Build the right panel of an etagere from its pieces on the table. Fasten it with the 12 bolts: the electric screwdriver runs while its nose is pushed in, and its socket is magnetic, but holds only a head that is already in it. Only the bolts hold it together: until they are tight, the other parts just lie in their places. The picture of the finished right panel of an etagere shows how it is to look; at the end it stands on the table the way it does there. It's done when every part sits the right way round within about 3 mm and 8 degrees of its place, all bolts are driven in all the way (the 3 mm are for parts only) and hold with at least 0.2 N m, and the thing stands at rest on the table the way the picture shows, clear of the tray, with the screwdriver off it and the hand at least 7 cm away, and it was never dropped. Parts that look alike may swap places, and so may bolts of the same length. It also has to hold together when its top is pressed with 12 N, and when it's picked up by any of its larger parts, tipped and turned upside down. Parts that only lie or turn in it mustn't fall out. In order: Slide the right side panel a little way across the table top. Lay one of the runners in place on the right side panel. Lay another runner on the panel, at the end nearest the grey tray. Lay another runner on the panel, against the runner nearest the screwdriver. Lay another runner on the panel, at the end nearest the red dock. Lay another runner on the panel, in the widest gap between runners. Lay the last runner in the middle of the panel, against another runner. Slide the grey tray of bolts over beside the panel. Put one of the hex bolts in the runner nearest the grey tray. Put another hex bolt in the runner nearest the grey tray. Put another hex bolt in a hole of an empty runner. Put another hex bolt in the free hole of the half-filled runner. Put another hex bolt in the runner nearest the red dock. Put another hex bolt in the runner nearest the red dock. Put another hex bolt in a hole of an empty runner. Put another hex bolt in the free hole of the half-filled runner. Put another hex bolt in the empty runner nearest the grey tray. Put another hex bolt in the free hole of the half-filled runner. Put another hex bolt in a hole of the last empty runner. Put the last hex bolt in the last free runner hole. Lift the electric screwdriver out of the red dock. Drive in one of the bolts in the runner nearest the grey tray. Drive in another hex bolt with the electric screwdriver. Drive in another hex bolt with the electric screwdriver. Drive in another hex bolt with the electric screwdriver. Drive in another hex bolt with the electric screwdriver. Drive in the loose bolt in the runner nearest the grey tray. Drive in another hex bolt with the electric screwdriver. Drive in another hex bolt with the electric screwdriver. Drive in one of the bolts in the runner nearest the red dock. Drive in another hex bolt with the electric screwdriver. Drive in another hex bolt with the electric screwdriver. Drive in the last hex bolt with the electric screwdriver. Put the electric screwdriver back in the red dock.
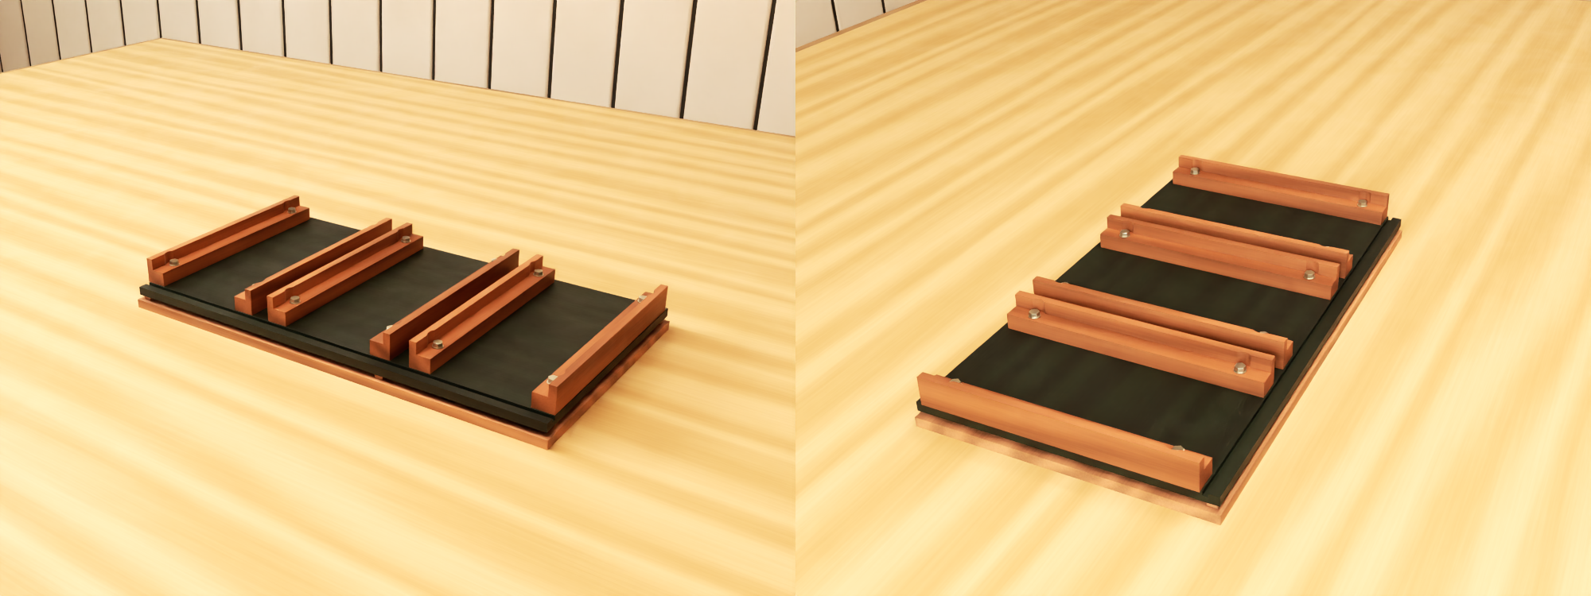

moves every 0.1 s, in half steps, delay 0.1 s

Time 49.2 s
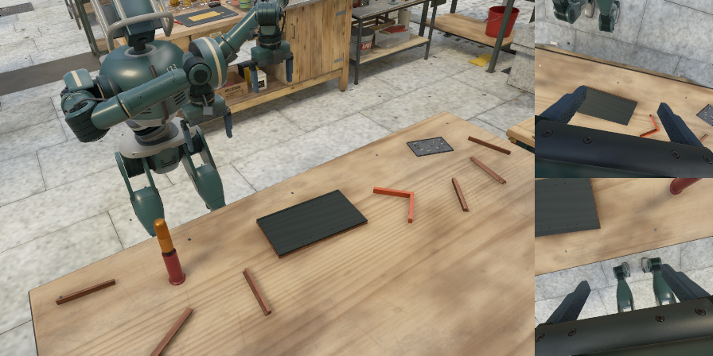C538 R453659494500600500414500449110e384623472 L500642543500600501586500551110e506595617

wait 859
L504502499497500499500
L511504496497502497500
L521506493494502496500
L529508491491504492500e501508510
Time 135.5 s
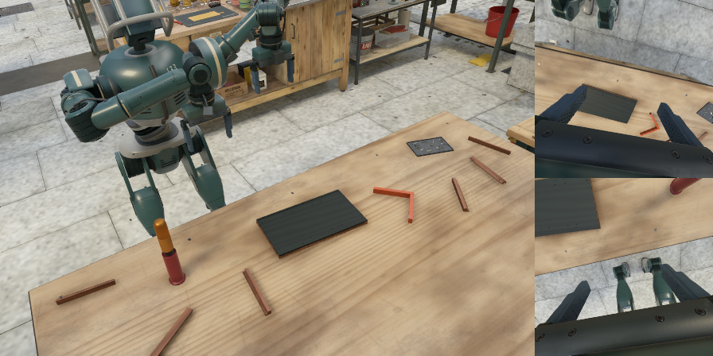C538 R452659494500600500414500449110e384623472 L502642543501600499587499550110e506596618

L539512489489506491500
L546514487486508488500e503514516
L554514485482508485500
L560514483483510480500e506518519
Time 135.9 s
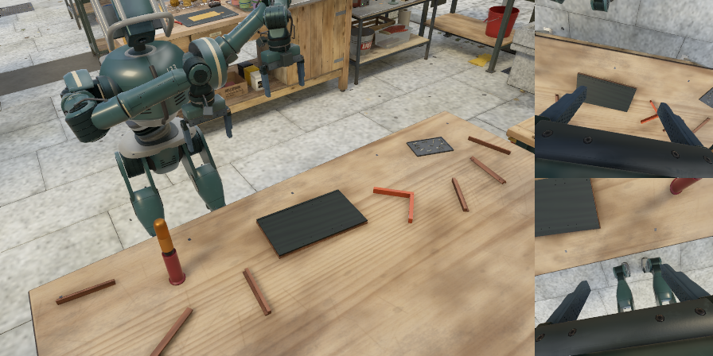C538 R453659494500600500414500449110e384623472 L511645540509599489589497546110e507599620

L568516482482514478500e504520520
L572518483481518475500e506526523
L577518483482520470500
L578518481483522468500e509534522
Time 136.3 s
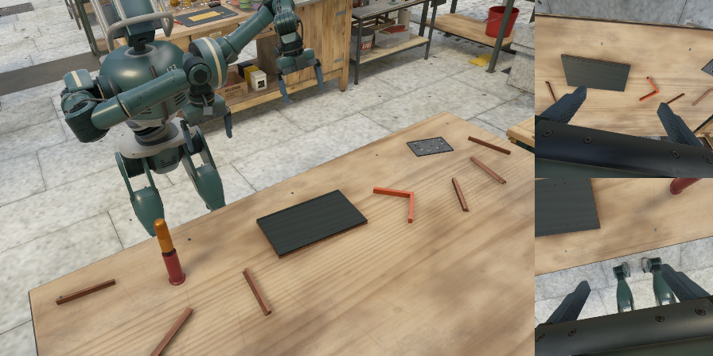C538 R452659494500600500414500449110e384623472 L526649536524594474592487536110e508604625

L580518480484526463500e507534521
L577516479486530458500e509540522
L570516475488534456500e511546520
L562516471490538451500e510550518
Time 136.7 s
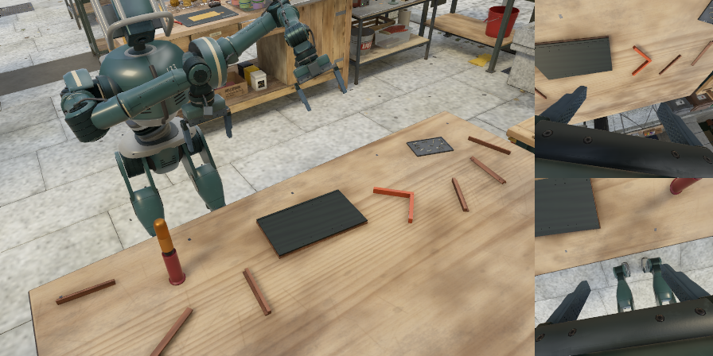C538 R452659494500600500414500449110e384623472 L543653532541580457591464519110e510612630

L550518467493542447500
L536518461495546445500
L519518456495550441500
L500514448498554435500e509556503
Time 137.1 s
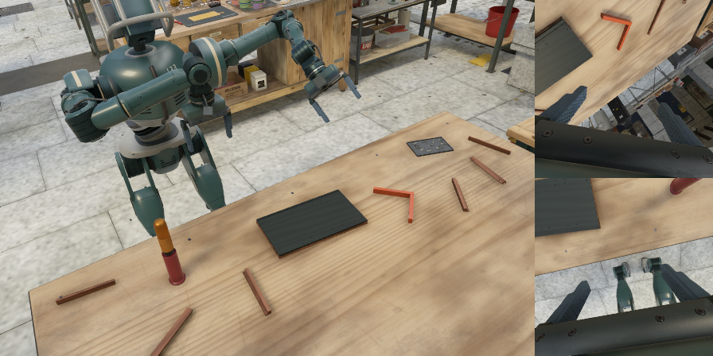C538 R453659494500600500414500449110e384623472 L553657524551559437572431494110e513624632

L481498437498558429500e512560498
L464474430495564420500e510558492
L443454428490566406500
L423448431488566399500e511552484
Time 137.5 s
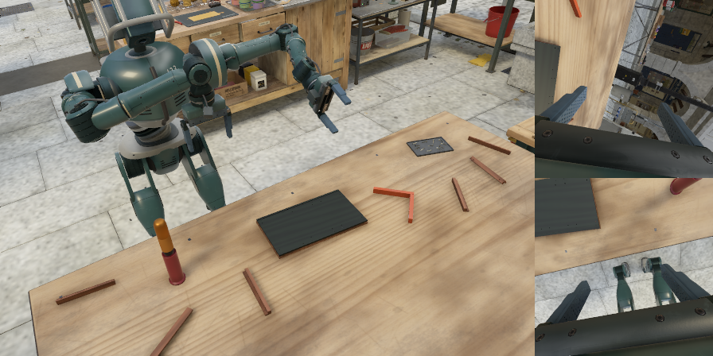C538 R452659494500600500414500449110e384624472 L547654510542529414513404475110e515636632

L399450436486564393500
L378462443484564387500
L367480455482560386500
L365490468477558385500
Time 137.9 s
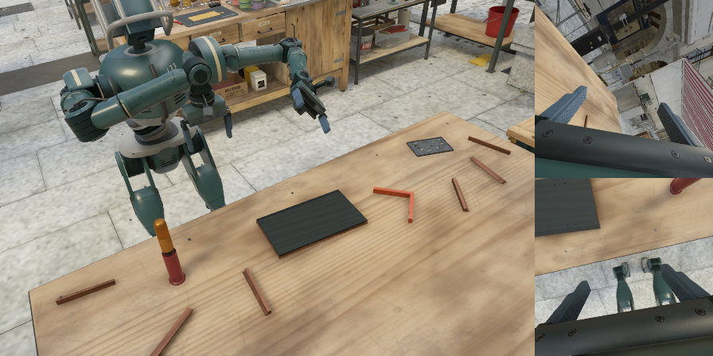C538 R453659494500600500414500449110e384623471 L524645496504498400430429499110e517647627

L379516483479554385500
L410542494482548388500
L441566500486544391500e509508470
L460584507489544394500
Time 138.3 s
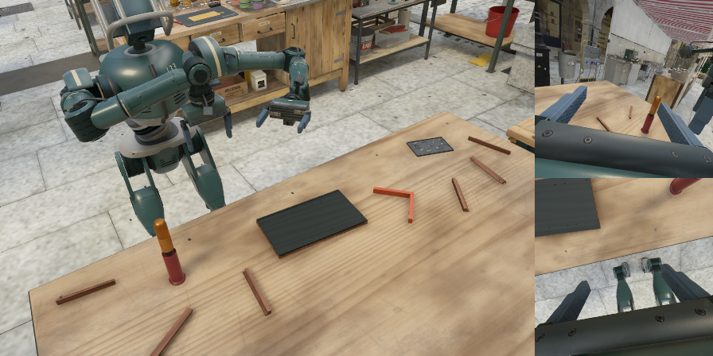C538 R452659494500600500414500449110e384623471 L500651493462500408408508538110e519653619

L475596514494546397500e508496472
L490604522497548402500
L507606527501548407500e508490474
L521606533506548414500
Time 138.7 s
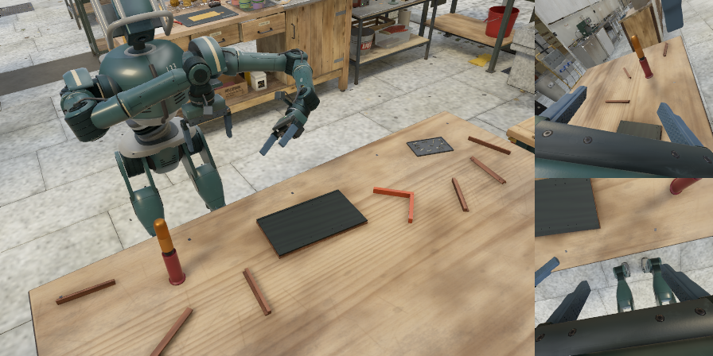C538 R452659494500600500414500449110e384623471 L496672496444534425458567562110e521653613

L538596538509548419500e507486477
L548588543514548426500
L557576545518546433500e505486477
L566566548521542441500
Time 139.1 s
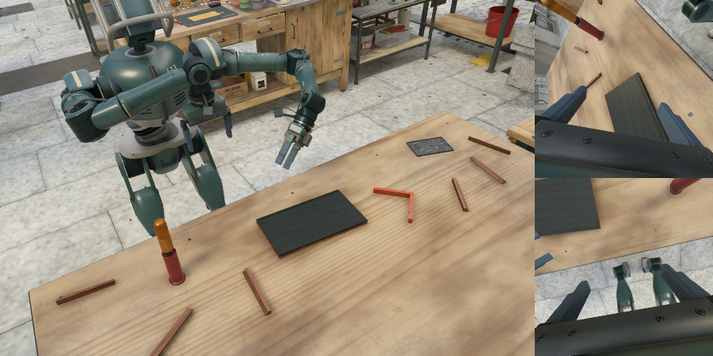C538 R452659494500600500414500449110e384623472 L505693505452572450526566570110e523651608

L571552549522540446500e505484482
L570542547522536453500
L569528543524532458500
L562520543524528465500e501484485
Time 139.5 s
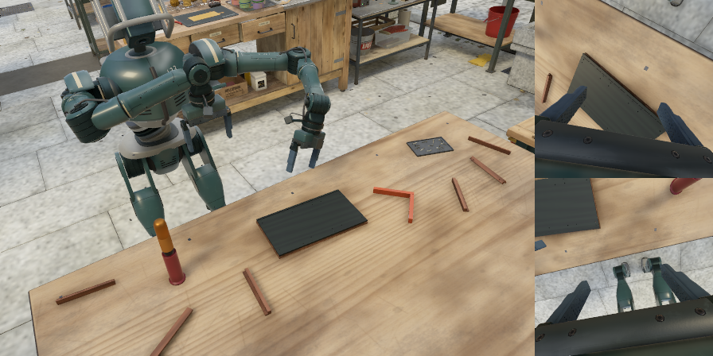C538 R452659494500600500414500449110e384624472 L520704515474593475567536564110e524648604

L557512538522524470500
L550506532519520475500
L542504526517514480500
L532498521511510484500
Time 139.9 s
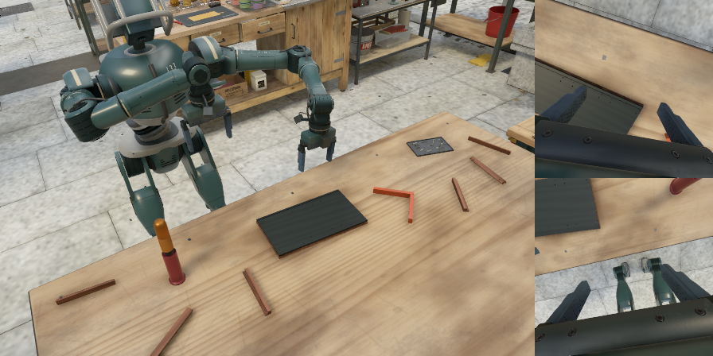C538 R452659494500600500414500449110e384623471 L533706523492599494583510555110e524646601

L522498516509508489500
L513498508506504494500
L505500503
hold
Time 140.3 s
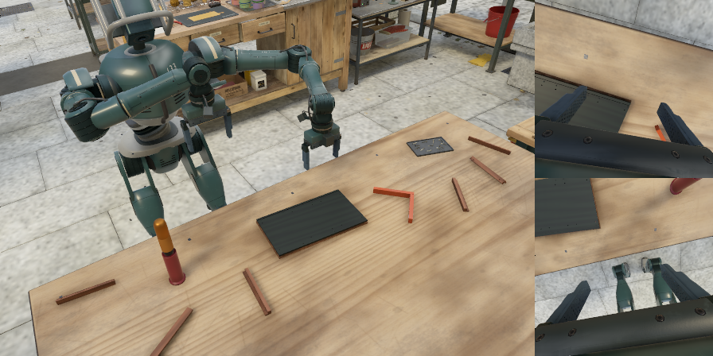C538 R453659494500600500414500449110e384623471 L537705526500600500586501551110e524645601

hold
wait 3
B504500500
B517500500
B533500500
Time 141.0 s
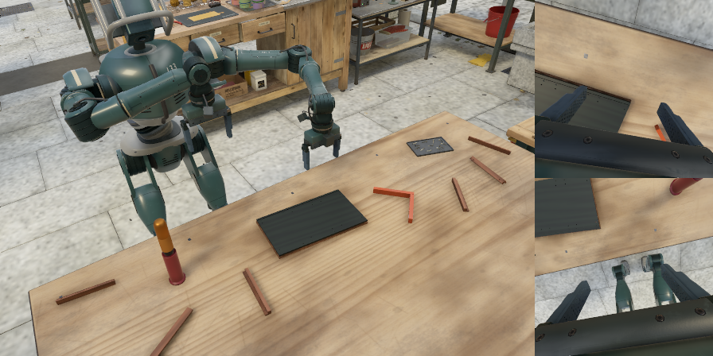C538 R453659493500600500414500449110e384623471 L537705525500600499586501551110e524645600

B544500500
B546500501
B540500501
B527500500
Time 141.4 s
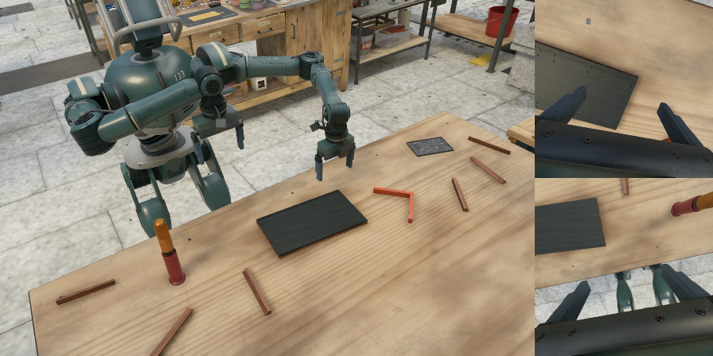C538 R463659477500600500414500449110e393623456 L547706509499600500586501551110e533645586

B511500500
hold
hold
hold
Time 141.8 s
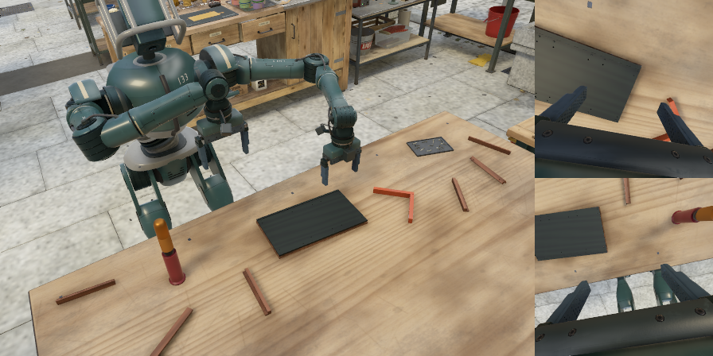C538 R465659473500600500414500449110e396623450 L549705505499600500586501551110e537645579

hold
hold
hold
hold
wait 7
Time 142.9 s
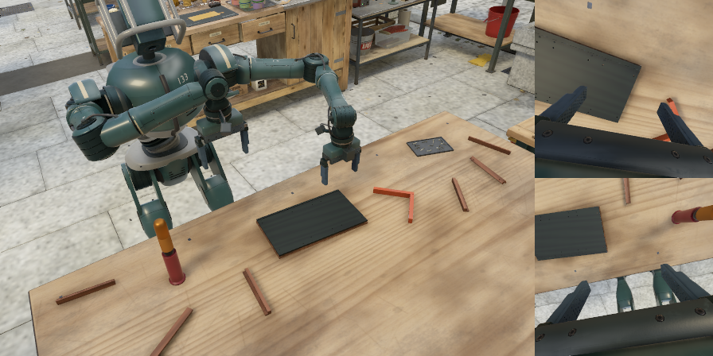C538 R465659473500600500414500449110e396623450 L549706505500600500586501551110e536645580

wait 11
L500500500500498500496
R504512499500510500500e498496501 L506504498500486500500
R509528495500522500491e498490501 L511508496500470500491
R516554491500542500500 L518516492500448500500
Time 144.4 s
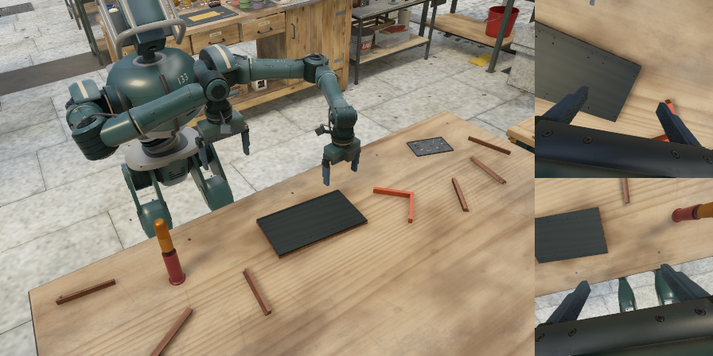C538 R466661473500600500411500454110e396622450 L550706505500600500581501558102e536645579

R523576488500564500487 L524522490500430500492
R527590487500574500500 L529524491500424500500
R529592486500576500493 L530522490500422500491
R527594485500578500500 L529522491500420500500
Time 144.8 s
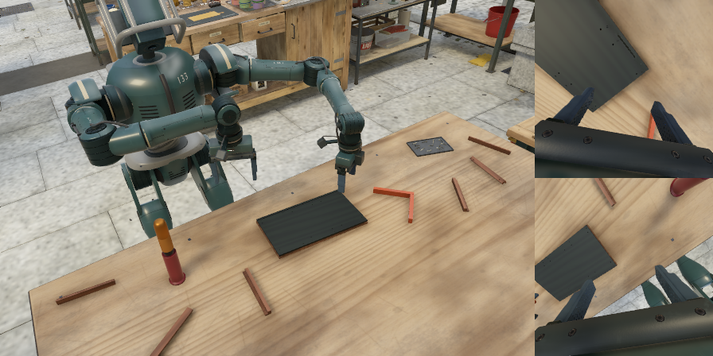C538 R471678470499600500400499501089e399627450 L556711503499600500541501591085e536647576

R527594485499578498493 L524522490500422500492
R527594485499578498500 L524522490500422500500
R527594485500578500492 L526522489499424498497
R529596484500578500500 L521528493499442498500
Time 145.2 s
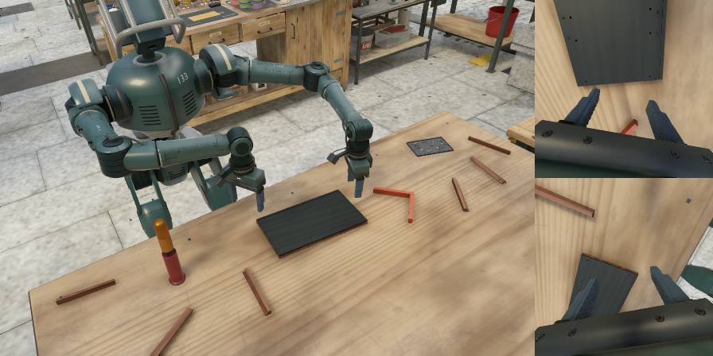C538 R477699467500600501418499558075e403637452 L561716501499600499482501598070e536649572

R527594487499576498500 L511532496500464500500
R520580491499558498500 L506522498500482500500
R513562494499534498500 L502508499
R505536496497516499500
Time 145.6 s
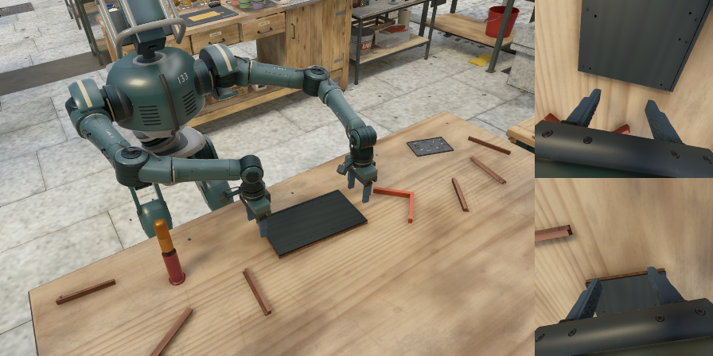C538 R482718465500600501455499589072e409648457 L564721500499600499458501591070e536652569

R502512499498504501503
hold
R500500500500500500495
hold
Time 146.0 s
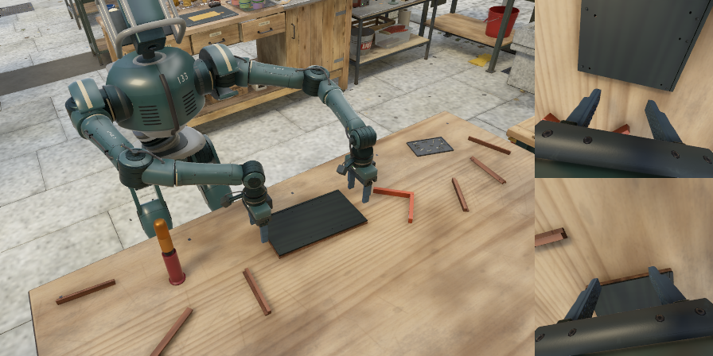C538 R483722465500600500459500591075e410651458 L564721500500600499459501591070e536652569

hold
hold
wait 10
R501506502 L500508500
R501516502 L500522500
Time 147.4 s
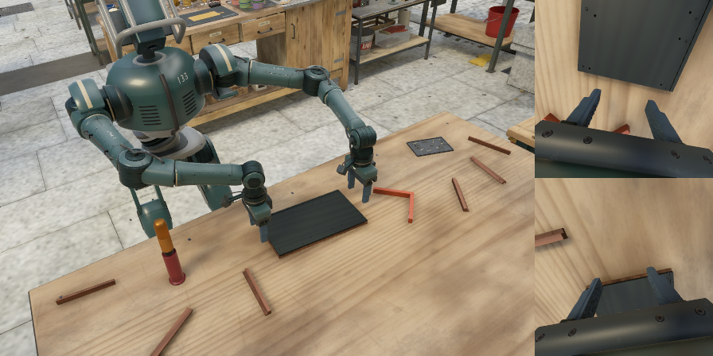C538 R483722465500600500459500591070e410651458 L564721500500600499459501591070e536652569

R501530502 L499534498
R501540502 L499540498
R501540504 L500538500
R503530503 L497528499
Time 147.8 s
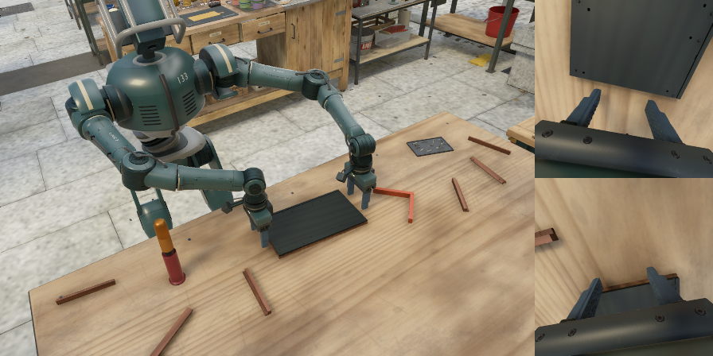C538 R483729465500600500459500591070e411654459 L564729500500600499459500591070e535654567

R506518504 L494520496
R510508505 L492510494
R512504505 L490504495
R510500505 L489500497
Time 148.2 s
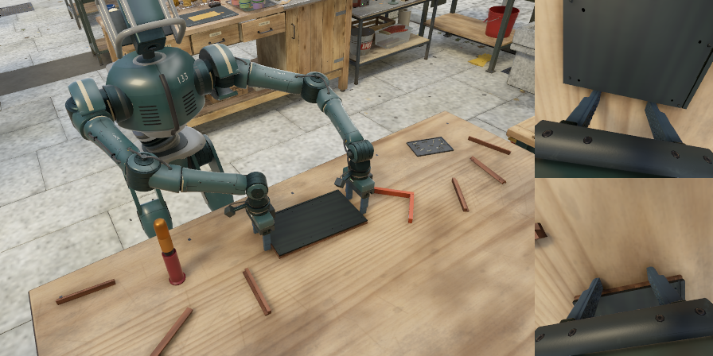C538 R485732466500600500459500591070e412657462 L562733499500600499459501591070e534656566

R508500504 L488500495
R507500502 L488500495
R506500506 L486498496
R502500514501502497500 L485498499499502503500
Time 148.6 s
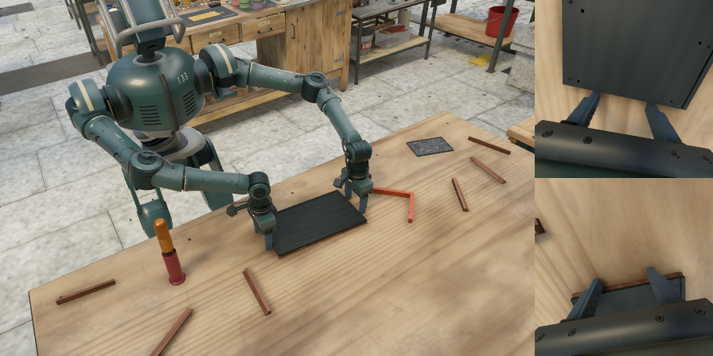C538 R485732466499600500459499591070e414657463 L562733500501600500458501591069e534656566

R497498524501504497500 L482500504499506503500
R493498536501508496500 L480500509499508504500
R486498547501510496500 L475500514499510504500
R481500559501512497500 L471500520499512504500
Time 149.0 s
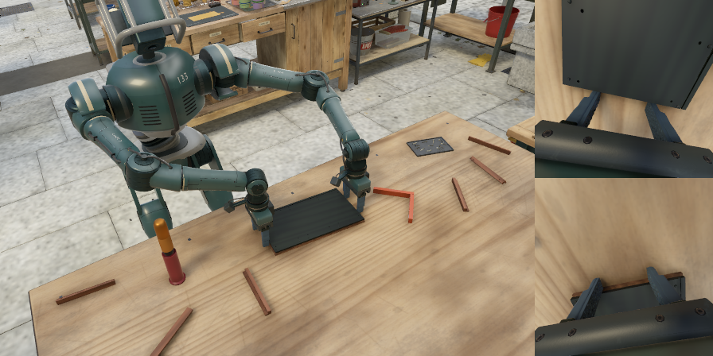C538 R483732471499600500462500592070e412657462 L560732502501600500461501592070e535656569

R479500564501514497500e492492490 L468500525499514504500
R477500566503514497500 L466500526499514504500e504488530
R481500563503514497500 L467500521499514504500
R486500553501512497500 L470500516499512504500
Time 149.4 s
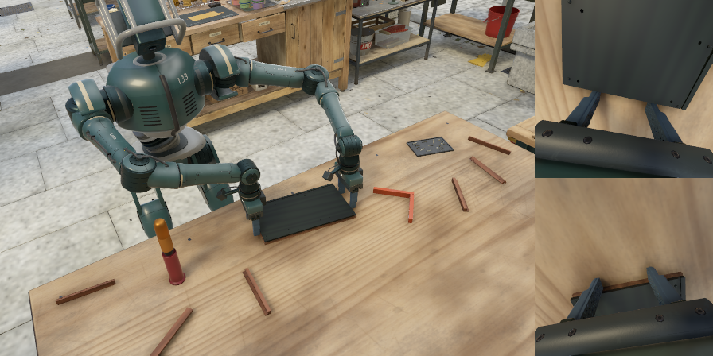C538 R476732484499600500469500595070e410655459 L556732508501600499469501595070e535654576

R490500541501510496500 L472500511499510504500
R495500531 L477500506499508504500
R498500520 L482500502
R499500509503504497500 L492500501
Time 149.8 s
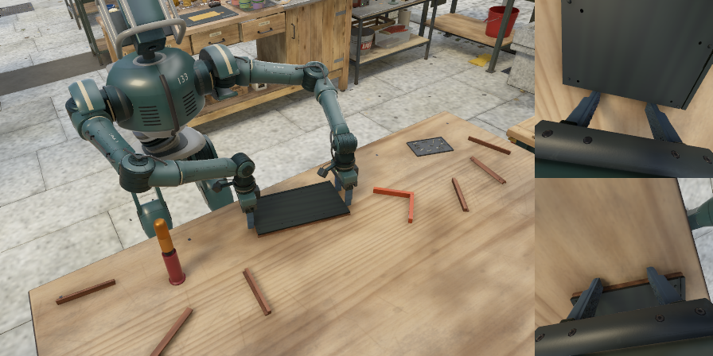C538 R473732491499600499474500597069e409655459 L553732511502600499474501597070e535653580

R495498504 L500498500
R489494499 L507496502
R488484495 L511484503
R490466495 L511466503
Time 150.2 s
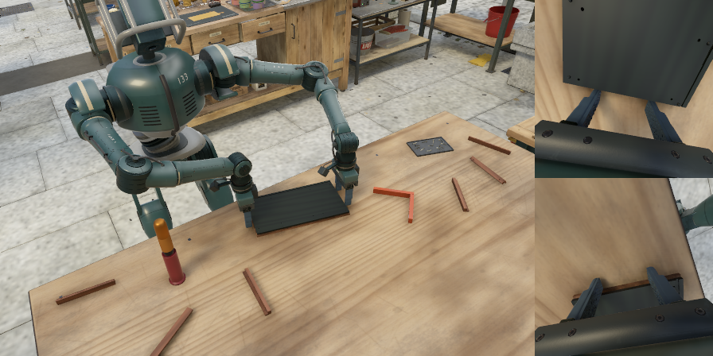C538 R471731491500600501475499597070e408655457 L554732511500600499475501597070e535653580

R495464497 L507464502
R497482499
L500498500
hold
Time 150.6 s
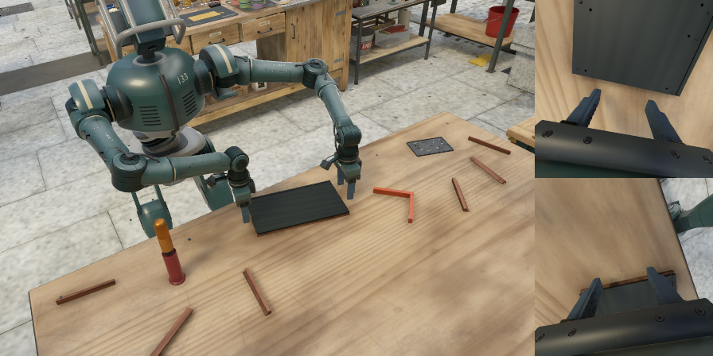C538 R470726490500600501475499597070e406652455 L555726511500600499475501597070e536651581

hold
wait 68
R500496500 L500496500
R501476502 L500484500
R503450501 L499472498
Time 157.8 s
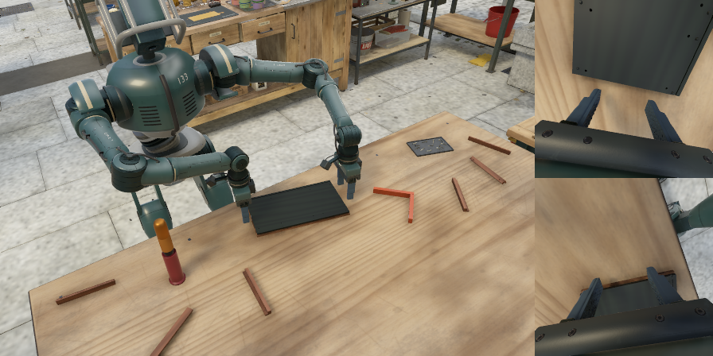C538 R470725490500600501475499597070e406652455 L555726511499600499475501597070e536651581

R503430501 L500468500
R500420500 L501472502
R500418500 L500482500
R498424501
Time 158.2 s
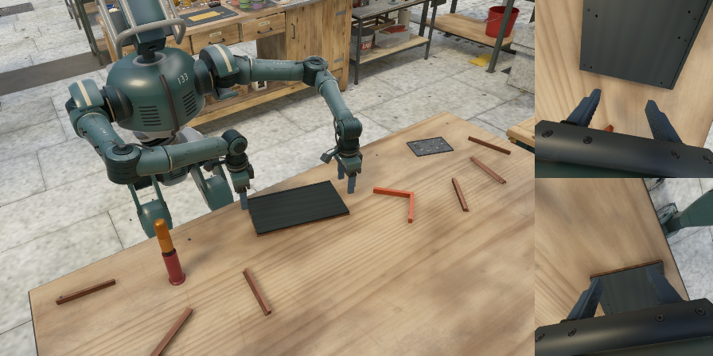C538 R470709491500600501475499597070e405644454 L555719511500600499475501597070e536649583

R498444501
R500466500
R500486500
hold
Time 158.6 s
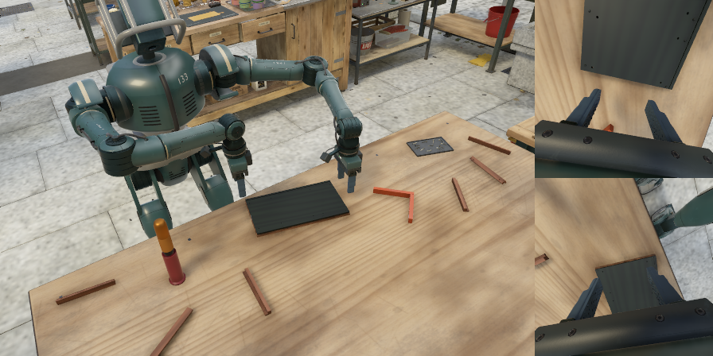C538 R470698491500600501475499597070e405638453 L555719511500600499475501597070e536649583

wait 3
B500499500
B500496500
B500491500
B500486500
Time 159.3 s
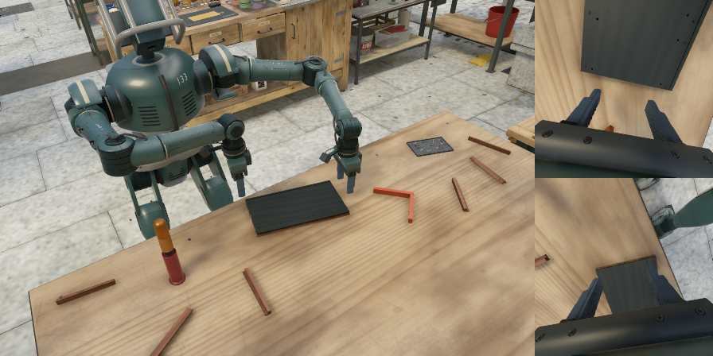C538 R469699490500600501475499597070e404637453 L554719511499600499475501597070e535649582

B500481500
B500476500
B499472500
B499469500
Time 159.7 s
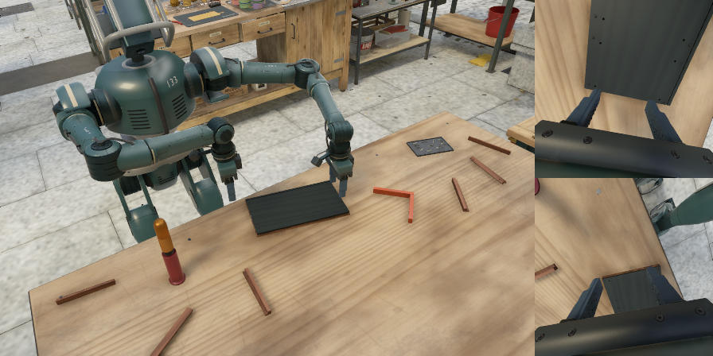C538 R461699485500600501475499597070e397637449 L546719506499600499475501597070e528649578

B500467500
B500466500
B500464500
B500464500
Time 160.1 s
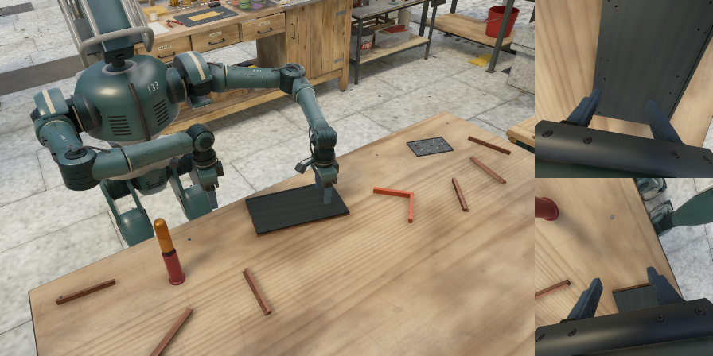C538 R448699478500600501475499597070e384637442 L533719499499600499475501597070e516649571

B500465500
B500468500
B500470500
B499473500
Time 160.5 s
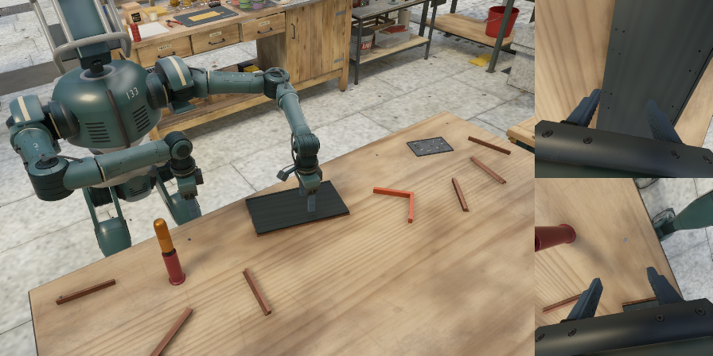C538 R435699470500600501475499597070e371637434 L520719491500600499475501597070e502649563

B499476500
B500480500
B500485500
B500490500
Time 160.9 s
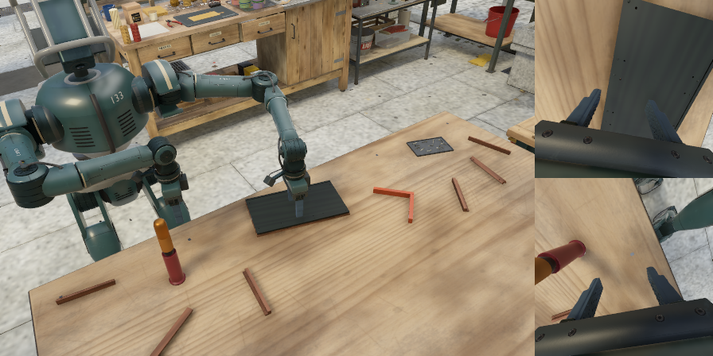C538 R426698465500600501475499597070e362637428 L511719486500600499475501597070e493649558

B500495500
B500499505
B500500516
B500500530
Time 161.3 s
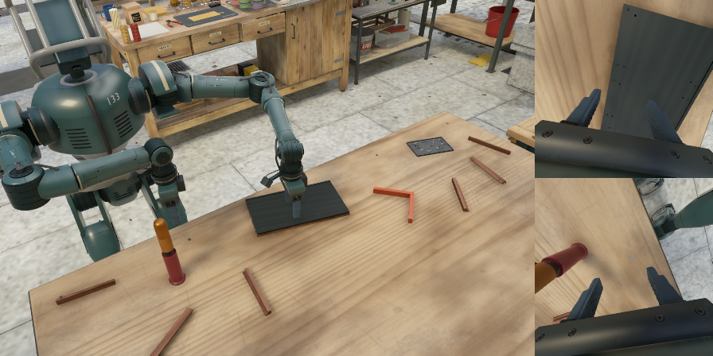C538 R425699465500600501474499597070e360637427 L510719487500600499474501597070e490649557

B500500544
B500500556
B500500564
B500500569
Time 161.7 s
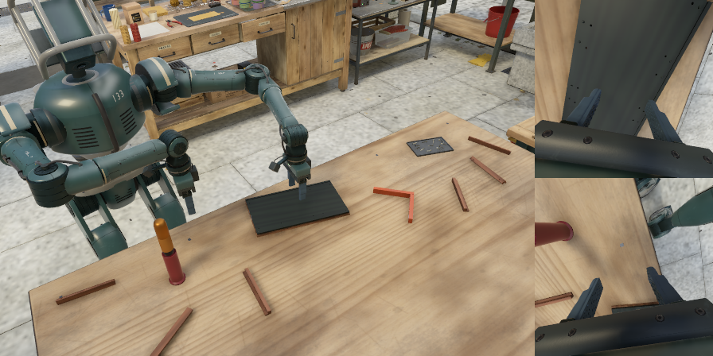C538 R434699476500600501460499592070e373637428 L515719510500600499460501592070e486649574

L500500500 B500500571
B500500571
B500500567
B500500559
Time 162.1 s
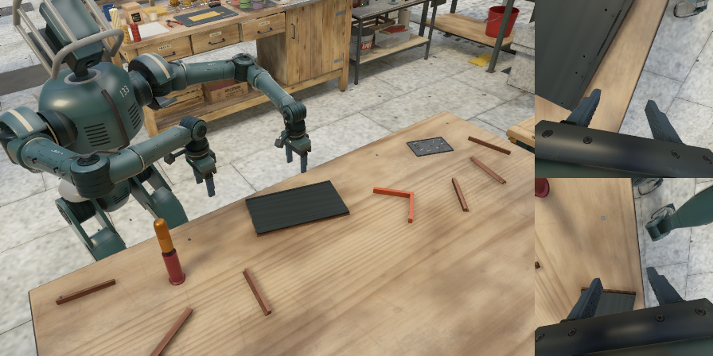C538 R444699494500600501441499581070e395637434 L516719544500600499441501581070e473649600

B500500549
B500500537
B500500523
B500500509
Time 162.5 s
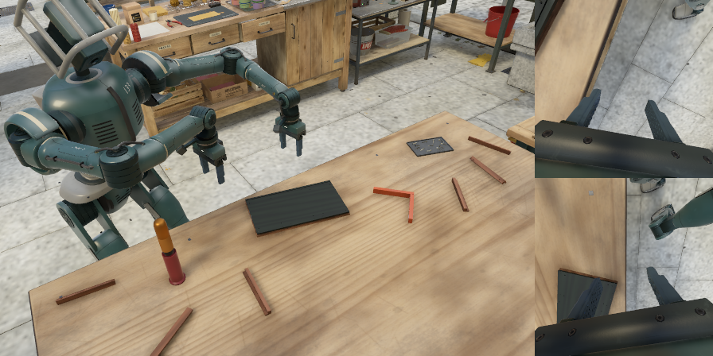C538 R448699506500600501431499572070e409637441 L512719566500600499430501572070e461649617

hold
hold
hold
hold
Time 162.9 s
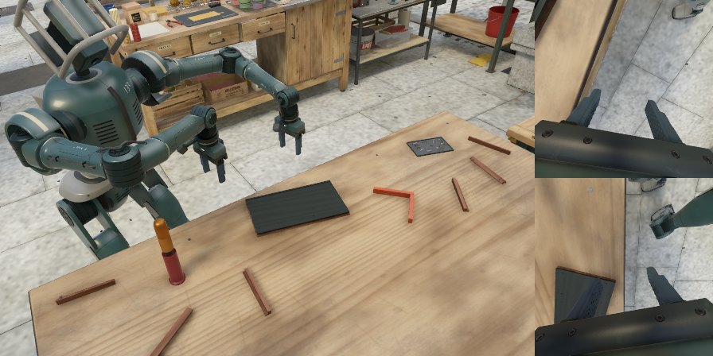C538 R448699506500600501430499572070e411637441 L512719567500600499430501571070e460649619

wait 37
R500498500
R500484500
R500464500
R499438498
R499416496
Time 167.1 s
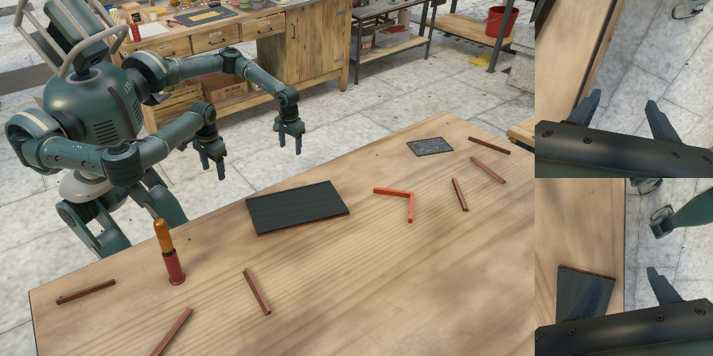C538 R448695507500600501430499572070e410635441 L512719567500600499430501571070e460649619

R499404498
R500402500
R497412490500508500500
R494424475500516500503
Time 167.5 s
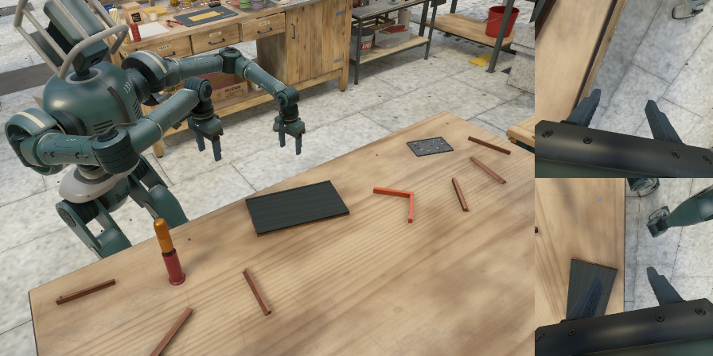C538 R448674506500600501430499572070e409625442 L512719567500600499430501571070e460649619

R491448448500532500500
R488474424500548500492
R482490411501558502500
R478496406499562503495
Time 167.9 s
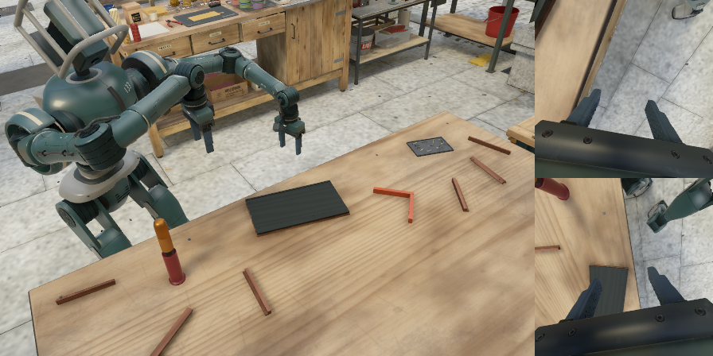C538 R446662495501600501450499586067e403619434 L512719567500600499430501571070e460649619

R475500403498562501500
R474502401500562500497
R475502399500564500500
R479502397499564503500
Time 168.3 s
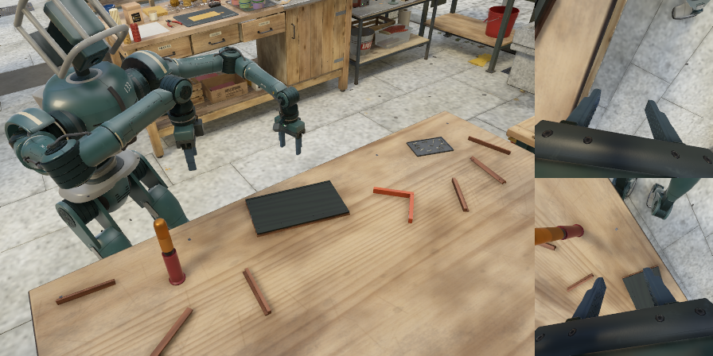C538 R441662474501600501495499600059e390619419 L512719567500600499430501571070e460649619

R480502399499562503500
R477502398500562500495
R478502400500562500500
R478500402498562501500
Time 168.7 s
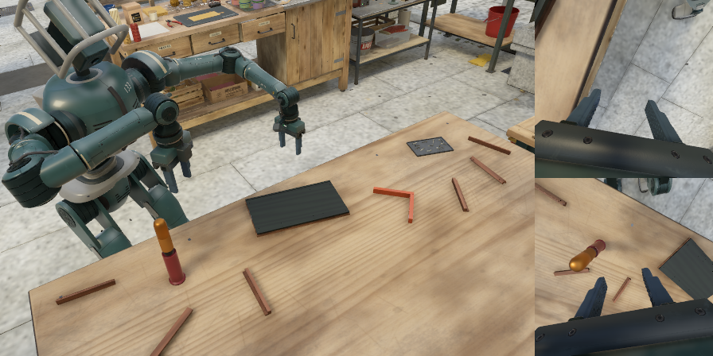C538 R437662451500600501543499590054e376621408 L512719567500600499430501571070e460649619

R481500403498564501500e442500477
R479502404500564500495
R479500404500562500500
R478498402498562501500
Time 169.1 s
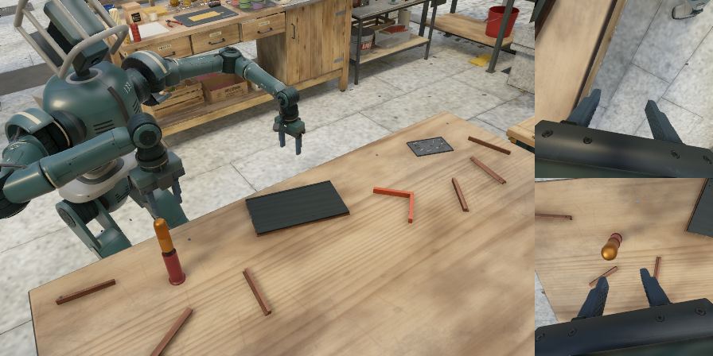C538 R432663429501600501581499559049e363622402 L512719567500600499430501571070e460649619

R478498402498562501500
R476498401498564501496
R478500400500564500500
R480500401500562500497
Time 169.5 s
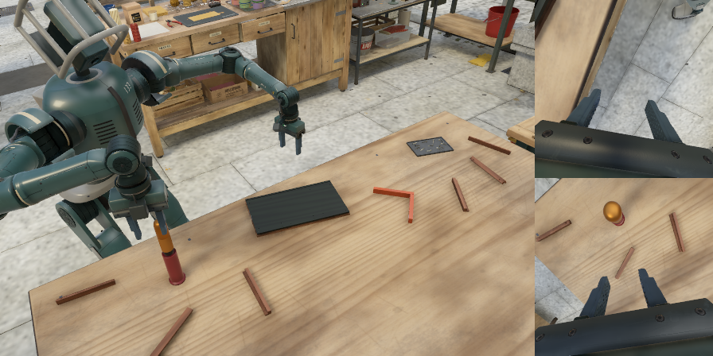C538 R428662407501600500599499514045e354624400 L512719567500600499430501571070e460649619

R482500405498562501500
R485502410498560501500e496496501
R488516426500548500500
R491530446500534500500
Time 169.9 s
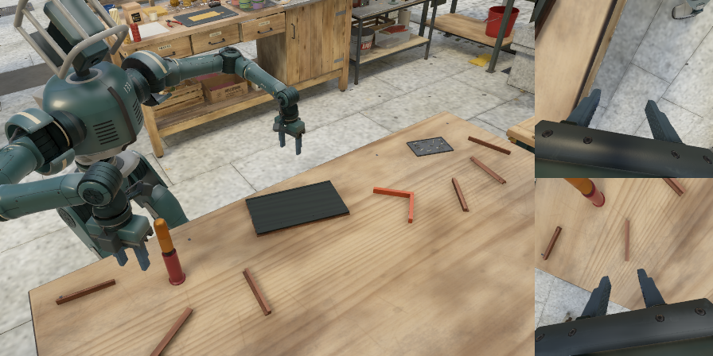C538 R424663386500600500594500467042e351624399 L512719567500600499430501571070e460649619

R493548473498516501500
R497560490498504501503
R499564498
R500564500
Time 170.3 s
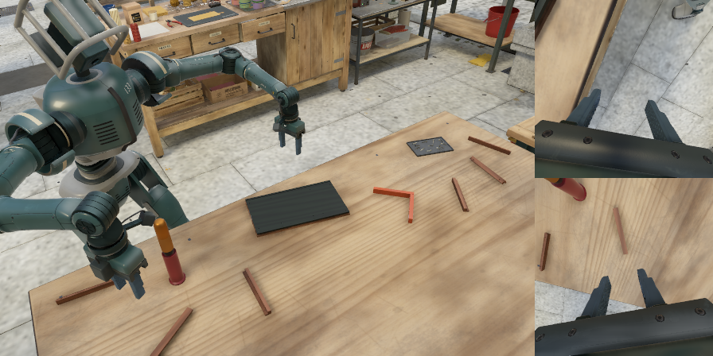C538 R422672378500600500588500452042e350628398 L512719567500600499430501571070e460649619

R501566502499500498496
R500566500
R500566500
R499566503
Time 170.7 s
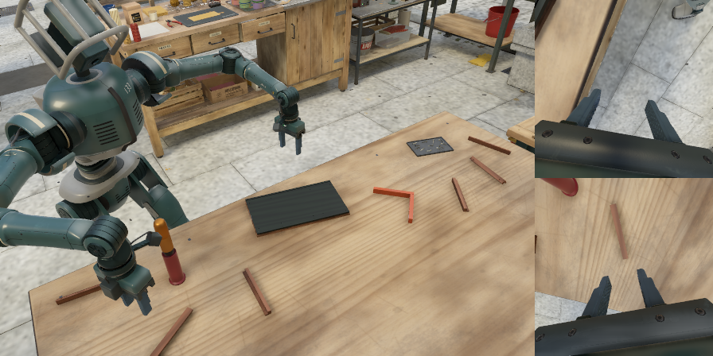C538 R422687378501600500588499452041e349633398 L512719567500600499430501571070e460649619

R498566501
R499568496e506516500
R501568497 Le500498500
R503562501
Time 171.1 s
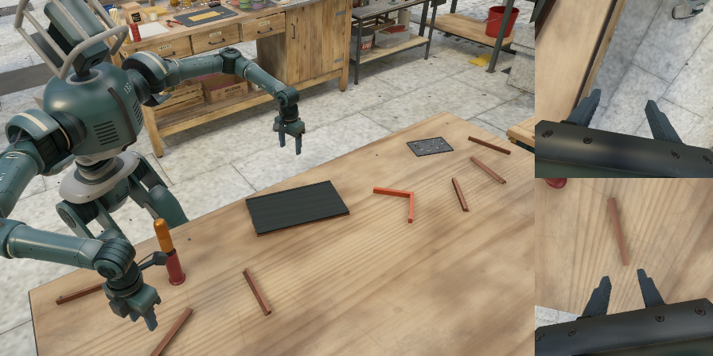C538 R422702378500600500588500452041e349638397 L512719567500600499430501571070e460650619

R499566503
R496566499
R499552498
R503538501
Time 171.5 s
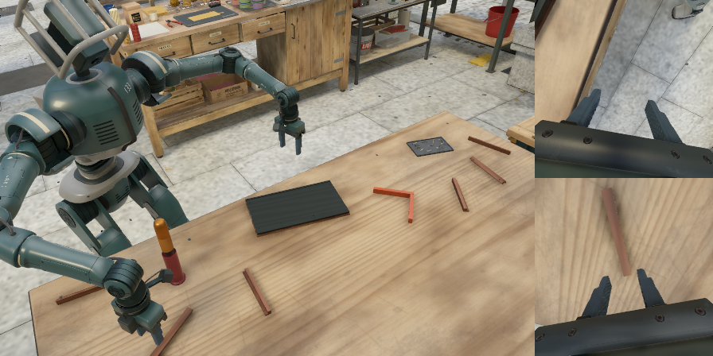C538 R422717378501600500588499452041e351642398 L512719567500600499430501571070e460649619

R503520503
R500508500
hold
hold
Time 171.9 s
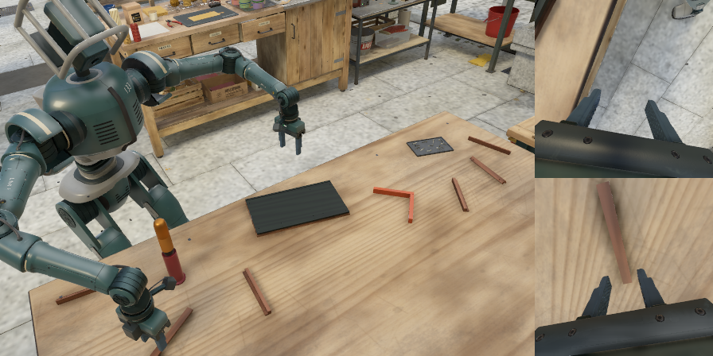C538 R422722378501600500588499452041e352644398 L512719567500600499430501571070e460649619

R500498500
hold
hold
hold
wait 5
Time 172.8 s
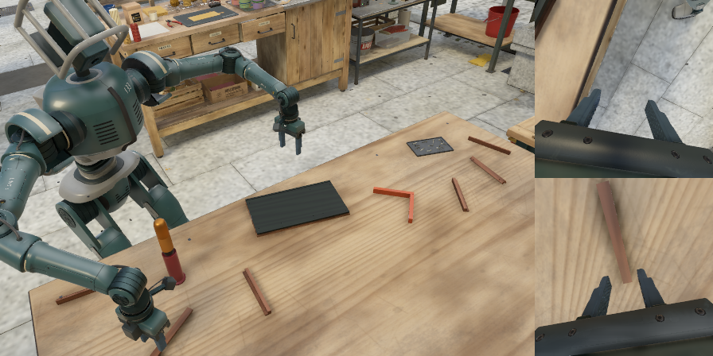C538 R422722378501600500588499452041e352644398 L512719567500600499430501571070e460649619

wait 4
R500506500500500500493
R500518500
R500530500500500500490
R501538497
R501538497
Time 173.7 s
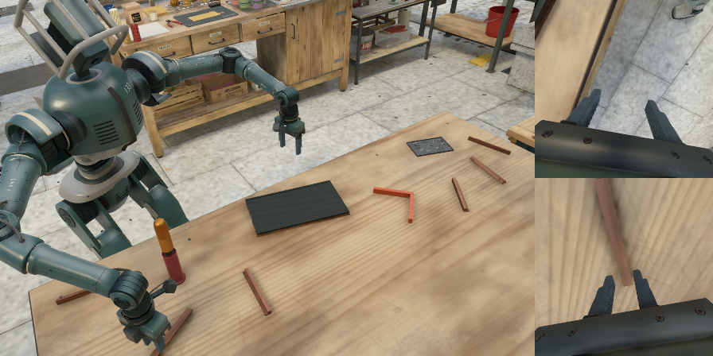C538 R422726378501600500588499452026e353646398 L512719567500600499430501571070e460649619

R500528500
R501514502
R500506500
R500502500500500500503
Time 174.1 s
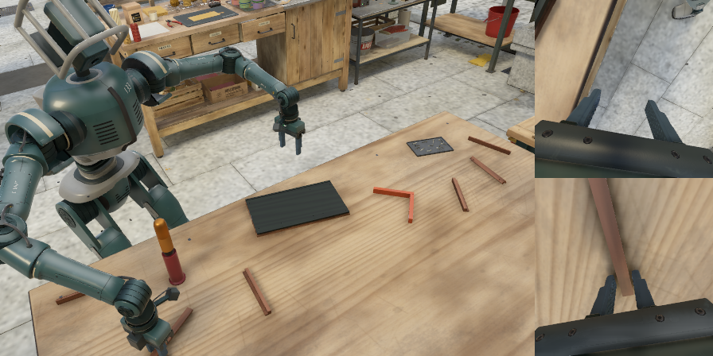C538 R422732378501600500588499452026e355649399 L512719567500600499430501571070e460649619

hold
R500498500500500500484
hold
hold
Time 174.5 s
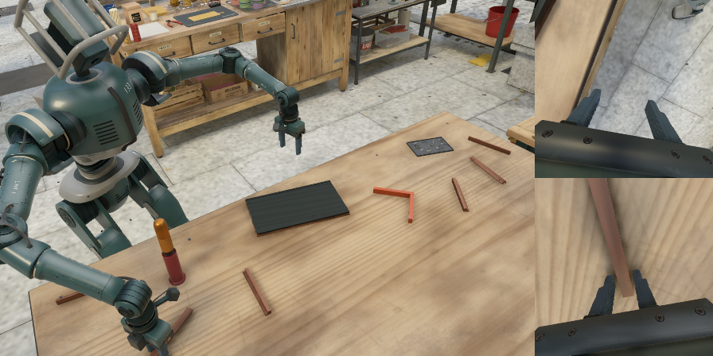C538 R422732378501600500588499452026e355649399 L512719567500600499430501571070e460649619

hold
hold
R500500500500500500495
R500500500500500500490
hold
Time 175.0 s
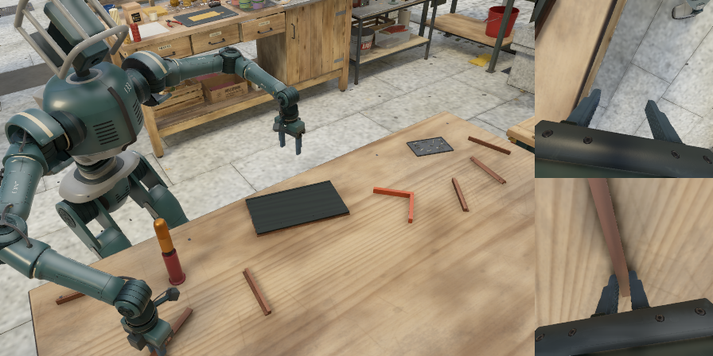C538 R422732378501600500588499452017e355649399 L512719567500600499430501571070e460649619

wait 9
R500484500
R500462500
R497438499
R498420501
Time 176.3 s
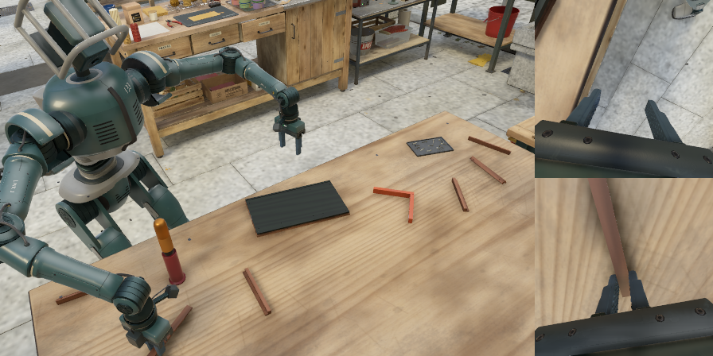C538 R422728378501600500588499452017e354647398 L512719567500600499430501571070e460649619

R498436501
R500474500
hold
hold
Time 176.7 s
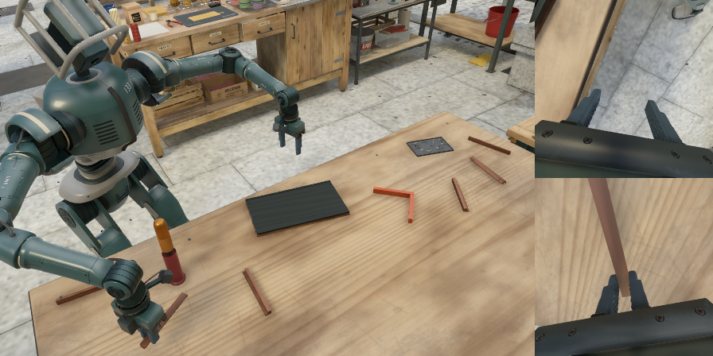C538 R422716378501600500588499452017e351642398 L512719567500600499430501571070e460649619

hold
hold
B500500494
B500500482
B500500468
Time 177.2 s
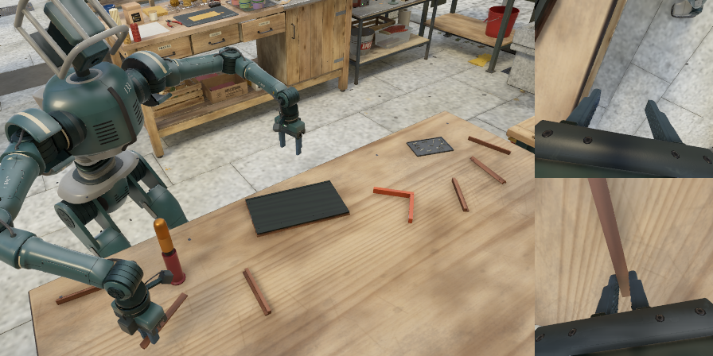C538 R421716377501600500587499451017e350642398 L513719566500600499430501572070e460649618

B500500455
B500500444
B500500436
B500500431
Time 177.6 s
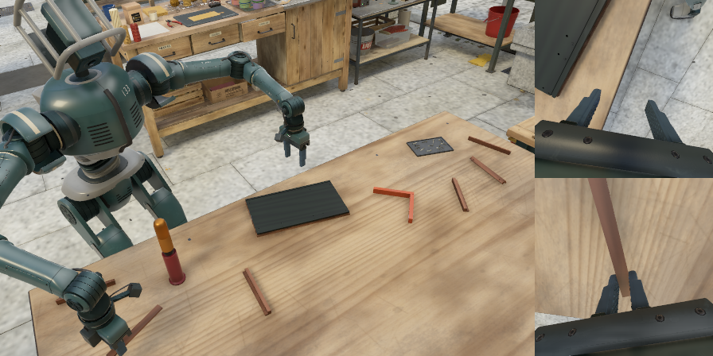C538 R400716370501600500580499440017e333642400 L516719546500600499440501580070e471649604

B500500429
B500500430
B500500435
B500500442
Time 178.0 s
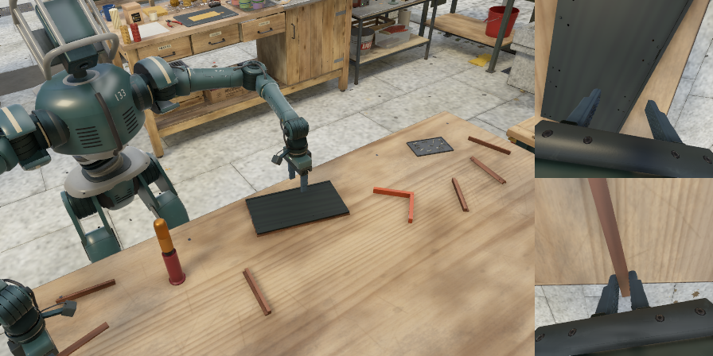C538 R365716365501600500566499424017e305642408 L515719511500600499459501591070e484649578

B500500451
B500500463
B500500477
B500500491
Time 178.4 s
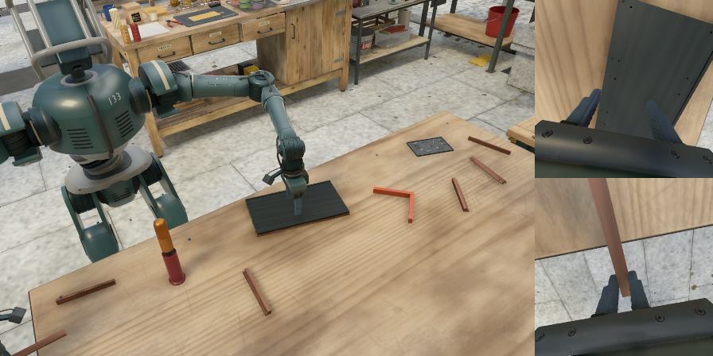C538 R339716366501600499553499415017e287642418 L510719487500600499474501596070e490649558

B500502499
B500507501
B500512500
B500517500
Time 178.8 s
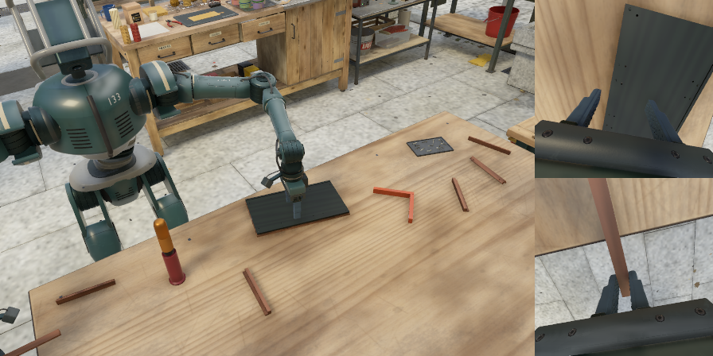C538 R337716367501600500552499414017e286642420 L511719485500600499475501597070e492649557

B500520500
B500524500
B500528500
B500531500
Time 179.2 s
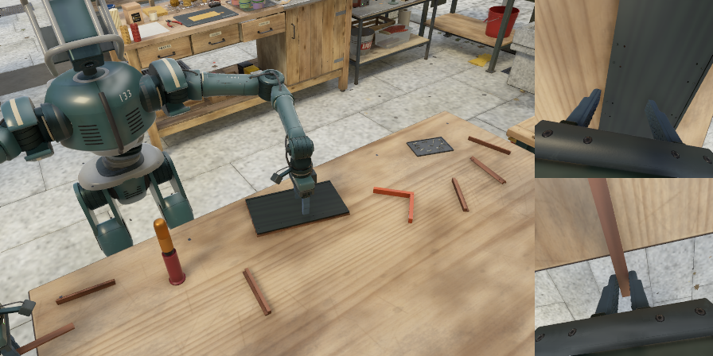C538 R345716371501600500552499414017e294642424 L518719490500600499475501597070e499649561

B500533500
B500535500
B500535500
B500536500
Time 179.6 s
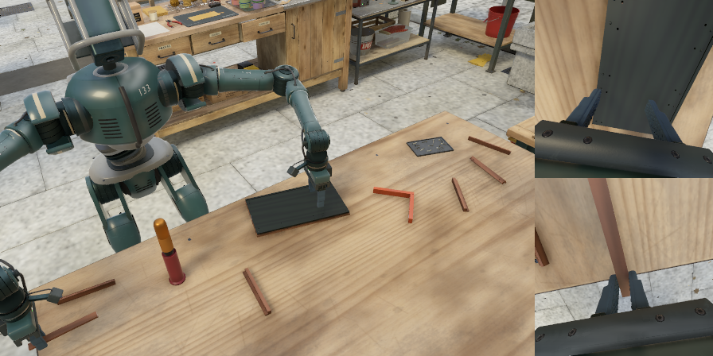C538 R358716379500600499552499415017e307642431 L531719497500600499475501597070e512649569

B500536500
B500535500
B500533500
B500532500
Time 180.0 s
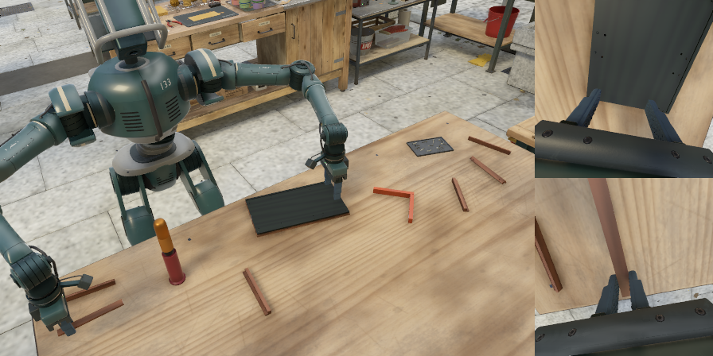C538 R372716387500600499552499415017e320642439 L545719505499600499475501597070e525649577

B500530500
B500526500
R498500501 B500522500
B500518500
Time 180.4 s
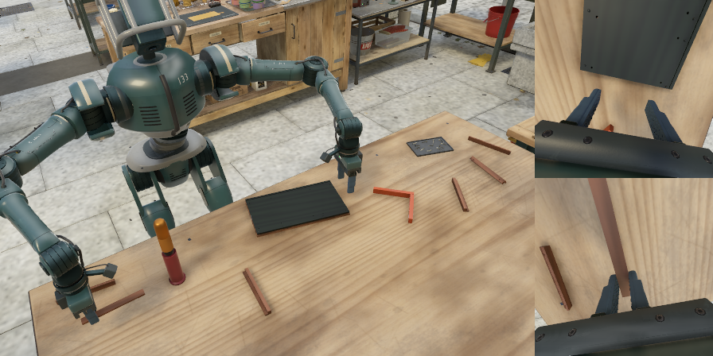C538 R383716393500600499552499415017e332642446 L557719512499600499475501597070e537649583

B500514500
B500510500
hold
hold
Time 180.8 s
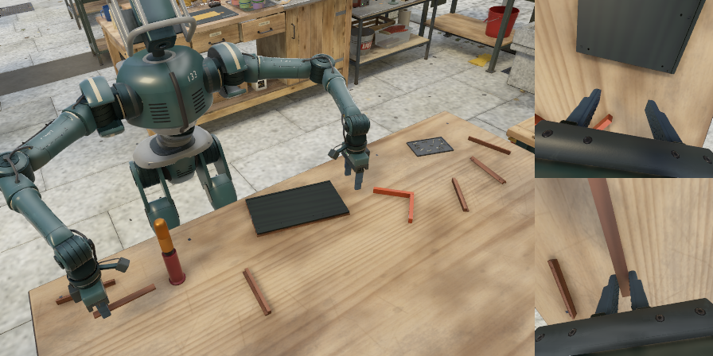C538 R389716397500600499552499415017e337642449 L562719515499600499475501597070e543649587

hold
hold
hold
hold
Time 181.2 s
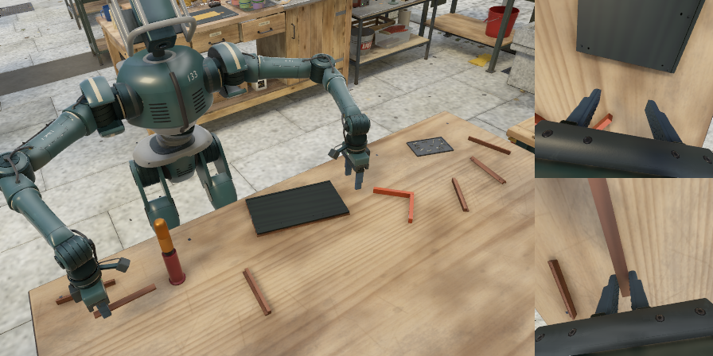C538 R389716397500600499552499415017e337642449 L562719515500600499475501597070e543649587

hold
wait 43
R500492500
R500476500
R500452500
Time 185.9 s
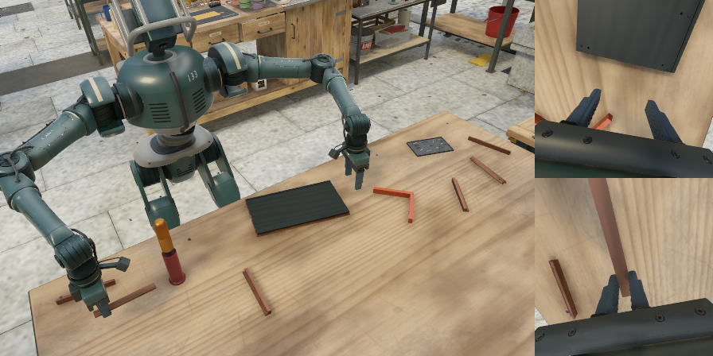C538 R389715397500600500552499415017e337642450 L562719515500600499475501597070e543649587

R500426500
R503406501
R503398501
R499398503
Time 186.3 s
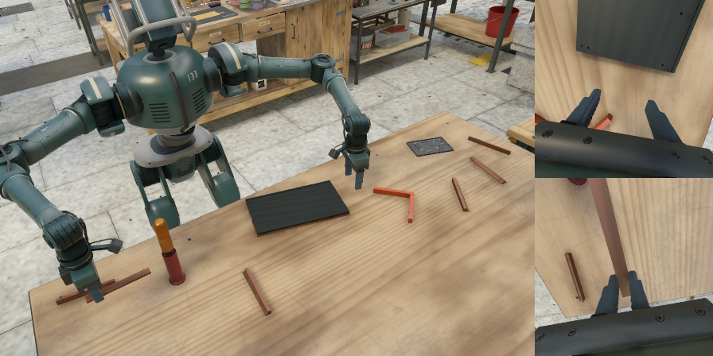C538 R389697397501600499552499415017e335637450 L562719515500600499475501597070e543649587

R496398501
R498400501
R503404501502498499500
R513414508501494497500e515464499
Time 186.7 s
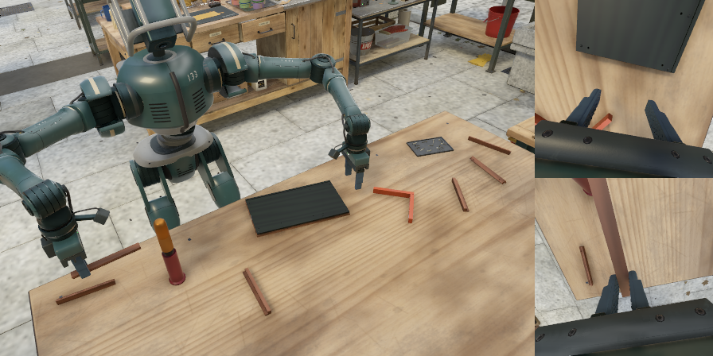C538 R389675397501600499552499415017e335630451 L562719515500600499475501597070e543649587

R531436524503486495500
R550460538505476490500
R570482553508468485500
R583494561507464483500
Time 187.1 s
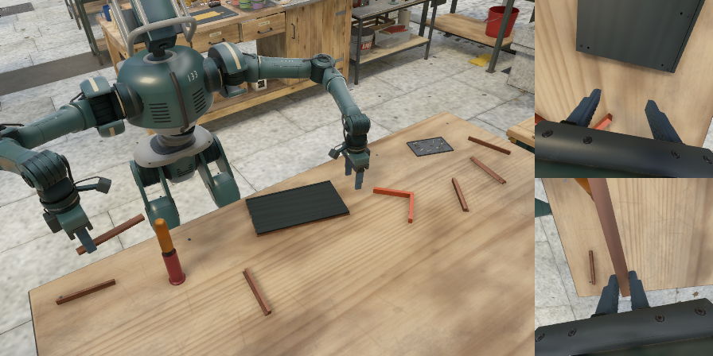C538 R397662404507600503563498423017e338625451 L562719515500600499475501597070e543649587

R586498563506464481500
R588498564506462479500
R586498564503462478500
R586498564503462476500e521502493
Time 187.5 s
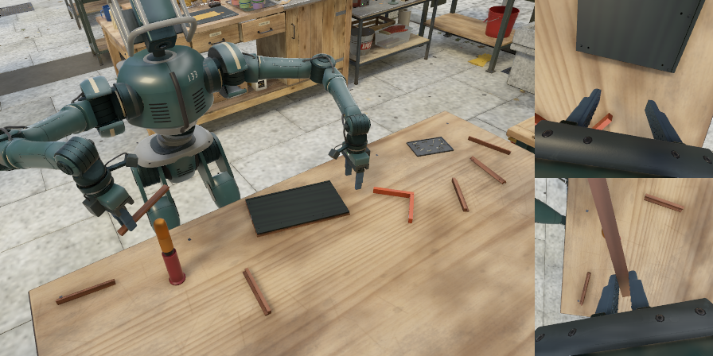C538 R416661418519598510582490444017e342626449 L562719515500600499475501597070e543649587

R586500563501464477500
R588500562499464477500
R588500562498464475500
R586500564498464475500
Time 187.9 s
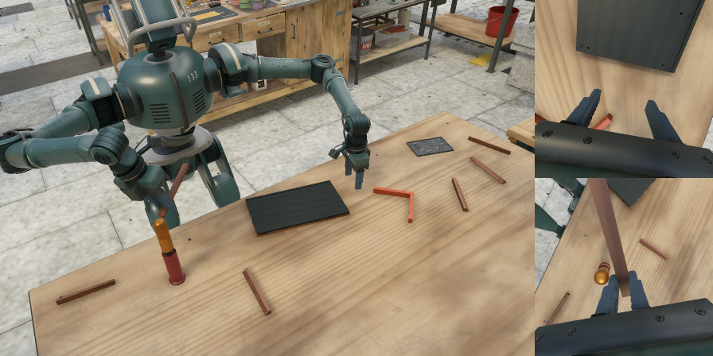C538 R436661432531593518592475469017e348627447 L562719515500600499475501597070e543649587

R584498565496464474500
R582498566495466472500 L495498497499496503503
R582498564495468472500 L481492494497486505500
R584496563493468473500 L460482486495470512494
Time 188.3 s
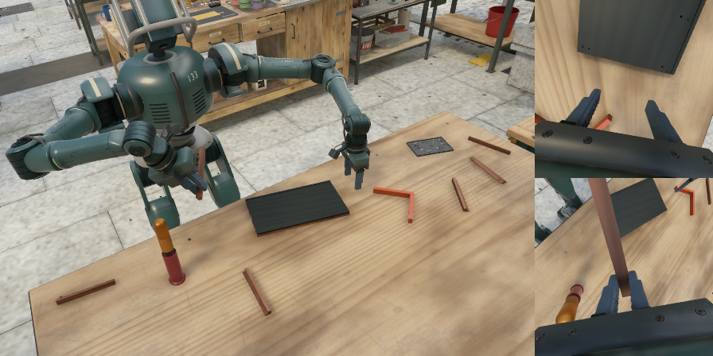C538 R454661447544586525590456495017e356630445 L561719515498600498472501596073e543649587

R584496563491468473500e551510496 L435470475494452519500
R584496563491468471500 L417460466494438525489
R582498564490470470500 L410456464495432531500e501490502
R579502562489472472500 L410456462497430535495
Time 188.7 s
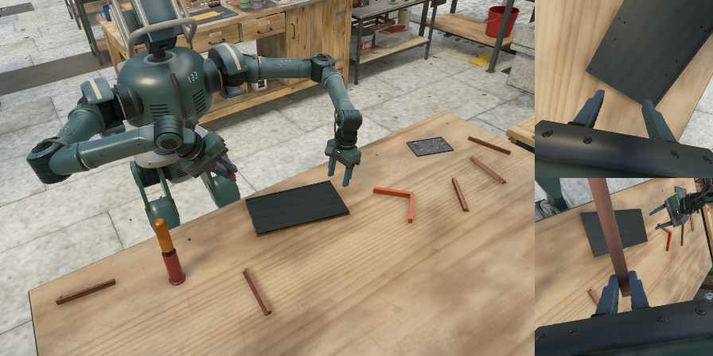C538 R473660462554578532577439519017e368633444 L546712509485598490438498578059e543649587

R568512554490478476500 L410458464502430537500
R550526536494484481500 L411458466507432540495
R527542519496492489500 L412456463509434541500
R510554505498498494500 L412454463512436542496
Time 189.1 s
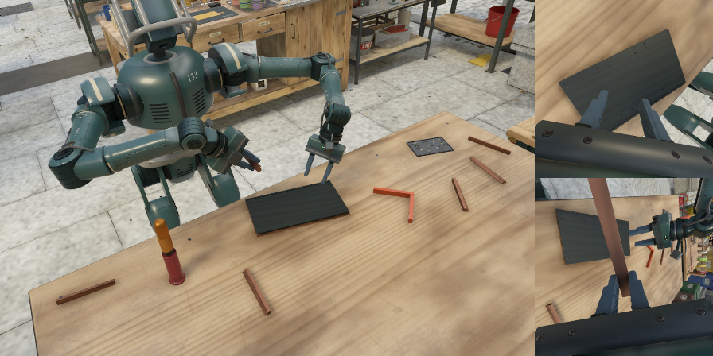C538 R486664472561571536562429534017e378638444 L526702501465591479411474536049e543648587

R503560501 L410454464514438544500
R499566498500500500500 L410454464519440546495
R499568498 L411456466522442548500
R499568498 L415464465521450544500e500498481
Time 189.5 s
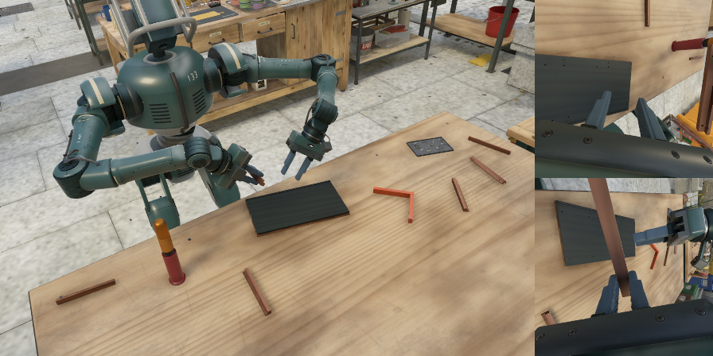C538 R487678472562570536560429535017e378645445 L506692493448580469419442489040e543648584

R499566498 L426484467517464532500
R499566496 L438508472511478522500
R500568500 L450530474506490511500
R501560502 L461540477501496504503
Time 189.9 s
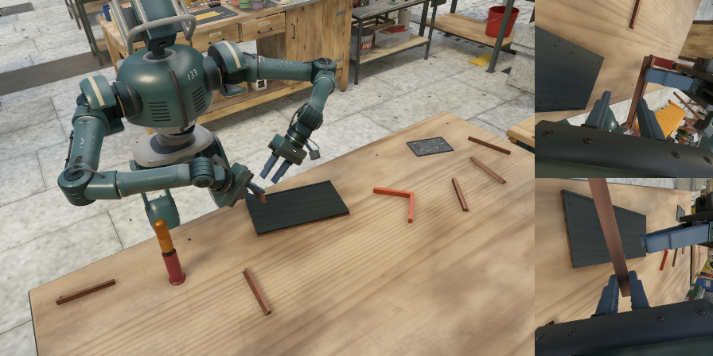C538 R487693472562570536560429535017e378652445 L490690486439571464439429464040e543649579

R501550502 L470536480
R500532500 L481524487500500500497
R498514501 L490512495
hold
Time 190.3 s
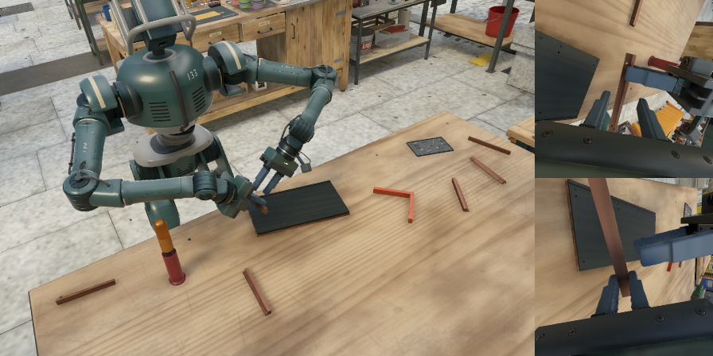C538 R487702472562570536561429535017e378658447 L484697482439570464440429463038e542653573

R500500500
hold
hold
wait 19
L500502500500500500490
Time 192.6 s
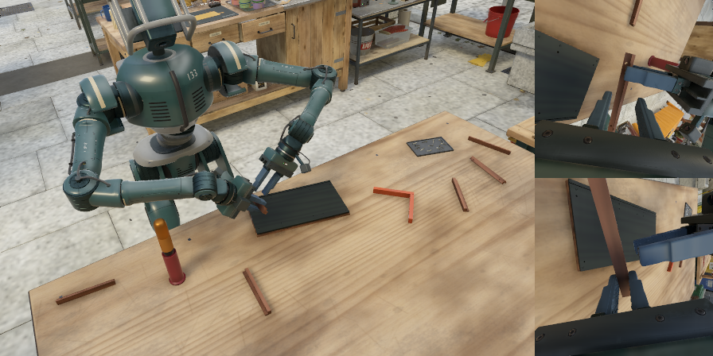C538 R487702472562570536561429535017e378658447 L484697482439570464440429464038e542653573

L495512497
L487524494498500501490
L483526493
L483524493
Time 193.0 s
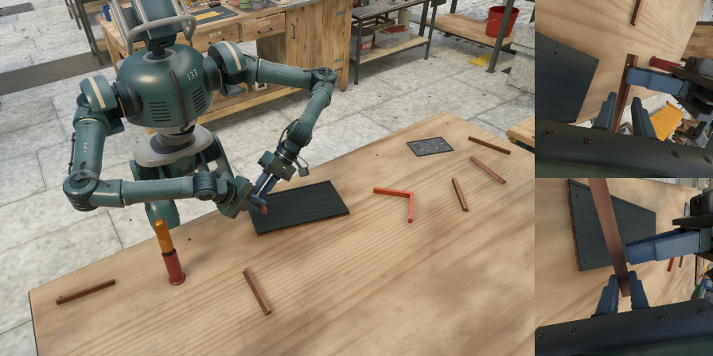C538 R487702472562570536561429535017e378658447 L482700481439570464440429464024e542655572

L490514495
L496506499
hold
L500500500500500500490
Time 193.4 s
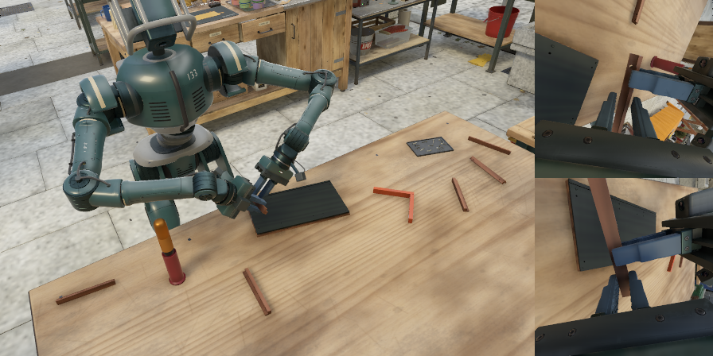C538 R487702472562570536561429535017e378658447 L481703480439570464440429464024e541656570

hold
hold
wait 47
L500500500500500500493
hold
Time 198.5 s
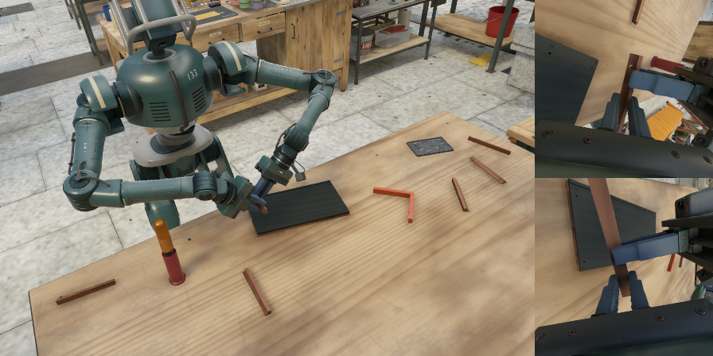C538 R487702472562570536561429535017e378658447 L481703480439570464440429464014e541656570

hold
hold
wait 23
R500500500500500500516
hold
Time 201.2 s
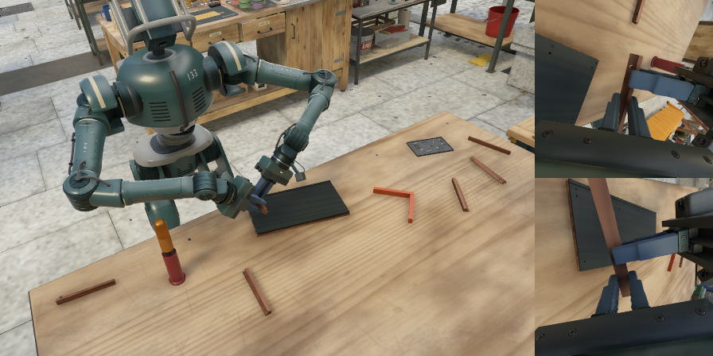C538 R487702472562570536561429535017e378658447 L481703480439570464440429464013e541656570

hold
hold
R497496499
R487486494
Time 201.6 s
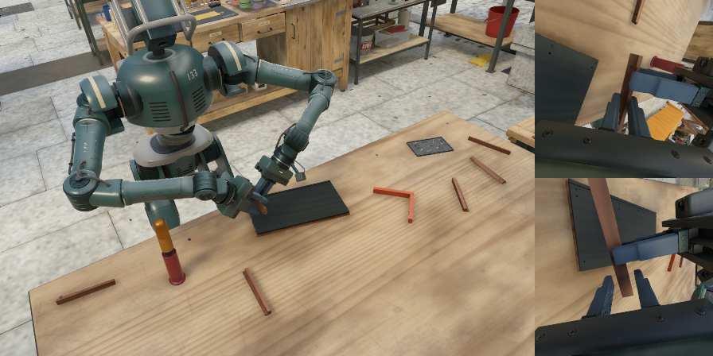C538 R487702472561570536561429535033e378658447 L481703480439570464440429464013e541656570

R474472485
R458458476499500503500 L502500499
R446450469496500508500 L508504504502502493500
R435446462489500518500 L523516513508506479500
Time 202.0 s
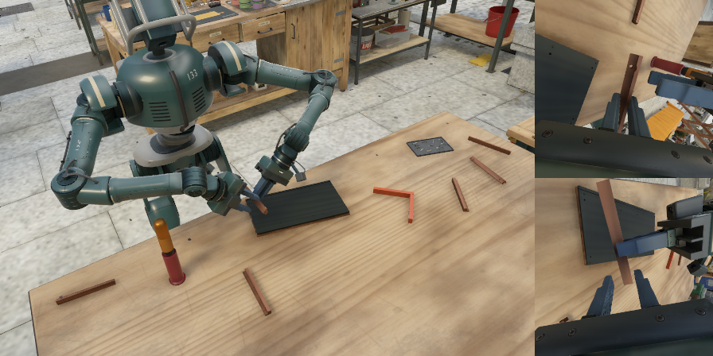C538 R480695468561571535562430536033e372655445 L481703480439570464439429464013e541656570

R428446460485498526500 L540528525512510460500
R424446455483498531500 L556538536520516445500
R422448454481500533500 L564542542524520438500
R419446453480500536500 L568544541528522436500
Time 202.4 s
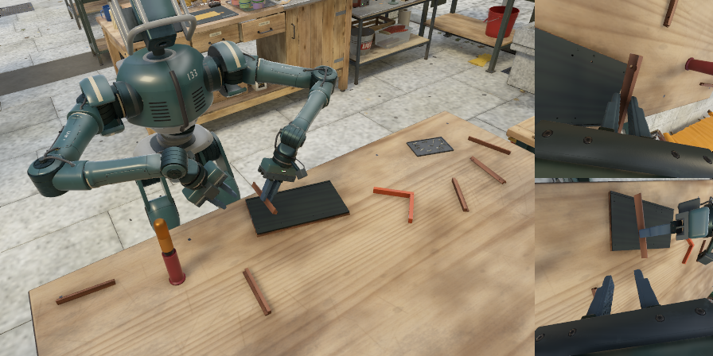C538 R464683459545585526573448543033e364643444 L491710487463590478417457465013e542652568

R420444455480500536500 L562546535528520443500
R422446454480500536500 L546546525520516460500
R421448452480500536500 L529546518513510475500e493500473
R424448453481500533500e490448509 L514542510506506487500
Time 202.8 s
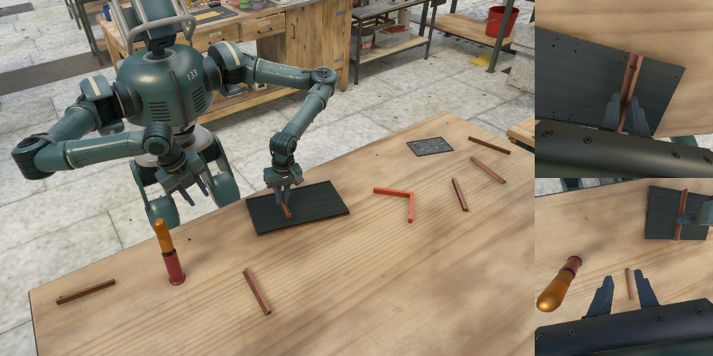C538 R446671449521597512584476549033e360630444 L502720494496600498404496473013e540650560

R433452457485500530500 L505530503
R452466467488500523500 L500516500
R468480481492500515500 L498506501
R485490492496500508500
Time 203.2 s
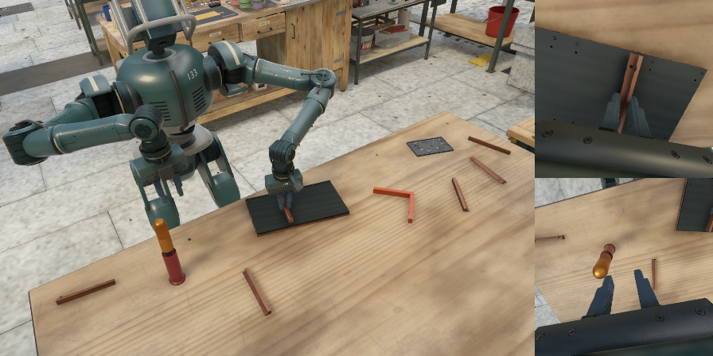C538 R433662441503600502586497551033e358621446 L503726494500600499403500475013e540650557

hold
hold
hold
hold
hold
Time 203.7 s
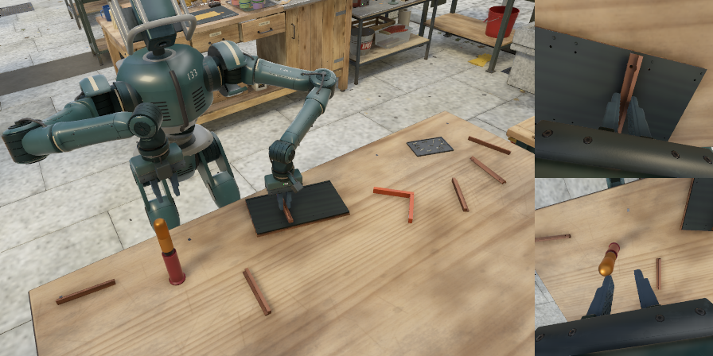C538 R432662440501600501586499551033e358620447 L503726495500600499403499475013e540650557

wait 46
L503506501
L505514503
L505514503
L503508501499498498500
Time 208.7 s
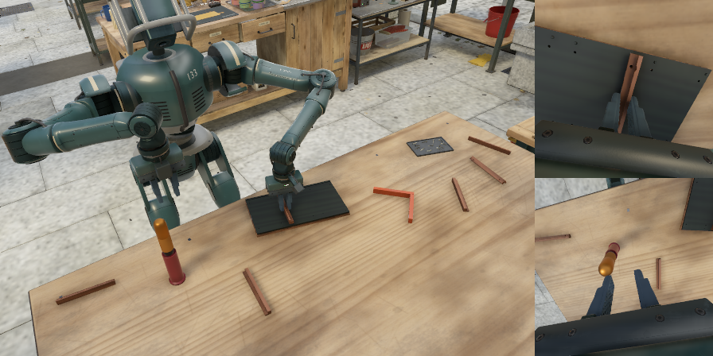C538 R432662440501600501586499551033e358620447 L504727495499600499403499475013e540651558

L500506500
L500506500500500500500
hold
hold
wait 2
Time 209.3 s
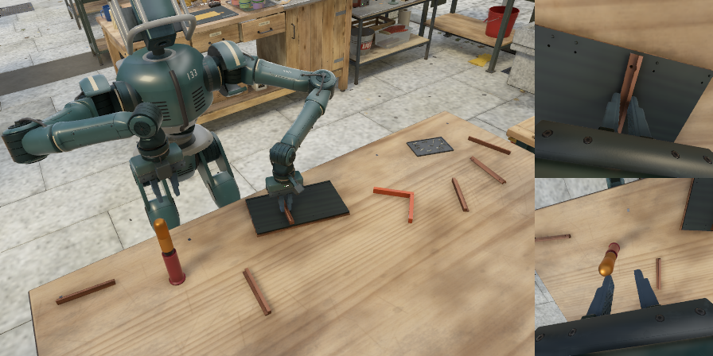C538 R432662440501600500586499551033e358620447 L504728495500600499403500474013e540651558

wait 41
L500504500
L501502502500500500514
L501500502500500500504
L500498500
L497484499
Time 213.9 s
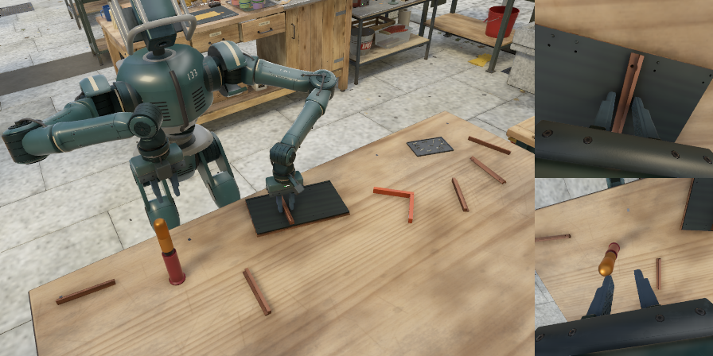C538 R432662440501600501586499551033e358620446 L504728495500600499403500474027e540651558

L497468499
L498452501
L498446501
L500464500
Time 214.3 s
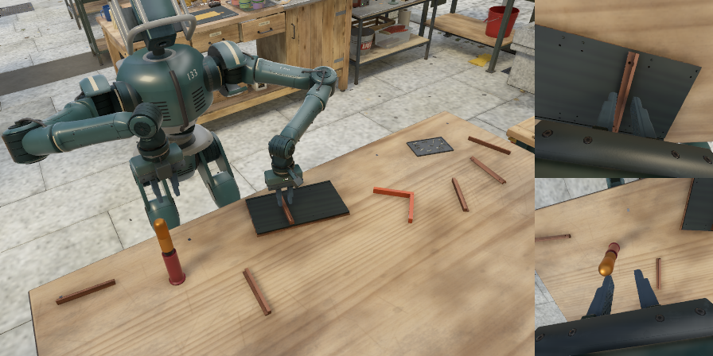C538 R432662440501600501586499551033e358620447 L504720495500600498403500474018e540649559

hold
L500498500
L500500500
hold
hold
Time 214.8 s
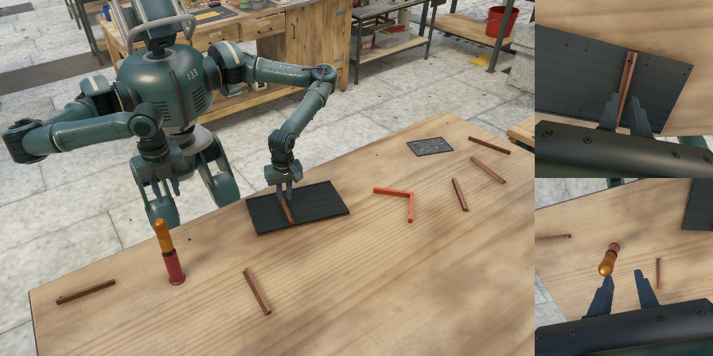C538 R432662440501600501586499551033e358620446 L504717495500600499403500474017e541647559

hold
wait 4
B500497500
B500492500
B500487500
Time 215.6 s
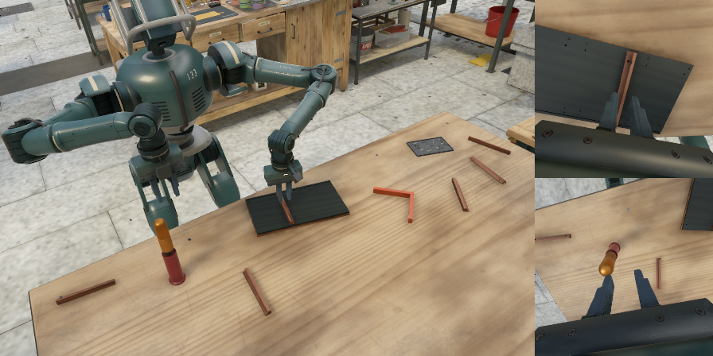C538 R432662440500600500586499551033e358620446 L503717495500600499403500474017e540647559

B500482500
B500478500
B500475500
B500472500
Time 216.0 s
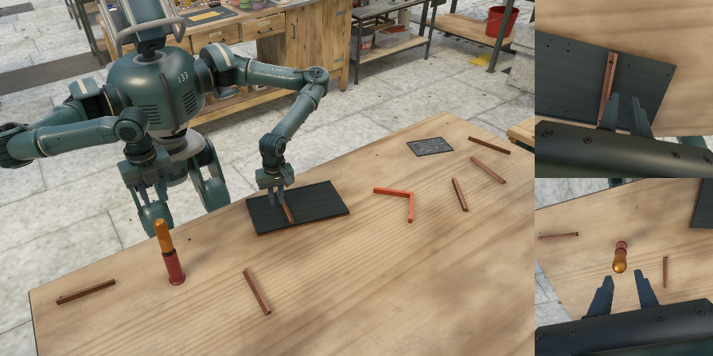C538 R424662436500600500586499551033e351620443 L496717491500600499403500474017e534647555

B500469500
B500466500
B500465500
B500464500
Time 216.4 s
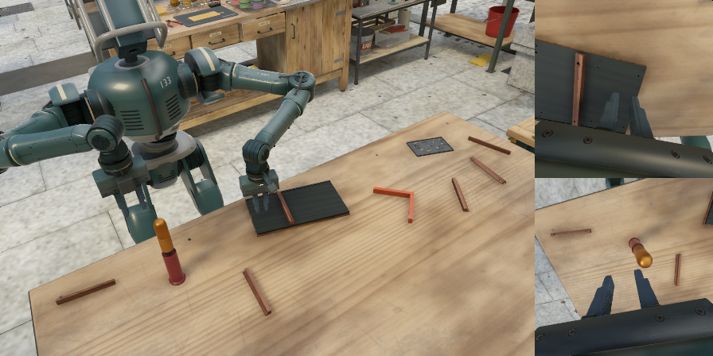C538 R412662428501600501586499551033e339620436 L483717483500600499403500474017e522647548

B500464500
B500464500
B500465500
B500466500
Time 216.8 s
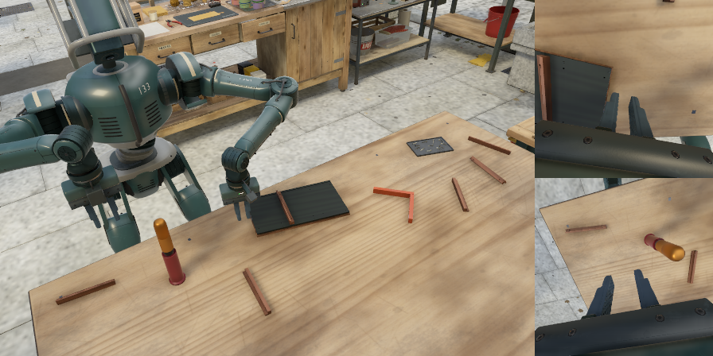C538 R398662420501600501586499551033e326620428 L469717475500600499403500474017e508647540

B500469500
B500472500
B500475500
B500479500
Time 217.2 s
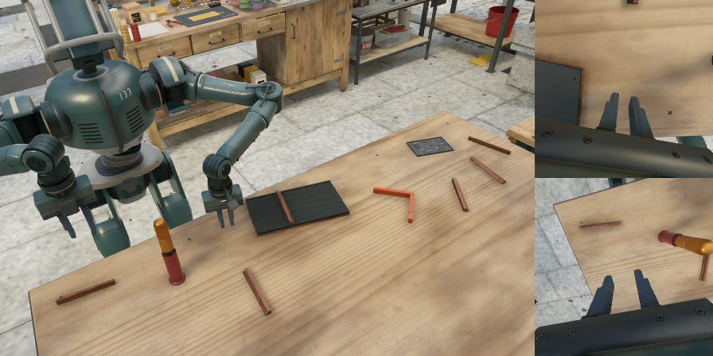C538 R387662414501600501586499551033e314620421 L458717468500600499403500474017e496647533

B500483500
B500488500
B500493500
B500497500
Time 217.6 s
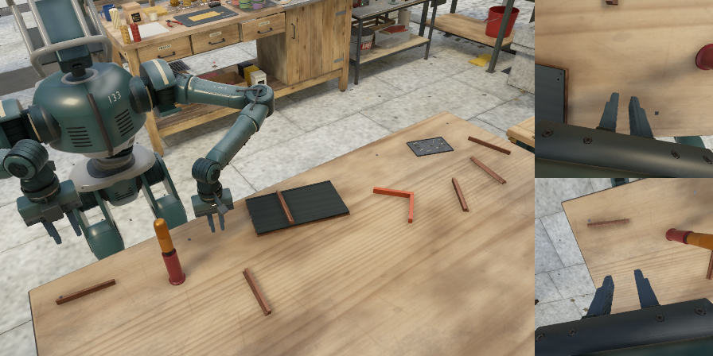C538 R381662410501600501586499551033e307620417 L452717465500600499403500474017e489647529

hold
hold
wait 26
R498506501500496500500
R496518506500488500500
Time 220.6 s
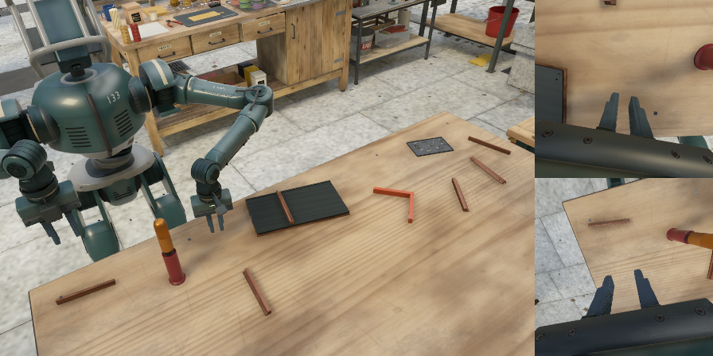C538 R380662410501600501586499551033e306620416 L452717465500600499403500474017e489647529

R490536509500474500504
R482560516500456500500
R478580522500444500500
R475590525500438500500
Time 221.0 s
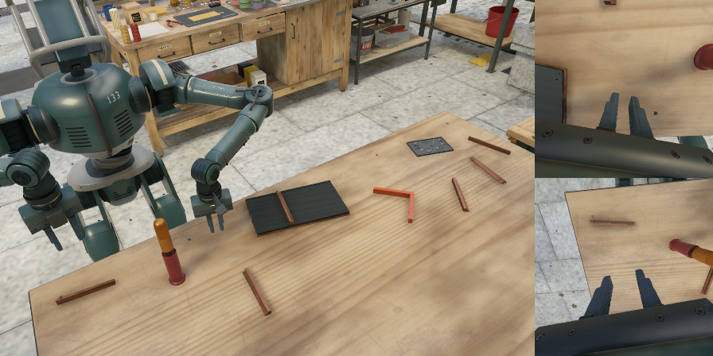C538 R378670412500600500574499567037e303624416 L452717465500600499403500474017e489647529

R475592527500434500500
R475588525500434500500
R475588525500436500500
R475590527500434500500e478532505
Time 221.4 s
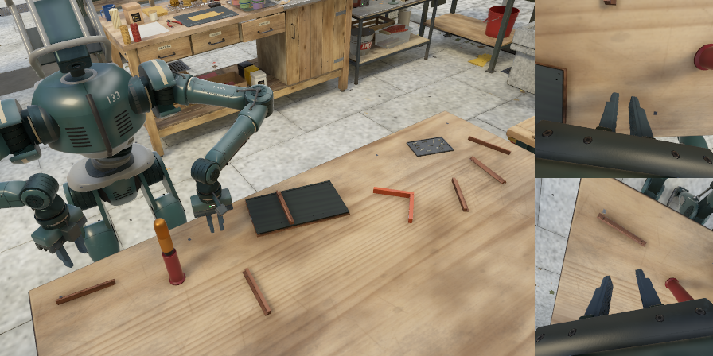C538 R372690418500600500533500594037e297634415 L452717465500600499403500474017e489647529

R477588526500434500505 Le500500500
R476584525500434500500e483534506
R476582523499440498497
R480576517502456499500
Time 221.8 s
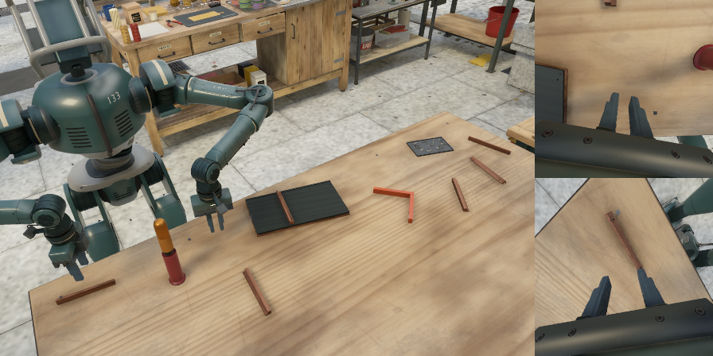C538 R367709424500600500483500599042e293641416 L452717465500600498403500474017e489646529

R489554512500472500500
R496526506500488500500
hold
R500500500500500500500
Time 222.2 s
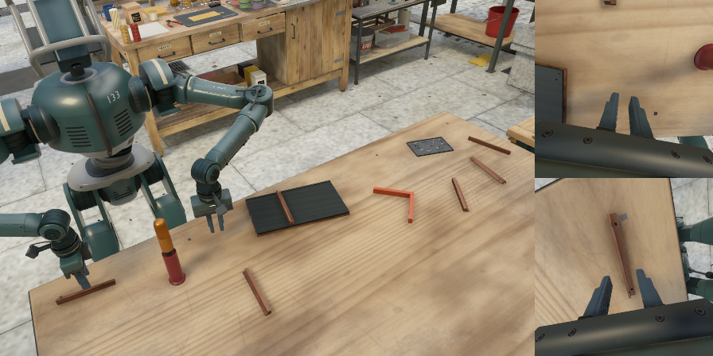C538 R364721426500600501460500592039e292647417 L452717465500600499403500474017e489647529

hold
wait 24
R500502500500500500493
R498514501
R497528503500500500489
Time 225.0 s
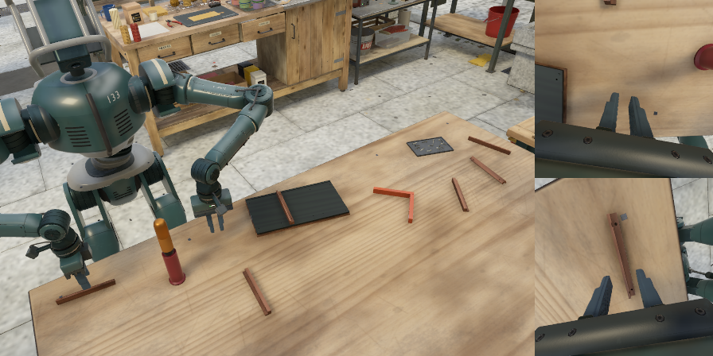C538 R364722426500600501460500592034e292647417 L452717465500600499403500474017e489647529

R497538503
R497544503
R498534501
R500518500
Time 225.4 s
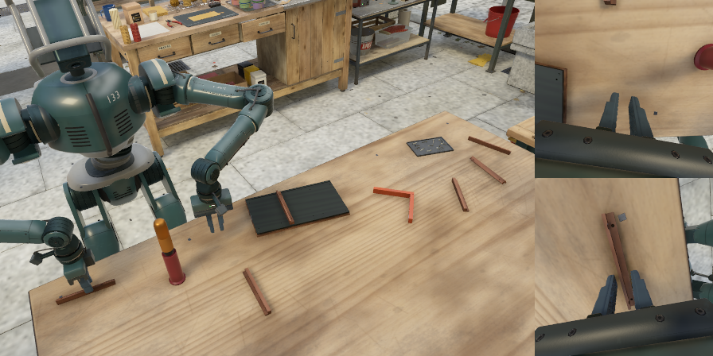C538 R363730427500600501460500592023e292651417 L452717465500600499403500474017e489647529

R500508500
R500504500500500500503
R500500500
R500498500500500500487
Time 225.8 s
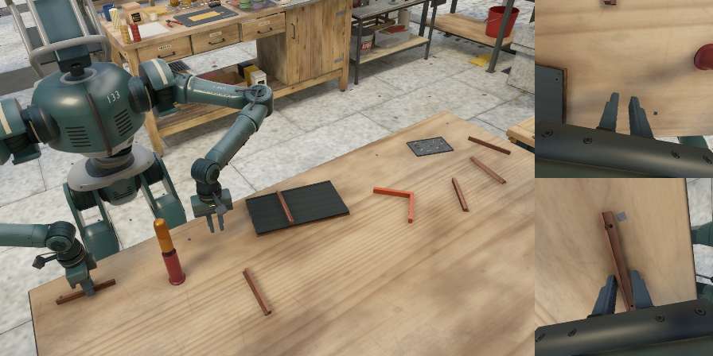C538 R363732427500600501460500592025e293652418 L452717465500600499403500474017e489647529

hold
R500500500
hold
R500500500500500500493
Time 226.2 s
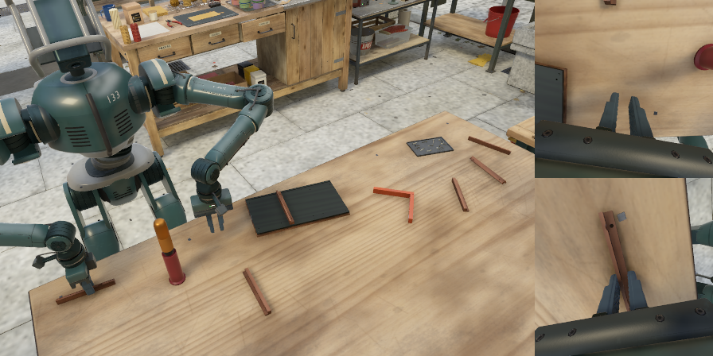C538 R363732427500600500460500592014e293652418 L452717465500600499403500474017e489647529

hold
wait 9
R500498500
R498482501
R497462503e493476498
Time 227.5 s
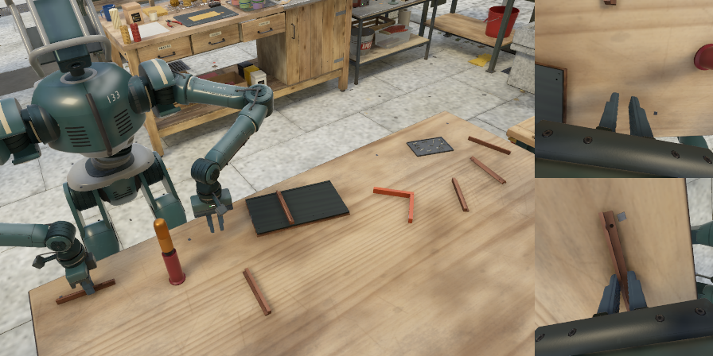C538 R363732427500600501460500592013e293652418 L452717465500600499403500474017e489647529

R496438506
R492426513
R484444528
R479470538
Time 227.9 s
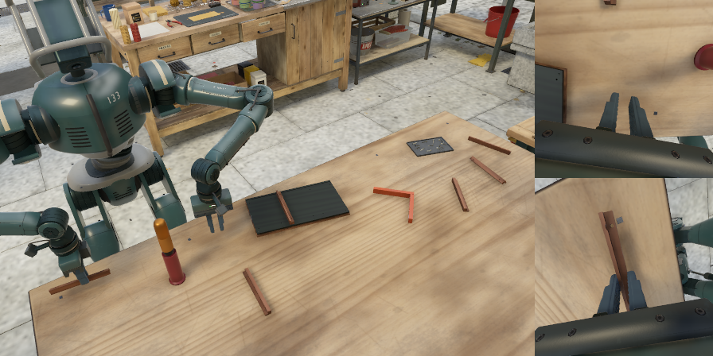C538 R362719429501600500460500592013e290646418 L452717465500600499403500474017e489647529

R487488523
R496498508
hold
hold
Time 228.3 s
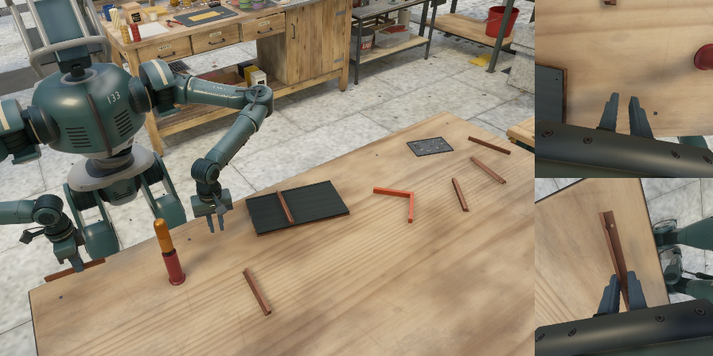C538 R359716434500600500460500592013e287644419 L452717465500600499403500474017e489647529

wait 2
B500501500
B500503500
B500505500
B500507500
B500509500
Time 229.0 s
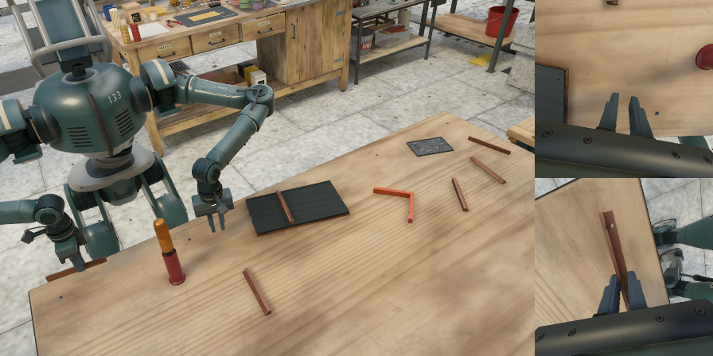C538 R360716434500600501460500592013e288644419 L453717465500600499403500474017e490647530

B500511500
B500512500
B500514500
B500516500
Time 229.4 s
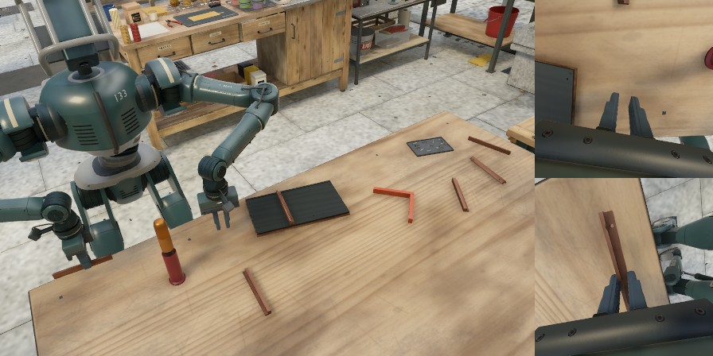C538 R364716437500600501460500592013e292644421 L457717468500600499403500474017e494647532

B500517500
B500519500
B500521500
B500522500
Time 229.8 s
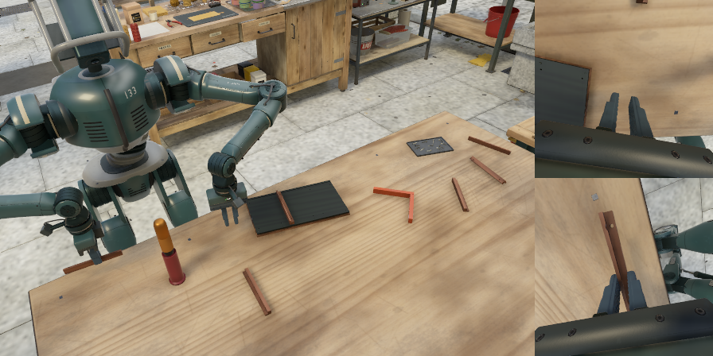C538 R370716440500600501460500592013e299644425 L463717472500600499403500474017e500647536

B500523500
B500525500
B500527500
B500528501
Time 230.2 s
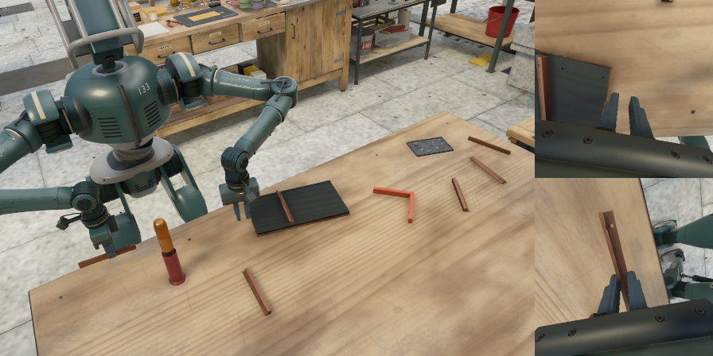C538 R379716446500600501460500592013e308644431 L472717477500600499403500474017e509647541

B500529501
B500530500
B500531500
B500533500
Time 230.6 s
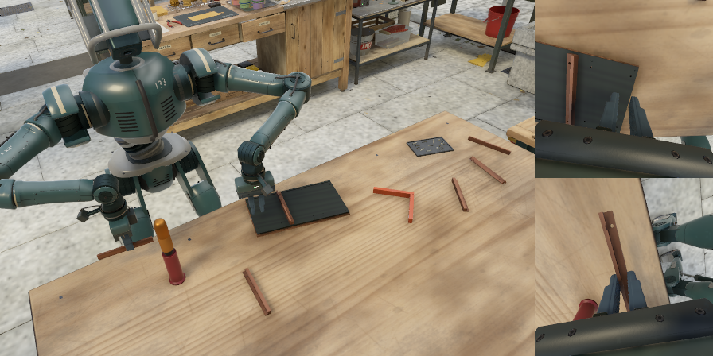C538 R391716452500600501460500592013e319644437 L483717483500600499403500474017e520647548

B500534500
B500534500
B500535500
B500536500
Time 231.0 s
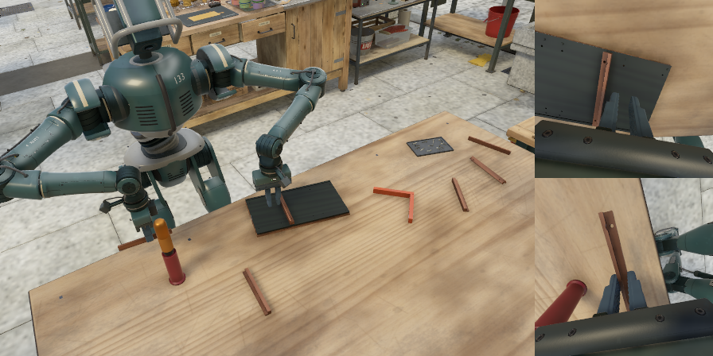C538 R404716460500600501460500592013e332644445 L496717491500600499404500474017e533647555

B500537500
B500538500
B500538500
B500539501
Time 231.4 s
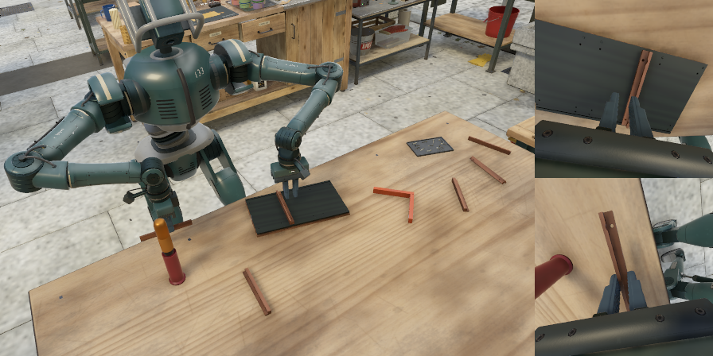C538 R418716468500600500460500592013e346644453 L510717499500600499404500474017e547647563

B500539501
B500540500
B500540500
B500540500
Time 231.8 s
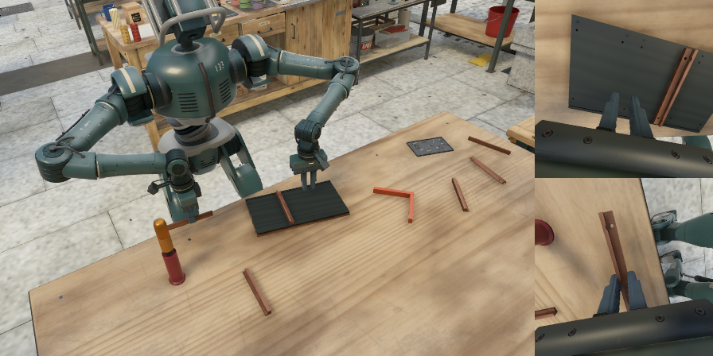C538 R433716477500600501460500592013e361644461 L526717508500600499404500474017e563647572

B500540500
B500540500
B501540500
B501539500
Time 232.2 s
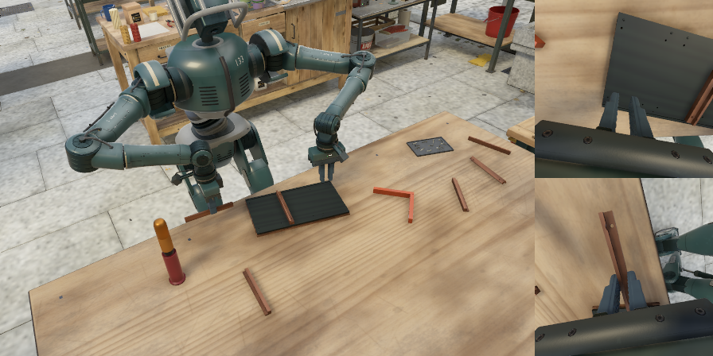C538 R449716486500600501460500592013e377644471 L541717517500600499404500474017e578647582

B500539500
B499539500
B500539501
B500539501
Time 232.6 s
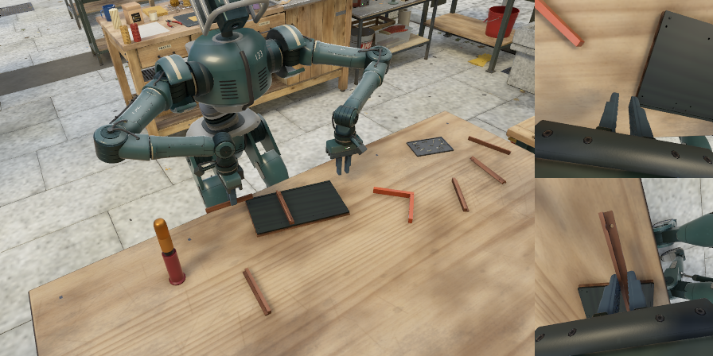C538 R464716495500600500460500592013e392644479 L556717526500600499404500474017e593647590

B500538500
B500537500
B500535500
B500535500
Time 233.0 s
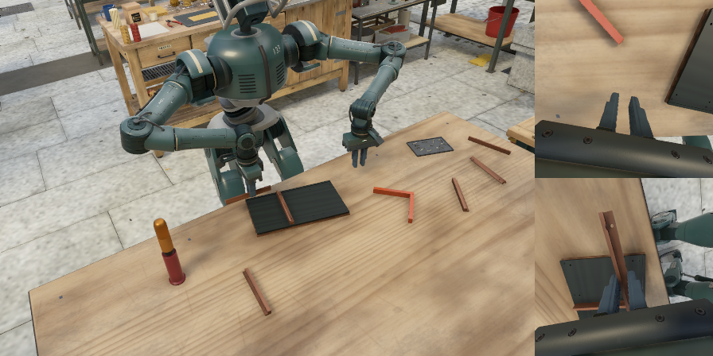C538 R479716504500600500460500592013e407644488 L571717535500600499404500473017e608647599

B500535500
B500534500
B500532500
R499500498 B500531500
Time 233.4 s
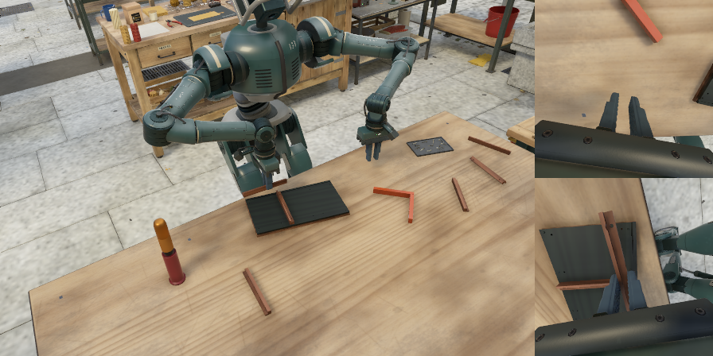C538 R492716511500600500460500592013e420644496 L584717543500600499404500473017e621647607

B500530500
B500529500
B500528500
B500526500
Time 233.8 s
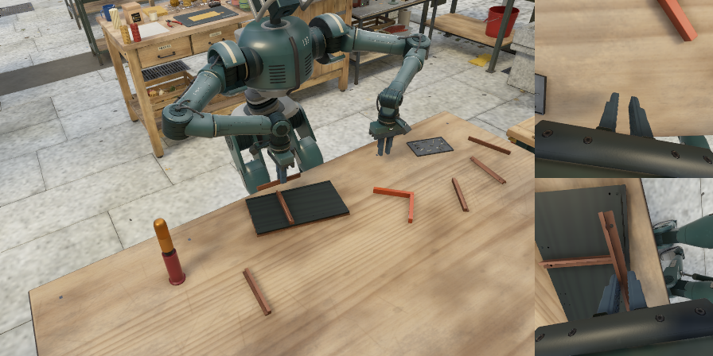C538 R504716518500600501460500592013e432644503 L596717550500600499404500473017e633647614

B500525501
B500524501
B500522500
B500520500
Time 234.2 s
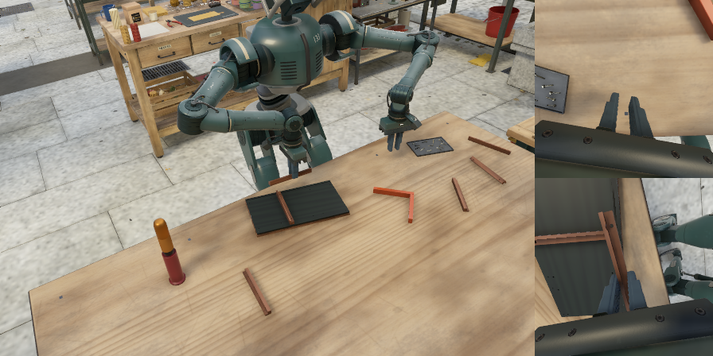C538 R513716524500600500460500591013e442644508 L606717556500600499404500473017e643647620

B500519500
B500517500
B500515500
B500514500
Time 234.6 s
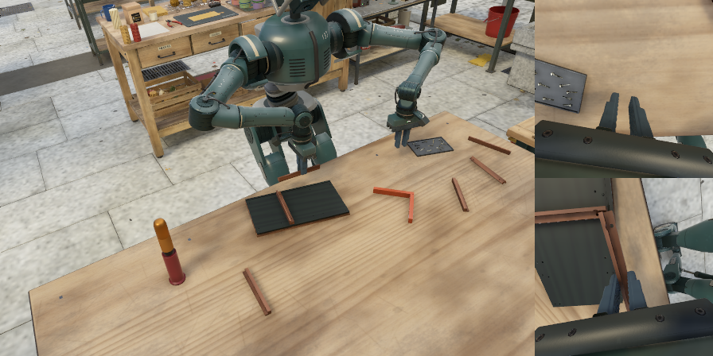C538 R521716528500600500460500592013e449644513 L613717560500600499404500473017e650647624

B500512500
B500510500
B500509500
B500507500
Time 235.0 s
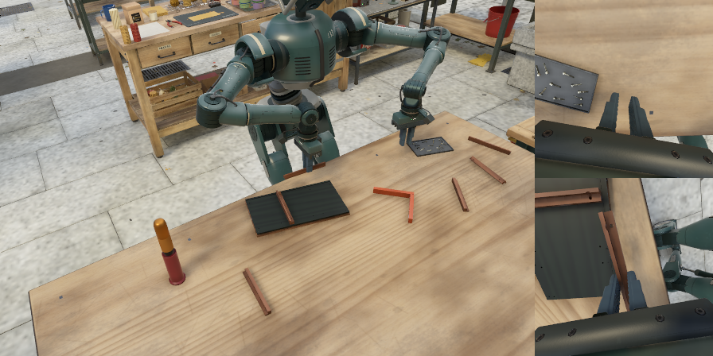C538 R525716531500600500460500591013e454644515 L618717563500600499404500473017e655647627

B500505500
hold
B500501500
hold
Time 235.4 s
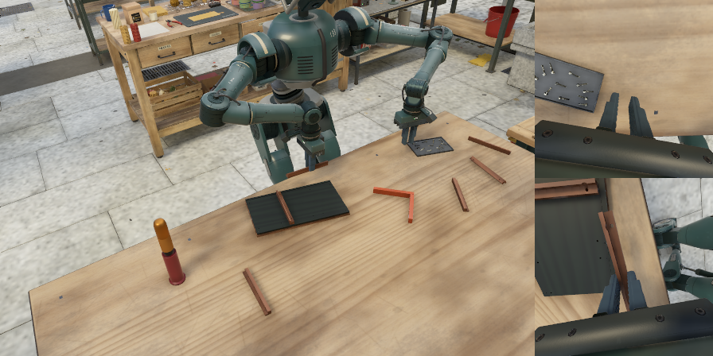C538 R527716532500600500460500592013e456644516 L620717564500600499404500473017e657647628

hold
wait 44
R502500499500498500500 L502500499500500500505
R508500493500486500500 L517500494
R516502484500468500500 L536500488500498500504
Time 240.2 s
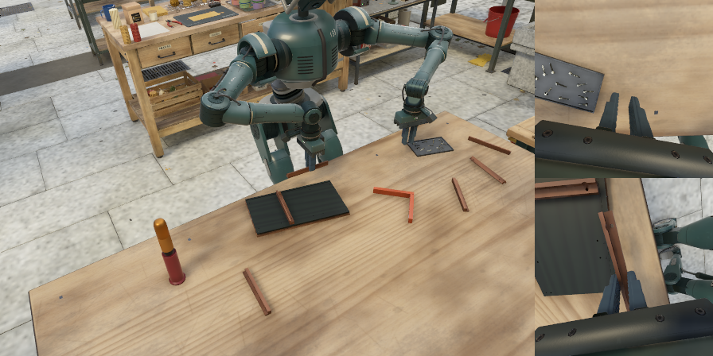C538 R528716532500600501459500591013e456644516 L620717564500600499404500473021e657647628

R525504475500448500500 L561502480
R534504468500432500500 L584504473500498500505
R539502464500426500500 L594504473
R540502462500424500500 L597502475500498500505
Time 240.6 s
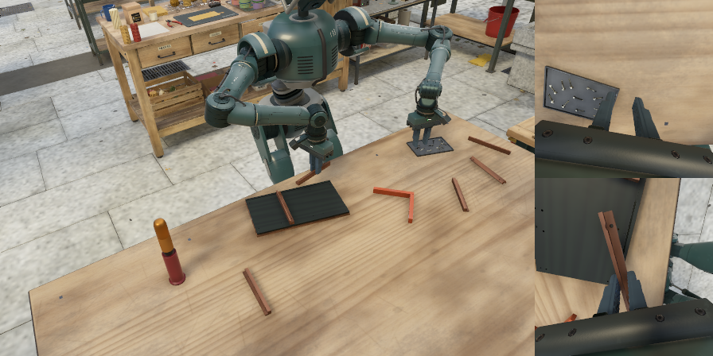C538 R533716527500600501429499570013e461644515 L633717560500600499404500472030e657647629

R538502462499424498500e537492490 L593502476500496500500
R537504465499424498500 L593504474500496500505e496500482
R537502465498424501500 L596502471
R536506467498430501500 L595500469499498498505
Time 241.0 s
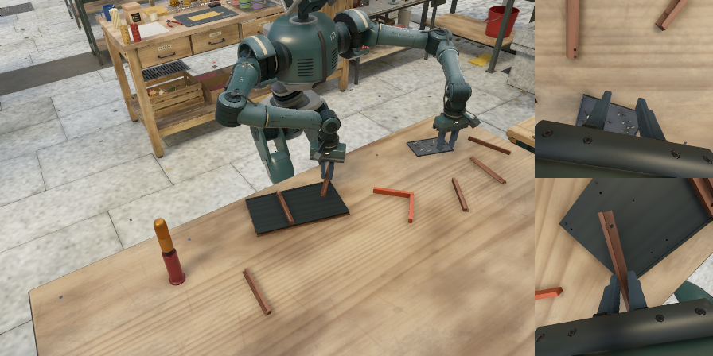C538 R541717518500600501402500519013e469643513 L654718554499600499405499470040e657648628

R527520474500444500500 L596508471
R518530484500462500500 L590508473499498498500
R508536493499480498500 L563518481
R503532497 L535528491
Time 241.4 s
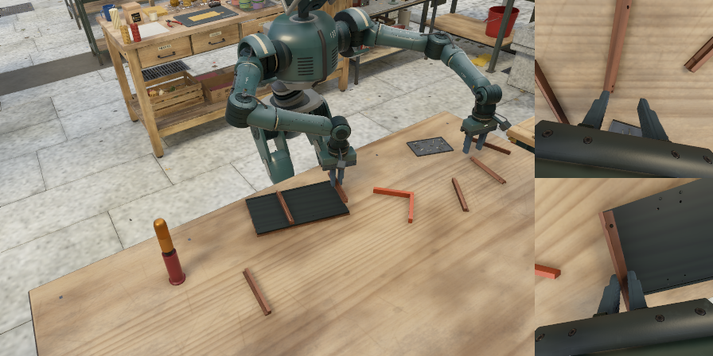C538 R547721512499600500403500477013e476644512 L675719548500600499405500468045e653649618

R499518498500500500500 L513520496
L504508499500498500504
hold
L498500501
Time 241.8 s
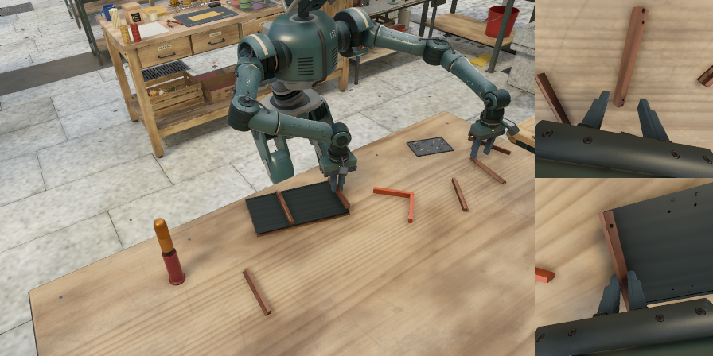C538 R548725512500600500403500474013e477647512 L680723546500600499405500468049e651651614

R500500500
hold
hold
L500500500500500500503
hold
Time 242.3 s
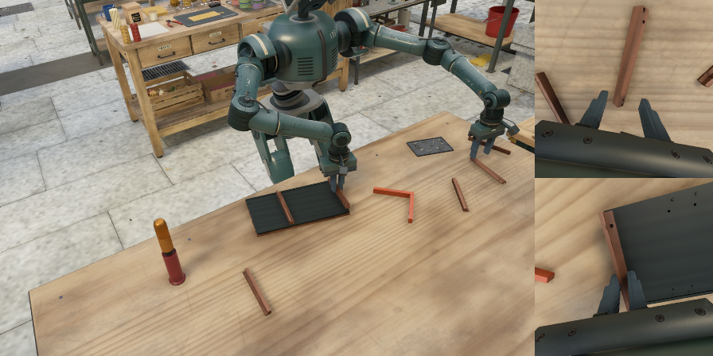C538 R548725512500600500403500474013e477647512 L680723546500600499405500468049e651651614

L500500500500500500496
hold
hold
hold
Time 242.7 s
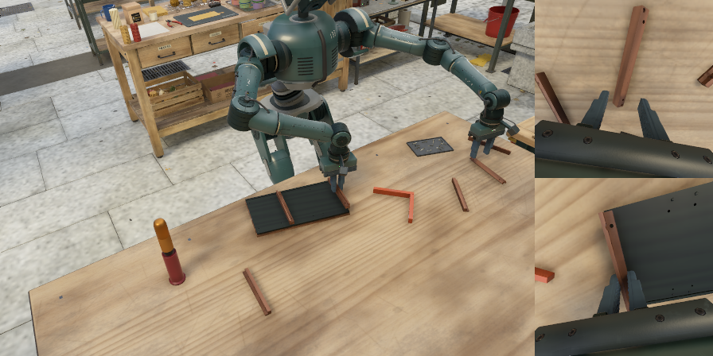C538 R548725512500600500403500474013e477647512 L680723546500600499405500468046e651651614

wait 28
R500502500
R499510498501500502500
R497514499
R497512499
R500510500
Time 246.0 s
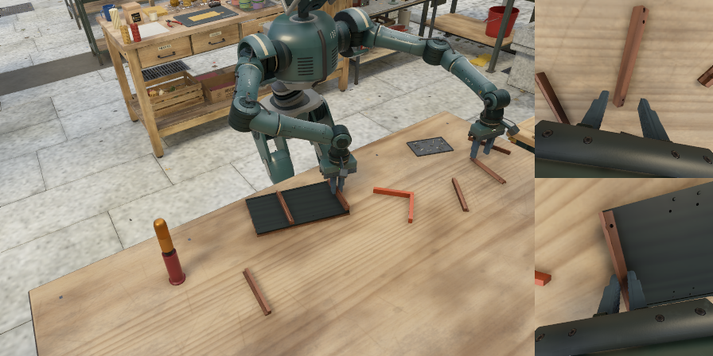C538 R548727512499600501403499474013e478647512 L680723546500600499405500468046e651651614

R500508500
R500506500
R500506500
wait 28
R500504500
R500502500500500500514
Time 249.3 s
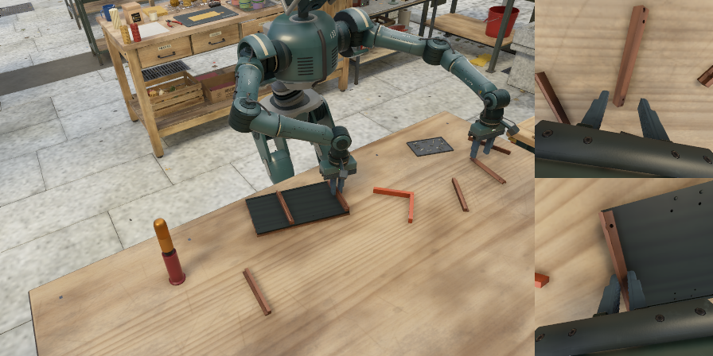C538 R548728512499600500403499474013e478648512 L680723547500600499405500468046e651651614

R500500500500500500504
L500500500500500500493
R500490500 L501508502
R500474500 L503522503500500500485
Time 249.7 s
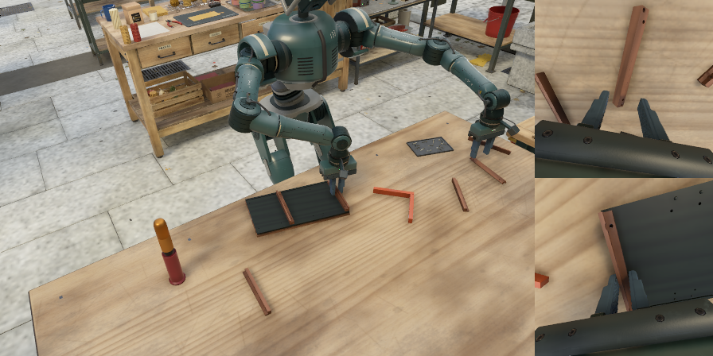C538 R548728512499600501403499474017e478648512 L680723546500600499405500468041e651651614

R501458502 L503534503
R501444502 L503542503500500500497
R500454500 L503536503
R500480500 L503524503
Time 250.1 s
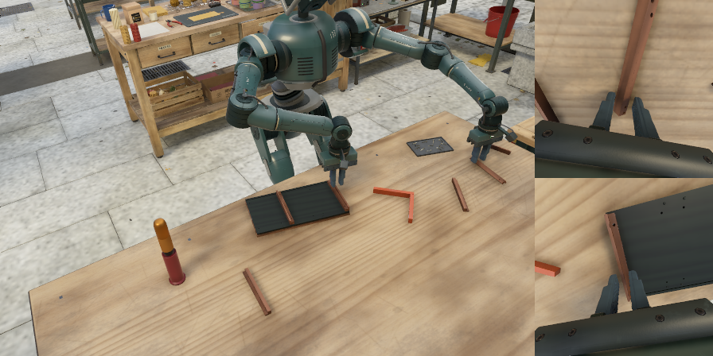C538 R548718512499600500403499474017e476644512 L681731547500600499405500468028e650655613

L501510502
R500500500
L500500500
L500500500500500500487
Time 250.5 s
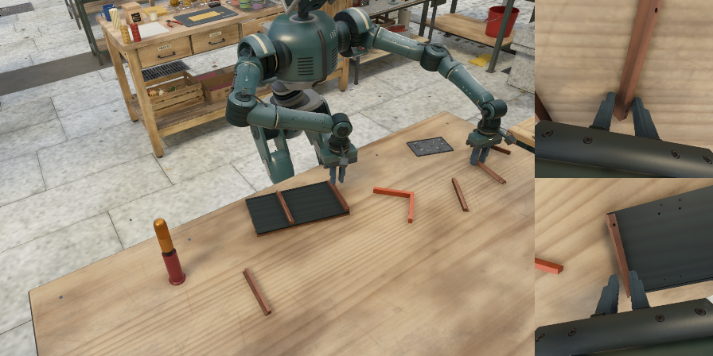C538 R548717512499600500403499474017e476643512 L681733548500600499405500468028e649656612

hold
hold
hold
L500502500500500500490
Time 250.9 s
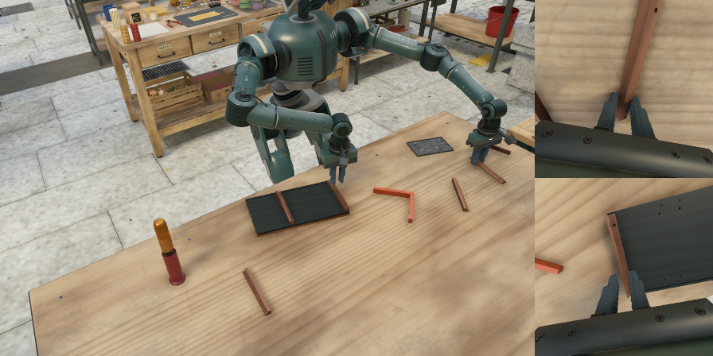C538 R548717512499600500403499474017e476643512 L681733548500600499405500468020e649656612

L500502500500500500490
L500502500500500500493
hold
hold
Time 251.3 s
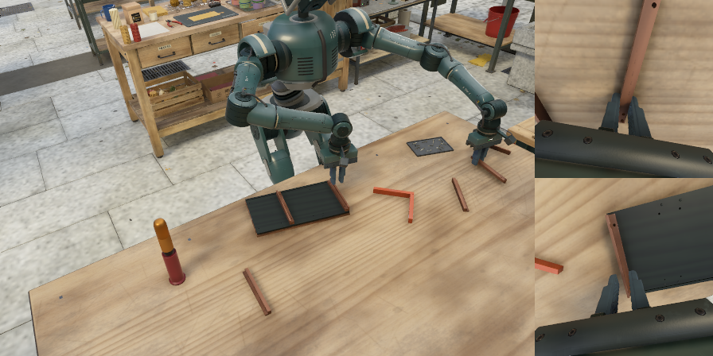C538 R548717512499600500403499474017e476643512 L681733548500600499405500468013e649656612

hold
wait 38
R500500500503508497504 L500490500
R501498502507522489500 L502476499
R501494502515538480500 L495456497500504500500
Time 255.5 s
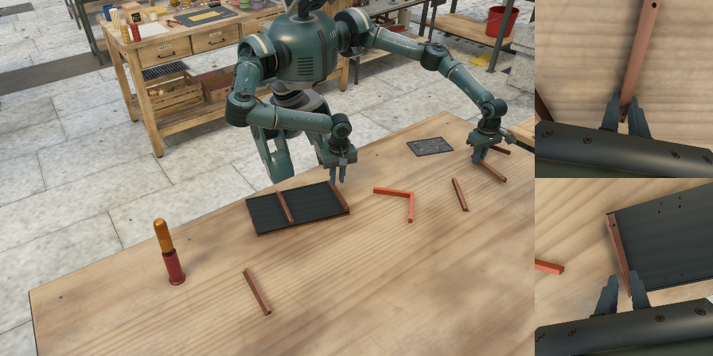C538 R548717512501600502402501479021e475643512 L681731548500600499405500468013e649656613

R499490504523552474500 L484436495497510503500
R500488506529558472500 L463438491494524508500
R500486506533560472500 L438456484490542516500
R500486506538560475500e443510519 L419470476483556520500
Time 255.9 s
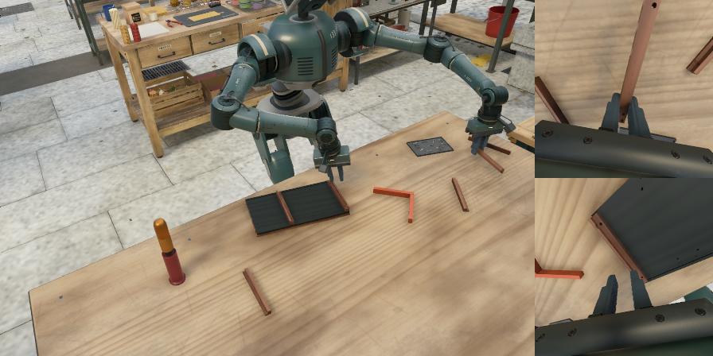C538 R548715513524596515404520521021e464646514 L675719546496600496402495481013e652650617

R500486506543556478505 L407476473479564519500
R500486506546554479504 L401478475475566519500
R499486504549552482500 L399478474472564518500
R499484504553548483500 L401480473469562514500
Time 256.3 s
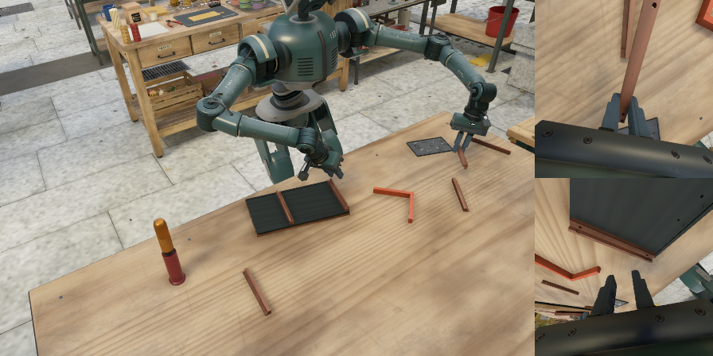C538 R548711515549582530427520566025e452649518 L654714540477596486407483531013e654651621

R499484504556546486500 L403480473464562514500
R499484503559542487504 L405480474462562512500
R499482504561540488500 L408480475459560511500e496514501
R497482505565536492500 L405478474457558510500
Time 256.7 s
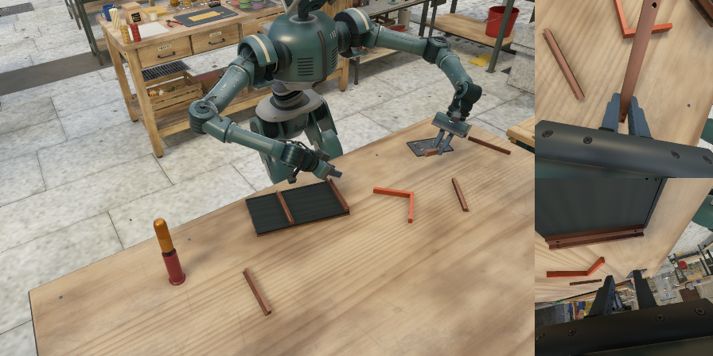C538 R548708516569560541456490589029e445654523 L633709535459588475434491575013e654654623

R497482503566530491500 L403478475454556507500
R495482504571526492503 L401480475451554505500
R495480504572522493500 L406476476449552504500
R495478504572516493500 L408476475446548503500
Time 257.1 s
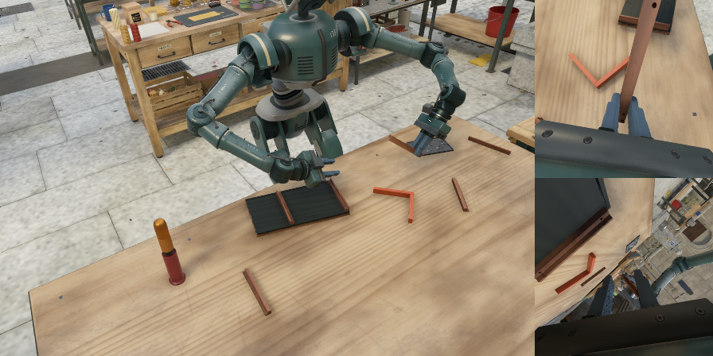C538 R547703517582532548474446580032e442658526 L612704529443575466471520594013e652659622

R494478502572512495500 L407478473444546502500
R492478501574508495503 L405478472441544498500
R492480502574502495500 L407474473441540498500
R492480502574496495500e516522497 L405472474438538497500
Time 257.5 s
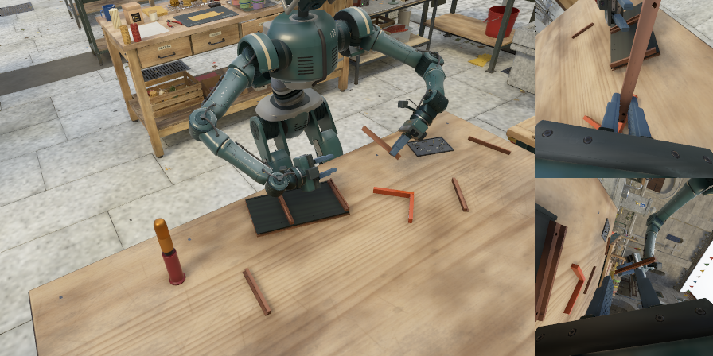C538 R545699517586500550477412541035e443663527 L591699523430559459502559581013e648667618

R492480501572492495500 L406474476436534496500e471538476
R501480504559492495500 L408474477437530495500
R518482515541492497500 L411474479437526495500
R527484519525494498505 L424478481446522497500
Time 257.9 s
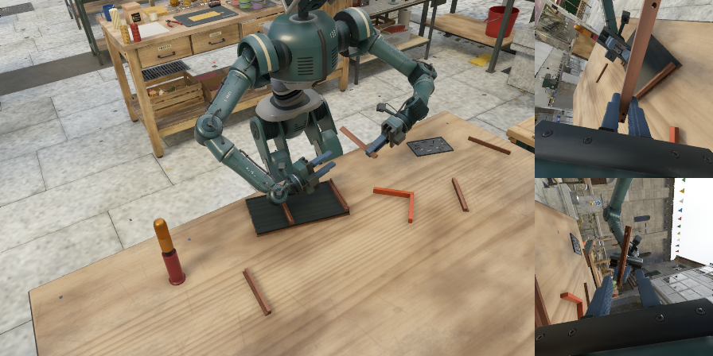C538 R545694517583473548473404493035e446668527 L570693517421540454521589541013e642676613

R531486517 L449484485463514497500
R523490512502500499497 L474492492480506498500
R510496505 L489498497491502499500
hold
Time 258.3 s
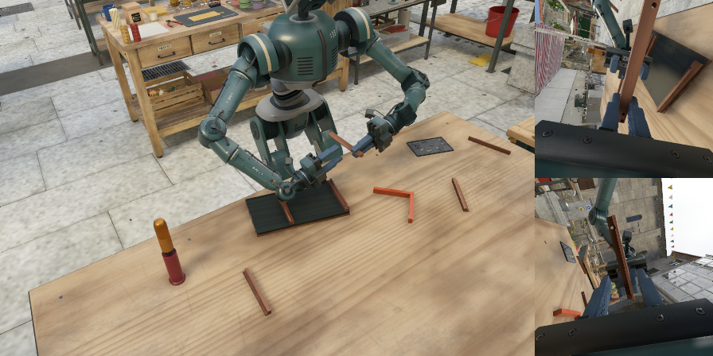C538 R550691520582469547473405484037e449670526 L560690514418530452526595516013e635682609

hold
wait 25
R505498503500500500494
R515494508
R523490512498500501491
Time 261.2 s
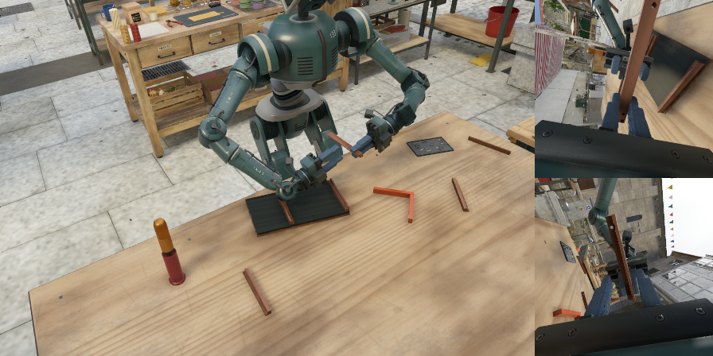C538 R550691521582469547473405485034e449670526 L560690514418530452526595516013e635682609

R528488514
R526488515500500500497
R518494511
R510498505
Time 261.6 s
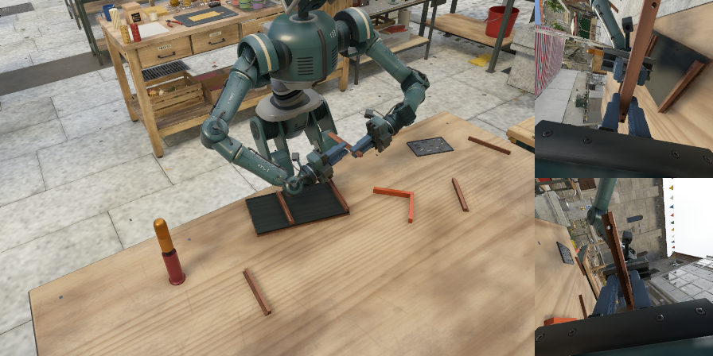C538 R556689524582469548473405485022e451671525 L560690514418530452526595516013e635682609

R505498503
hold
R500500500
R500500500500500500491
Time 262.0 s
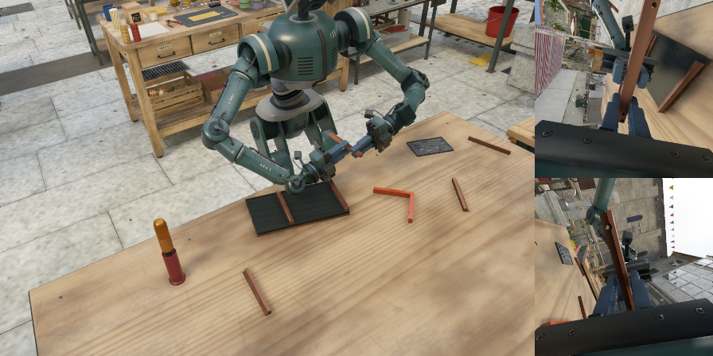C538 R558689524582469548473405485022e452671525 L560690514418530452526595516013e635682609

hold
hold
R500500500500500500497
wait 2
R500500500500500500493
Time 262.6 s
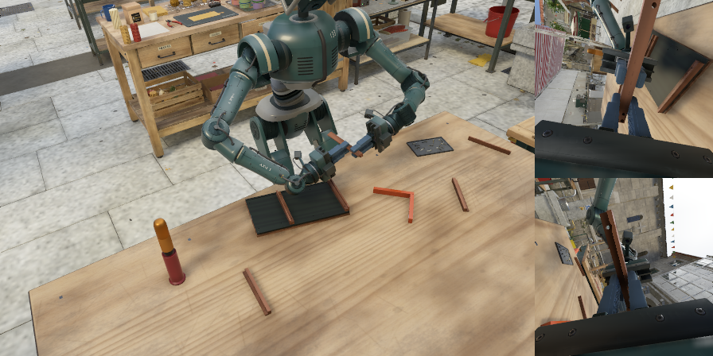C538 R558689524582469548473405485014e452671525 L560690514418530452526595516013e635682609

hold
hold
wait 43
L500500500500500500516
hold
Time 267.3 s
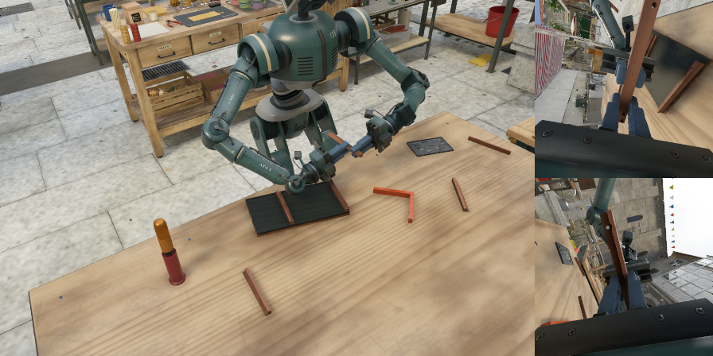C538 R558689525582469548473405485013e452671525 L560690514418530452526595516013e635682609

hold
hold
hold
L510496505
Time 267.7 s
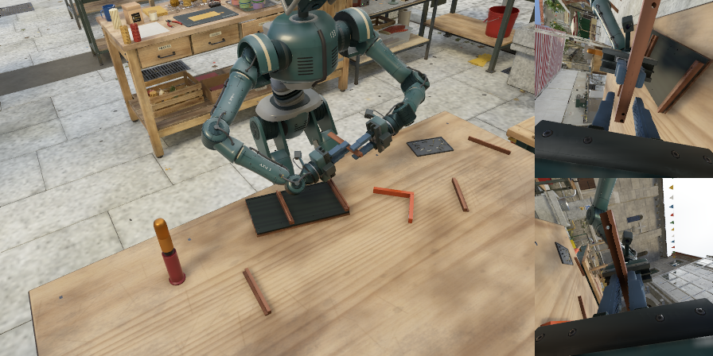C538 R558689524582469548473405485013e452671525 L560690514418530452526595516029e635682609

L523490513
R500500500 L542486524504498501500
R499500498499500503500 L558486529508498499500
R487508494495500512500 L568496522523492501500
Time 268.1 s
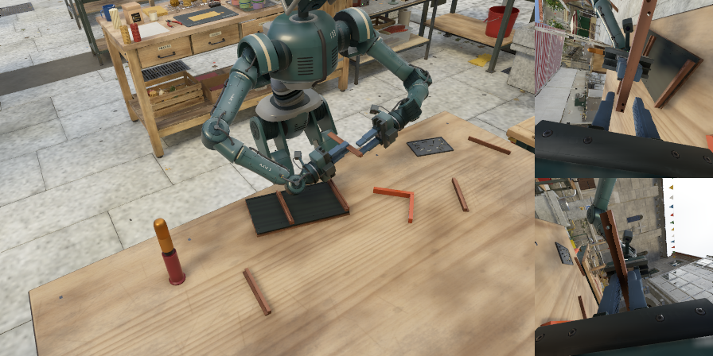C538 R557689524582469548473405485013e452671525 L567688518418531452526595518029e638681613

R470520487490498526500 L570512509541482503500
R453530478483498544500 L570524500554474503500
R439538469475498559500 L571530498560470504500
R429542464473500566500 L572532495560464504500
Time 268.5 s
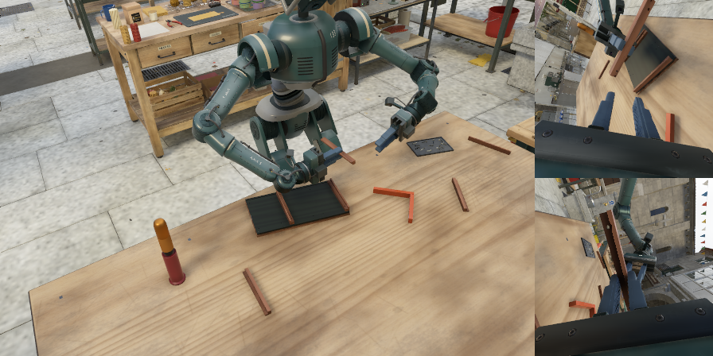C538 R550694521586496550498400495013e446664525 L583691520424545453518584551029e645674618

R426544461474502568500 L571534492559460502505
R422544460472502568500 L573534491558458502500
R420542461472504568500 L574532495555454501500
R417542460472506568500e482456510 L575532497551450500497
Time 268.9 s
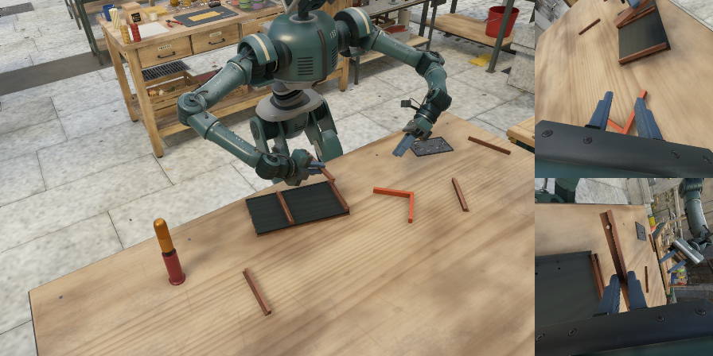C538 R533703512575549544547413515013e436649528 L599699519437564456495553585034e648666616

R416540456472506568500 L573530497548448499500
R416536454469508567500 L573532497546446500500
R414534455469508567500 L574532495544444498500
R416532456469508565500 L574530495539442496500
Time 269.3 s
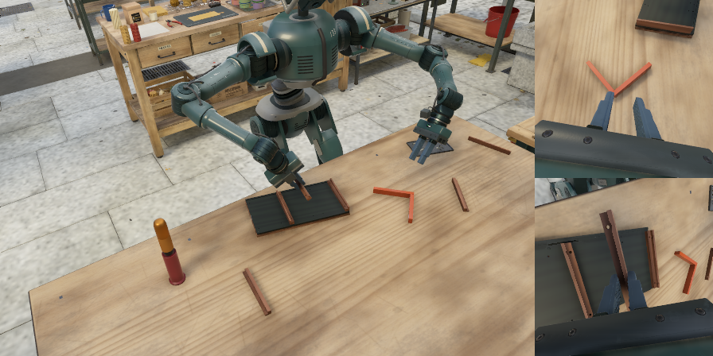C538 R515711503543587524583452527013e433642530 L615706519454579461459520589031e649659615

R419532457469510561500 L576530494536440495500
R434536467474508549500 L575528497532438496504
R455542479481504533500e517496486 L573528499530436494500
R475542489491502518500 L575528499527434491500
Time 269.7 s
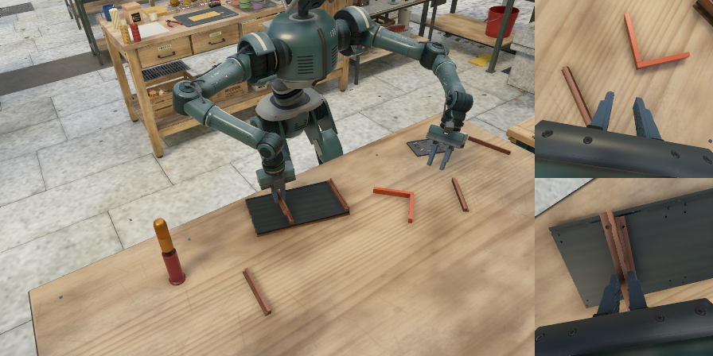C538 R500719494505600503596494526013e434640529 L631712518473590467423500563035e648655611

R492536496 L575528497522434491500
R500524500501500502500 L568528497516440493500
R500510500 L556530497512450492500
R501502502 L537522498506468494500
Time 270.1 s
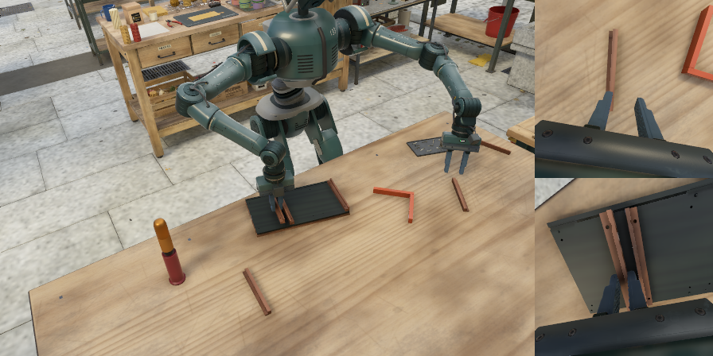C538 R497726493500600500597500526013e437640527 L647718517493596474402498521035e646653606

L513510500503488497503
hold
L500500500500500500497
hold
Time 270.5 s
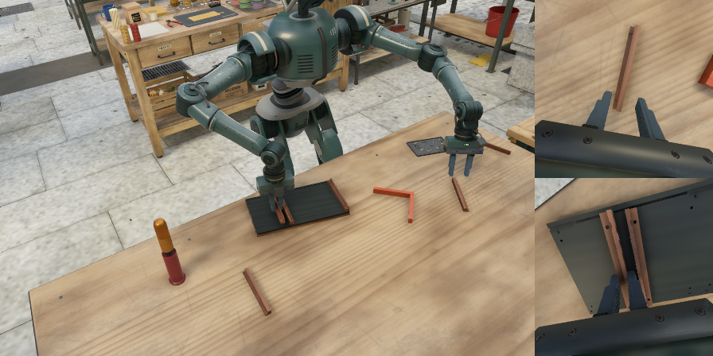C538 R498726493500600500597500526013e437641527 L650720517497597476401500511037e644653603

hold
hold
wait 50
R502508499497500499500
R501514497
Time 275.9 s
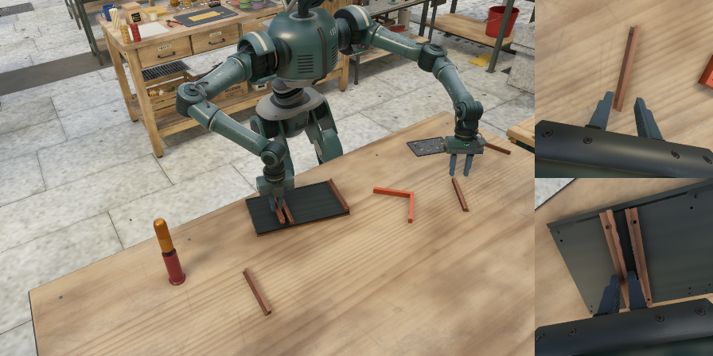C538 R498726493500600500597500526013e437641527 L650720517497597475401500511034e644653603

R500514500
R502510499
R502508499
R500506500
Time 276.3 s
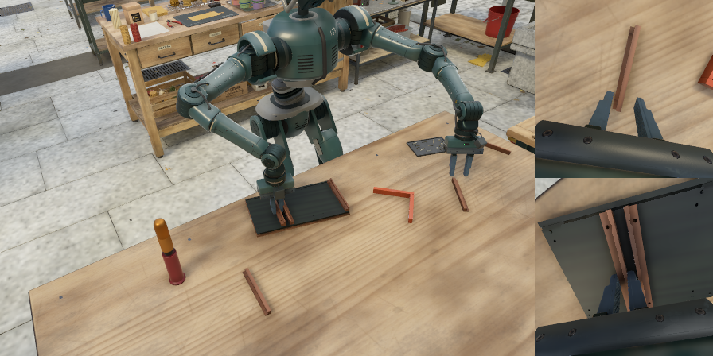C538 R498729493501600499597500526013e438641526 L650720517497597475401500511034e644653603

R500504500
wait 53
R500502500
R500500500500500500514
R500498500500500500504
L500500500500500500503
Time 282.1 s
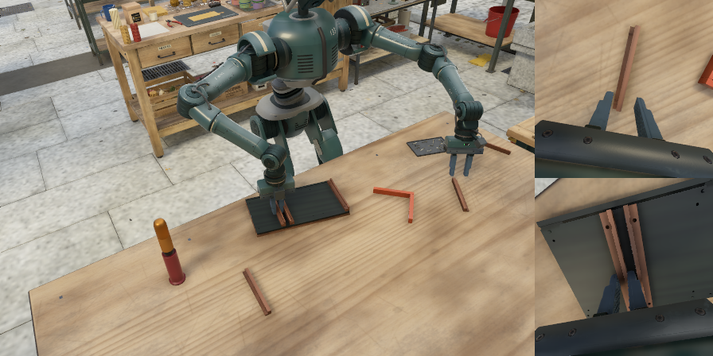C538 R498729493500600499597500526015e438642526 L650720517497597475401500511034e644653603

R503488501 L499508492
R501474502 L499520484500500500481
R500456500 L499530484
R499444498 L499536492
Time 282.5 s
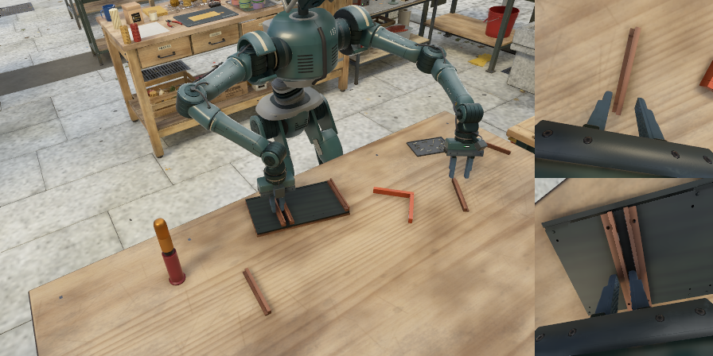C538 R498726493500600499597500526017e437641527 L650723515497597476401500511033e642654601

R500456500 L499534498
L500524500
L500512500
L500506500
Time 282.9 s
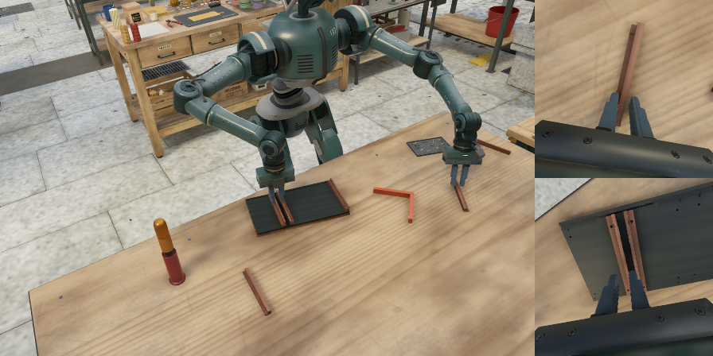C538 R498717493501600499597500526017e435639528 L650729514497597475401500511018e639658599

hold
L500500500500500500491
hold
hold
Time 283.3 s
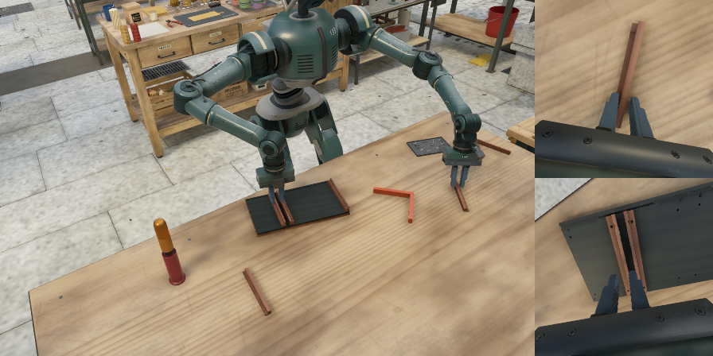C538 R498717493500600499597500526017e435639528 L650730514497597475401500511014e639658599

hold
L500500500500500500495
L500500500500500500495
hold
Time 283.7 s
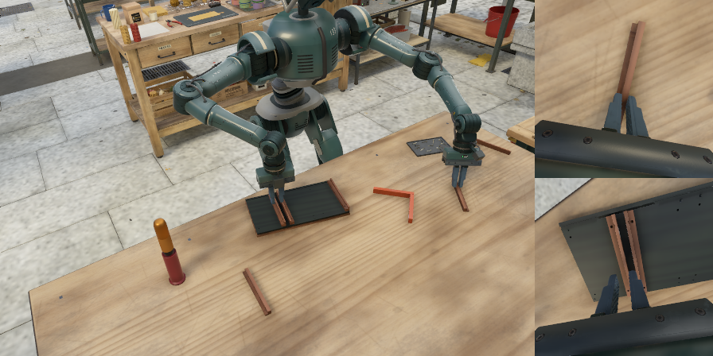C538 R498717493500600499597500526017e435639528 L650730514497597475401500511008e639658599

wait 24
L500488500
L498468501
L490452501500508500500
L475446502499522503500
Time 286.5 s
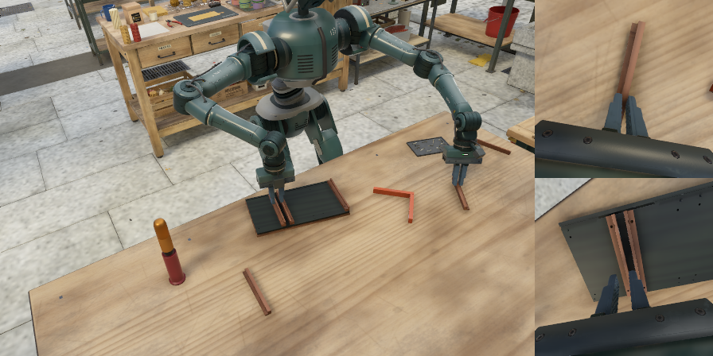C538 R498718493500600499597500526017e435639528 L650727514497597475401500511008e640656599

L454454502499540503500
L437472502497556503500
L423484502495566504500
L417486502491570505500
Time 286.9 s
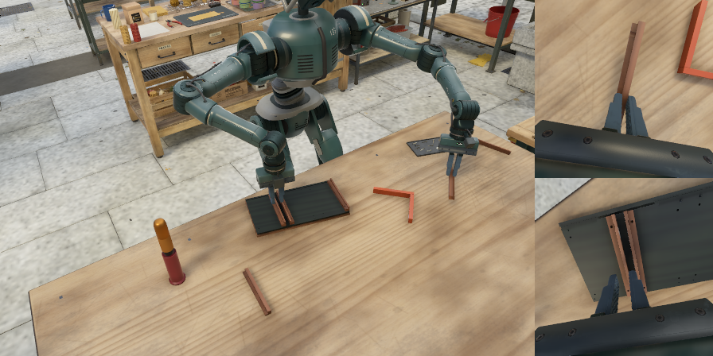C538 R498717493500600499597500526017e435639528 L640717515489596476408499539008e643653601

L415484503489568506500
L417486504487566506500
R508494504503498497505 L419488503484568507500
R524486509505496490500 L419488503482568508500
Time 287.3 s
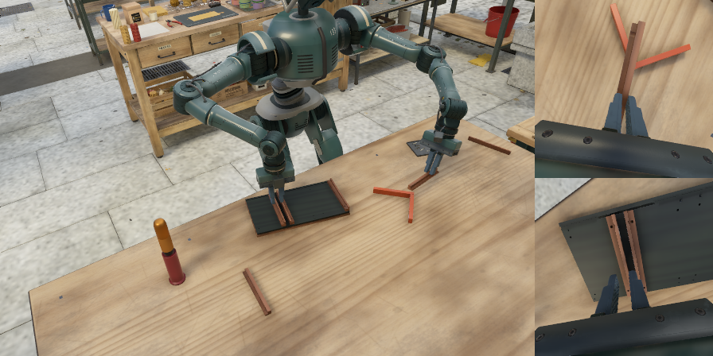C538 R498717493500600499597500526017e435639528 L622714515473594478440502580008e642654601

R547476521508492480504 L418486506479566507500
R571466538516488472500 L416484506475564506500
R584458546518488465505 L417482504473562507500
R591452548517486463500e510494492 L418482501471562509500
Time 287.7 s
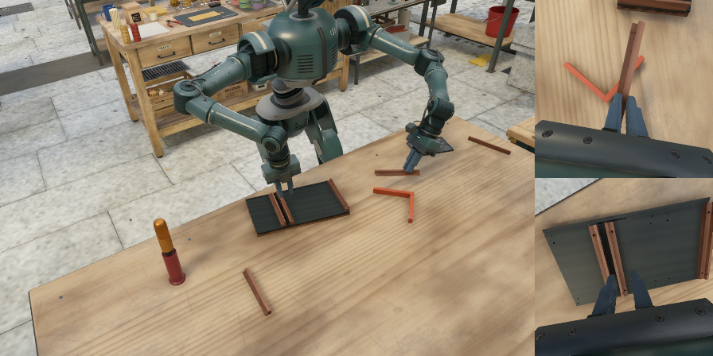C538 R508712498514599507594484531023e436639528 L604711516458589480486515598008e641657600

R593450547519486460504 L417484502467562509500
R596448549518486458500 L417484502465562509500
R592452550516488459504 L417486504463560510500
R590452549514488460500 L419484503461556511500
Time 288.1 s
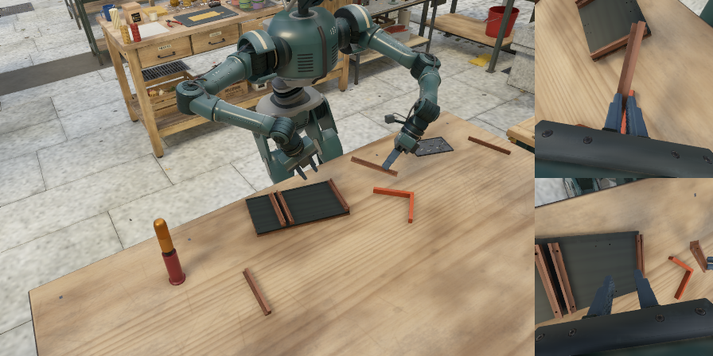C538 R529701509541588523581454536032e438639526 L585707516444581483530539587008e637661598

R584464544512490465500e522506484 L421484503459554509500
R574484539510492472500 L426484499459550509500
R556502530507496483500 L439488501467540509500
R537520522502500493500 L458490501477528506500
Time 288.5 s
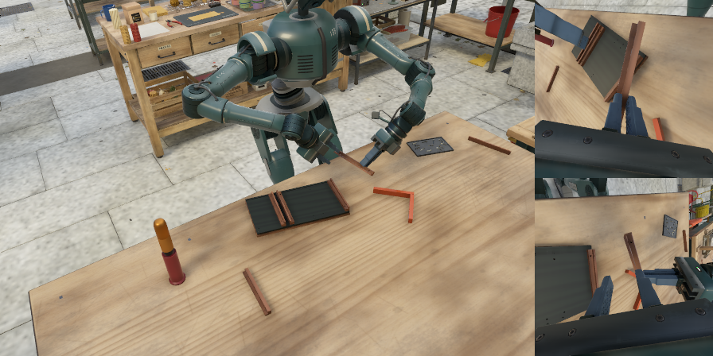C538 R547694519559573535563431536036e444641522 L568704517432572485556564552008e632666595

R521522512499500498505 L477494501486514502500
L492498501494504502500
L498500501
R498500501500500500497
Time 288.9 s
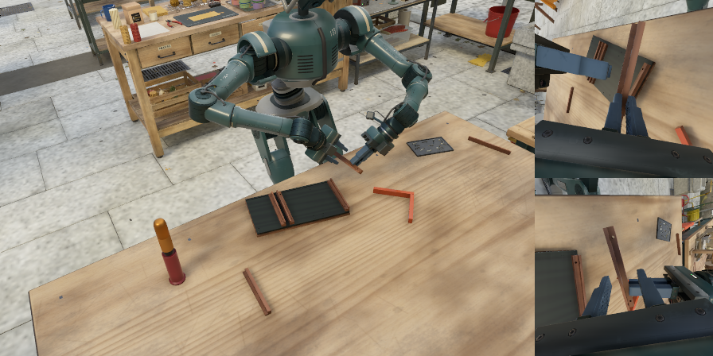C538 R552697522561570536561429536041e447642520 L562703517428568486560571536008e630668594

hold
hold
R499500498500500500507
hold
hold
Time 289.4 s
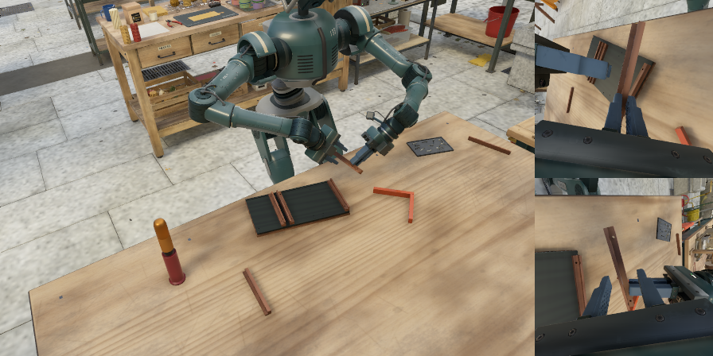C538 R552697522561570536561429536038e447642520 L562703517428568486560571536008e630668594

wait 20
R501502502500500500491
R508514506
R514526512498498501487
R517528513
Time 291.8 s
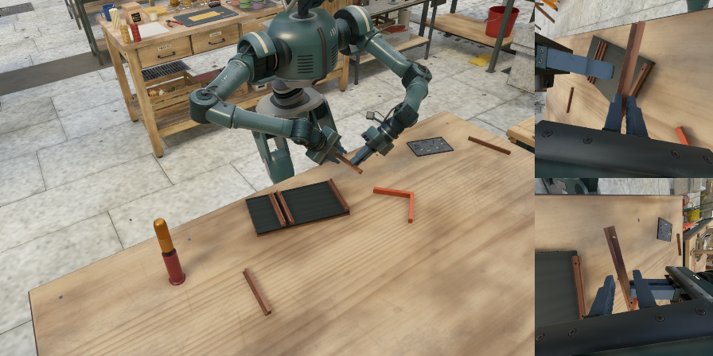C538 R553699523561571536561429536025e448643520 L562703517428568486560571536008e630668594

R516524511499500503500
R510514505
R503504503500500500500
hold
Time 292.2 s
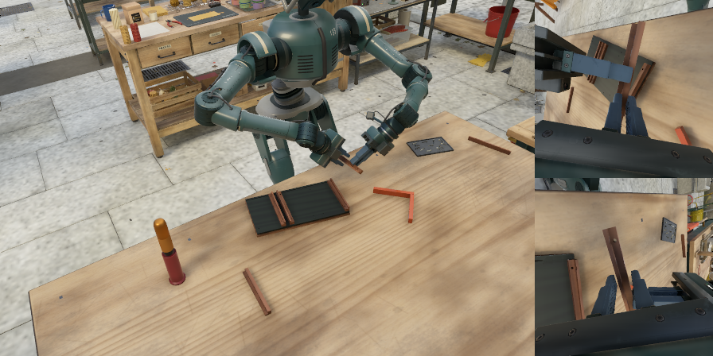C538 R556703525560572535561430537024e451645518 L562703517428568486560571536008e630668594

R500500500500500500490
R499500498
hold
hold
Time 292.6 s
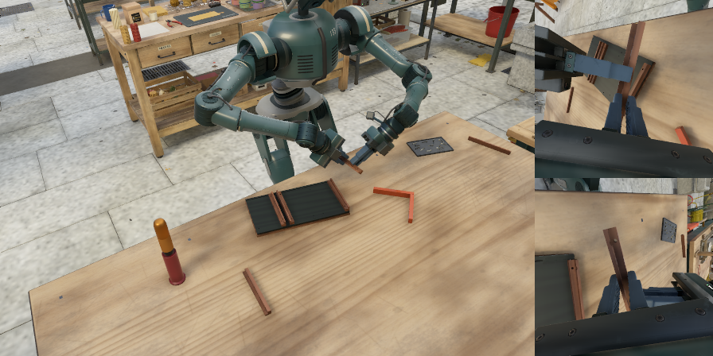C538 R556703525560572536561430537014e451645518 L562702517428568486560571536008e630668594

R500500500500500500493
hold
hold
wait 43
L500500500500500500516
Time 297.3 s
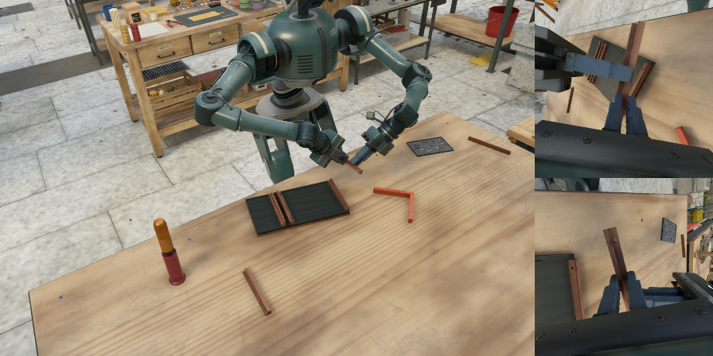C538 R556703525560571536561430537013e451645518 L562702517428568486560571536008e630668594

hold
hold
hold
L504494501
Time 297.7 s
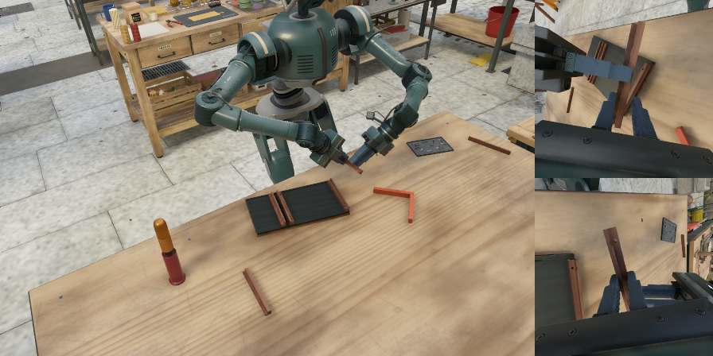C538 R556703525560572536561430537013e451645518 L562703517428568486560571536024e630668594

L516484503
L532470508502500499500
R499500498 L551458513504498499500
R485504492499502504500 L566466521514486498504
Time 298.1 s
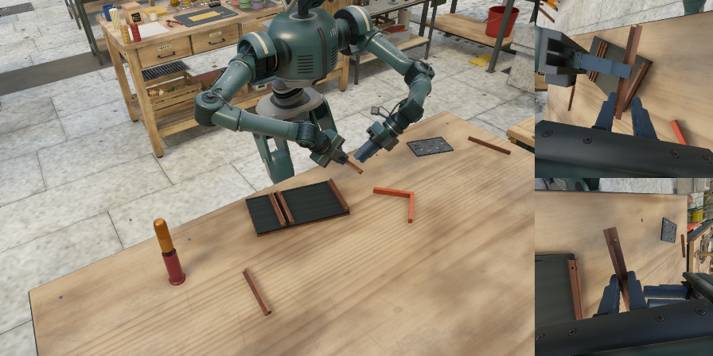C538 R556703525560571536561430537013e451645518 L567698518428569486560570537024e632666595

R458510480495504512500 L576488532530470496500
R431514468494504519500 L581508541542458495500
R415516460493506523500 L584518544548452493500e542474545
R407520455490508528500 L588520545550446492500
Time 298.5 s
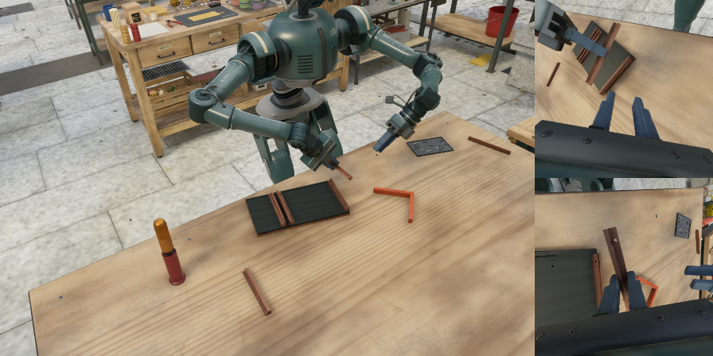C538 R545706520553579531569438538013e447643521 L584696526434574487549556567028e641662603

R405520453490508528500 L590520544548444493500
R402520452490510528500 L590520544546444491500
R402520450490510528500 L590518542544442492500
R402518452490510526500 L587520541541440491505
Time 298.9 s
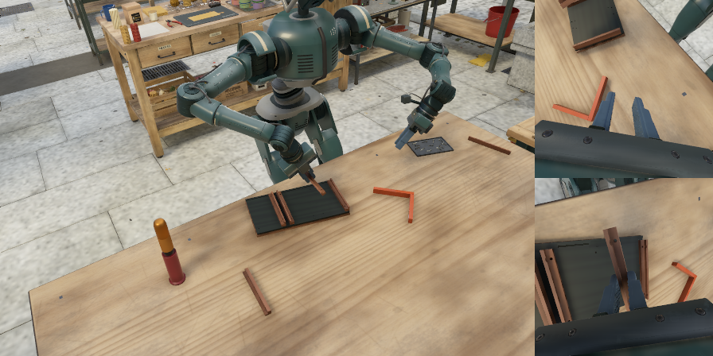C538 R524710509538590522583457536013e438640526 L604700536444582489515524596028e649657614

R402520452488510527500e471490522 L587522541541438491500
R402520452488508527500 L586520544539438489500
R400518453487510525500 L588518545536438488500
R403518454487510525500 L586518545532438489500
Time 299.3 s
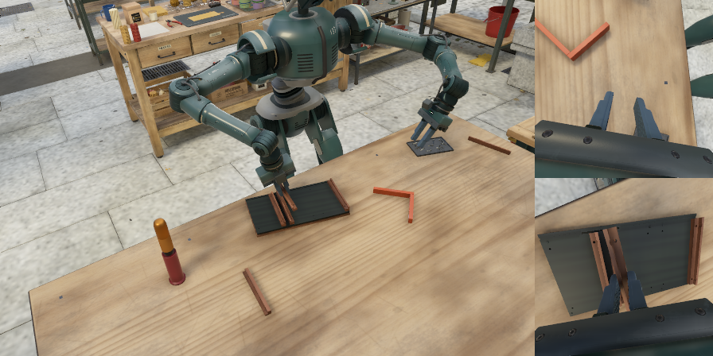C538 R502714498520597511592478533013e432639531 L623705546456589491468494595033e654653624

R405518455487510525500 L588518545530436490500
R418522462488508523500 L588518545530434488500
R440530471490506516500 L586516545527432487500
R463536483493504511500 L587518547525430488504
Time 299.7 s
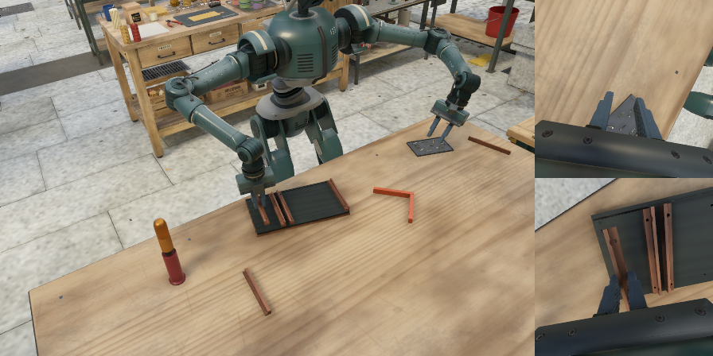C538 R483719489503600502596496527013e427639535 L642708556467594492426479565033e657650633

R483536493 L590520549523430488500
R497528499 L591520548521432487500
L593520545518432486500
L590518544517430486500
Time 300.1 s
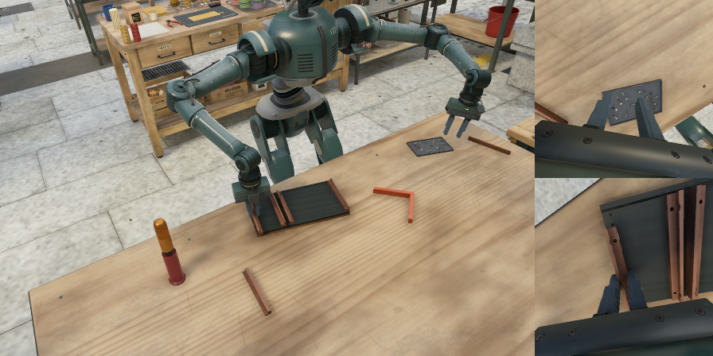C538 R479726488500600499597500526013e428641534 L662713566480598495403481514037e658648641

R500500500 L587518541514430485500
R500500500 L588518543512428486500e502492514
L588516543510430484500
L580518539508436485504
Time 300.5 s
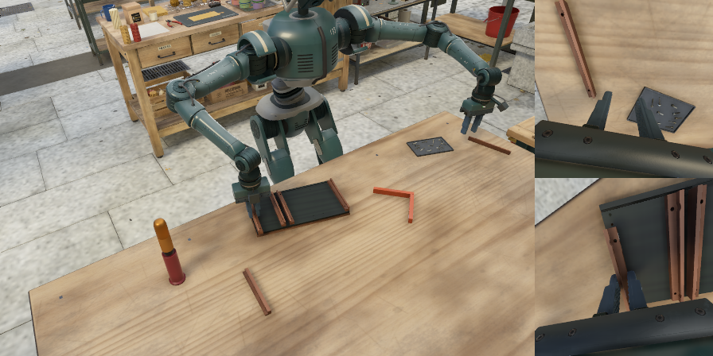C538 R479726488500600499597500526013e428641534 L682717576492600497409492459037e659647645

L559526531505450488500
L533524519502470493500
L516512510501488496500
hold
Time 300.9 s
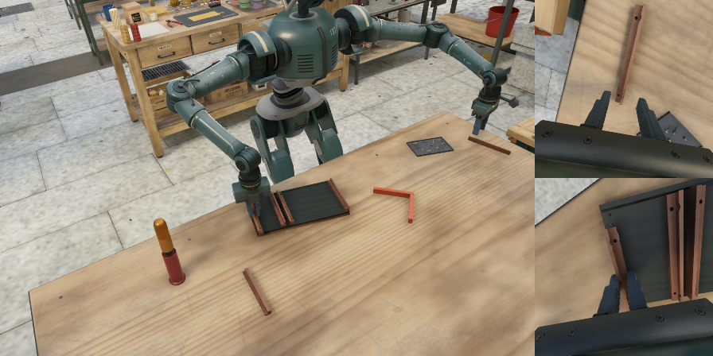C538 R479726488500600499597500526013e428641534 L693721582500600499427499432041e659648646

hold
L499500498500500500503
hold
L498500501500500500494
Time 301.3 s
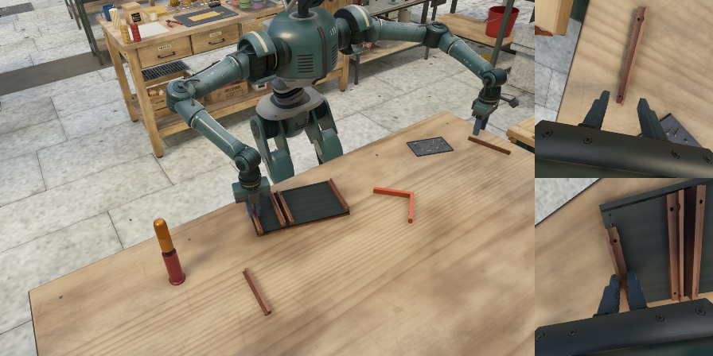C538 R479726488500600499597500526013e428641534 L693722582501600499427500432044e659648646

hold
L500500500
hold
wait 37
R500506500
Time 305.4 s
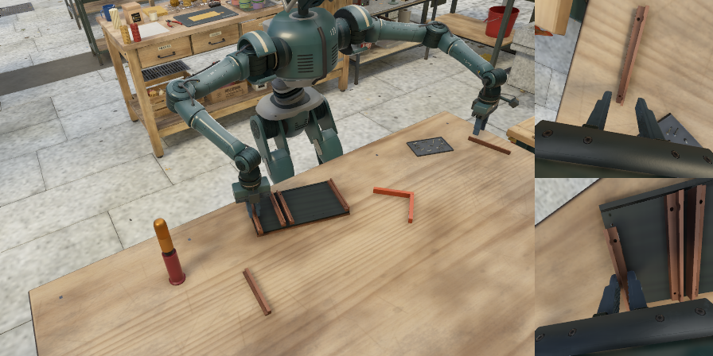C538 R479726488500600499597500526013e428641534 L693721582501600499427500432038e659648646

R500512500e504496494
R499512503
R498508501
R498508501
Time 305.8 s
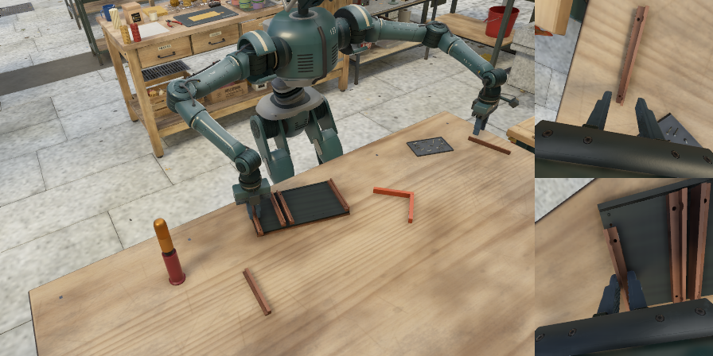C538 R479728488500600499597500526013e429641534 L693721582501600499427500432038e659648646

R500506500
hold
hold
hold
hold
hold
hold
hold
hold
hold
hold
hold
hold
hold
R498506501
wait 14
R496506501
hold
R494506502
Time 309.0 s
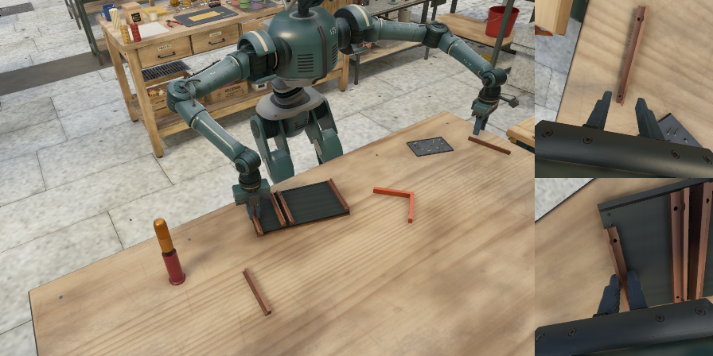C538 R479728488501600499597500526013e429641534 L693722582501600499427500432038e659648646

hold
hold
hold
hold
hold
hold
hold
hold
hold
hold
hold
hold
hold
hold
hold
hold
hold
hold
hold
hold
hold
hold
hold
hold
hold
hold
hold
hold
hold
hold
hold
hold
R496504501
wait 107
R498502501
R500496500
R501488504
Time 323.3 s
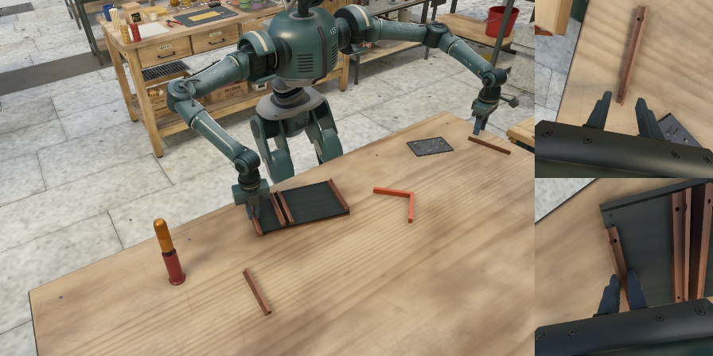C538 R479728488500600499597500526013e428641534 L693722582501600499427500432038e659648646

R501486510
R499492517502500499500
R498496520
R495498516
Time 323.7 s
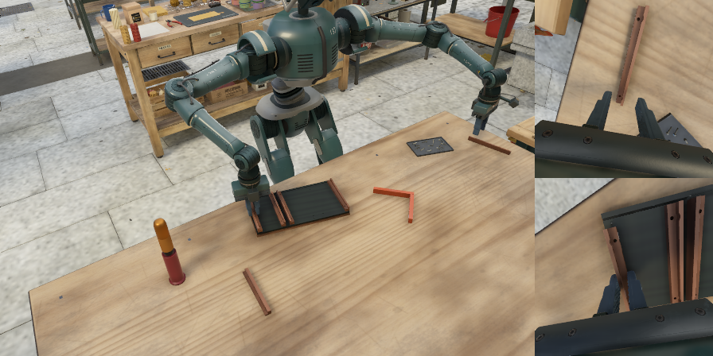C538 R479726491500600500597500526013e427640535 L693721582501600499427500432038e659648646

R497500509
hold
hold
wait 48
R498506501
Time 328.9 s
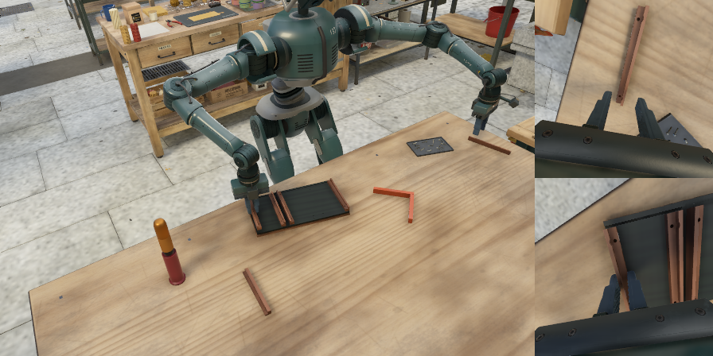C538 R478726492500600500597499526013e426640537 L693721582501600499427500432038e659648646

R498512501501500497500
R500512500
R499508498
R500506500
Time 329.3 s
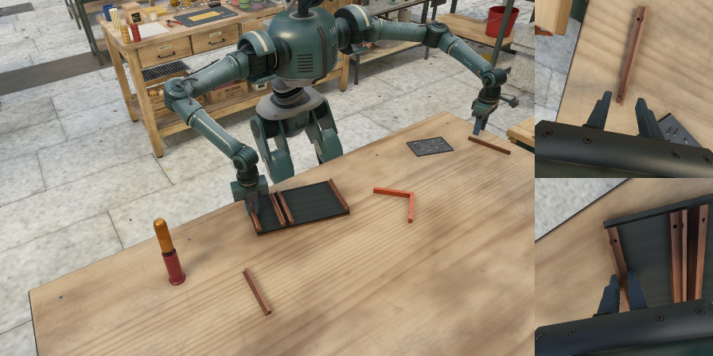C538 R478728492502600501597498526013e426641537 L693721582501600499427500432038e659648646

R500506500
hold
R500504500500500500500
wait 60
R500502500
R498500501500500500514
R499498503500500500504
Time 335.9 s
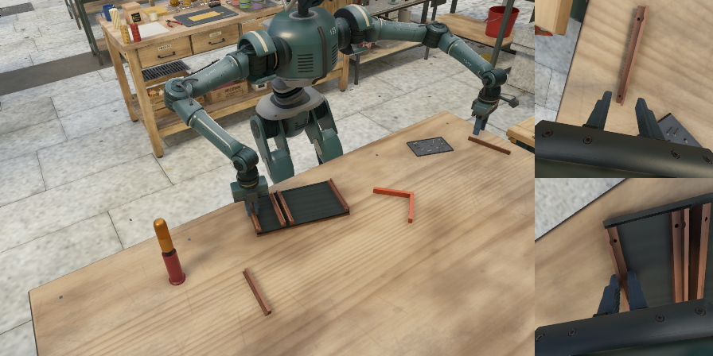C538 R478729492501600501597498526013e426641536 L693722582501600499427500432038e659648646

hold
R500500500
hold
hold
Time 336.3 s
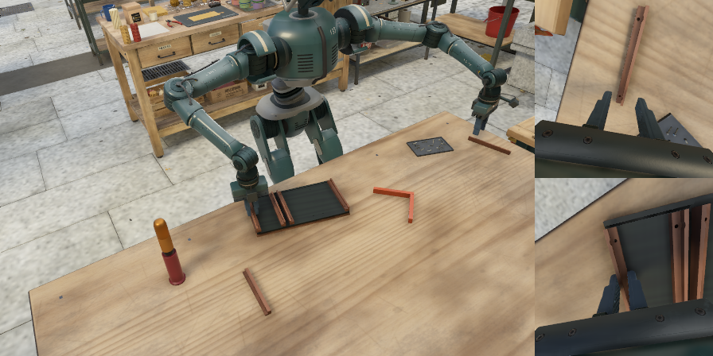C538 R478729492501600501597499526017e426641537 L693721582501600499427500432038e659648646

R500498500 L500500500500500500494
R500486500 L501512502
R502472499 L501526504500500500489
R502454499 L501538504
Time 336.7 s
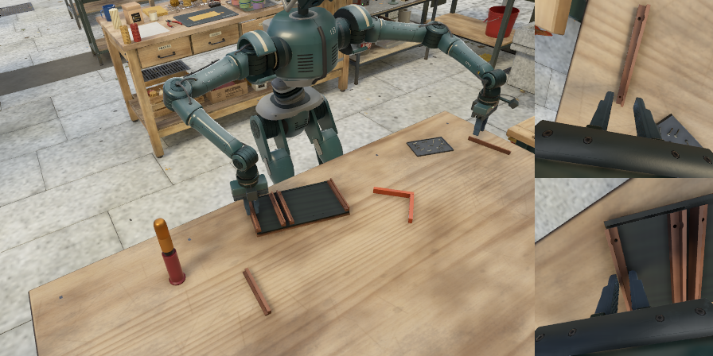C538 R478726492501600501597499526017e426640537 L693723582501600499427500432028e659648646

R502444499 L503542501
R502458499 L503534501
L500520500
L499510498
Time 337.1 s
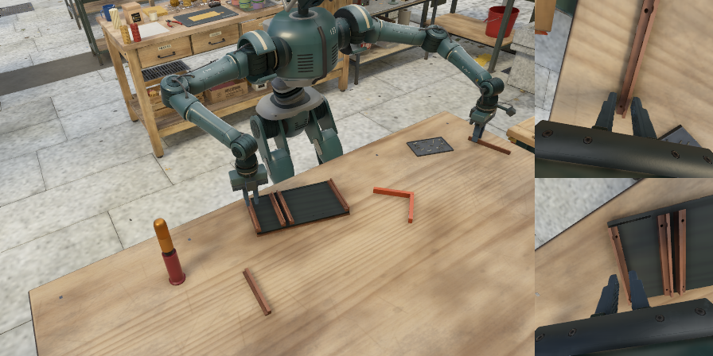C538 R478717492501600501597498526017e423639539 L694731583500600499427500432024e658652644

L500504500500500500503
hold
L500500500500500500485
L500500500
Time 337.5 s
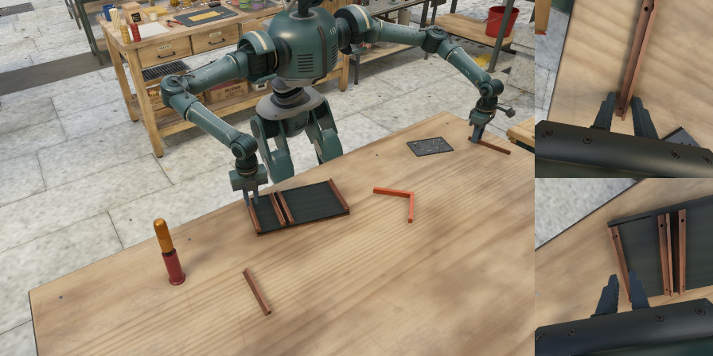C538 R478717492501600501597499526017e424639539 L694732582500600499427500432027e658652644

hold
hold
L500500500500500500493
hold
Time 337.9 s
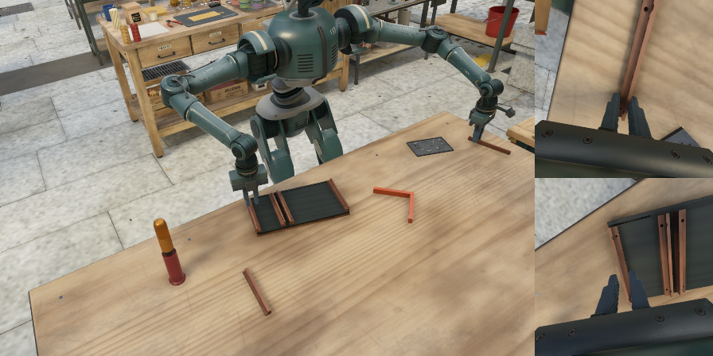C538 R478717492501600501597499526017e424639539 L694732582500600499427500432014e658652644

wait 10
L500496500
L500480500
L498460501
L489440499500502500500
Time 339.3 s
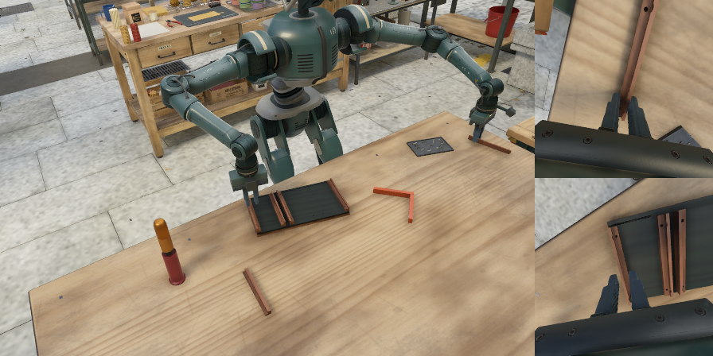C538 R478717492501600501597499526017e424639539 L694730582500600499427500432013e658651644

L475430495
L451446486500506500500
L430468479500508500500
L415486473501510502500
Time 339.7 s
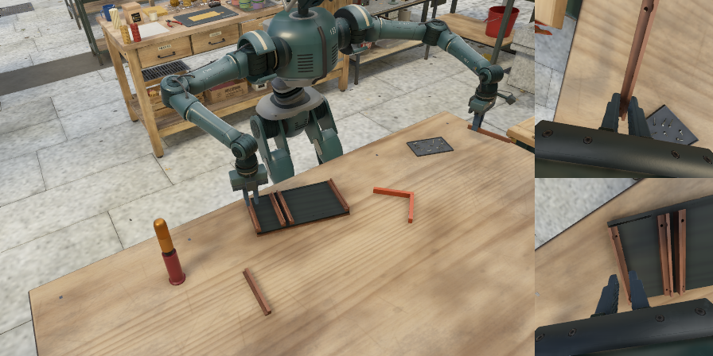C538 R478717492501600501597499526017e424639539 L688717581501600499425500434013e659646649

L407496467501512502500
L401500467501512502500e501498483
L402502469500512500500
L402500469500512500500
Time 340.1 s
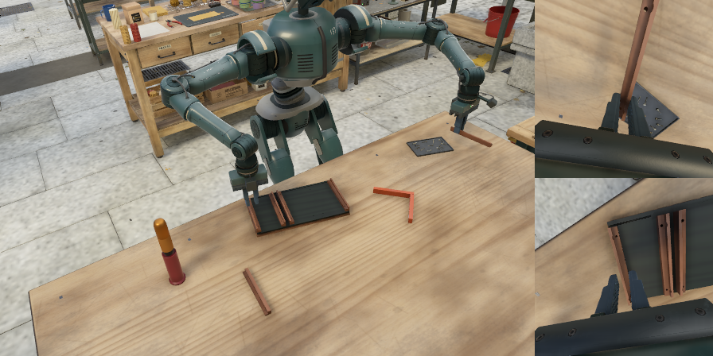C538 R478717492501600501597499526017e424639539 L667715574500600499420500440013e659646648

L398498470501512502500
L395496469501512502500
L396496471498512501500
L400498470498512501500e493502447
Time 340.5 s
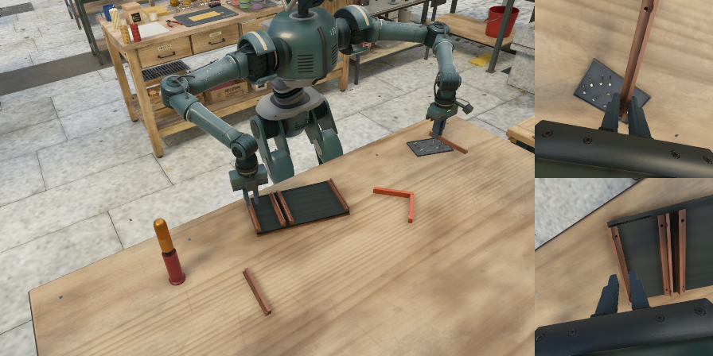C538 R478717492501600501597499526017e424639539 L645715567500600499415500448013e659647641

Re500498500 L402498469500512500500
L400496470500512500500
L396498471501514502500
L398500472501512502500
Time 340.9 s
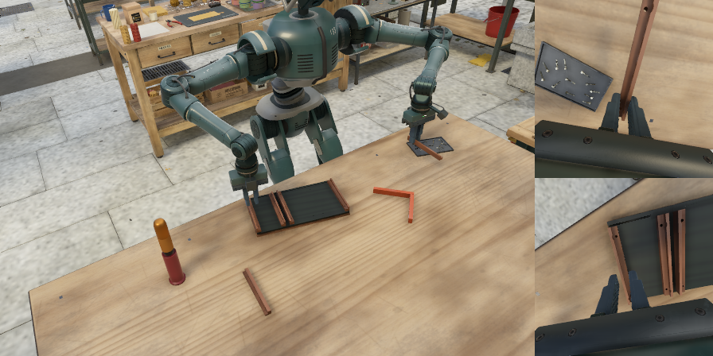C538 R478717492501600501597498526017e424639539 L622714561500600499410500456013e656647627

L400498470500512500500
L403498468500512500500
L403498467498512501500
L402498469498512501500
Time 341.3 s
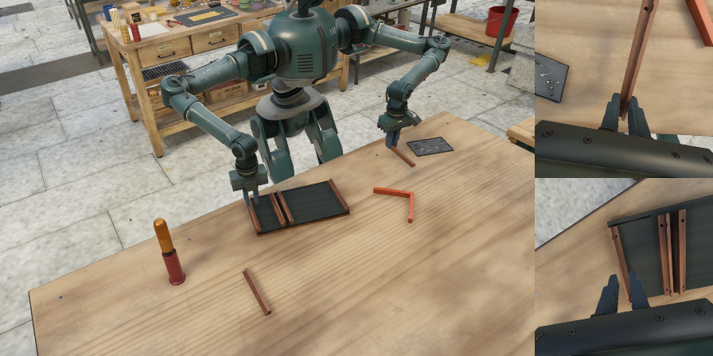C538 R478717492501600501597499526017e424639539 L600714554500600499406500465013e649650611

L407498472500512500500
L430498479500508500500
L456498487499504503500
L480500496499502503500
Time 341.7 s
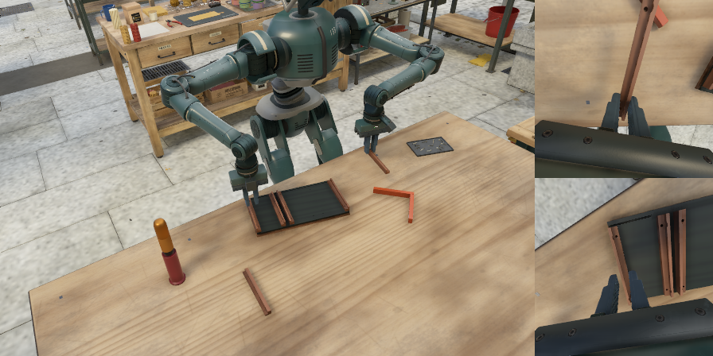C538 R478717492501600501597499526017e424639539 L581713548500600499404500473013e638652596

L494500500
hold
hold
hold
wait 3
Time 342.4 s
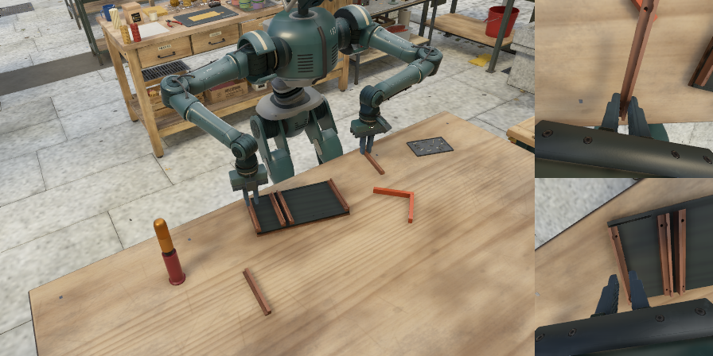C538 R478717492501600501597499526017e424639539 L578713548499600499404499474013e637653595

hold
R500492500
R500478500
R500458500
R501436502
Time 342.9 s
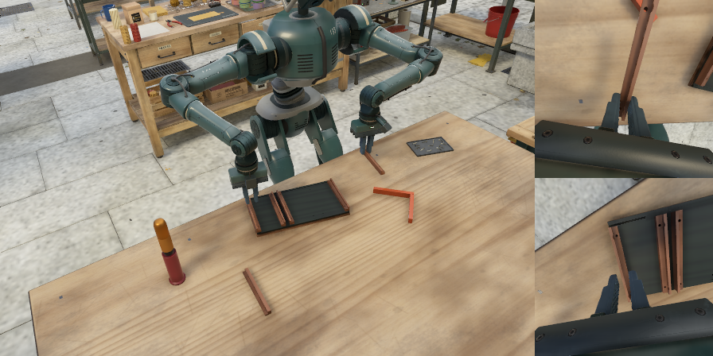C538 R478714492501600501597499526017e423639540 L578713548499600499404499474013e637653595

R501420502
R500414500
R500412500
R499410498
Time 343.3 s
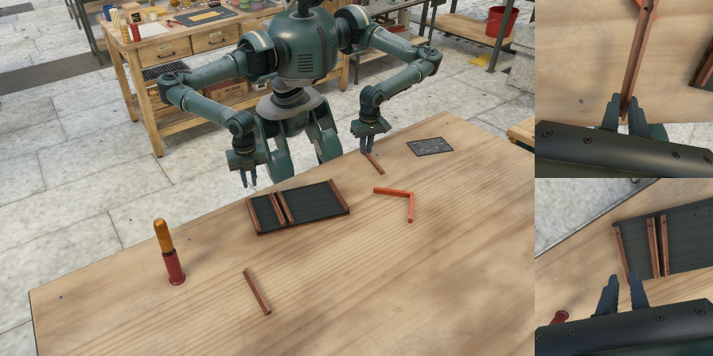C538 R478696492502600500597498526017e421638542 L578713548499600499404499474013e637653595

R499408498
R499408498
R497410499
R498416501
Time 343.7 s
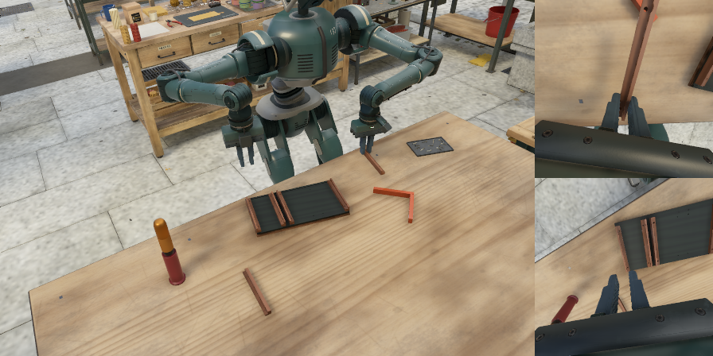C538 R478675492502600500597498526017e422636541 L578713548499600499404499473013e637653595

R499428503
R500452500
R500474500
hold
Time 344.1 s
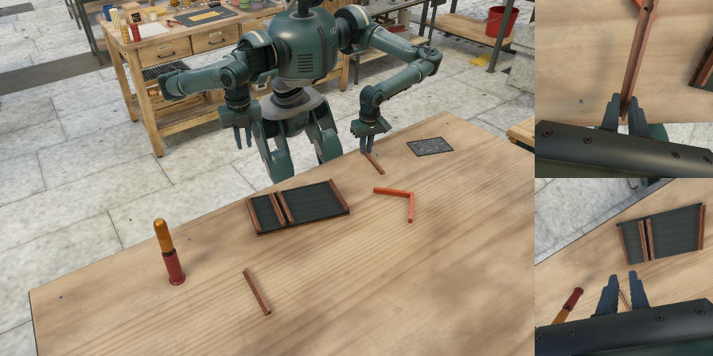C538 R478662492501600500597498526017e424633539 L578713548499600499404499474013e637653595

R500498500
hold
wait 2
B500498500
B500495500
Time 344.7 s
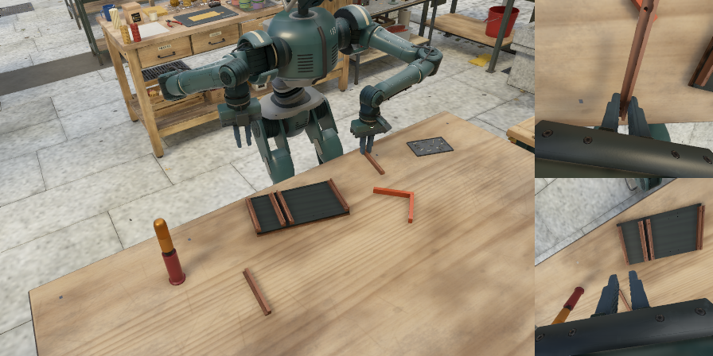C538 R477661492501600501597499526017e424633539 L578713548499600499404499474013e637653595

B500490500
B500485500
B500480500
B500476500
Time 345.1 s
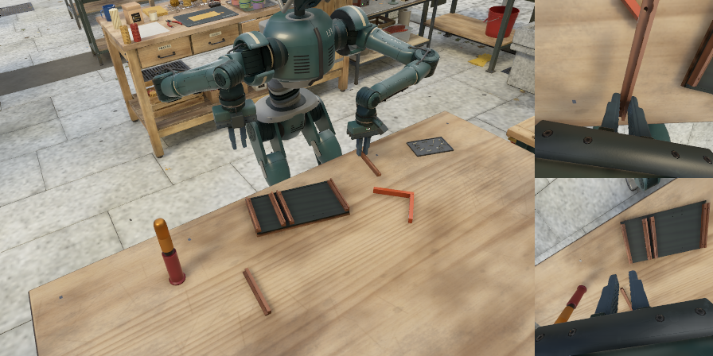C538 R473661490501600501597499526017e421633537 L573713545499600499404499474013e634653593

B500473500
B500470501
B501468501
B501466500
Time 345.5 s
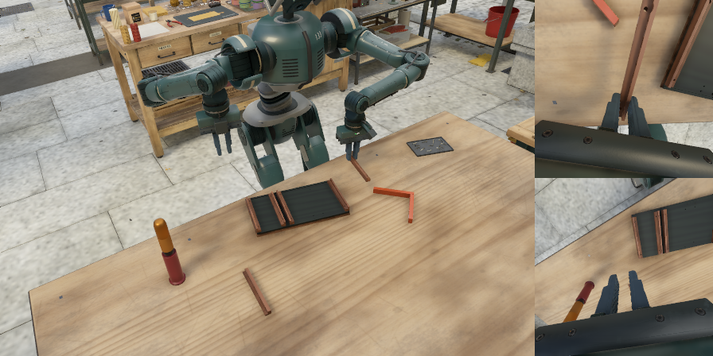C538 R462661483501600501597499526017e411633530 L563713539499600499404499473013e623653587

B500465500
B500463500
B500463500
B500465500
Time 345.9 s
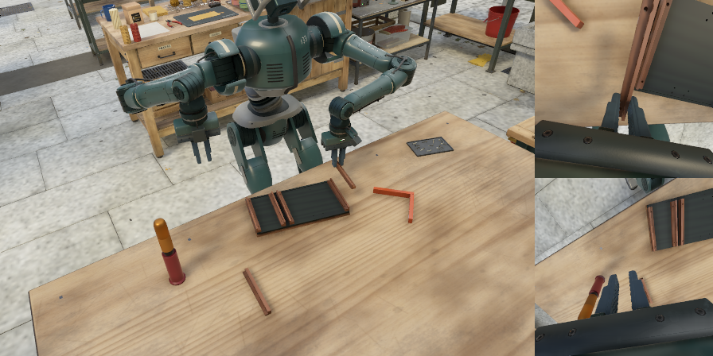C538 R449661475501600501597499526017e397633522 L549713530499600499404499473013e610653579

B500467501
B500468501
B500471500
B500474500
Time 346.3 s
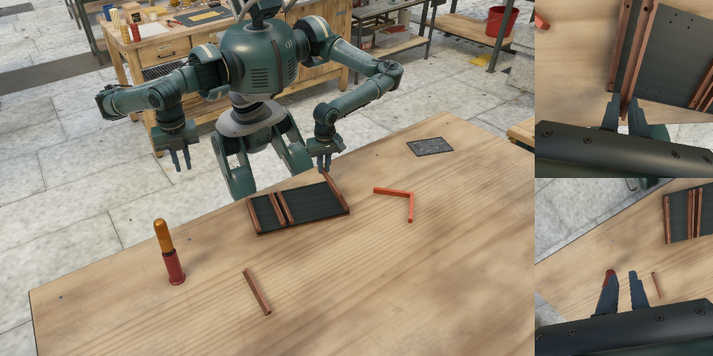C538 R436661467501600501597498526017e384633514 L536713523499600499404499473013e597653571

B500477500
B500481500
B501486500
B501490500
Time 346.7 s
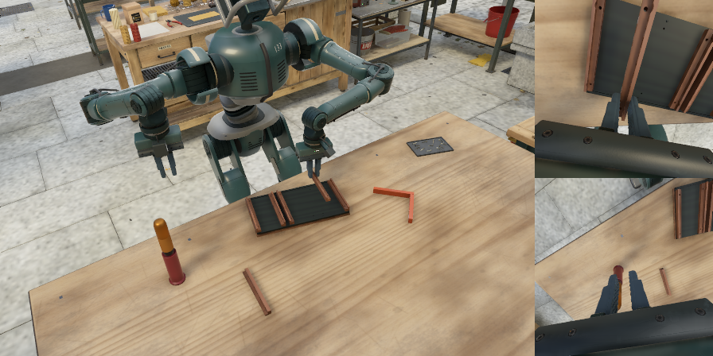C538 R428661462501600501597498526017e375633509 L528713518499600499404499473013e588653566

L502500499
R500500500
hold
hold
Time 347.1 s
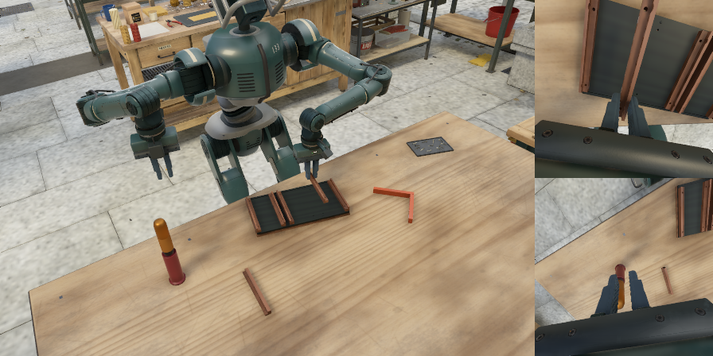C538 R427661461501600501597499526017e373633507 L527713517499600499404499473013e586653564

hold
hold
hold
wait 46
R505508496500500500504 L497516499
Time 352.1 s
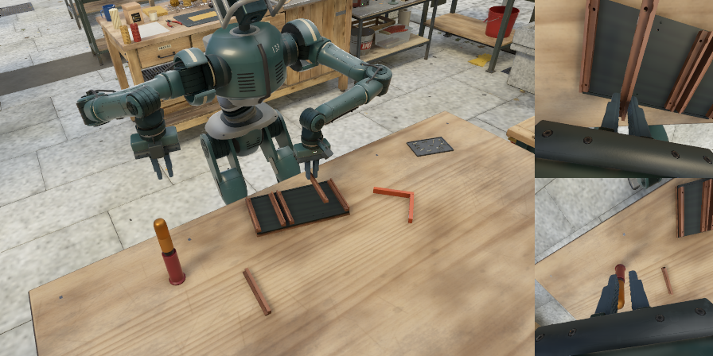C538 R427661461501600501597499526017e373633507 L527713517499600499404499473013e586653564

R515520489500498500500 L493546498500502500500
R533540479500496500500 L491558499
R553558468500494500500 L496550499
R561570461500494500500 L500530500
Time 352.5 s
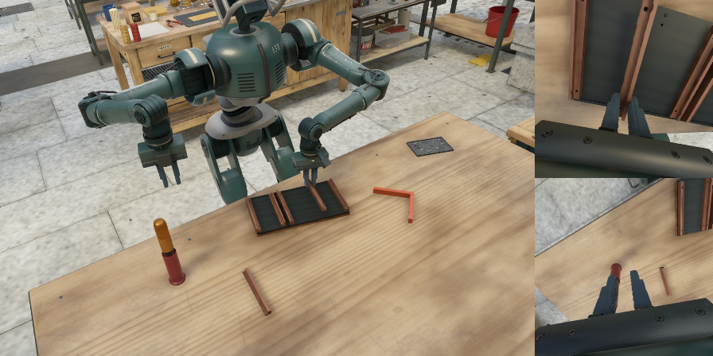C538 R432668458501600501596498528021e375633505 L526723516499600499403499474013e584657564

R563574461498494501500 L500512500
R563574461498494501504
R565574460500494500500 L500500500
R564574458499494498500
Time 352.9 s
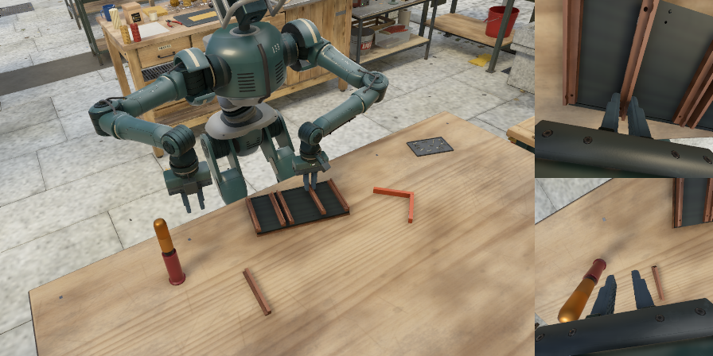C538 R446684449501600501595499533025e385635496 L526725516499600499403499474013e584659564

R565576460497494499500
R565576462498494501505e568516463
R567576461498494501500
R567572461497494499500
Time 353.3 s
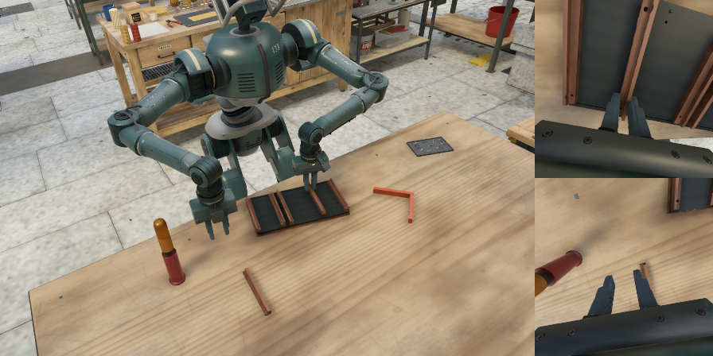C538 R461701440500600501593499537030e400639488 L526725516499600499403499474013e584659564

R565574462497494499500
R560574464498494501503
R547568470
R529548480499498498500
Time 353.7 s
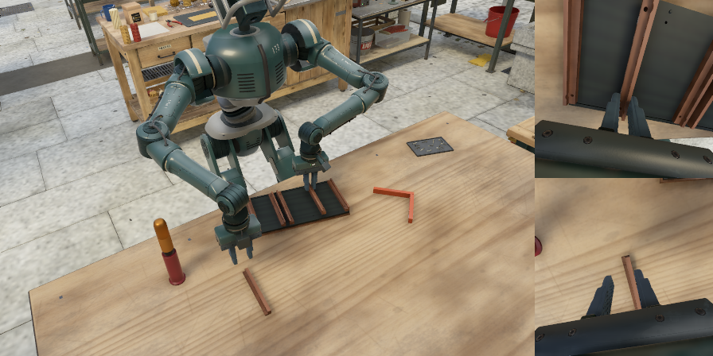C538 R474717433500600501591500541033e418646482 L526725516499600499403499474013e584659564

R512520492
hold
R500500500498500501500
R499500498
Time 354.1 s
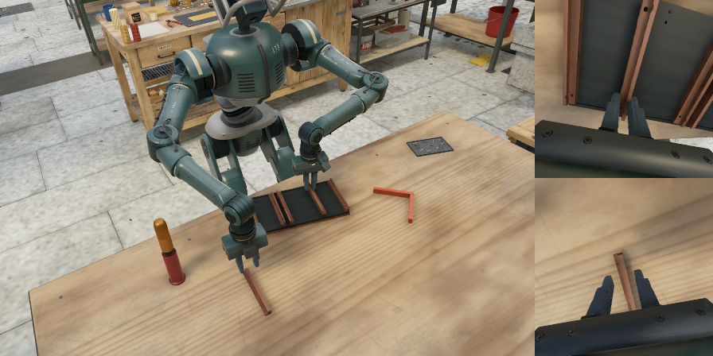C538 R477722431501600500591499542033e424649482 L526725516499600499403499474013e584659564

hold
hold
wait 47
L503506501499502498500
L503512503
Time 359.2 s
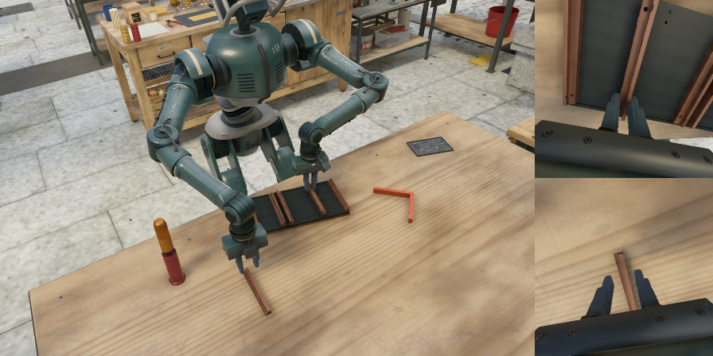C538 R477722431500600500591500542033e424649482 L526725516499600499403499474013e584659564

L501514502
L500510500
L500506500
L500506500
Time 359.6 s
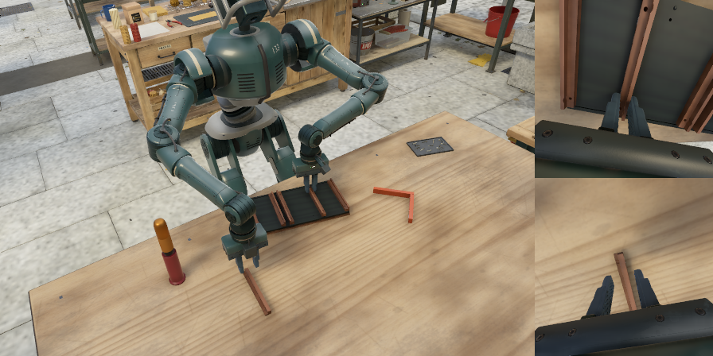C538 R477722431500600500591500542033e424649482 L526728517500600499403500475013e584660564

hold
hold
L500504500500500500500
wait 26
L500500500500500500515
L500500500500500500504
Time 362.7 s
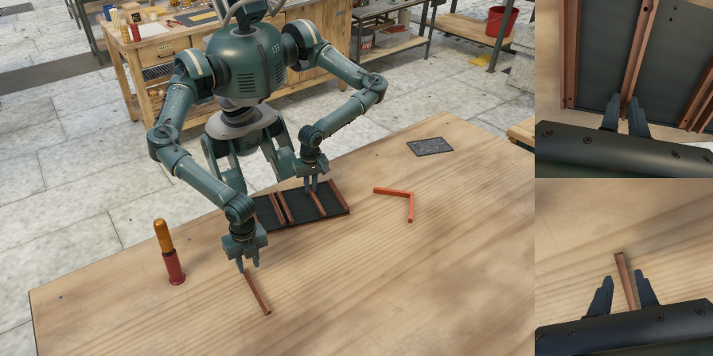C538 R477721431500600500591500542033e424649482 L526728517500600499403500475013e583660564

R500502500500500500493
R500512500 L502486499
R499526498500498500485 L502470499
R499536498 L499452498
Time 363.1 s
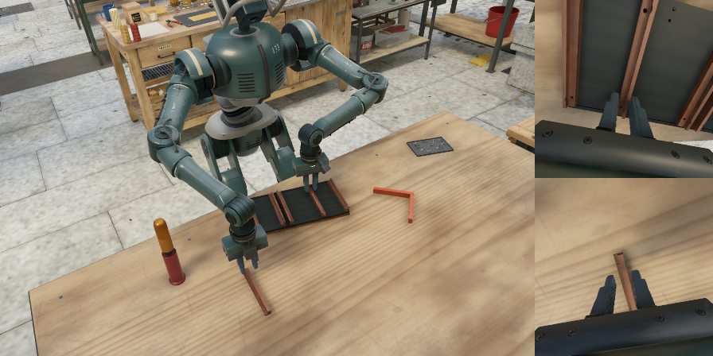C538 R477723431500600500591500542022e424650482 L526726517500600499403500475017e584660564

R500538500 L499444498
R502528499 L500462500
R499518498 L500486500
hold
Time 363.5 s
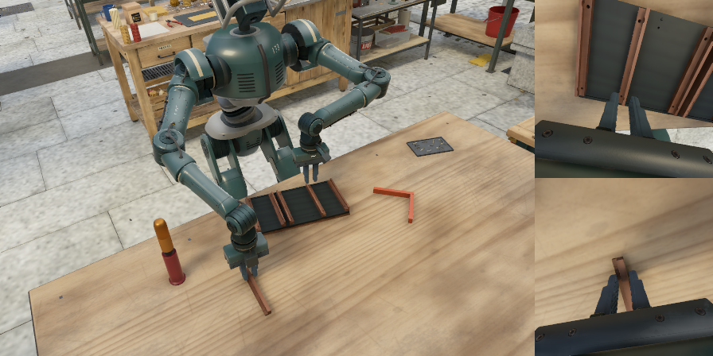C538 R477730430500600500591500542018e426653482 L526717516500600499403500475017e585655564

R500502500500500500503
R501500502500500500491
hold
hold
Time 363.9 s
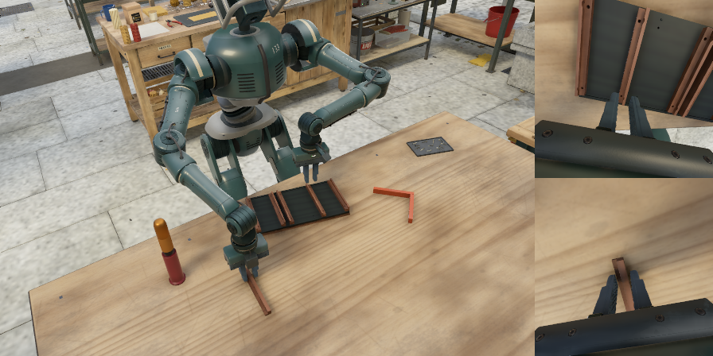C538 R477731431500600500591500542017e427654482 L526717516500600499403500475017e585655564

hold
R499500498500500500495
R500500500500500500495
R502500499500500500495
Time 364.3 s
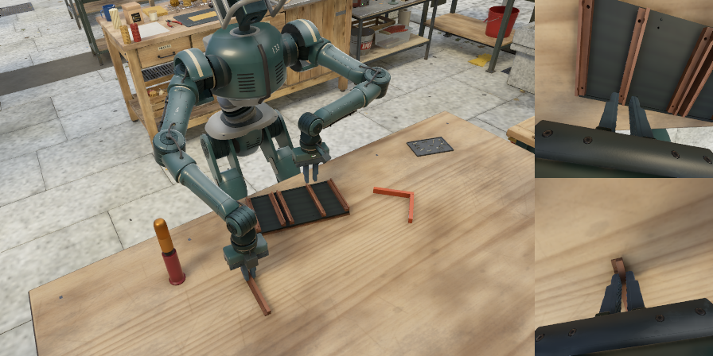C538 R476731430500600500591500542009e427654482 L526717516500600499403500475017e585655564

R500500500
hold
hold
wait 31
R502488499
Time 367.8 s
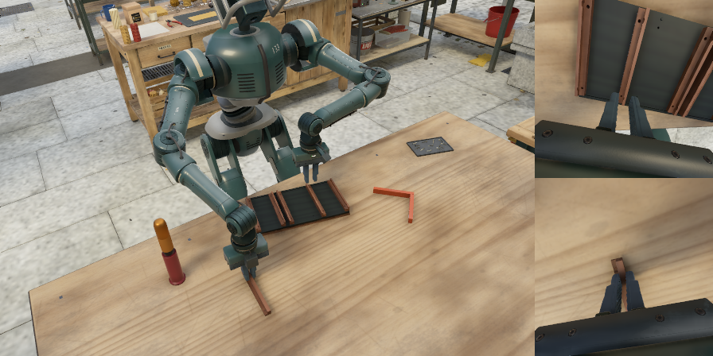C538 R477731430500600500591500542009e427654482 L526717516500600499403500475017e585655564

R502468499
R500450506500492500500
R496440520500478500500
R493444536500460500500
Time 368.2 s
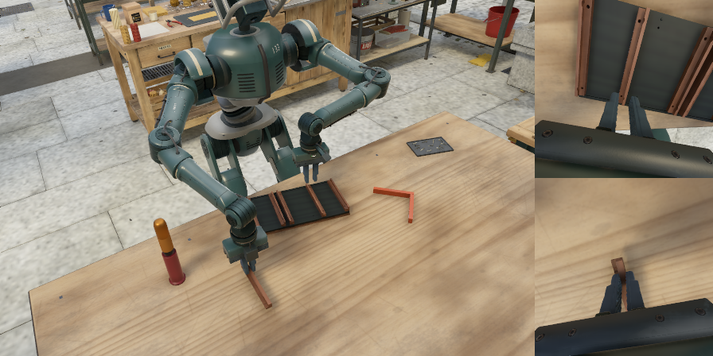C538 R477723432500600500588500547009e424651482 L526717516500600499403500475017e585655564

R489462550502442499500
R486474559502428499500
R486478559502424499500
R486478559500426500500e458482512
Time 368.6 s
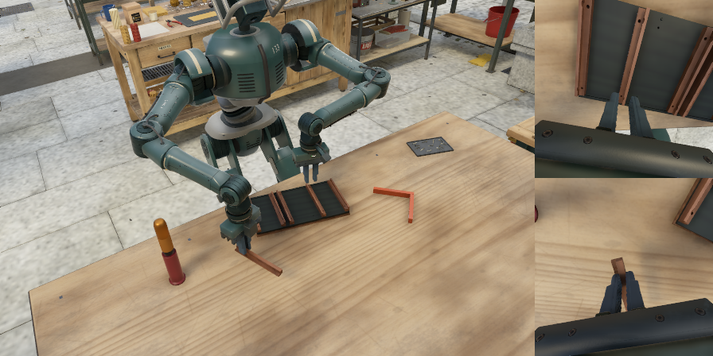C538 R474714443501600500558500582009e413646483 L526717516500600499403500475017e585655564

R486480561501426502500
R488480561502426499500
R492482559502424499500
R499482555503426495500
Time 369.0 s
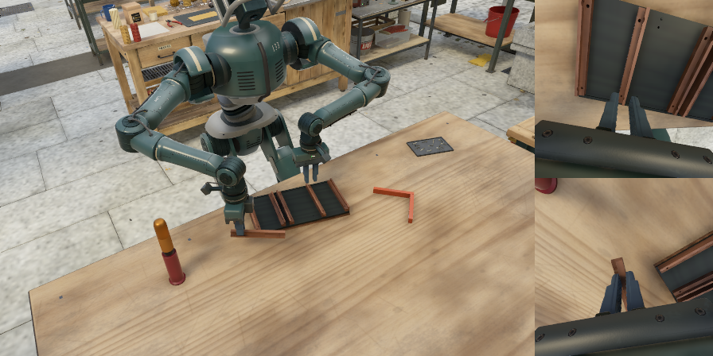C538 R471710457501600500503500600009e404642486 L526717516500600499403500475017e585654564

R509484554504428492500
R521486550505428488500
R532488546505428484500
R543490543503430478500
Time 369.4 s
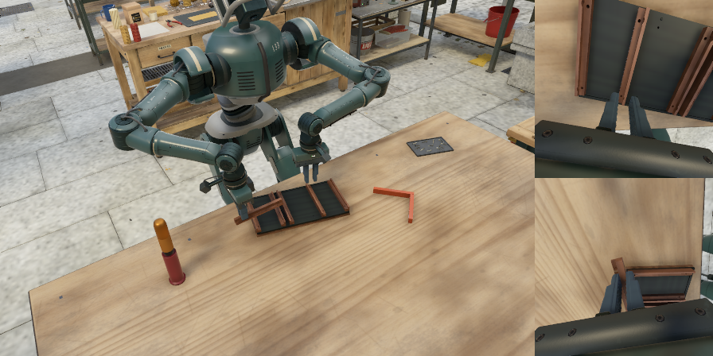C538 R473706468507600504449500586009e399642488 L526717516500600499403500475017e585654564

R552494538504432473500e505502496
R561494533502432468500 L499492496497498505503
R566492529501434464500 L496478489491494518500
R568494528498436461500 L491458478483486533509
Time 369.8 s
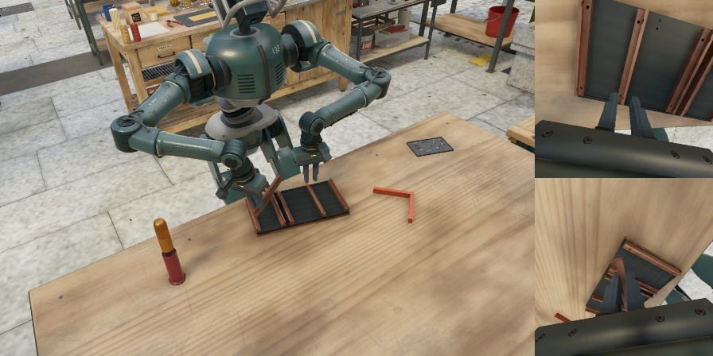C538 R486705476524596514414515549009e400643487 L526715516497600497404496474020e585655564

R571498530495438458500 L486438469477480552500e544504557
R571498530490440457500 L483422461472478564507
R570496528488440456500 L486418458474478568500
R571496530484442452500 L485434461477480560503
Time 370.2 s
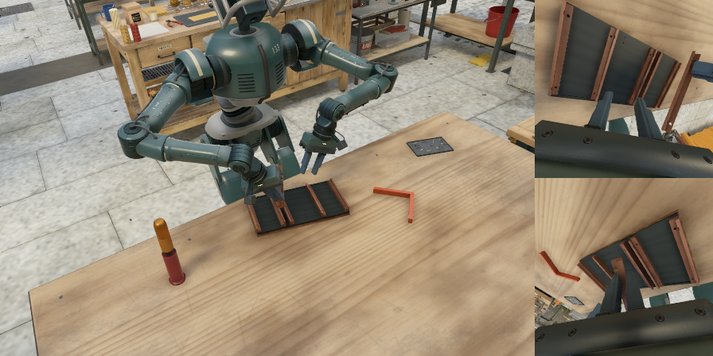C538 R501704482544586526411544504009e404647486 L523701508460589477419454465035e594656575

R568494528480448452500 L477466463485486545500
R556494524483458459500 L472496471492492528500
R539496517489472472500 L475514481496498514500
R522496510493484484500 L482518489
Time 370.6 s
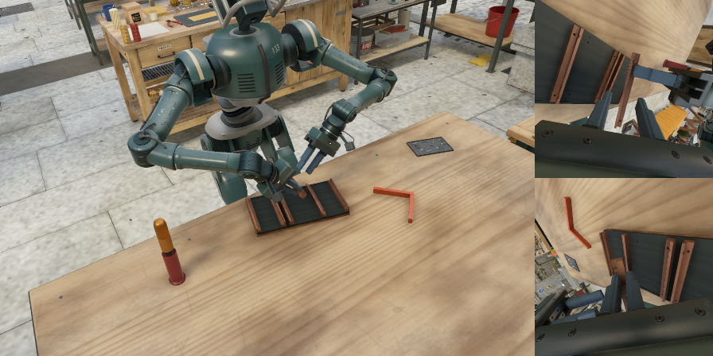C538 R515703488559573535434568469009e409655486 L518695501439571464439429464038e595664582

R508498504496494493500
L497502499
hold
hold
hold
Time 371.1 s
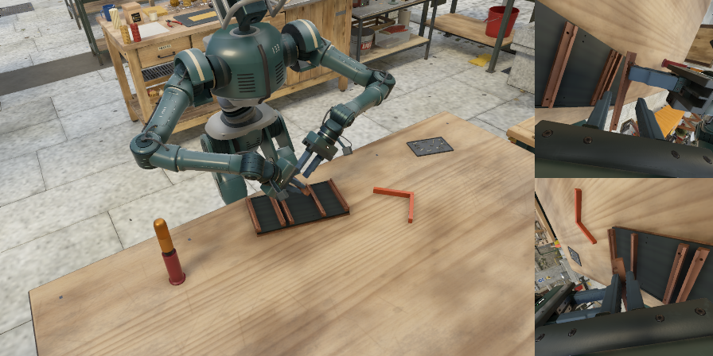C538 R517703489561571535439571464009e410657486 L517697500438570464440429464038e594666581

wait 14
L500500500500500500490
L495508497
L487520492499500498489
L483526487
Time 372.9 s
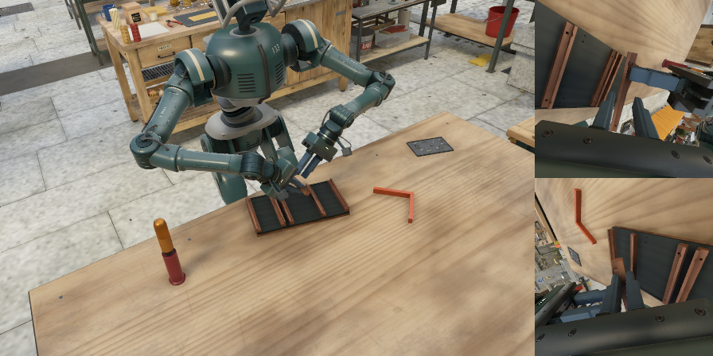C538 R517703489561571535439571464009e410657486 L516698500439570464440429464025e594666581

L483524487
L487518492
hold
hold
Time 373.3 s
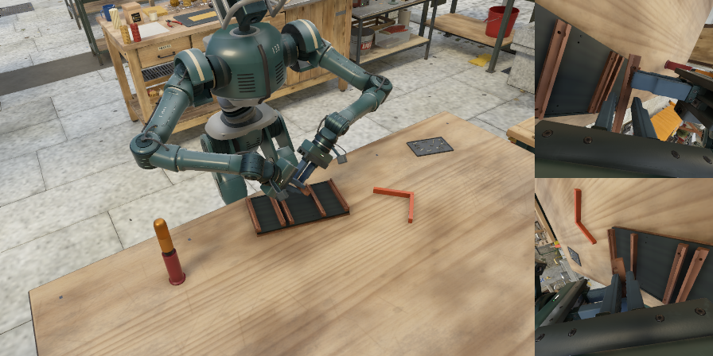C538 R516703489561571535439571464009e410657486 L513702497439571464439429464024e591668578

L500500500500498500490
hold
hold
hold
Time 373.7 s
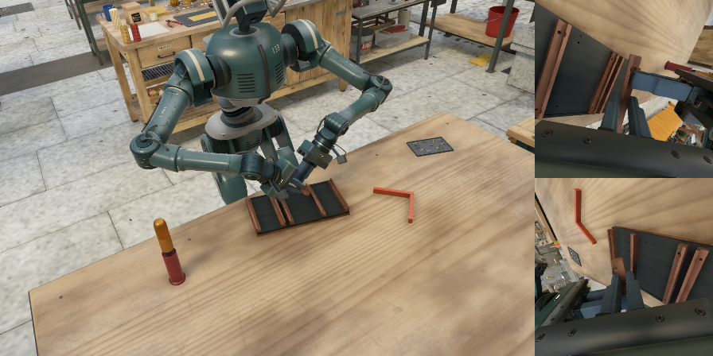C538 R516703489561571535439571464009e410657486 L513702497439571463439429464014e591668578

L500500500502500499492
hold
hold
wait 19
R500500500500500500516
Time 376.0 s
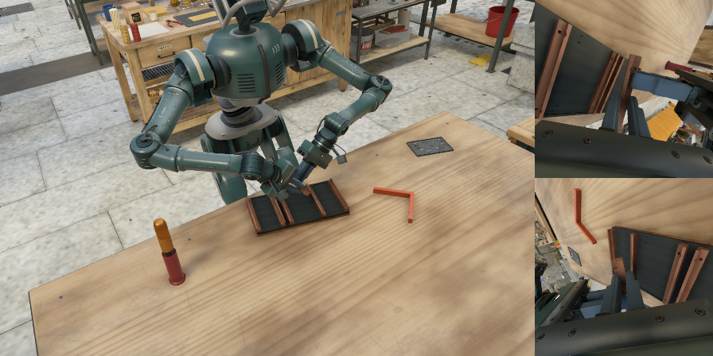C538 R517703489561571536439571464009e410657486 L513702497439571464439429464013e590668578

hold
hold
hold
R495496497
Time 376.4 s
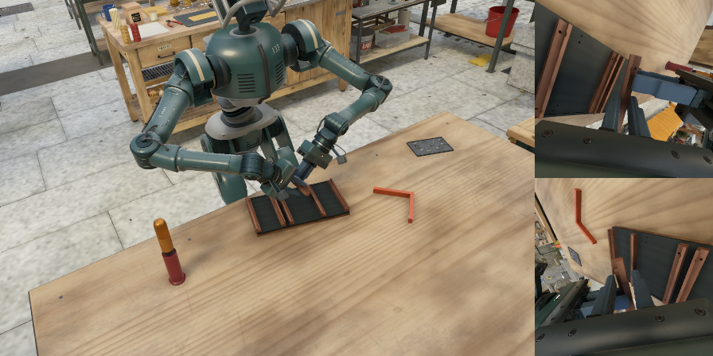C538 R517703489561571536439571464025e410657486 L513702497440571464439430463013e590668577

R485484492
R472472484498500501500
R456460474497498505500 L500502500499502498500
R436460464492500515500e466458505 L502506499501502491500
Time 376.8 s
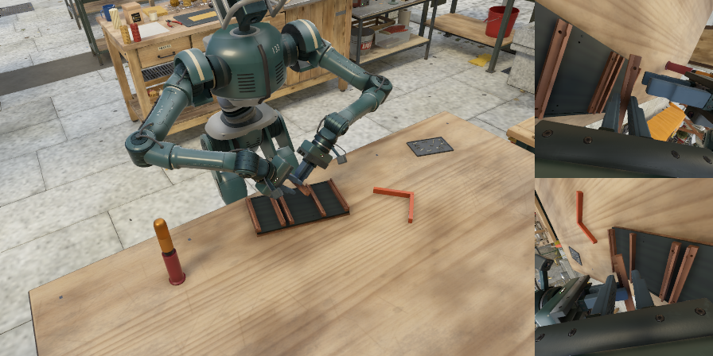C538 R512698486561571535439570463025e407655486 L513702497440571464439430463013e590668577

R418480455483500531500 L511516501507506477500
R405500449474500544500 L518528505513512462500
R401508442472500549500 L527540506519516448500
R400508438471500552500 L530546507524520438500
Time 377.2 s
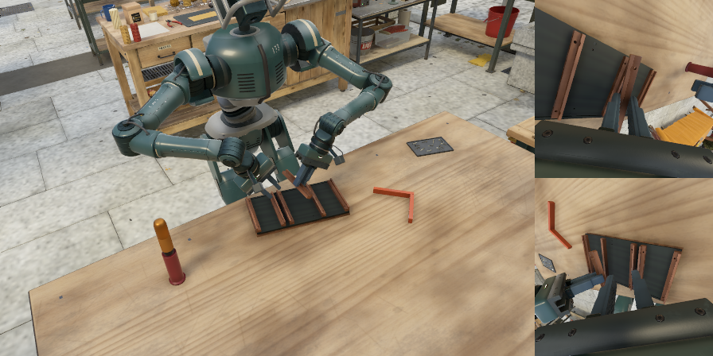C538 R493694476540589523424546455025e401646488 L515707498454585473423447464013e589664572

R402508439471500554500 L532546507526522437500
R414504448474500549500 L532544507524520446500
R436500464480500536500e502480499 L525544505520514460500
R462500479488500521500 L513544502513508477500
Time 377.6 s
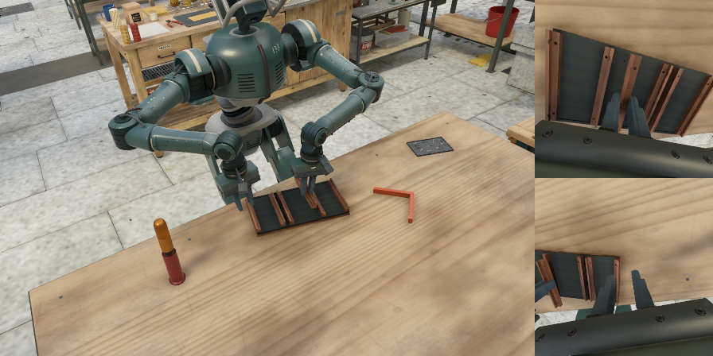C538 R473695464506600504414507449025e400641488 L522718499493600495404492472013e578656558

R483502493 L505540503505504490500
R496504499 L501532502
L500512500
hold
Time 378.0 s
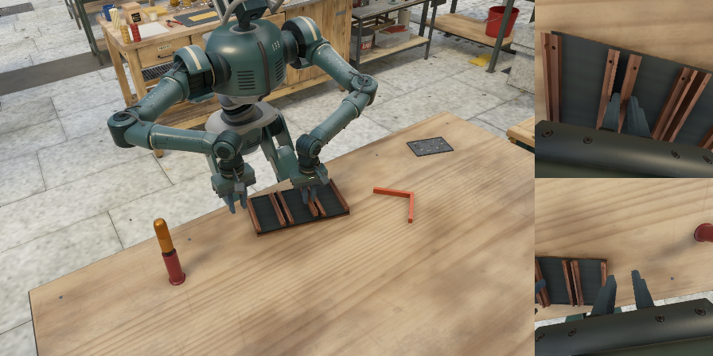C538 R470695462500600500414500449025e399639488 L523725500500600499403500474013e573656555

hold
hold
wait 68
L500506500
L500512500
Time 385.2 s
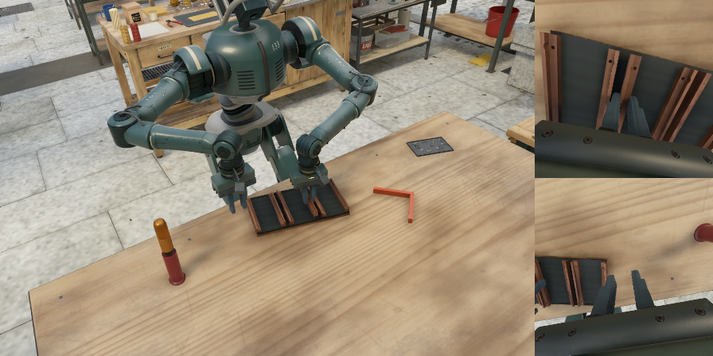C538 R470695462500600500414500449025e399639488 L523725500500600499403500474013e573656555

L500512500
L500510500
L500508500
L500508500
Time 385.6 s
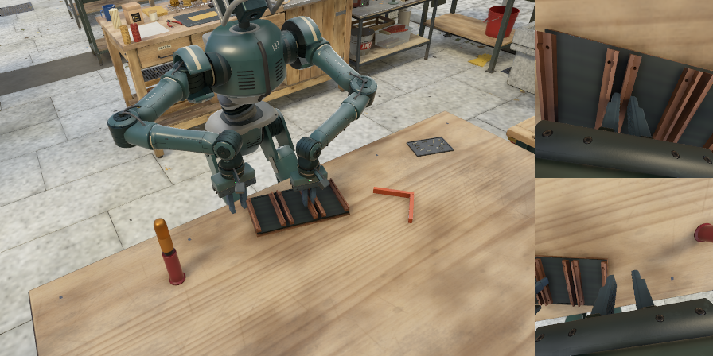C538 R470695462500600500414500449025e399639488 L523728500500600499403500474013e572658555

hold
L500506500
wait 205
L500504500
L502502499
L502500499500500500514
L502500499500500500504
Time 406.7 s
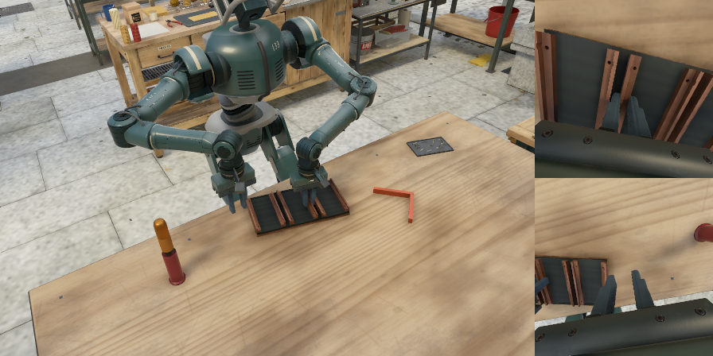C538 R470695462500600500414500449025e399639488 L523728500500600499403500474013e572658555

hold
hold
L500494500
L500482500
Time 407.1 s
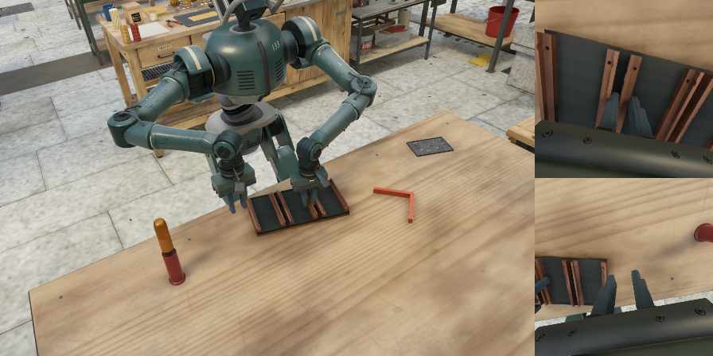C538 R470695462500600500414500449025e399639488 L523728500500600499403500474017e572658555

L503464501
L505448503500498500500
L526452515500490500508
L559474531500480500500
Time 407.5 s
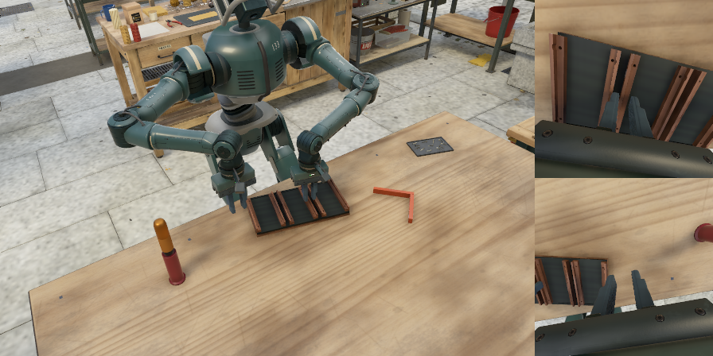C538 R470695462500600500414500449025e399639488 L524721500500600499403500474017e574654555

L578494546500474500515
L583504553502472499500
L581504556502472499522
L584500557500470500500
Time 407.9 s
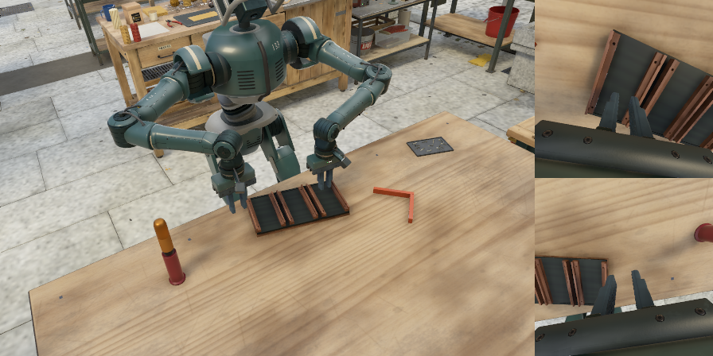C538 R470695462500600500414500449025e399639488 L539717509500600499410500457017e587652566

L586498556500470500521
L585498554502472499500
L584500552503472501510
L584502552501470502500
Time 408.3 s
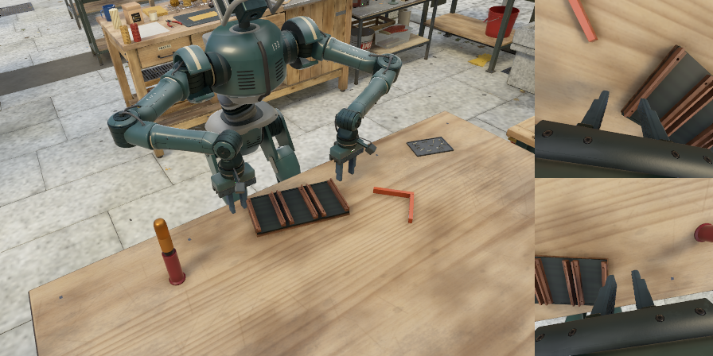C538 R470695462500600500414500449025e399639488 L558717521501600499422500438046e599651584

L587504554500470500507
L587502554500472500500e524484579
L586500552500472500507
L584502552502470499500
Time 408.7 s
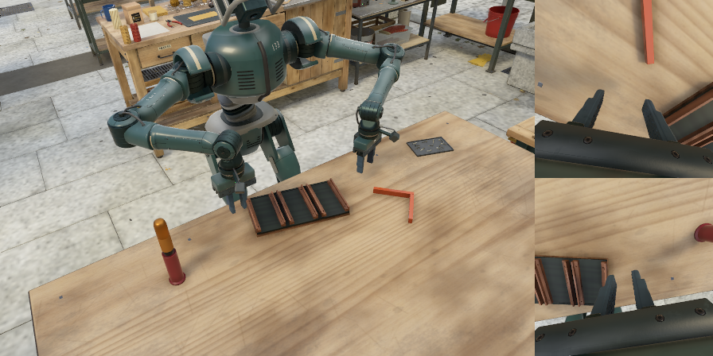C538 R470695462500600500414500449025e399640488 L577718533500600499438499422060e606649602

L584502552502470499507
L584500550500470500500
L584500550500470500507
L582500551500472500500
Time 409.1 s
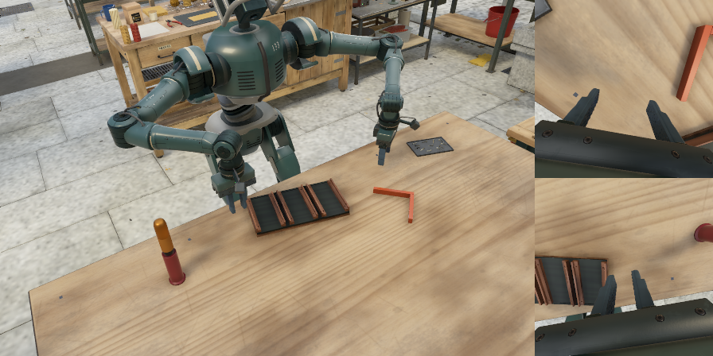C538 R470695462500600500414500449025e399640488 L596718545500600499458499409074e607646618

L586502552501472497508
L587502554502470499500e497484541
L587502554500470500507
L587502554500472500500
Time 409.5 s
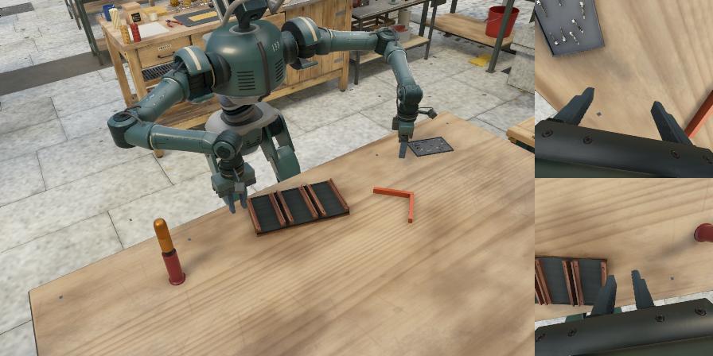C538 R470695462500600500414500449025e399640488 L615718556500600500479500402089e607644629

L585502554500472500507
L585500554499470498500
L583502555499470498507
L578506552500474500500
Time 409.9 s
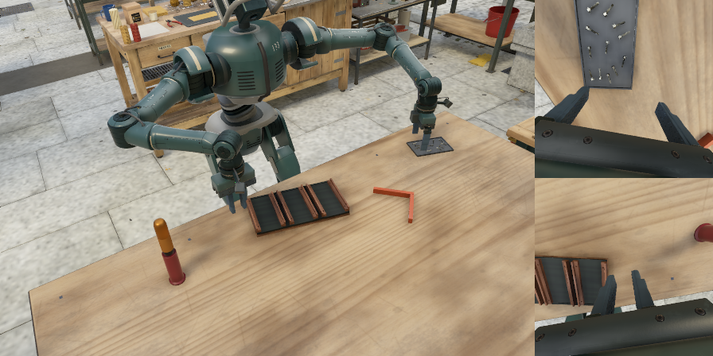C538 R470695462500600500414500449025e399640488 L634718568500600499502499400103e606642635

L561516539502480499500
L533528519502488499500
L511526507
hold
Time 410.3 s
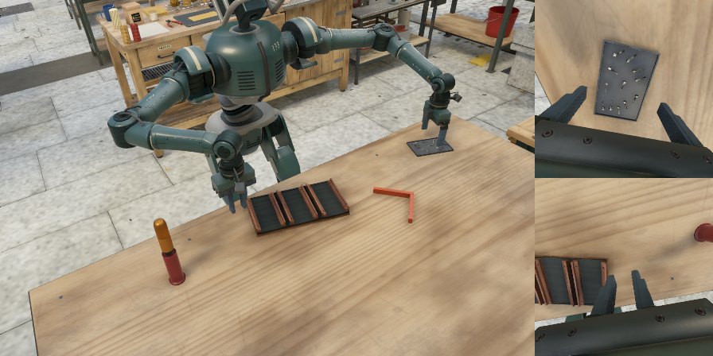C538 R470695462500600500414500449025e399640488 L647722577500600500517500402110e606644635

L500502500
hold
hold
hold
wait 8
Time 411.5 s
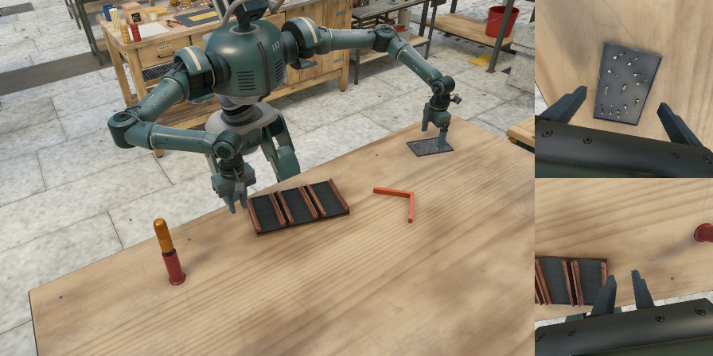C538 R470695462500600500414500449025e399640488 L648723577500600500517500402110e606644635

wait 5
L500506500
L500522500
L498534501
L499538503
L500532500500500500496
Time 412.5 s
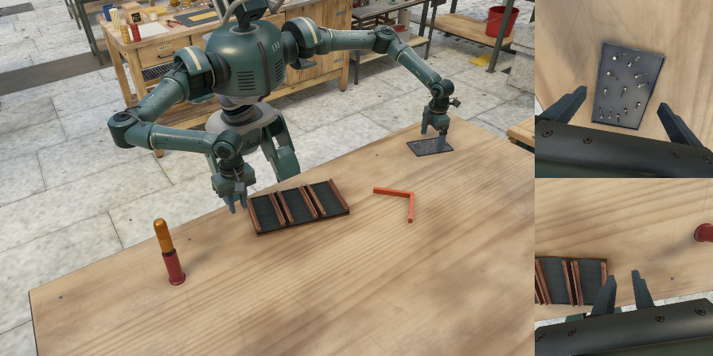C538 R470695462500600500414500449025e399640488 L648728577500600500517500402110e606645633

L500522500
L500512500
hold
hold
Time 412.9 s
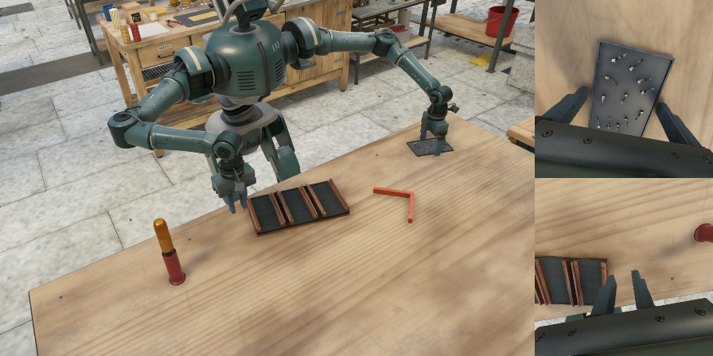C538 R470695462500600500414500449025e399640488 L648733577500600500517500402106e606647632

L500500500499500498489
hold
hold
hold
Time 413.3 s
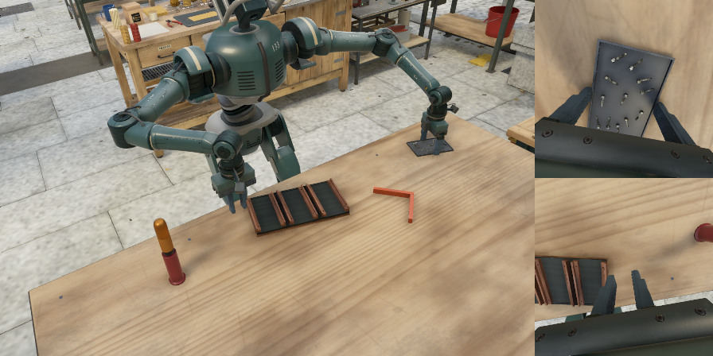C538 R470695462500600500414500449025e399640488 L648733577501600500517500402096e606647632

L500500500500500500490
L500500500500500500490
L500500500500500500490
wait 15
L499496498500502500500
L497492497500506500500
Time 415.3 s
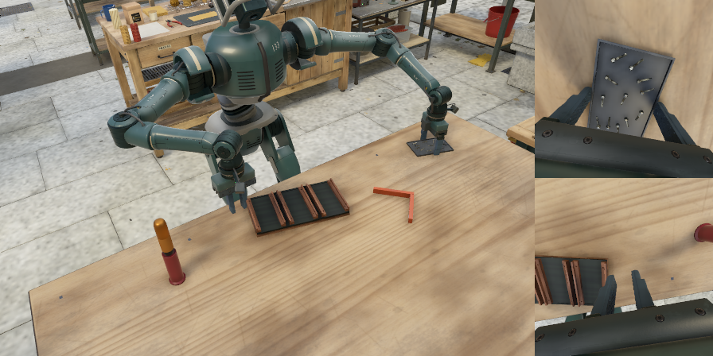C538 R470695462500600500414500449025e399640488 L648733577501600500517500402096e606647632

L485490494500516500500
L474490492498528501500
L469490489498536501500
L468492487500536500500
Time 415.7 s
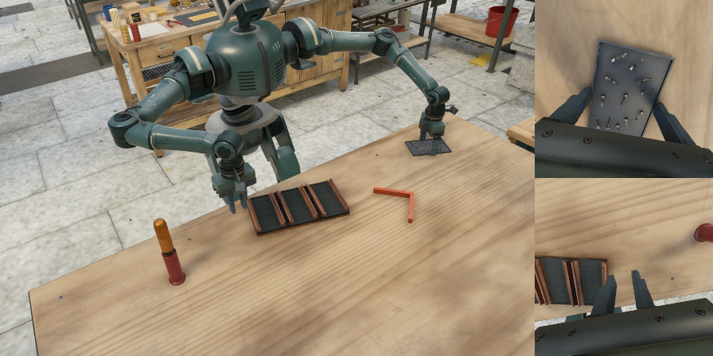C538 R470695462500600500414500449025e399640488 L644733576501600500505500400096e606647633

L468492487500536500500
L469492489500536500500e501490502
L468492487500536500500
L467488488500536500500
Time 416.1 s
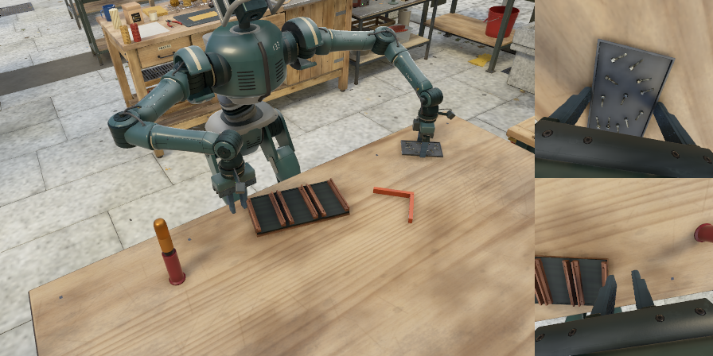C538 R470695462500600500414500449025e399639488 L637732574501600500477500403096e605646634

L467490488500536500500
L468492487500536500500
L467496488500536500500
L465496488500536500500
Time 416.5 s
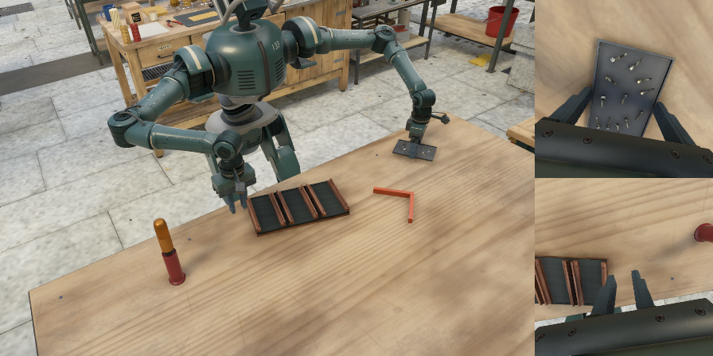C538 R470695462500600500414500449025e399639488 L630732571501600500450500413096e605645635

L467494490500536500500
L467494490500536500500
L467494488498534501500
L467494488501534502500
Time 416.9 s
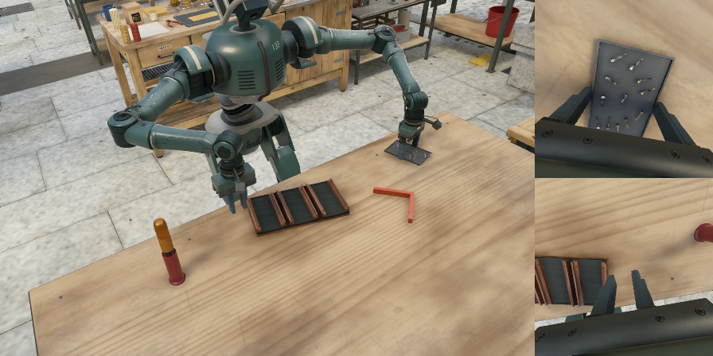C538 R470695462500600500414500449025e399639488 L623732569501600500428500431096e605645635

L467494488500536500500
L467494488500536500500
L467494490500536500500
L467492488500536500500
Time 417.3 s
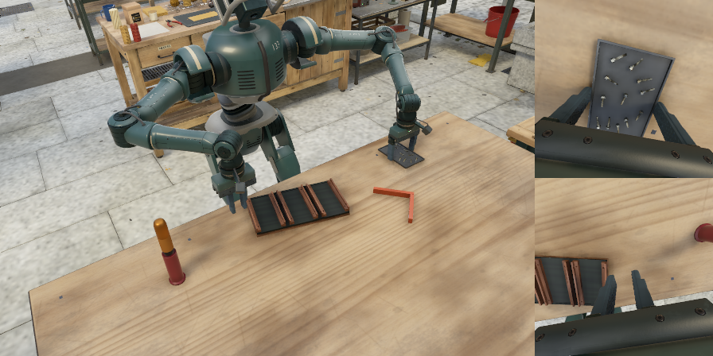C538 R470695462500600500414500449025e399639488 L616732566500600499412500453096e606646634

L468494487500536500500
L468494487500536500500
L467494490500536500500
L467494490500536500500e503496489
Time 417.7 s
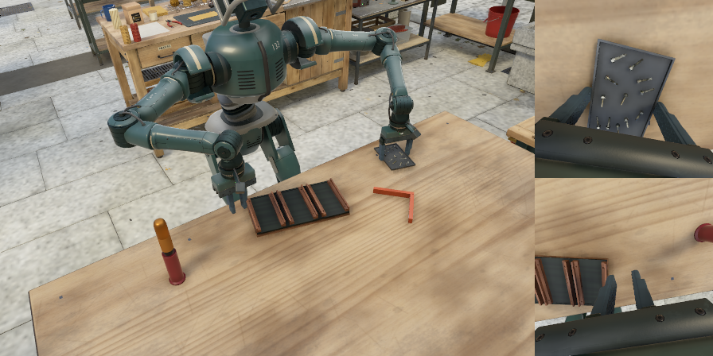C538 R470695462500600500414500449025e399639488 L609732563500600499402500480096e606647632

L467494490500536500500
L468492487498536501500
L468494487501536502500
L468494487500536500500
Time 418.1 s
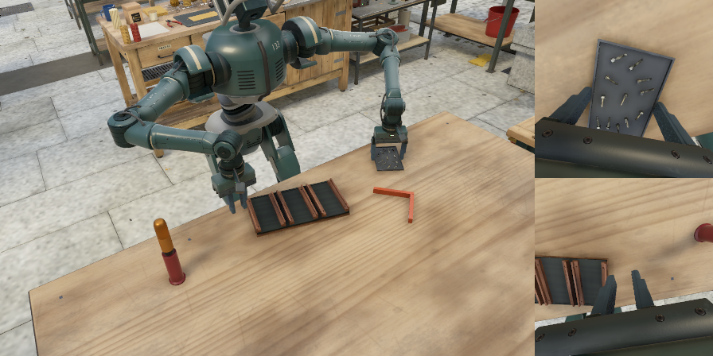C538 R470695462500600500414500449025e399639488 L601732561500600499400500508096e606646630

L469494489500534500500
L468492492500534500500
L467492490500536500500
L467494490500536500500
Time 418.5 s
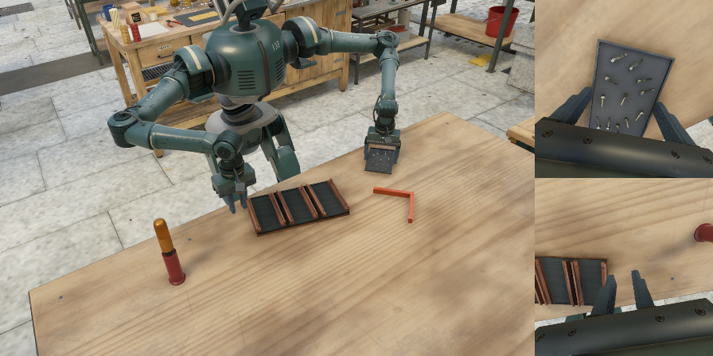C538 R470695462500600500414500449025e399639488 L595732559500600499406500535096e606648627

L467494490500536500500
L467492490500536500500
L467492490498536501500
L467494490498536501500e501498479
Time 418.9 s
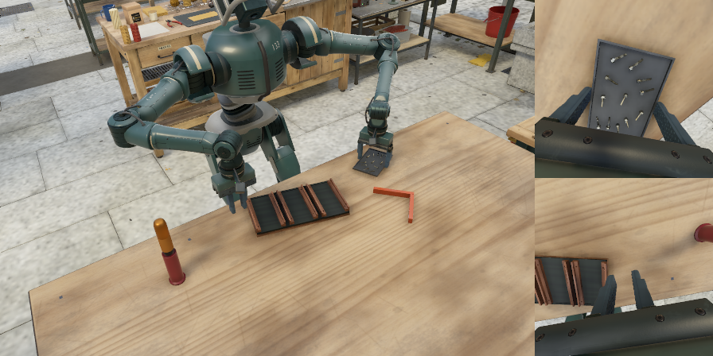C538 R470695462500600500414500449025e399639488 L588731556500600500420500560096e607649623

L467496490500536500500
L468494487500536500500
L472494490500532500500
L474496492500528500500
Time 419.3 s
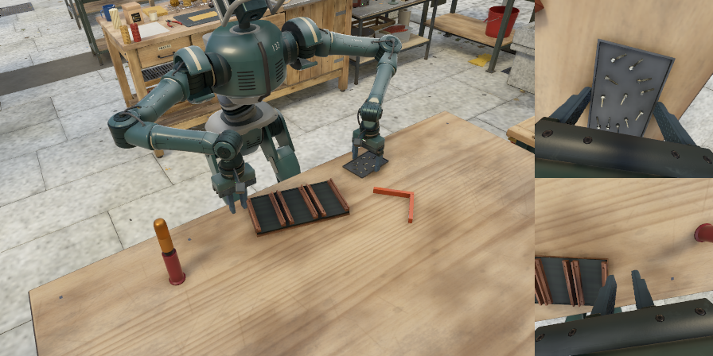C538 R470695462500600500414500449025e399640488 L581732554499600499440500580096e607649619

L483502493500518500500
L492506496
L498502501
L500498500
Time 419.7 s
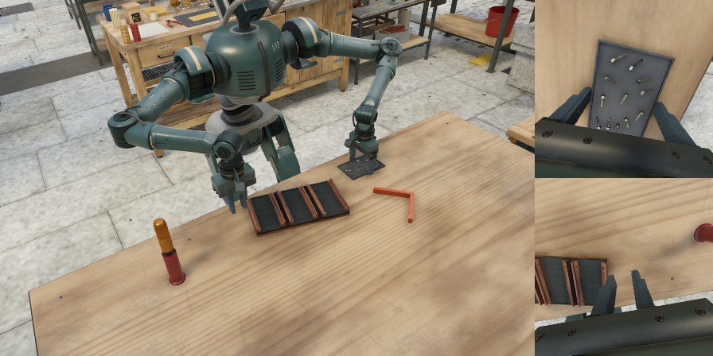C538 R470695462500600500414500449025e399640488 L577733552499600499453500588096e607651615

hold
hold
hold
hold
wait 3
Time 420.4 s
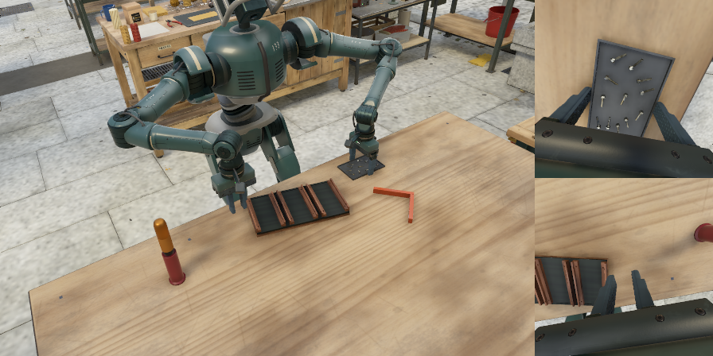C538 R470695462500600500414500449025e399640488 L577733552499600500452500588096e607651615

hold
hold
hold
hold
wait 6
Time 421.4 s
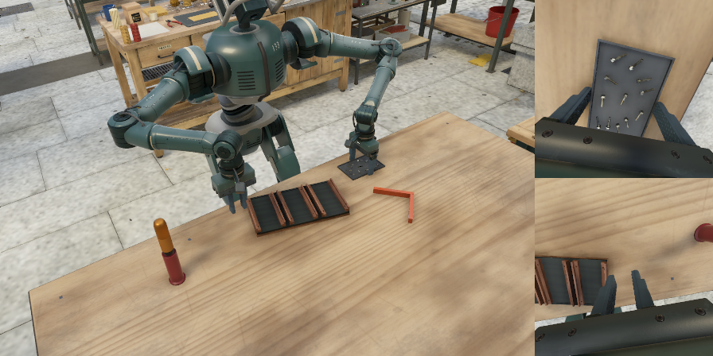C538 R470695462500600500414500449025e399640488 L577733552499600500452500588096e607651615

hold
hold
hold
hold
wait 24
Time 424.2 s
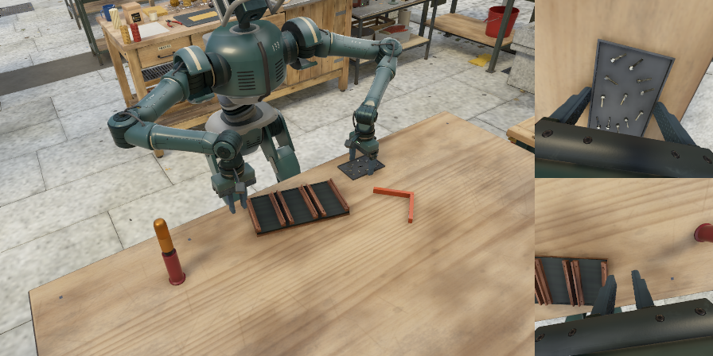C538 R470695462500600500414500449025e399640488 L577733552499600500452500588096e607651615

hold
hold
hold
hold
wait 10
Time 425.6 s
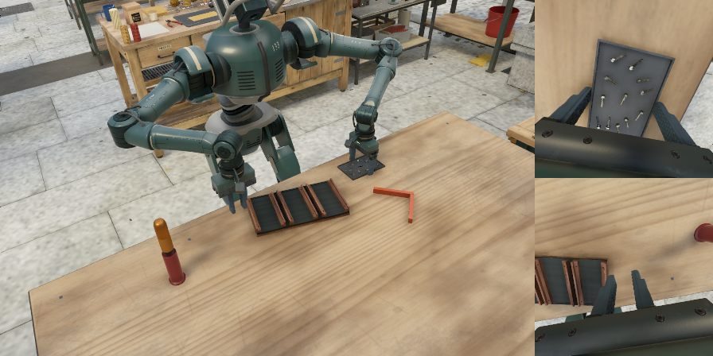C538 R470695462500600500414500449025e399640488 L577733552499600500452500588096e607651615

hold
hold
hold
hold
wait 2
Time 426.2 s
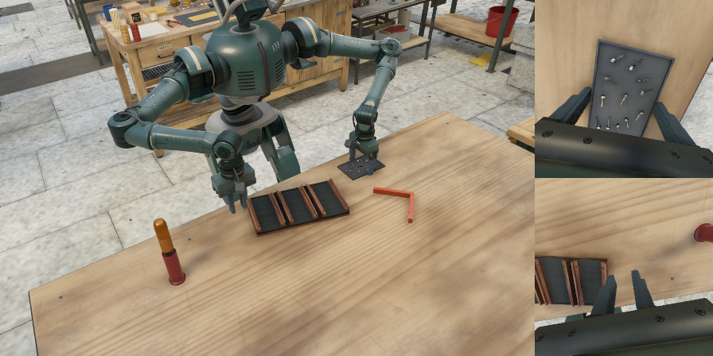C538 R470695462500600500414500449025e399640488 L577733552499600500452500588096e607651615

hold
hold
hold
hold
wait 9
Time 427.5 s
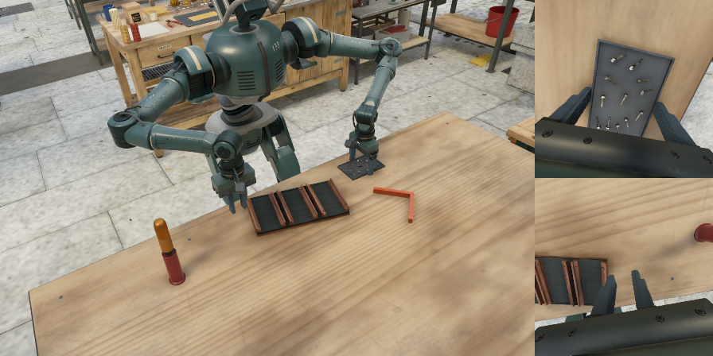C538 R470695462500600500414500449025e399640488 L577733552499600500452500588096e607651615

hold
hold
hold
hold
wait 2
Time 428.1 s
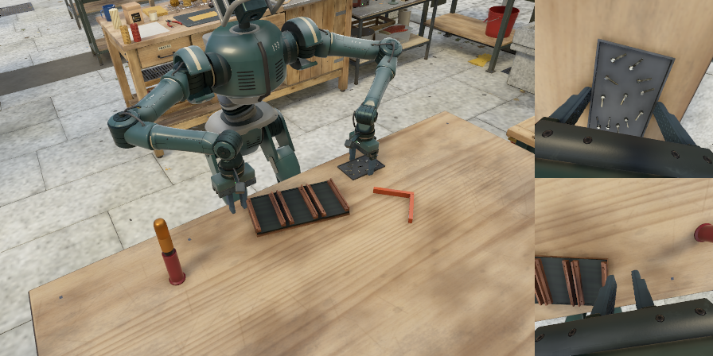C538 R470695462500600500414500449025e399640488 L577733552499600500452500588096e607651615

hold
hold
hold
hold
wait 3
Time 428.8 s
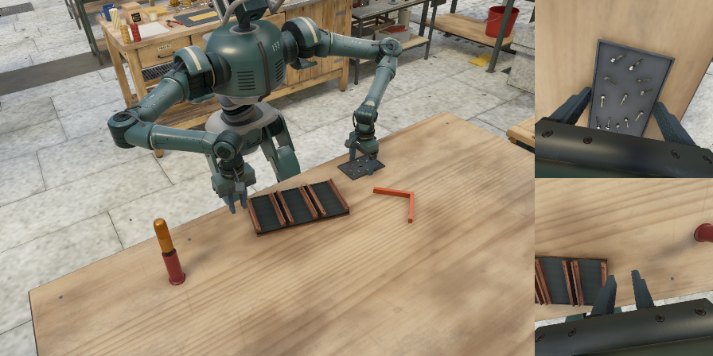C538 R470695462500600500414500449025e399640488 L577733552499600500452500588096e607651615

hold
hold
hold
hold
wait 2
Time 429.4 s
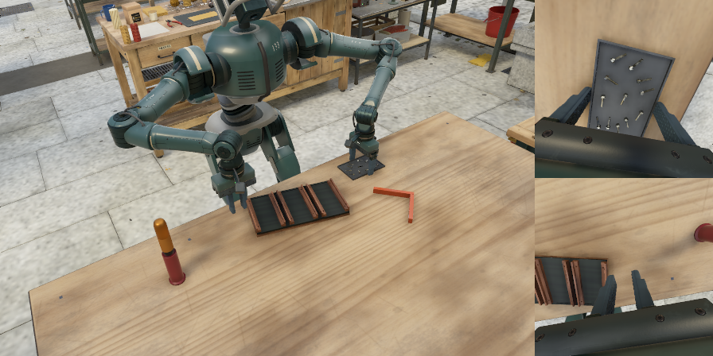C538 R470695462500600500414500449025e399640488 L577733552499600500452500588096e607651615

hold
hold
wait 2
L500504500500500500514
hold
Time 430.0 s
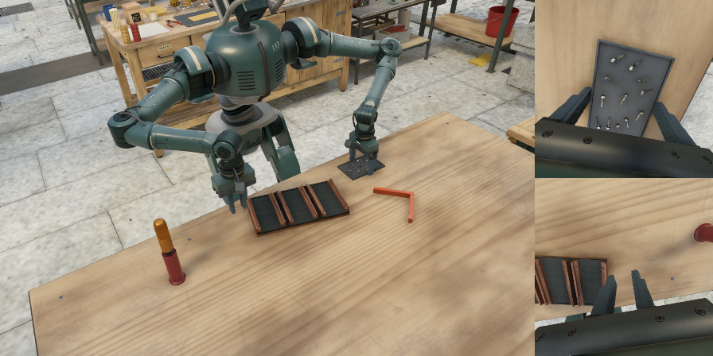C538 R470695462500600500414500449025e399640488 L577733552499600500452500588096e607651615

hold
hold
L501500502
L501488502
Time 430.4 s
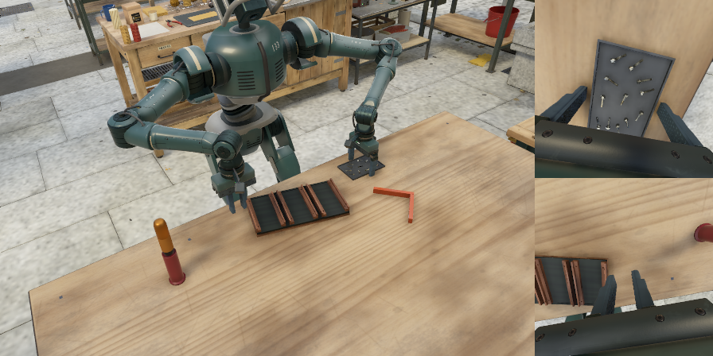C538 R470695462500600500414500449025e399640488 L577733552499600499452500588110e607651615

L499472503
L498458501
L499454498500502500494
L499456496506516500500
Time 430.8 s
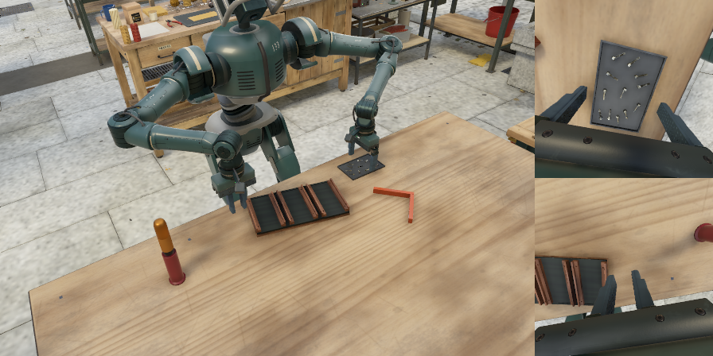C538 R470695462500600500414500449025e399640488 L577726553499600500452500588110e607649617

L499462496513534502487
L498478492520550504500
L498494492525562506488
L497498490526566510500e494496437
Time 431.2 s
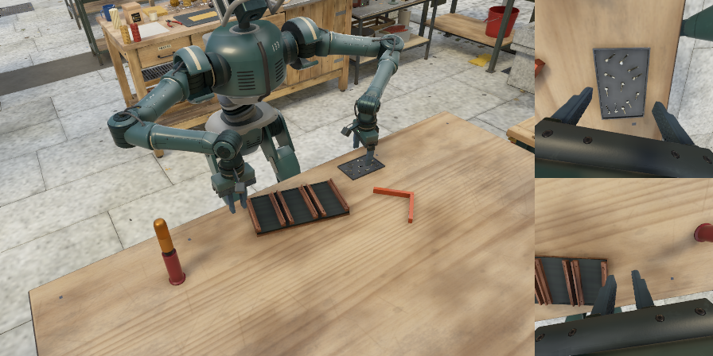C538 R470695462500600500414500449025e399640488 L576720551499599511481489597089e607646612

L495498491528566514488
L495496491526566517500
L496496489526566521487
L496498489526564523500
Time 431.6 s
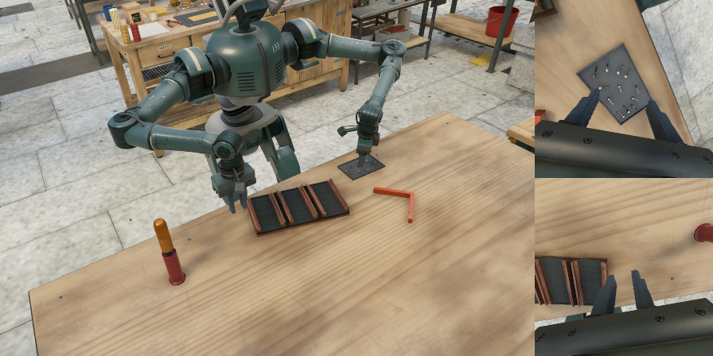C538 R470695462500600500414500449025e399640488 L576719549499595532532470590068e606646599

L495498491528562527487
L495496491527560531500
L496496489526558534488
L496496489526556536500e472500446
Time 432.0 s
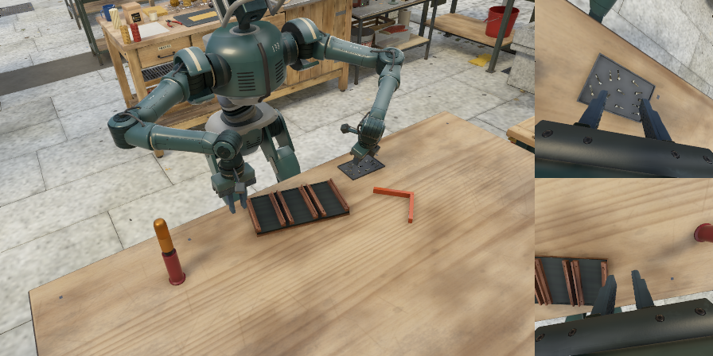C538 R470695462500600500414500449025e399640488 L575718547499586551575467557046e601648587

L496496489525556538488e468484441
L496498489524552541500e466482440
L496504489524546541495e465496444
L497518490519534532500
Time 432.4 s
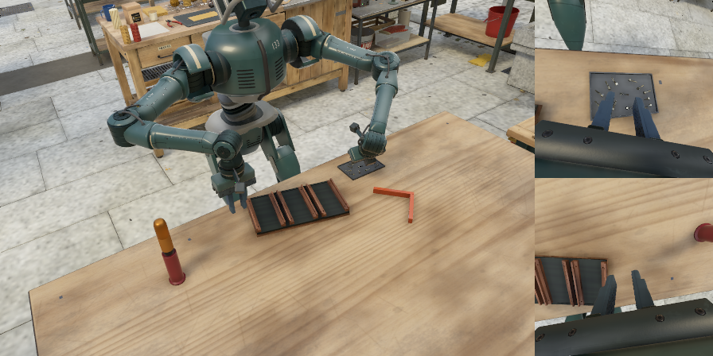C538 R470695462500600500414500449025e399639488 L574718544499574568598487516026e595646574

L498530494511522522500
L497538499506512511500
L498536501
L500522500
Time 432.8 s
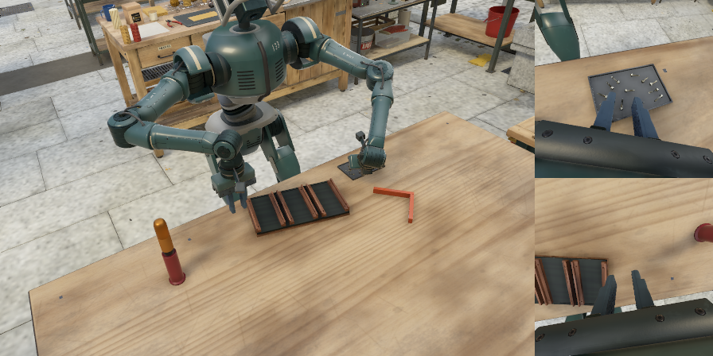C538 R470695462500600500414500449025e399639488 L573725543499568574600500501026e589651567

hold
hold
hold
hold
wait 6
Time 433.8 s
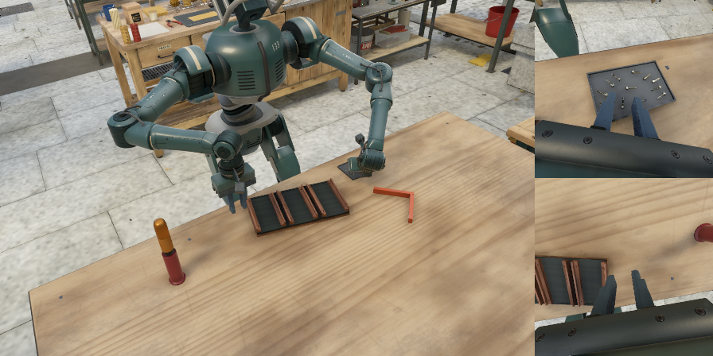C538 R470695462500600500414500449025e399639488 L573727543500568573600500501026e588653567

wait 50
L500502500500500500493
L501506502
L501510502500500500490
L503510503
L503512501
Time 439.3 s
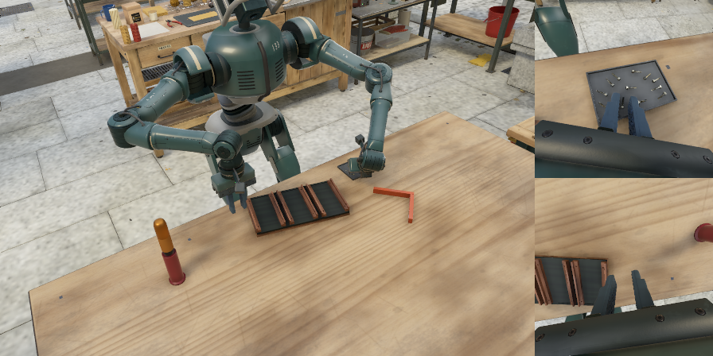C538 R470695462500600500414500449025e399639488 L573728543500568573600500501012e588653567

L503514501
L500514500
L499510498
L499506498
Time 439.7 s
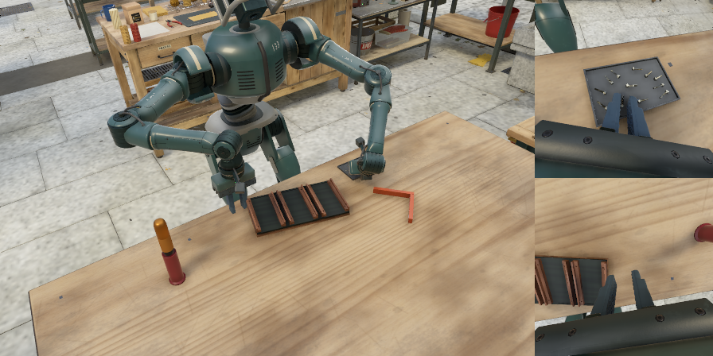C538 R470695462500600500414500449025e399639488 L574731543500568573600500501012e587655567

hold
hold
L501504502500500500497
hold
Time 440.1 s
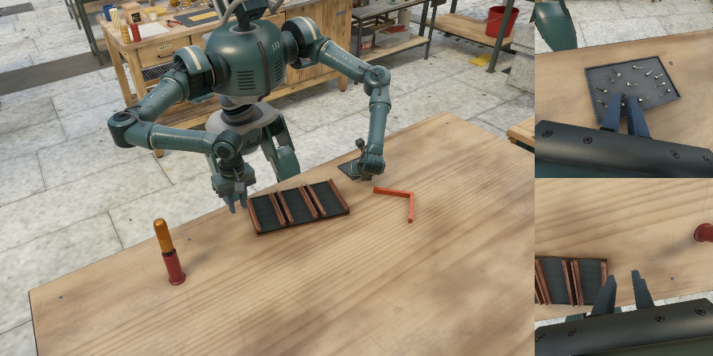C538 R470695462500600500414500449025e399639488 L574731543500568573600500501012e587655566

hold
hold
L500504500498500501492
hold
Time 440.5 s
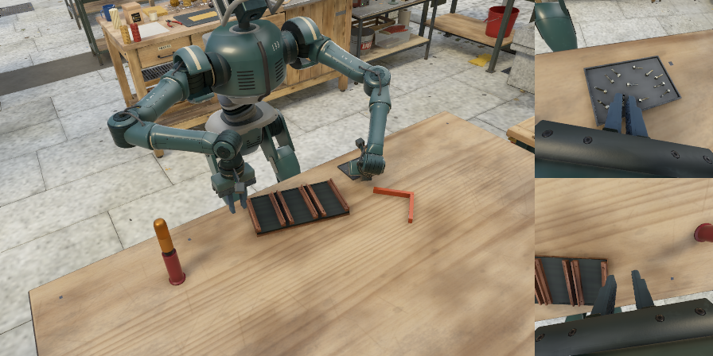C538 R470695462500600500414500449025e399639488 L574731543500568574600500501007e587655566

hold
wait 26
L501490502
L501470502
L499444496498496494500
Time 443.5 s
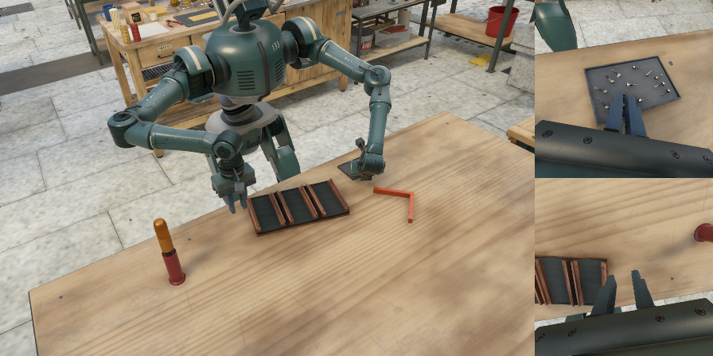C538 R470695462500600500414500449025e399639488 L574730543500568573600500501006e587655567

L494432487495490485500
L486448471489480468500
L478474452484470451500
L473492442477462442500e468474460
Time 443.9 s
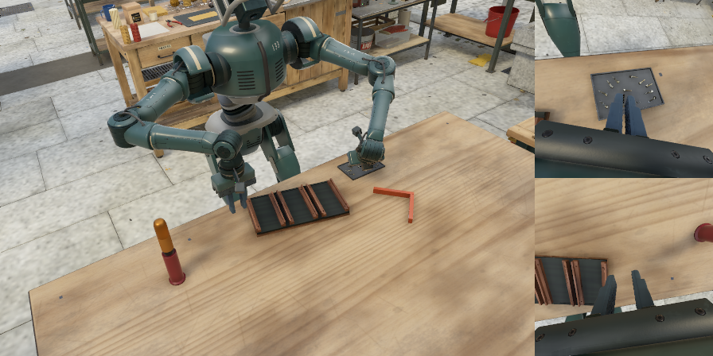C538 R470695462500600500414500449025e399639488 L572718540503572570599487510006e590647568

L469500437471456438500
L470502434467454437500
L472504433464454440500
L471502430460452442500
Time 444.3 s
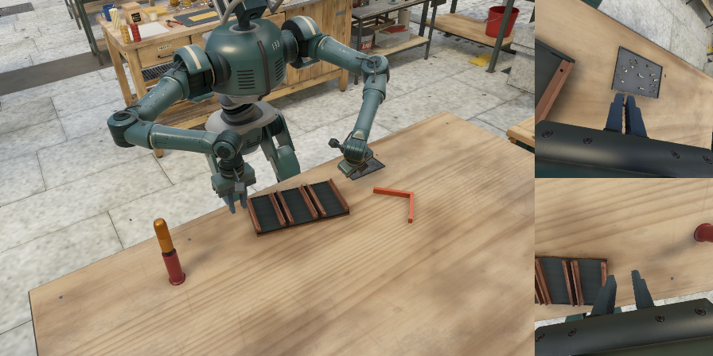C538 R470695462500600500414500449025e399639488 L566717527518580558575451545006e582642558

L469502430459450444500
L471502432455450447500
L471502432452450450500
L472500433449450454500
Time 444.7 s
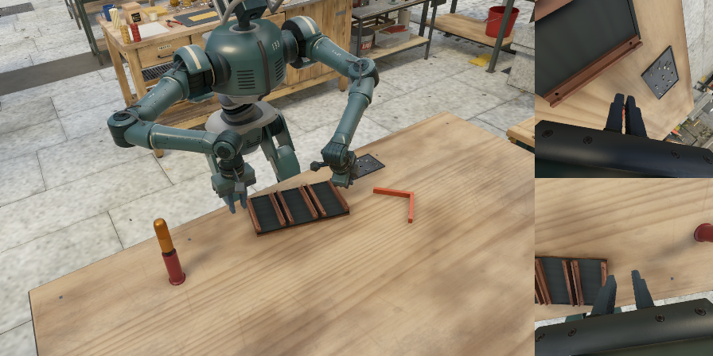C538 R470695462500600500414500449025e399639488 L559717511535584542527448581006e570641550

L471498436448450456500
L473504444452456463500
L476514453459464471500
L487524473474478483500
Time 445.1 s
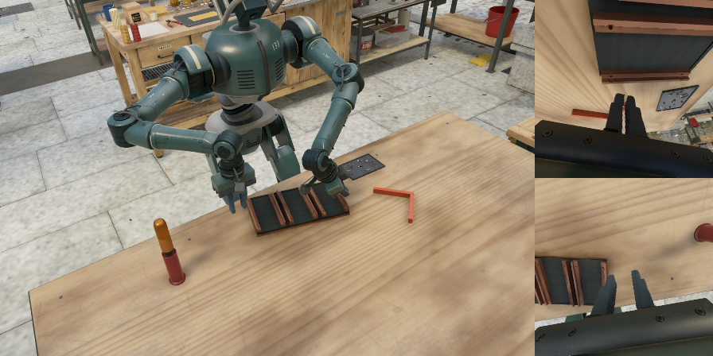C538 R470695462500600500414500449025e399639488 L553717497550583526481481596006e557642544

L496528489
L499522496497500499500
hold
hold
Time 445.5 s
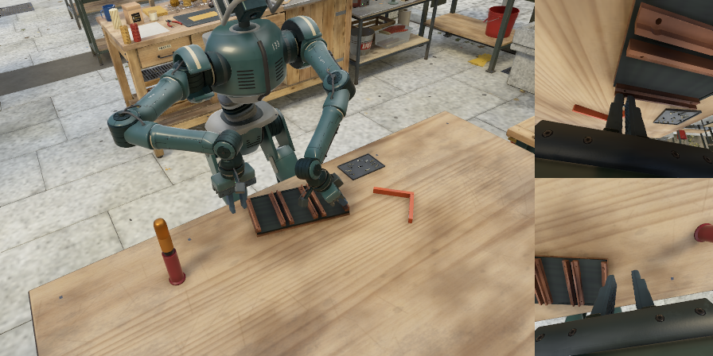C538 R470695462500600500414500449025e399639488 L551722493554581521471494595006e551646542

hold
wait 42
L501502502
L501506502
L501508502
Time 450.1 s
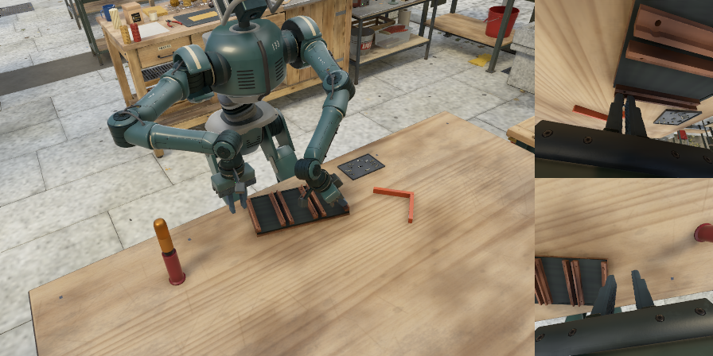C538 R470695462500600500414500449025e399639488 L551723494554581521471494595006e551646543

L500508500
L499506498
hold
hold
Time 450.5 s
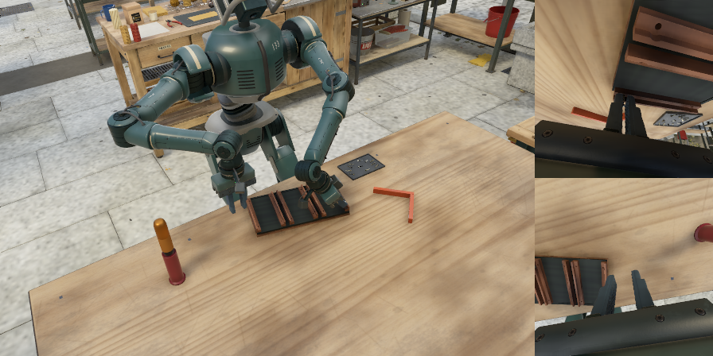C538 R470695462500600500414500449025e399639488 L551724494554581521471494595006e551647543

hold
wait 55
L500506500
L498510501
L498508501
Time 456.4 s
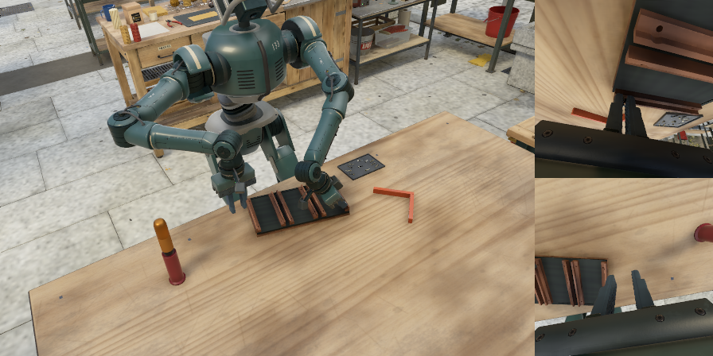C538 R470695462500600500414500449025e399639488 L551725494554581521471494595006e550648543

L500504500500500500514
L500502500500500500507
hold
hold
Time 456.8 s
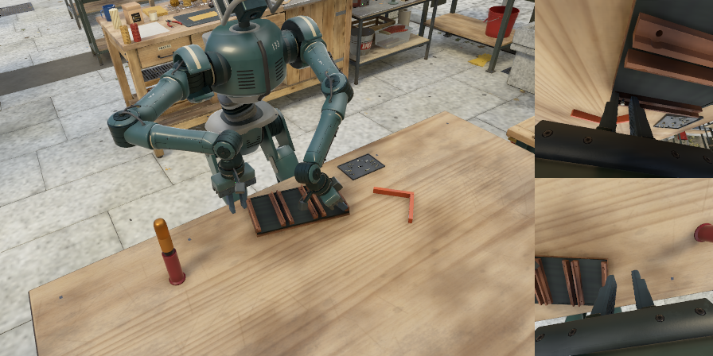C538 R470695462500600500414500449025e399639488 L551726494554581521471494595013e550648543

L500498500
L501488502
L501476504501500504500
L505466515505504515500
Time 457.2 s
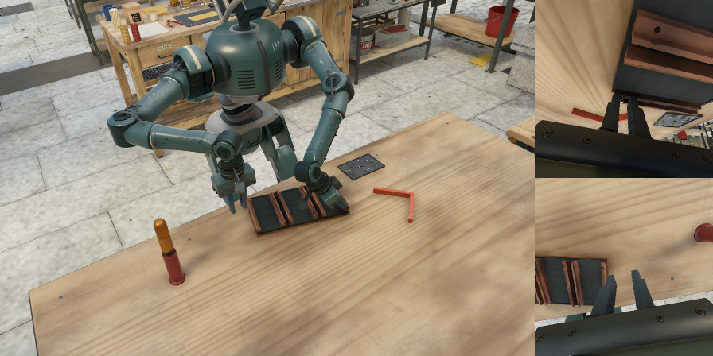C538 R470695462500600500414500449025e399639488 L551724494554582521471494595013e551648543

L512464532511510528503
L519480551516516548500
L522496567519522563506
L525500576518524568500
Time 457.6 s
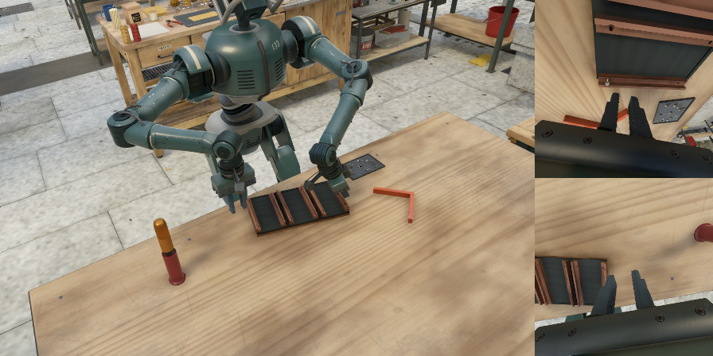C538 R470695462500600500414500449025e399639488 L554719502532591525484479596019e566641548

L524500579514526569500
L523500577510526570500
L525498576509526573504
L525498576505526572500
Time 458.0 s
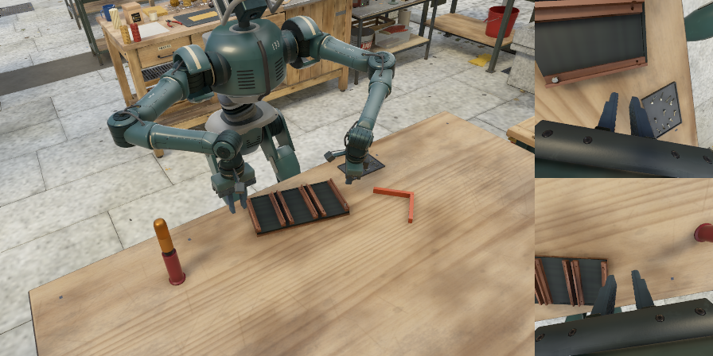C538 R470695462500600500414500449025e399639488 L559718519488594531517471594023e589643566

L524498574500524571500
L525500570495520569500
L525504563495518561500
L517520547495512544500
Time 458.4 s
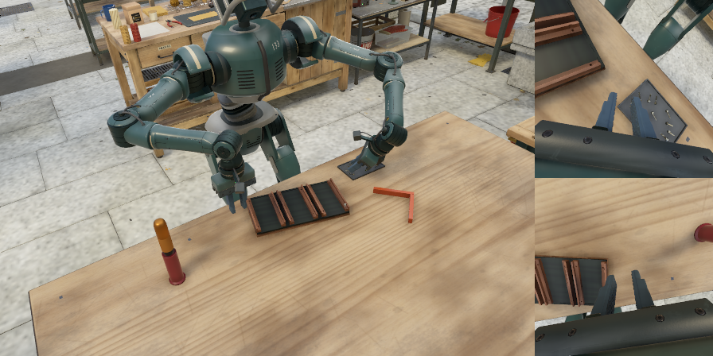C538 R470695462500600500414500449025e399639488 L565718535447577535545490589023e600651585

L509534529496508527506
L502536514
L499532504
L500518500500500500497
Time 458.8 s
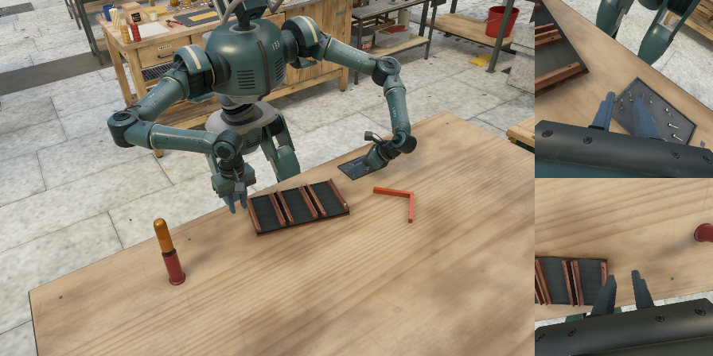C538 R470695462500600500414500449025e399639488 L567725540437568537550500587029e600657590

hold
hold
hold
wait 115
L500502500500498500492
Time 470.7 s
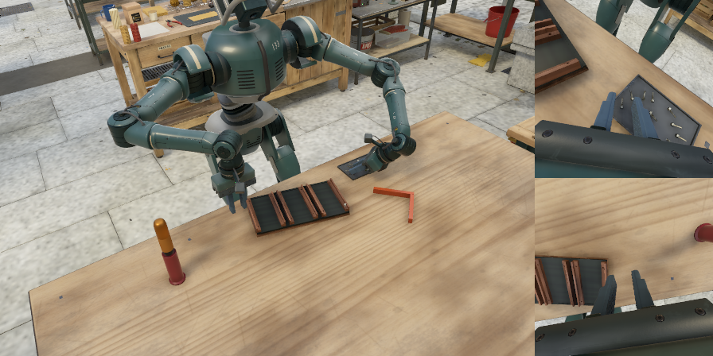C538 R470695462500600500414500449025e399639488 L567726540437568537550500587026e599658589

L500506500500494500500
L501508502500492500489
L499510503500490500500
L498510501500490500500
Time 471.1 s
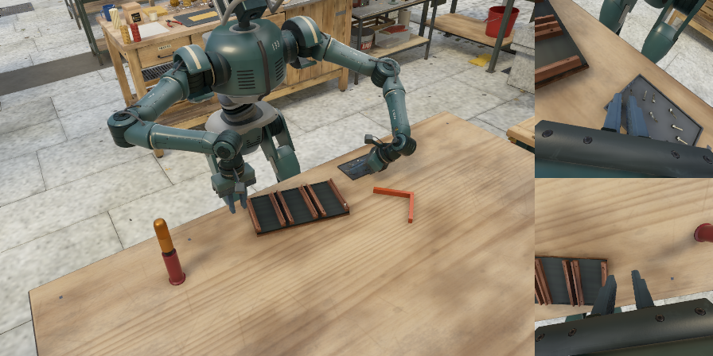C538 R470695462500600500414500449025e399639488 L567728541435568534546500589009e600659590

L500512500e502500499
L500514500
L500510500
L501506502
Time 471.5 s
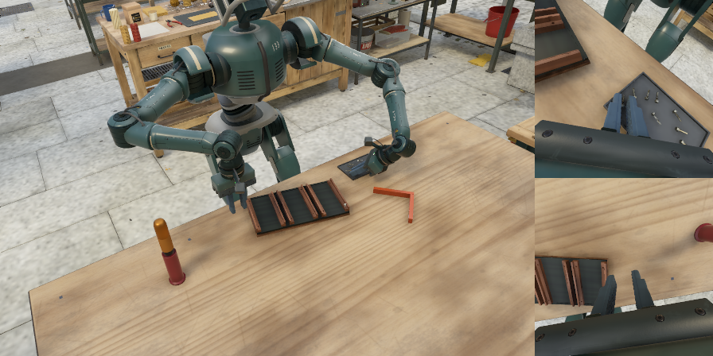C538 R470695462500600500414500449025e399639488 L567730541434568531543500590009e600659591

hold
hold
L500502500500500500503
L500502500500500500503
L500502500500500500489
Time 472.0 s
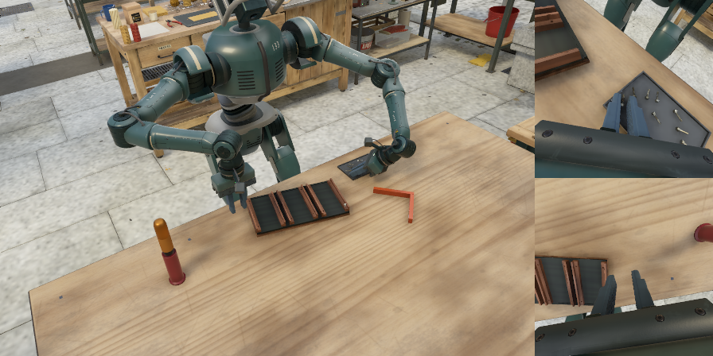C538 R470695462500600500414500449025e399639488 L567731541434568531543500590012e600660591

hold
hold
hold
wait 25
L498490501
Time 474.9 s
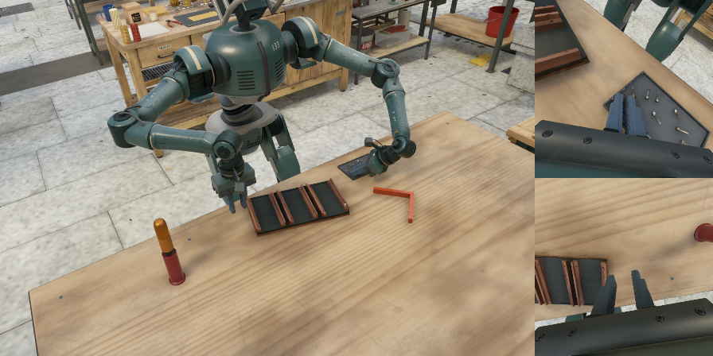C538 R470695462500600500414500449025e399639488 L567731541434568532543500590006e600660591

L498474501
L499452498501498496500
L496436495503498491500
L486448490505494475500
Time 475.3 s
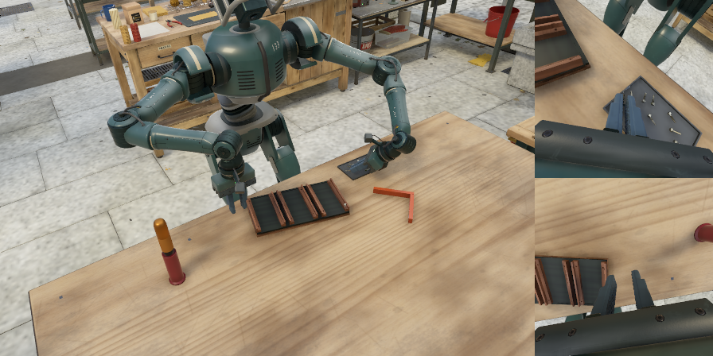C538 R470695462500600500414500449025e399639488 L567725541435569531542499591006e601657593

L476472485507490458500
L468488479509486444500
L464498474508482434500
L463504472504478429500e476456432
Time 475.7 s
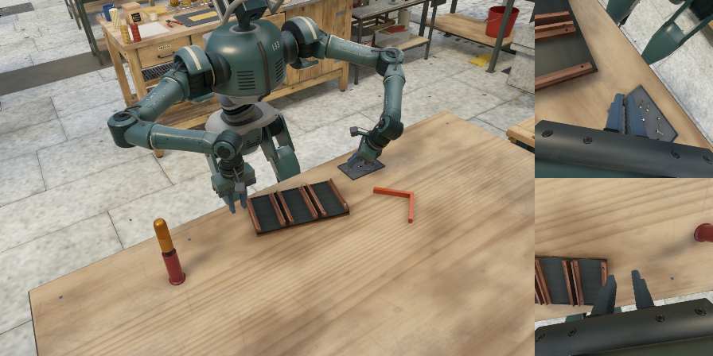C538 R470695462500600500414500449025e399639488 L562717538455584531533483593006e602648590

L463502470502476428500
L463500470498474429500
L464500474494476430500
L464498474490476430500
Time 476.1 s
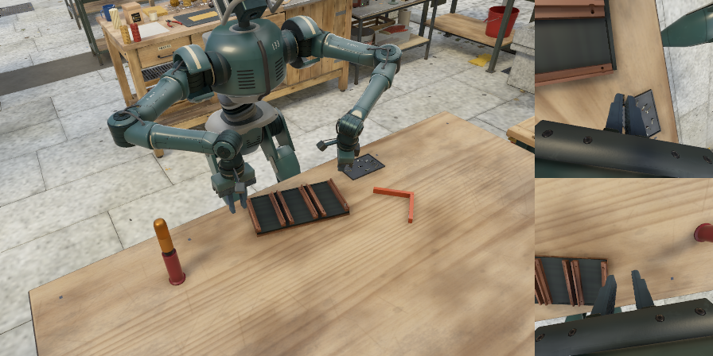C538 R470695462500600500414500449025e399639488 L553718531500596529503471596006e594640572

L463498470487476428500
L466502473486480439500
L475510481487486454500
L486520490491490471500
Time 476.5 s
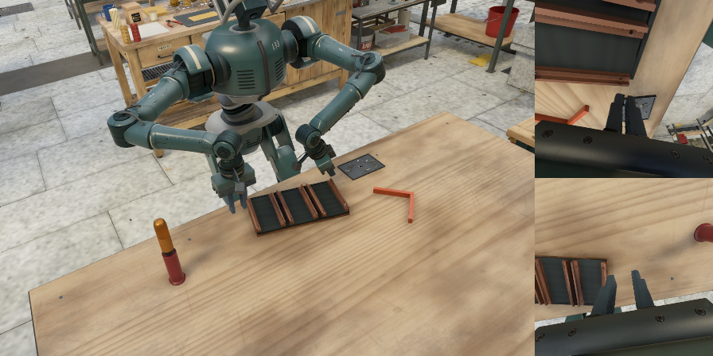C538 R470695462500600500414500449025e399639488 L545717525543587525475485596006e575638553

L492526496496496489500
L498520501499500498500
hold
hold
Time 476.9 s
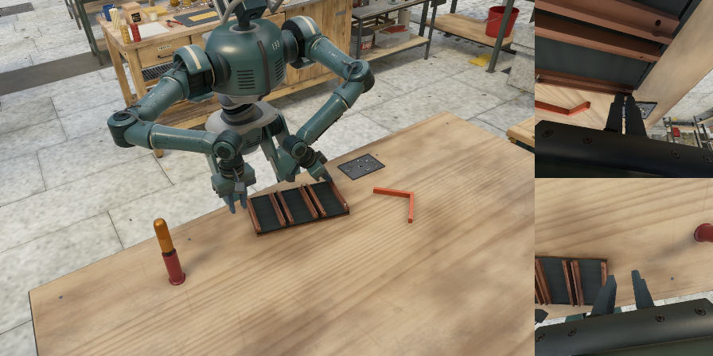C538 R470695462500600500414500449025e399639488 L543722524553581524469492595006e567641548

hold
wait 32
L500502500
L499506498
L499510498
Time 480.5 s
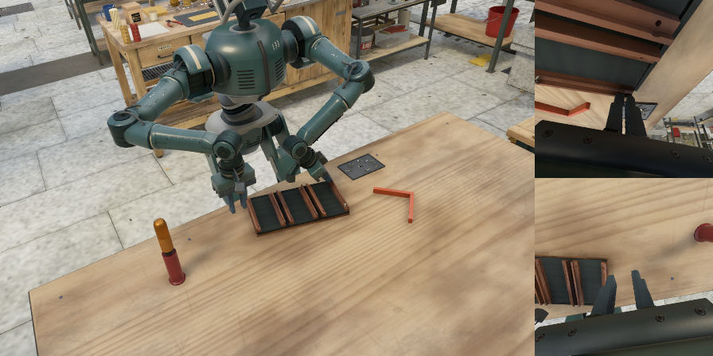C538 R470695462500600500414500449025e399639488 L543722524553581524469492595006e567641548

L500510500
L500506500
L500502500
hold
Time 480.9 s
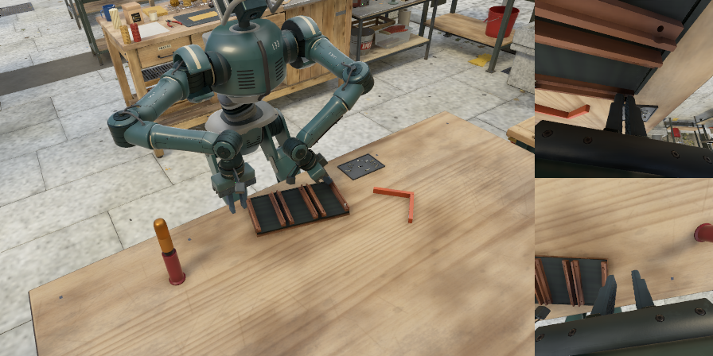C538 R470695462500600500414500449025e399639488 L543724524553581524469492595006e567643548

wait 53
L500502500
L502508499
L500510500
L500508500
L500504500500500500515
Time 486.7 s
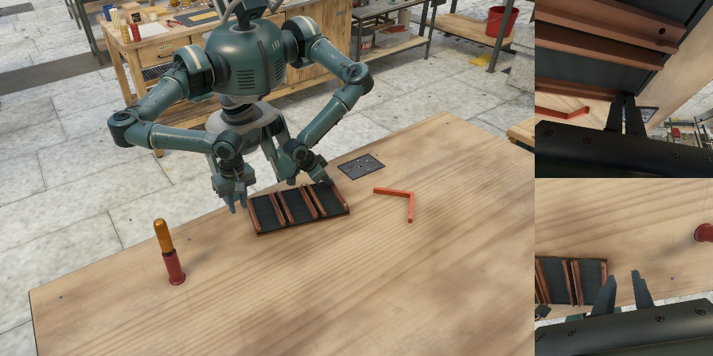C538 R470695462500600500414500449025e399639488 L543725524553581524469492595006e567643548

L500502500500500500507
hold
hold
L501494502
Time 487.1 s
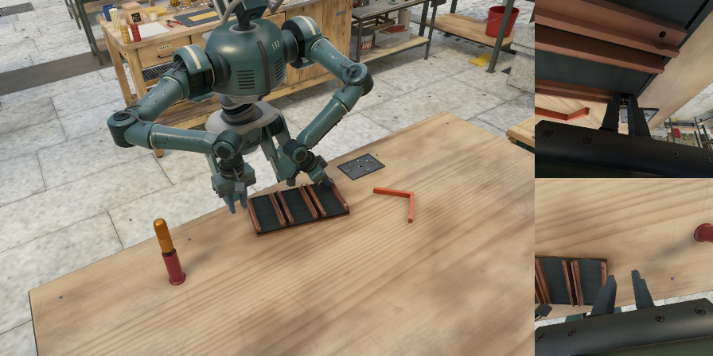C538 R470695462500600500414500449025e399639488 L543726524553581524469492595013e567644548

L499484503
L504472505502502506500
L511462513508506518500
L521468527515514533503
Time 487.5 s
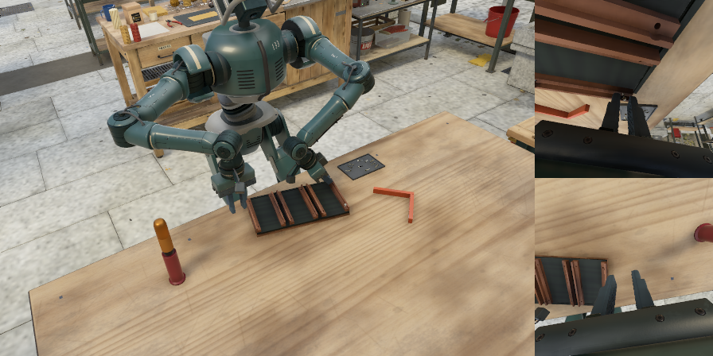C538 R470695462500600500414500449025e399639488 L543723525552582524470491595013e568641549

L533486538521522552500
L538500546525526563504
L540502550522530568500
L537500549518530568500
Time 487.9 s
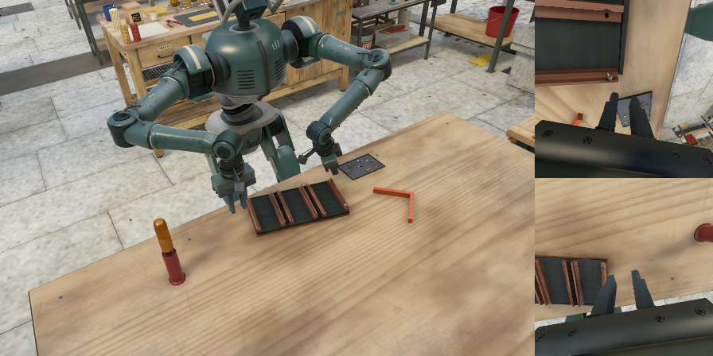C538 R470695462500600500414500449025e399639488 L550718532524592531492470595018e586638563

L538500551514530569500
L540500550510530570505
L538498551504530570500
L537498549500528570500
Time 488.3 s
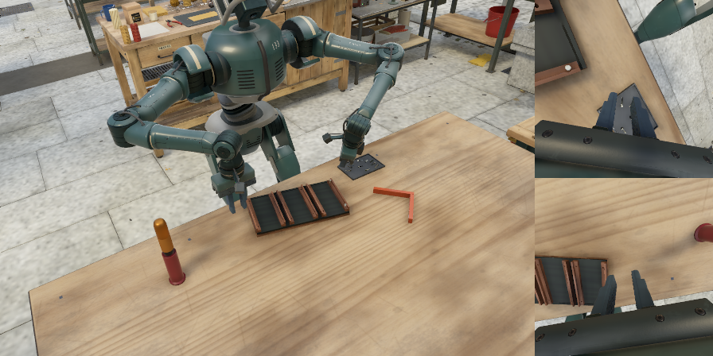C538 R470695462500600500414500449025e399639488 L559718543482590540532467589023e601643584

L538498546499526568500
L533506538496522558500
L524522528495514542500
L514534517497508524505
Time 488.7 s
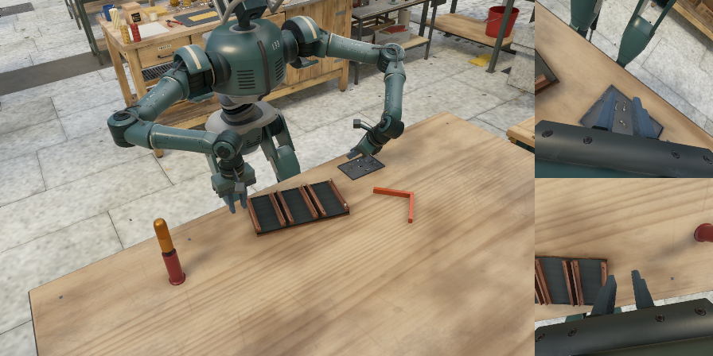C538 R470695462500600500414500449025e399639488 L567719553449574544559492581023e604649597

L506536506499504511500
L500528500
L500514500499500498497
L500504500
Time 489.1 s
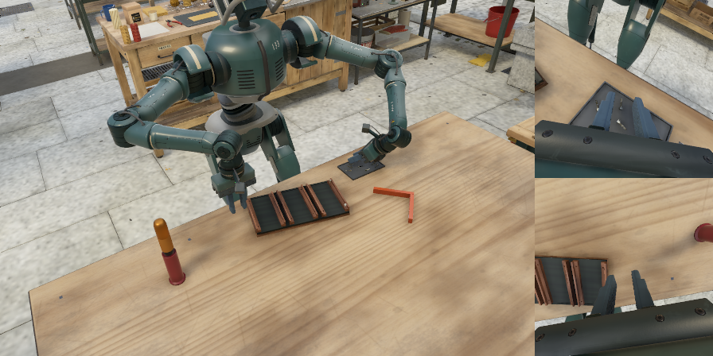C538 R470695462500600500414500449025e399639488 L569726555442568545562501578028e603654597

hold
hold
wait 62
L500500500500500500493
L498502501500498500500
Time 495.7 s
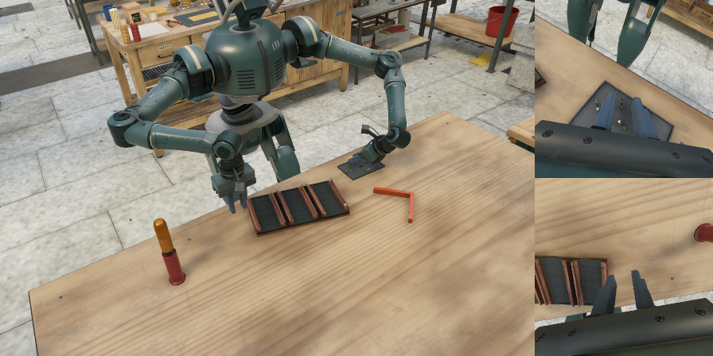C538 R470695462500600500414500449025e399639488 L569726555443568545562500579025e603654597

L497506503500494500487
L496508506500492500500
L493508504500490500500
L493510504500492500500
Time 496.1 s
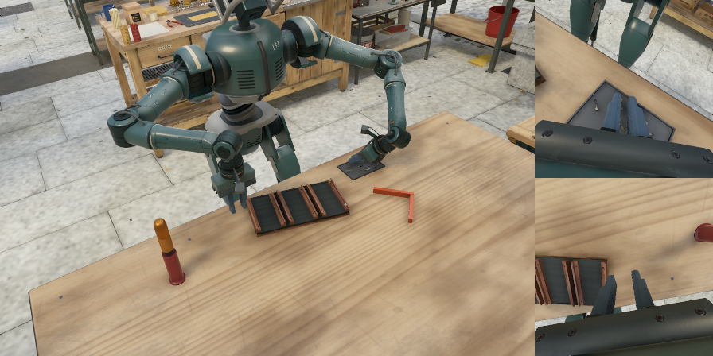C538 R470695462500600500414500449025e399639488 L568727556441568543559500581011e604655599

L497514503e501500497
L500514500
L502508499
L503504501
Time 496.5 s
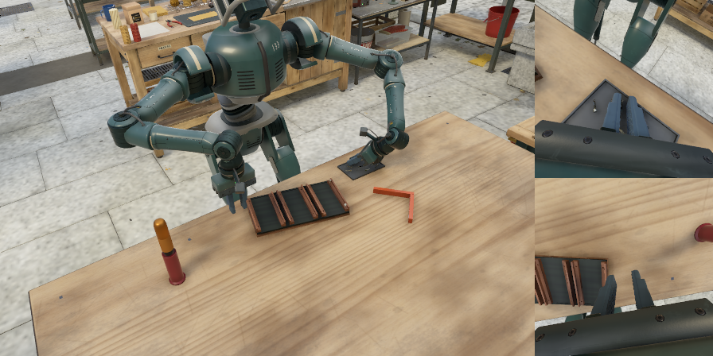C538 R470695462500600500414500449025e399640488 L567730556440568541556500583011e604655599

L503502503
L504500505
L502500506
L501496504
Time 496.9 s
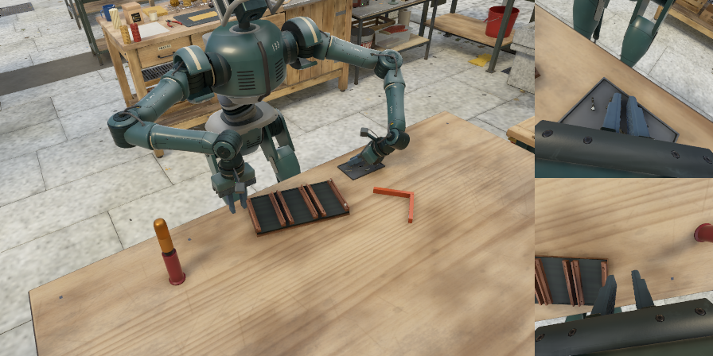C538 R470695462500600500414500449025e399639488 L568730557440568541556500583011e604655600

L501492502500500500505
L501490497500494500500
L503492495500486500500
L504492492500482500500
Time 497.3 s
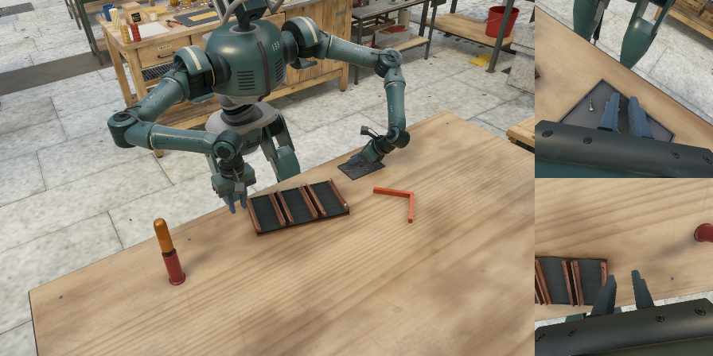C538 R470695462500600500414500449025e399639488 L568729557439568540555500584016e604654601

L504494494501480502500
L503498497501484502500
L501500497
hold
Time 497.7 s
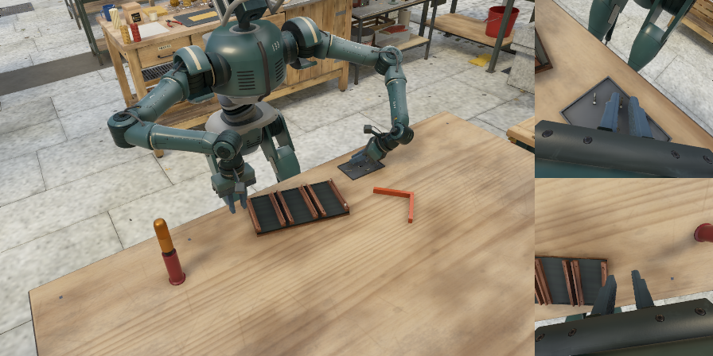C538 R470695462500600500414500449025e399639488 L569728556434568531543500590016e605654605

hold
hold
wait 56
L500500500500502500497
L500502500500506500507
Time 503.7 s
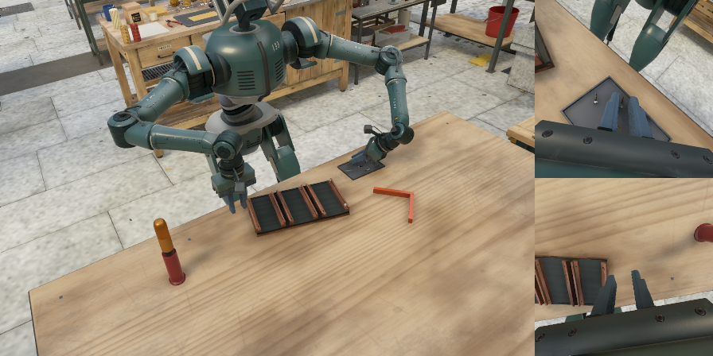C538 R470695462500600500414500449025e399639488 L569728556433568531542500591016e605654605

L500502500500508500506
L500504500500508500500
L500506500500508500500
L498510501
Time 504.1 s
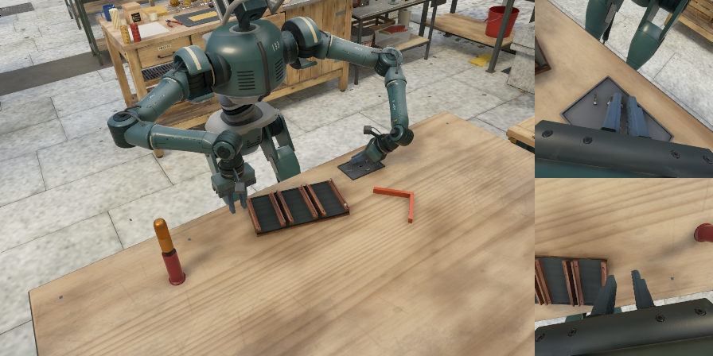C538 R470695462500600500414500449025e399639488 L569729556435568535548500588010e605654603

L498512501
L500510500
L500508500
hold
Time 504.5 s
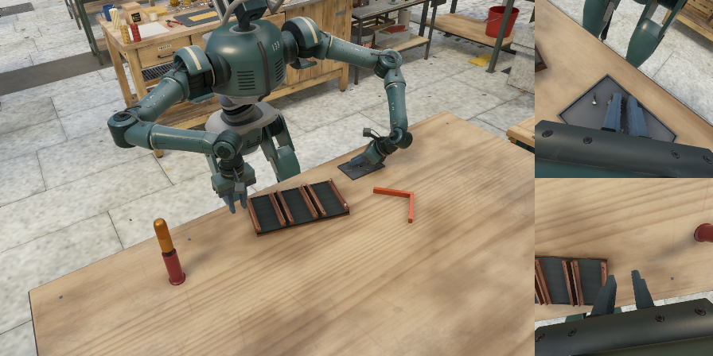C538 R470695462500600500414500449025e399639488 L569731556436568536549500587010e604656602

hold
L500502500499500498503
L500502500499500498503
L500502500500500500495
hold
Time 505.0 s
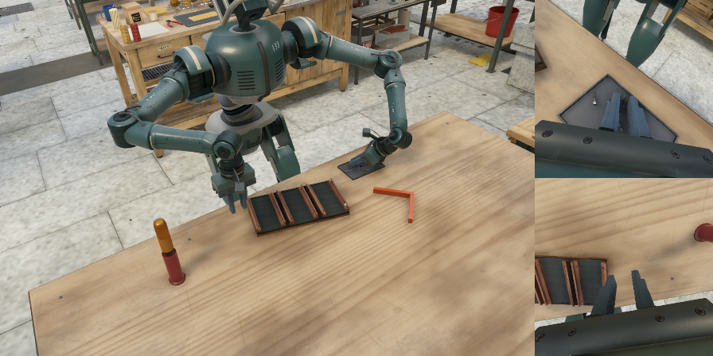C538 R470695462500600500414500449025e399639488 L569731556436568536549500587013e604656602

hold
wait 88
R500498500 L500500500
R500486500 L500486500
R500470500 L499466498
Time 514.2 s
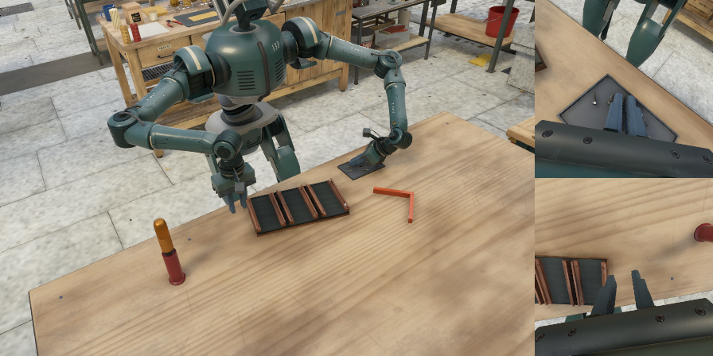C538 R470695462500600500414500449025e399639488 L569731556436568536549500587007e604656601

R500446500 L496444495502500493500
R500424500 L489434491503496484500
R500414500 L472450484504492467500e508456499
R500412500501500502505 L457476478505486450500
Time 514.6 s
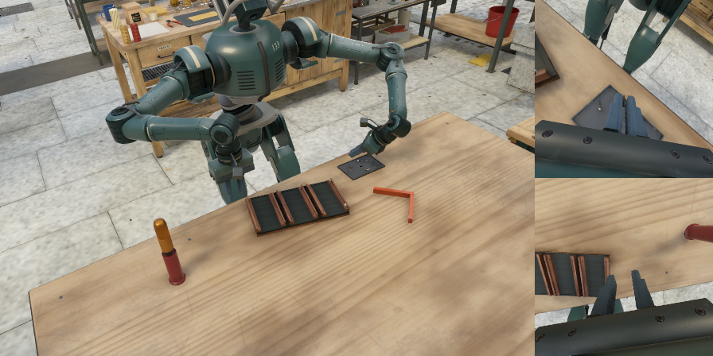C538 R470681462500600500414500449025e399636488 L567718554442573535547494588007e606650604

R499422496 L446492469504480436500
R496436493500500500513 L440500465504476427500
R491456490 L437502462499472425500
R488474489500498500514 L434502460495470426500
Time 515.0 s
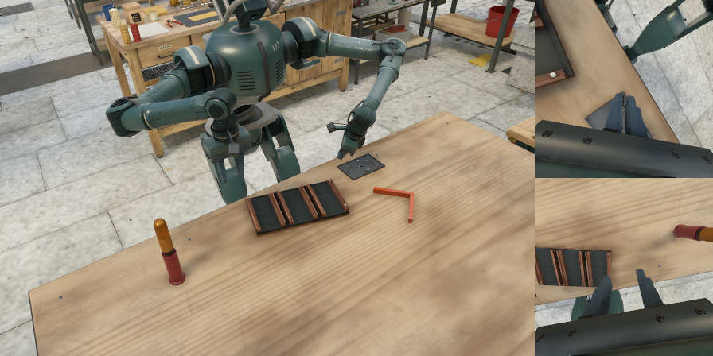C538 R469665461500600500414500449040e402631487 L554717548479592532524473593007e604642593

R484490484 L437500462489470428500
R483498480500500500514e491492505 L439498461485470427500
R484500484 L441496462481472428500
R485500486 L443496466478474433500
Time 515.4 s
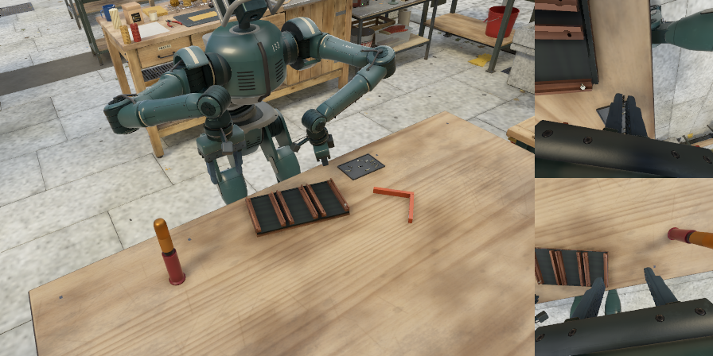C538 R466663458500600500414500449063e401629487 L540717539527593524488478597007e588638565

L453496473481480449500
L469496483485488467500
L487498494493496484500
L496500499
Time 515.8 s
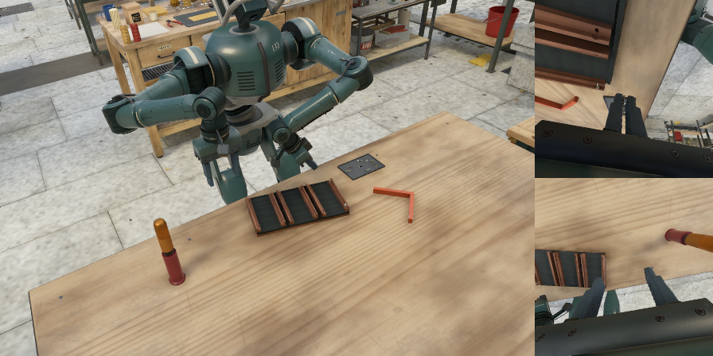C538 R464663456500600500414500449063e400629488 L531716534555582518472497596007e566638547

R500500500
hold
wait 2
B500498500
B500494500
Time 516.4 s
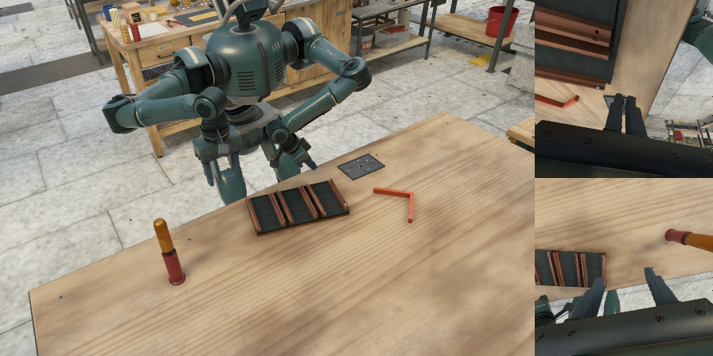C538 R464663456500600500414500449063e400629488 L531716534555581518472498596007e564638547

B500488500
B500482500
B499477500
B499473500
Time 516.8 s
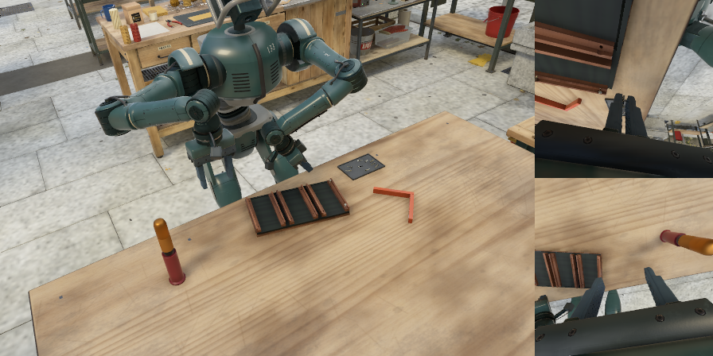C538 R459663453500600500414500449063e395629485 L526716531555582518472497596007e560638544

B500469500
B500467500
B499466500
B499465500
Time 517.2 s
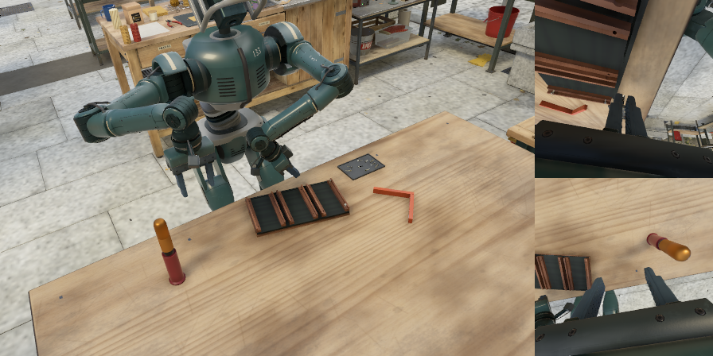C538 R447663446500600500414500449063e384629479 L514716524555582518472497596007e549638538

B500465500
B500467500
B499470500
B499473500
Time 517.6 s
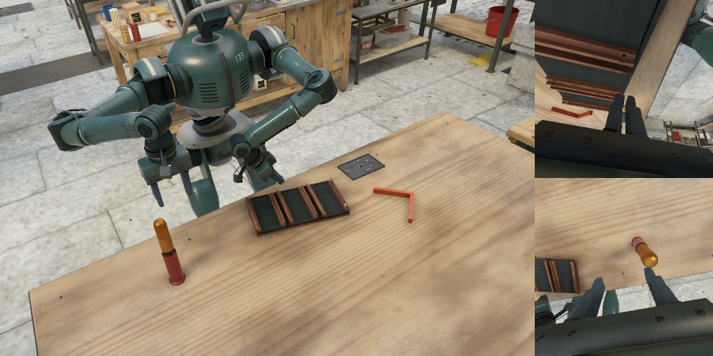C538 R434663439500600500414500449063e371629471 L501716516555581518472497596007e535638530

L500500500 B500476501
B500481501
R502500499 B500486500
B500492499
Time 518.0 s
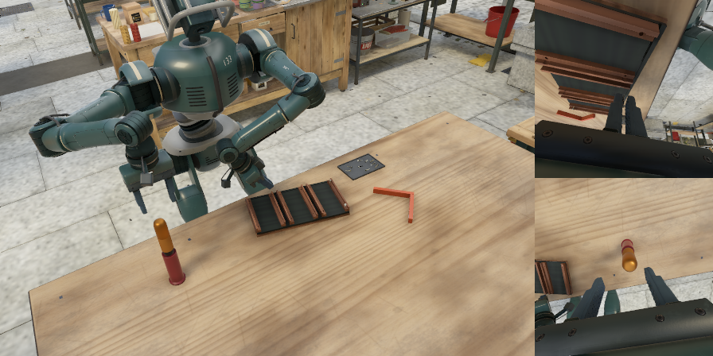C538 R426663434500600500414500449063e361629466 L492716512555581519472497596007e526638525

hold
hold
hold
hold
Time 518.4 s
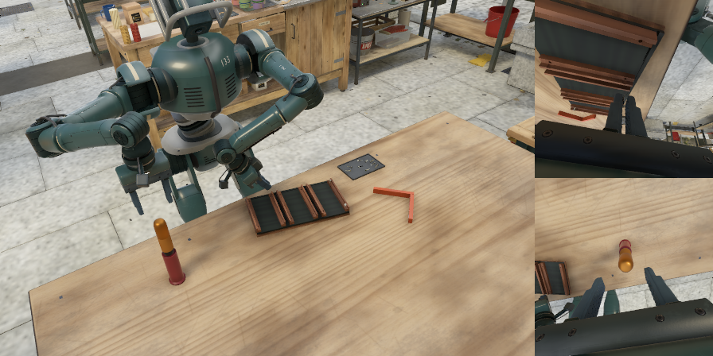C538 R425663433500600500414500449063e359629465 L491716511555582518472497596007e524638523

hold
hold
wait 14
L500506500
L499518498
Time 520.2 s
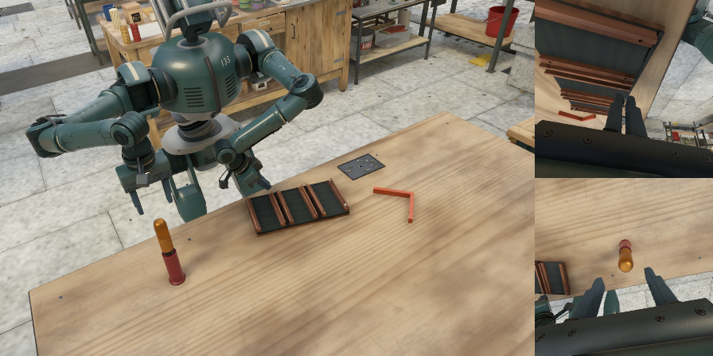C538 R424663433500600500414500449063e359629465 L491716511555582518472497596007e524638523

L499528496
L499530496
L499524498500502500500
hold
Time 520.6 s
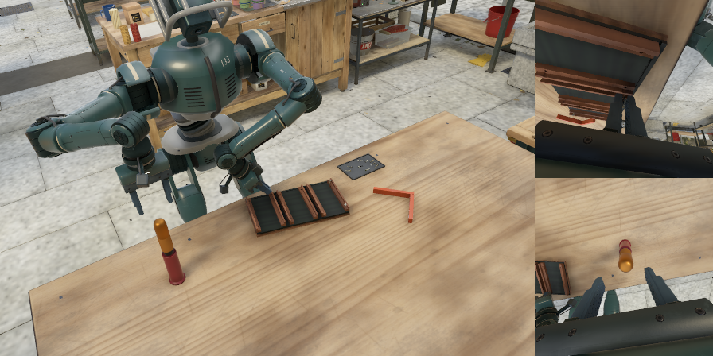C538 R424663433500600500414500449063e359629465 L491721510555581519472497596007e523641523

L500502500
hold
hold
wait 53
L501504502
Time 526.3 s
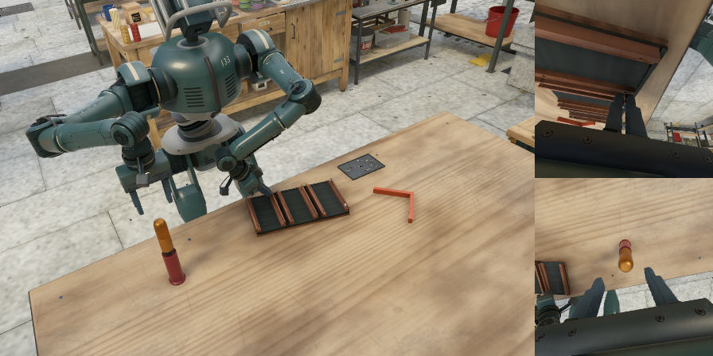C538 R424663433500600500414500449063e359629465 L491722510555581518473497596007e522642523

L501508504
L501510504
hold
L500504500
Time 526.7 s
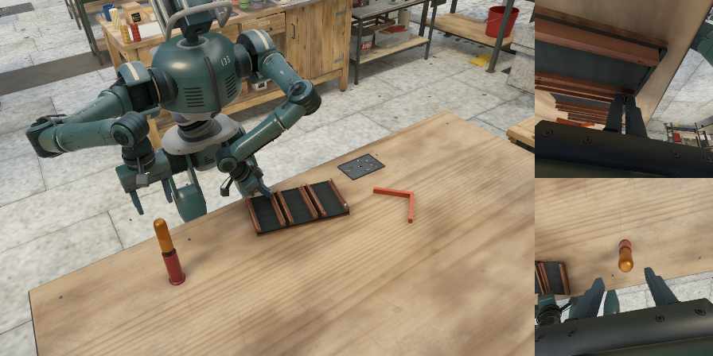C538 R424663433500600500414500449063e359629465 L491724511555581518473497596007e522643523

L500504500
hold
hold
hold
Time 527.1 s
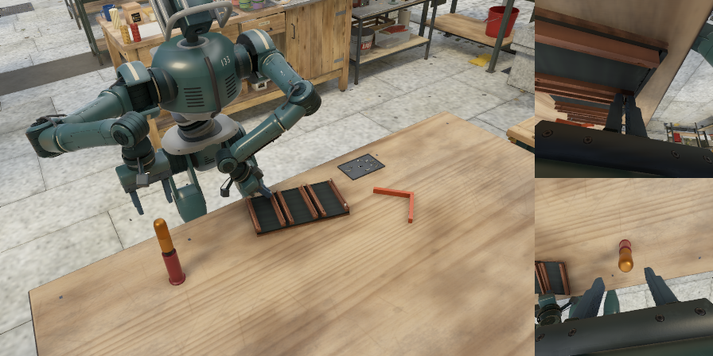C538 R424663433500600500414500449063e359629465 L491725511555581518473497596007e522643523

hold
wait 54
L500502500
L500508500
L499510498
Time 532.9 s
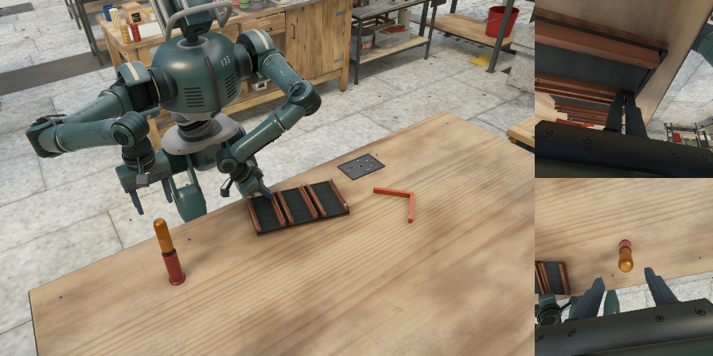C538 R424663433500600500414500449063e359629465 L491725511555581518473497596007e522643523

L499508498
L498504501500500500506
hold
hold
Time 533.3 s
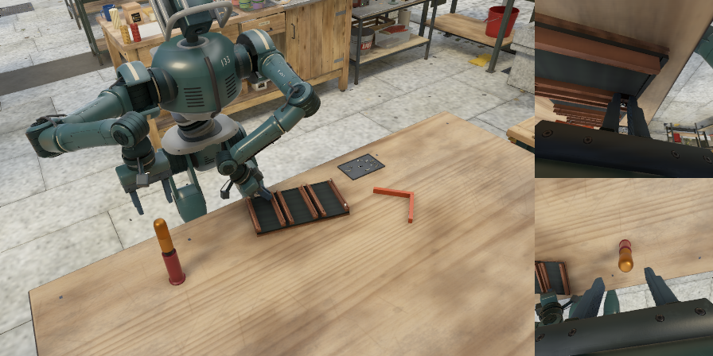C538 R424663433500600500414500449063e359629465 L491726511555581518472497596013e522645523

hold
L500494500
L500480500
L510466505502502506504
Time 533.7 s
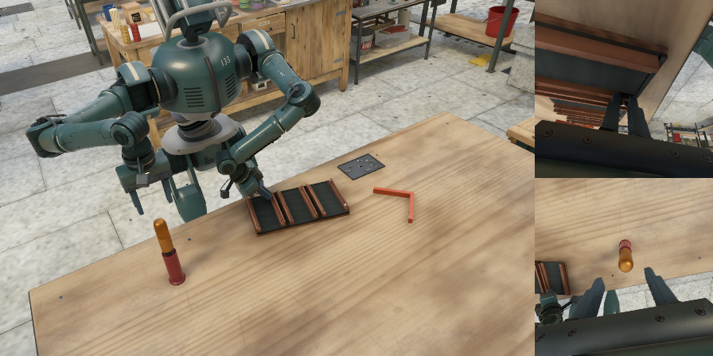C538 R424663433500600500414500449063e359629465 L491725511555581518473497596013e522644523

L528460516509506514500
L552468529515512527500
L569486538521516537500
L580500545523520545500
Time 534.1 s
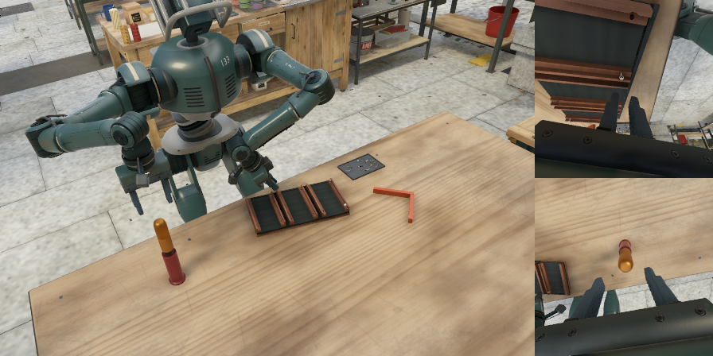C538 R424663433500600500414500449063e359629465 L499718515544587521481486597017e533638529

L585504548522522548500
L585502548519522546505
L585502548517522547500
L587502547516524549500
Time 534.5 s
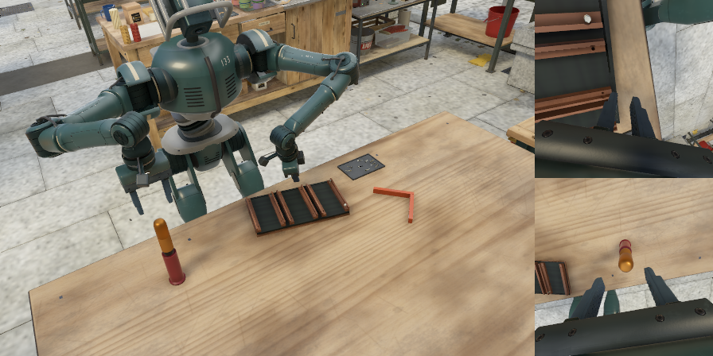C538 R424663433500600500414500449063e359629465 L518718526515594530505469595022e557636553

L587500547514524550500
L584500546510524549500
L584500546508524550500
L583500547506522551505
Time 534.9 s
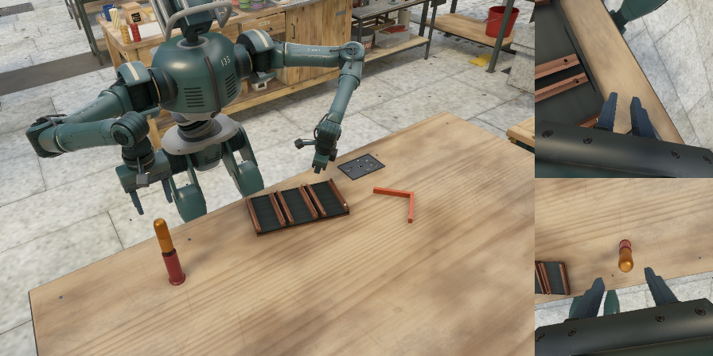C538 R424663433500600500414500449063e359629465 L537719536485591538534469589022e566638578

L584500546504522551500e505510541
L584498546502522552500
L584496544500520551500
L574504541498516545500
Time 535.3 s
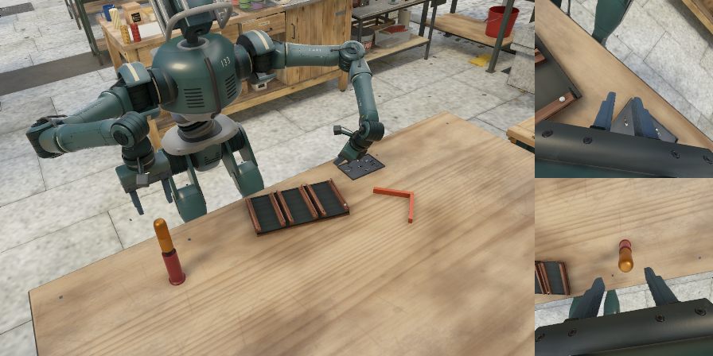C538 R424663433500600500414500449063e360629465 L556718546457579545557485581027e568641588

L555522533499512534500
L532534519499508521503
L513538508
L503530501500502500496
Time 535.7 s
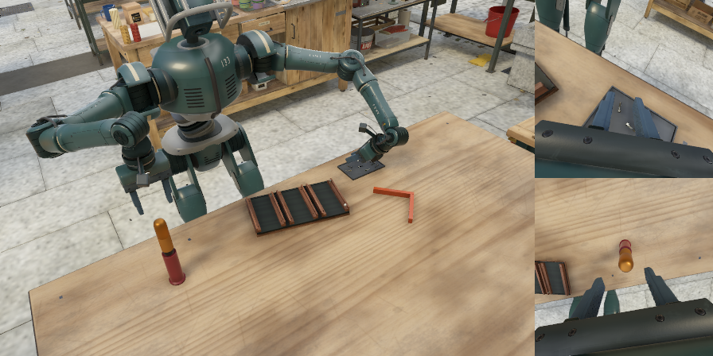C538 R424663433500600500414500449063e360629465 L567724552444568547564501577030e567647585

L499516498
hold
L500500500
hold
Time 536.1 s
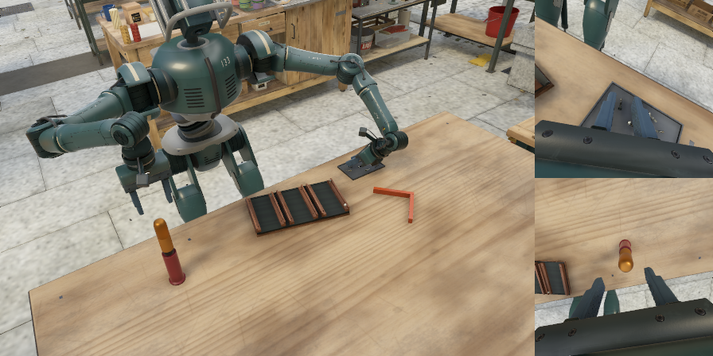C538 R424663433500600500414500449063e360629465 L567727552444568547565500576025e566649583

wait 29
L500500500500500500493
L500504500
L499508498500500500488
L499510496
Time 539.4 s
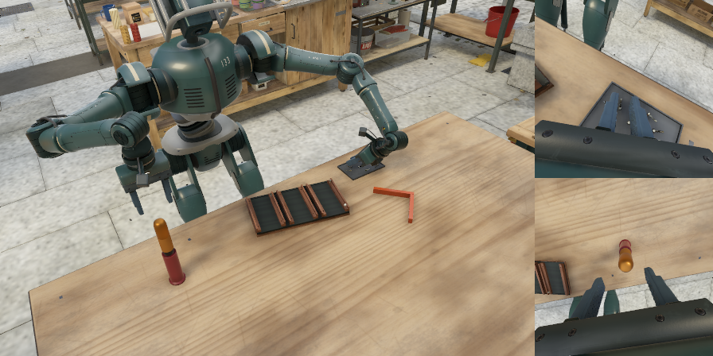C538 R424663433500600500414500449063e360629465 L567727552444568547565500576018e566649583

L501510497
L502512499
L500512500
L499510498
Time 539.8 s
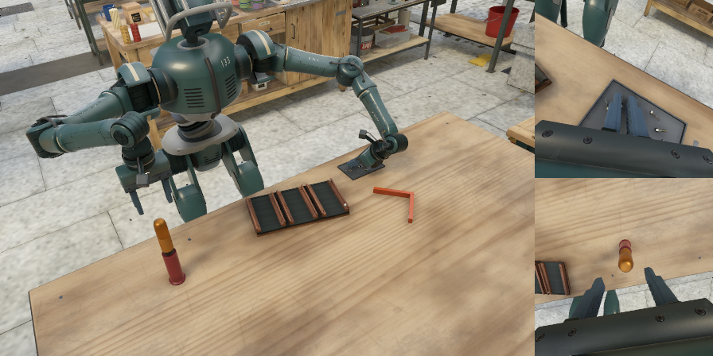C538 R424663433500600500414500449063e360629465 L567729552444568547565500576009e566651581

L500508500
L500506500
hold
hold
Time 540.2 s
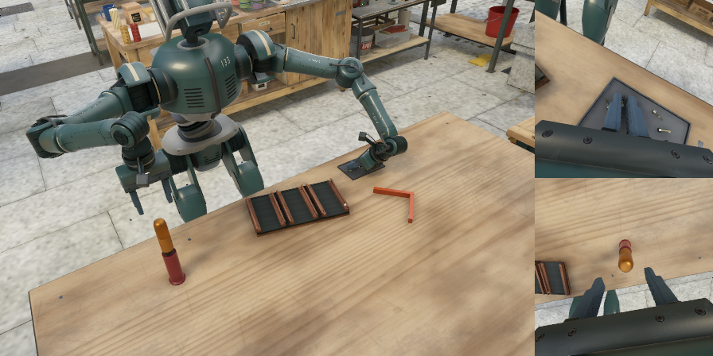C538 R424663433500600500414500449063e360629465 L567731552444568547565500576009e565652580

L500502500500500500503
L500502500500500500503
L500502500500500500503
L501502502500500500488
hold
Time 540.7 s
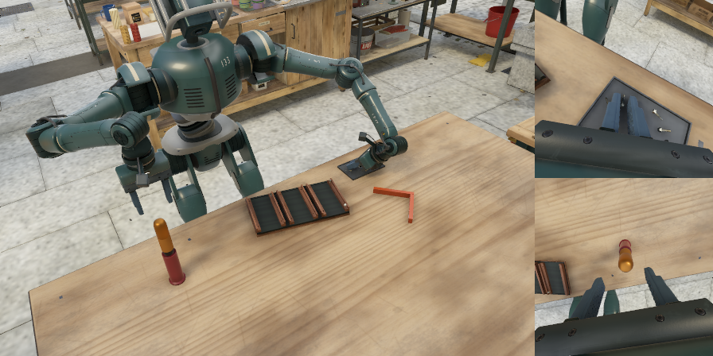C538 R424663433500600500414500449063e360629465 L567731552444568547565500576012e565652580

hold
hold
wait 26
L500498500
L500480500
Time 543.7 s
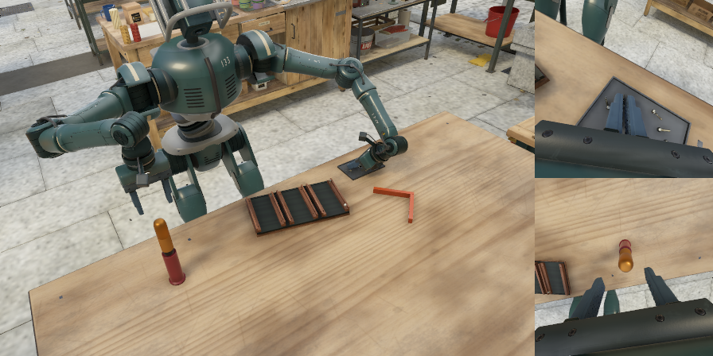C538 R424663433500600500414500449063e360629465 L567731552444568548565500576006e565652580

L497460499499500498500e507470515
L491440490500498494500
L482436478502496487500
L464458459503492476500
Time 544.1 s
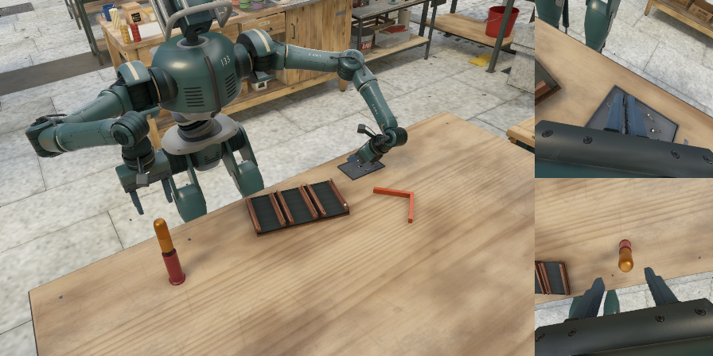C538 R424663433500600500414500449063e359628465 L565721550446570547564497577006e567646584

L446482444503488463500
L436496433503486457500
L431502430502482453500e495480458
L431506430500480454500
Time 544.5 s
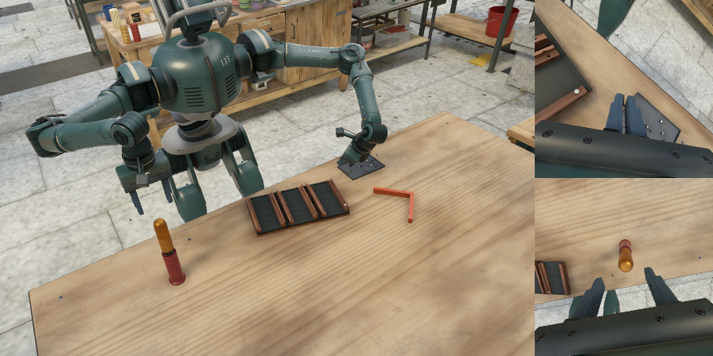C538 R424663433500600500414500449063e359629465 L553717537464582545553478582006e567641582

L431504430496480455500
L431502430493480454500
L432502427493480454500e470480415
L435500429492480456500
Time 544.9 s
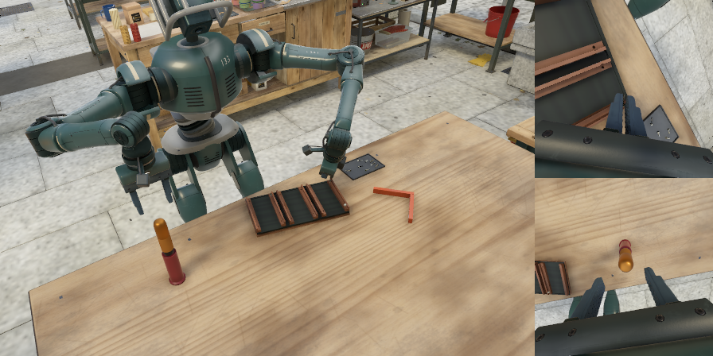C538 R424663433500600500414500449063e359628465 L537718522490592539530466589006e564637569

L435500429490480455500
L432500427488478456500
L430498426488478456500
L432498426486480456500
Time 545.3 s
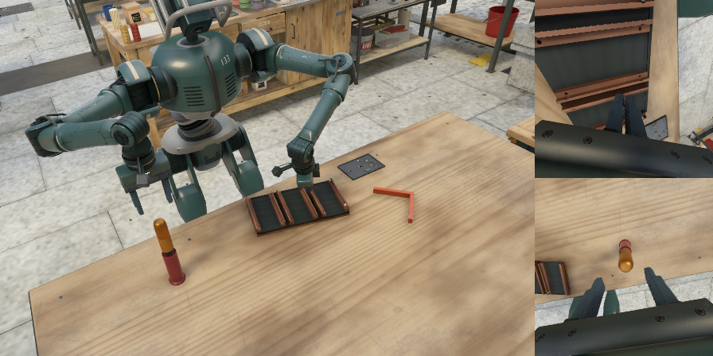C538 R424663433500600500414500449063e359628465 L522717506516593532503467594006e553634547

L433496425482480458500
L433496425480480458500e392500422
L435500429480482458500
L442506439482486464500
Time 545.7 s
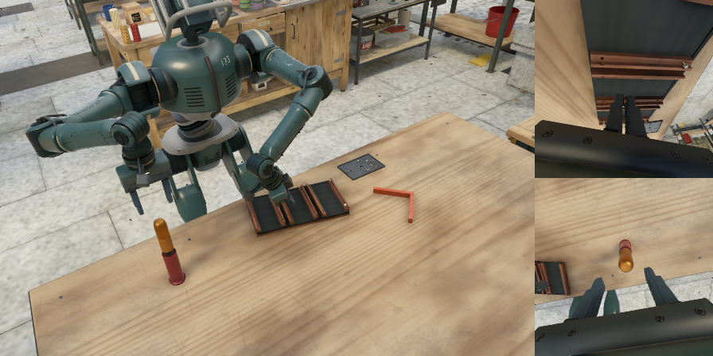C538 R424663433500600500414500449063e359629465 L507717489542587525480482596006e531634527

L453514452485488473500
L475524475491494486500
L493526492
L499518498498500501500
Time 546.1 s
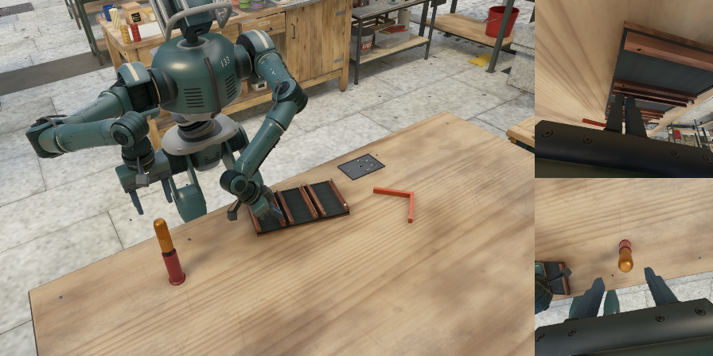C538 R424663433500600500414500449063e360629465 L499721481554581521471494595006e512640519

hold
hold
hold
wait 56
L500504500
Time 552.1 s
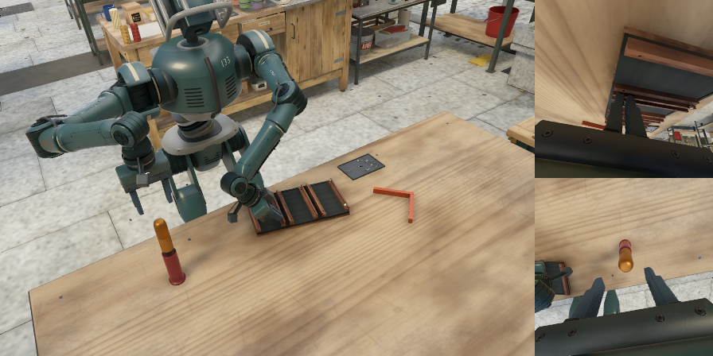C538 R424663433500600500414500449063e360629465 L499722481554581521471495595006e511641519

L500508500
L500508500
L500506500
L500504500
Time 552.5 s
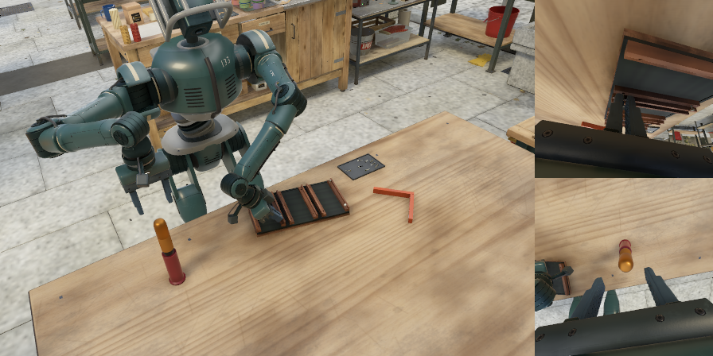C538 R424663433500600500414500449063e360629465 L499723481554581521471495595006e511642519

L499504498
L499504498
L500502500
hold
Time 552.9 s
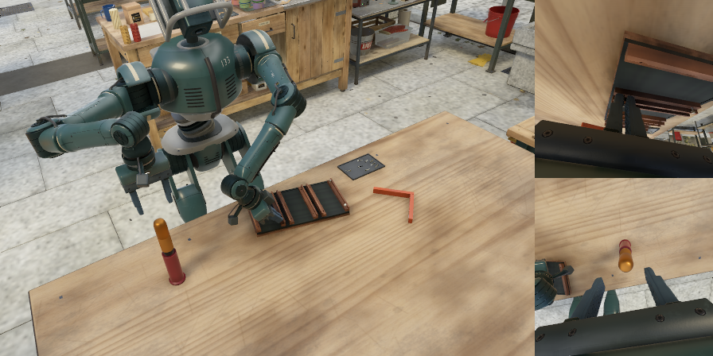C538 R424663433500600500414500449063e360629465 L499724480554581521471495595006e511643519

hold
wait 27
L500504500
L500508500
L499510498
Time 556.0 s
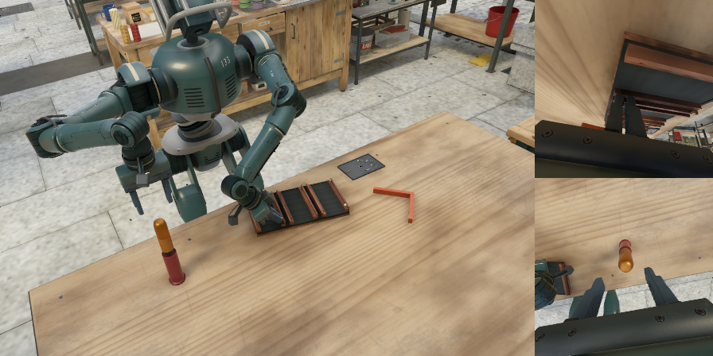C538 R424663433500600500414500449063e360629465 L499725480554581521471495595006e511643519

L499508498500500500514
L500504500500500500507e503510501
L500502500
hold
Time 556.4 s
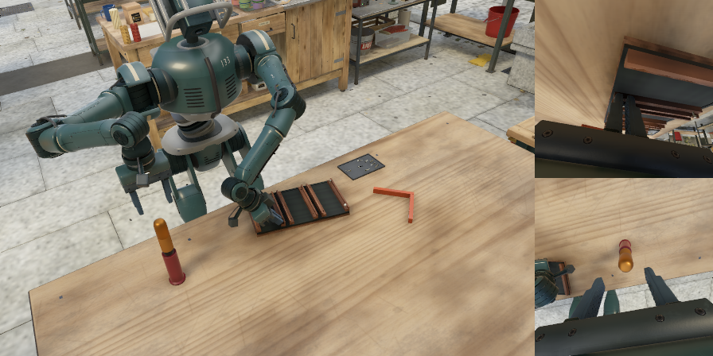C538 R424663433500600500414500449063e360629465 L499726480554581521471495595006e510645519

hold
hold
hold
L500492500
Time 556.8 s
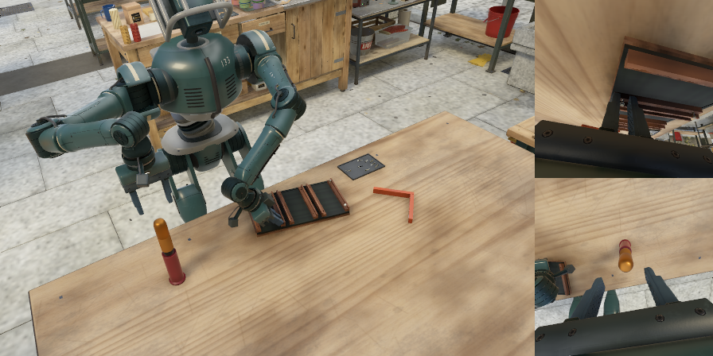C538 R424663433500600500414500449063e360629465 L499726480554581521471495595013e511645519

L500478500
L511468509502502506500
L525462524503504516500
L543472543502506527505
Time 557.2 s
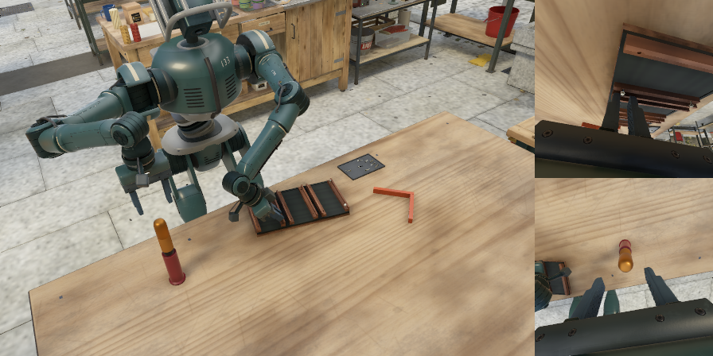C538 R424663433500600500414500449063e360629465 L500721482552583521472493596013e513642519

L557490559505506536504
L566500567505508542500
L566502567504510545500
L564502567504510543500
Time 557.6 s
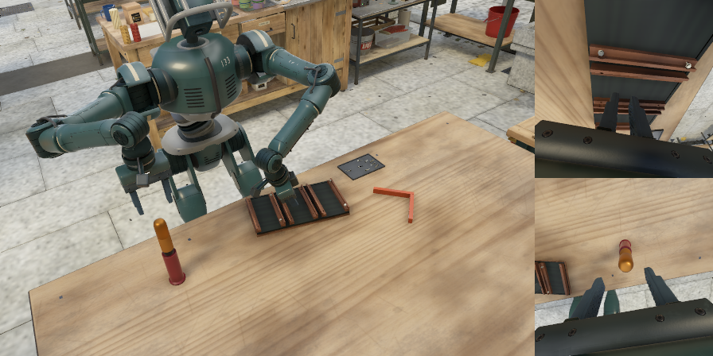C538 R424663433500600500414500449063e360629465 L513719495528594521481484597017e538635532

L563502566504510543503
L564502567502510544500
L565500569502510544503
L567500569500512544500
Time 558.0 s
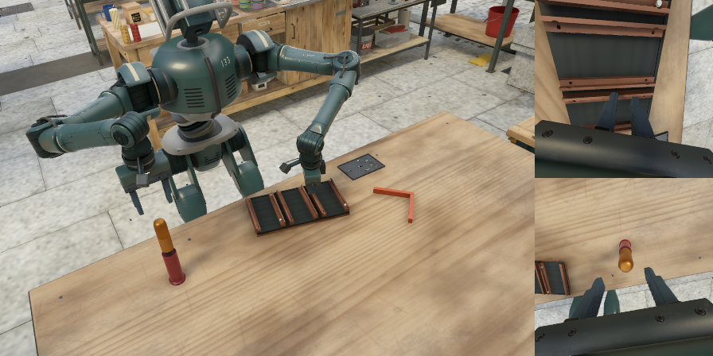C538 R424663433500600500414500449063e360629465 L528719509497598521496479598021e559636556

L568500566499512542500
L565498565497510543500e522510592
Re500498500 L564496567497510543500
L567496569495510544500e508512571
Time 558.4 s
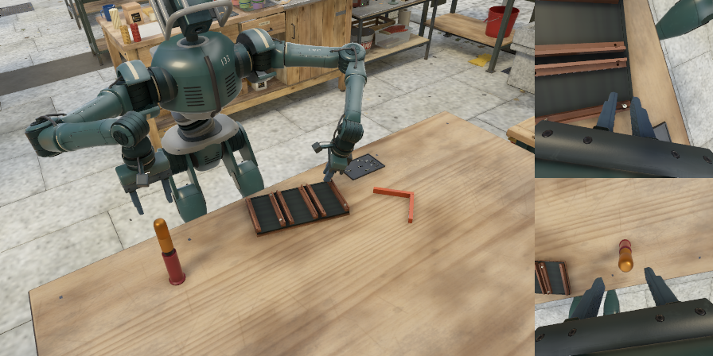C538 R424662433500600500414500449063e359628465 L542718524467592520510482598021e567639580

L565498569493510544504
L565494563493510542500
L567500562492510540500
L556512549492508534500
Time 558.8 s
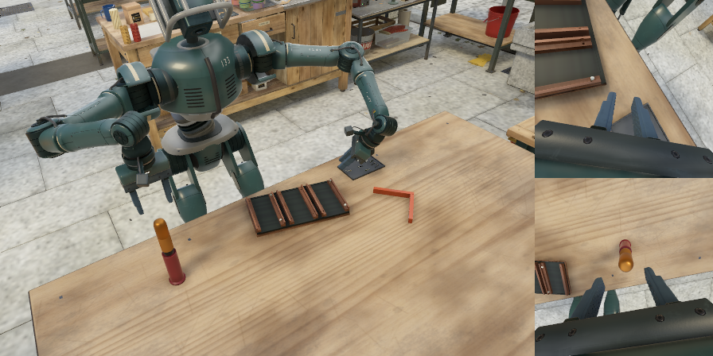C538 R424663433500600500414500449063e360629465 L557718539440578519521493597025e568643593

L539528536495504523500
L521536520498504513500
L507538508
L499526503
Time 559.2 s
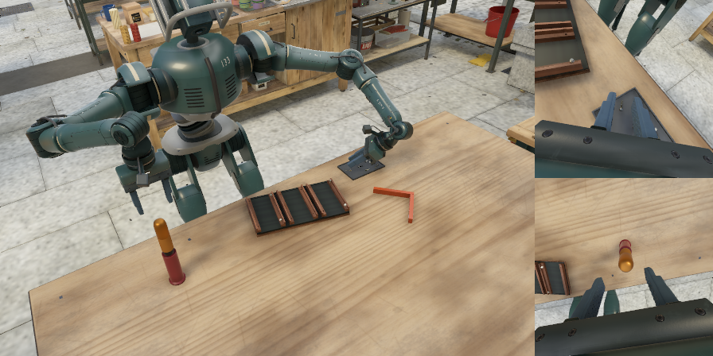C538 R424663433500600500414500449063e360629465 L565724546429568518525500597025e567649591

L498510501
L500502500
hold
hold
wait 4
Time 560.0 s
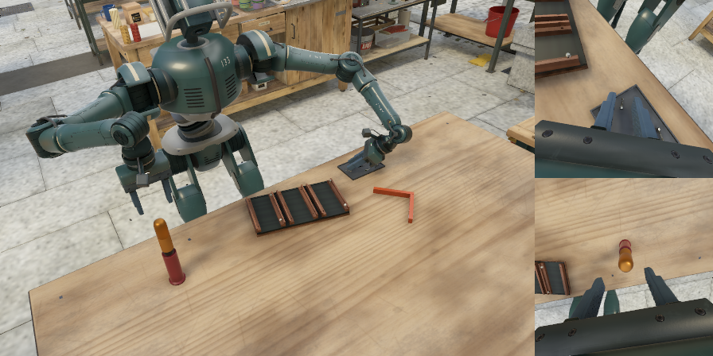C538 R424663433500600500414500449063e360629465 L565726546429568519525500597025e567651590

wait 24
L500502500500500500494
L500506500
L500510500500500500490
L500510500
L500512500
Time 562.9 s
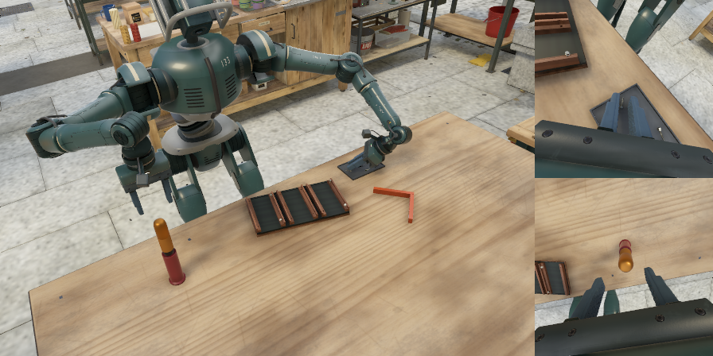C538 R424663433500600500414500449063e360629465 L565727546429568519525500597012e567651589

L500514500
L500512500
L500510500
L500506500
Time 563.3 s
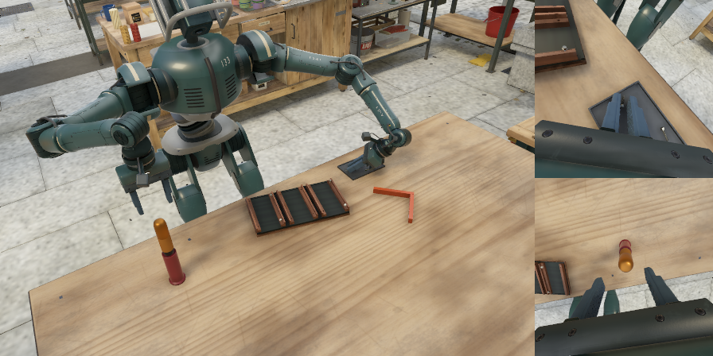C538 R424663433500600500414500449063e360629465 L565730546429568519525500597012e566653588

L500504500
L500502500500500500497
L500502500500500500505
hold
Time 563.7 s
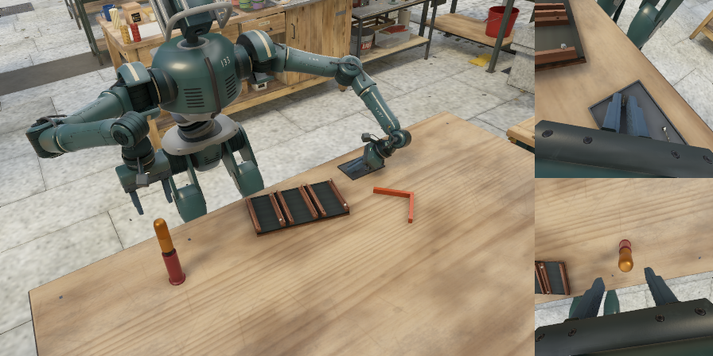C538 R424663433500600500414500449063e360629465 L565731546429568519525500597008e566653587

L500502500499500498493
hold
hold
hold
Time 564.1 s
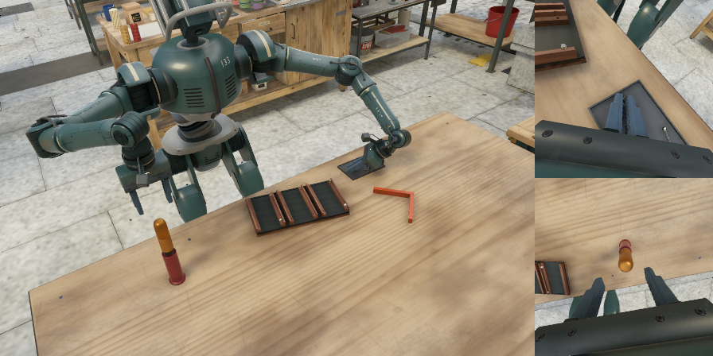C538 R424663433500600500414500449063e360629465 L565731546429568518525500597006e566653588

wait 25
L500500500
L500488500
L500472500
L495450497504496499500e506468517
L488436495508490498500
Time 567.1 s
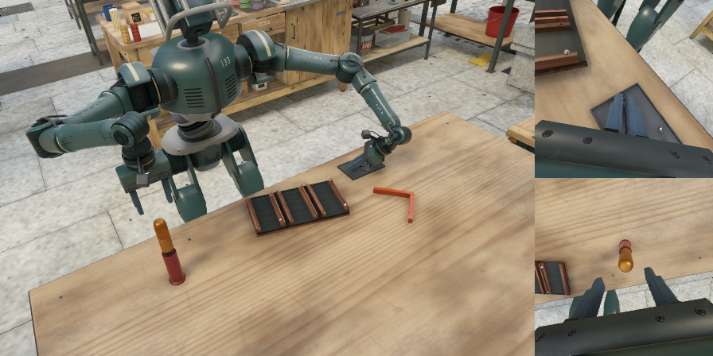C538 R424663433500600500414500449063e360629465 L564727546430569518525500597006e567651589

L475444489519478494500
L458468482530462490500
L445486474538452488500
L440496471542448486500
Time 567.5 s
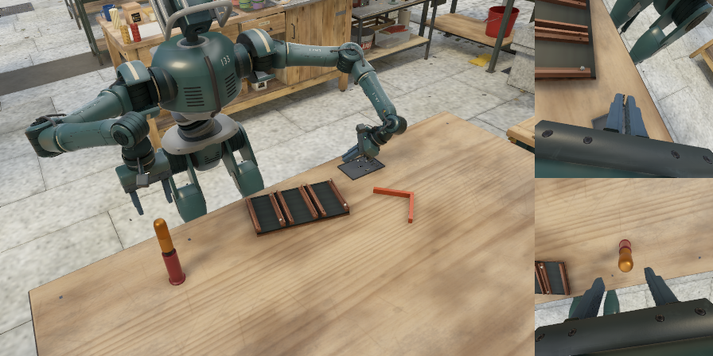C538 R424663433500600500414500449063e359628465 L557717543430570515503482598006e568645595

L436500472544444486500
L437500474542442488500
L439500474542442488500e502486499
L439502474543442490500
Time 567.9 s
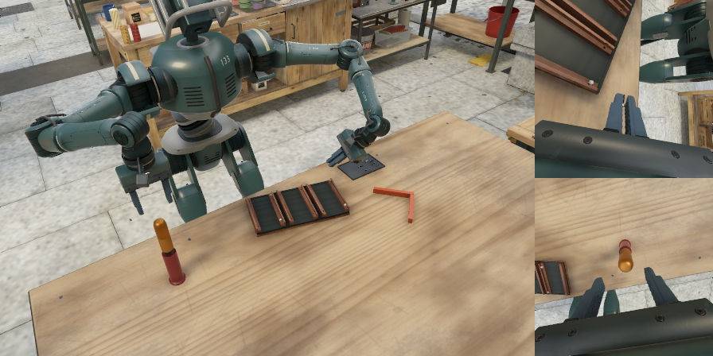C538 R424663433500600500414500449063e359628465 L543716537432573509461453579006e568643597

L439500474543442490500
L439500474543440490500
L438502472542440493500
L436500472540440493500
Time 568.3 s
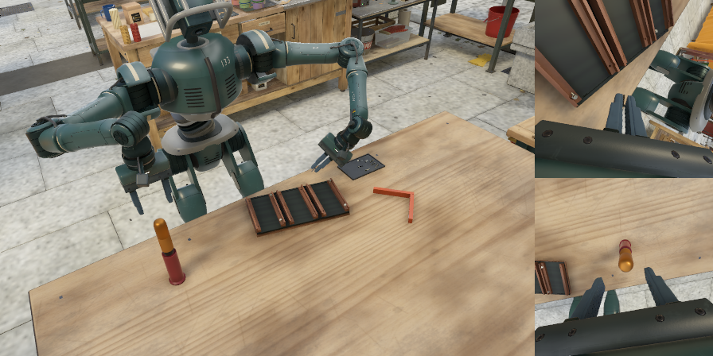C538 R424663433500600500414500449063e360629465 L529716531434575504430438536006e568640595

L436500472541440495500e500486475
L439502474541438495500
L438502472539438498500
L438502472539440498500
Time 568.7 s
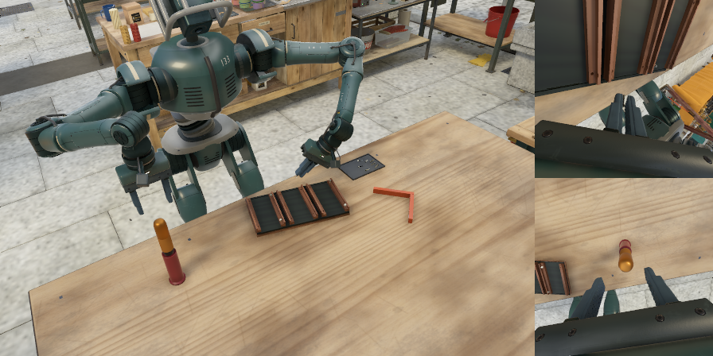C538 R424663433500600500414500449063e359628465 L515717524437578498424438481006e568638589

L438500472540438500500
L439502474540438500500
L439500474538438500500e491488453
L438496472537438503500e490496455
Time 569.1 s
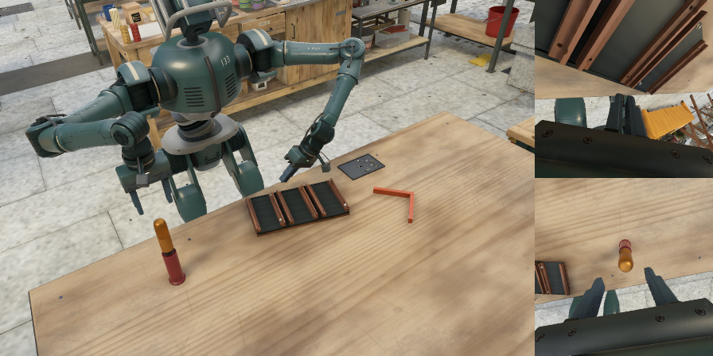C538 R424663433500600500414500449063e359629465 L501717518439579492445451433006e567635579

L436496472537436505500
L438498470537436505500e481488441
Re498494501 L439500469535436505500e478492440
L438502472536436507500e473490437
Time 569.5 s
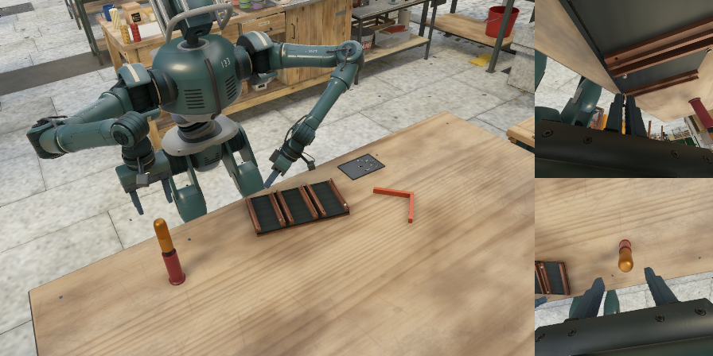C538 R424663433500600500414500449063e360630465 L487717511442580486486473405006e563633567

L446506476532444508500e473494442
L456514483525454506500e474502454
L473520488516468505500
L490526495
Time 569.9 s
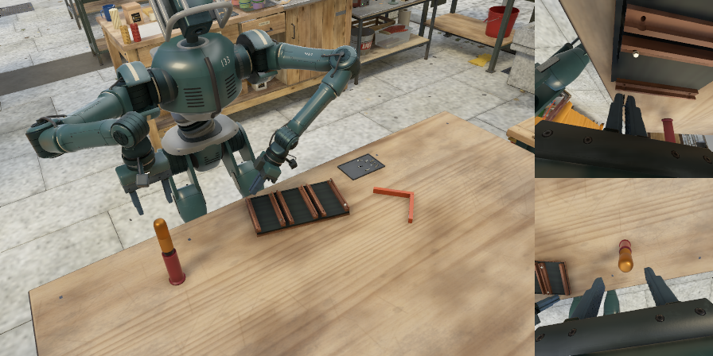C538 R424663433500600500414500449063e360629465 L476719507444581482524495403006e557631554

L499520498
L501510502500498500500
hold
hold
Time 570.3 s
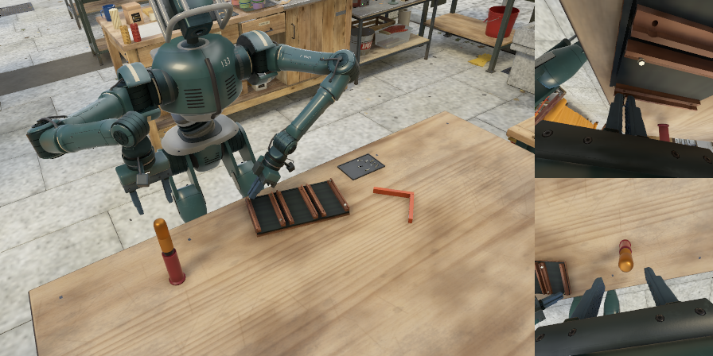C538 R424663433500600500414500449063e360630465 L476722506444581481528497404006e556633552

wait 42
L500502500
L500506500
L500508500
L499508498
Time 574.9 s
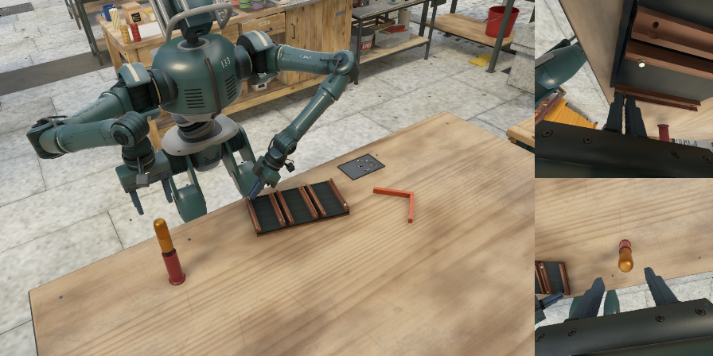C538 R424663433500600500414500449063e360630465 L476723506444581481528497404006e556634552

L499506498
L500504500
L500504500
hold
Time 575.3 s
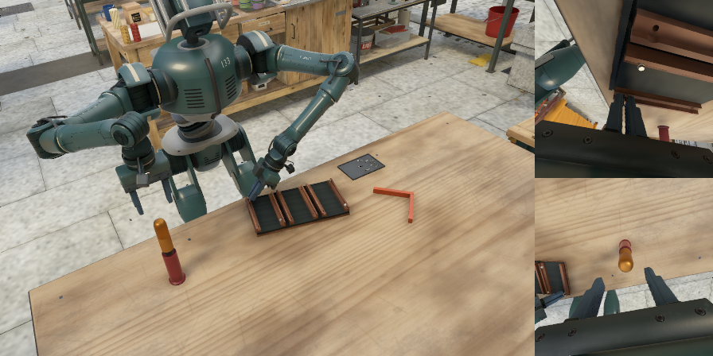C538 R424663433500600500414500449063e360630465 L475724506444581481528497404006e555635551

hold
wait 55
L500504500
L500508500e503514503
L498510501
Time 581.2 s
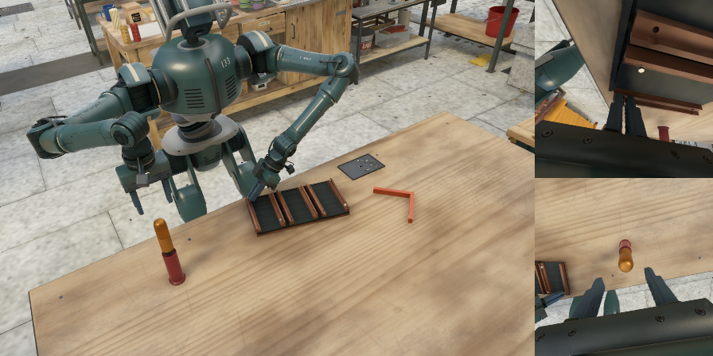C538 R424663433500600500414500449063e360630465 L475725506444581481528497404006e555635551

L499508503500500500515e504518507
L501504502500500500507
hold
hold
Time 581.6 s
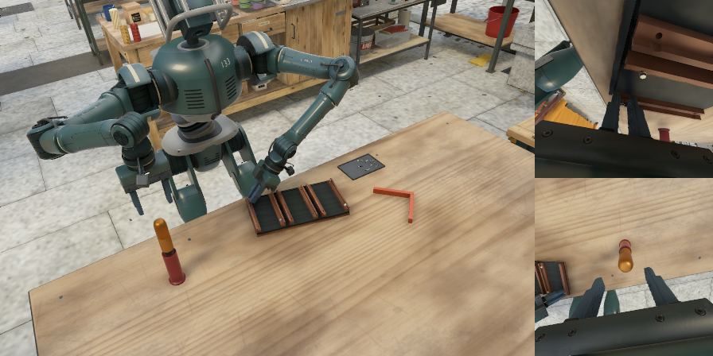C538 R424663433500600500414500449063e360630465 L475726506444581481528497404013e556639552

hold
L499490498
L502476499
L520464508502500493500
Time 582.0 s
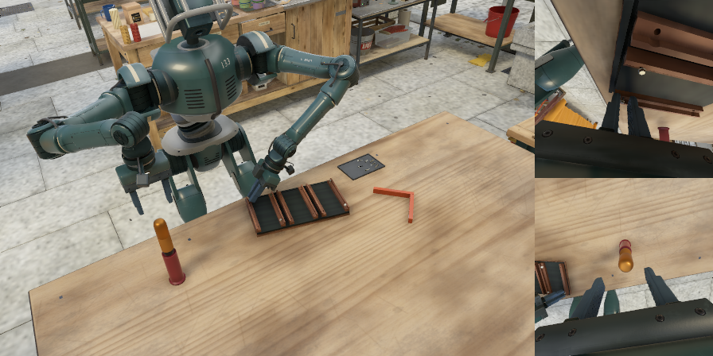C538 R424663433500600500414500449063e360630465 L475724506444581481528497404013e556638552

L544462519507500483505
L569476532510498474500e519464540
L590494542514498464503e526490555
L601504545515498462500e526506559
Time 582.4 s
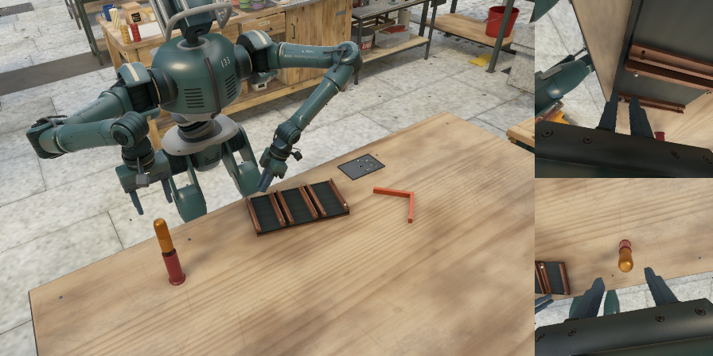C538 R424663433500600500414500449063e360629465 L487718512457589485529498404017e559630559

L603506546516498459500e522508554
L603504546516498459500e517510547
L603504546516498459503e514510542
L603506546516498459500e510510537
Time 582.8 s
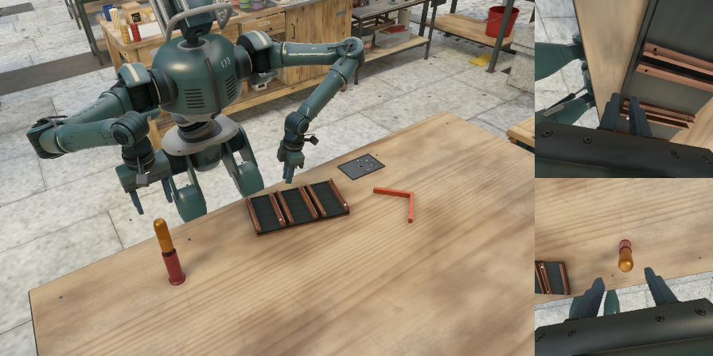C538 R424662433500600500414500449063e360629465 L509719522486599496530500405017e565631571

L603504546515498457500e510512537
L605500546515498457500e509518539
Re500496500 L607500545514498458503
L607498545514498458500e507516535
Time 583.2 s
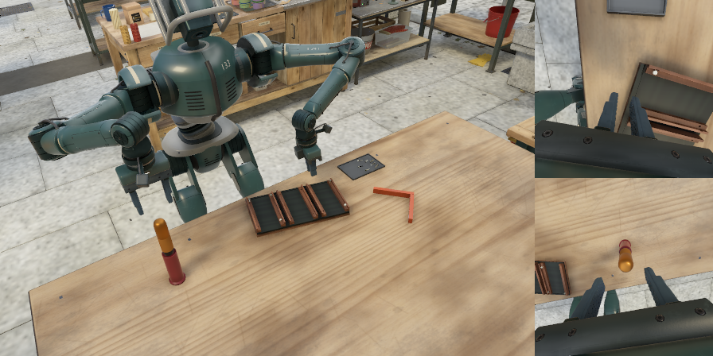C538 R424663433500600500414500449063e360631465 L532720532517598507532501405023e567634580

L605494546514498458500
L602500549516498459500e503526535
L603496544515498457503
L600494543514498458500
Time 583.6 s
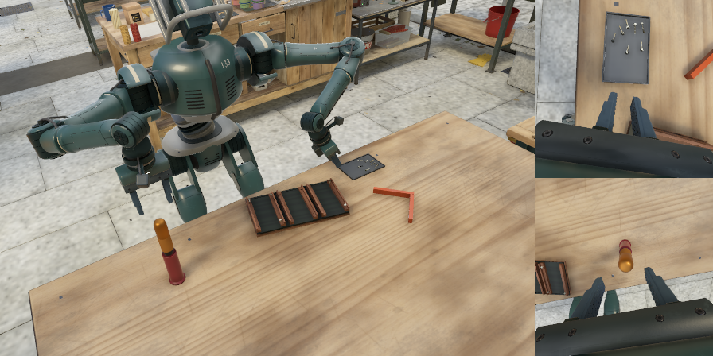C538 R424663433500600500414500449063e360630465 L555719542545587517533501406026e568637588

L596494542512498460500
L574512535511498469500
L552528523508500479500e498526501
L529536512504500486500
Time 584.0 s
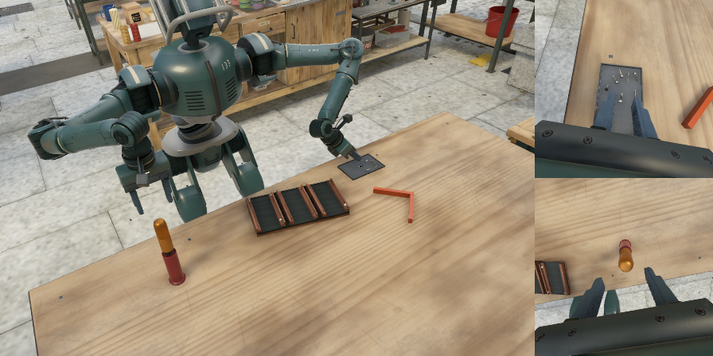C538 R424663433500600500414500449063e360630465 L573720550566571525535500406026e568640593

L510536505
L500524500
L498510501
hold
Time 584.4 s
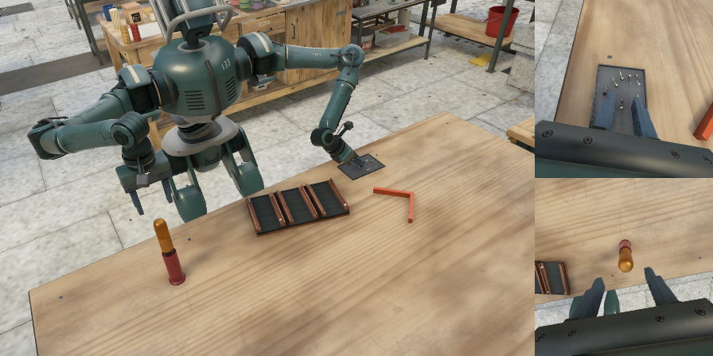C538 R424663433500600500414500449063e360630465 L575726551569568525535500406026e568644591

hold
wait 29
L500502500500500500494
L502506499
L502508499500500500491e499510503
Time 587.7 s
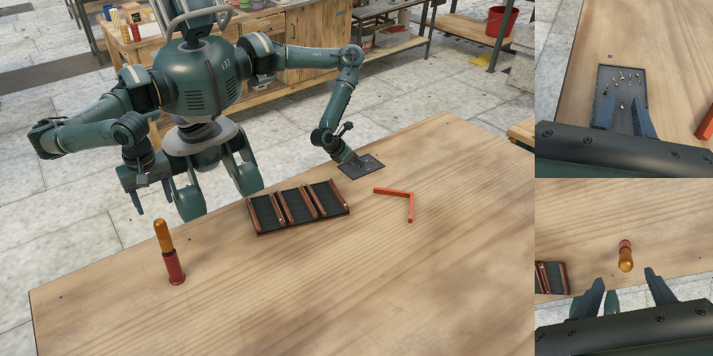C538 R424663433500600500414500449063e360630465 L575727551569568525535499406021e568645591

L502510499
L501512502
L500514500
L500512500
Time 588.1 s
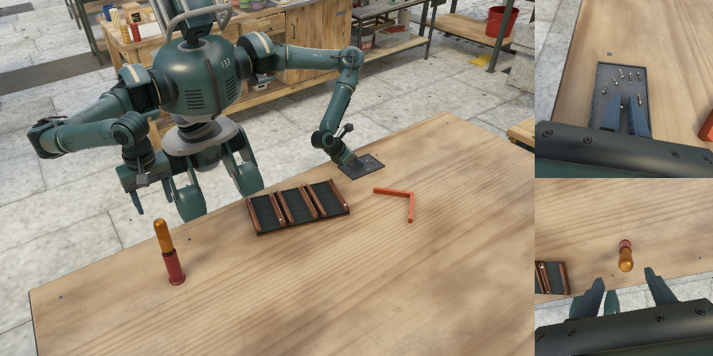C538 R424663433500600500414500449063e360630465 L576729551569568525535499406012e568646591

L500510500
L500508500
hold
hold
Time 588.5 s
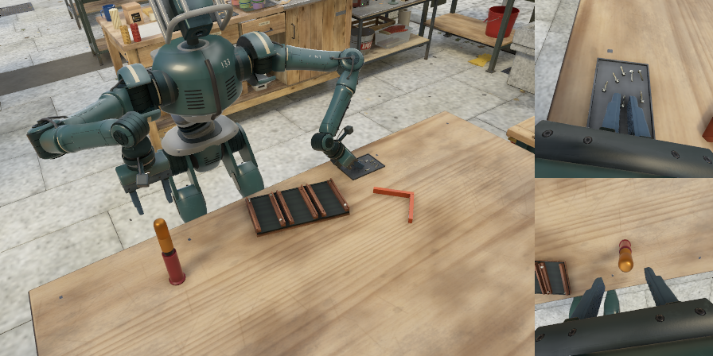C538 R424663433500600500414500449063e360630465 L576731551569568525535499406012e567647590

L500502500501500502496
hold
L501502502500500500500
hold
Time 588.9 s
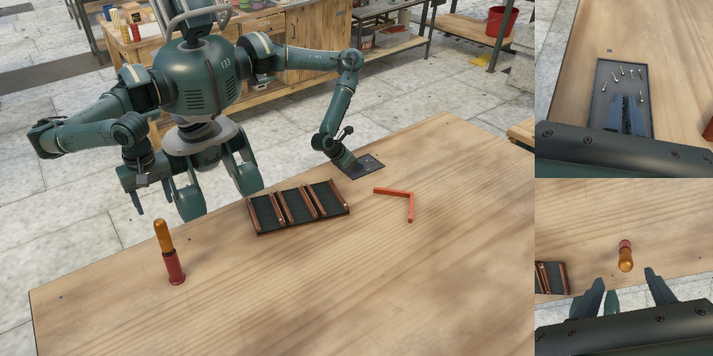C538 R424663433500600500414500449063e360630465 L576731551569568525535500406007e567647590

hold
L501502502500500500495
hold
hold
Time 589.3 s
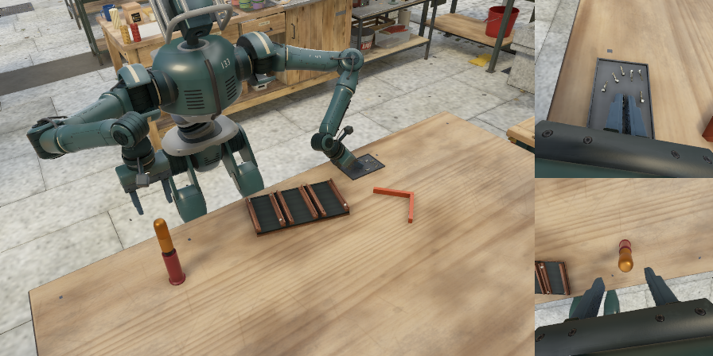C538 R424663433500600500414500449063e360630465 L576731551569568525535499406006e567648590

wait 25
L500494500
L499478498
L496456493499500503500
L487440487498500507500
L471446476498500513500
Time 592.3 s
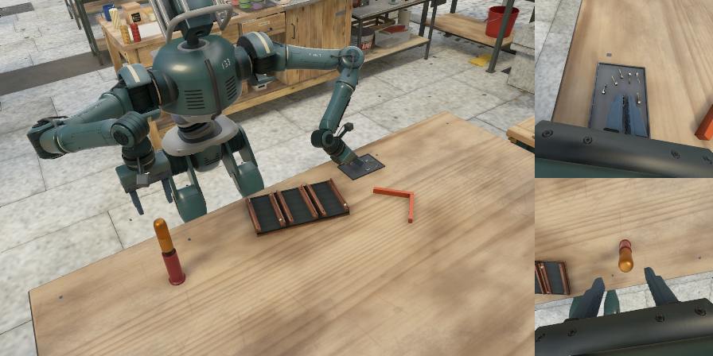C538 R424663433500600500414500449063e360630465 L575726550568569525535499406006e568645592

L448470458495500523500
L431492443491502530500e500490466
L422502435490502535500
L416502431488502535500
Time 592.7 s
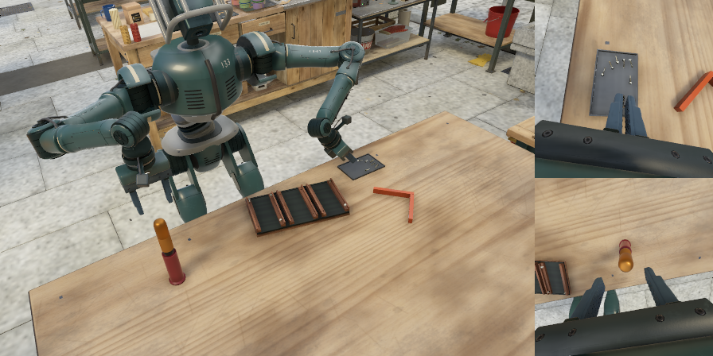C538 R424663433500600500414500449063e360630465 L565718542556580521534501406006e568642590

L410504430489502537500e494500456
Re500502500 L410502430487502538500
L414504431487502538500e493506458
L416502431489502537500
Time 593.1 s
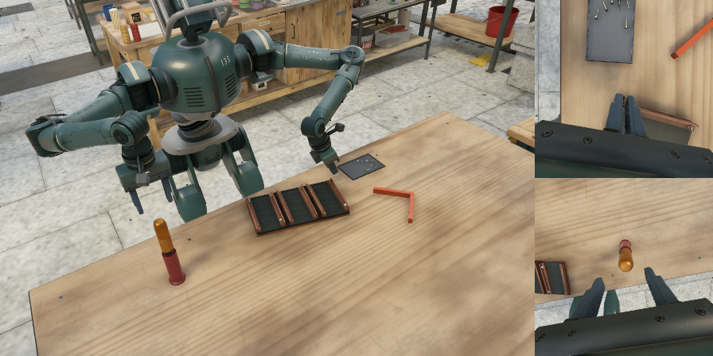C538 R424663433500600500414500449063e360629465 L545718526532594513532502405006e567643580

L416496429487502538500
L414500431487502538500
L415502433486502536500
L415502433486502536500e484518463
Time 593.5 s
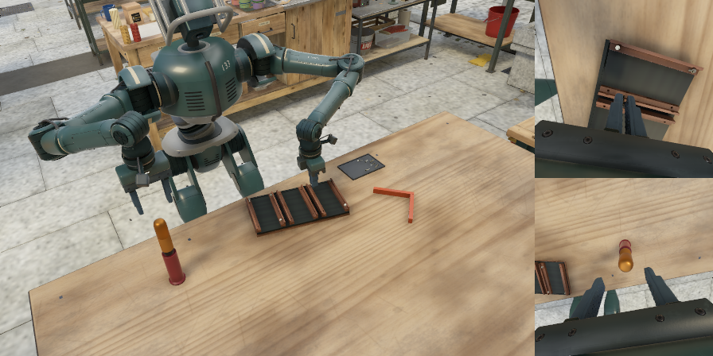C538 R424663433500600500414500449063e360631465 L527718511505600504530502405006e564645570

L414500431487502538500
L414500431486502536500
L414502431486502536500
L417500432486502536500
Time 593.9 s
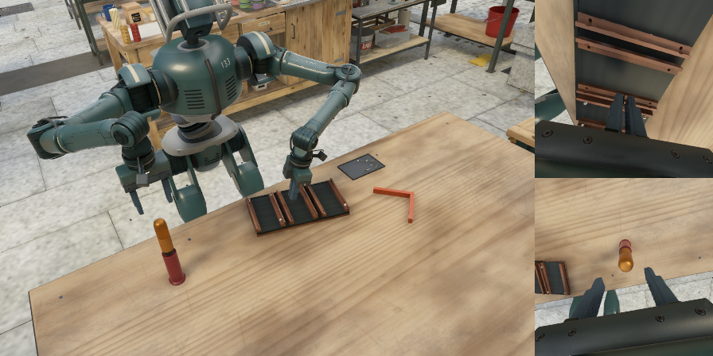C538 R424663433500600500414500449063e360630465 L507718496477597495528501404006e560651561

L417498432485502537500
L421500438486500534500
L435506448488500527500
L457516464492500520500
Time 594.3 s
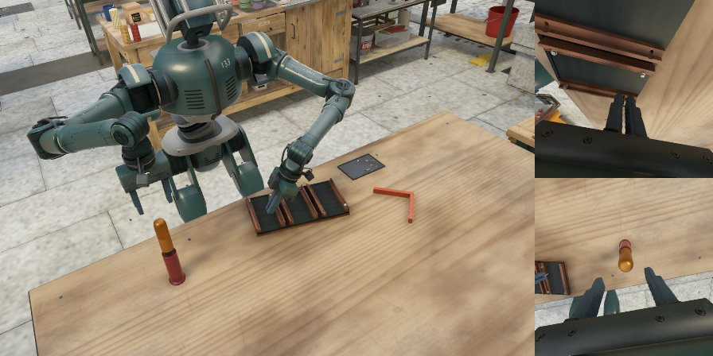C538 R424663433500600500414500449063e360630465 L489717481452586486527499404006e553660553

L479526482
L494526494499500503500
hold
hold
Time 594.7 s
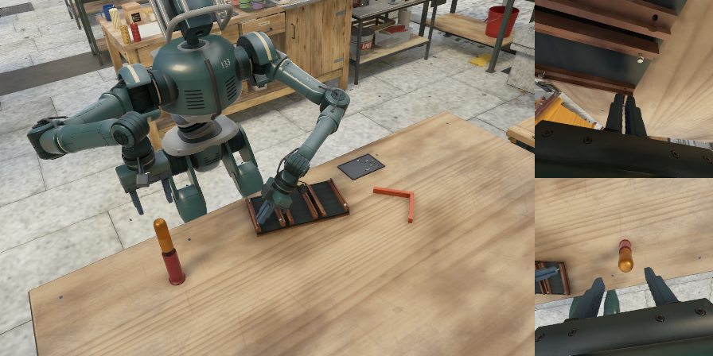C538 R424663433500600500414500449063e360630465 L483722476444581483527498404006e549665551

hold
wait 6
L500502500
hold
hold
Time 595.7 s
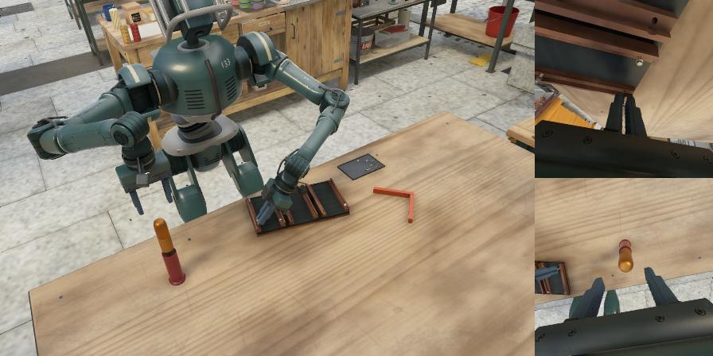C538 R424663433500600500414500449063e360630465 L483722476444581483527498404006e549665551

hold
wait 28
L500506500
L500510500
L500508500
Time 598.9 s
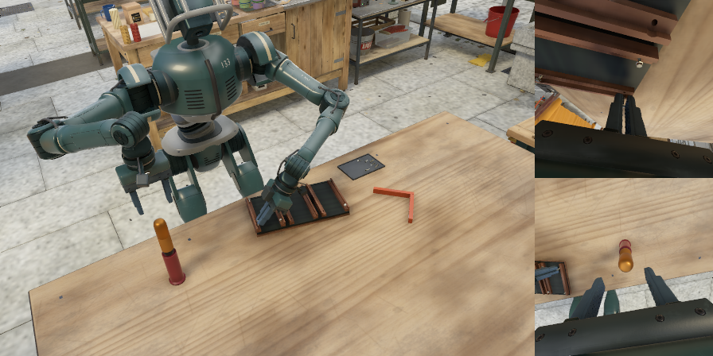C538 R424663433500600500414500449063e360630465 L483723476444581483527498404006e549666551

L500506500
L500506500
L500506500
hold
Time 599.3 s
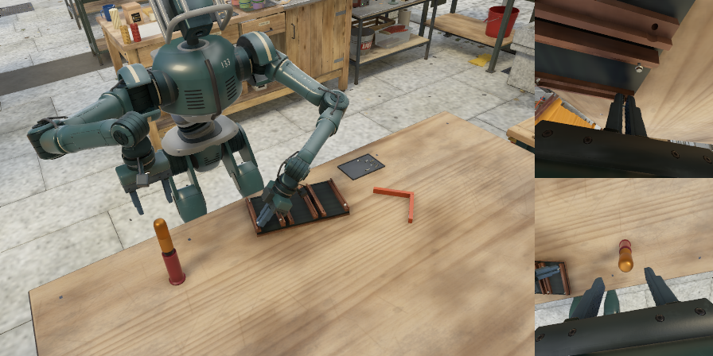C538 R424663433500600500414500449063e360630465 L483724476444581483527498404006e549666551

hold
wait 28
L500504500
L498508501
L498508501
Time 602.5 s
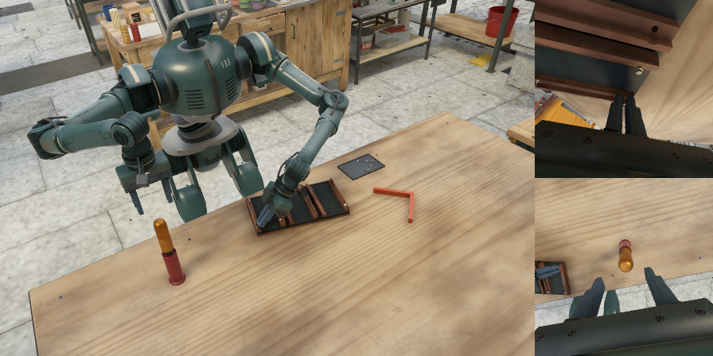C538 R424663433500600500414500449063e360630465 L483725476444581483527498404006e549667551

L500506500500500500514
L500504500500500500507
hold
hold
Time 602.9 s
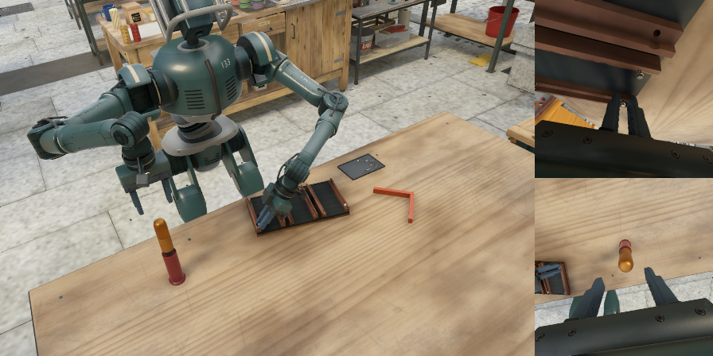C538 R424663433500600500414500449063e360630465 L483726476444581483527498404013e548668551

L500498500
L500488500
L503474501
L518464511504500492500
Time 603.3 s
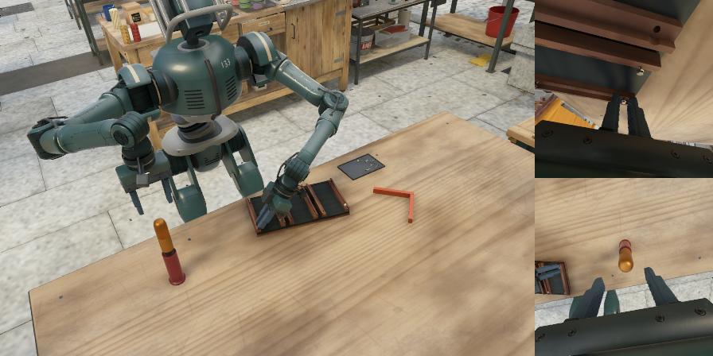C538 R424663433500600500414500449063e360630465 L483725476444581483527498404013e548667551

L536462526508498485505
L560478543512496477500
L580498558518496471500e534454527
L588504564519496468500
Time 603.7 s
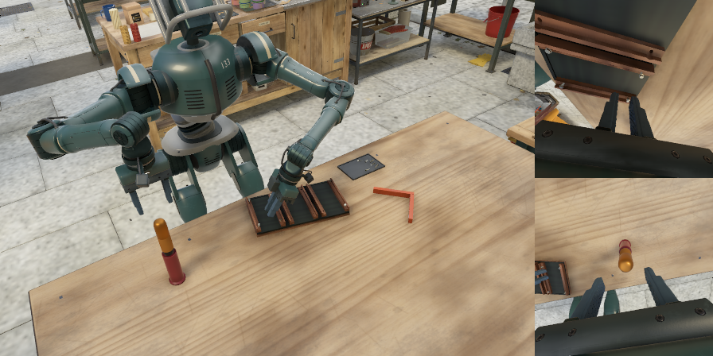C538 R424663433500600500414500449063e360630465 L493719483456589488529501404018e554660554

L592502563519496467500
L594502562520494464500
L593502560518494465504
L594502562518494465500
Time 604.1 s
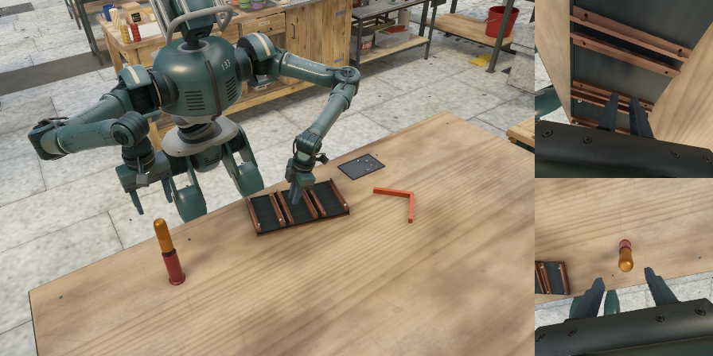C538 R424663433500600500414500449063e360631465 L513719497480598499534506406018e560651561

L591500565518494465500
L591500565518496465500e513472527
L592500563518496465500
L592500563515494463500
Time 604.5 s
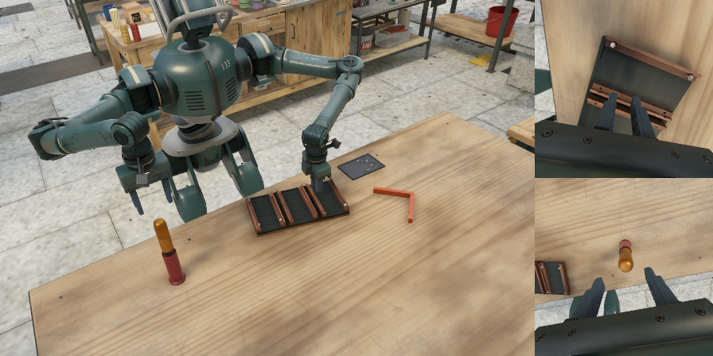C538 R424663433500600500414500449063e360631465 L533720511506599512540509409022e564645568

L588500564515494463500
L586498564515494463500
L588496564515496463505
L591496565514496464500e507490529
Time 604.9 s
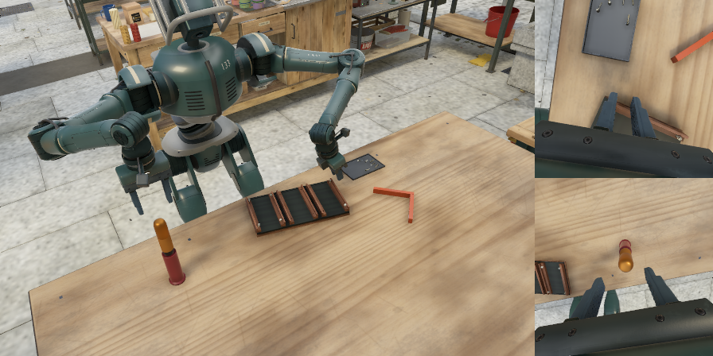C538 R424663433500600500414500449063e360631465 L553719525532592524546507411022e566642575

Re498496501 L593498564513494462500
L592496563513496462500e506498530
Re498494501 L587496560512496467500
L566512548510496474500
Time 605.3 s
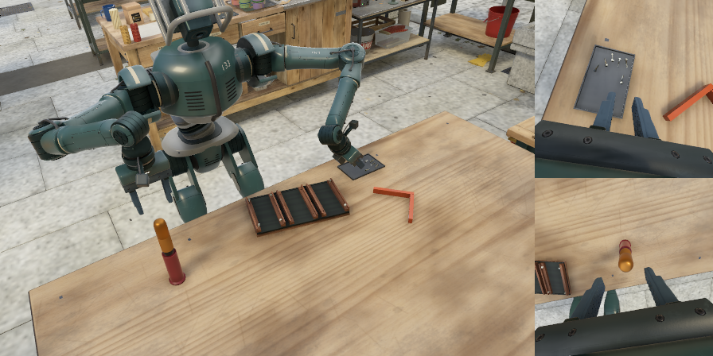C538 R424663433500600500414500449063e360631465 L573719540555577534550502414027e567640582

L542528533506498481500
L521540518503500491503
L508536506
L500522500500500500495
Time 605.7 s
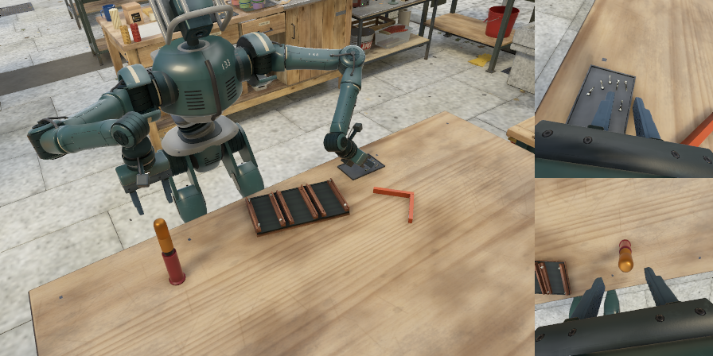C538 R424663433500600500414500449063e360630465 L582725546563568537552500414030e567643584

hold
hold
hold
hold
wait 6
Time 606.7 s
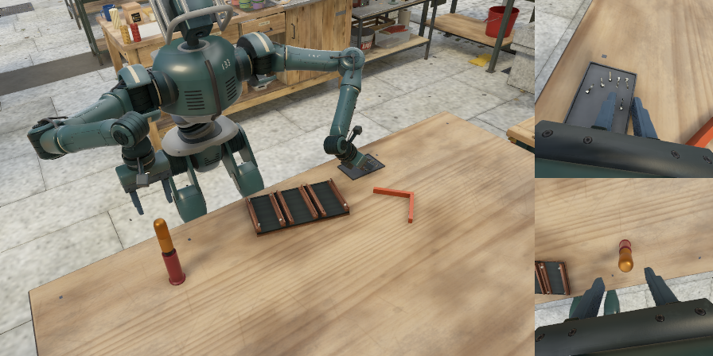C538 R424663433500600500414500449063e360630465 L581727546562569538552500414025e567644583

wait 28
L500502500500502500493
L500506500500506500500
L500510500500508500489
L499510498500508500500e501512508
L500510500500508500500
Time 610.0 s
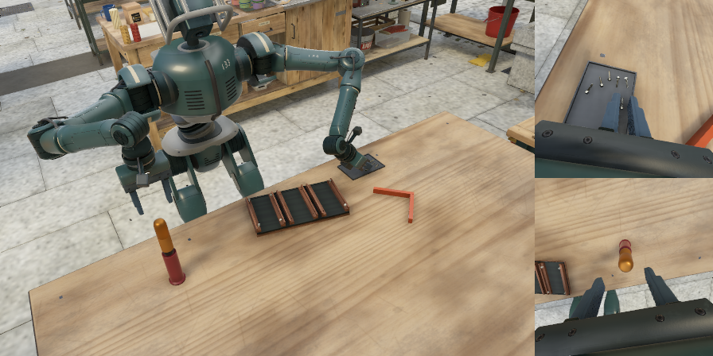C538 R424663433500600500414500449063e360630465 L581728546564569535548500413009e567645583

L499508503e499512511
L497506503
L499504503
L500504500
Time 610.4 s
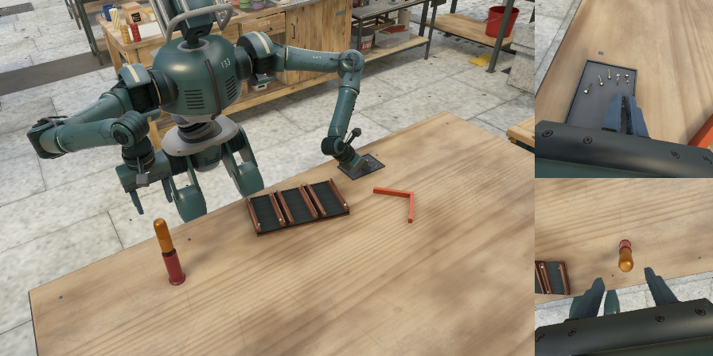C538 R424663433500600500414500449063e360630465 L581730546565568533545500411009e567647585

L500506500
L497508499
L497506499
hold
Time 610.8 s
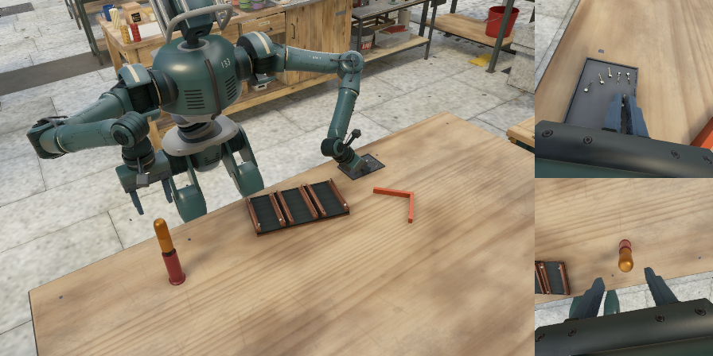C538 R424663433500600500414500449063e360630465 L581731546565568533545500411009e567648585

hold
L501504502500500500503
L501504502500500500503
L501504502500500500503
L500504500500500500488
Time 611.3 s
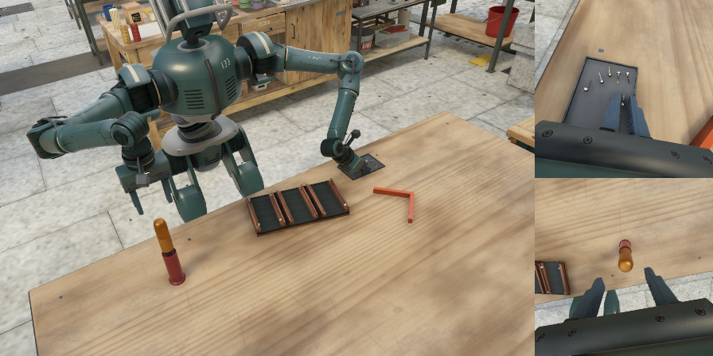C538 R424663433500600500414500449063e360630465 L581731546565568533545500411012e567648584

hold
hold
hold
hold
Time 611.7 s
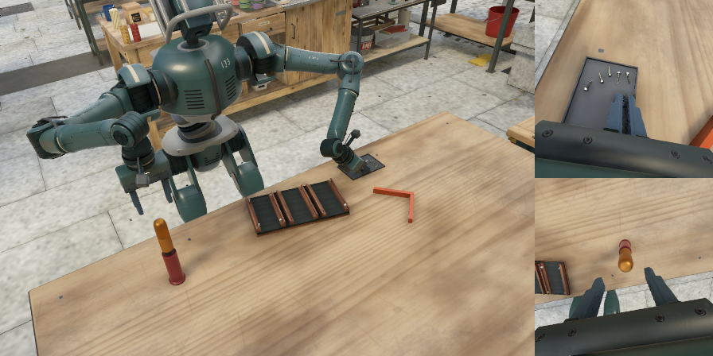C538 R424663433500600500414500449063e360630465 L581731546566568533545499411006e567648584

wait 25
L501496502
L501478502
L496454499499500503500
L485438494497502509500
L466442486495502518500
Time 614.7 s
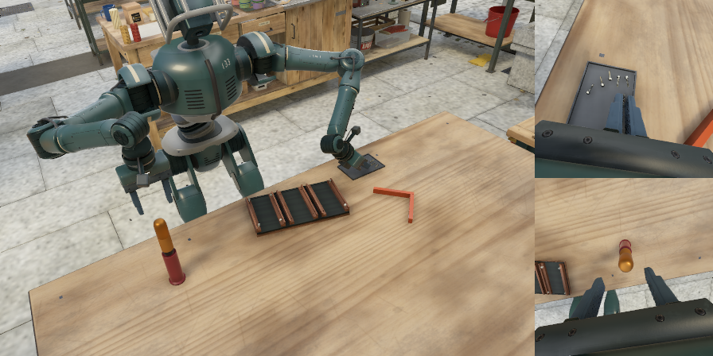C538 R424663433500600500414500449063e360630465 L580726546565569532545499411006e567646587

L439466474491502530500
L416490462486502542500
L404502458483504550500
L397506454482506554500
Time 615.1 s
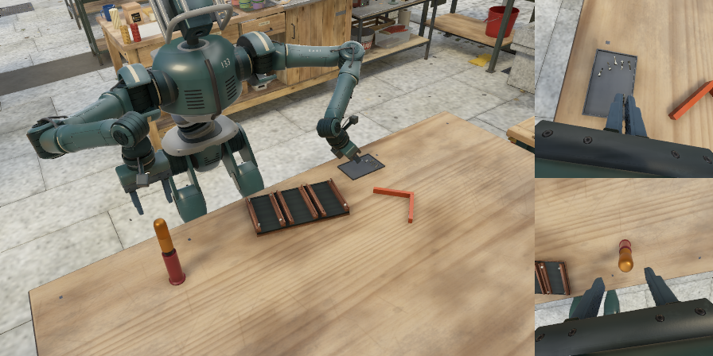C538 R424663433500600500414500449063e360630465 L568717540549584526543503410006e568642591

L393506455482506554500e499498498
Re500504500 L391506456479506553500
L391504456478506554500e501508502
L391502458478506554500
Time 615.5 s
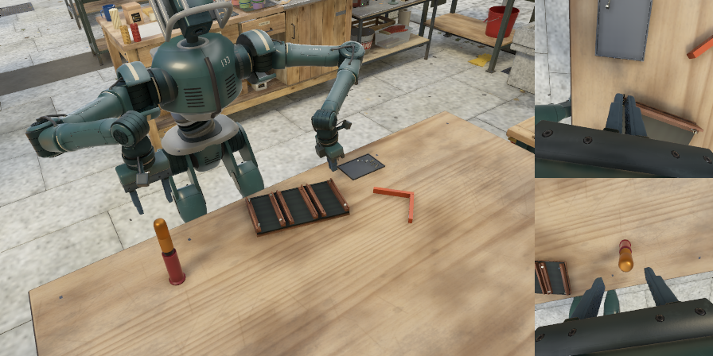C538 R424663433500600500414500449063e360629465 L545718530513599511537505407006e568643591

L391498456478506554500
L391500456478506554500
L392500453477506552500
L400502457476504548500e496528487
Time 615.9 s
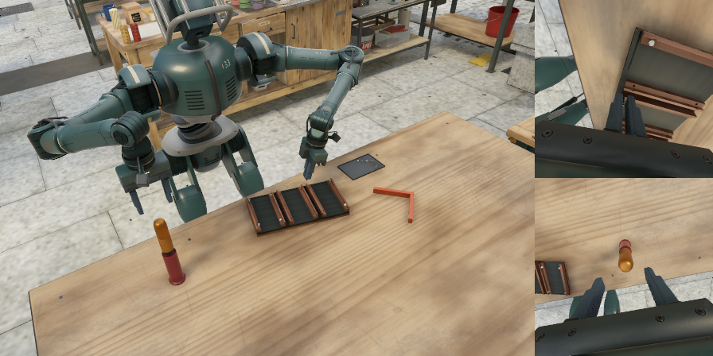C538 R424663433500600500414500449063e360630465 L521718521473596495530503405006e568646590

L417506464480504540500
L442516477487502530500
L471526488492500515500
L492524496
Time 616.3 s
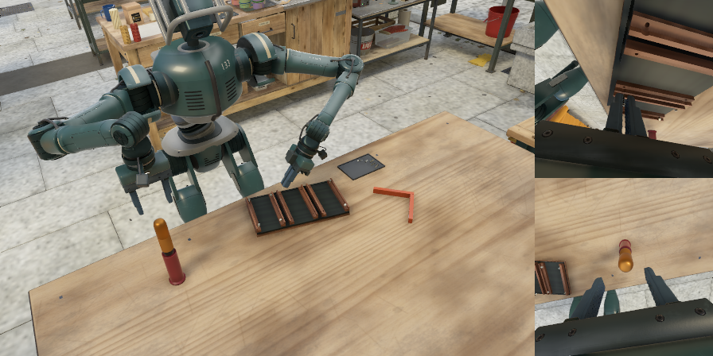C538 R424663433500600500414500449063e360631465 L503719513446583483527498404006e567653587

L498514501
hold
hold
hold
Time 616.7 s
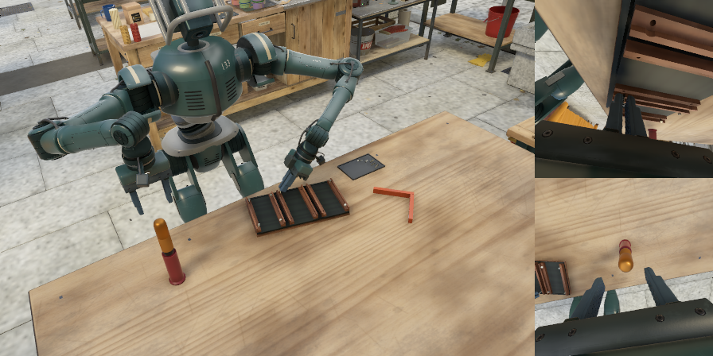C538 R424663433500600500414500449063e360630465 L502722513445581482528497404006e566655586

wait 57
L500502500
L498508501
L498510501
L498508501
hold
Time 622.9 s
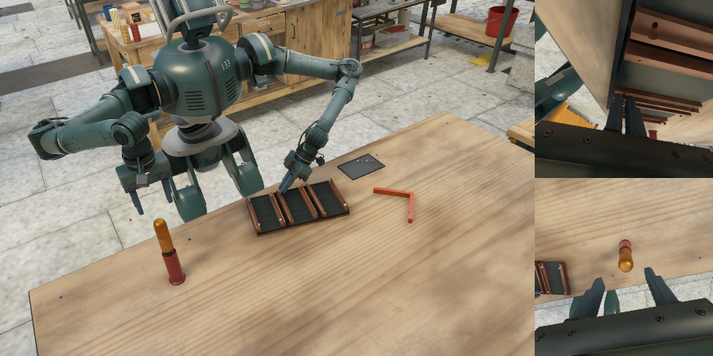C538 R424663433500600500414500449063e360631465 L502723513445581482527497404006e566655586

L500502500
hold
hold
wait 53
L498506501
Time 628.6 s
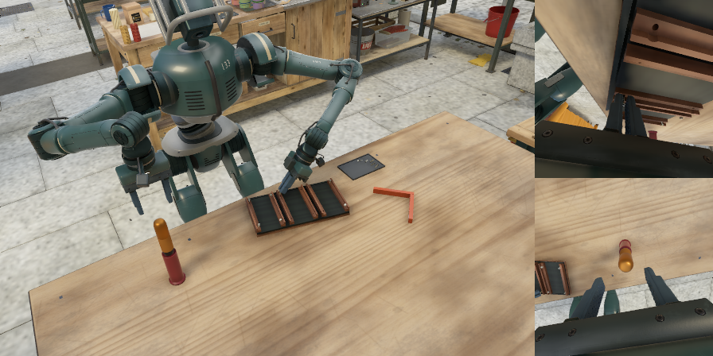C538 R424663433500600500414500449063e360631465 L501724513445581482528497404006e566656586

L498510501
L498510501
L500506500500500500515
L500502500500500500507
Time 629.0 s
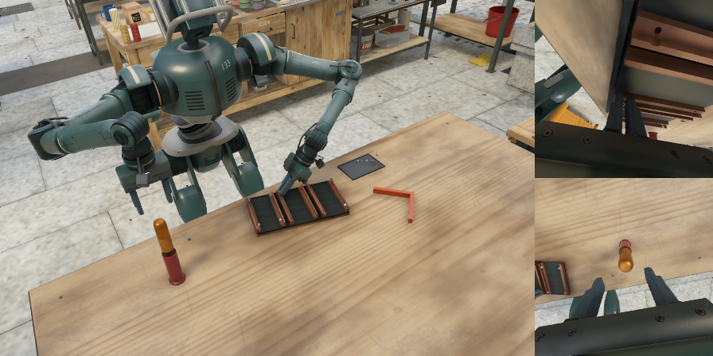C538 R424663433500600500414500449063e360631465 L501726513445581482528497404006e566656586

hold
L500500500
L500496500
L501484502
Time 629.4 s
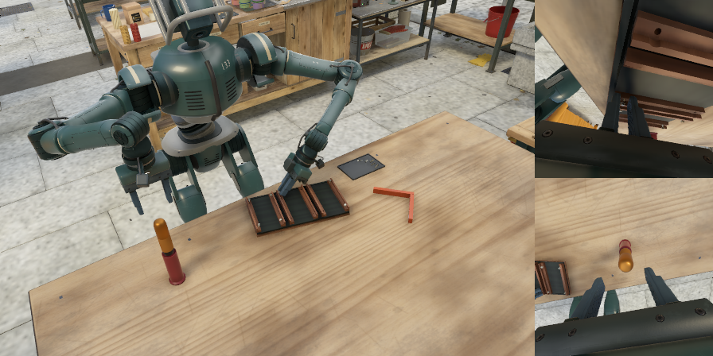C538 R424663433500600500414500449063e360631465 L501726513445581482528497404013e566656586

L506472504501500497500
L526466517504500486504
L552466531508500474503
L579482548515500462500
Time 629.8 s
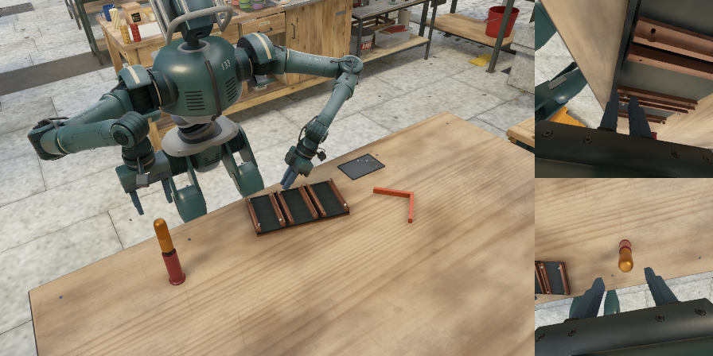C538 R424663433500600500414500449063e360631465 L505720516451586483527497404017e567653588

L592500556516498453500
L598504561517498448500e504470530
L598502563517498448504
L600500560516498446500
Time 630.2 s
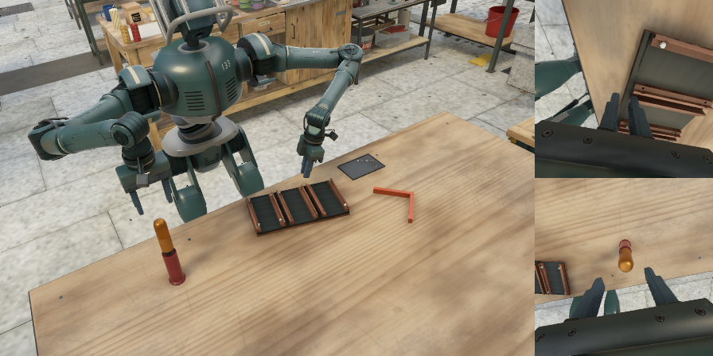C538 R424663433500600500414500449063e360631465 L525719528484599494528499404016e568646595

L601500559518500446503
L601500559519500448500e498490520
L602500561517498448500
L603500563516498446500
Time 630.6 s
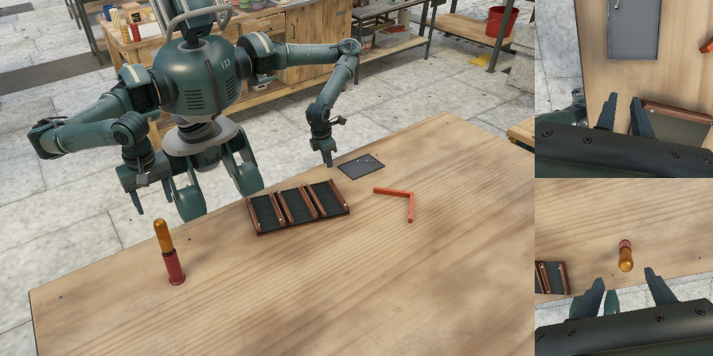C538 R424662433500600500414500449063e360630465 L547718541523597506528500404022e567643601

L600498562518498446504
L597496559517498448500
L590500557514500451500
L569516545511500463500e501508502
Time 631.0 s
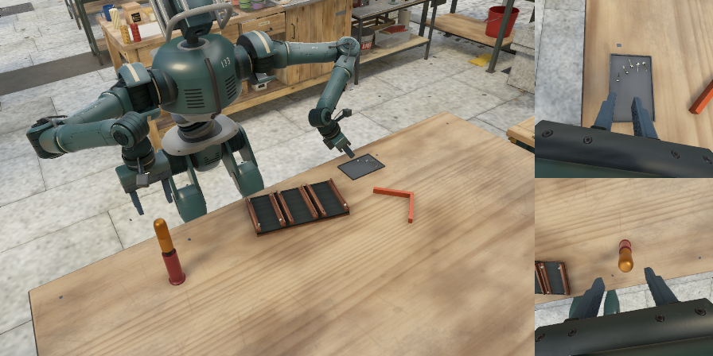C538 R424663433500600500414500449063e360629465 L568718555558580518530499405026e567644607

L545532527508500474500
L523536512
L506534506503500497500
L501520502
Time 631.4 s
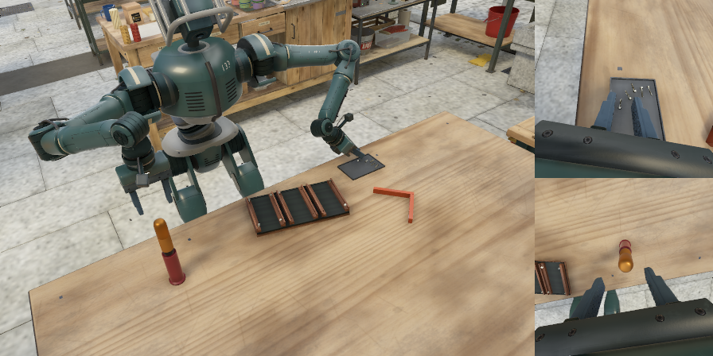C538 R424663433500600500414500449063e360631465 L577725560570569521530500404026e567646606

L499506498500500500500
hold
hold
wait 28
L501502502500498500492
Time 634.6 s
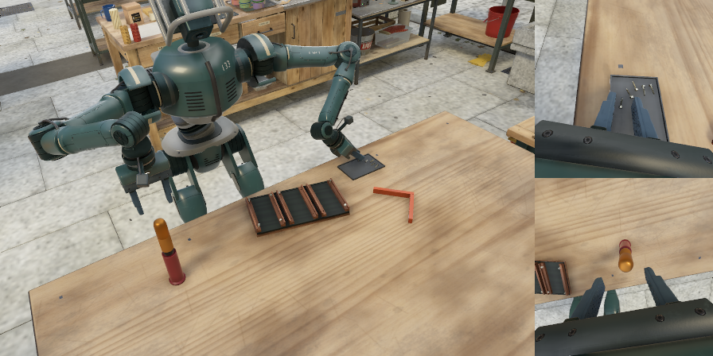C538 R424663433500600500414500449063e360631465 L577726560570568521530500405026e567647605

L499506503500496500500
L498508501500494500487
L500510500500494500500
L502510499500496500500
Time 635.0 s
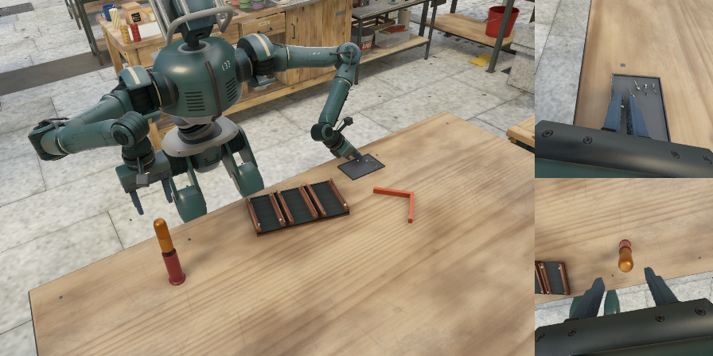C538 R424663433500600500414500449063e360631465 L577728560569568524533500406010e567647603

L501510497
L501508497500498500500
hold
L500502500
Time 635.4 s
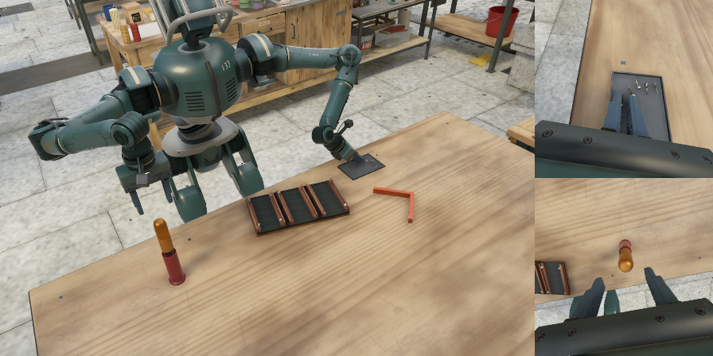C538 R424663433500600500414500449063e360631465 L577730560568568525535500406010e567648601

L500508500
L500510500
hold
hold
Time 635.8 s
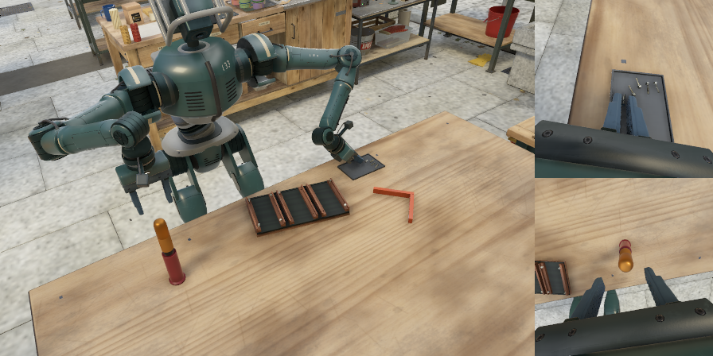C538 R424663433500600500414500449063e360631465 L577731560569568525535500406010e567649601

hold
L500502500500500500503
hold
L502502499500500500487
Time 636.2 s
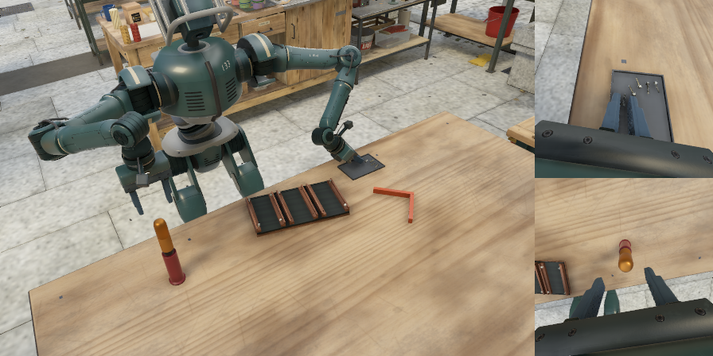C538 R424663433500600500414500449063e360631465 L577731560569568525535500406013e567649601

hold
hold
hold
hold
L500502500
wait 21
L500488500
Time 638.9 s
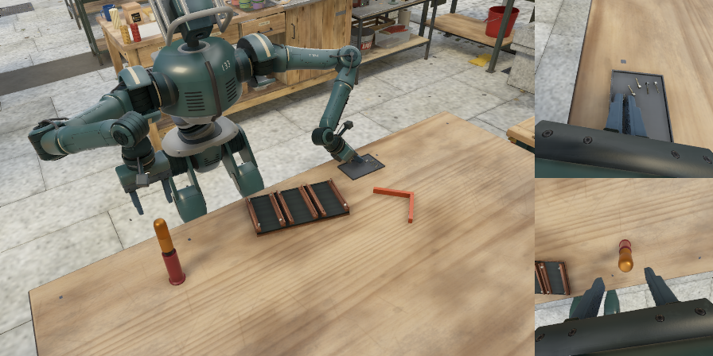C538 R424663433500600500414500449063e360631465 L577731560569568525535500406006e567649600

L498470501
L494450496499500504500
L487438487498500507500
L470450468495500516500
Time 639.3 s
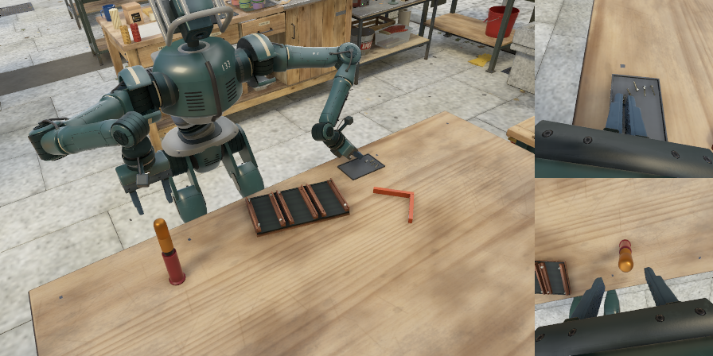C538 R424663433500600500414500449063e360631465 L577725559568569525535500406006e567647604

L453474446492502528500
L439492429491502537500e505486458
L432502421490502541500
L432504419488502542500
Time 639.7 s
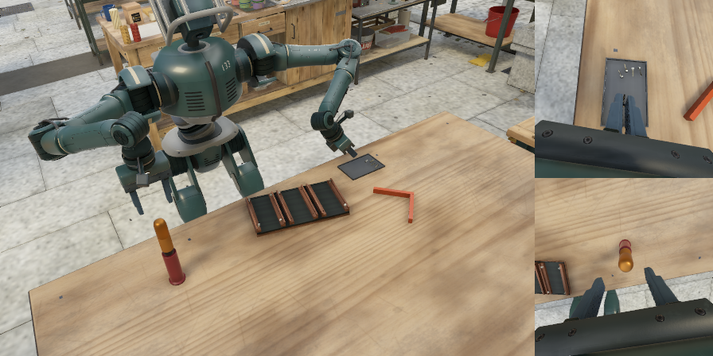C538 R424663433500600500414500449063e360631465 L567717548553582520534502406006e568643601

L432506419488502542500
L430506420488502542500
L425504419488502542500e497502453
L426502421486502542500
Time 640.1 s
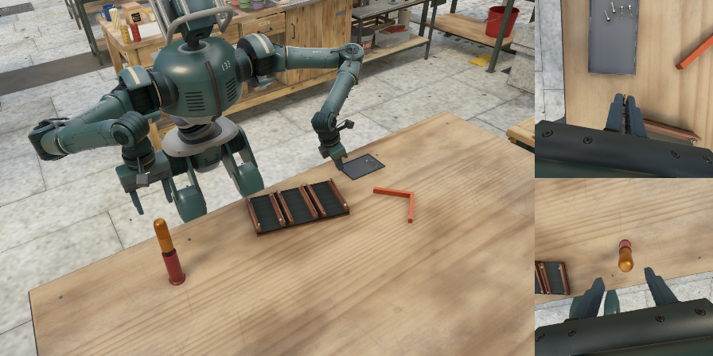C538 R424663433500600500414500449063e360631465 L551718530525596512531504405006e568644590

L427502419486502542500
L430502420486502542500
L432498419486502542500
L430498420486502542500
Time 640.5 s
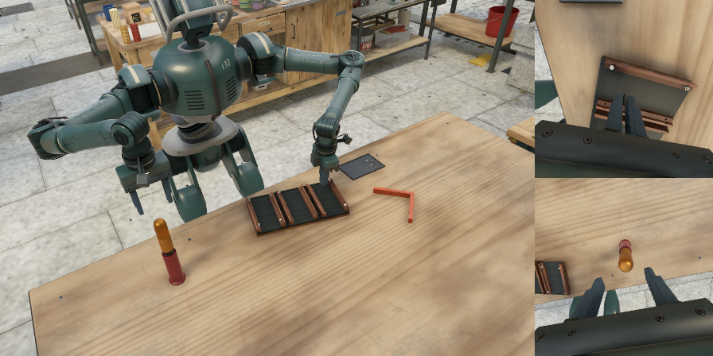C538 R424663433500600500414500449063e360630465 L535718512493600503528505404006e566646579

L430498422486502540500e486524456
L433498423486502540500
L437496424486500540500
L445504434488500535500
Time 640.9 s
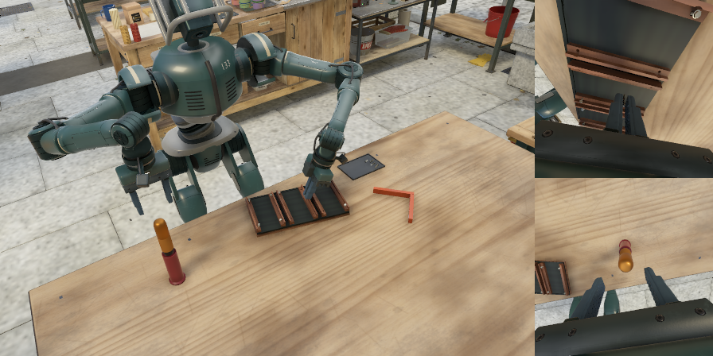C538 R424663433500600500414500449063e360631465 L520717495462592493525504403006e563652569

L455512447490500526500
L473522469493500517500
L487528487
L497520497
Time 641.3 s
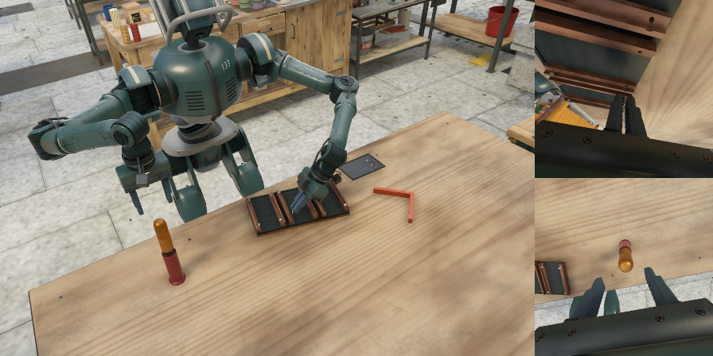C538 R424663433500600500414500449063e360631465 L510719483444582487525502403006e558660562

L500508500
hold
hold
hold
hold
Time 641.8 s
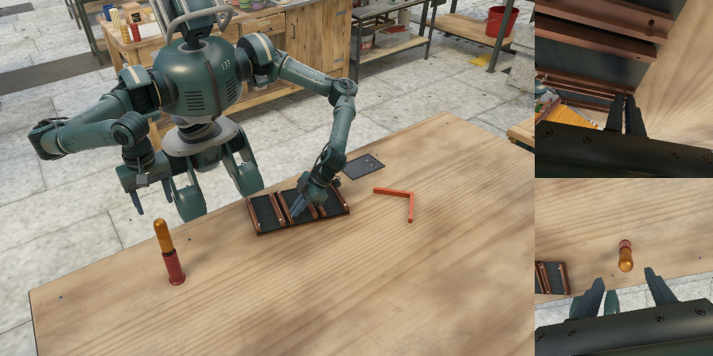C538 R424663433500600500414500449063e360631465 L510722483443581487525502403006e558661562

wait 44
L500504500
L497508499
L497510499
L500508500
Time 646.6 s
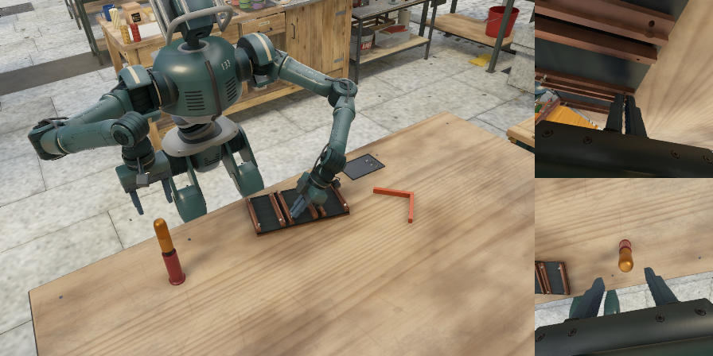C538 R424663433500600500414500449063e360631465 L509723482443581487525502403006e557662561

hold
hold
hold
hold
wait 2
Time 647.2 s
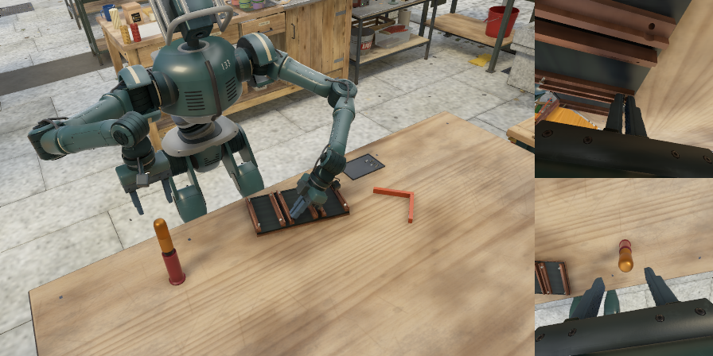C538 R424663433500600500414500449063e360631465 L509724482443581487525502403006e557662561

hold
L498502501
L498504501
hold
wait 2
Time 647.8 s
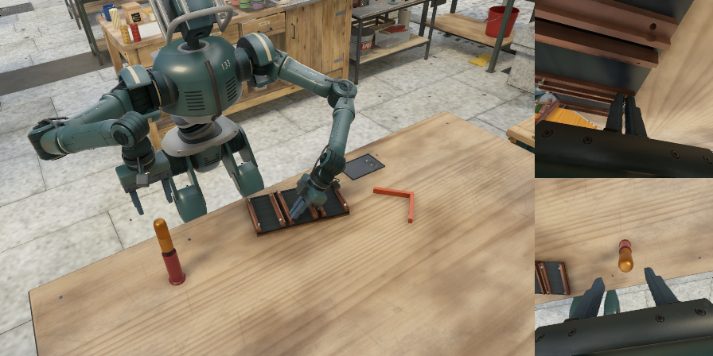C538 R424663433500600500414500449063e360631465 L509724482443581487525502403006e557663561

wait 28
L499504498
L499508498
L500508500
L500506500500500500515
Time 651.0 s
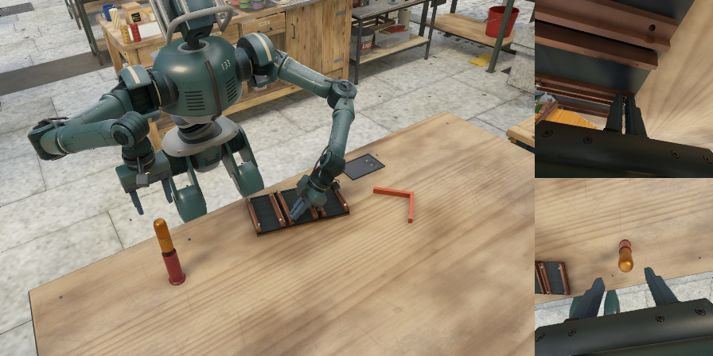C538 R424663433500600500414500449063e360631465 L509725482443581487525502403006e557663561

L500504500500500500507
hold
hold
L500498500
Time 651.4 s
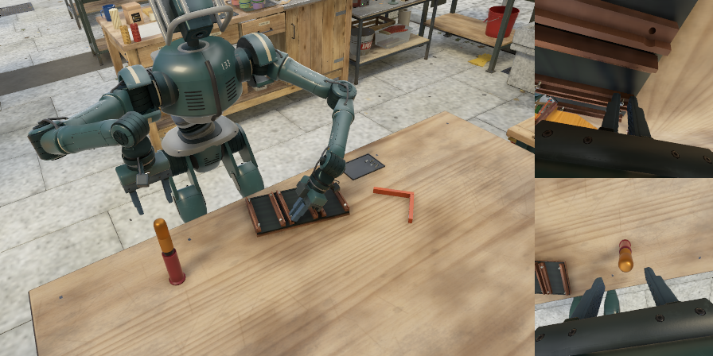C538 R424663433500600500414500449063e360631465 L509726482443581487525502403013e557663561

L500488500
L503474501
L513464515506498494500
L529460531513496487505
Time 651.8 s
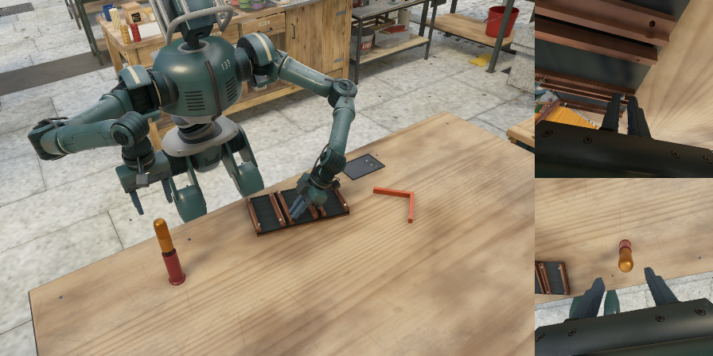C538 R424663433500600500414500449063e360631465 L510722483444582487525502403013e557662561

L550476551521492481500
L569498570529488474500
L576508578532486469500
L576506578531486467500
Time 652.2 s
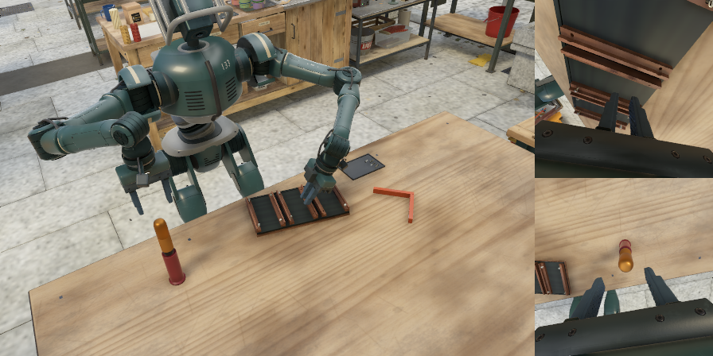C538 R424663433500600500414500449063e360631465 L522719495459591499534514407018e562654567

L576504578531486465500
L576504578531486465505
L576502578529486465500e510472524
L578500578528486463503
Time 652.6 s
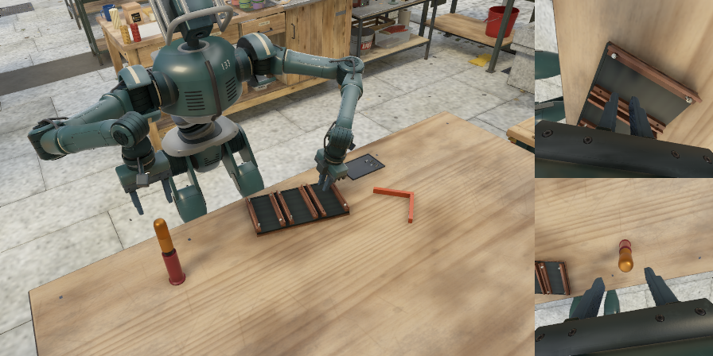C538 R424663433500600500414500449063e360631465 L538720513483597517548524416022e565648574

L579498580526486462500
L577498580524486463500
L577496580523486461500
L576496578522486459503
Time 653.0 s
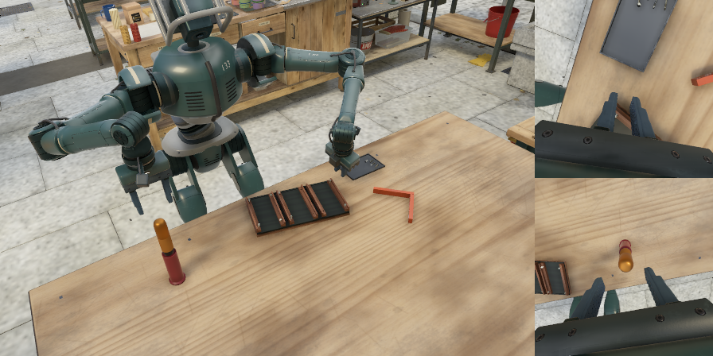C538 R424663433500600500414500449063e360631465 L556720530507594535564522427021e567644580

L576494578522486459500
L576494578520488460504e504492524
L574496577518490458500
L569498570517490461500
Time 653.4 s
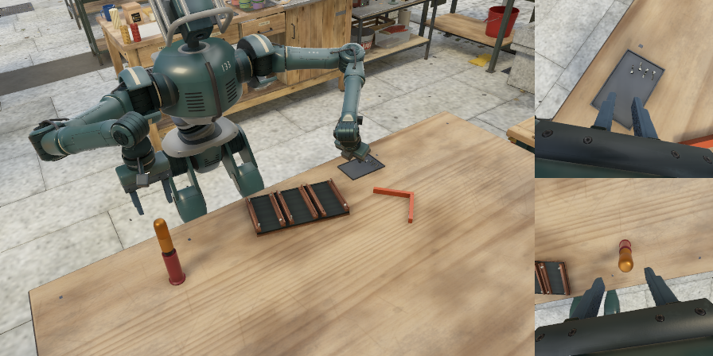C538 R424663433500600500414500449063e360631465 L572719548530581550577511437026e568642587

L553512554513492468500
L535530537508496479500
L519536519505498490500
L506534504
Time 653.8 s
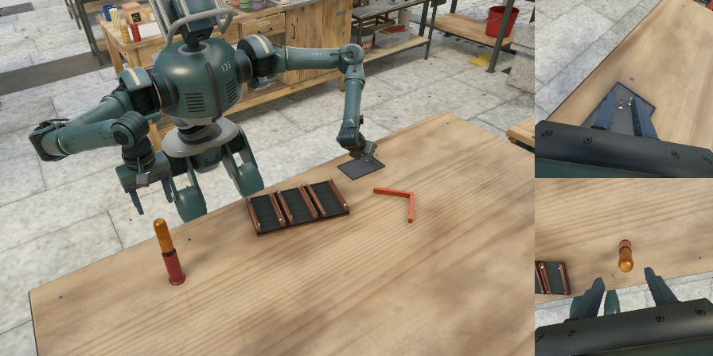C538 R424663433500600500414500449063e360632465 L583723559543569559581500441026e568644590

L499522498
hold
hold
hold
hold
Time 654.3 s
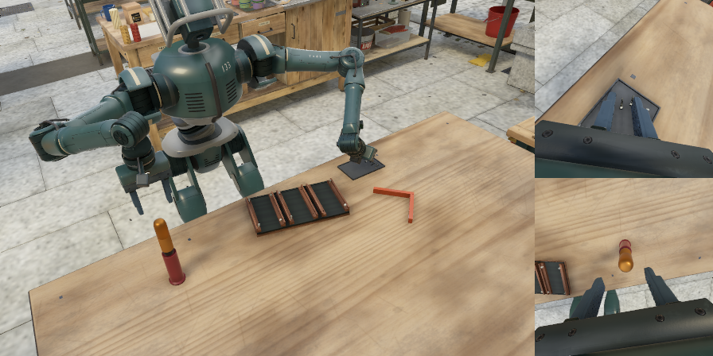C538 R424663433500600500414500449063e360632465 L583726559543568559581500441026e568646588

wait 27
L500500500500500500492
L498502501500504500500
L498508501500510500487
L500512500500514500500
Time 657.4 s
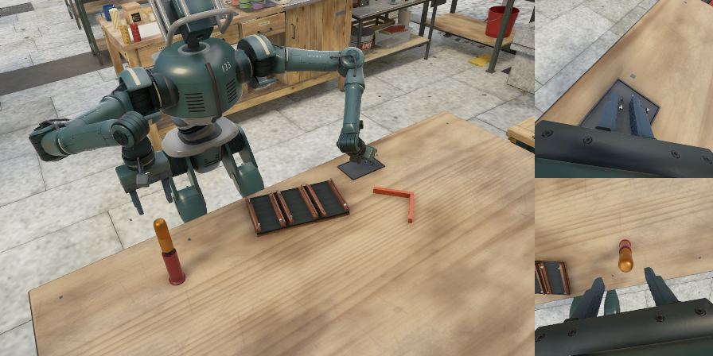C538 R424663433500600500414500449063e360632465 L583727559544568558580500440018e568646589

L500512500500514500500
L498510501500510500500
L497508503
L497506503
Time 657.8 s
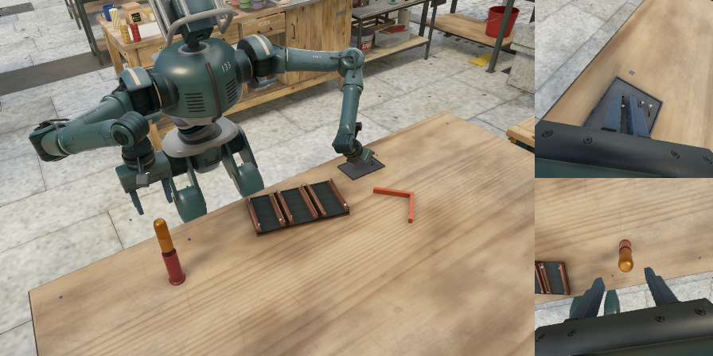C538 R424663433500600500414500449063e360632465 L583729559549568554574500433010e568647589

L499504503
L500504500
L500508500
L500508500
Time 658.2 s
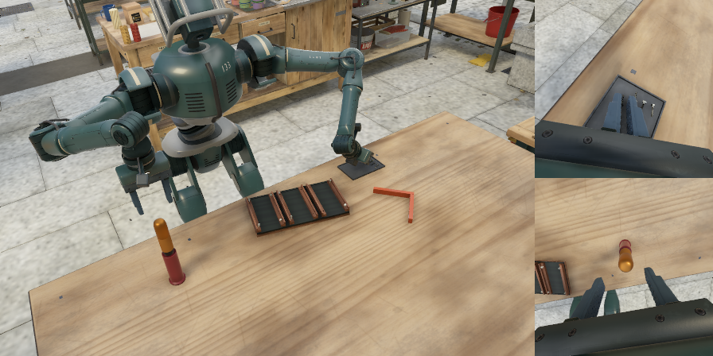C538 R424663433500600500414500449063e360632465 L582730559549568554574500433010e568647589

L500504500
hold
L500504500500500500503
hold
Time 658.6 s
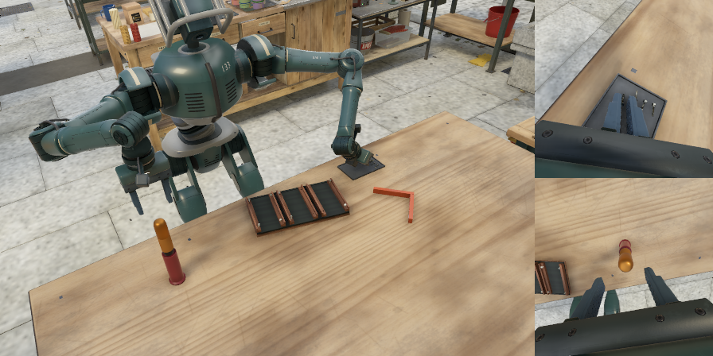C538 R424663433500600500414500449063e360632465 L582731559549568554574500433010e568648589

L499504503500500500495
hold
hold
L500504500499500503495
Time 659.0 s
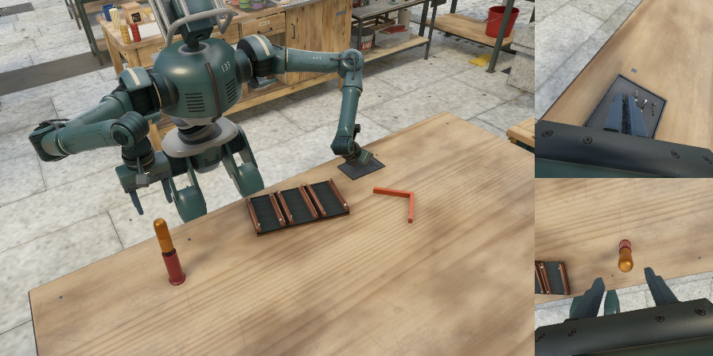C538 R424663433500600500414500449063e360632465 L582731559550568554574499433007e568648589

hold
hold
L500504500500500500500
hold
hold
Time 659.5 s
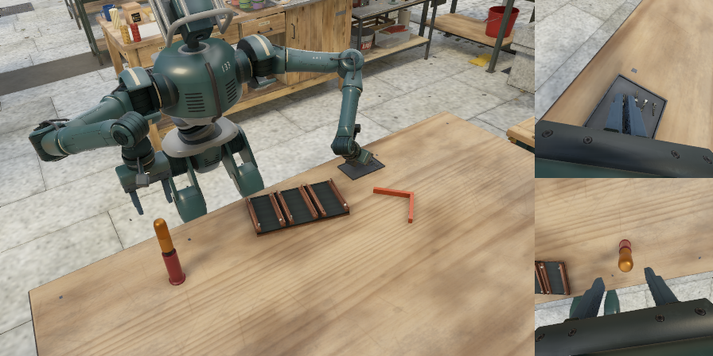C538 R424663433500600500414500449063e360632465 L582731559550568554574500433006e568648589

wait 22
L500502500
L502490499
L502472499
L495452497497500505500
L485438492497502509500
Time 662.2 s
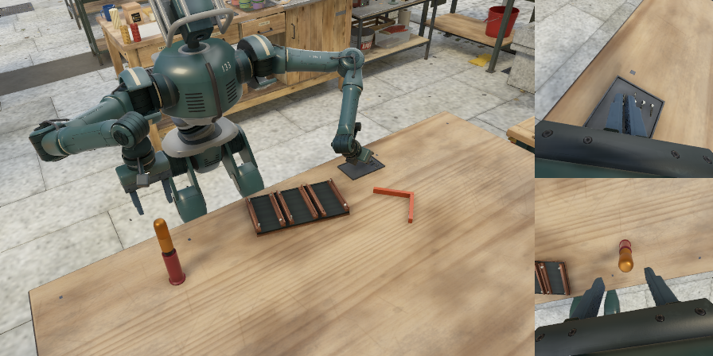C538 R424663433500600500414500449063e360632465 L582728559549568554574500433006e568647590

L467450477491504524500
L445472461484508541500
L427492450478514554500e499484517
L416502441473516559500
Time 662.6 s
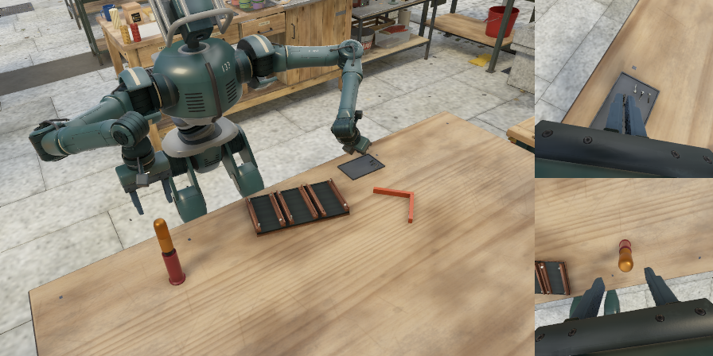C538 R424663433500600500414500449063e360632465 L575718554537580546570508429006e568642596

L408506437468518563500
L406504436464520562500
L407502434461520561500
L406504432460520559500
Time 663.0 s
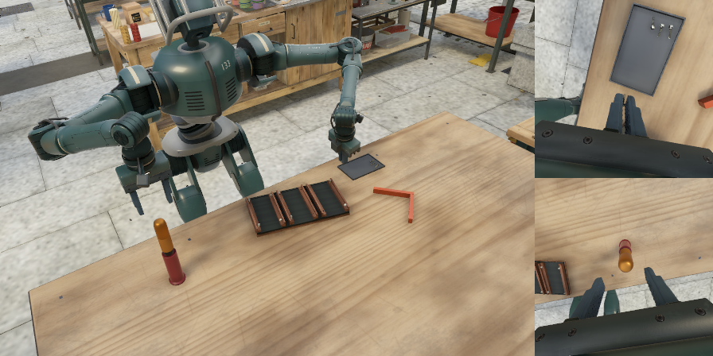C538 R424663433500600500414500449063e360631465 L555718541501598522553518417006e568641600

L409502433457520556500
L411498432455518555500
L425502445459514547500
L444512457468510536500e501518496
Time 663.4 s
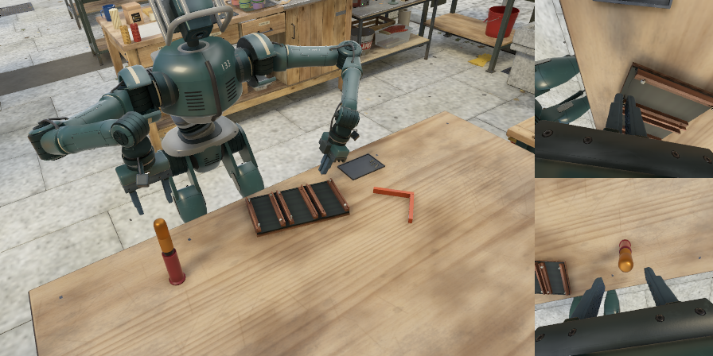C538 R424663433500600500414500449063e360631465 L535717526461592495533508406006e567645600

L467522475480506521500
L488526489
L497518499
L501508502498500501500
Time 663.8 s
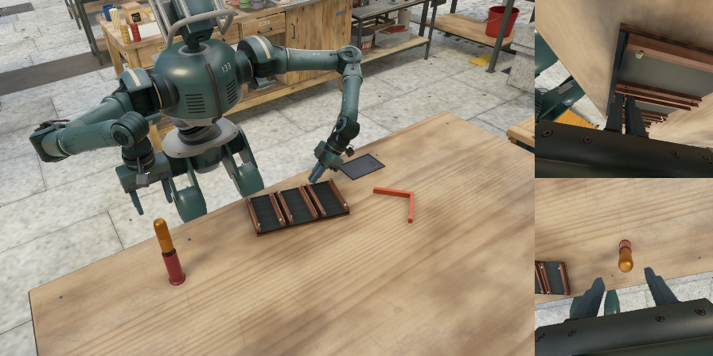C538 R424663433500600500414500449063e361632464 L527721520445582483527498404006e567649599

hold
hold
hold
hold
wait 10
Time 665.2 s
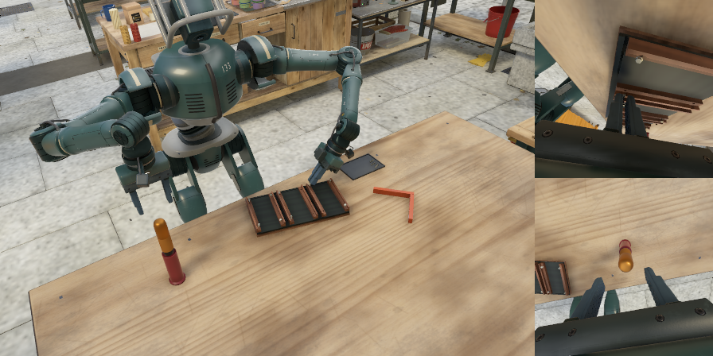C538 R424663433500600500414500449063e361632464 L527722520445581482527497404006e567649599

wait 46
L500502500
L499504498
L499508498
L500508500
L501506502
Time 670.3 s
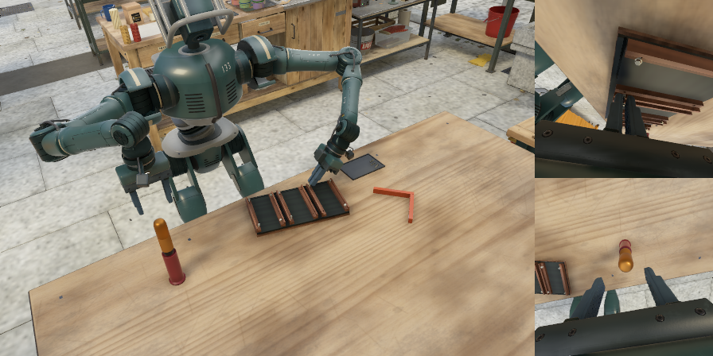C538 R424663433500600500414500449063e361632464 L527723520445581482527497404006e567650599

L500506500
L502506499
hold
hold
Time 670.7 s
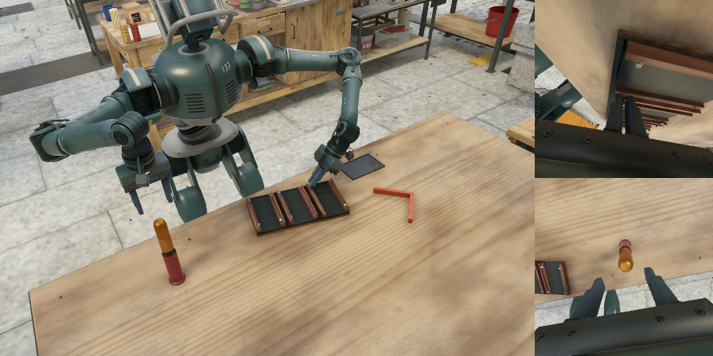C538 R424663433500600500414500449063e361632464 L527724520444581482527497404006e567650598

hold
hold
hold
hold
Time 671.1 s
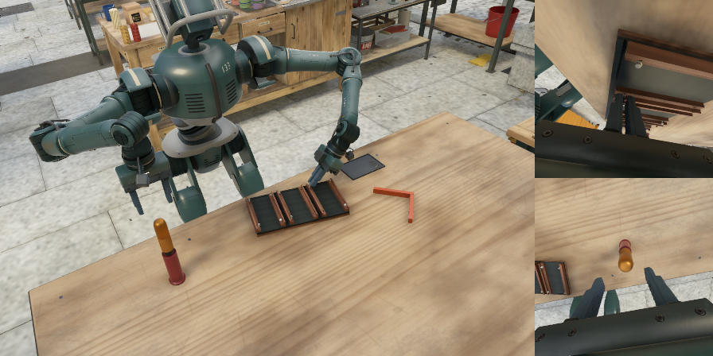C538 R424663433500600500414500449063e361632464 L527724520444581482527497404006e567650598

hold
hold
hold
hold
hold
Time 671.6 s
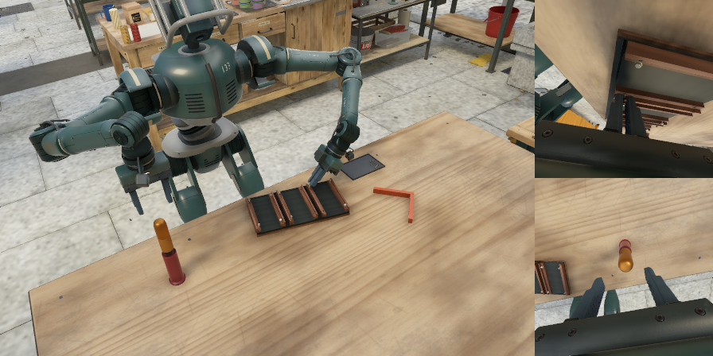C538 R424663433500600500414500449063e361632465 L527724520444581482527497404006e567650598

hold
hold
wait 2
L502502499
L502500499
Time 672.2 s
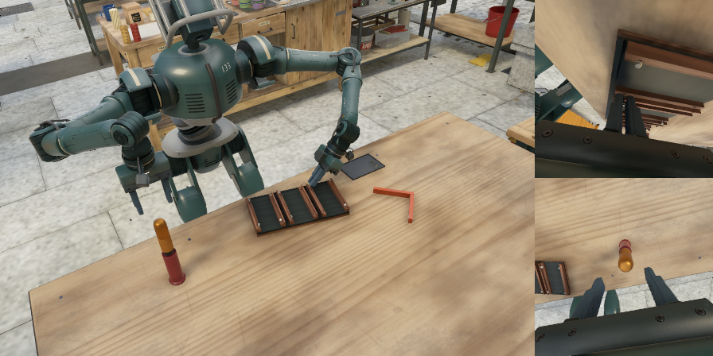C538 R424663433500600500414500449063e361632464 L527724520444581482527497404006e567650598

L502498499
L502498499
L502502499
L502504499
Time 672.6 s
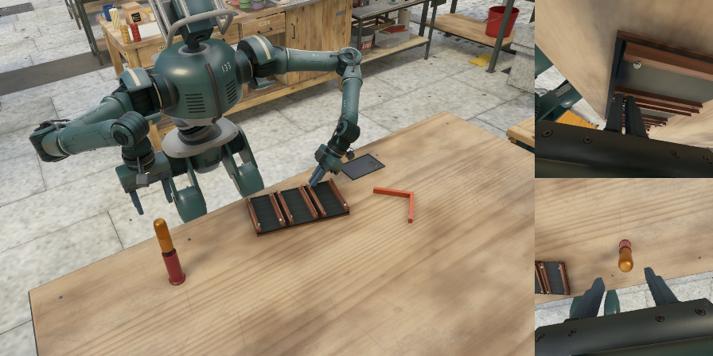C538 R424663433500600500414500449063e361632464 L528724520445581482527497404006e567650598

hold
L501504502
hold
L501504502502500499500
hold
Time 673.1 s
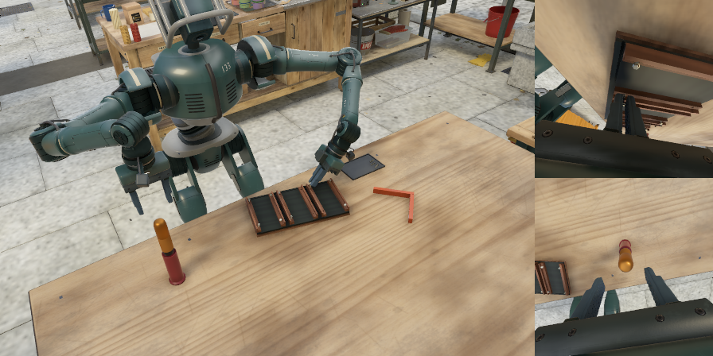C538 R424663433500600500414500449063e361632464 L528724520444581482527497404006e567650599

hold
hold
hold
hold
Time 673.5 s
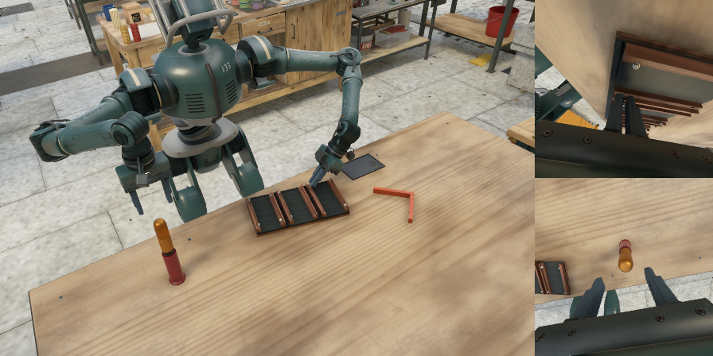C538 R424663433500600500414500449063e361632464 L528724520444581482527498404006e567650598

hold
hold
hold
hold
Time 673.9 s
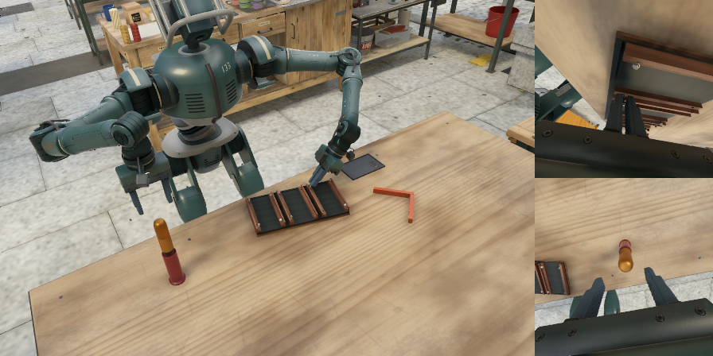C538 R424663433500600500414500449063e361632464 L528724520444581482527498404006e567650598

hold
hold
hold
hold
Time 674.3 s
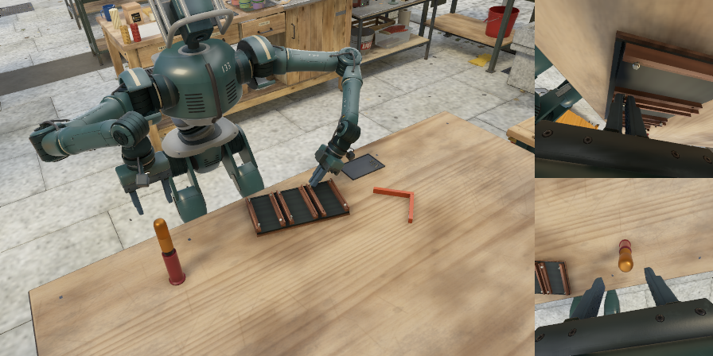C538 R424663433500600500414500449063e361632464 L528724520444581482527498404006e567650598

L501500502
L499498503
hold
L498500501
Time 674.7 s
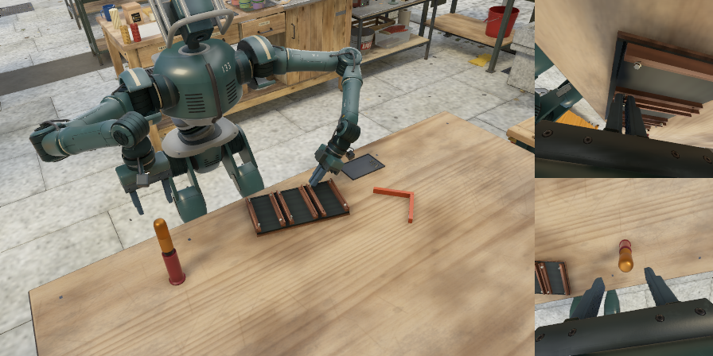C538 R424663433500600500414500449063e361632464 L528723520445581483527498404006e567650599

L498502501
L500504500
hold
hold
hold
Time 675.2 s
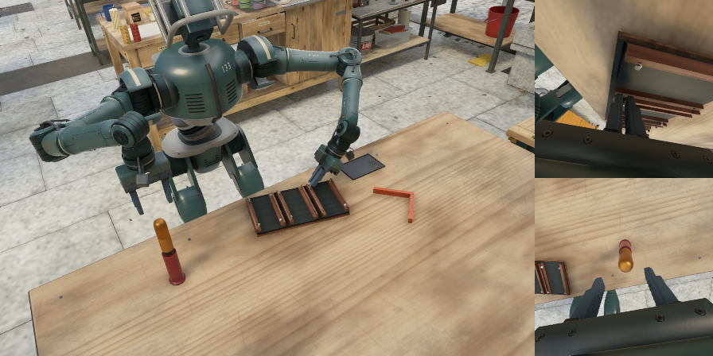C538 R424663433500600500414500449063e361632464 L528724520445581483527498404006e567650598

hold
hold
hold
hold
L500502500
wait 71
L500506500
L500510500
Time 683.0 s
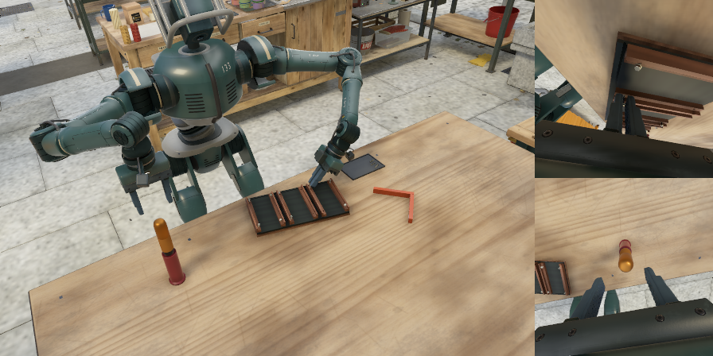C538 R424663433500600500414500449063e361632464 L528724520445581483527498404006e567650598

L498508501
L498504501500500500515
L500502500500500500507
hold
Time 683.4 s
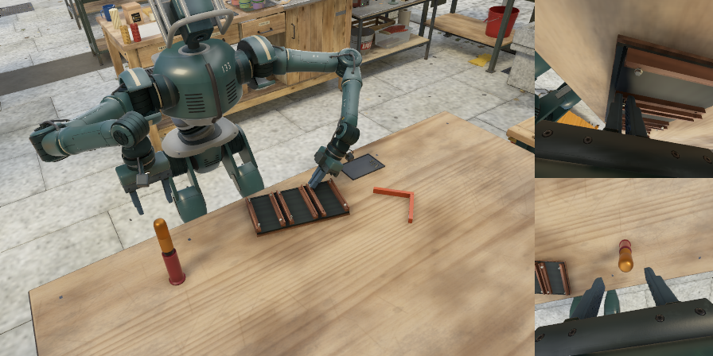C538 R424663433500600500414500449063e361632464 L527726520445581483527498404011e567651598

hold
hold
L497490499
L500478500
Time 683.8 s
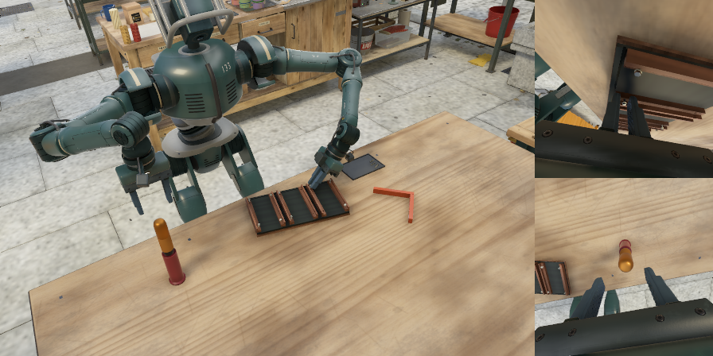C538 R424663433500600500414500449063e361632464 L527726520445581483527498404013e567651598

L516466511508498491504
L538462526518494479503
L563476538529490465500
L584494552538486454500
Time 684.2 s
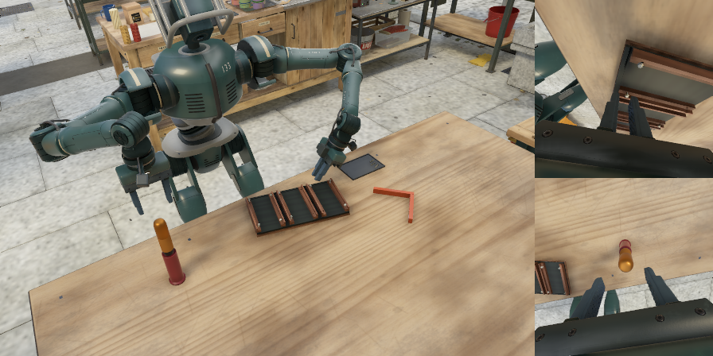C538 R424663433500600500414500449063e361632464 L533719524455588489530504405016e568647600

L593504558540482449500
L595504559539482445505e501480489
L597502559538482443500
L600500560538482441506
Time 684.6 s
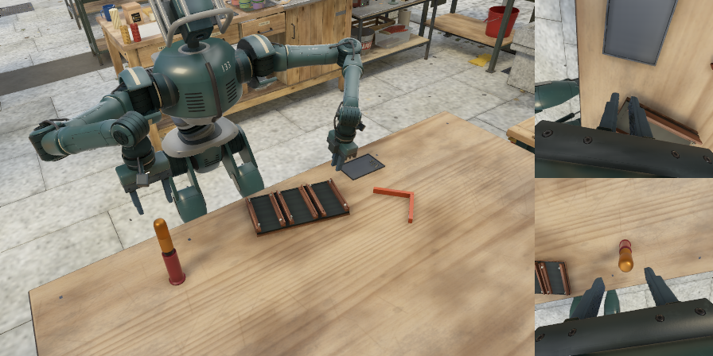C538 R424662433500600500414500449063e360631465 L553719536491599513546516413021e568642601

L600500562535482440500
L598496563531484439503
L593496560529486440500e501498483
Re502504499 L588500556525488441500
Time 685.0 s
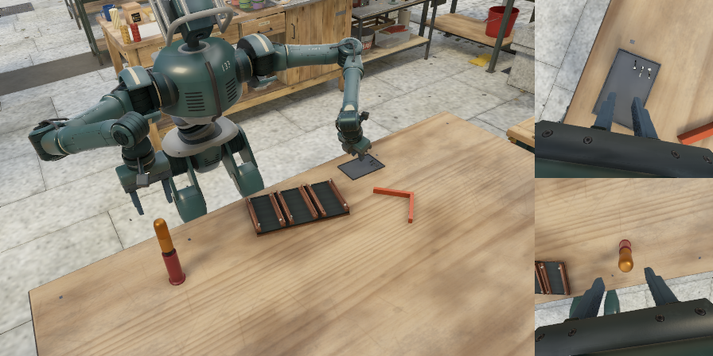C538 R424663433500600500414500449063e360631465 L575718550530587538564511424026e568642598

L566514542519490454500e501510477
L543530528513494468500
L521534514507498483500
L506536506
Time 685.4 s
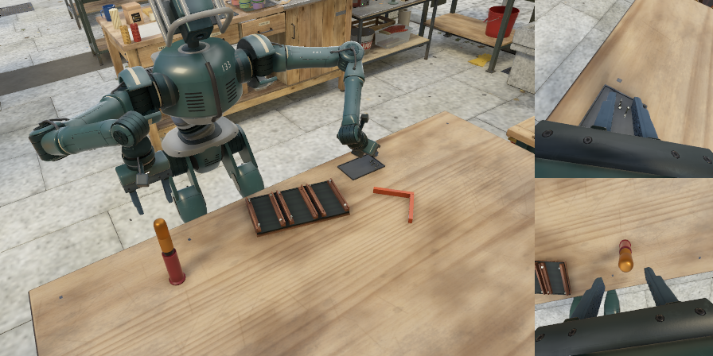C538 R424663433500600500414500449063e360631465 L588723558551569551571500429026e568643594

L500522500
hold
hold
hold
hold
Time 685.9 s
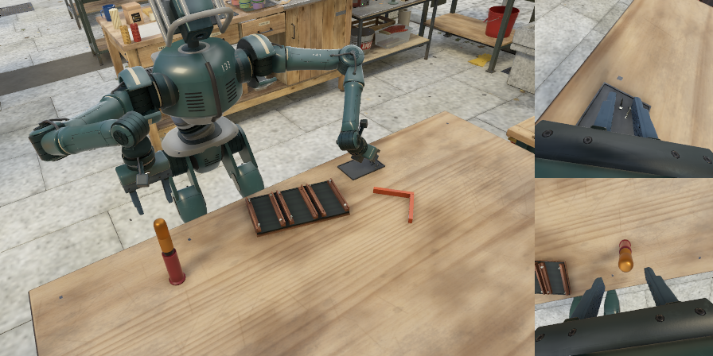C538 R424663433500600500414500449063e360631465 L588726558552568551571499429026e568645591

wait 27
L500502500500502500493
L498506501500508500500
L498508501500512500488
L497510499500516500500
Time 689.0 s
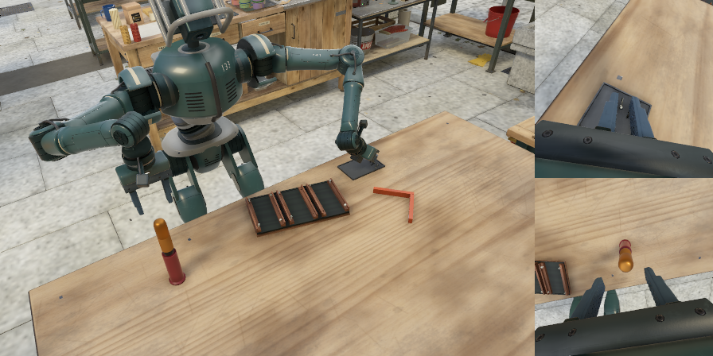C538 R424663433500600500414500449063e360631465 L588727558554568549568500426014e568646592

L499510498500516500500
L498510501500512500500
L498508501
L497506503
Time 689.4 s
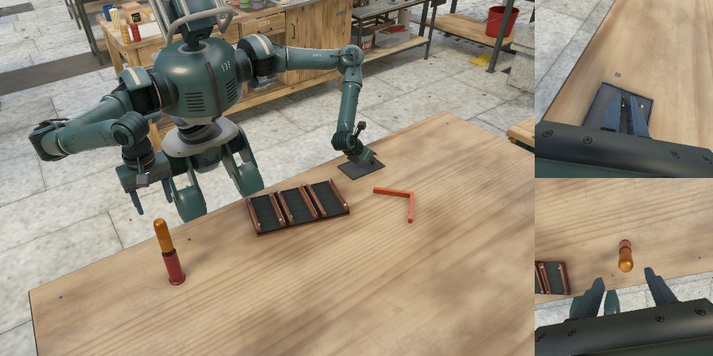C538 R424663433500600500414500449063e360631465 L587729558559568544560500420011e568646593

L497502503500500500503
hold
L501502502
L501506502500500500496
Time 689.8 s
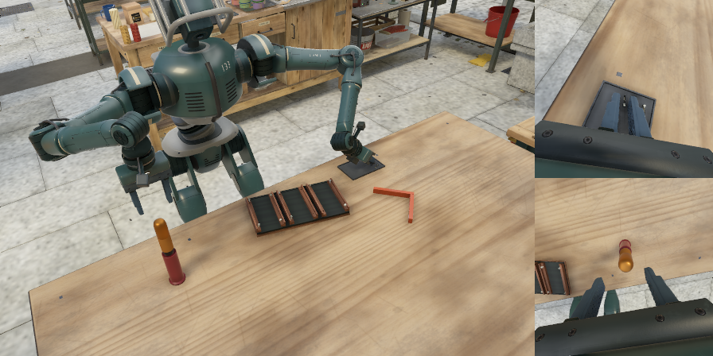C538 R424663433500600500414500449063e360631465 L587730559559568544560499420014e568646593

L501510502
hold
hold
hold
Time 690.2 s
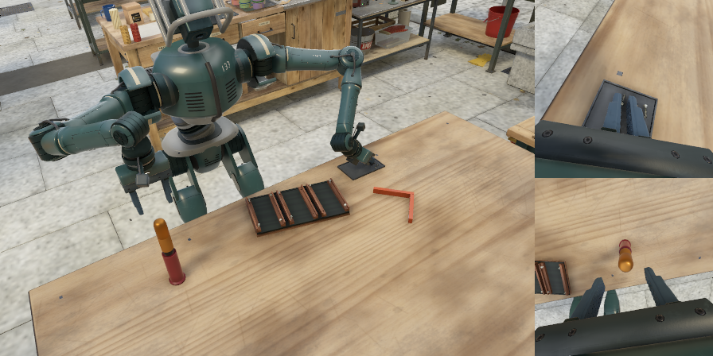C538 R424663433500600500414500449063e360631465 L587731559559568544560499420010e568647593

hold
L500502500500500500503
L500502500500500500490
hold
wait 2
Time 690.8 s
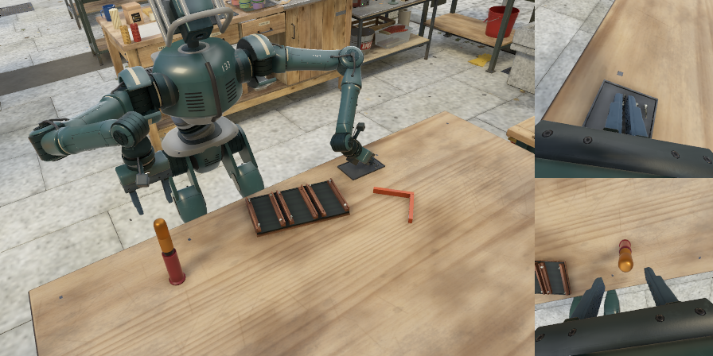C538 R424663433500600500414500449063e360631465 L587731559559568544560500420006e568647593

hold
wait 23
L502490499
L502472499
L496450495499500504500
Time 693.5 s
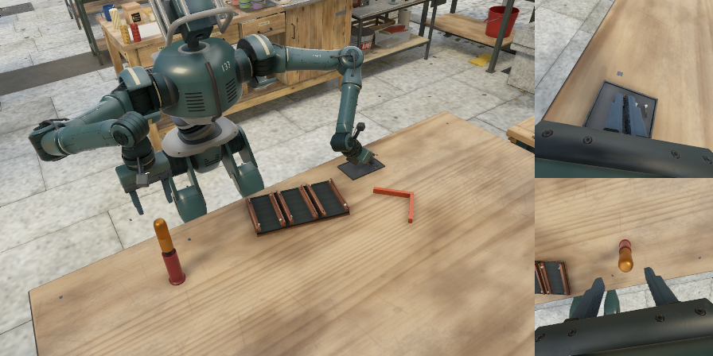C538 R424663433500600500414500449063e360631465 L587730559559568544560500420006e568647594

L487436485497500511500
L471448463495502523500
L452472438491506537500
L442494418486508547500
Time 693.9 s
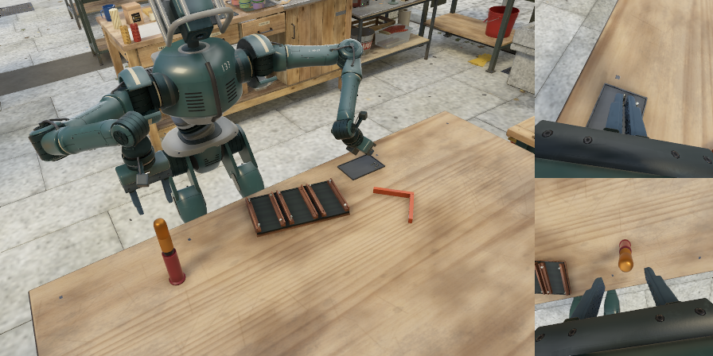C538 R424663433500600500414500449063e360631465 L584718555552574541559503419006e568642598

L437506411483508552500
L436508407484508554500
L434504402481510552500
L432502402479510551500e496504457
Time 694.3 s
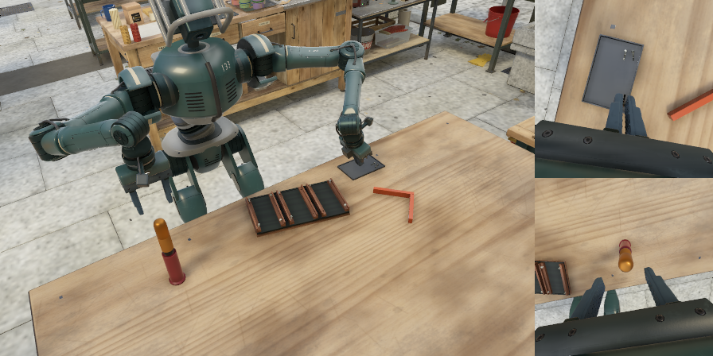C538 R424663433500600500414500449063e360631465 L570718535522593530550515415006e568642590

L430502407477510552500
L428502410475510552500
L428502414474510550500
L431498411474510550500
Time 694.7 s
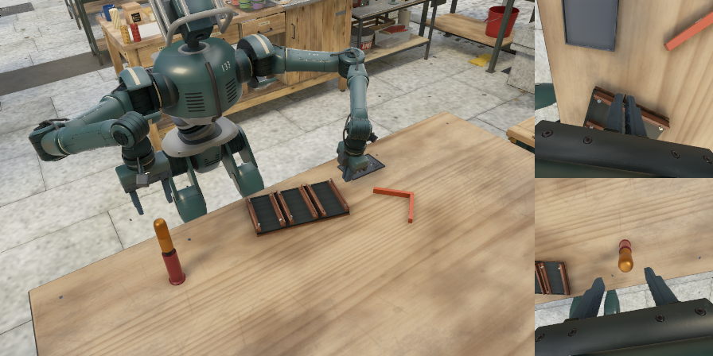C538 R424663433500600500414500449063e360631465 L555718514486598513537517409006e567645580

L432496407472510549500
L439502415474508544500
L449510435478506537500
L465518459485504524500
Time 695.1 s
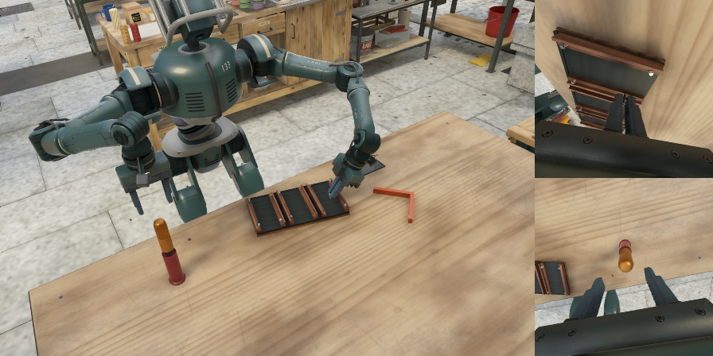C538 R424663433500600500414500449063e360631465 L540717495452587497524510404006e563653570

L484526482493502511500
L496522495
L500512500
hold
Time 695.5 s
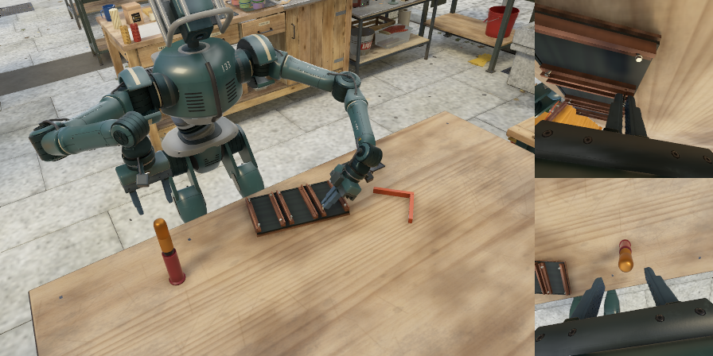C538 R424663433500600500414500449063e360631465 L535722489442581492521506402006e561658566

hold
hold
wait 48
L500504500
L500508500
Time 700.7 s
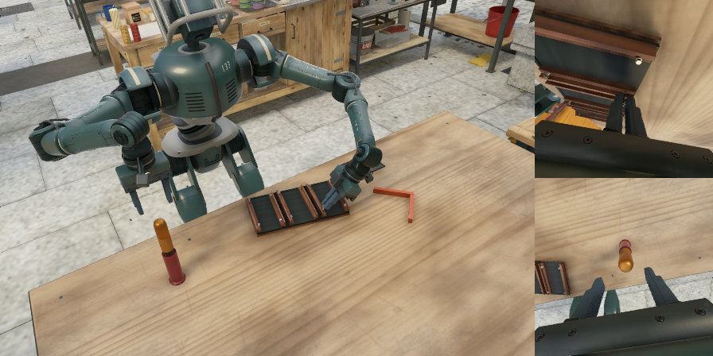C538 R424663433500600500414500449063e360631465 L535722489442581492522506403006e561658566

L500510500
hold
L501504502
hold
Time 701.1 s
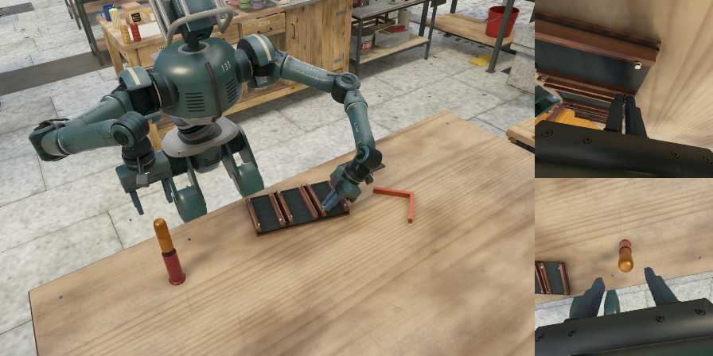C538 R424663433500600500414500449063e360631465 L535724489442581492522506403006e561659566

L500500500
hold
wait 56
L500504500
L500508500
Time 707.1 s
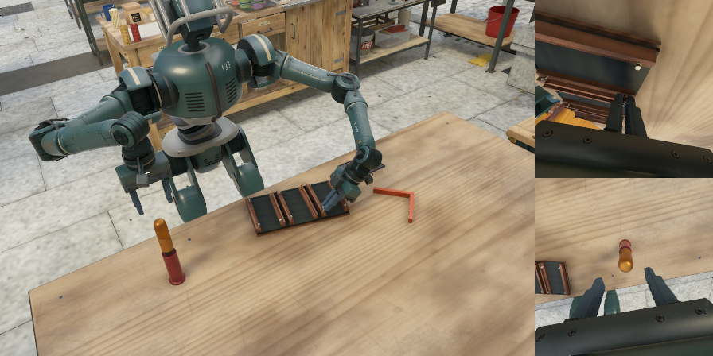C538 R424663433500600500414500449063e360631465 L535724489442581492522506403006e561659566

L498508501
L500506500500500500514
L500504500500500500507
hold
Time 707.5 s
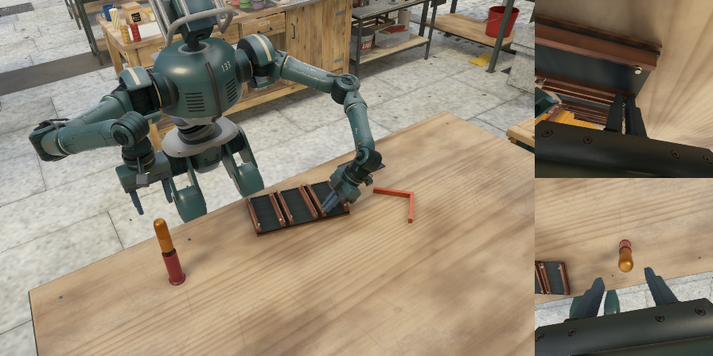C538 R424663433500600500414500449063e360631465 L535726489442581492522506403006e560660566

hold
hold
L500492500
L500478500
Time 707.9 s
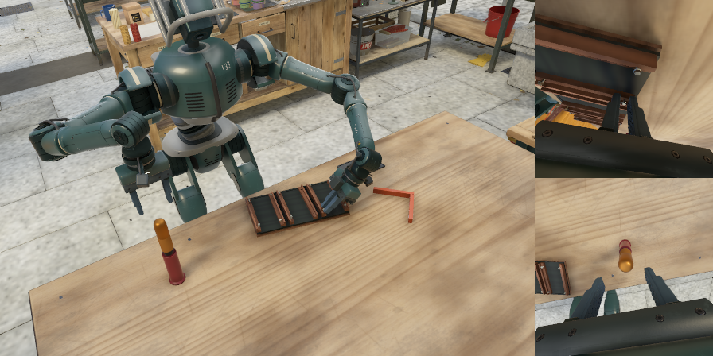C538 R424663433500600500414500449063e360631465 L535726489442581492522506403013e560660566

L507466508491508499500
L518460524480522498505
L534470539468538498500
L541484550456550495503
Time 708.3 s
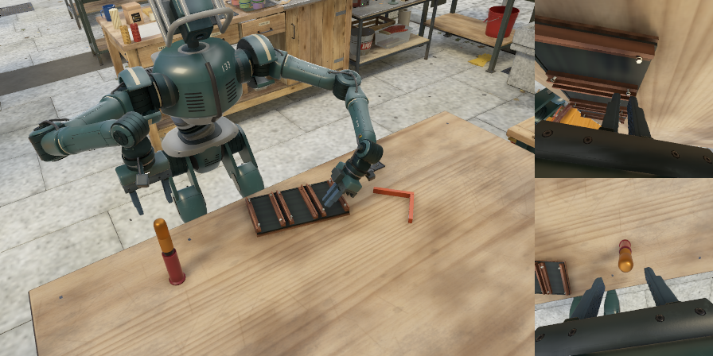C538 R424663433500600500414500449063e360631465 L537719492442581491514498401013e563657570

L546496557450556495500
L546500557448558494500
L546500557447558492500
L546500557449556491503
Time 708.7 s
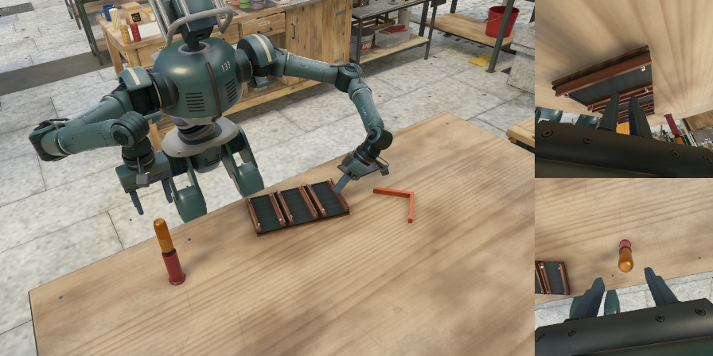C538 R424663433500600500414500449063e360631465 L547717504441579485473463411016e566657584

L548502556448556490500
L550500557446558488503
L553498559446558488500
L551500559445556486500
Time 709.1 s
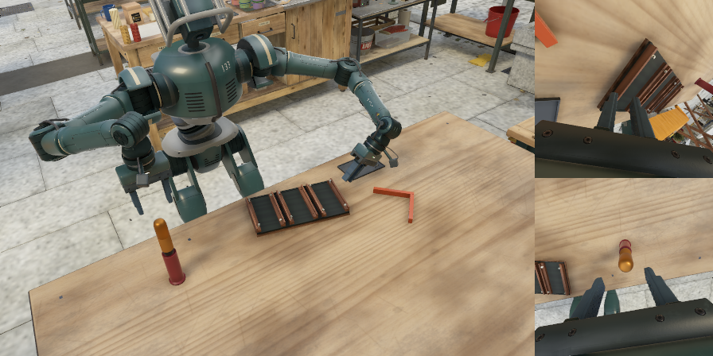C538 R424663433500600500414500449063e360631465 L557717517440577479438438451021e566657596

L549500560447554486500
L548498562446554484500
L547498560444554484500
L548500556446554482504
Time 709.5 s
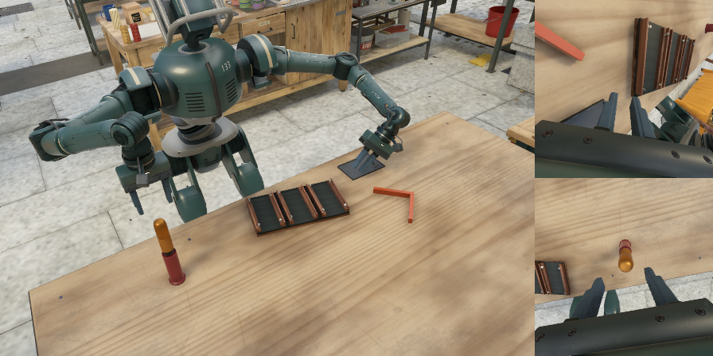C538 R424663433500600500414500449063e360631465 L569717530438574474422438508021e565656607

L550500555445554480500
L548500558445554480500
L546502558445552480500
L546504557447548479500e499496509
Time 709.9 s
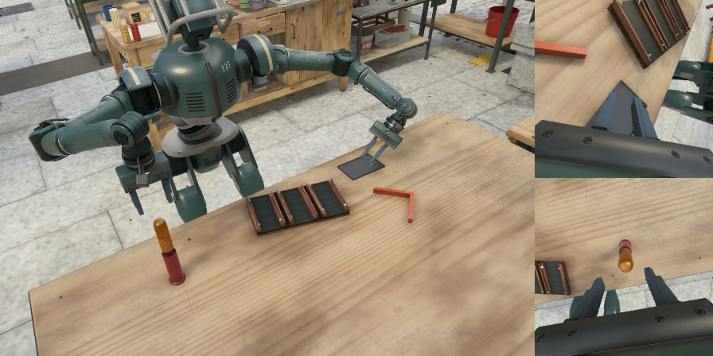C538 R424663433500600500414500449063e360631465 L579717543437571468429464560025e564655612

L536516547456540483500
L526530534468530487504
L513540519483518493500
L504536507
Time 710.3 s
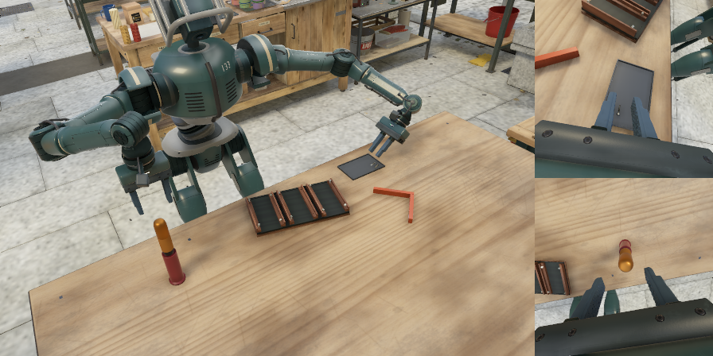C538 R424663433500600500414500449063e360631465 L588721554436568464449497586026e564657612

L501526502499500498497
L500512500
L500502500500500500500
hold
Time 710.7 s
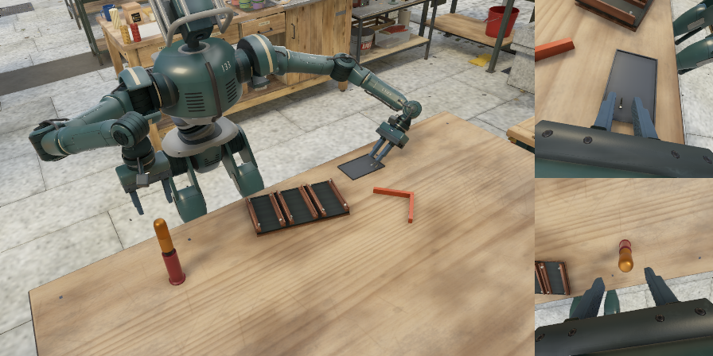C538 R424663433500600500414500449063e360631465 L588726555436568464451500587026e564659610

hold
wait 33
L500500500500500500493
L497502499
L493506498500500500486
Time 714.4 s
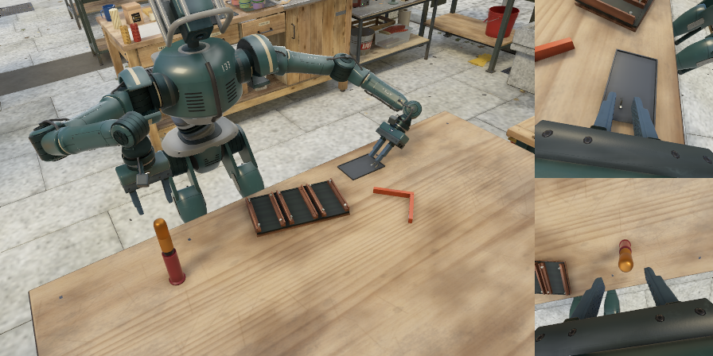C538 R424663433500600500414500449063e360631465 L588726555436568464451500587024e564660610

L491508497
L490510495
L492512496
L498514501
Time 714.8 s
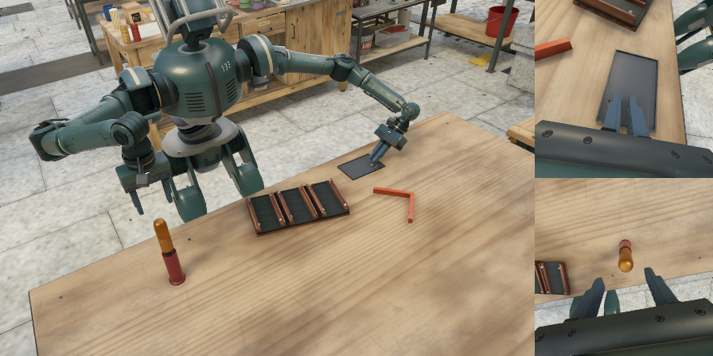C538 R424663433500600500414500449063e360631465 L587728554436568464451500587010e564660610

L501512502
L500508500
L498504501
L497500503
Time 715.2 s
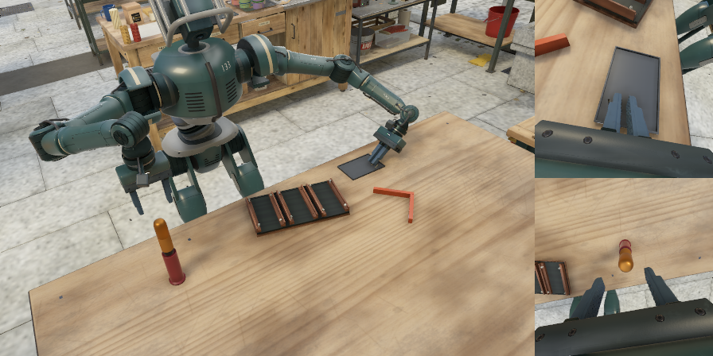C538 R424663433500600500414500449063e360631465 L586730554436568464451500587010e563661610

L497498505
L497500505
L497500505
L497500505
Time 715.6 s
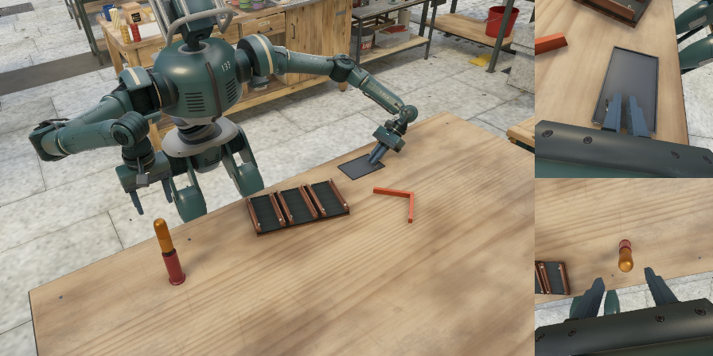C538 R424663433500600500414500449063e360631465 L586730555436568464451500587010e563660611

L499496503
L500490500500500500505
L501488497500494500500
L504492499500482500504
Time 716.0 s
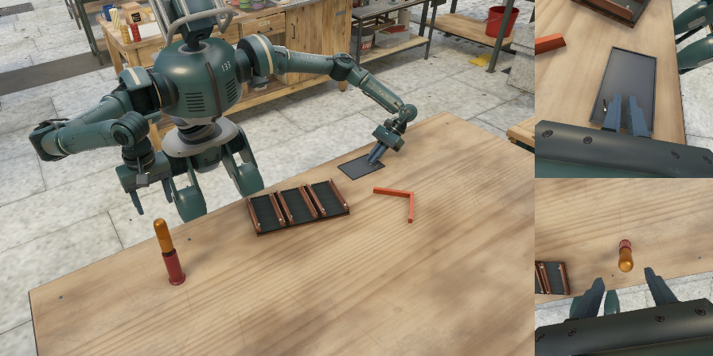C538 R424663433500600500414500449063e360631465 L585729555436568464451500587011e563660612

L507496502500474500500
L508498504499472498500
L507498502500474500500
L506498500501476502500
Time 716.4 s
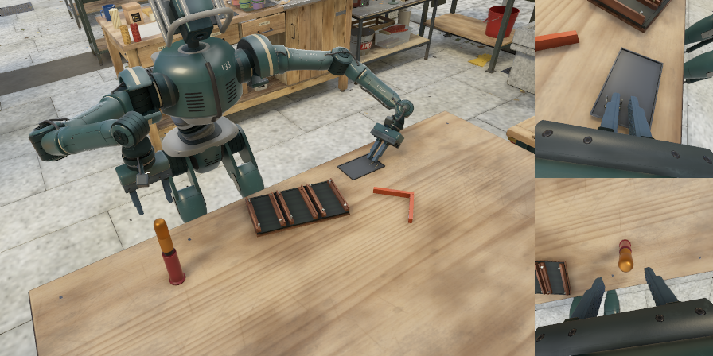C538 R424663433500600500414500449063e360631465 L586728556444569454437500578015e562656618

L504498501498482501504
hold
L500500500500500500497
hold
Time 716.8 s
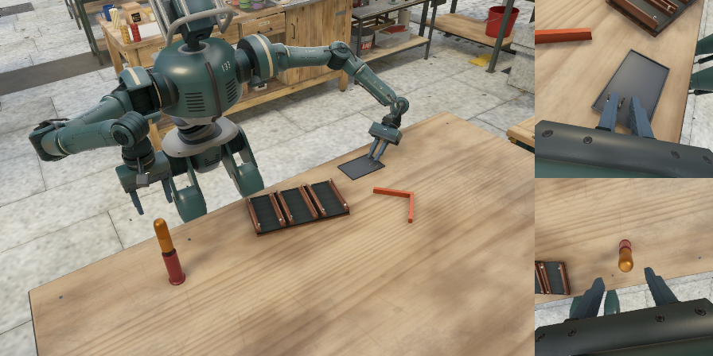C538 R424663433500600500414500449063e360631465 L587728556450568447427500569019e561653622

hold
hold
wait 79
L500500500500504500503
L500500500502514499500
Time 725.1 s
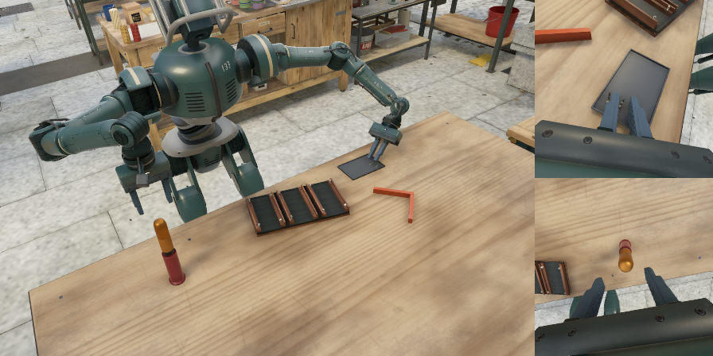C538 R424663433500600500414500449063e360631465 L587728556449568447428500569016e562653622

L500502500502522499496
L499502498500526500500
L499502498500528500493
L500502500500528500500
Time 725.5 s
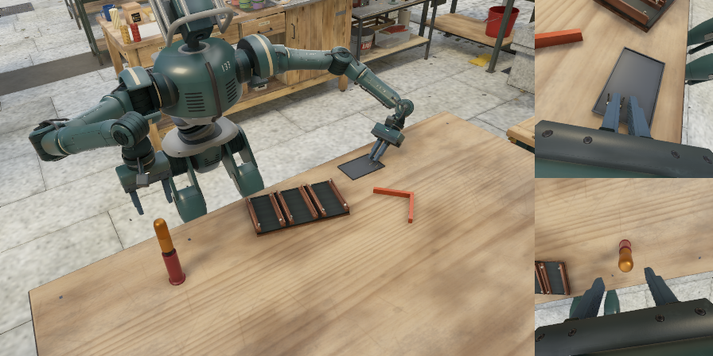C538 R424663433500600500414500449063e360631465 L587728556442568455439500579012e563657617

L500504500500522500500
L500510500500512500500
L500512500
L500512500
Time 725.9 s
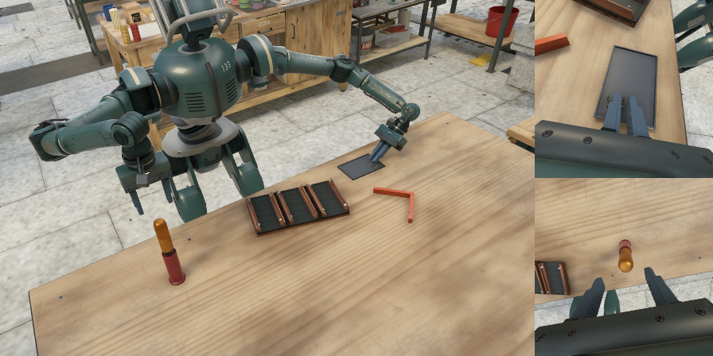C538 R424663433500600500414500449063e360631465 L587729556436568465452500588010e563661610

L498508501500500500500
hold
hold
L502502499500500500503
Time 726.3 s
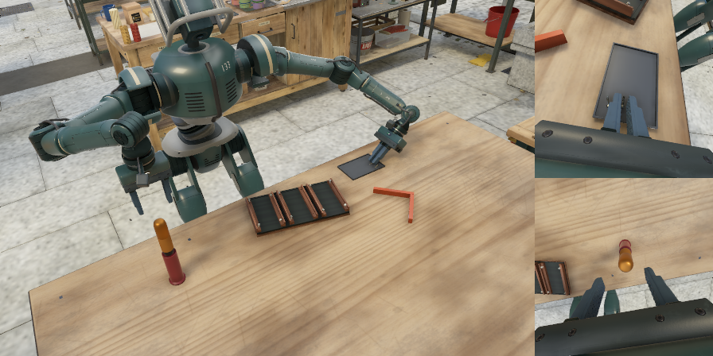C538 R424663433500600500414500449063e360631465 L587731556436568465453500588010e563662609

L502502499500500500503
L500502500500500500496
hold
L500502500500500500488
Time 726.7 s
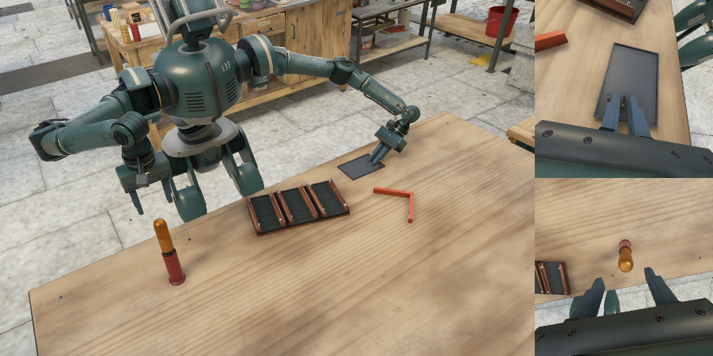C538 R424663433500600500414500449063e360631465 L587731555436568465452500588012e563662609

hold
hold
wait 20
L499498498
L500482500
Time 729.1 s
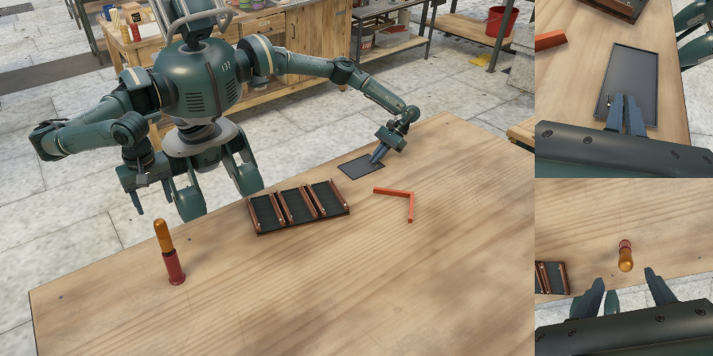C538 R424663433500600500414500449063e360631465 L587731556436568465452500588006e563662609

L497462499
L490444495503500495500
L479438488505502488500
L459458478507502477500
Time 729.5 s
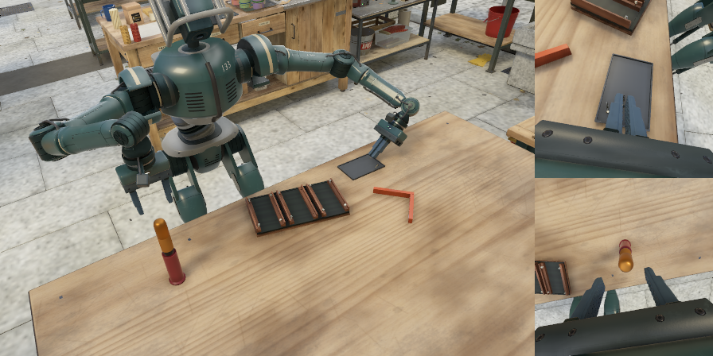C538 R424663433500600500414500449063e360631465 L586722555438571466453500588006e564657613

L438484470510502467500
L425498463512504460500
L419504459515506457500
L419506457515506455500
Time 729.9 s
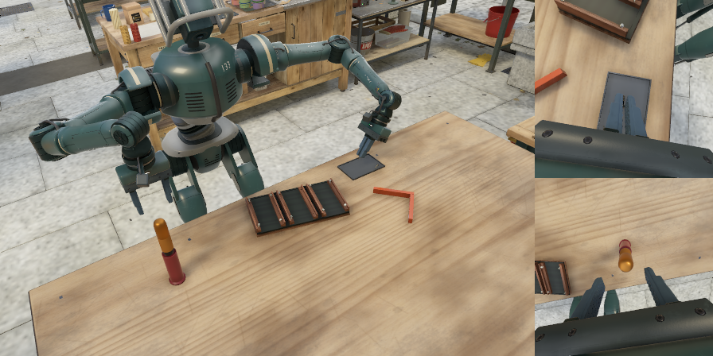C538 R424663433500600500414500449063e360631465 L572718548458587475456505590006e562647624

L421504456515506455500
L419502457517506456500
L421502458519506456500e519538431
L423502458519506456500
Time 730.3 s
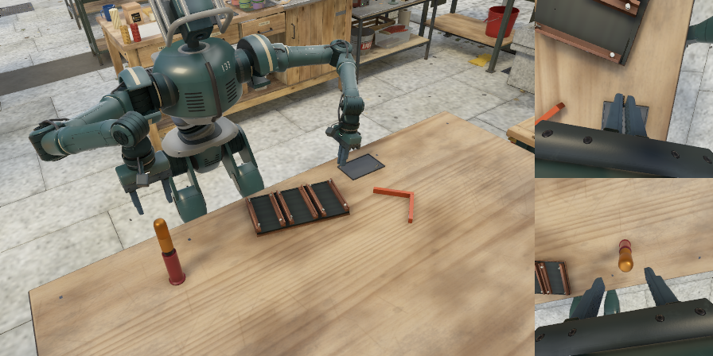C538 R424663433500600500414500449063e360631465 L553719538489599489462507592006e563650620

L422500456519506456500
L422500456519506456500
L424498455519504456500
L422496456519504456500e463530327
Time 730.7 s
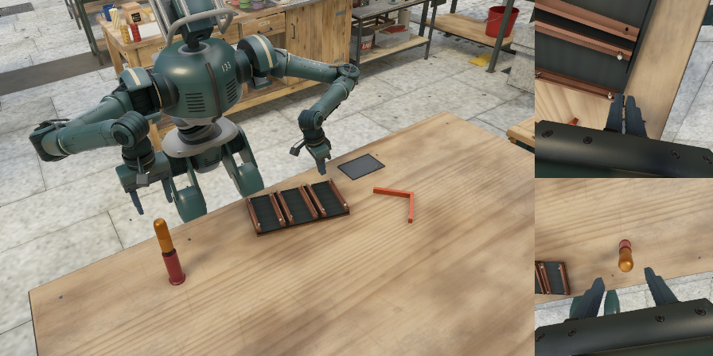C538 R424663433500600500414500449063e360632465 L536719528523597503469504595006e565662593

L418496455520506458500e447498319
L428500460519506462500e438474337
L441508469515504470500e437462371
L467518481507502483500e456468422
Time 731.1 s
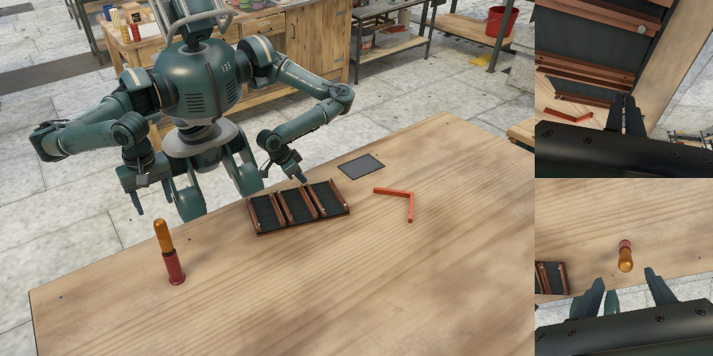C538 R424663433500600500414500449063e360632464 L520719519552584515473499596006e555663556

L488526495503500495500e481480466
L496520501
hold
hold
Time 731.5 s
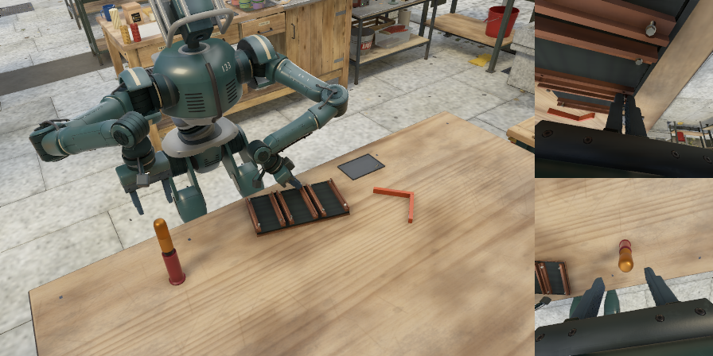C538 R424663433500600500414500449063e360632465 L517723518556581517473498596006e548659545

hold
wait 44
L501506497e498490494
L501510497
L499508498e498488492
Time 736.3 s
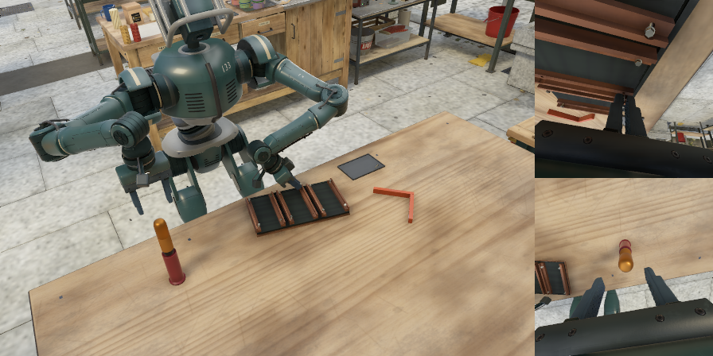C538 R424663433500600500414500449063e360632464 L517723517556581517473498596006e548658544

L500506500
hold
hold
hold
hold
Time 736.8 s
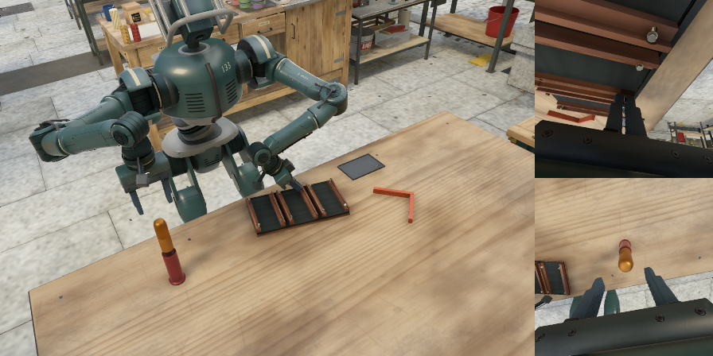C538 R424663433500600500414500449063e360632465 L517724517556581517473498596006e548657543

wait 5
L500502500
hold
hold
hold
hold
L501496502e499486496
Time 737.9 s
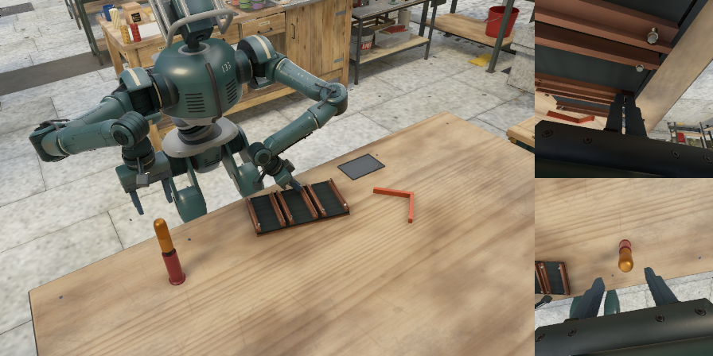C538 R424663433500600500414500449063e360632464 L517725517556581517473498596006e548657543

hold
Le498482494
L501504502
hold
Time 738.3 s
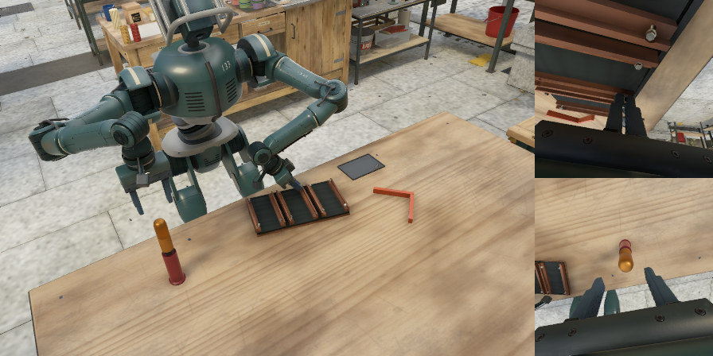C538 R424663433500600500414500449063e360631465 L517724518556581517473498596006e547654543

hold
hold
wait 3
Le498492494
L500502500
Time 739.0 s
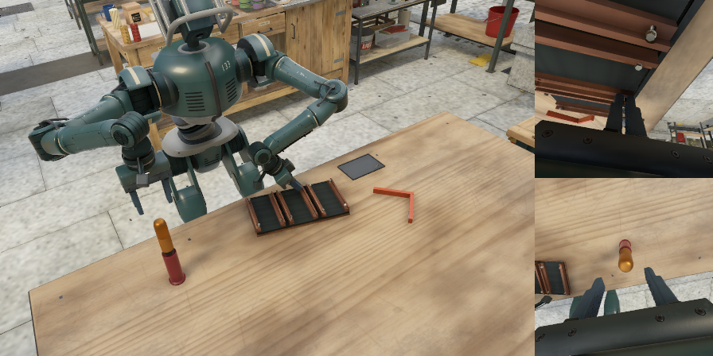C538 R424663433500600500414500449063e360631465 L517724518556581517473498596006e547654542

Le496488495
hold
hold
hold
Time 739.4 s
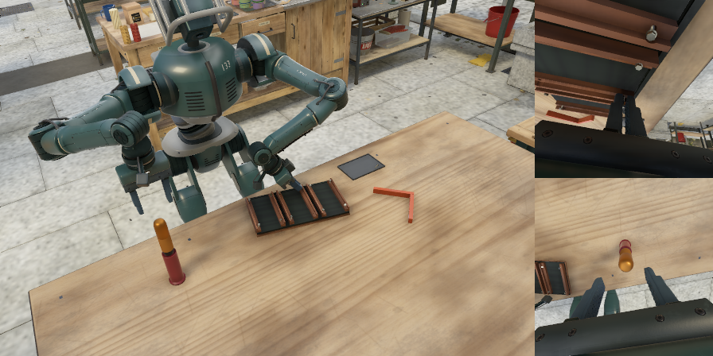C538 R424662433500600500414500449063e360631465 L517724518556581517473498596006e547651541

hold
L500500500
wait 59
L500504500
L500508500e496494495
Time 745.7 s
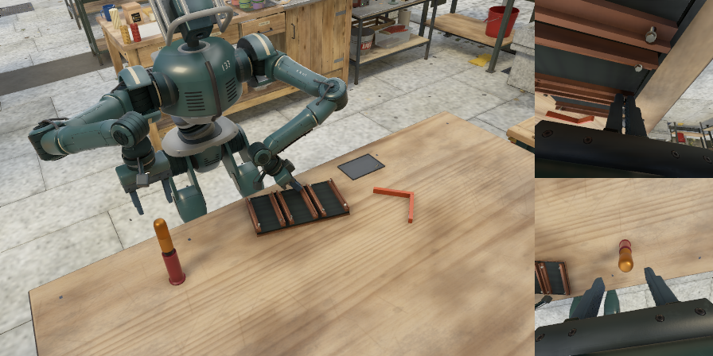C538 R424663433500600500414500449063e360631465 L517725518556581517473498596006e547651541

L499508498
L501506497500500500514e495486491
L500504500500500500507
L500500500
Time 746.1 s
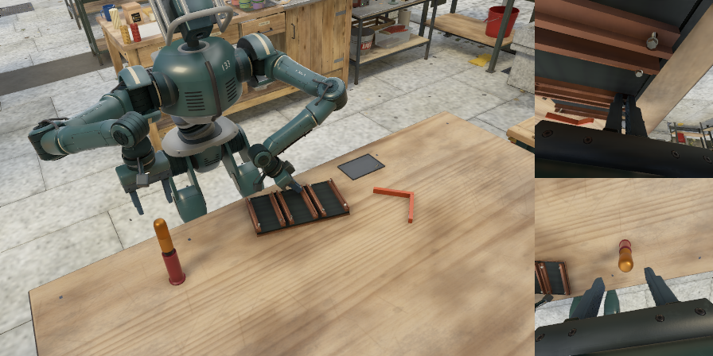C538 R424663433500600500414500449063e360631465 L517727518556581517473498596011e546650540

L500492500
L500478500
L513466506496498506500
L532462515488496514500
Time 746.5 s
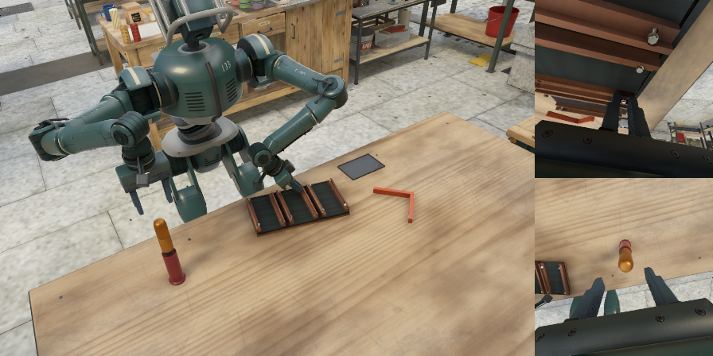C538 R424663433500600500414500449063e360631465 L517724517556581517473498596013e546648540

L554472524480492523506
L572490533472490530504
L580500539468488536500
L583502540468486538500
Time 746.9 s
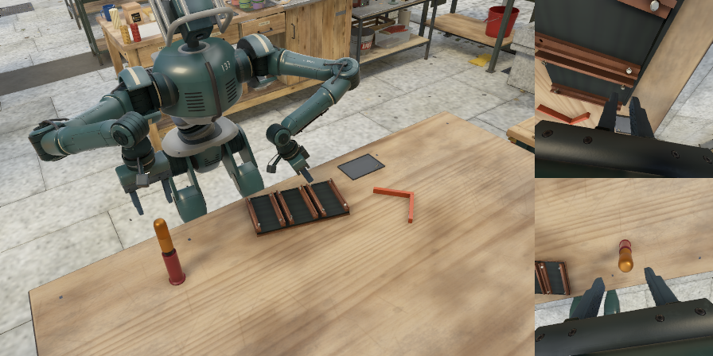C538 R424663433500600500414500449063e360631465 L528719523541591506468508594019e561642561

L584500538471486539500
L584500538473486540503
L582500538473486540500
L581500537474486542500
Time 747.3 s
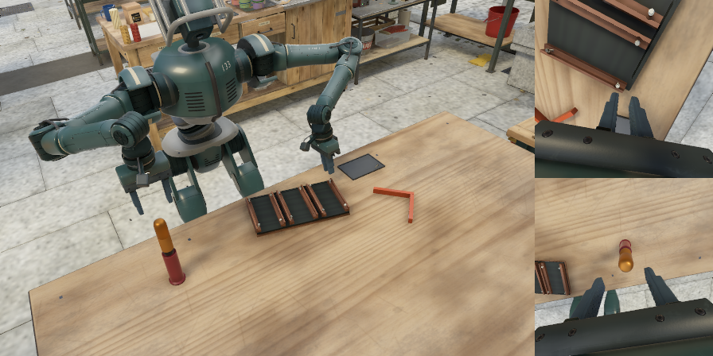C538 R424663433500600500414500449063e360631465 L546719531512598487454517587020e567641603

L581498537476486542500
L584500538476486542504
L585498540476488543500
L586496539479488545500
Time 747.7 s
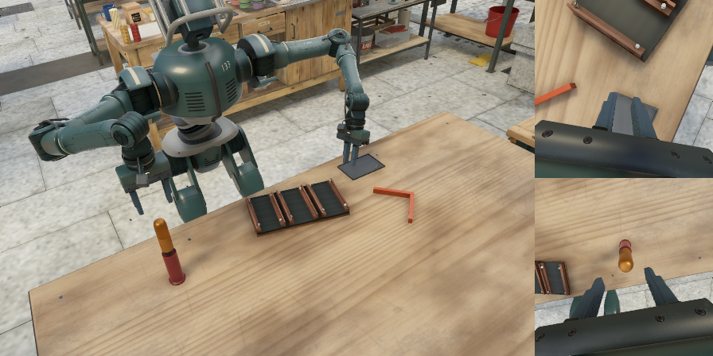C538 R424663433500600500414500449063e360631465 L565719539484593468439516578024e561642626

L583494536481490544500
L583494536481490544500
L571506530483492537500e522506446
L550526519487494525504
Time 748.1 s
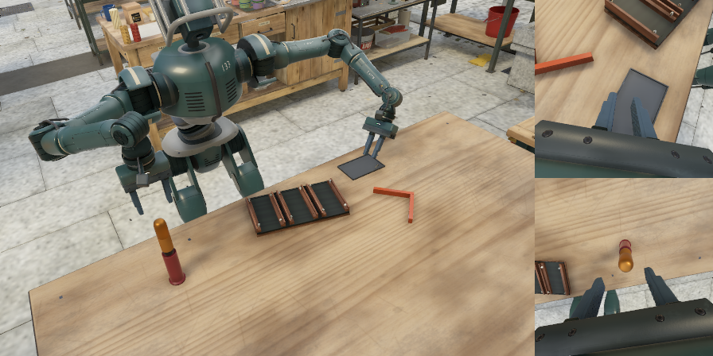C538 R424663433500600500414500449063e360631465 L584718548458577452429505570024e561643625

L526536508494496513500
L508540504
L502528499500500500500
L500512500
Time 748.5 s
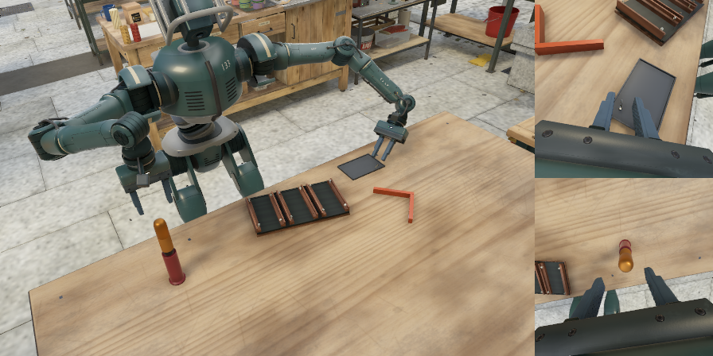C538 R424663433500600500414500449063e360631465 L591725551450568446427500568028e565646614

hold
hold
L500500500500500500503
hold
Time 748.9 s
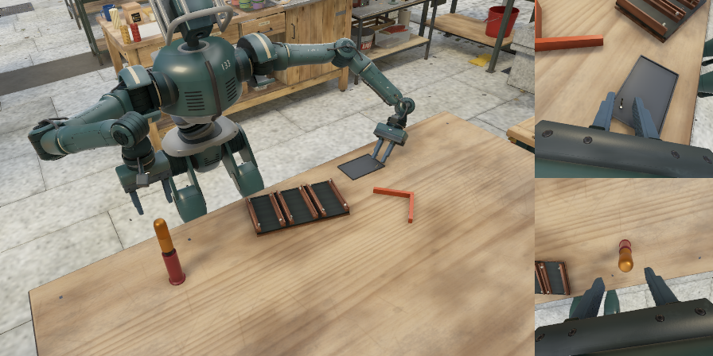C538 R424663433500600500414500449063e360631465 L591726551450568446427500568028e565647614

L500500500500500500494
hold
hold
hold
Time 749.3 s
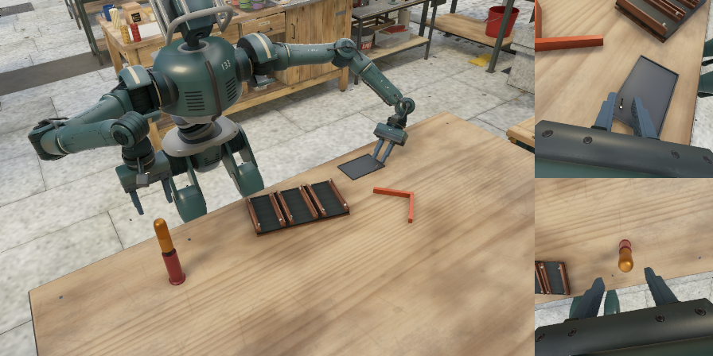C538 R424663433500600500414500449063e360631465 L591726551450568446427500568025e565647614

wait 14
L500500500500500500493
L500504500500498500500
L499508498500494500488
L499510498500492500500
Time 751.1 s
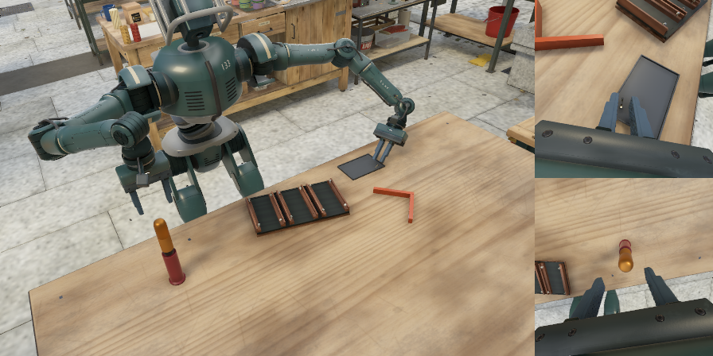C538 R424663433500600500414500449063e360631465 L591727551451568446426500567014e565647614

L498512501500492500500
L498512501
L496510501
L498506501
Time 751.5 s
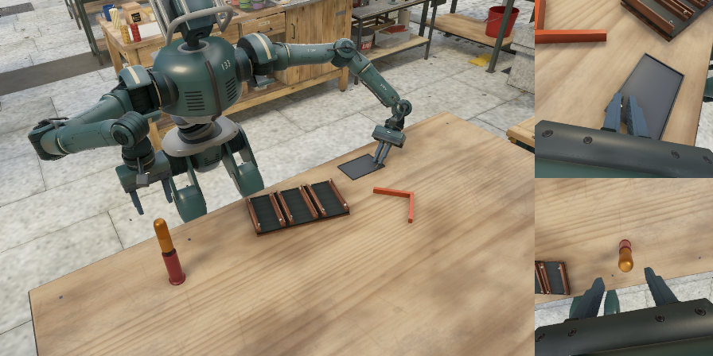C538 R424663433500600500414500449063e360631465 L591729551453568444423500564010e565648615

hold
L501504502
L500510500
hold
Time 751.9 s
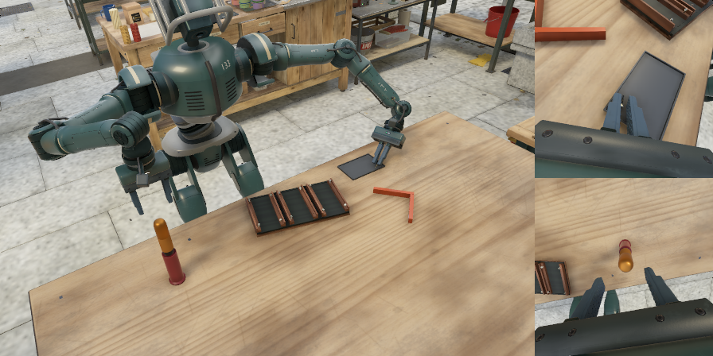C538 R424663433500600500414500449063e360631465 L590730552453568444423500564010e565648614

L500504500
hold
hold
L500502500500500500503
L500502500500500500503
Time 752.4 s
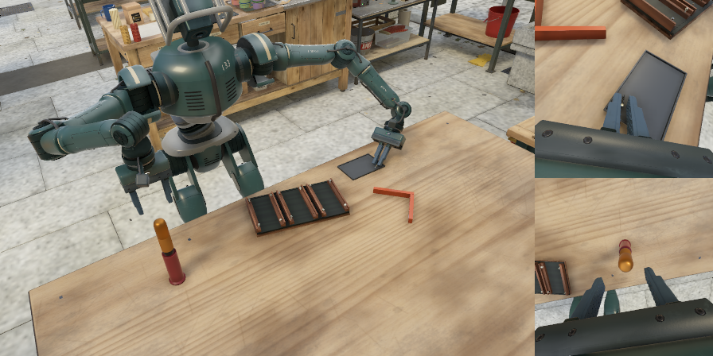C538 R424663433500600500414500449063e360631465 L590731551453568443423500564010e565648614

L500502500500500500495
hold
hold
L500502500502500499495
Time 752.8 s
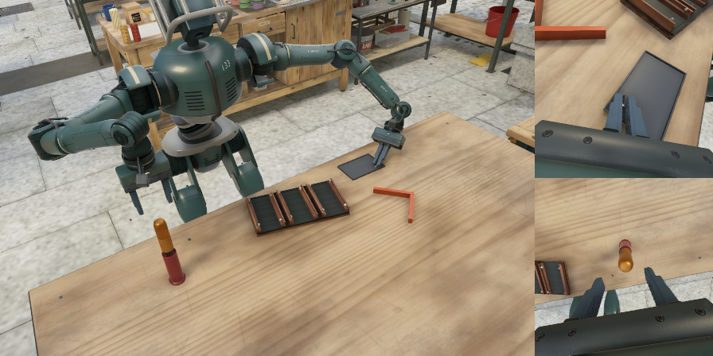C538 R424663433500600500414500449063e360631465 L590731551453568443423500564007e565648614

hold
hold
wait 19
L500492500
L498474501
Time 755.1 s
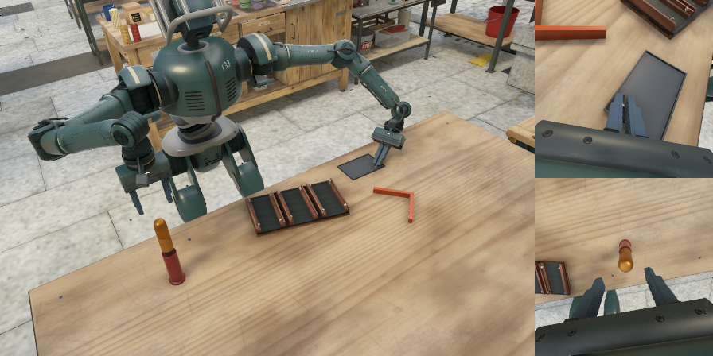C538 R424663433500600500414500449063e360631465 L590731551453568444423500564006e565648614

L494454496501500497500
L487438487502502493500
L473446475506504485500
L455472460513506475500
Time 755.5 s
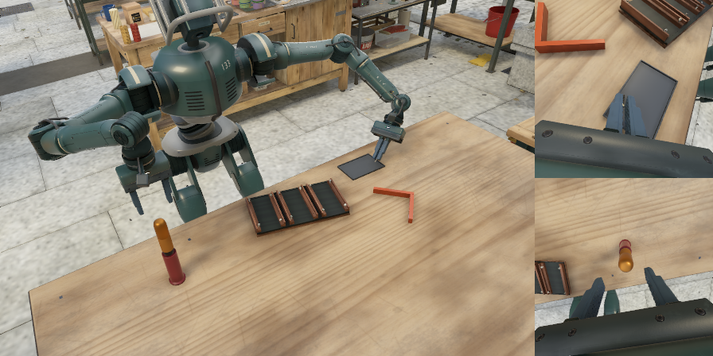C538 R424663433500600500414500449063e360631465 L589722550455570445423501564006e563644620

L444492445517510467500
L437500436519512462500
L435504435521512462500
L434502433521510462500e519490450
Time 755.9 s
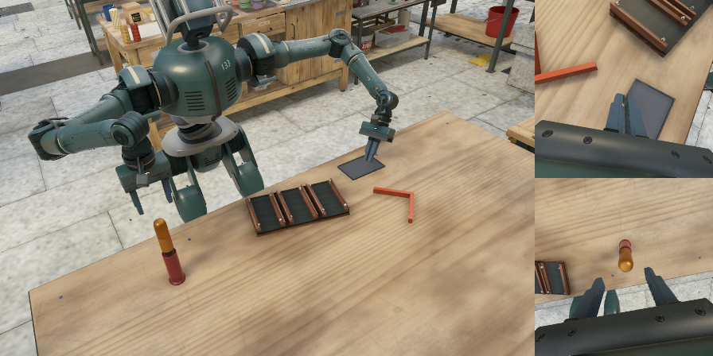C538 R424663433500600500414500449063e360631465 L577718539470585457429511570006e562642624

L434502433523512461500
L437502434523512461500e523482404
Re502508499 L439502436524512463500
L437502436526514464500e510480362
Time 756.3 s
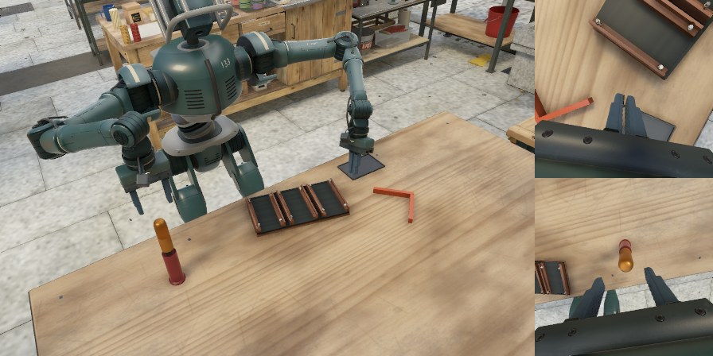C538 R424663433500600500414500449063e360629465 L562718524493596474441517579006e567639608

Re502508499 L437502436528512463500
L437498434527512466500e476474337
L435500437529514467500
L434492433529514467500
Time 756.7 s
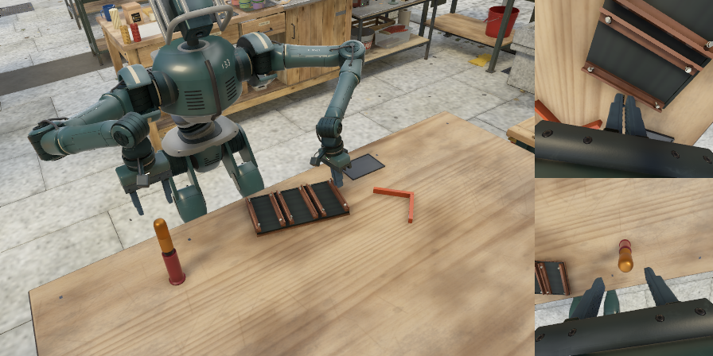C538 R424663433500600500414500449063e360631465 L548719510518598494454514588006e566636575

L433498436532512469500
L434496433532514469500
L438502438529512472500
L445508448524510477500
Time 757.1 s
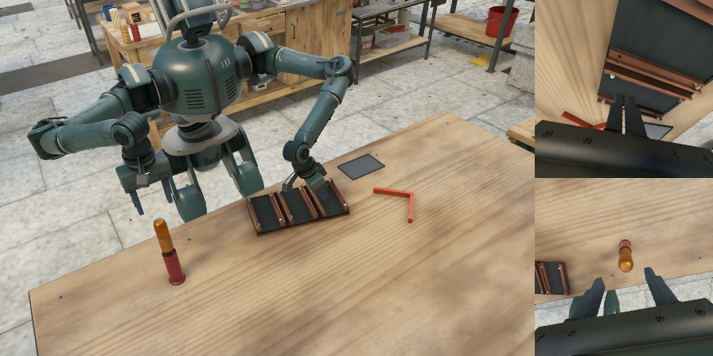C538 R424663433500600500414500449063e360630465 L534718495542590514465502594006e549636542

L461516464517508486500
L480526483506504494500
L495524497
L500512500500500500500
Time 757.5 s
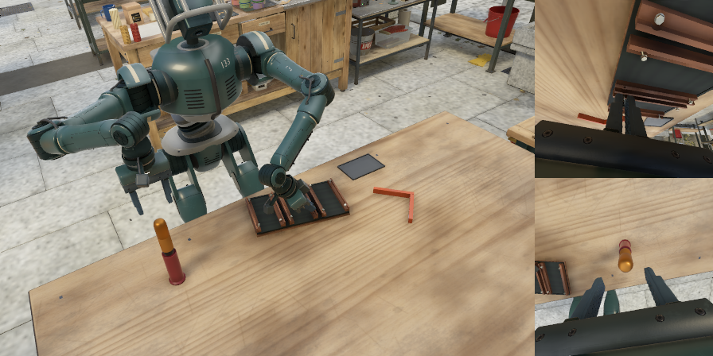C538 R424663433500600500414500449063e360630465 L525721487553581523469493595006e533642528

hold
hold
hold
hold
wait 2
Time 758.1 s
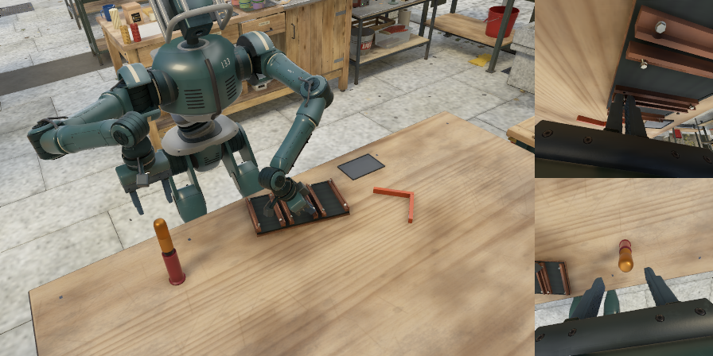C538 R424663433500600500414500449063e360630465 L525723487553581523469493595006e532643528

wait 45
L500504500
L500508500
L498508501
L500506500
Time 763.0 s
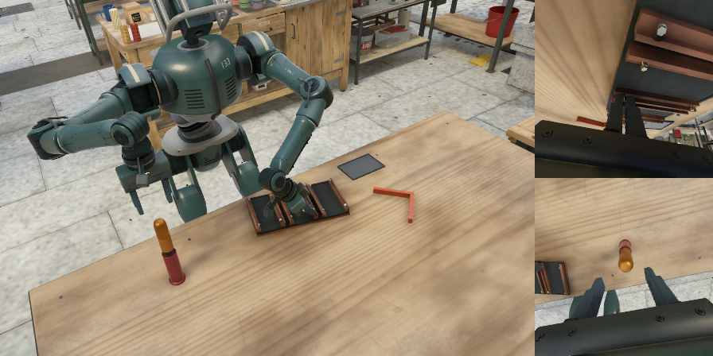C538 R424663433500600500414500449063e360630465 L525724487553581523469493595006e532643528

hold
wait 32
L498502501
L498506501
L498508501
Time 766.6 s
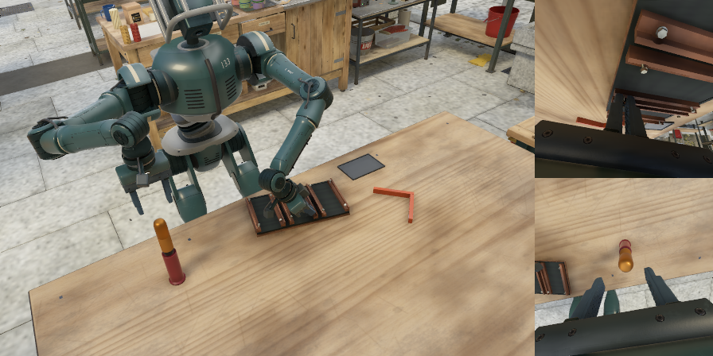C538 R424663433500600500414500449063e360630465 L525725487553581523469493595006e532644528

L501508502
L501506502500500500515
L500502500500500500507
hold
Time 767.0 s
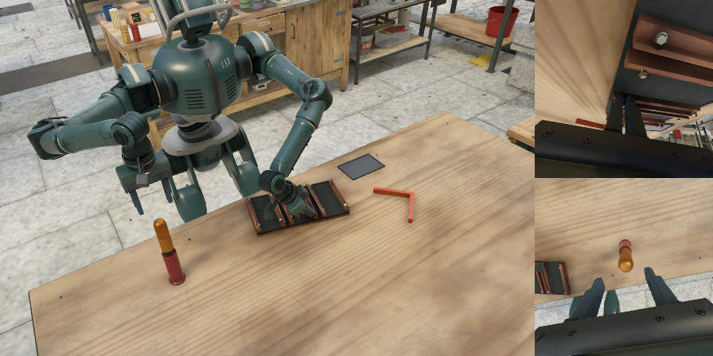C538 R424663433500600500414500449063e360630465 L525726487554581523469493595009e532645528

hold
R498504501 L500498500
R494514502 L501492502
R492518501500502500500 L501486502
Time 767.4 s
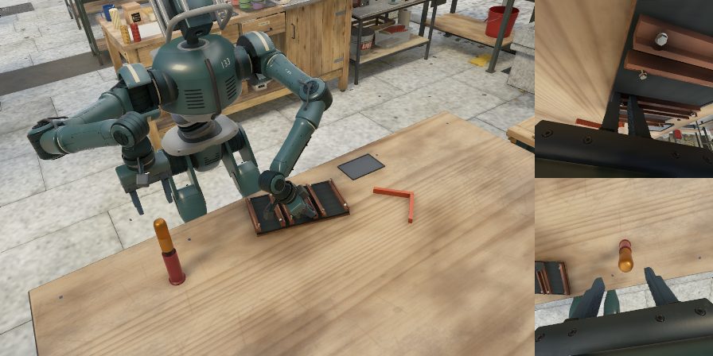C538 R424663433500600500414500449063e360630465 L525726487554581523469493595013e532645528

R494512502 L500484500
L500486500
L500492500
hold
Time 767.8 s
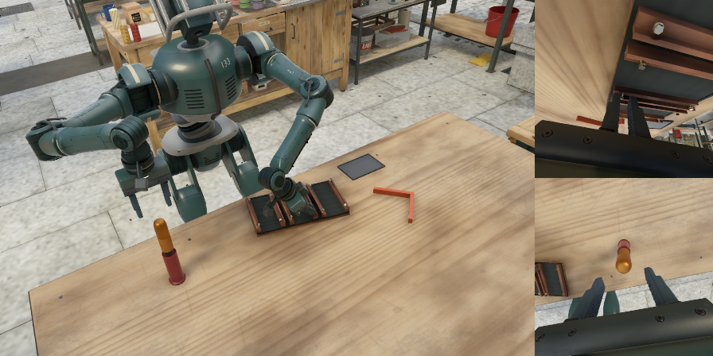C538 R423666433500600500414500449063e358631465 L525723487554581523469493595013e533643528

hold
hold
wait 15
R500504500
R499516498
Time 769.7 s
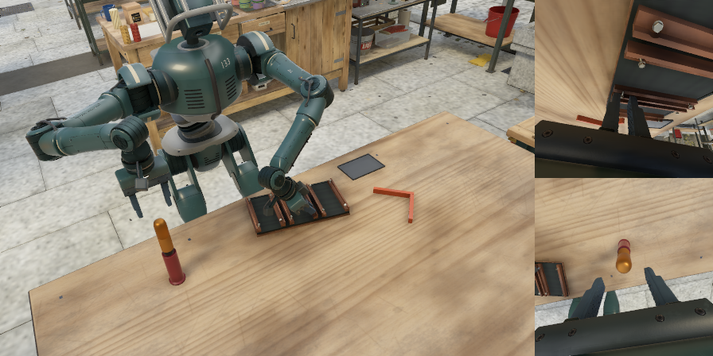C538 R423666434500600500414500449063e358631465 L525723487554581523469493595013e533642528

R497534499
R498552501
R498564501500500500493
R499566503
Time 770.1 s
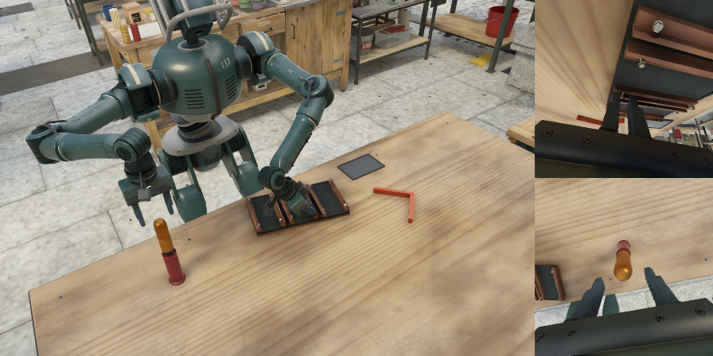C538 R423675433500600500414500449063e357634466 L525723487554581523469493595013e533642528

R501566502500500500483
R500568500
R500562500500500500494
R500542500
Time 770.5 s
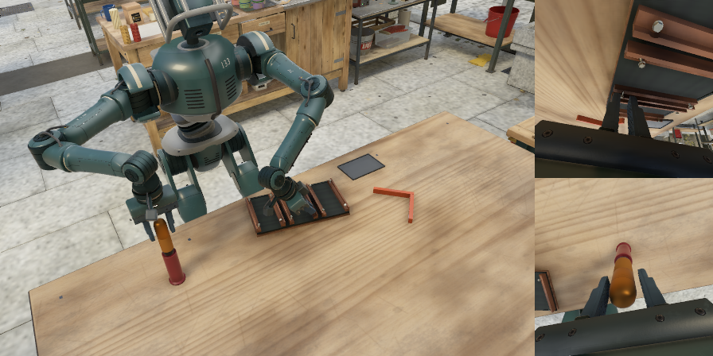C538 R423690434500600500414500449041e356639466 L525723487554581523469493595013e533642528

R501520497
R502506499
R500502500
hold
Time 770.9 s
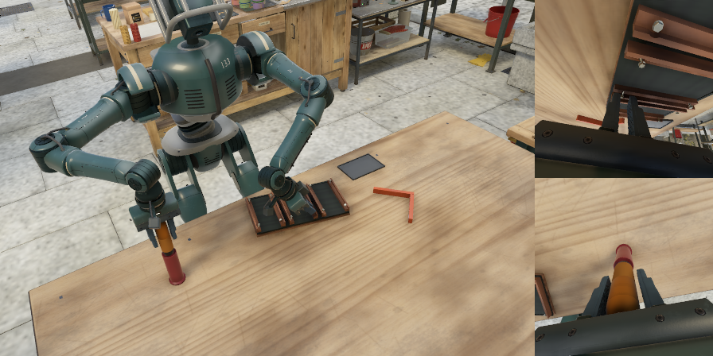C538 R423694433500600500414500449041e356641466 L525723487554581523469493595013e533642528

R500500500500500500489
hold
hold
hold
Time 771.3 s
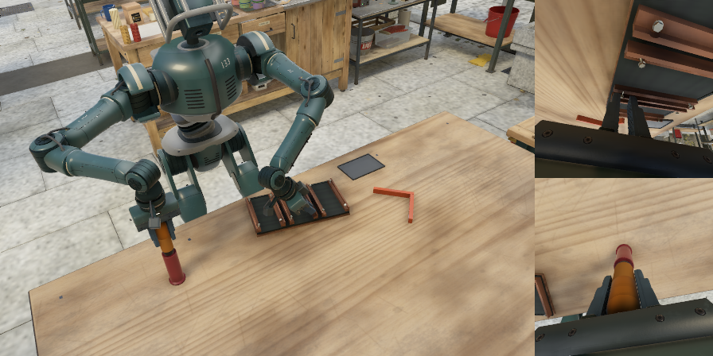C538 R423694433500600500414500449033e356641466 L525723487554581523469493595013e533642528

R498500501500500500490
R498500501500500500490
R498500501500500500490
hold
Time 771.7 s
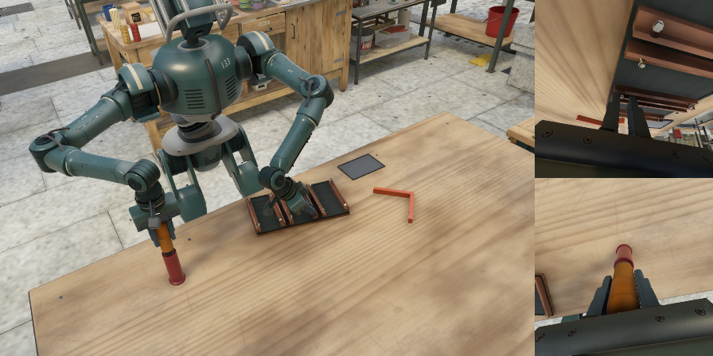C538 R423694433500600500414500449033e355641466 L525723487554581523469493595013e533642528

R498500501501500502500
hold
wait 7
R500496500 L500490500
R499484498 L500468500
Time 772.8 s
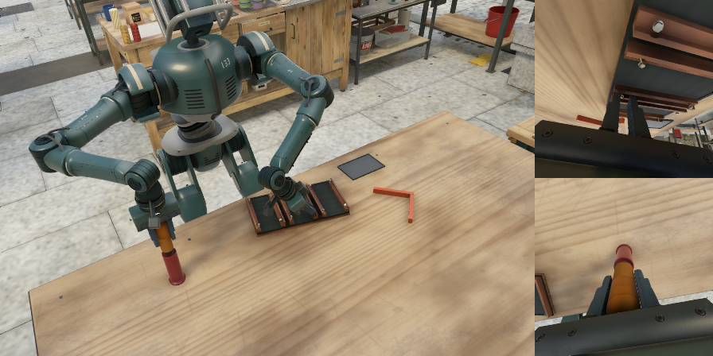C538 R423694433500600500414500449033e355641466 L525723487554581523469493595013e533642528

R499462498 L498452501498500507503
R502438499 L490452503493500523500
R502422499e506470498 L481466506486500542494
R503412501 L471486507480498561500e575496568
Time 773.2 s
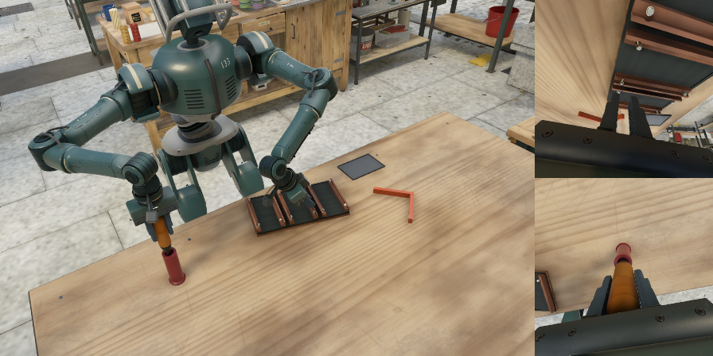C538 R423687433500600500414500449033e356639466 L524714487547586521470493595016e537637532

R503412501e510470497 L465502507477498571495
R500412500 L465508507476498573500e572538586
R508418504e519478494 L462502506476498575500
R534436514 L459492505474500576500
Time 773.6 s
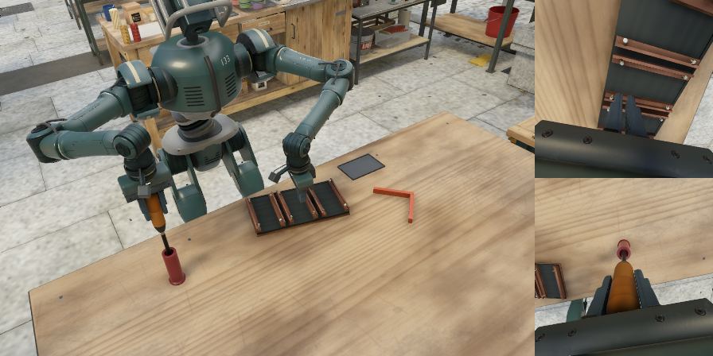C538 R423668433500600500414500449033e358633465 L517713489499600505472495596007e554640548

R562464528e544468486 L461494509474500576493
R583488536e556472484 L463496508477498577500
R593494539e565468485 L468492504479498570500
R598496542 L476490504481498552500
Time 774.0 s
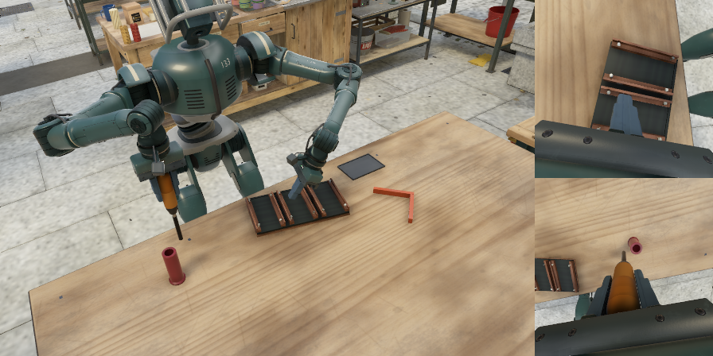C538 R435659439499600500414500449033e368626462 L508711490445583487474498596000e562652567

R596498542 L484494503488498533500
R598500542 L494498502495500516500
R598500542e585486495
R598500542
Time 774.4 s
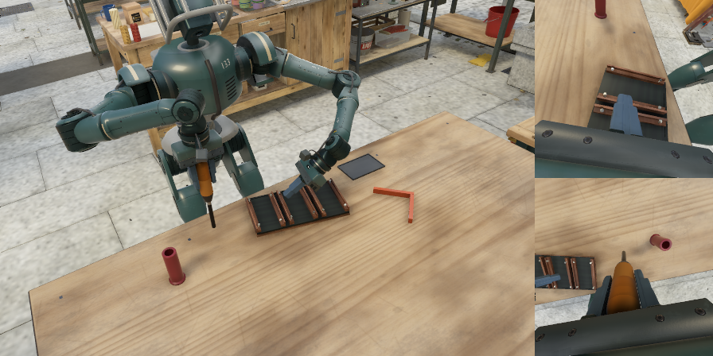C538 R457659448499600500414500449033e385622459 L505710491425563479473500596000e562660574

R596500542 L498500501500500500500
R596500542
R597498540499498498500
R595498540
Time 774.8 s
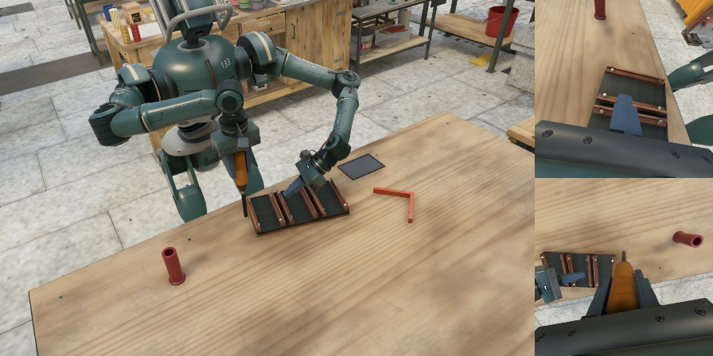C538 R478659457499600501414500449033e406620461 L505710491425563479473500596000e562660574

R595498540
R598498542
R593500541
R588502539
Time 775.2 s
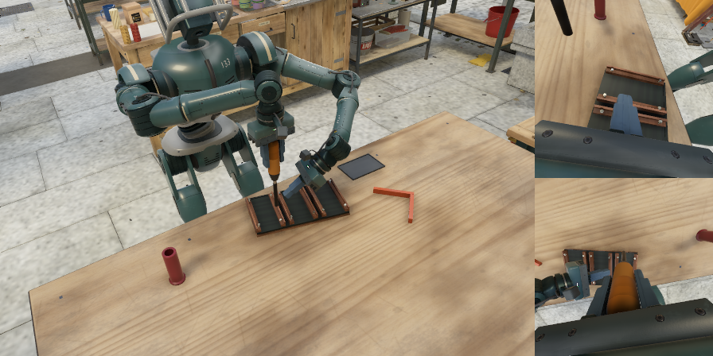C538 R500659467499600501414500449033e427619468 L505710491425563479473500596000e562660574

R576508532
R554524522
R529538512
R511540503
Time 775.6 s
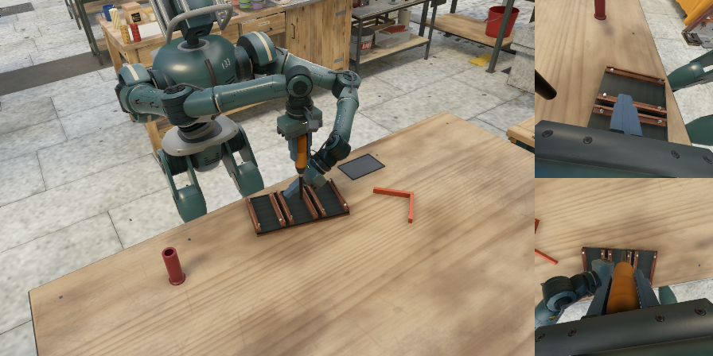C538 R516662474500600501414500449033e443620479 L505710491425563479473500596000e562660574

R499532498
R497516499
hold
hold
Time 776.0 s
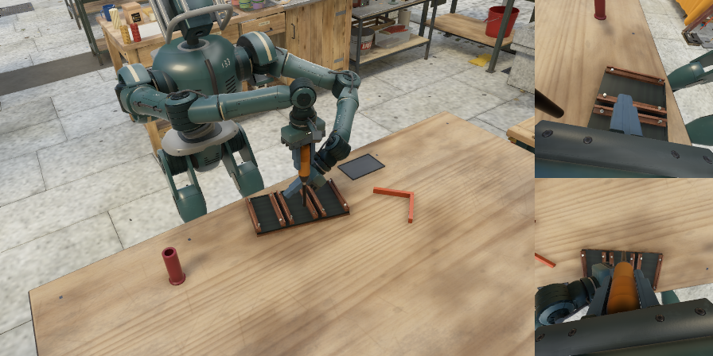C538 R518669474500600500414500449033e443624478 L505710491425563479473500596000e562660574

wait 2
B500501500
B500504500
B500510500
B500517500
R503498501 B500522500
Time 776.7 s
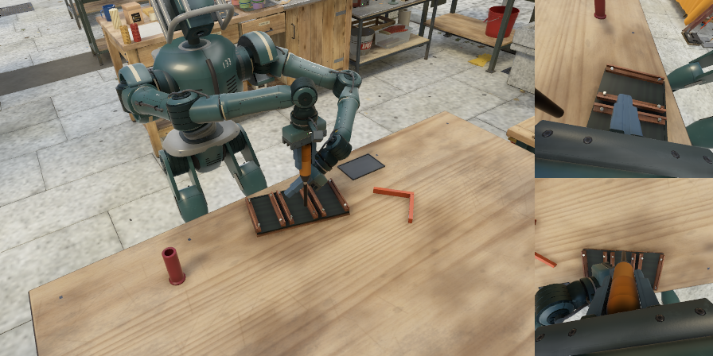C538 R519669475500600500414500449033e445624479 L506710492425563479473500596000e564660575

B500527500
B501531500
B501532500
B500533500
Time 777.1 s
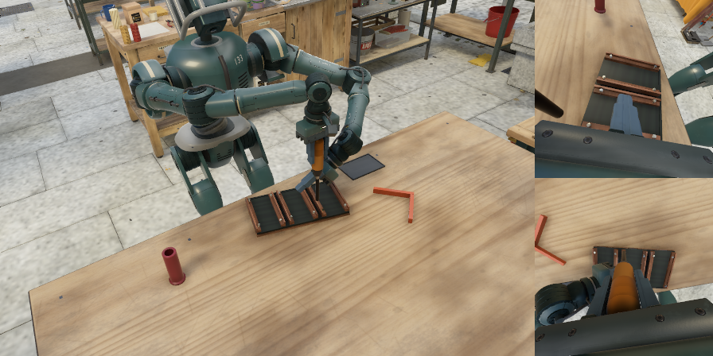C538 R529669481500600500414500449033e455624485 L516710498425563479473500596000e574660580

B500534500
B500533500
B500530500
B500527500
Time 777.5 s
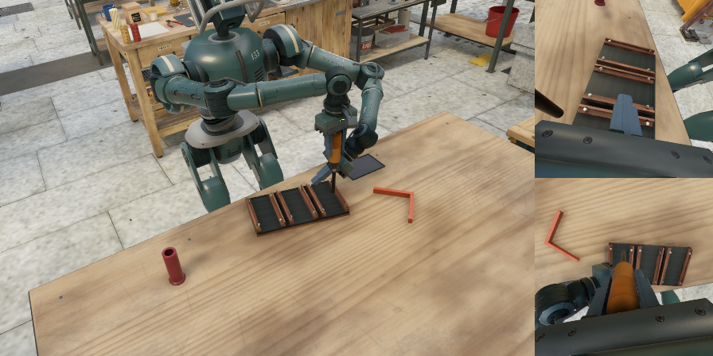C538 R543669489500600500414500449033e468624493 L529710505425563479473500596000e587660588

B500523500
B501517500
B501511500
hold
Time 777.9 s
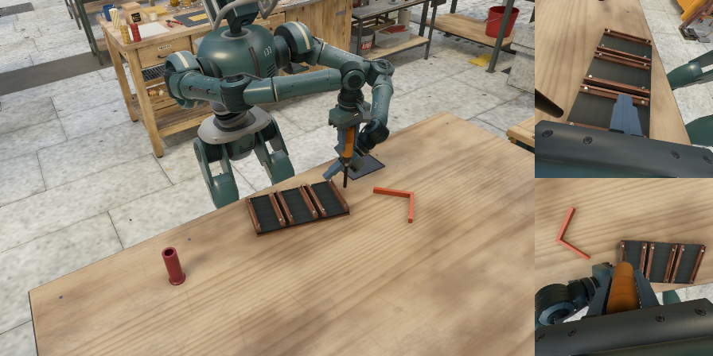C538 R552669494500600500414500449033e477624498 L538710511425562479473500596000e596660593

hold
hold
hold
hold
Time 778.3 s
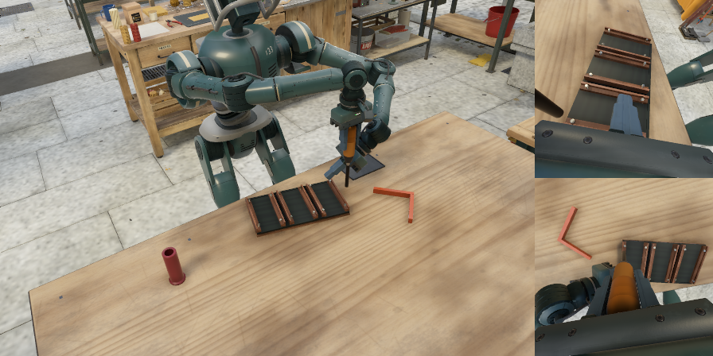C538 R552669494500600500414500449033e478624498 L539710511425563479473500596000e597660594

hold
hold
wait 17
R500502500 L500506500
R497516499 L497532497
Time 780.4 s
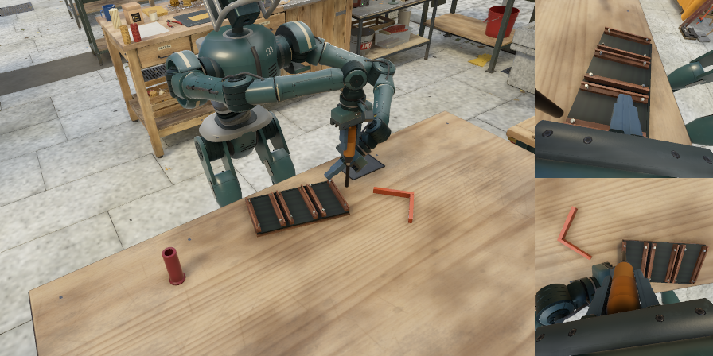C538 R552669494500600500414500449033e478624499 L539710511425563479473500596000e597660594

R495526497500502500500 L494556496500502500500
R497524497 L497556497
R500518500 L498542501
R501508502 L501520502
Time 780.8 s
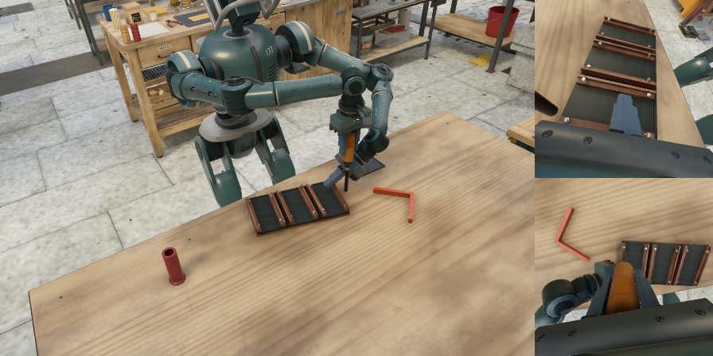C538 R552674494500600500414500449033e477626497 L538719510425562480474500597000e594665592

hold
L500500500
hold
hold
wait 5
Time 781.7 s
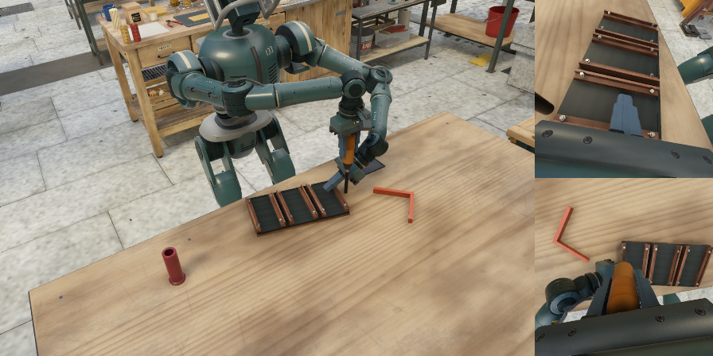C538 R552675494500600500414500449033e477627497 L538722510425563480474500597000e594666592

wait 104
R500500500
R496514495 L498510501
R494534489 L497520499
R493542485 L497524499
R493540485 L498522501
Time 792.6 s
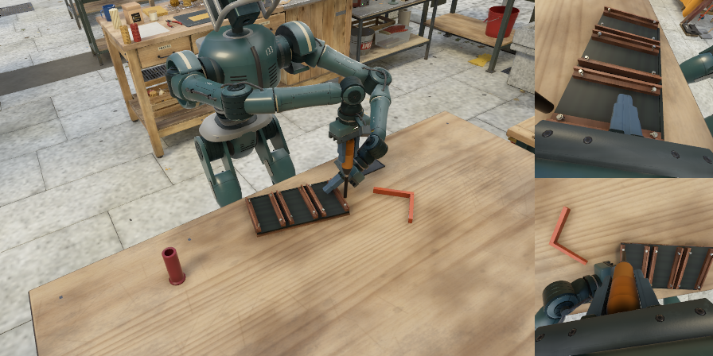C538 R551680492500600500414500449033e476629496 L538725510425563480474500597000e593667591

R496524493 L500518500
R497508499 L500512500
L500508500
L500512500
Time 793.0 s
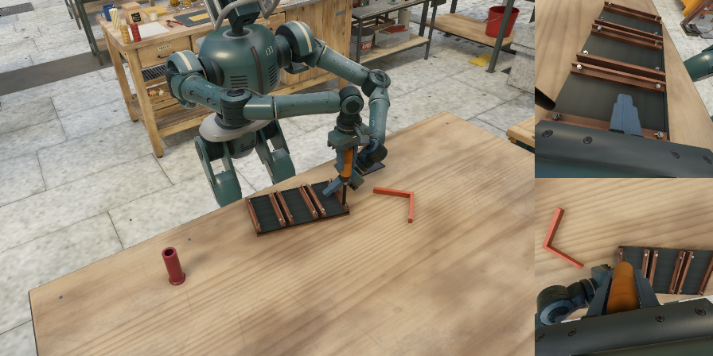C538 R550685491500600500414500449033e475632495 L538728510424562480474500597000e592669591

L501514502
hold
hold
hold
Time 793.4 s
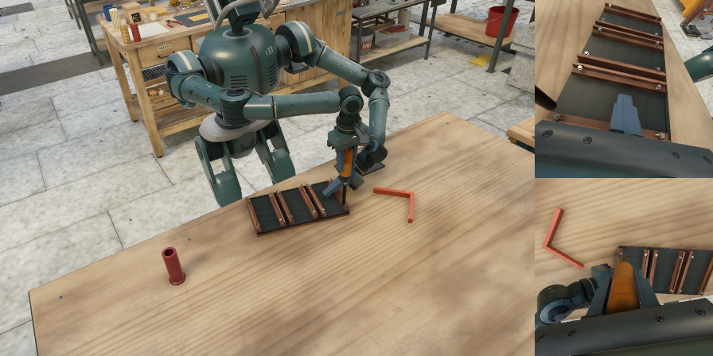C538 R550685491500600500414500449033e475632495 L538728510424562479474501597000e592670591

hold
hold
hold
hold
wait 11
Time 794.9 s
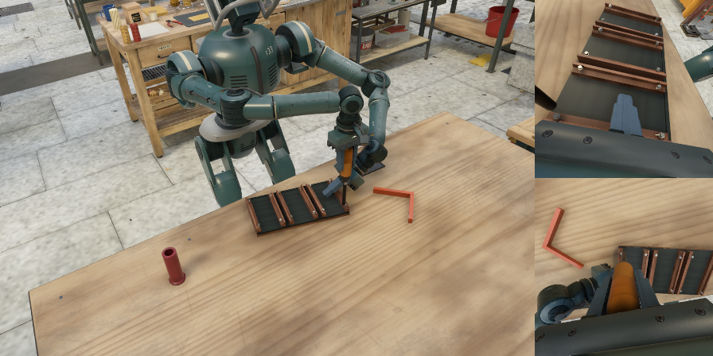C538 R550685491500600500414500449033e475632495 L538728510424562479474501597000e592670591

hold
hold
hold
hold
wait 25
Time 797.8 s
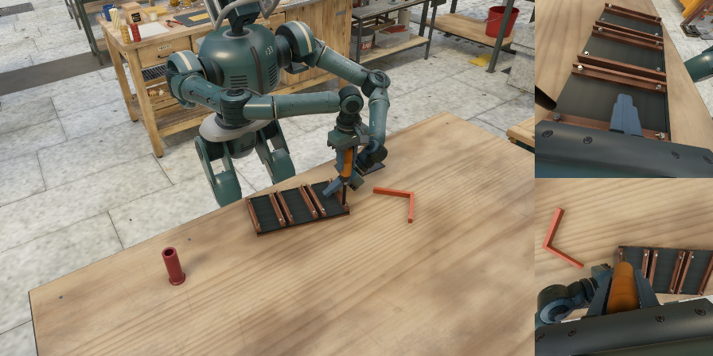C538 R550685491500600500414500449033e475632495 L538728510424562479474501597000e592670591

hold
hold
hold
hold
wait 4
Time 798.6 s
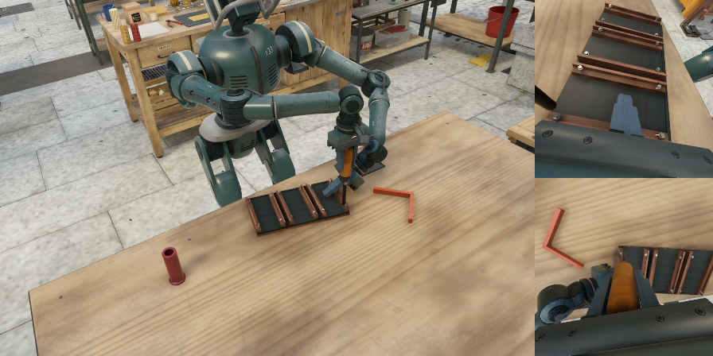C538 R550685491500600500414500449033e475632495 L538728510424562479474501597000e592670591

hold
hold
hold
hold
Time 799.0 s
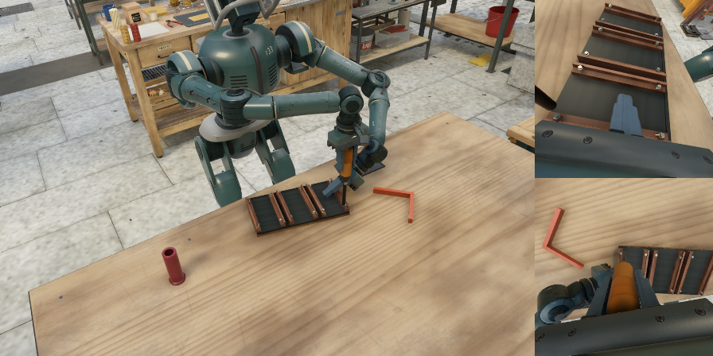C538 R550685491500600500414500449033e475632495 L538728510424562479474501597000e592670591

hold
hold
hold
hold
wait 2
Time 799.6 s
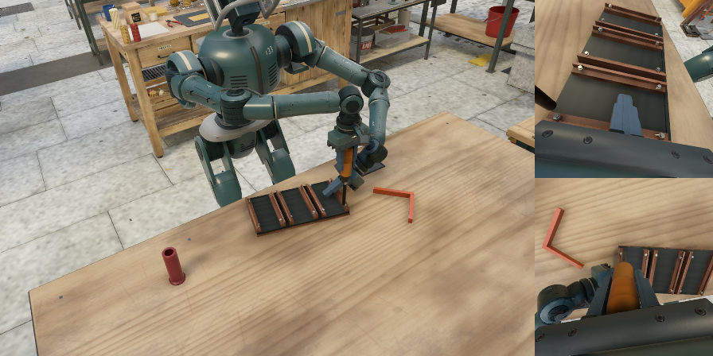C538 R550685491500600500414500449033e475632495 L538728510424562479474501597000e592670591

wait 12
R506500504
R510502511
R511504513
hold
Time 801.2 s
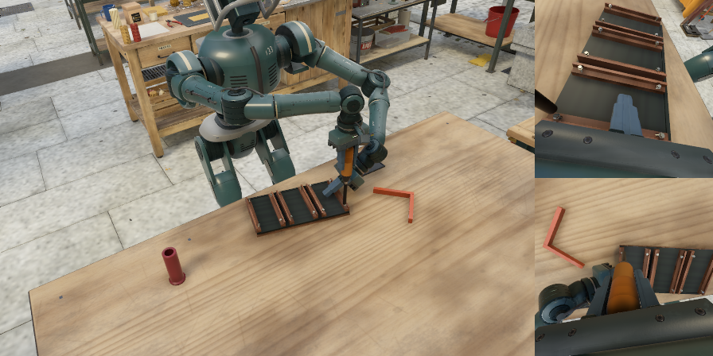C538 R551685492500600500414500449033e476632496 L538728510424562479474501597000e592670591

R500502500
R499504498
R500504500
R500504500
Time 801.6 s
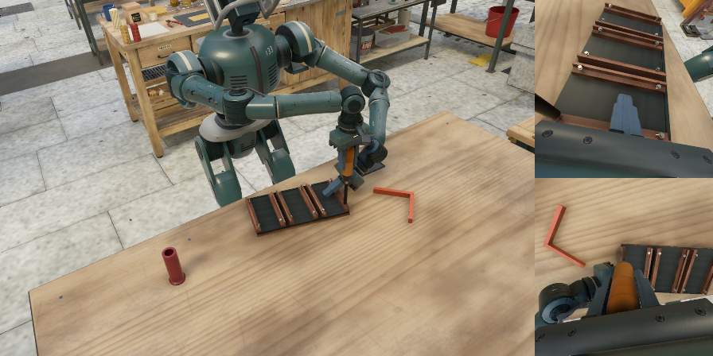C538 R552686493500600500414500449033e477633496 L538728510424562479474501597000e592670591

hold
R500502500
R501502502
R501502504
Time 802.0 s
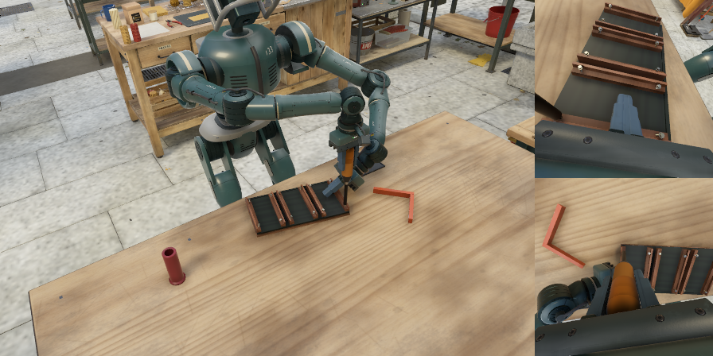C538 R552687493500600500414500449033e477633496 L538728510424562479474501597000e592670591

R501504502
hold
R500508500
hold
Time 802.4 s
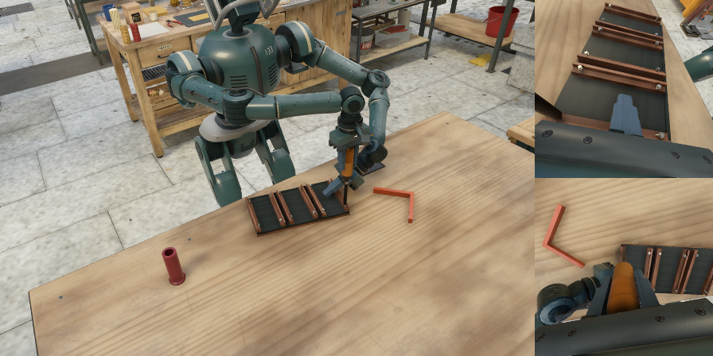C538 R552687494500600499414500449033e477633496 L538728510424562479474501597000e592670591

R500508500
hold
hold
hold
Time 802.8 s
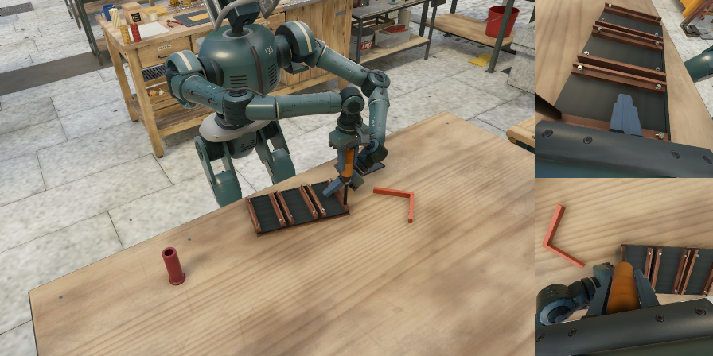C538 R552687494500600499414500449033e477633496 L538728510424562479474501597000e592670591

hold
hold
hold
hold
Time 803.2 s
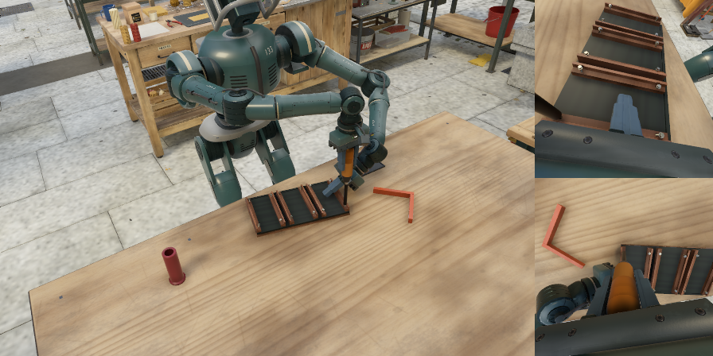C538 R552687493500600499414500449033e477633496 L538728510424562479474501597000e592670591

hold
R500508500
R500510500
hold
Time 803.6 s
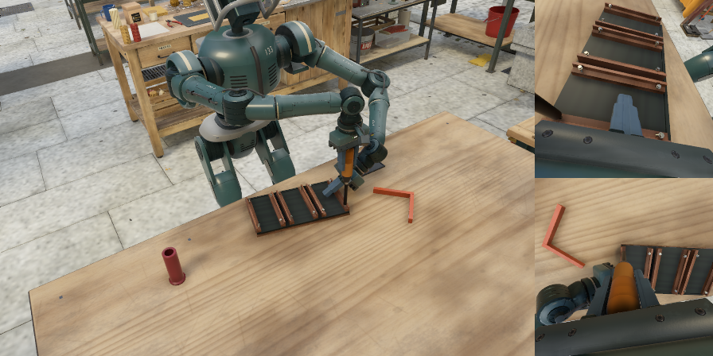C538 R552687493500600499414500449033e477633496 L538728510424562479474501597000e592670591

hold
hold
hold
hold
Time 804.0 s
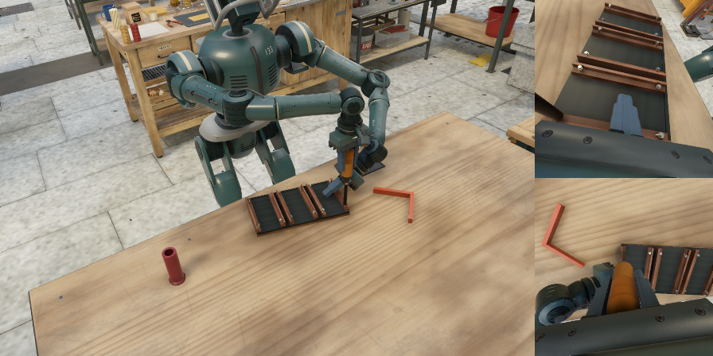C538 R552688494500600500414500449033e477633496 L538728510424562479474501597000e592670591

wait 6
R500508500
hold
R500510500
R499510498
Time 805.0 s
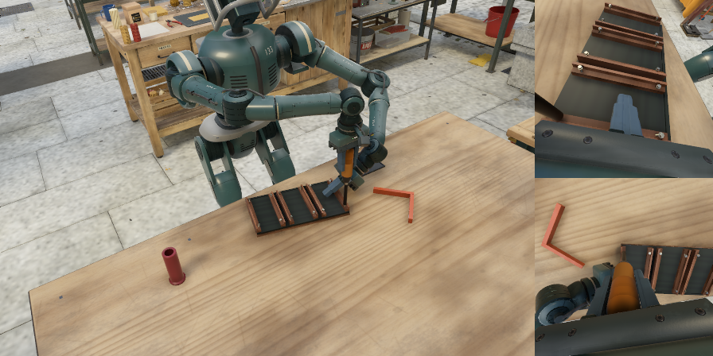C538 R552688494500600500414500449033e477633496 L538728510424562479474501597000e592670591

R499512498
hold
hold
R500510500
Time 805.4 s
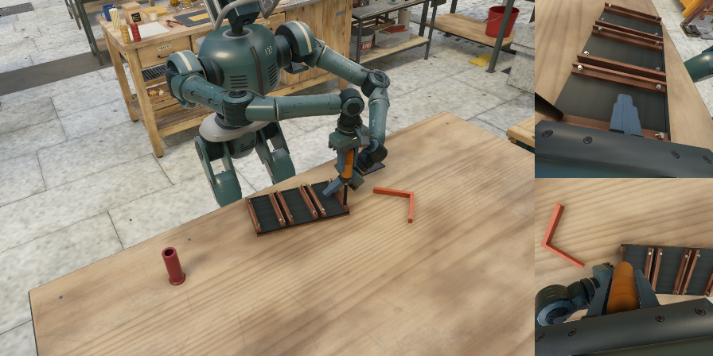C538 R552688494500600500414500449033e477634496 L538728510424562479474501597000e592670591

hold
R500512500
hold
hold
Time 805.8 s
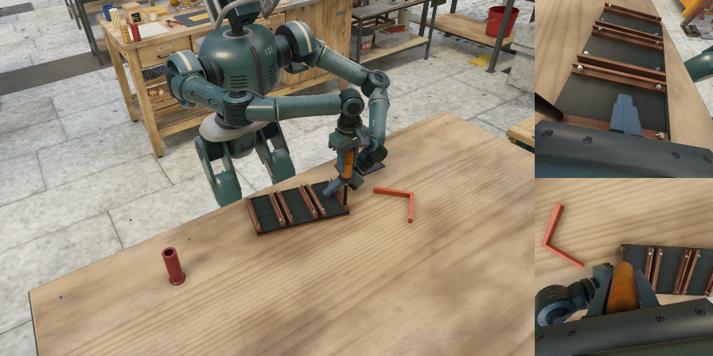C538 R552688494500600500414500449033e477634496 L538728510424562479474501597000e592670591

hold
R502512499
hold
hold
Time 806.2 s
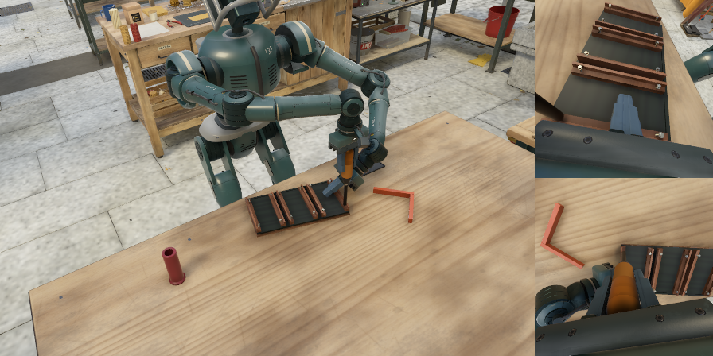C538 R552689494500600500414500449033e477634496 L538728510424562479474501597000e592670591

R499510498
hold
hold
R500512500
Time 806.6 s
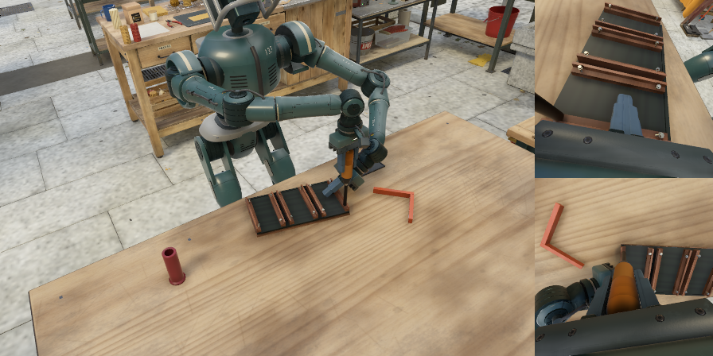C538 R552689494500600500414500449033e477634496 L538728510424562479474501597000e592670591

hold
hold
hold
hold
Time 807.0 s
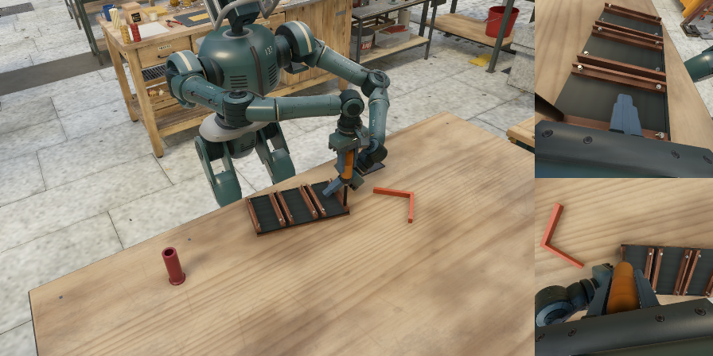C538 R552689494500600500414500449033e477634496 L538728510424562479474501597000e592670591

hold
R500512500
hold
hold
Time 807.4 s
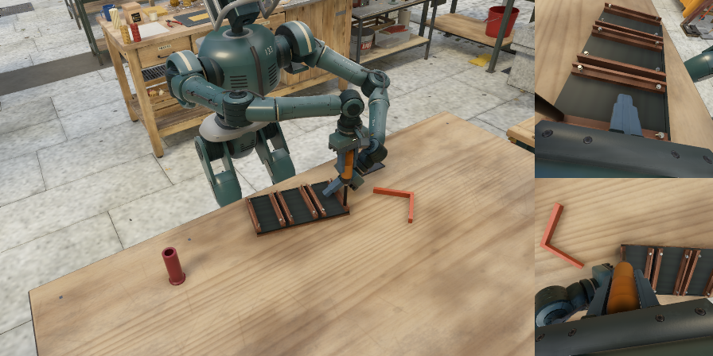C538 R552689494500600500414500449033e477634496 L538728510424562479474501597000e592670591

hold
hold
R499512498
hold
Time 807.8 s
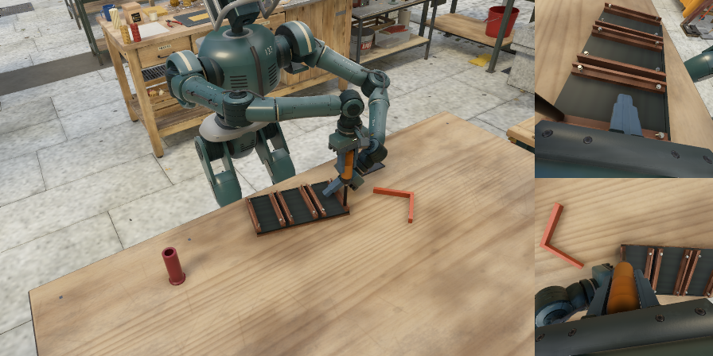C538 R552689494500600500414500449033e477634496 L538728510424562479474501597000e592670591

hold
hold
hold
R502512499
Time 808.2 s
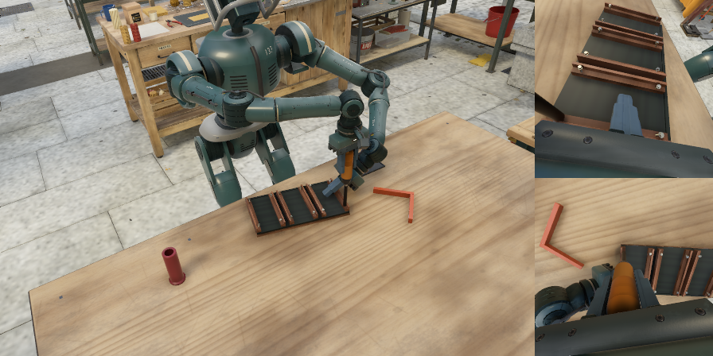C538 R551689494500600500414500449033e476634496 L538728510424562479474501597000e592670591

hold
hold
hold
hold
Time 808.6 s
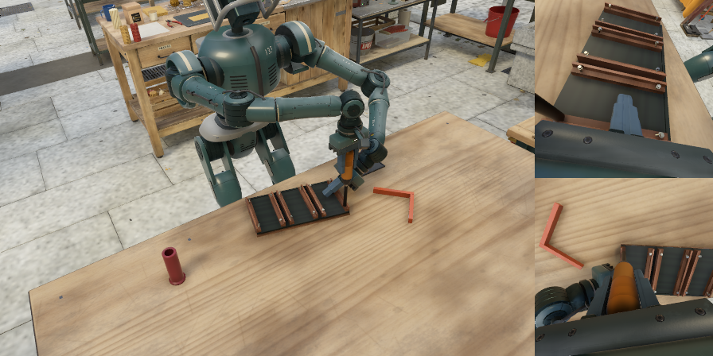C538 R552690494500600500414500449033e477635496 L538728510424562479474501597000e592670591

R500512500
hold
hold
hold
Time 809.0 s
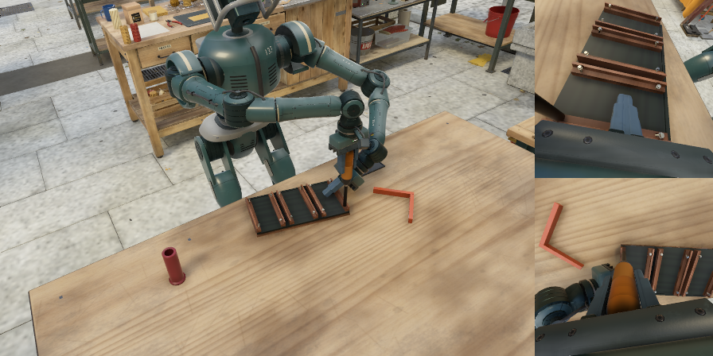C538 R552690494500600500414500449033e477635496 L538728510424562479474501597000e592670591

hold
hold
hold
hold
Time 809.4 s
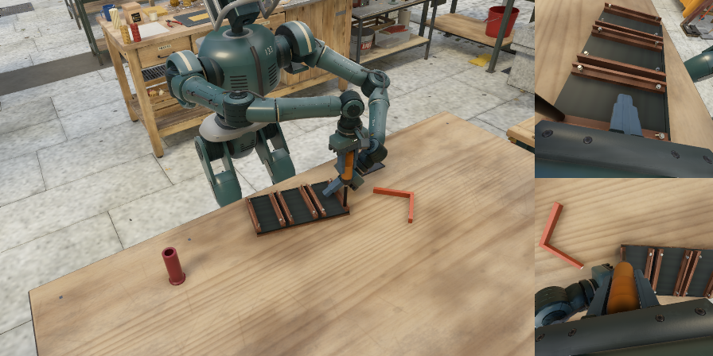C538 R552690494500600500414500449033e477635496 L538728510424562479474501597000e592670591

hold
hold
hold
hold
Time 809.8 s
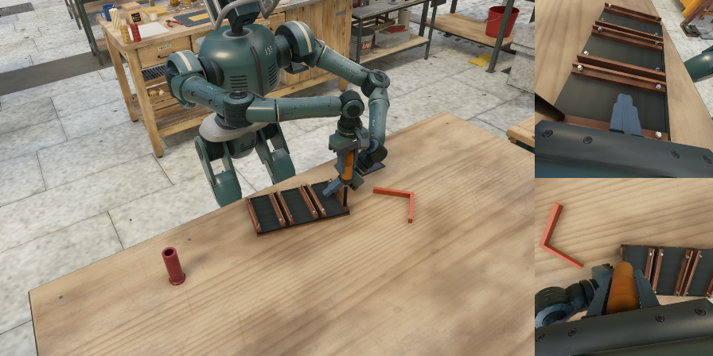C538 R552690494500600500414500449033e477635496 L538728510424562479474501597000e592670591

hold
hold
R499502498
R499490498
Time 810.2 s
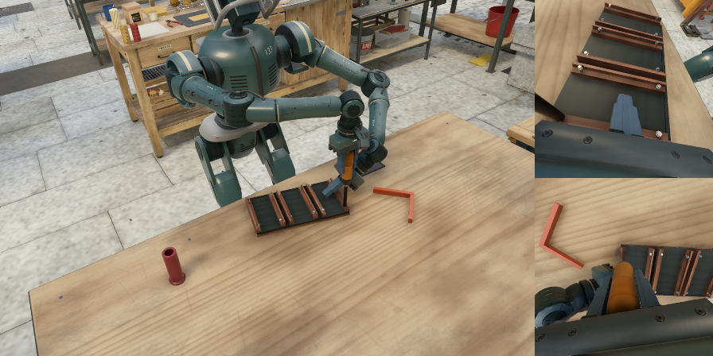C538 R552690494500600500414500449033e477635496 L538728510424562479474501597000e592670591

R491482497
R477472493
R454474488
R440492484
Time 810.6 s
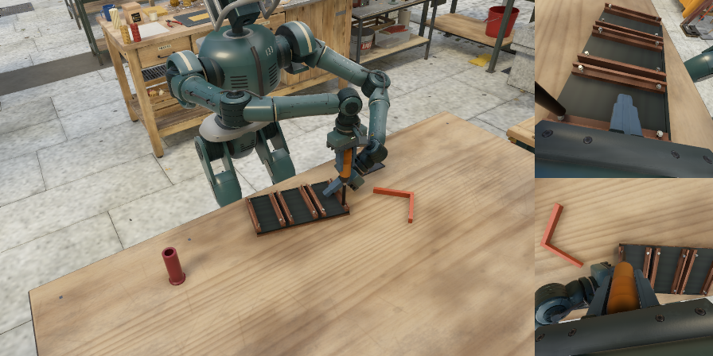C538 R549686493500600500414500449033e474633494 L538728510424562479474501597000e592670591

R441500481
R453500484
R472500492
R491500497
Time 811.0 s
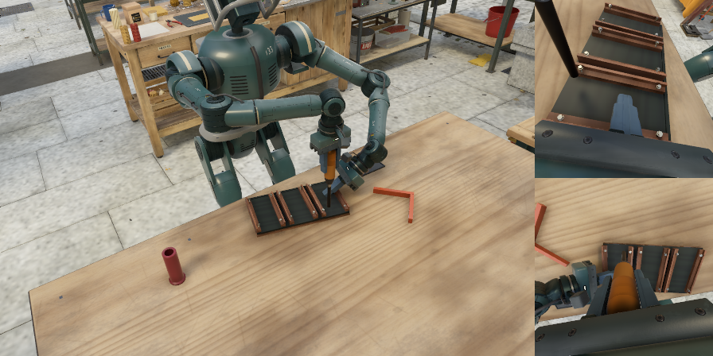C538 R537685490500600500414500449033e462632486 L538728510424562479474501597000e592670591

hold
hold
hold
hold
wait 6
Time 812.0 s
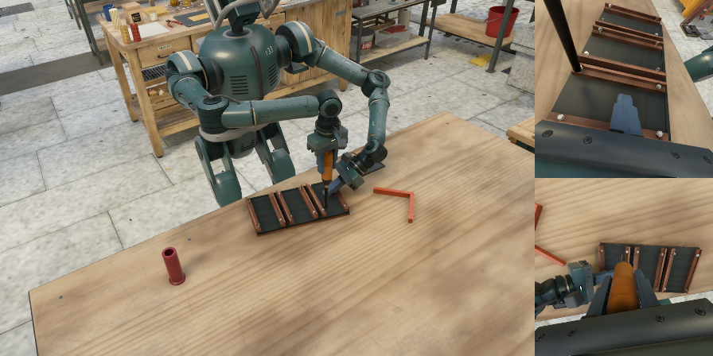C538 R536686489500600500414500449033e461632486 L538728510424562479474501597000e592670591

hold
hold
hold
hold
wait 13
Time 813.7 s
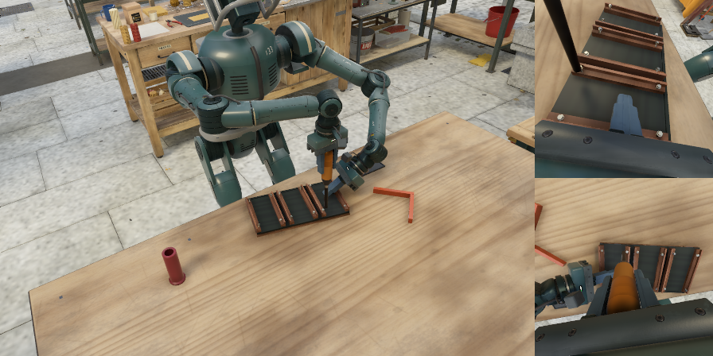C538 R536686489500600500414500449033e461632486 L538728510424562479474501597000e592670591

hold
hold
hold
hold
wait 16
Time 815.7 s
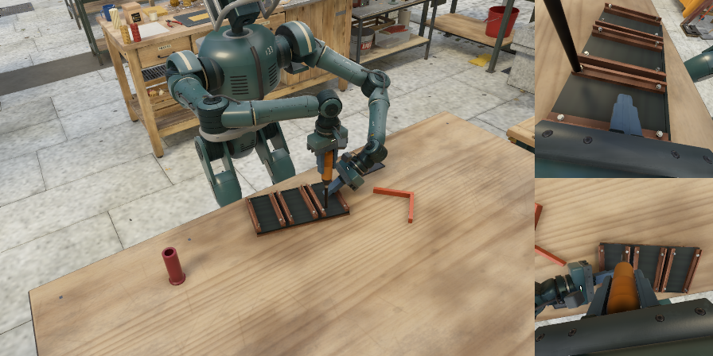C538 R536686489500600500414500449033e461632486 L538728510424562479474501597000e592670591

hold
hold
hold
hold
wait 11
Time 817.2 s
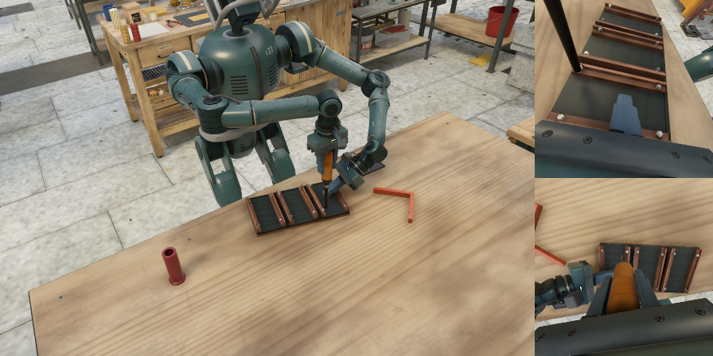C538 R536686489500600500414500449033e461632486 L538728510424562479474501597000e592670591

hold
hold
hold
hold
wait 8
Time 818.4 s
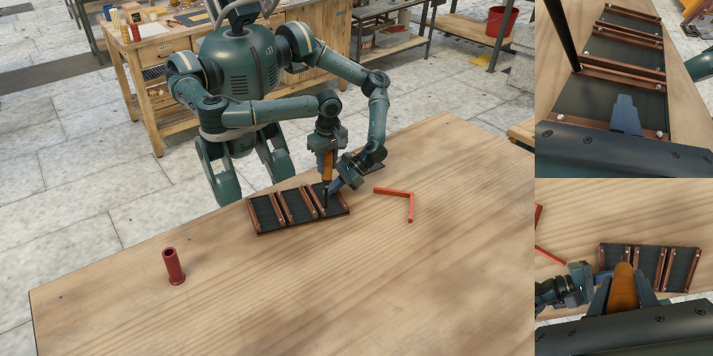C538 R536686489500600500414500449033e461632486 L538728510424562479474501597000e592670591

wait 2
R495500497
R488500495
R485502494
hold
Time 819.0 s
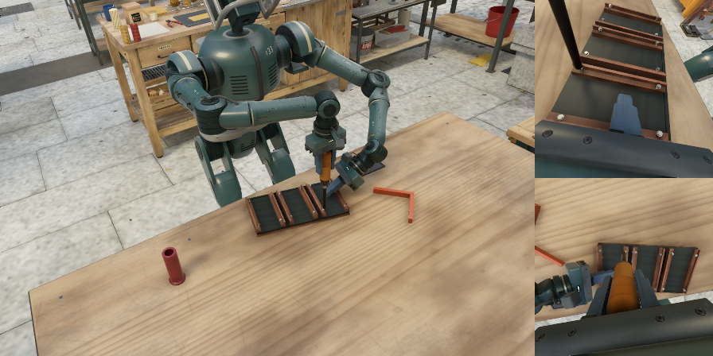C538 R534686489500600500414500449033e460632485 L538728510424562479474501597000e592670591

R499502498
R502502499
R501502497
R499502498
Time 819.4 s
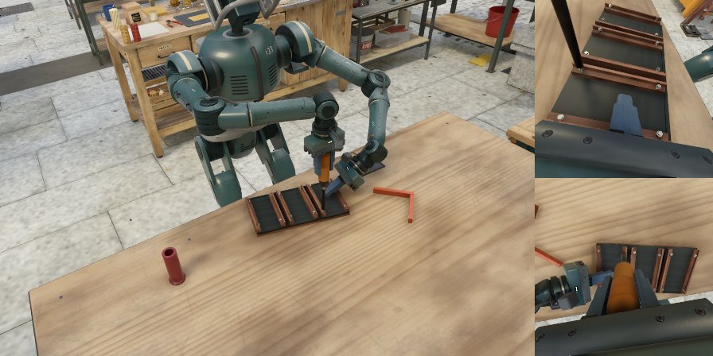C538 R533686488500600500414500449033e459632484 L538728510424562479474501597000e592670591

R500504500
hold
hold
R503504501
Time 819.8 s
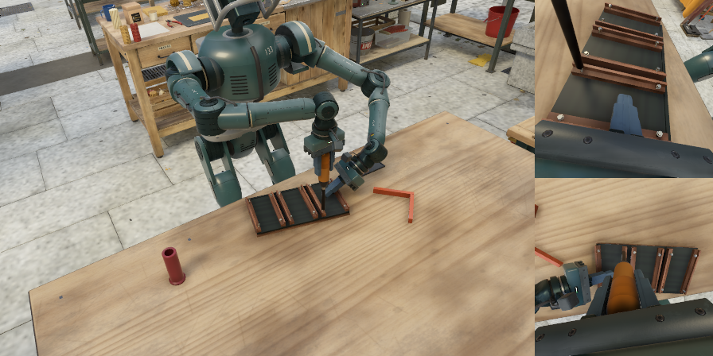C538 R533687488500600501414500449033e459633484 L538728510424562479474501597000e592670591

hold
R502506499
hold
R501508497
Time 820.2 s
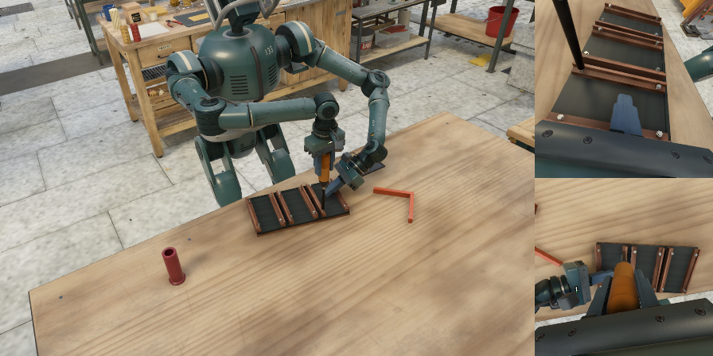C538 R534687489500600501414500449033e459633485 L538728510424562479474501597000e592670591

R501510497
hold
hold
R501506497
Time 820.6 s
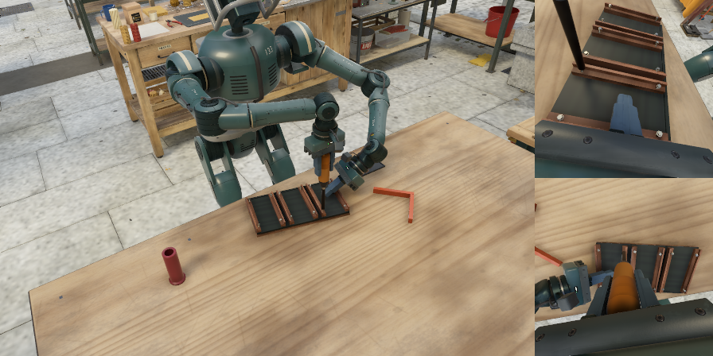C538 R534687489500600501414501449033e459633485 L538728510424562479474501597000e592670591

hold
hold
hold
hold
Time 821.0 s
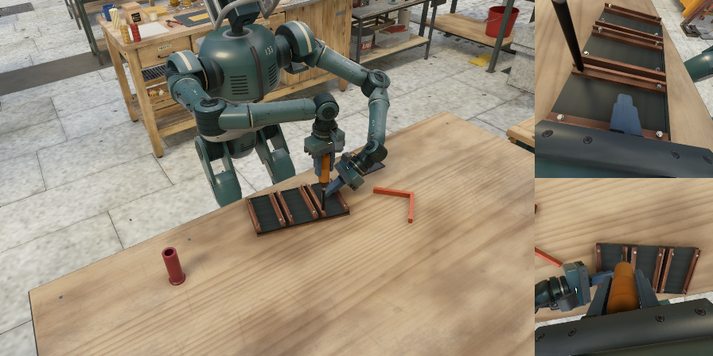C538 R534687489500600500414500449033e459633484 L538728510424562479474501597000e592670591

hold
R502506499
R502508499
R502510499
R500510500
R500510500
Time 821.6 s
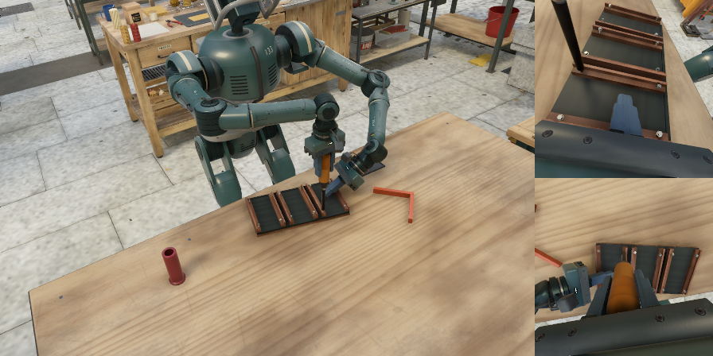C538 R534688489500600500414500449033e459633485 L538728510424562479474501597000e592670591

R501510497
R501512497
hold
hold
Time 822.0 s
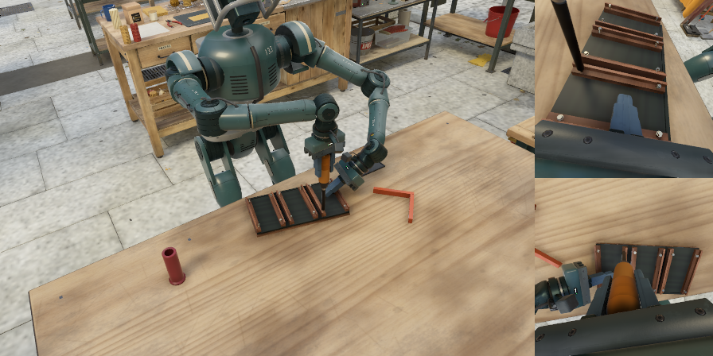C538 R534688489500600500414500449033e459633485 L538728510424562479474501597000e592670591

hold
R502512499
hold
hold
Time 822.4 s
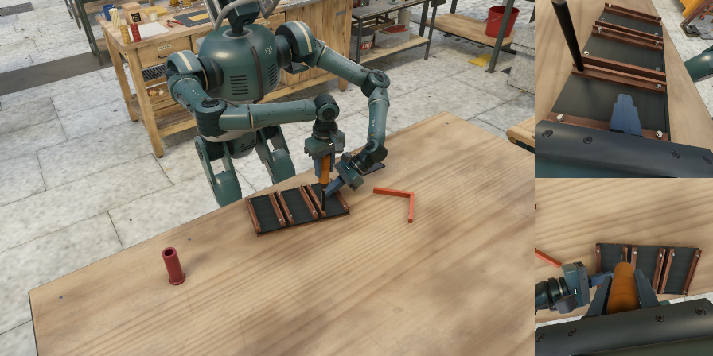C538 R534689489500600500414500449033e459634485 L538728510424562479474501597000e592670591

hold
hold
R500512500
hold
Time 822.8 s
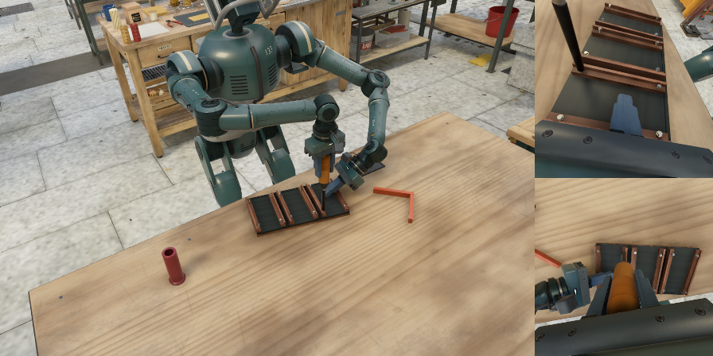C538 R534689489500600500414500449033e459634485 L538728510424562479474501597000e592670591

hold
hold
R501512497
hold
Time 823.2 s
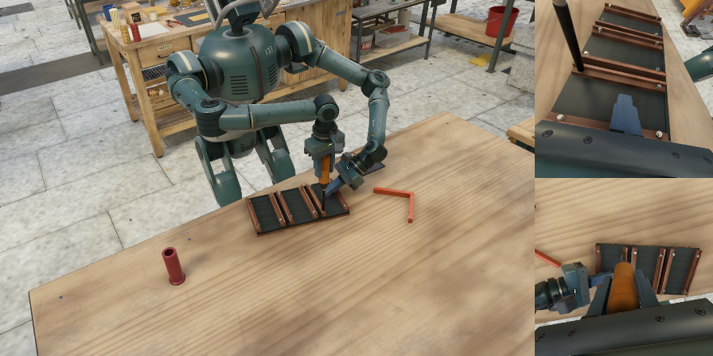C538 R534689489500600500414500449033e459634485 L538728510424562479474501597000e592670591

hold
hold
hold
hold
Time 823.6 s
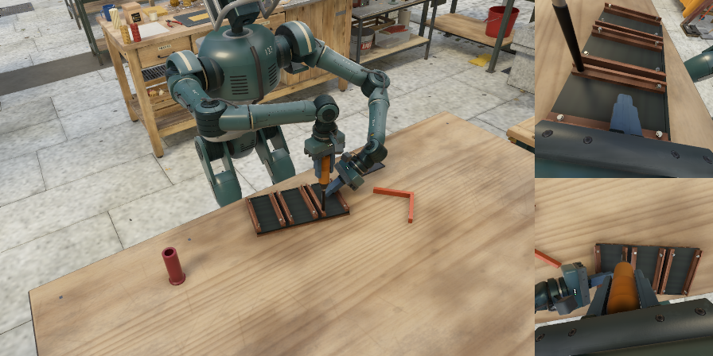C538 R534689489500600500414500449033e459634485 L538728510424562479474501597000e592670591

R502512499
hold
hold
hold
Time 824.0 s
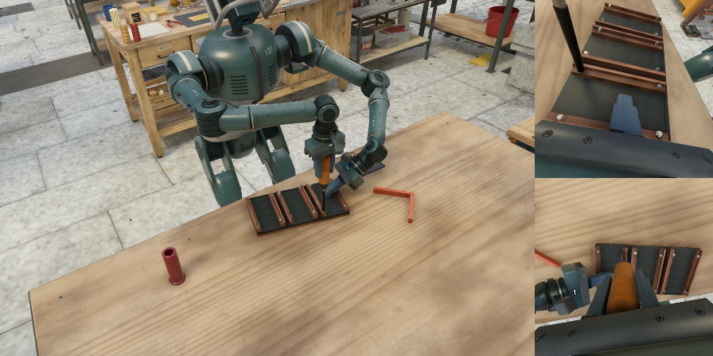C538 R534689489500600500414500449033e459634485 L538728510424562479474501597000e592670591

hold
R500512500
hold
hold
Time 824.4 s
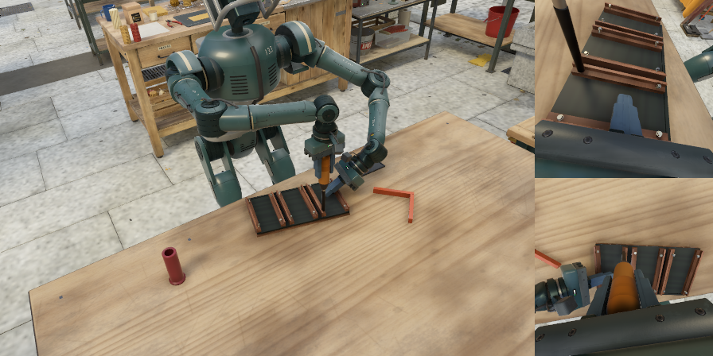C538 R534689489500600500414500449033e459634485 L538728510424562479474501597000e592670591

hold
hold
R501512497
hold
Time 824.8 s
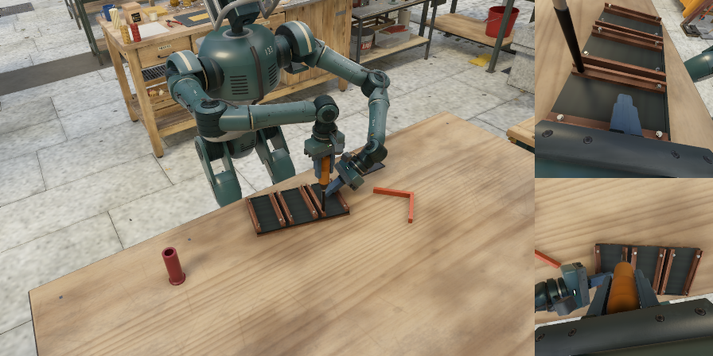C538 R534690489500600500414500449033e459634484 L538728510424562479474501597000e592670591

hold
hold
hold
hold
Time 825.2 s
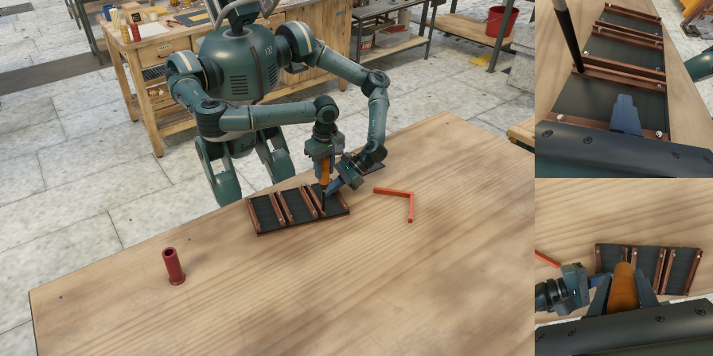C538 R534690489500600500414500449033e459634485 L538728510424562479474501597000e592670591

R502512499
hold
hold
hold
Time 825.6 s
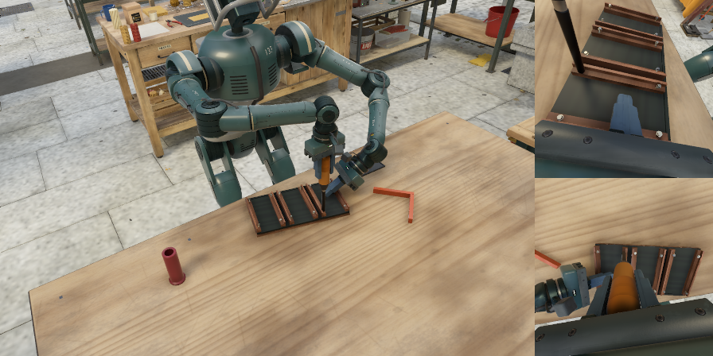C538 R534690489500600500414500449033e459634485 L538728510424562479474501597000e592670591

hold
hold
hold
hold
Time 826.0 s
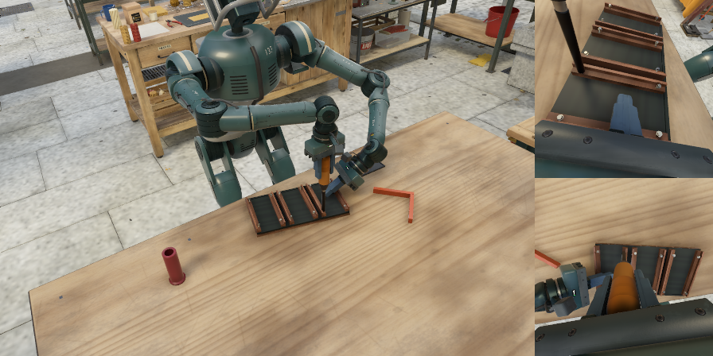C538 R534690489500600500414500449033e459634485 L538728510424562479474501597000e592670591

hold
hold
Re497532499
Le499498498
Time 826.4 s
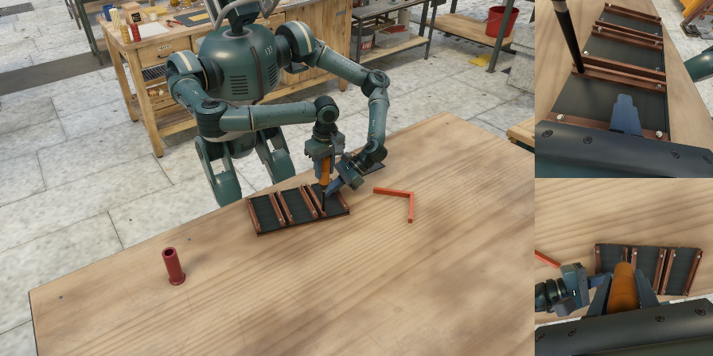C538 R534690489500600500414500449033e459634485 L538728510424562479474501597000e592670591

Re497514499
R499512498
hold
hold
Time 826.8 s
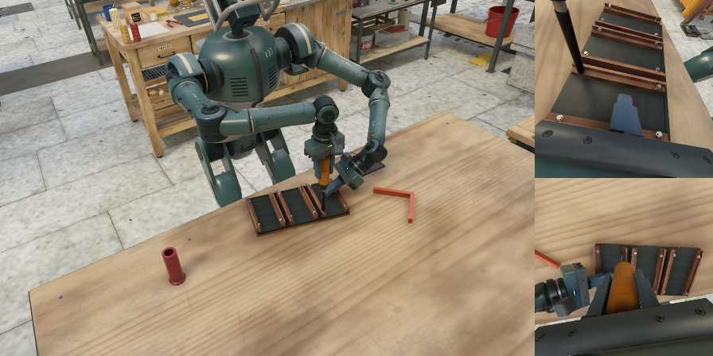C538 R534690489500600500414500449033e459638484 L538728510424562479474501597000e593670591

hold
hold
hold
hold
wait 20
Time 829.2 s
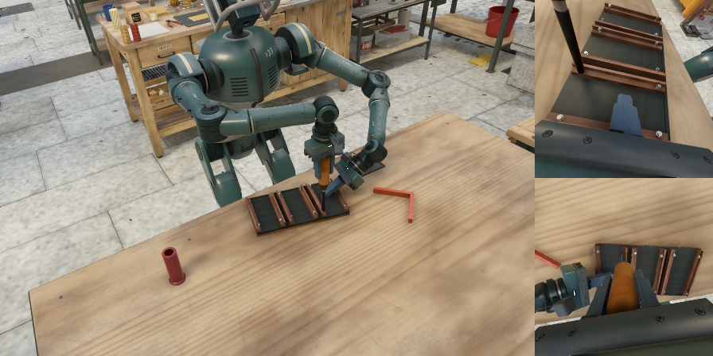C538 R534690489500600500414500449033e459638484 L538728510424562479474501597000e593670591

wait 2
R502508499
R502500499
R500488500
R495478497
R487472494
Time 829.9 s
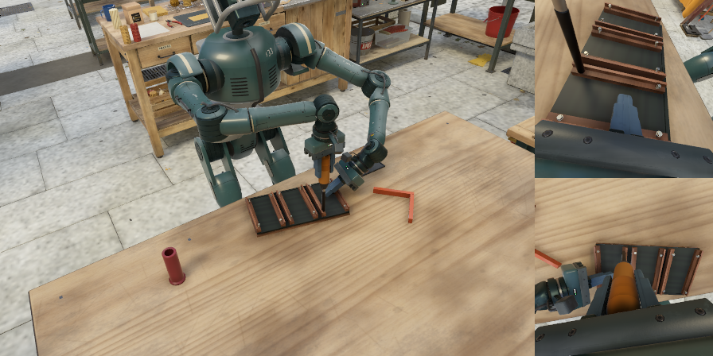C538 R534689489500600500414500449033e459637484 L538728510424562479474501597000e593670591

R475484489
R471500488
hold
R497500497
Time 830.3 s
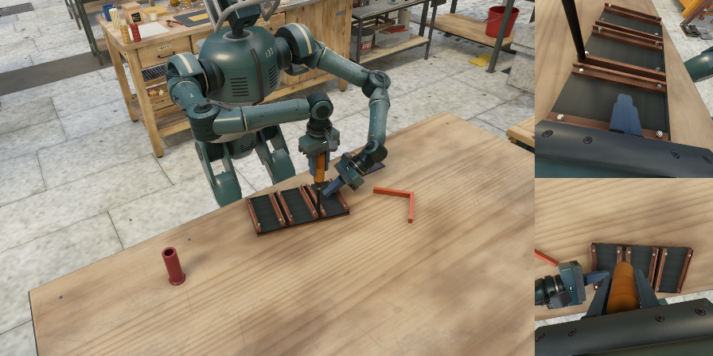C538 R529686487500600500414500449033e454636482 L538728510424562479474501597000e593670591

hold
hold
hold
hold
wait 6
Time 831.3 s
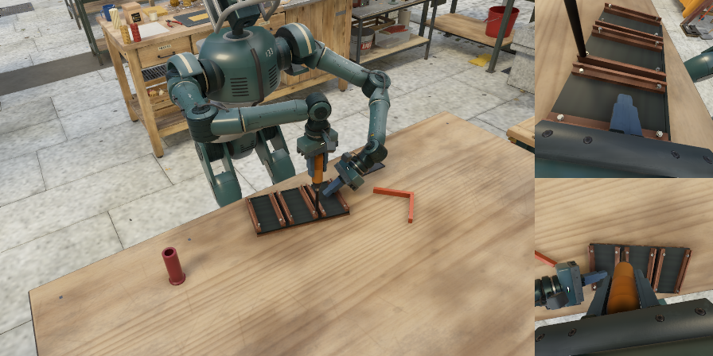C538 R528686487500600500414500449033e454636482 L538728510424562479474501597000e593670591

hold
hold
hold
hold
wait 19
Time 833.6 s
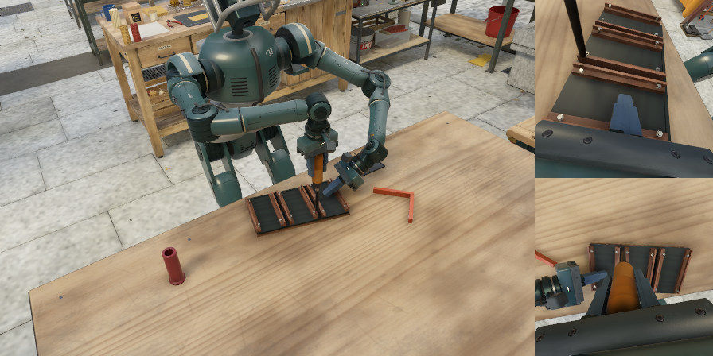C538 R528686487500600500414500449033e454636482 L538728510424562479474501597000e593670591

hold
hold
hold
hold
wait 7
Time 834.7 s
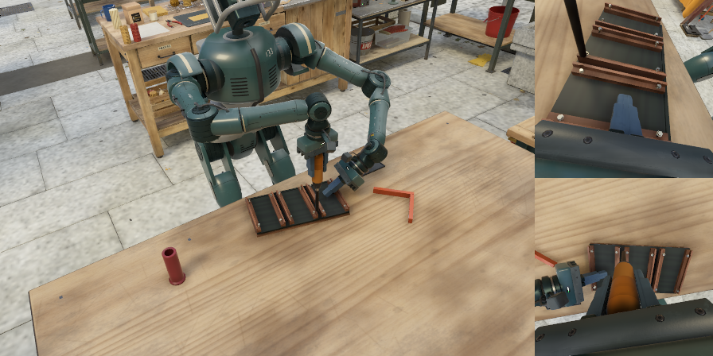C538 R528686487500600500414500449033e454636482 L538728510424562479474501597000e593670591

hold
hold
hold
hold
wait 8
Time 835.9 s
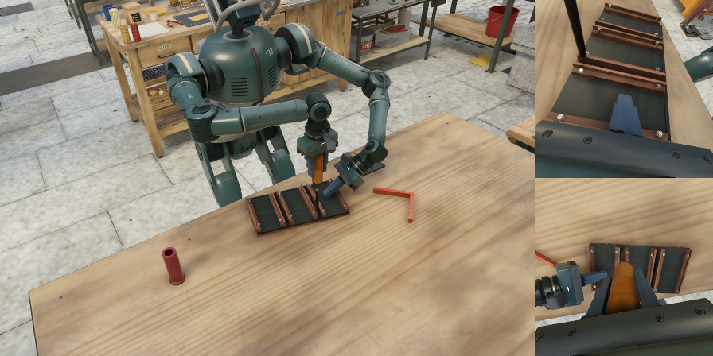C538 R528686487500600500414500449033e454636482 L538728510424562479474501597000e593670591

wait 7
R497500499
R491500497
R486500496
hold
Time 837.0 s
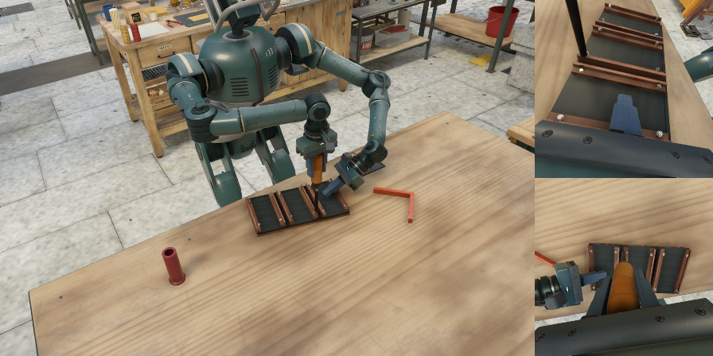C538 R527686486500600500414500449033e453636482 L538728510424562479474501597000e593670591

R497502499
hold
R502502499
R502504499
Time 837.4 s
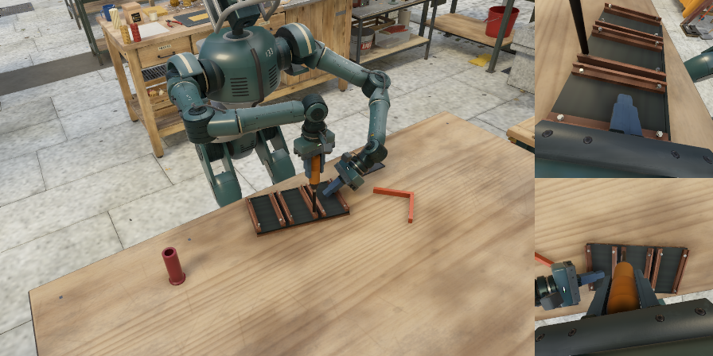C538 R526686486500600500414500449033e452636481 L538728510424562479474501597000e593670591

hold
R500506500
hold
R499504503
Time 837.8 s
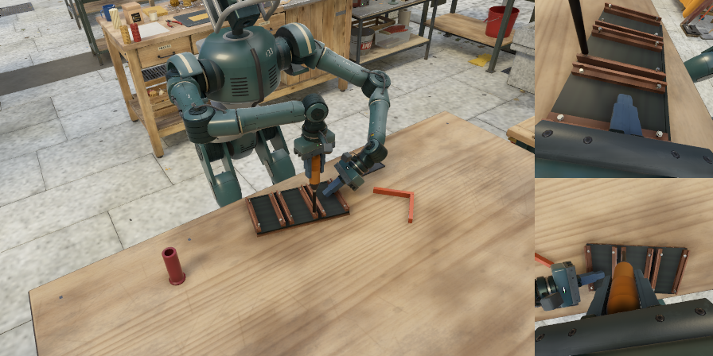C538 R526687486500600500414500449033e452636482 L538728510424562479474501597000e593670591

R499506503
hold
R500504500
R500506500
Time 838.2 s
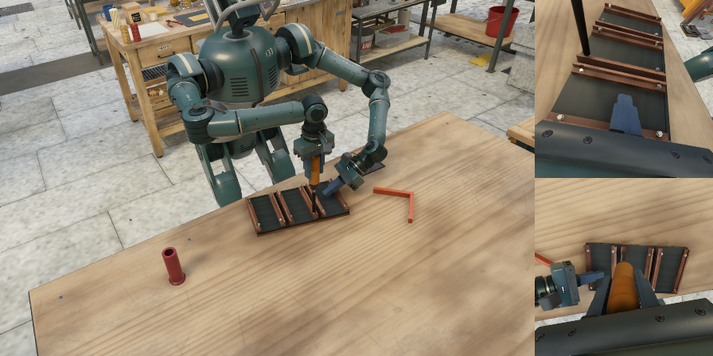C538 R526687487500600500414500449033e451636481 L538728510424562479474501597000e593670591

R500508500
hold
R502506499
hold
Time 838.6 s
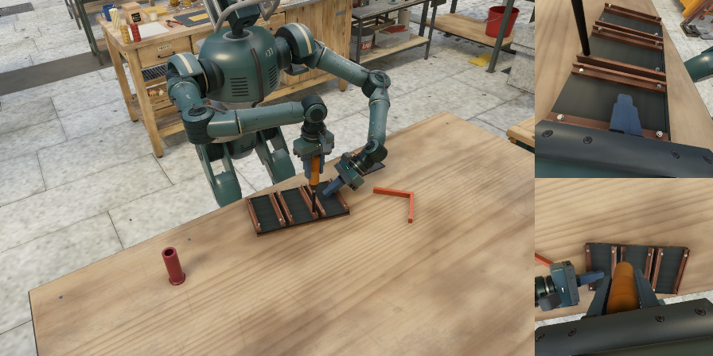C538 R526687487500600500414500449033e451637481 L538728510424562479474501597000e593670591

hold
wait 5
R500508500
R500510500
R502510499
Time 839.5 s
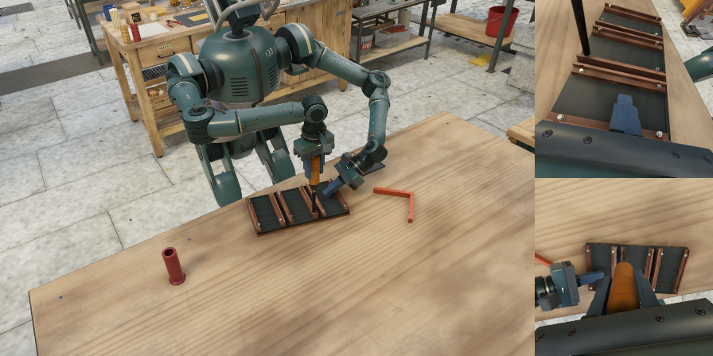C538 R526688487500600500414500449033e451637481 L538728510424562479474501597000e593670591

R502510499
R502510499
R502510499
R502512499
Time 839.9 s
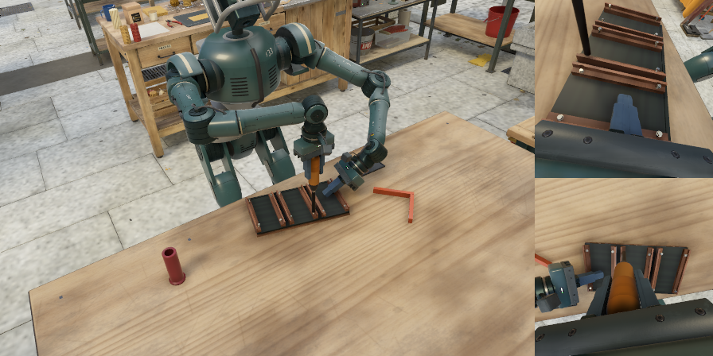C538 R526688487499600500414500449033e452637481 L538728510424562479474501597000e593670591

hold
hold
hold
R502512499
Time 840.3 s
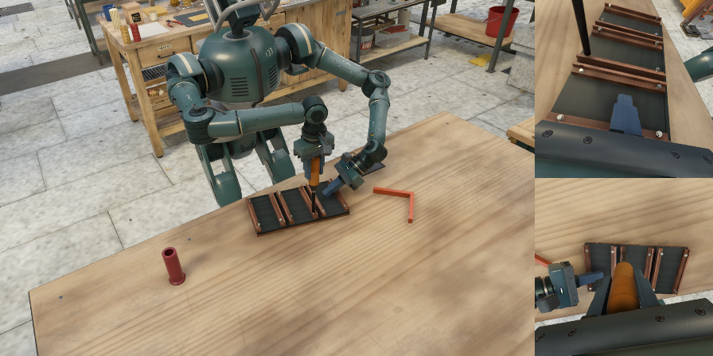C538 R526688487499600500414500449033e452637481 L538728510424562479474501597000e593670591

hold
hold
hold
R502512499
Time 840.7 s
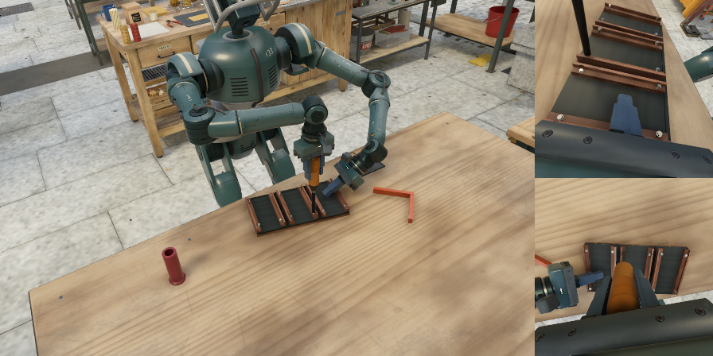C538 R526689487499600500414499449033e452637481 L538728510424562479474501597000e593670591

hold
hold
hold
hold
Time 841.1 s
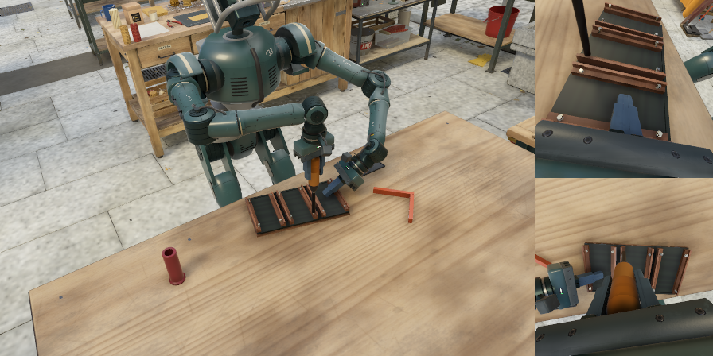C538 R526689487499600500414499449033e452637481 L538728510424562479474501597000e593670591

R502512499
hold
hold
hold
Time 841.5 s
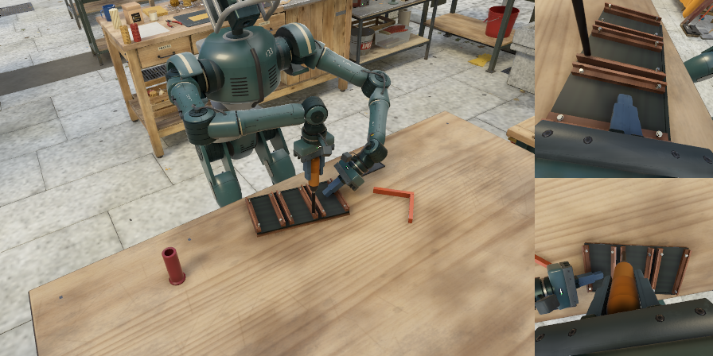C538 R526689487499600500414499449033e452637481 L538728510424562479474501597000e593670591

R502512499
hold
hold
hold
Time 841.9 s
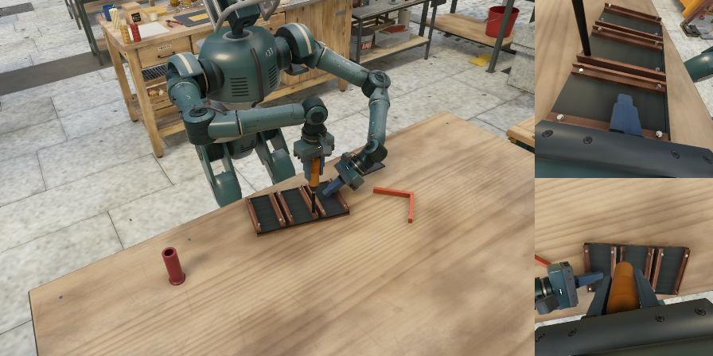C538 R526689487499600500414499449033e452637481 L538728510424562479474501597000e593670591

R502512499
hold
hold
hold
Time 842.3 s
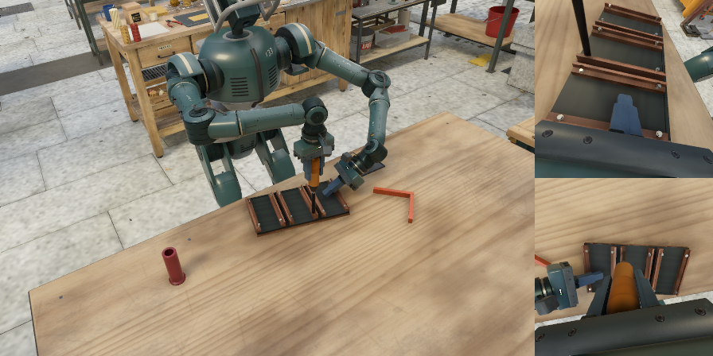C538 R526689487499600500414499449033e452637481 L538728510424562479474501597000e593670591

R502512499
hold
hold
hold
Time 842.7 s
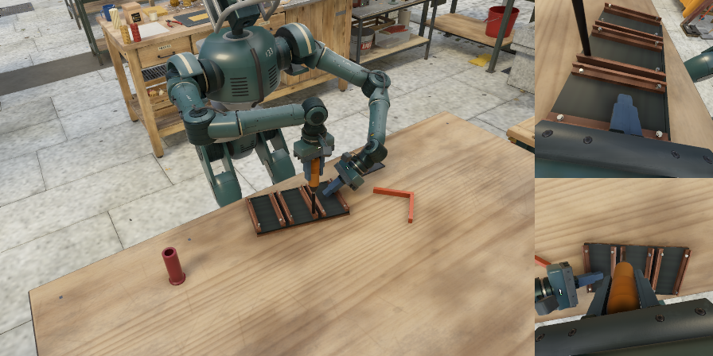C538 R526689487499600500414499449033e452638481 L538728510424562479474501597000e593670591

R502512499
hold
hold
hold
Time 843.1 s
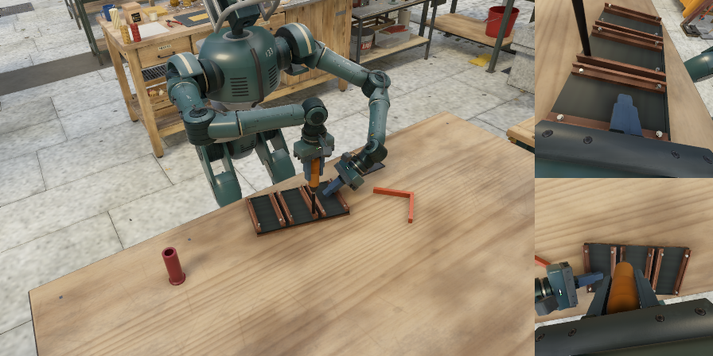C538 R526690487499600500414499449033e452638481 L538728510424562479474501597000e593670591

R502512499
hold
hold
hold
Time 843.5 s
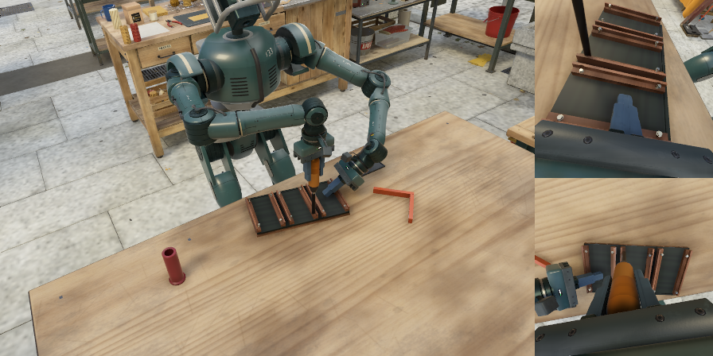C538 R526690487499600500414499449033e452638481 L538728510424562479474501597000e593670591

R502512499
hold
hold
hold
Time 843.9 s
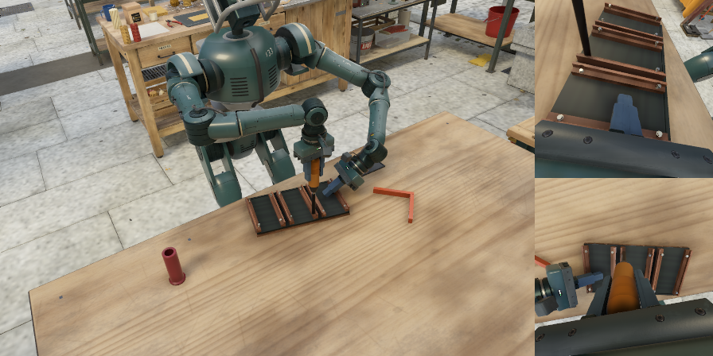C538 R526690487499600500414499449033e452638481 L538728510424562479474501597000e593670591

hold
hold
hold
hold
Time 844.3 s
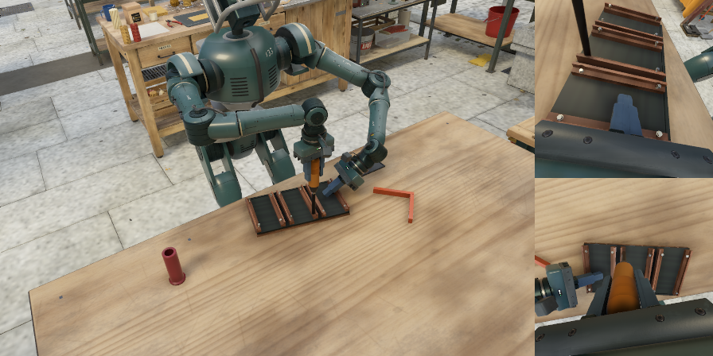C538 R526690487499600500414499449033e452638481 L538728510424562479474501597000e593670591

hold
Re500528500
Le500502500
hold
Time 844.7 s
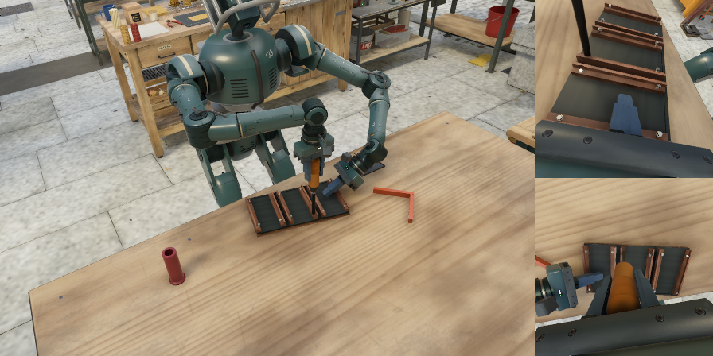C538 R526690487499600500414499449033e452640481 L538728510424562479474501597000e593671591

hold
hold
R502504499
R502494499
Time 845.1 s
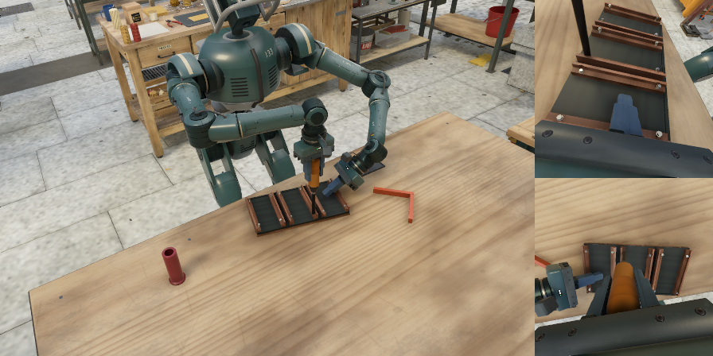C538 R526690487499600500414499449033e452640481 L538728510424562479474501597000e593670591

R502484506
R498474513
R493472536
R486490555
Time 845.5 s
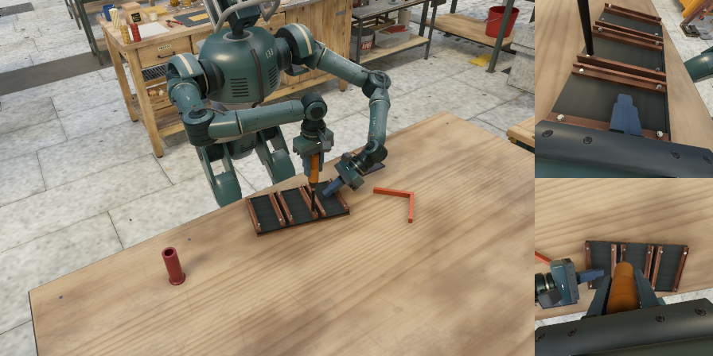C538 R525686489500600500414500449033e452638481 L538728510424562479474501597000e593670591

R483502564
R483502564
R482500567e503510501
R480500568 Le497502499
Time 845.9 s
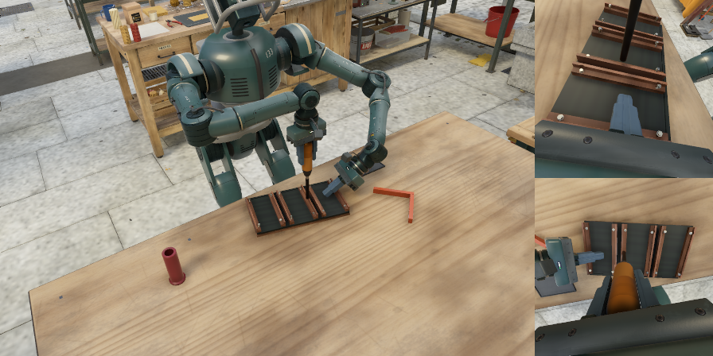C538 R522686504500600500414500449033e450638481 L538728510424562479474501597000e593670591

R484500556e507502502
R492500539
R495502523
hold
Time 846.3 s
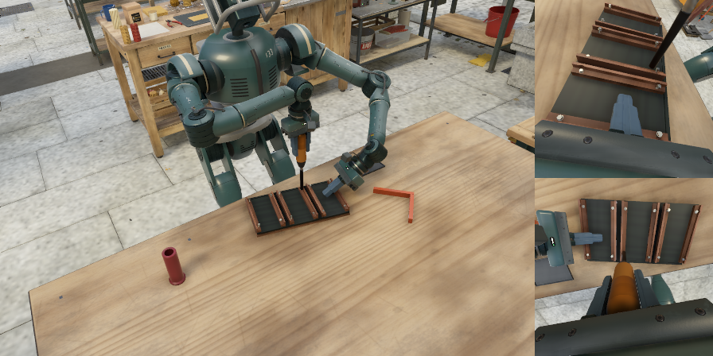C538 R518686515500600500414500449033e452639481 L538728510424562479474501597000e593670591

hold
hold
hold
hold
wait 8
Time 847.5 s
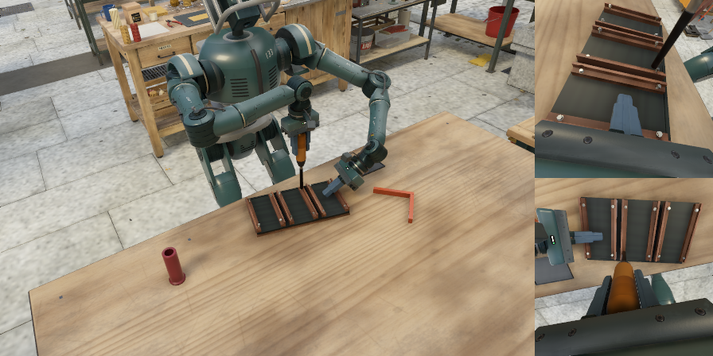C538 R518686515500600500414500449033e452639481 L538728510424562479474501597000e593670591

hold
hold
hold
hold
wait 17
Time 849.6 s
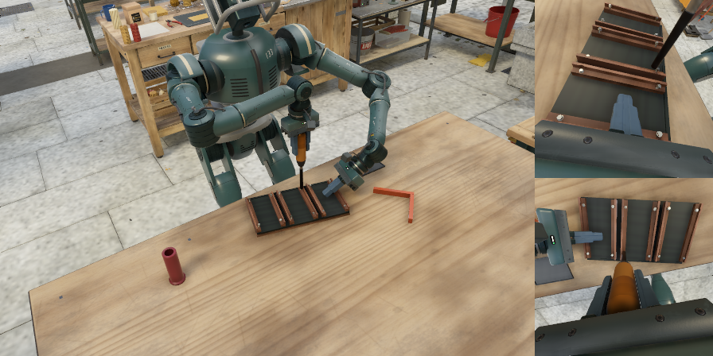C538 R518686515500600500414500449033e452639481 L538728510424562479474501597000e593670591

hold
hold
hold
hold
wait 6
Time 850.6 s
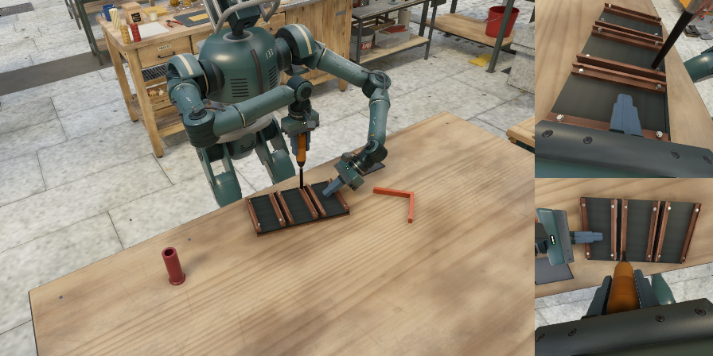C538 R518686515500600500414500449033e452639481 L538728510424562479474501597000e593670591

hold
hold
hold
hold
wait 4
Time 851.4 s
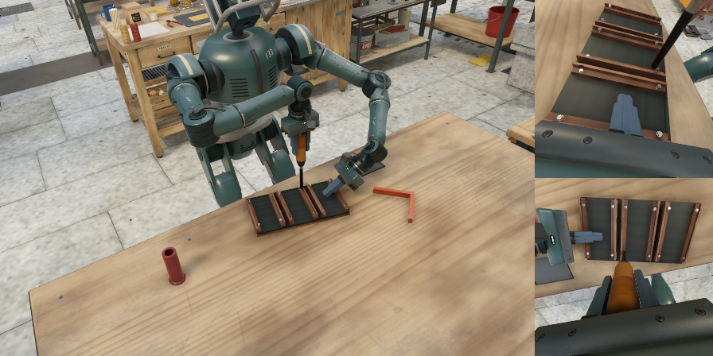C538 R518686515500600500414500449033e452639481 L538728510424562479474501597000e593670591

hold
hold
hold
hold
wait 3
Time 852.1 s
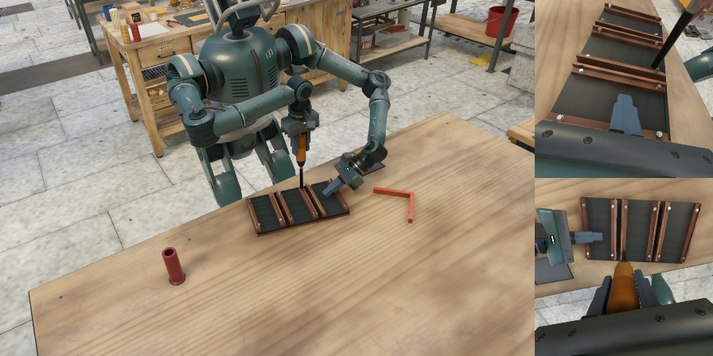C538 R518686515500600500414500449033e452639481 L538728510424562479474501597000e593670591

hold
hold
hold
hold
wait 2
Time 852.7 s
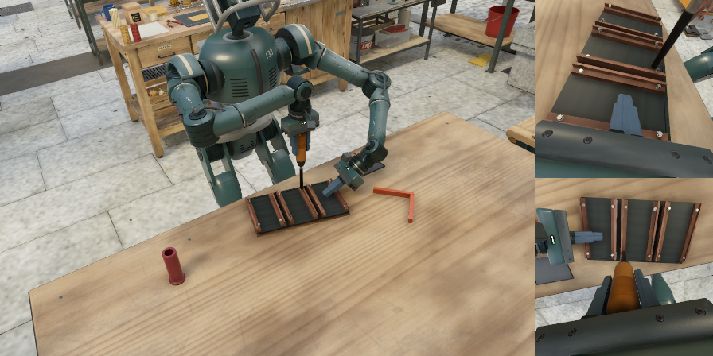C538 R518686515500600500414500449033e452639481 L538728510424562479474501597000e593670591

hold
hold
hold
hold
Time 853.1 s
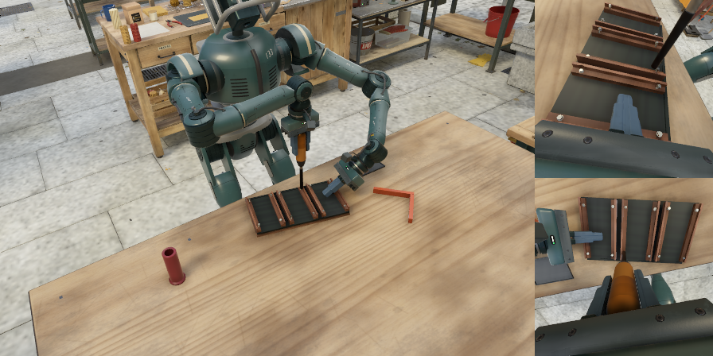C538 R518686515500600500414500449033e452639481 L538728510424562479474501597000e593670591

hold
hold
hold
hold
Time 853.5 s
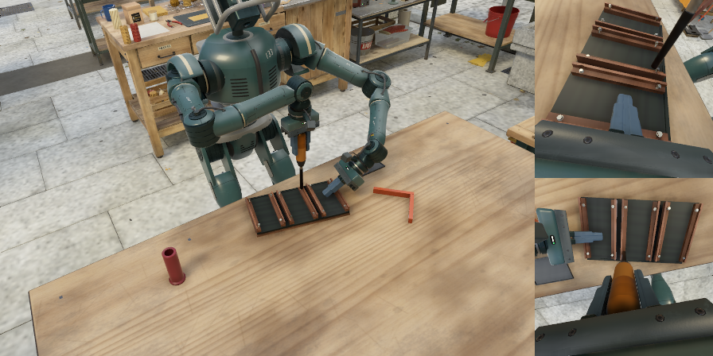C538 R518686515500600500414500449033e452639481 L538728510424562479474501597000e593670591

hold
hold
hold
hold
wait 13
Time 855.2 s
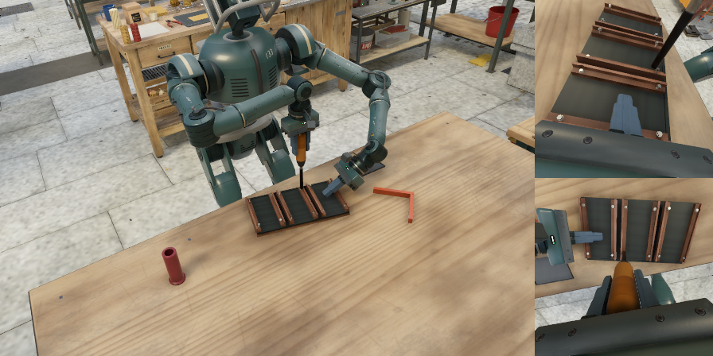C538 R518686515500600500414500449033e452639481 L538728510424562479474501597000e593670591

hold
R500500500
R498498507
R496498514
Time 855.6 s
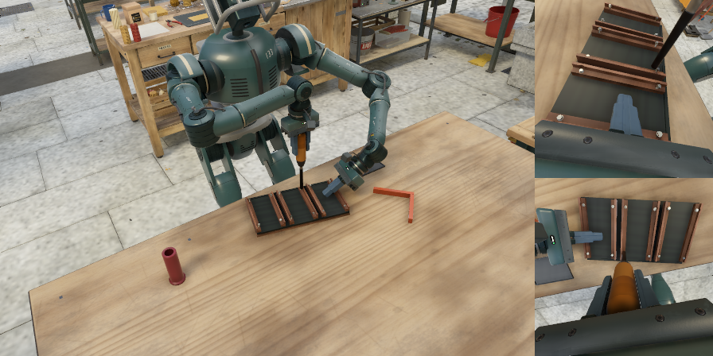C538 R518686515500600500414500449033e452639481 L538728510424562479474501597000e593670591

R497500511
hold
R500502500
R500504500
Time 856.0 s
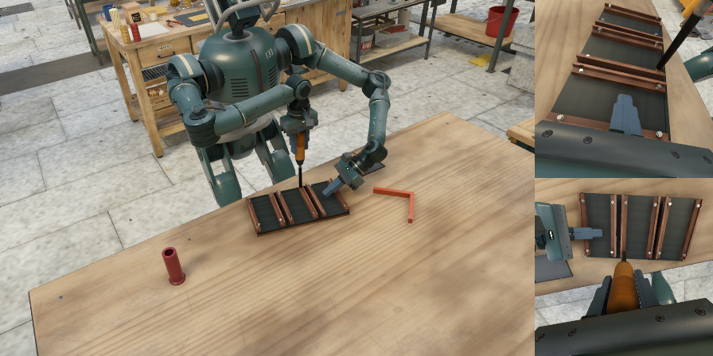C538 R518686517500600500414500449033e452639482 L538728510424562479474501597000e593670591

R500504500
R502504499
R502504499
R502504499
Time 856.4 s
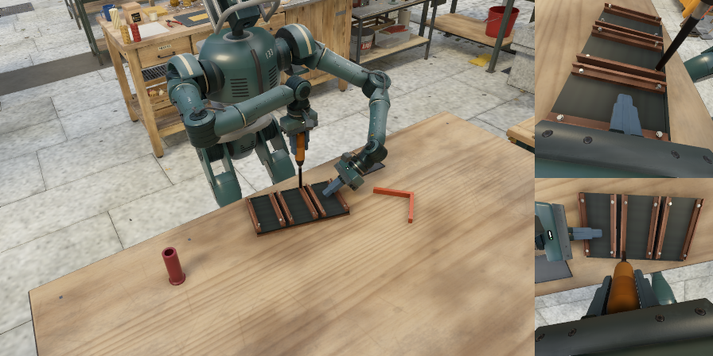C538 R518687517500600500414500449033e452639482 L538728510424562479474501597000e593670591

R502504499
R504506501
hold
R502508499
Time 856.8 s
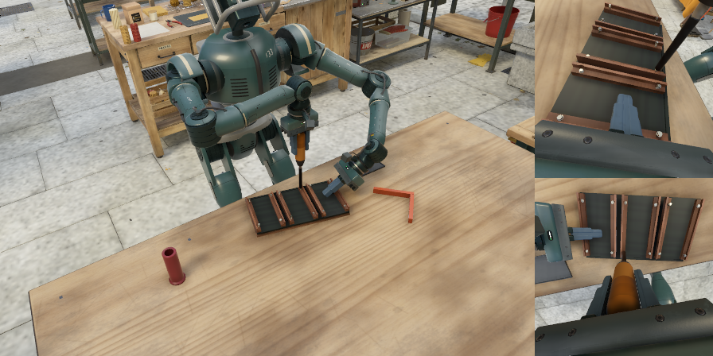C538 R518687517499600500414499449033e453639482 L538728510424562479474501597000e593670591

R502510499
hold
hold
hold
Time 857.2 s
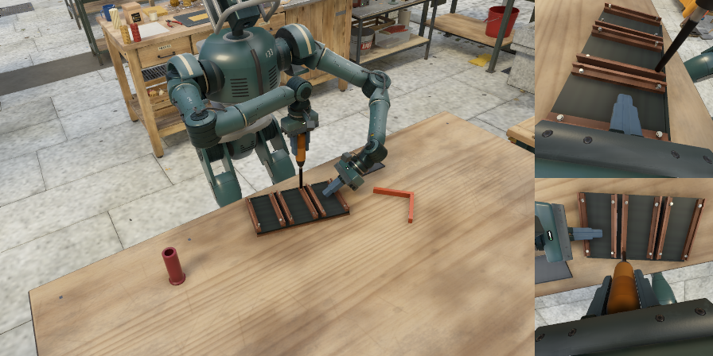C538 R518688517500600500414500449033e453640482 L538728510424562479474501597000e593670591

hold
R502506499
hold
hold
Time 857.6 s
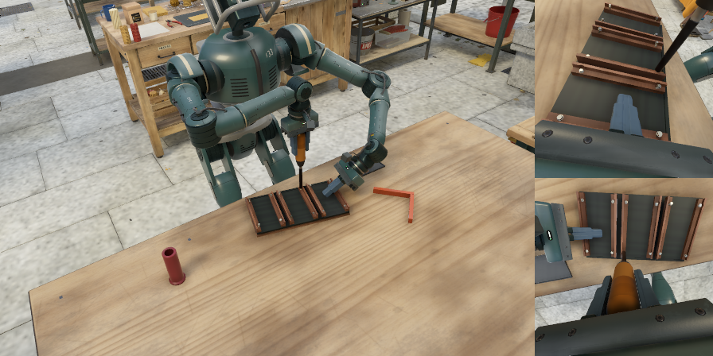C538 R518688517499600500414500449033e453640482 L538728510424562479474501597000e593670591

hold
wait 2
R502508499
hold
R502510499
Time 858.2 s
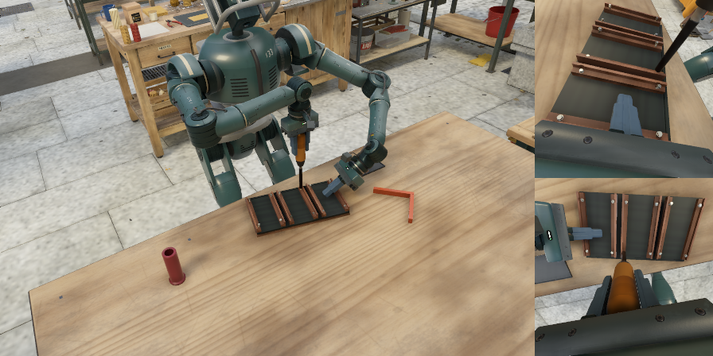C538 R518688517499600500414500449033e453640482 L538728510424562479474501597000e593670591

hold
hold
R501510497
hold
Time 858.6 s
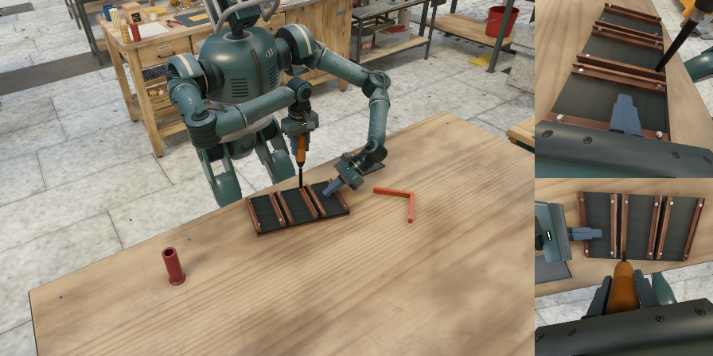C538 R518688517499600500414499449033e453640482 L538728510424562479474501597000e593670591

hold
R502510499
hold
hold
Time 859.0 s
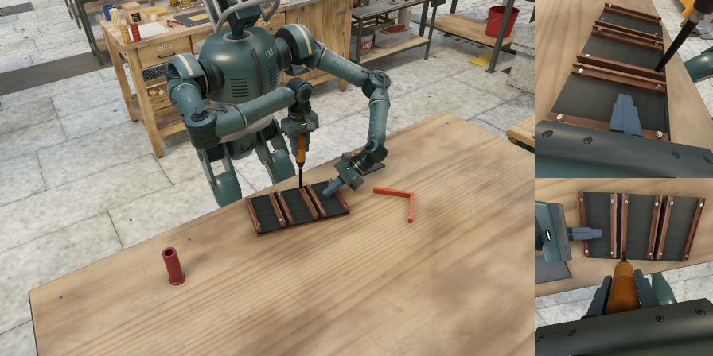C538 R518688517499600500414500449033e453640482 L538728510424562479474501597000e593670591

R502510499
hold
hold
R502510499
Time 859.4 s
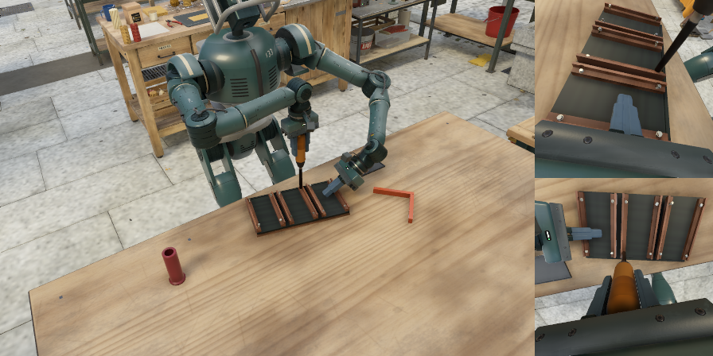C538 R518689517499600500414499449033e453640482 L538728510424562479474501597000e593670591

hold
hold
R501510497
hold
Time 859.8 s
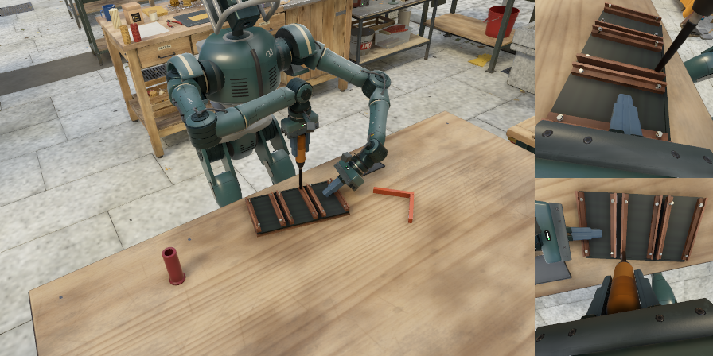C538 R518689517499600500414499449033e453640482 L538728510424562479474501597000e593670591

R502510499
R502510499
hold
hold
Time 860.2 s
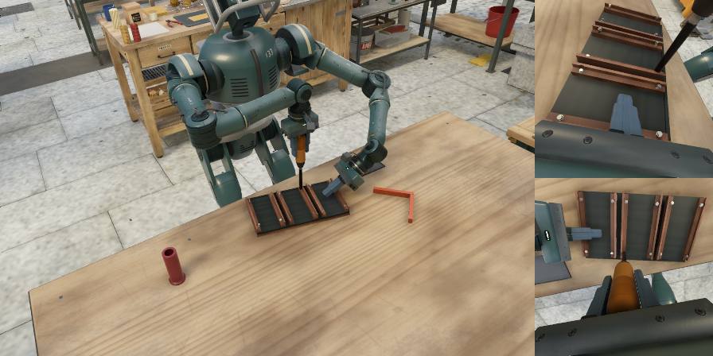C538 R518689517499600500414499449033e453640482 L538728510424562479474501597000e593670591

R502510499
hold
R502510499
hold
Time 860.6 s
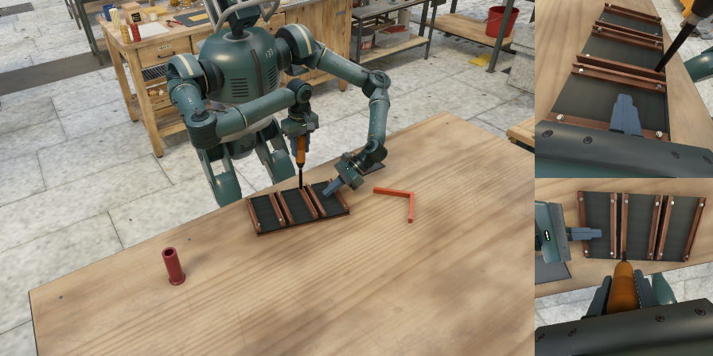C538 R518689517499600500414499449033e453640482 L538728510424562479474501597000e593670591

R501510497
hold
R502510499
R502510499
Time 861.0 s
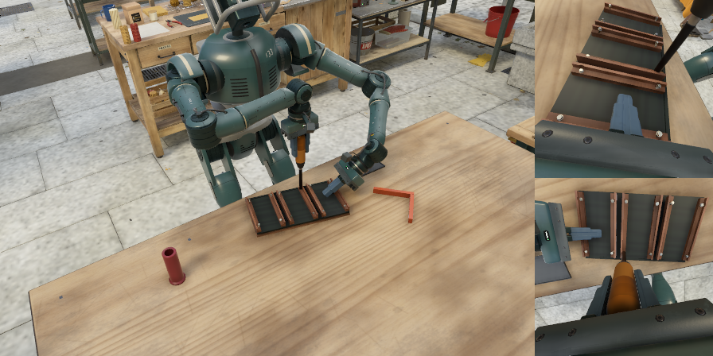C538 R518689517499600500414500449033e453641482 L538728510424562479474501597000e593670591

hold
hold
R502510499
hold
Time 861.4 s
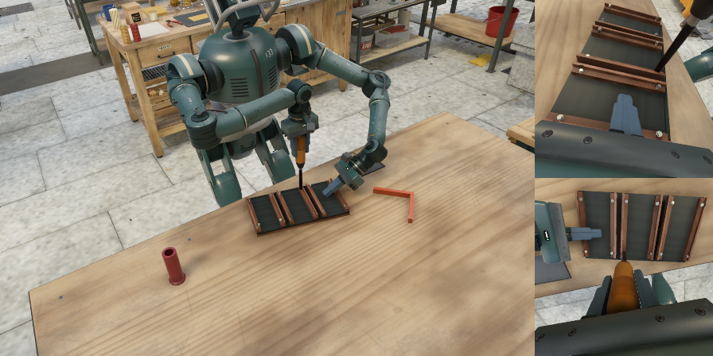C538 R518689517499600500414500449033e453641482 L538728510424562479474501597000e593670591

R502510499
hold
R501510497
hold
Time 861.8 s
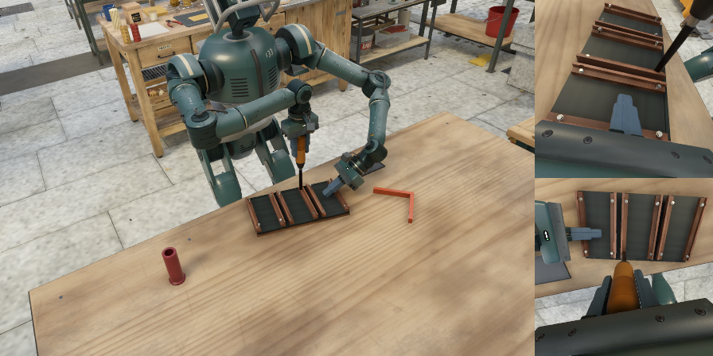C538 R518690517499600500414500449033e453641482 L538728510424562479474501597000e593670591

R502510499
R502510499
hold
hold
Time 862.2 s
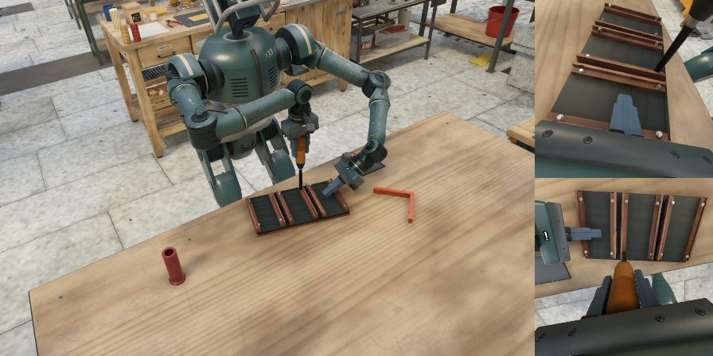C538 R518690517499600500414500449033e453641482 L538728510424562479474501597000e593670591

R502510499
hold
hold
R502510499
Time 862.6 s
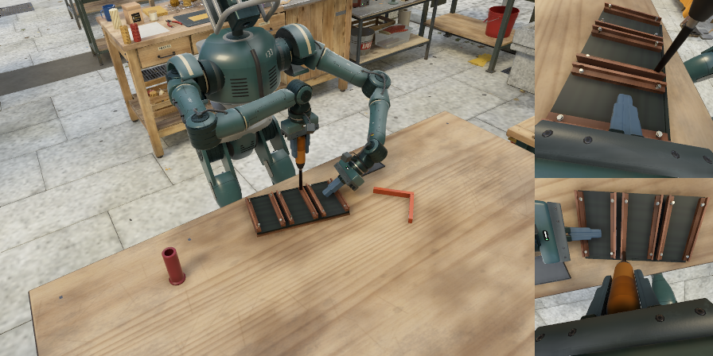C538 R518690517499600500414500449033e453641482 L538728510424562479474501597000e593670591

hold
hold
hold
hold
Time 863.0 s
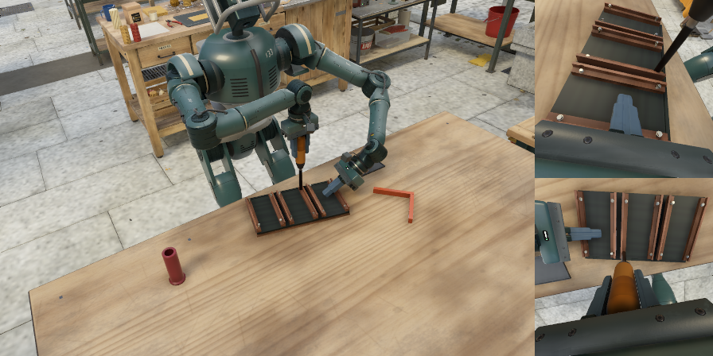C538 R518690517499600500414500449033e453641482 L538728510424562479474501597000e593670591

hold
Re500522500
hold
hold
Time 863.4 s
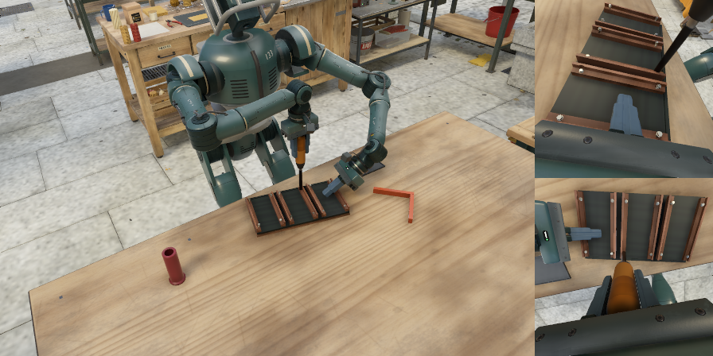C538 R518690517499600500414499449033e453642482 L538728510424562479474501597000e593671591

hold
R501508497
R502500499
R504488499
R511476501
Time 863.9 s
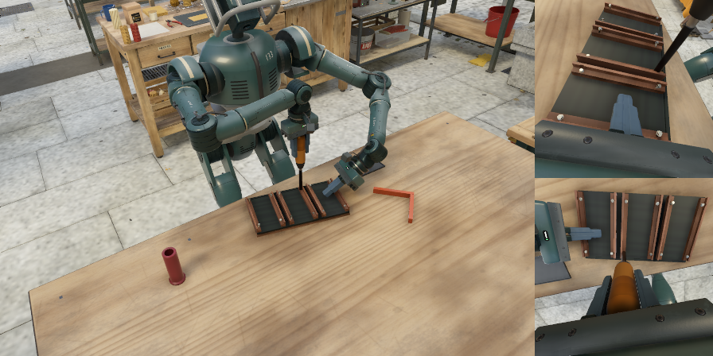C538 R518689517500600500414500449033e453643482 L538728510424562479474501597000e593671591

R520468502
R532480507
R533498506
R520502504
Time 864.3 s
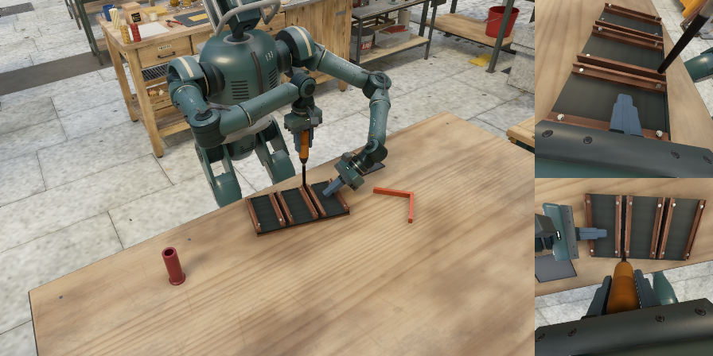C538 R522685518500600500414500449033e456640483 L538728510424562479474501597000e593671591

hold
hold
hold
R502500499
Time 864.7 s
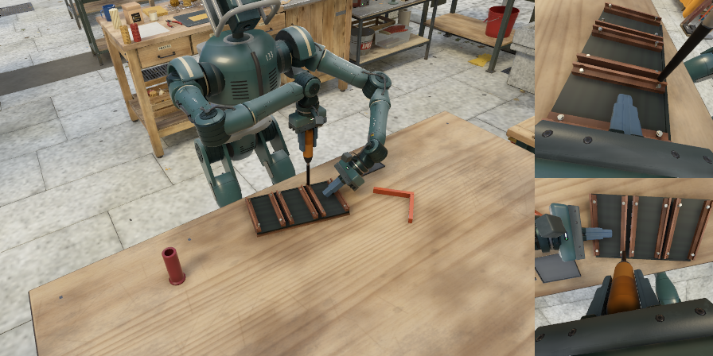C538 R524685519500600500414500449033e459640484 L538728510424562479474501597000e593671591

hold
hold
hold
hold
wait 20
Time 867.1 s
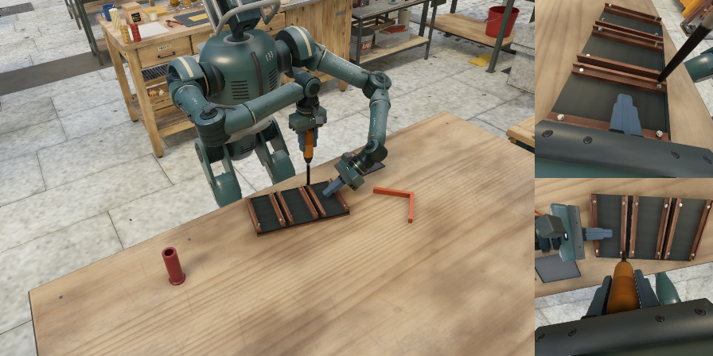C538 R524685519500600500414500449033e459640484 L538728510424562479474501597000e593671591

hold
hold
hold
hold
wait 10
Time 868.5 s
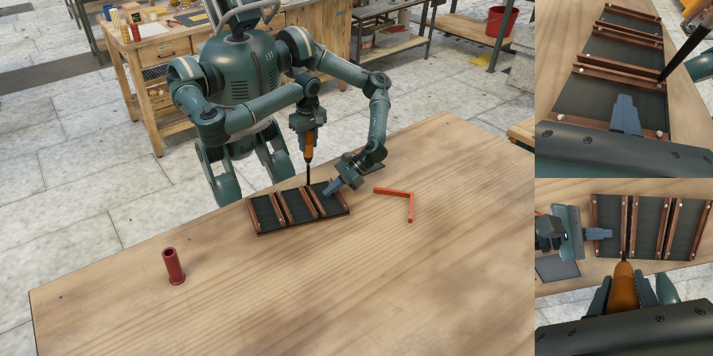C538 R524685519500600500414500449033e459640484 L538728510424562479474501597000e593671591

hold
hold
hold
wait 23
R503500501
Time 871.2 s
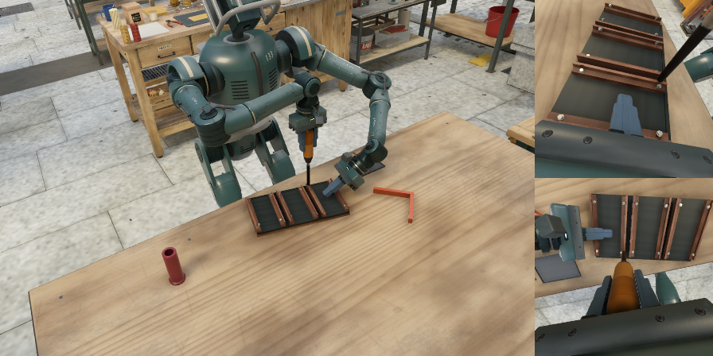C538 R524685519500600500414500449033e459640484 L538728510424562479474501597000e593671591

R510500505
R513502506
R508502504
R503502501
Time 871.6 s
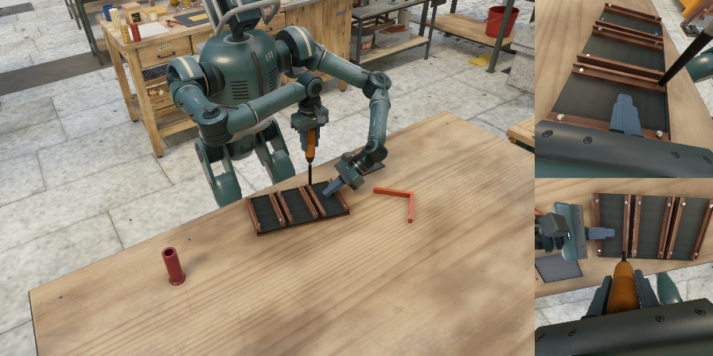C538 R526686520500600500414500449033e460640485 L538728510424562479474501597000e593671591

R502502499
R502504499
R501504497
R499504498
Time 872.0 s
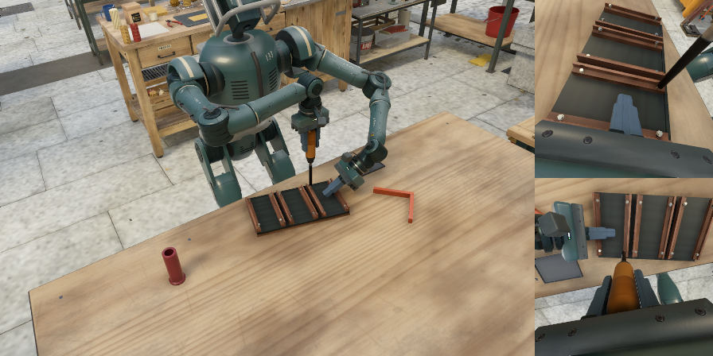C538 R526687520500600500414500449033e461641485 L538728510424562479474501597000e593671591

R499504498
R499504498
R499504496
R499506496
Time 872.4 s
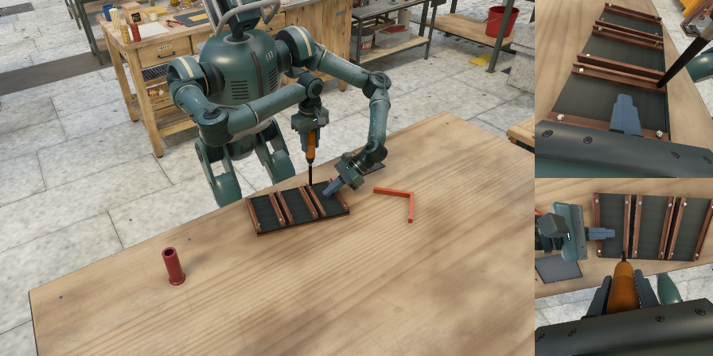C538 R526687519500600500414500449033e460641485 L538728510424562479474501597000e593671591

R499506498
R500508500
R500510500
hold
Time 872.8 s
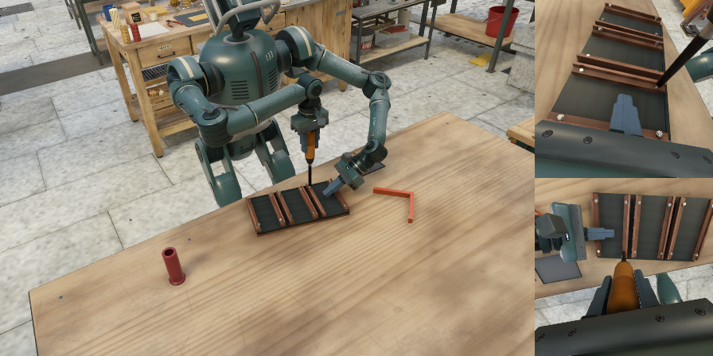C538 R526687519500600500414500449033e460641485 L538728510424562479474501597000e593671591

hold
hold
hold
hold
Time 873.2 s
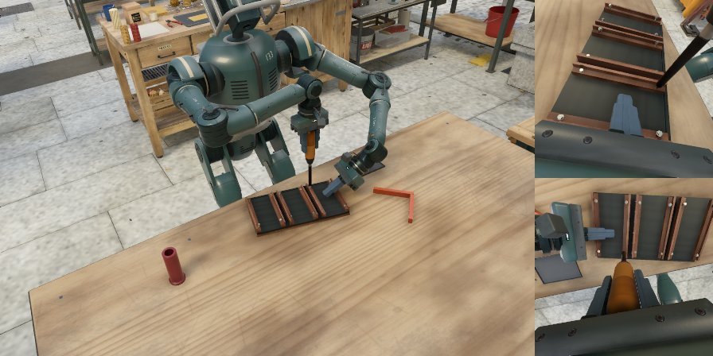C538 R526687519500600500414500449033e460641485 L538728510424562479474501597000e593671591

hold
hold
hold
hold
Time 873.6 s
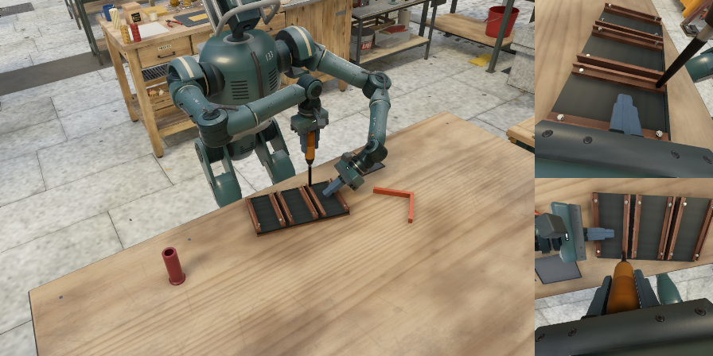C538 R526687519500600500414500449033e460641485 L538728510424562479474501597000e593671591

hold
R500508500
R500510500
hold
R502508499
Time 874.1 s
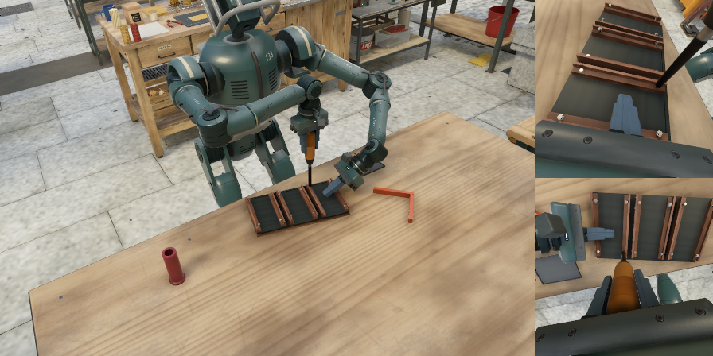C538 R526688519500600500414500449033e460642485 L538728510424562479474501597000e593671591

R502510499
hold
hold
R499510498
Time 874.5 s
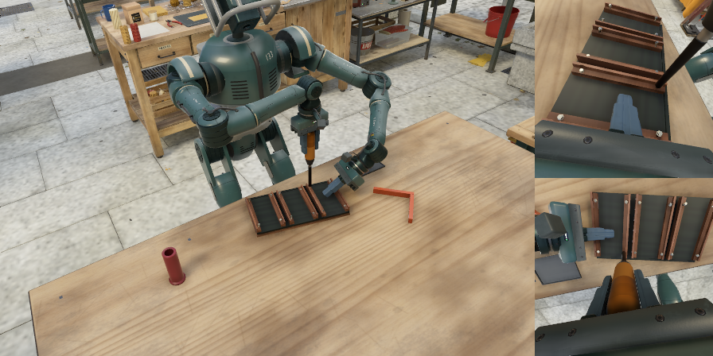C538 R526688519500600500414500449033e460642485 L538728510424562479474501597000e593671591

hold
R502510499
hold
hold
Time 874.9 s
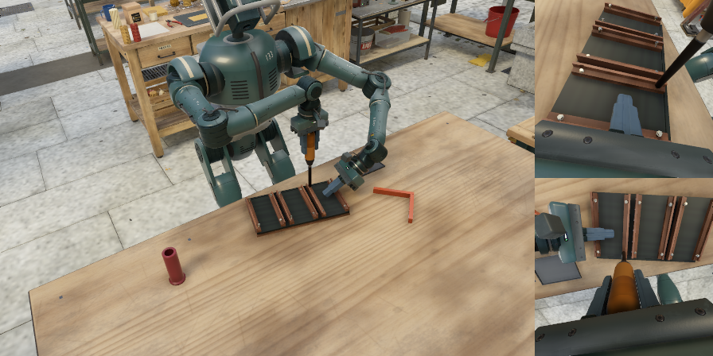C538 R526688519500600500414500449033e460642485 L538728510424562479474501597000e593671591

R500510500
hold
hold
R501510497
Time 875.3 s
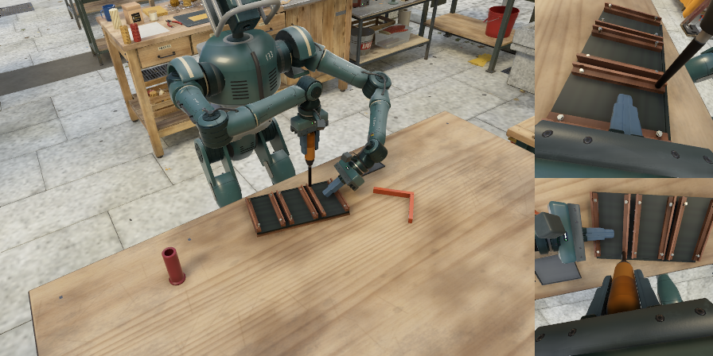C538 R526689519500600500414500449033e460642485 L538728510424562479474501597000e593671591

hold
R502510499
hold
R500510500
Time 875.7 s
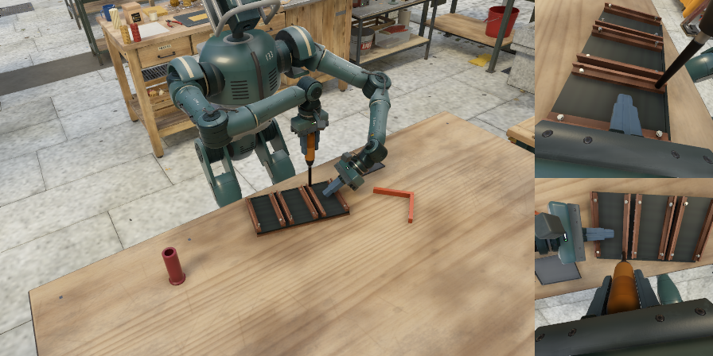C538 R526689519500600500414500449033e460642485 L538728510424562479474501597000e593671591

hold
hold
R502510499
hold
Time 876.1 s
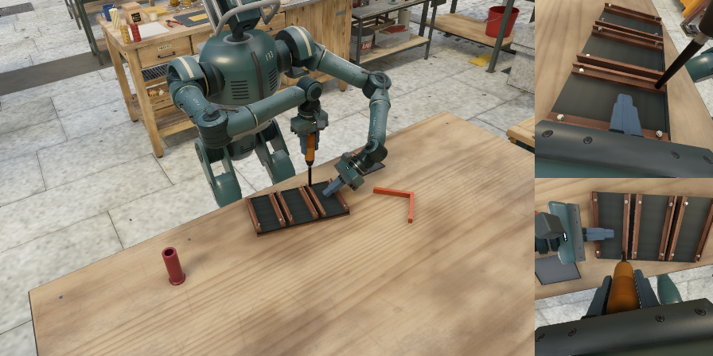C538 R526689519500600500414500449033e460642485 L538728510424562479474501597000e593671591

hold
R500510500
hold
R501512497
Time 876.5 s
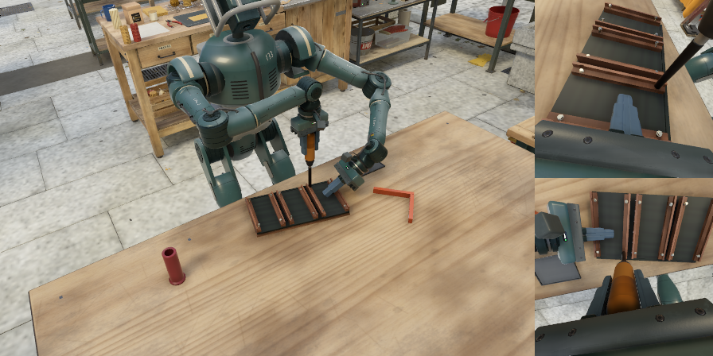C538 R526689519500600500414500449033e460642485 L538728510424562479474501597000e593671591

hold
R502510499
hold
hold
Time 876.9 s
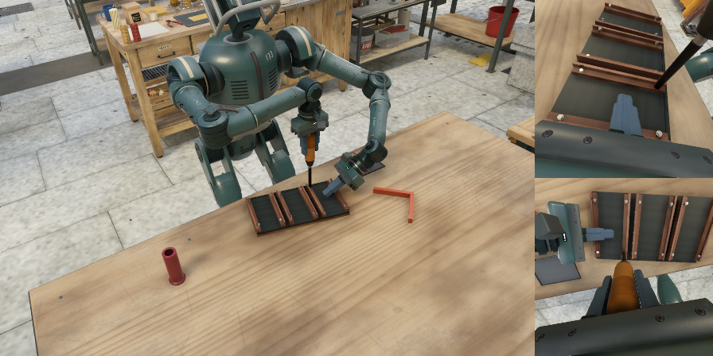C538 R526689519500600500414500449033e460642485 L538728510424562479474501597000e593671591

hold
hold
R500510500
hold
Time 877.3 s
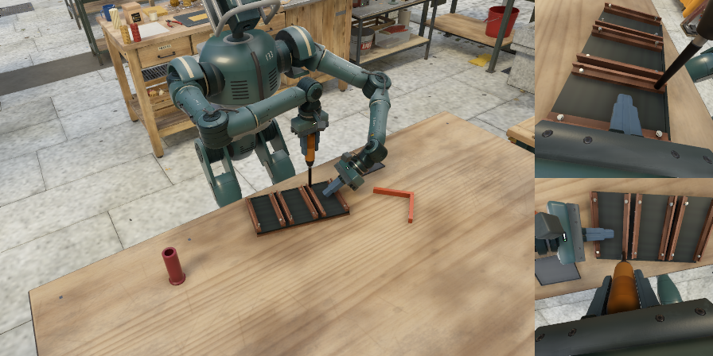C538 R526690519500600500414500449033e460642485 L538728510424562479474501597000e593671591

hold
R501510497
hold
hold
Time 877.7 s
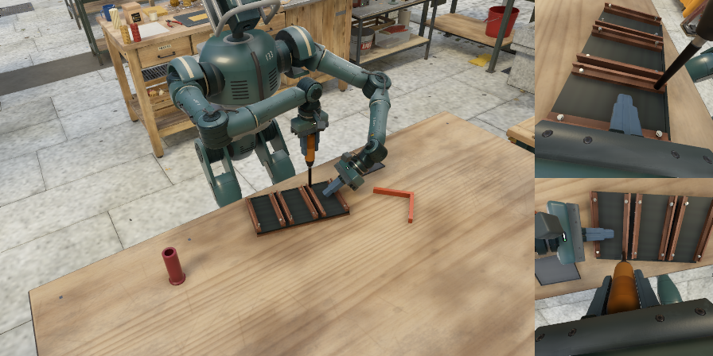C538 R526690519500600500414500449033e460643485 L538728510424562479474501597000e593671591

R500510500
hold
R502510499
hold
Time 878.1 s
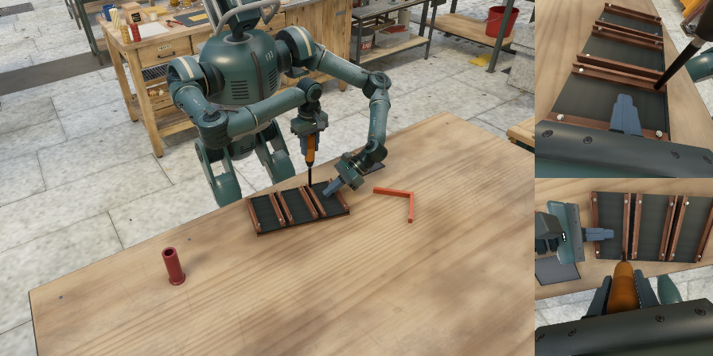C538 R526690519500600500414500449033e460643485 L538728510424562479474501597000e593671591

R502510499
hold
hold
hold
hold
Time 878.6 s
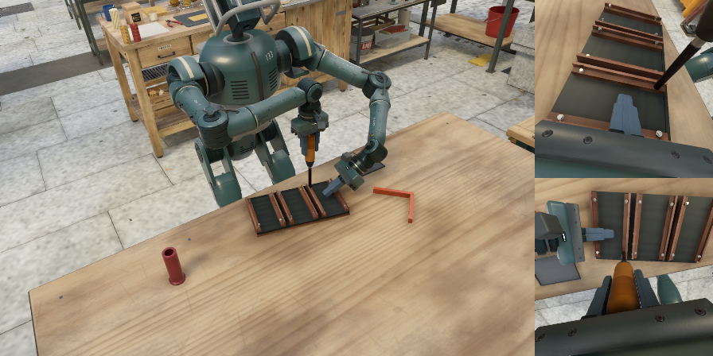C538 R526690519500600500414500449033e460643485 L538728510424562479474501597000e593671591

hold
hold
hold
hold
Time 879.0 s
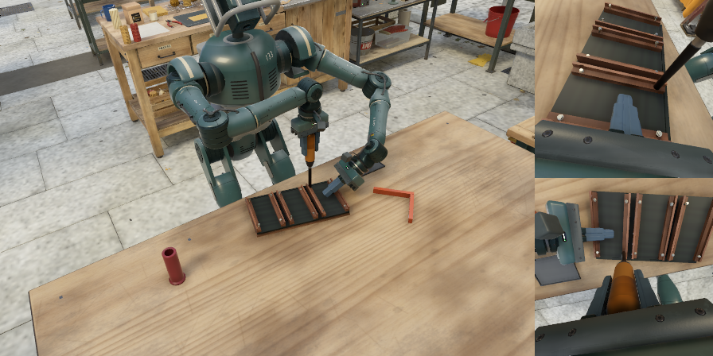C538 R526690519500600500414500449033e460643485 L538728510424562479474501597000e593671591

hold
hold
hold
hold
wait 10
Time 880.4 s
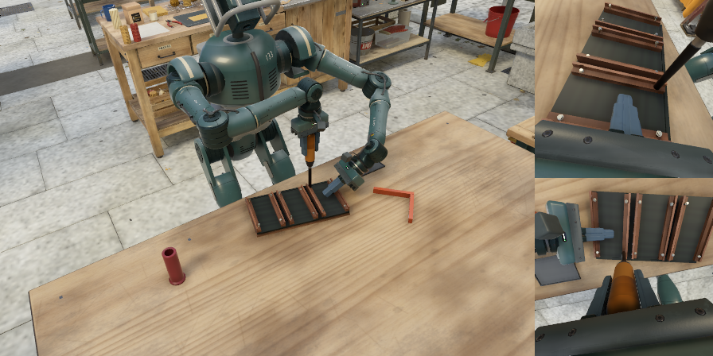C538 R526690519500600500414500449033e460643485 L538728510424562479474501597000e593671591

hold
hold
hold
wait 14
R500504500
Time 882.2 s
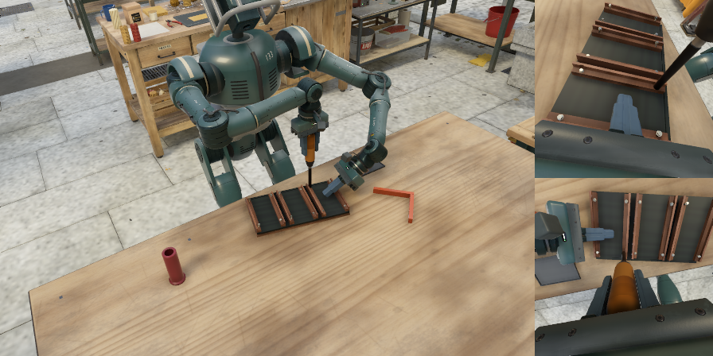C538 R526690519500600500414500449033e460643485 L538728510424562479474501597000e593671591

R500494500
R508484499
R521476501
R542474507
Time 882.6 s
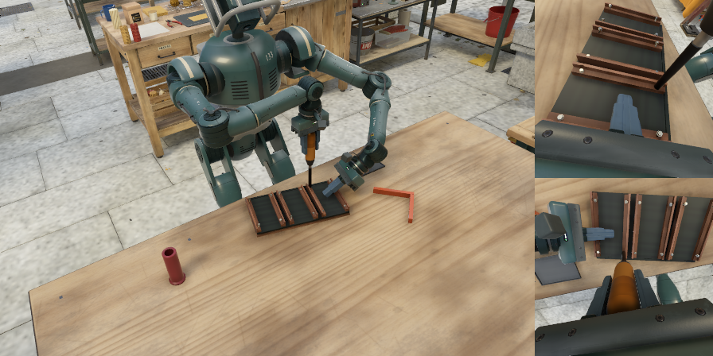C538 R527688519499600500414499449033e460642485 L538728510424562479474501597000e593671591

R559490512
R561500512
R549502509
R531502505
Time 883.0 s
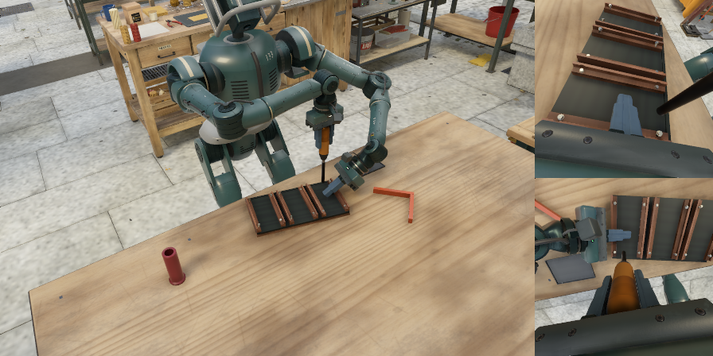C538 R539686522499600500414500449033e470640491 L538728510424562479474501597000e593671591

hold
R502500499
hold
hold
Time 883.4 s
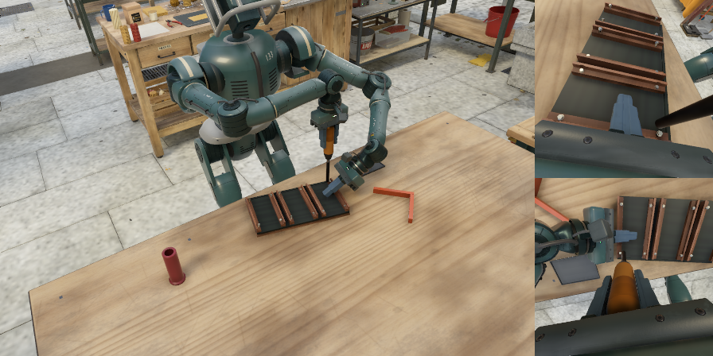C538 R541686522500600500414500449033e473640493 L538728510424562479474501597000e593671591

hold
hold
hold
hold
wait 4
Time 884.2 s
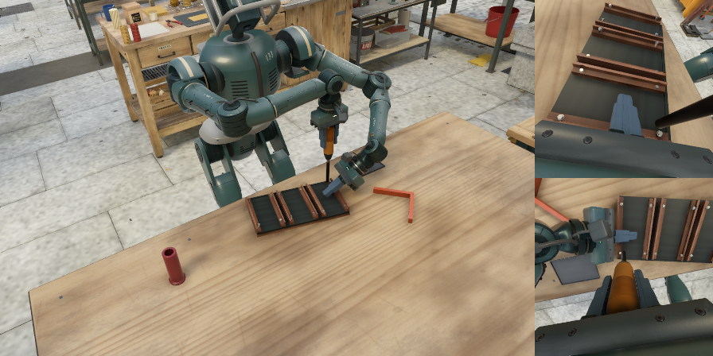C538 R541686522500600500414500449033e473640493 L538728510424562479474501597000e593671591

hold
hold
hold
hold
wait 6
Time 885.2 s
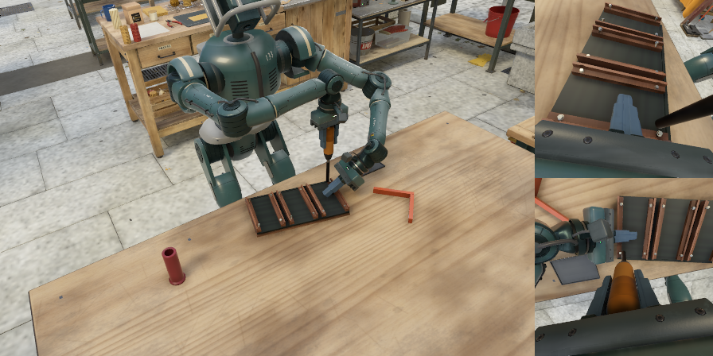C538 R541686522500600500414500449033e473640493 L538728510424562479474501597000e593671591

hold
hold
hold
hold
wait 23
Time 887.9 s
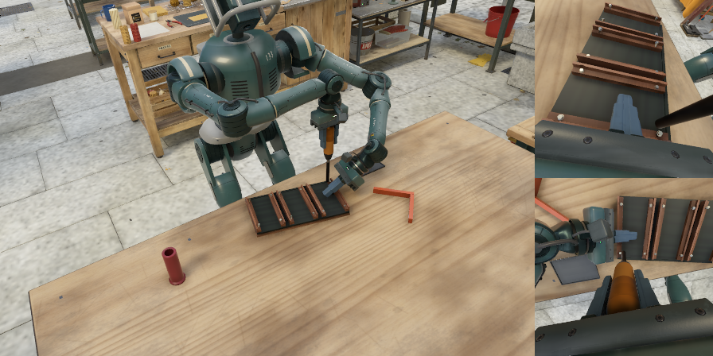C538 R541686522500600500414500449033e473640493 L538728510424562479474501597000e593671591

hold
hold
hold
hold
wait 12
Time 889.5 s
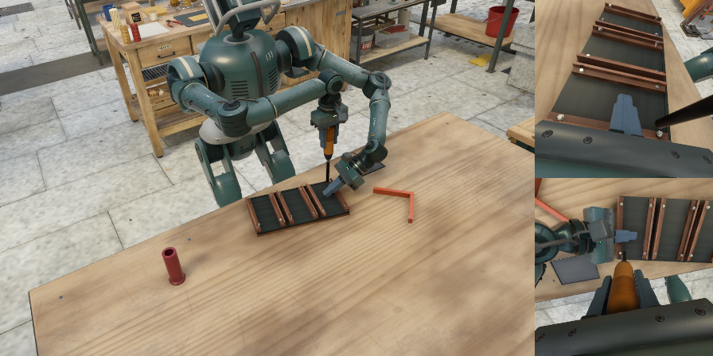C538 R541686522500600500414500449033e473640493 L538728510424562479474501597000e593671591

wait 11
R503498501
R510498505
R518500509
R513500506
R505500503
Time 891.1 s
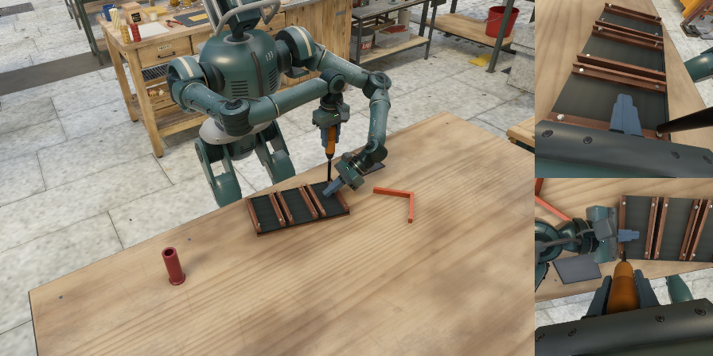C538 R543686524500600500414500449033e475640494 L538728510424562479474501597000e593671591

R500502500
R500504500
R501504497
R502504499
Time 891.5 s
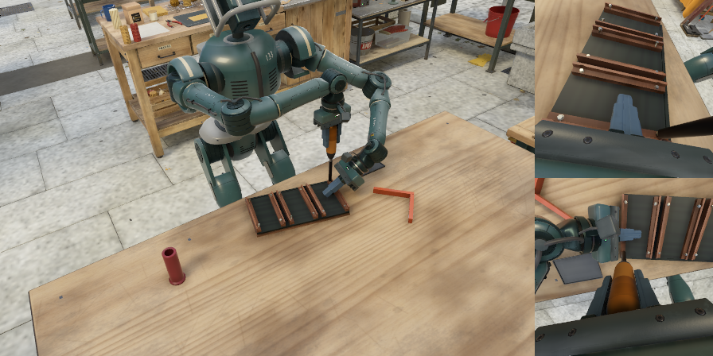C538 R544687524500600500414500449033e475640495 L538728510424562479474501597000e593671591

R502504499
hold
R502504499
R504504499
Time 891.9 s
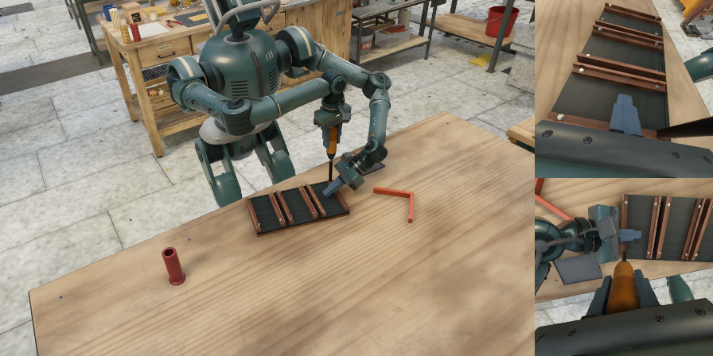C538 R544687524500600500414500449033e476640495 L538728510424562479474501597000e593671591

R504506499
R502508499
hold
R502510499
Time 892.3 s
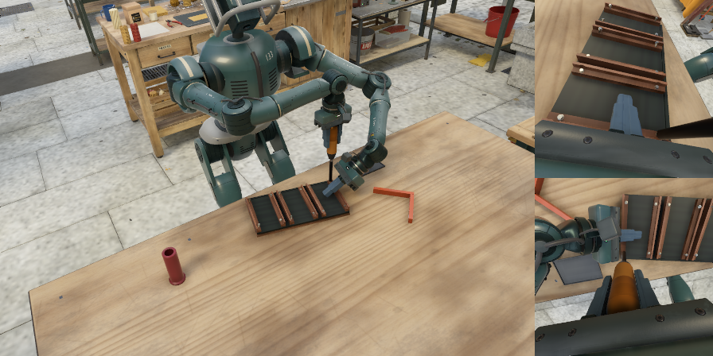C538 R544687524500600500414500449033e476640495 L538728510424562479474501597000e593671591

hold
hold
hold
hold
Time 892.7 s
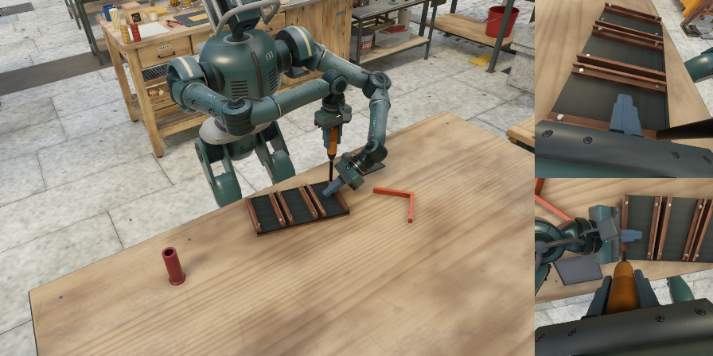C538 R544687524500600500414500450033e476640495 L538728510424562479474501597000e593671591

R501508502
hold
hold
hold
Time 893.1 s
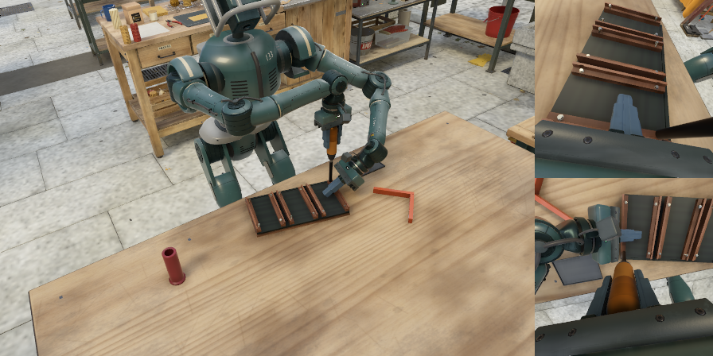C538 R544688524499600500414500449033e476640495 L538728510424562479474501597000e593671591

hold
hold
hold
hold
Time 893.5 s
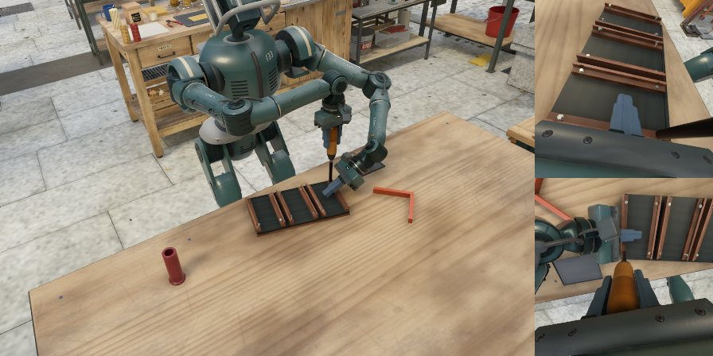C538 R544688524499600500414500449033e476640495 L538728510424562479474501597000e593671591

hold
hold
hold
hold
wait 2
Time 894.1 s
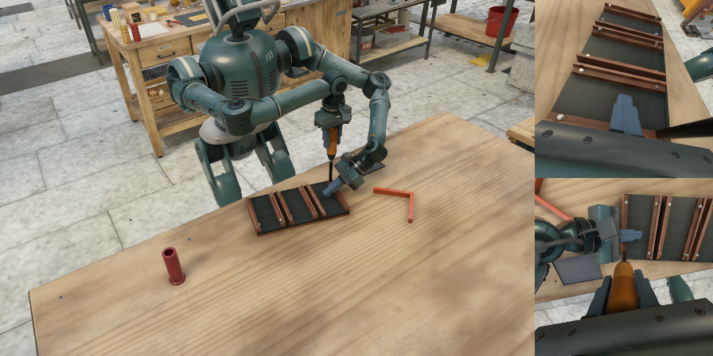C538 R544688524499600500414500449033e476640495 L538728510424562479474501597000e593671591

hold
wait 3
R502508499
R502510499
hold
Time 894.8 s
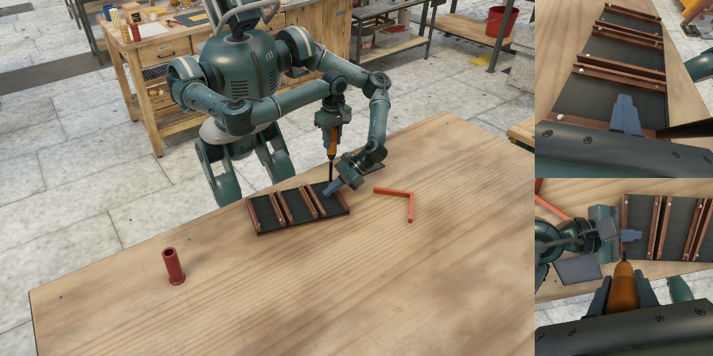C538 R544688524499600500414500449033e476640495 L538728510424562479474501597000e593671591

hold
R502510499
hold
hold
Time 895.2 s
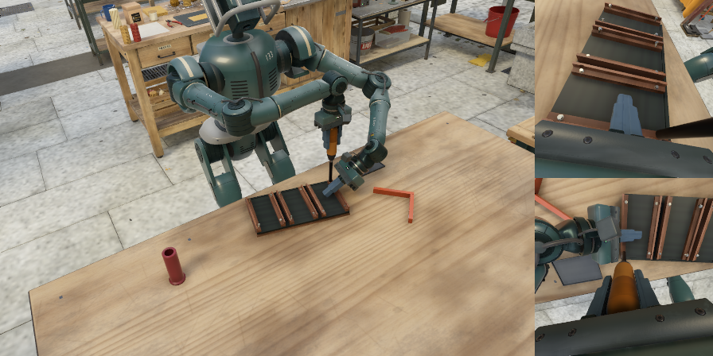C538 R544688524499600500414500449033e476640495 L538728510424562479474501597000e593671591

R502510499
hold
R502510499
hold
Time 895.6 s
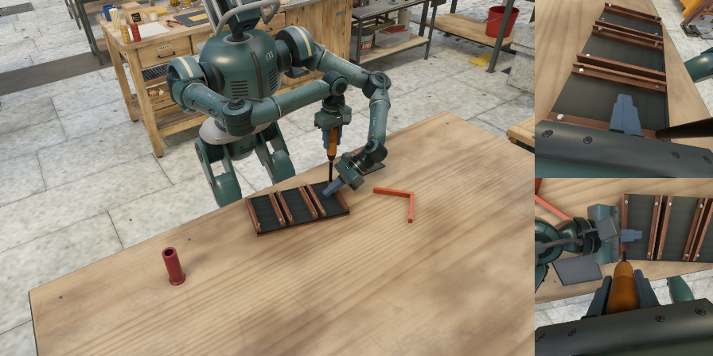C538 R544688524499600500414500449033e476641495 L538728510424562479474501597000e593671591

R502510499
hold
R502512499
hold
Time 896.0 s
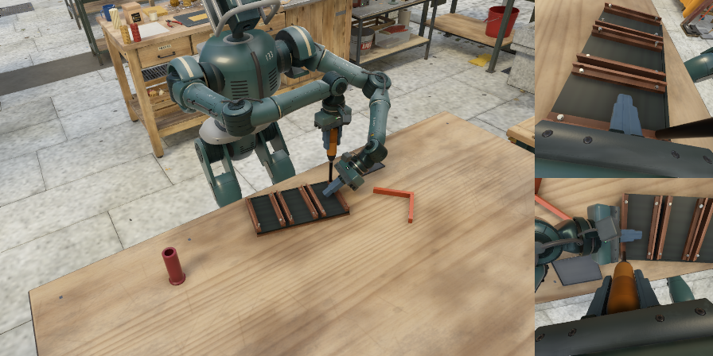C538 R544689524499600500414500449033e476641495 L538728510424562479474501597000e593671591

hold
hold
hold
hold
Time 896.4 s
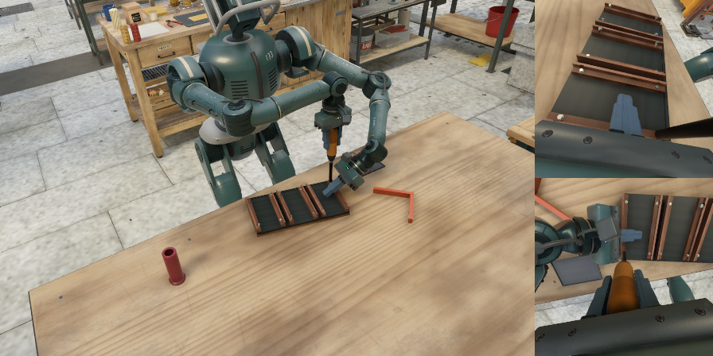C538 R544689524499600500414500449033e476641495 L538728510424562479474501597000e593671591

R500510500
hold
R502512499
hold
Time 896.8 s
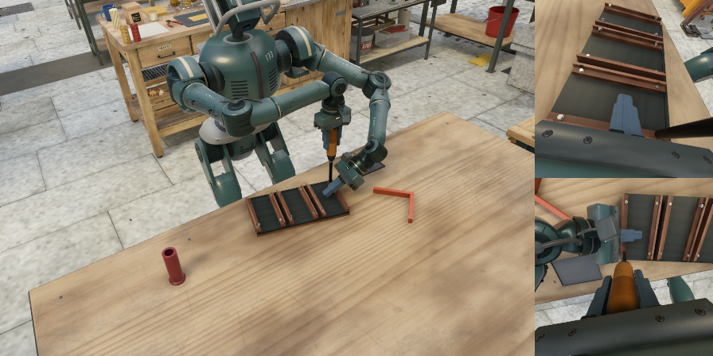C538 R544689524500600500414500449033e476641495 L538728510424562479474501597000e593671591

hold
hold
hold
hold
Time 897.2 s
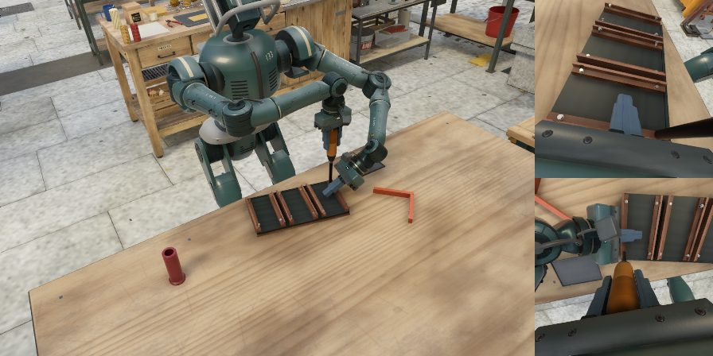C538 R544689524499600500414500449033e476641495 L538728510424562479474501597000e593671591

hold
R502512499
hold
hold
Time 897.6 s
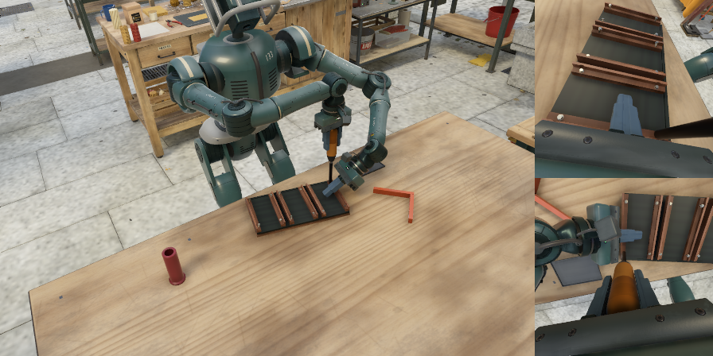C538 R544689524499600500414500449033e476641495 L538728510424562479474501597000e593671591

hold
hold
hold
hold
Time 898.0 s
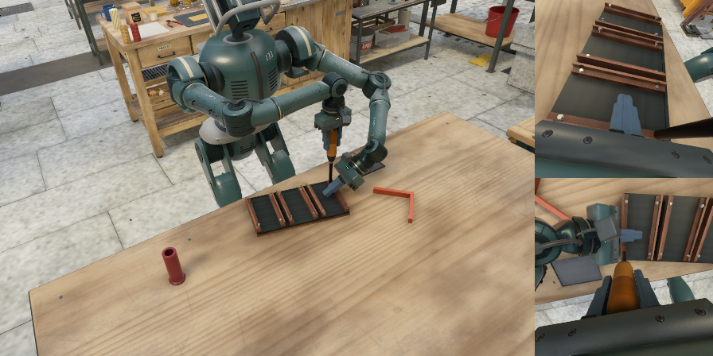C538 R544690524499600500414499449033e476641495 L538728510424562479474501597000e593671591

R502512499
hold
hold
hold
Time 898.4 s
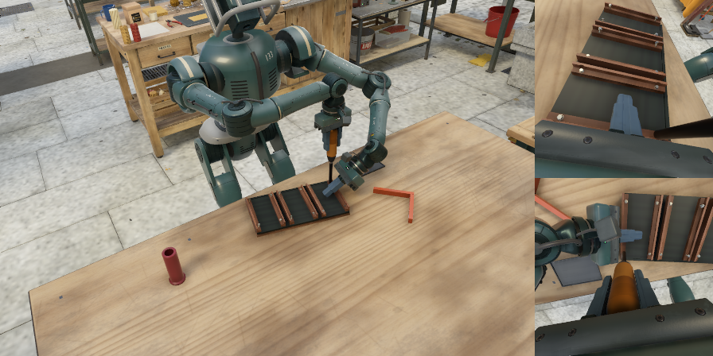C538 R544690524499600500414499449033e476641495 L538728510424562479474501597000e593671591

hold
hold
hold
hold
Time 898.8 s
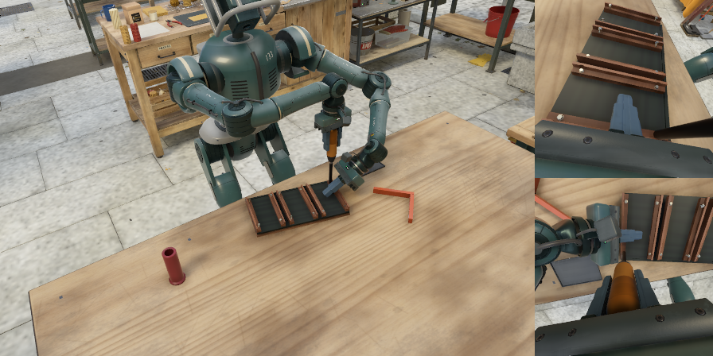C538 R544690524499600500414499449033e476641495 L538728510424562479474501597000e593671591

R500512500
hold
R501510497
hold
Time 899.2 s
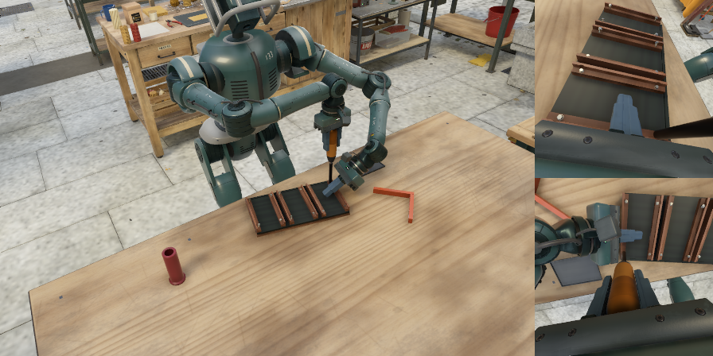C538 R544690524500600500414500449033e476641495 L538728510424562479474501597000e593671591

hold
Re497480499
hold
R502510499
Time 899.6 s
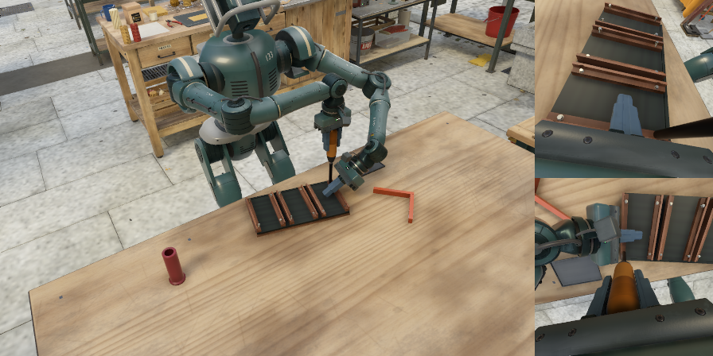C538 R544690524500600500414500449033e476639495 L538728510424562479474501597000e593671591

hold
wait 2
R502500499
R501488497
R490480495
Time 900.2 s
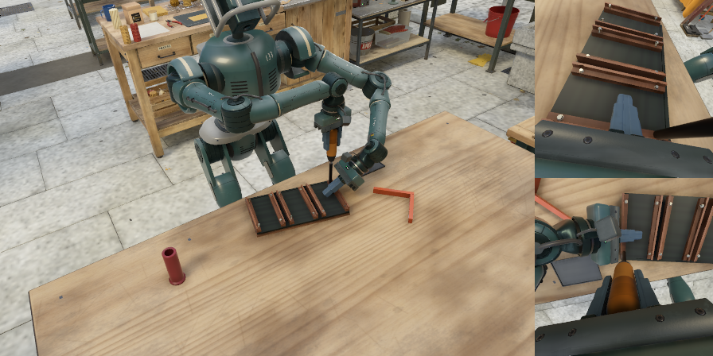C538 R544689524499600500414500449033e476638495 L538728510424562479474501597000e593671591

R472472492
R449478487
R436494483 L499512504
R428500479 L499496504
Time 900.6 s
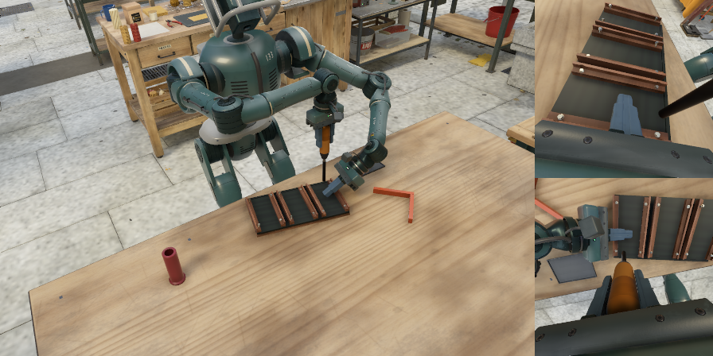C538 R536685522500600500414500449033e470636491 L538728510424562479474501597000e593671591

R426502478 L497476505
R426500480 L487460498
R424500481 L473462494
R422500479 L449478487
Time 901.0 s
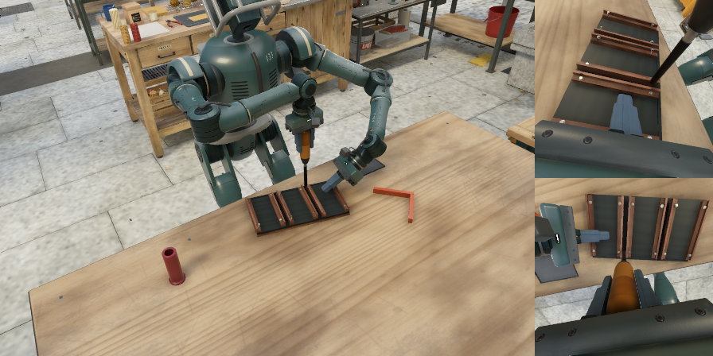C538 R520685517500600500414500449033e455637483 L536722510425563480474500597000e595669592

R424500481 L427492482
R436498485 L416498481
R451498491 L418500481
R471498495 L436510483
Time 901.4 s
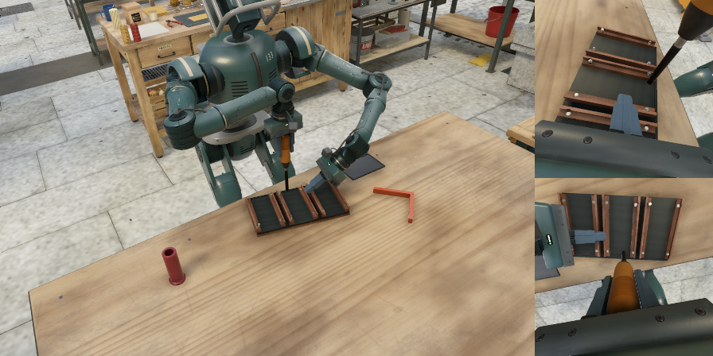C538 R504685513500600500414500449033e440638478 L520720506425563480474500597000e592669585

L458522488e482508472
L479530494
L495530497
L500524500
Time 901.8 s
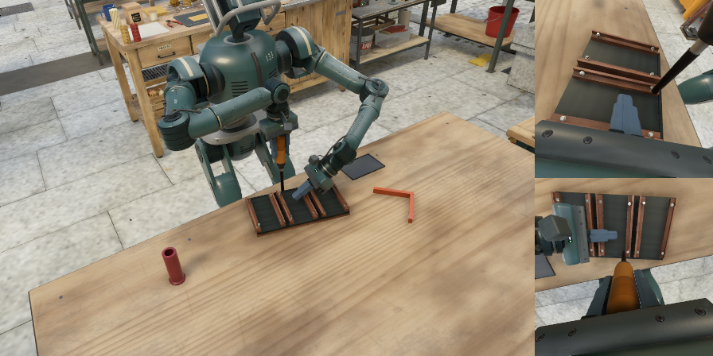C538 R502685513500600500414500449033e436638478 L512725504425563480474500597000e588671578

L500516500
L500512500
L500510500
R500500500 L500510500
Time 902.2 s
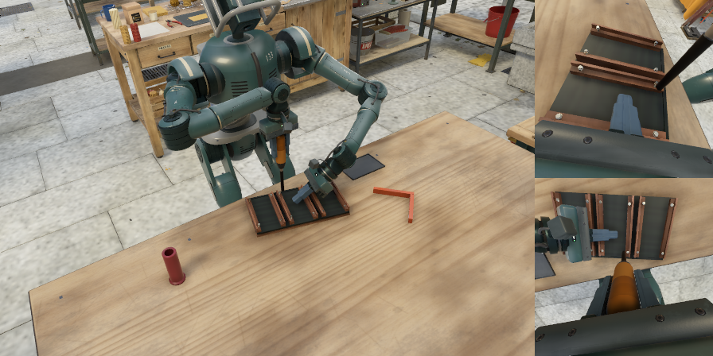C538 R502685513500600500414500449033e436638478 L512728504424562480474500597000e587673578

hold
hold
hold
hold
hold
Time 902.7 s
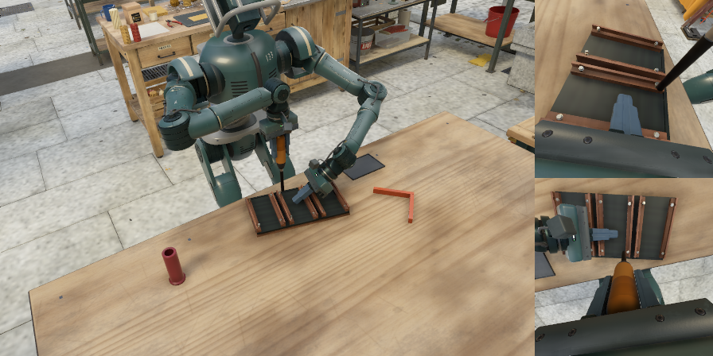C538 R502686513500600500414500449033e436638478 L512728503424562479474500597000e587674578

hold
hold
hold
hold
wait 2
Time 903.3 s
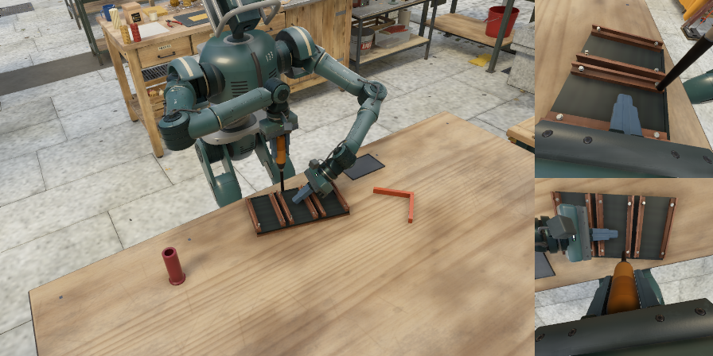C538 R502686513500600500414500449033e436638478 L512728503424562479474500597000e587674578

hold
hold
hold
hold
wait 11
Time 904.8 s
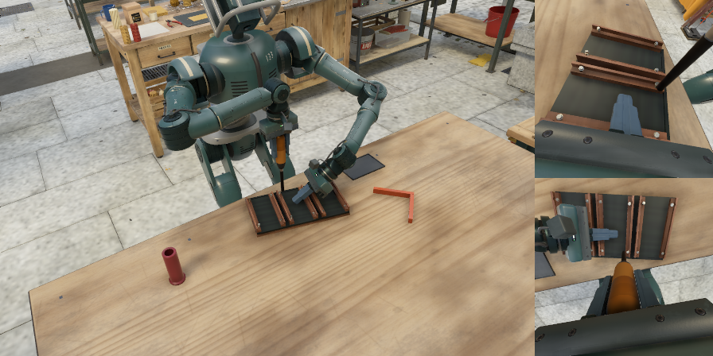C538 R502686513500600500414500449033e436638478 L512728503424562479474500597000e587674578

hold
hold
hold
hold
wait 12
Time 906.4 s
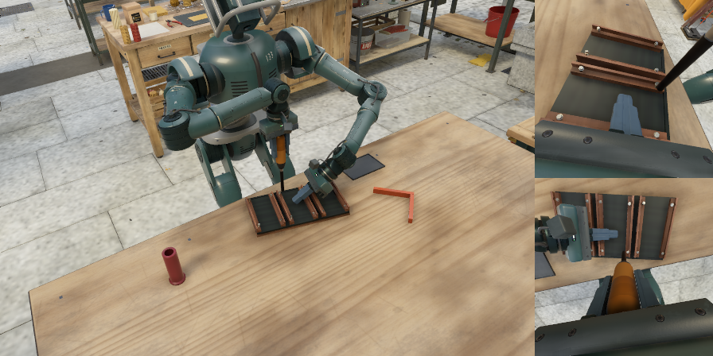C538 R502686513500600500414500449033e436638478 L512728503424562479474500597000e587674578

hold
hold
hold
hold
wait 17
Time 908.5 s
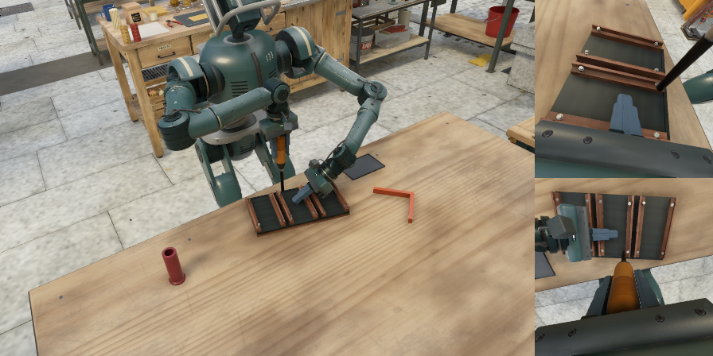C538 R502686513500600500414500449033e436638478 L512728503424562479474500597000e587674578

hold
hold
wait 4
L501512504
L501514504
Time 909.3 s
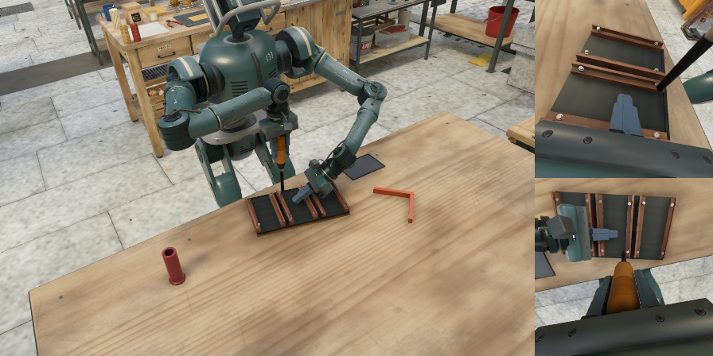C538 R502686513500600500414500449033e436638478 L512728503424562479474500597000e587674578

hold
hold
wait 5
R493500498
R484502495
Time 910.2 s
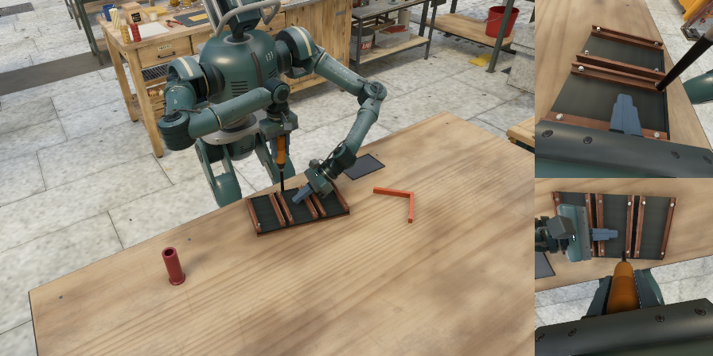C538 R502686513500600500414500449033e436638478 L512728503424562479474501597000e587674579

R483502493
R491500497
R497502499
R502504499
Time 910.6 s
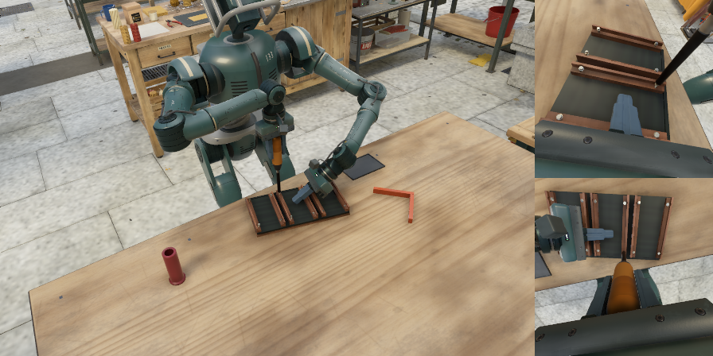C538 R499686512500600500414500449033e433638478 L512728503424562479474501597000e587674579

hold
R502502499
hold
R502500499
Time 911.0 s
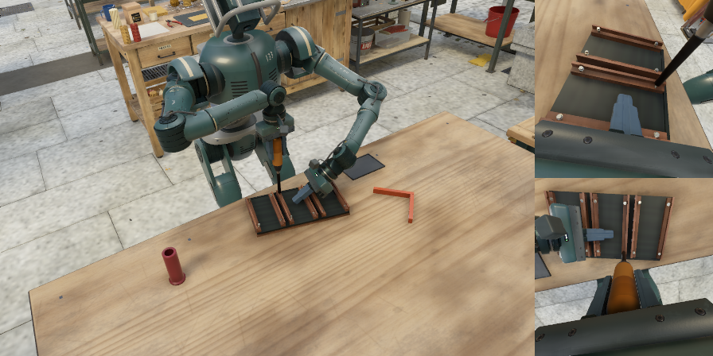C538 R499687512500600500414500449033e433639478 L512728503424562479474501597000e587674579

R503500501
R504500501
R503502501
R502504499
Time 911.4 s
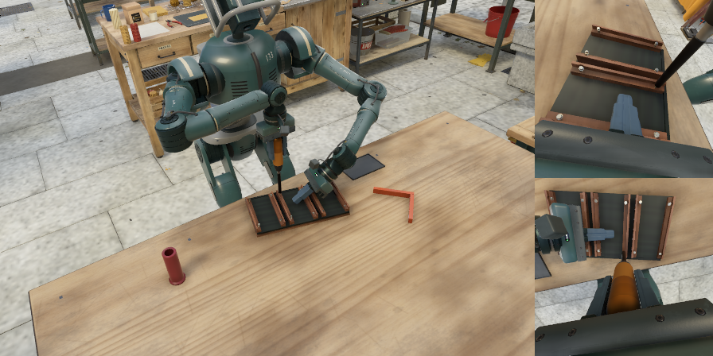C538 R500687513500600500414500449033e434639478 L512728503424562479474501597000e587674579

hold
R499506498500500500500
hold
R500506500
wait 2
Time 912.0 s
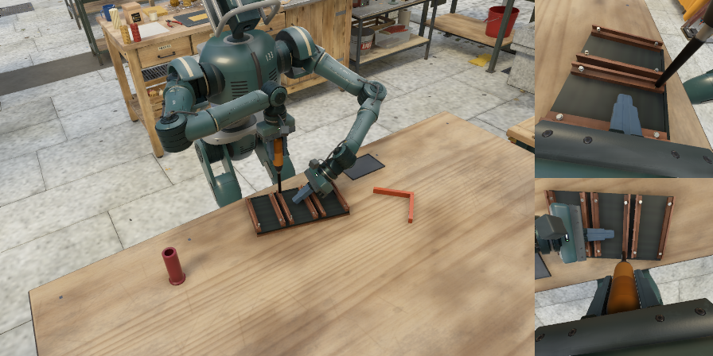C538 R500688513500600500414500449033e434639478 L512728503424562479474501597000e587674579

hold
hold
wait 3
R499506498
R499508498
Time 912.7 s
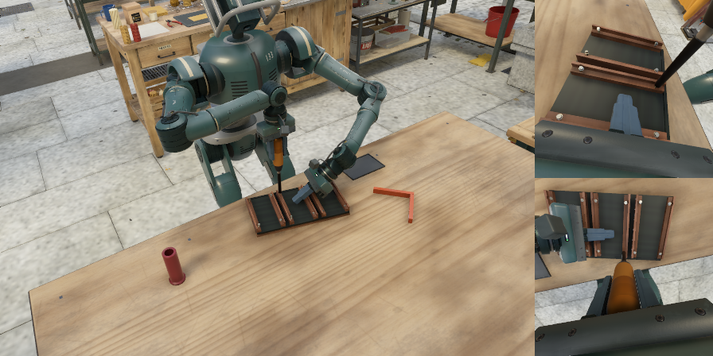C538 R500688513500600500414500449033e434639478 L512728503424562479474501597000e587674579

hold
R500508500
R500510500
hold
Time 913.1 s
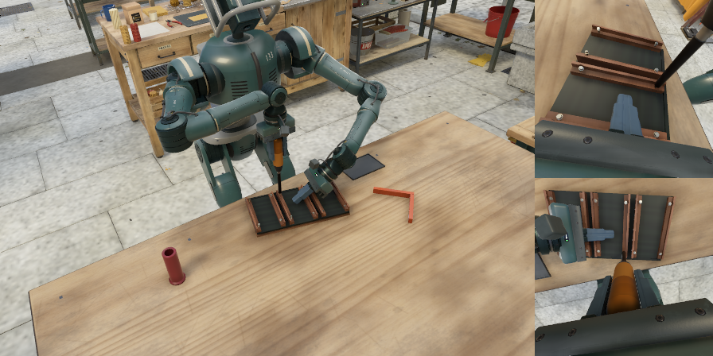C538 R500688513500600500414500449033e434639478 L512728503424562479474501597000e587674579

hold
R499508498
R499510498
hold
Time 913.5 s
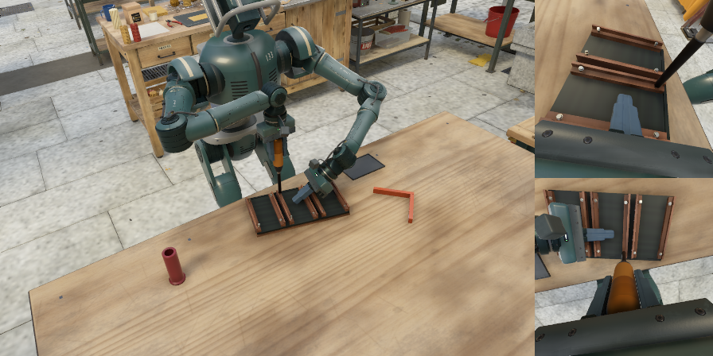C538 R500688513500600500414500449033e434639478 L512728503424562479474501597000e587674579

hold
hold
R500510500
hold
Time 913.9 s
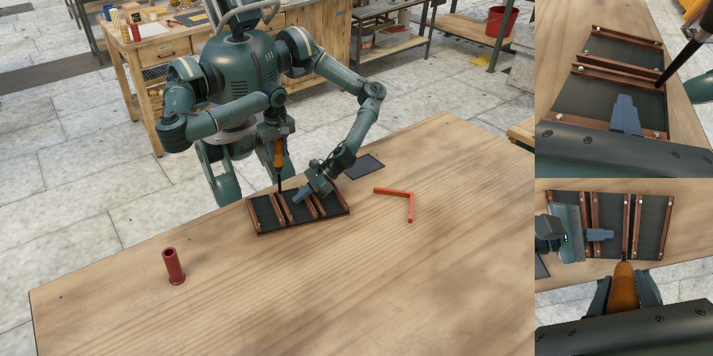C538 R500688513500600500414500449033e434640478 L512728503424562479474501597000e587674579

hold
hold
R499510498
hold
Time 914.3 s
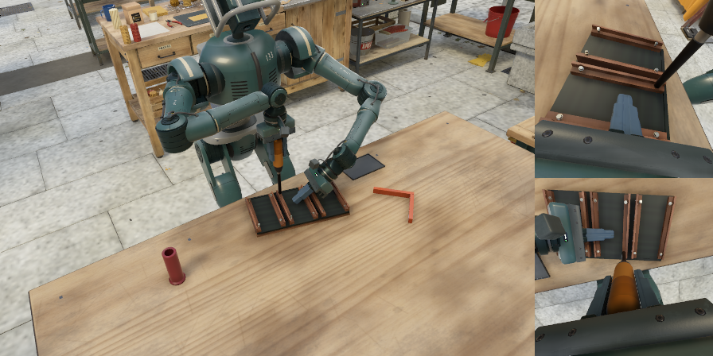C538 R500689513500600500414500449033e434640478 L512728503424562479474501597000e587674579

hold
hold
R500510500
hold
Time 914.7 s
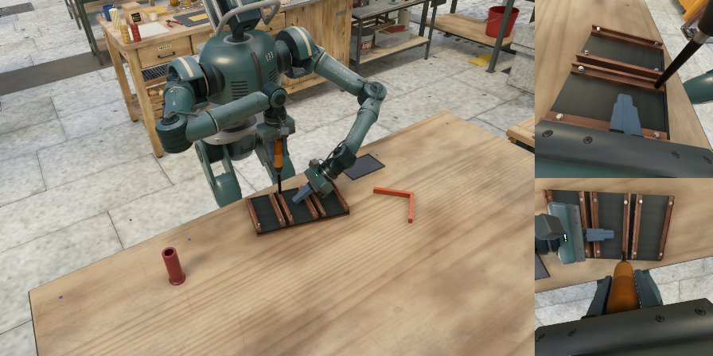C538 R500689513500600500414500449033e434640478 L512728503424562479474501597000e587674579

hold
R499510498
hold
hold
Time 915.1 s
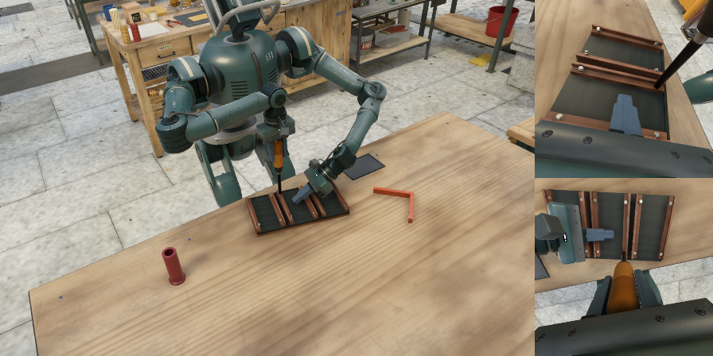C538 R500689513500600500414500449033e434640478 L512728503424562479474501597000e587674579

hold
R499510498
hold
hold
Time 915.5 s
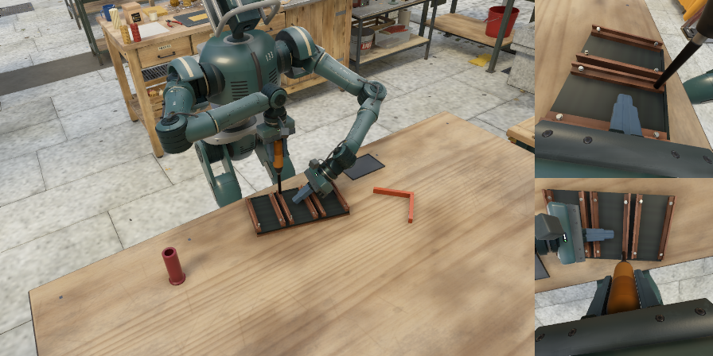C538 R500689513500600500414500449033e434640478 L512728503424562479474501597000e587674579

R500510500
hold
hold
R499510498
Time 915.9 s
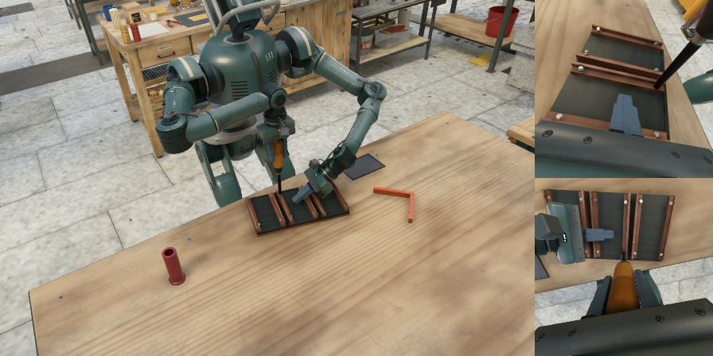C538 R500689513500600500414500449033e434640478 L512728503424562479474501597000e587674579

hold
hold
hold
hold
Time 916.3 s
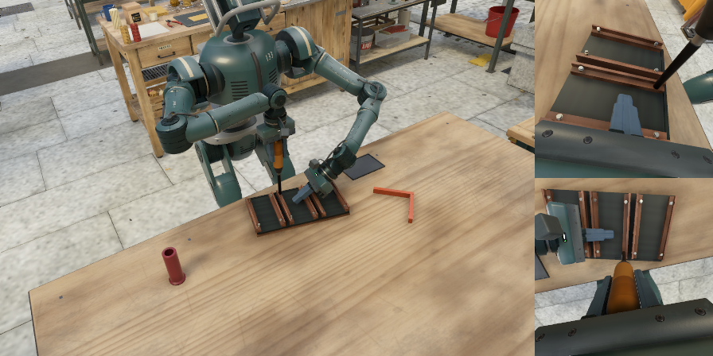C538 R500690513500600500414500449033e434640478 L512728503424562479474501597000e587674579

R499510498
hold
hold
R500510500
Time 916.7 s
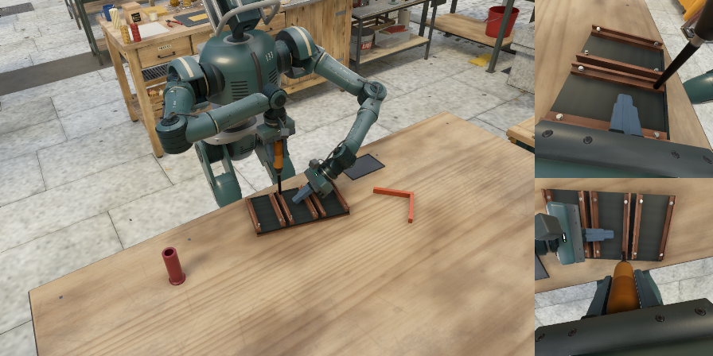C538 R500690513500600500414500449033e434640478 L512728503424562479474501597000e587674579

hold
hold
hold
R499510498
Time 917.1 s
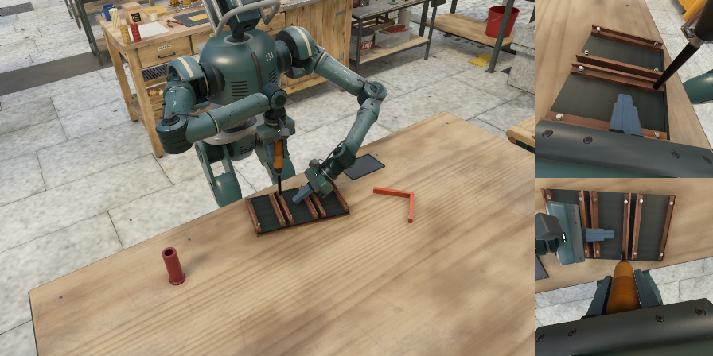C538 R500690513500600500414500449033e434640478 L512728503424562479474501597000e587674579

hold
hold
hold
hold
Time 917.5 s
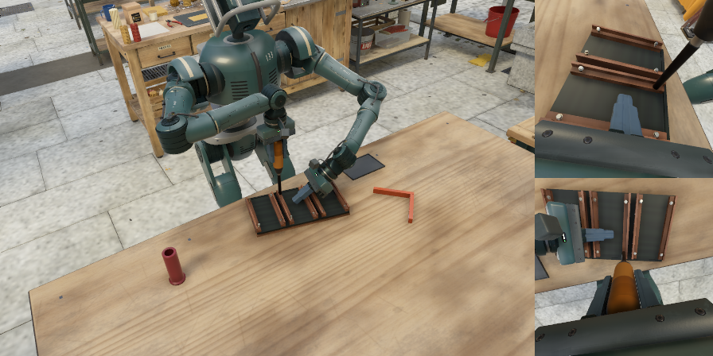C538 R500690513500600500414500449033e434640478 L512728503424562479474501597000e587674579

hold
Re508580504
hold
hold
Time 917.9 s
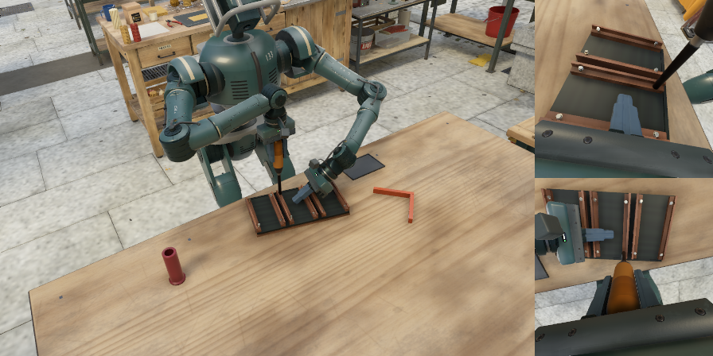C538 R500690513500600500414500449033e435647478 L512728503424562479474501597000e587674579

hold
hold
hold
R499502498e497492499
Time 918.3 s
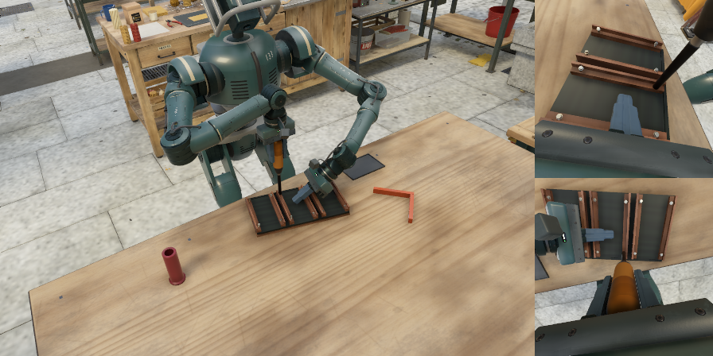C538 R500690513500600500414500449033e435650478 L512728503424562479474501597000e587674579

R499492498e497480497
R497480497e493468498 Le497502499
R491470497
R479476494
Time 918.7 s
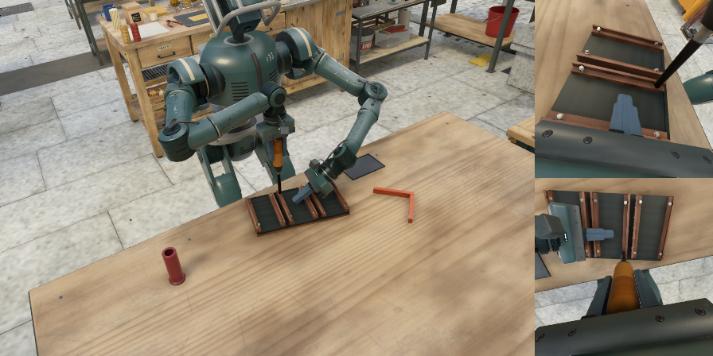C538 R499687512500600500414500449033e434646478 L512728503424562479474500597000e587674579

R470496491
R478500490
hold
hold
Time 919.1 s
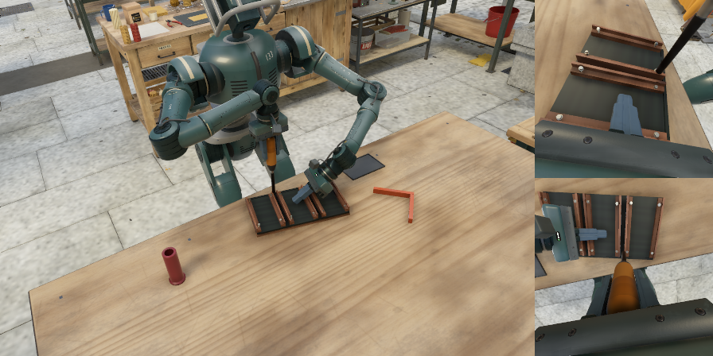C538 R494685511500600500414500449033e429644477 L512728503424562479474501597000e587674579

hold
R500500500
hold
hold
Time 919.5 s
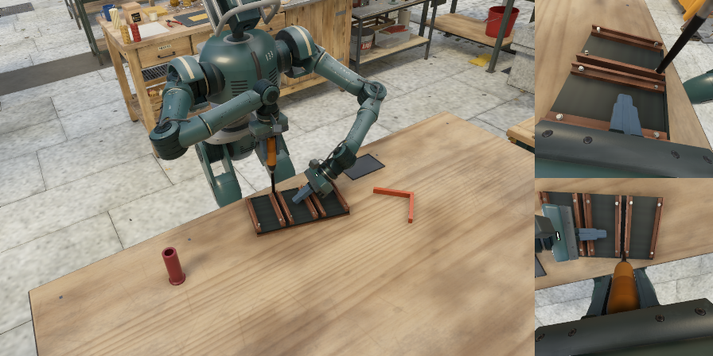C538 R495685511500600500414500449033e429644477 L512728503424562479474501597000e587674579

hold
hold
hold
hold
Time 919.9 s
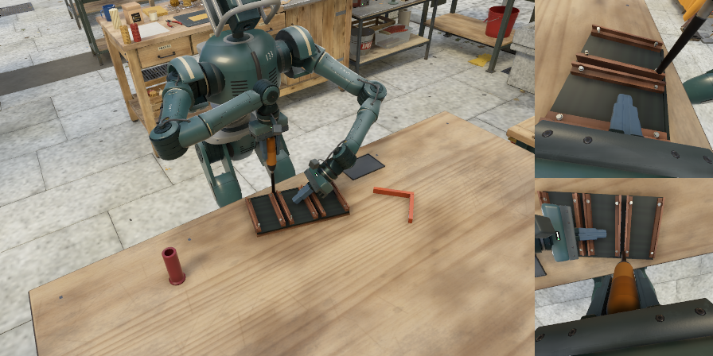C538 R495685511500600500414500449033e429644477 L512728503424562479474501597000e587674579

hold
hold
hold
hold
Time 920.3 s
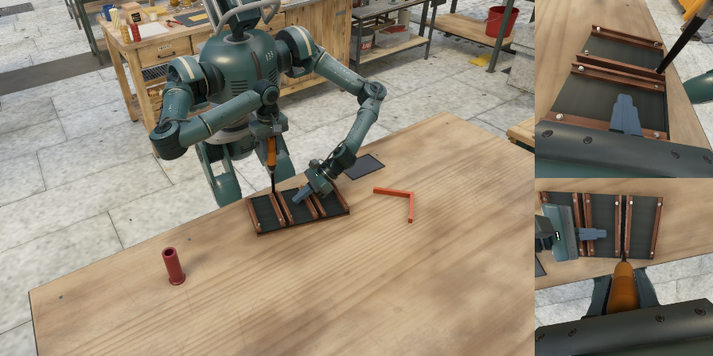C538 R495685511500600500414500449033e429644477 L512728503424562479474501597000e587674579

hold
hold
hold
hold
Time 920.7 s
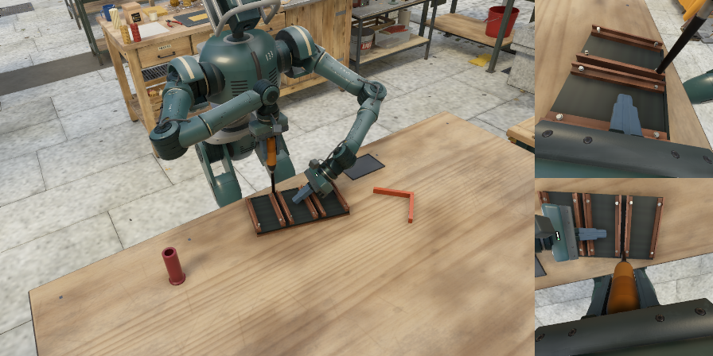C538 R495685511500600500414500449033e429644477 L512728503424562479474501597000e587674579

hold
hold
hold
hold
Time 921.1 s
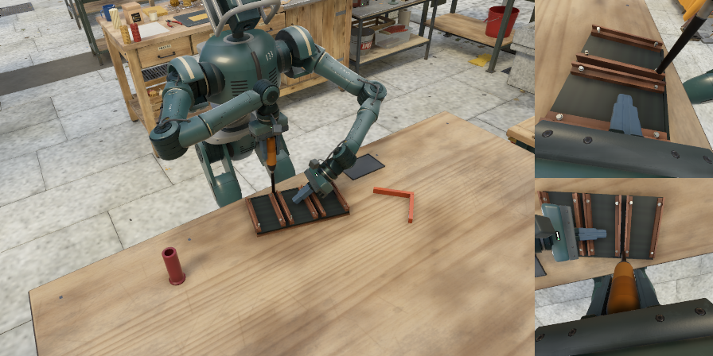C538 R495685511500600500414500449033e429644477 L512728503424562479474501597000e587674579

hold
hold
hold
hold
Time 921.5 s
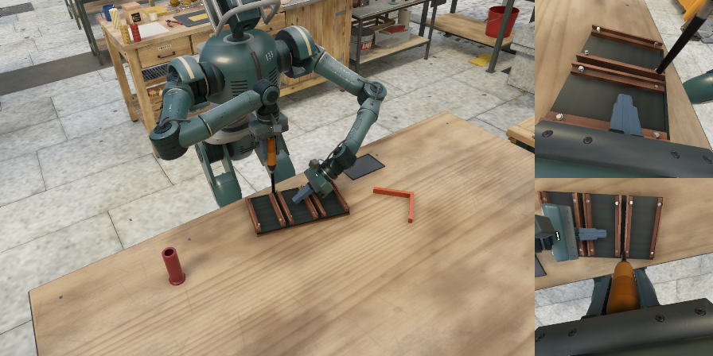C538 R495685511500600500414500449033e429644477 L512728503424562479474501597000e587674579

hold
hold
hold
hold
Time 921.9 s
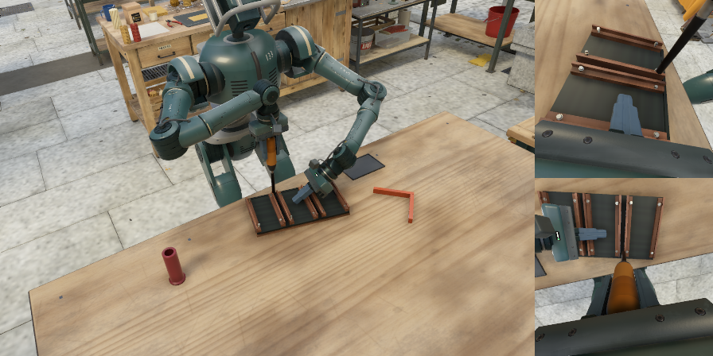C538 R495685511500600500414500449033e429644477 L512728503424562479474501597000e587674579

hold
hold
hold
hold
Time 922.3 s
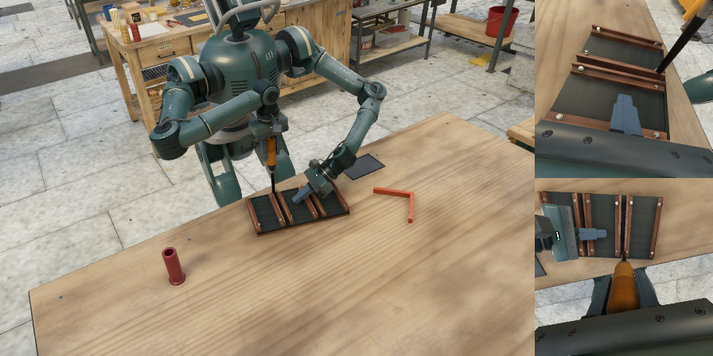C538 R495685511500600500414500449033e429644477 L512728503424562479474501597000e587674579

hold
hold
hold
hold
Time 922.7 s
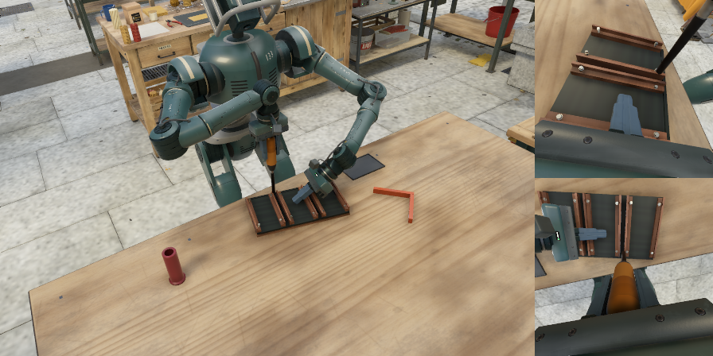C538 R495685511500600500414500449033e429644477 L512728503424562479474501597000e587674579

hold
hold
hold
hold
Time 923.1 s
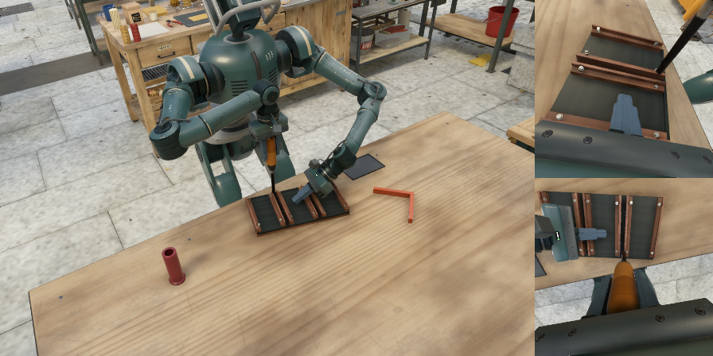C538 R495685511500600500414500449033e429644477 L512728503424562479474501597000e587674579

hold
hold
hold
hold
hold
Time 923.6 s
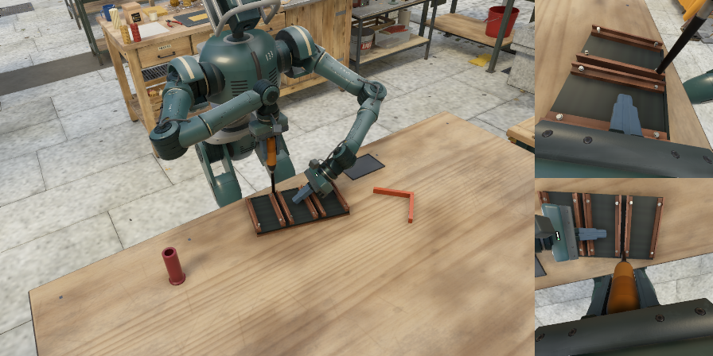C538 R495685511500600500414500449033e429644477 L512728503424562479474501597000e587674579

hold
hold
hold
hold
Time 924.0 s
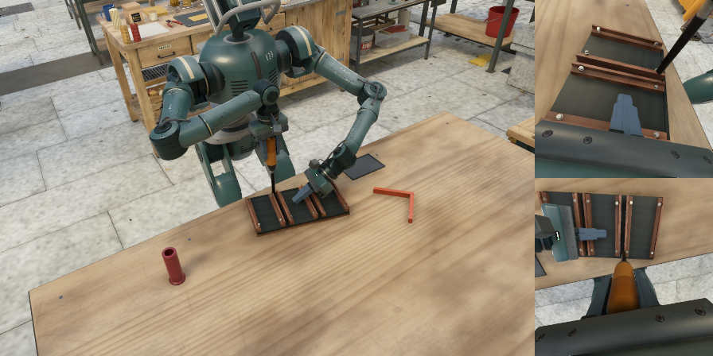C538 R495685511500600500414500449033e429644477 L512728503424562479474501597000e587674579

hold
hold
hold
hold
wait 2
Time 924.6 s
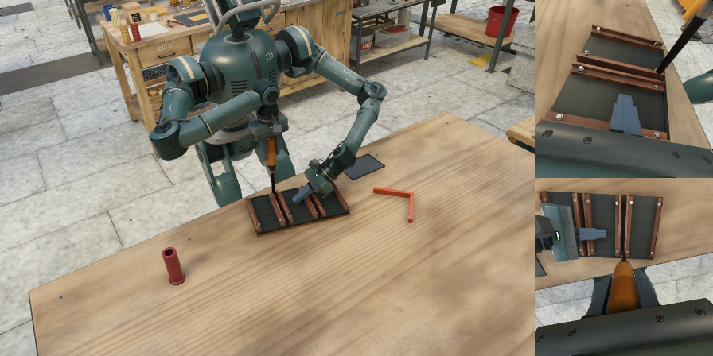C538 R495685511500600500414500449033e429644477 L512728503424562479474501597000e587674579

hold
hold
hold
R492500496
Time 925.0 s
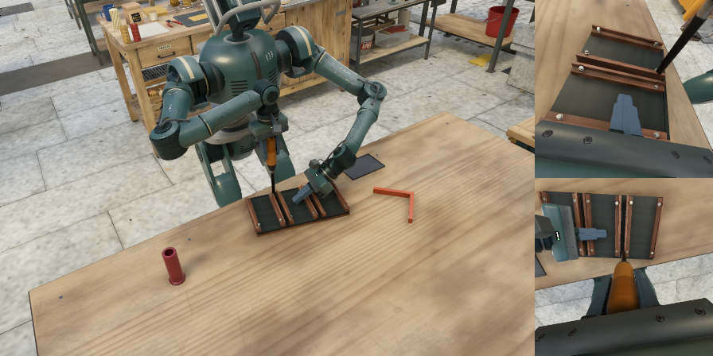C538 R495685511500600500414500449033e429644477 L512728503424562479474501597000e587674579

R484500495
R486502496
R497502497
R501502497
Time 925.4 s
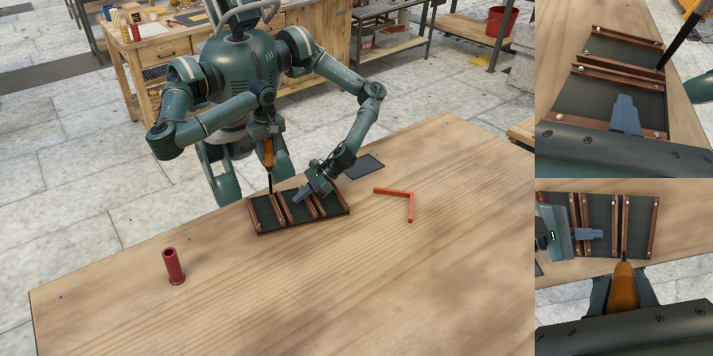C538 R492686510500600500414500449033e427645477 L512728503424562479474501597000e587674579

R502502499
R500504500
R500504500
R499502498
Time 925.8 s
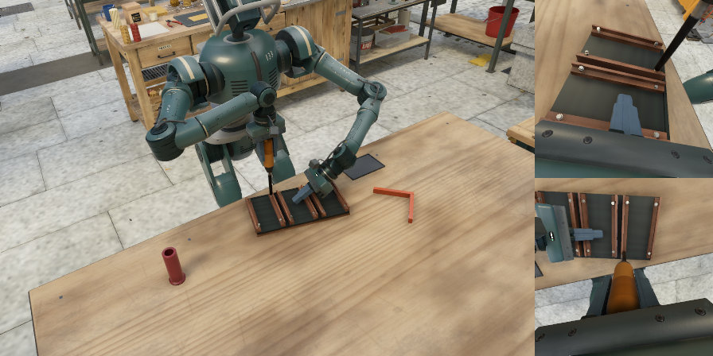C538 R492687510500600500414500449033e427645477 L512728503424562479474501597000e587674579

R499502498
R500502500
R498502501
R498504501
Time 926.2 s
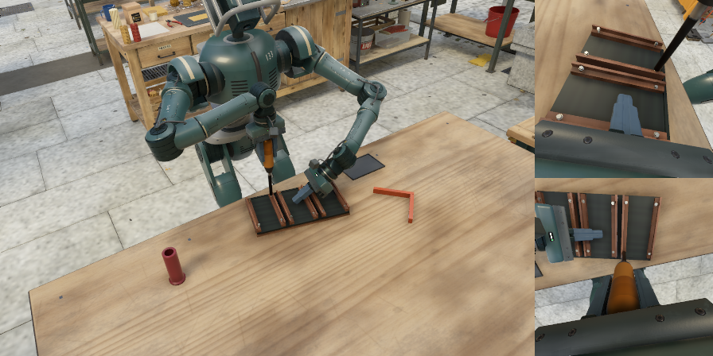C538 R492687510500600500414500449033e426645477 L512728503424562479474501597000e587674579

R500506500
R500508500
R500508500
hold
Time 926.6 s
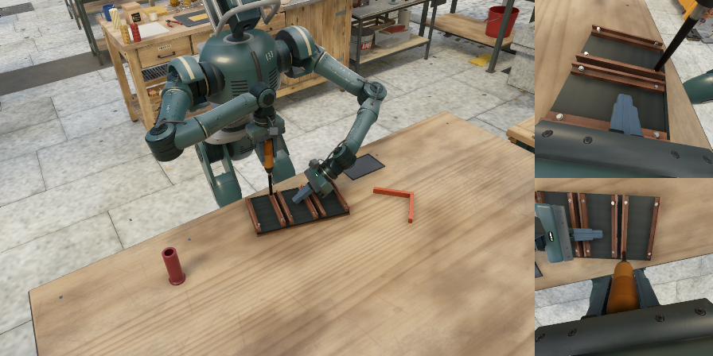C538 R492687510500600500414500449033e426645477 L512728503424562479474501597000e587674579

hold
hold
hold
hold
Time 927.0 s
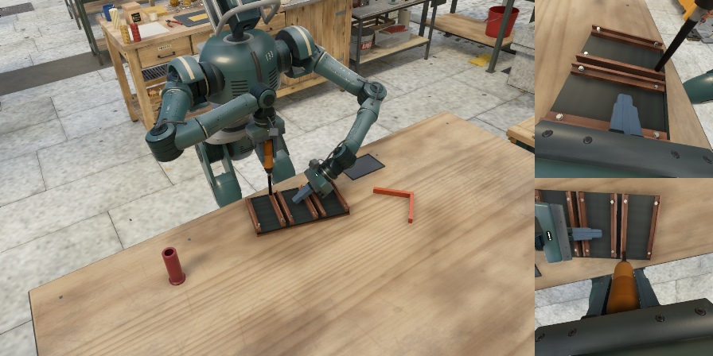C538 R492688511499600500414500449033e426646477 L512728503424562479474501597000e587674579

hold
hold
hold
hold
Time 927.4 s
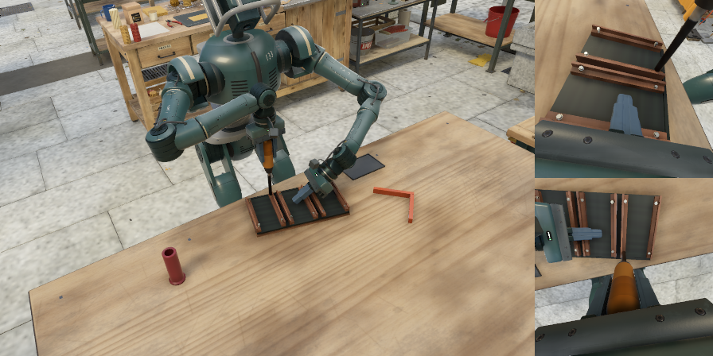C538 R492688511499600500414500449033e426646477 L512728503424562479474501597000e587674579

R502506499
R502508499
hold
hold
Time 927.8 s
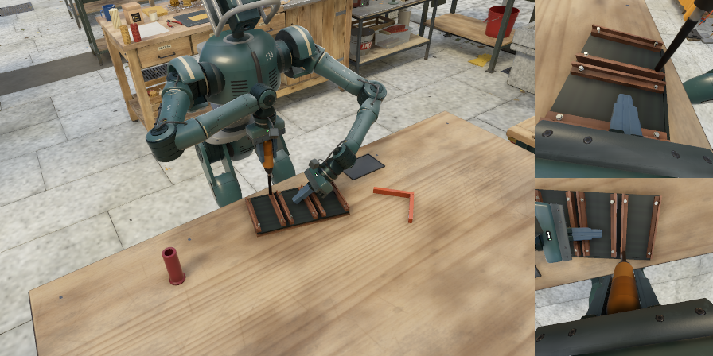C538 R492688511499600500414499449033e427646477 L512728503424562479474501597000e587674579

R499508498
hold
hold
R502508499
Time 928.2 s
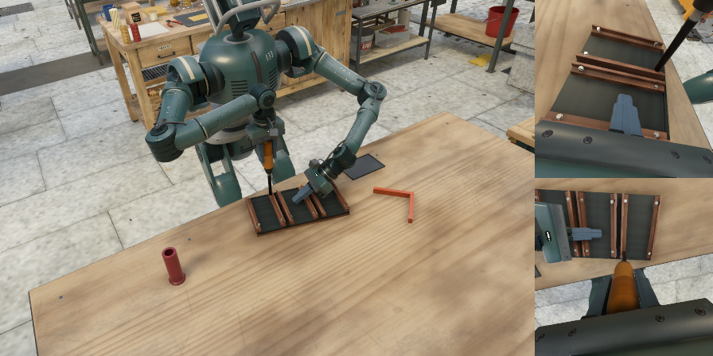C538 R492688511500600500414500449033e426646477 L512728503424562479474501597000e587674579

hold
hold
hold
R501508497
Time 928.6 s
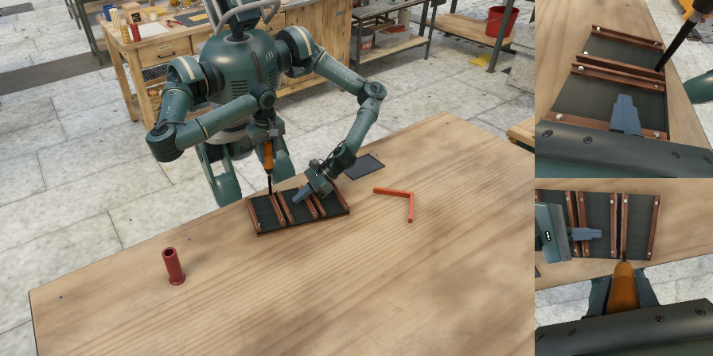C538 R492688511499600500414499449033e426646477 L512728503424562479474501597000e587674579

hold
hold
R502508499
hold
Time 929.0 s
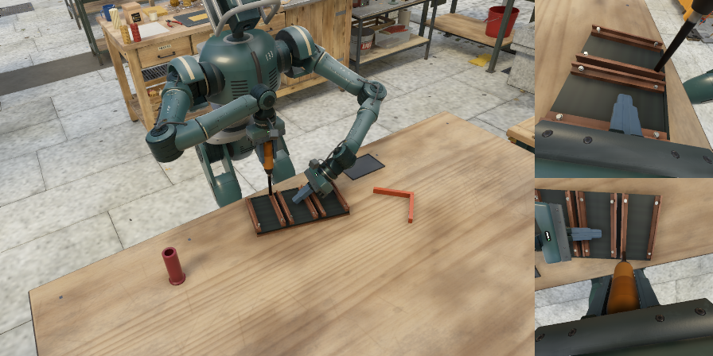C538 R492689511499600500414500449033e426646477 L512728503424562479474501597000e587674579

hold
R499508498
hold
hold
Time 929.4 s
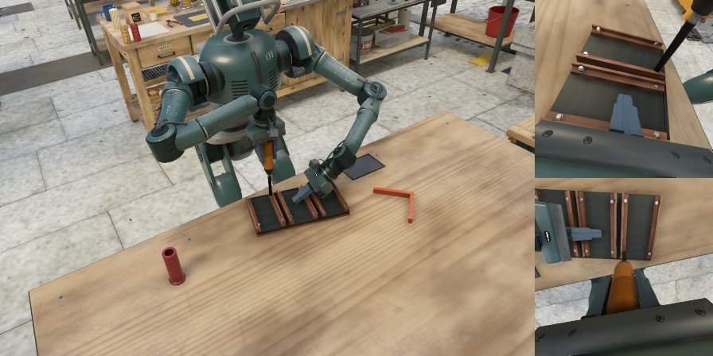C538 R492689511499600500414499449033e426646477 L512728503424562479474501597000e587674579

R502508499
hold
hold
R501508497
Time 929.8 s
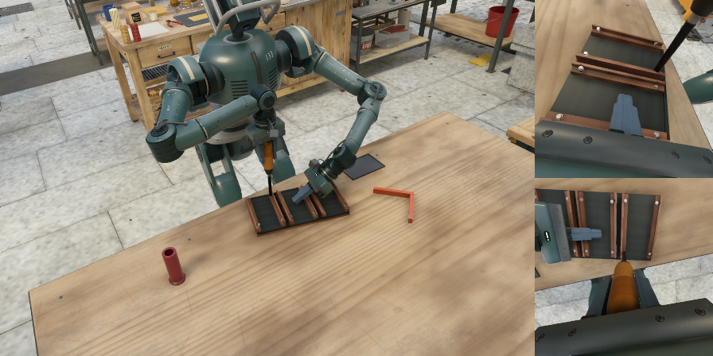C538 R492689511499600500414499449033e426646477 L512728503424562479474501597000e587674579

hold
hold
R500508500
hold
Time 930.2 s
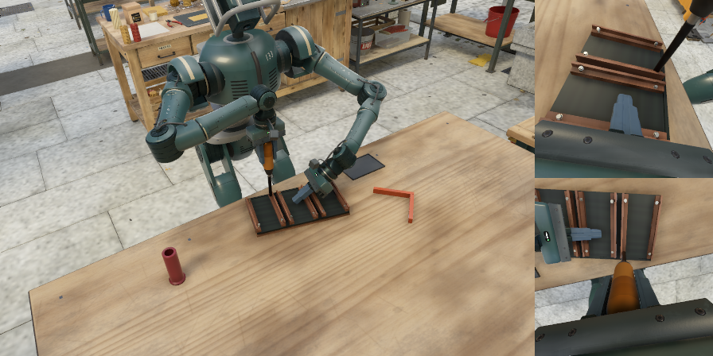C538 R492689511499600500414500449033e426646477 L512728503424562479474501597000e587674579

hold
R501510497
hold
hold
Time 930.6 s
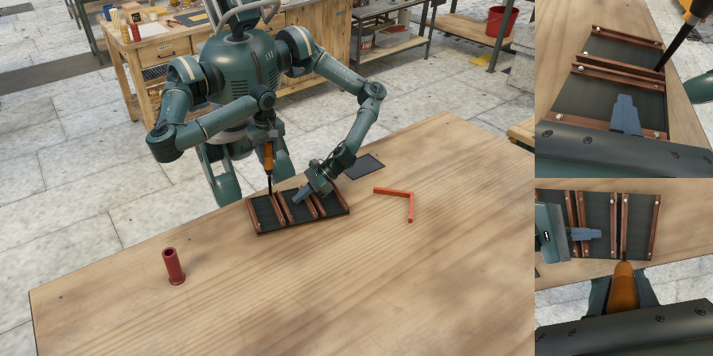C538 R492689511499600500414500449033e426647477 L512728503424562479474501597000e587674579

hold
hold
hold
hold
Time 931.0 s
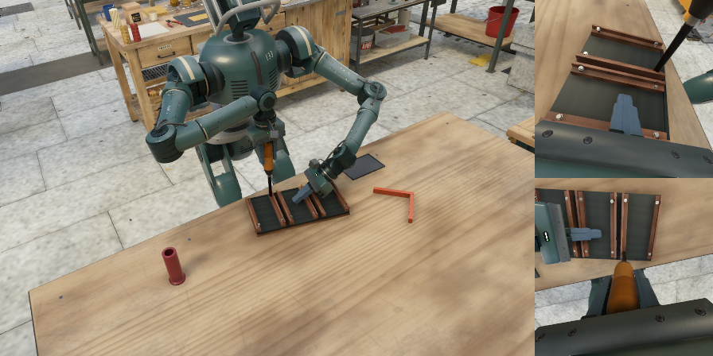C538 R492690511499600500414500449033e426647477 L512728503424562479474501597000e587674579

hold
R502508499
R502510499
hold
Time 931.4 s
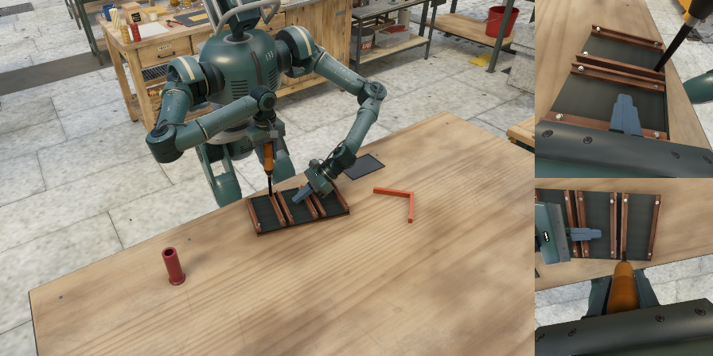C538 R492690511499600500414499449033e426647477 L512728503424562479474501597000e587674579

hold
hold
hold
hold
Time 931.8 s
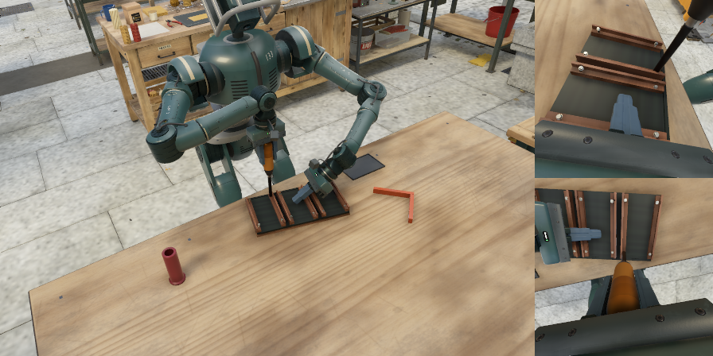C538 R492690511499600500414499449033e426647477 L512728503424562479474501597000e587674579

hold
R499510498
hold
hold
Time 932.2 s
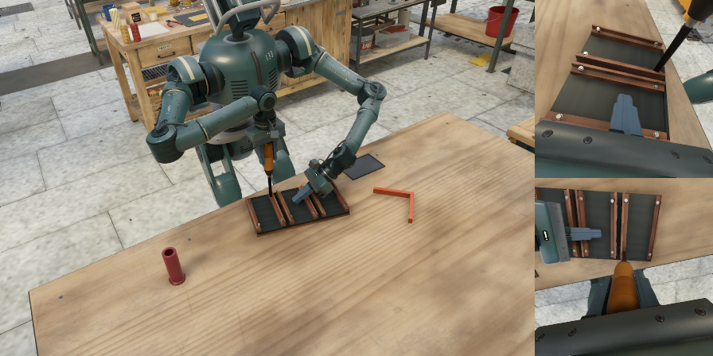C538 R492690511499600500414499448033e426647477 L512728503424562479474501597000e587674579

R502508499
hold
hold
hold
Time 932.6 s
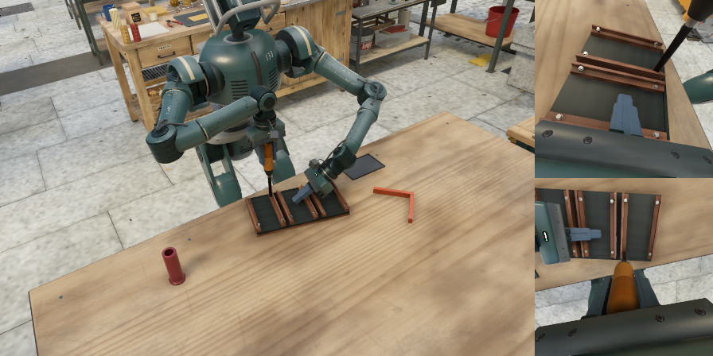C538 R492690511499600500414499449033e426647477 L512728503424562479474501597000e587674579

Re506562506
hold
hold
hold
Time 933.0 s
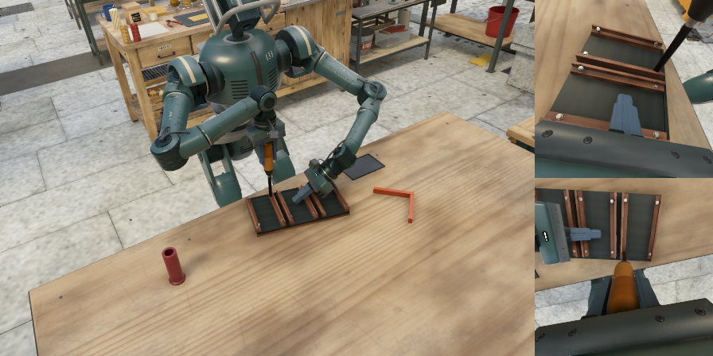C538 R492690511499600500414499449033e428654478 L512728503424562479474501597000e587674579

hold
hold
hold
hold
hold
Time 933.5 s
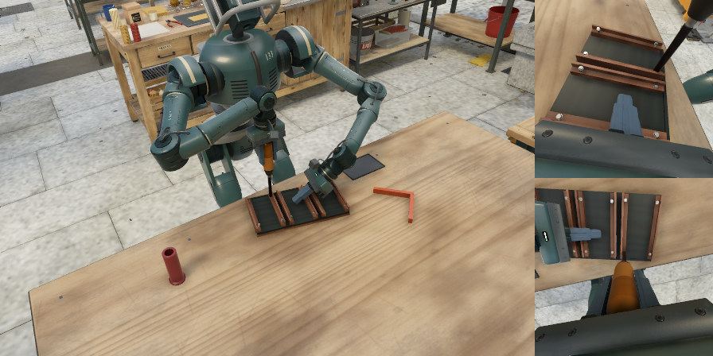C538 R492690511499600500414499449033e428654478 L512728503424562479474501597000e587674579

hold
hold
hold
hold
hold
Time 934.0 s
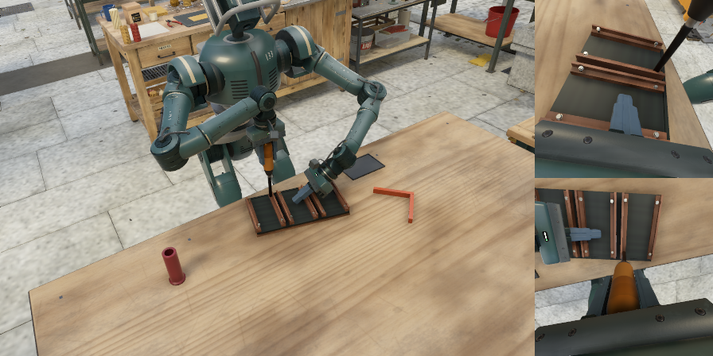C538 R492690511499600500414499449033e428654478 L512728503424562479474501597000e587674579

hold
hold
hold
hold
hold
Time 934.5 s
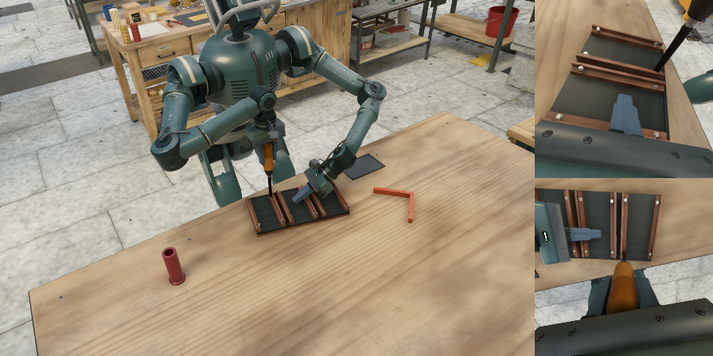C538 R492690511499600500414499449033e428654478 L512728503424562479474501597000e587674579

hold
hold
hold
hold
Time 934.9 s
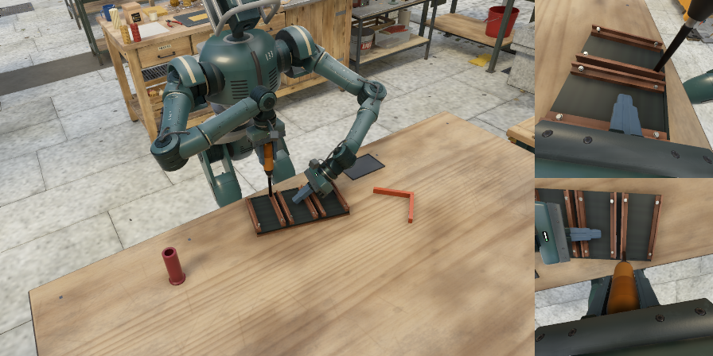C538 R492690511499600500414499449033e428654478 L512728503424562479474501597000e587674579

hold
hold
hold
hold
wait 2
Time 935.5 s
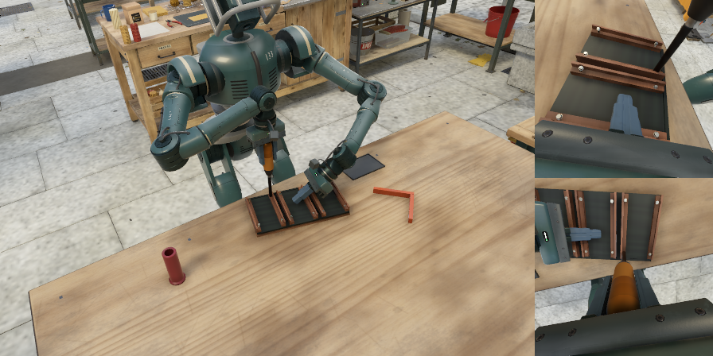C538 R492690511499600500414499449033e428654478 L512728503424562479474501597000e587674579

hold
hold
hold
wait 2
R499502498
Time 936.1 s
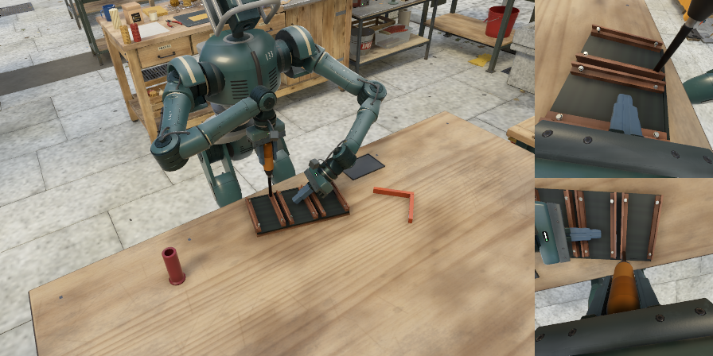C538 R492690511499600500414499449033e428654478 L512728503424562479474501597000e587674579

R499490498e497484497
R492480496e488468495
R483470493e478456497
R465472488e456452500
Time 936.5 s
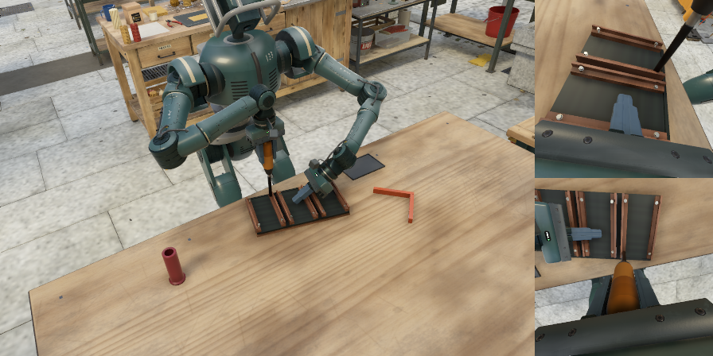C538 R491688510500600500414500449033e426651478 L512728503424561479474501597000e587674579

R444488483 Le499504498
R439500482e425492508 L501516502
R451502486
R472500492
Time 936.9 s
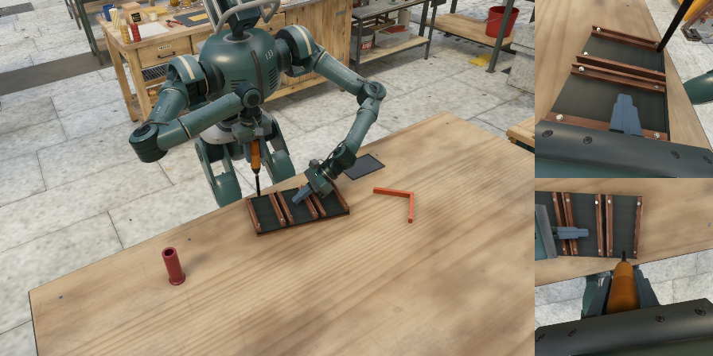C538 R480685507500600500414500449033e413645478 L512728503424561479474501597000e586674579

R489502497
hold
hold
hold
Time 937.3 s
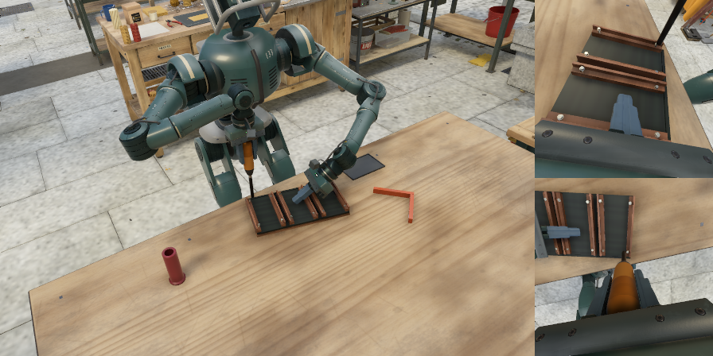C538 R477685506500600500414500449033e409645479 L512728503424561479474501597000e586673579

hold
hold
hold
hold
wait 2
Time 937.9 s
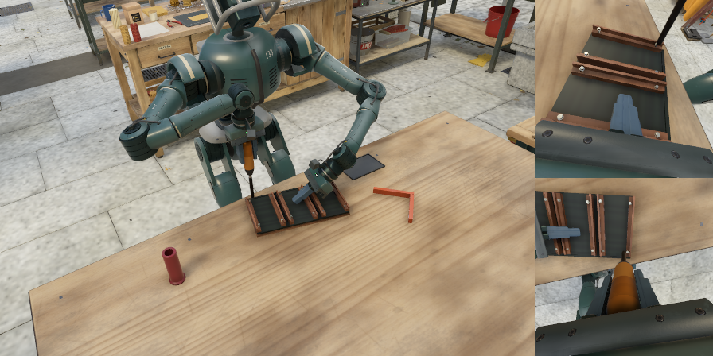C538 R477685506500600500414500449033e409645479 L512728503424561479474501597000e586673579

hold
hold
hold
hold
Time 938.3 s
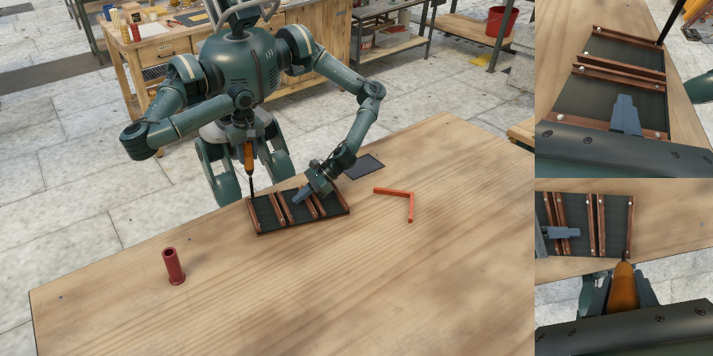C538 R477685506500600500414500449033e409645479 L512728503424561479474501597000e586673579

hold
hold
hold
hold
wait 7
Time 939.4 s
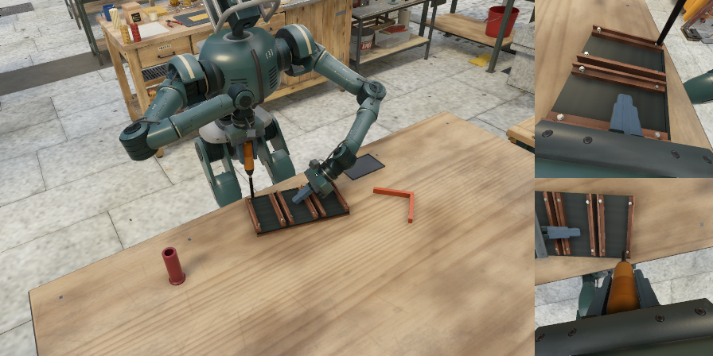C538 R477685506500600500414500449033e409645479 L512728503424561479474501597000e586673579

hold
hold
hold
hold
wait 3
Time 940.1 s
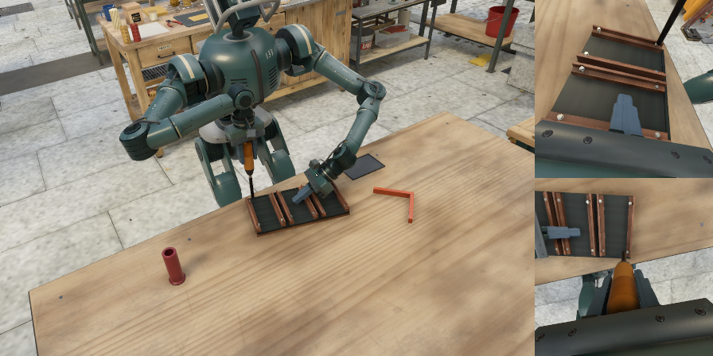C538 R477685506500600500414500449033e409645479 L512728503424561479474501597000e586673579

hold
hold
hold
hold
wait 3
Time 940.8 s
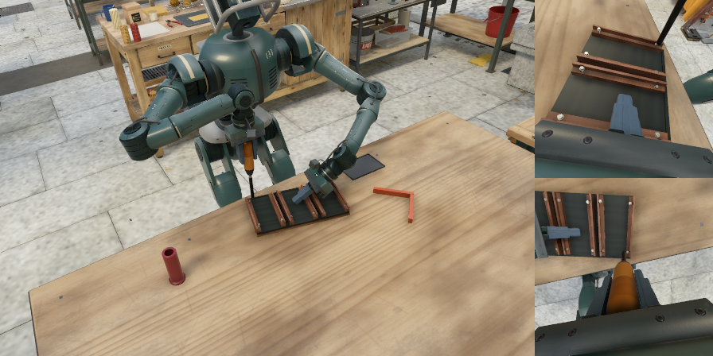C538 R477685506500600500414500449033e409645479 L512728503424561479474501597000e586673579

hold
hold
hold
hold
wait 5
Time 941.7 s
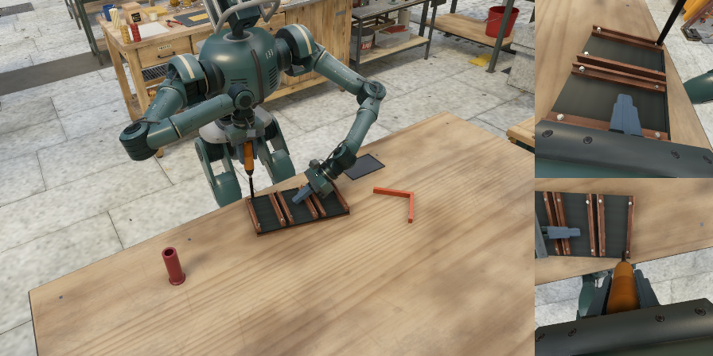C538 R477685506500600500414500449033e409645479 L512728503424561479474501597000e586673579

hold
hold
hold
hold
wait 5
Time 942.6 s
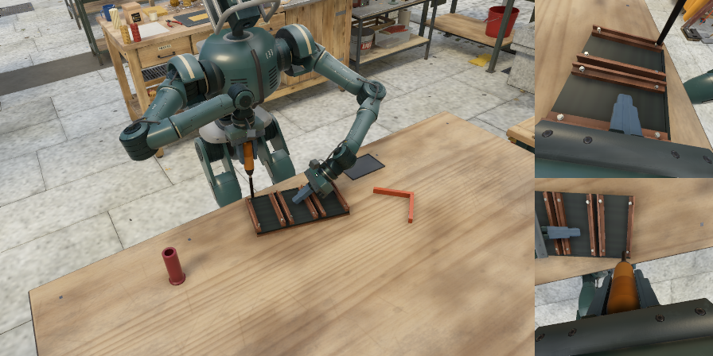C538 R477685506500600500414500449033e409645479 L512728503424561479474501597000e586673579

hold
hold
hold
R492500496
R484502495
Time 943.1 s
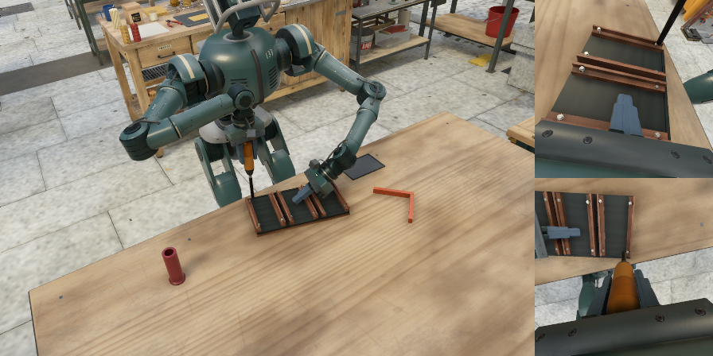C538 R477685506500600500414500449033e409645479 L512728503424561479474501597000e586673579

R486504496
R493504498
hold
R500502500
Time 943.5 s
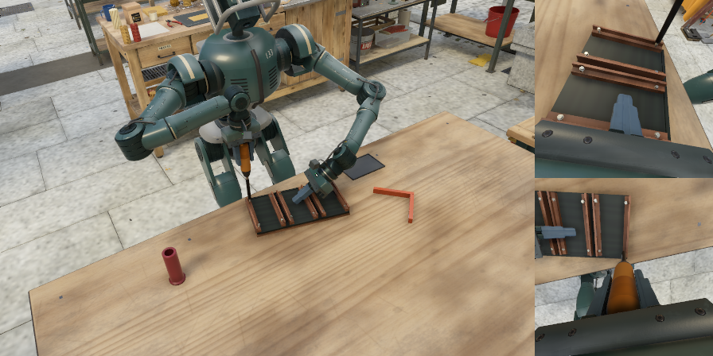C538 R474686506500600500414500449033e405645480 L512728503424561479474501597000e586673579

R500504500
R499504498
R499502498
hold
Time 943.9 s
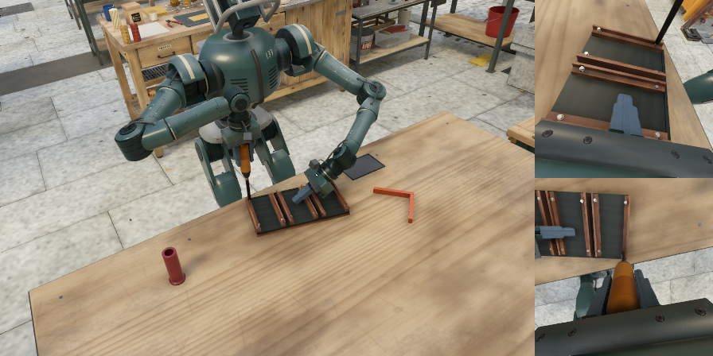C538 R474687506500600500414500449033e405646480 L512728503424561479474501597000e586673579

R500502500
hold
hold
R500504500
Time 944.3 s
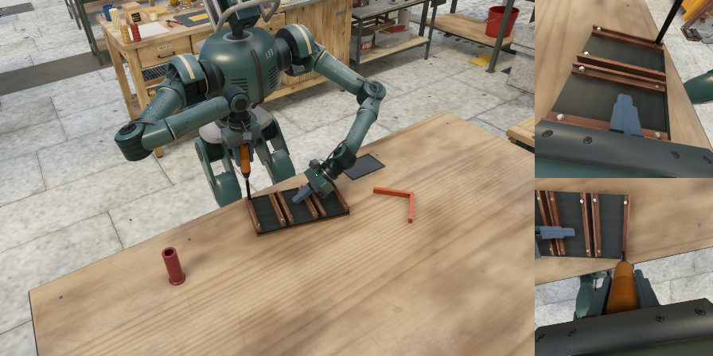C538 R474687506500600500414500449033e405646480 L512728503424561479474501597000e586673579

R498506501
R499504498
hold
hold
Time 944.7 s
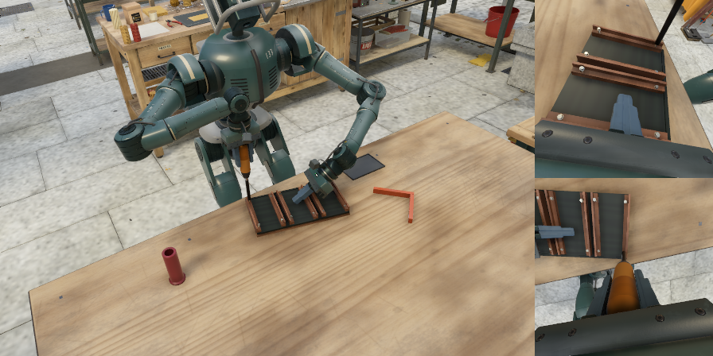C538 R474687506500600500414500449033e405646481 L512728503424561479474501597000e586673579

hold
hold
hold
hold
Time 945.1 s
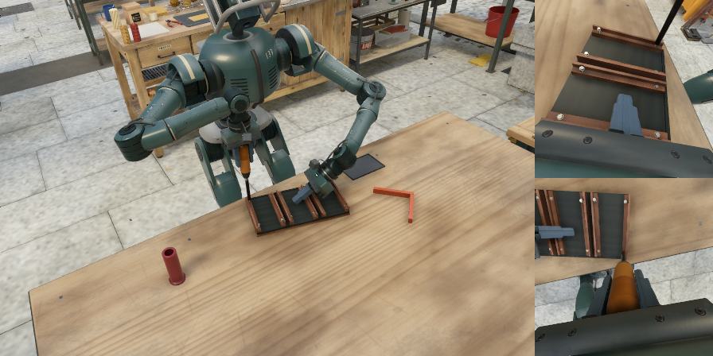C538 R474687506500600500414500449033e405646481 L512728503424561479474501597000e586673579

hold
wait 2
R500504500
R500506500
R499508498
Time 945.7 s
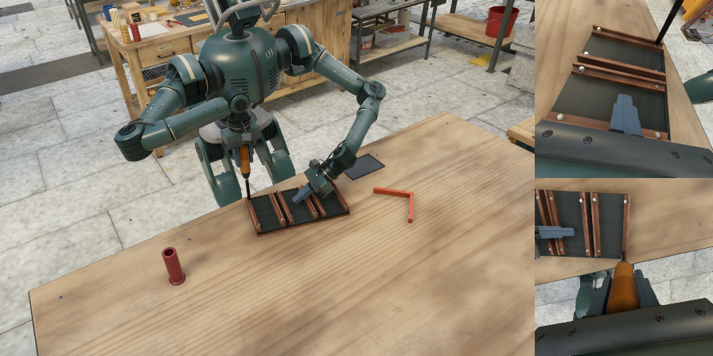C538 R474688506500600500414500449033e405646481 L512728503424561479474501597000e586673579

hold
R499506498
R501508497
hold
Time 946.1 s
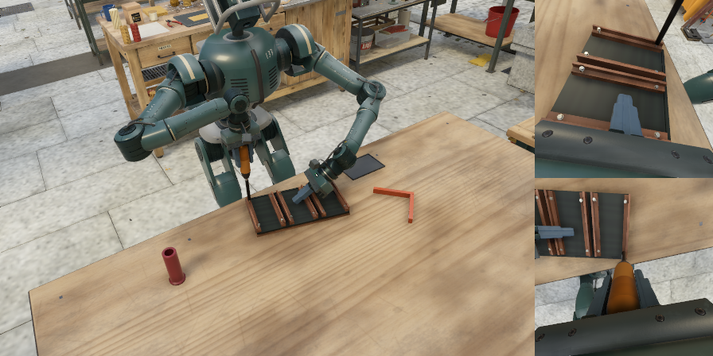C538 R474688506500600500414500449033e404646481 L512728503424561479474501597000e586673579

hold
R500506500
R500508500
hold
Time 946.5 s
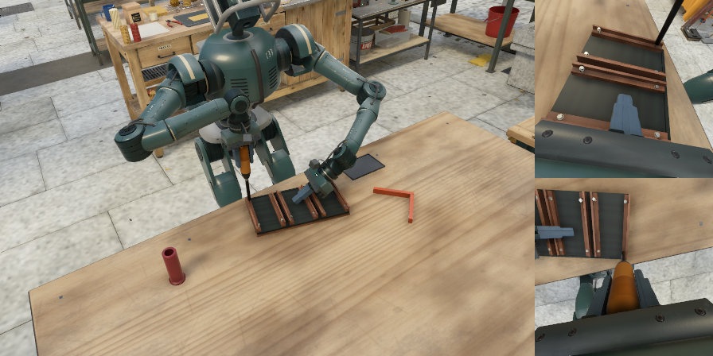C538 R474688506500600500414500449033e405647481 L512728503424561479474501597000e586673579

hold
hold
R499508498
hold
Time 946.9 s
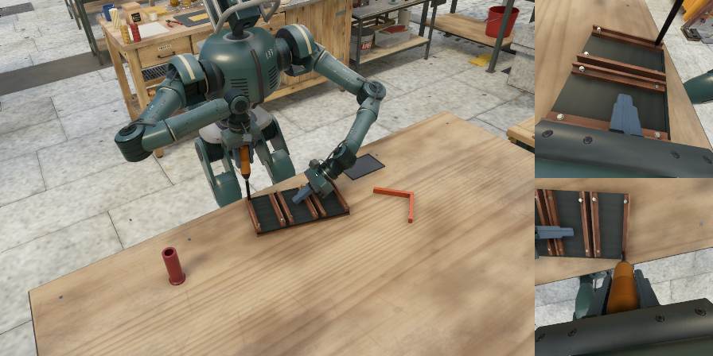C538 R474688506500600500414500449033e405647481 L512728503424561479474501597000e586673579

hold
hold
R499508498
hold
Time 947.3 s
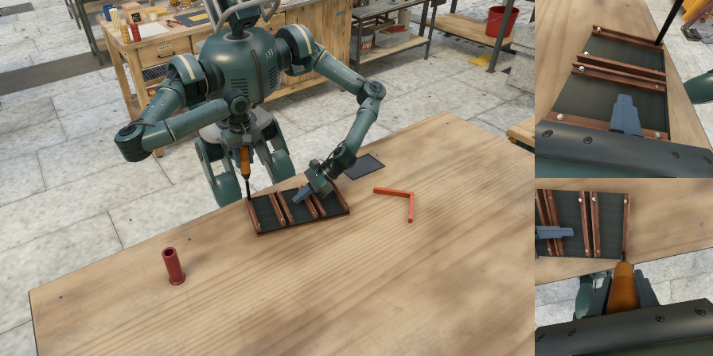C538 R474689506500600500414500449033e404647481 L512728503424561479474501597000e586673579

hold
R501508497
hold
hold
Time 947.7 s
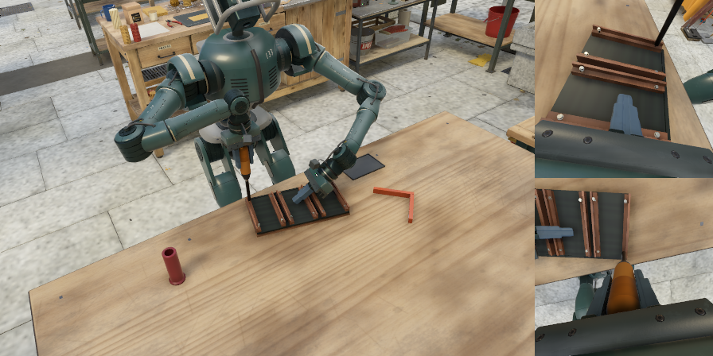C538 R474689506500600500414500449033e404647481 L512728503424561479474501597000e586673579

R500508500
hold
hold
R499508498
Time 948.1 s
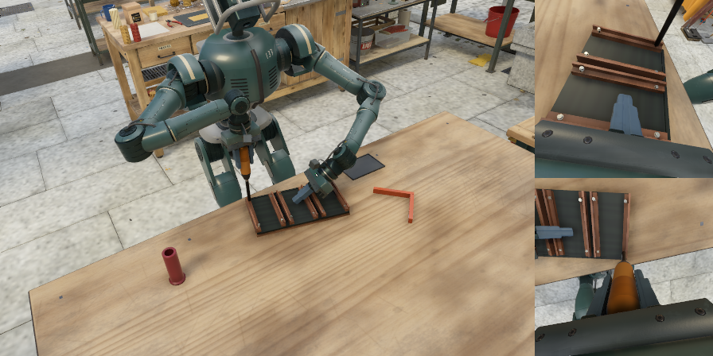C538 R474689506500600500414500449033e404647481 L512728503424561479474501597000e586673579

hold
hold
hold
R499508498
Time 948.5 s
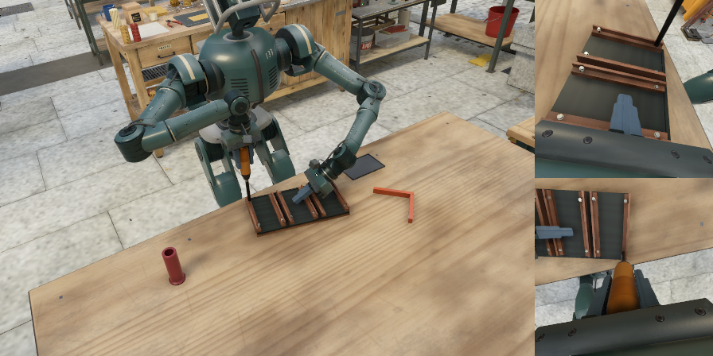C538 R474689506500600500414500449033e404647481 L512728503424561479474501597000e586673579

hold
hold
R499508498
hold
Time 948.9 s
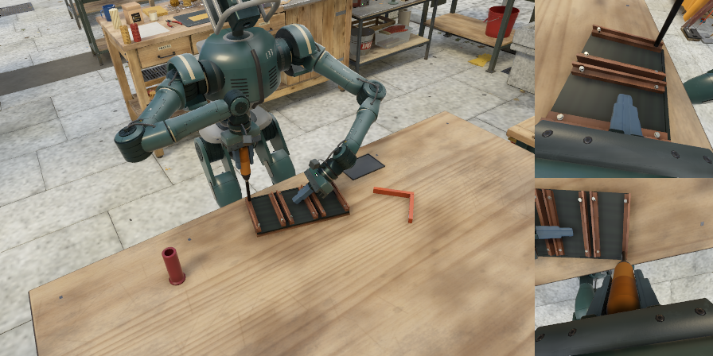C538 R474689506500600500414500449033e404647481 L512728503424561479474501597000e586673579

hold
R500508500
hold
R499508498
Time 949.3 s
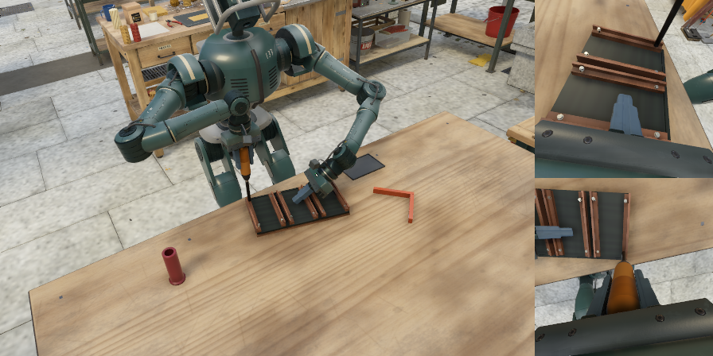C538 R474690506500600500414500449033e404647481 L512728503424561479474501597000e586673579

hold
R499508498
hold
hold
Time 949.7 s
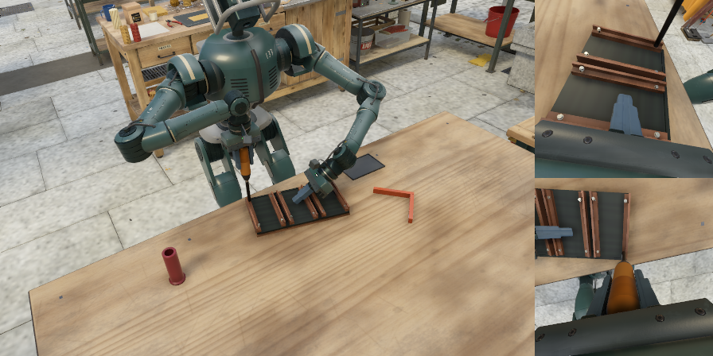C538 R474690506500600500414500449033e404647481 L512728503424561479474501597000e586673579

R499510498
hold
hold
hold
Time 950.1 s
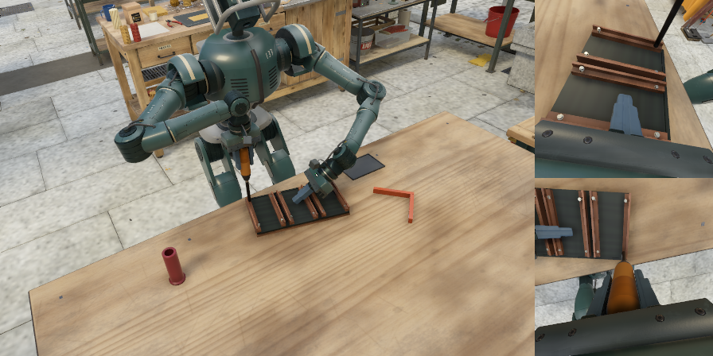C538 R474690506500600500414500449033e404647481 L512728503424561479474501597000e586673579

hold
hold
hold
Re518590509
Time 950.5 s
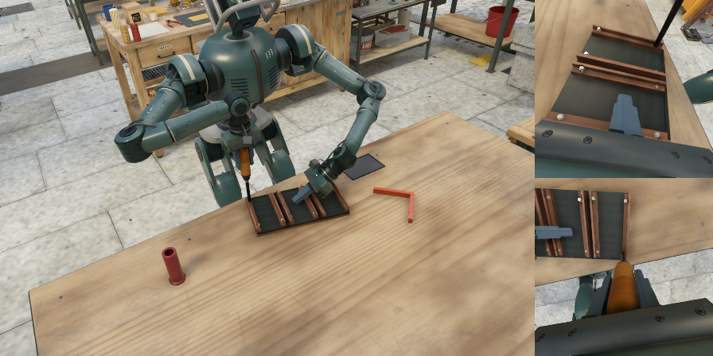C538 R474690506500600500414500449033e404647481 L512728503424561479474501597000e586673579

hold
R499508498
hold
hold
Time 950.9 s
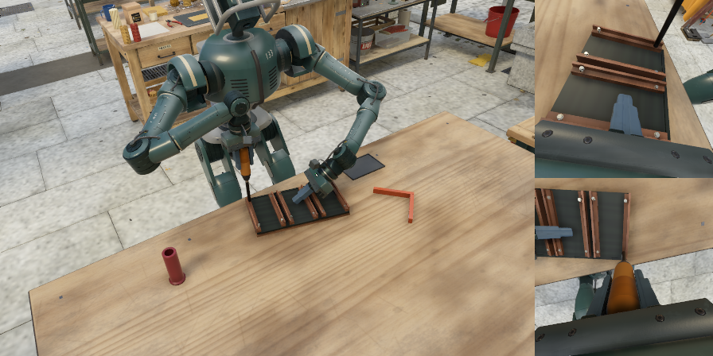C538 R474690506500600500414500449033e407658482 L512728503424561479474501597000e586674579

R499504498
R499494498e497490499
R503482497e501476496
R511474490e508466491
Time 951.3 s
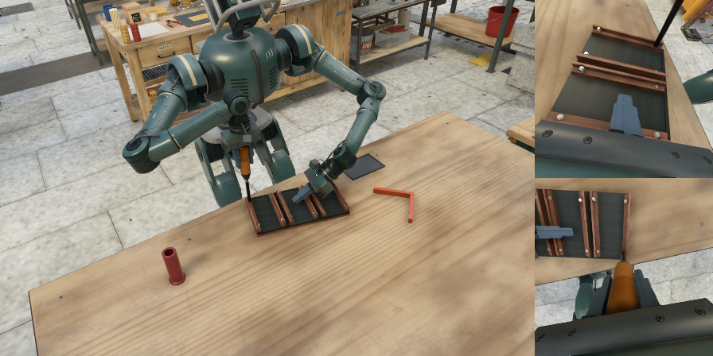C538 R474689506500600500414500449033e407657482 L512728503424561479474501597000e586673579

R525470479e515460489
R542484467e525460488
R556496459e534458487
R559500455e539460489
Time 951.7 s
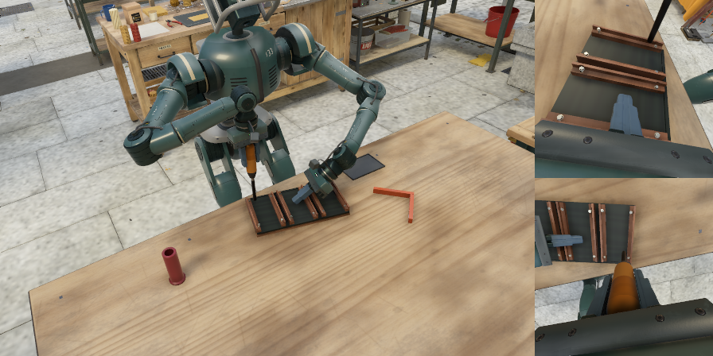C538 R480685501499600500414500449033e410649479 L512728503424561479474501597000e586673578

R561500455
R560500453
R560500453
R562500452
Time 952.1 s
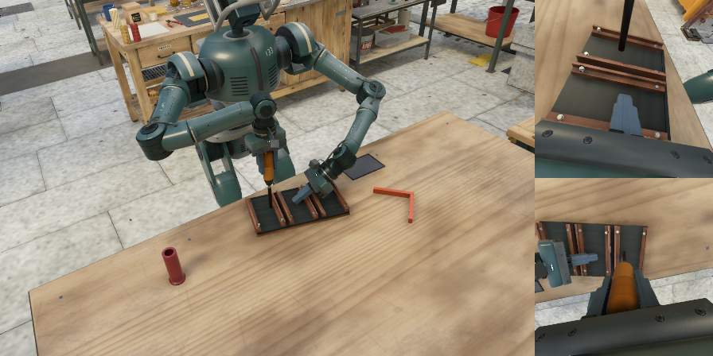C538 R494685491499600500414500449033e420644478 L512728503424561479474501597000e586673578

R560500457
R546500466
R529500478
R513500487
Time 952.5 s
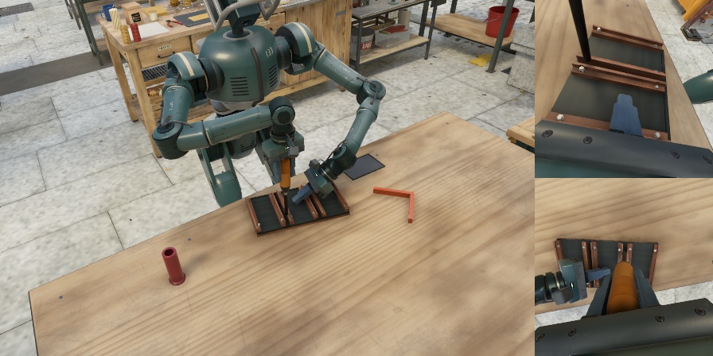C538 R505685482499600500414500449033e431644477 L512728503424561479474501597000e586673578

hold
hold
hold
hold
hold
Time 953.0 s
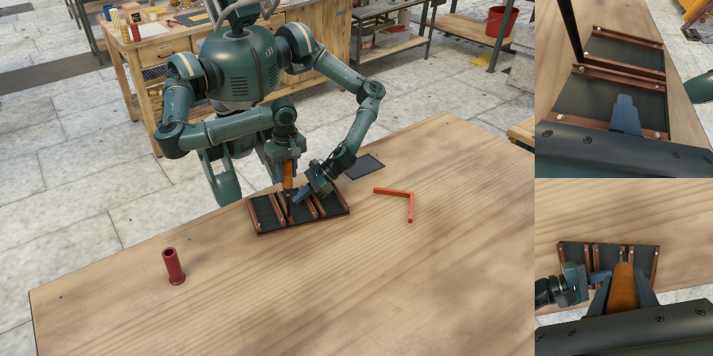C538 R506685482500600500414500449033e432644478 L512728503424561479474501597000e586673578

hold
hold
hold
hold
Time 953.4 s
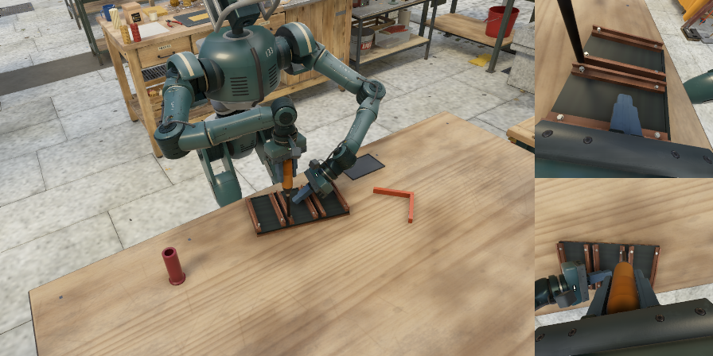C538 R506685482500600500414500449033e432644478 L512728503424561479474501597000e586673578

hold
hold
hold
hold
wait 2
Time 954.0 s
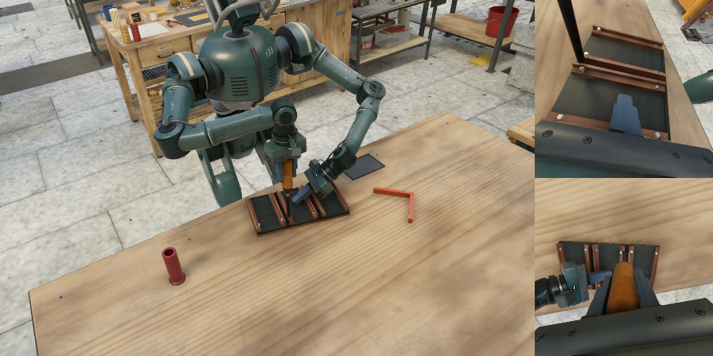C538 R506685482500600500414500449033e432644478 L512728503424561479474501597000e586673578

hold
hold
hold
hold
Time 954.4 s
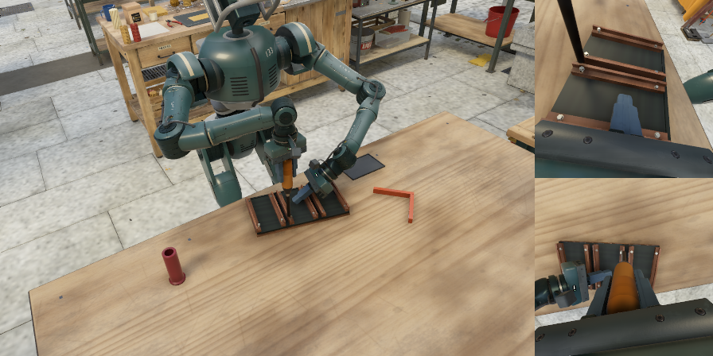C538 R506685482500600500414500449033e432644478 L512728503424561479474501597000e586673578

hold
hold
hold
hold
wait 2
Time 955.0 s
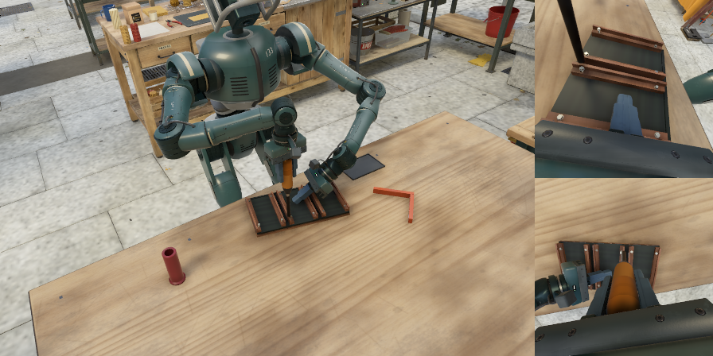C538 R506685482500600500414500449033e432644478 L512728503424561479474501597000e586673578

hold
hold
hold
hold
hold
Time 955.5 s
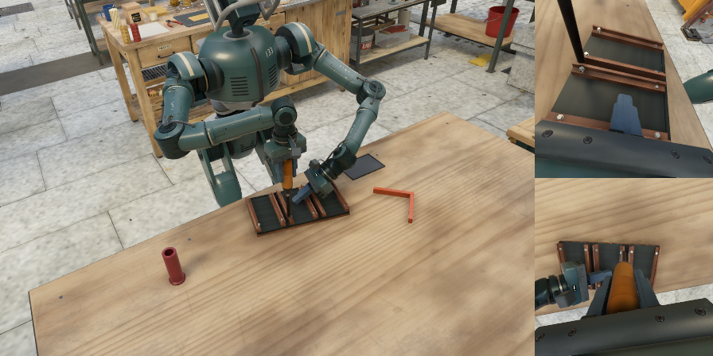C538 R506685482500600500414500449033e432644478 L512728503424561479474501597000e586673578

hold
hold
hold
hold
hold
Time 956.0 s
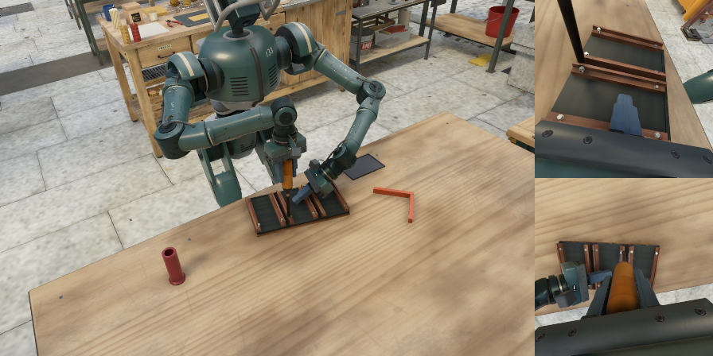C538 R506685482500600500414500449033e432644478 L512728503424561479474501597000e586673578

hold
hold
hold
hold
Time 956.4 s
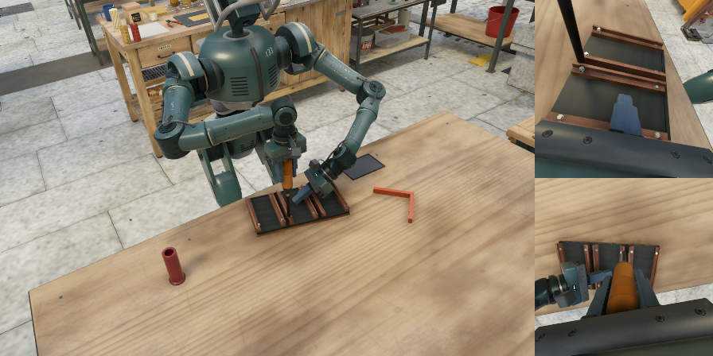C538 R506685482500600500414500449033e432644478 L512728503424561479474501597000e586673578

hold
hold
hold
hold
hold
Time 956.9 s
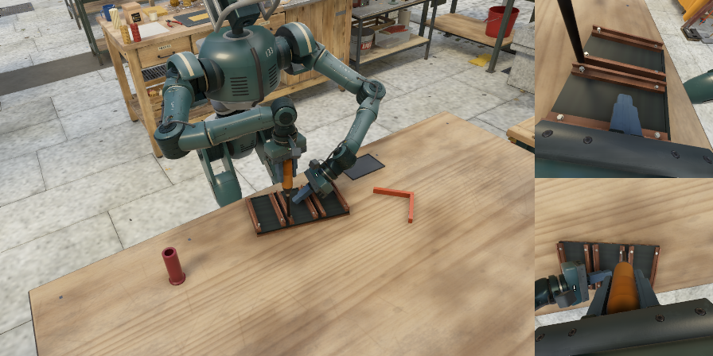C538 R506685482500600500414500449033e432644478 L512728503424561479474501597000e586673578

hold
hold
hold
hold
hold
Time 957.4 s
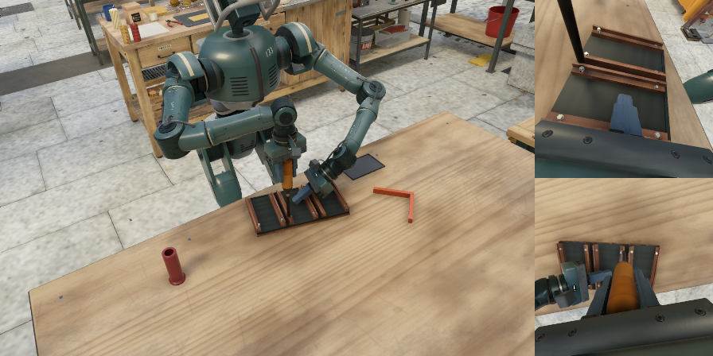C538 R506685482500600500414500449033e432644478 L512728503424561479474501597000e586673578

hold
hold
hold
hold
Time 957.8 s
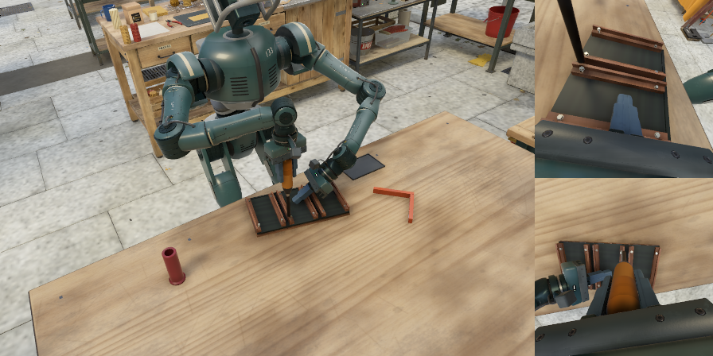C538 R506685482500600500414500449033e432644478 L512728503424561479474501597000e586673578

hold
hold
hold
hold
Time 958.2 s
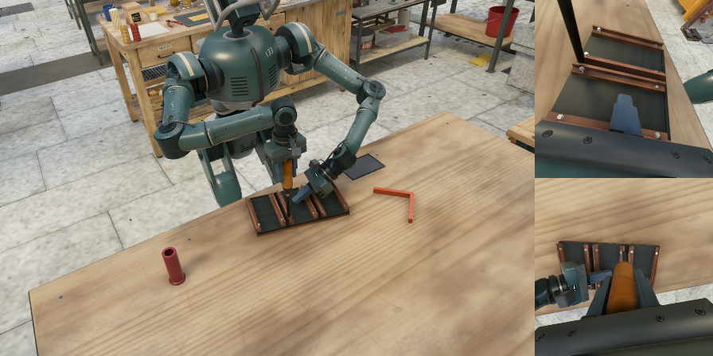C538 R506685482500600500414500449033e432644478 L512728503424561479474501597000e586673578

hold
R505500503
R511500509
R513502506
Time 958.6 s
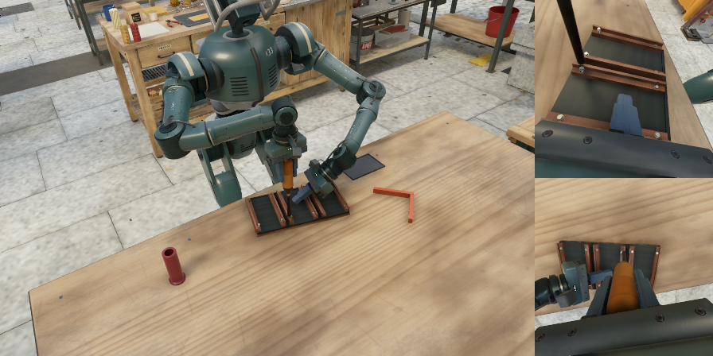C538 R507685482500600500414500449033e433644478 L512728503424561479474501597000e586673578

hold
R502502499
R500502500
R500504500
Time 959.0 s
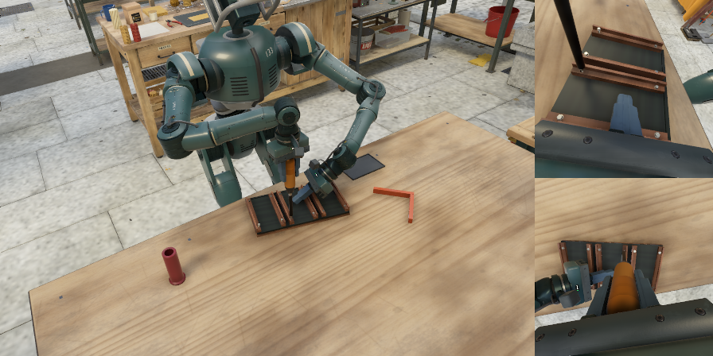C538 R508686483500600500414500449033e434644478 L512728503424561479474501597000e586673578

R500504500
R499504498
R499502496
hold
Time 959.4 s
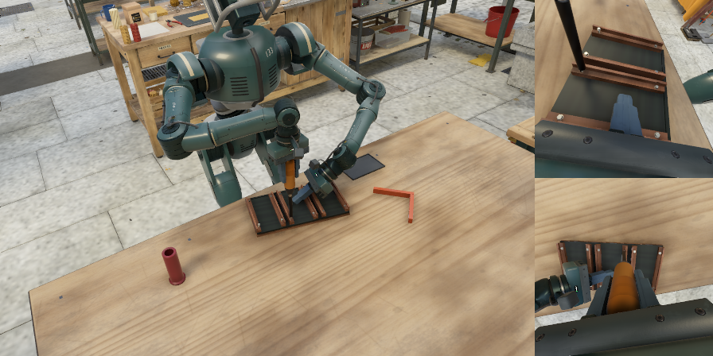C538 R508687483500600500414500449033e434645478 L512728503424561479474501597000e586673578

R501500496
hold
R500502500
R500504500
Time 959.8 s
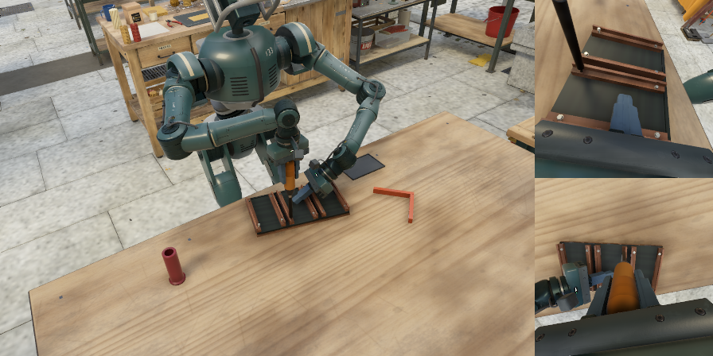C538 R507687482500600500414500449033e434645478 L512728503424561479474501597000e586673578

R500506500
hold
hold
hold
hold
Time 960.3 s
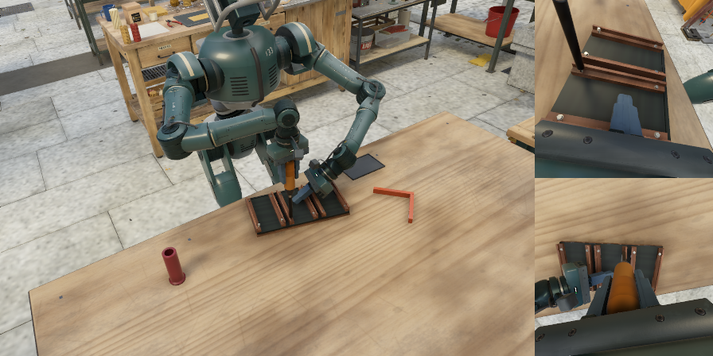C538 R507687482500600500414500449033e434645478 L512728503424561479474501597000e586673578

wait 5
R499508498
hold
R500510500
R500510500
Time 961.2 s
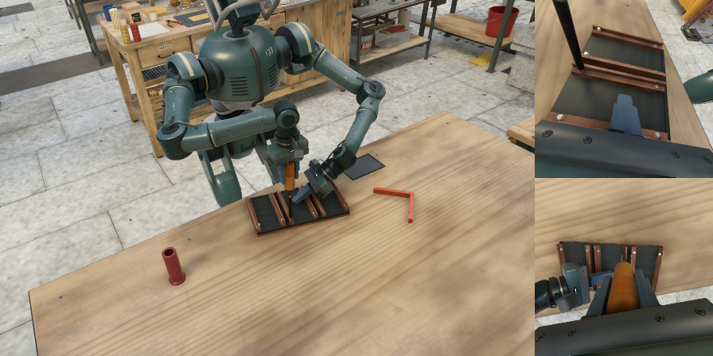C538 R507688482500600500414500449033e434645478 L512728503424561479474501597000e586673578

hold
R500510500
hold
R499512498
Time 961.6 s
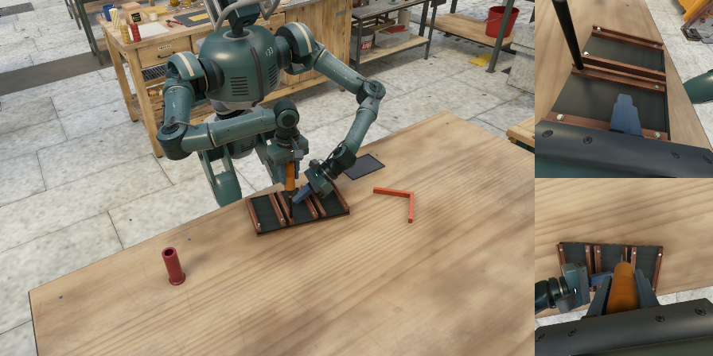C538 R507688482500600499414500449033e434645478 L512728503424561479474501597000e586673578

hold
hold
hold
R500510500
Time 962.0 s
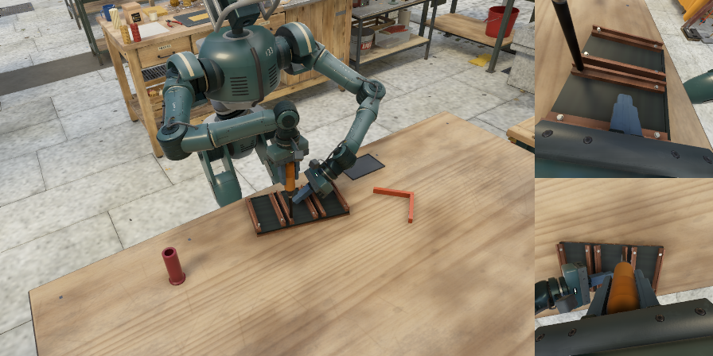C538 R508688482500600500414500449033e434645478 L512728503424561479474501597000e586673579

R500512500
hold
R499510498
R499510498
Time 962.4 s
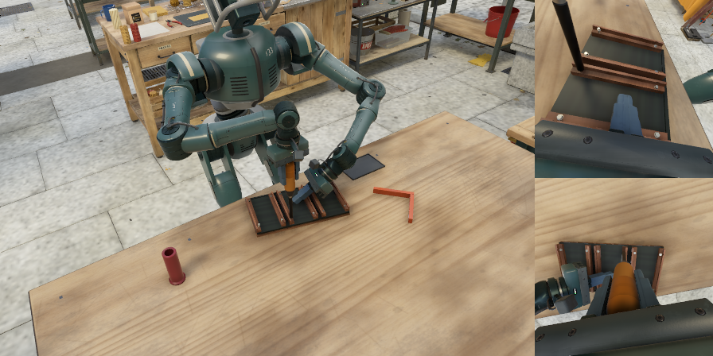C538 R508689482500600500414500449033e434645478 L512728503424561479474501597000e586673578

hold
R499512498
hold
hold
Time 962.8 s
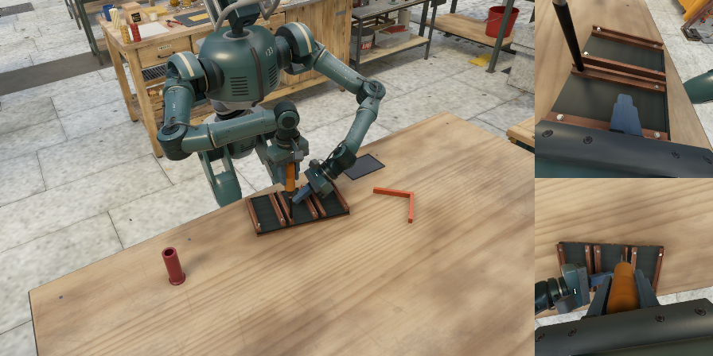C538 R508689482500600500414500449033e434646478 L512728503424561479474501597000e586673578

hold
hold
hold
R499512498
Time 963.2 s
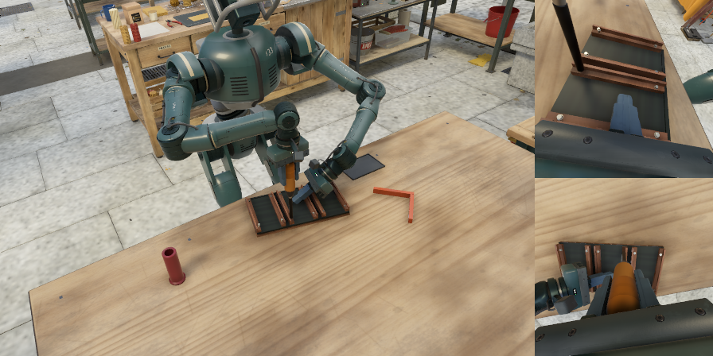C538 R508689482500600500414500449033e434646478 L512728503424561479474501597000e586673578

hold
hold
hold
hold
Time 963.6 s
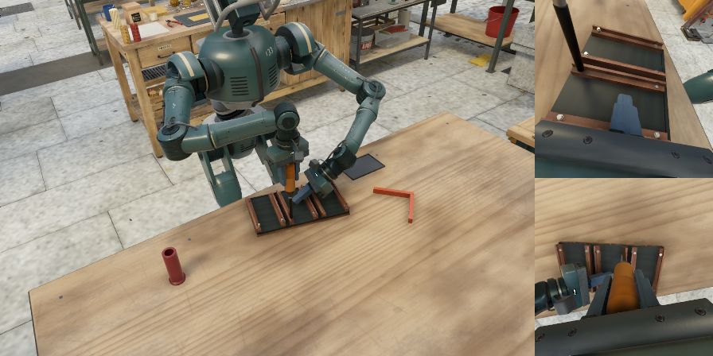C538 R508689482500600500414500449033e434646478 L512728503424561479474501597000e586673578

hold
R500512500
hold
hold
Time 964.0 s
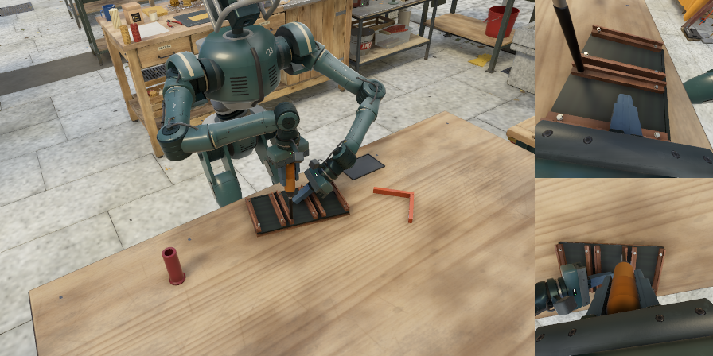C538 R508689482500600500414500449033e434646478 L512728503424561479474501597000e586673578

hold
hold
hold
R499512498
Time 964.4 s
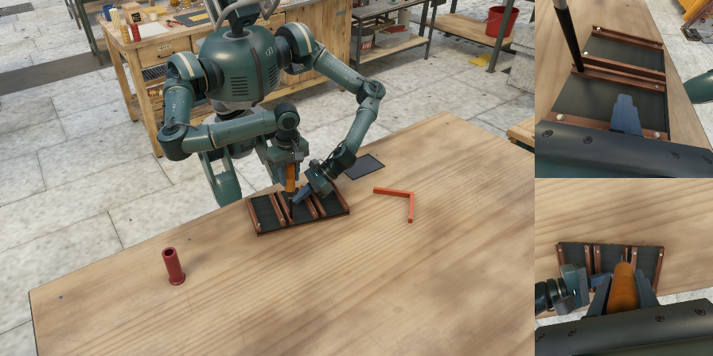C538 R508689482500600500414500449033e434646478 L512728503424561479474501597000e586673578

hold
hold
hold
hold
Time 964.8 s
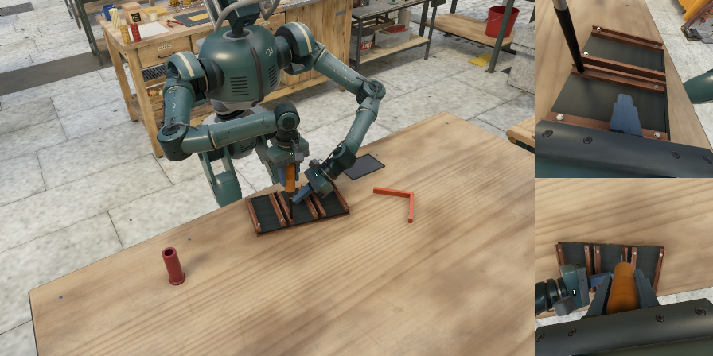C538 R508690482500600500414500449033e434646478 L512728503424561479474501597000e586673578

hold
R499512498
hold
hold
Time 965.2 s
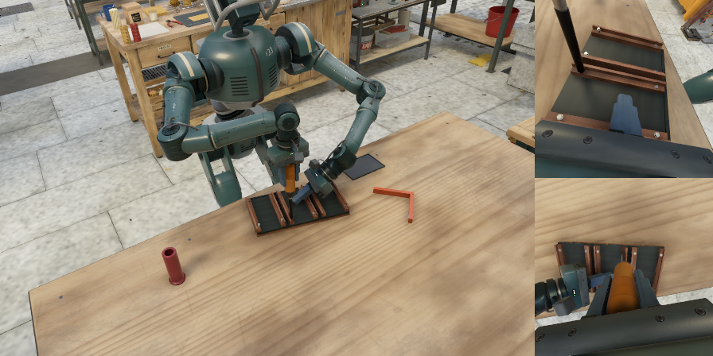C538 R508690482500600500414500449033e434646478 L512728503424561479474501597000e586673578

hold
hold
R499512498
hold
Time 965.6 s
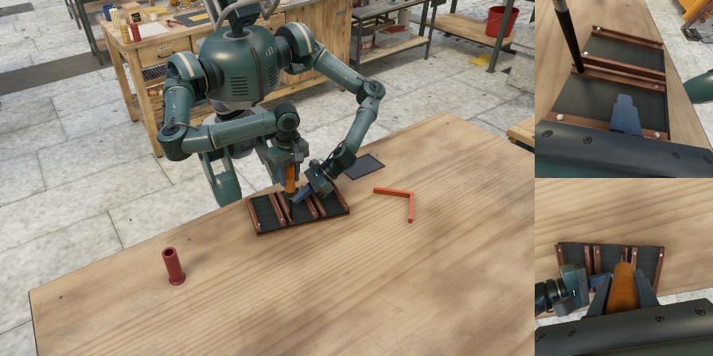C538 R508690482500600500414500449033e434646478 L512728503424561479474501597000e586673578

hold
hold
hold
hold
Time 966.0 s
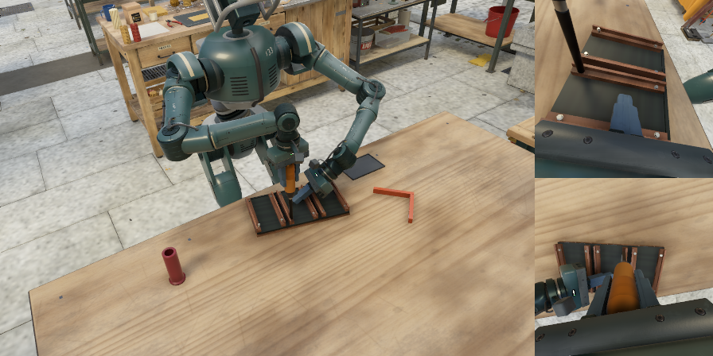C538 R508690482500600500414500449033e434646478 L512728503424561479474501597000e586673578

hold
hold
hold
hold
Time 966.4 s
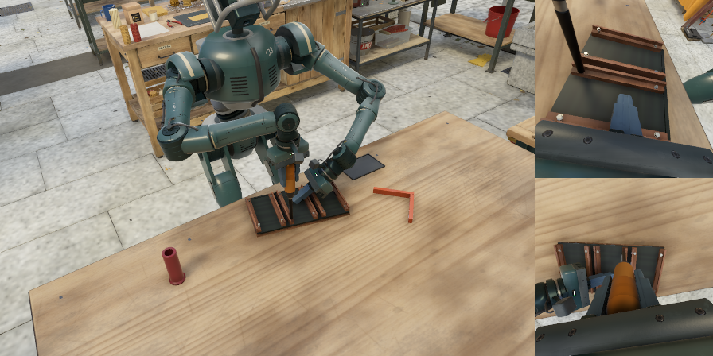C538 R508690482500600500414500449033e434646478 L512728503424561479474501597000e586673578

R500508500
R497500499
R497490499
R495480497
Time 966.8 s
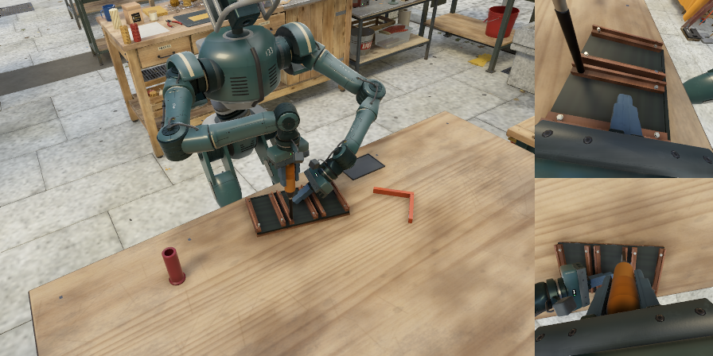C538 R508689482500600500414500449033e434646478 L512728503424561479474501597000e586673578

R490472495
R476478491
R472494490
R483500493
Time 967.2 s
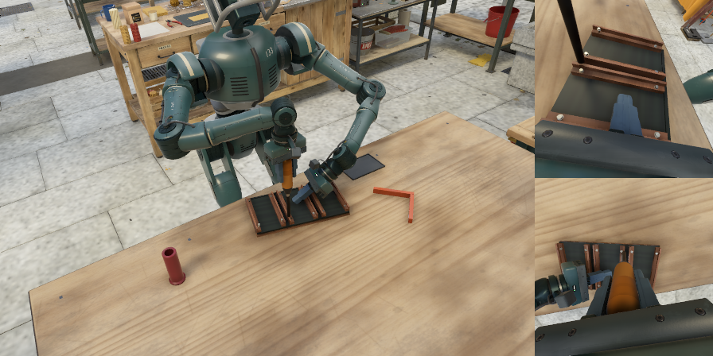C538 R505685481500600500414500449033e431644477 L512728503424561479474501597000e586673578

hold
hold
hold
hold
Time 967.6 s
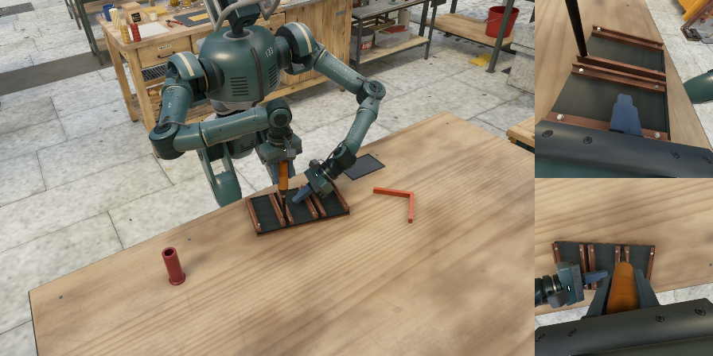C538 R503685481500600500414500449033e429644477 L512728503424561479474501597000e586673578

hold
hold
hold
hold
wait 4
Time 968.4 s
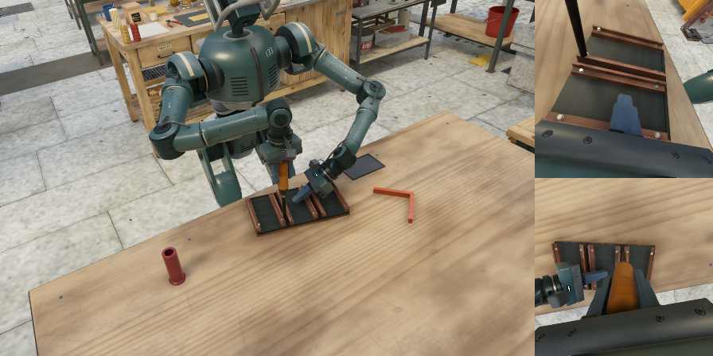C538 R503685480500600500414500449033e429644477 L512728503424561479474501597000e586673578

hold
hold
hold
hold
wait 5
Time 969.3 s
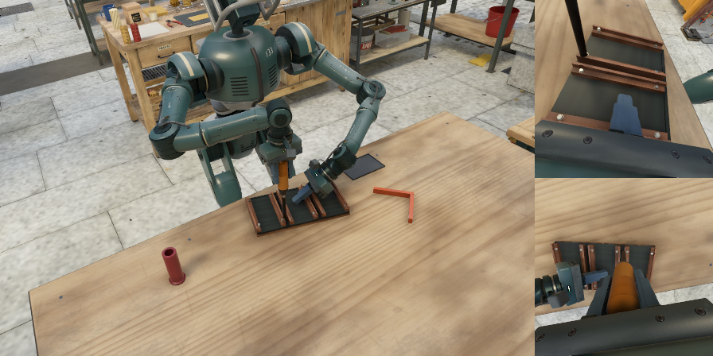C538 R503685481500600500414500449033e429644477 L512728503424561479474501597000e586673578

hold
hold
hold
hold
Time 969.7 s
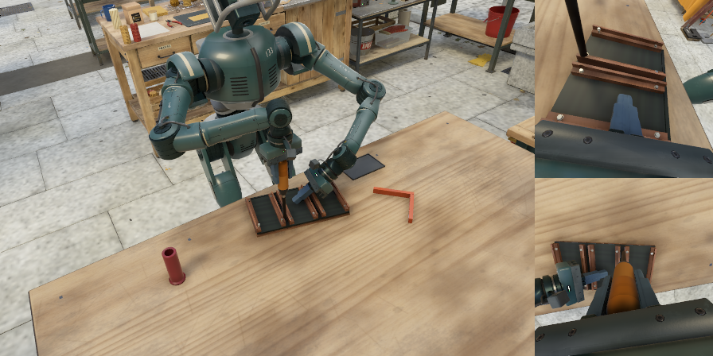C538 R503685481500600500414500449033e429644477 L512728503424561479474501597000e586673578

hold
hold
hold
hold
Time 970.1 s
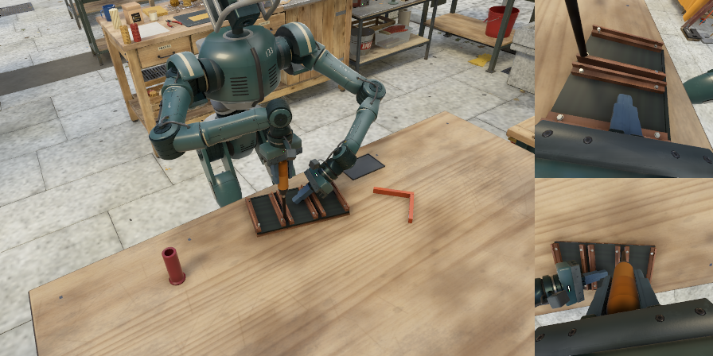C538 R503685480500600500414500449033e429644477 L512728503424561479474501597000e586673578

hold
hold
hold
hold
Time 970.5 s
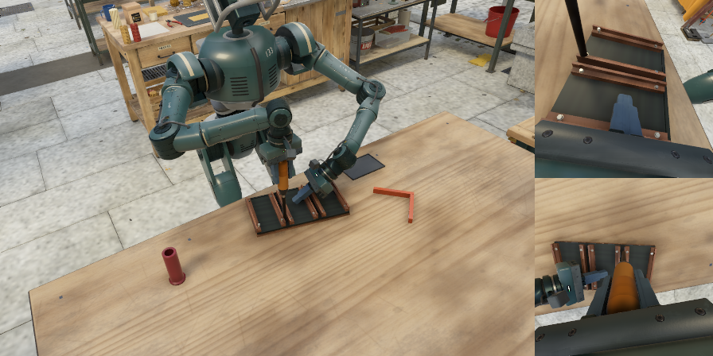C538 R503685480500600500414500449033e429644477 L512728503424561479474501597000e586673578

hold
hold
hold
hold
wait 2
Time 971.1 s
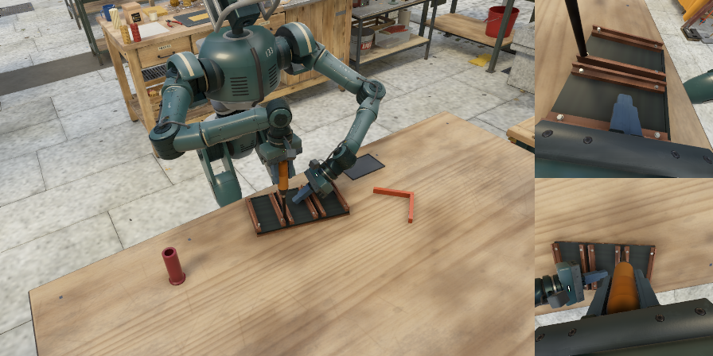C538 R503685480500600500414500449033e429644477 L512728503424561479474501597000e586673578

hold
hold
hold
hold
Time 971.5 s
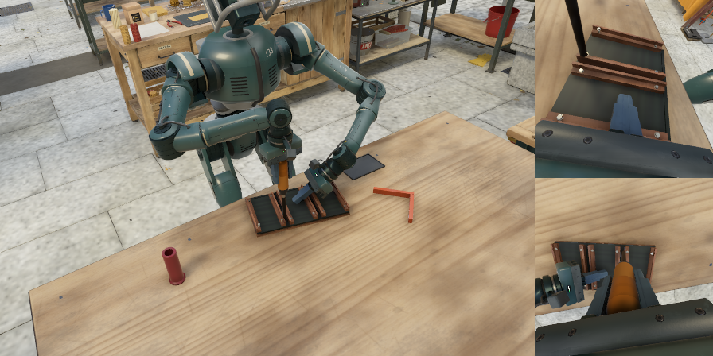C538 R503685481500600500414500449033e429644477 L512728503424561479474501597000e586673578

hold
hold
hold
hold
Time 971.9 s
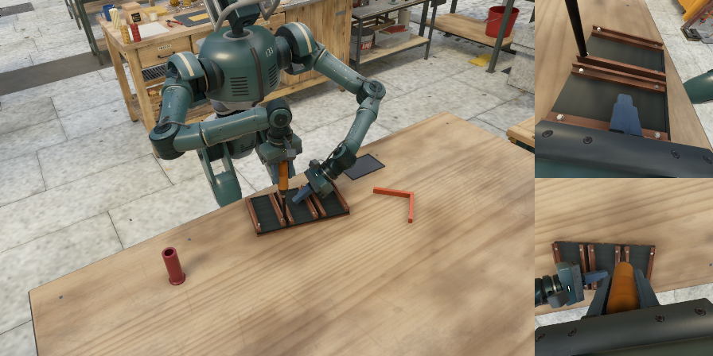C538 R503685480500600500414500449033e429644477 L512728503424561479474501597000e586673578

hold
hold
hold
hold
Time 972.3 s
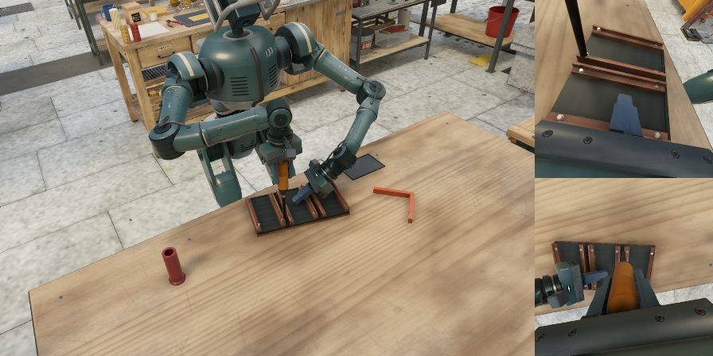C538 R503685481500600500414500449033e429644477 L512728503424561479474501597000e586673578

hold
hold
hold
hold
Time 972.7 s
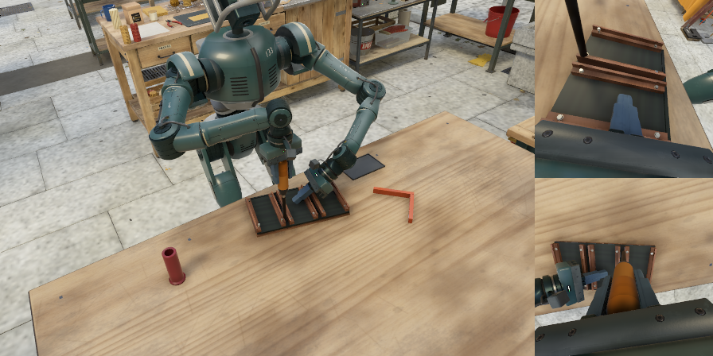C538 R503685481500600500414500449033e429644477 L512728503424561479474501597000e586673578

hold
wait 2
R495500497
R486502496
R486502496
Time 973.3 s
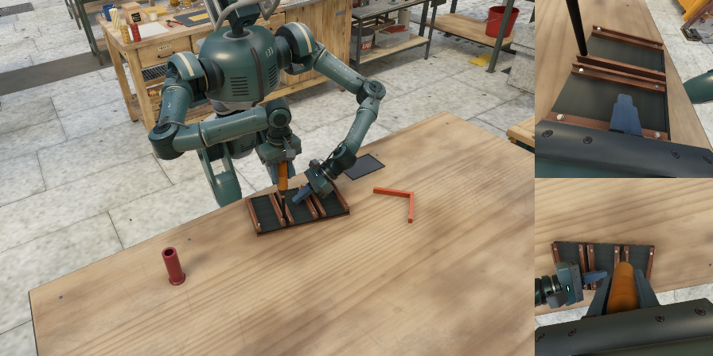C538 R502686480500600500414500449033e429644477 L512728503424561479474501597000e586673578

R493502498
R499504498
hold
R499504498
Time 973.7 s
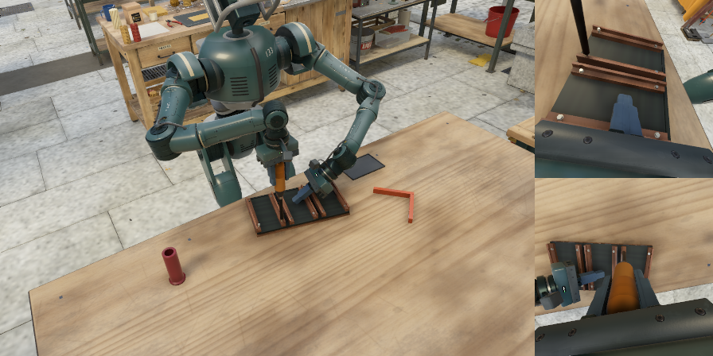C538 R500687480500600500414500449033e427645477 L512728503424561479474501597000e586673578

R500504500
hold
hold
R498504501
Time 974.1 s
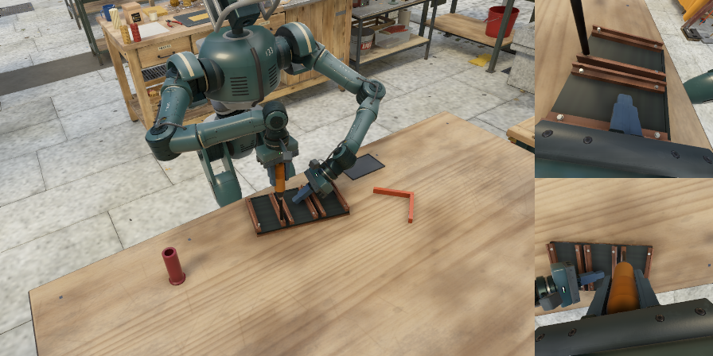C538 R500687480500600500414500449033e426645477 L512728503424561479474501597000e586673578

R496504501
hold
R498506501
R498508501
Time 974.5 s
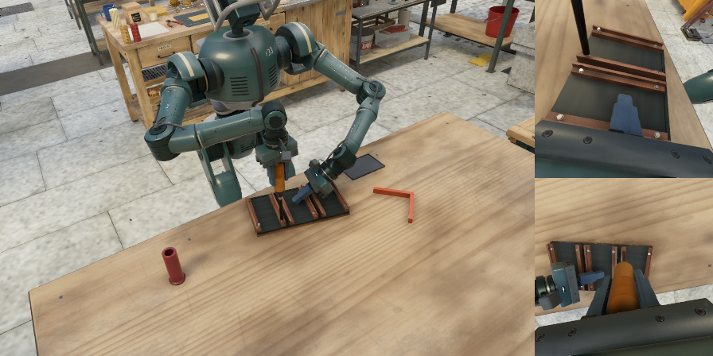C538 R500687480501600499414500449033e426645477 L512728503424561479474501597000e586673579

R499510498
R499510498
hold
hold
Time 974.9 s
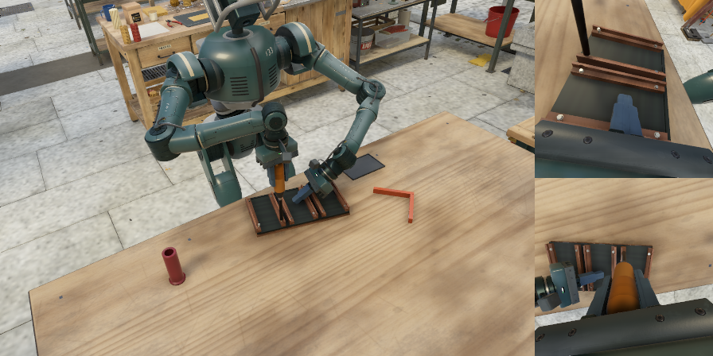C538 R500688480500600500414500449033e426645477 L512728503424561479474501597000e586673578

hold
hold
hold
hold
hold
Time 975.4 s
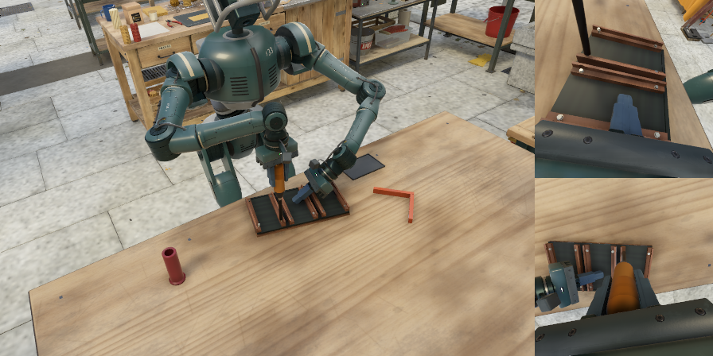C538 R500688480500600500414500449033e426645477 L512728503424561479474501597000e586673578

hold
R500506500
R500508500
R500510500
R499510498
R499510498
hold
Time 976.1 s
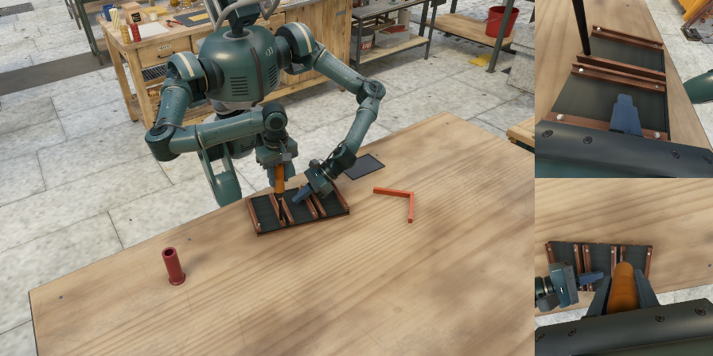C538 R500688480500600500414500449033e426645477 L512728503424561479474501597000e586673578

R500510500
R500512500
hold
hold
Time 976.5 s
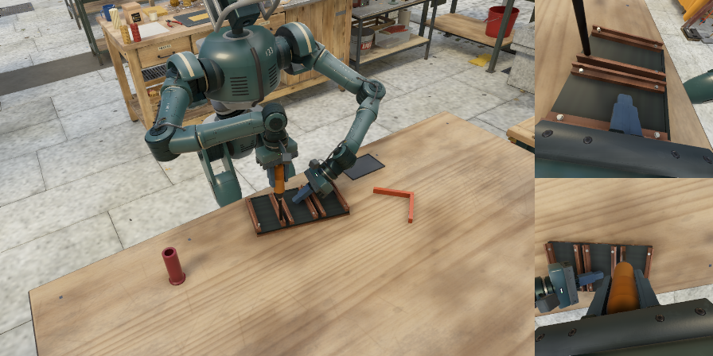C538 R500688480500600500414500449033e426646477 L512728503424561479474501597000e586673578

hold
hold
R499512498
hold
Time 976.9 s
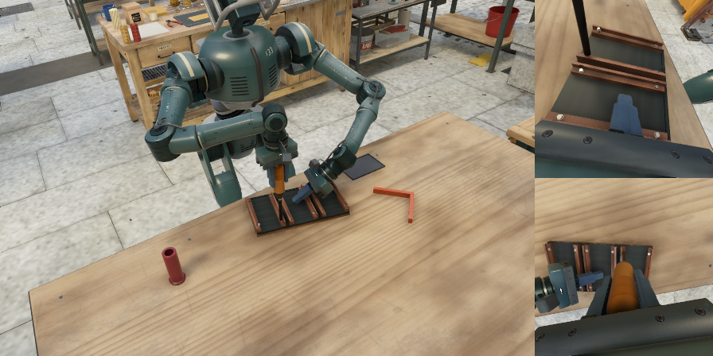C538 R500688480500600500414500449033e426646477 L512728503424561479474501597000e586673578

hold
hold
R500512500
hold
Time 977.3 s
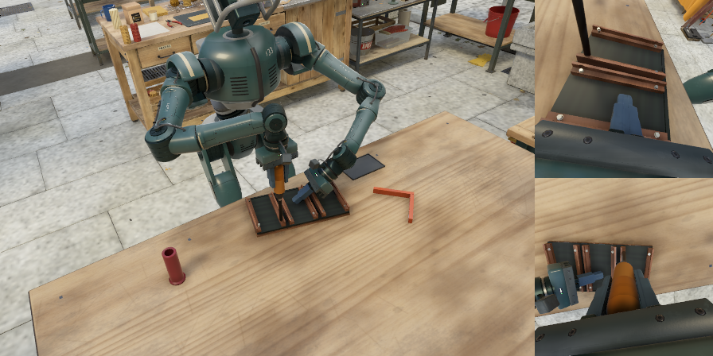C538 R500689480500600500414500449033e426646477 L512728503424561479474501597000e586673578

hold
hold
hold
R499512498
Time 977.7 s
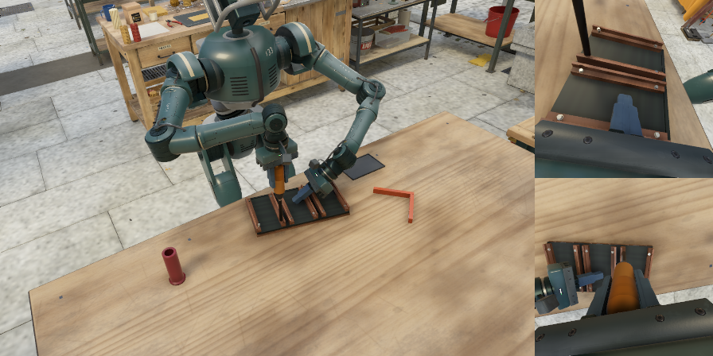C538 R500689480500600500414500449033e426646477 L512728503424561479474501597000e586673578

hold
hold
hold
R500512500
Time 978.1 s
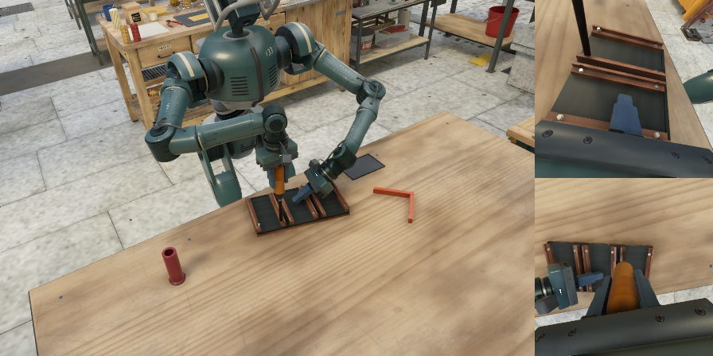C538 R500689480500600500414500449033e426646477 L512728503424561479474501597000e586673578

hold
hold
hold
hold
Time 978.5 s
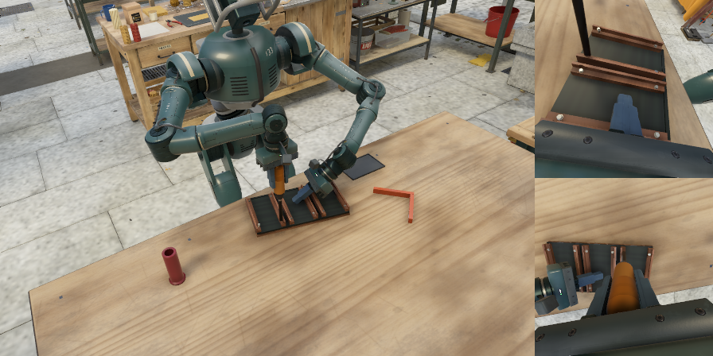C538 R500689480500600500414500449033e426646477 L512728503424561479474501597000e586673578

R499512498
hold
hold
hold
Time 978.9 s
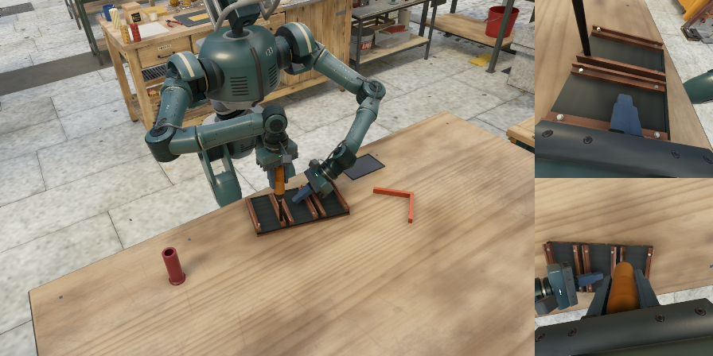C538 R500689480500600500414500449033e426646477 L512728503424561479474501597000e586673578

R500512500
hold
hold
hold
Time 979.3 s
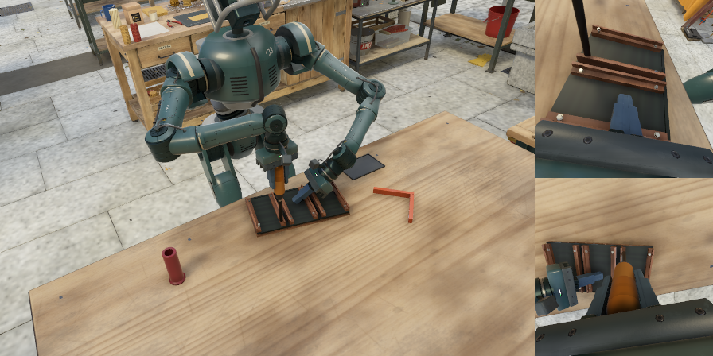C538 R500690480500600500414500449033e426646477 L512728503424561479474501597000e586673578

R499512498
hold
hold
R500512500
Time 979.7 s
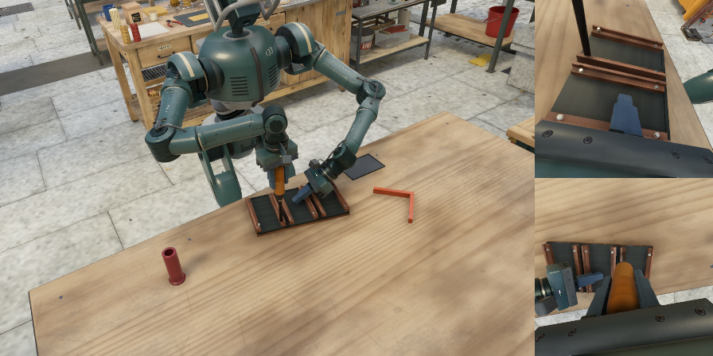C538 R500690480500600500414500449033e426646477 L512728503424561479474501597000e586673578

hold
hold
hold
R499512498
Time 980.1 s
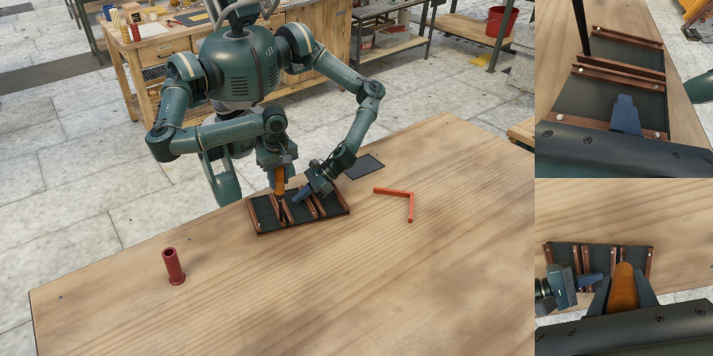C538 R500690480500600500414500449033e426646478 L512728503424561479474501597000e586673578

hold
hold
hold
hold
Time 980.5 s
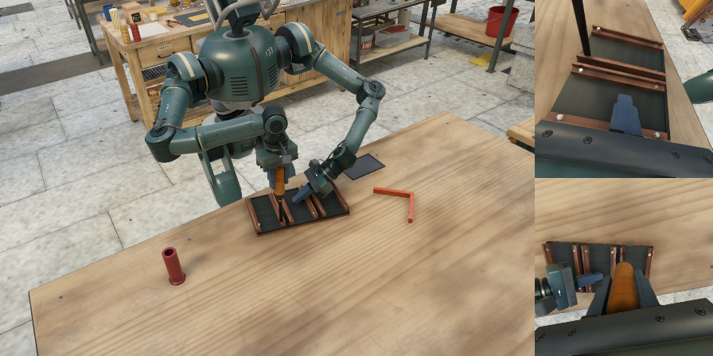C538 R500690480500600500414500449033e426646478 L512728503424561479474501597000e586673578

R500512500
hold
hold
Re501526502
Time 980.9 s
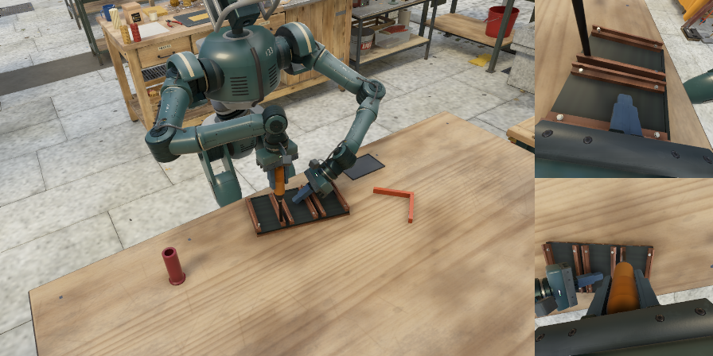C538 R500690480500600500414500449033e426646478 L512728503424561479474501597000e586673578

hold
hold
hold
R500508500
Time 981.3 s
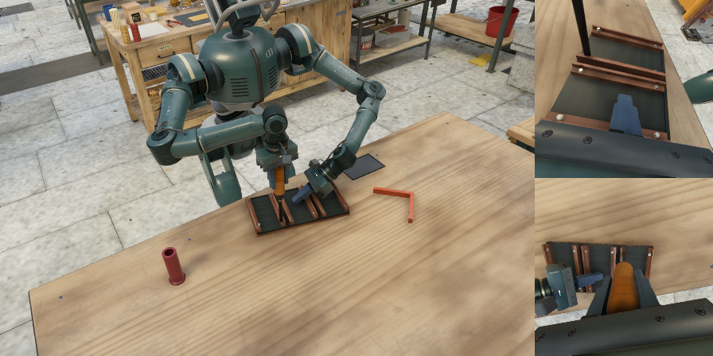C538 R500690480500600500414500449033e426649478 L512728503424561479474501597000e586673579

R500496500
R494484500
R484476497
R463472491e466468499
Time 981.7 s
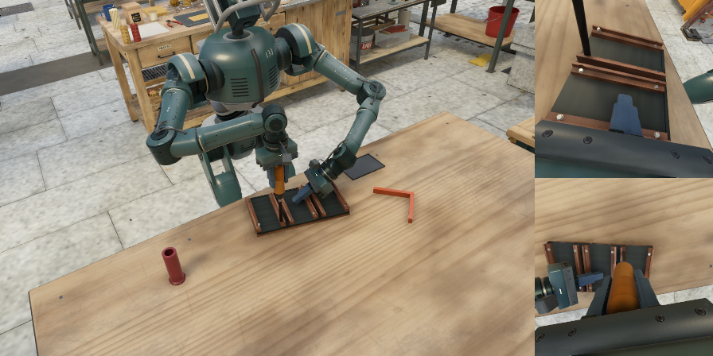C538 R499689480500600500414500449033e426648478 L512728503424561479474501597000e586673579

R444486484
R437498483
R449500485
R470500491e468494506
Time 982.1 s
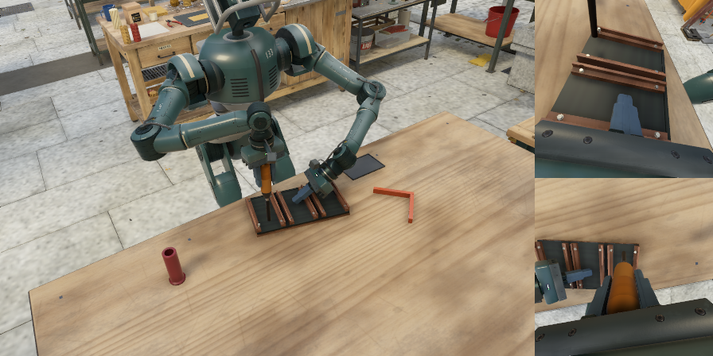C538 R488685478500600500414500449033e415645478 L512728503424561479474501597000e586673579

R488500495
hold
R499502498
hold
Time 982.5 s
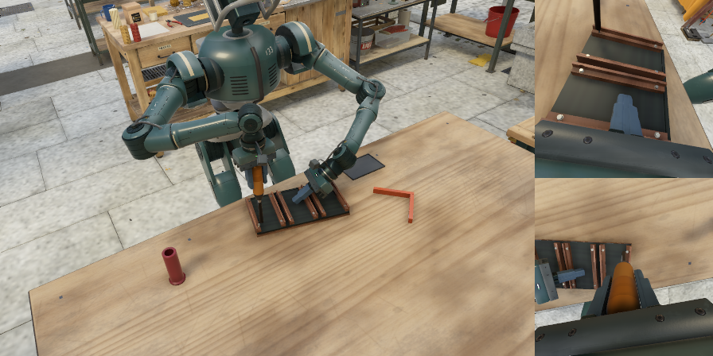C538 R484686476500600500414500449033e411644479 L512728503424561479474501597000e585672578

hold
hold
hold
hold
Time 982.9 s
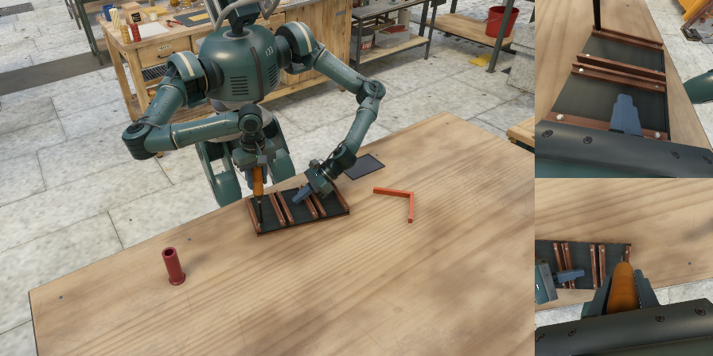C538 R484686476500600500414500449033e411644479 L512728503424561479474501597000e585672578

hold
hold
hold
hold
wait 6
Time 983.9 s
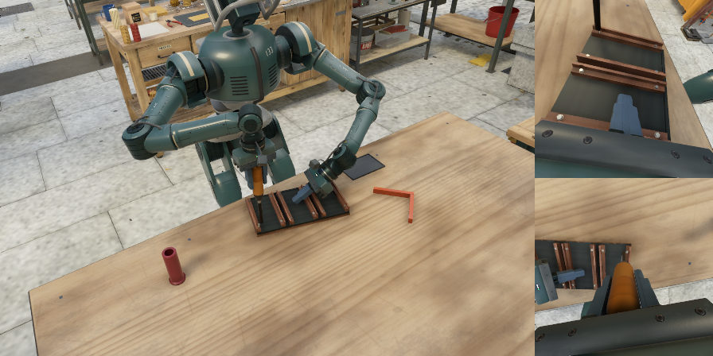C538 R484686476500600500414500449033e411644479 L512728503424561479474501597000e585672578

hold
hold
hold
hold
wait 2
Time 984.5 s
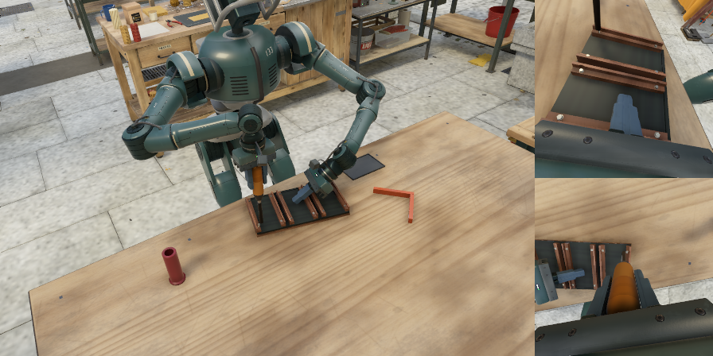C538 R484686476500600500414500449033e411644479 L512728503424561479474501597000e585672578

hold
hold
hold
hold
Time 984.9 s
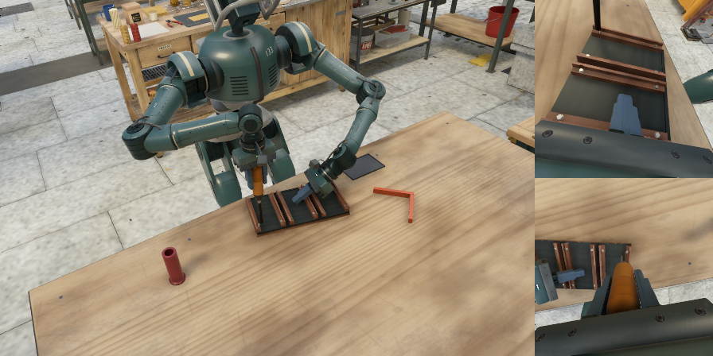C538 R484686476500600500414500449033e411644479 L512728503424561479474501597000e585672578

hold
hold
hold
hold
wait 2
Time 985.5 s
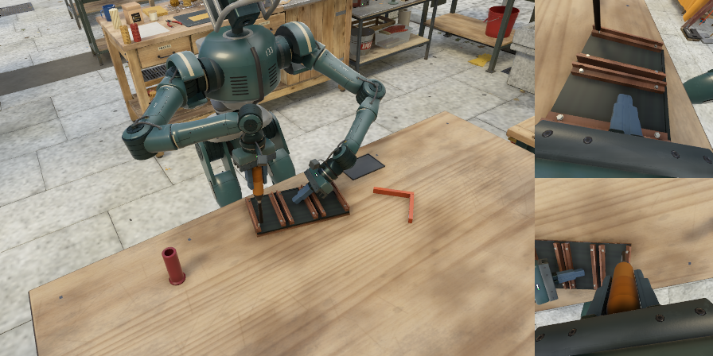C538 R484686476500600500414500449033e411644479 L512728503424561479474501597000e585672578

hold
hold
hold
hold
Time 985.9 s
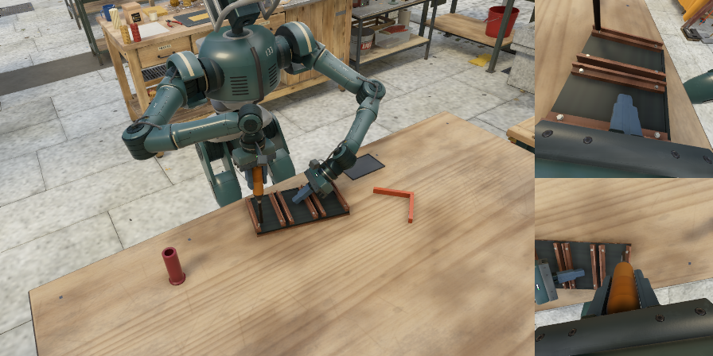C538 R484686476500600500414500449033e411644479 L512728503424561479474501597000e585672578

hold
hold
hold
hold
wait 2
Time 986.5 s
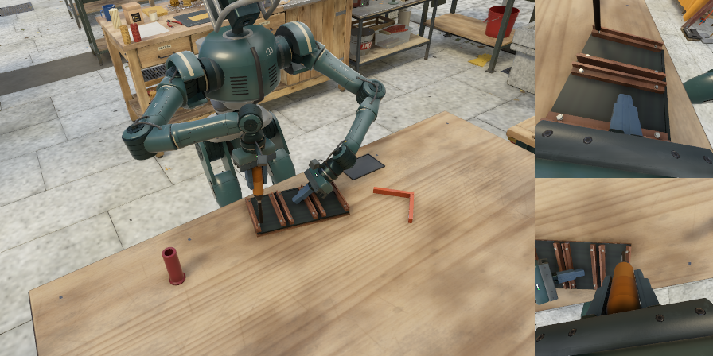C538 R484686476500600500414500449033e411644479 L512728503424561479474501597000e585672578

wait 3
R497498499
R491500497
R487502494
R492502496
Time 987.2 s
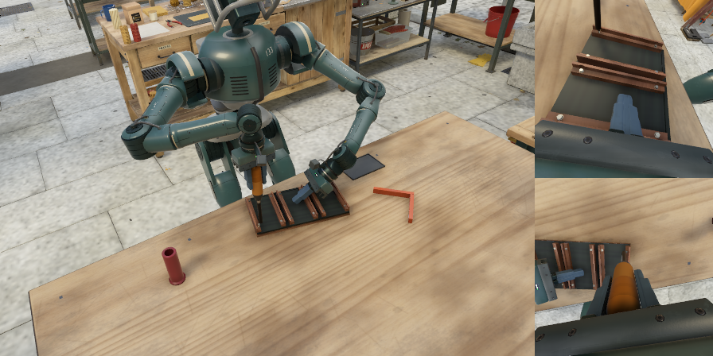C538 R483686476500600500414500449033e410644479 L512728503424561479474501597000e585672578

R497502499
R499502498
R501504497
R502504499
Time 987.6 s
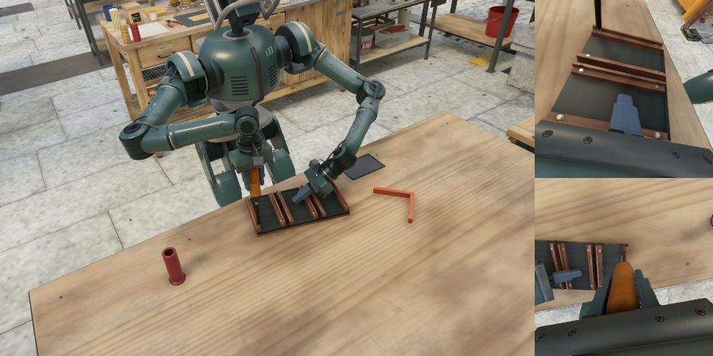C538 R482686475500600500414500449033e409644479 L512728503424561479474501597000e585672578

hold
R500500500
R499500498
R497500499
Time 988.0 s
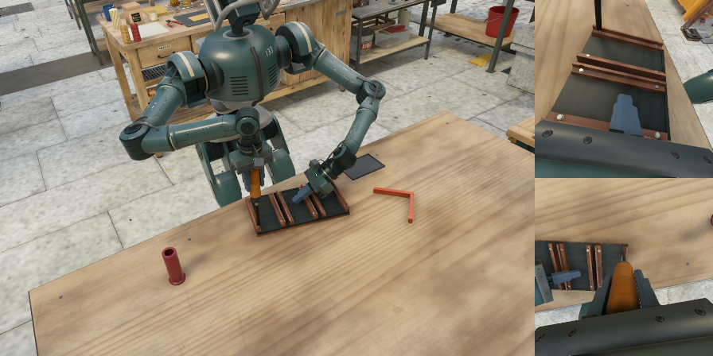C538 R482687475499600500414499449033e409645479 L512728503424561479474501597000e585672578

hold
R500500500
R500502500
R501504497
hold
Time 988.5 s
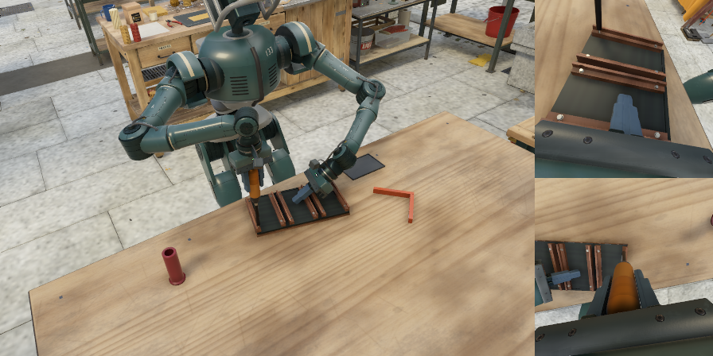C538 R482687475500600500414500449033e408645480 L512728503424561479474501597000e585672578

hold
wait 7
R500506500
R500508500
hold
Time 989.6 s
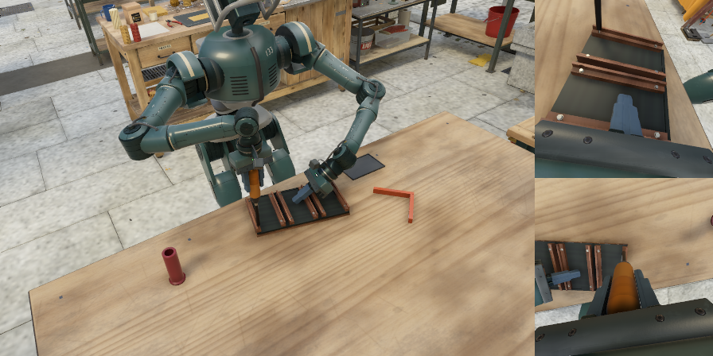C538 R482687475500600500414500449033e408645480 L512728503424561479474501597000e585672578

R501508497
R501510497
hold
R500510500
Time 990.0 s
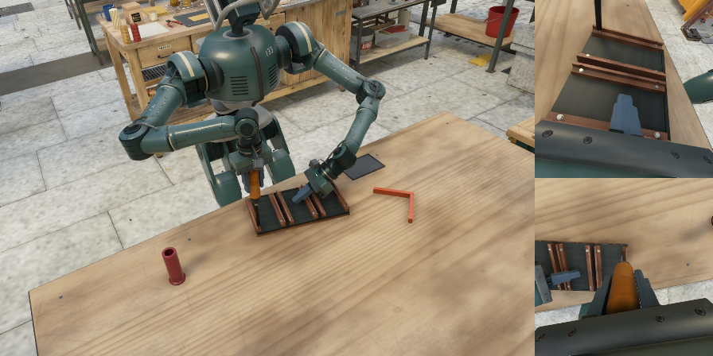C538 R482688475499600500414500449033e408645480 L512728503424561479474501597000e585672578

hold
hold
R501510497
hold
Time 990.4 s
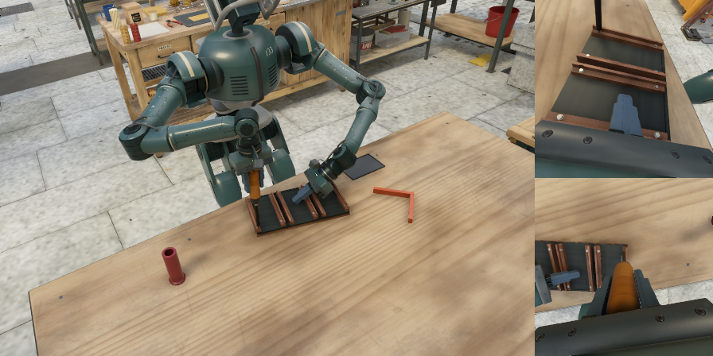C538 R482688475500600500414499449033e408645480 L512728503424561479474501597000e585672578

R500510500
R500510500
hold
R501510497
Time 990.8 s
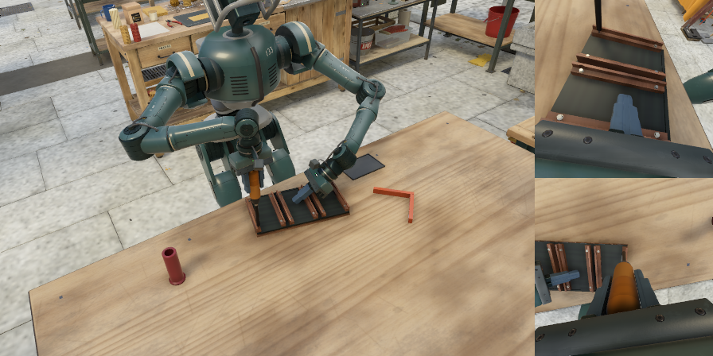C538 R482688475500600500414499449033e408645480 L512728503424561479474501597000e585672578

R501512497
hold
hold
hold
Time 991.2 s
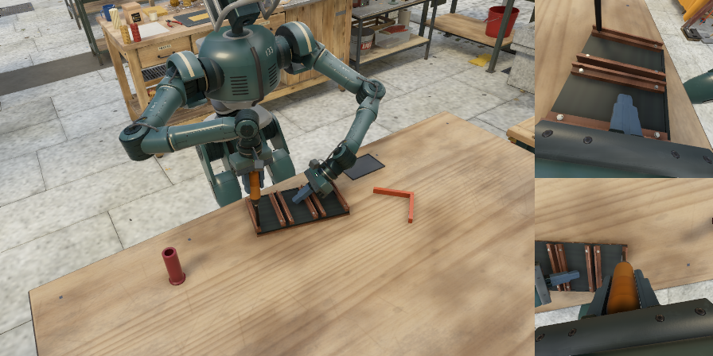C538 R482689475499600500414499449033e408645480 L512728503424561479474501597000e585672578

hold
R500510500
hold
hold
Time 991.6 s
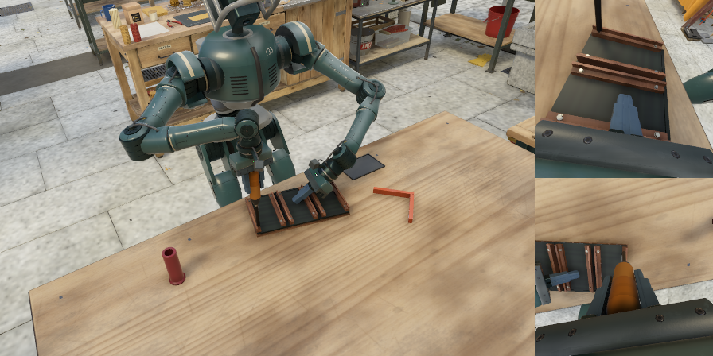C538 R482689475499600500414499449033e408645480 L512728503424561479474501597000e585672578

R501512497
hold
hold
hold
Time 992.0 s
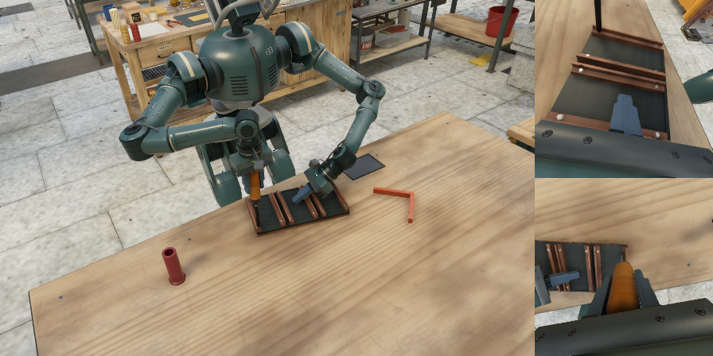C538 R482689475499600500414499449033e408645480 L512728503424561479474501597000e585672578

hold
hold
R500510500
hold
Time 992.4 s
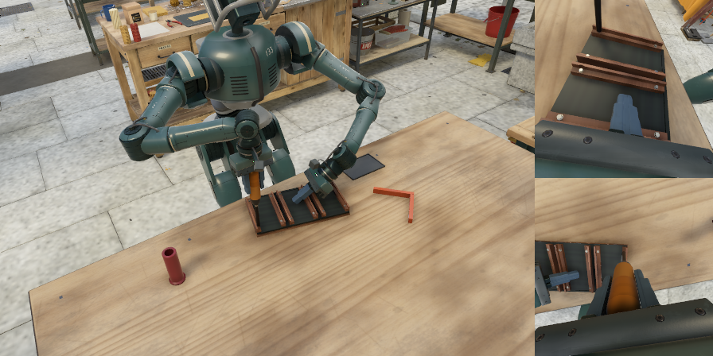C538 R482689475499600500414499449033e408646480 L512728503424561479474501597000e585672578

hold
R501512497
hold
hold
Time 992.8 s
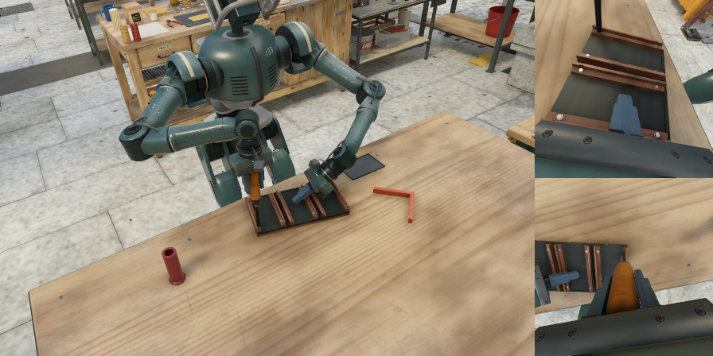C538 R482689475499600500414499449033e408646480 L512728503424561479474501597000e585672578

R500510500
hold
hold
R499512498
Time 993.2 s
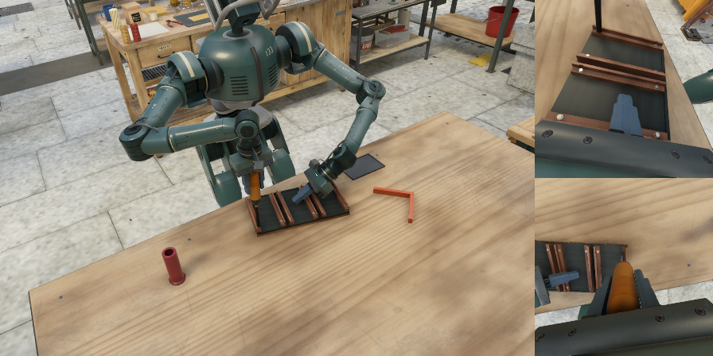C538 R482690475499600500414499449033e408646480 L512728503424561479474501597000e585672578

hold
hold
hold
hold
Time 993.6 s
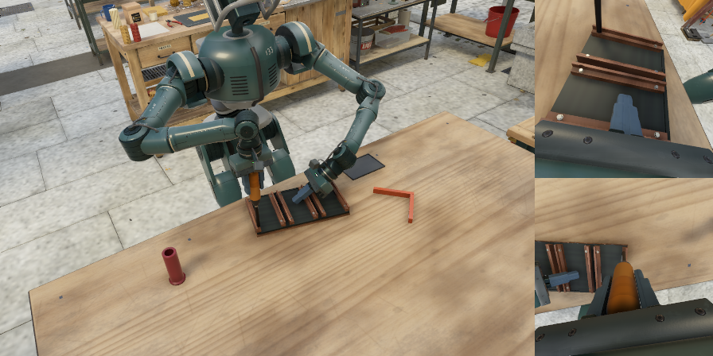C538 R482690475500600500414500449033e408646480 L512728503424561479474501597000e585672578

hold
R502512499
hold
hold
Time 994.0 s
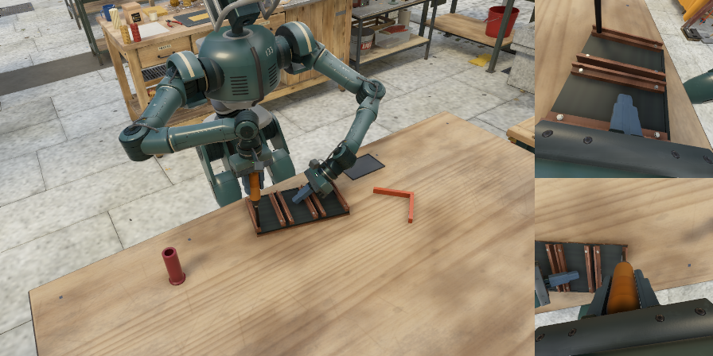C538 R482690475500600500414500449033e408646480 L512728503424561479474501597000e585672578

hold
hold
hold
hold
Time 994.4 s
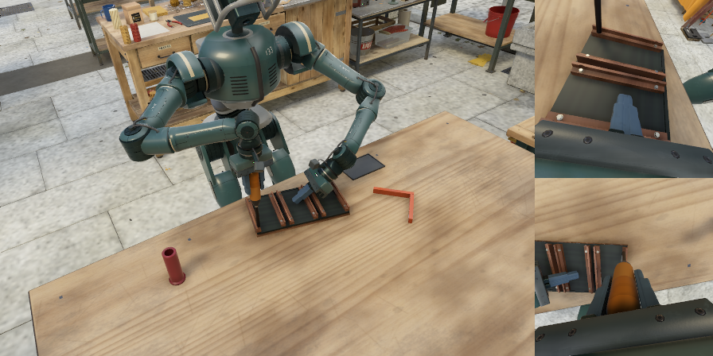C538 R482690475499600500414499449033e408646480 L512728503424561479474501597000e585672578

hold
hold
Re506556506
hold
R499512498
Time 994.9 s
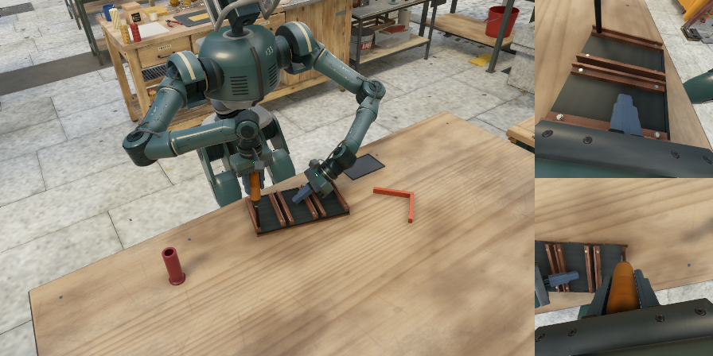C538 R482690475499600500414499449033e409650480 L512728503424561479474501597000e585672578

hold
hold
hold
hold
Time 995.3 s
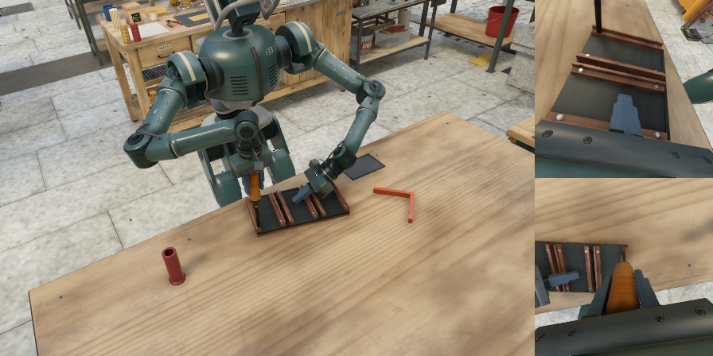C538 R482690475500600500414500449033e409652480 L512728503424561479474501597000e585672578

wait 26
R502506499
R502496499
R499478498e495474497
R491452492e488448495
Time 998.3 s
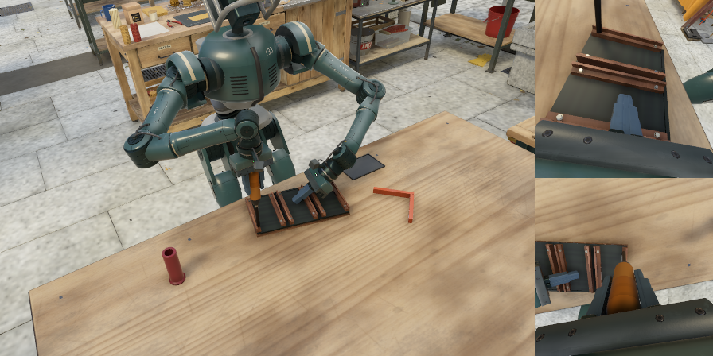C538 R482689475499600500414499449033e410652480 L512728503424561479474501597000e585672578

R482424485e484430497
R476412478e482430502
R468412466e477430507 L502510506e500500500
R456428455 L502498506
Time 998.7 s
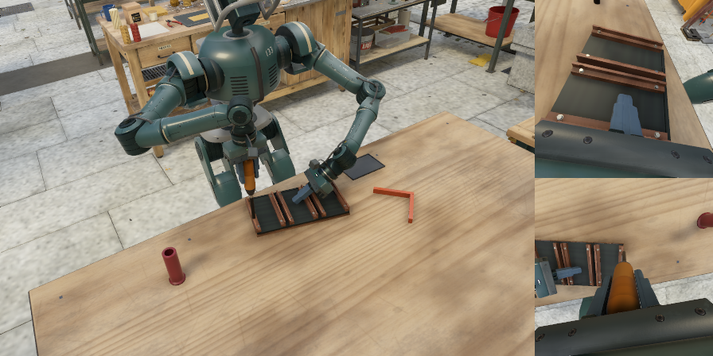C538 R478675472500600500414500449033e406639480 L512728503424561479474500597000e585672578

R447444446e467466515 L504480505501500497514
R438454438e463466516 L507456502500500500506
R438468440e466474517 L514440504502500499513
R453480454 L527426506
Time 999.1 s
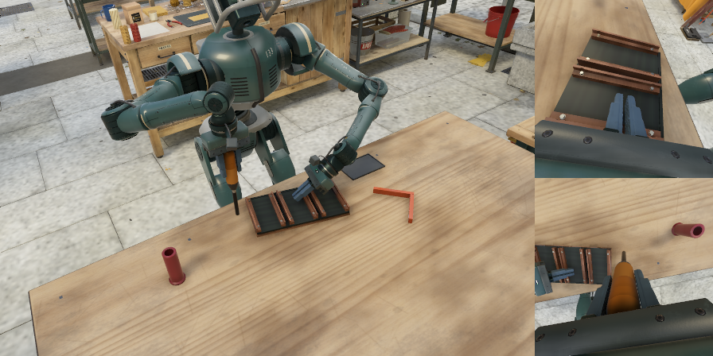C538 R467662461500600500414500449033e399630483 L513723504424562480474500597010e588670579

R471490469 L537416509500500500522
R485494486 L540412508e526450523
R495498497500500500500 L536424507500500500507
L527446506
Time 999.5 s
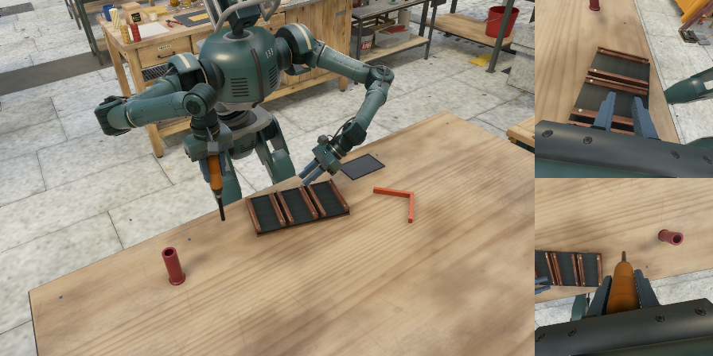C538 R459659453500600500414500449033e395628485 L520705506425563479474500596027e594660583

L516470505
L507486502
hold
L500500500
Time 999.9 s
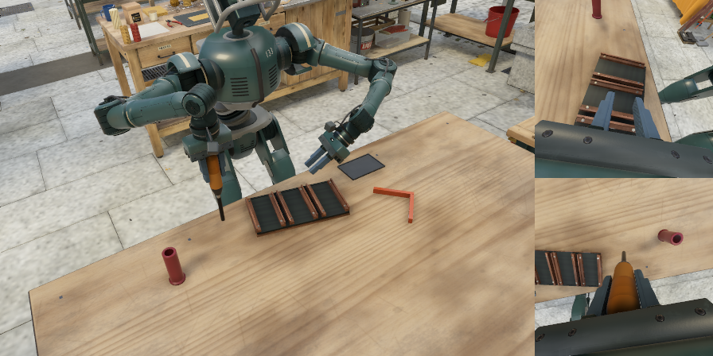C538 R459659453500600500414500449033e395628485 L524697506425563479474500596030e596656586

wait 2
B500498500
B500494500
B500488500
B500482500
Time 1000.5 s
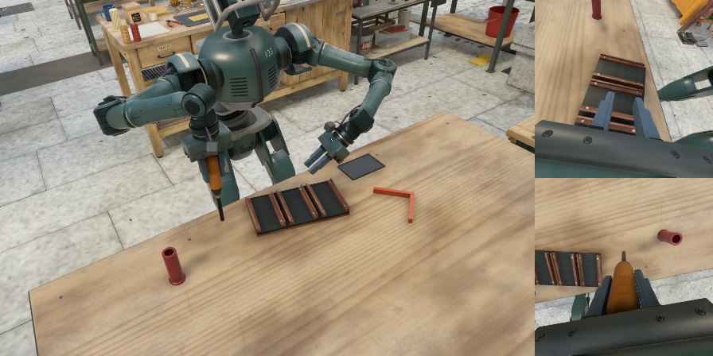C538 R459659453500600500414500449033e394628484 L523697506425563479474500596030e595656585

B500476501
B499472501
B499469501
B500467501
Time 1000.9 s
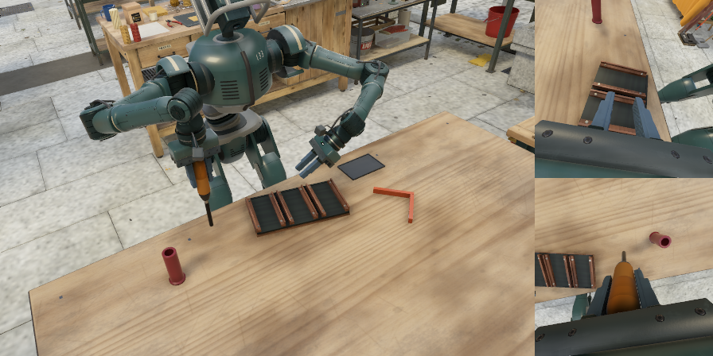C538 R450659448500600500414500449033e386628479 L515697501425563479473500596030e586656581

B500466501
B499466501
B499468500
B500471500
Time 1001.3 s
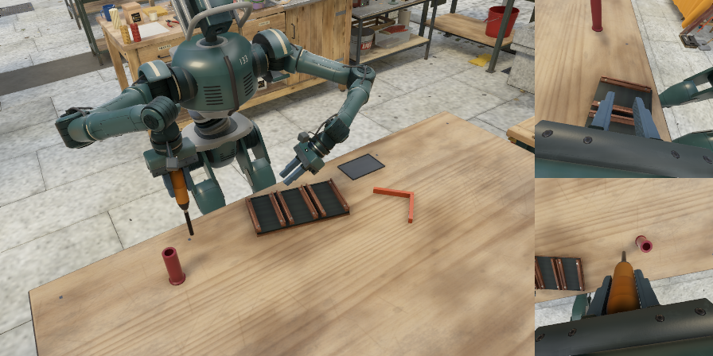C538 R438659440500600500414500449033e373628471 L502697494425563479473500596030e573656573

B500475501
B500480501
B500485500
B500491500
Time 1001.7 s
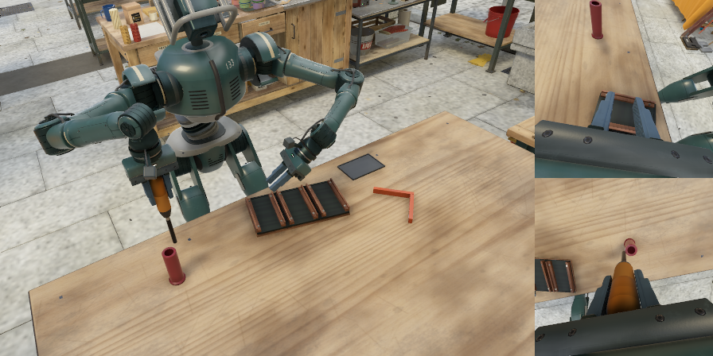C538 R428659434500600500414500449033e364628465 L492697488425563479473500596030e563656568

hold
hold
hold
hold
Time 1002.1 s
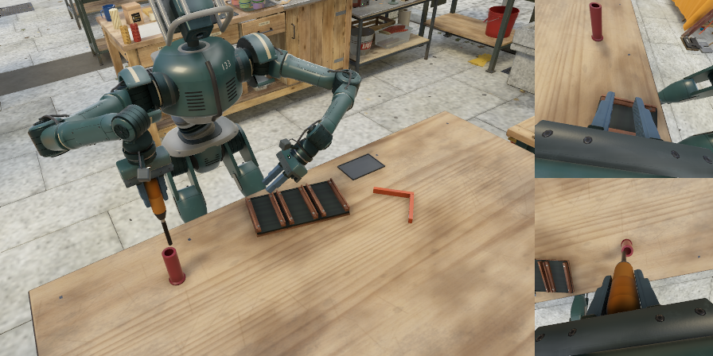C538 R426659433500600500414500449033e362628464 L491697487425563479473500596030e561656567

hold
hold
hold
hold
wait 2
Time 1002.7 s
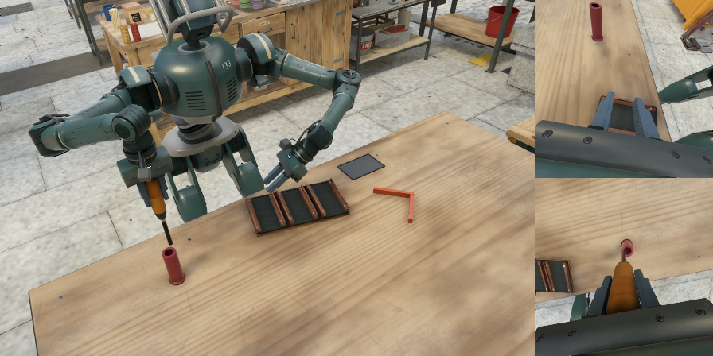C538 R426659433500600500414500449033e362628464 L491697487425563479473500596030e561656567

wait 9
R496508501
R490524501
R485544501
R485556501
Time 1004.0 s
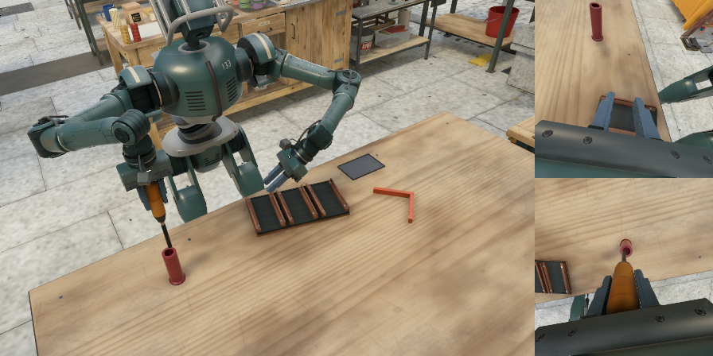C538 R425663434500600500414500449033e360629465 L491697487425563479473500596030e561656567

R492566501
R497572499
R499576498
R497578499
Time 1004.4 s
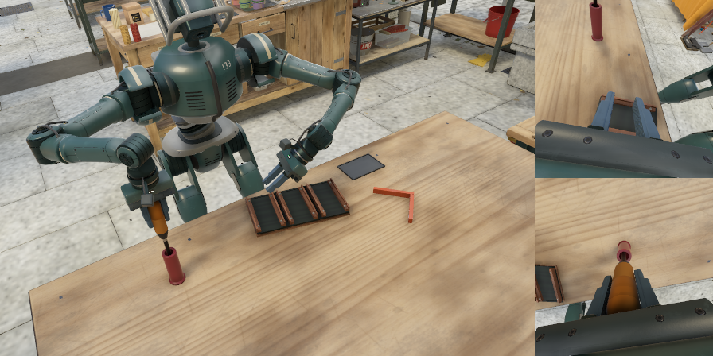C538 R423679433500600500414500449033e357635466 L491697487425563479473500596030e561656567

R498562501
R498542501
R500526500
R500518500
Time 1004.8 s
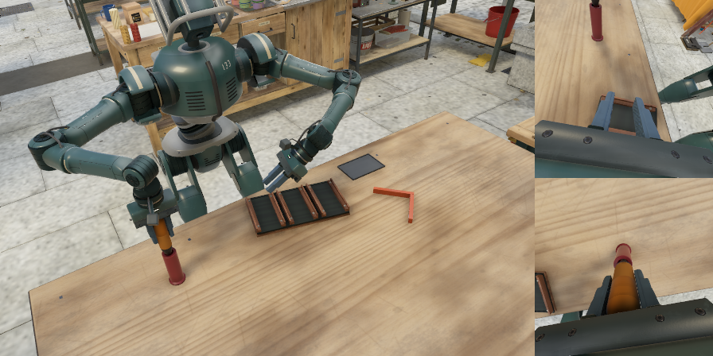C538 R423691433500600500414500449033e356639466 L491697487425563479473500596030e561656567

R500510500
R500502500
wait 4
R500502500500500500521
hold
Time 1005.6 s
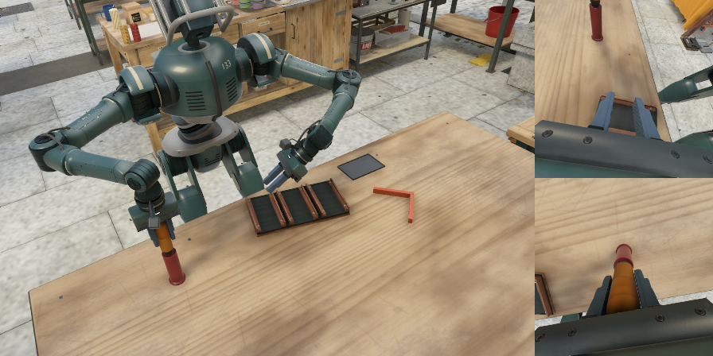C538 R423693433500600501414501449033e356640466 L491697487425563479473500596030e561656567

hold
hold
hold
R500490500
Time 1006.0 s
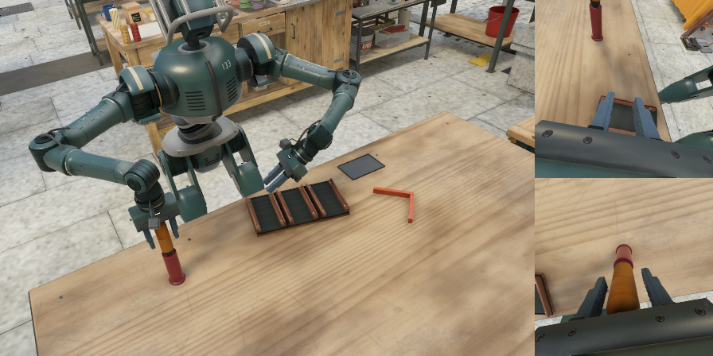C538 R423694433500600501414501449054e356640466 L491697487425563479473500596030e561656567

R500474500500500500504
R500452500e502478499
R502430499500500500506
R502420499
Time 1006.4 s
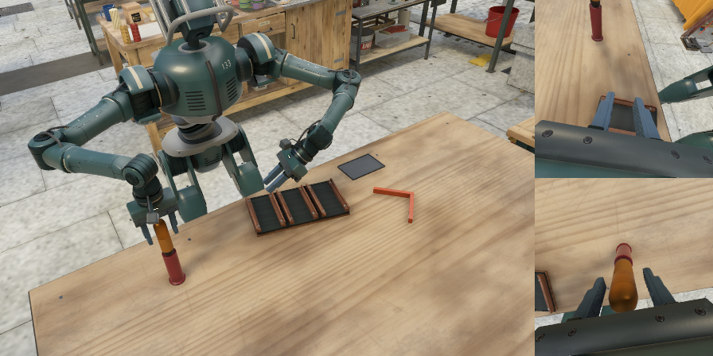C538 R423688433500600501414501449058e356638466 L491697487425563479473500596030e561656567

R501422502
R500436500
R498456501
R498478501
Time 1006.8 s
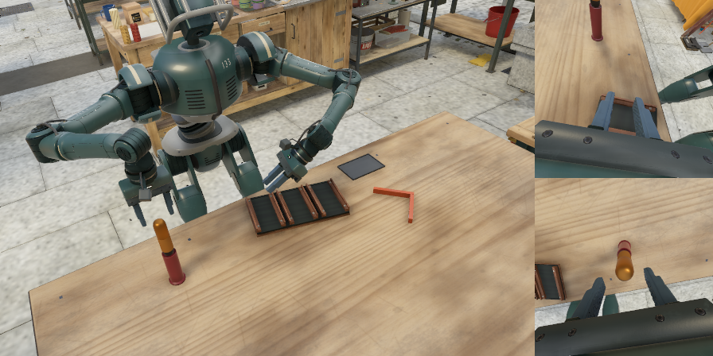C538 R423671433500600500414501449061e357633466 L491697487425563479473500596030e561655567

R500492500500500500504
hold
R500500500500500500497
hold
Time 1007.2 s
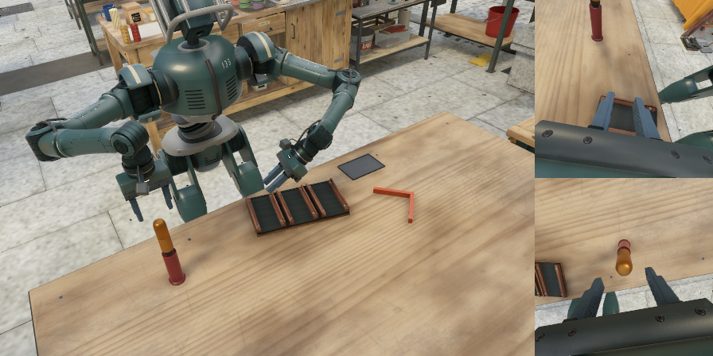C538 R423668433500600501414501449065e358632466 L491697487425563479473500596030e561655567

hold
hold
hold
hold
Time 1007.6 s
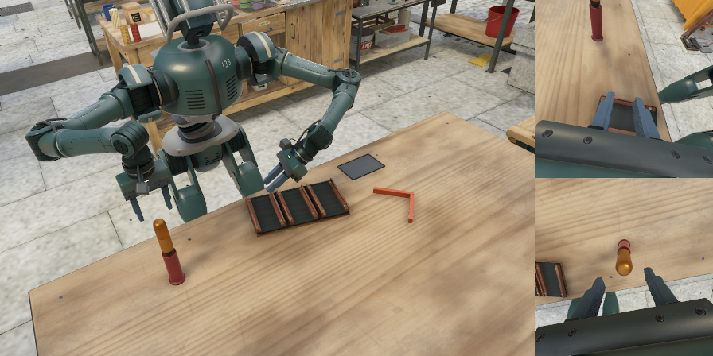C538 R423668433500600501414501449062e358632466 L491697487425563479473500596030e561655567

hold
hold
hold
hold
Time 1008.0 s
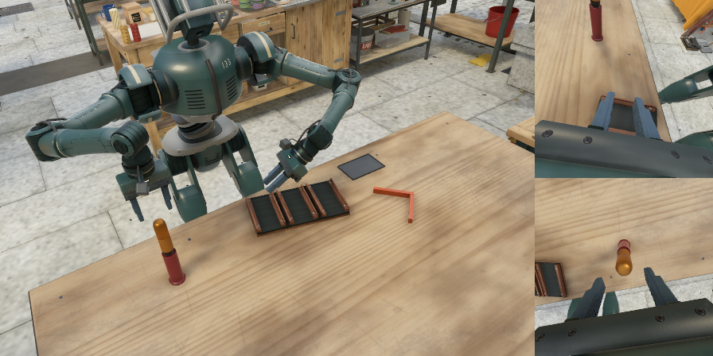C538 R423668433500600501414501449062e358632466 L491697487425563479473500596030e561655567

hold
hold
hold
hold
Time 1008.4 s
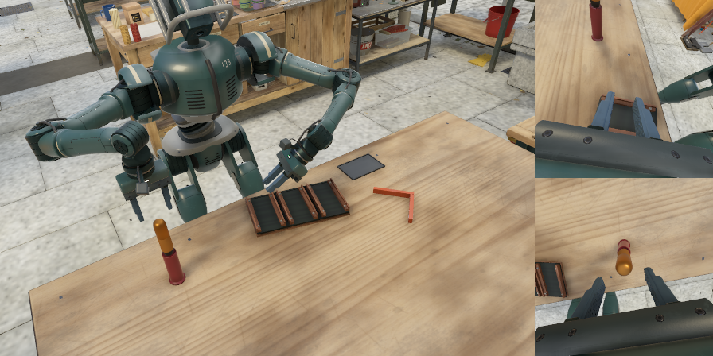C538 R423668433500600501414501449062e358632466 L491697487425563479473500596030e561655567

done
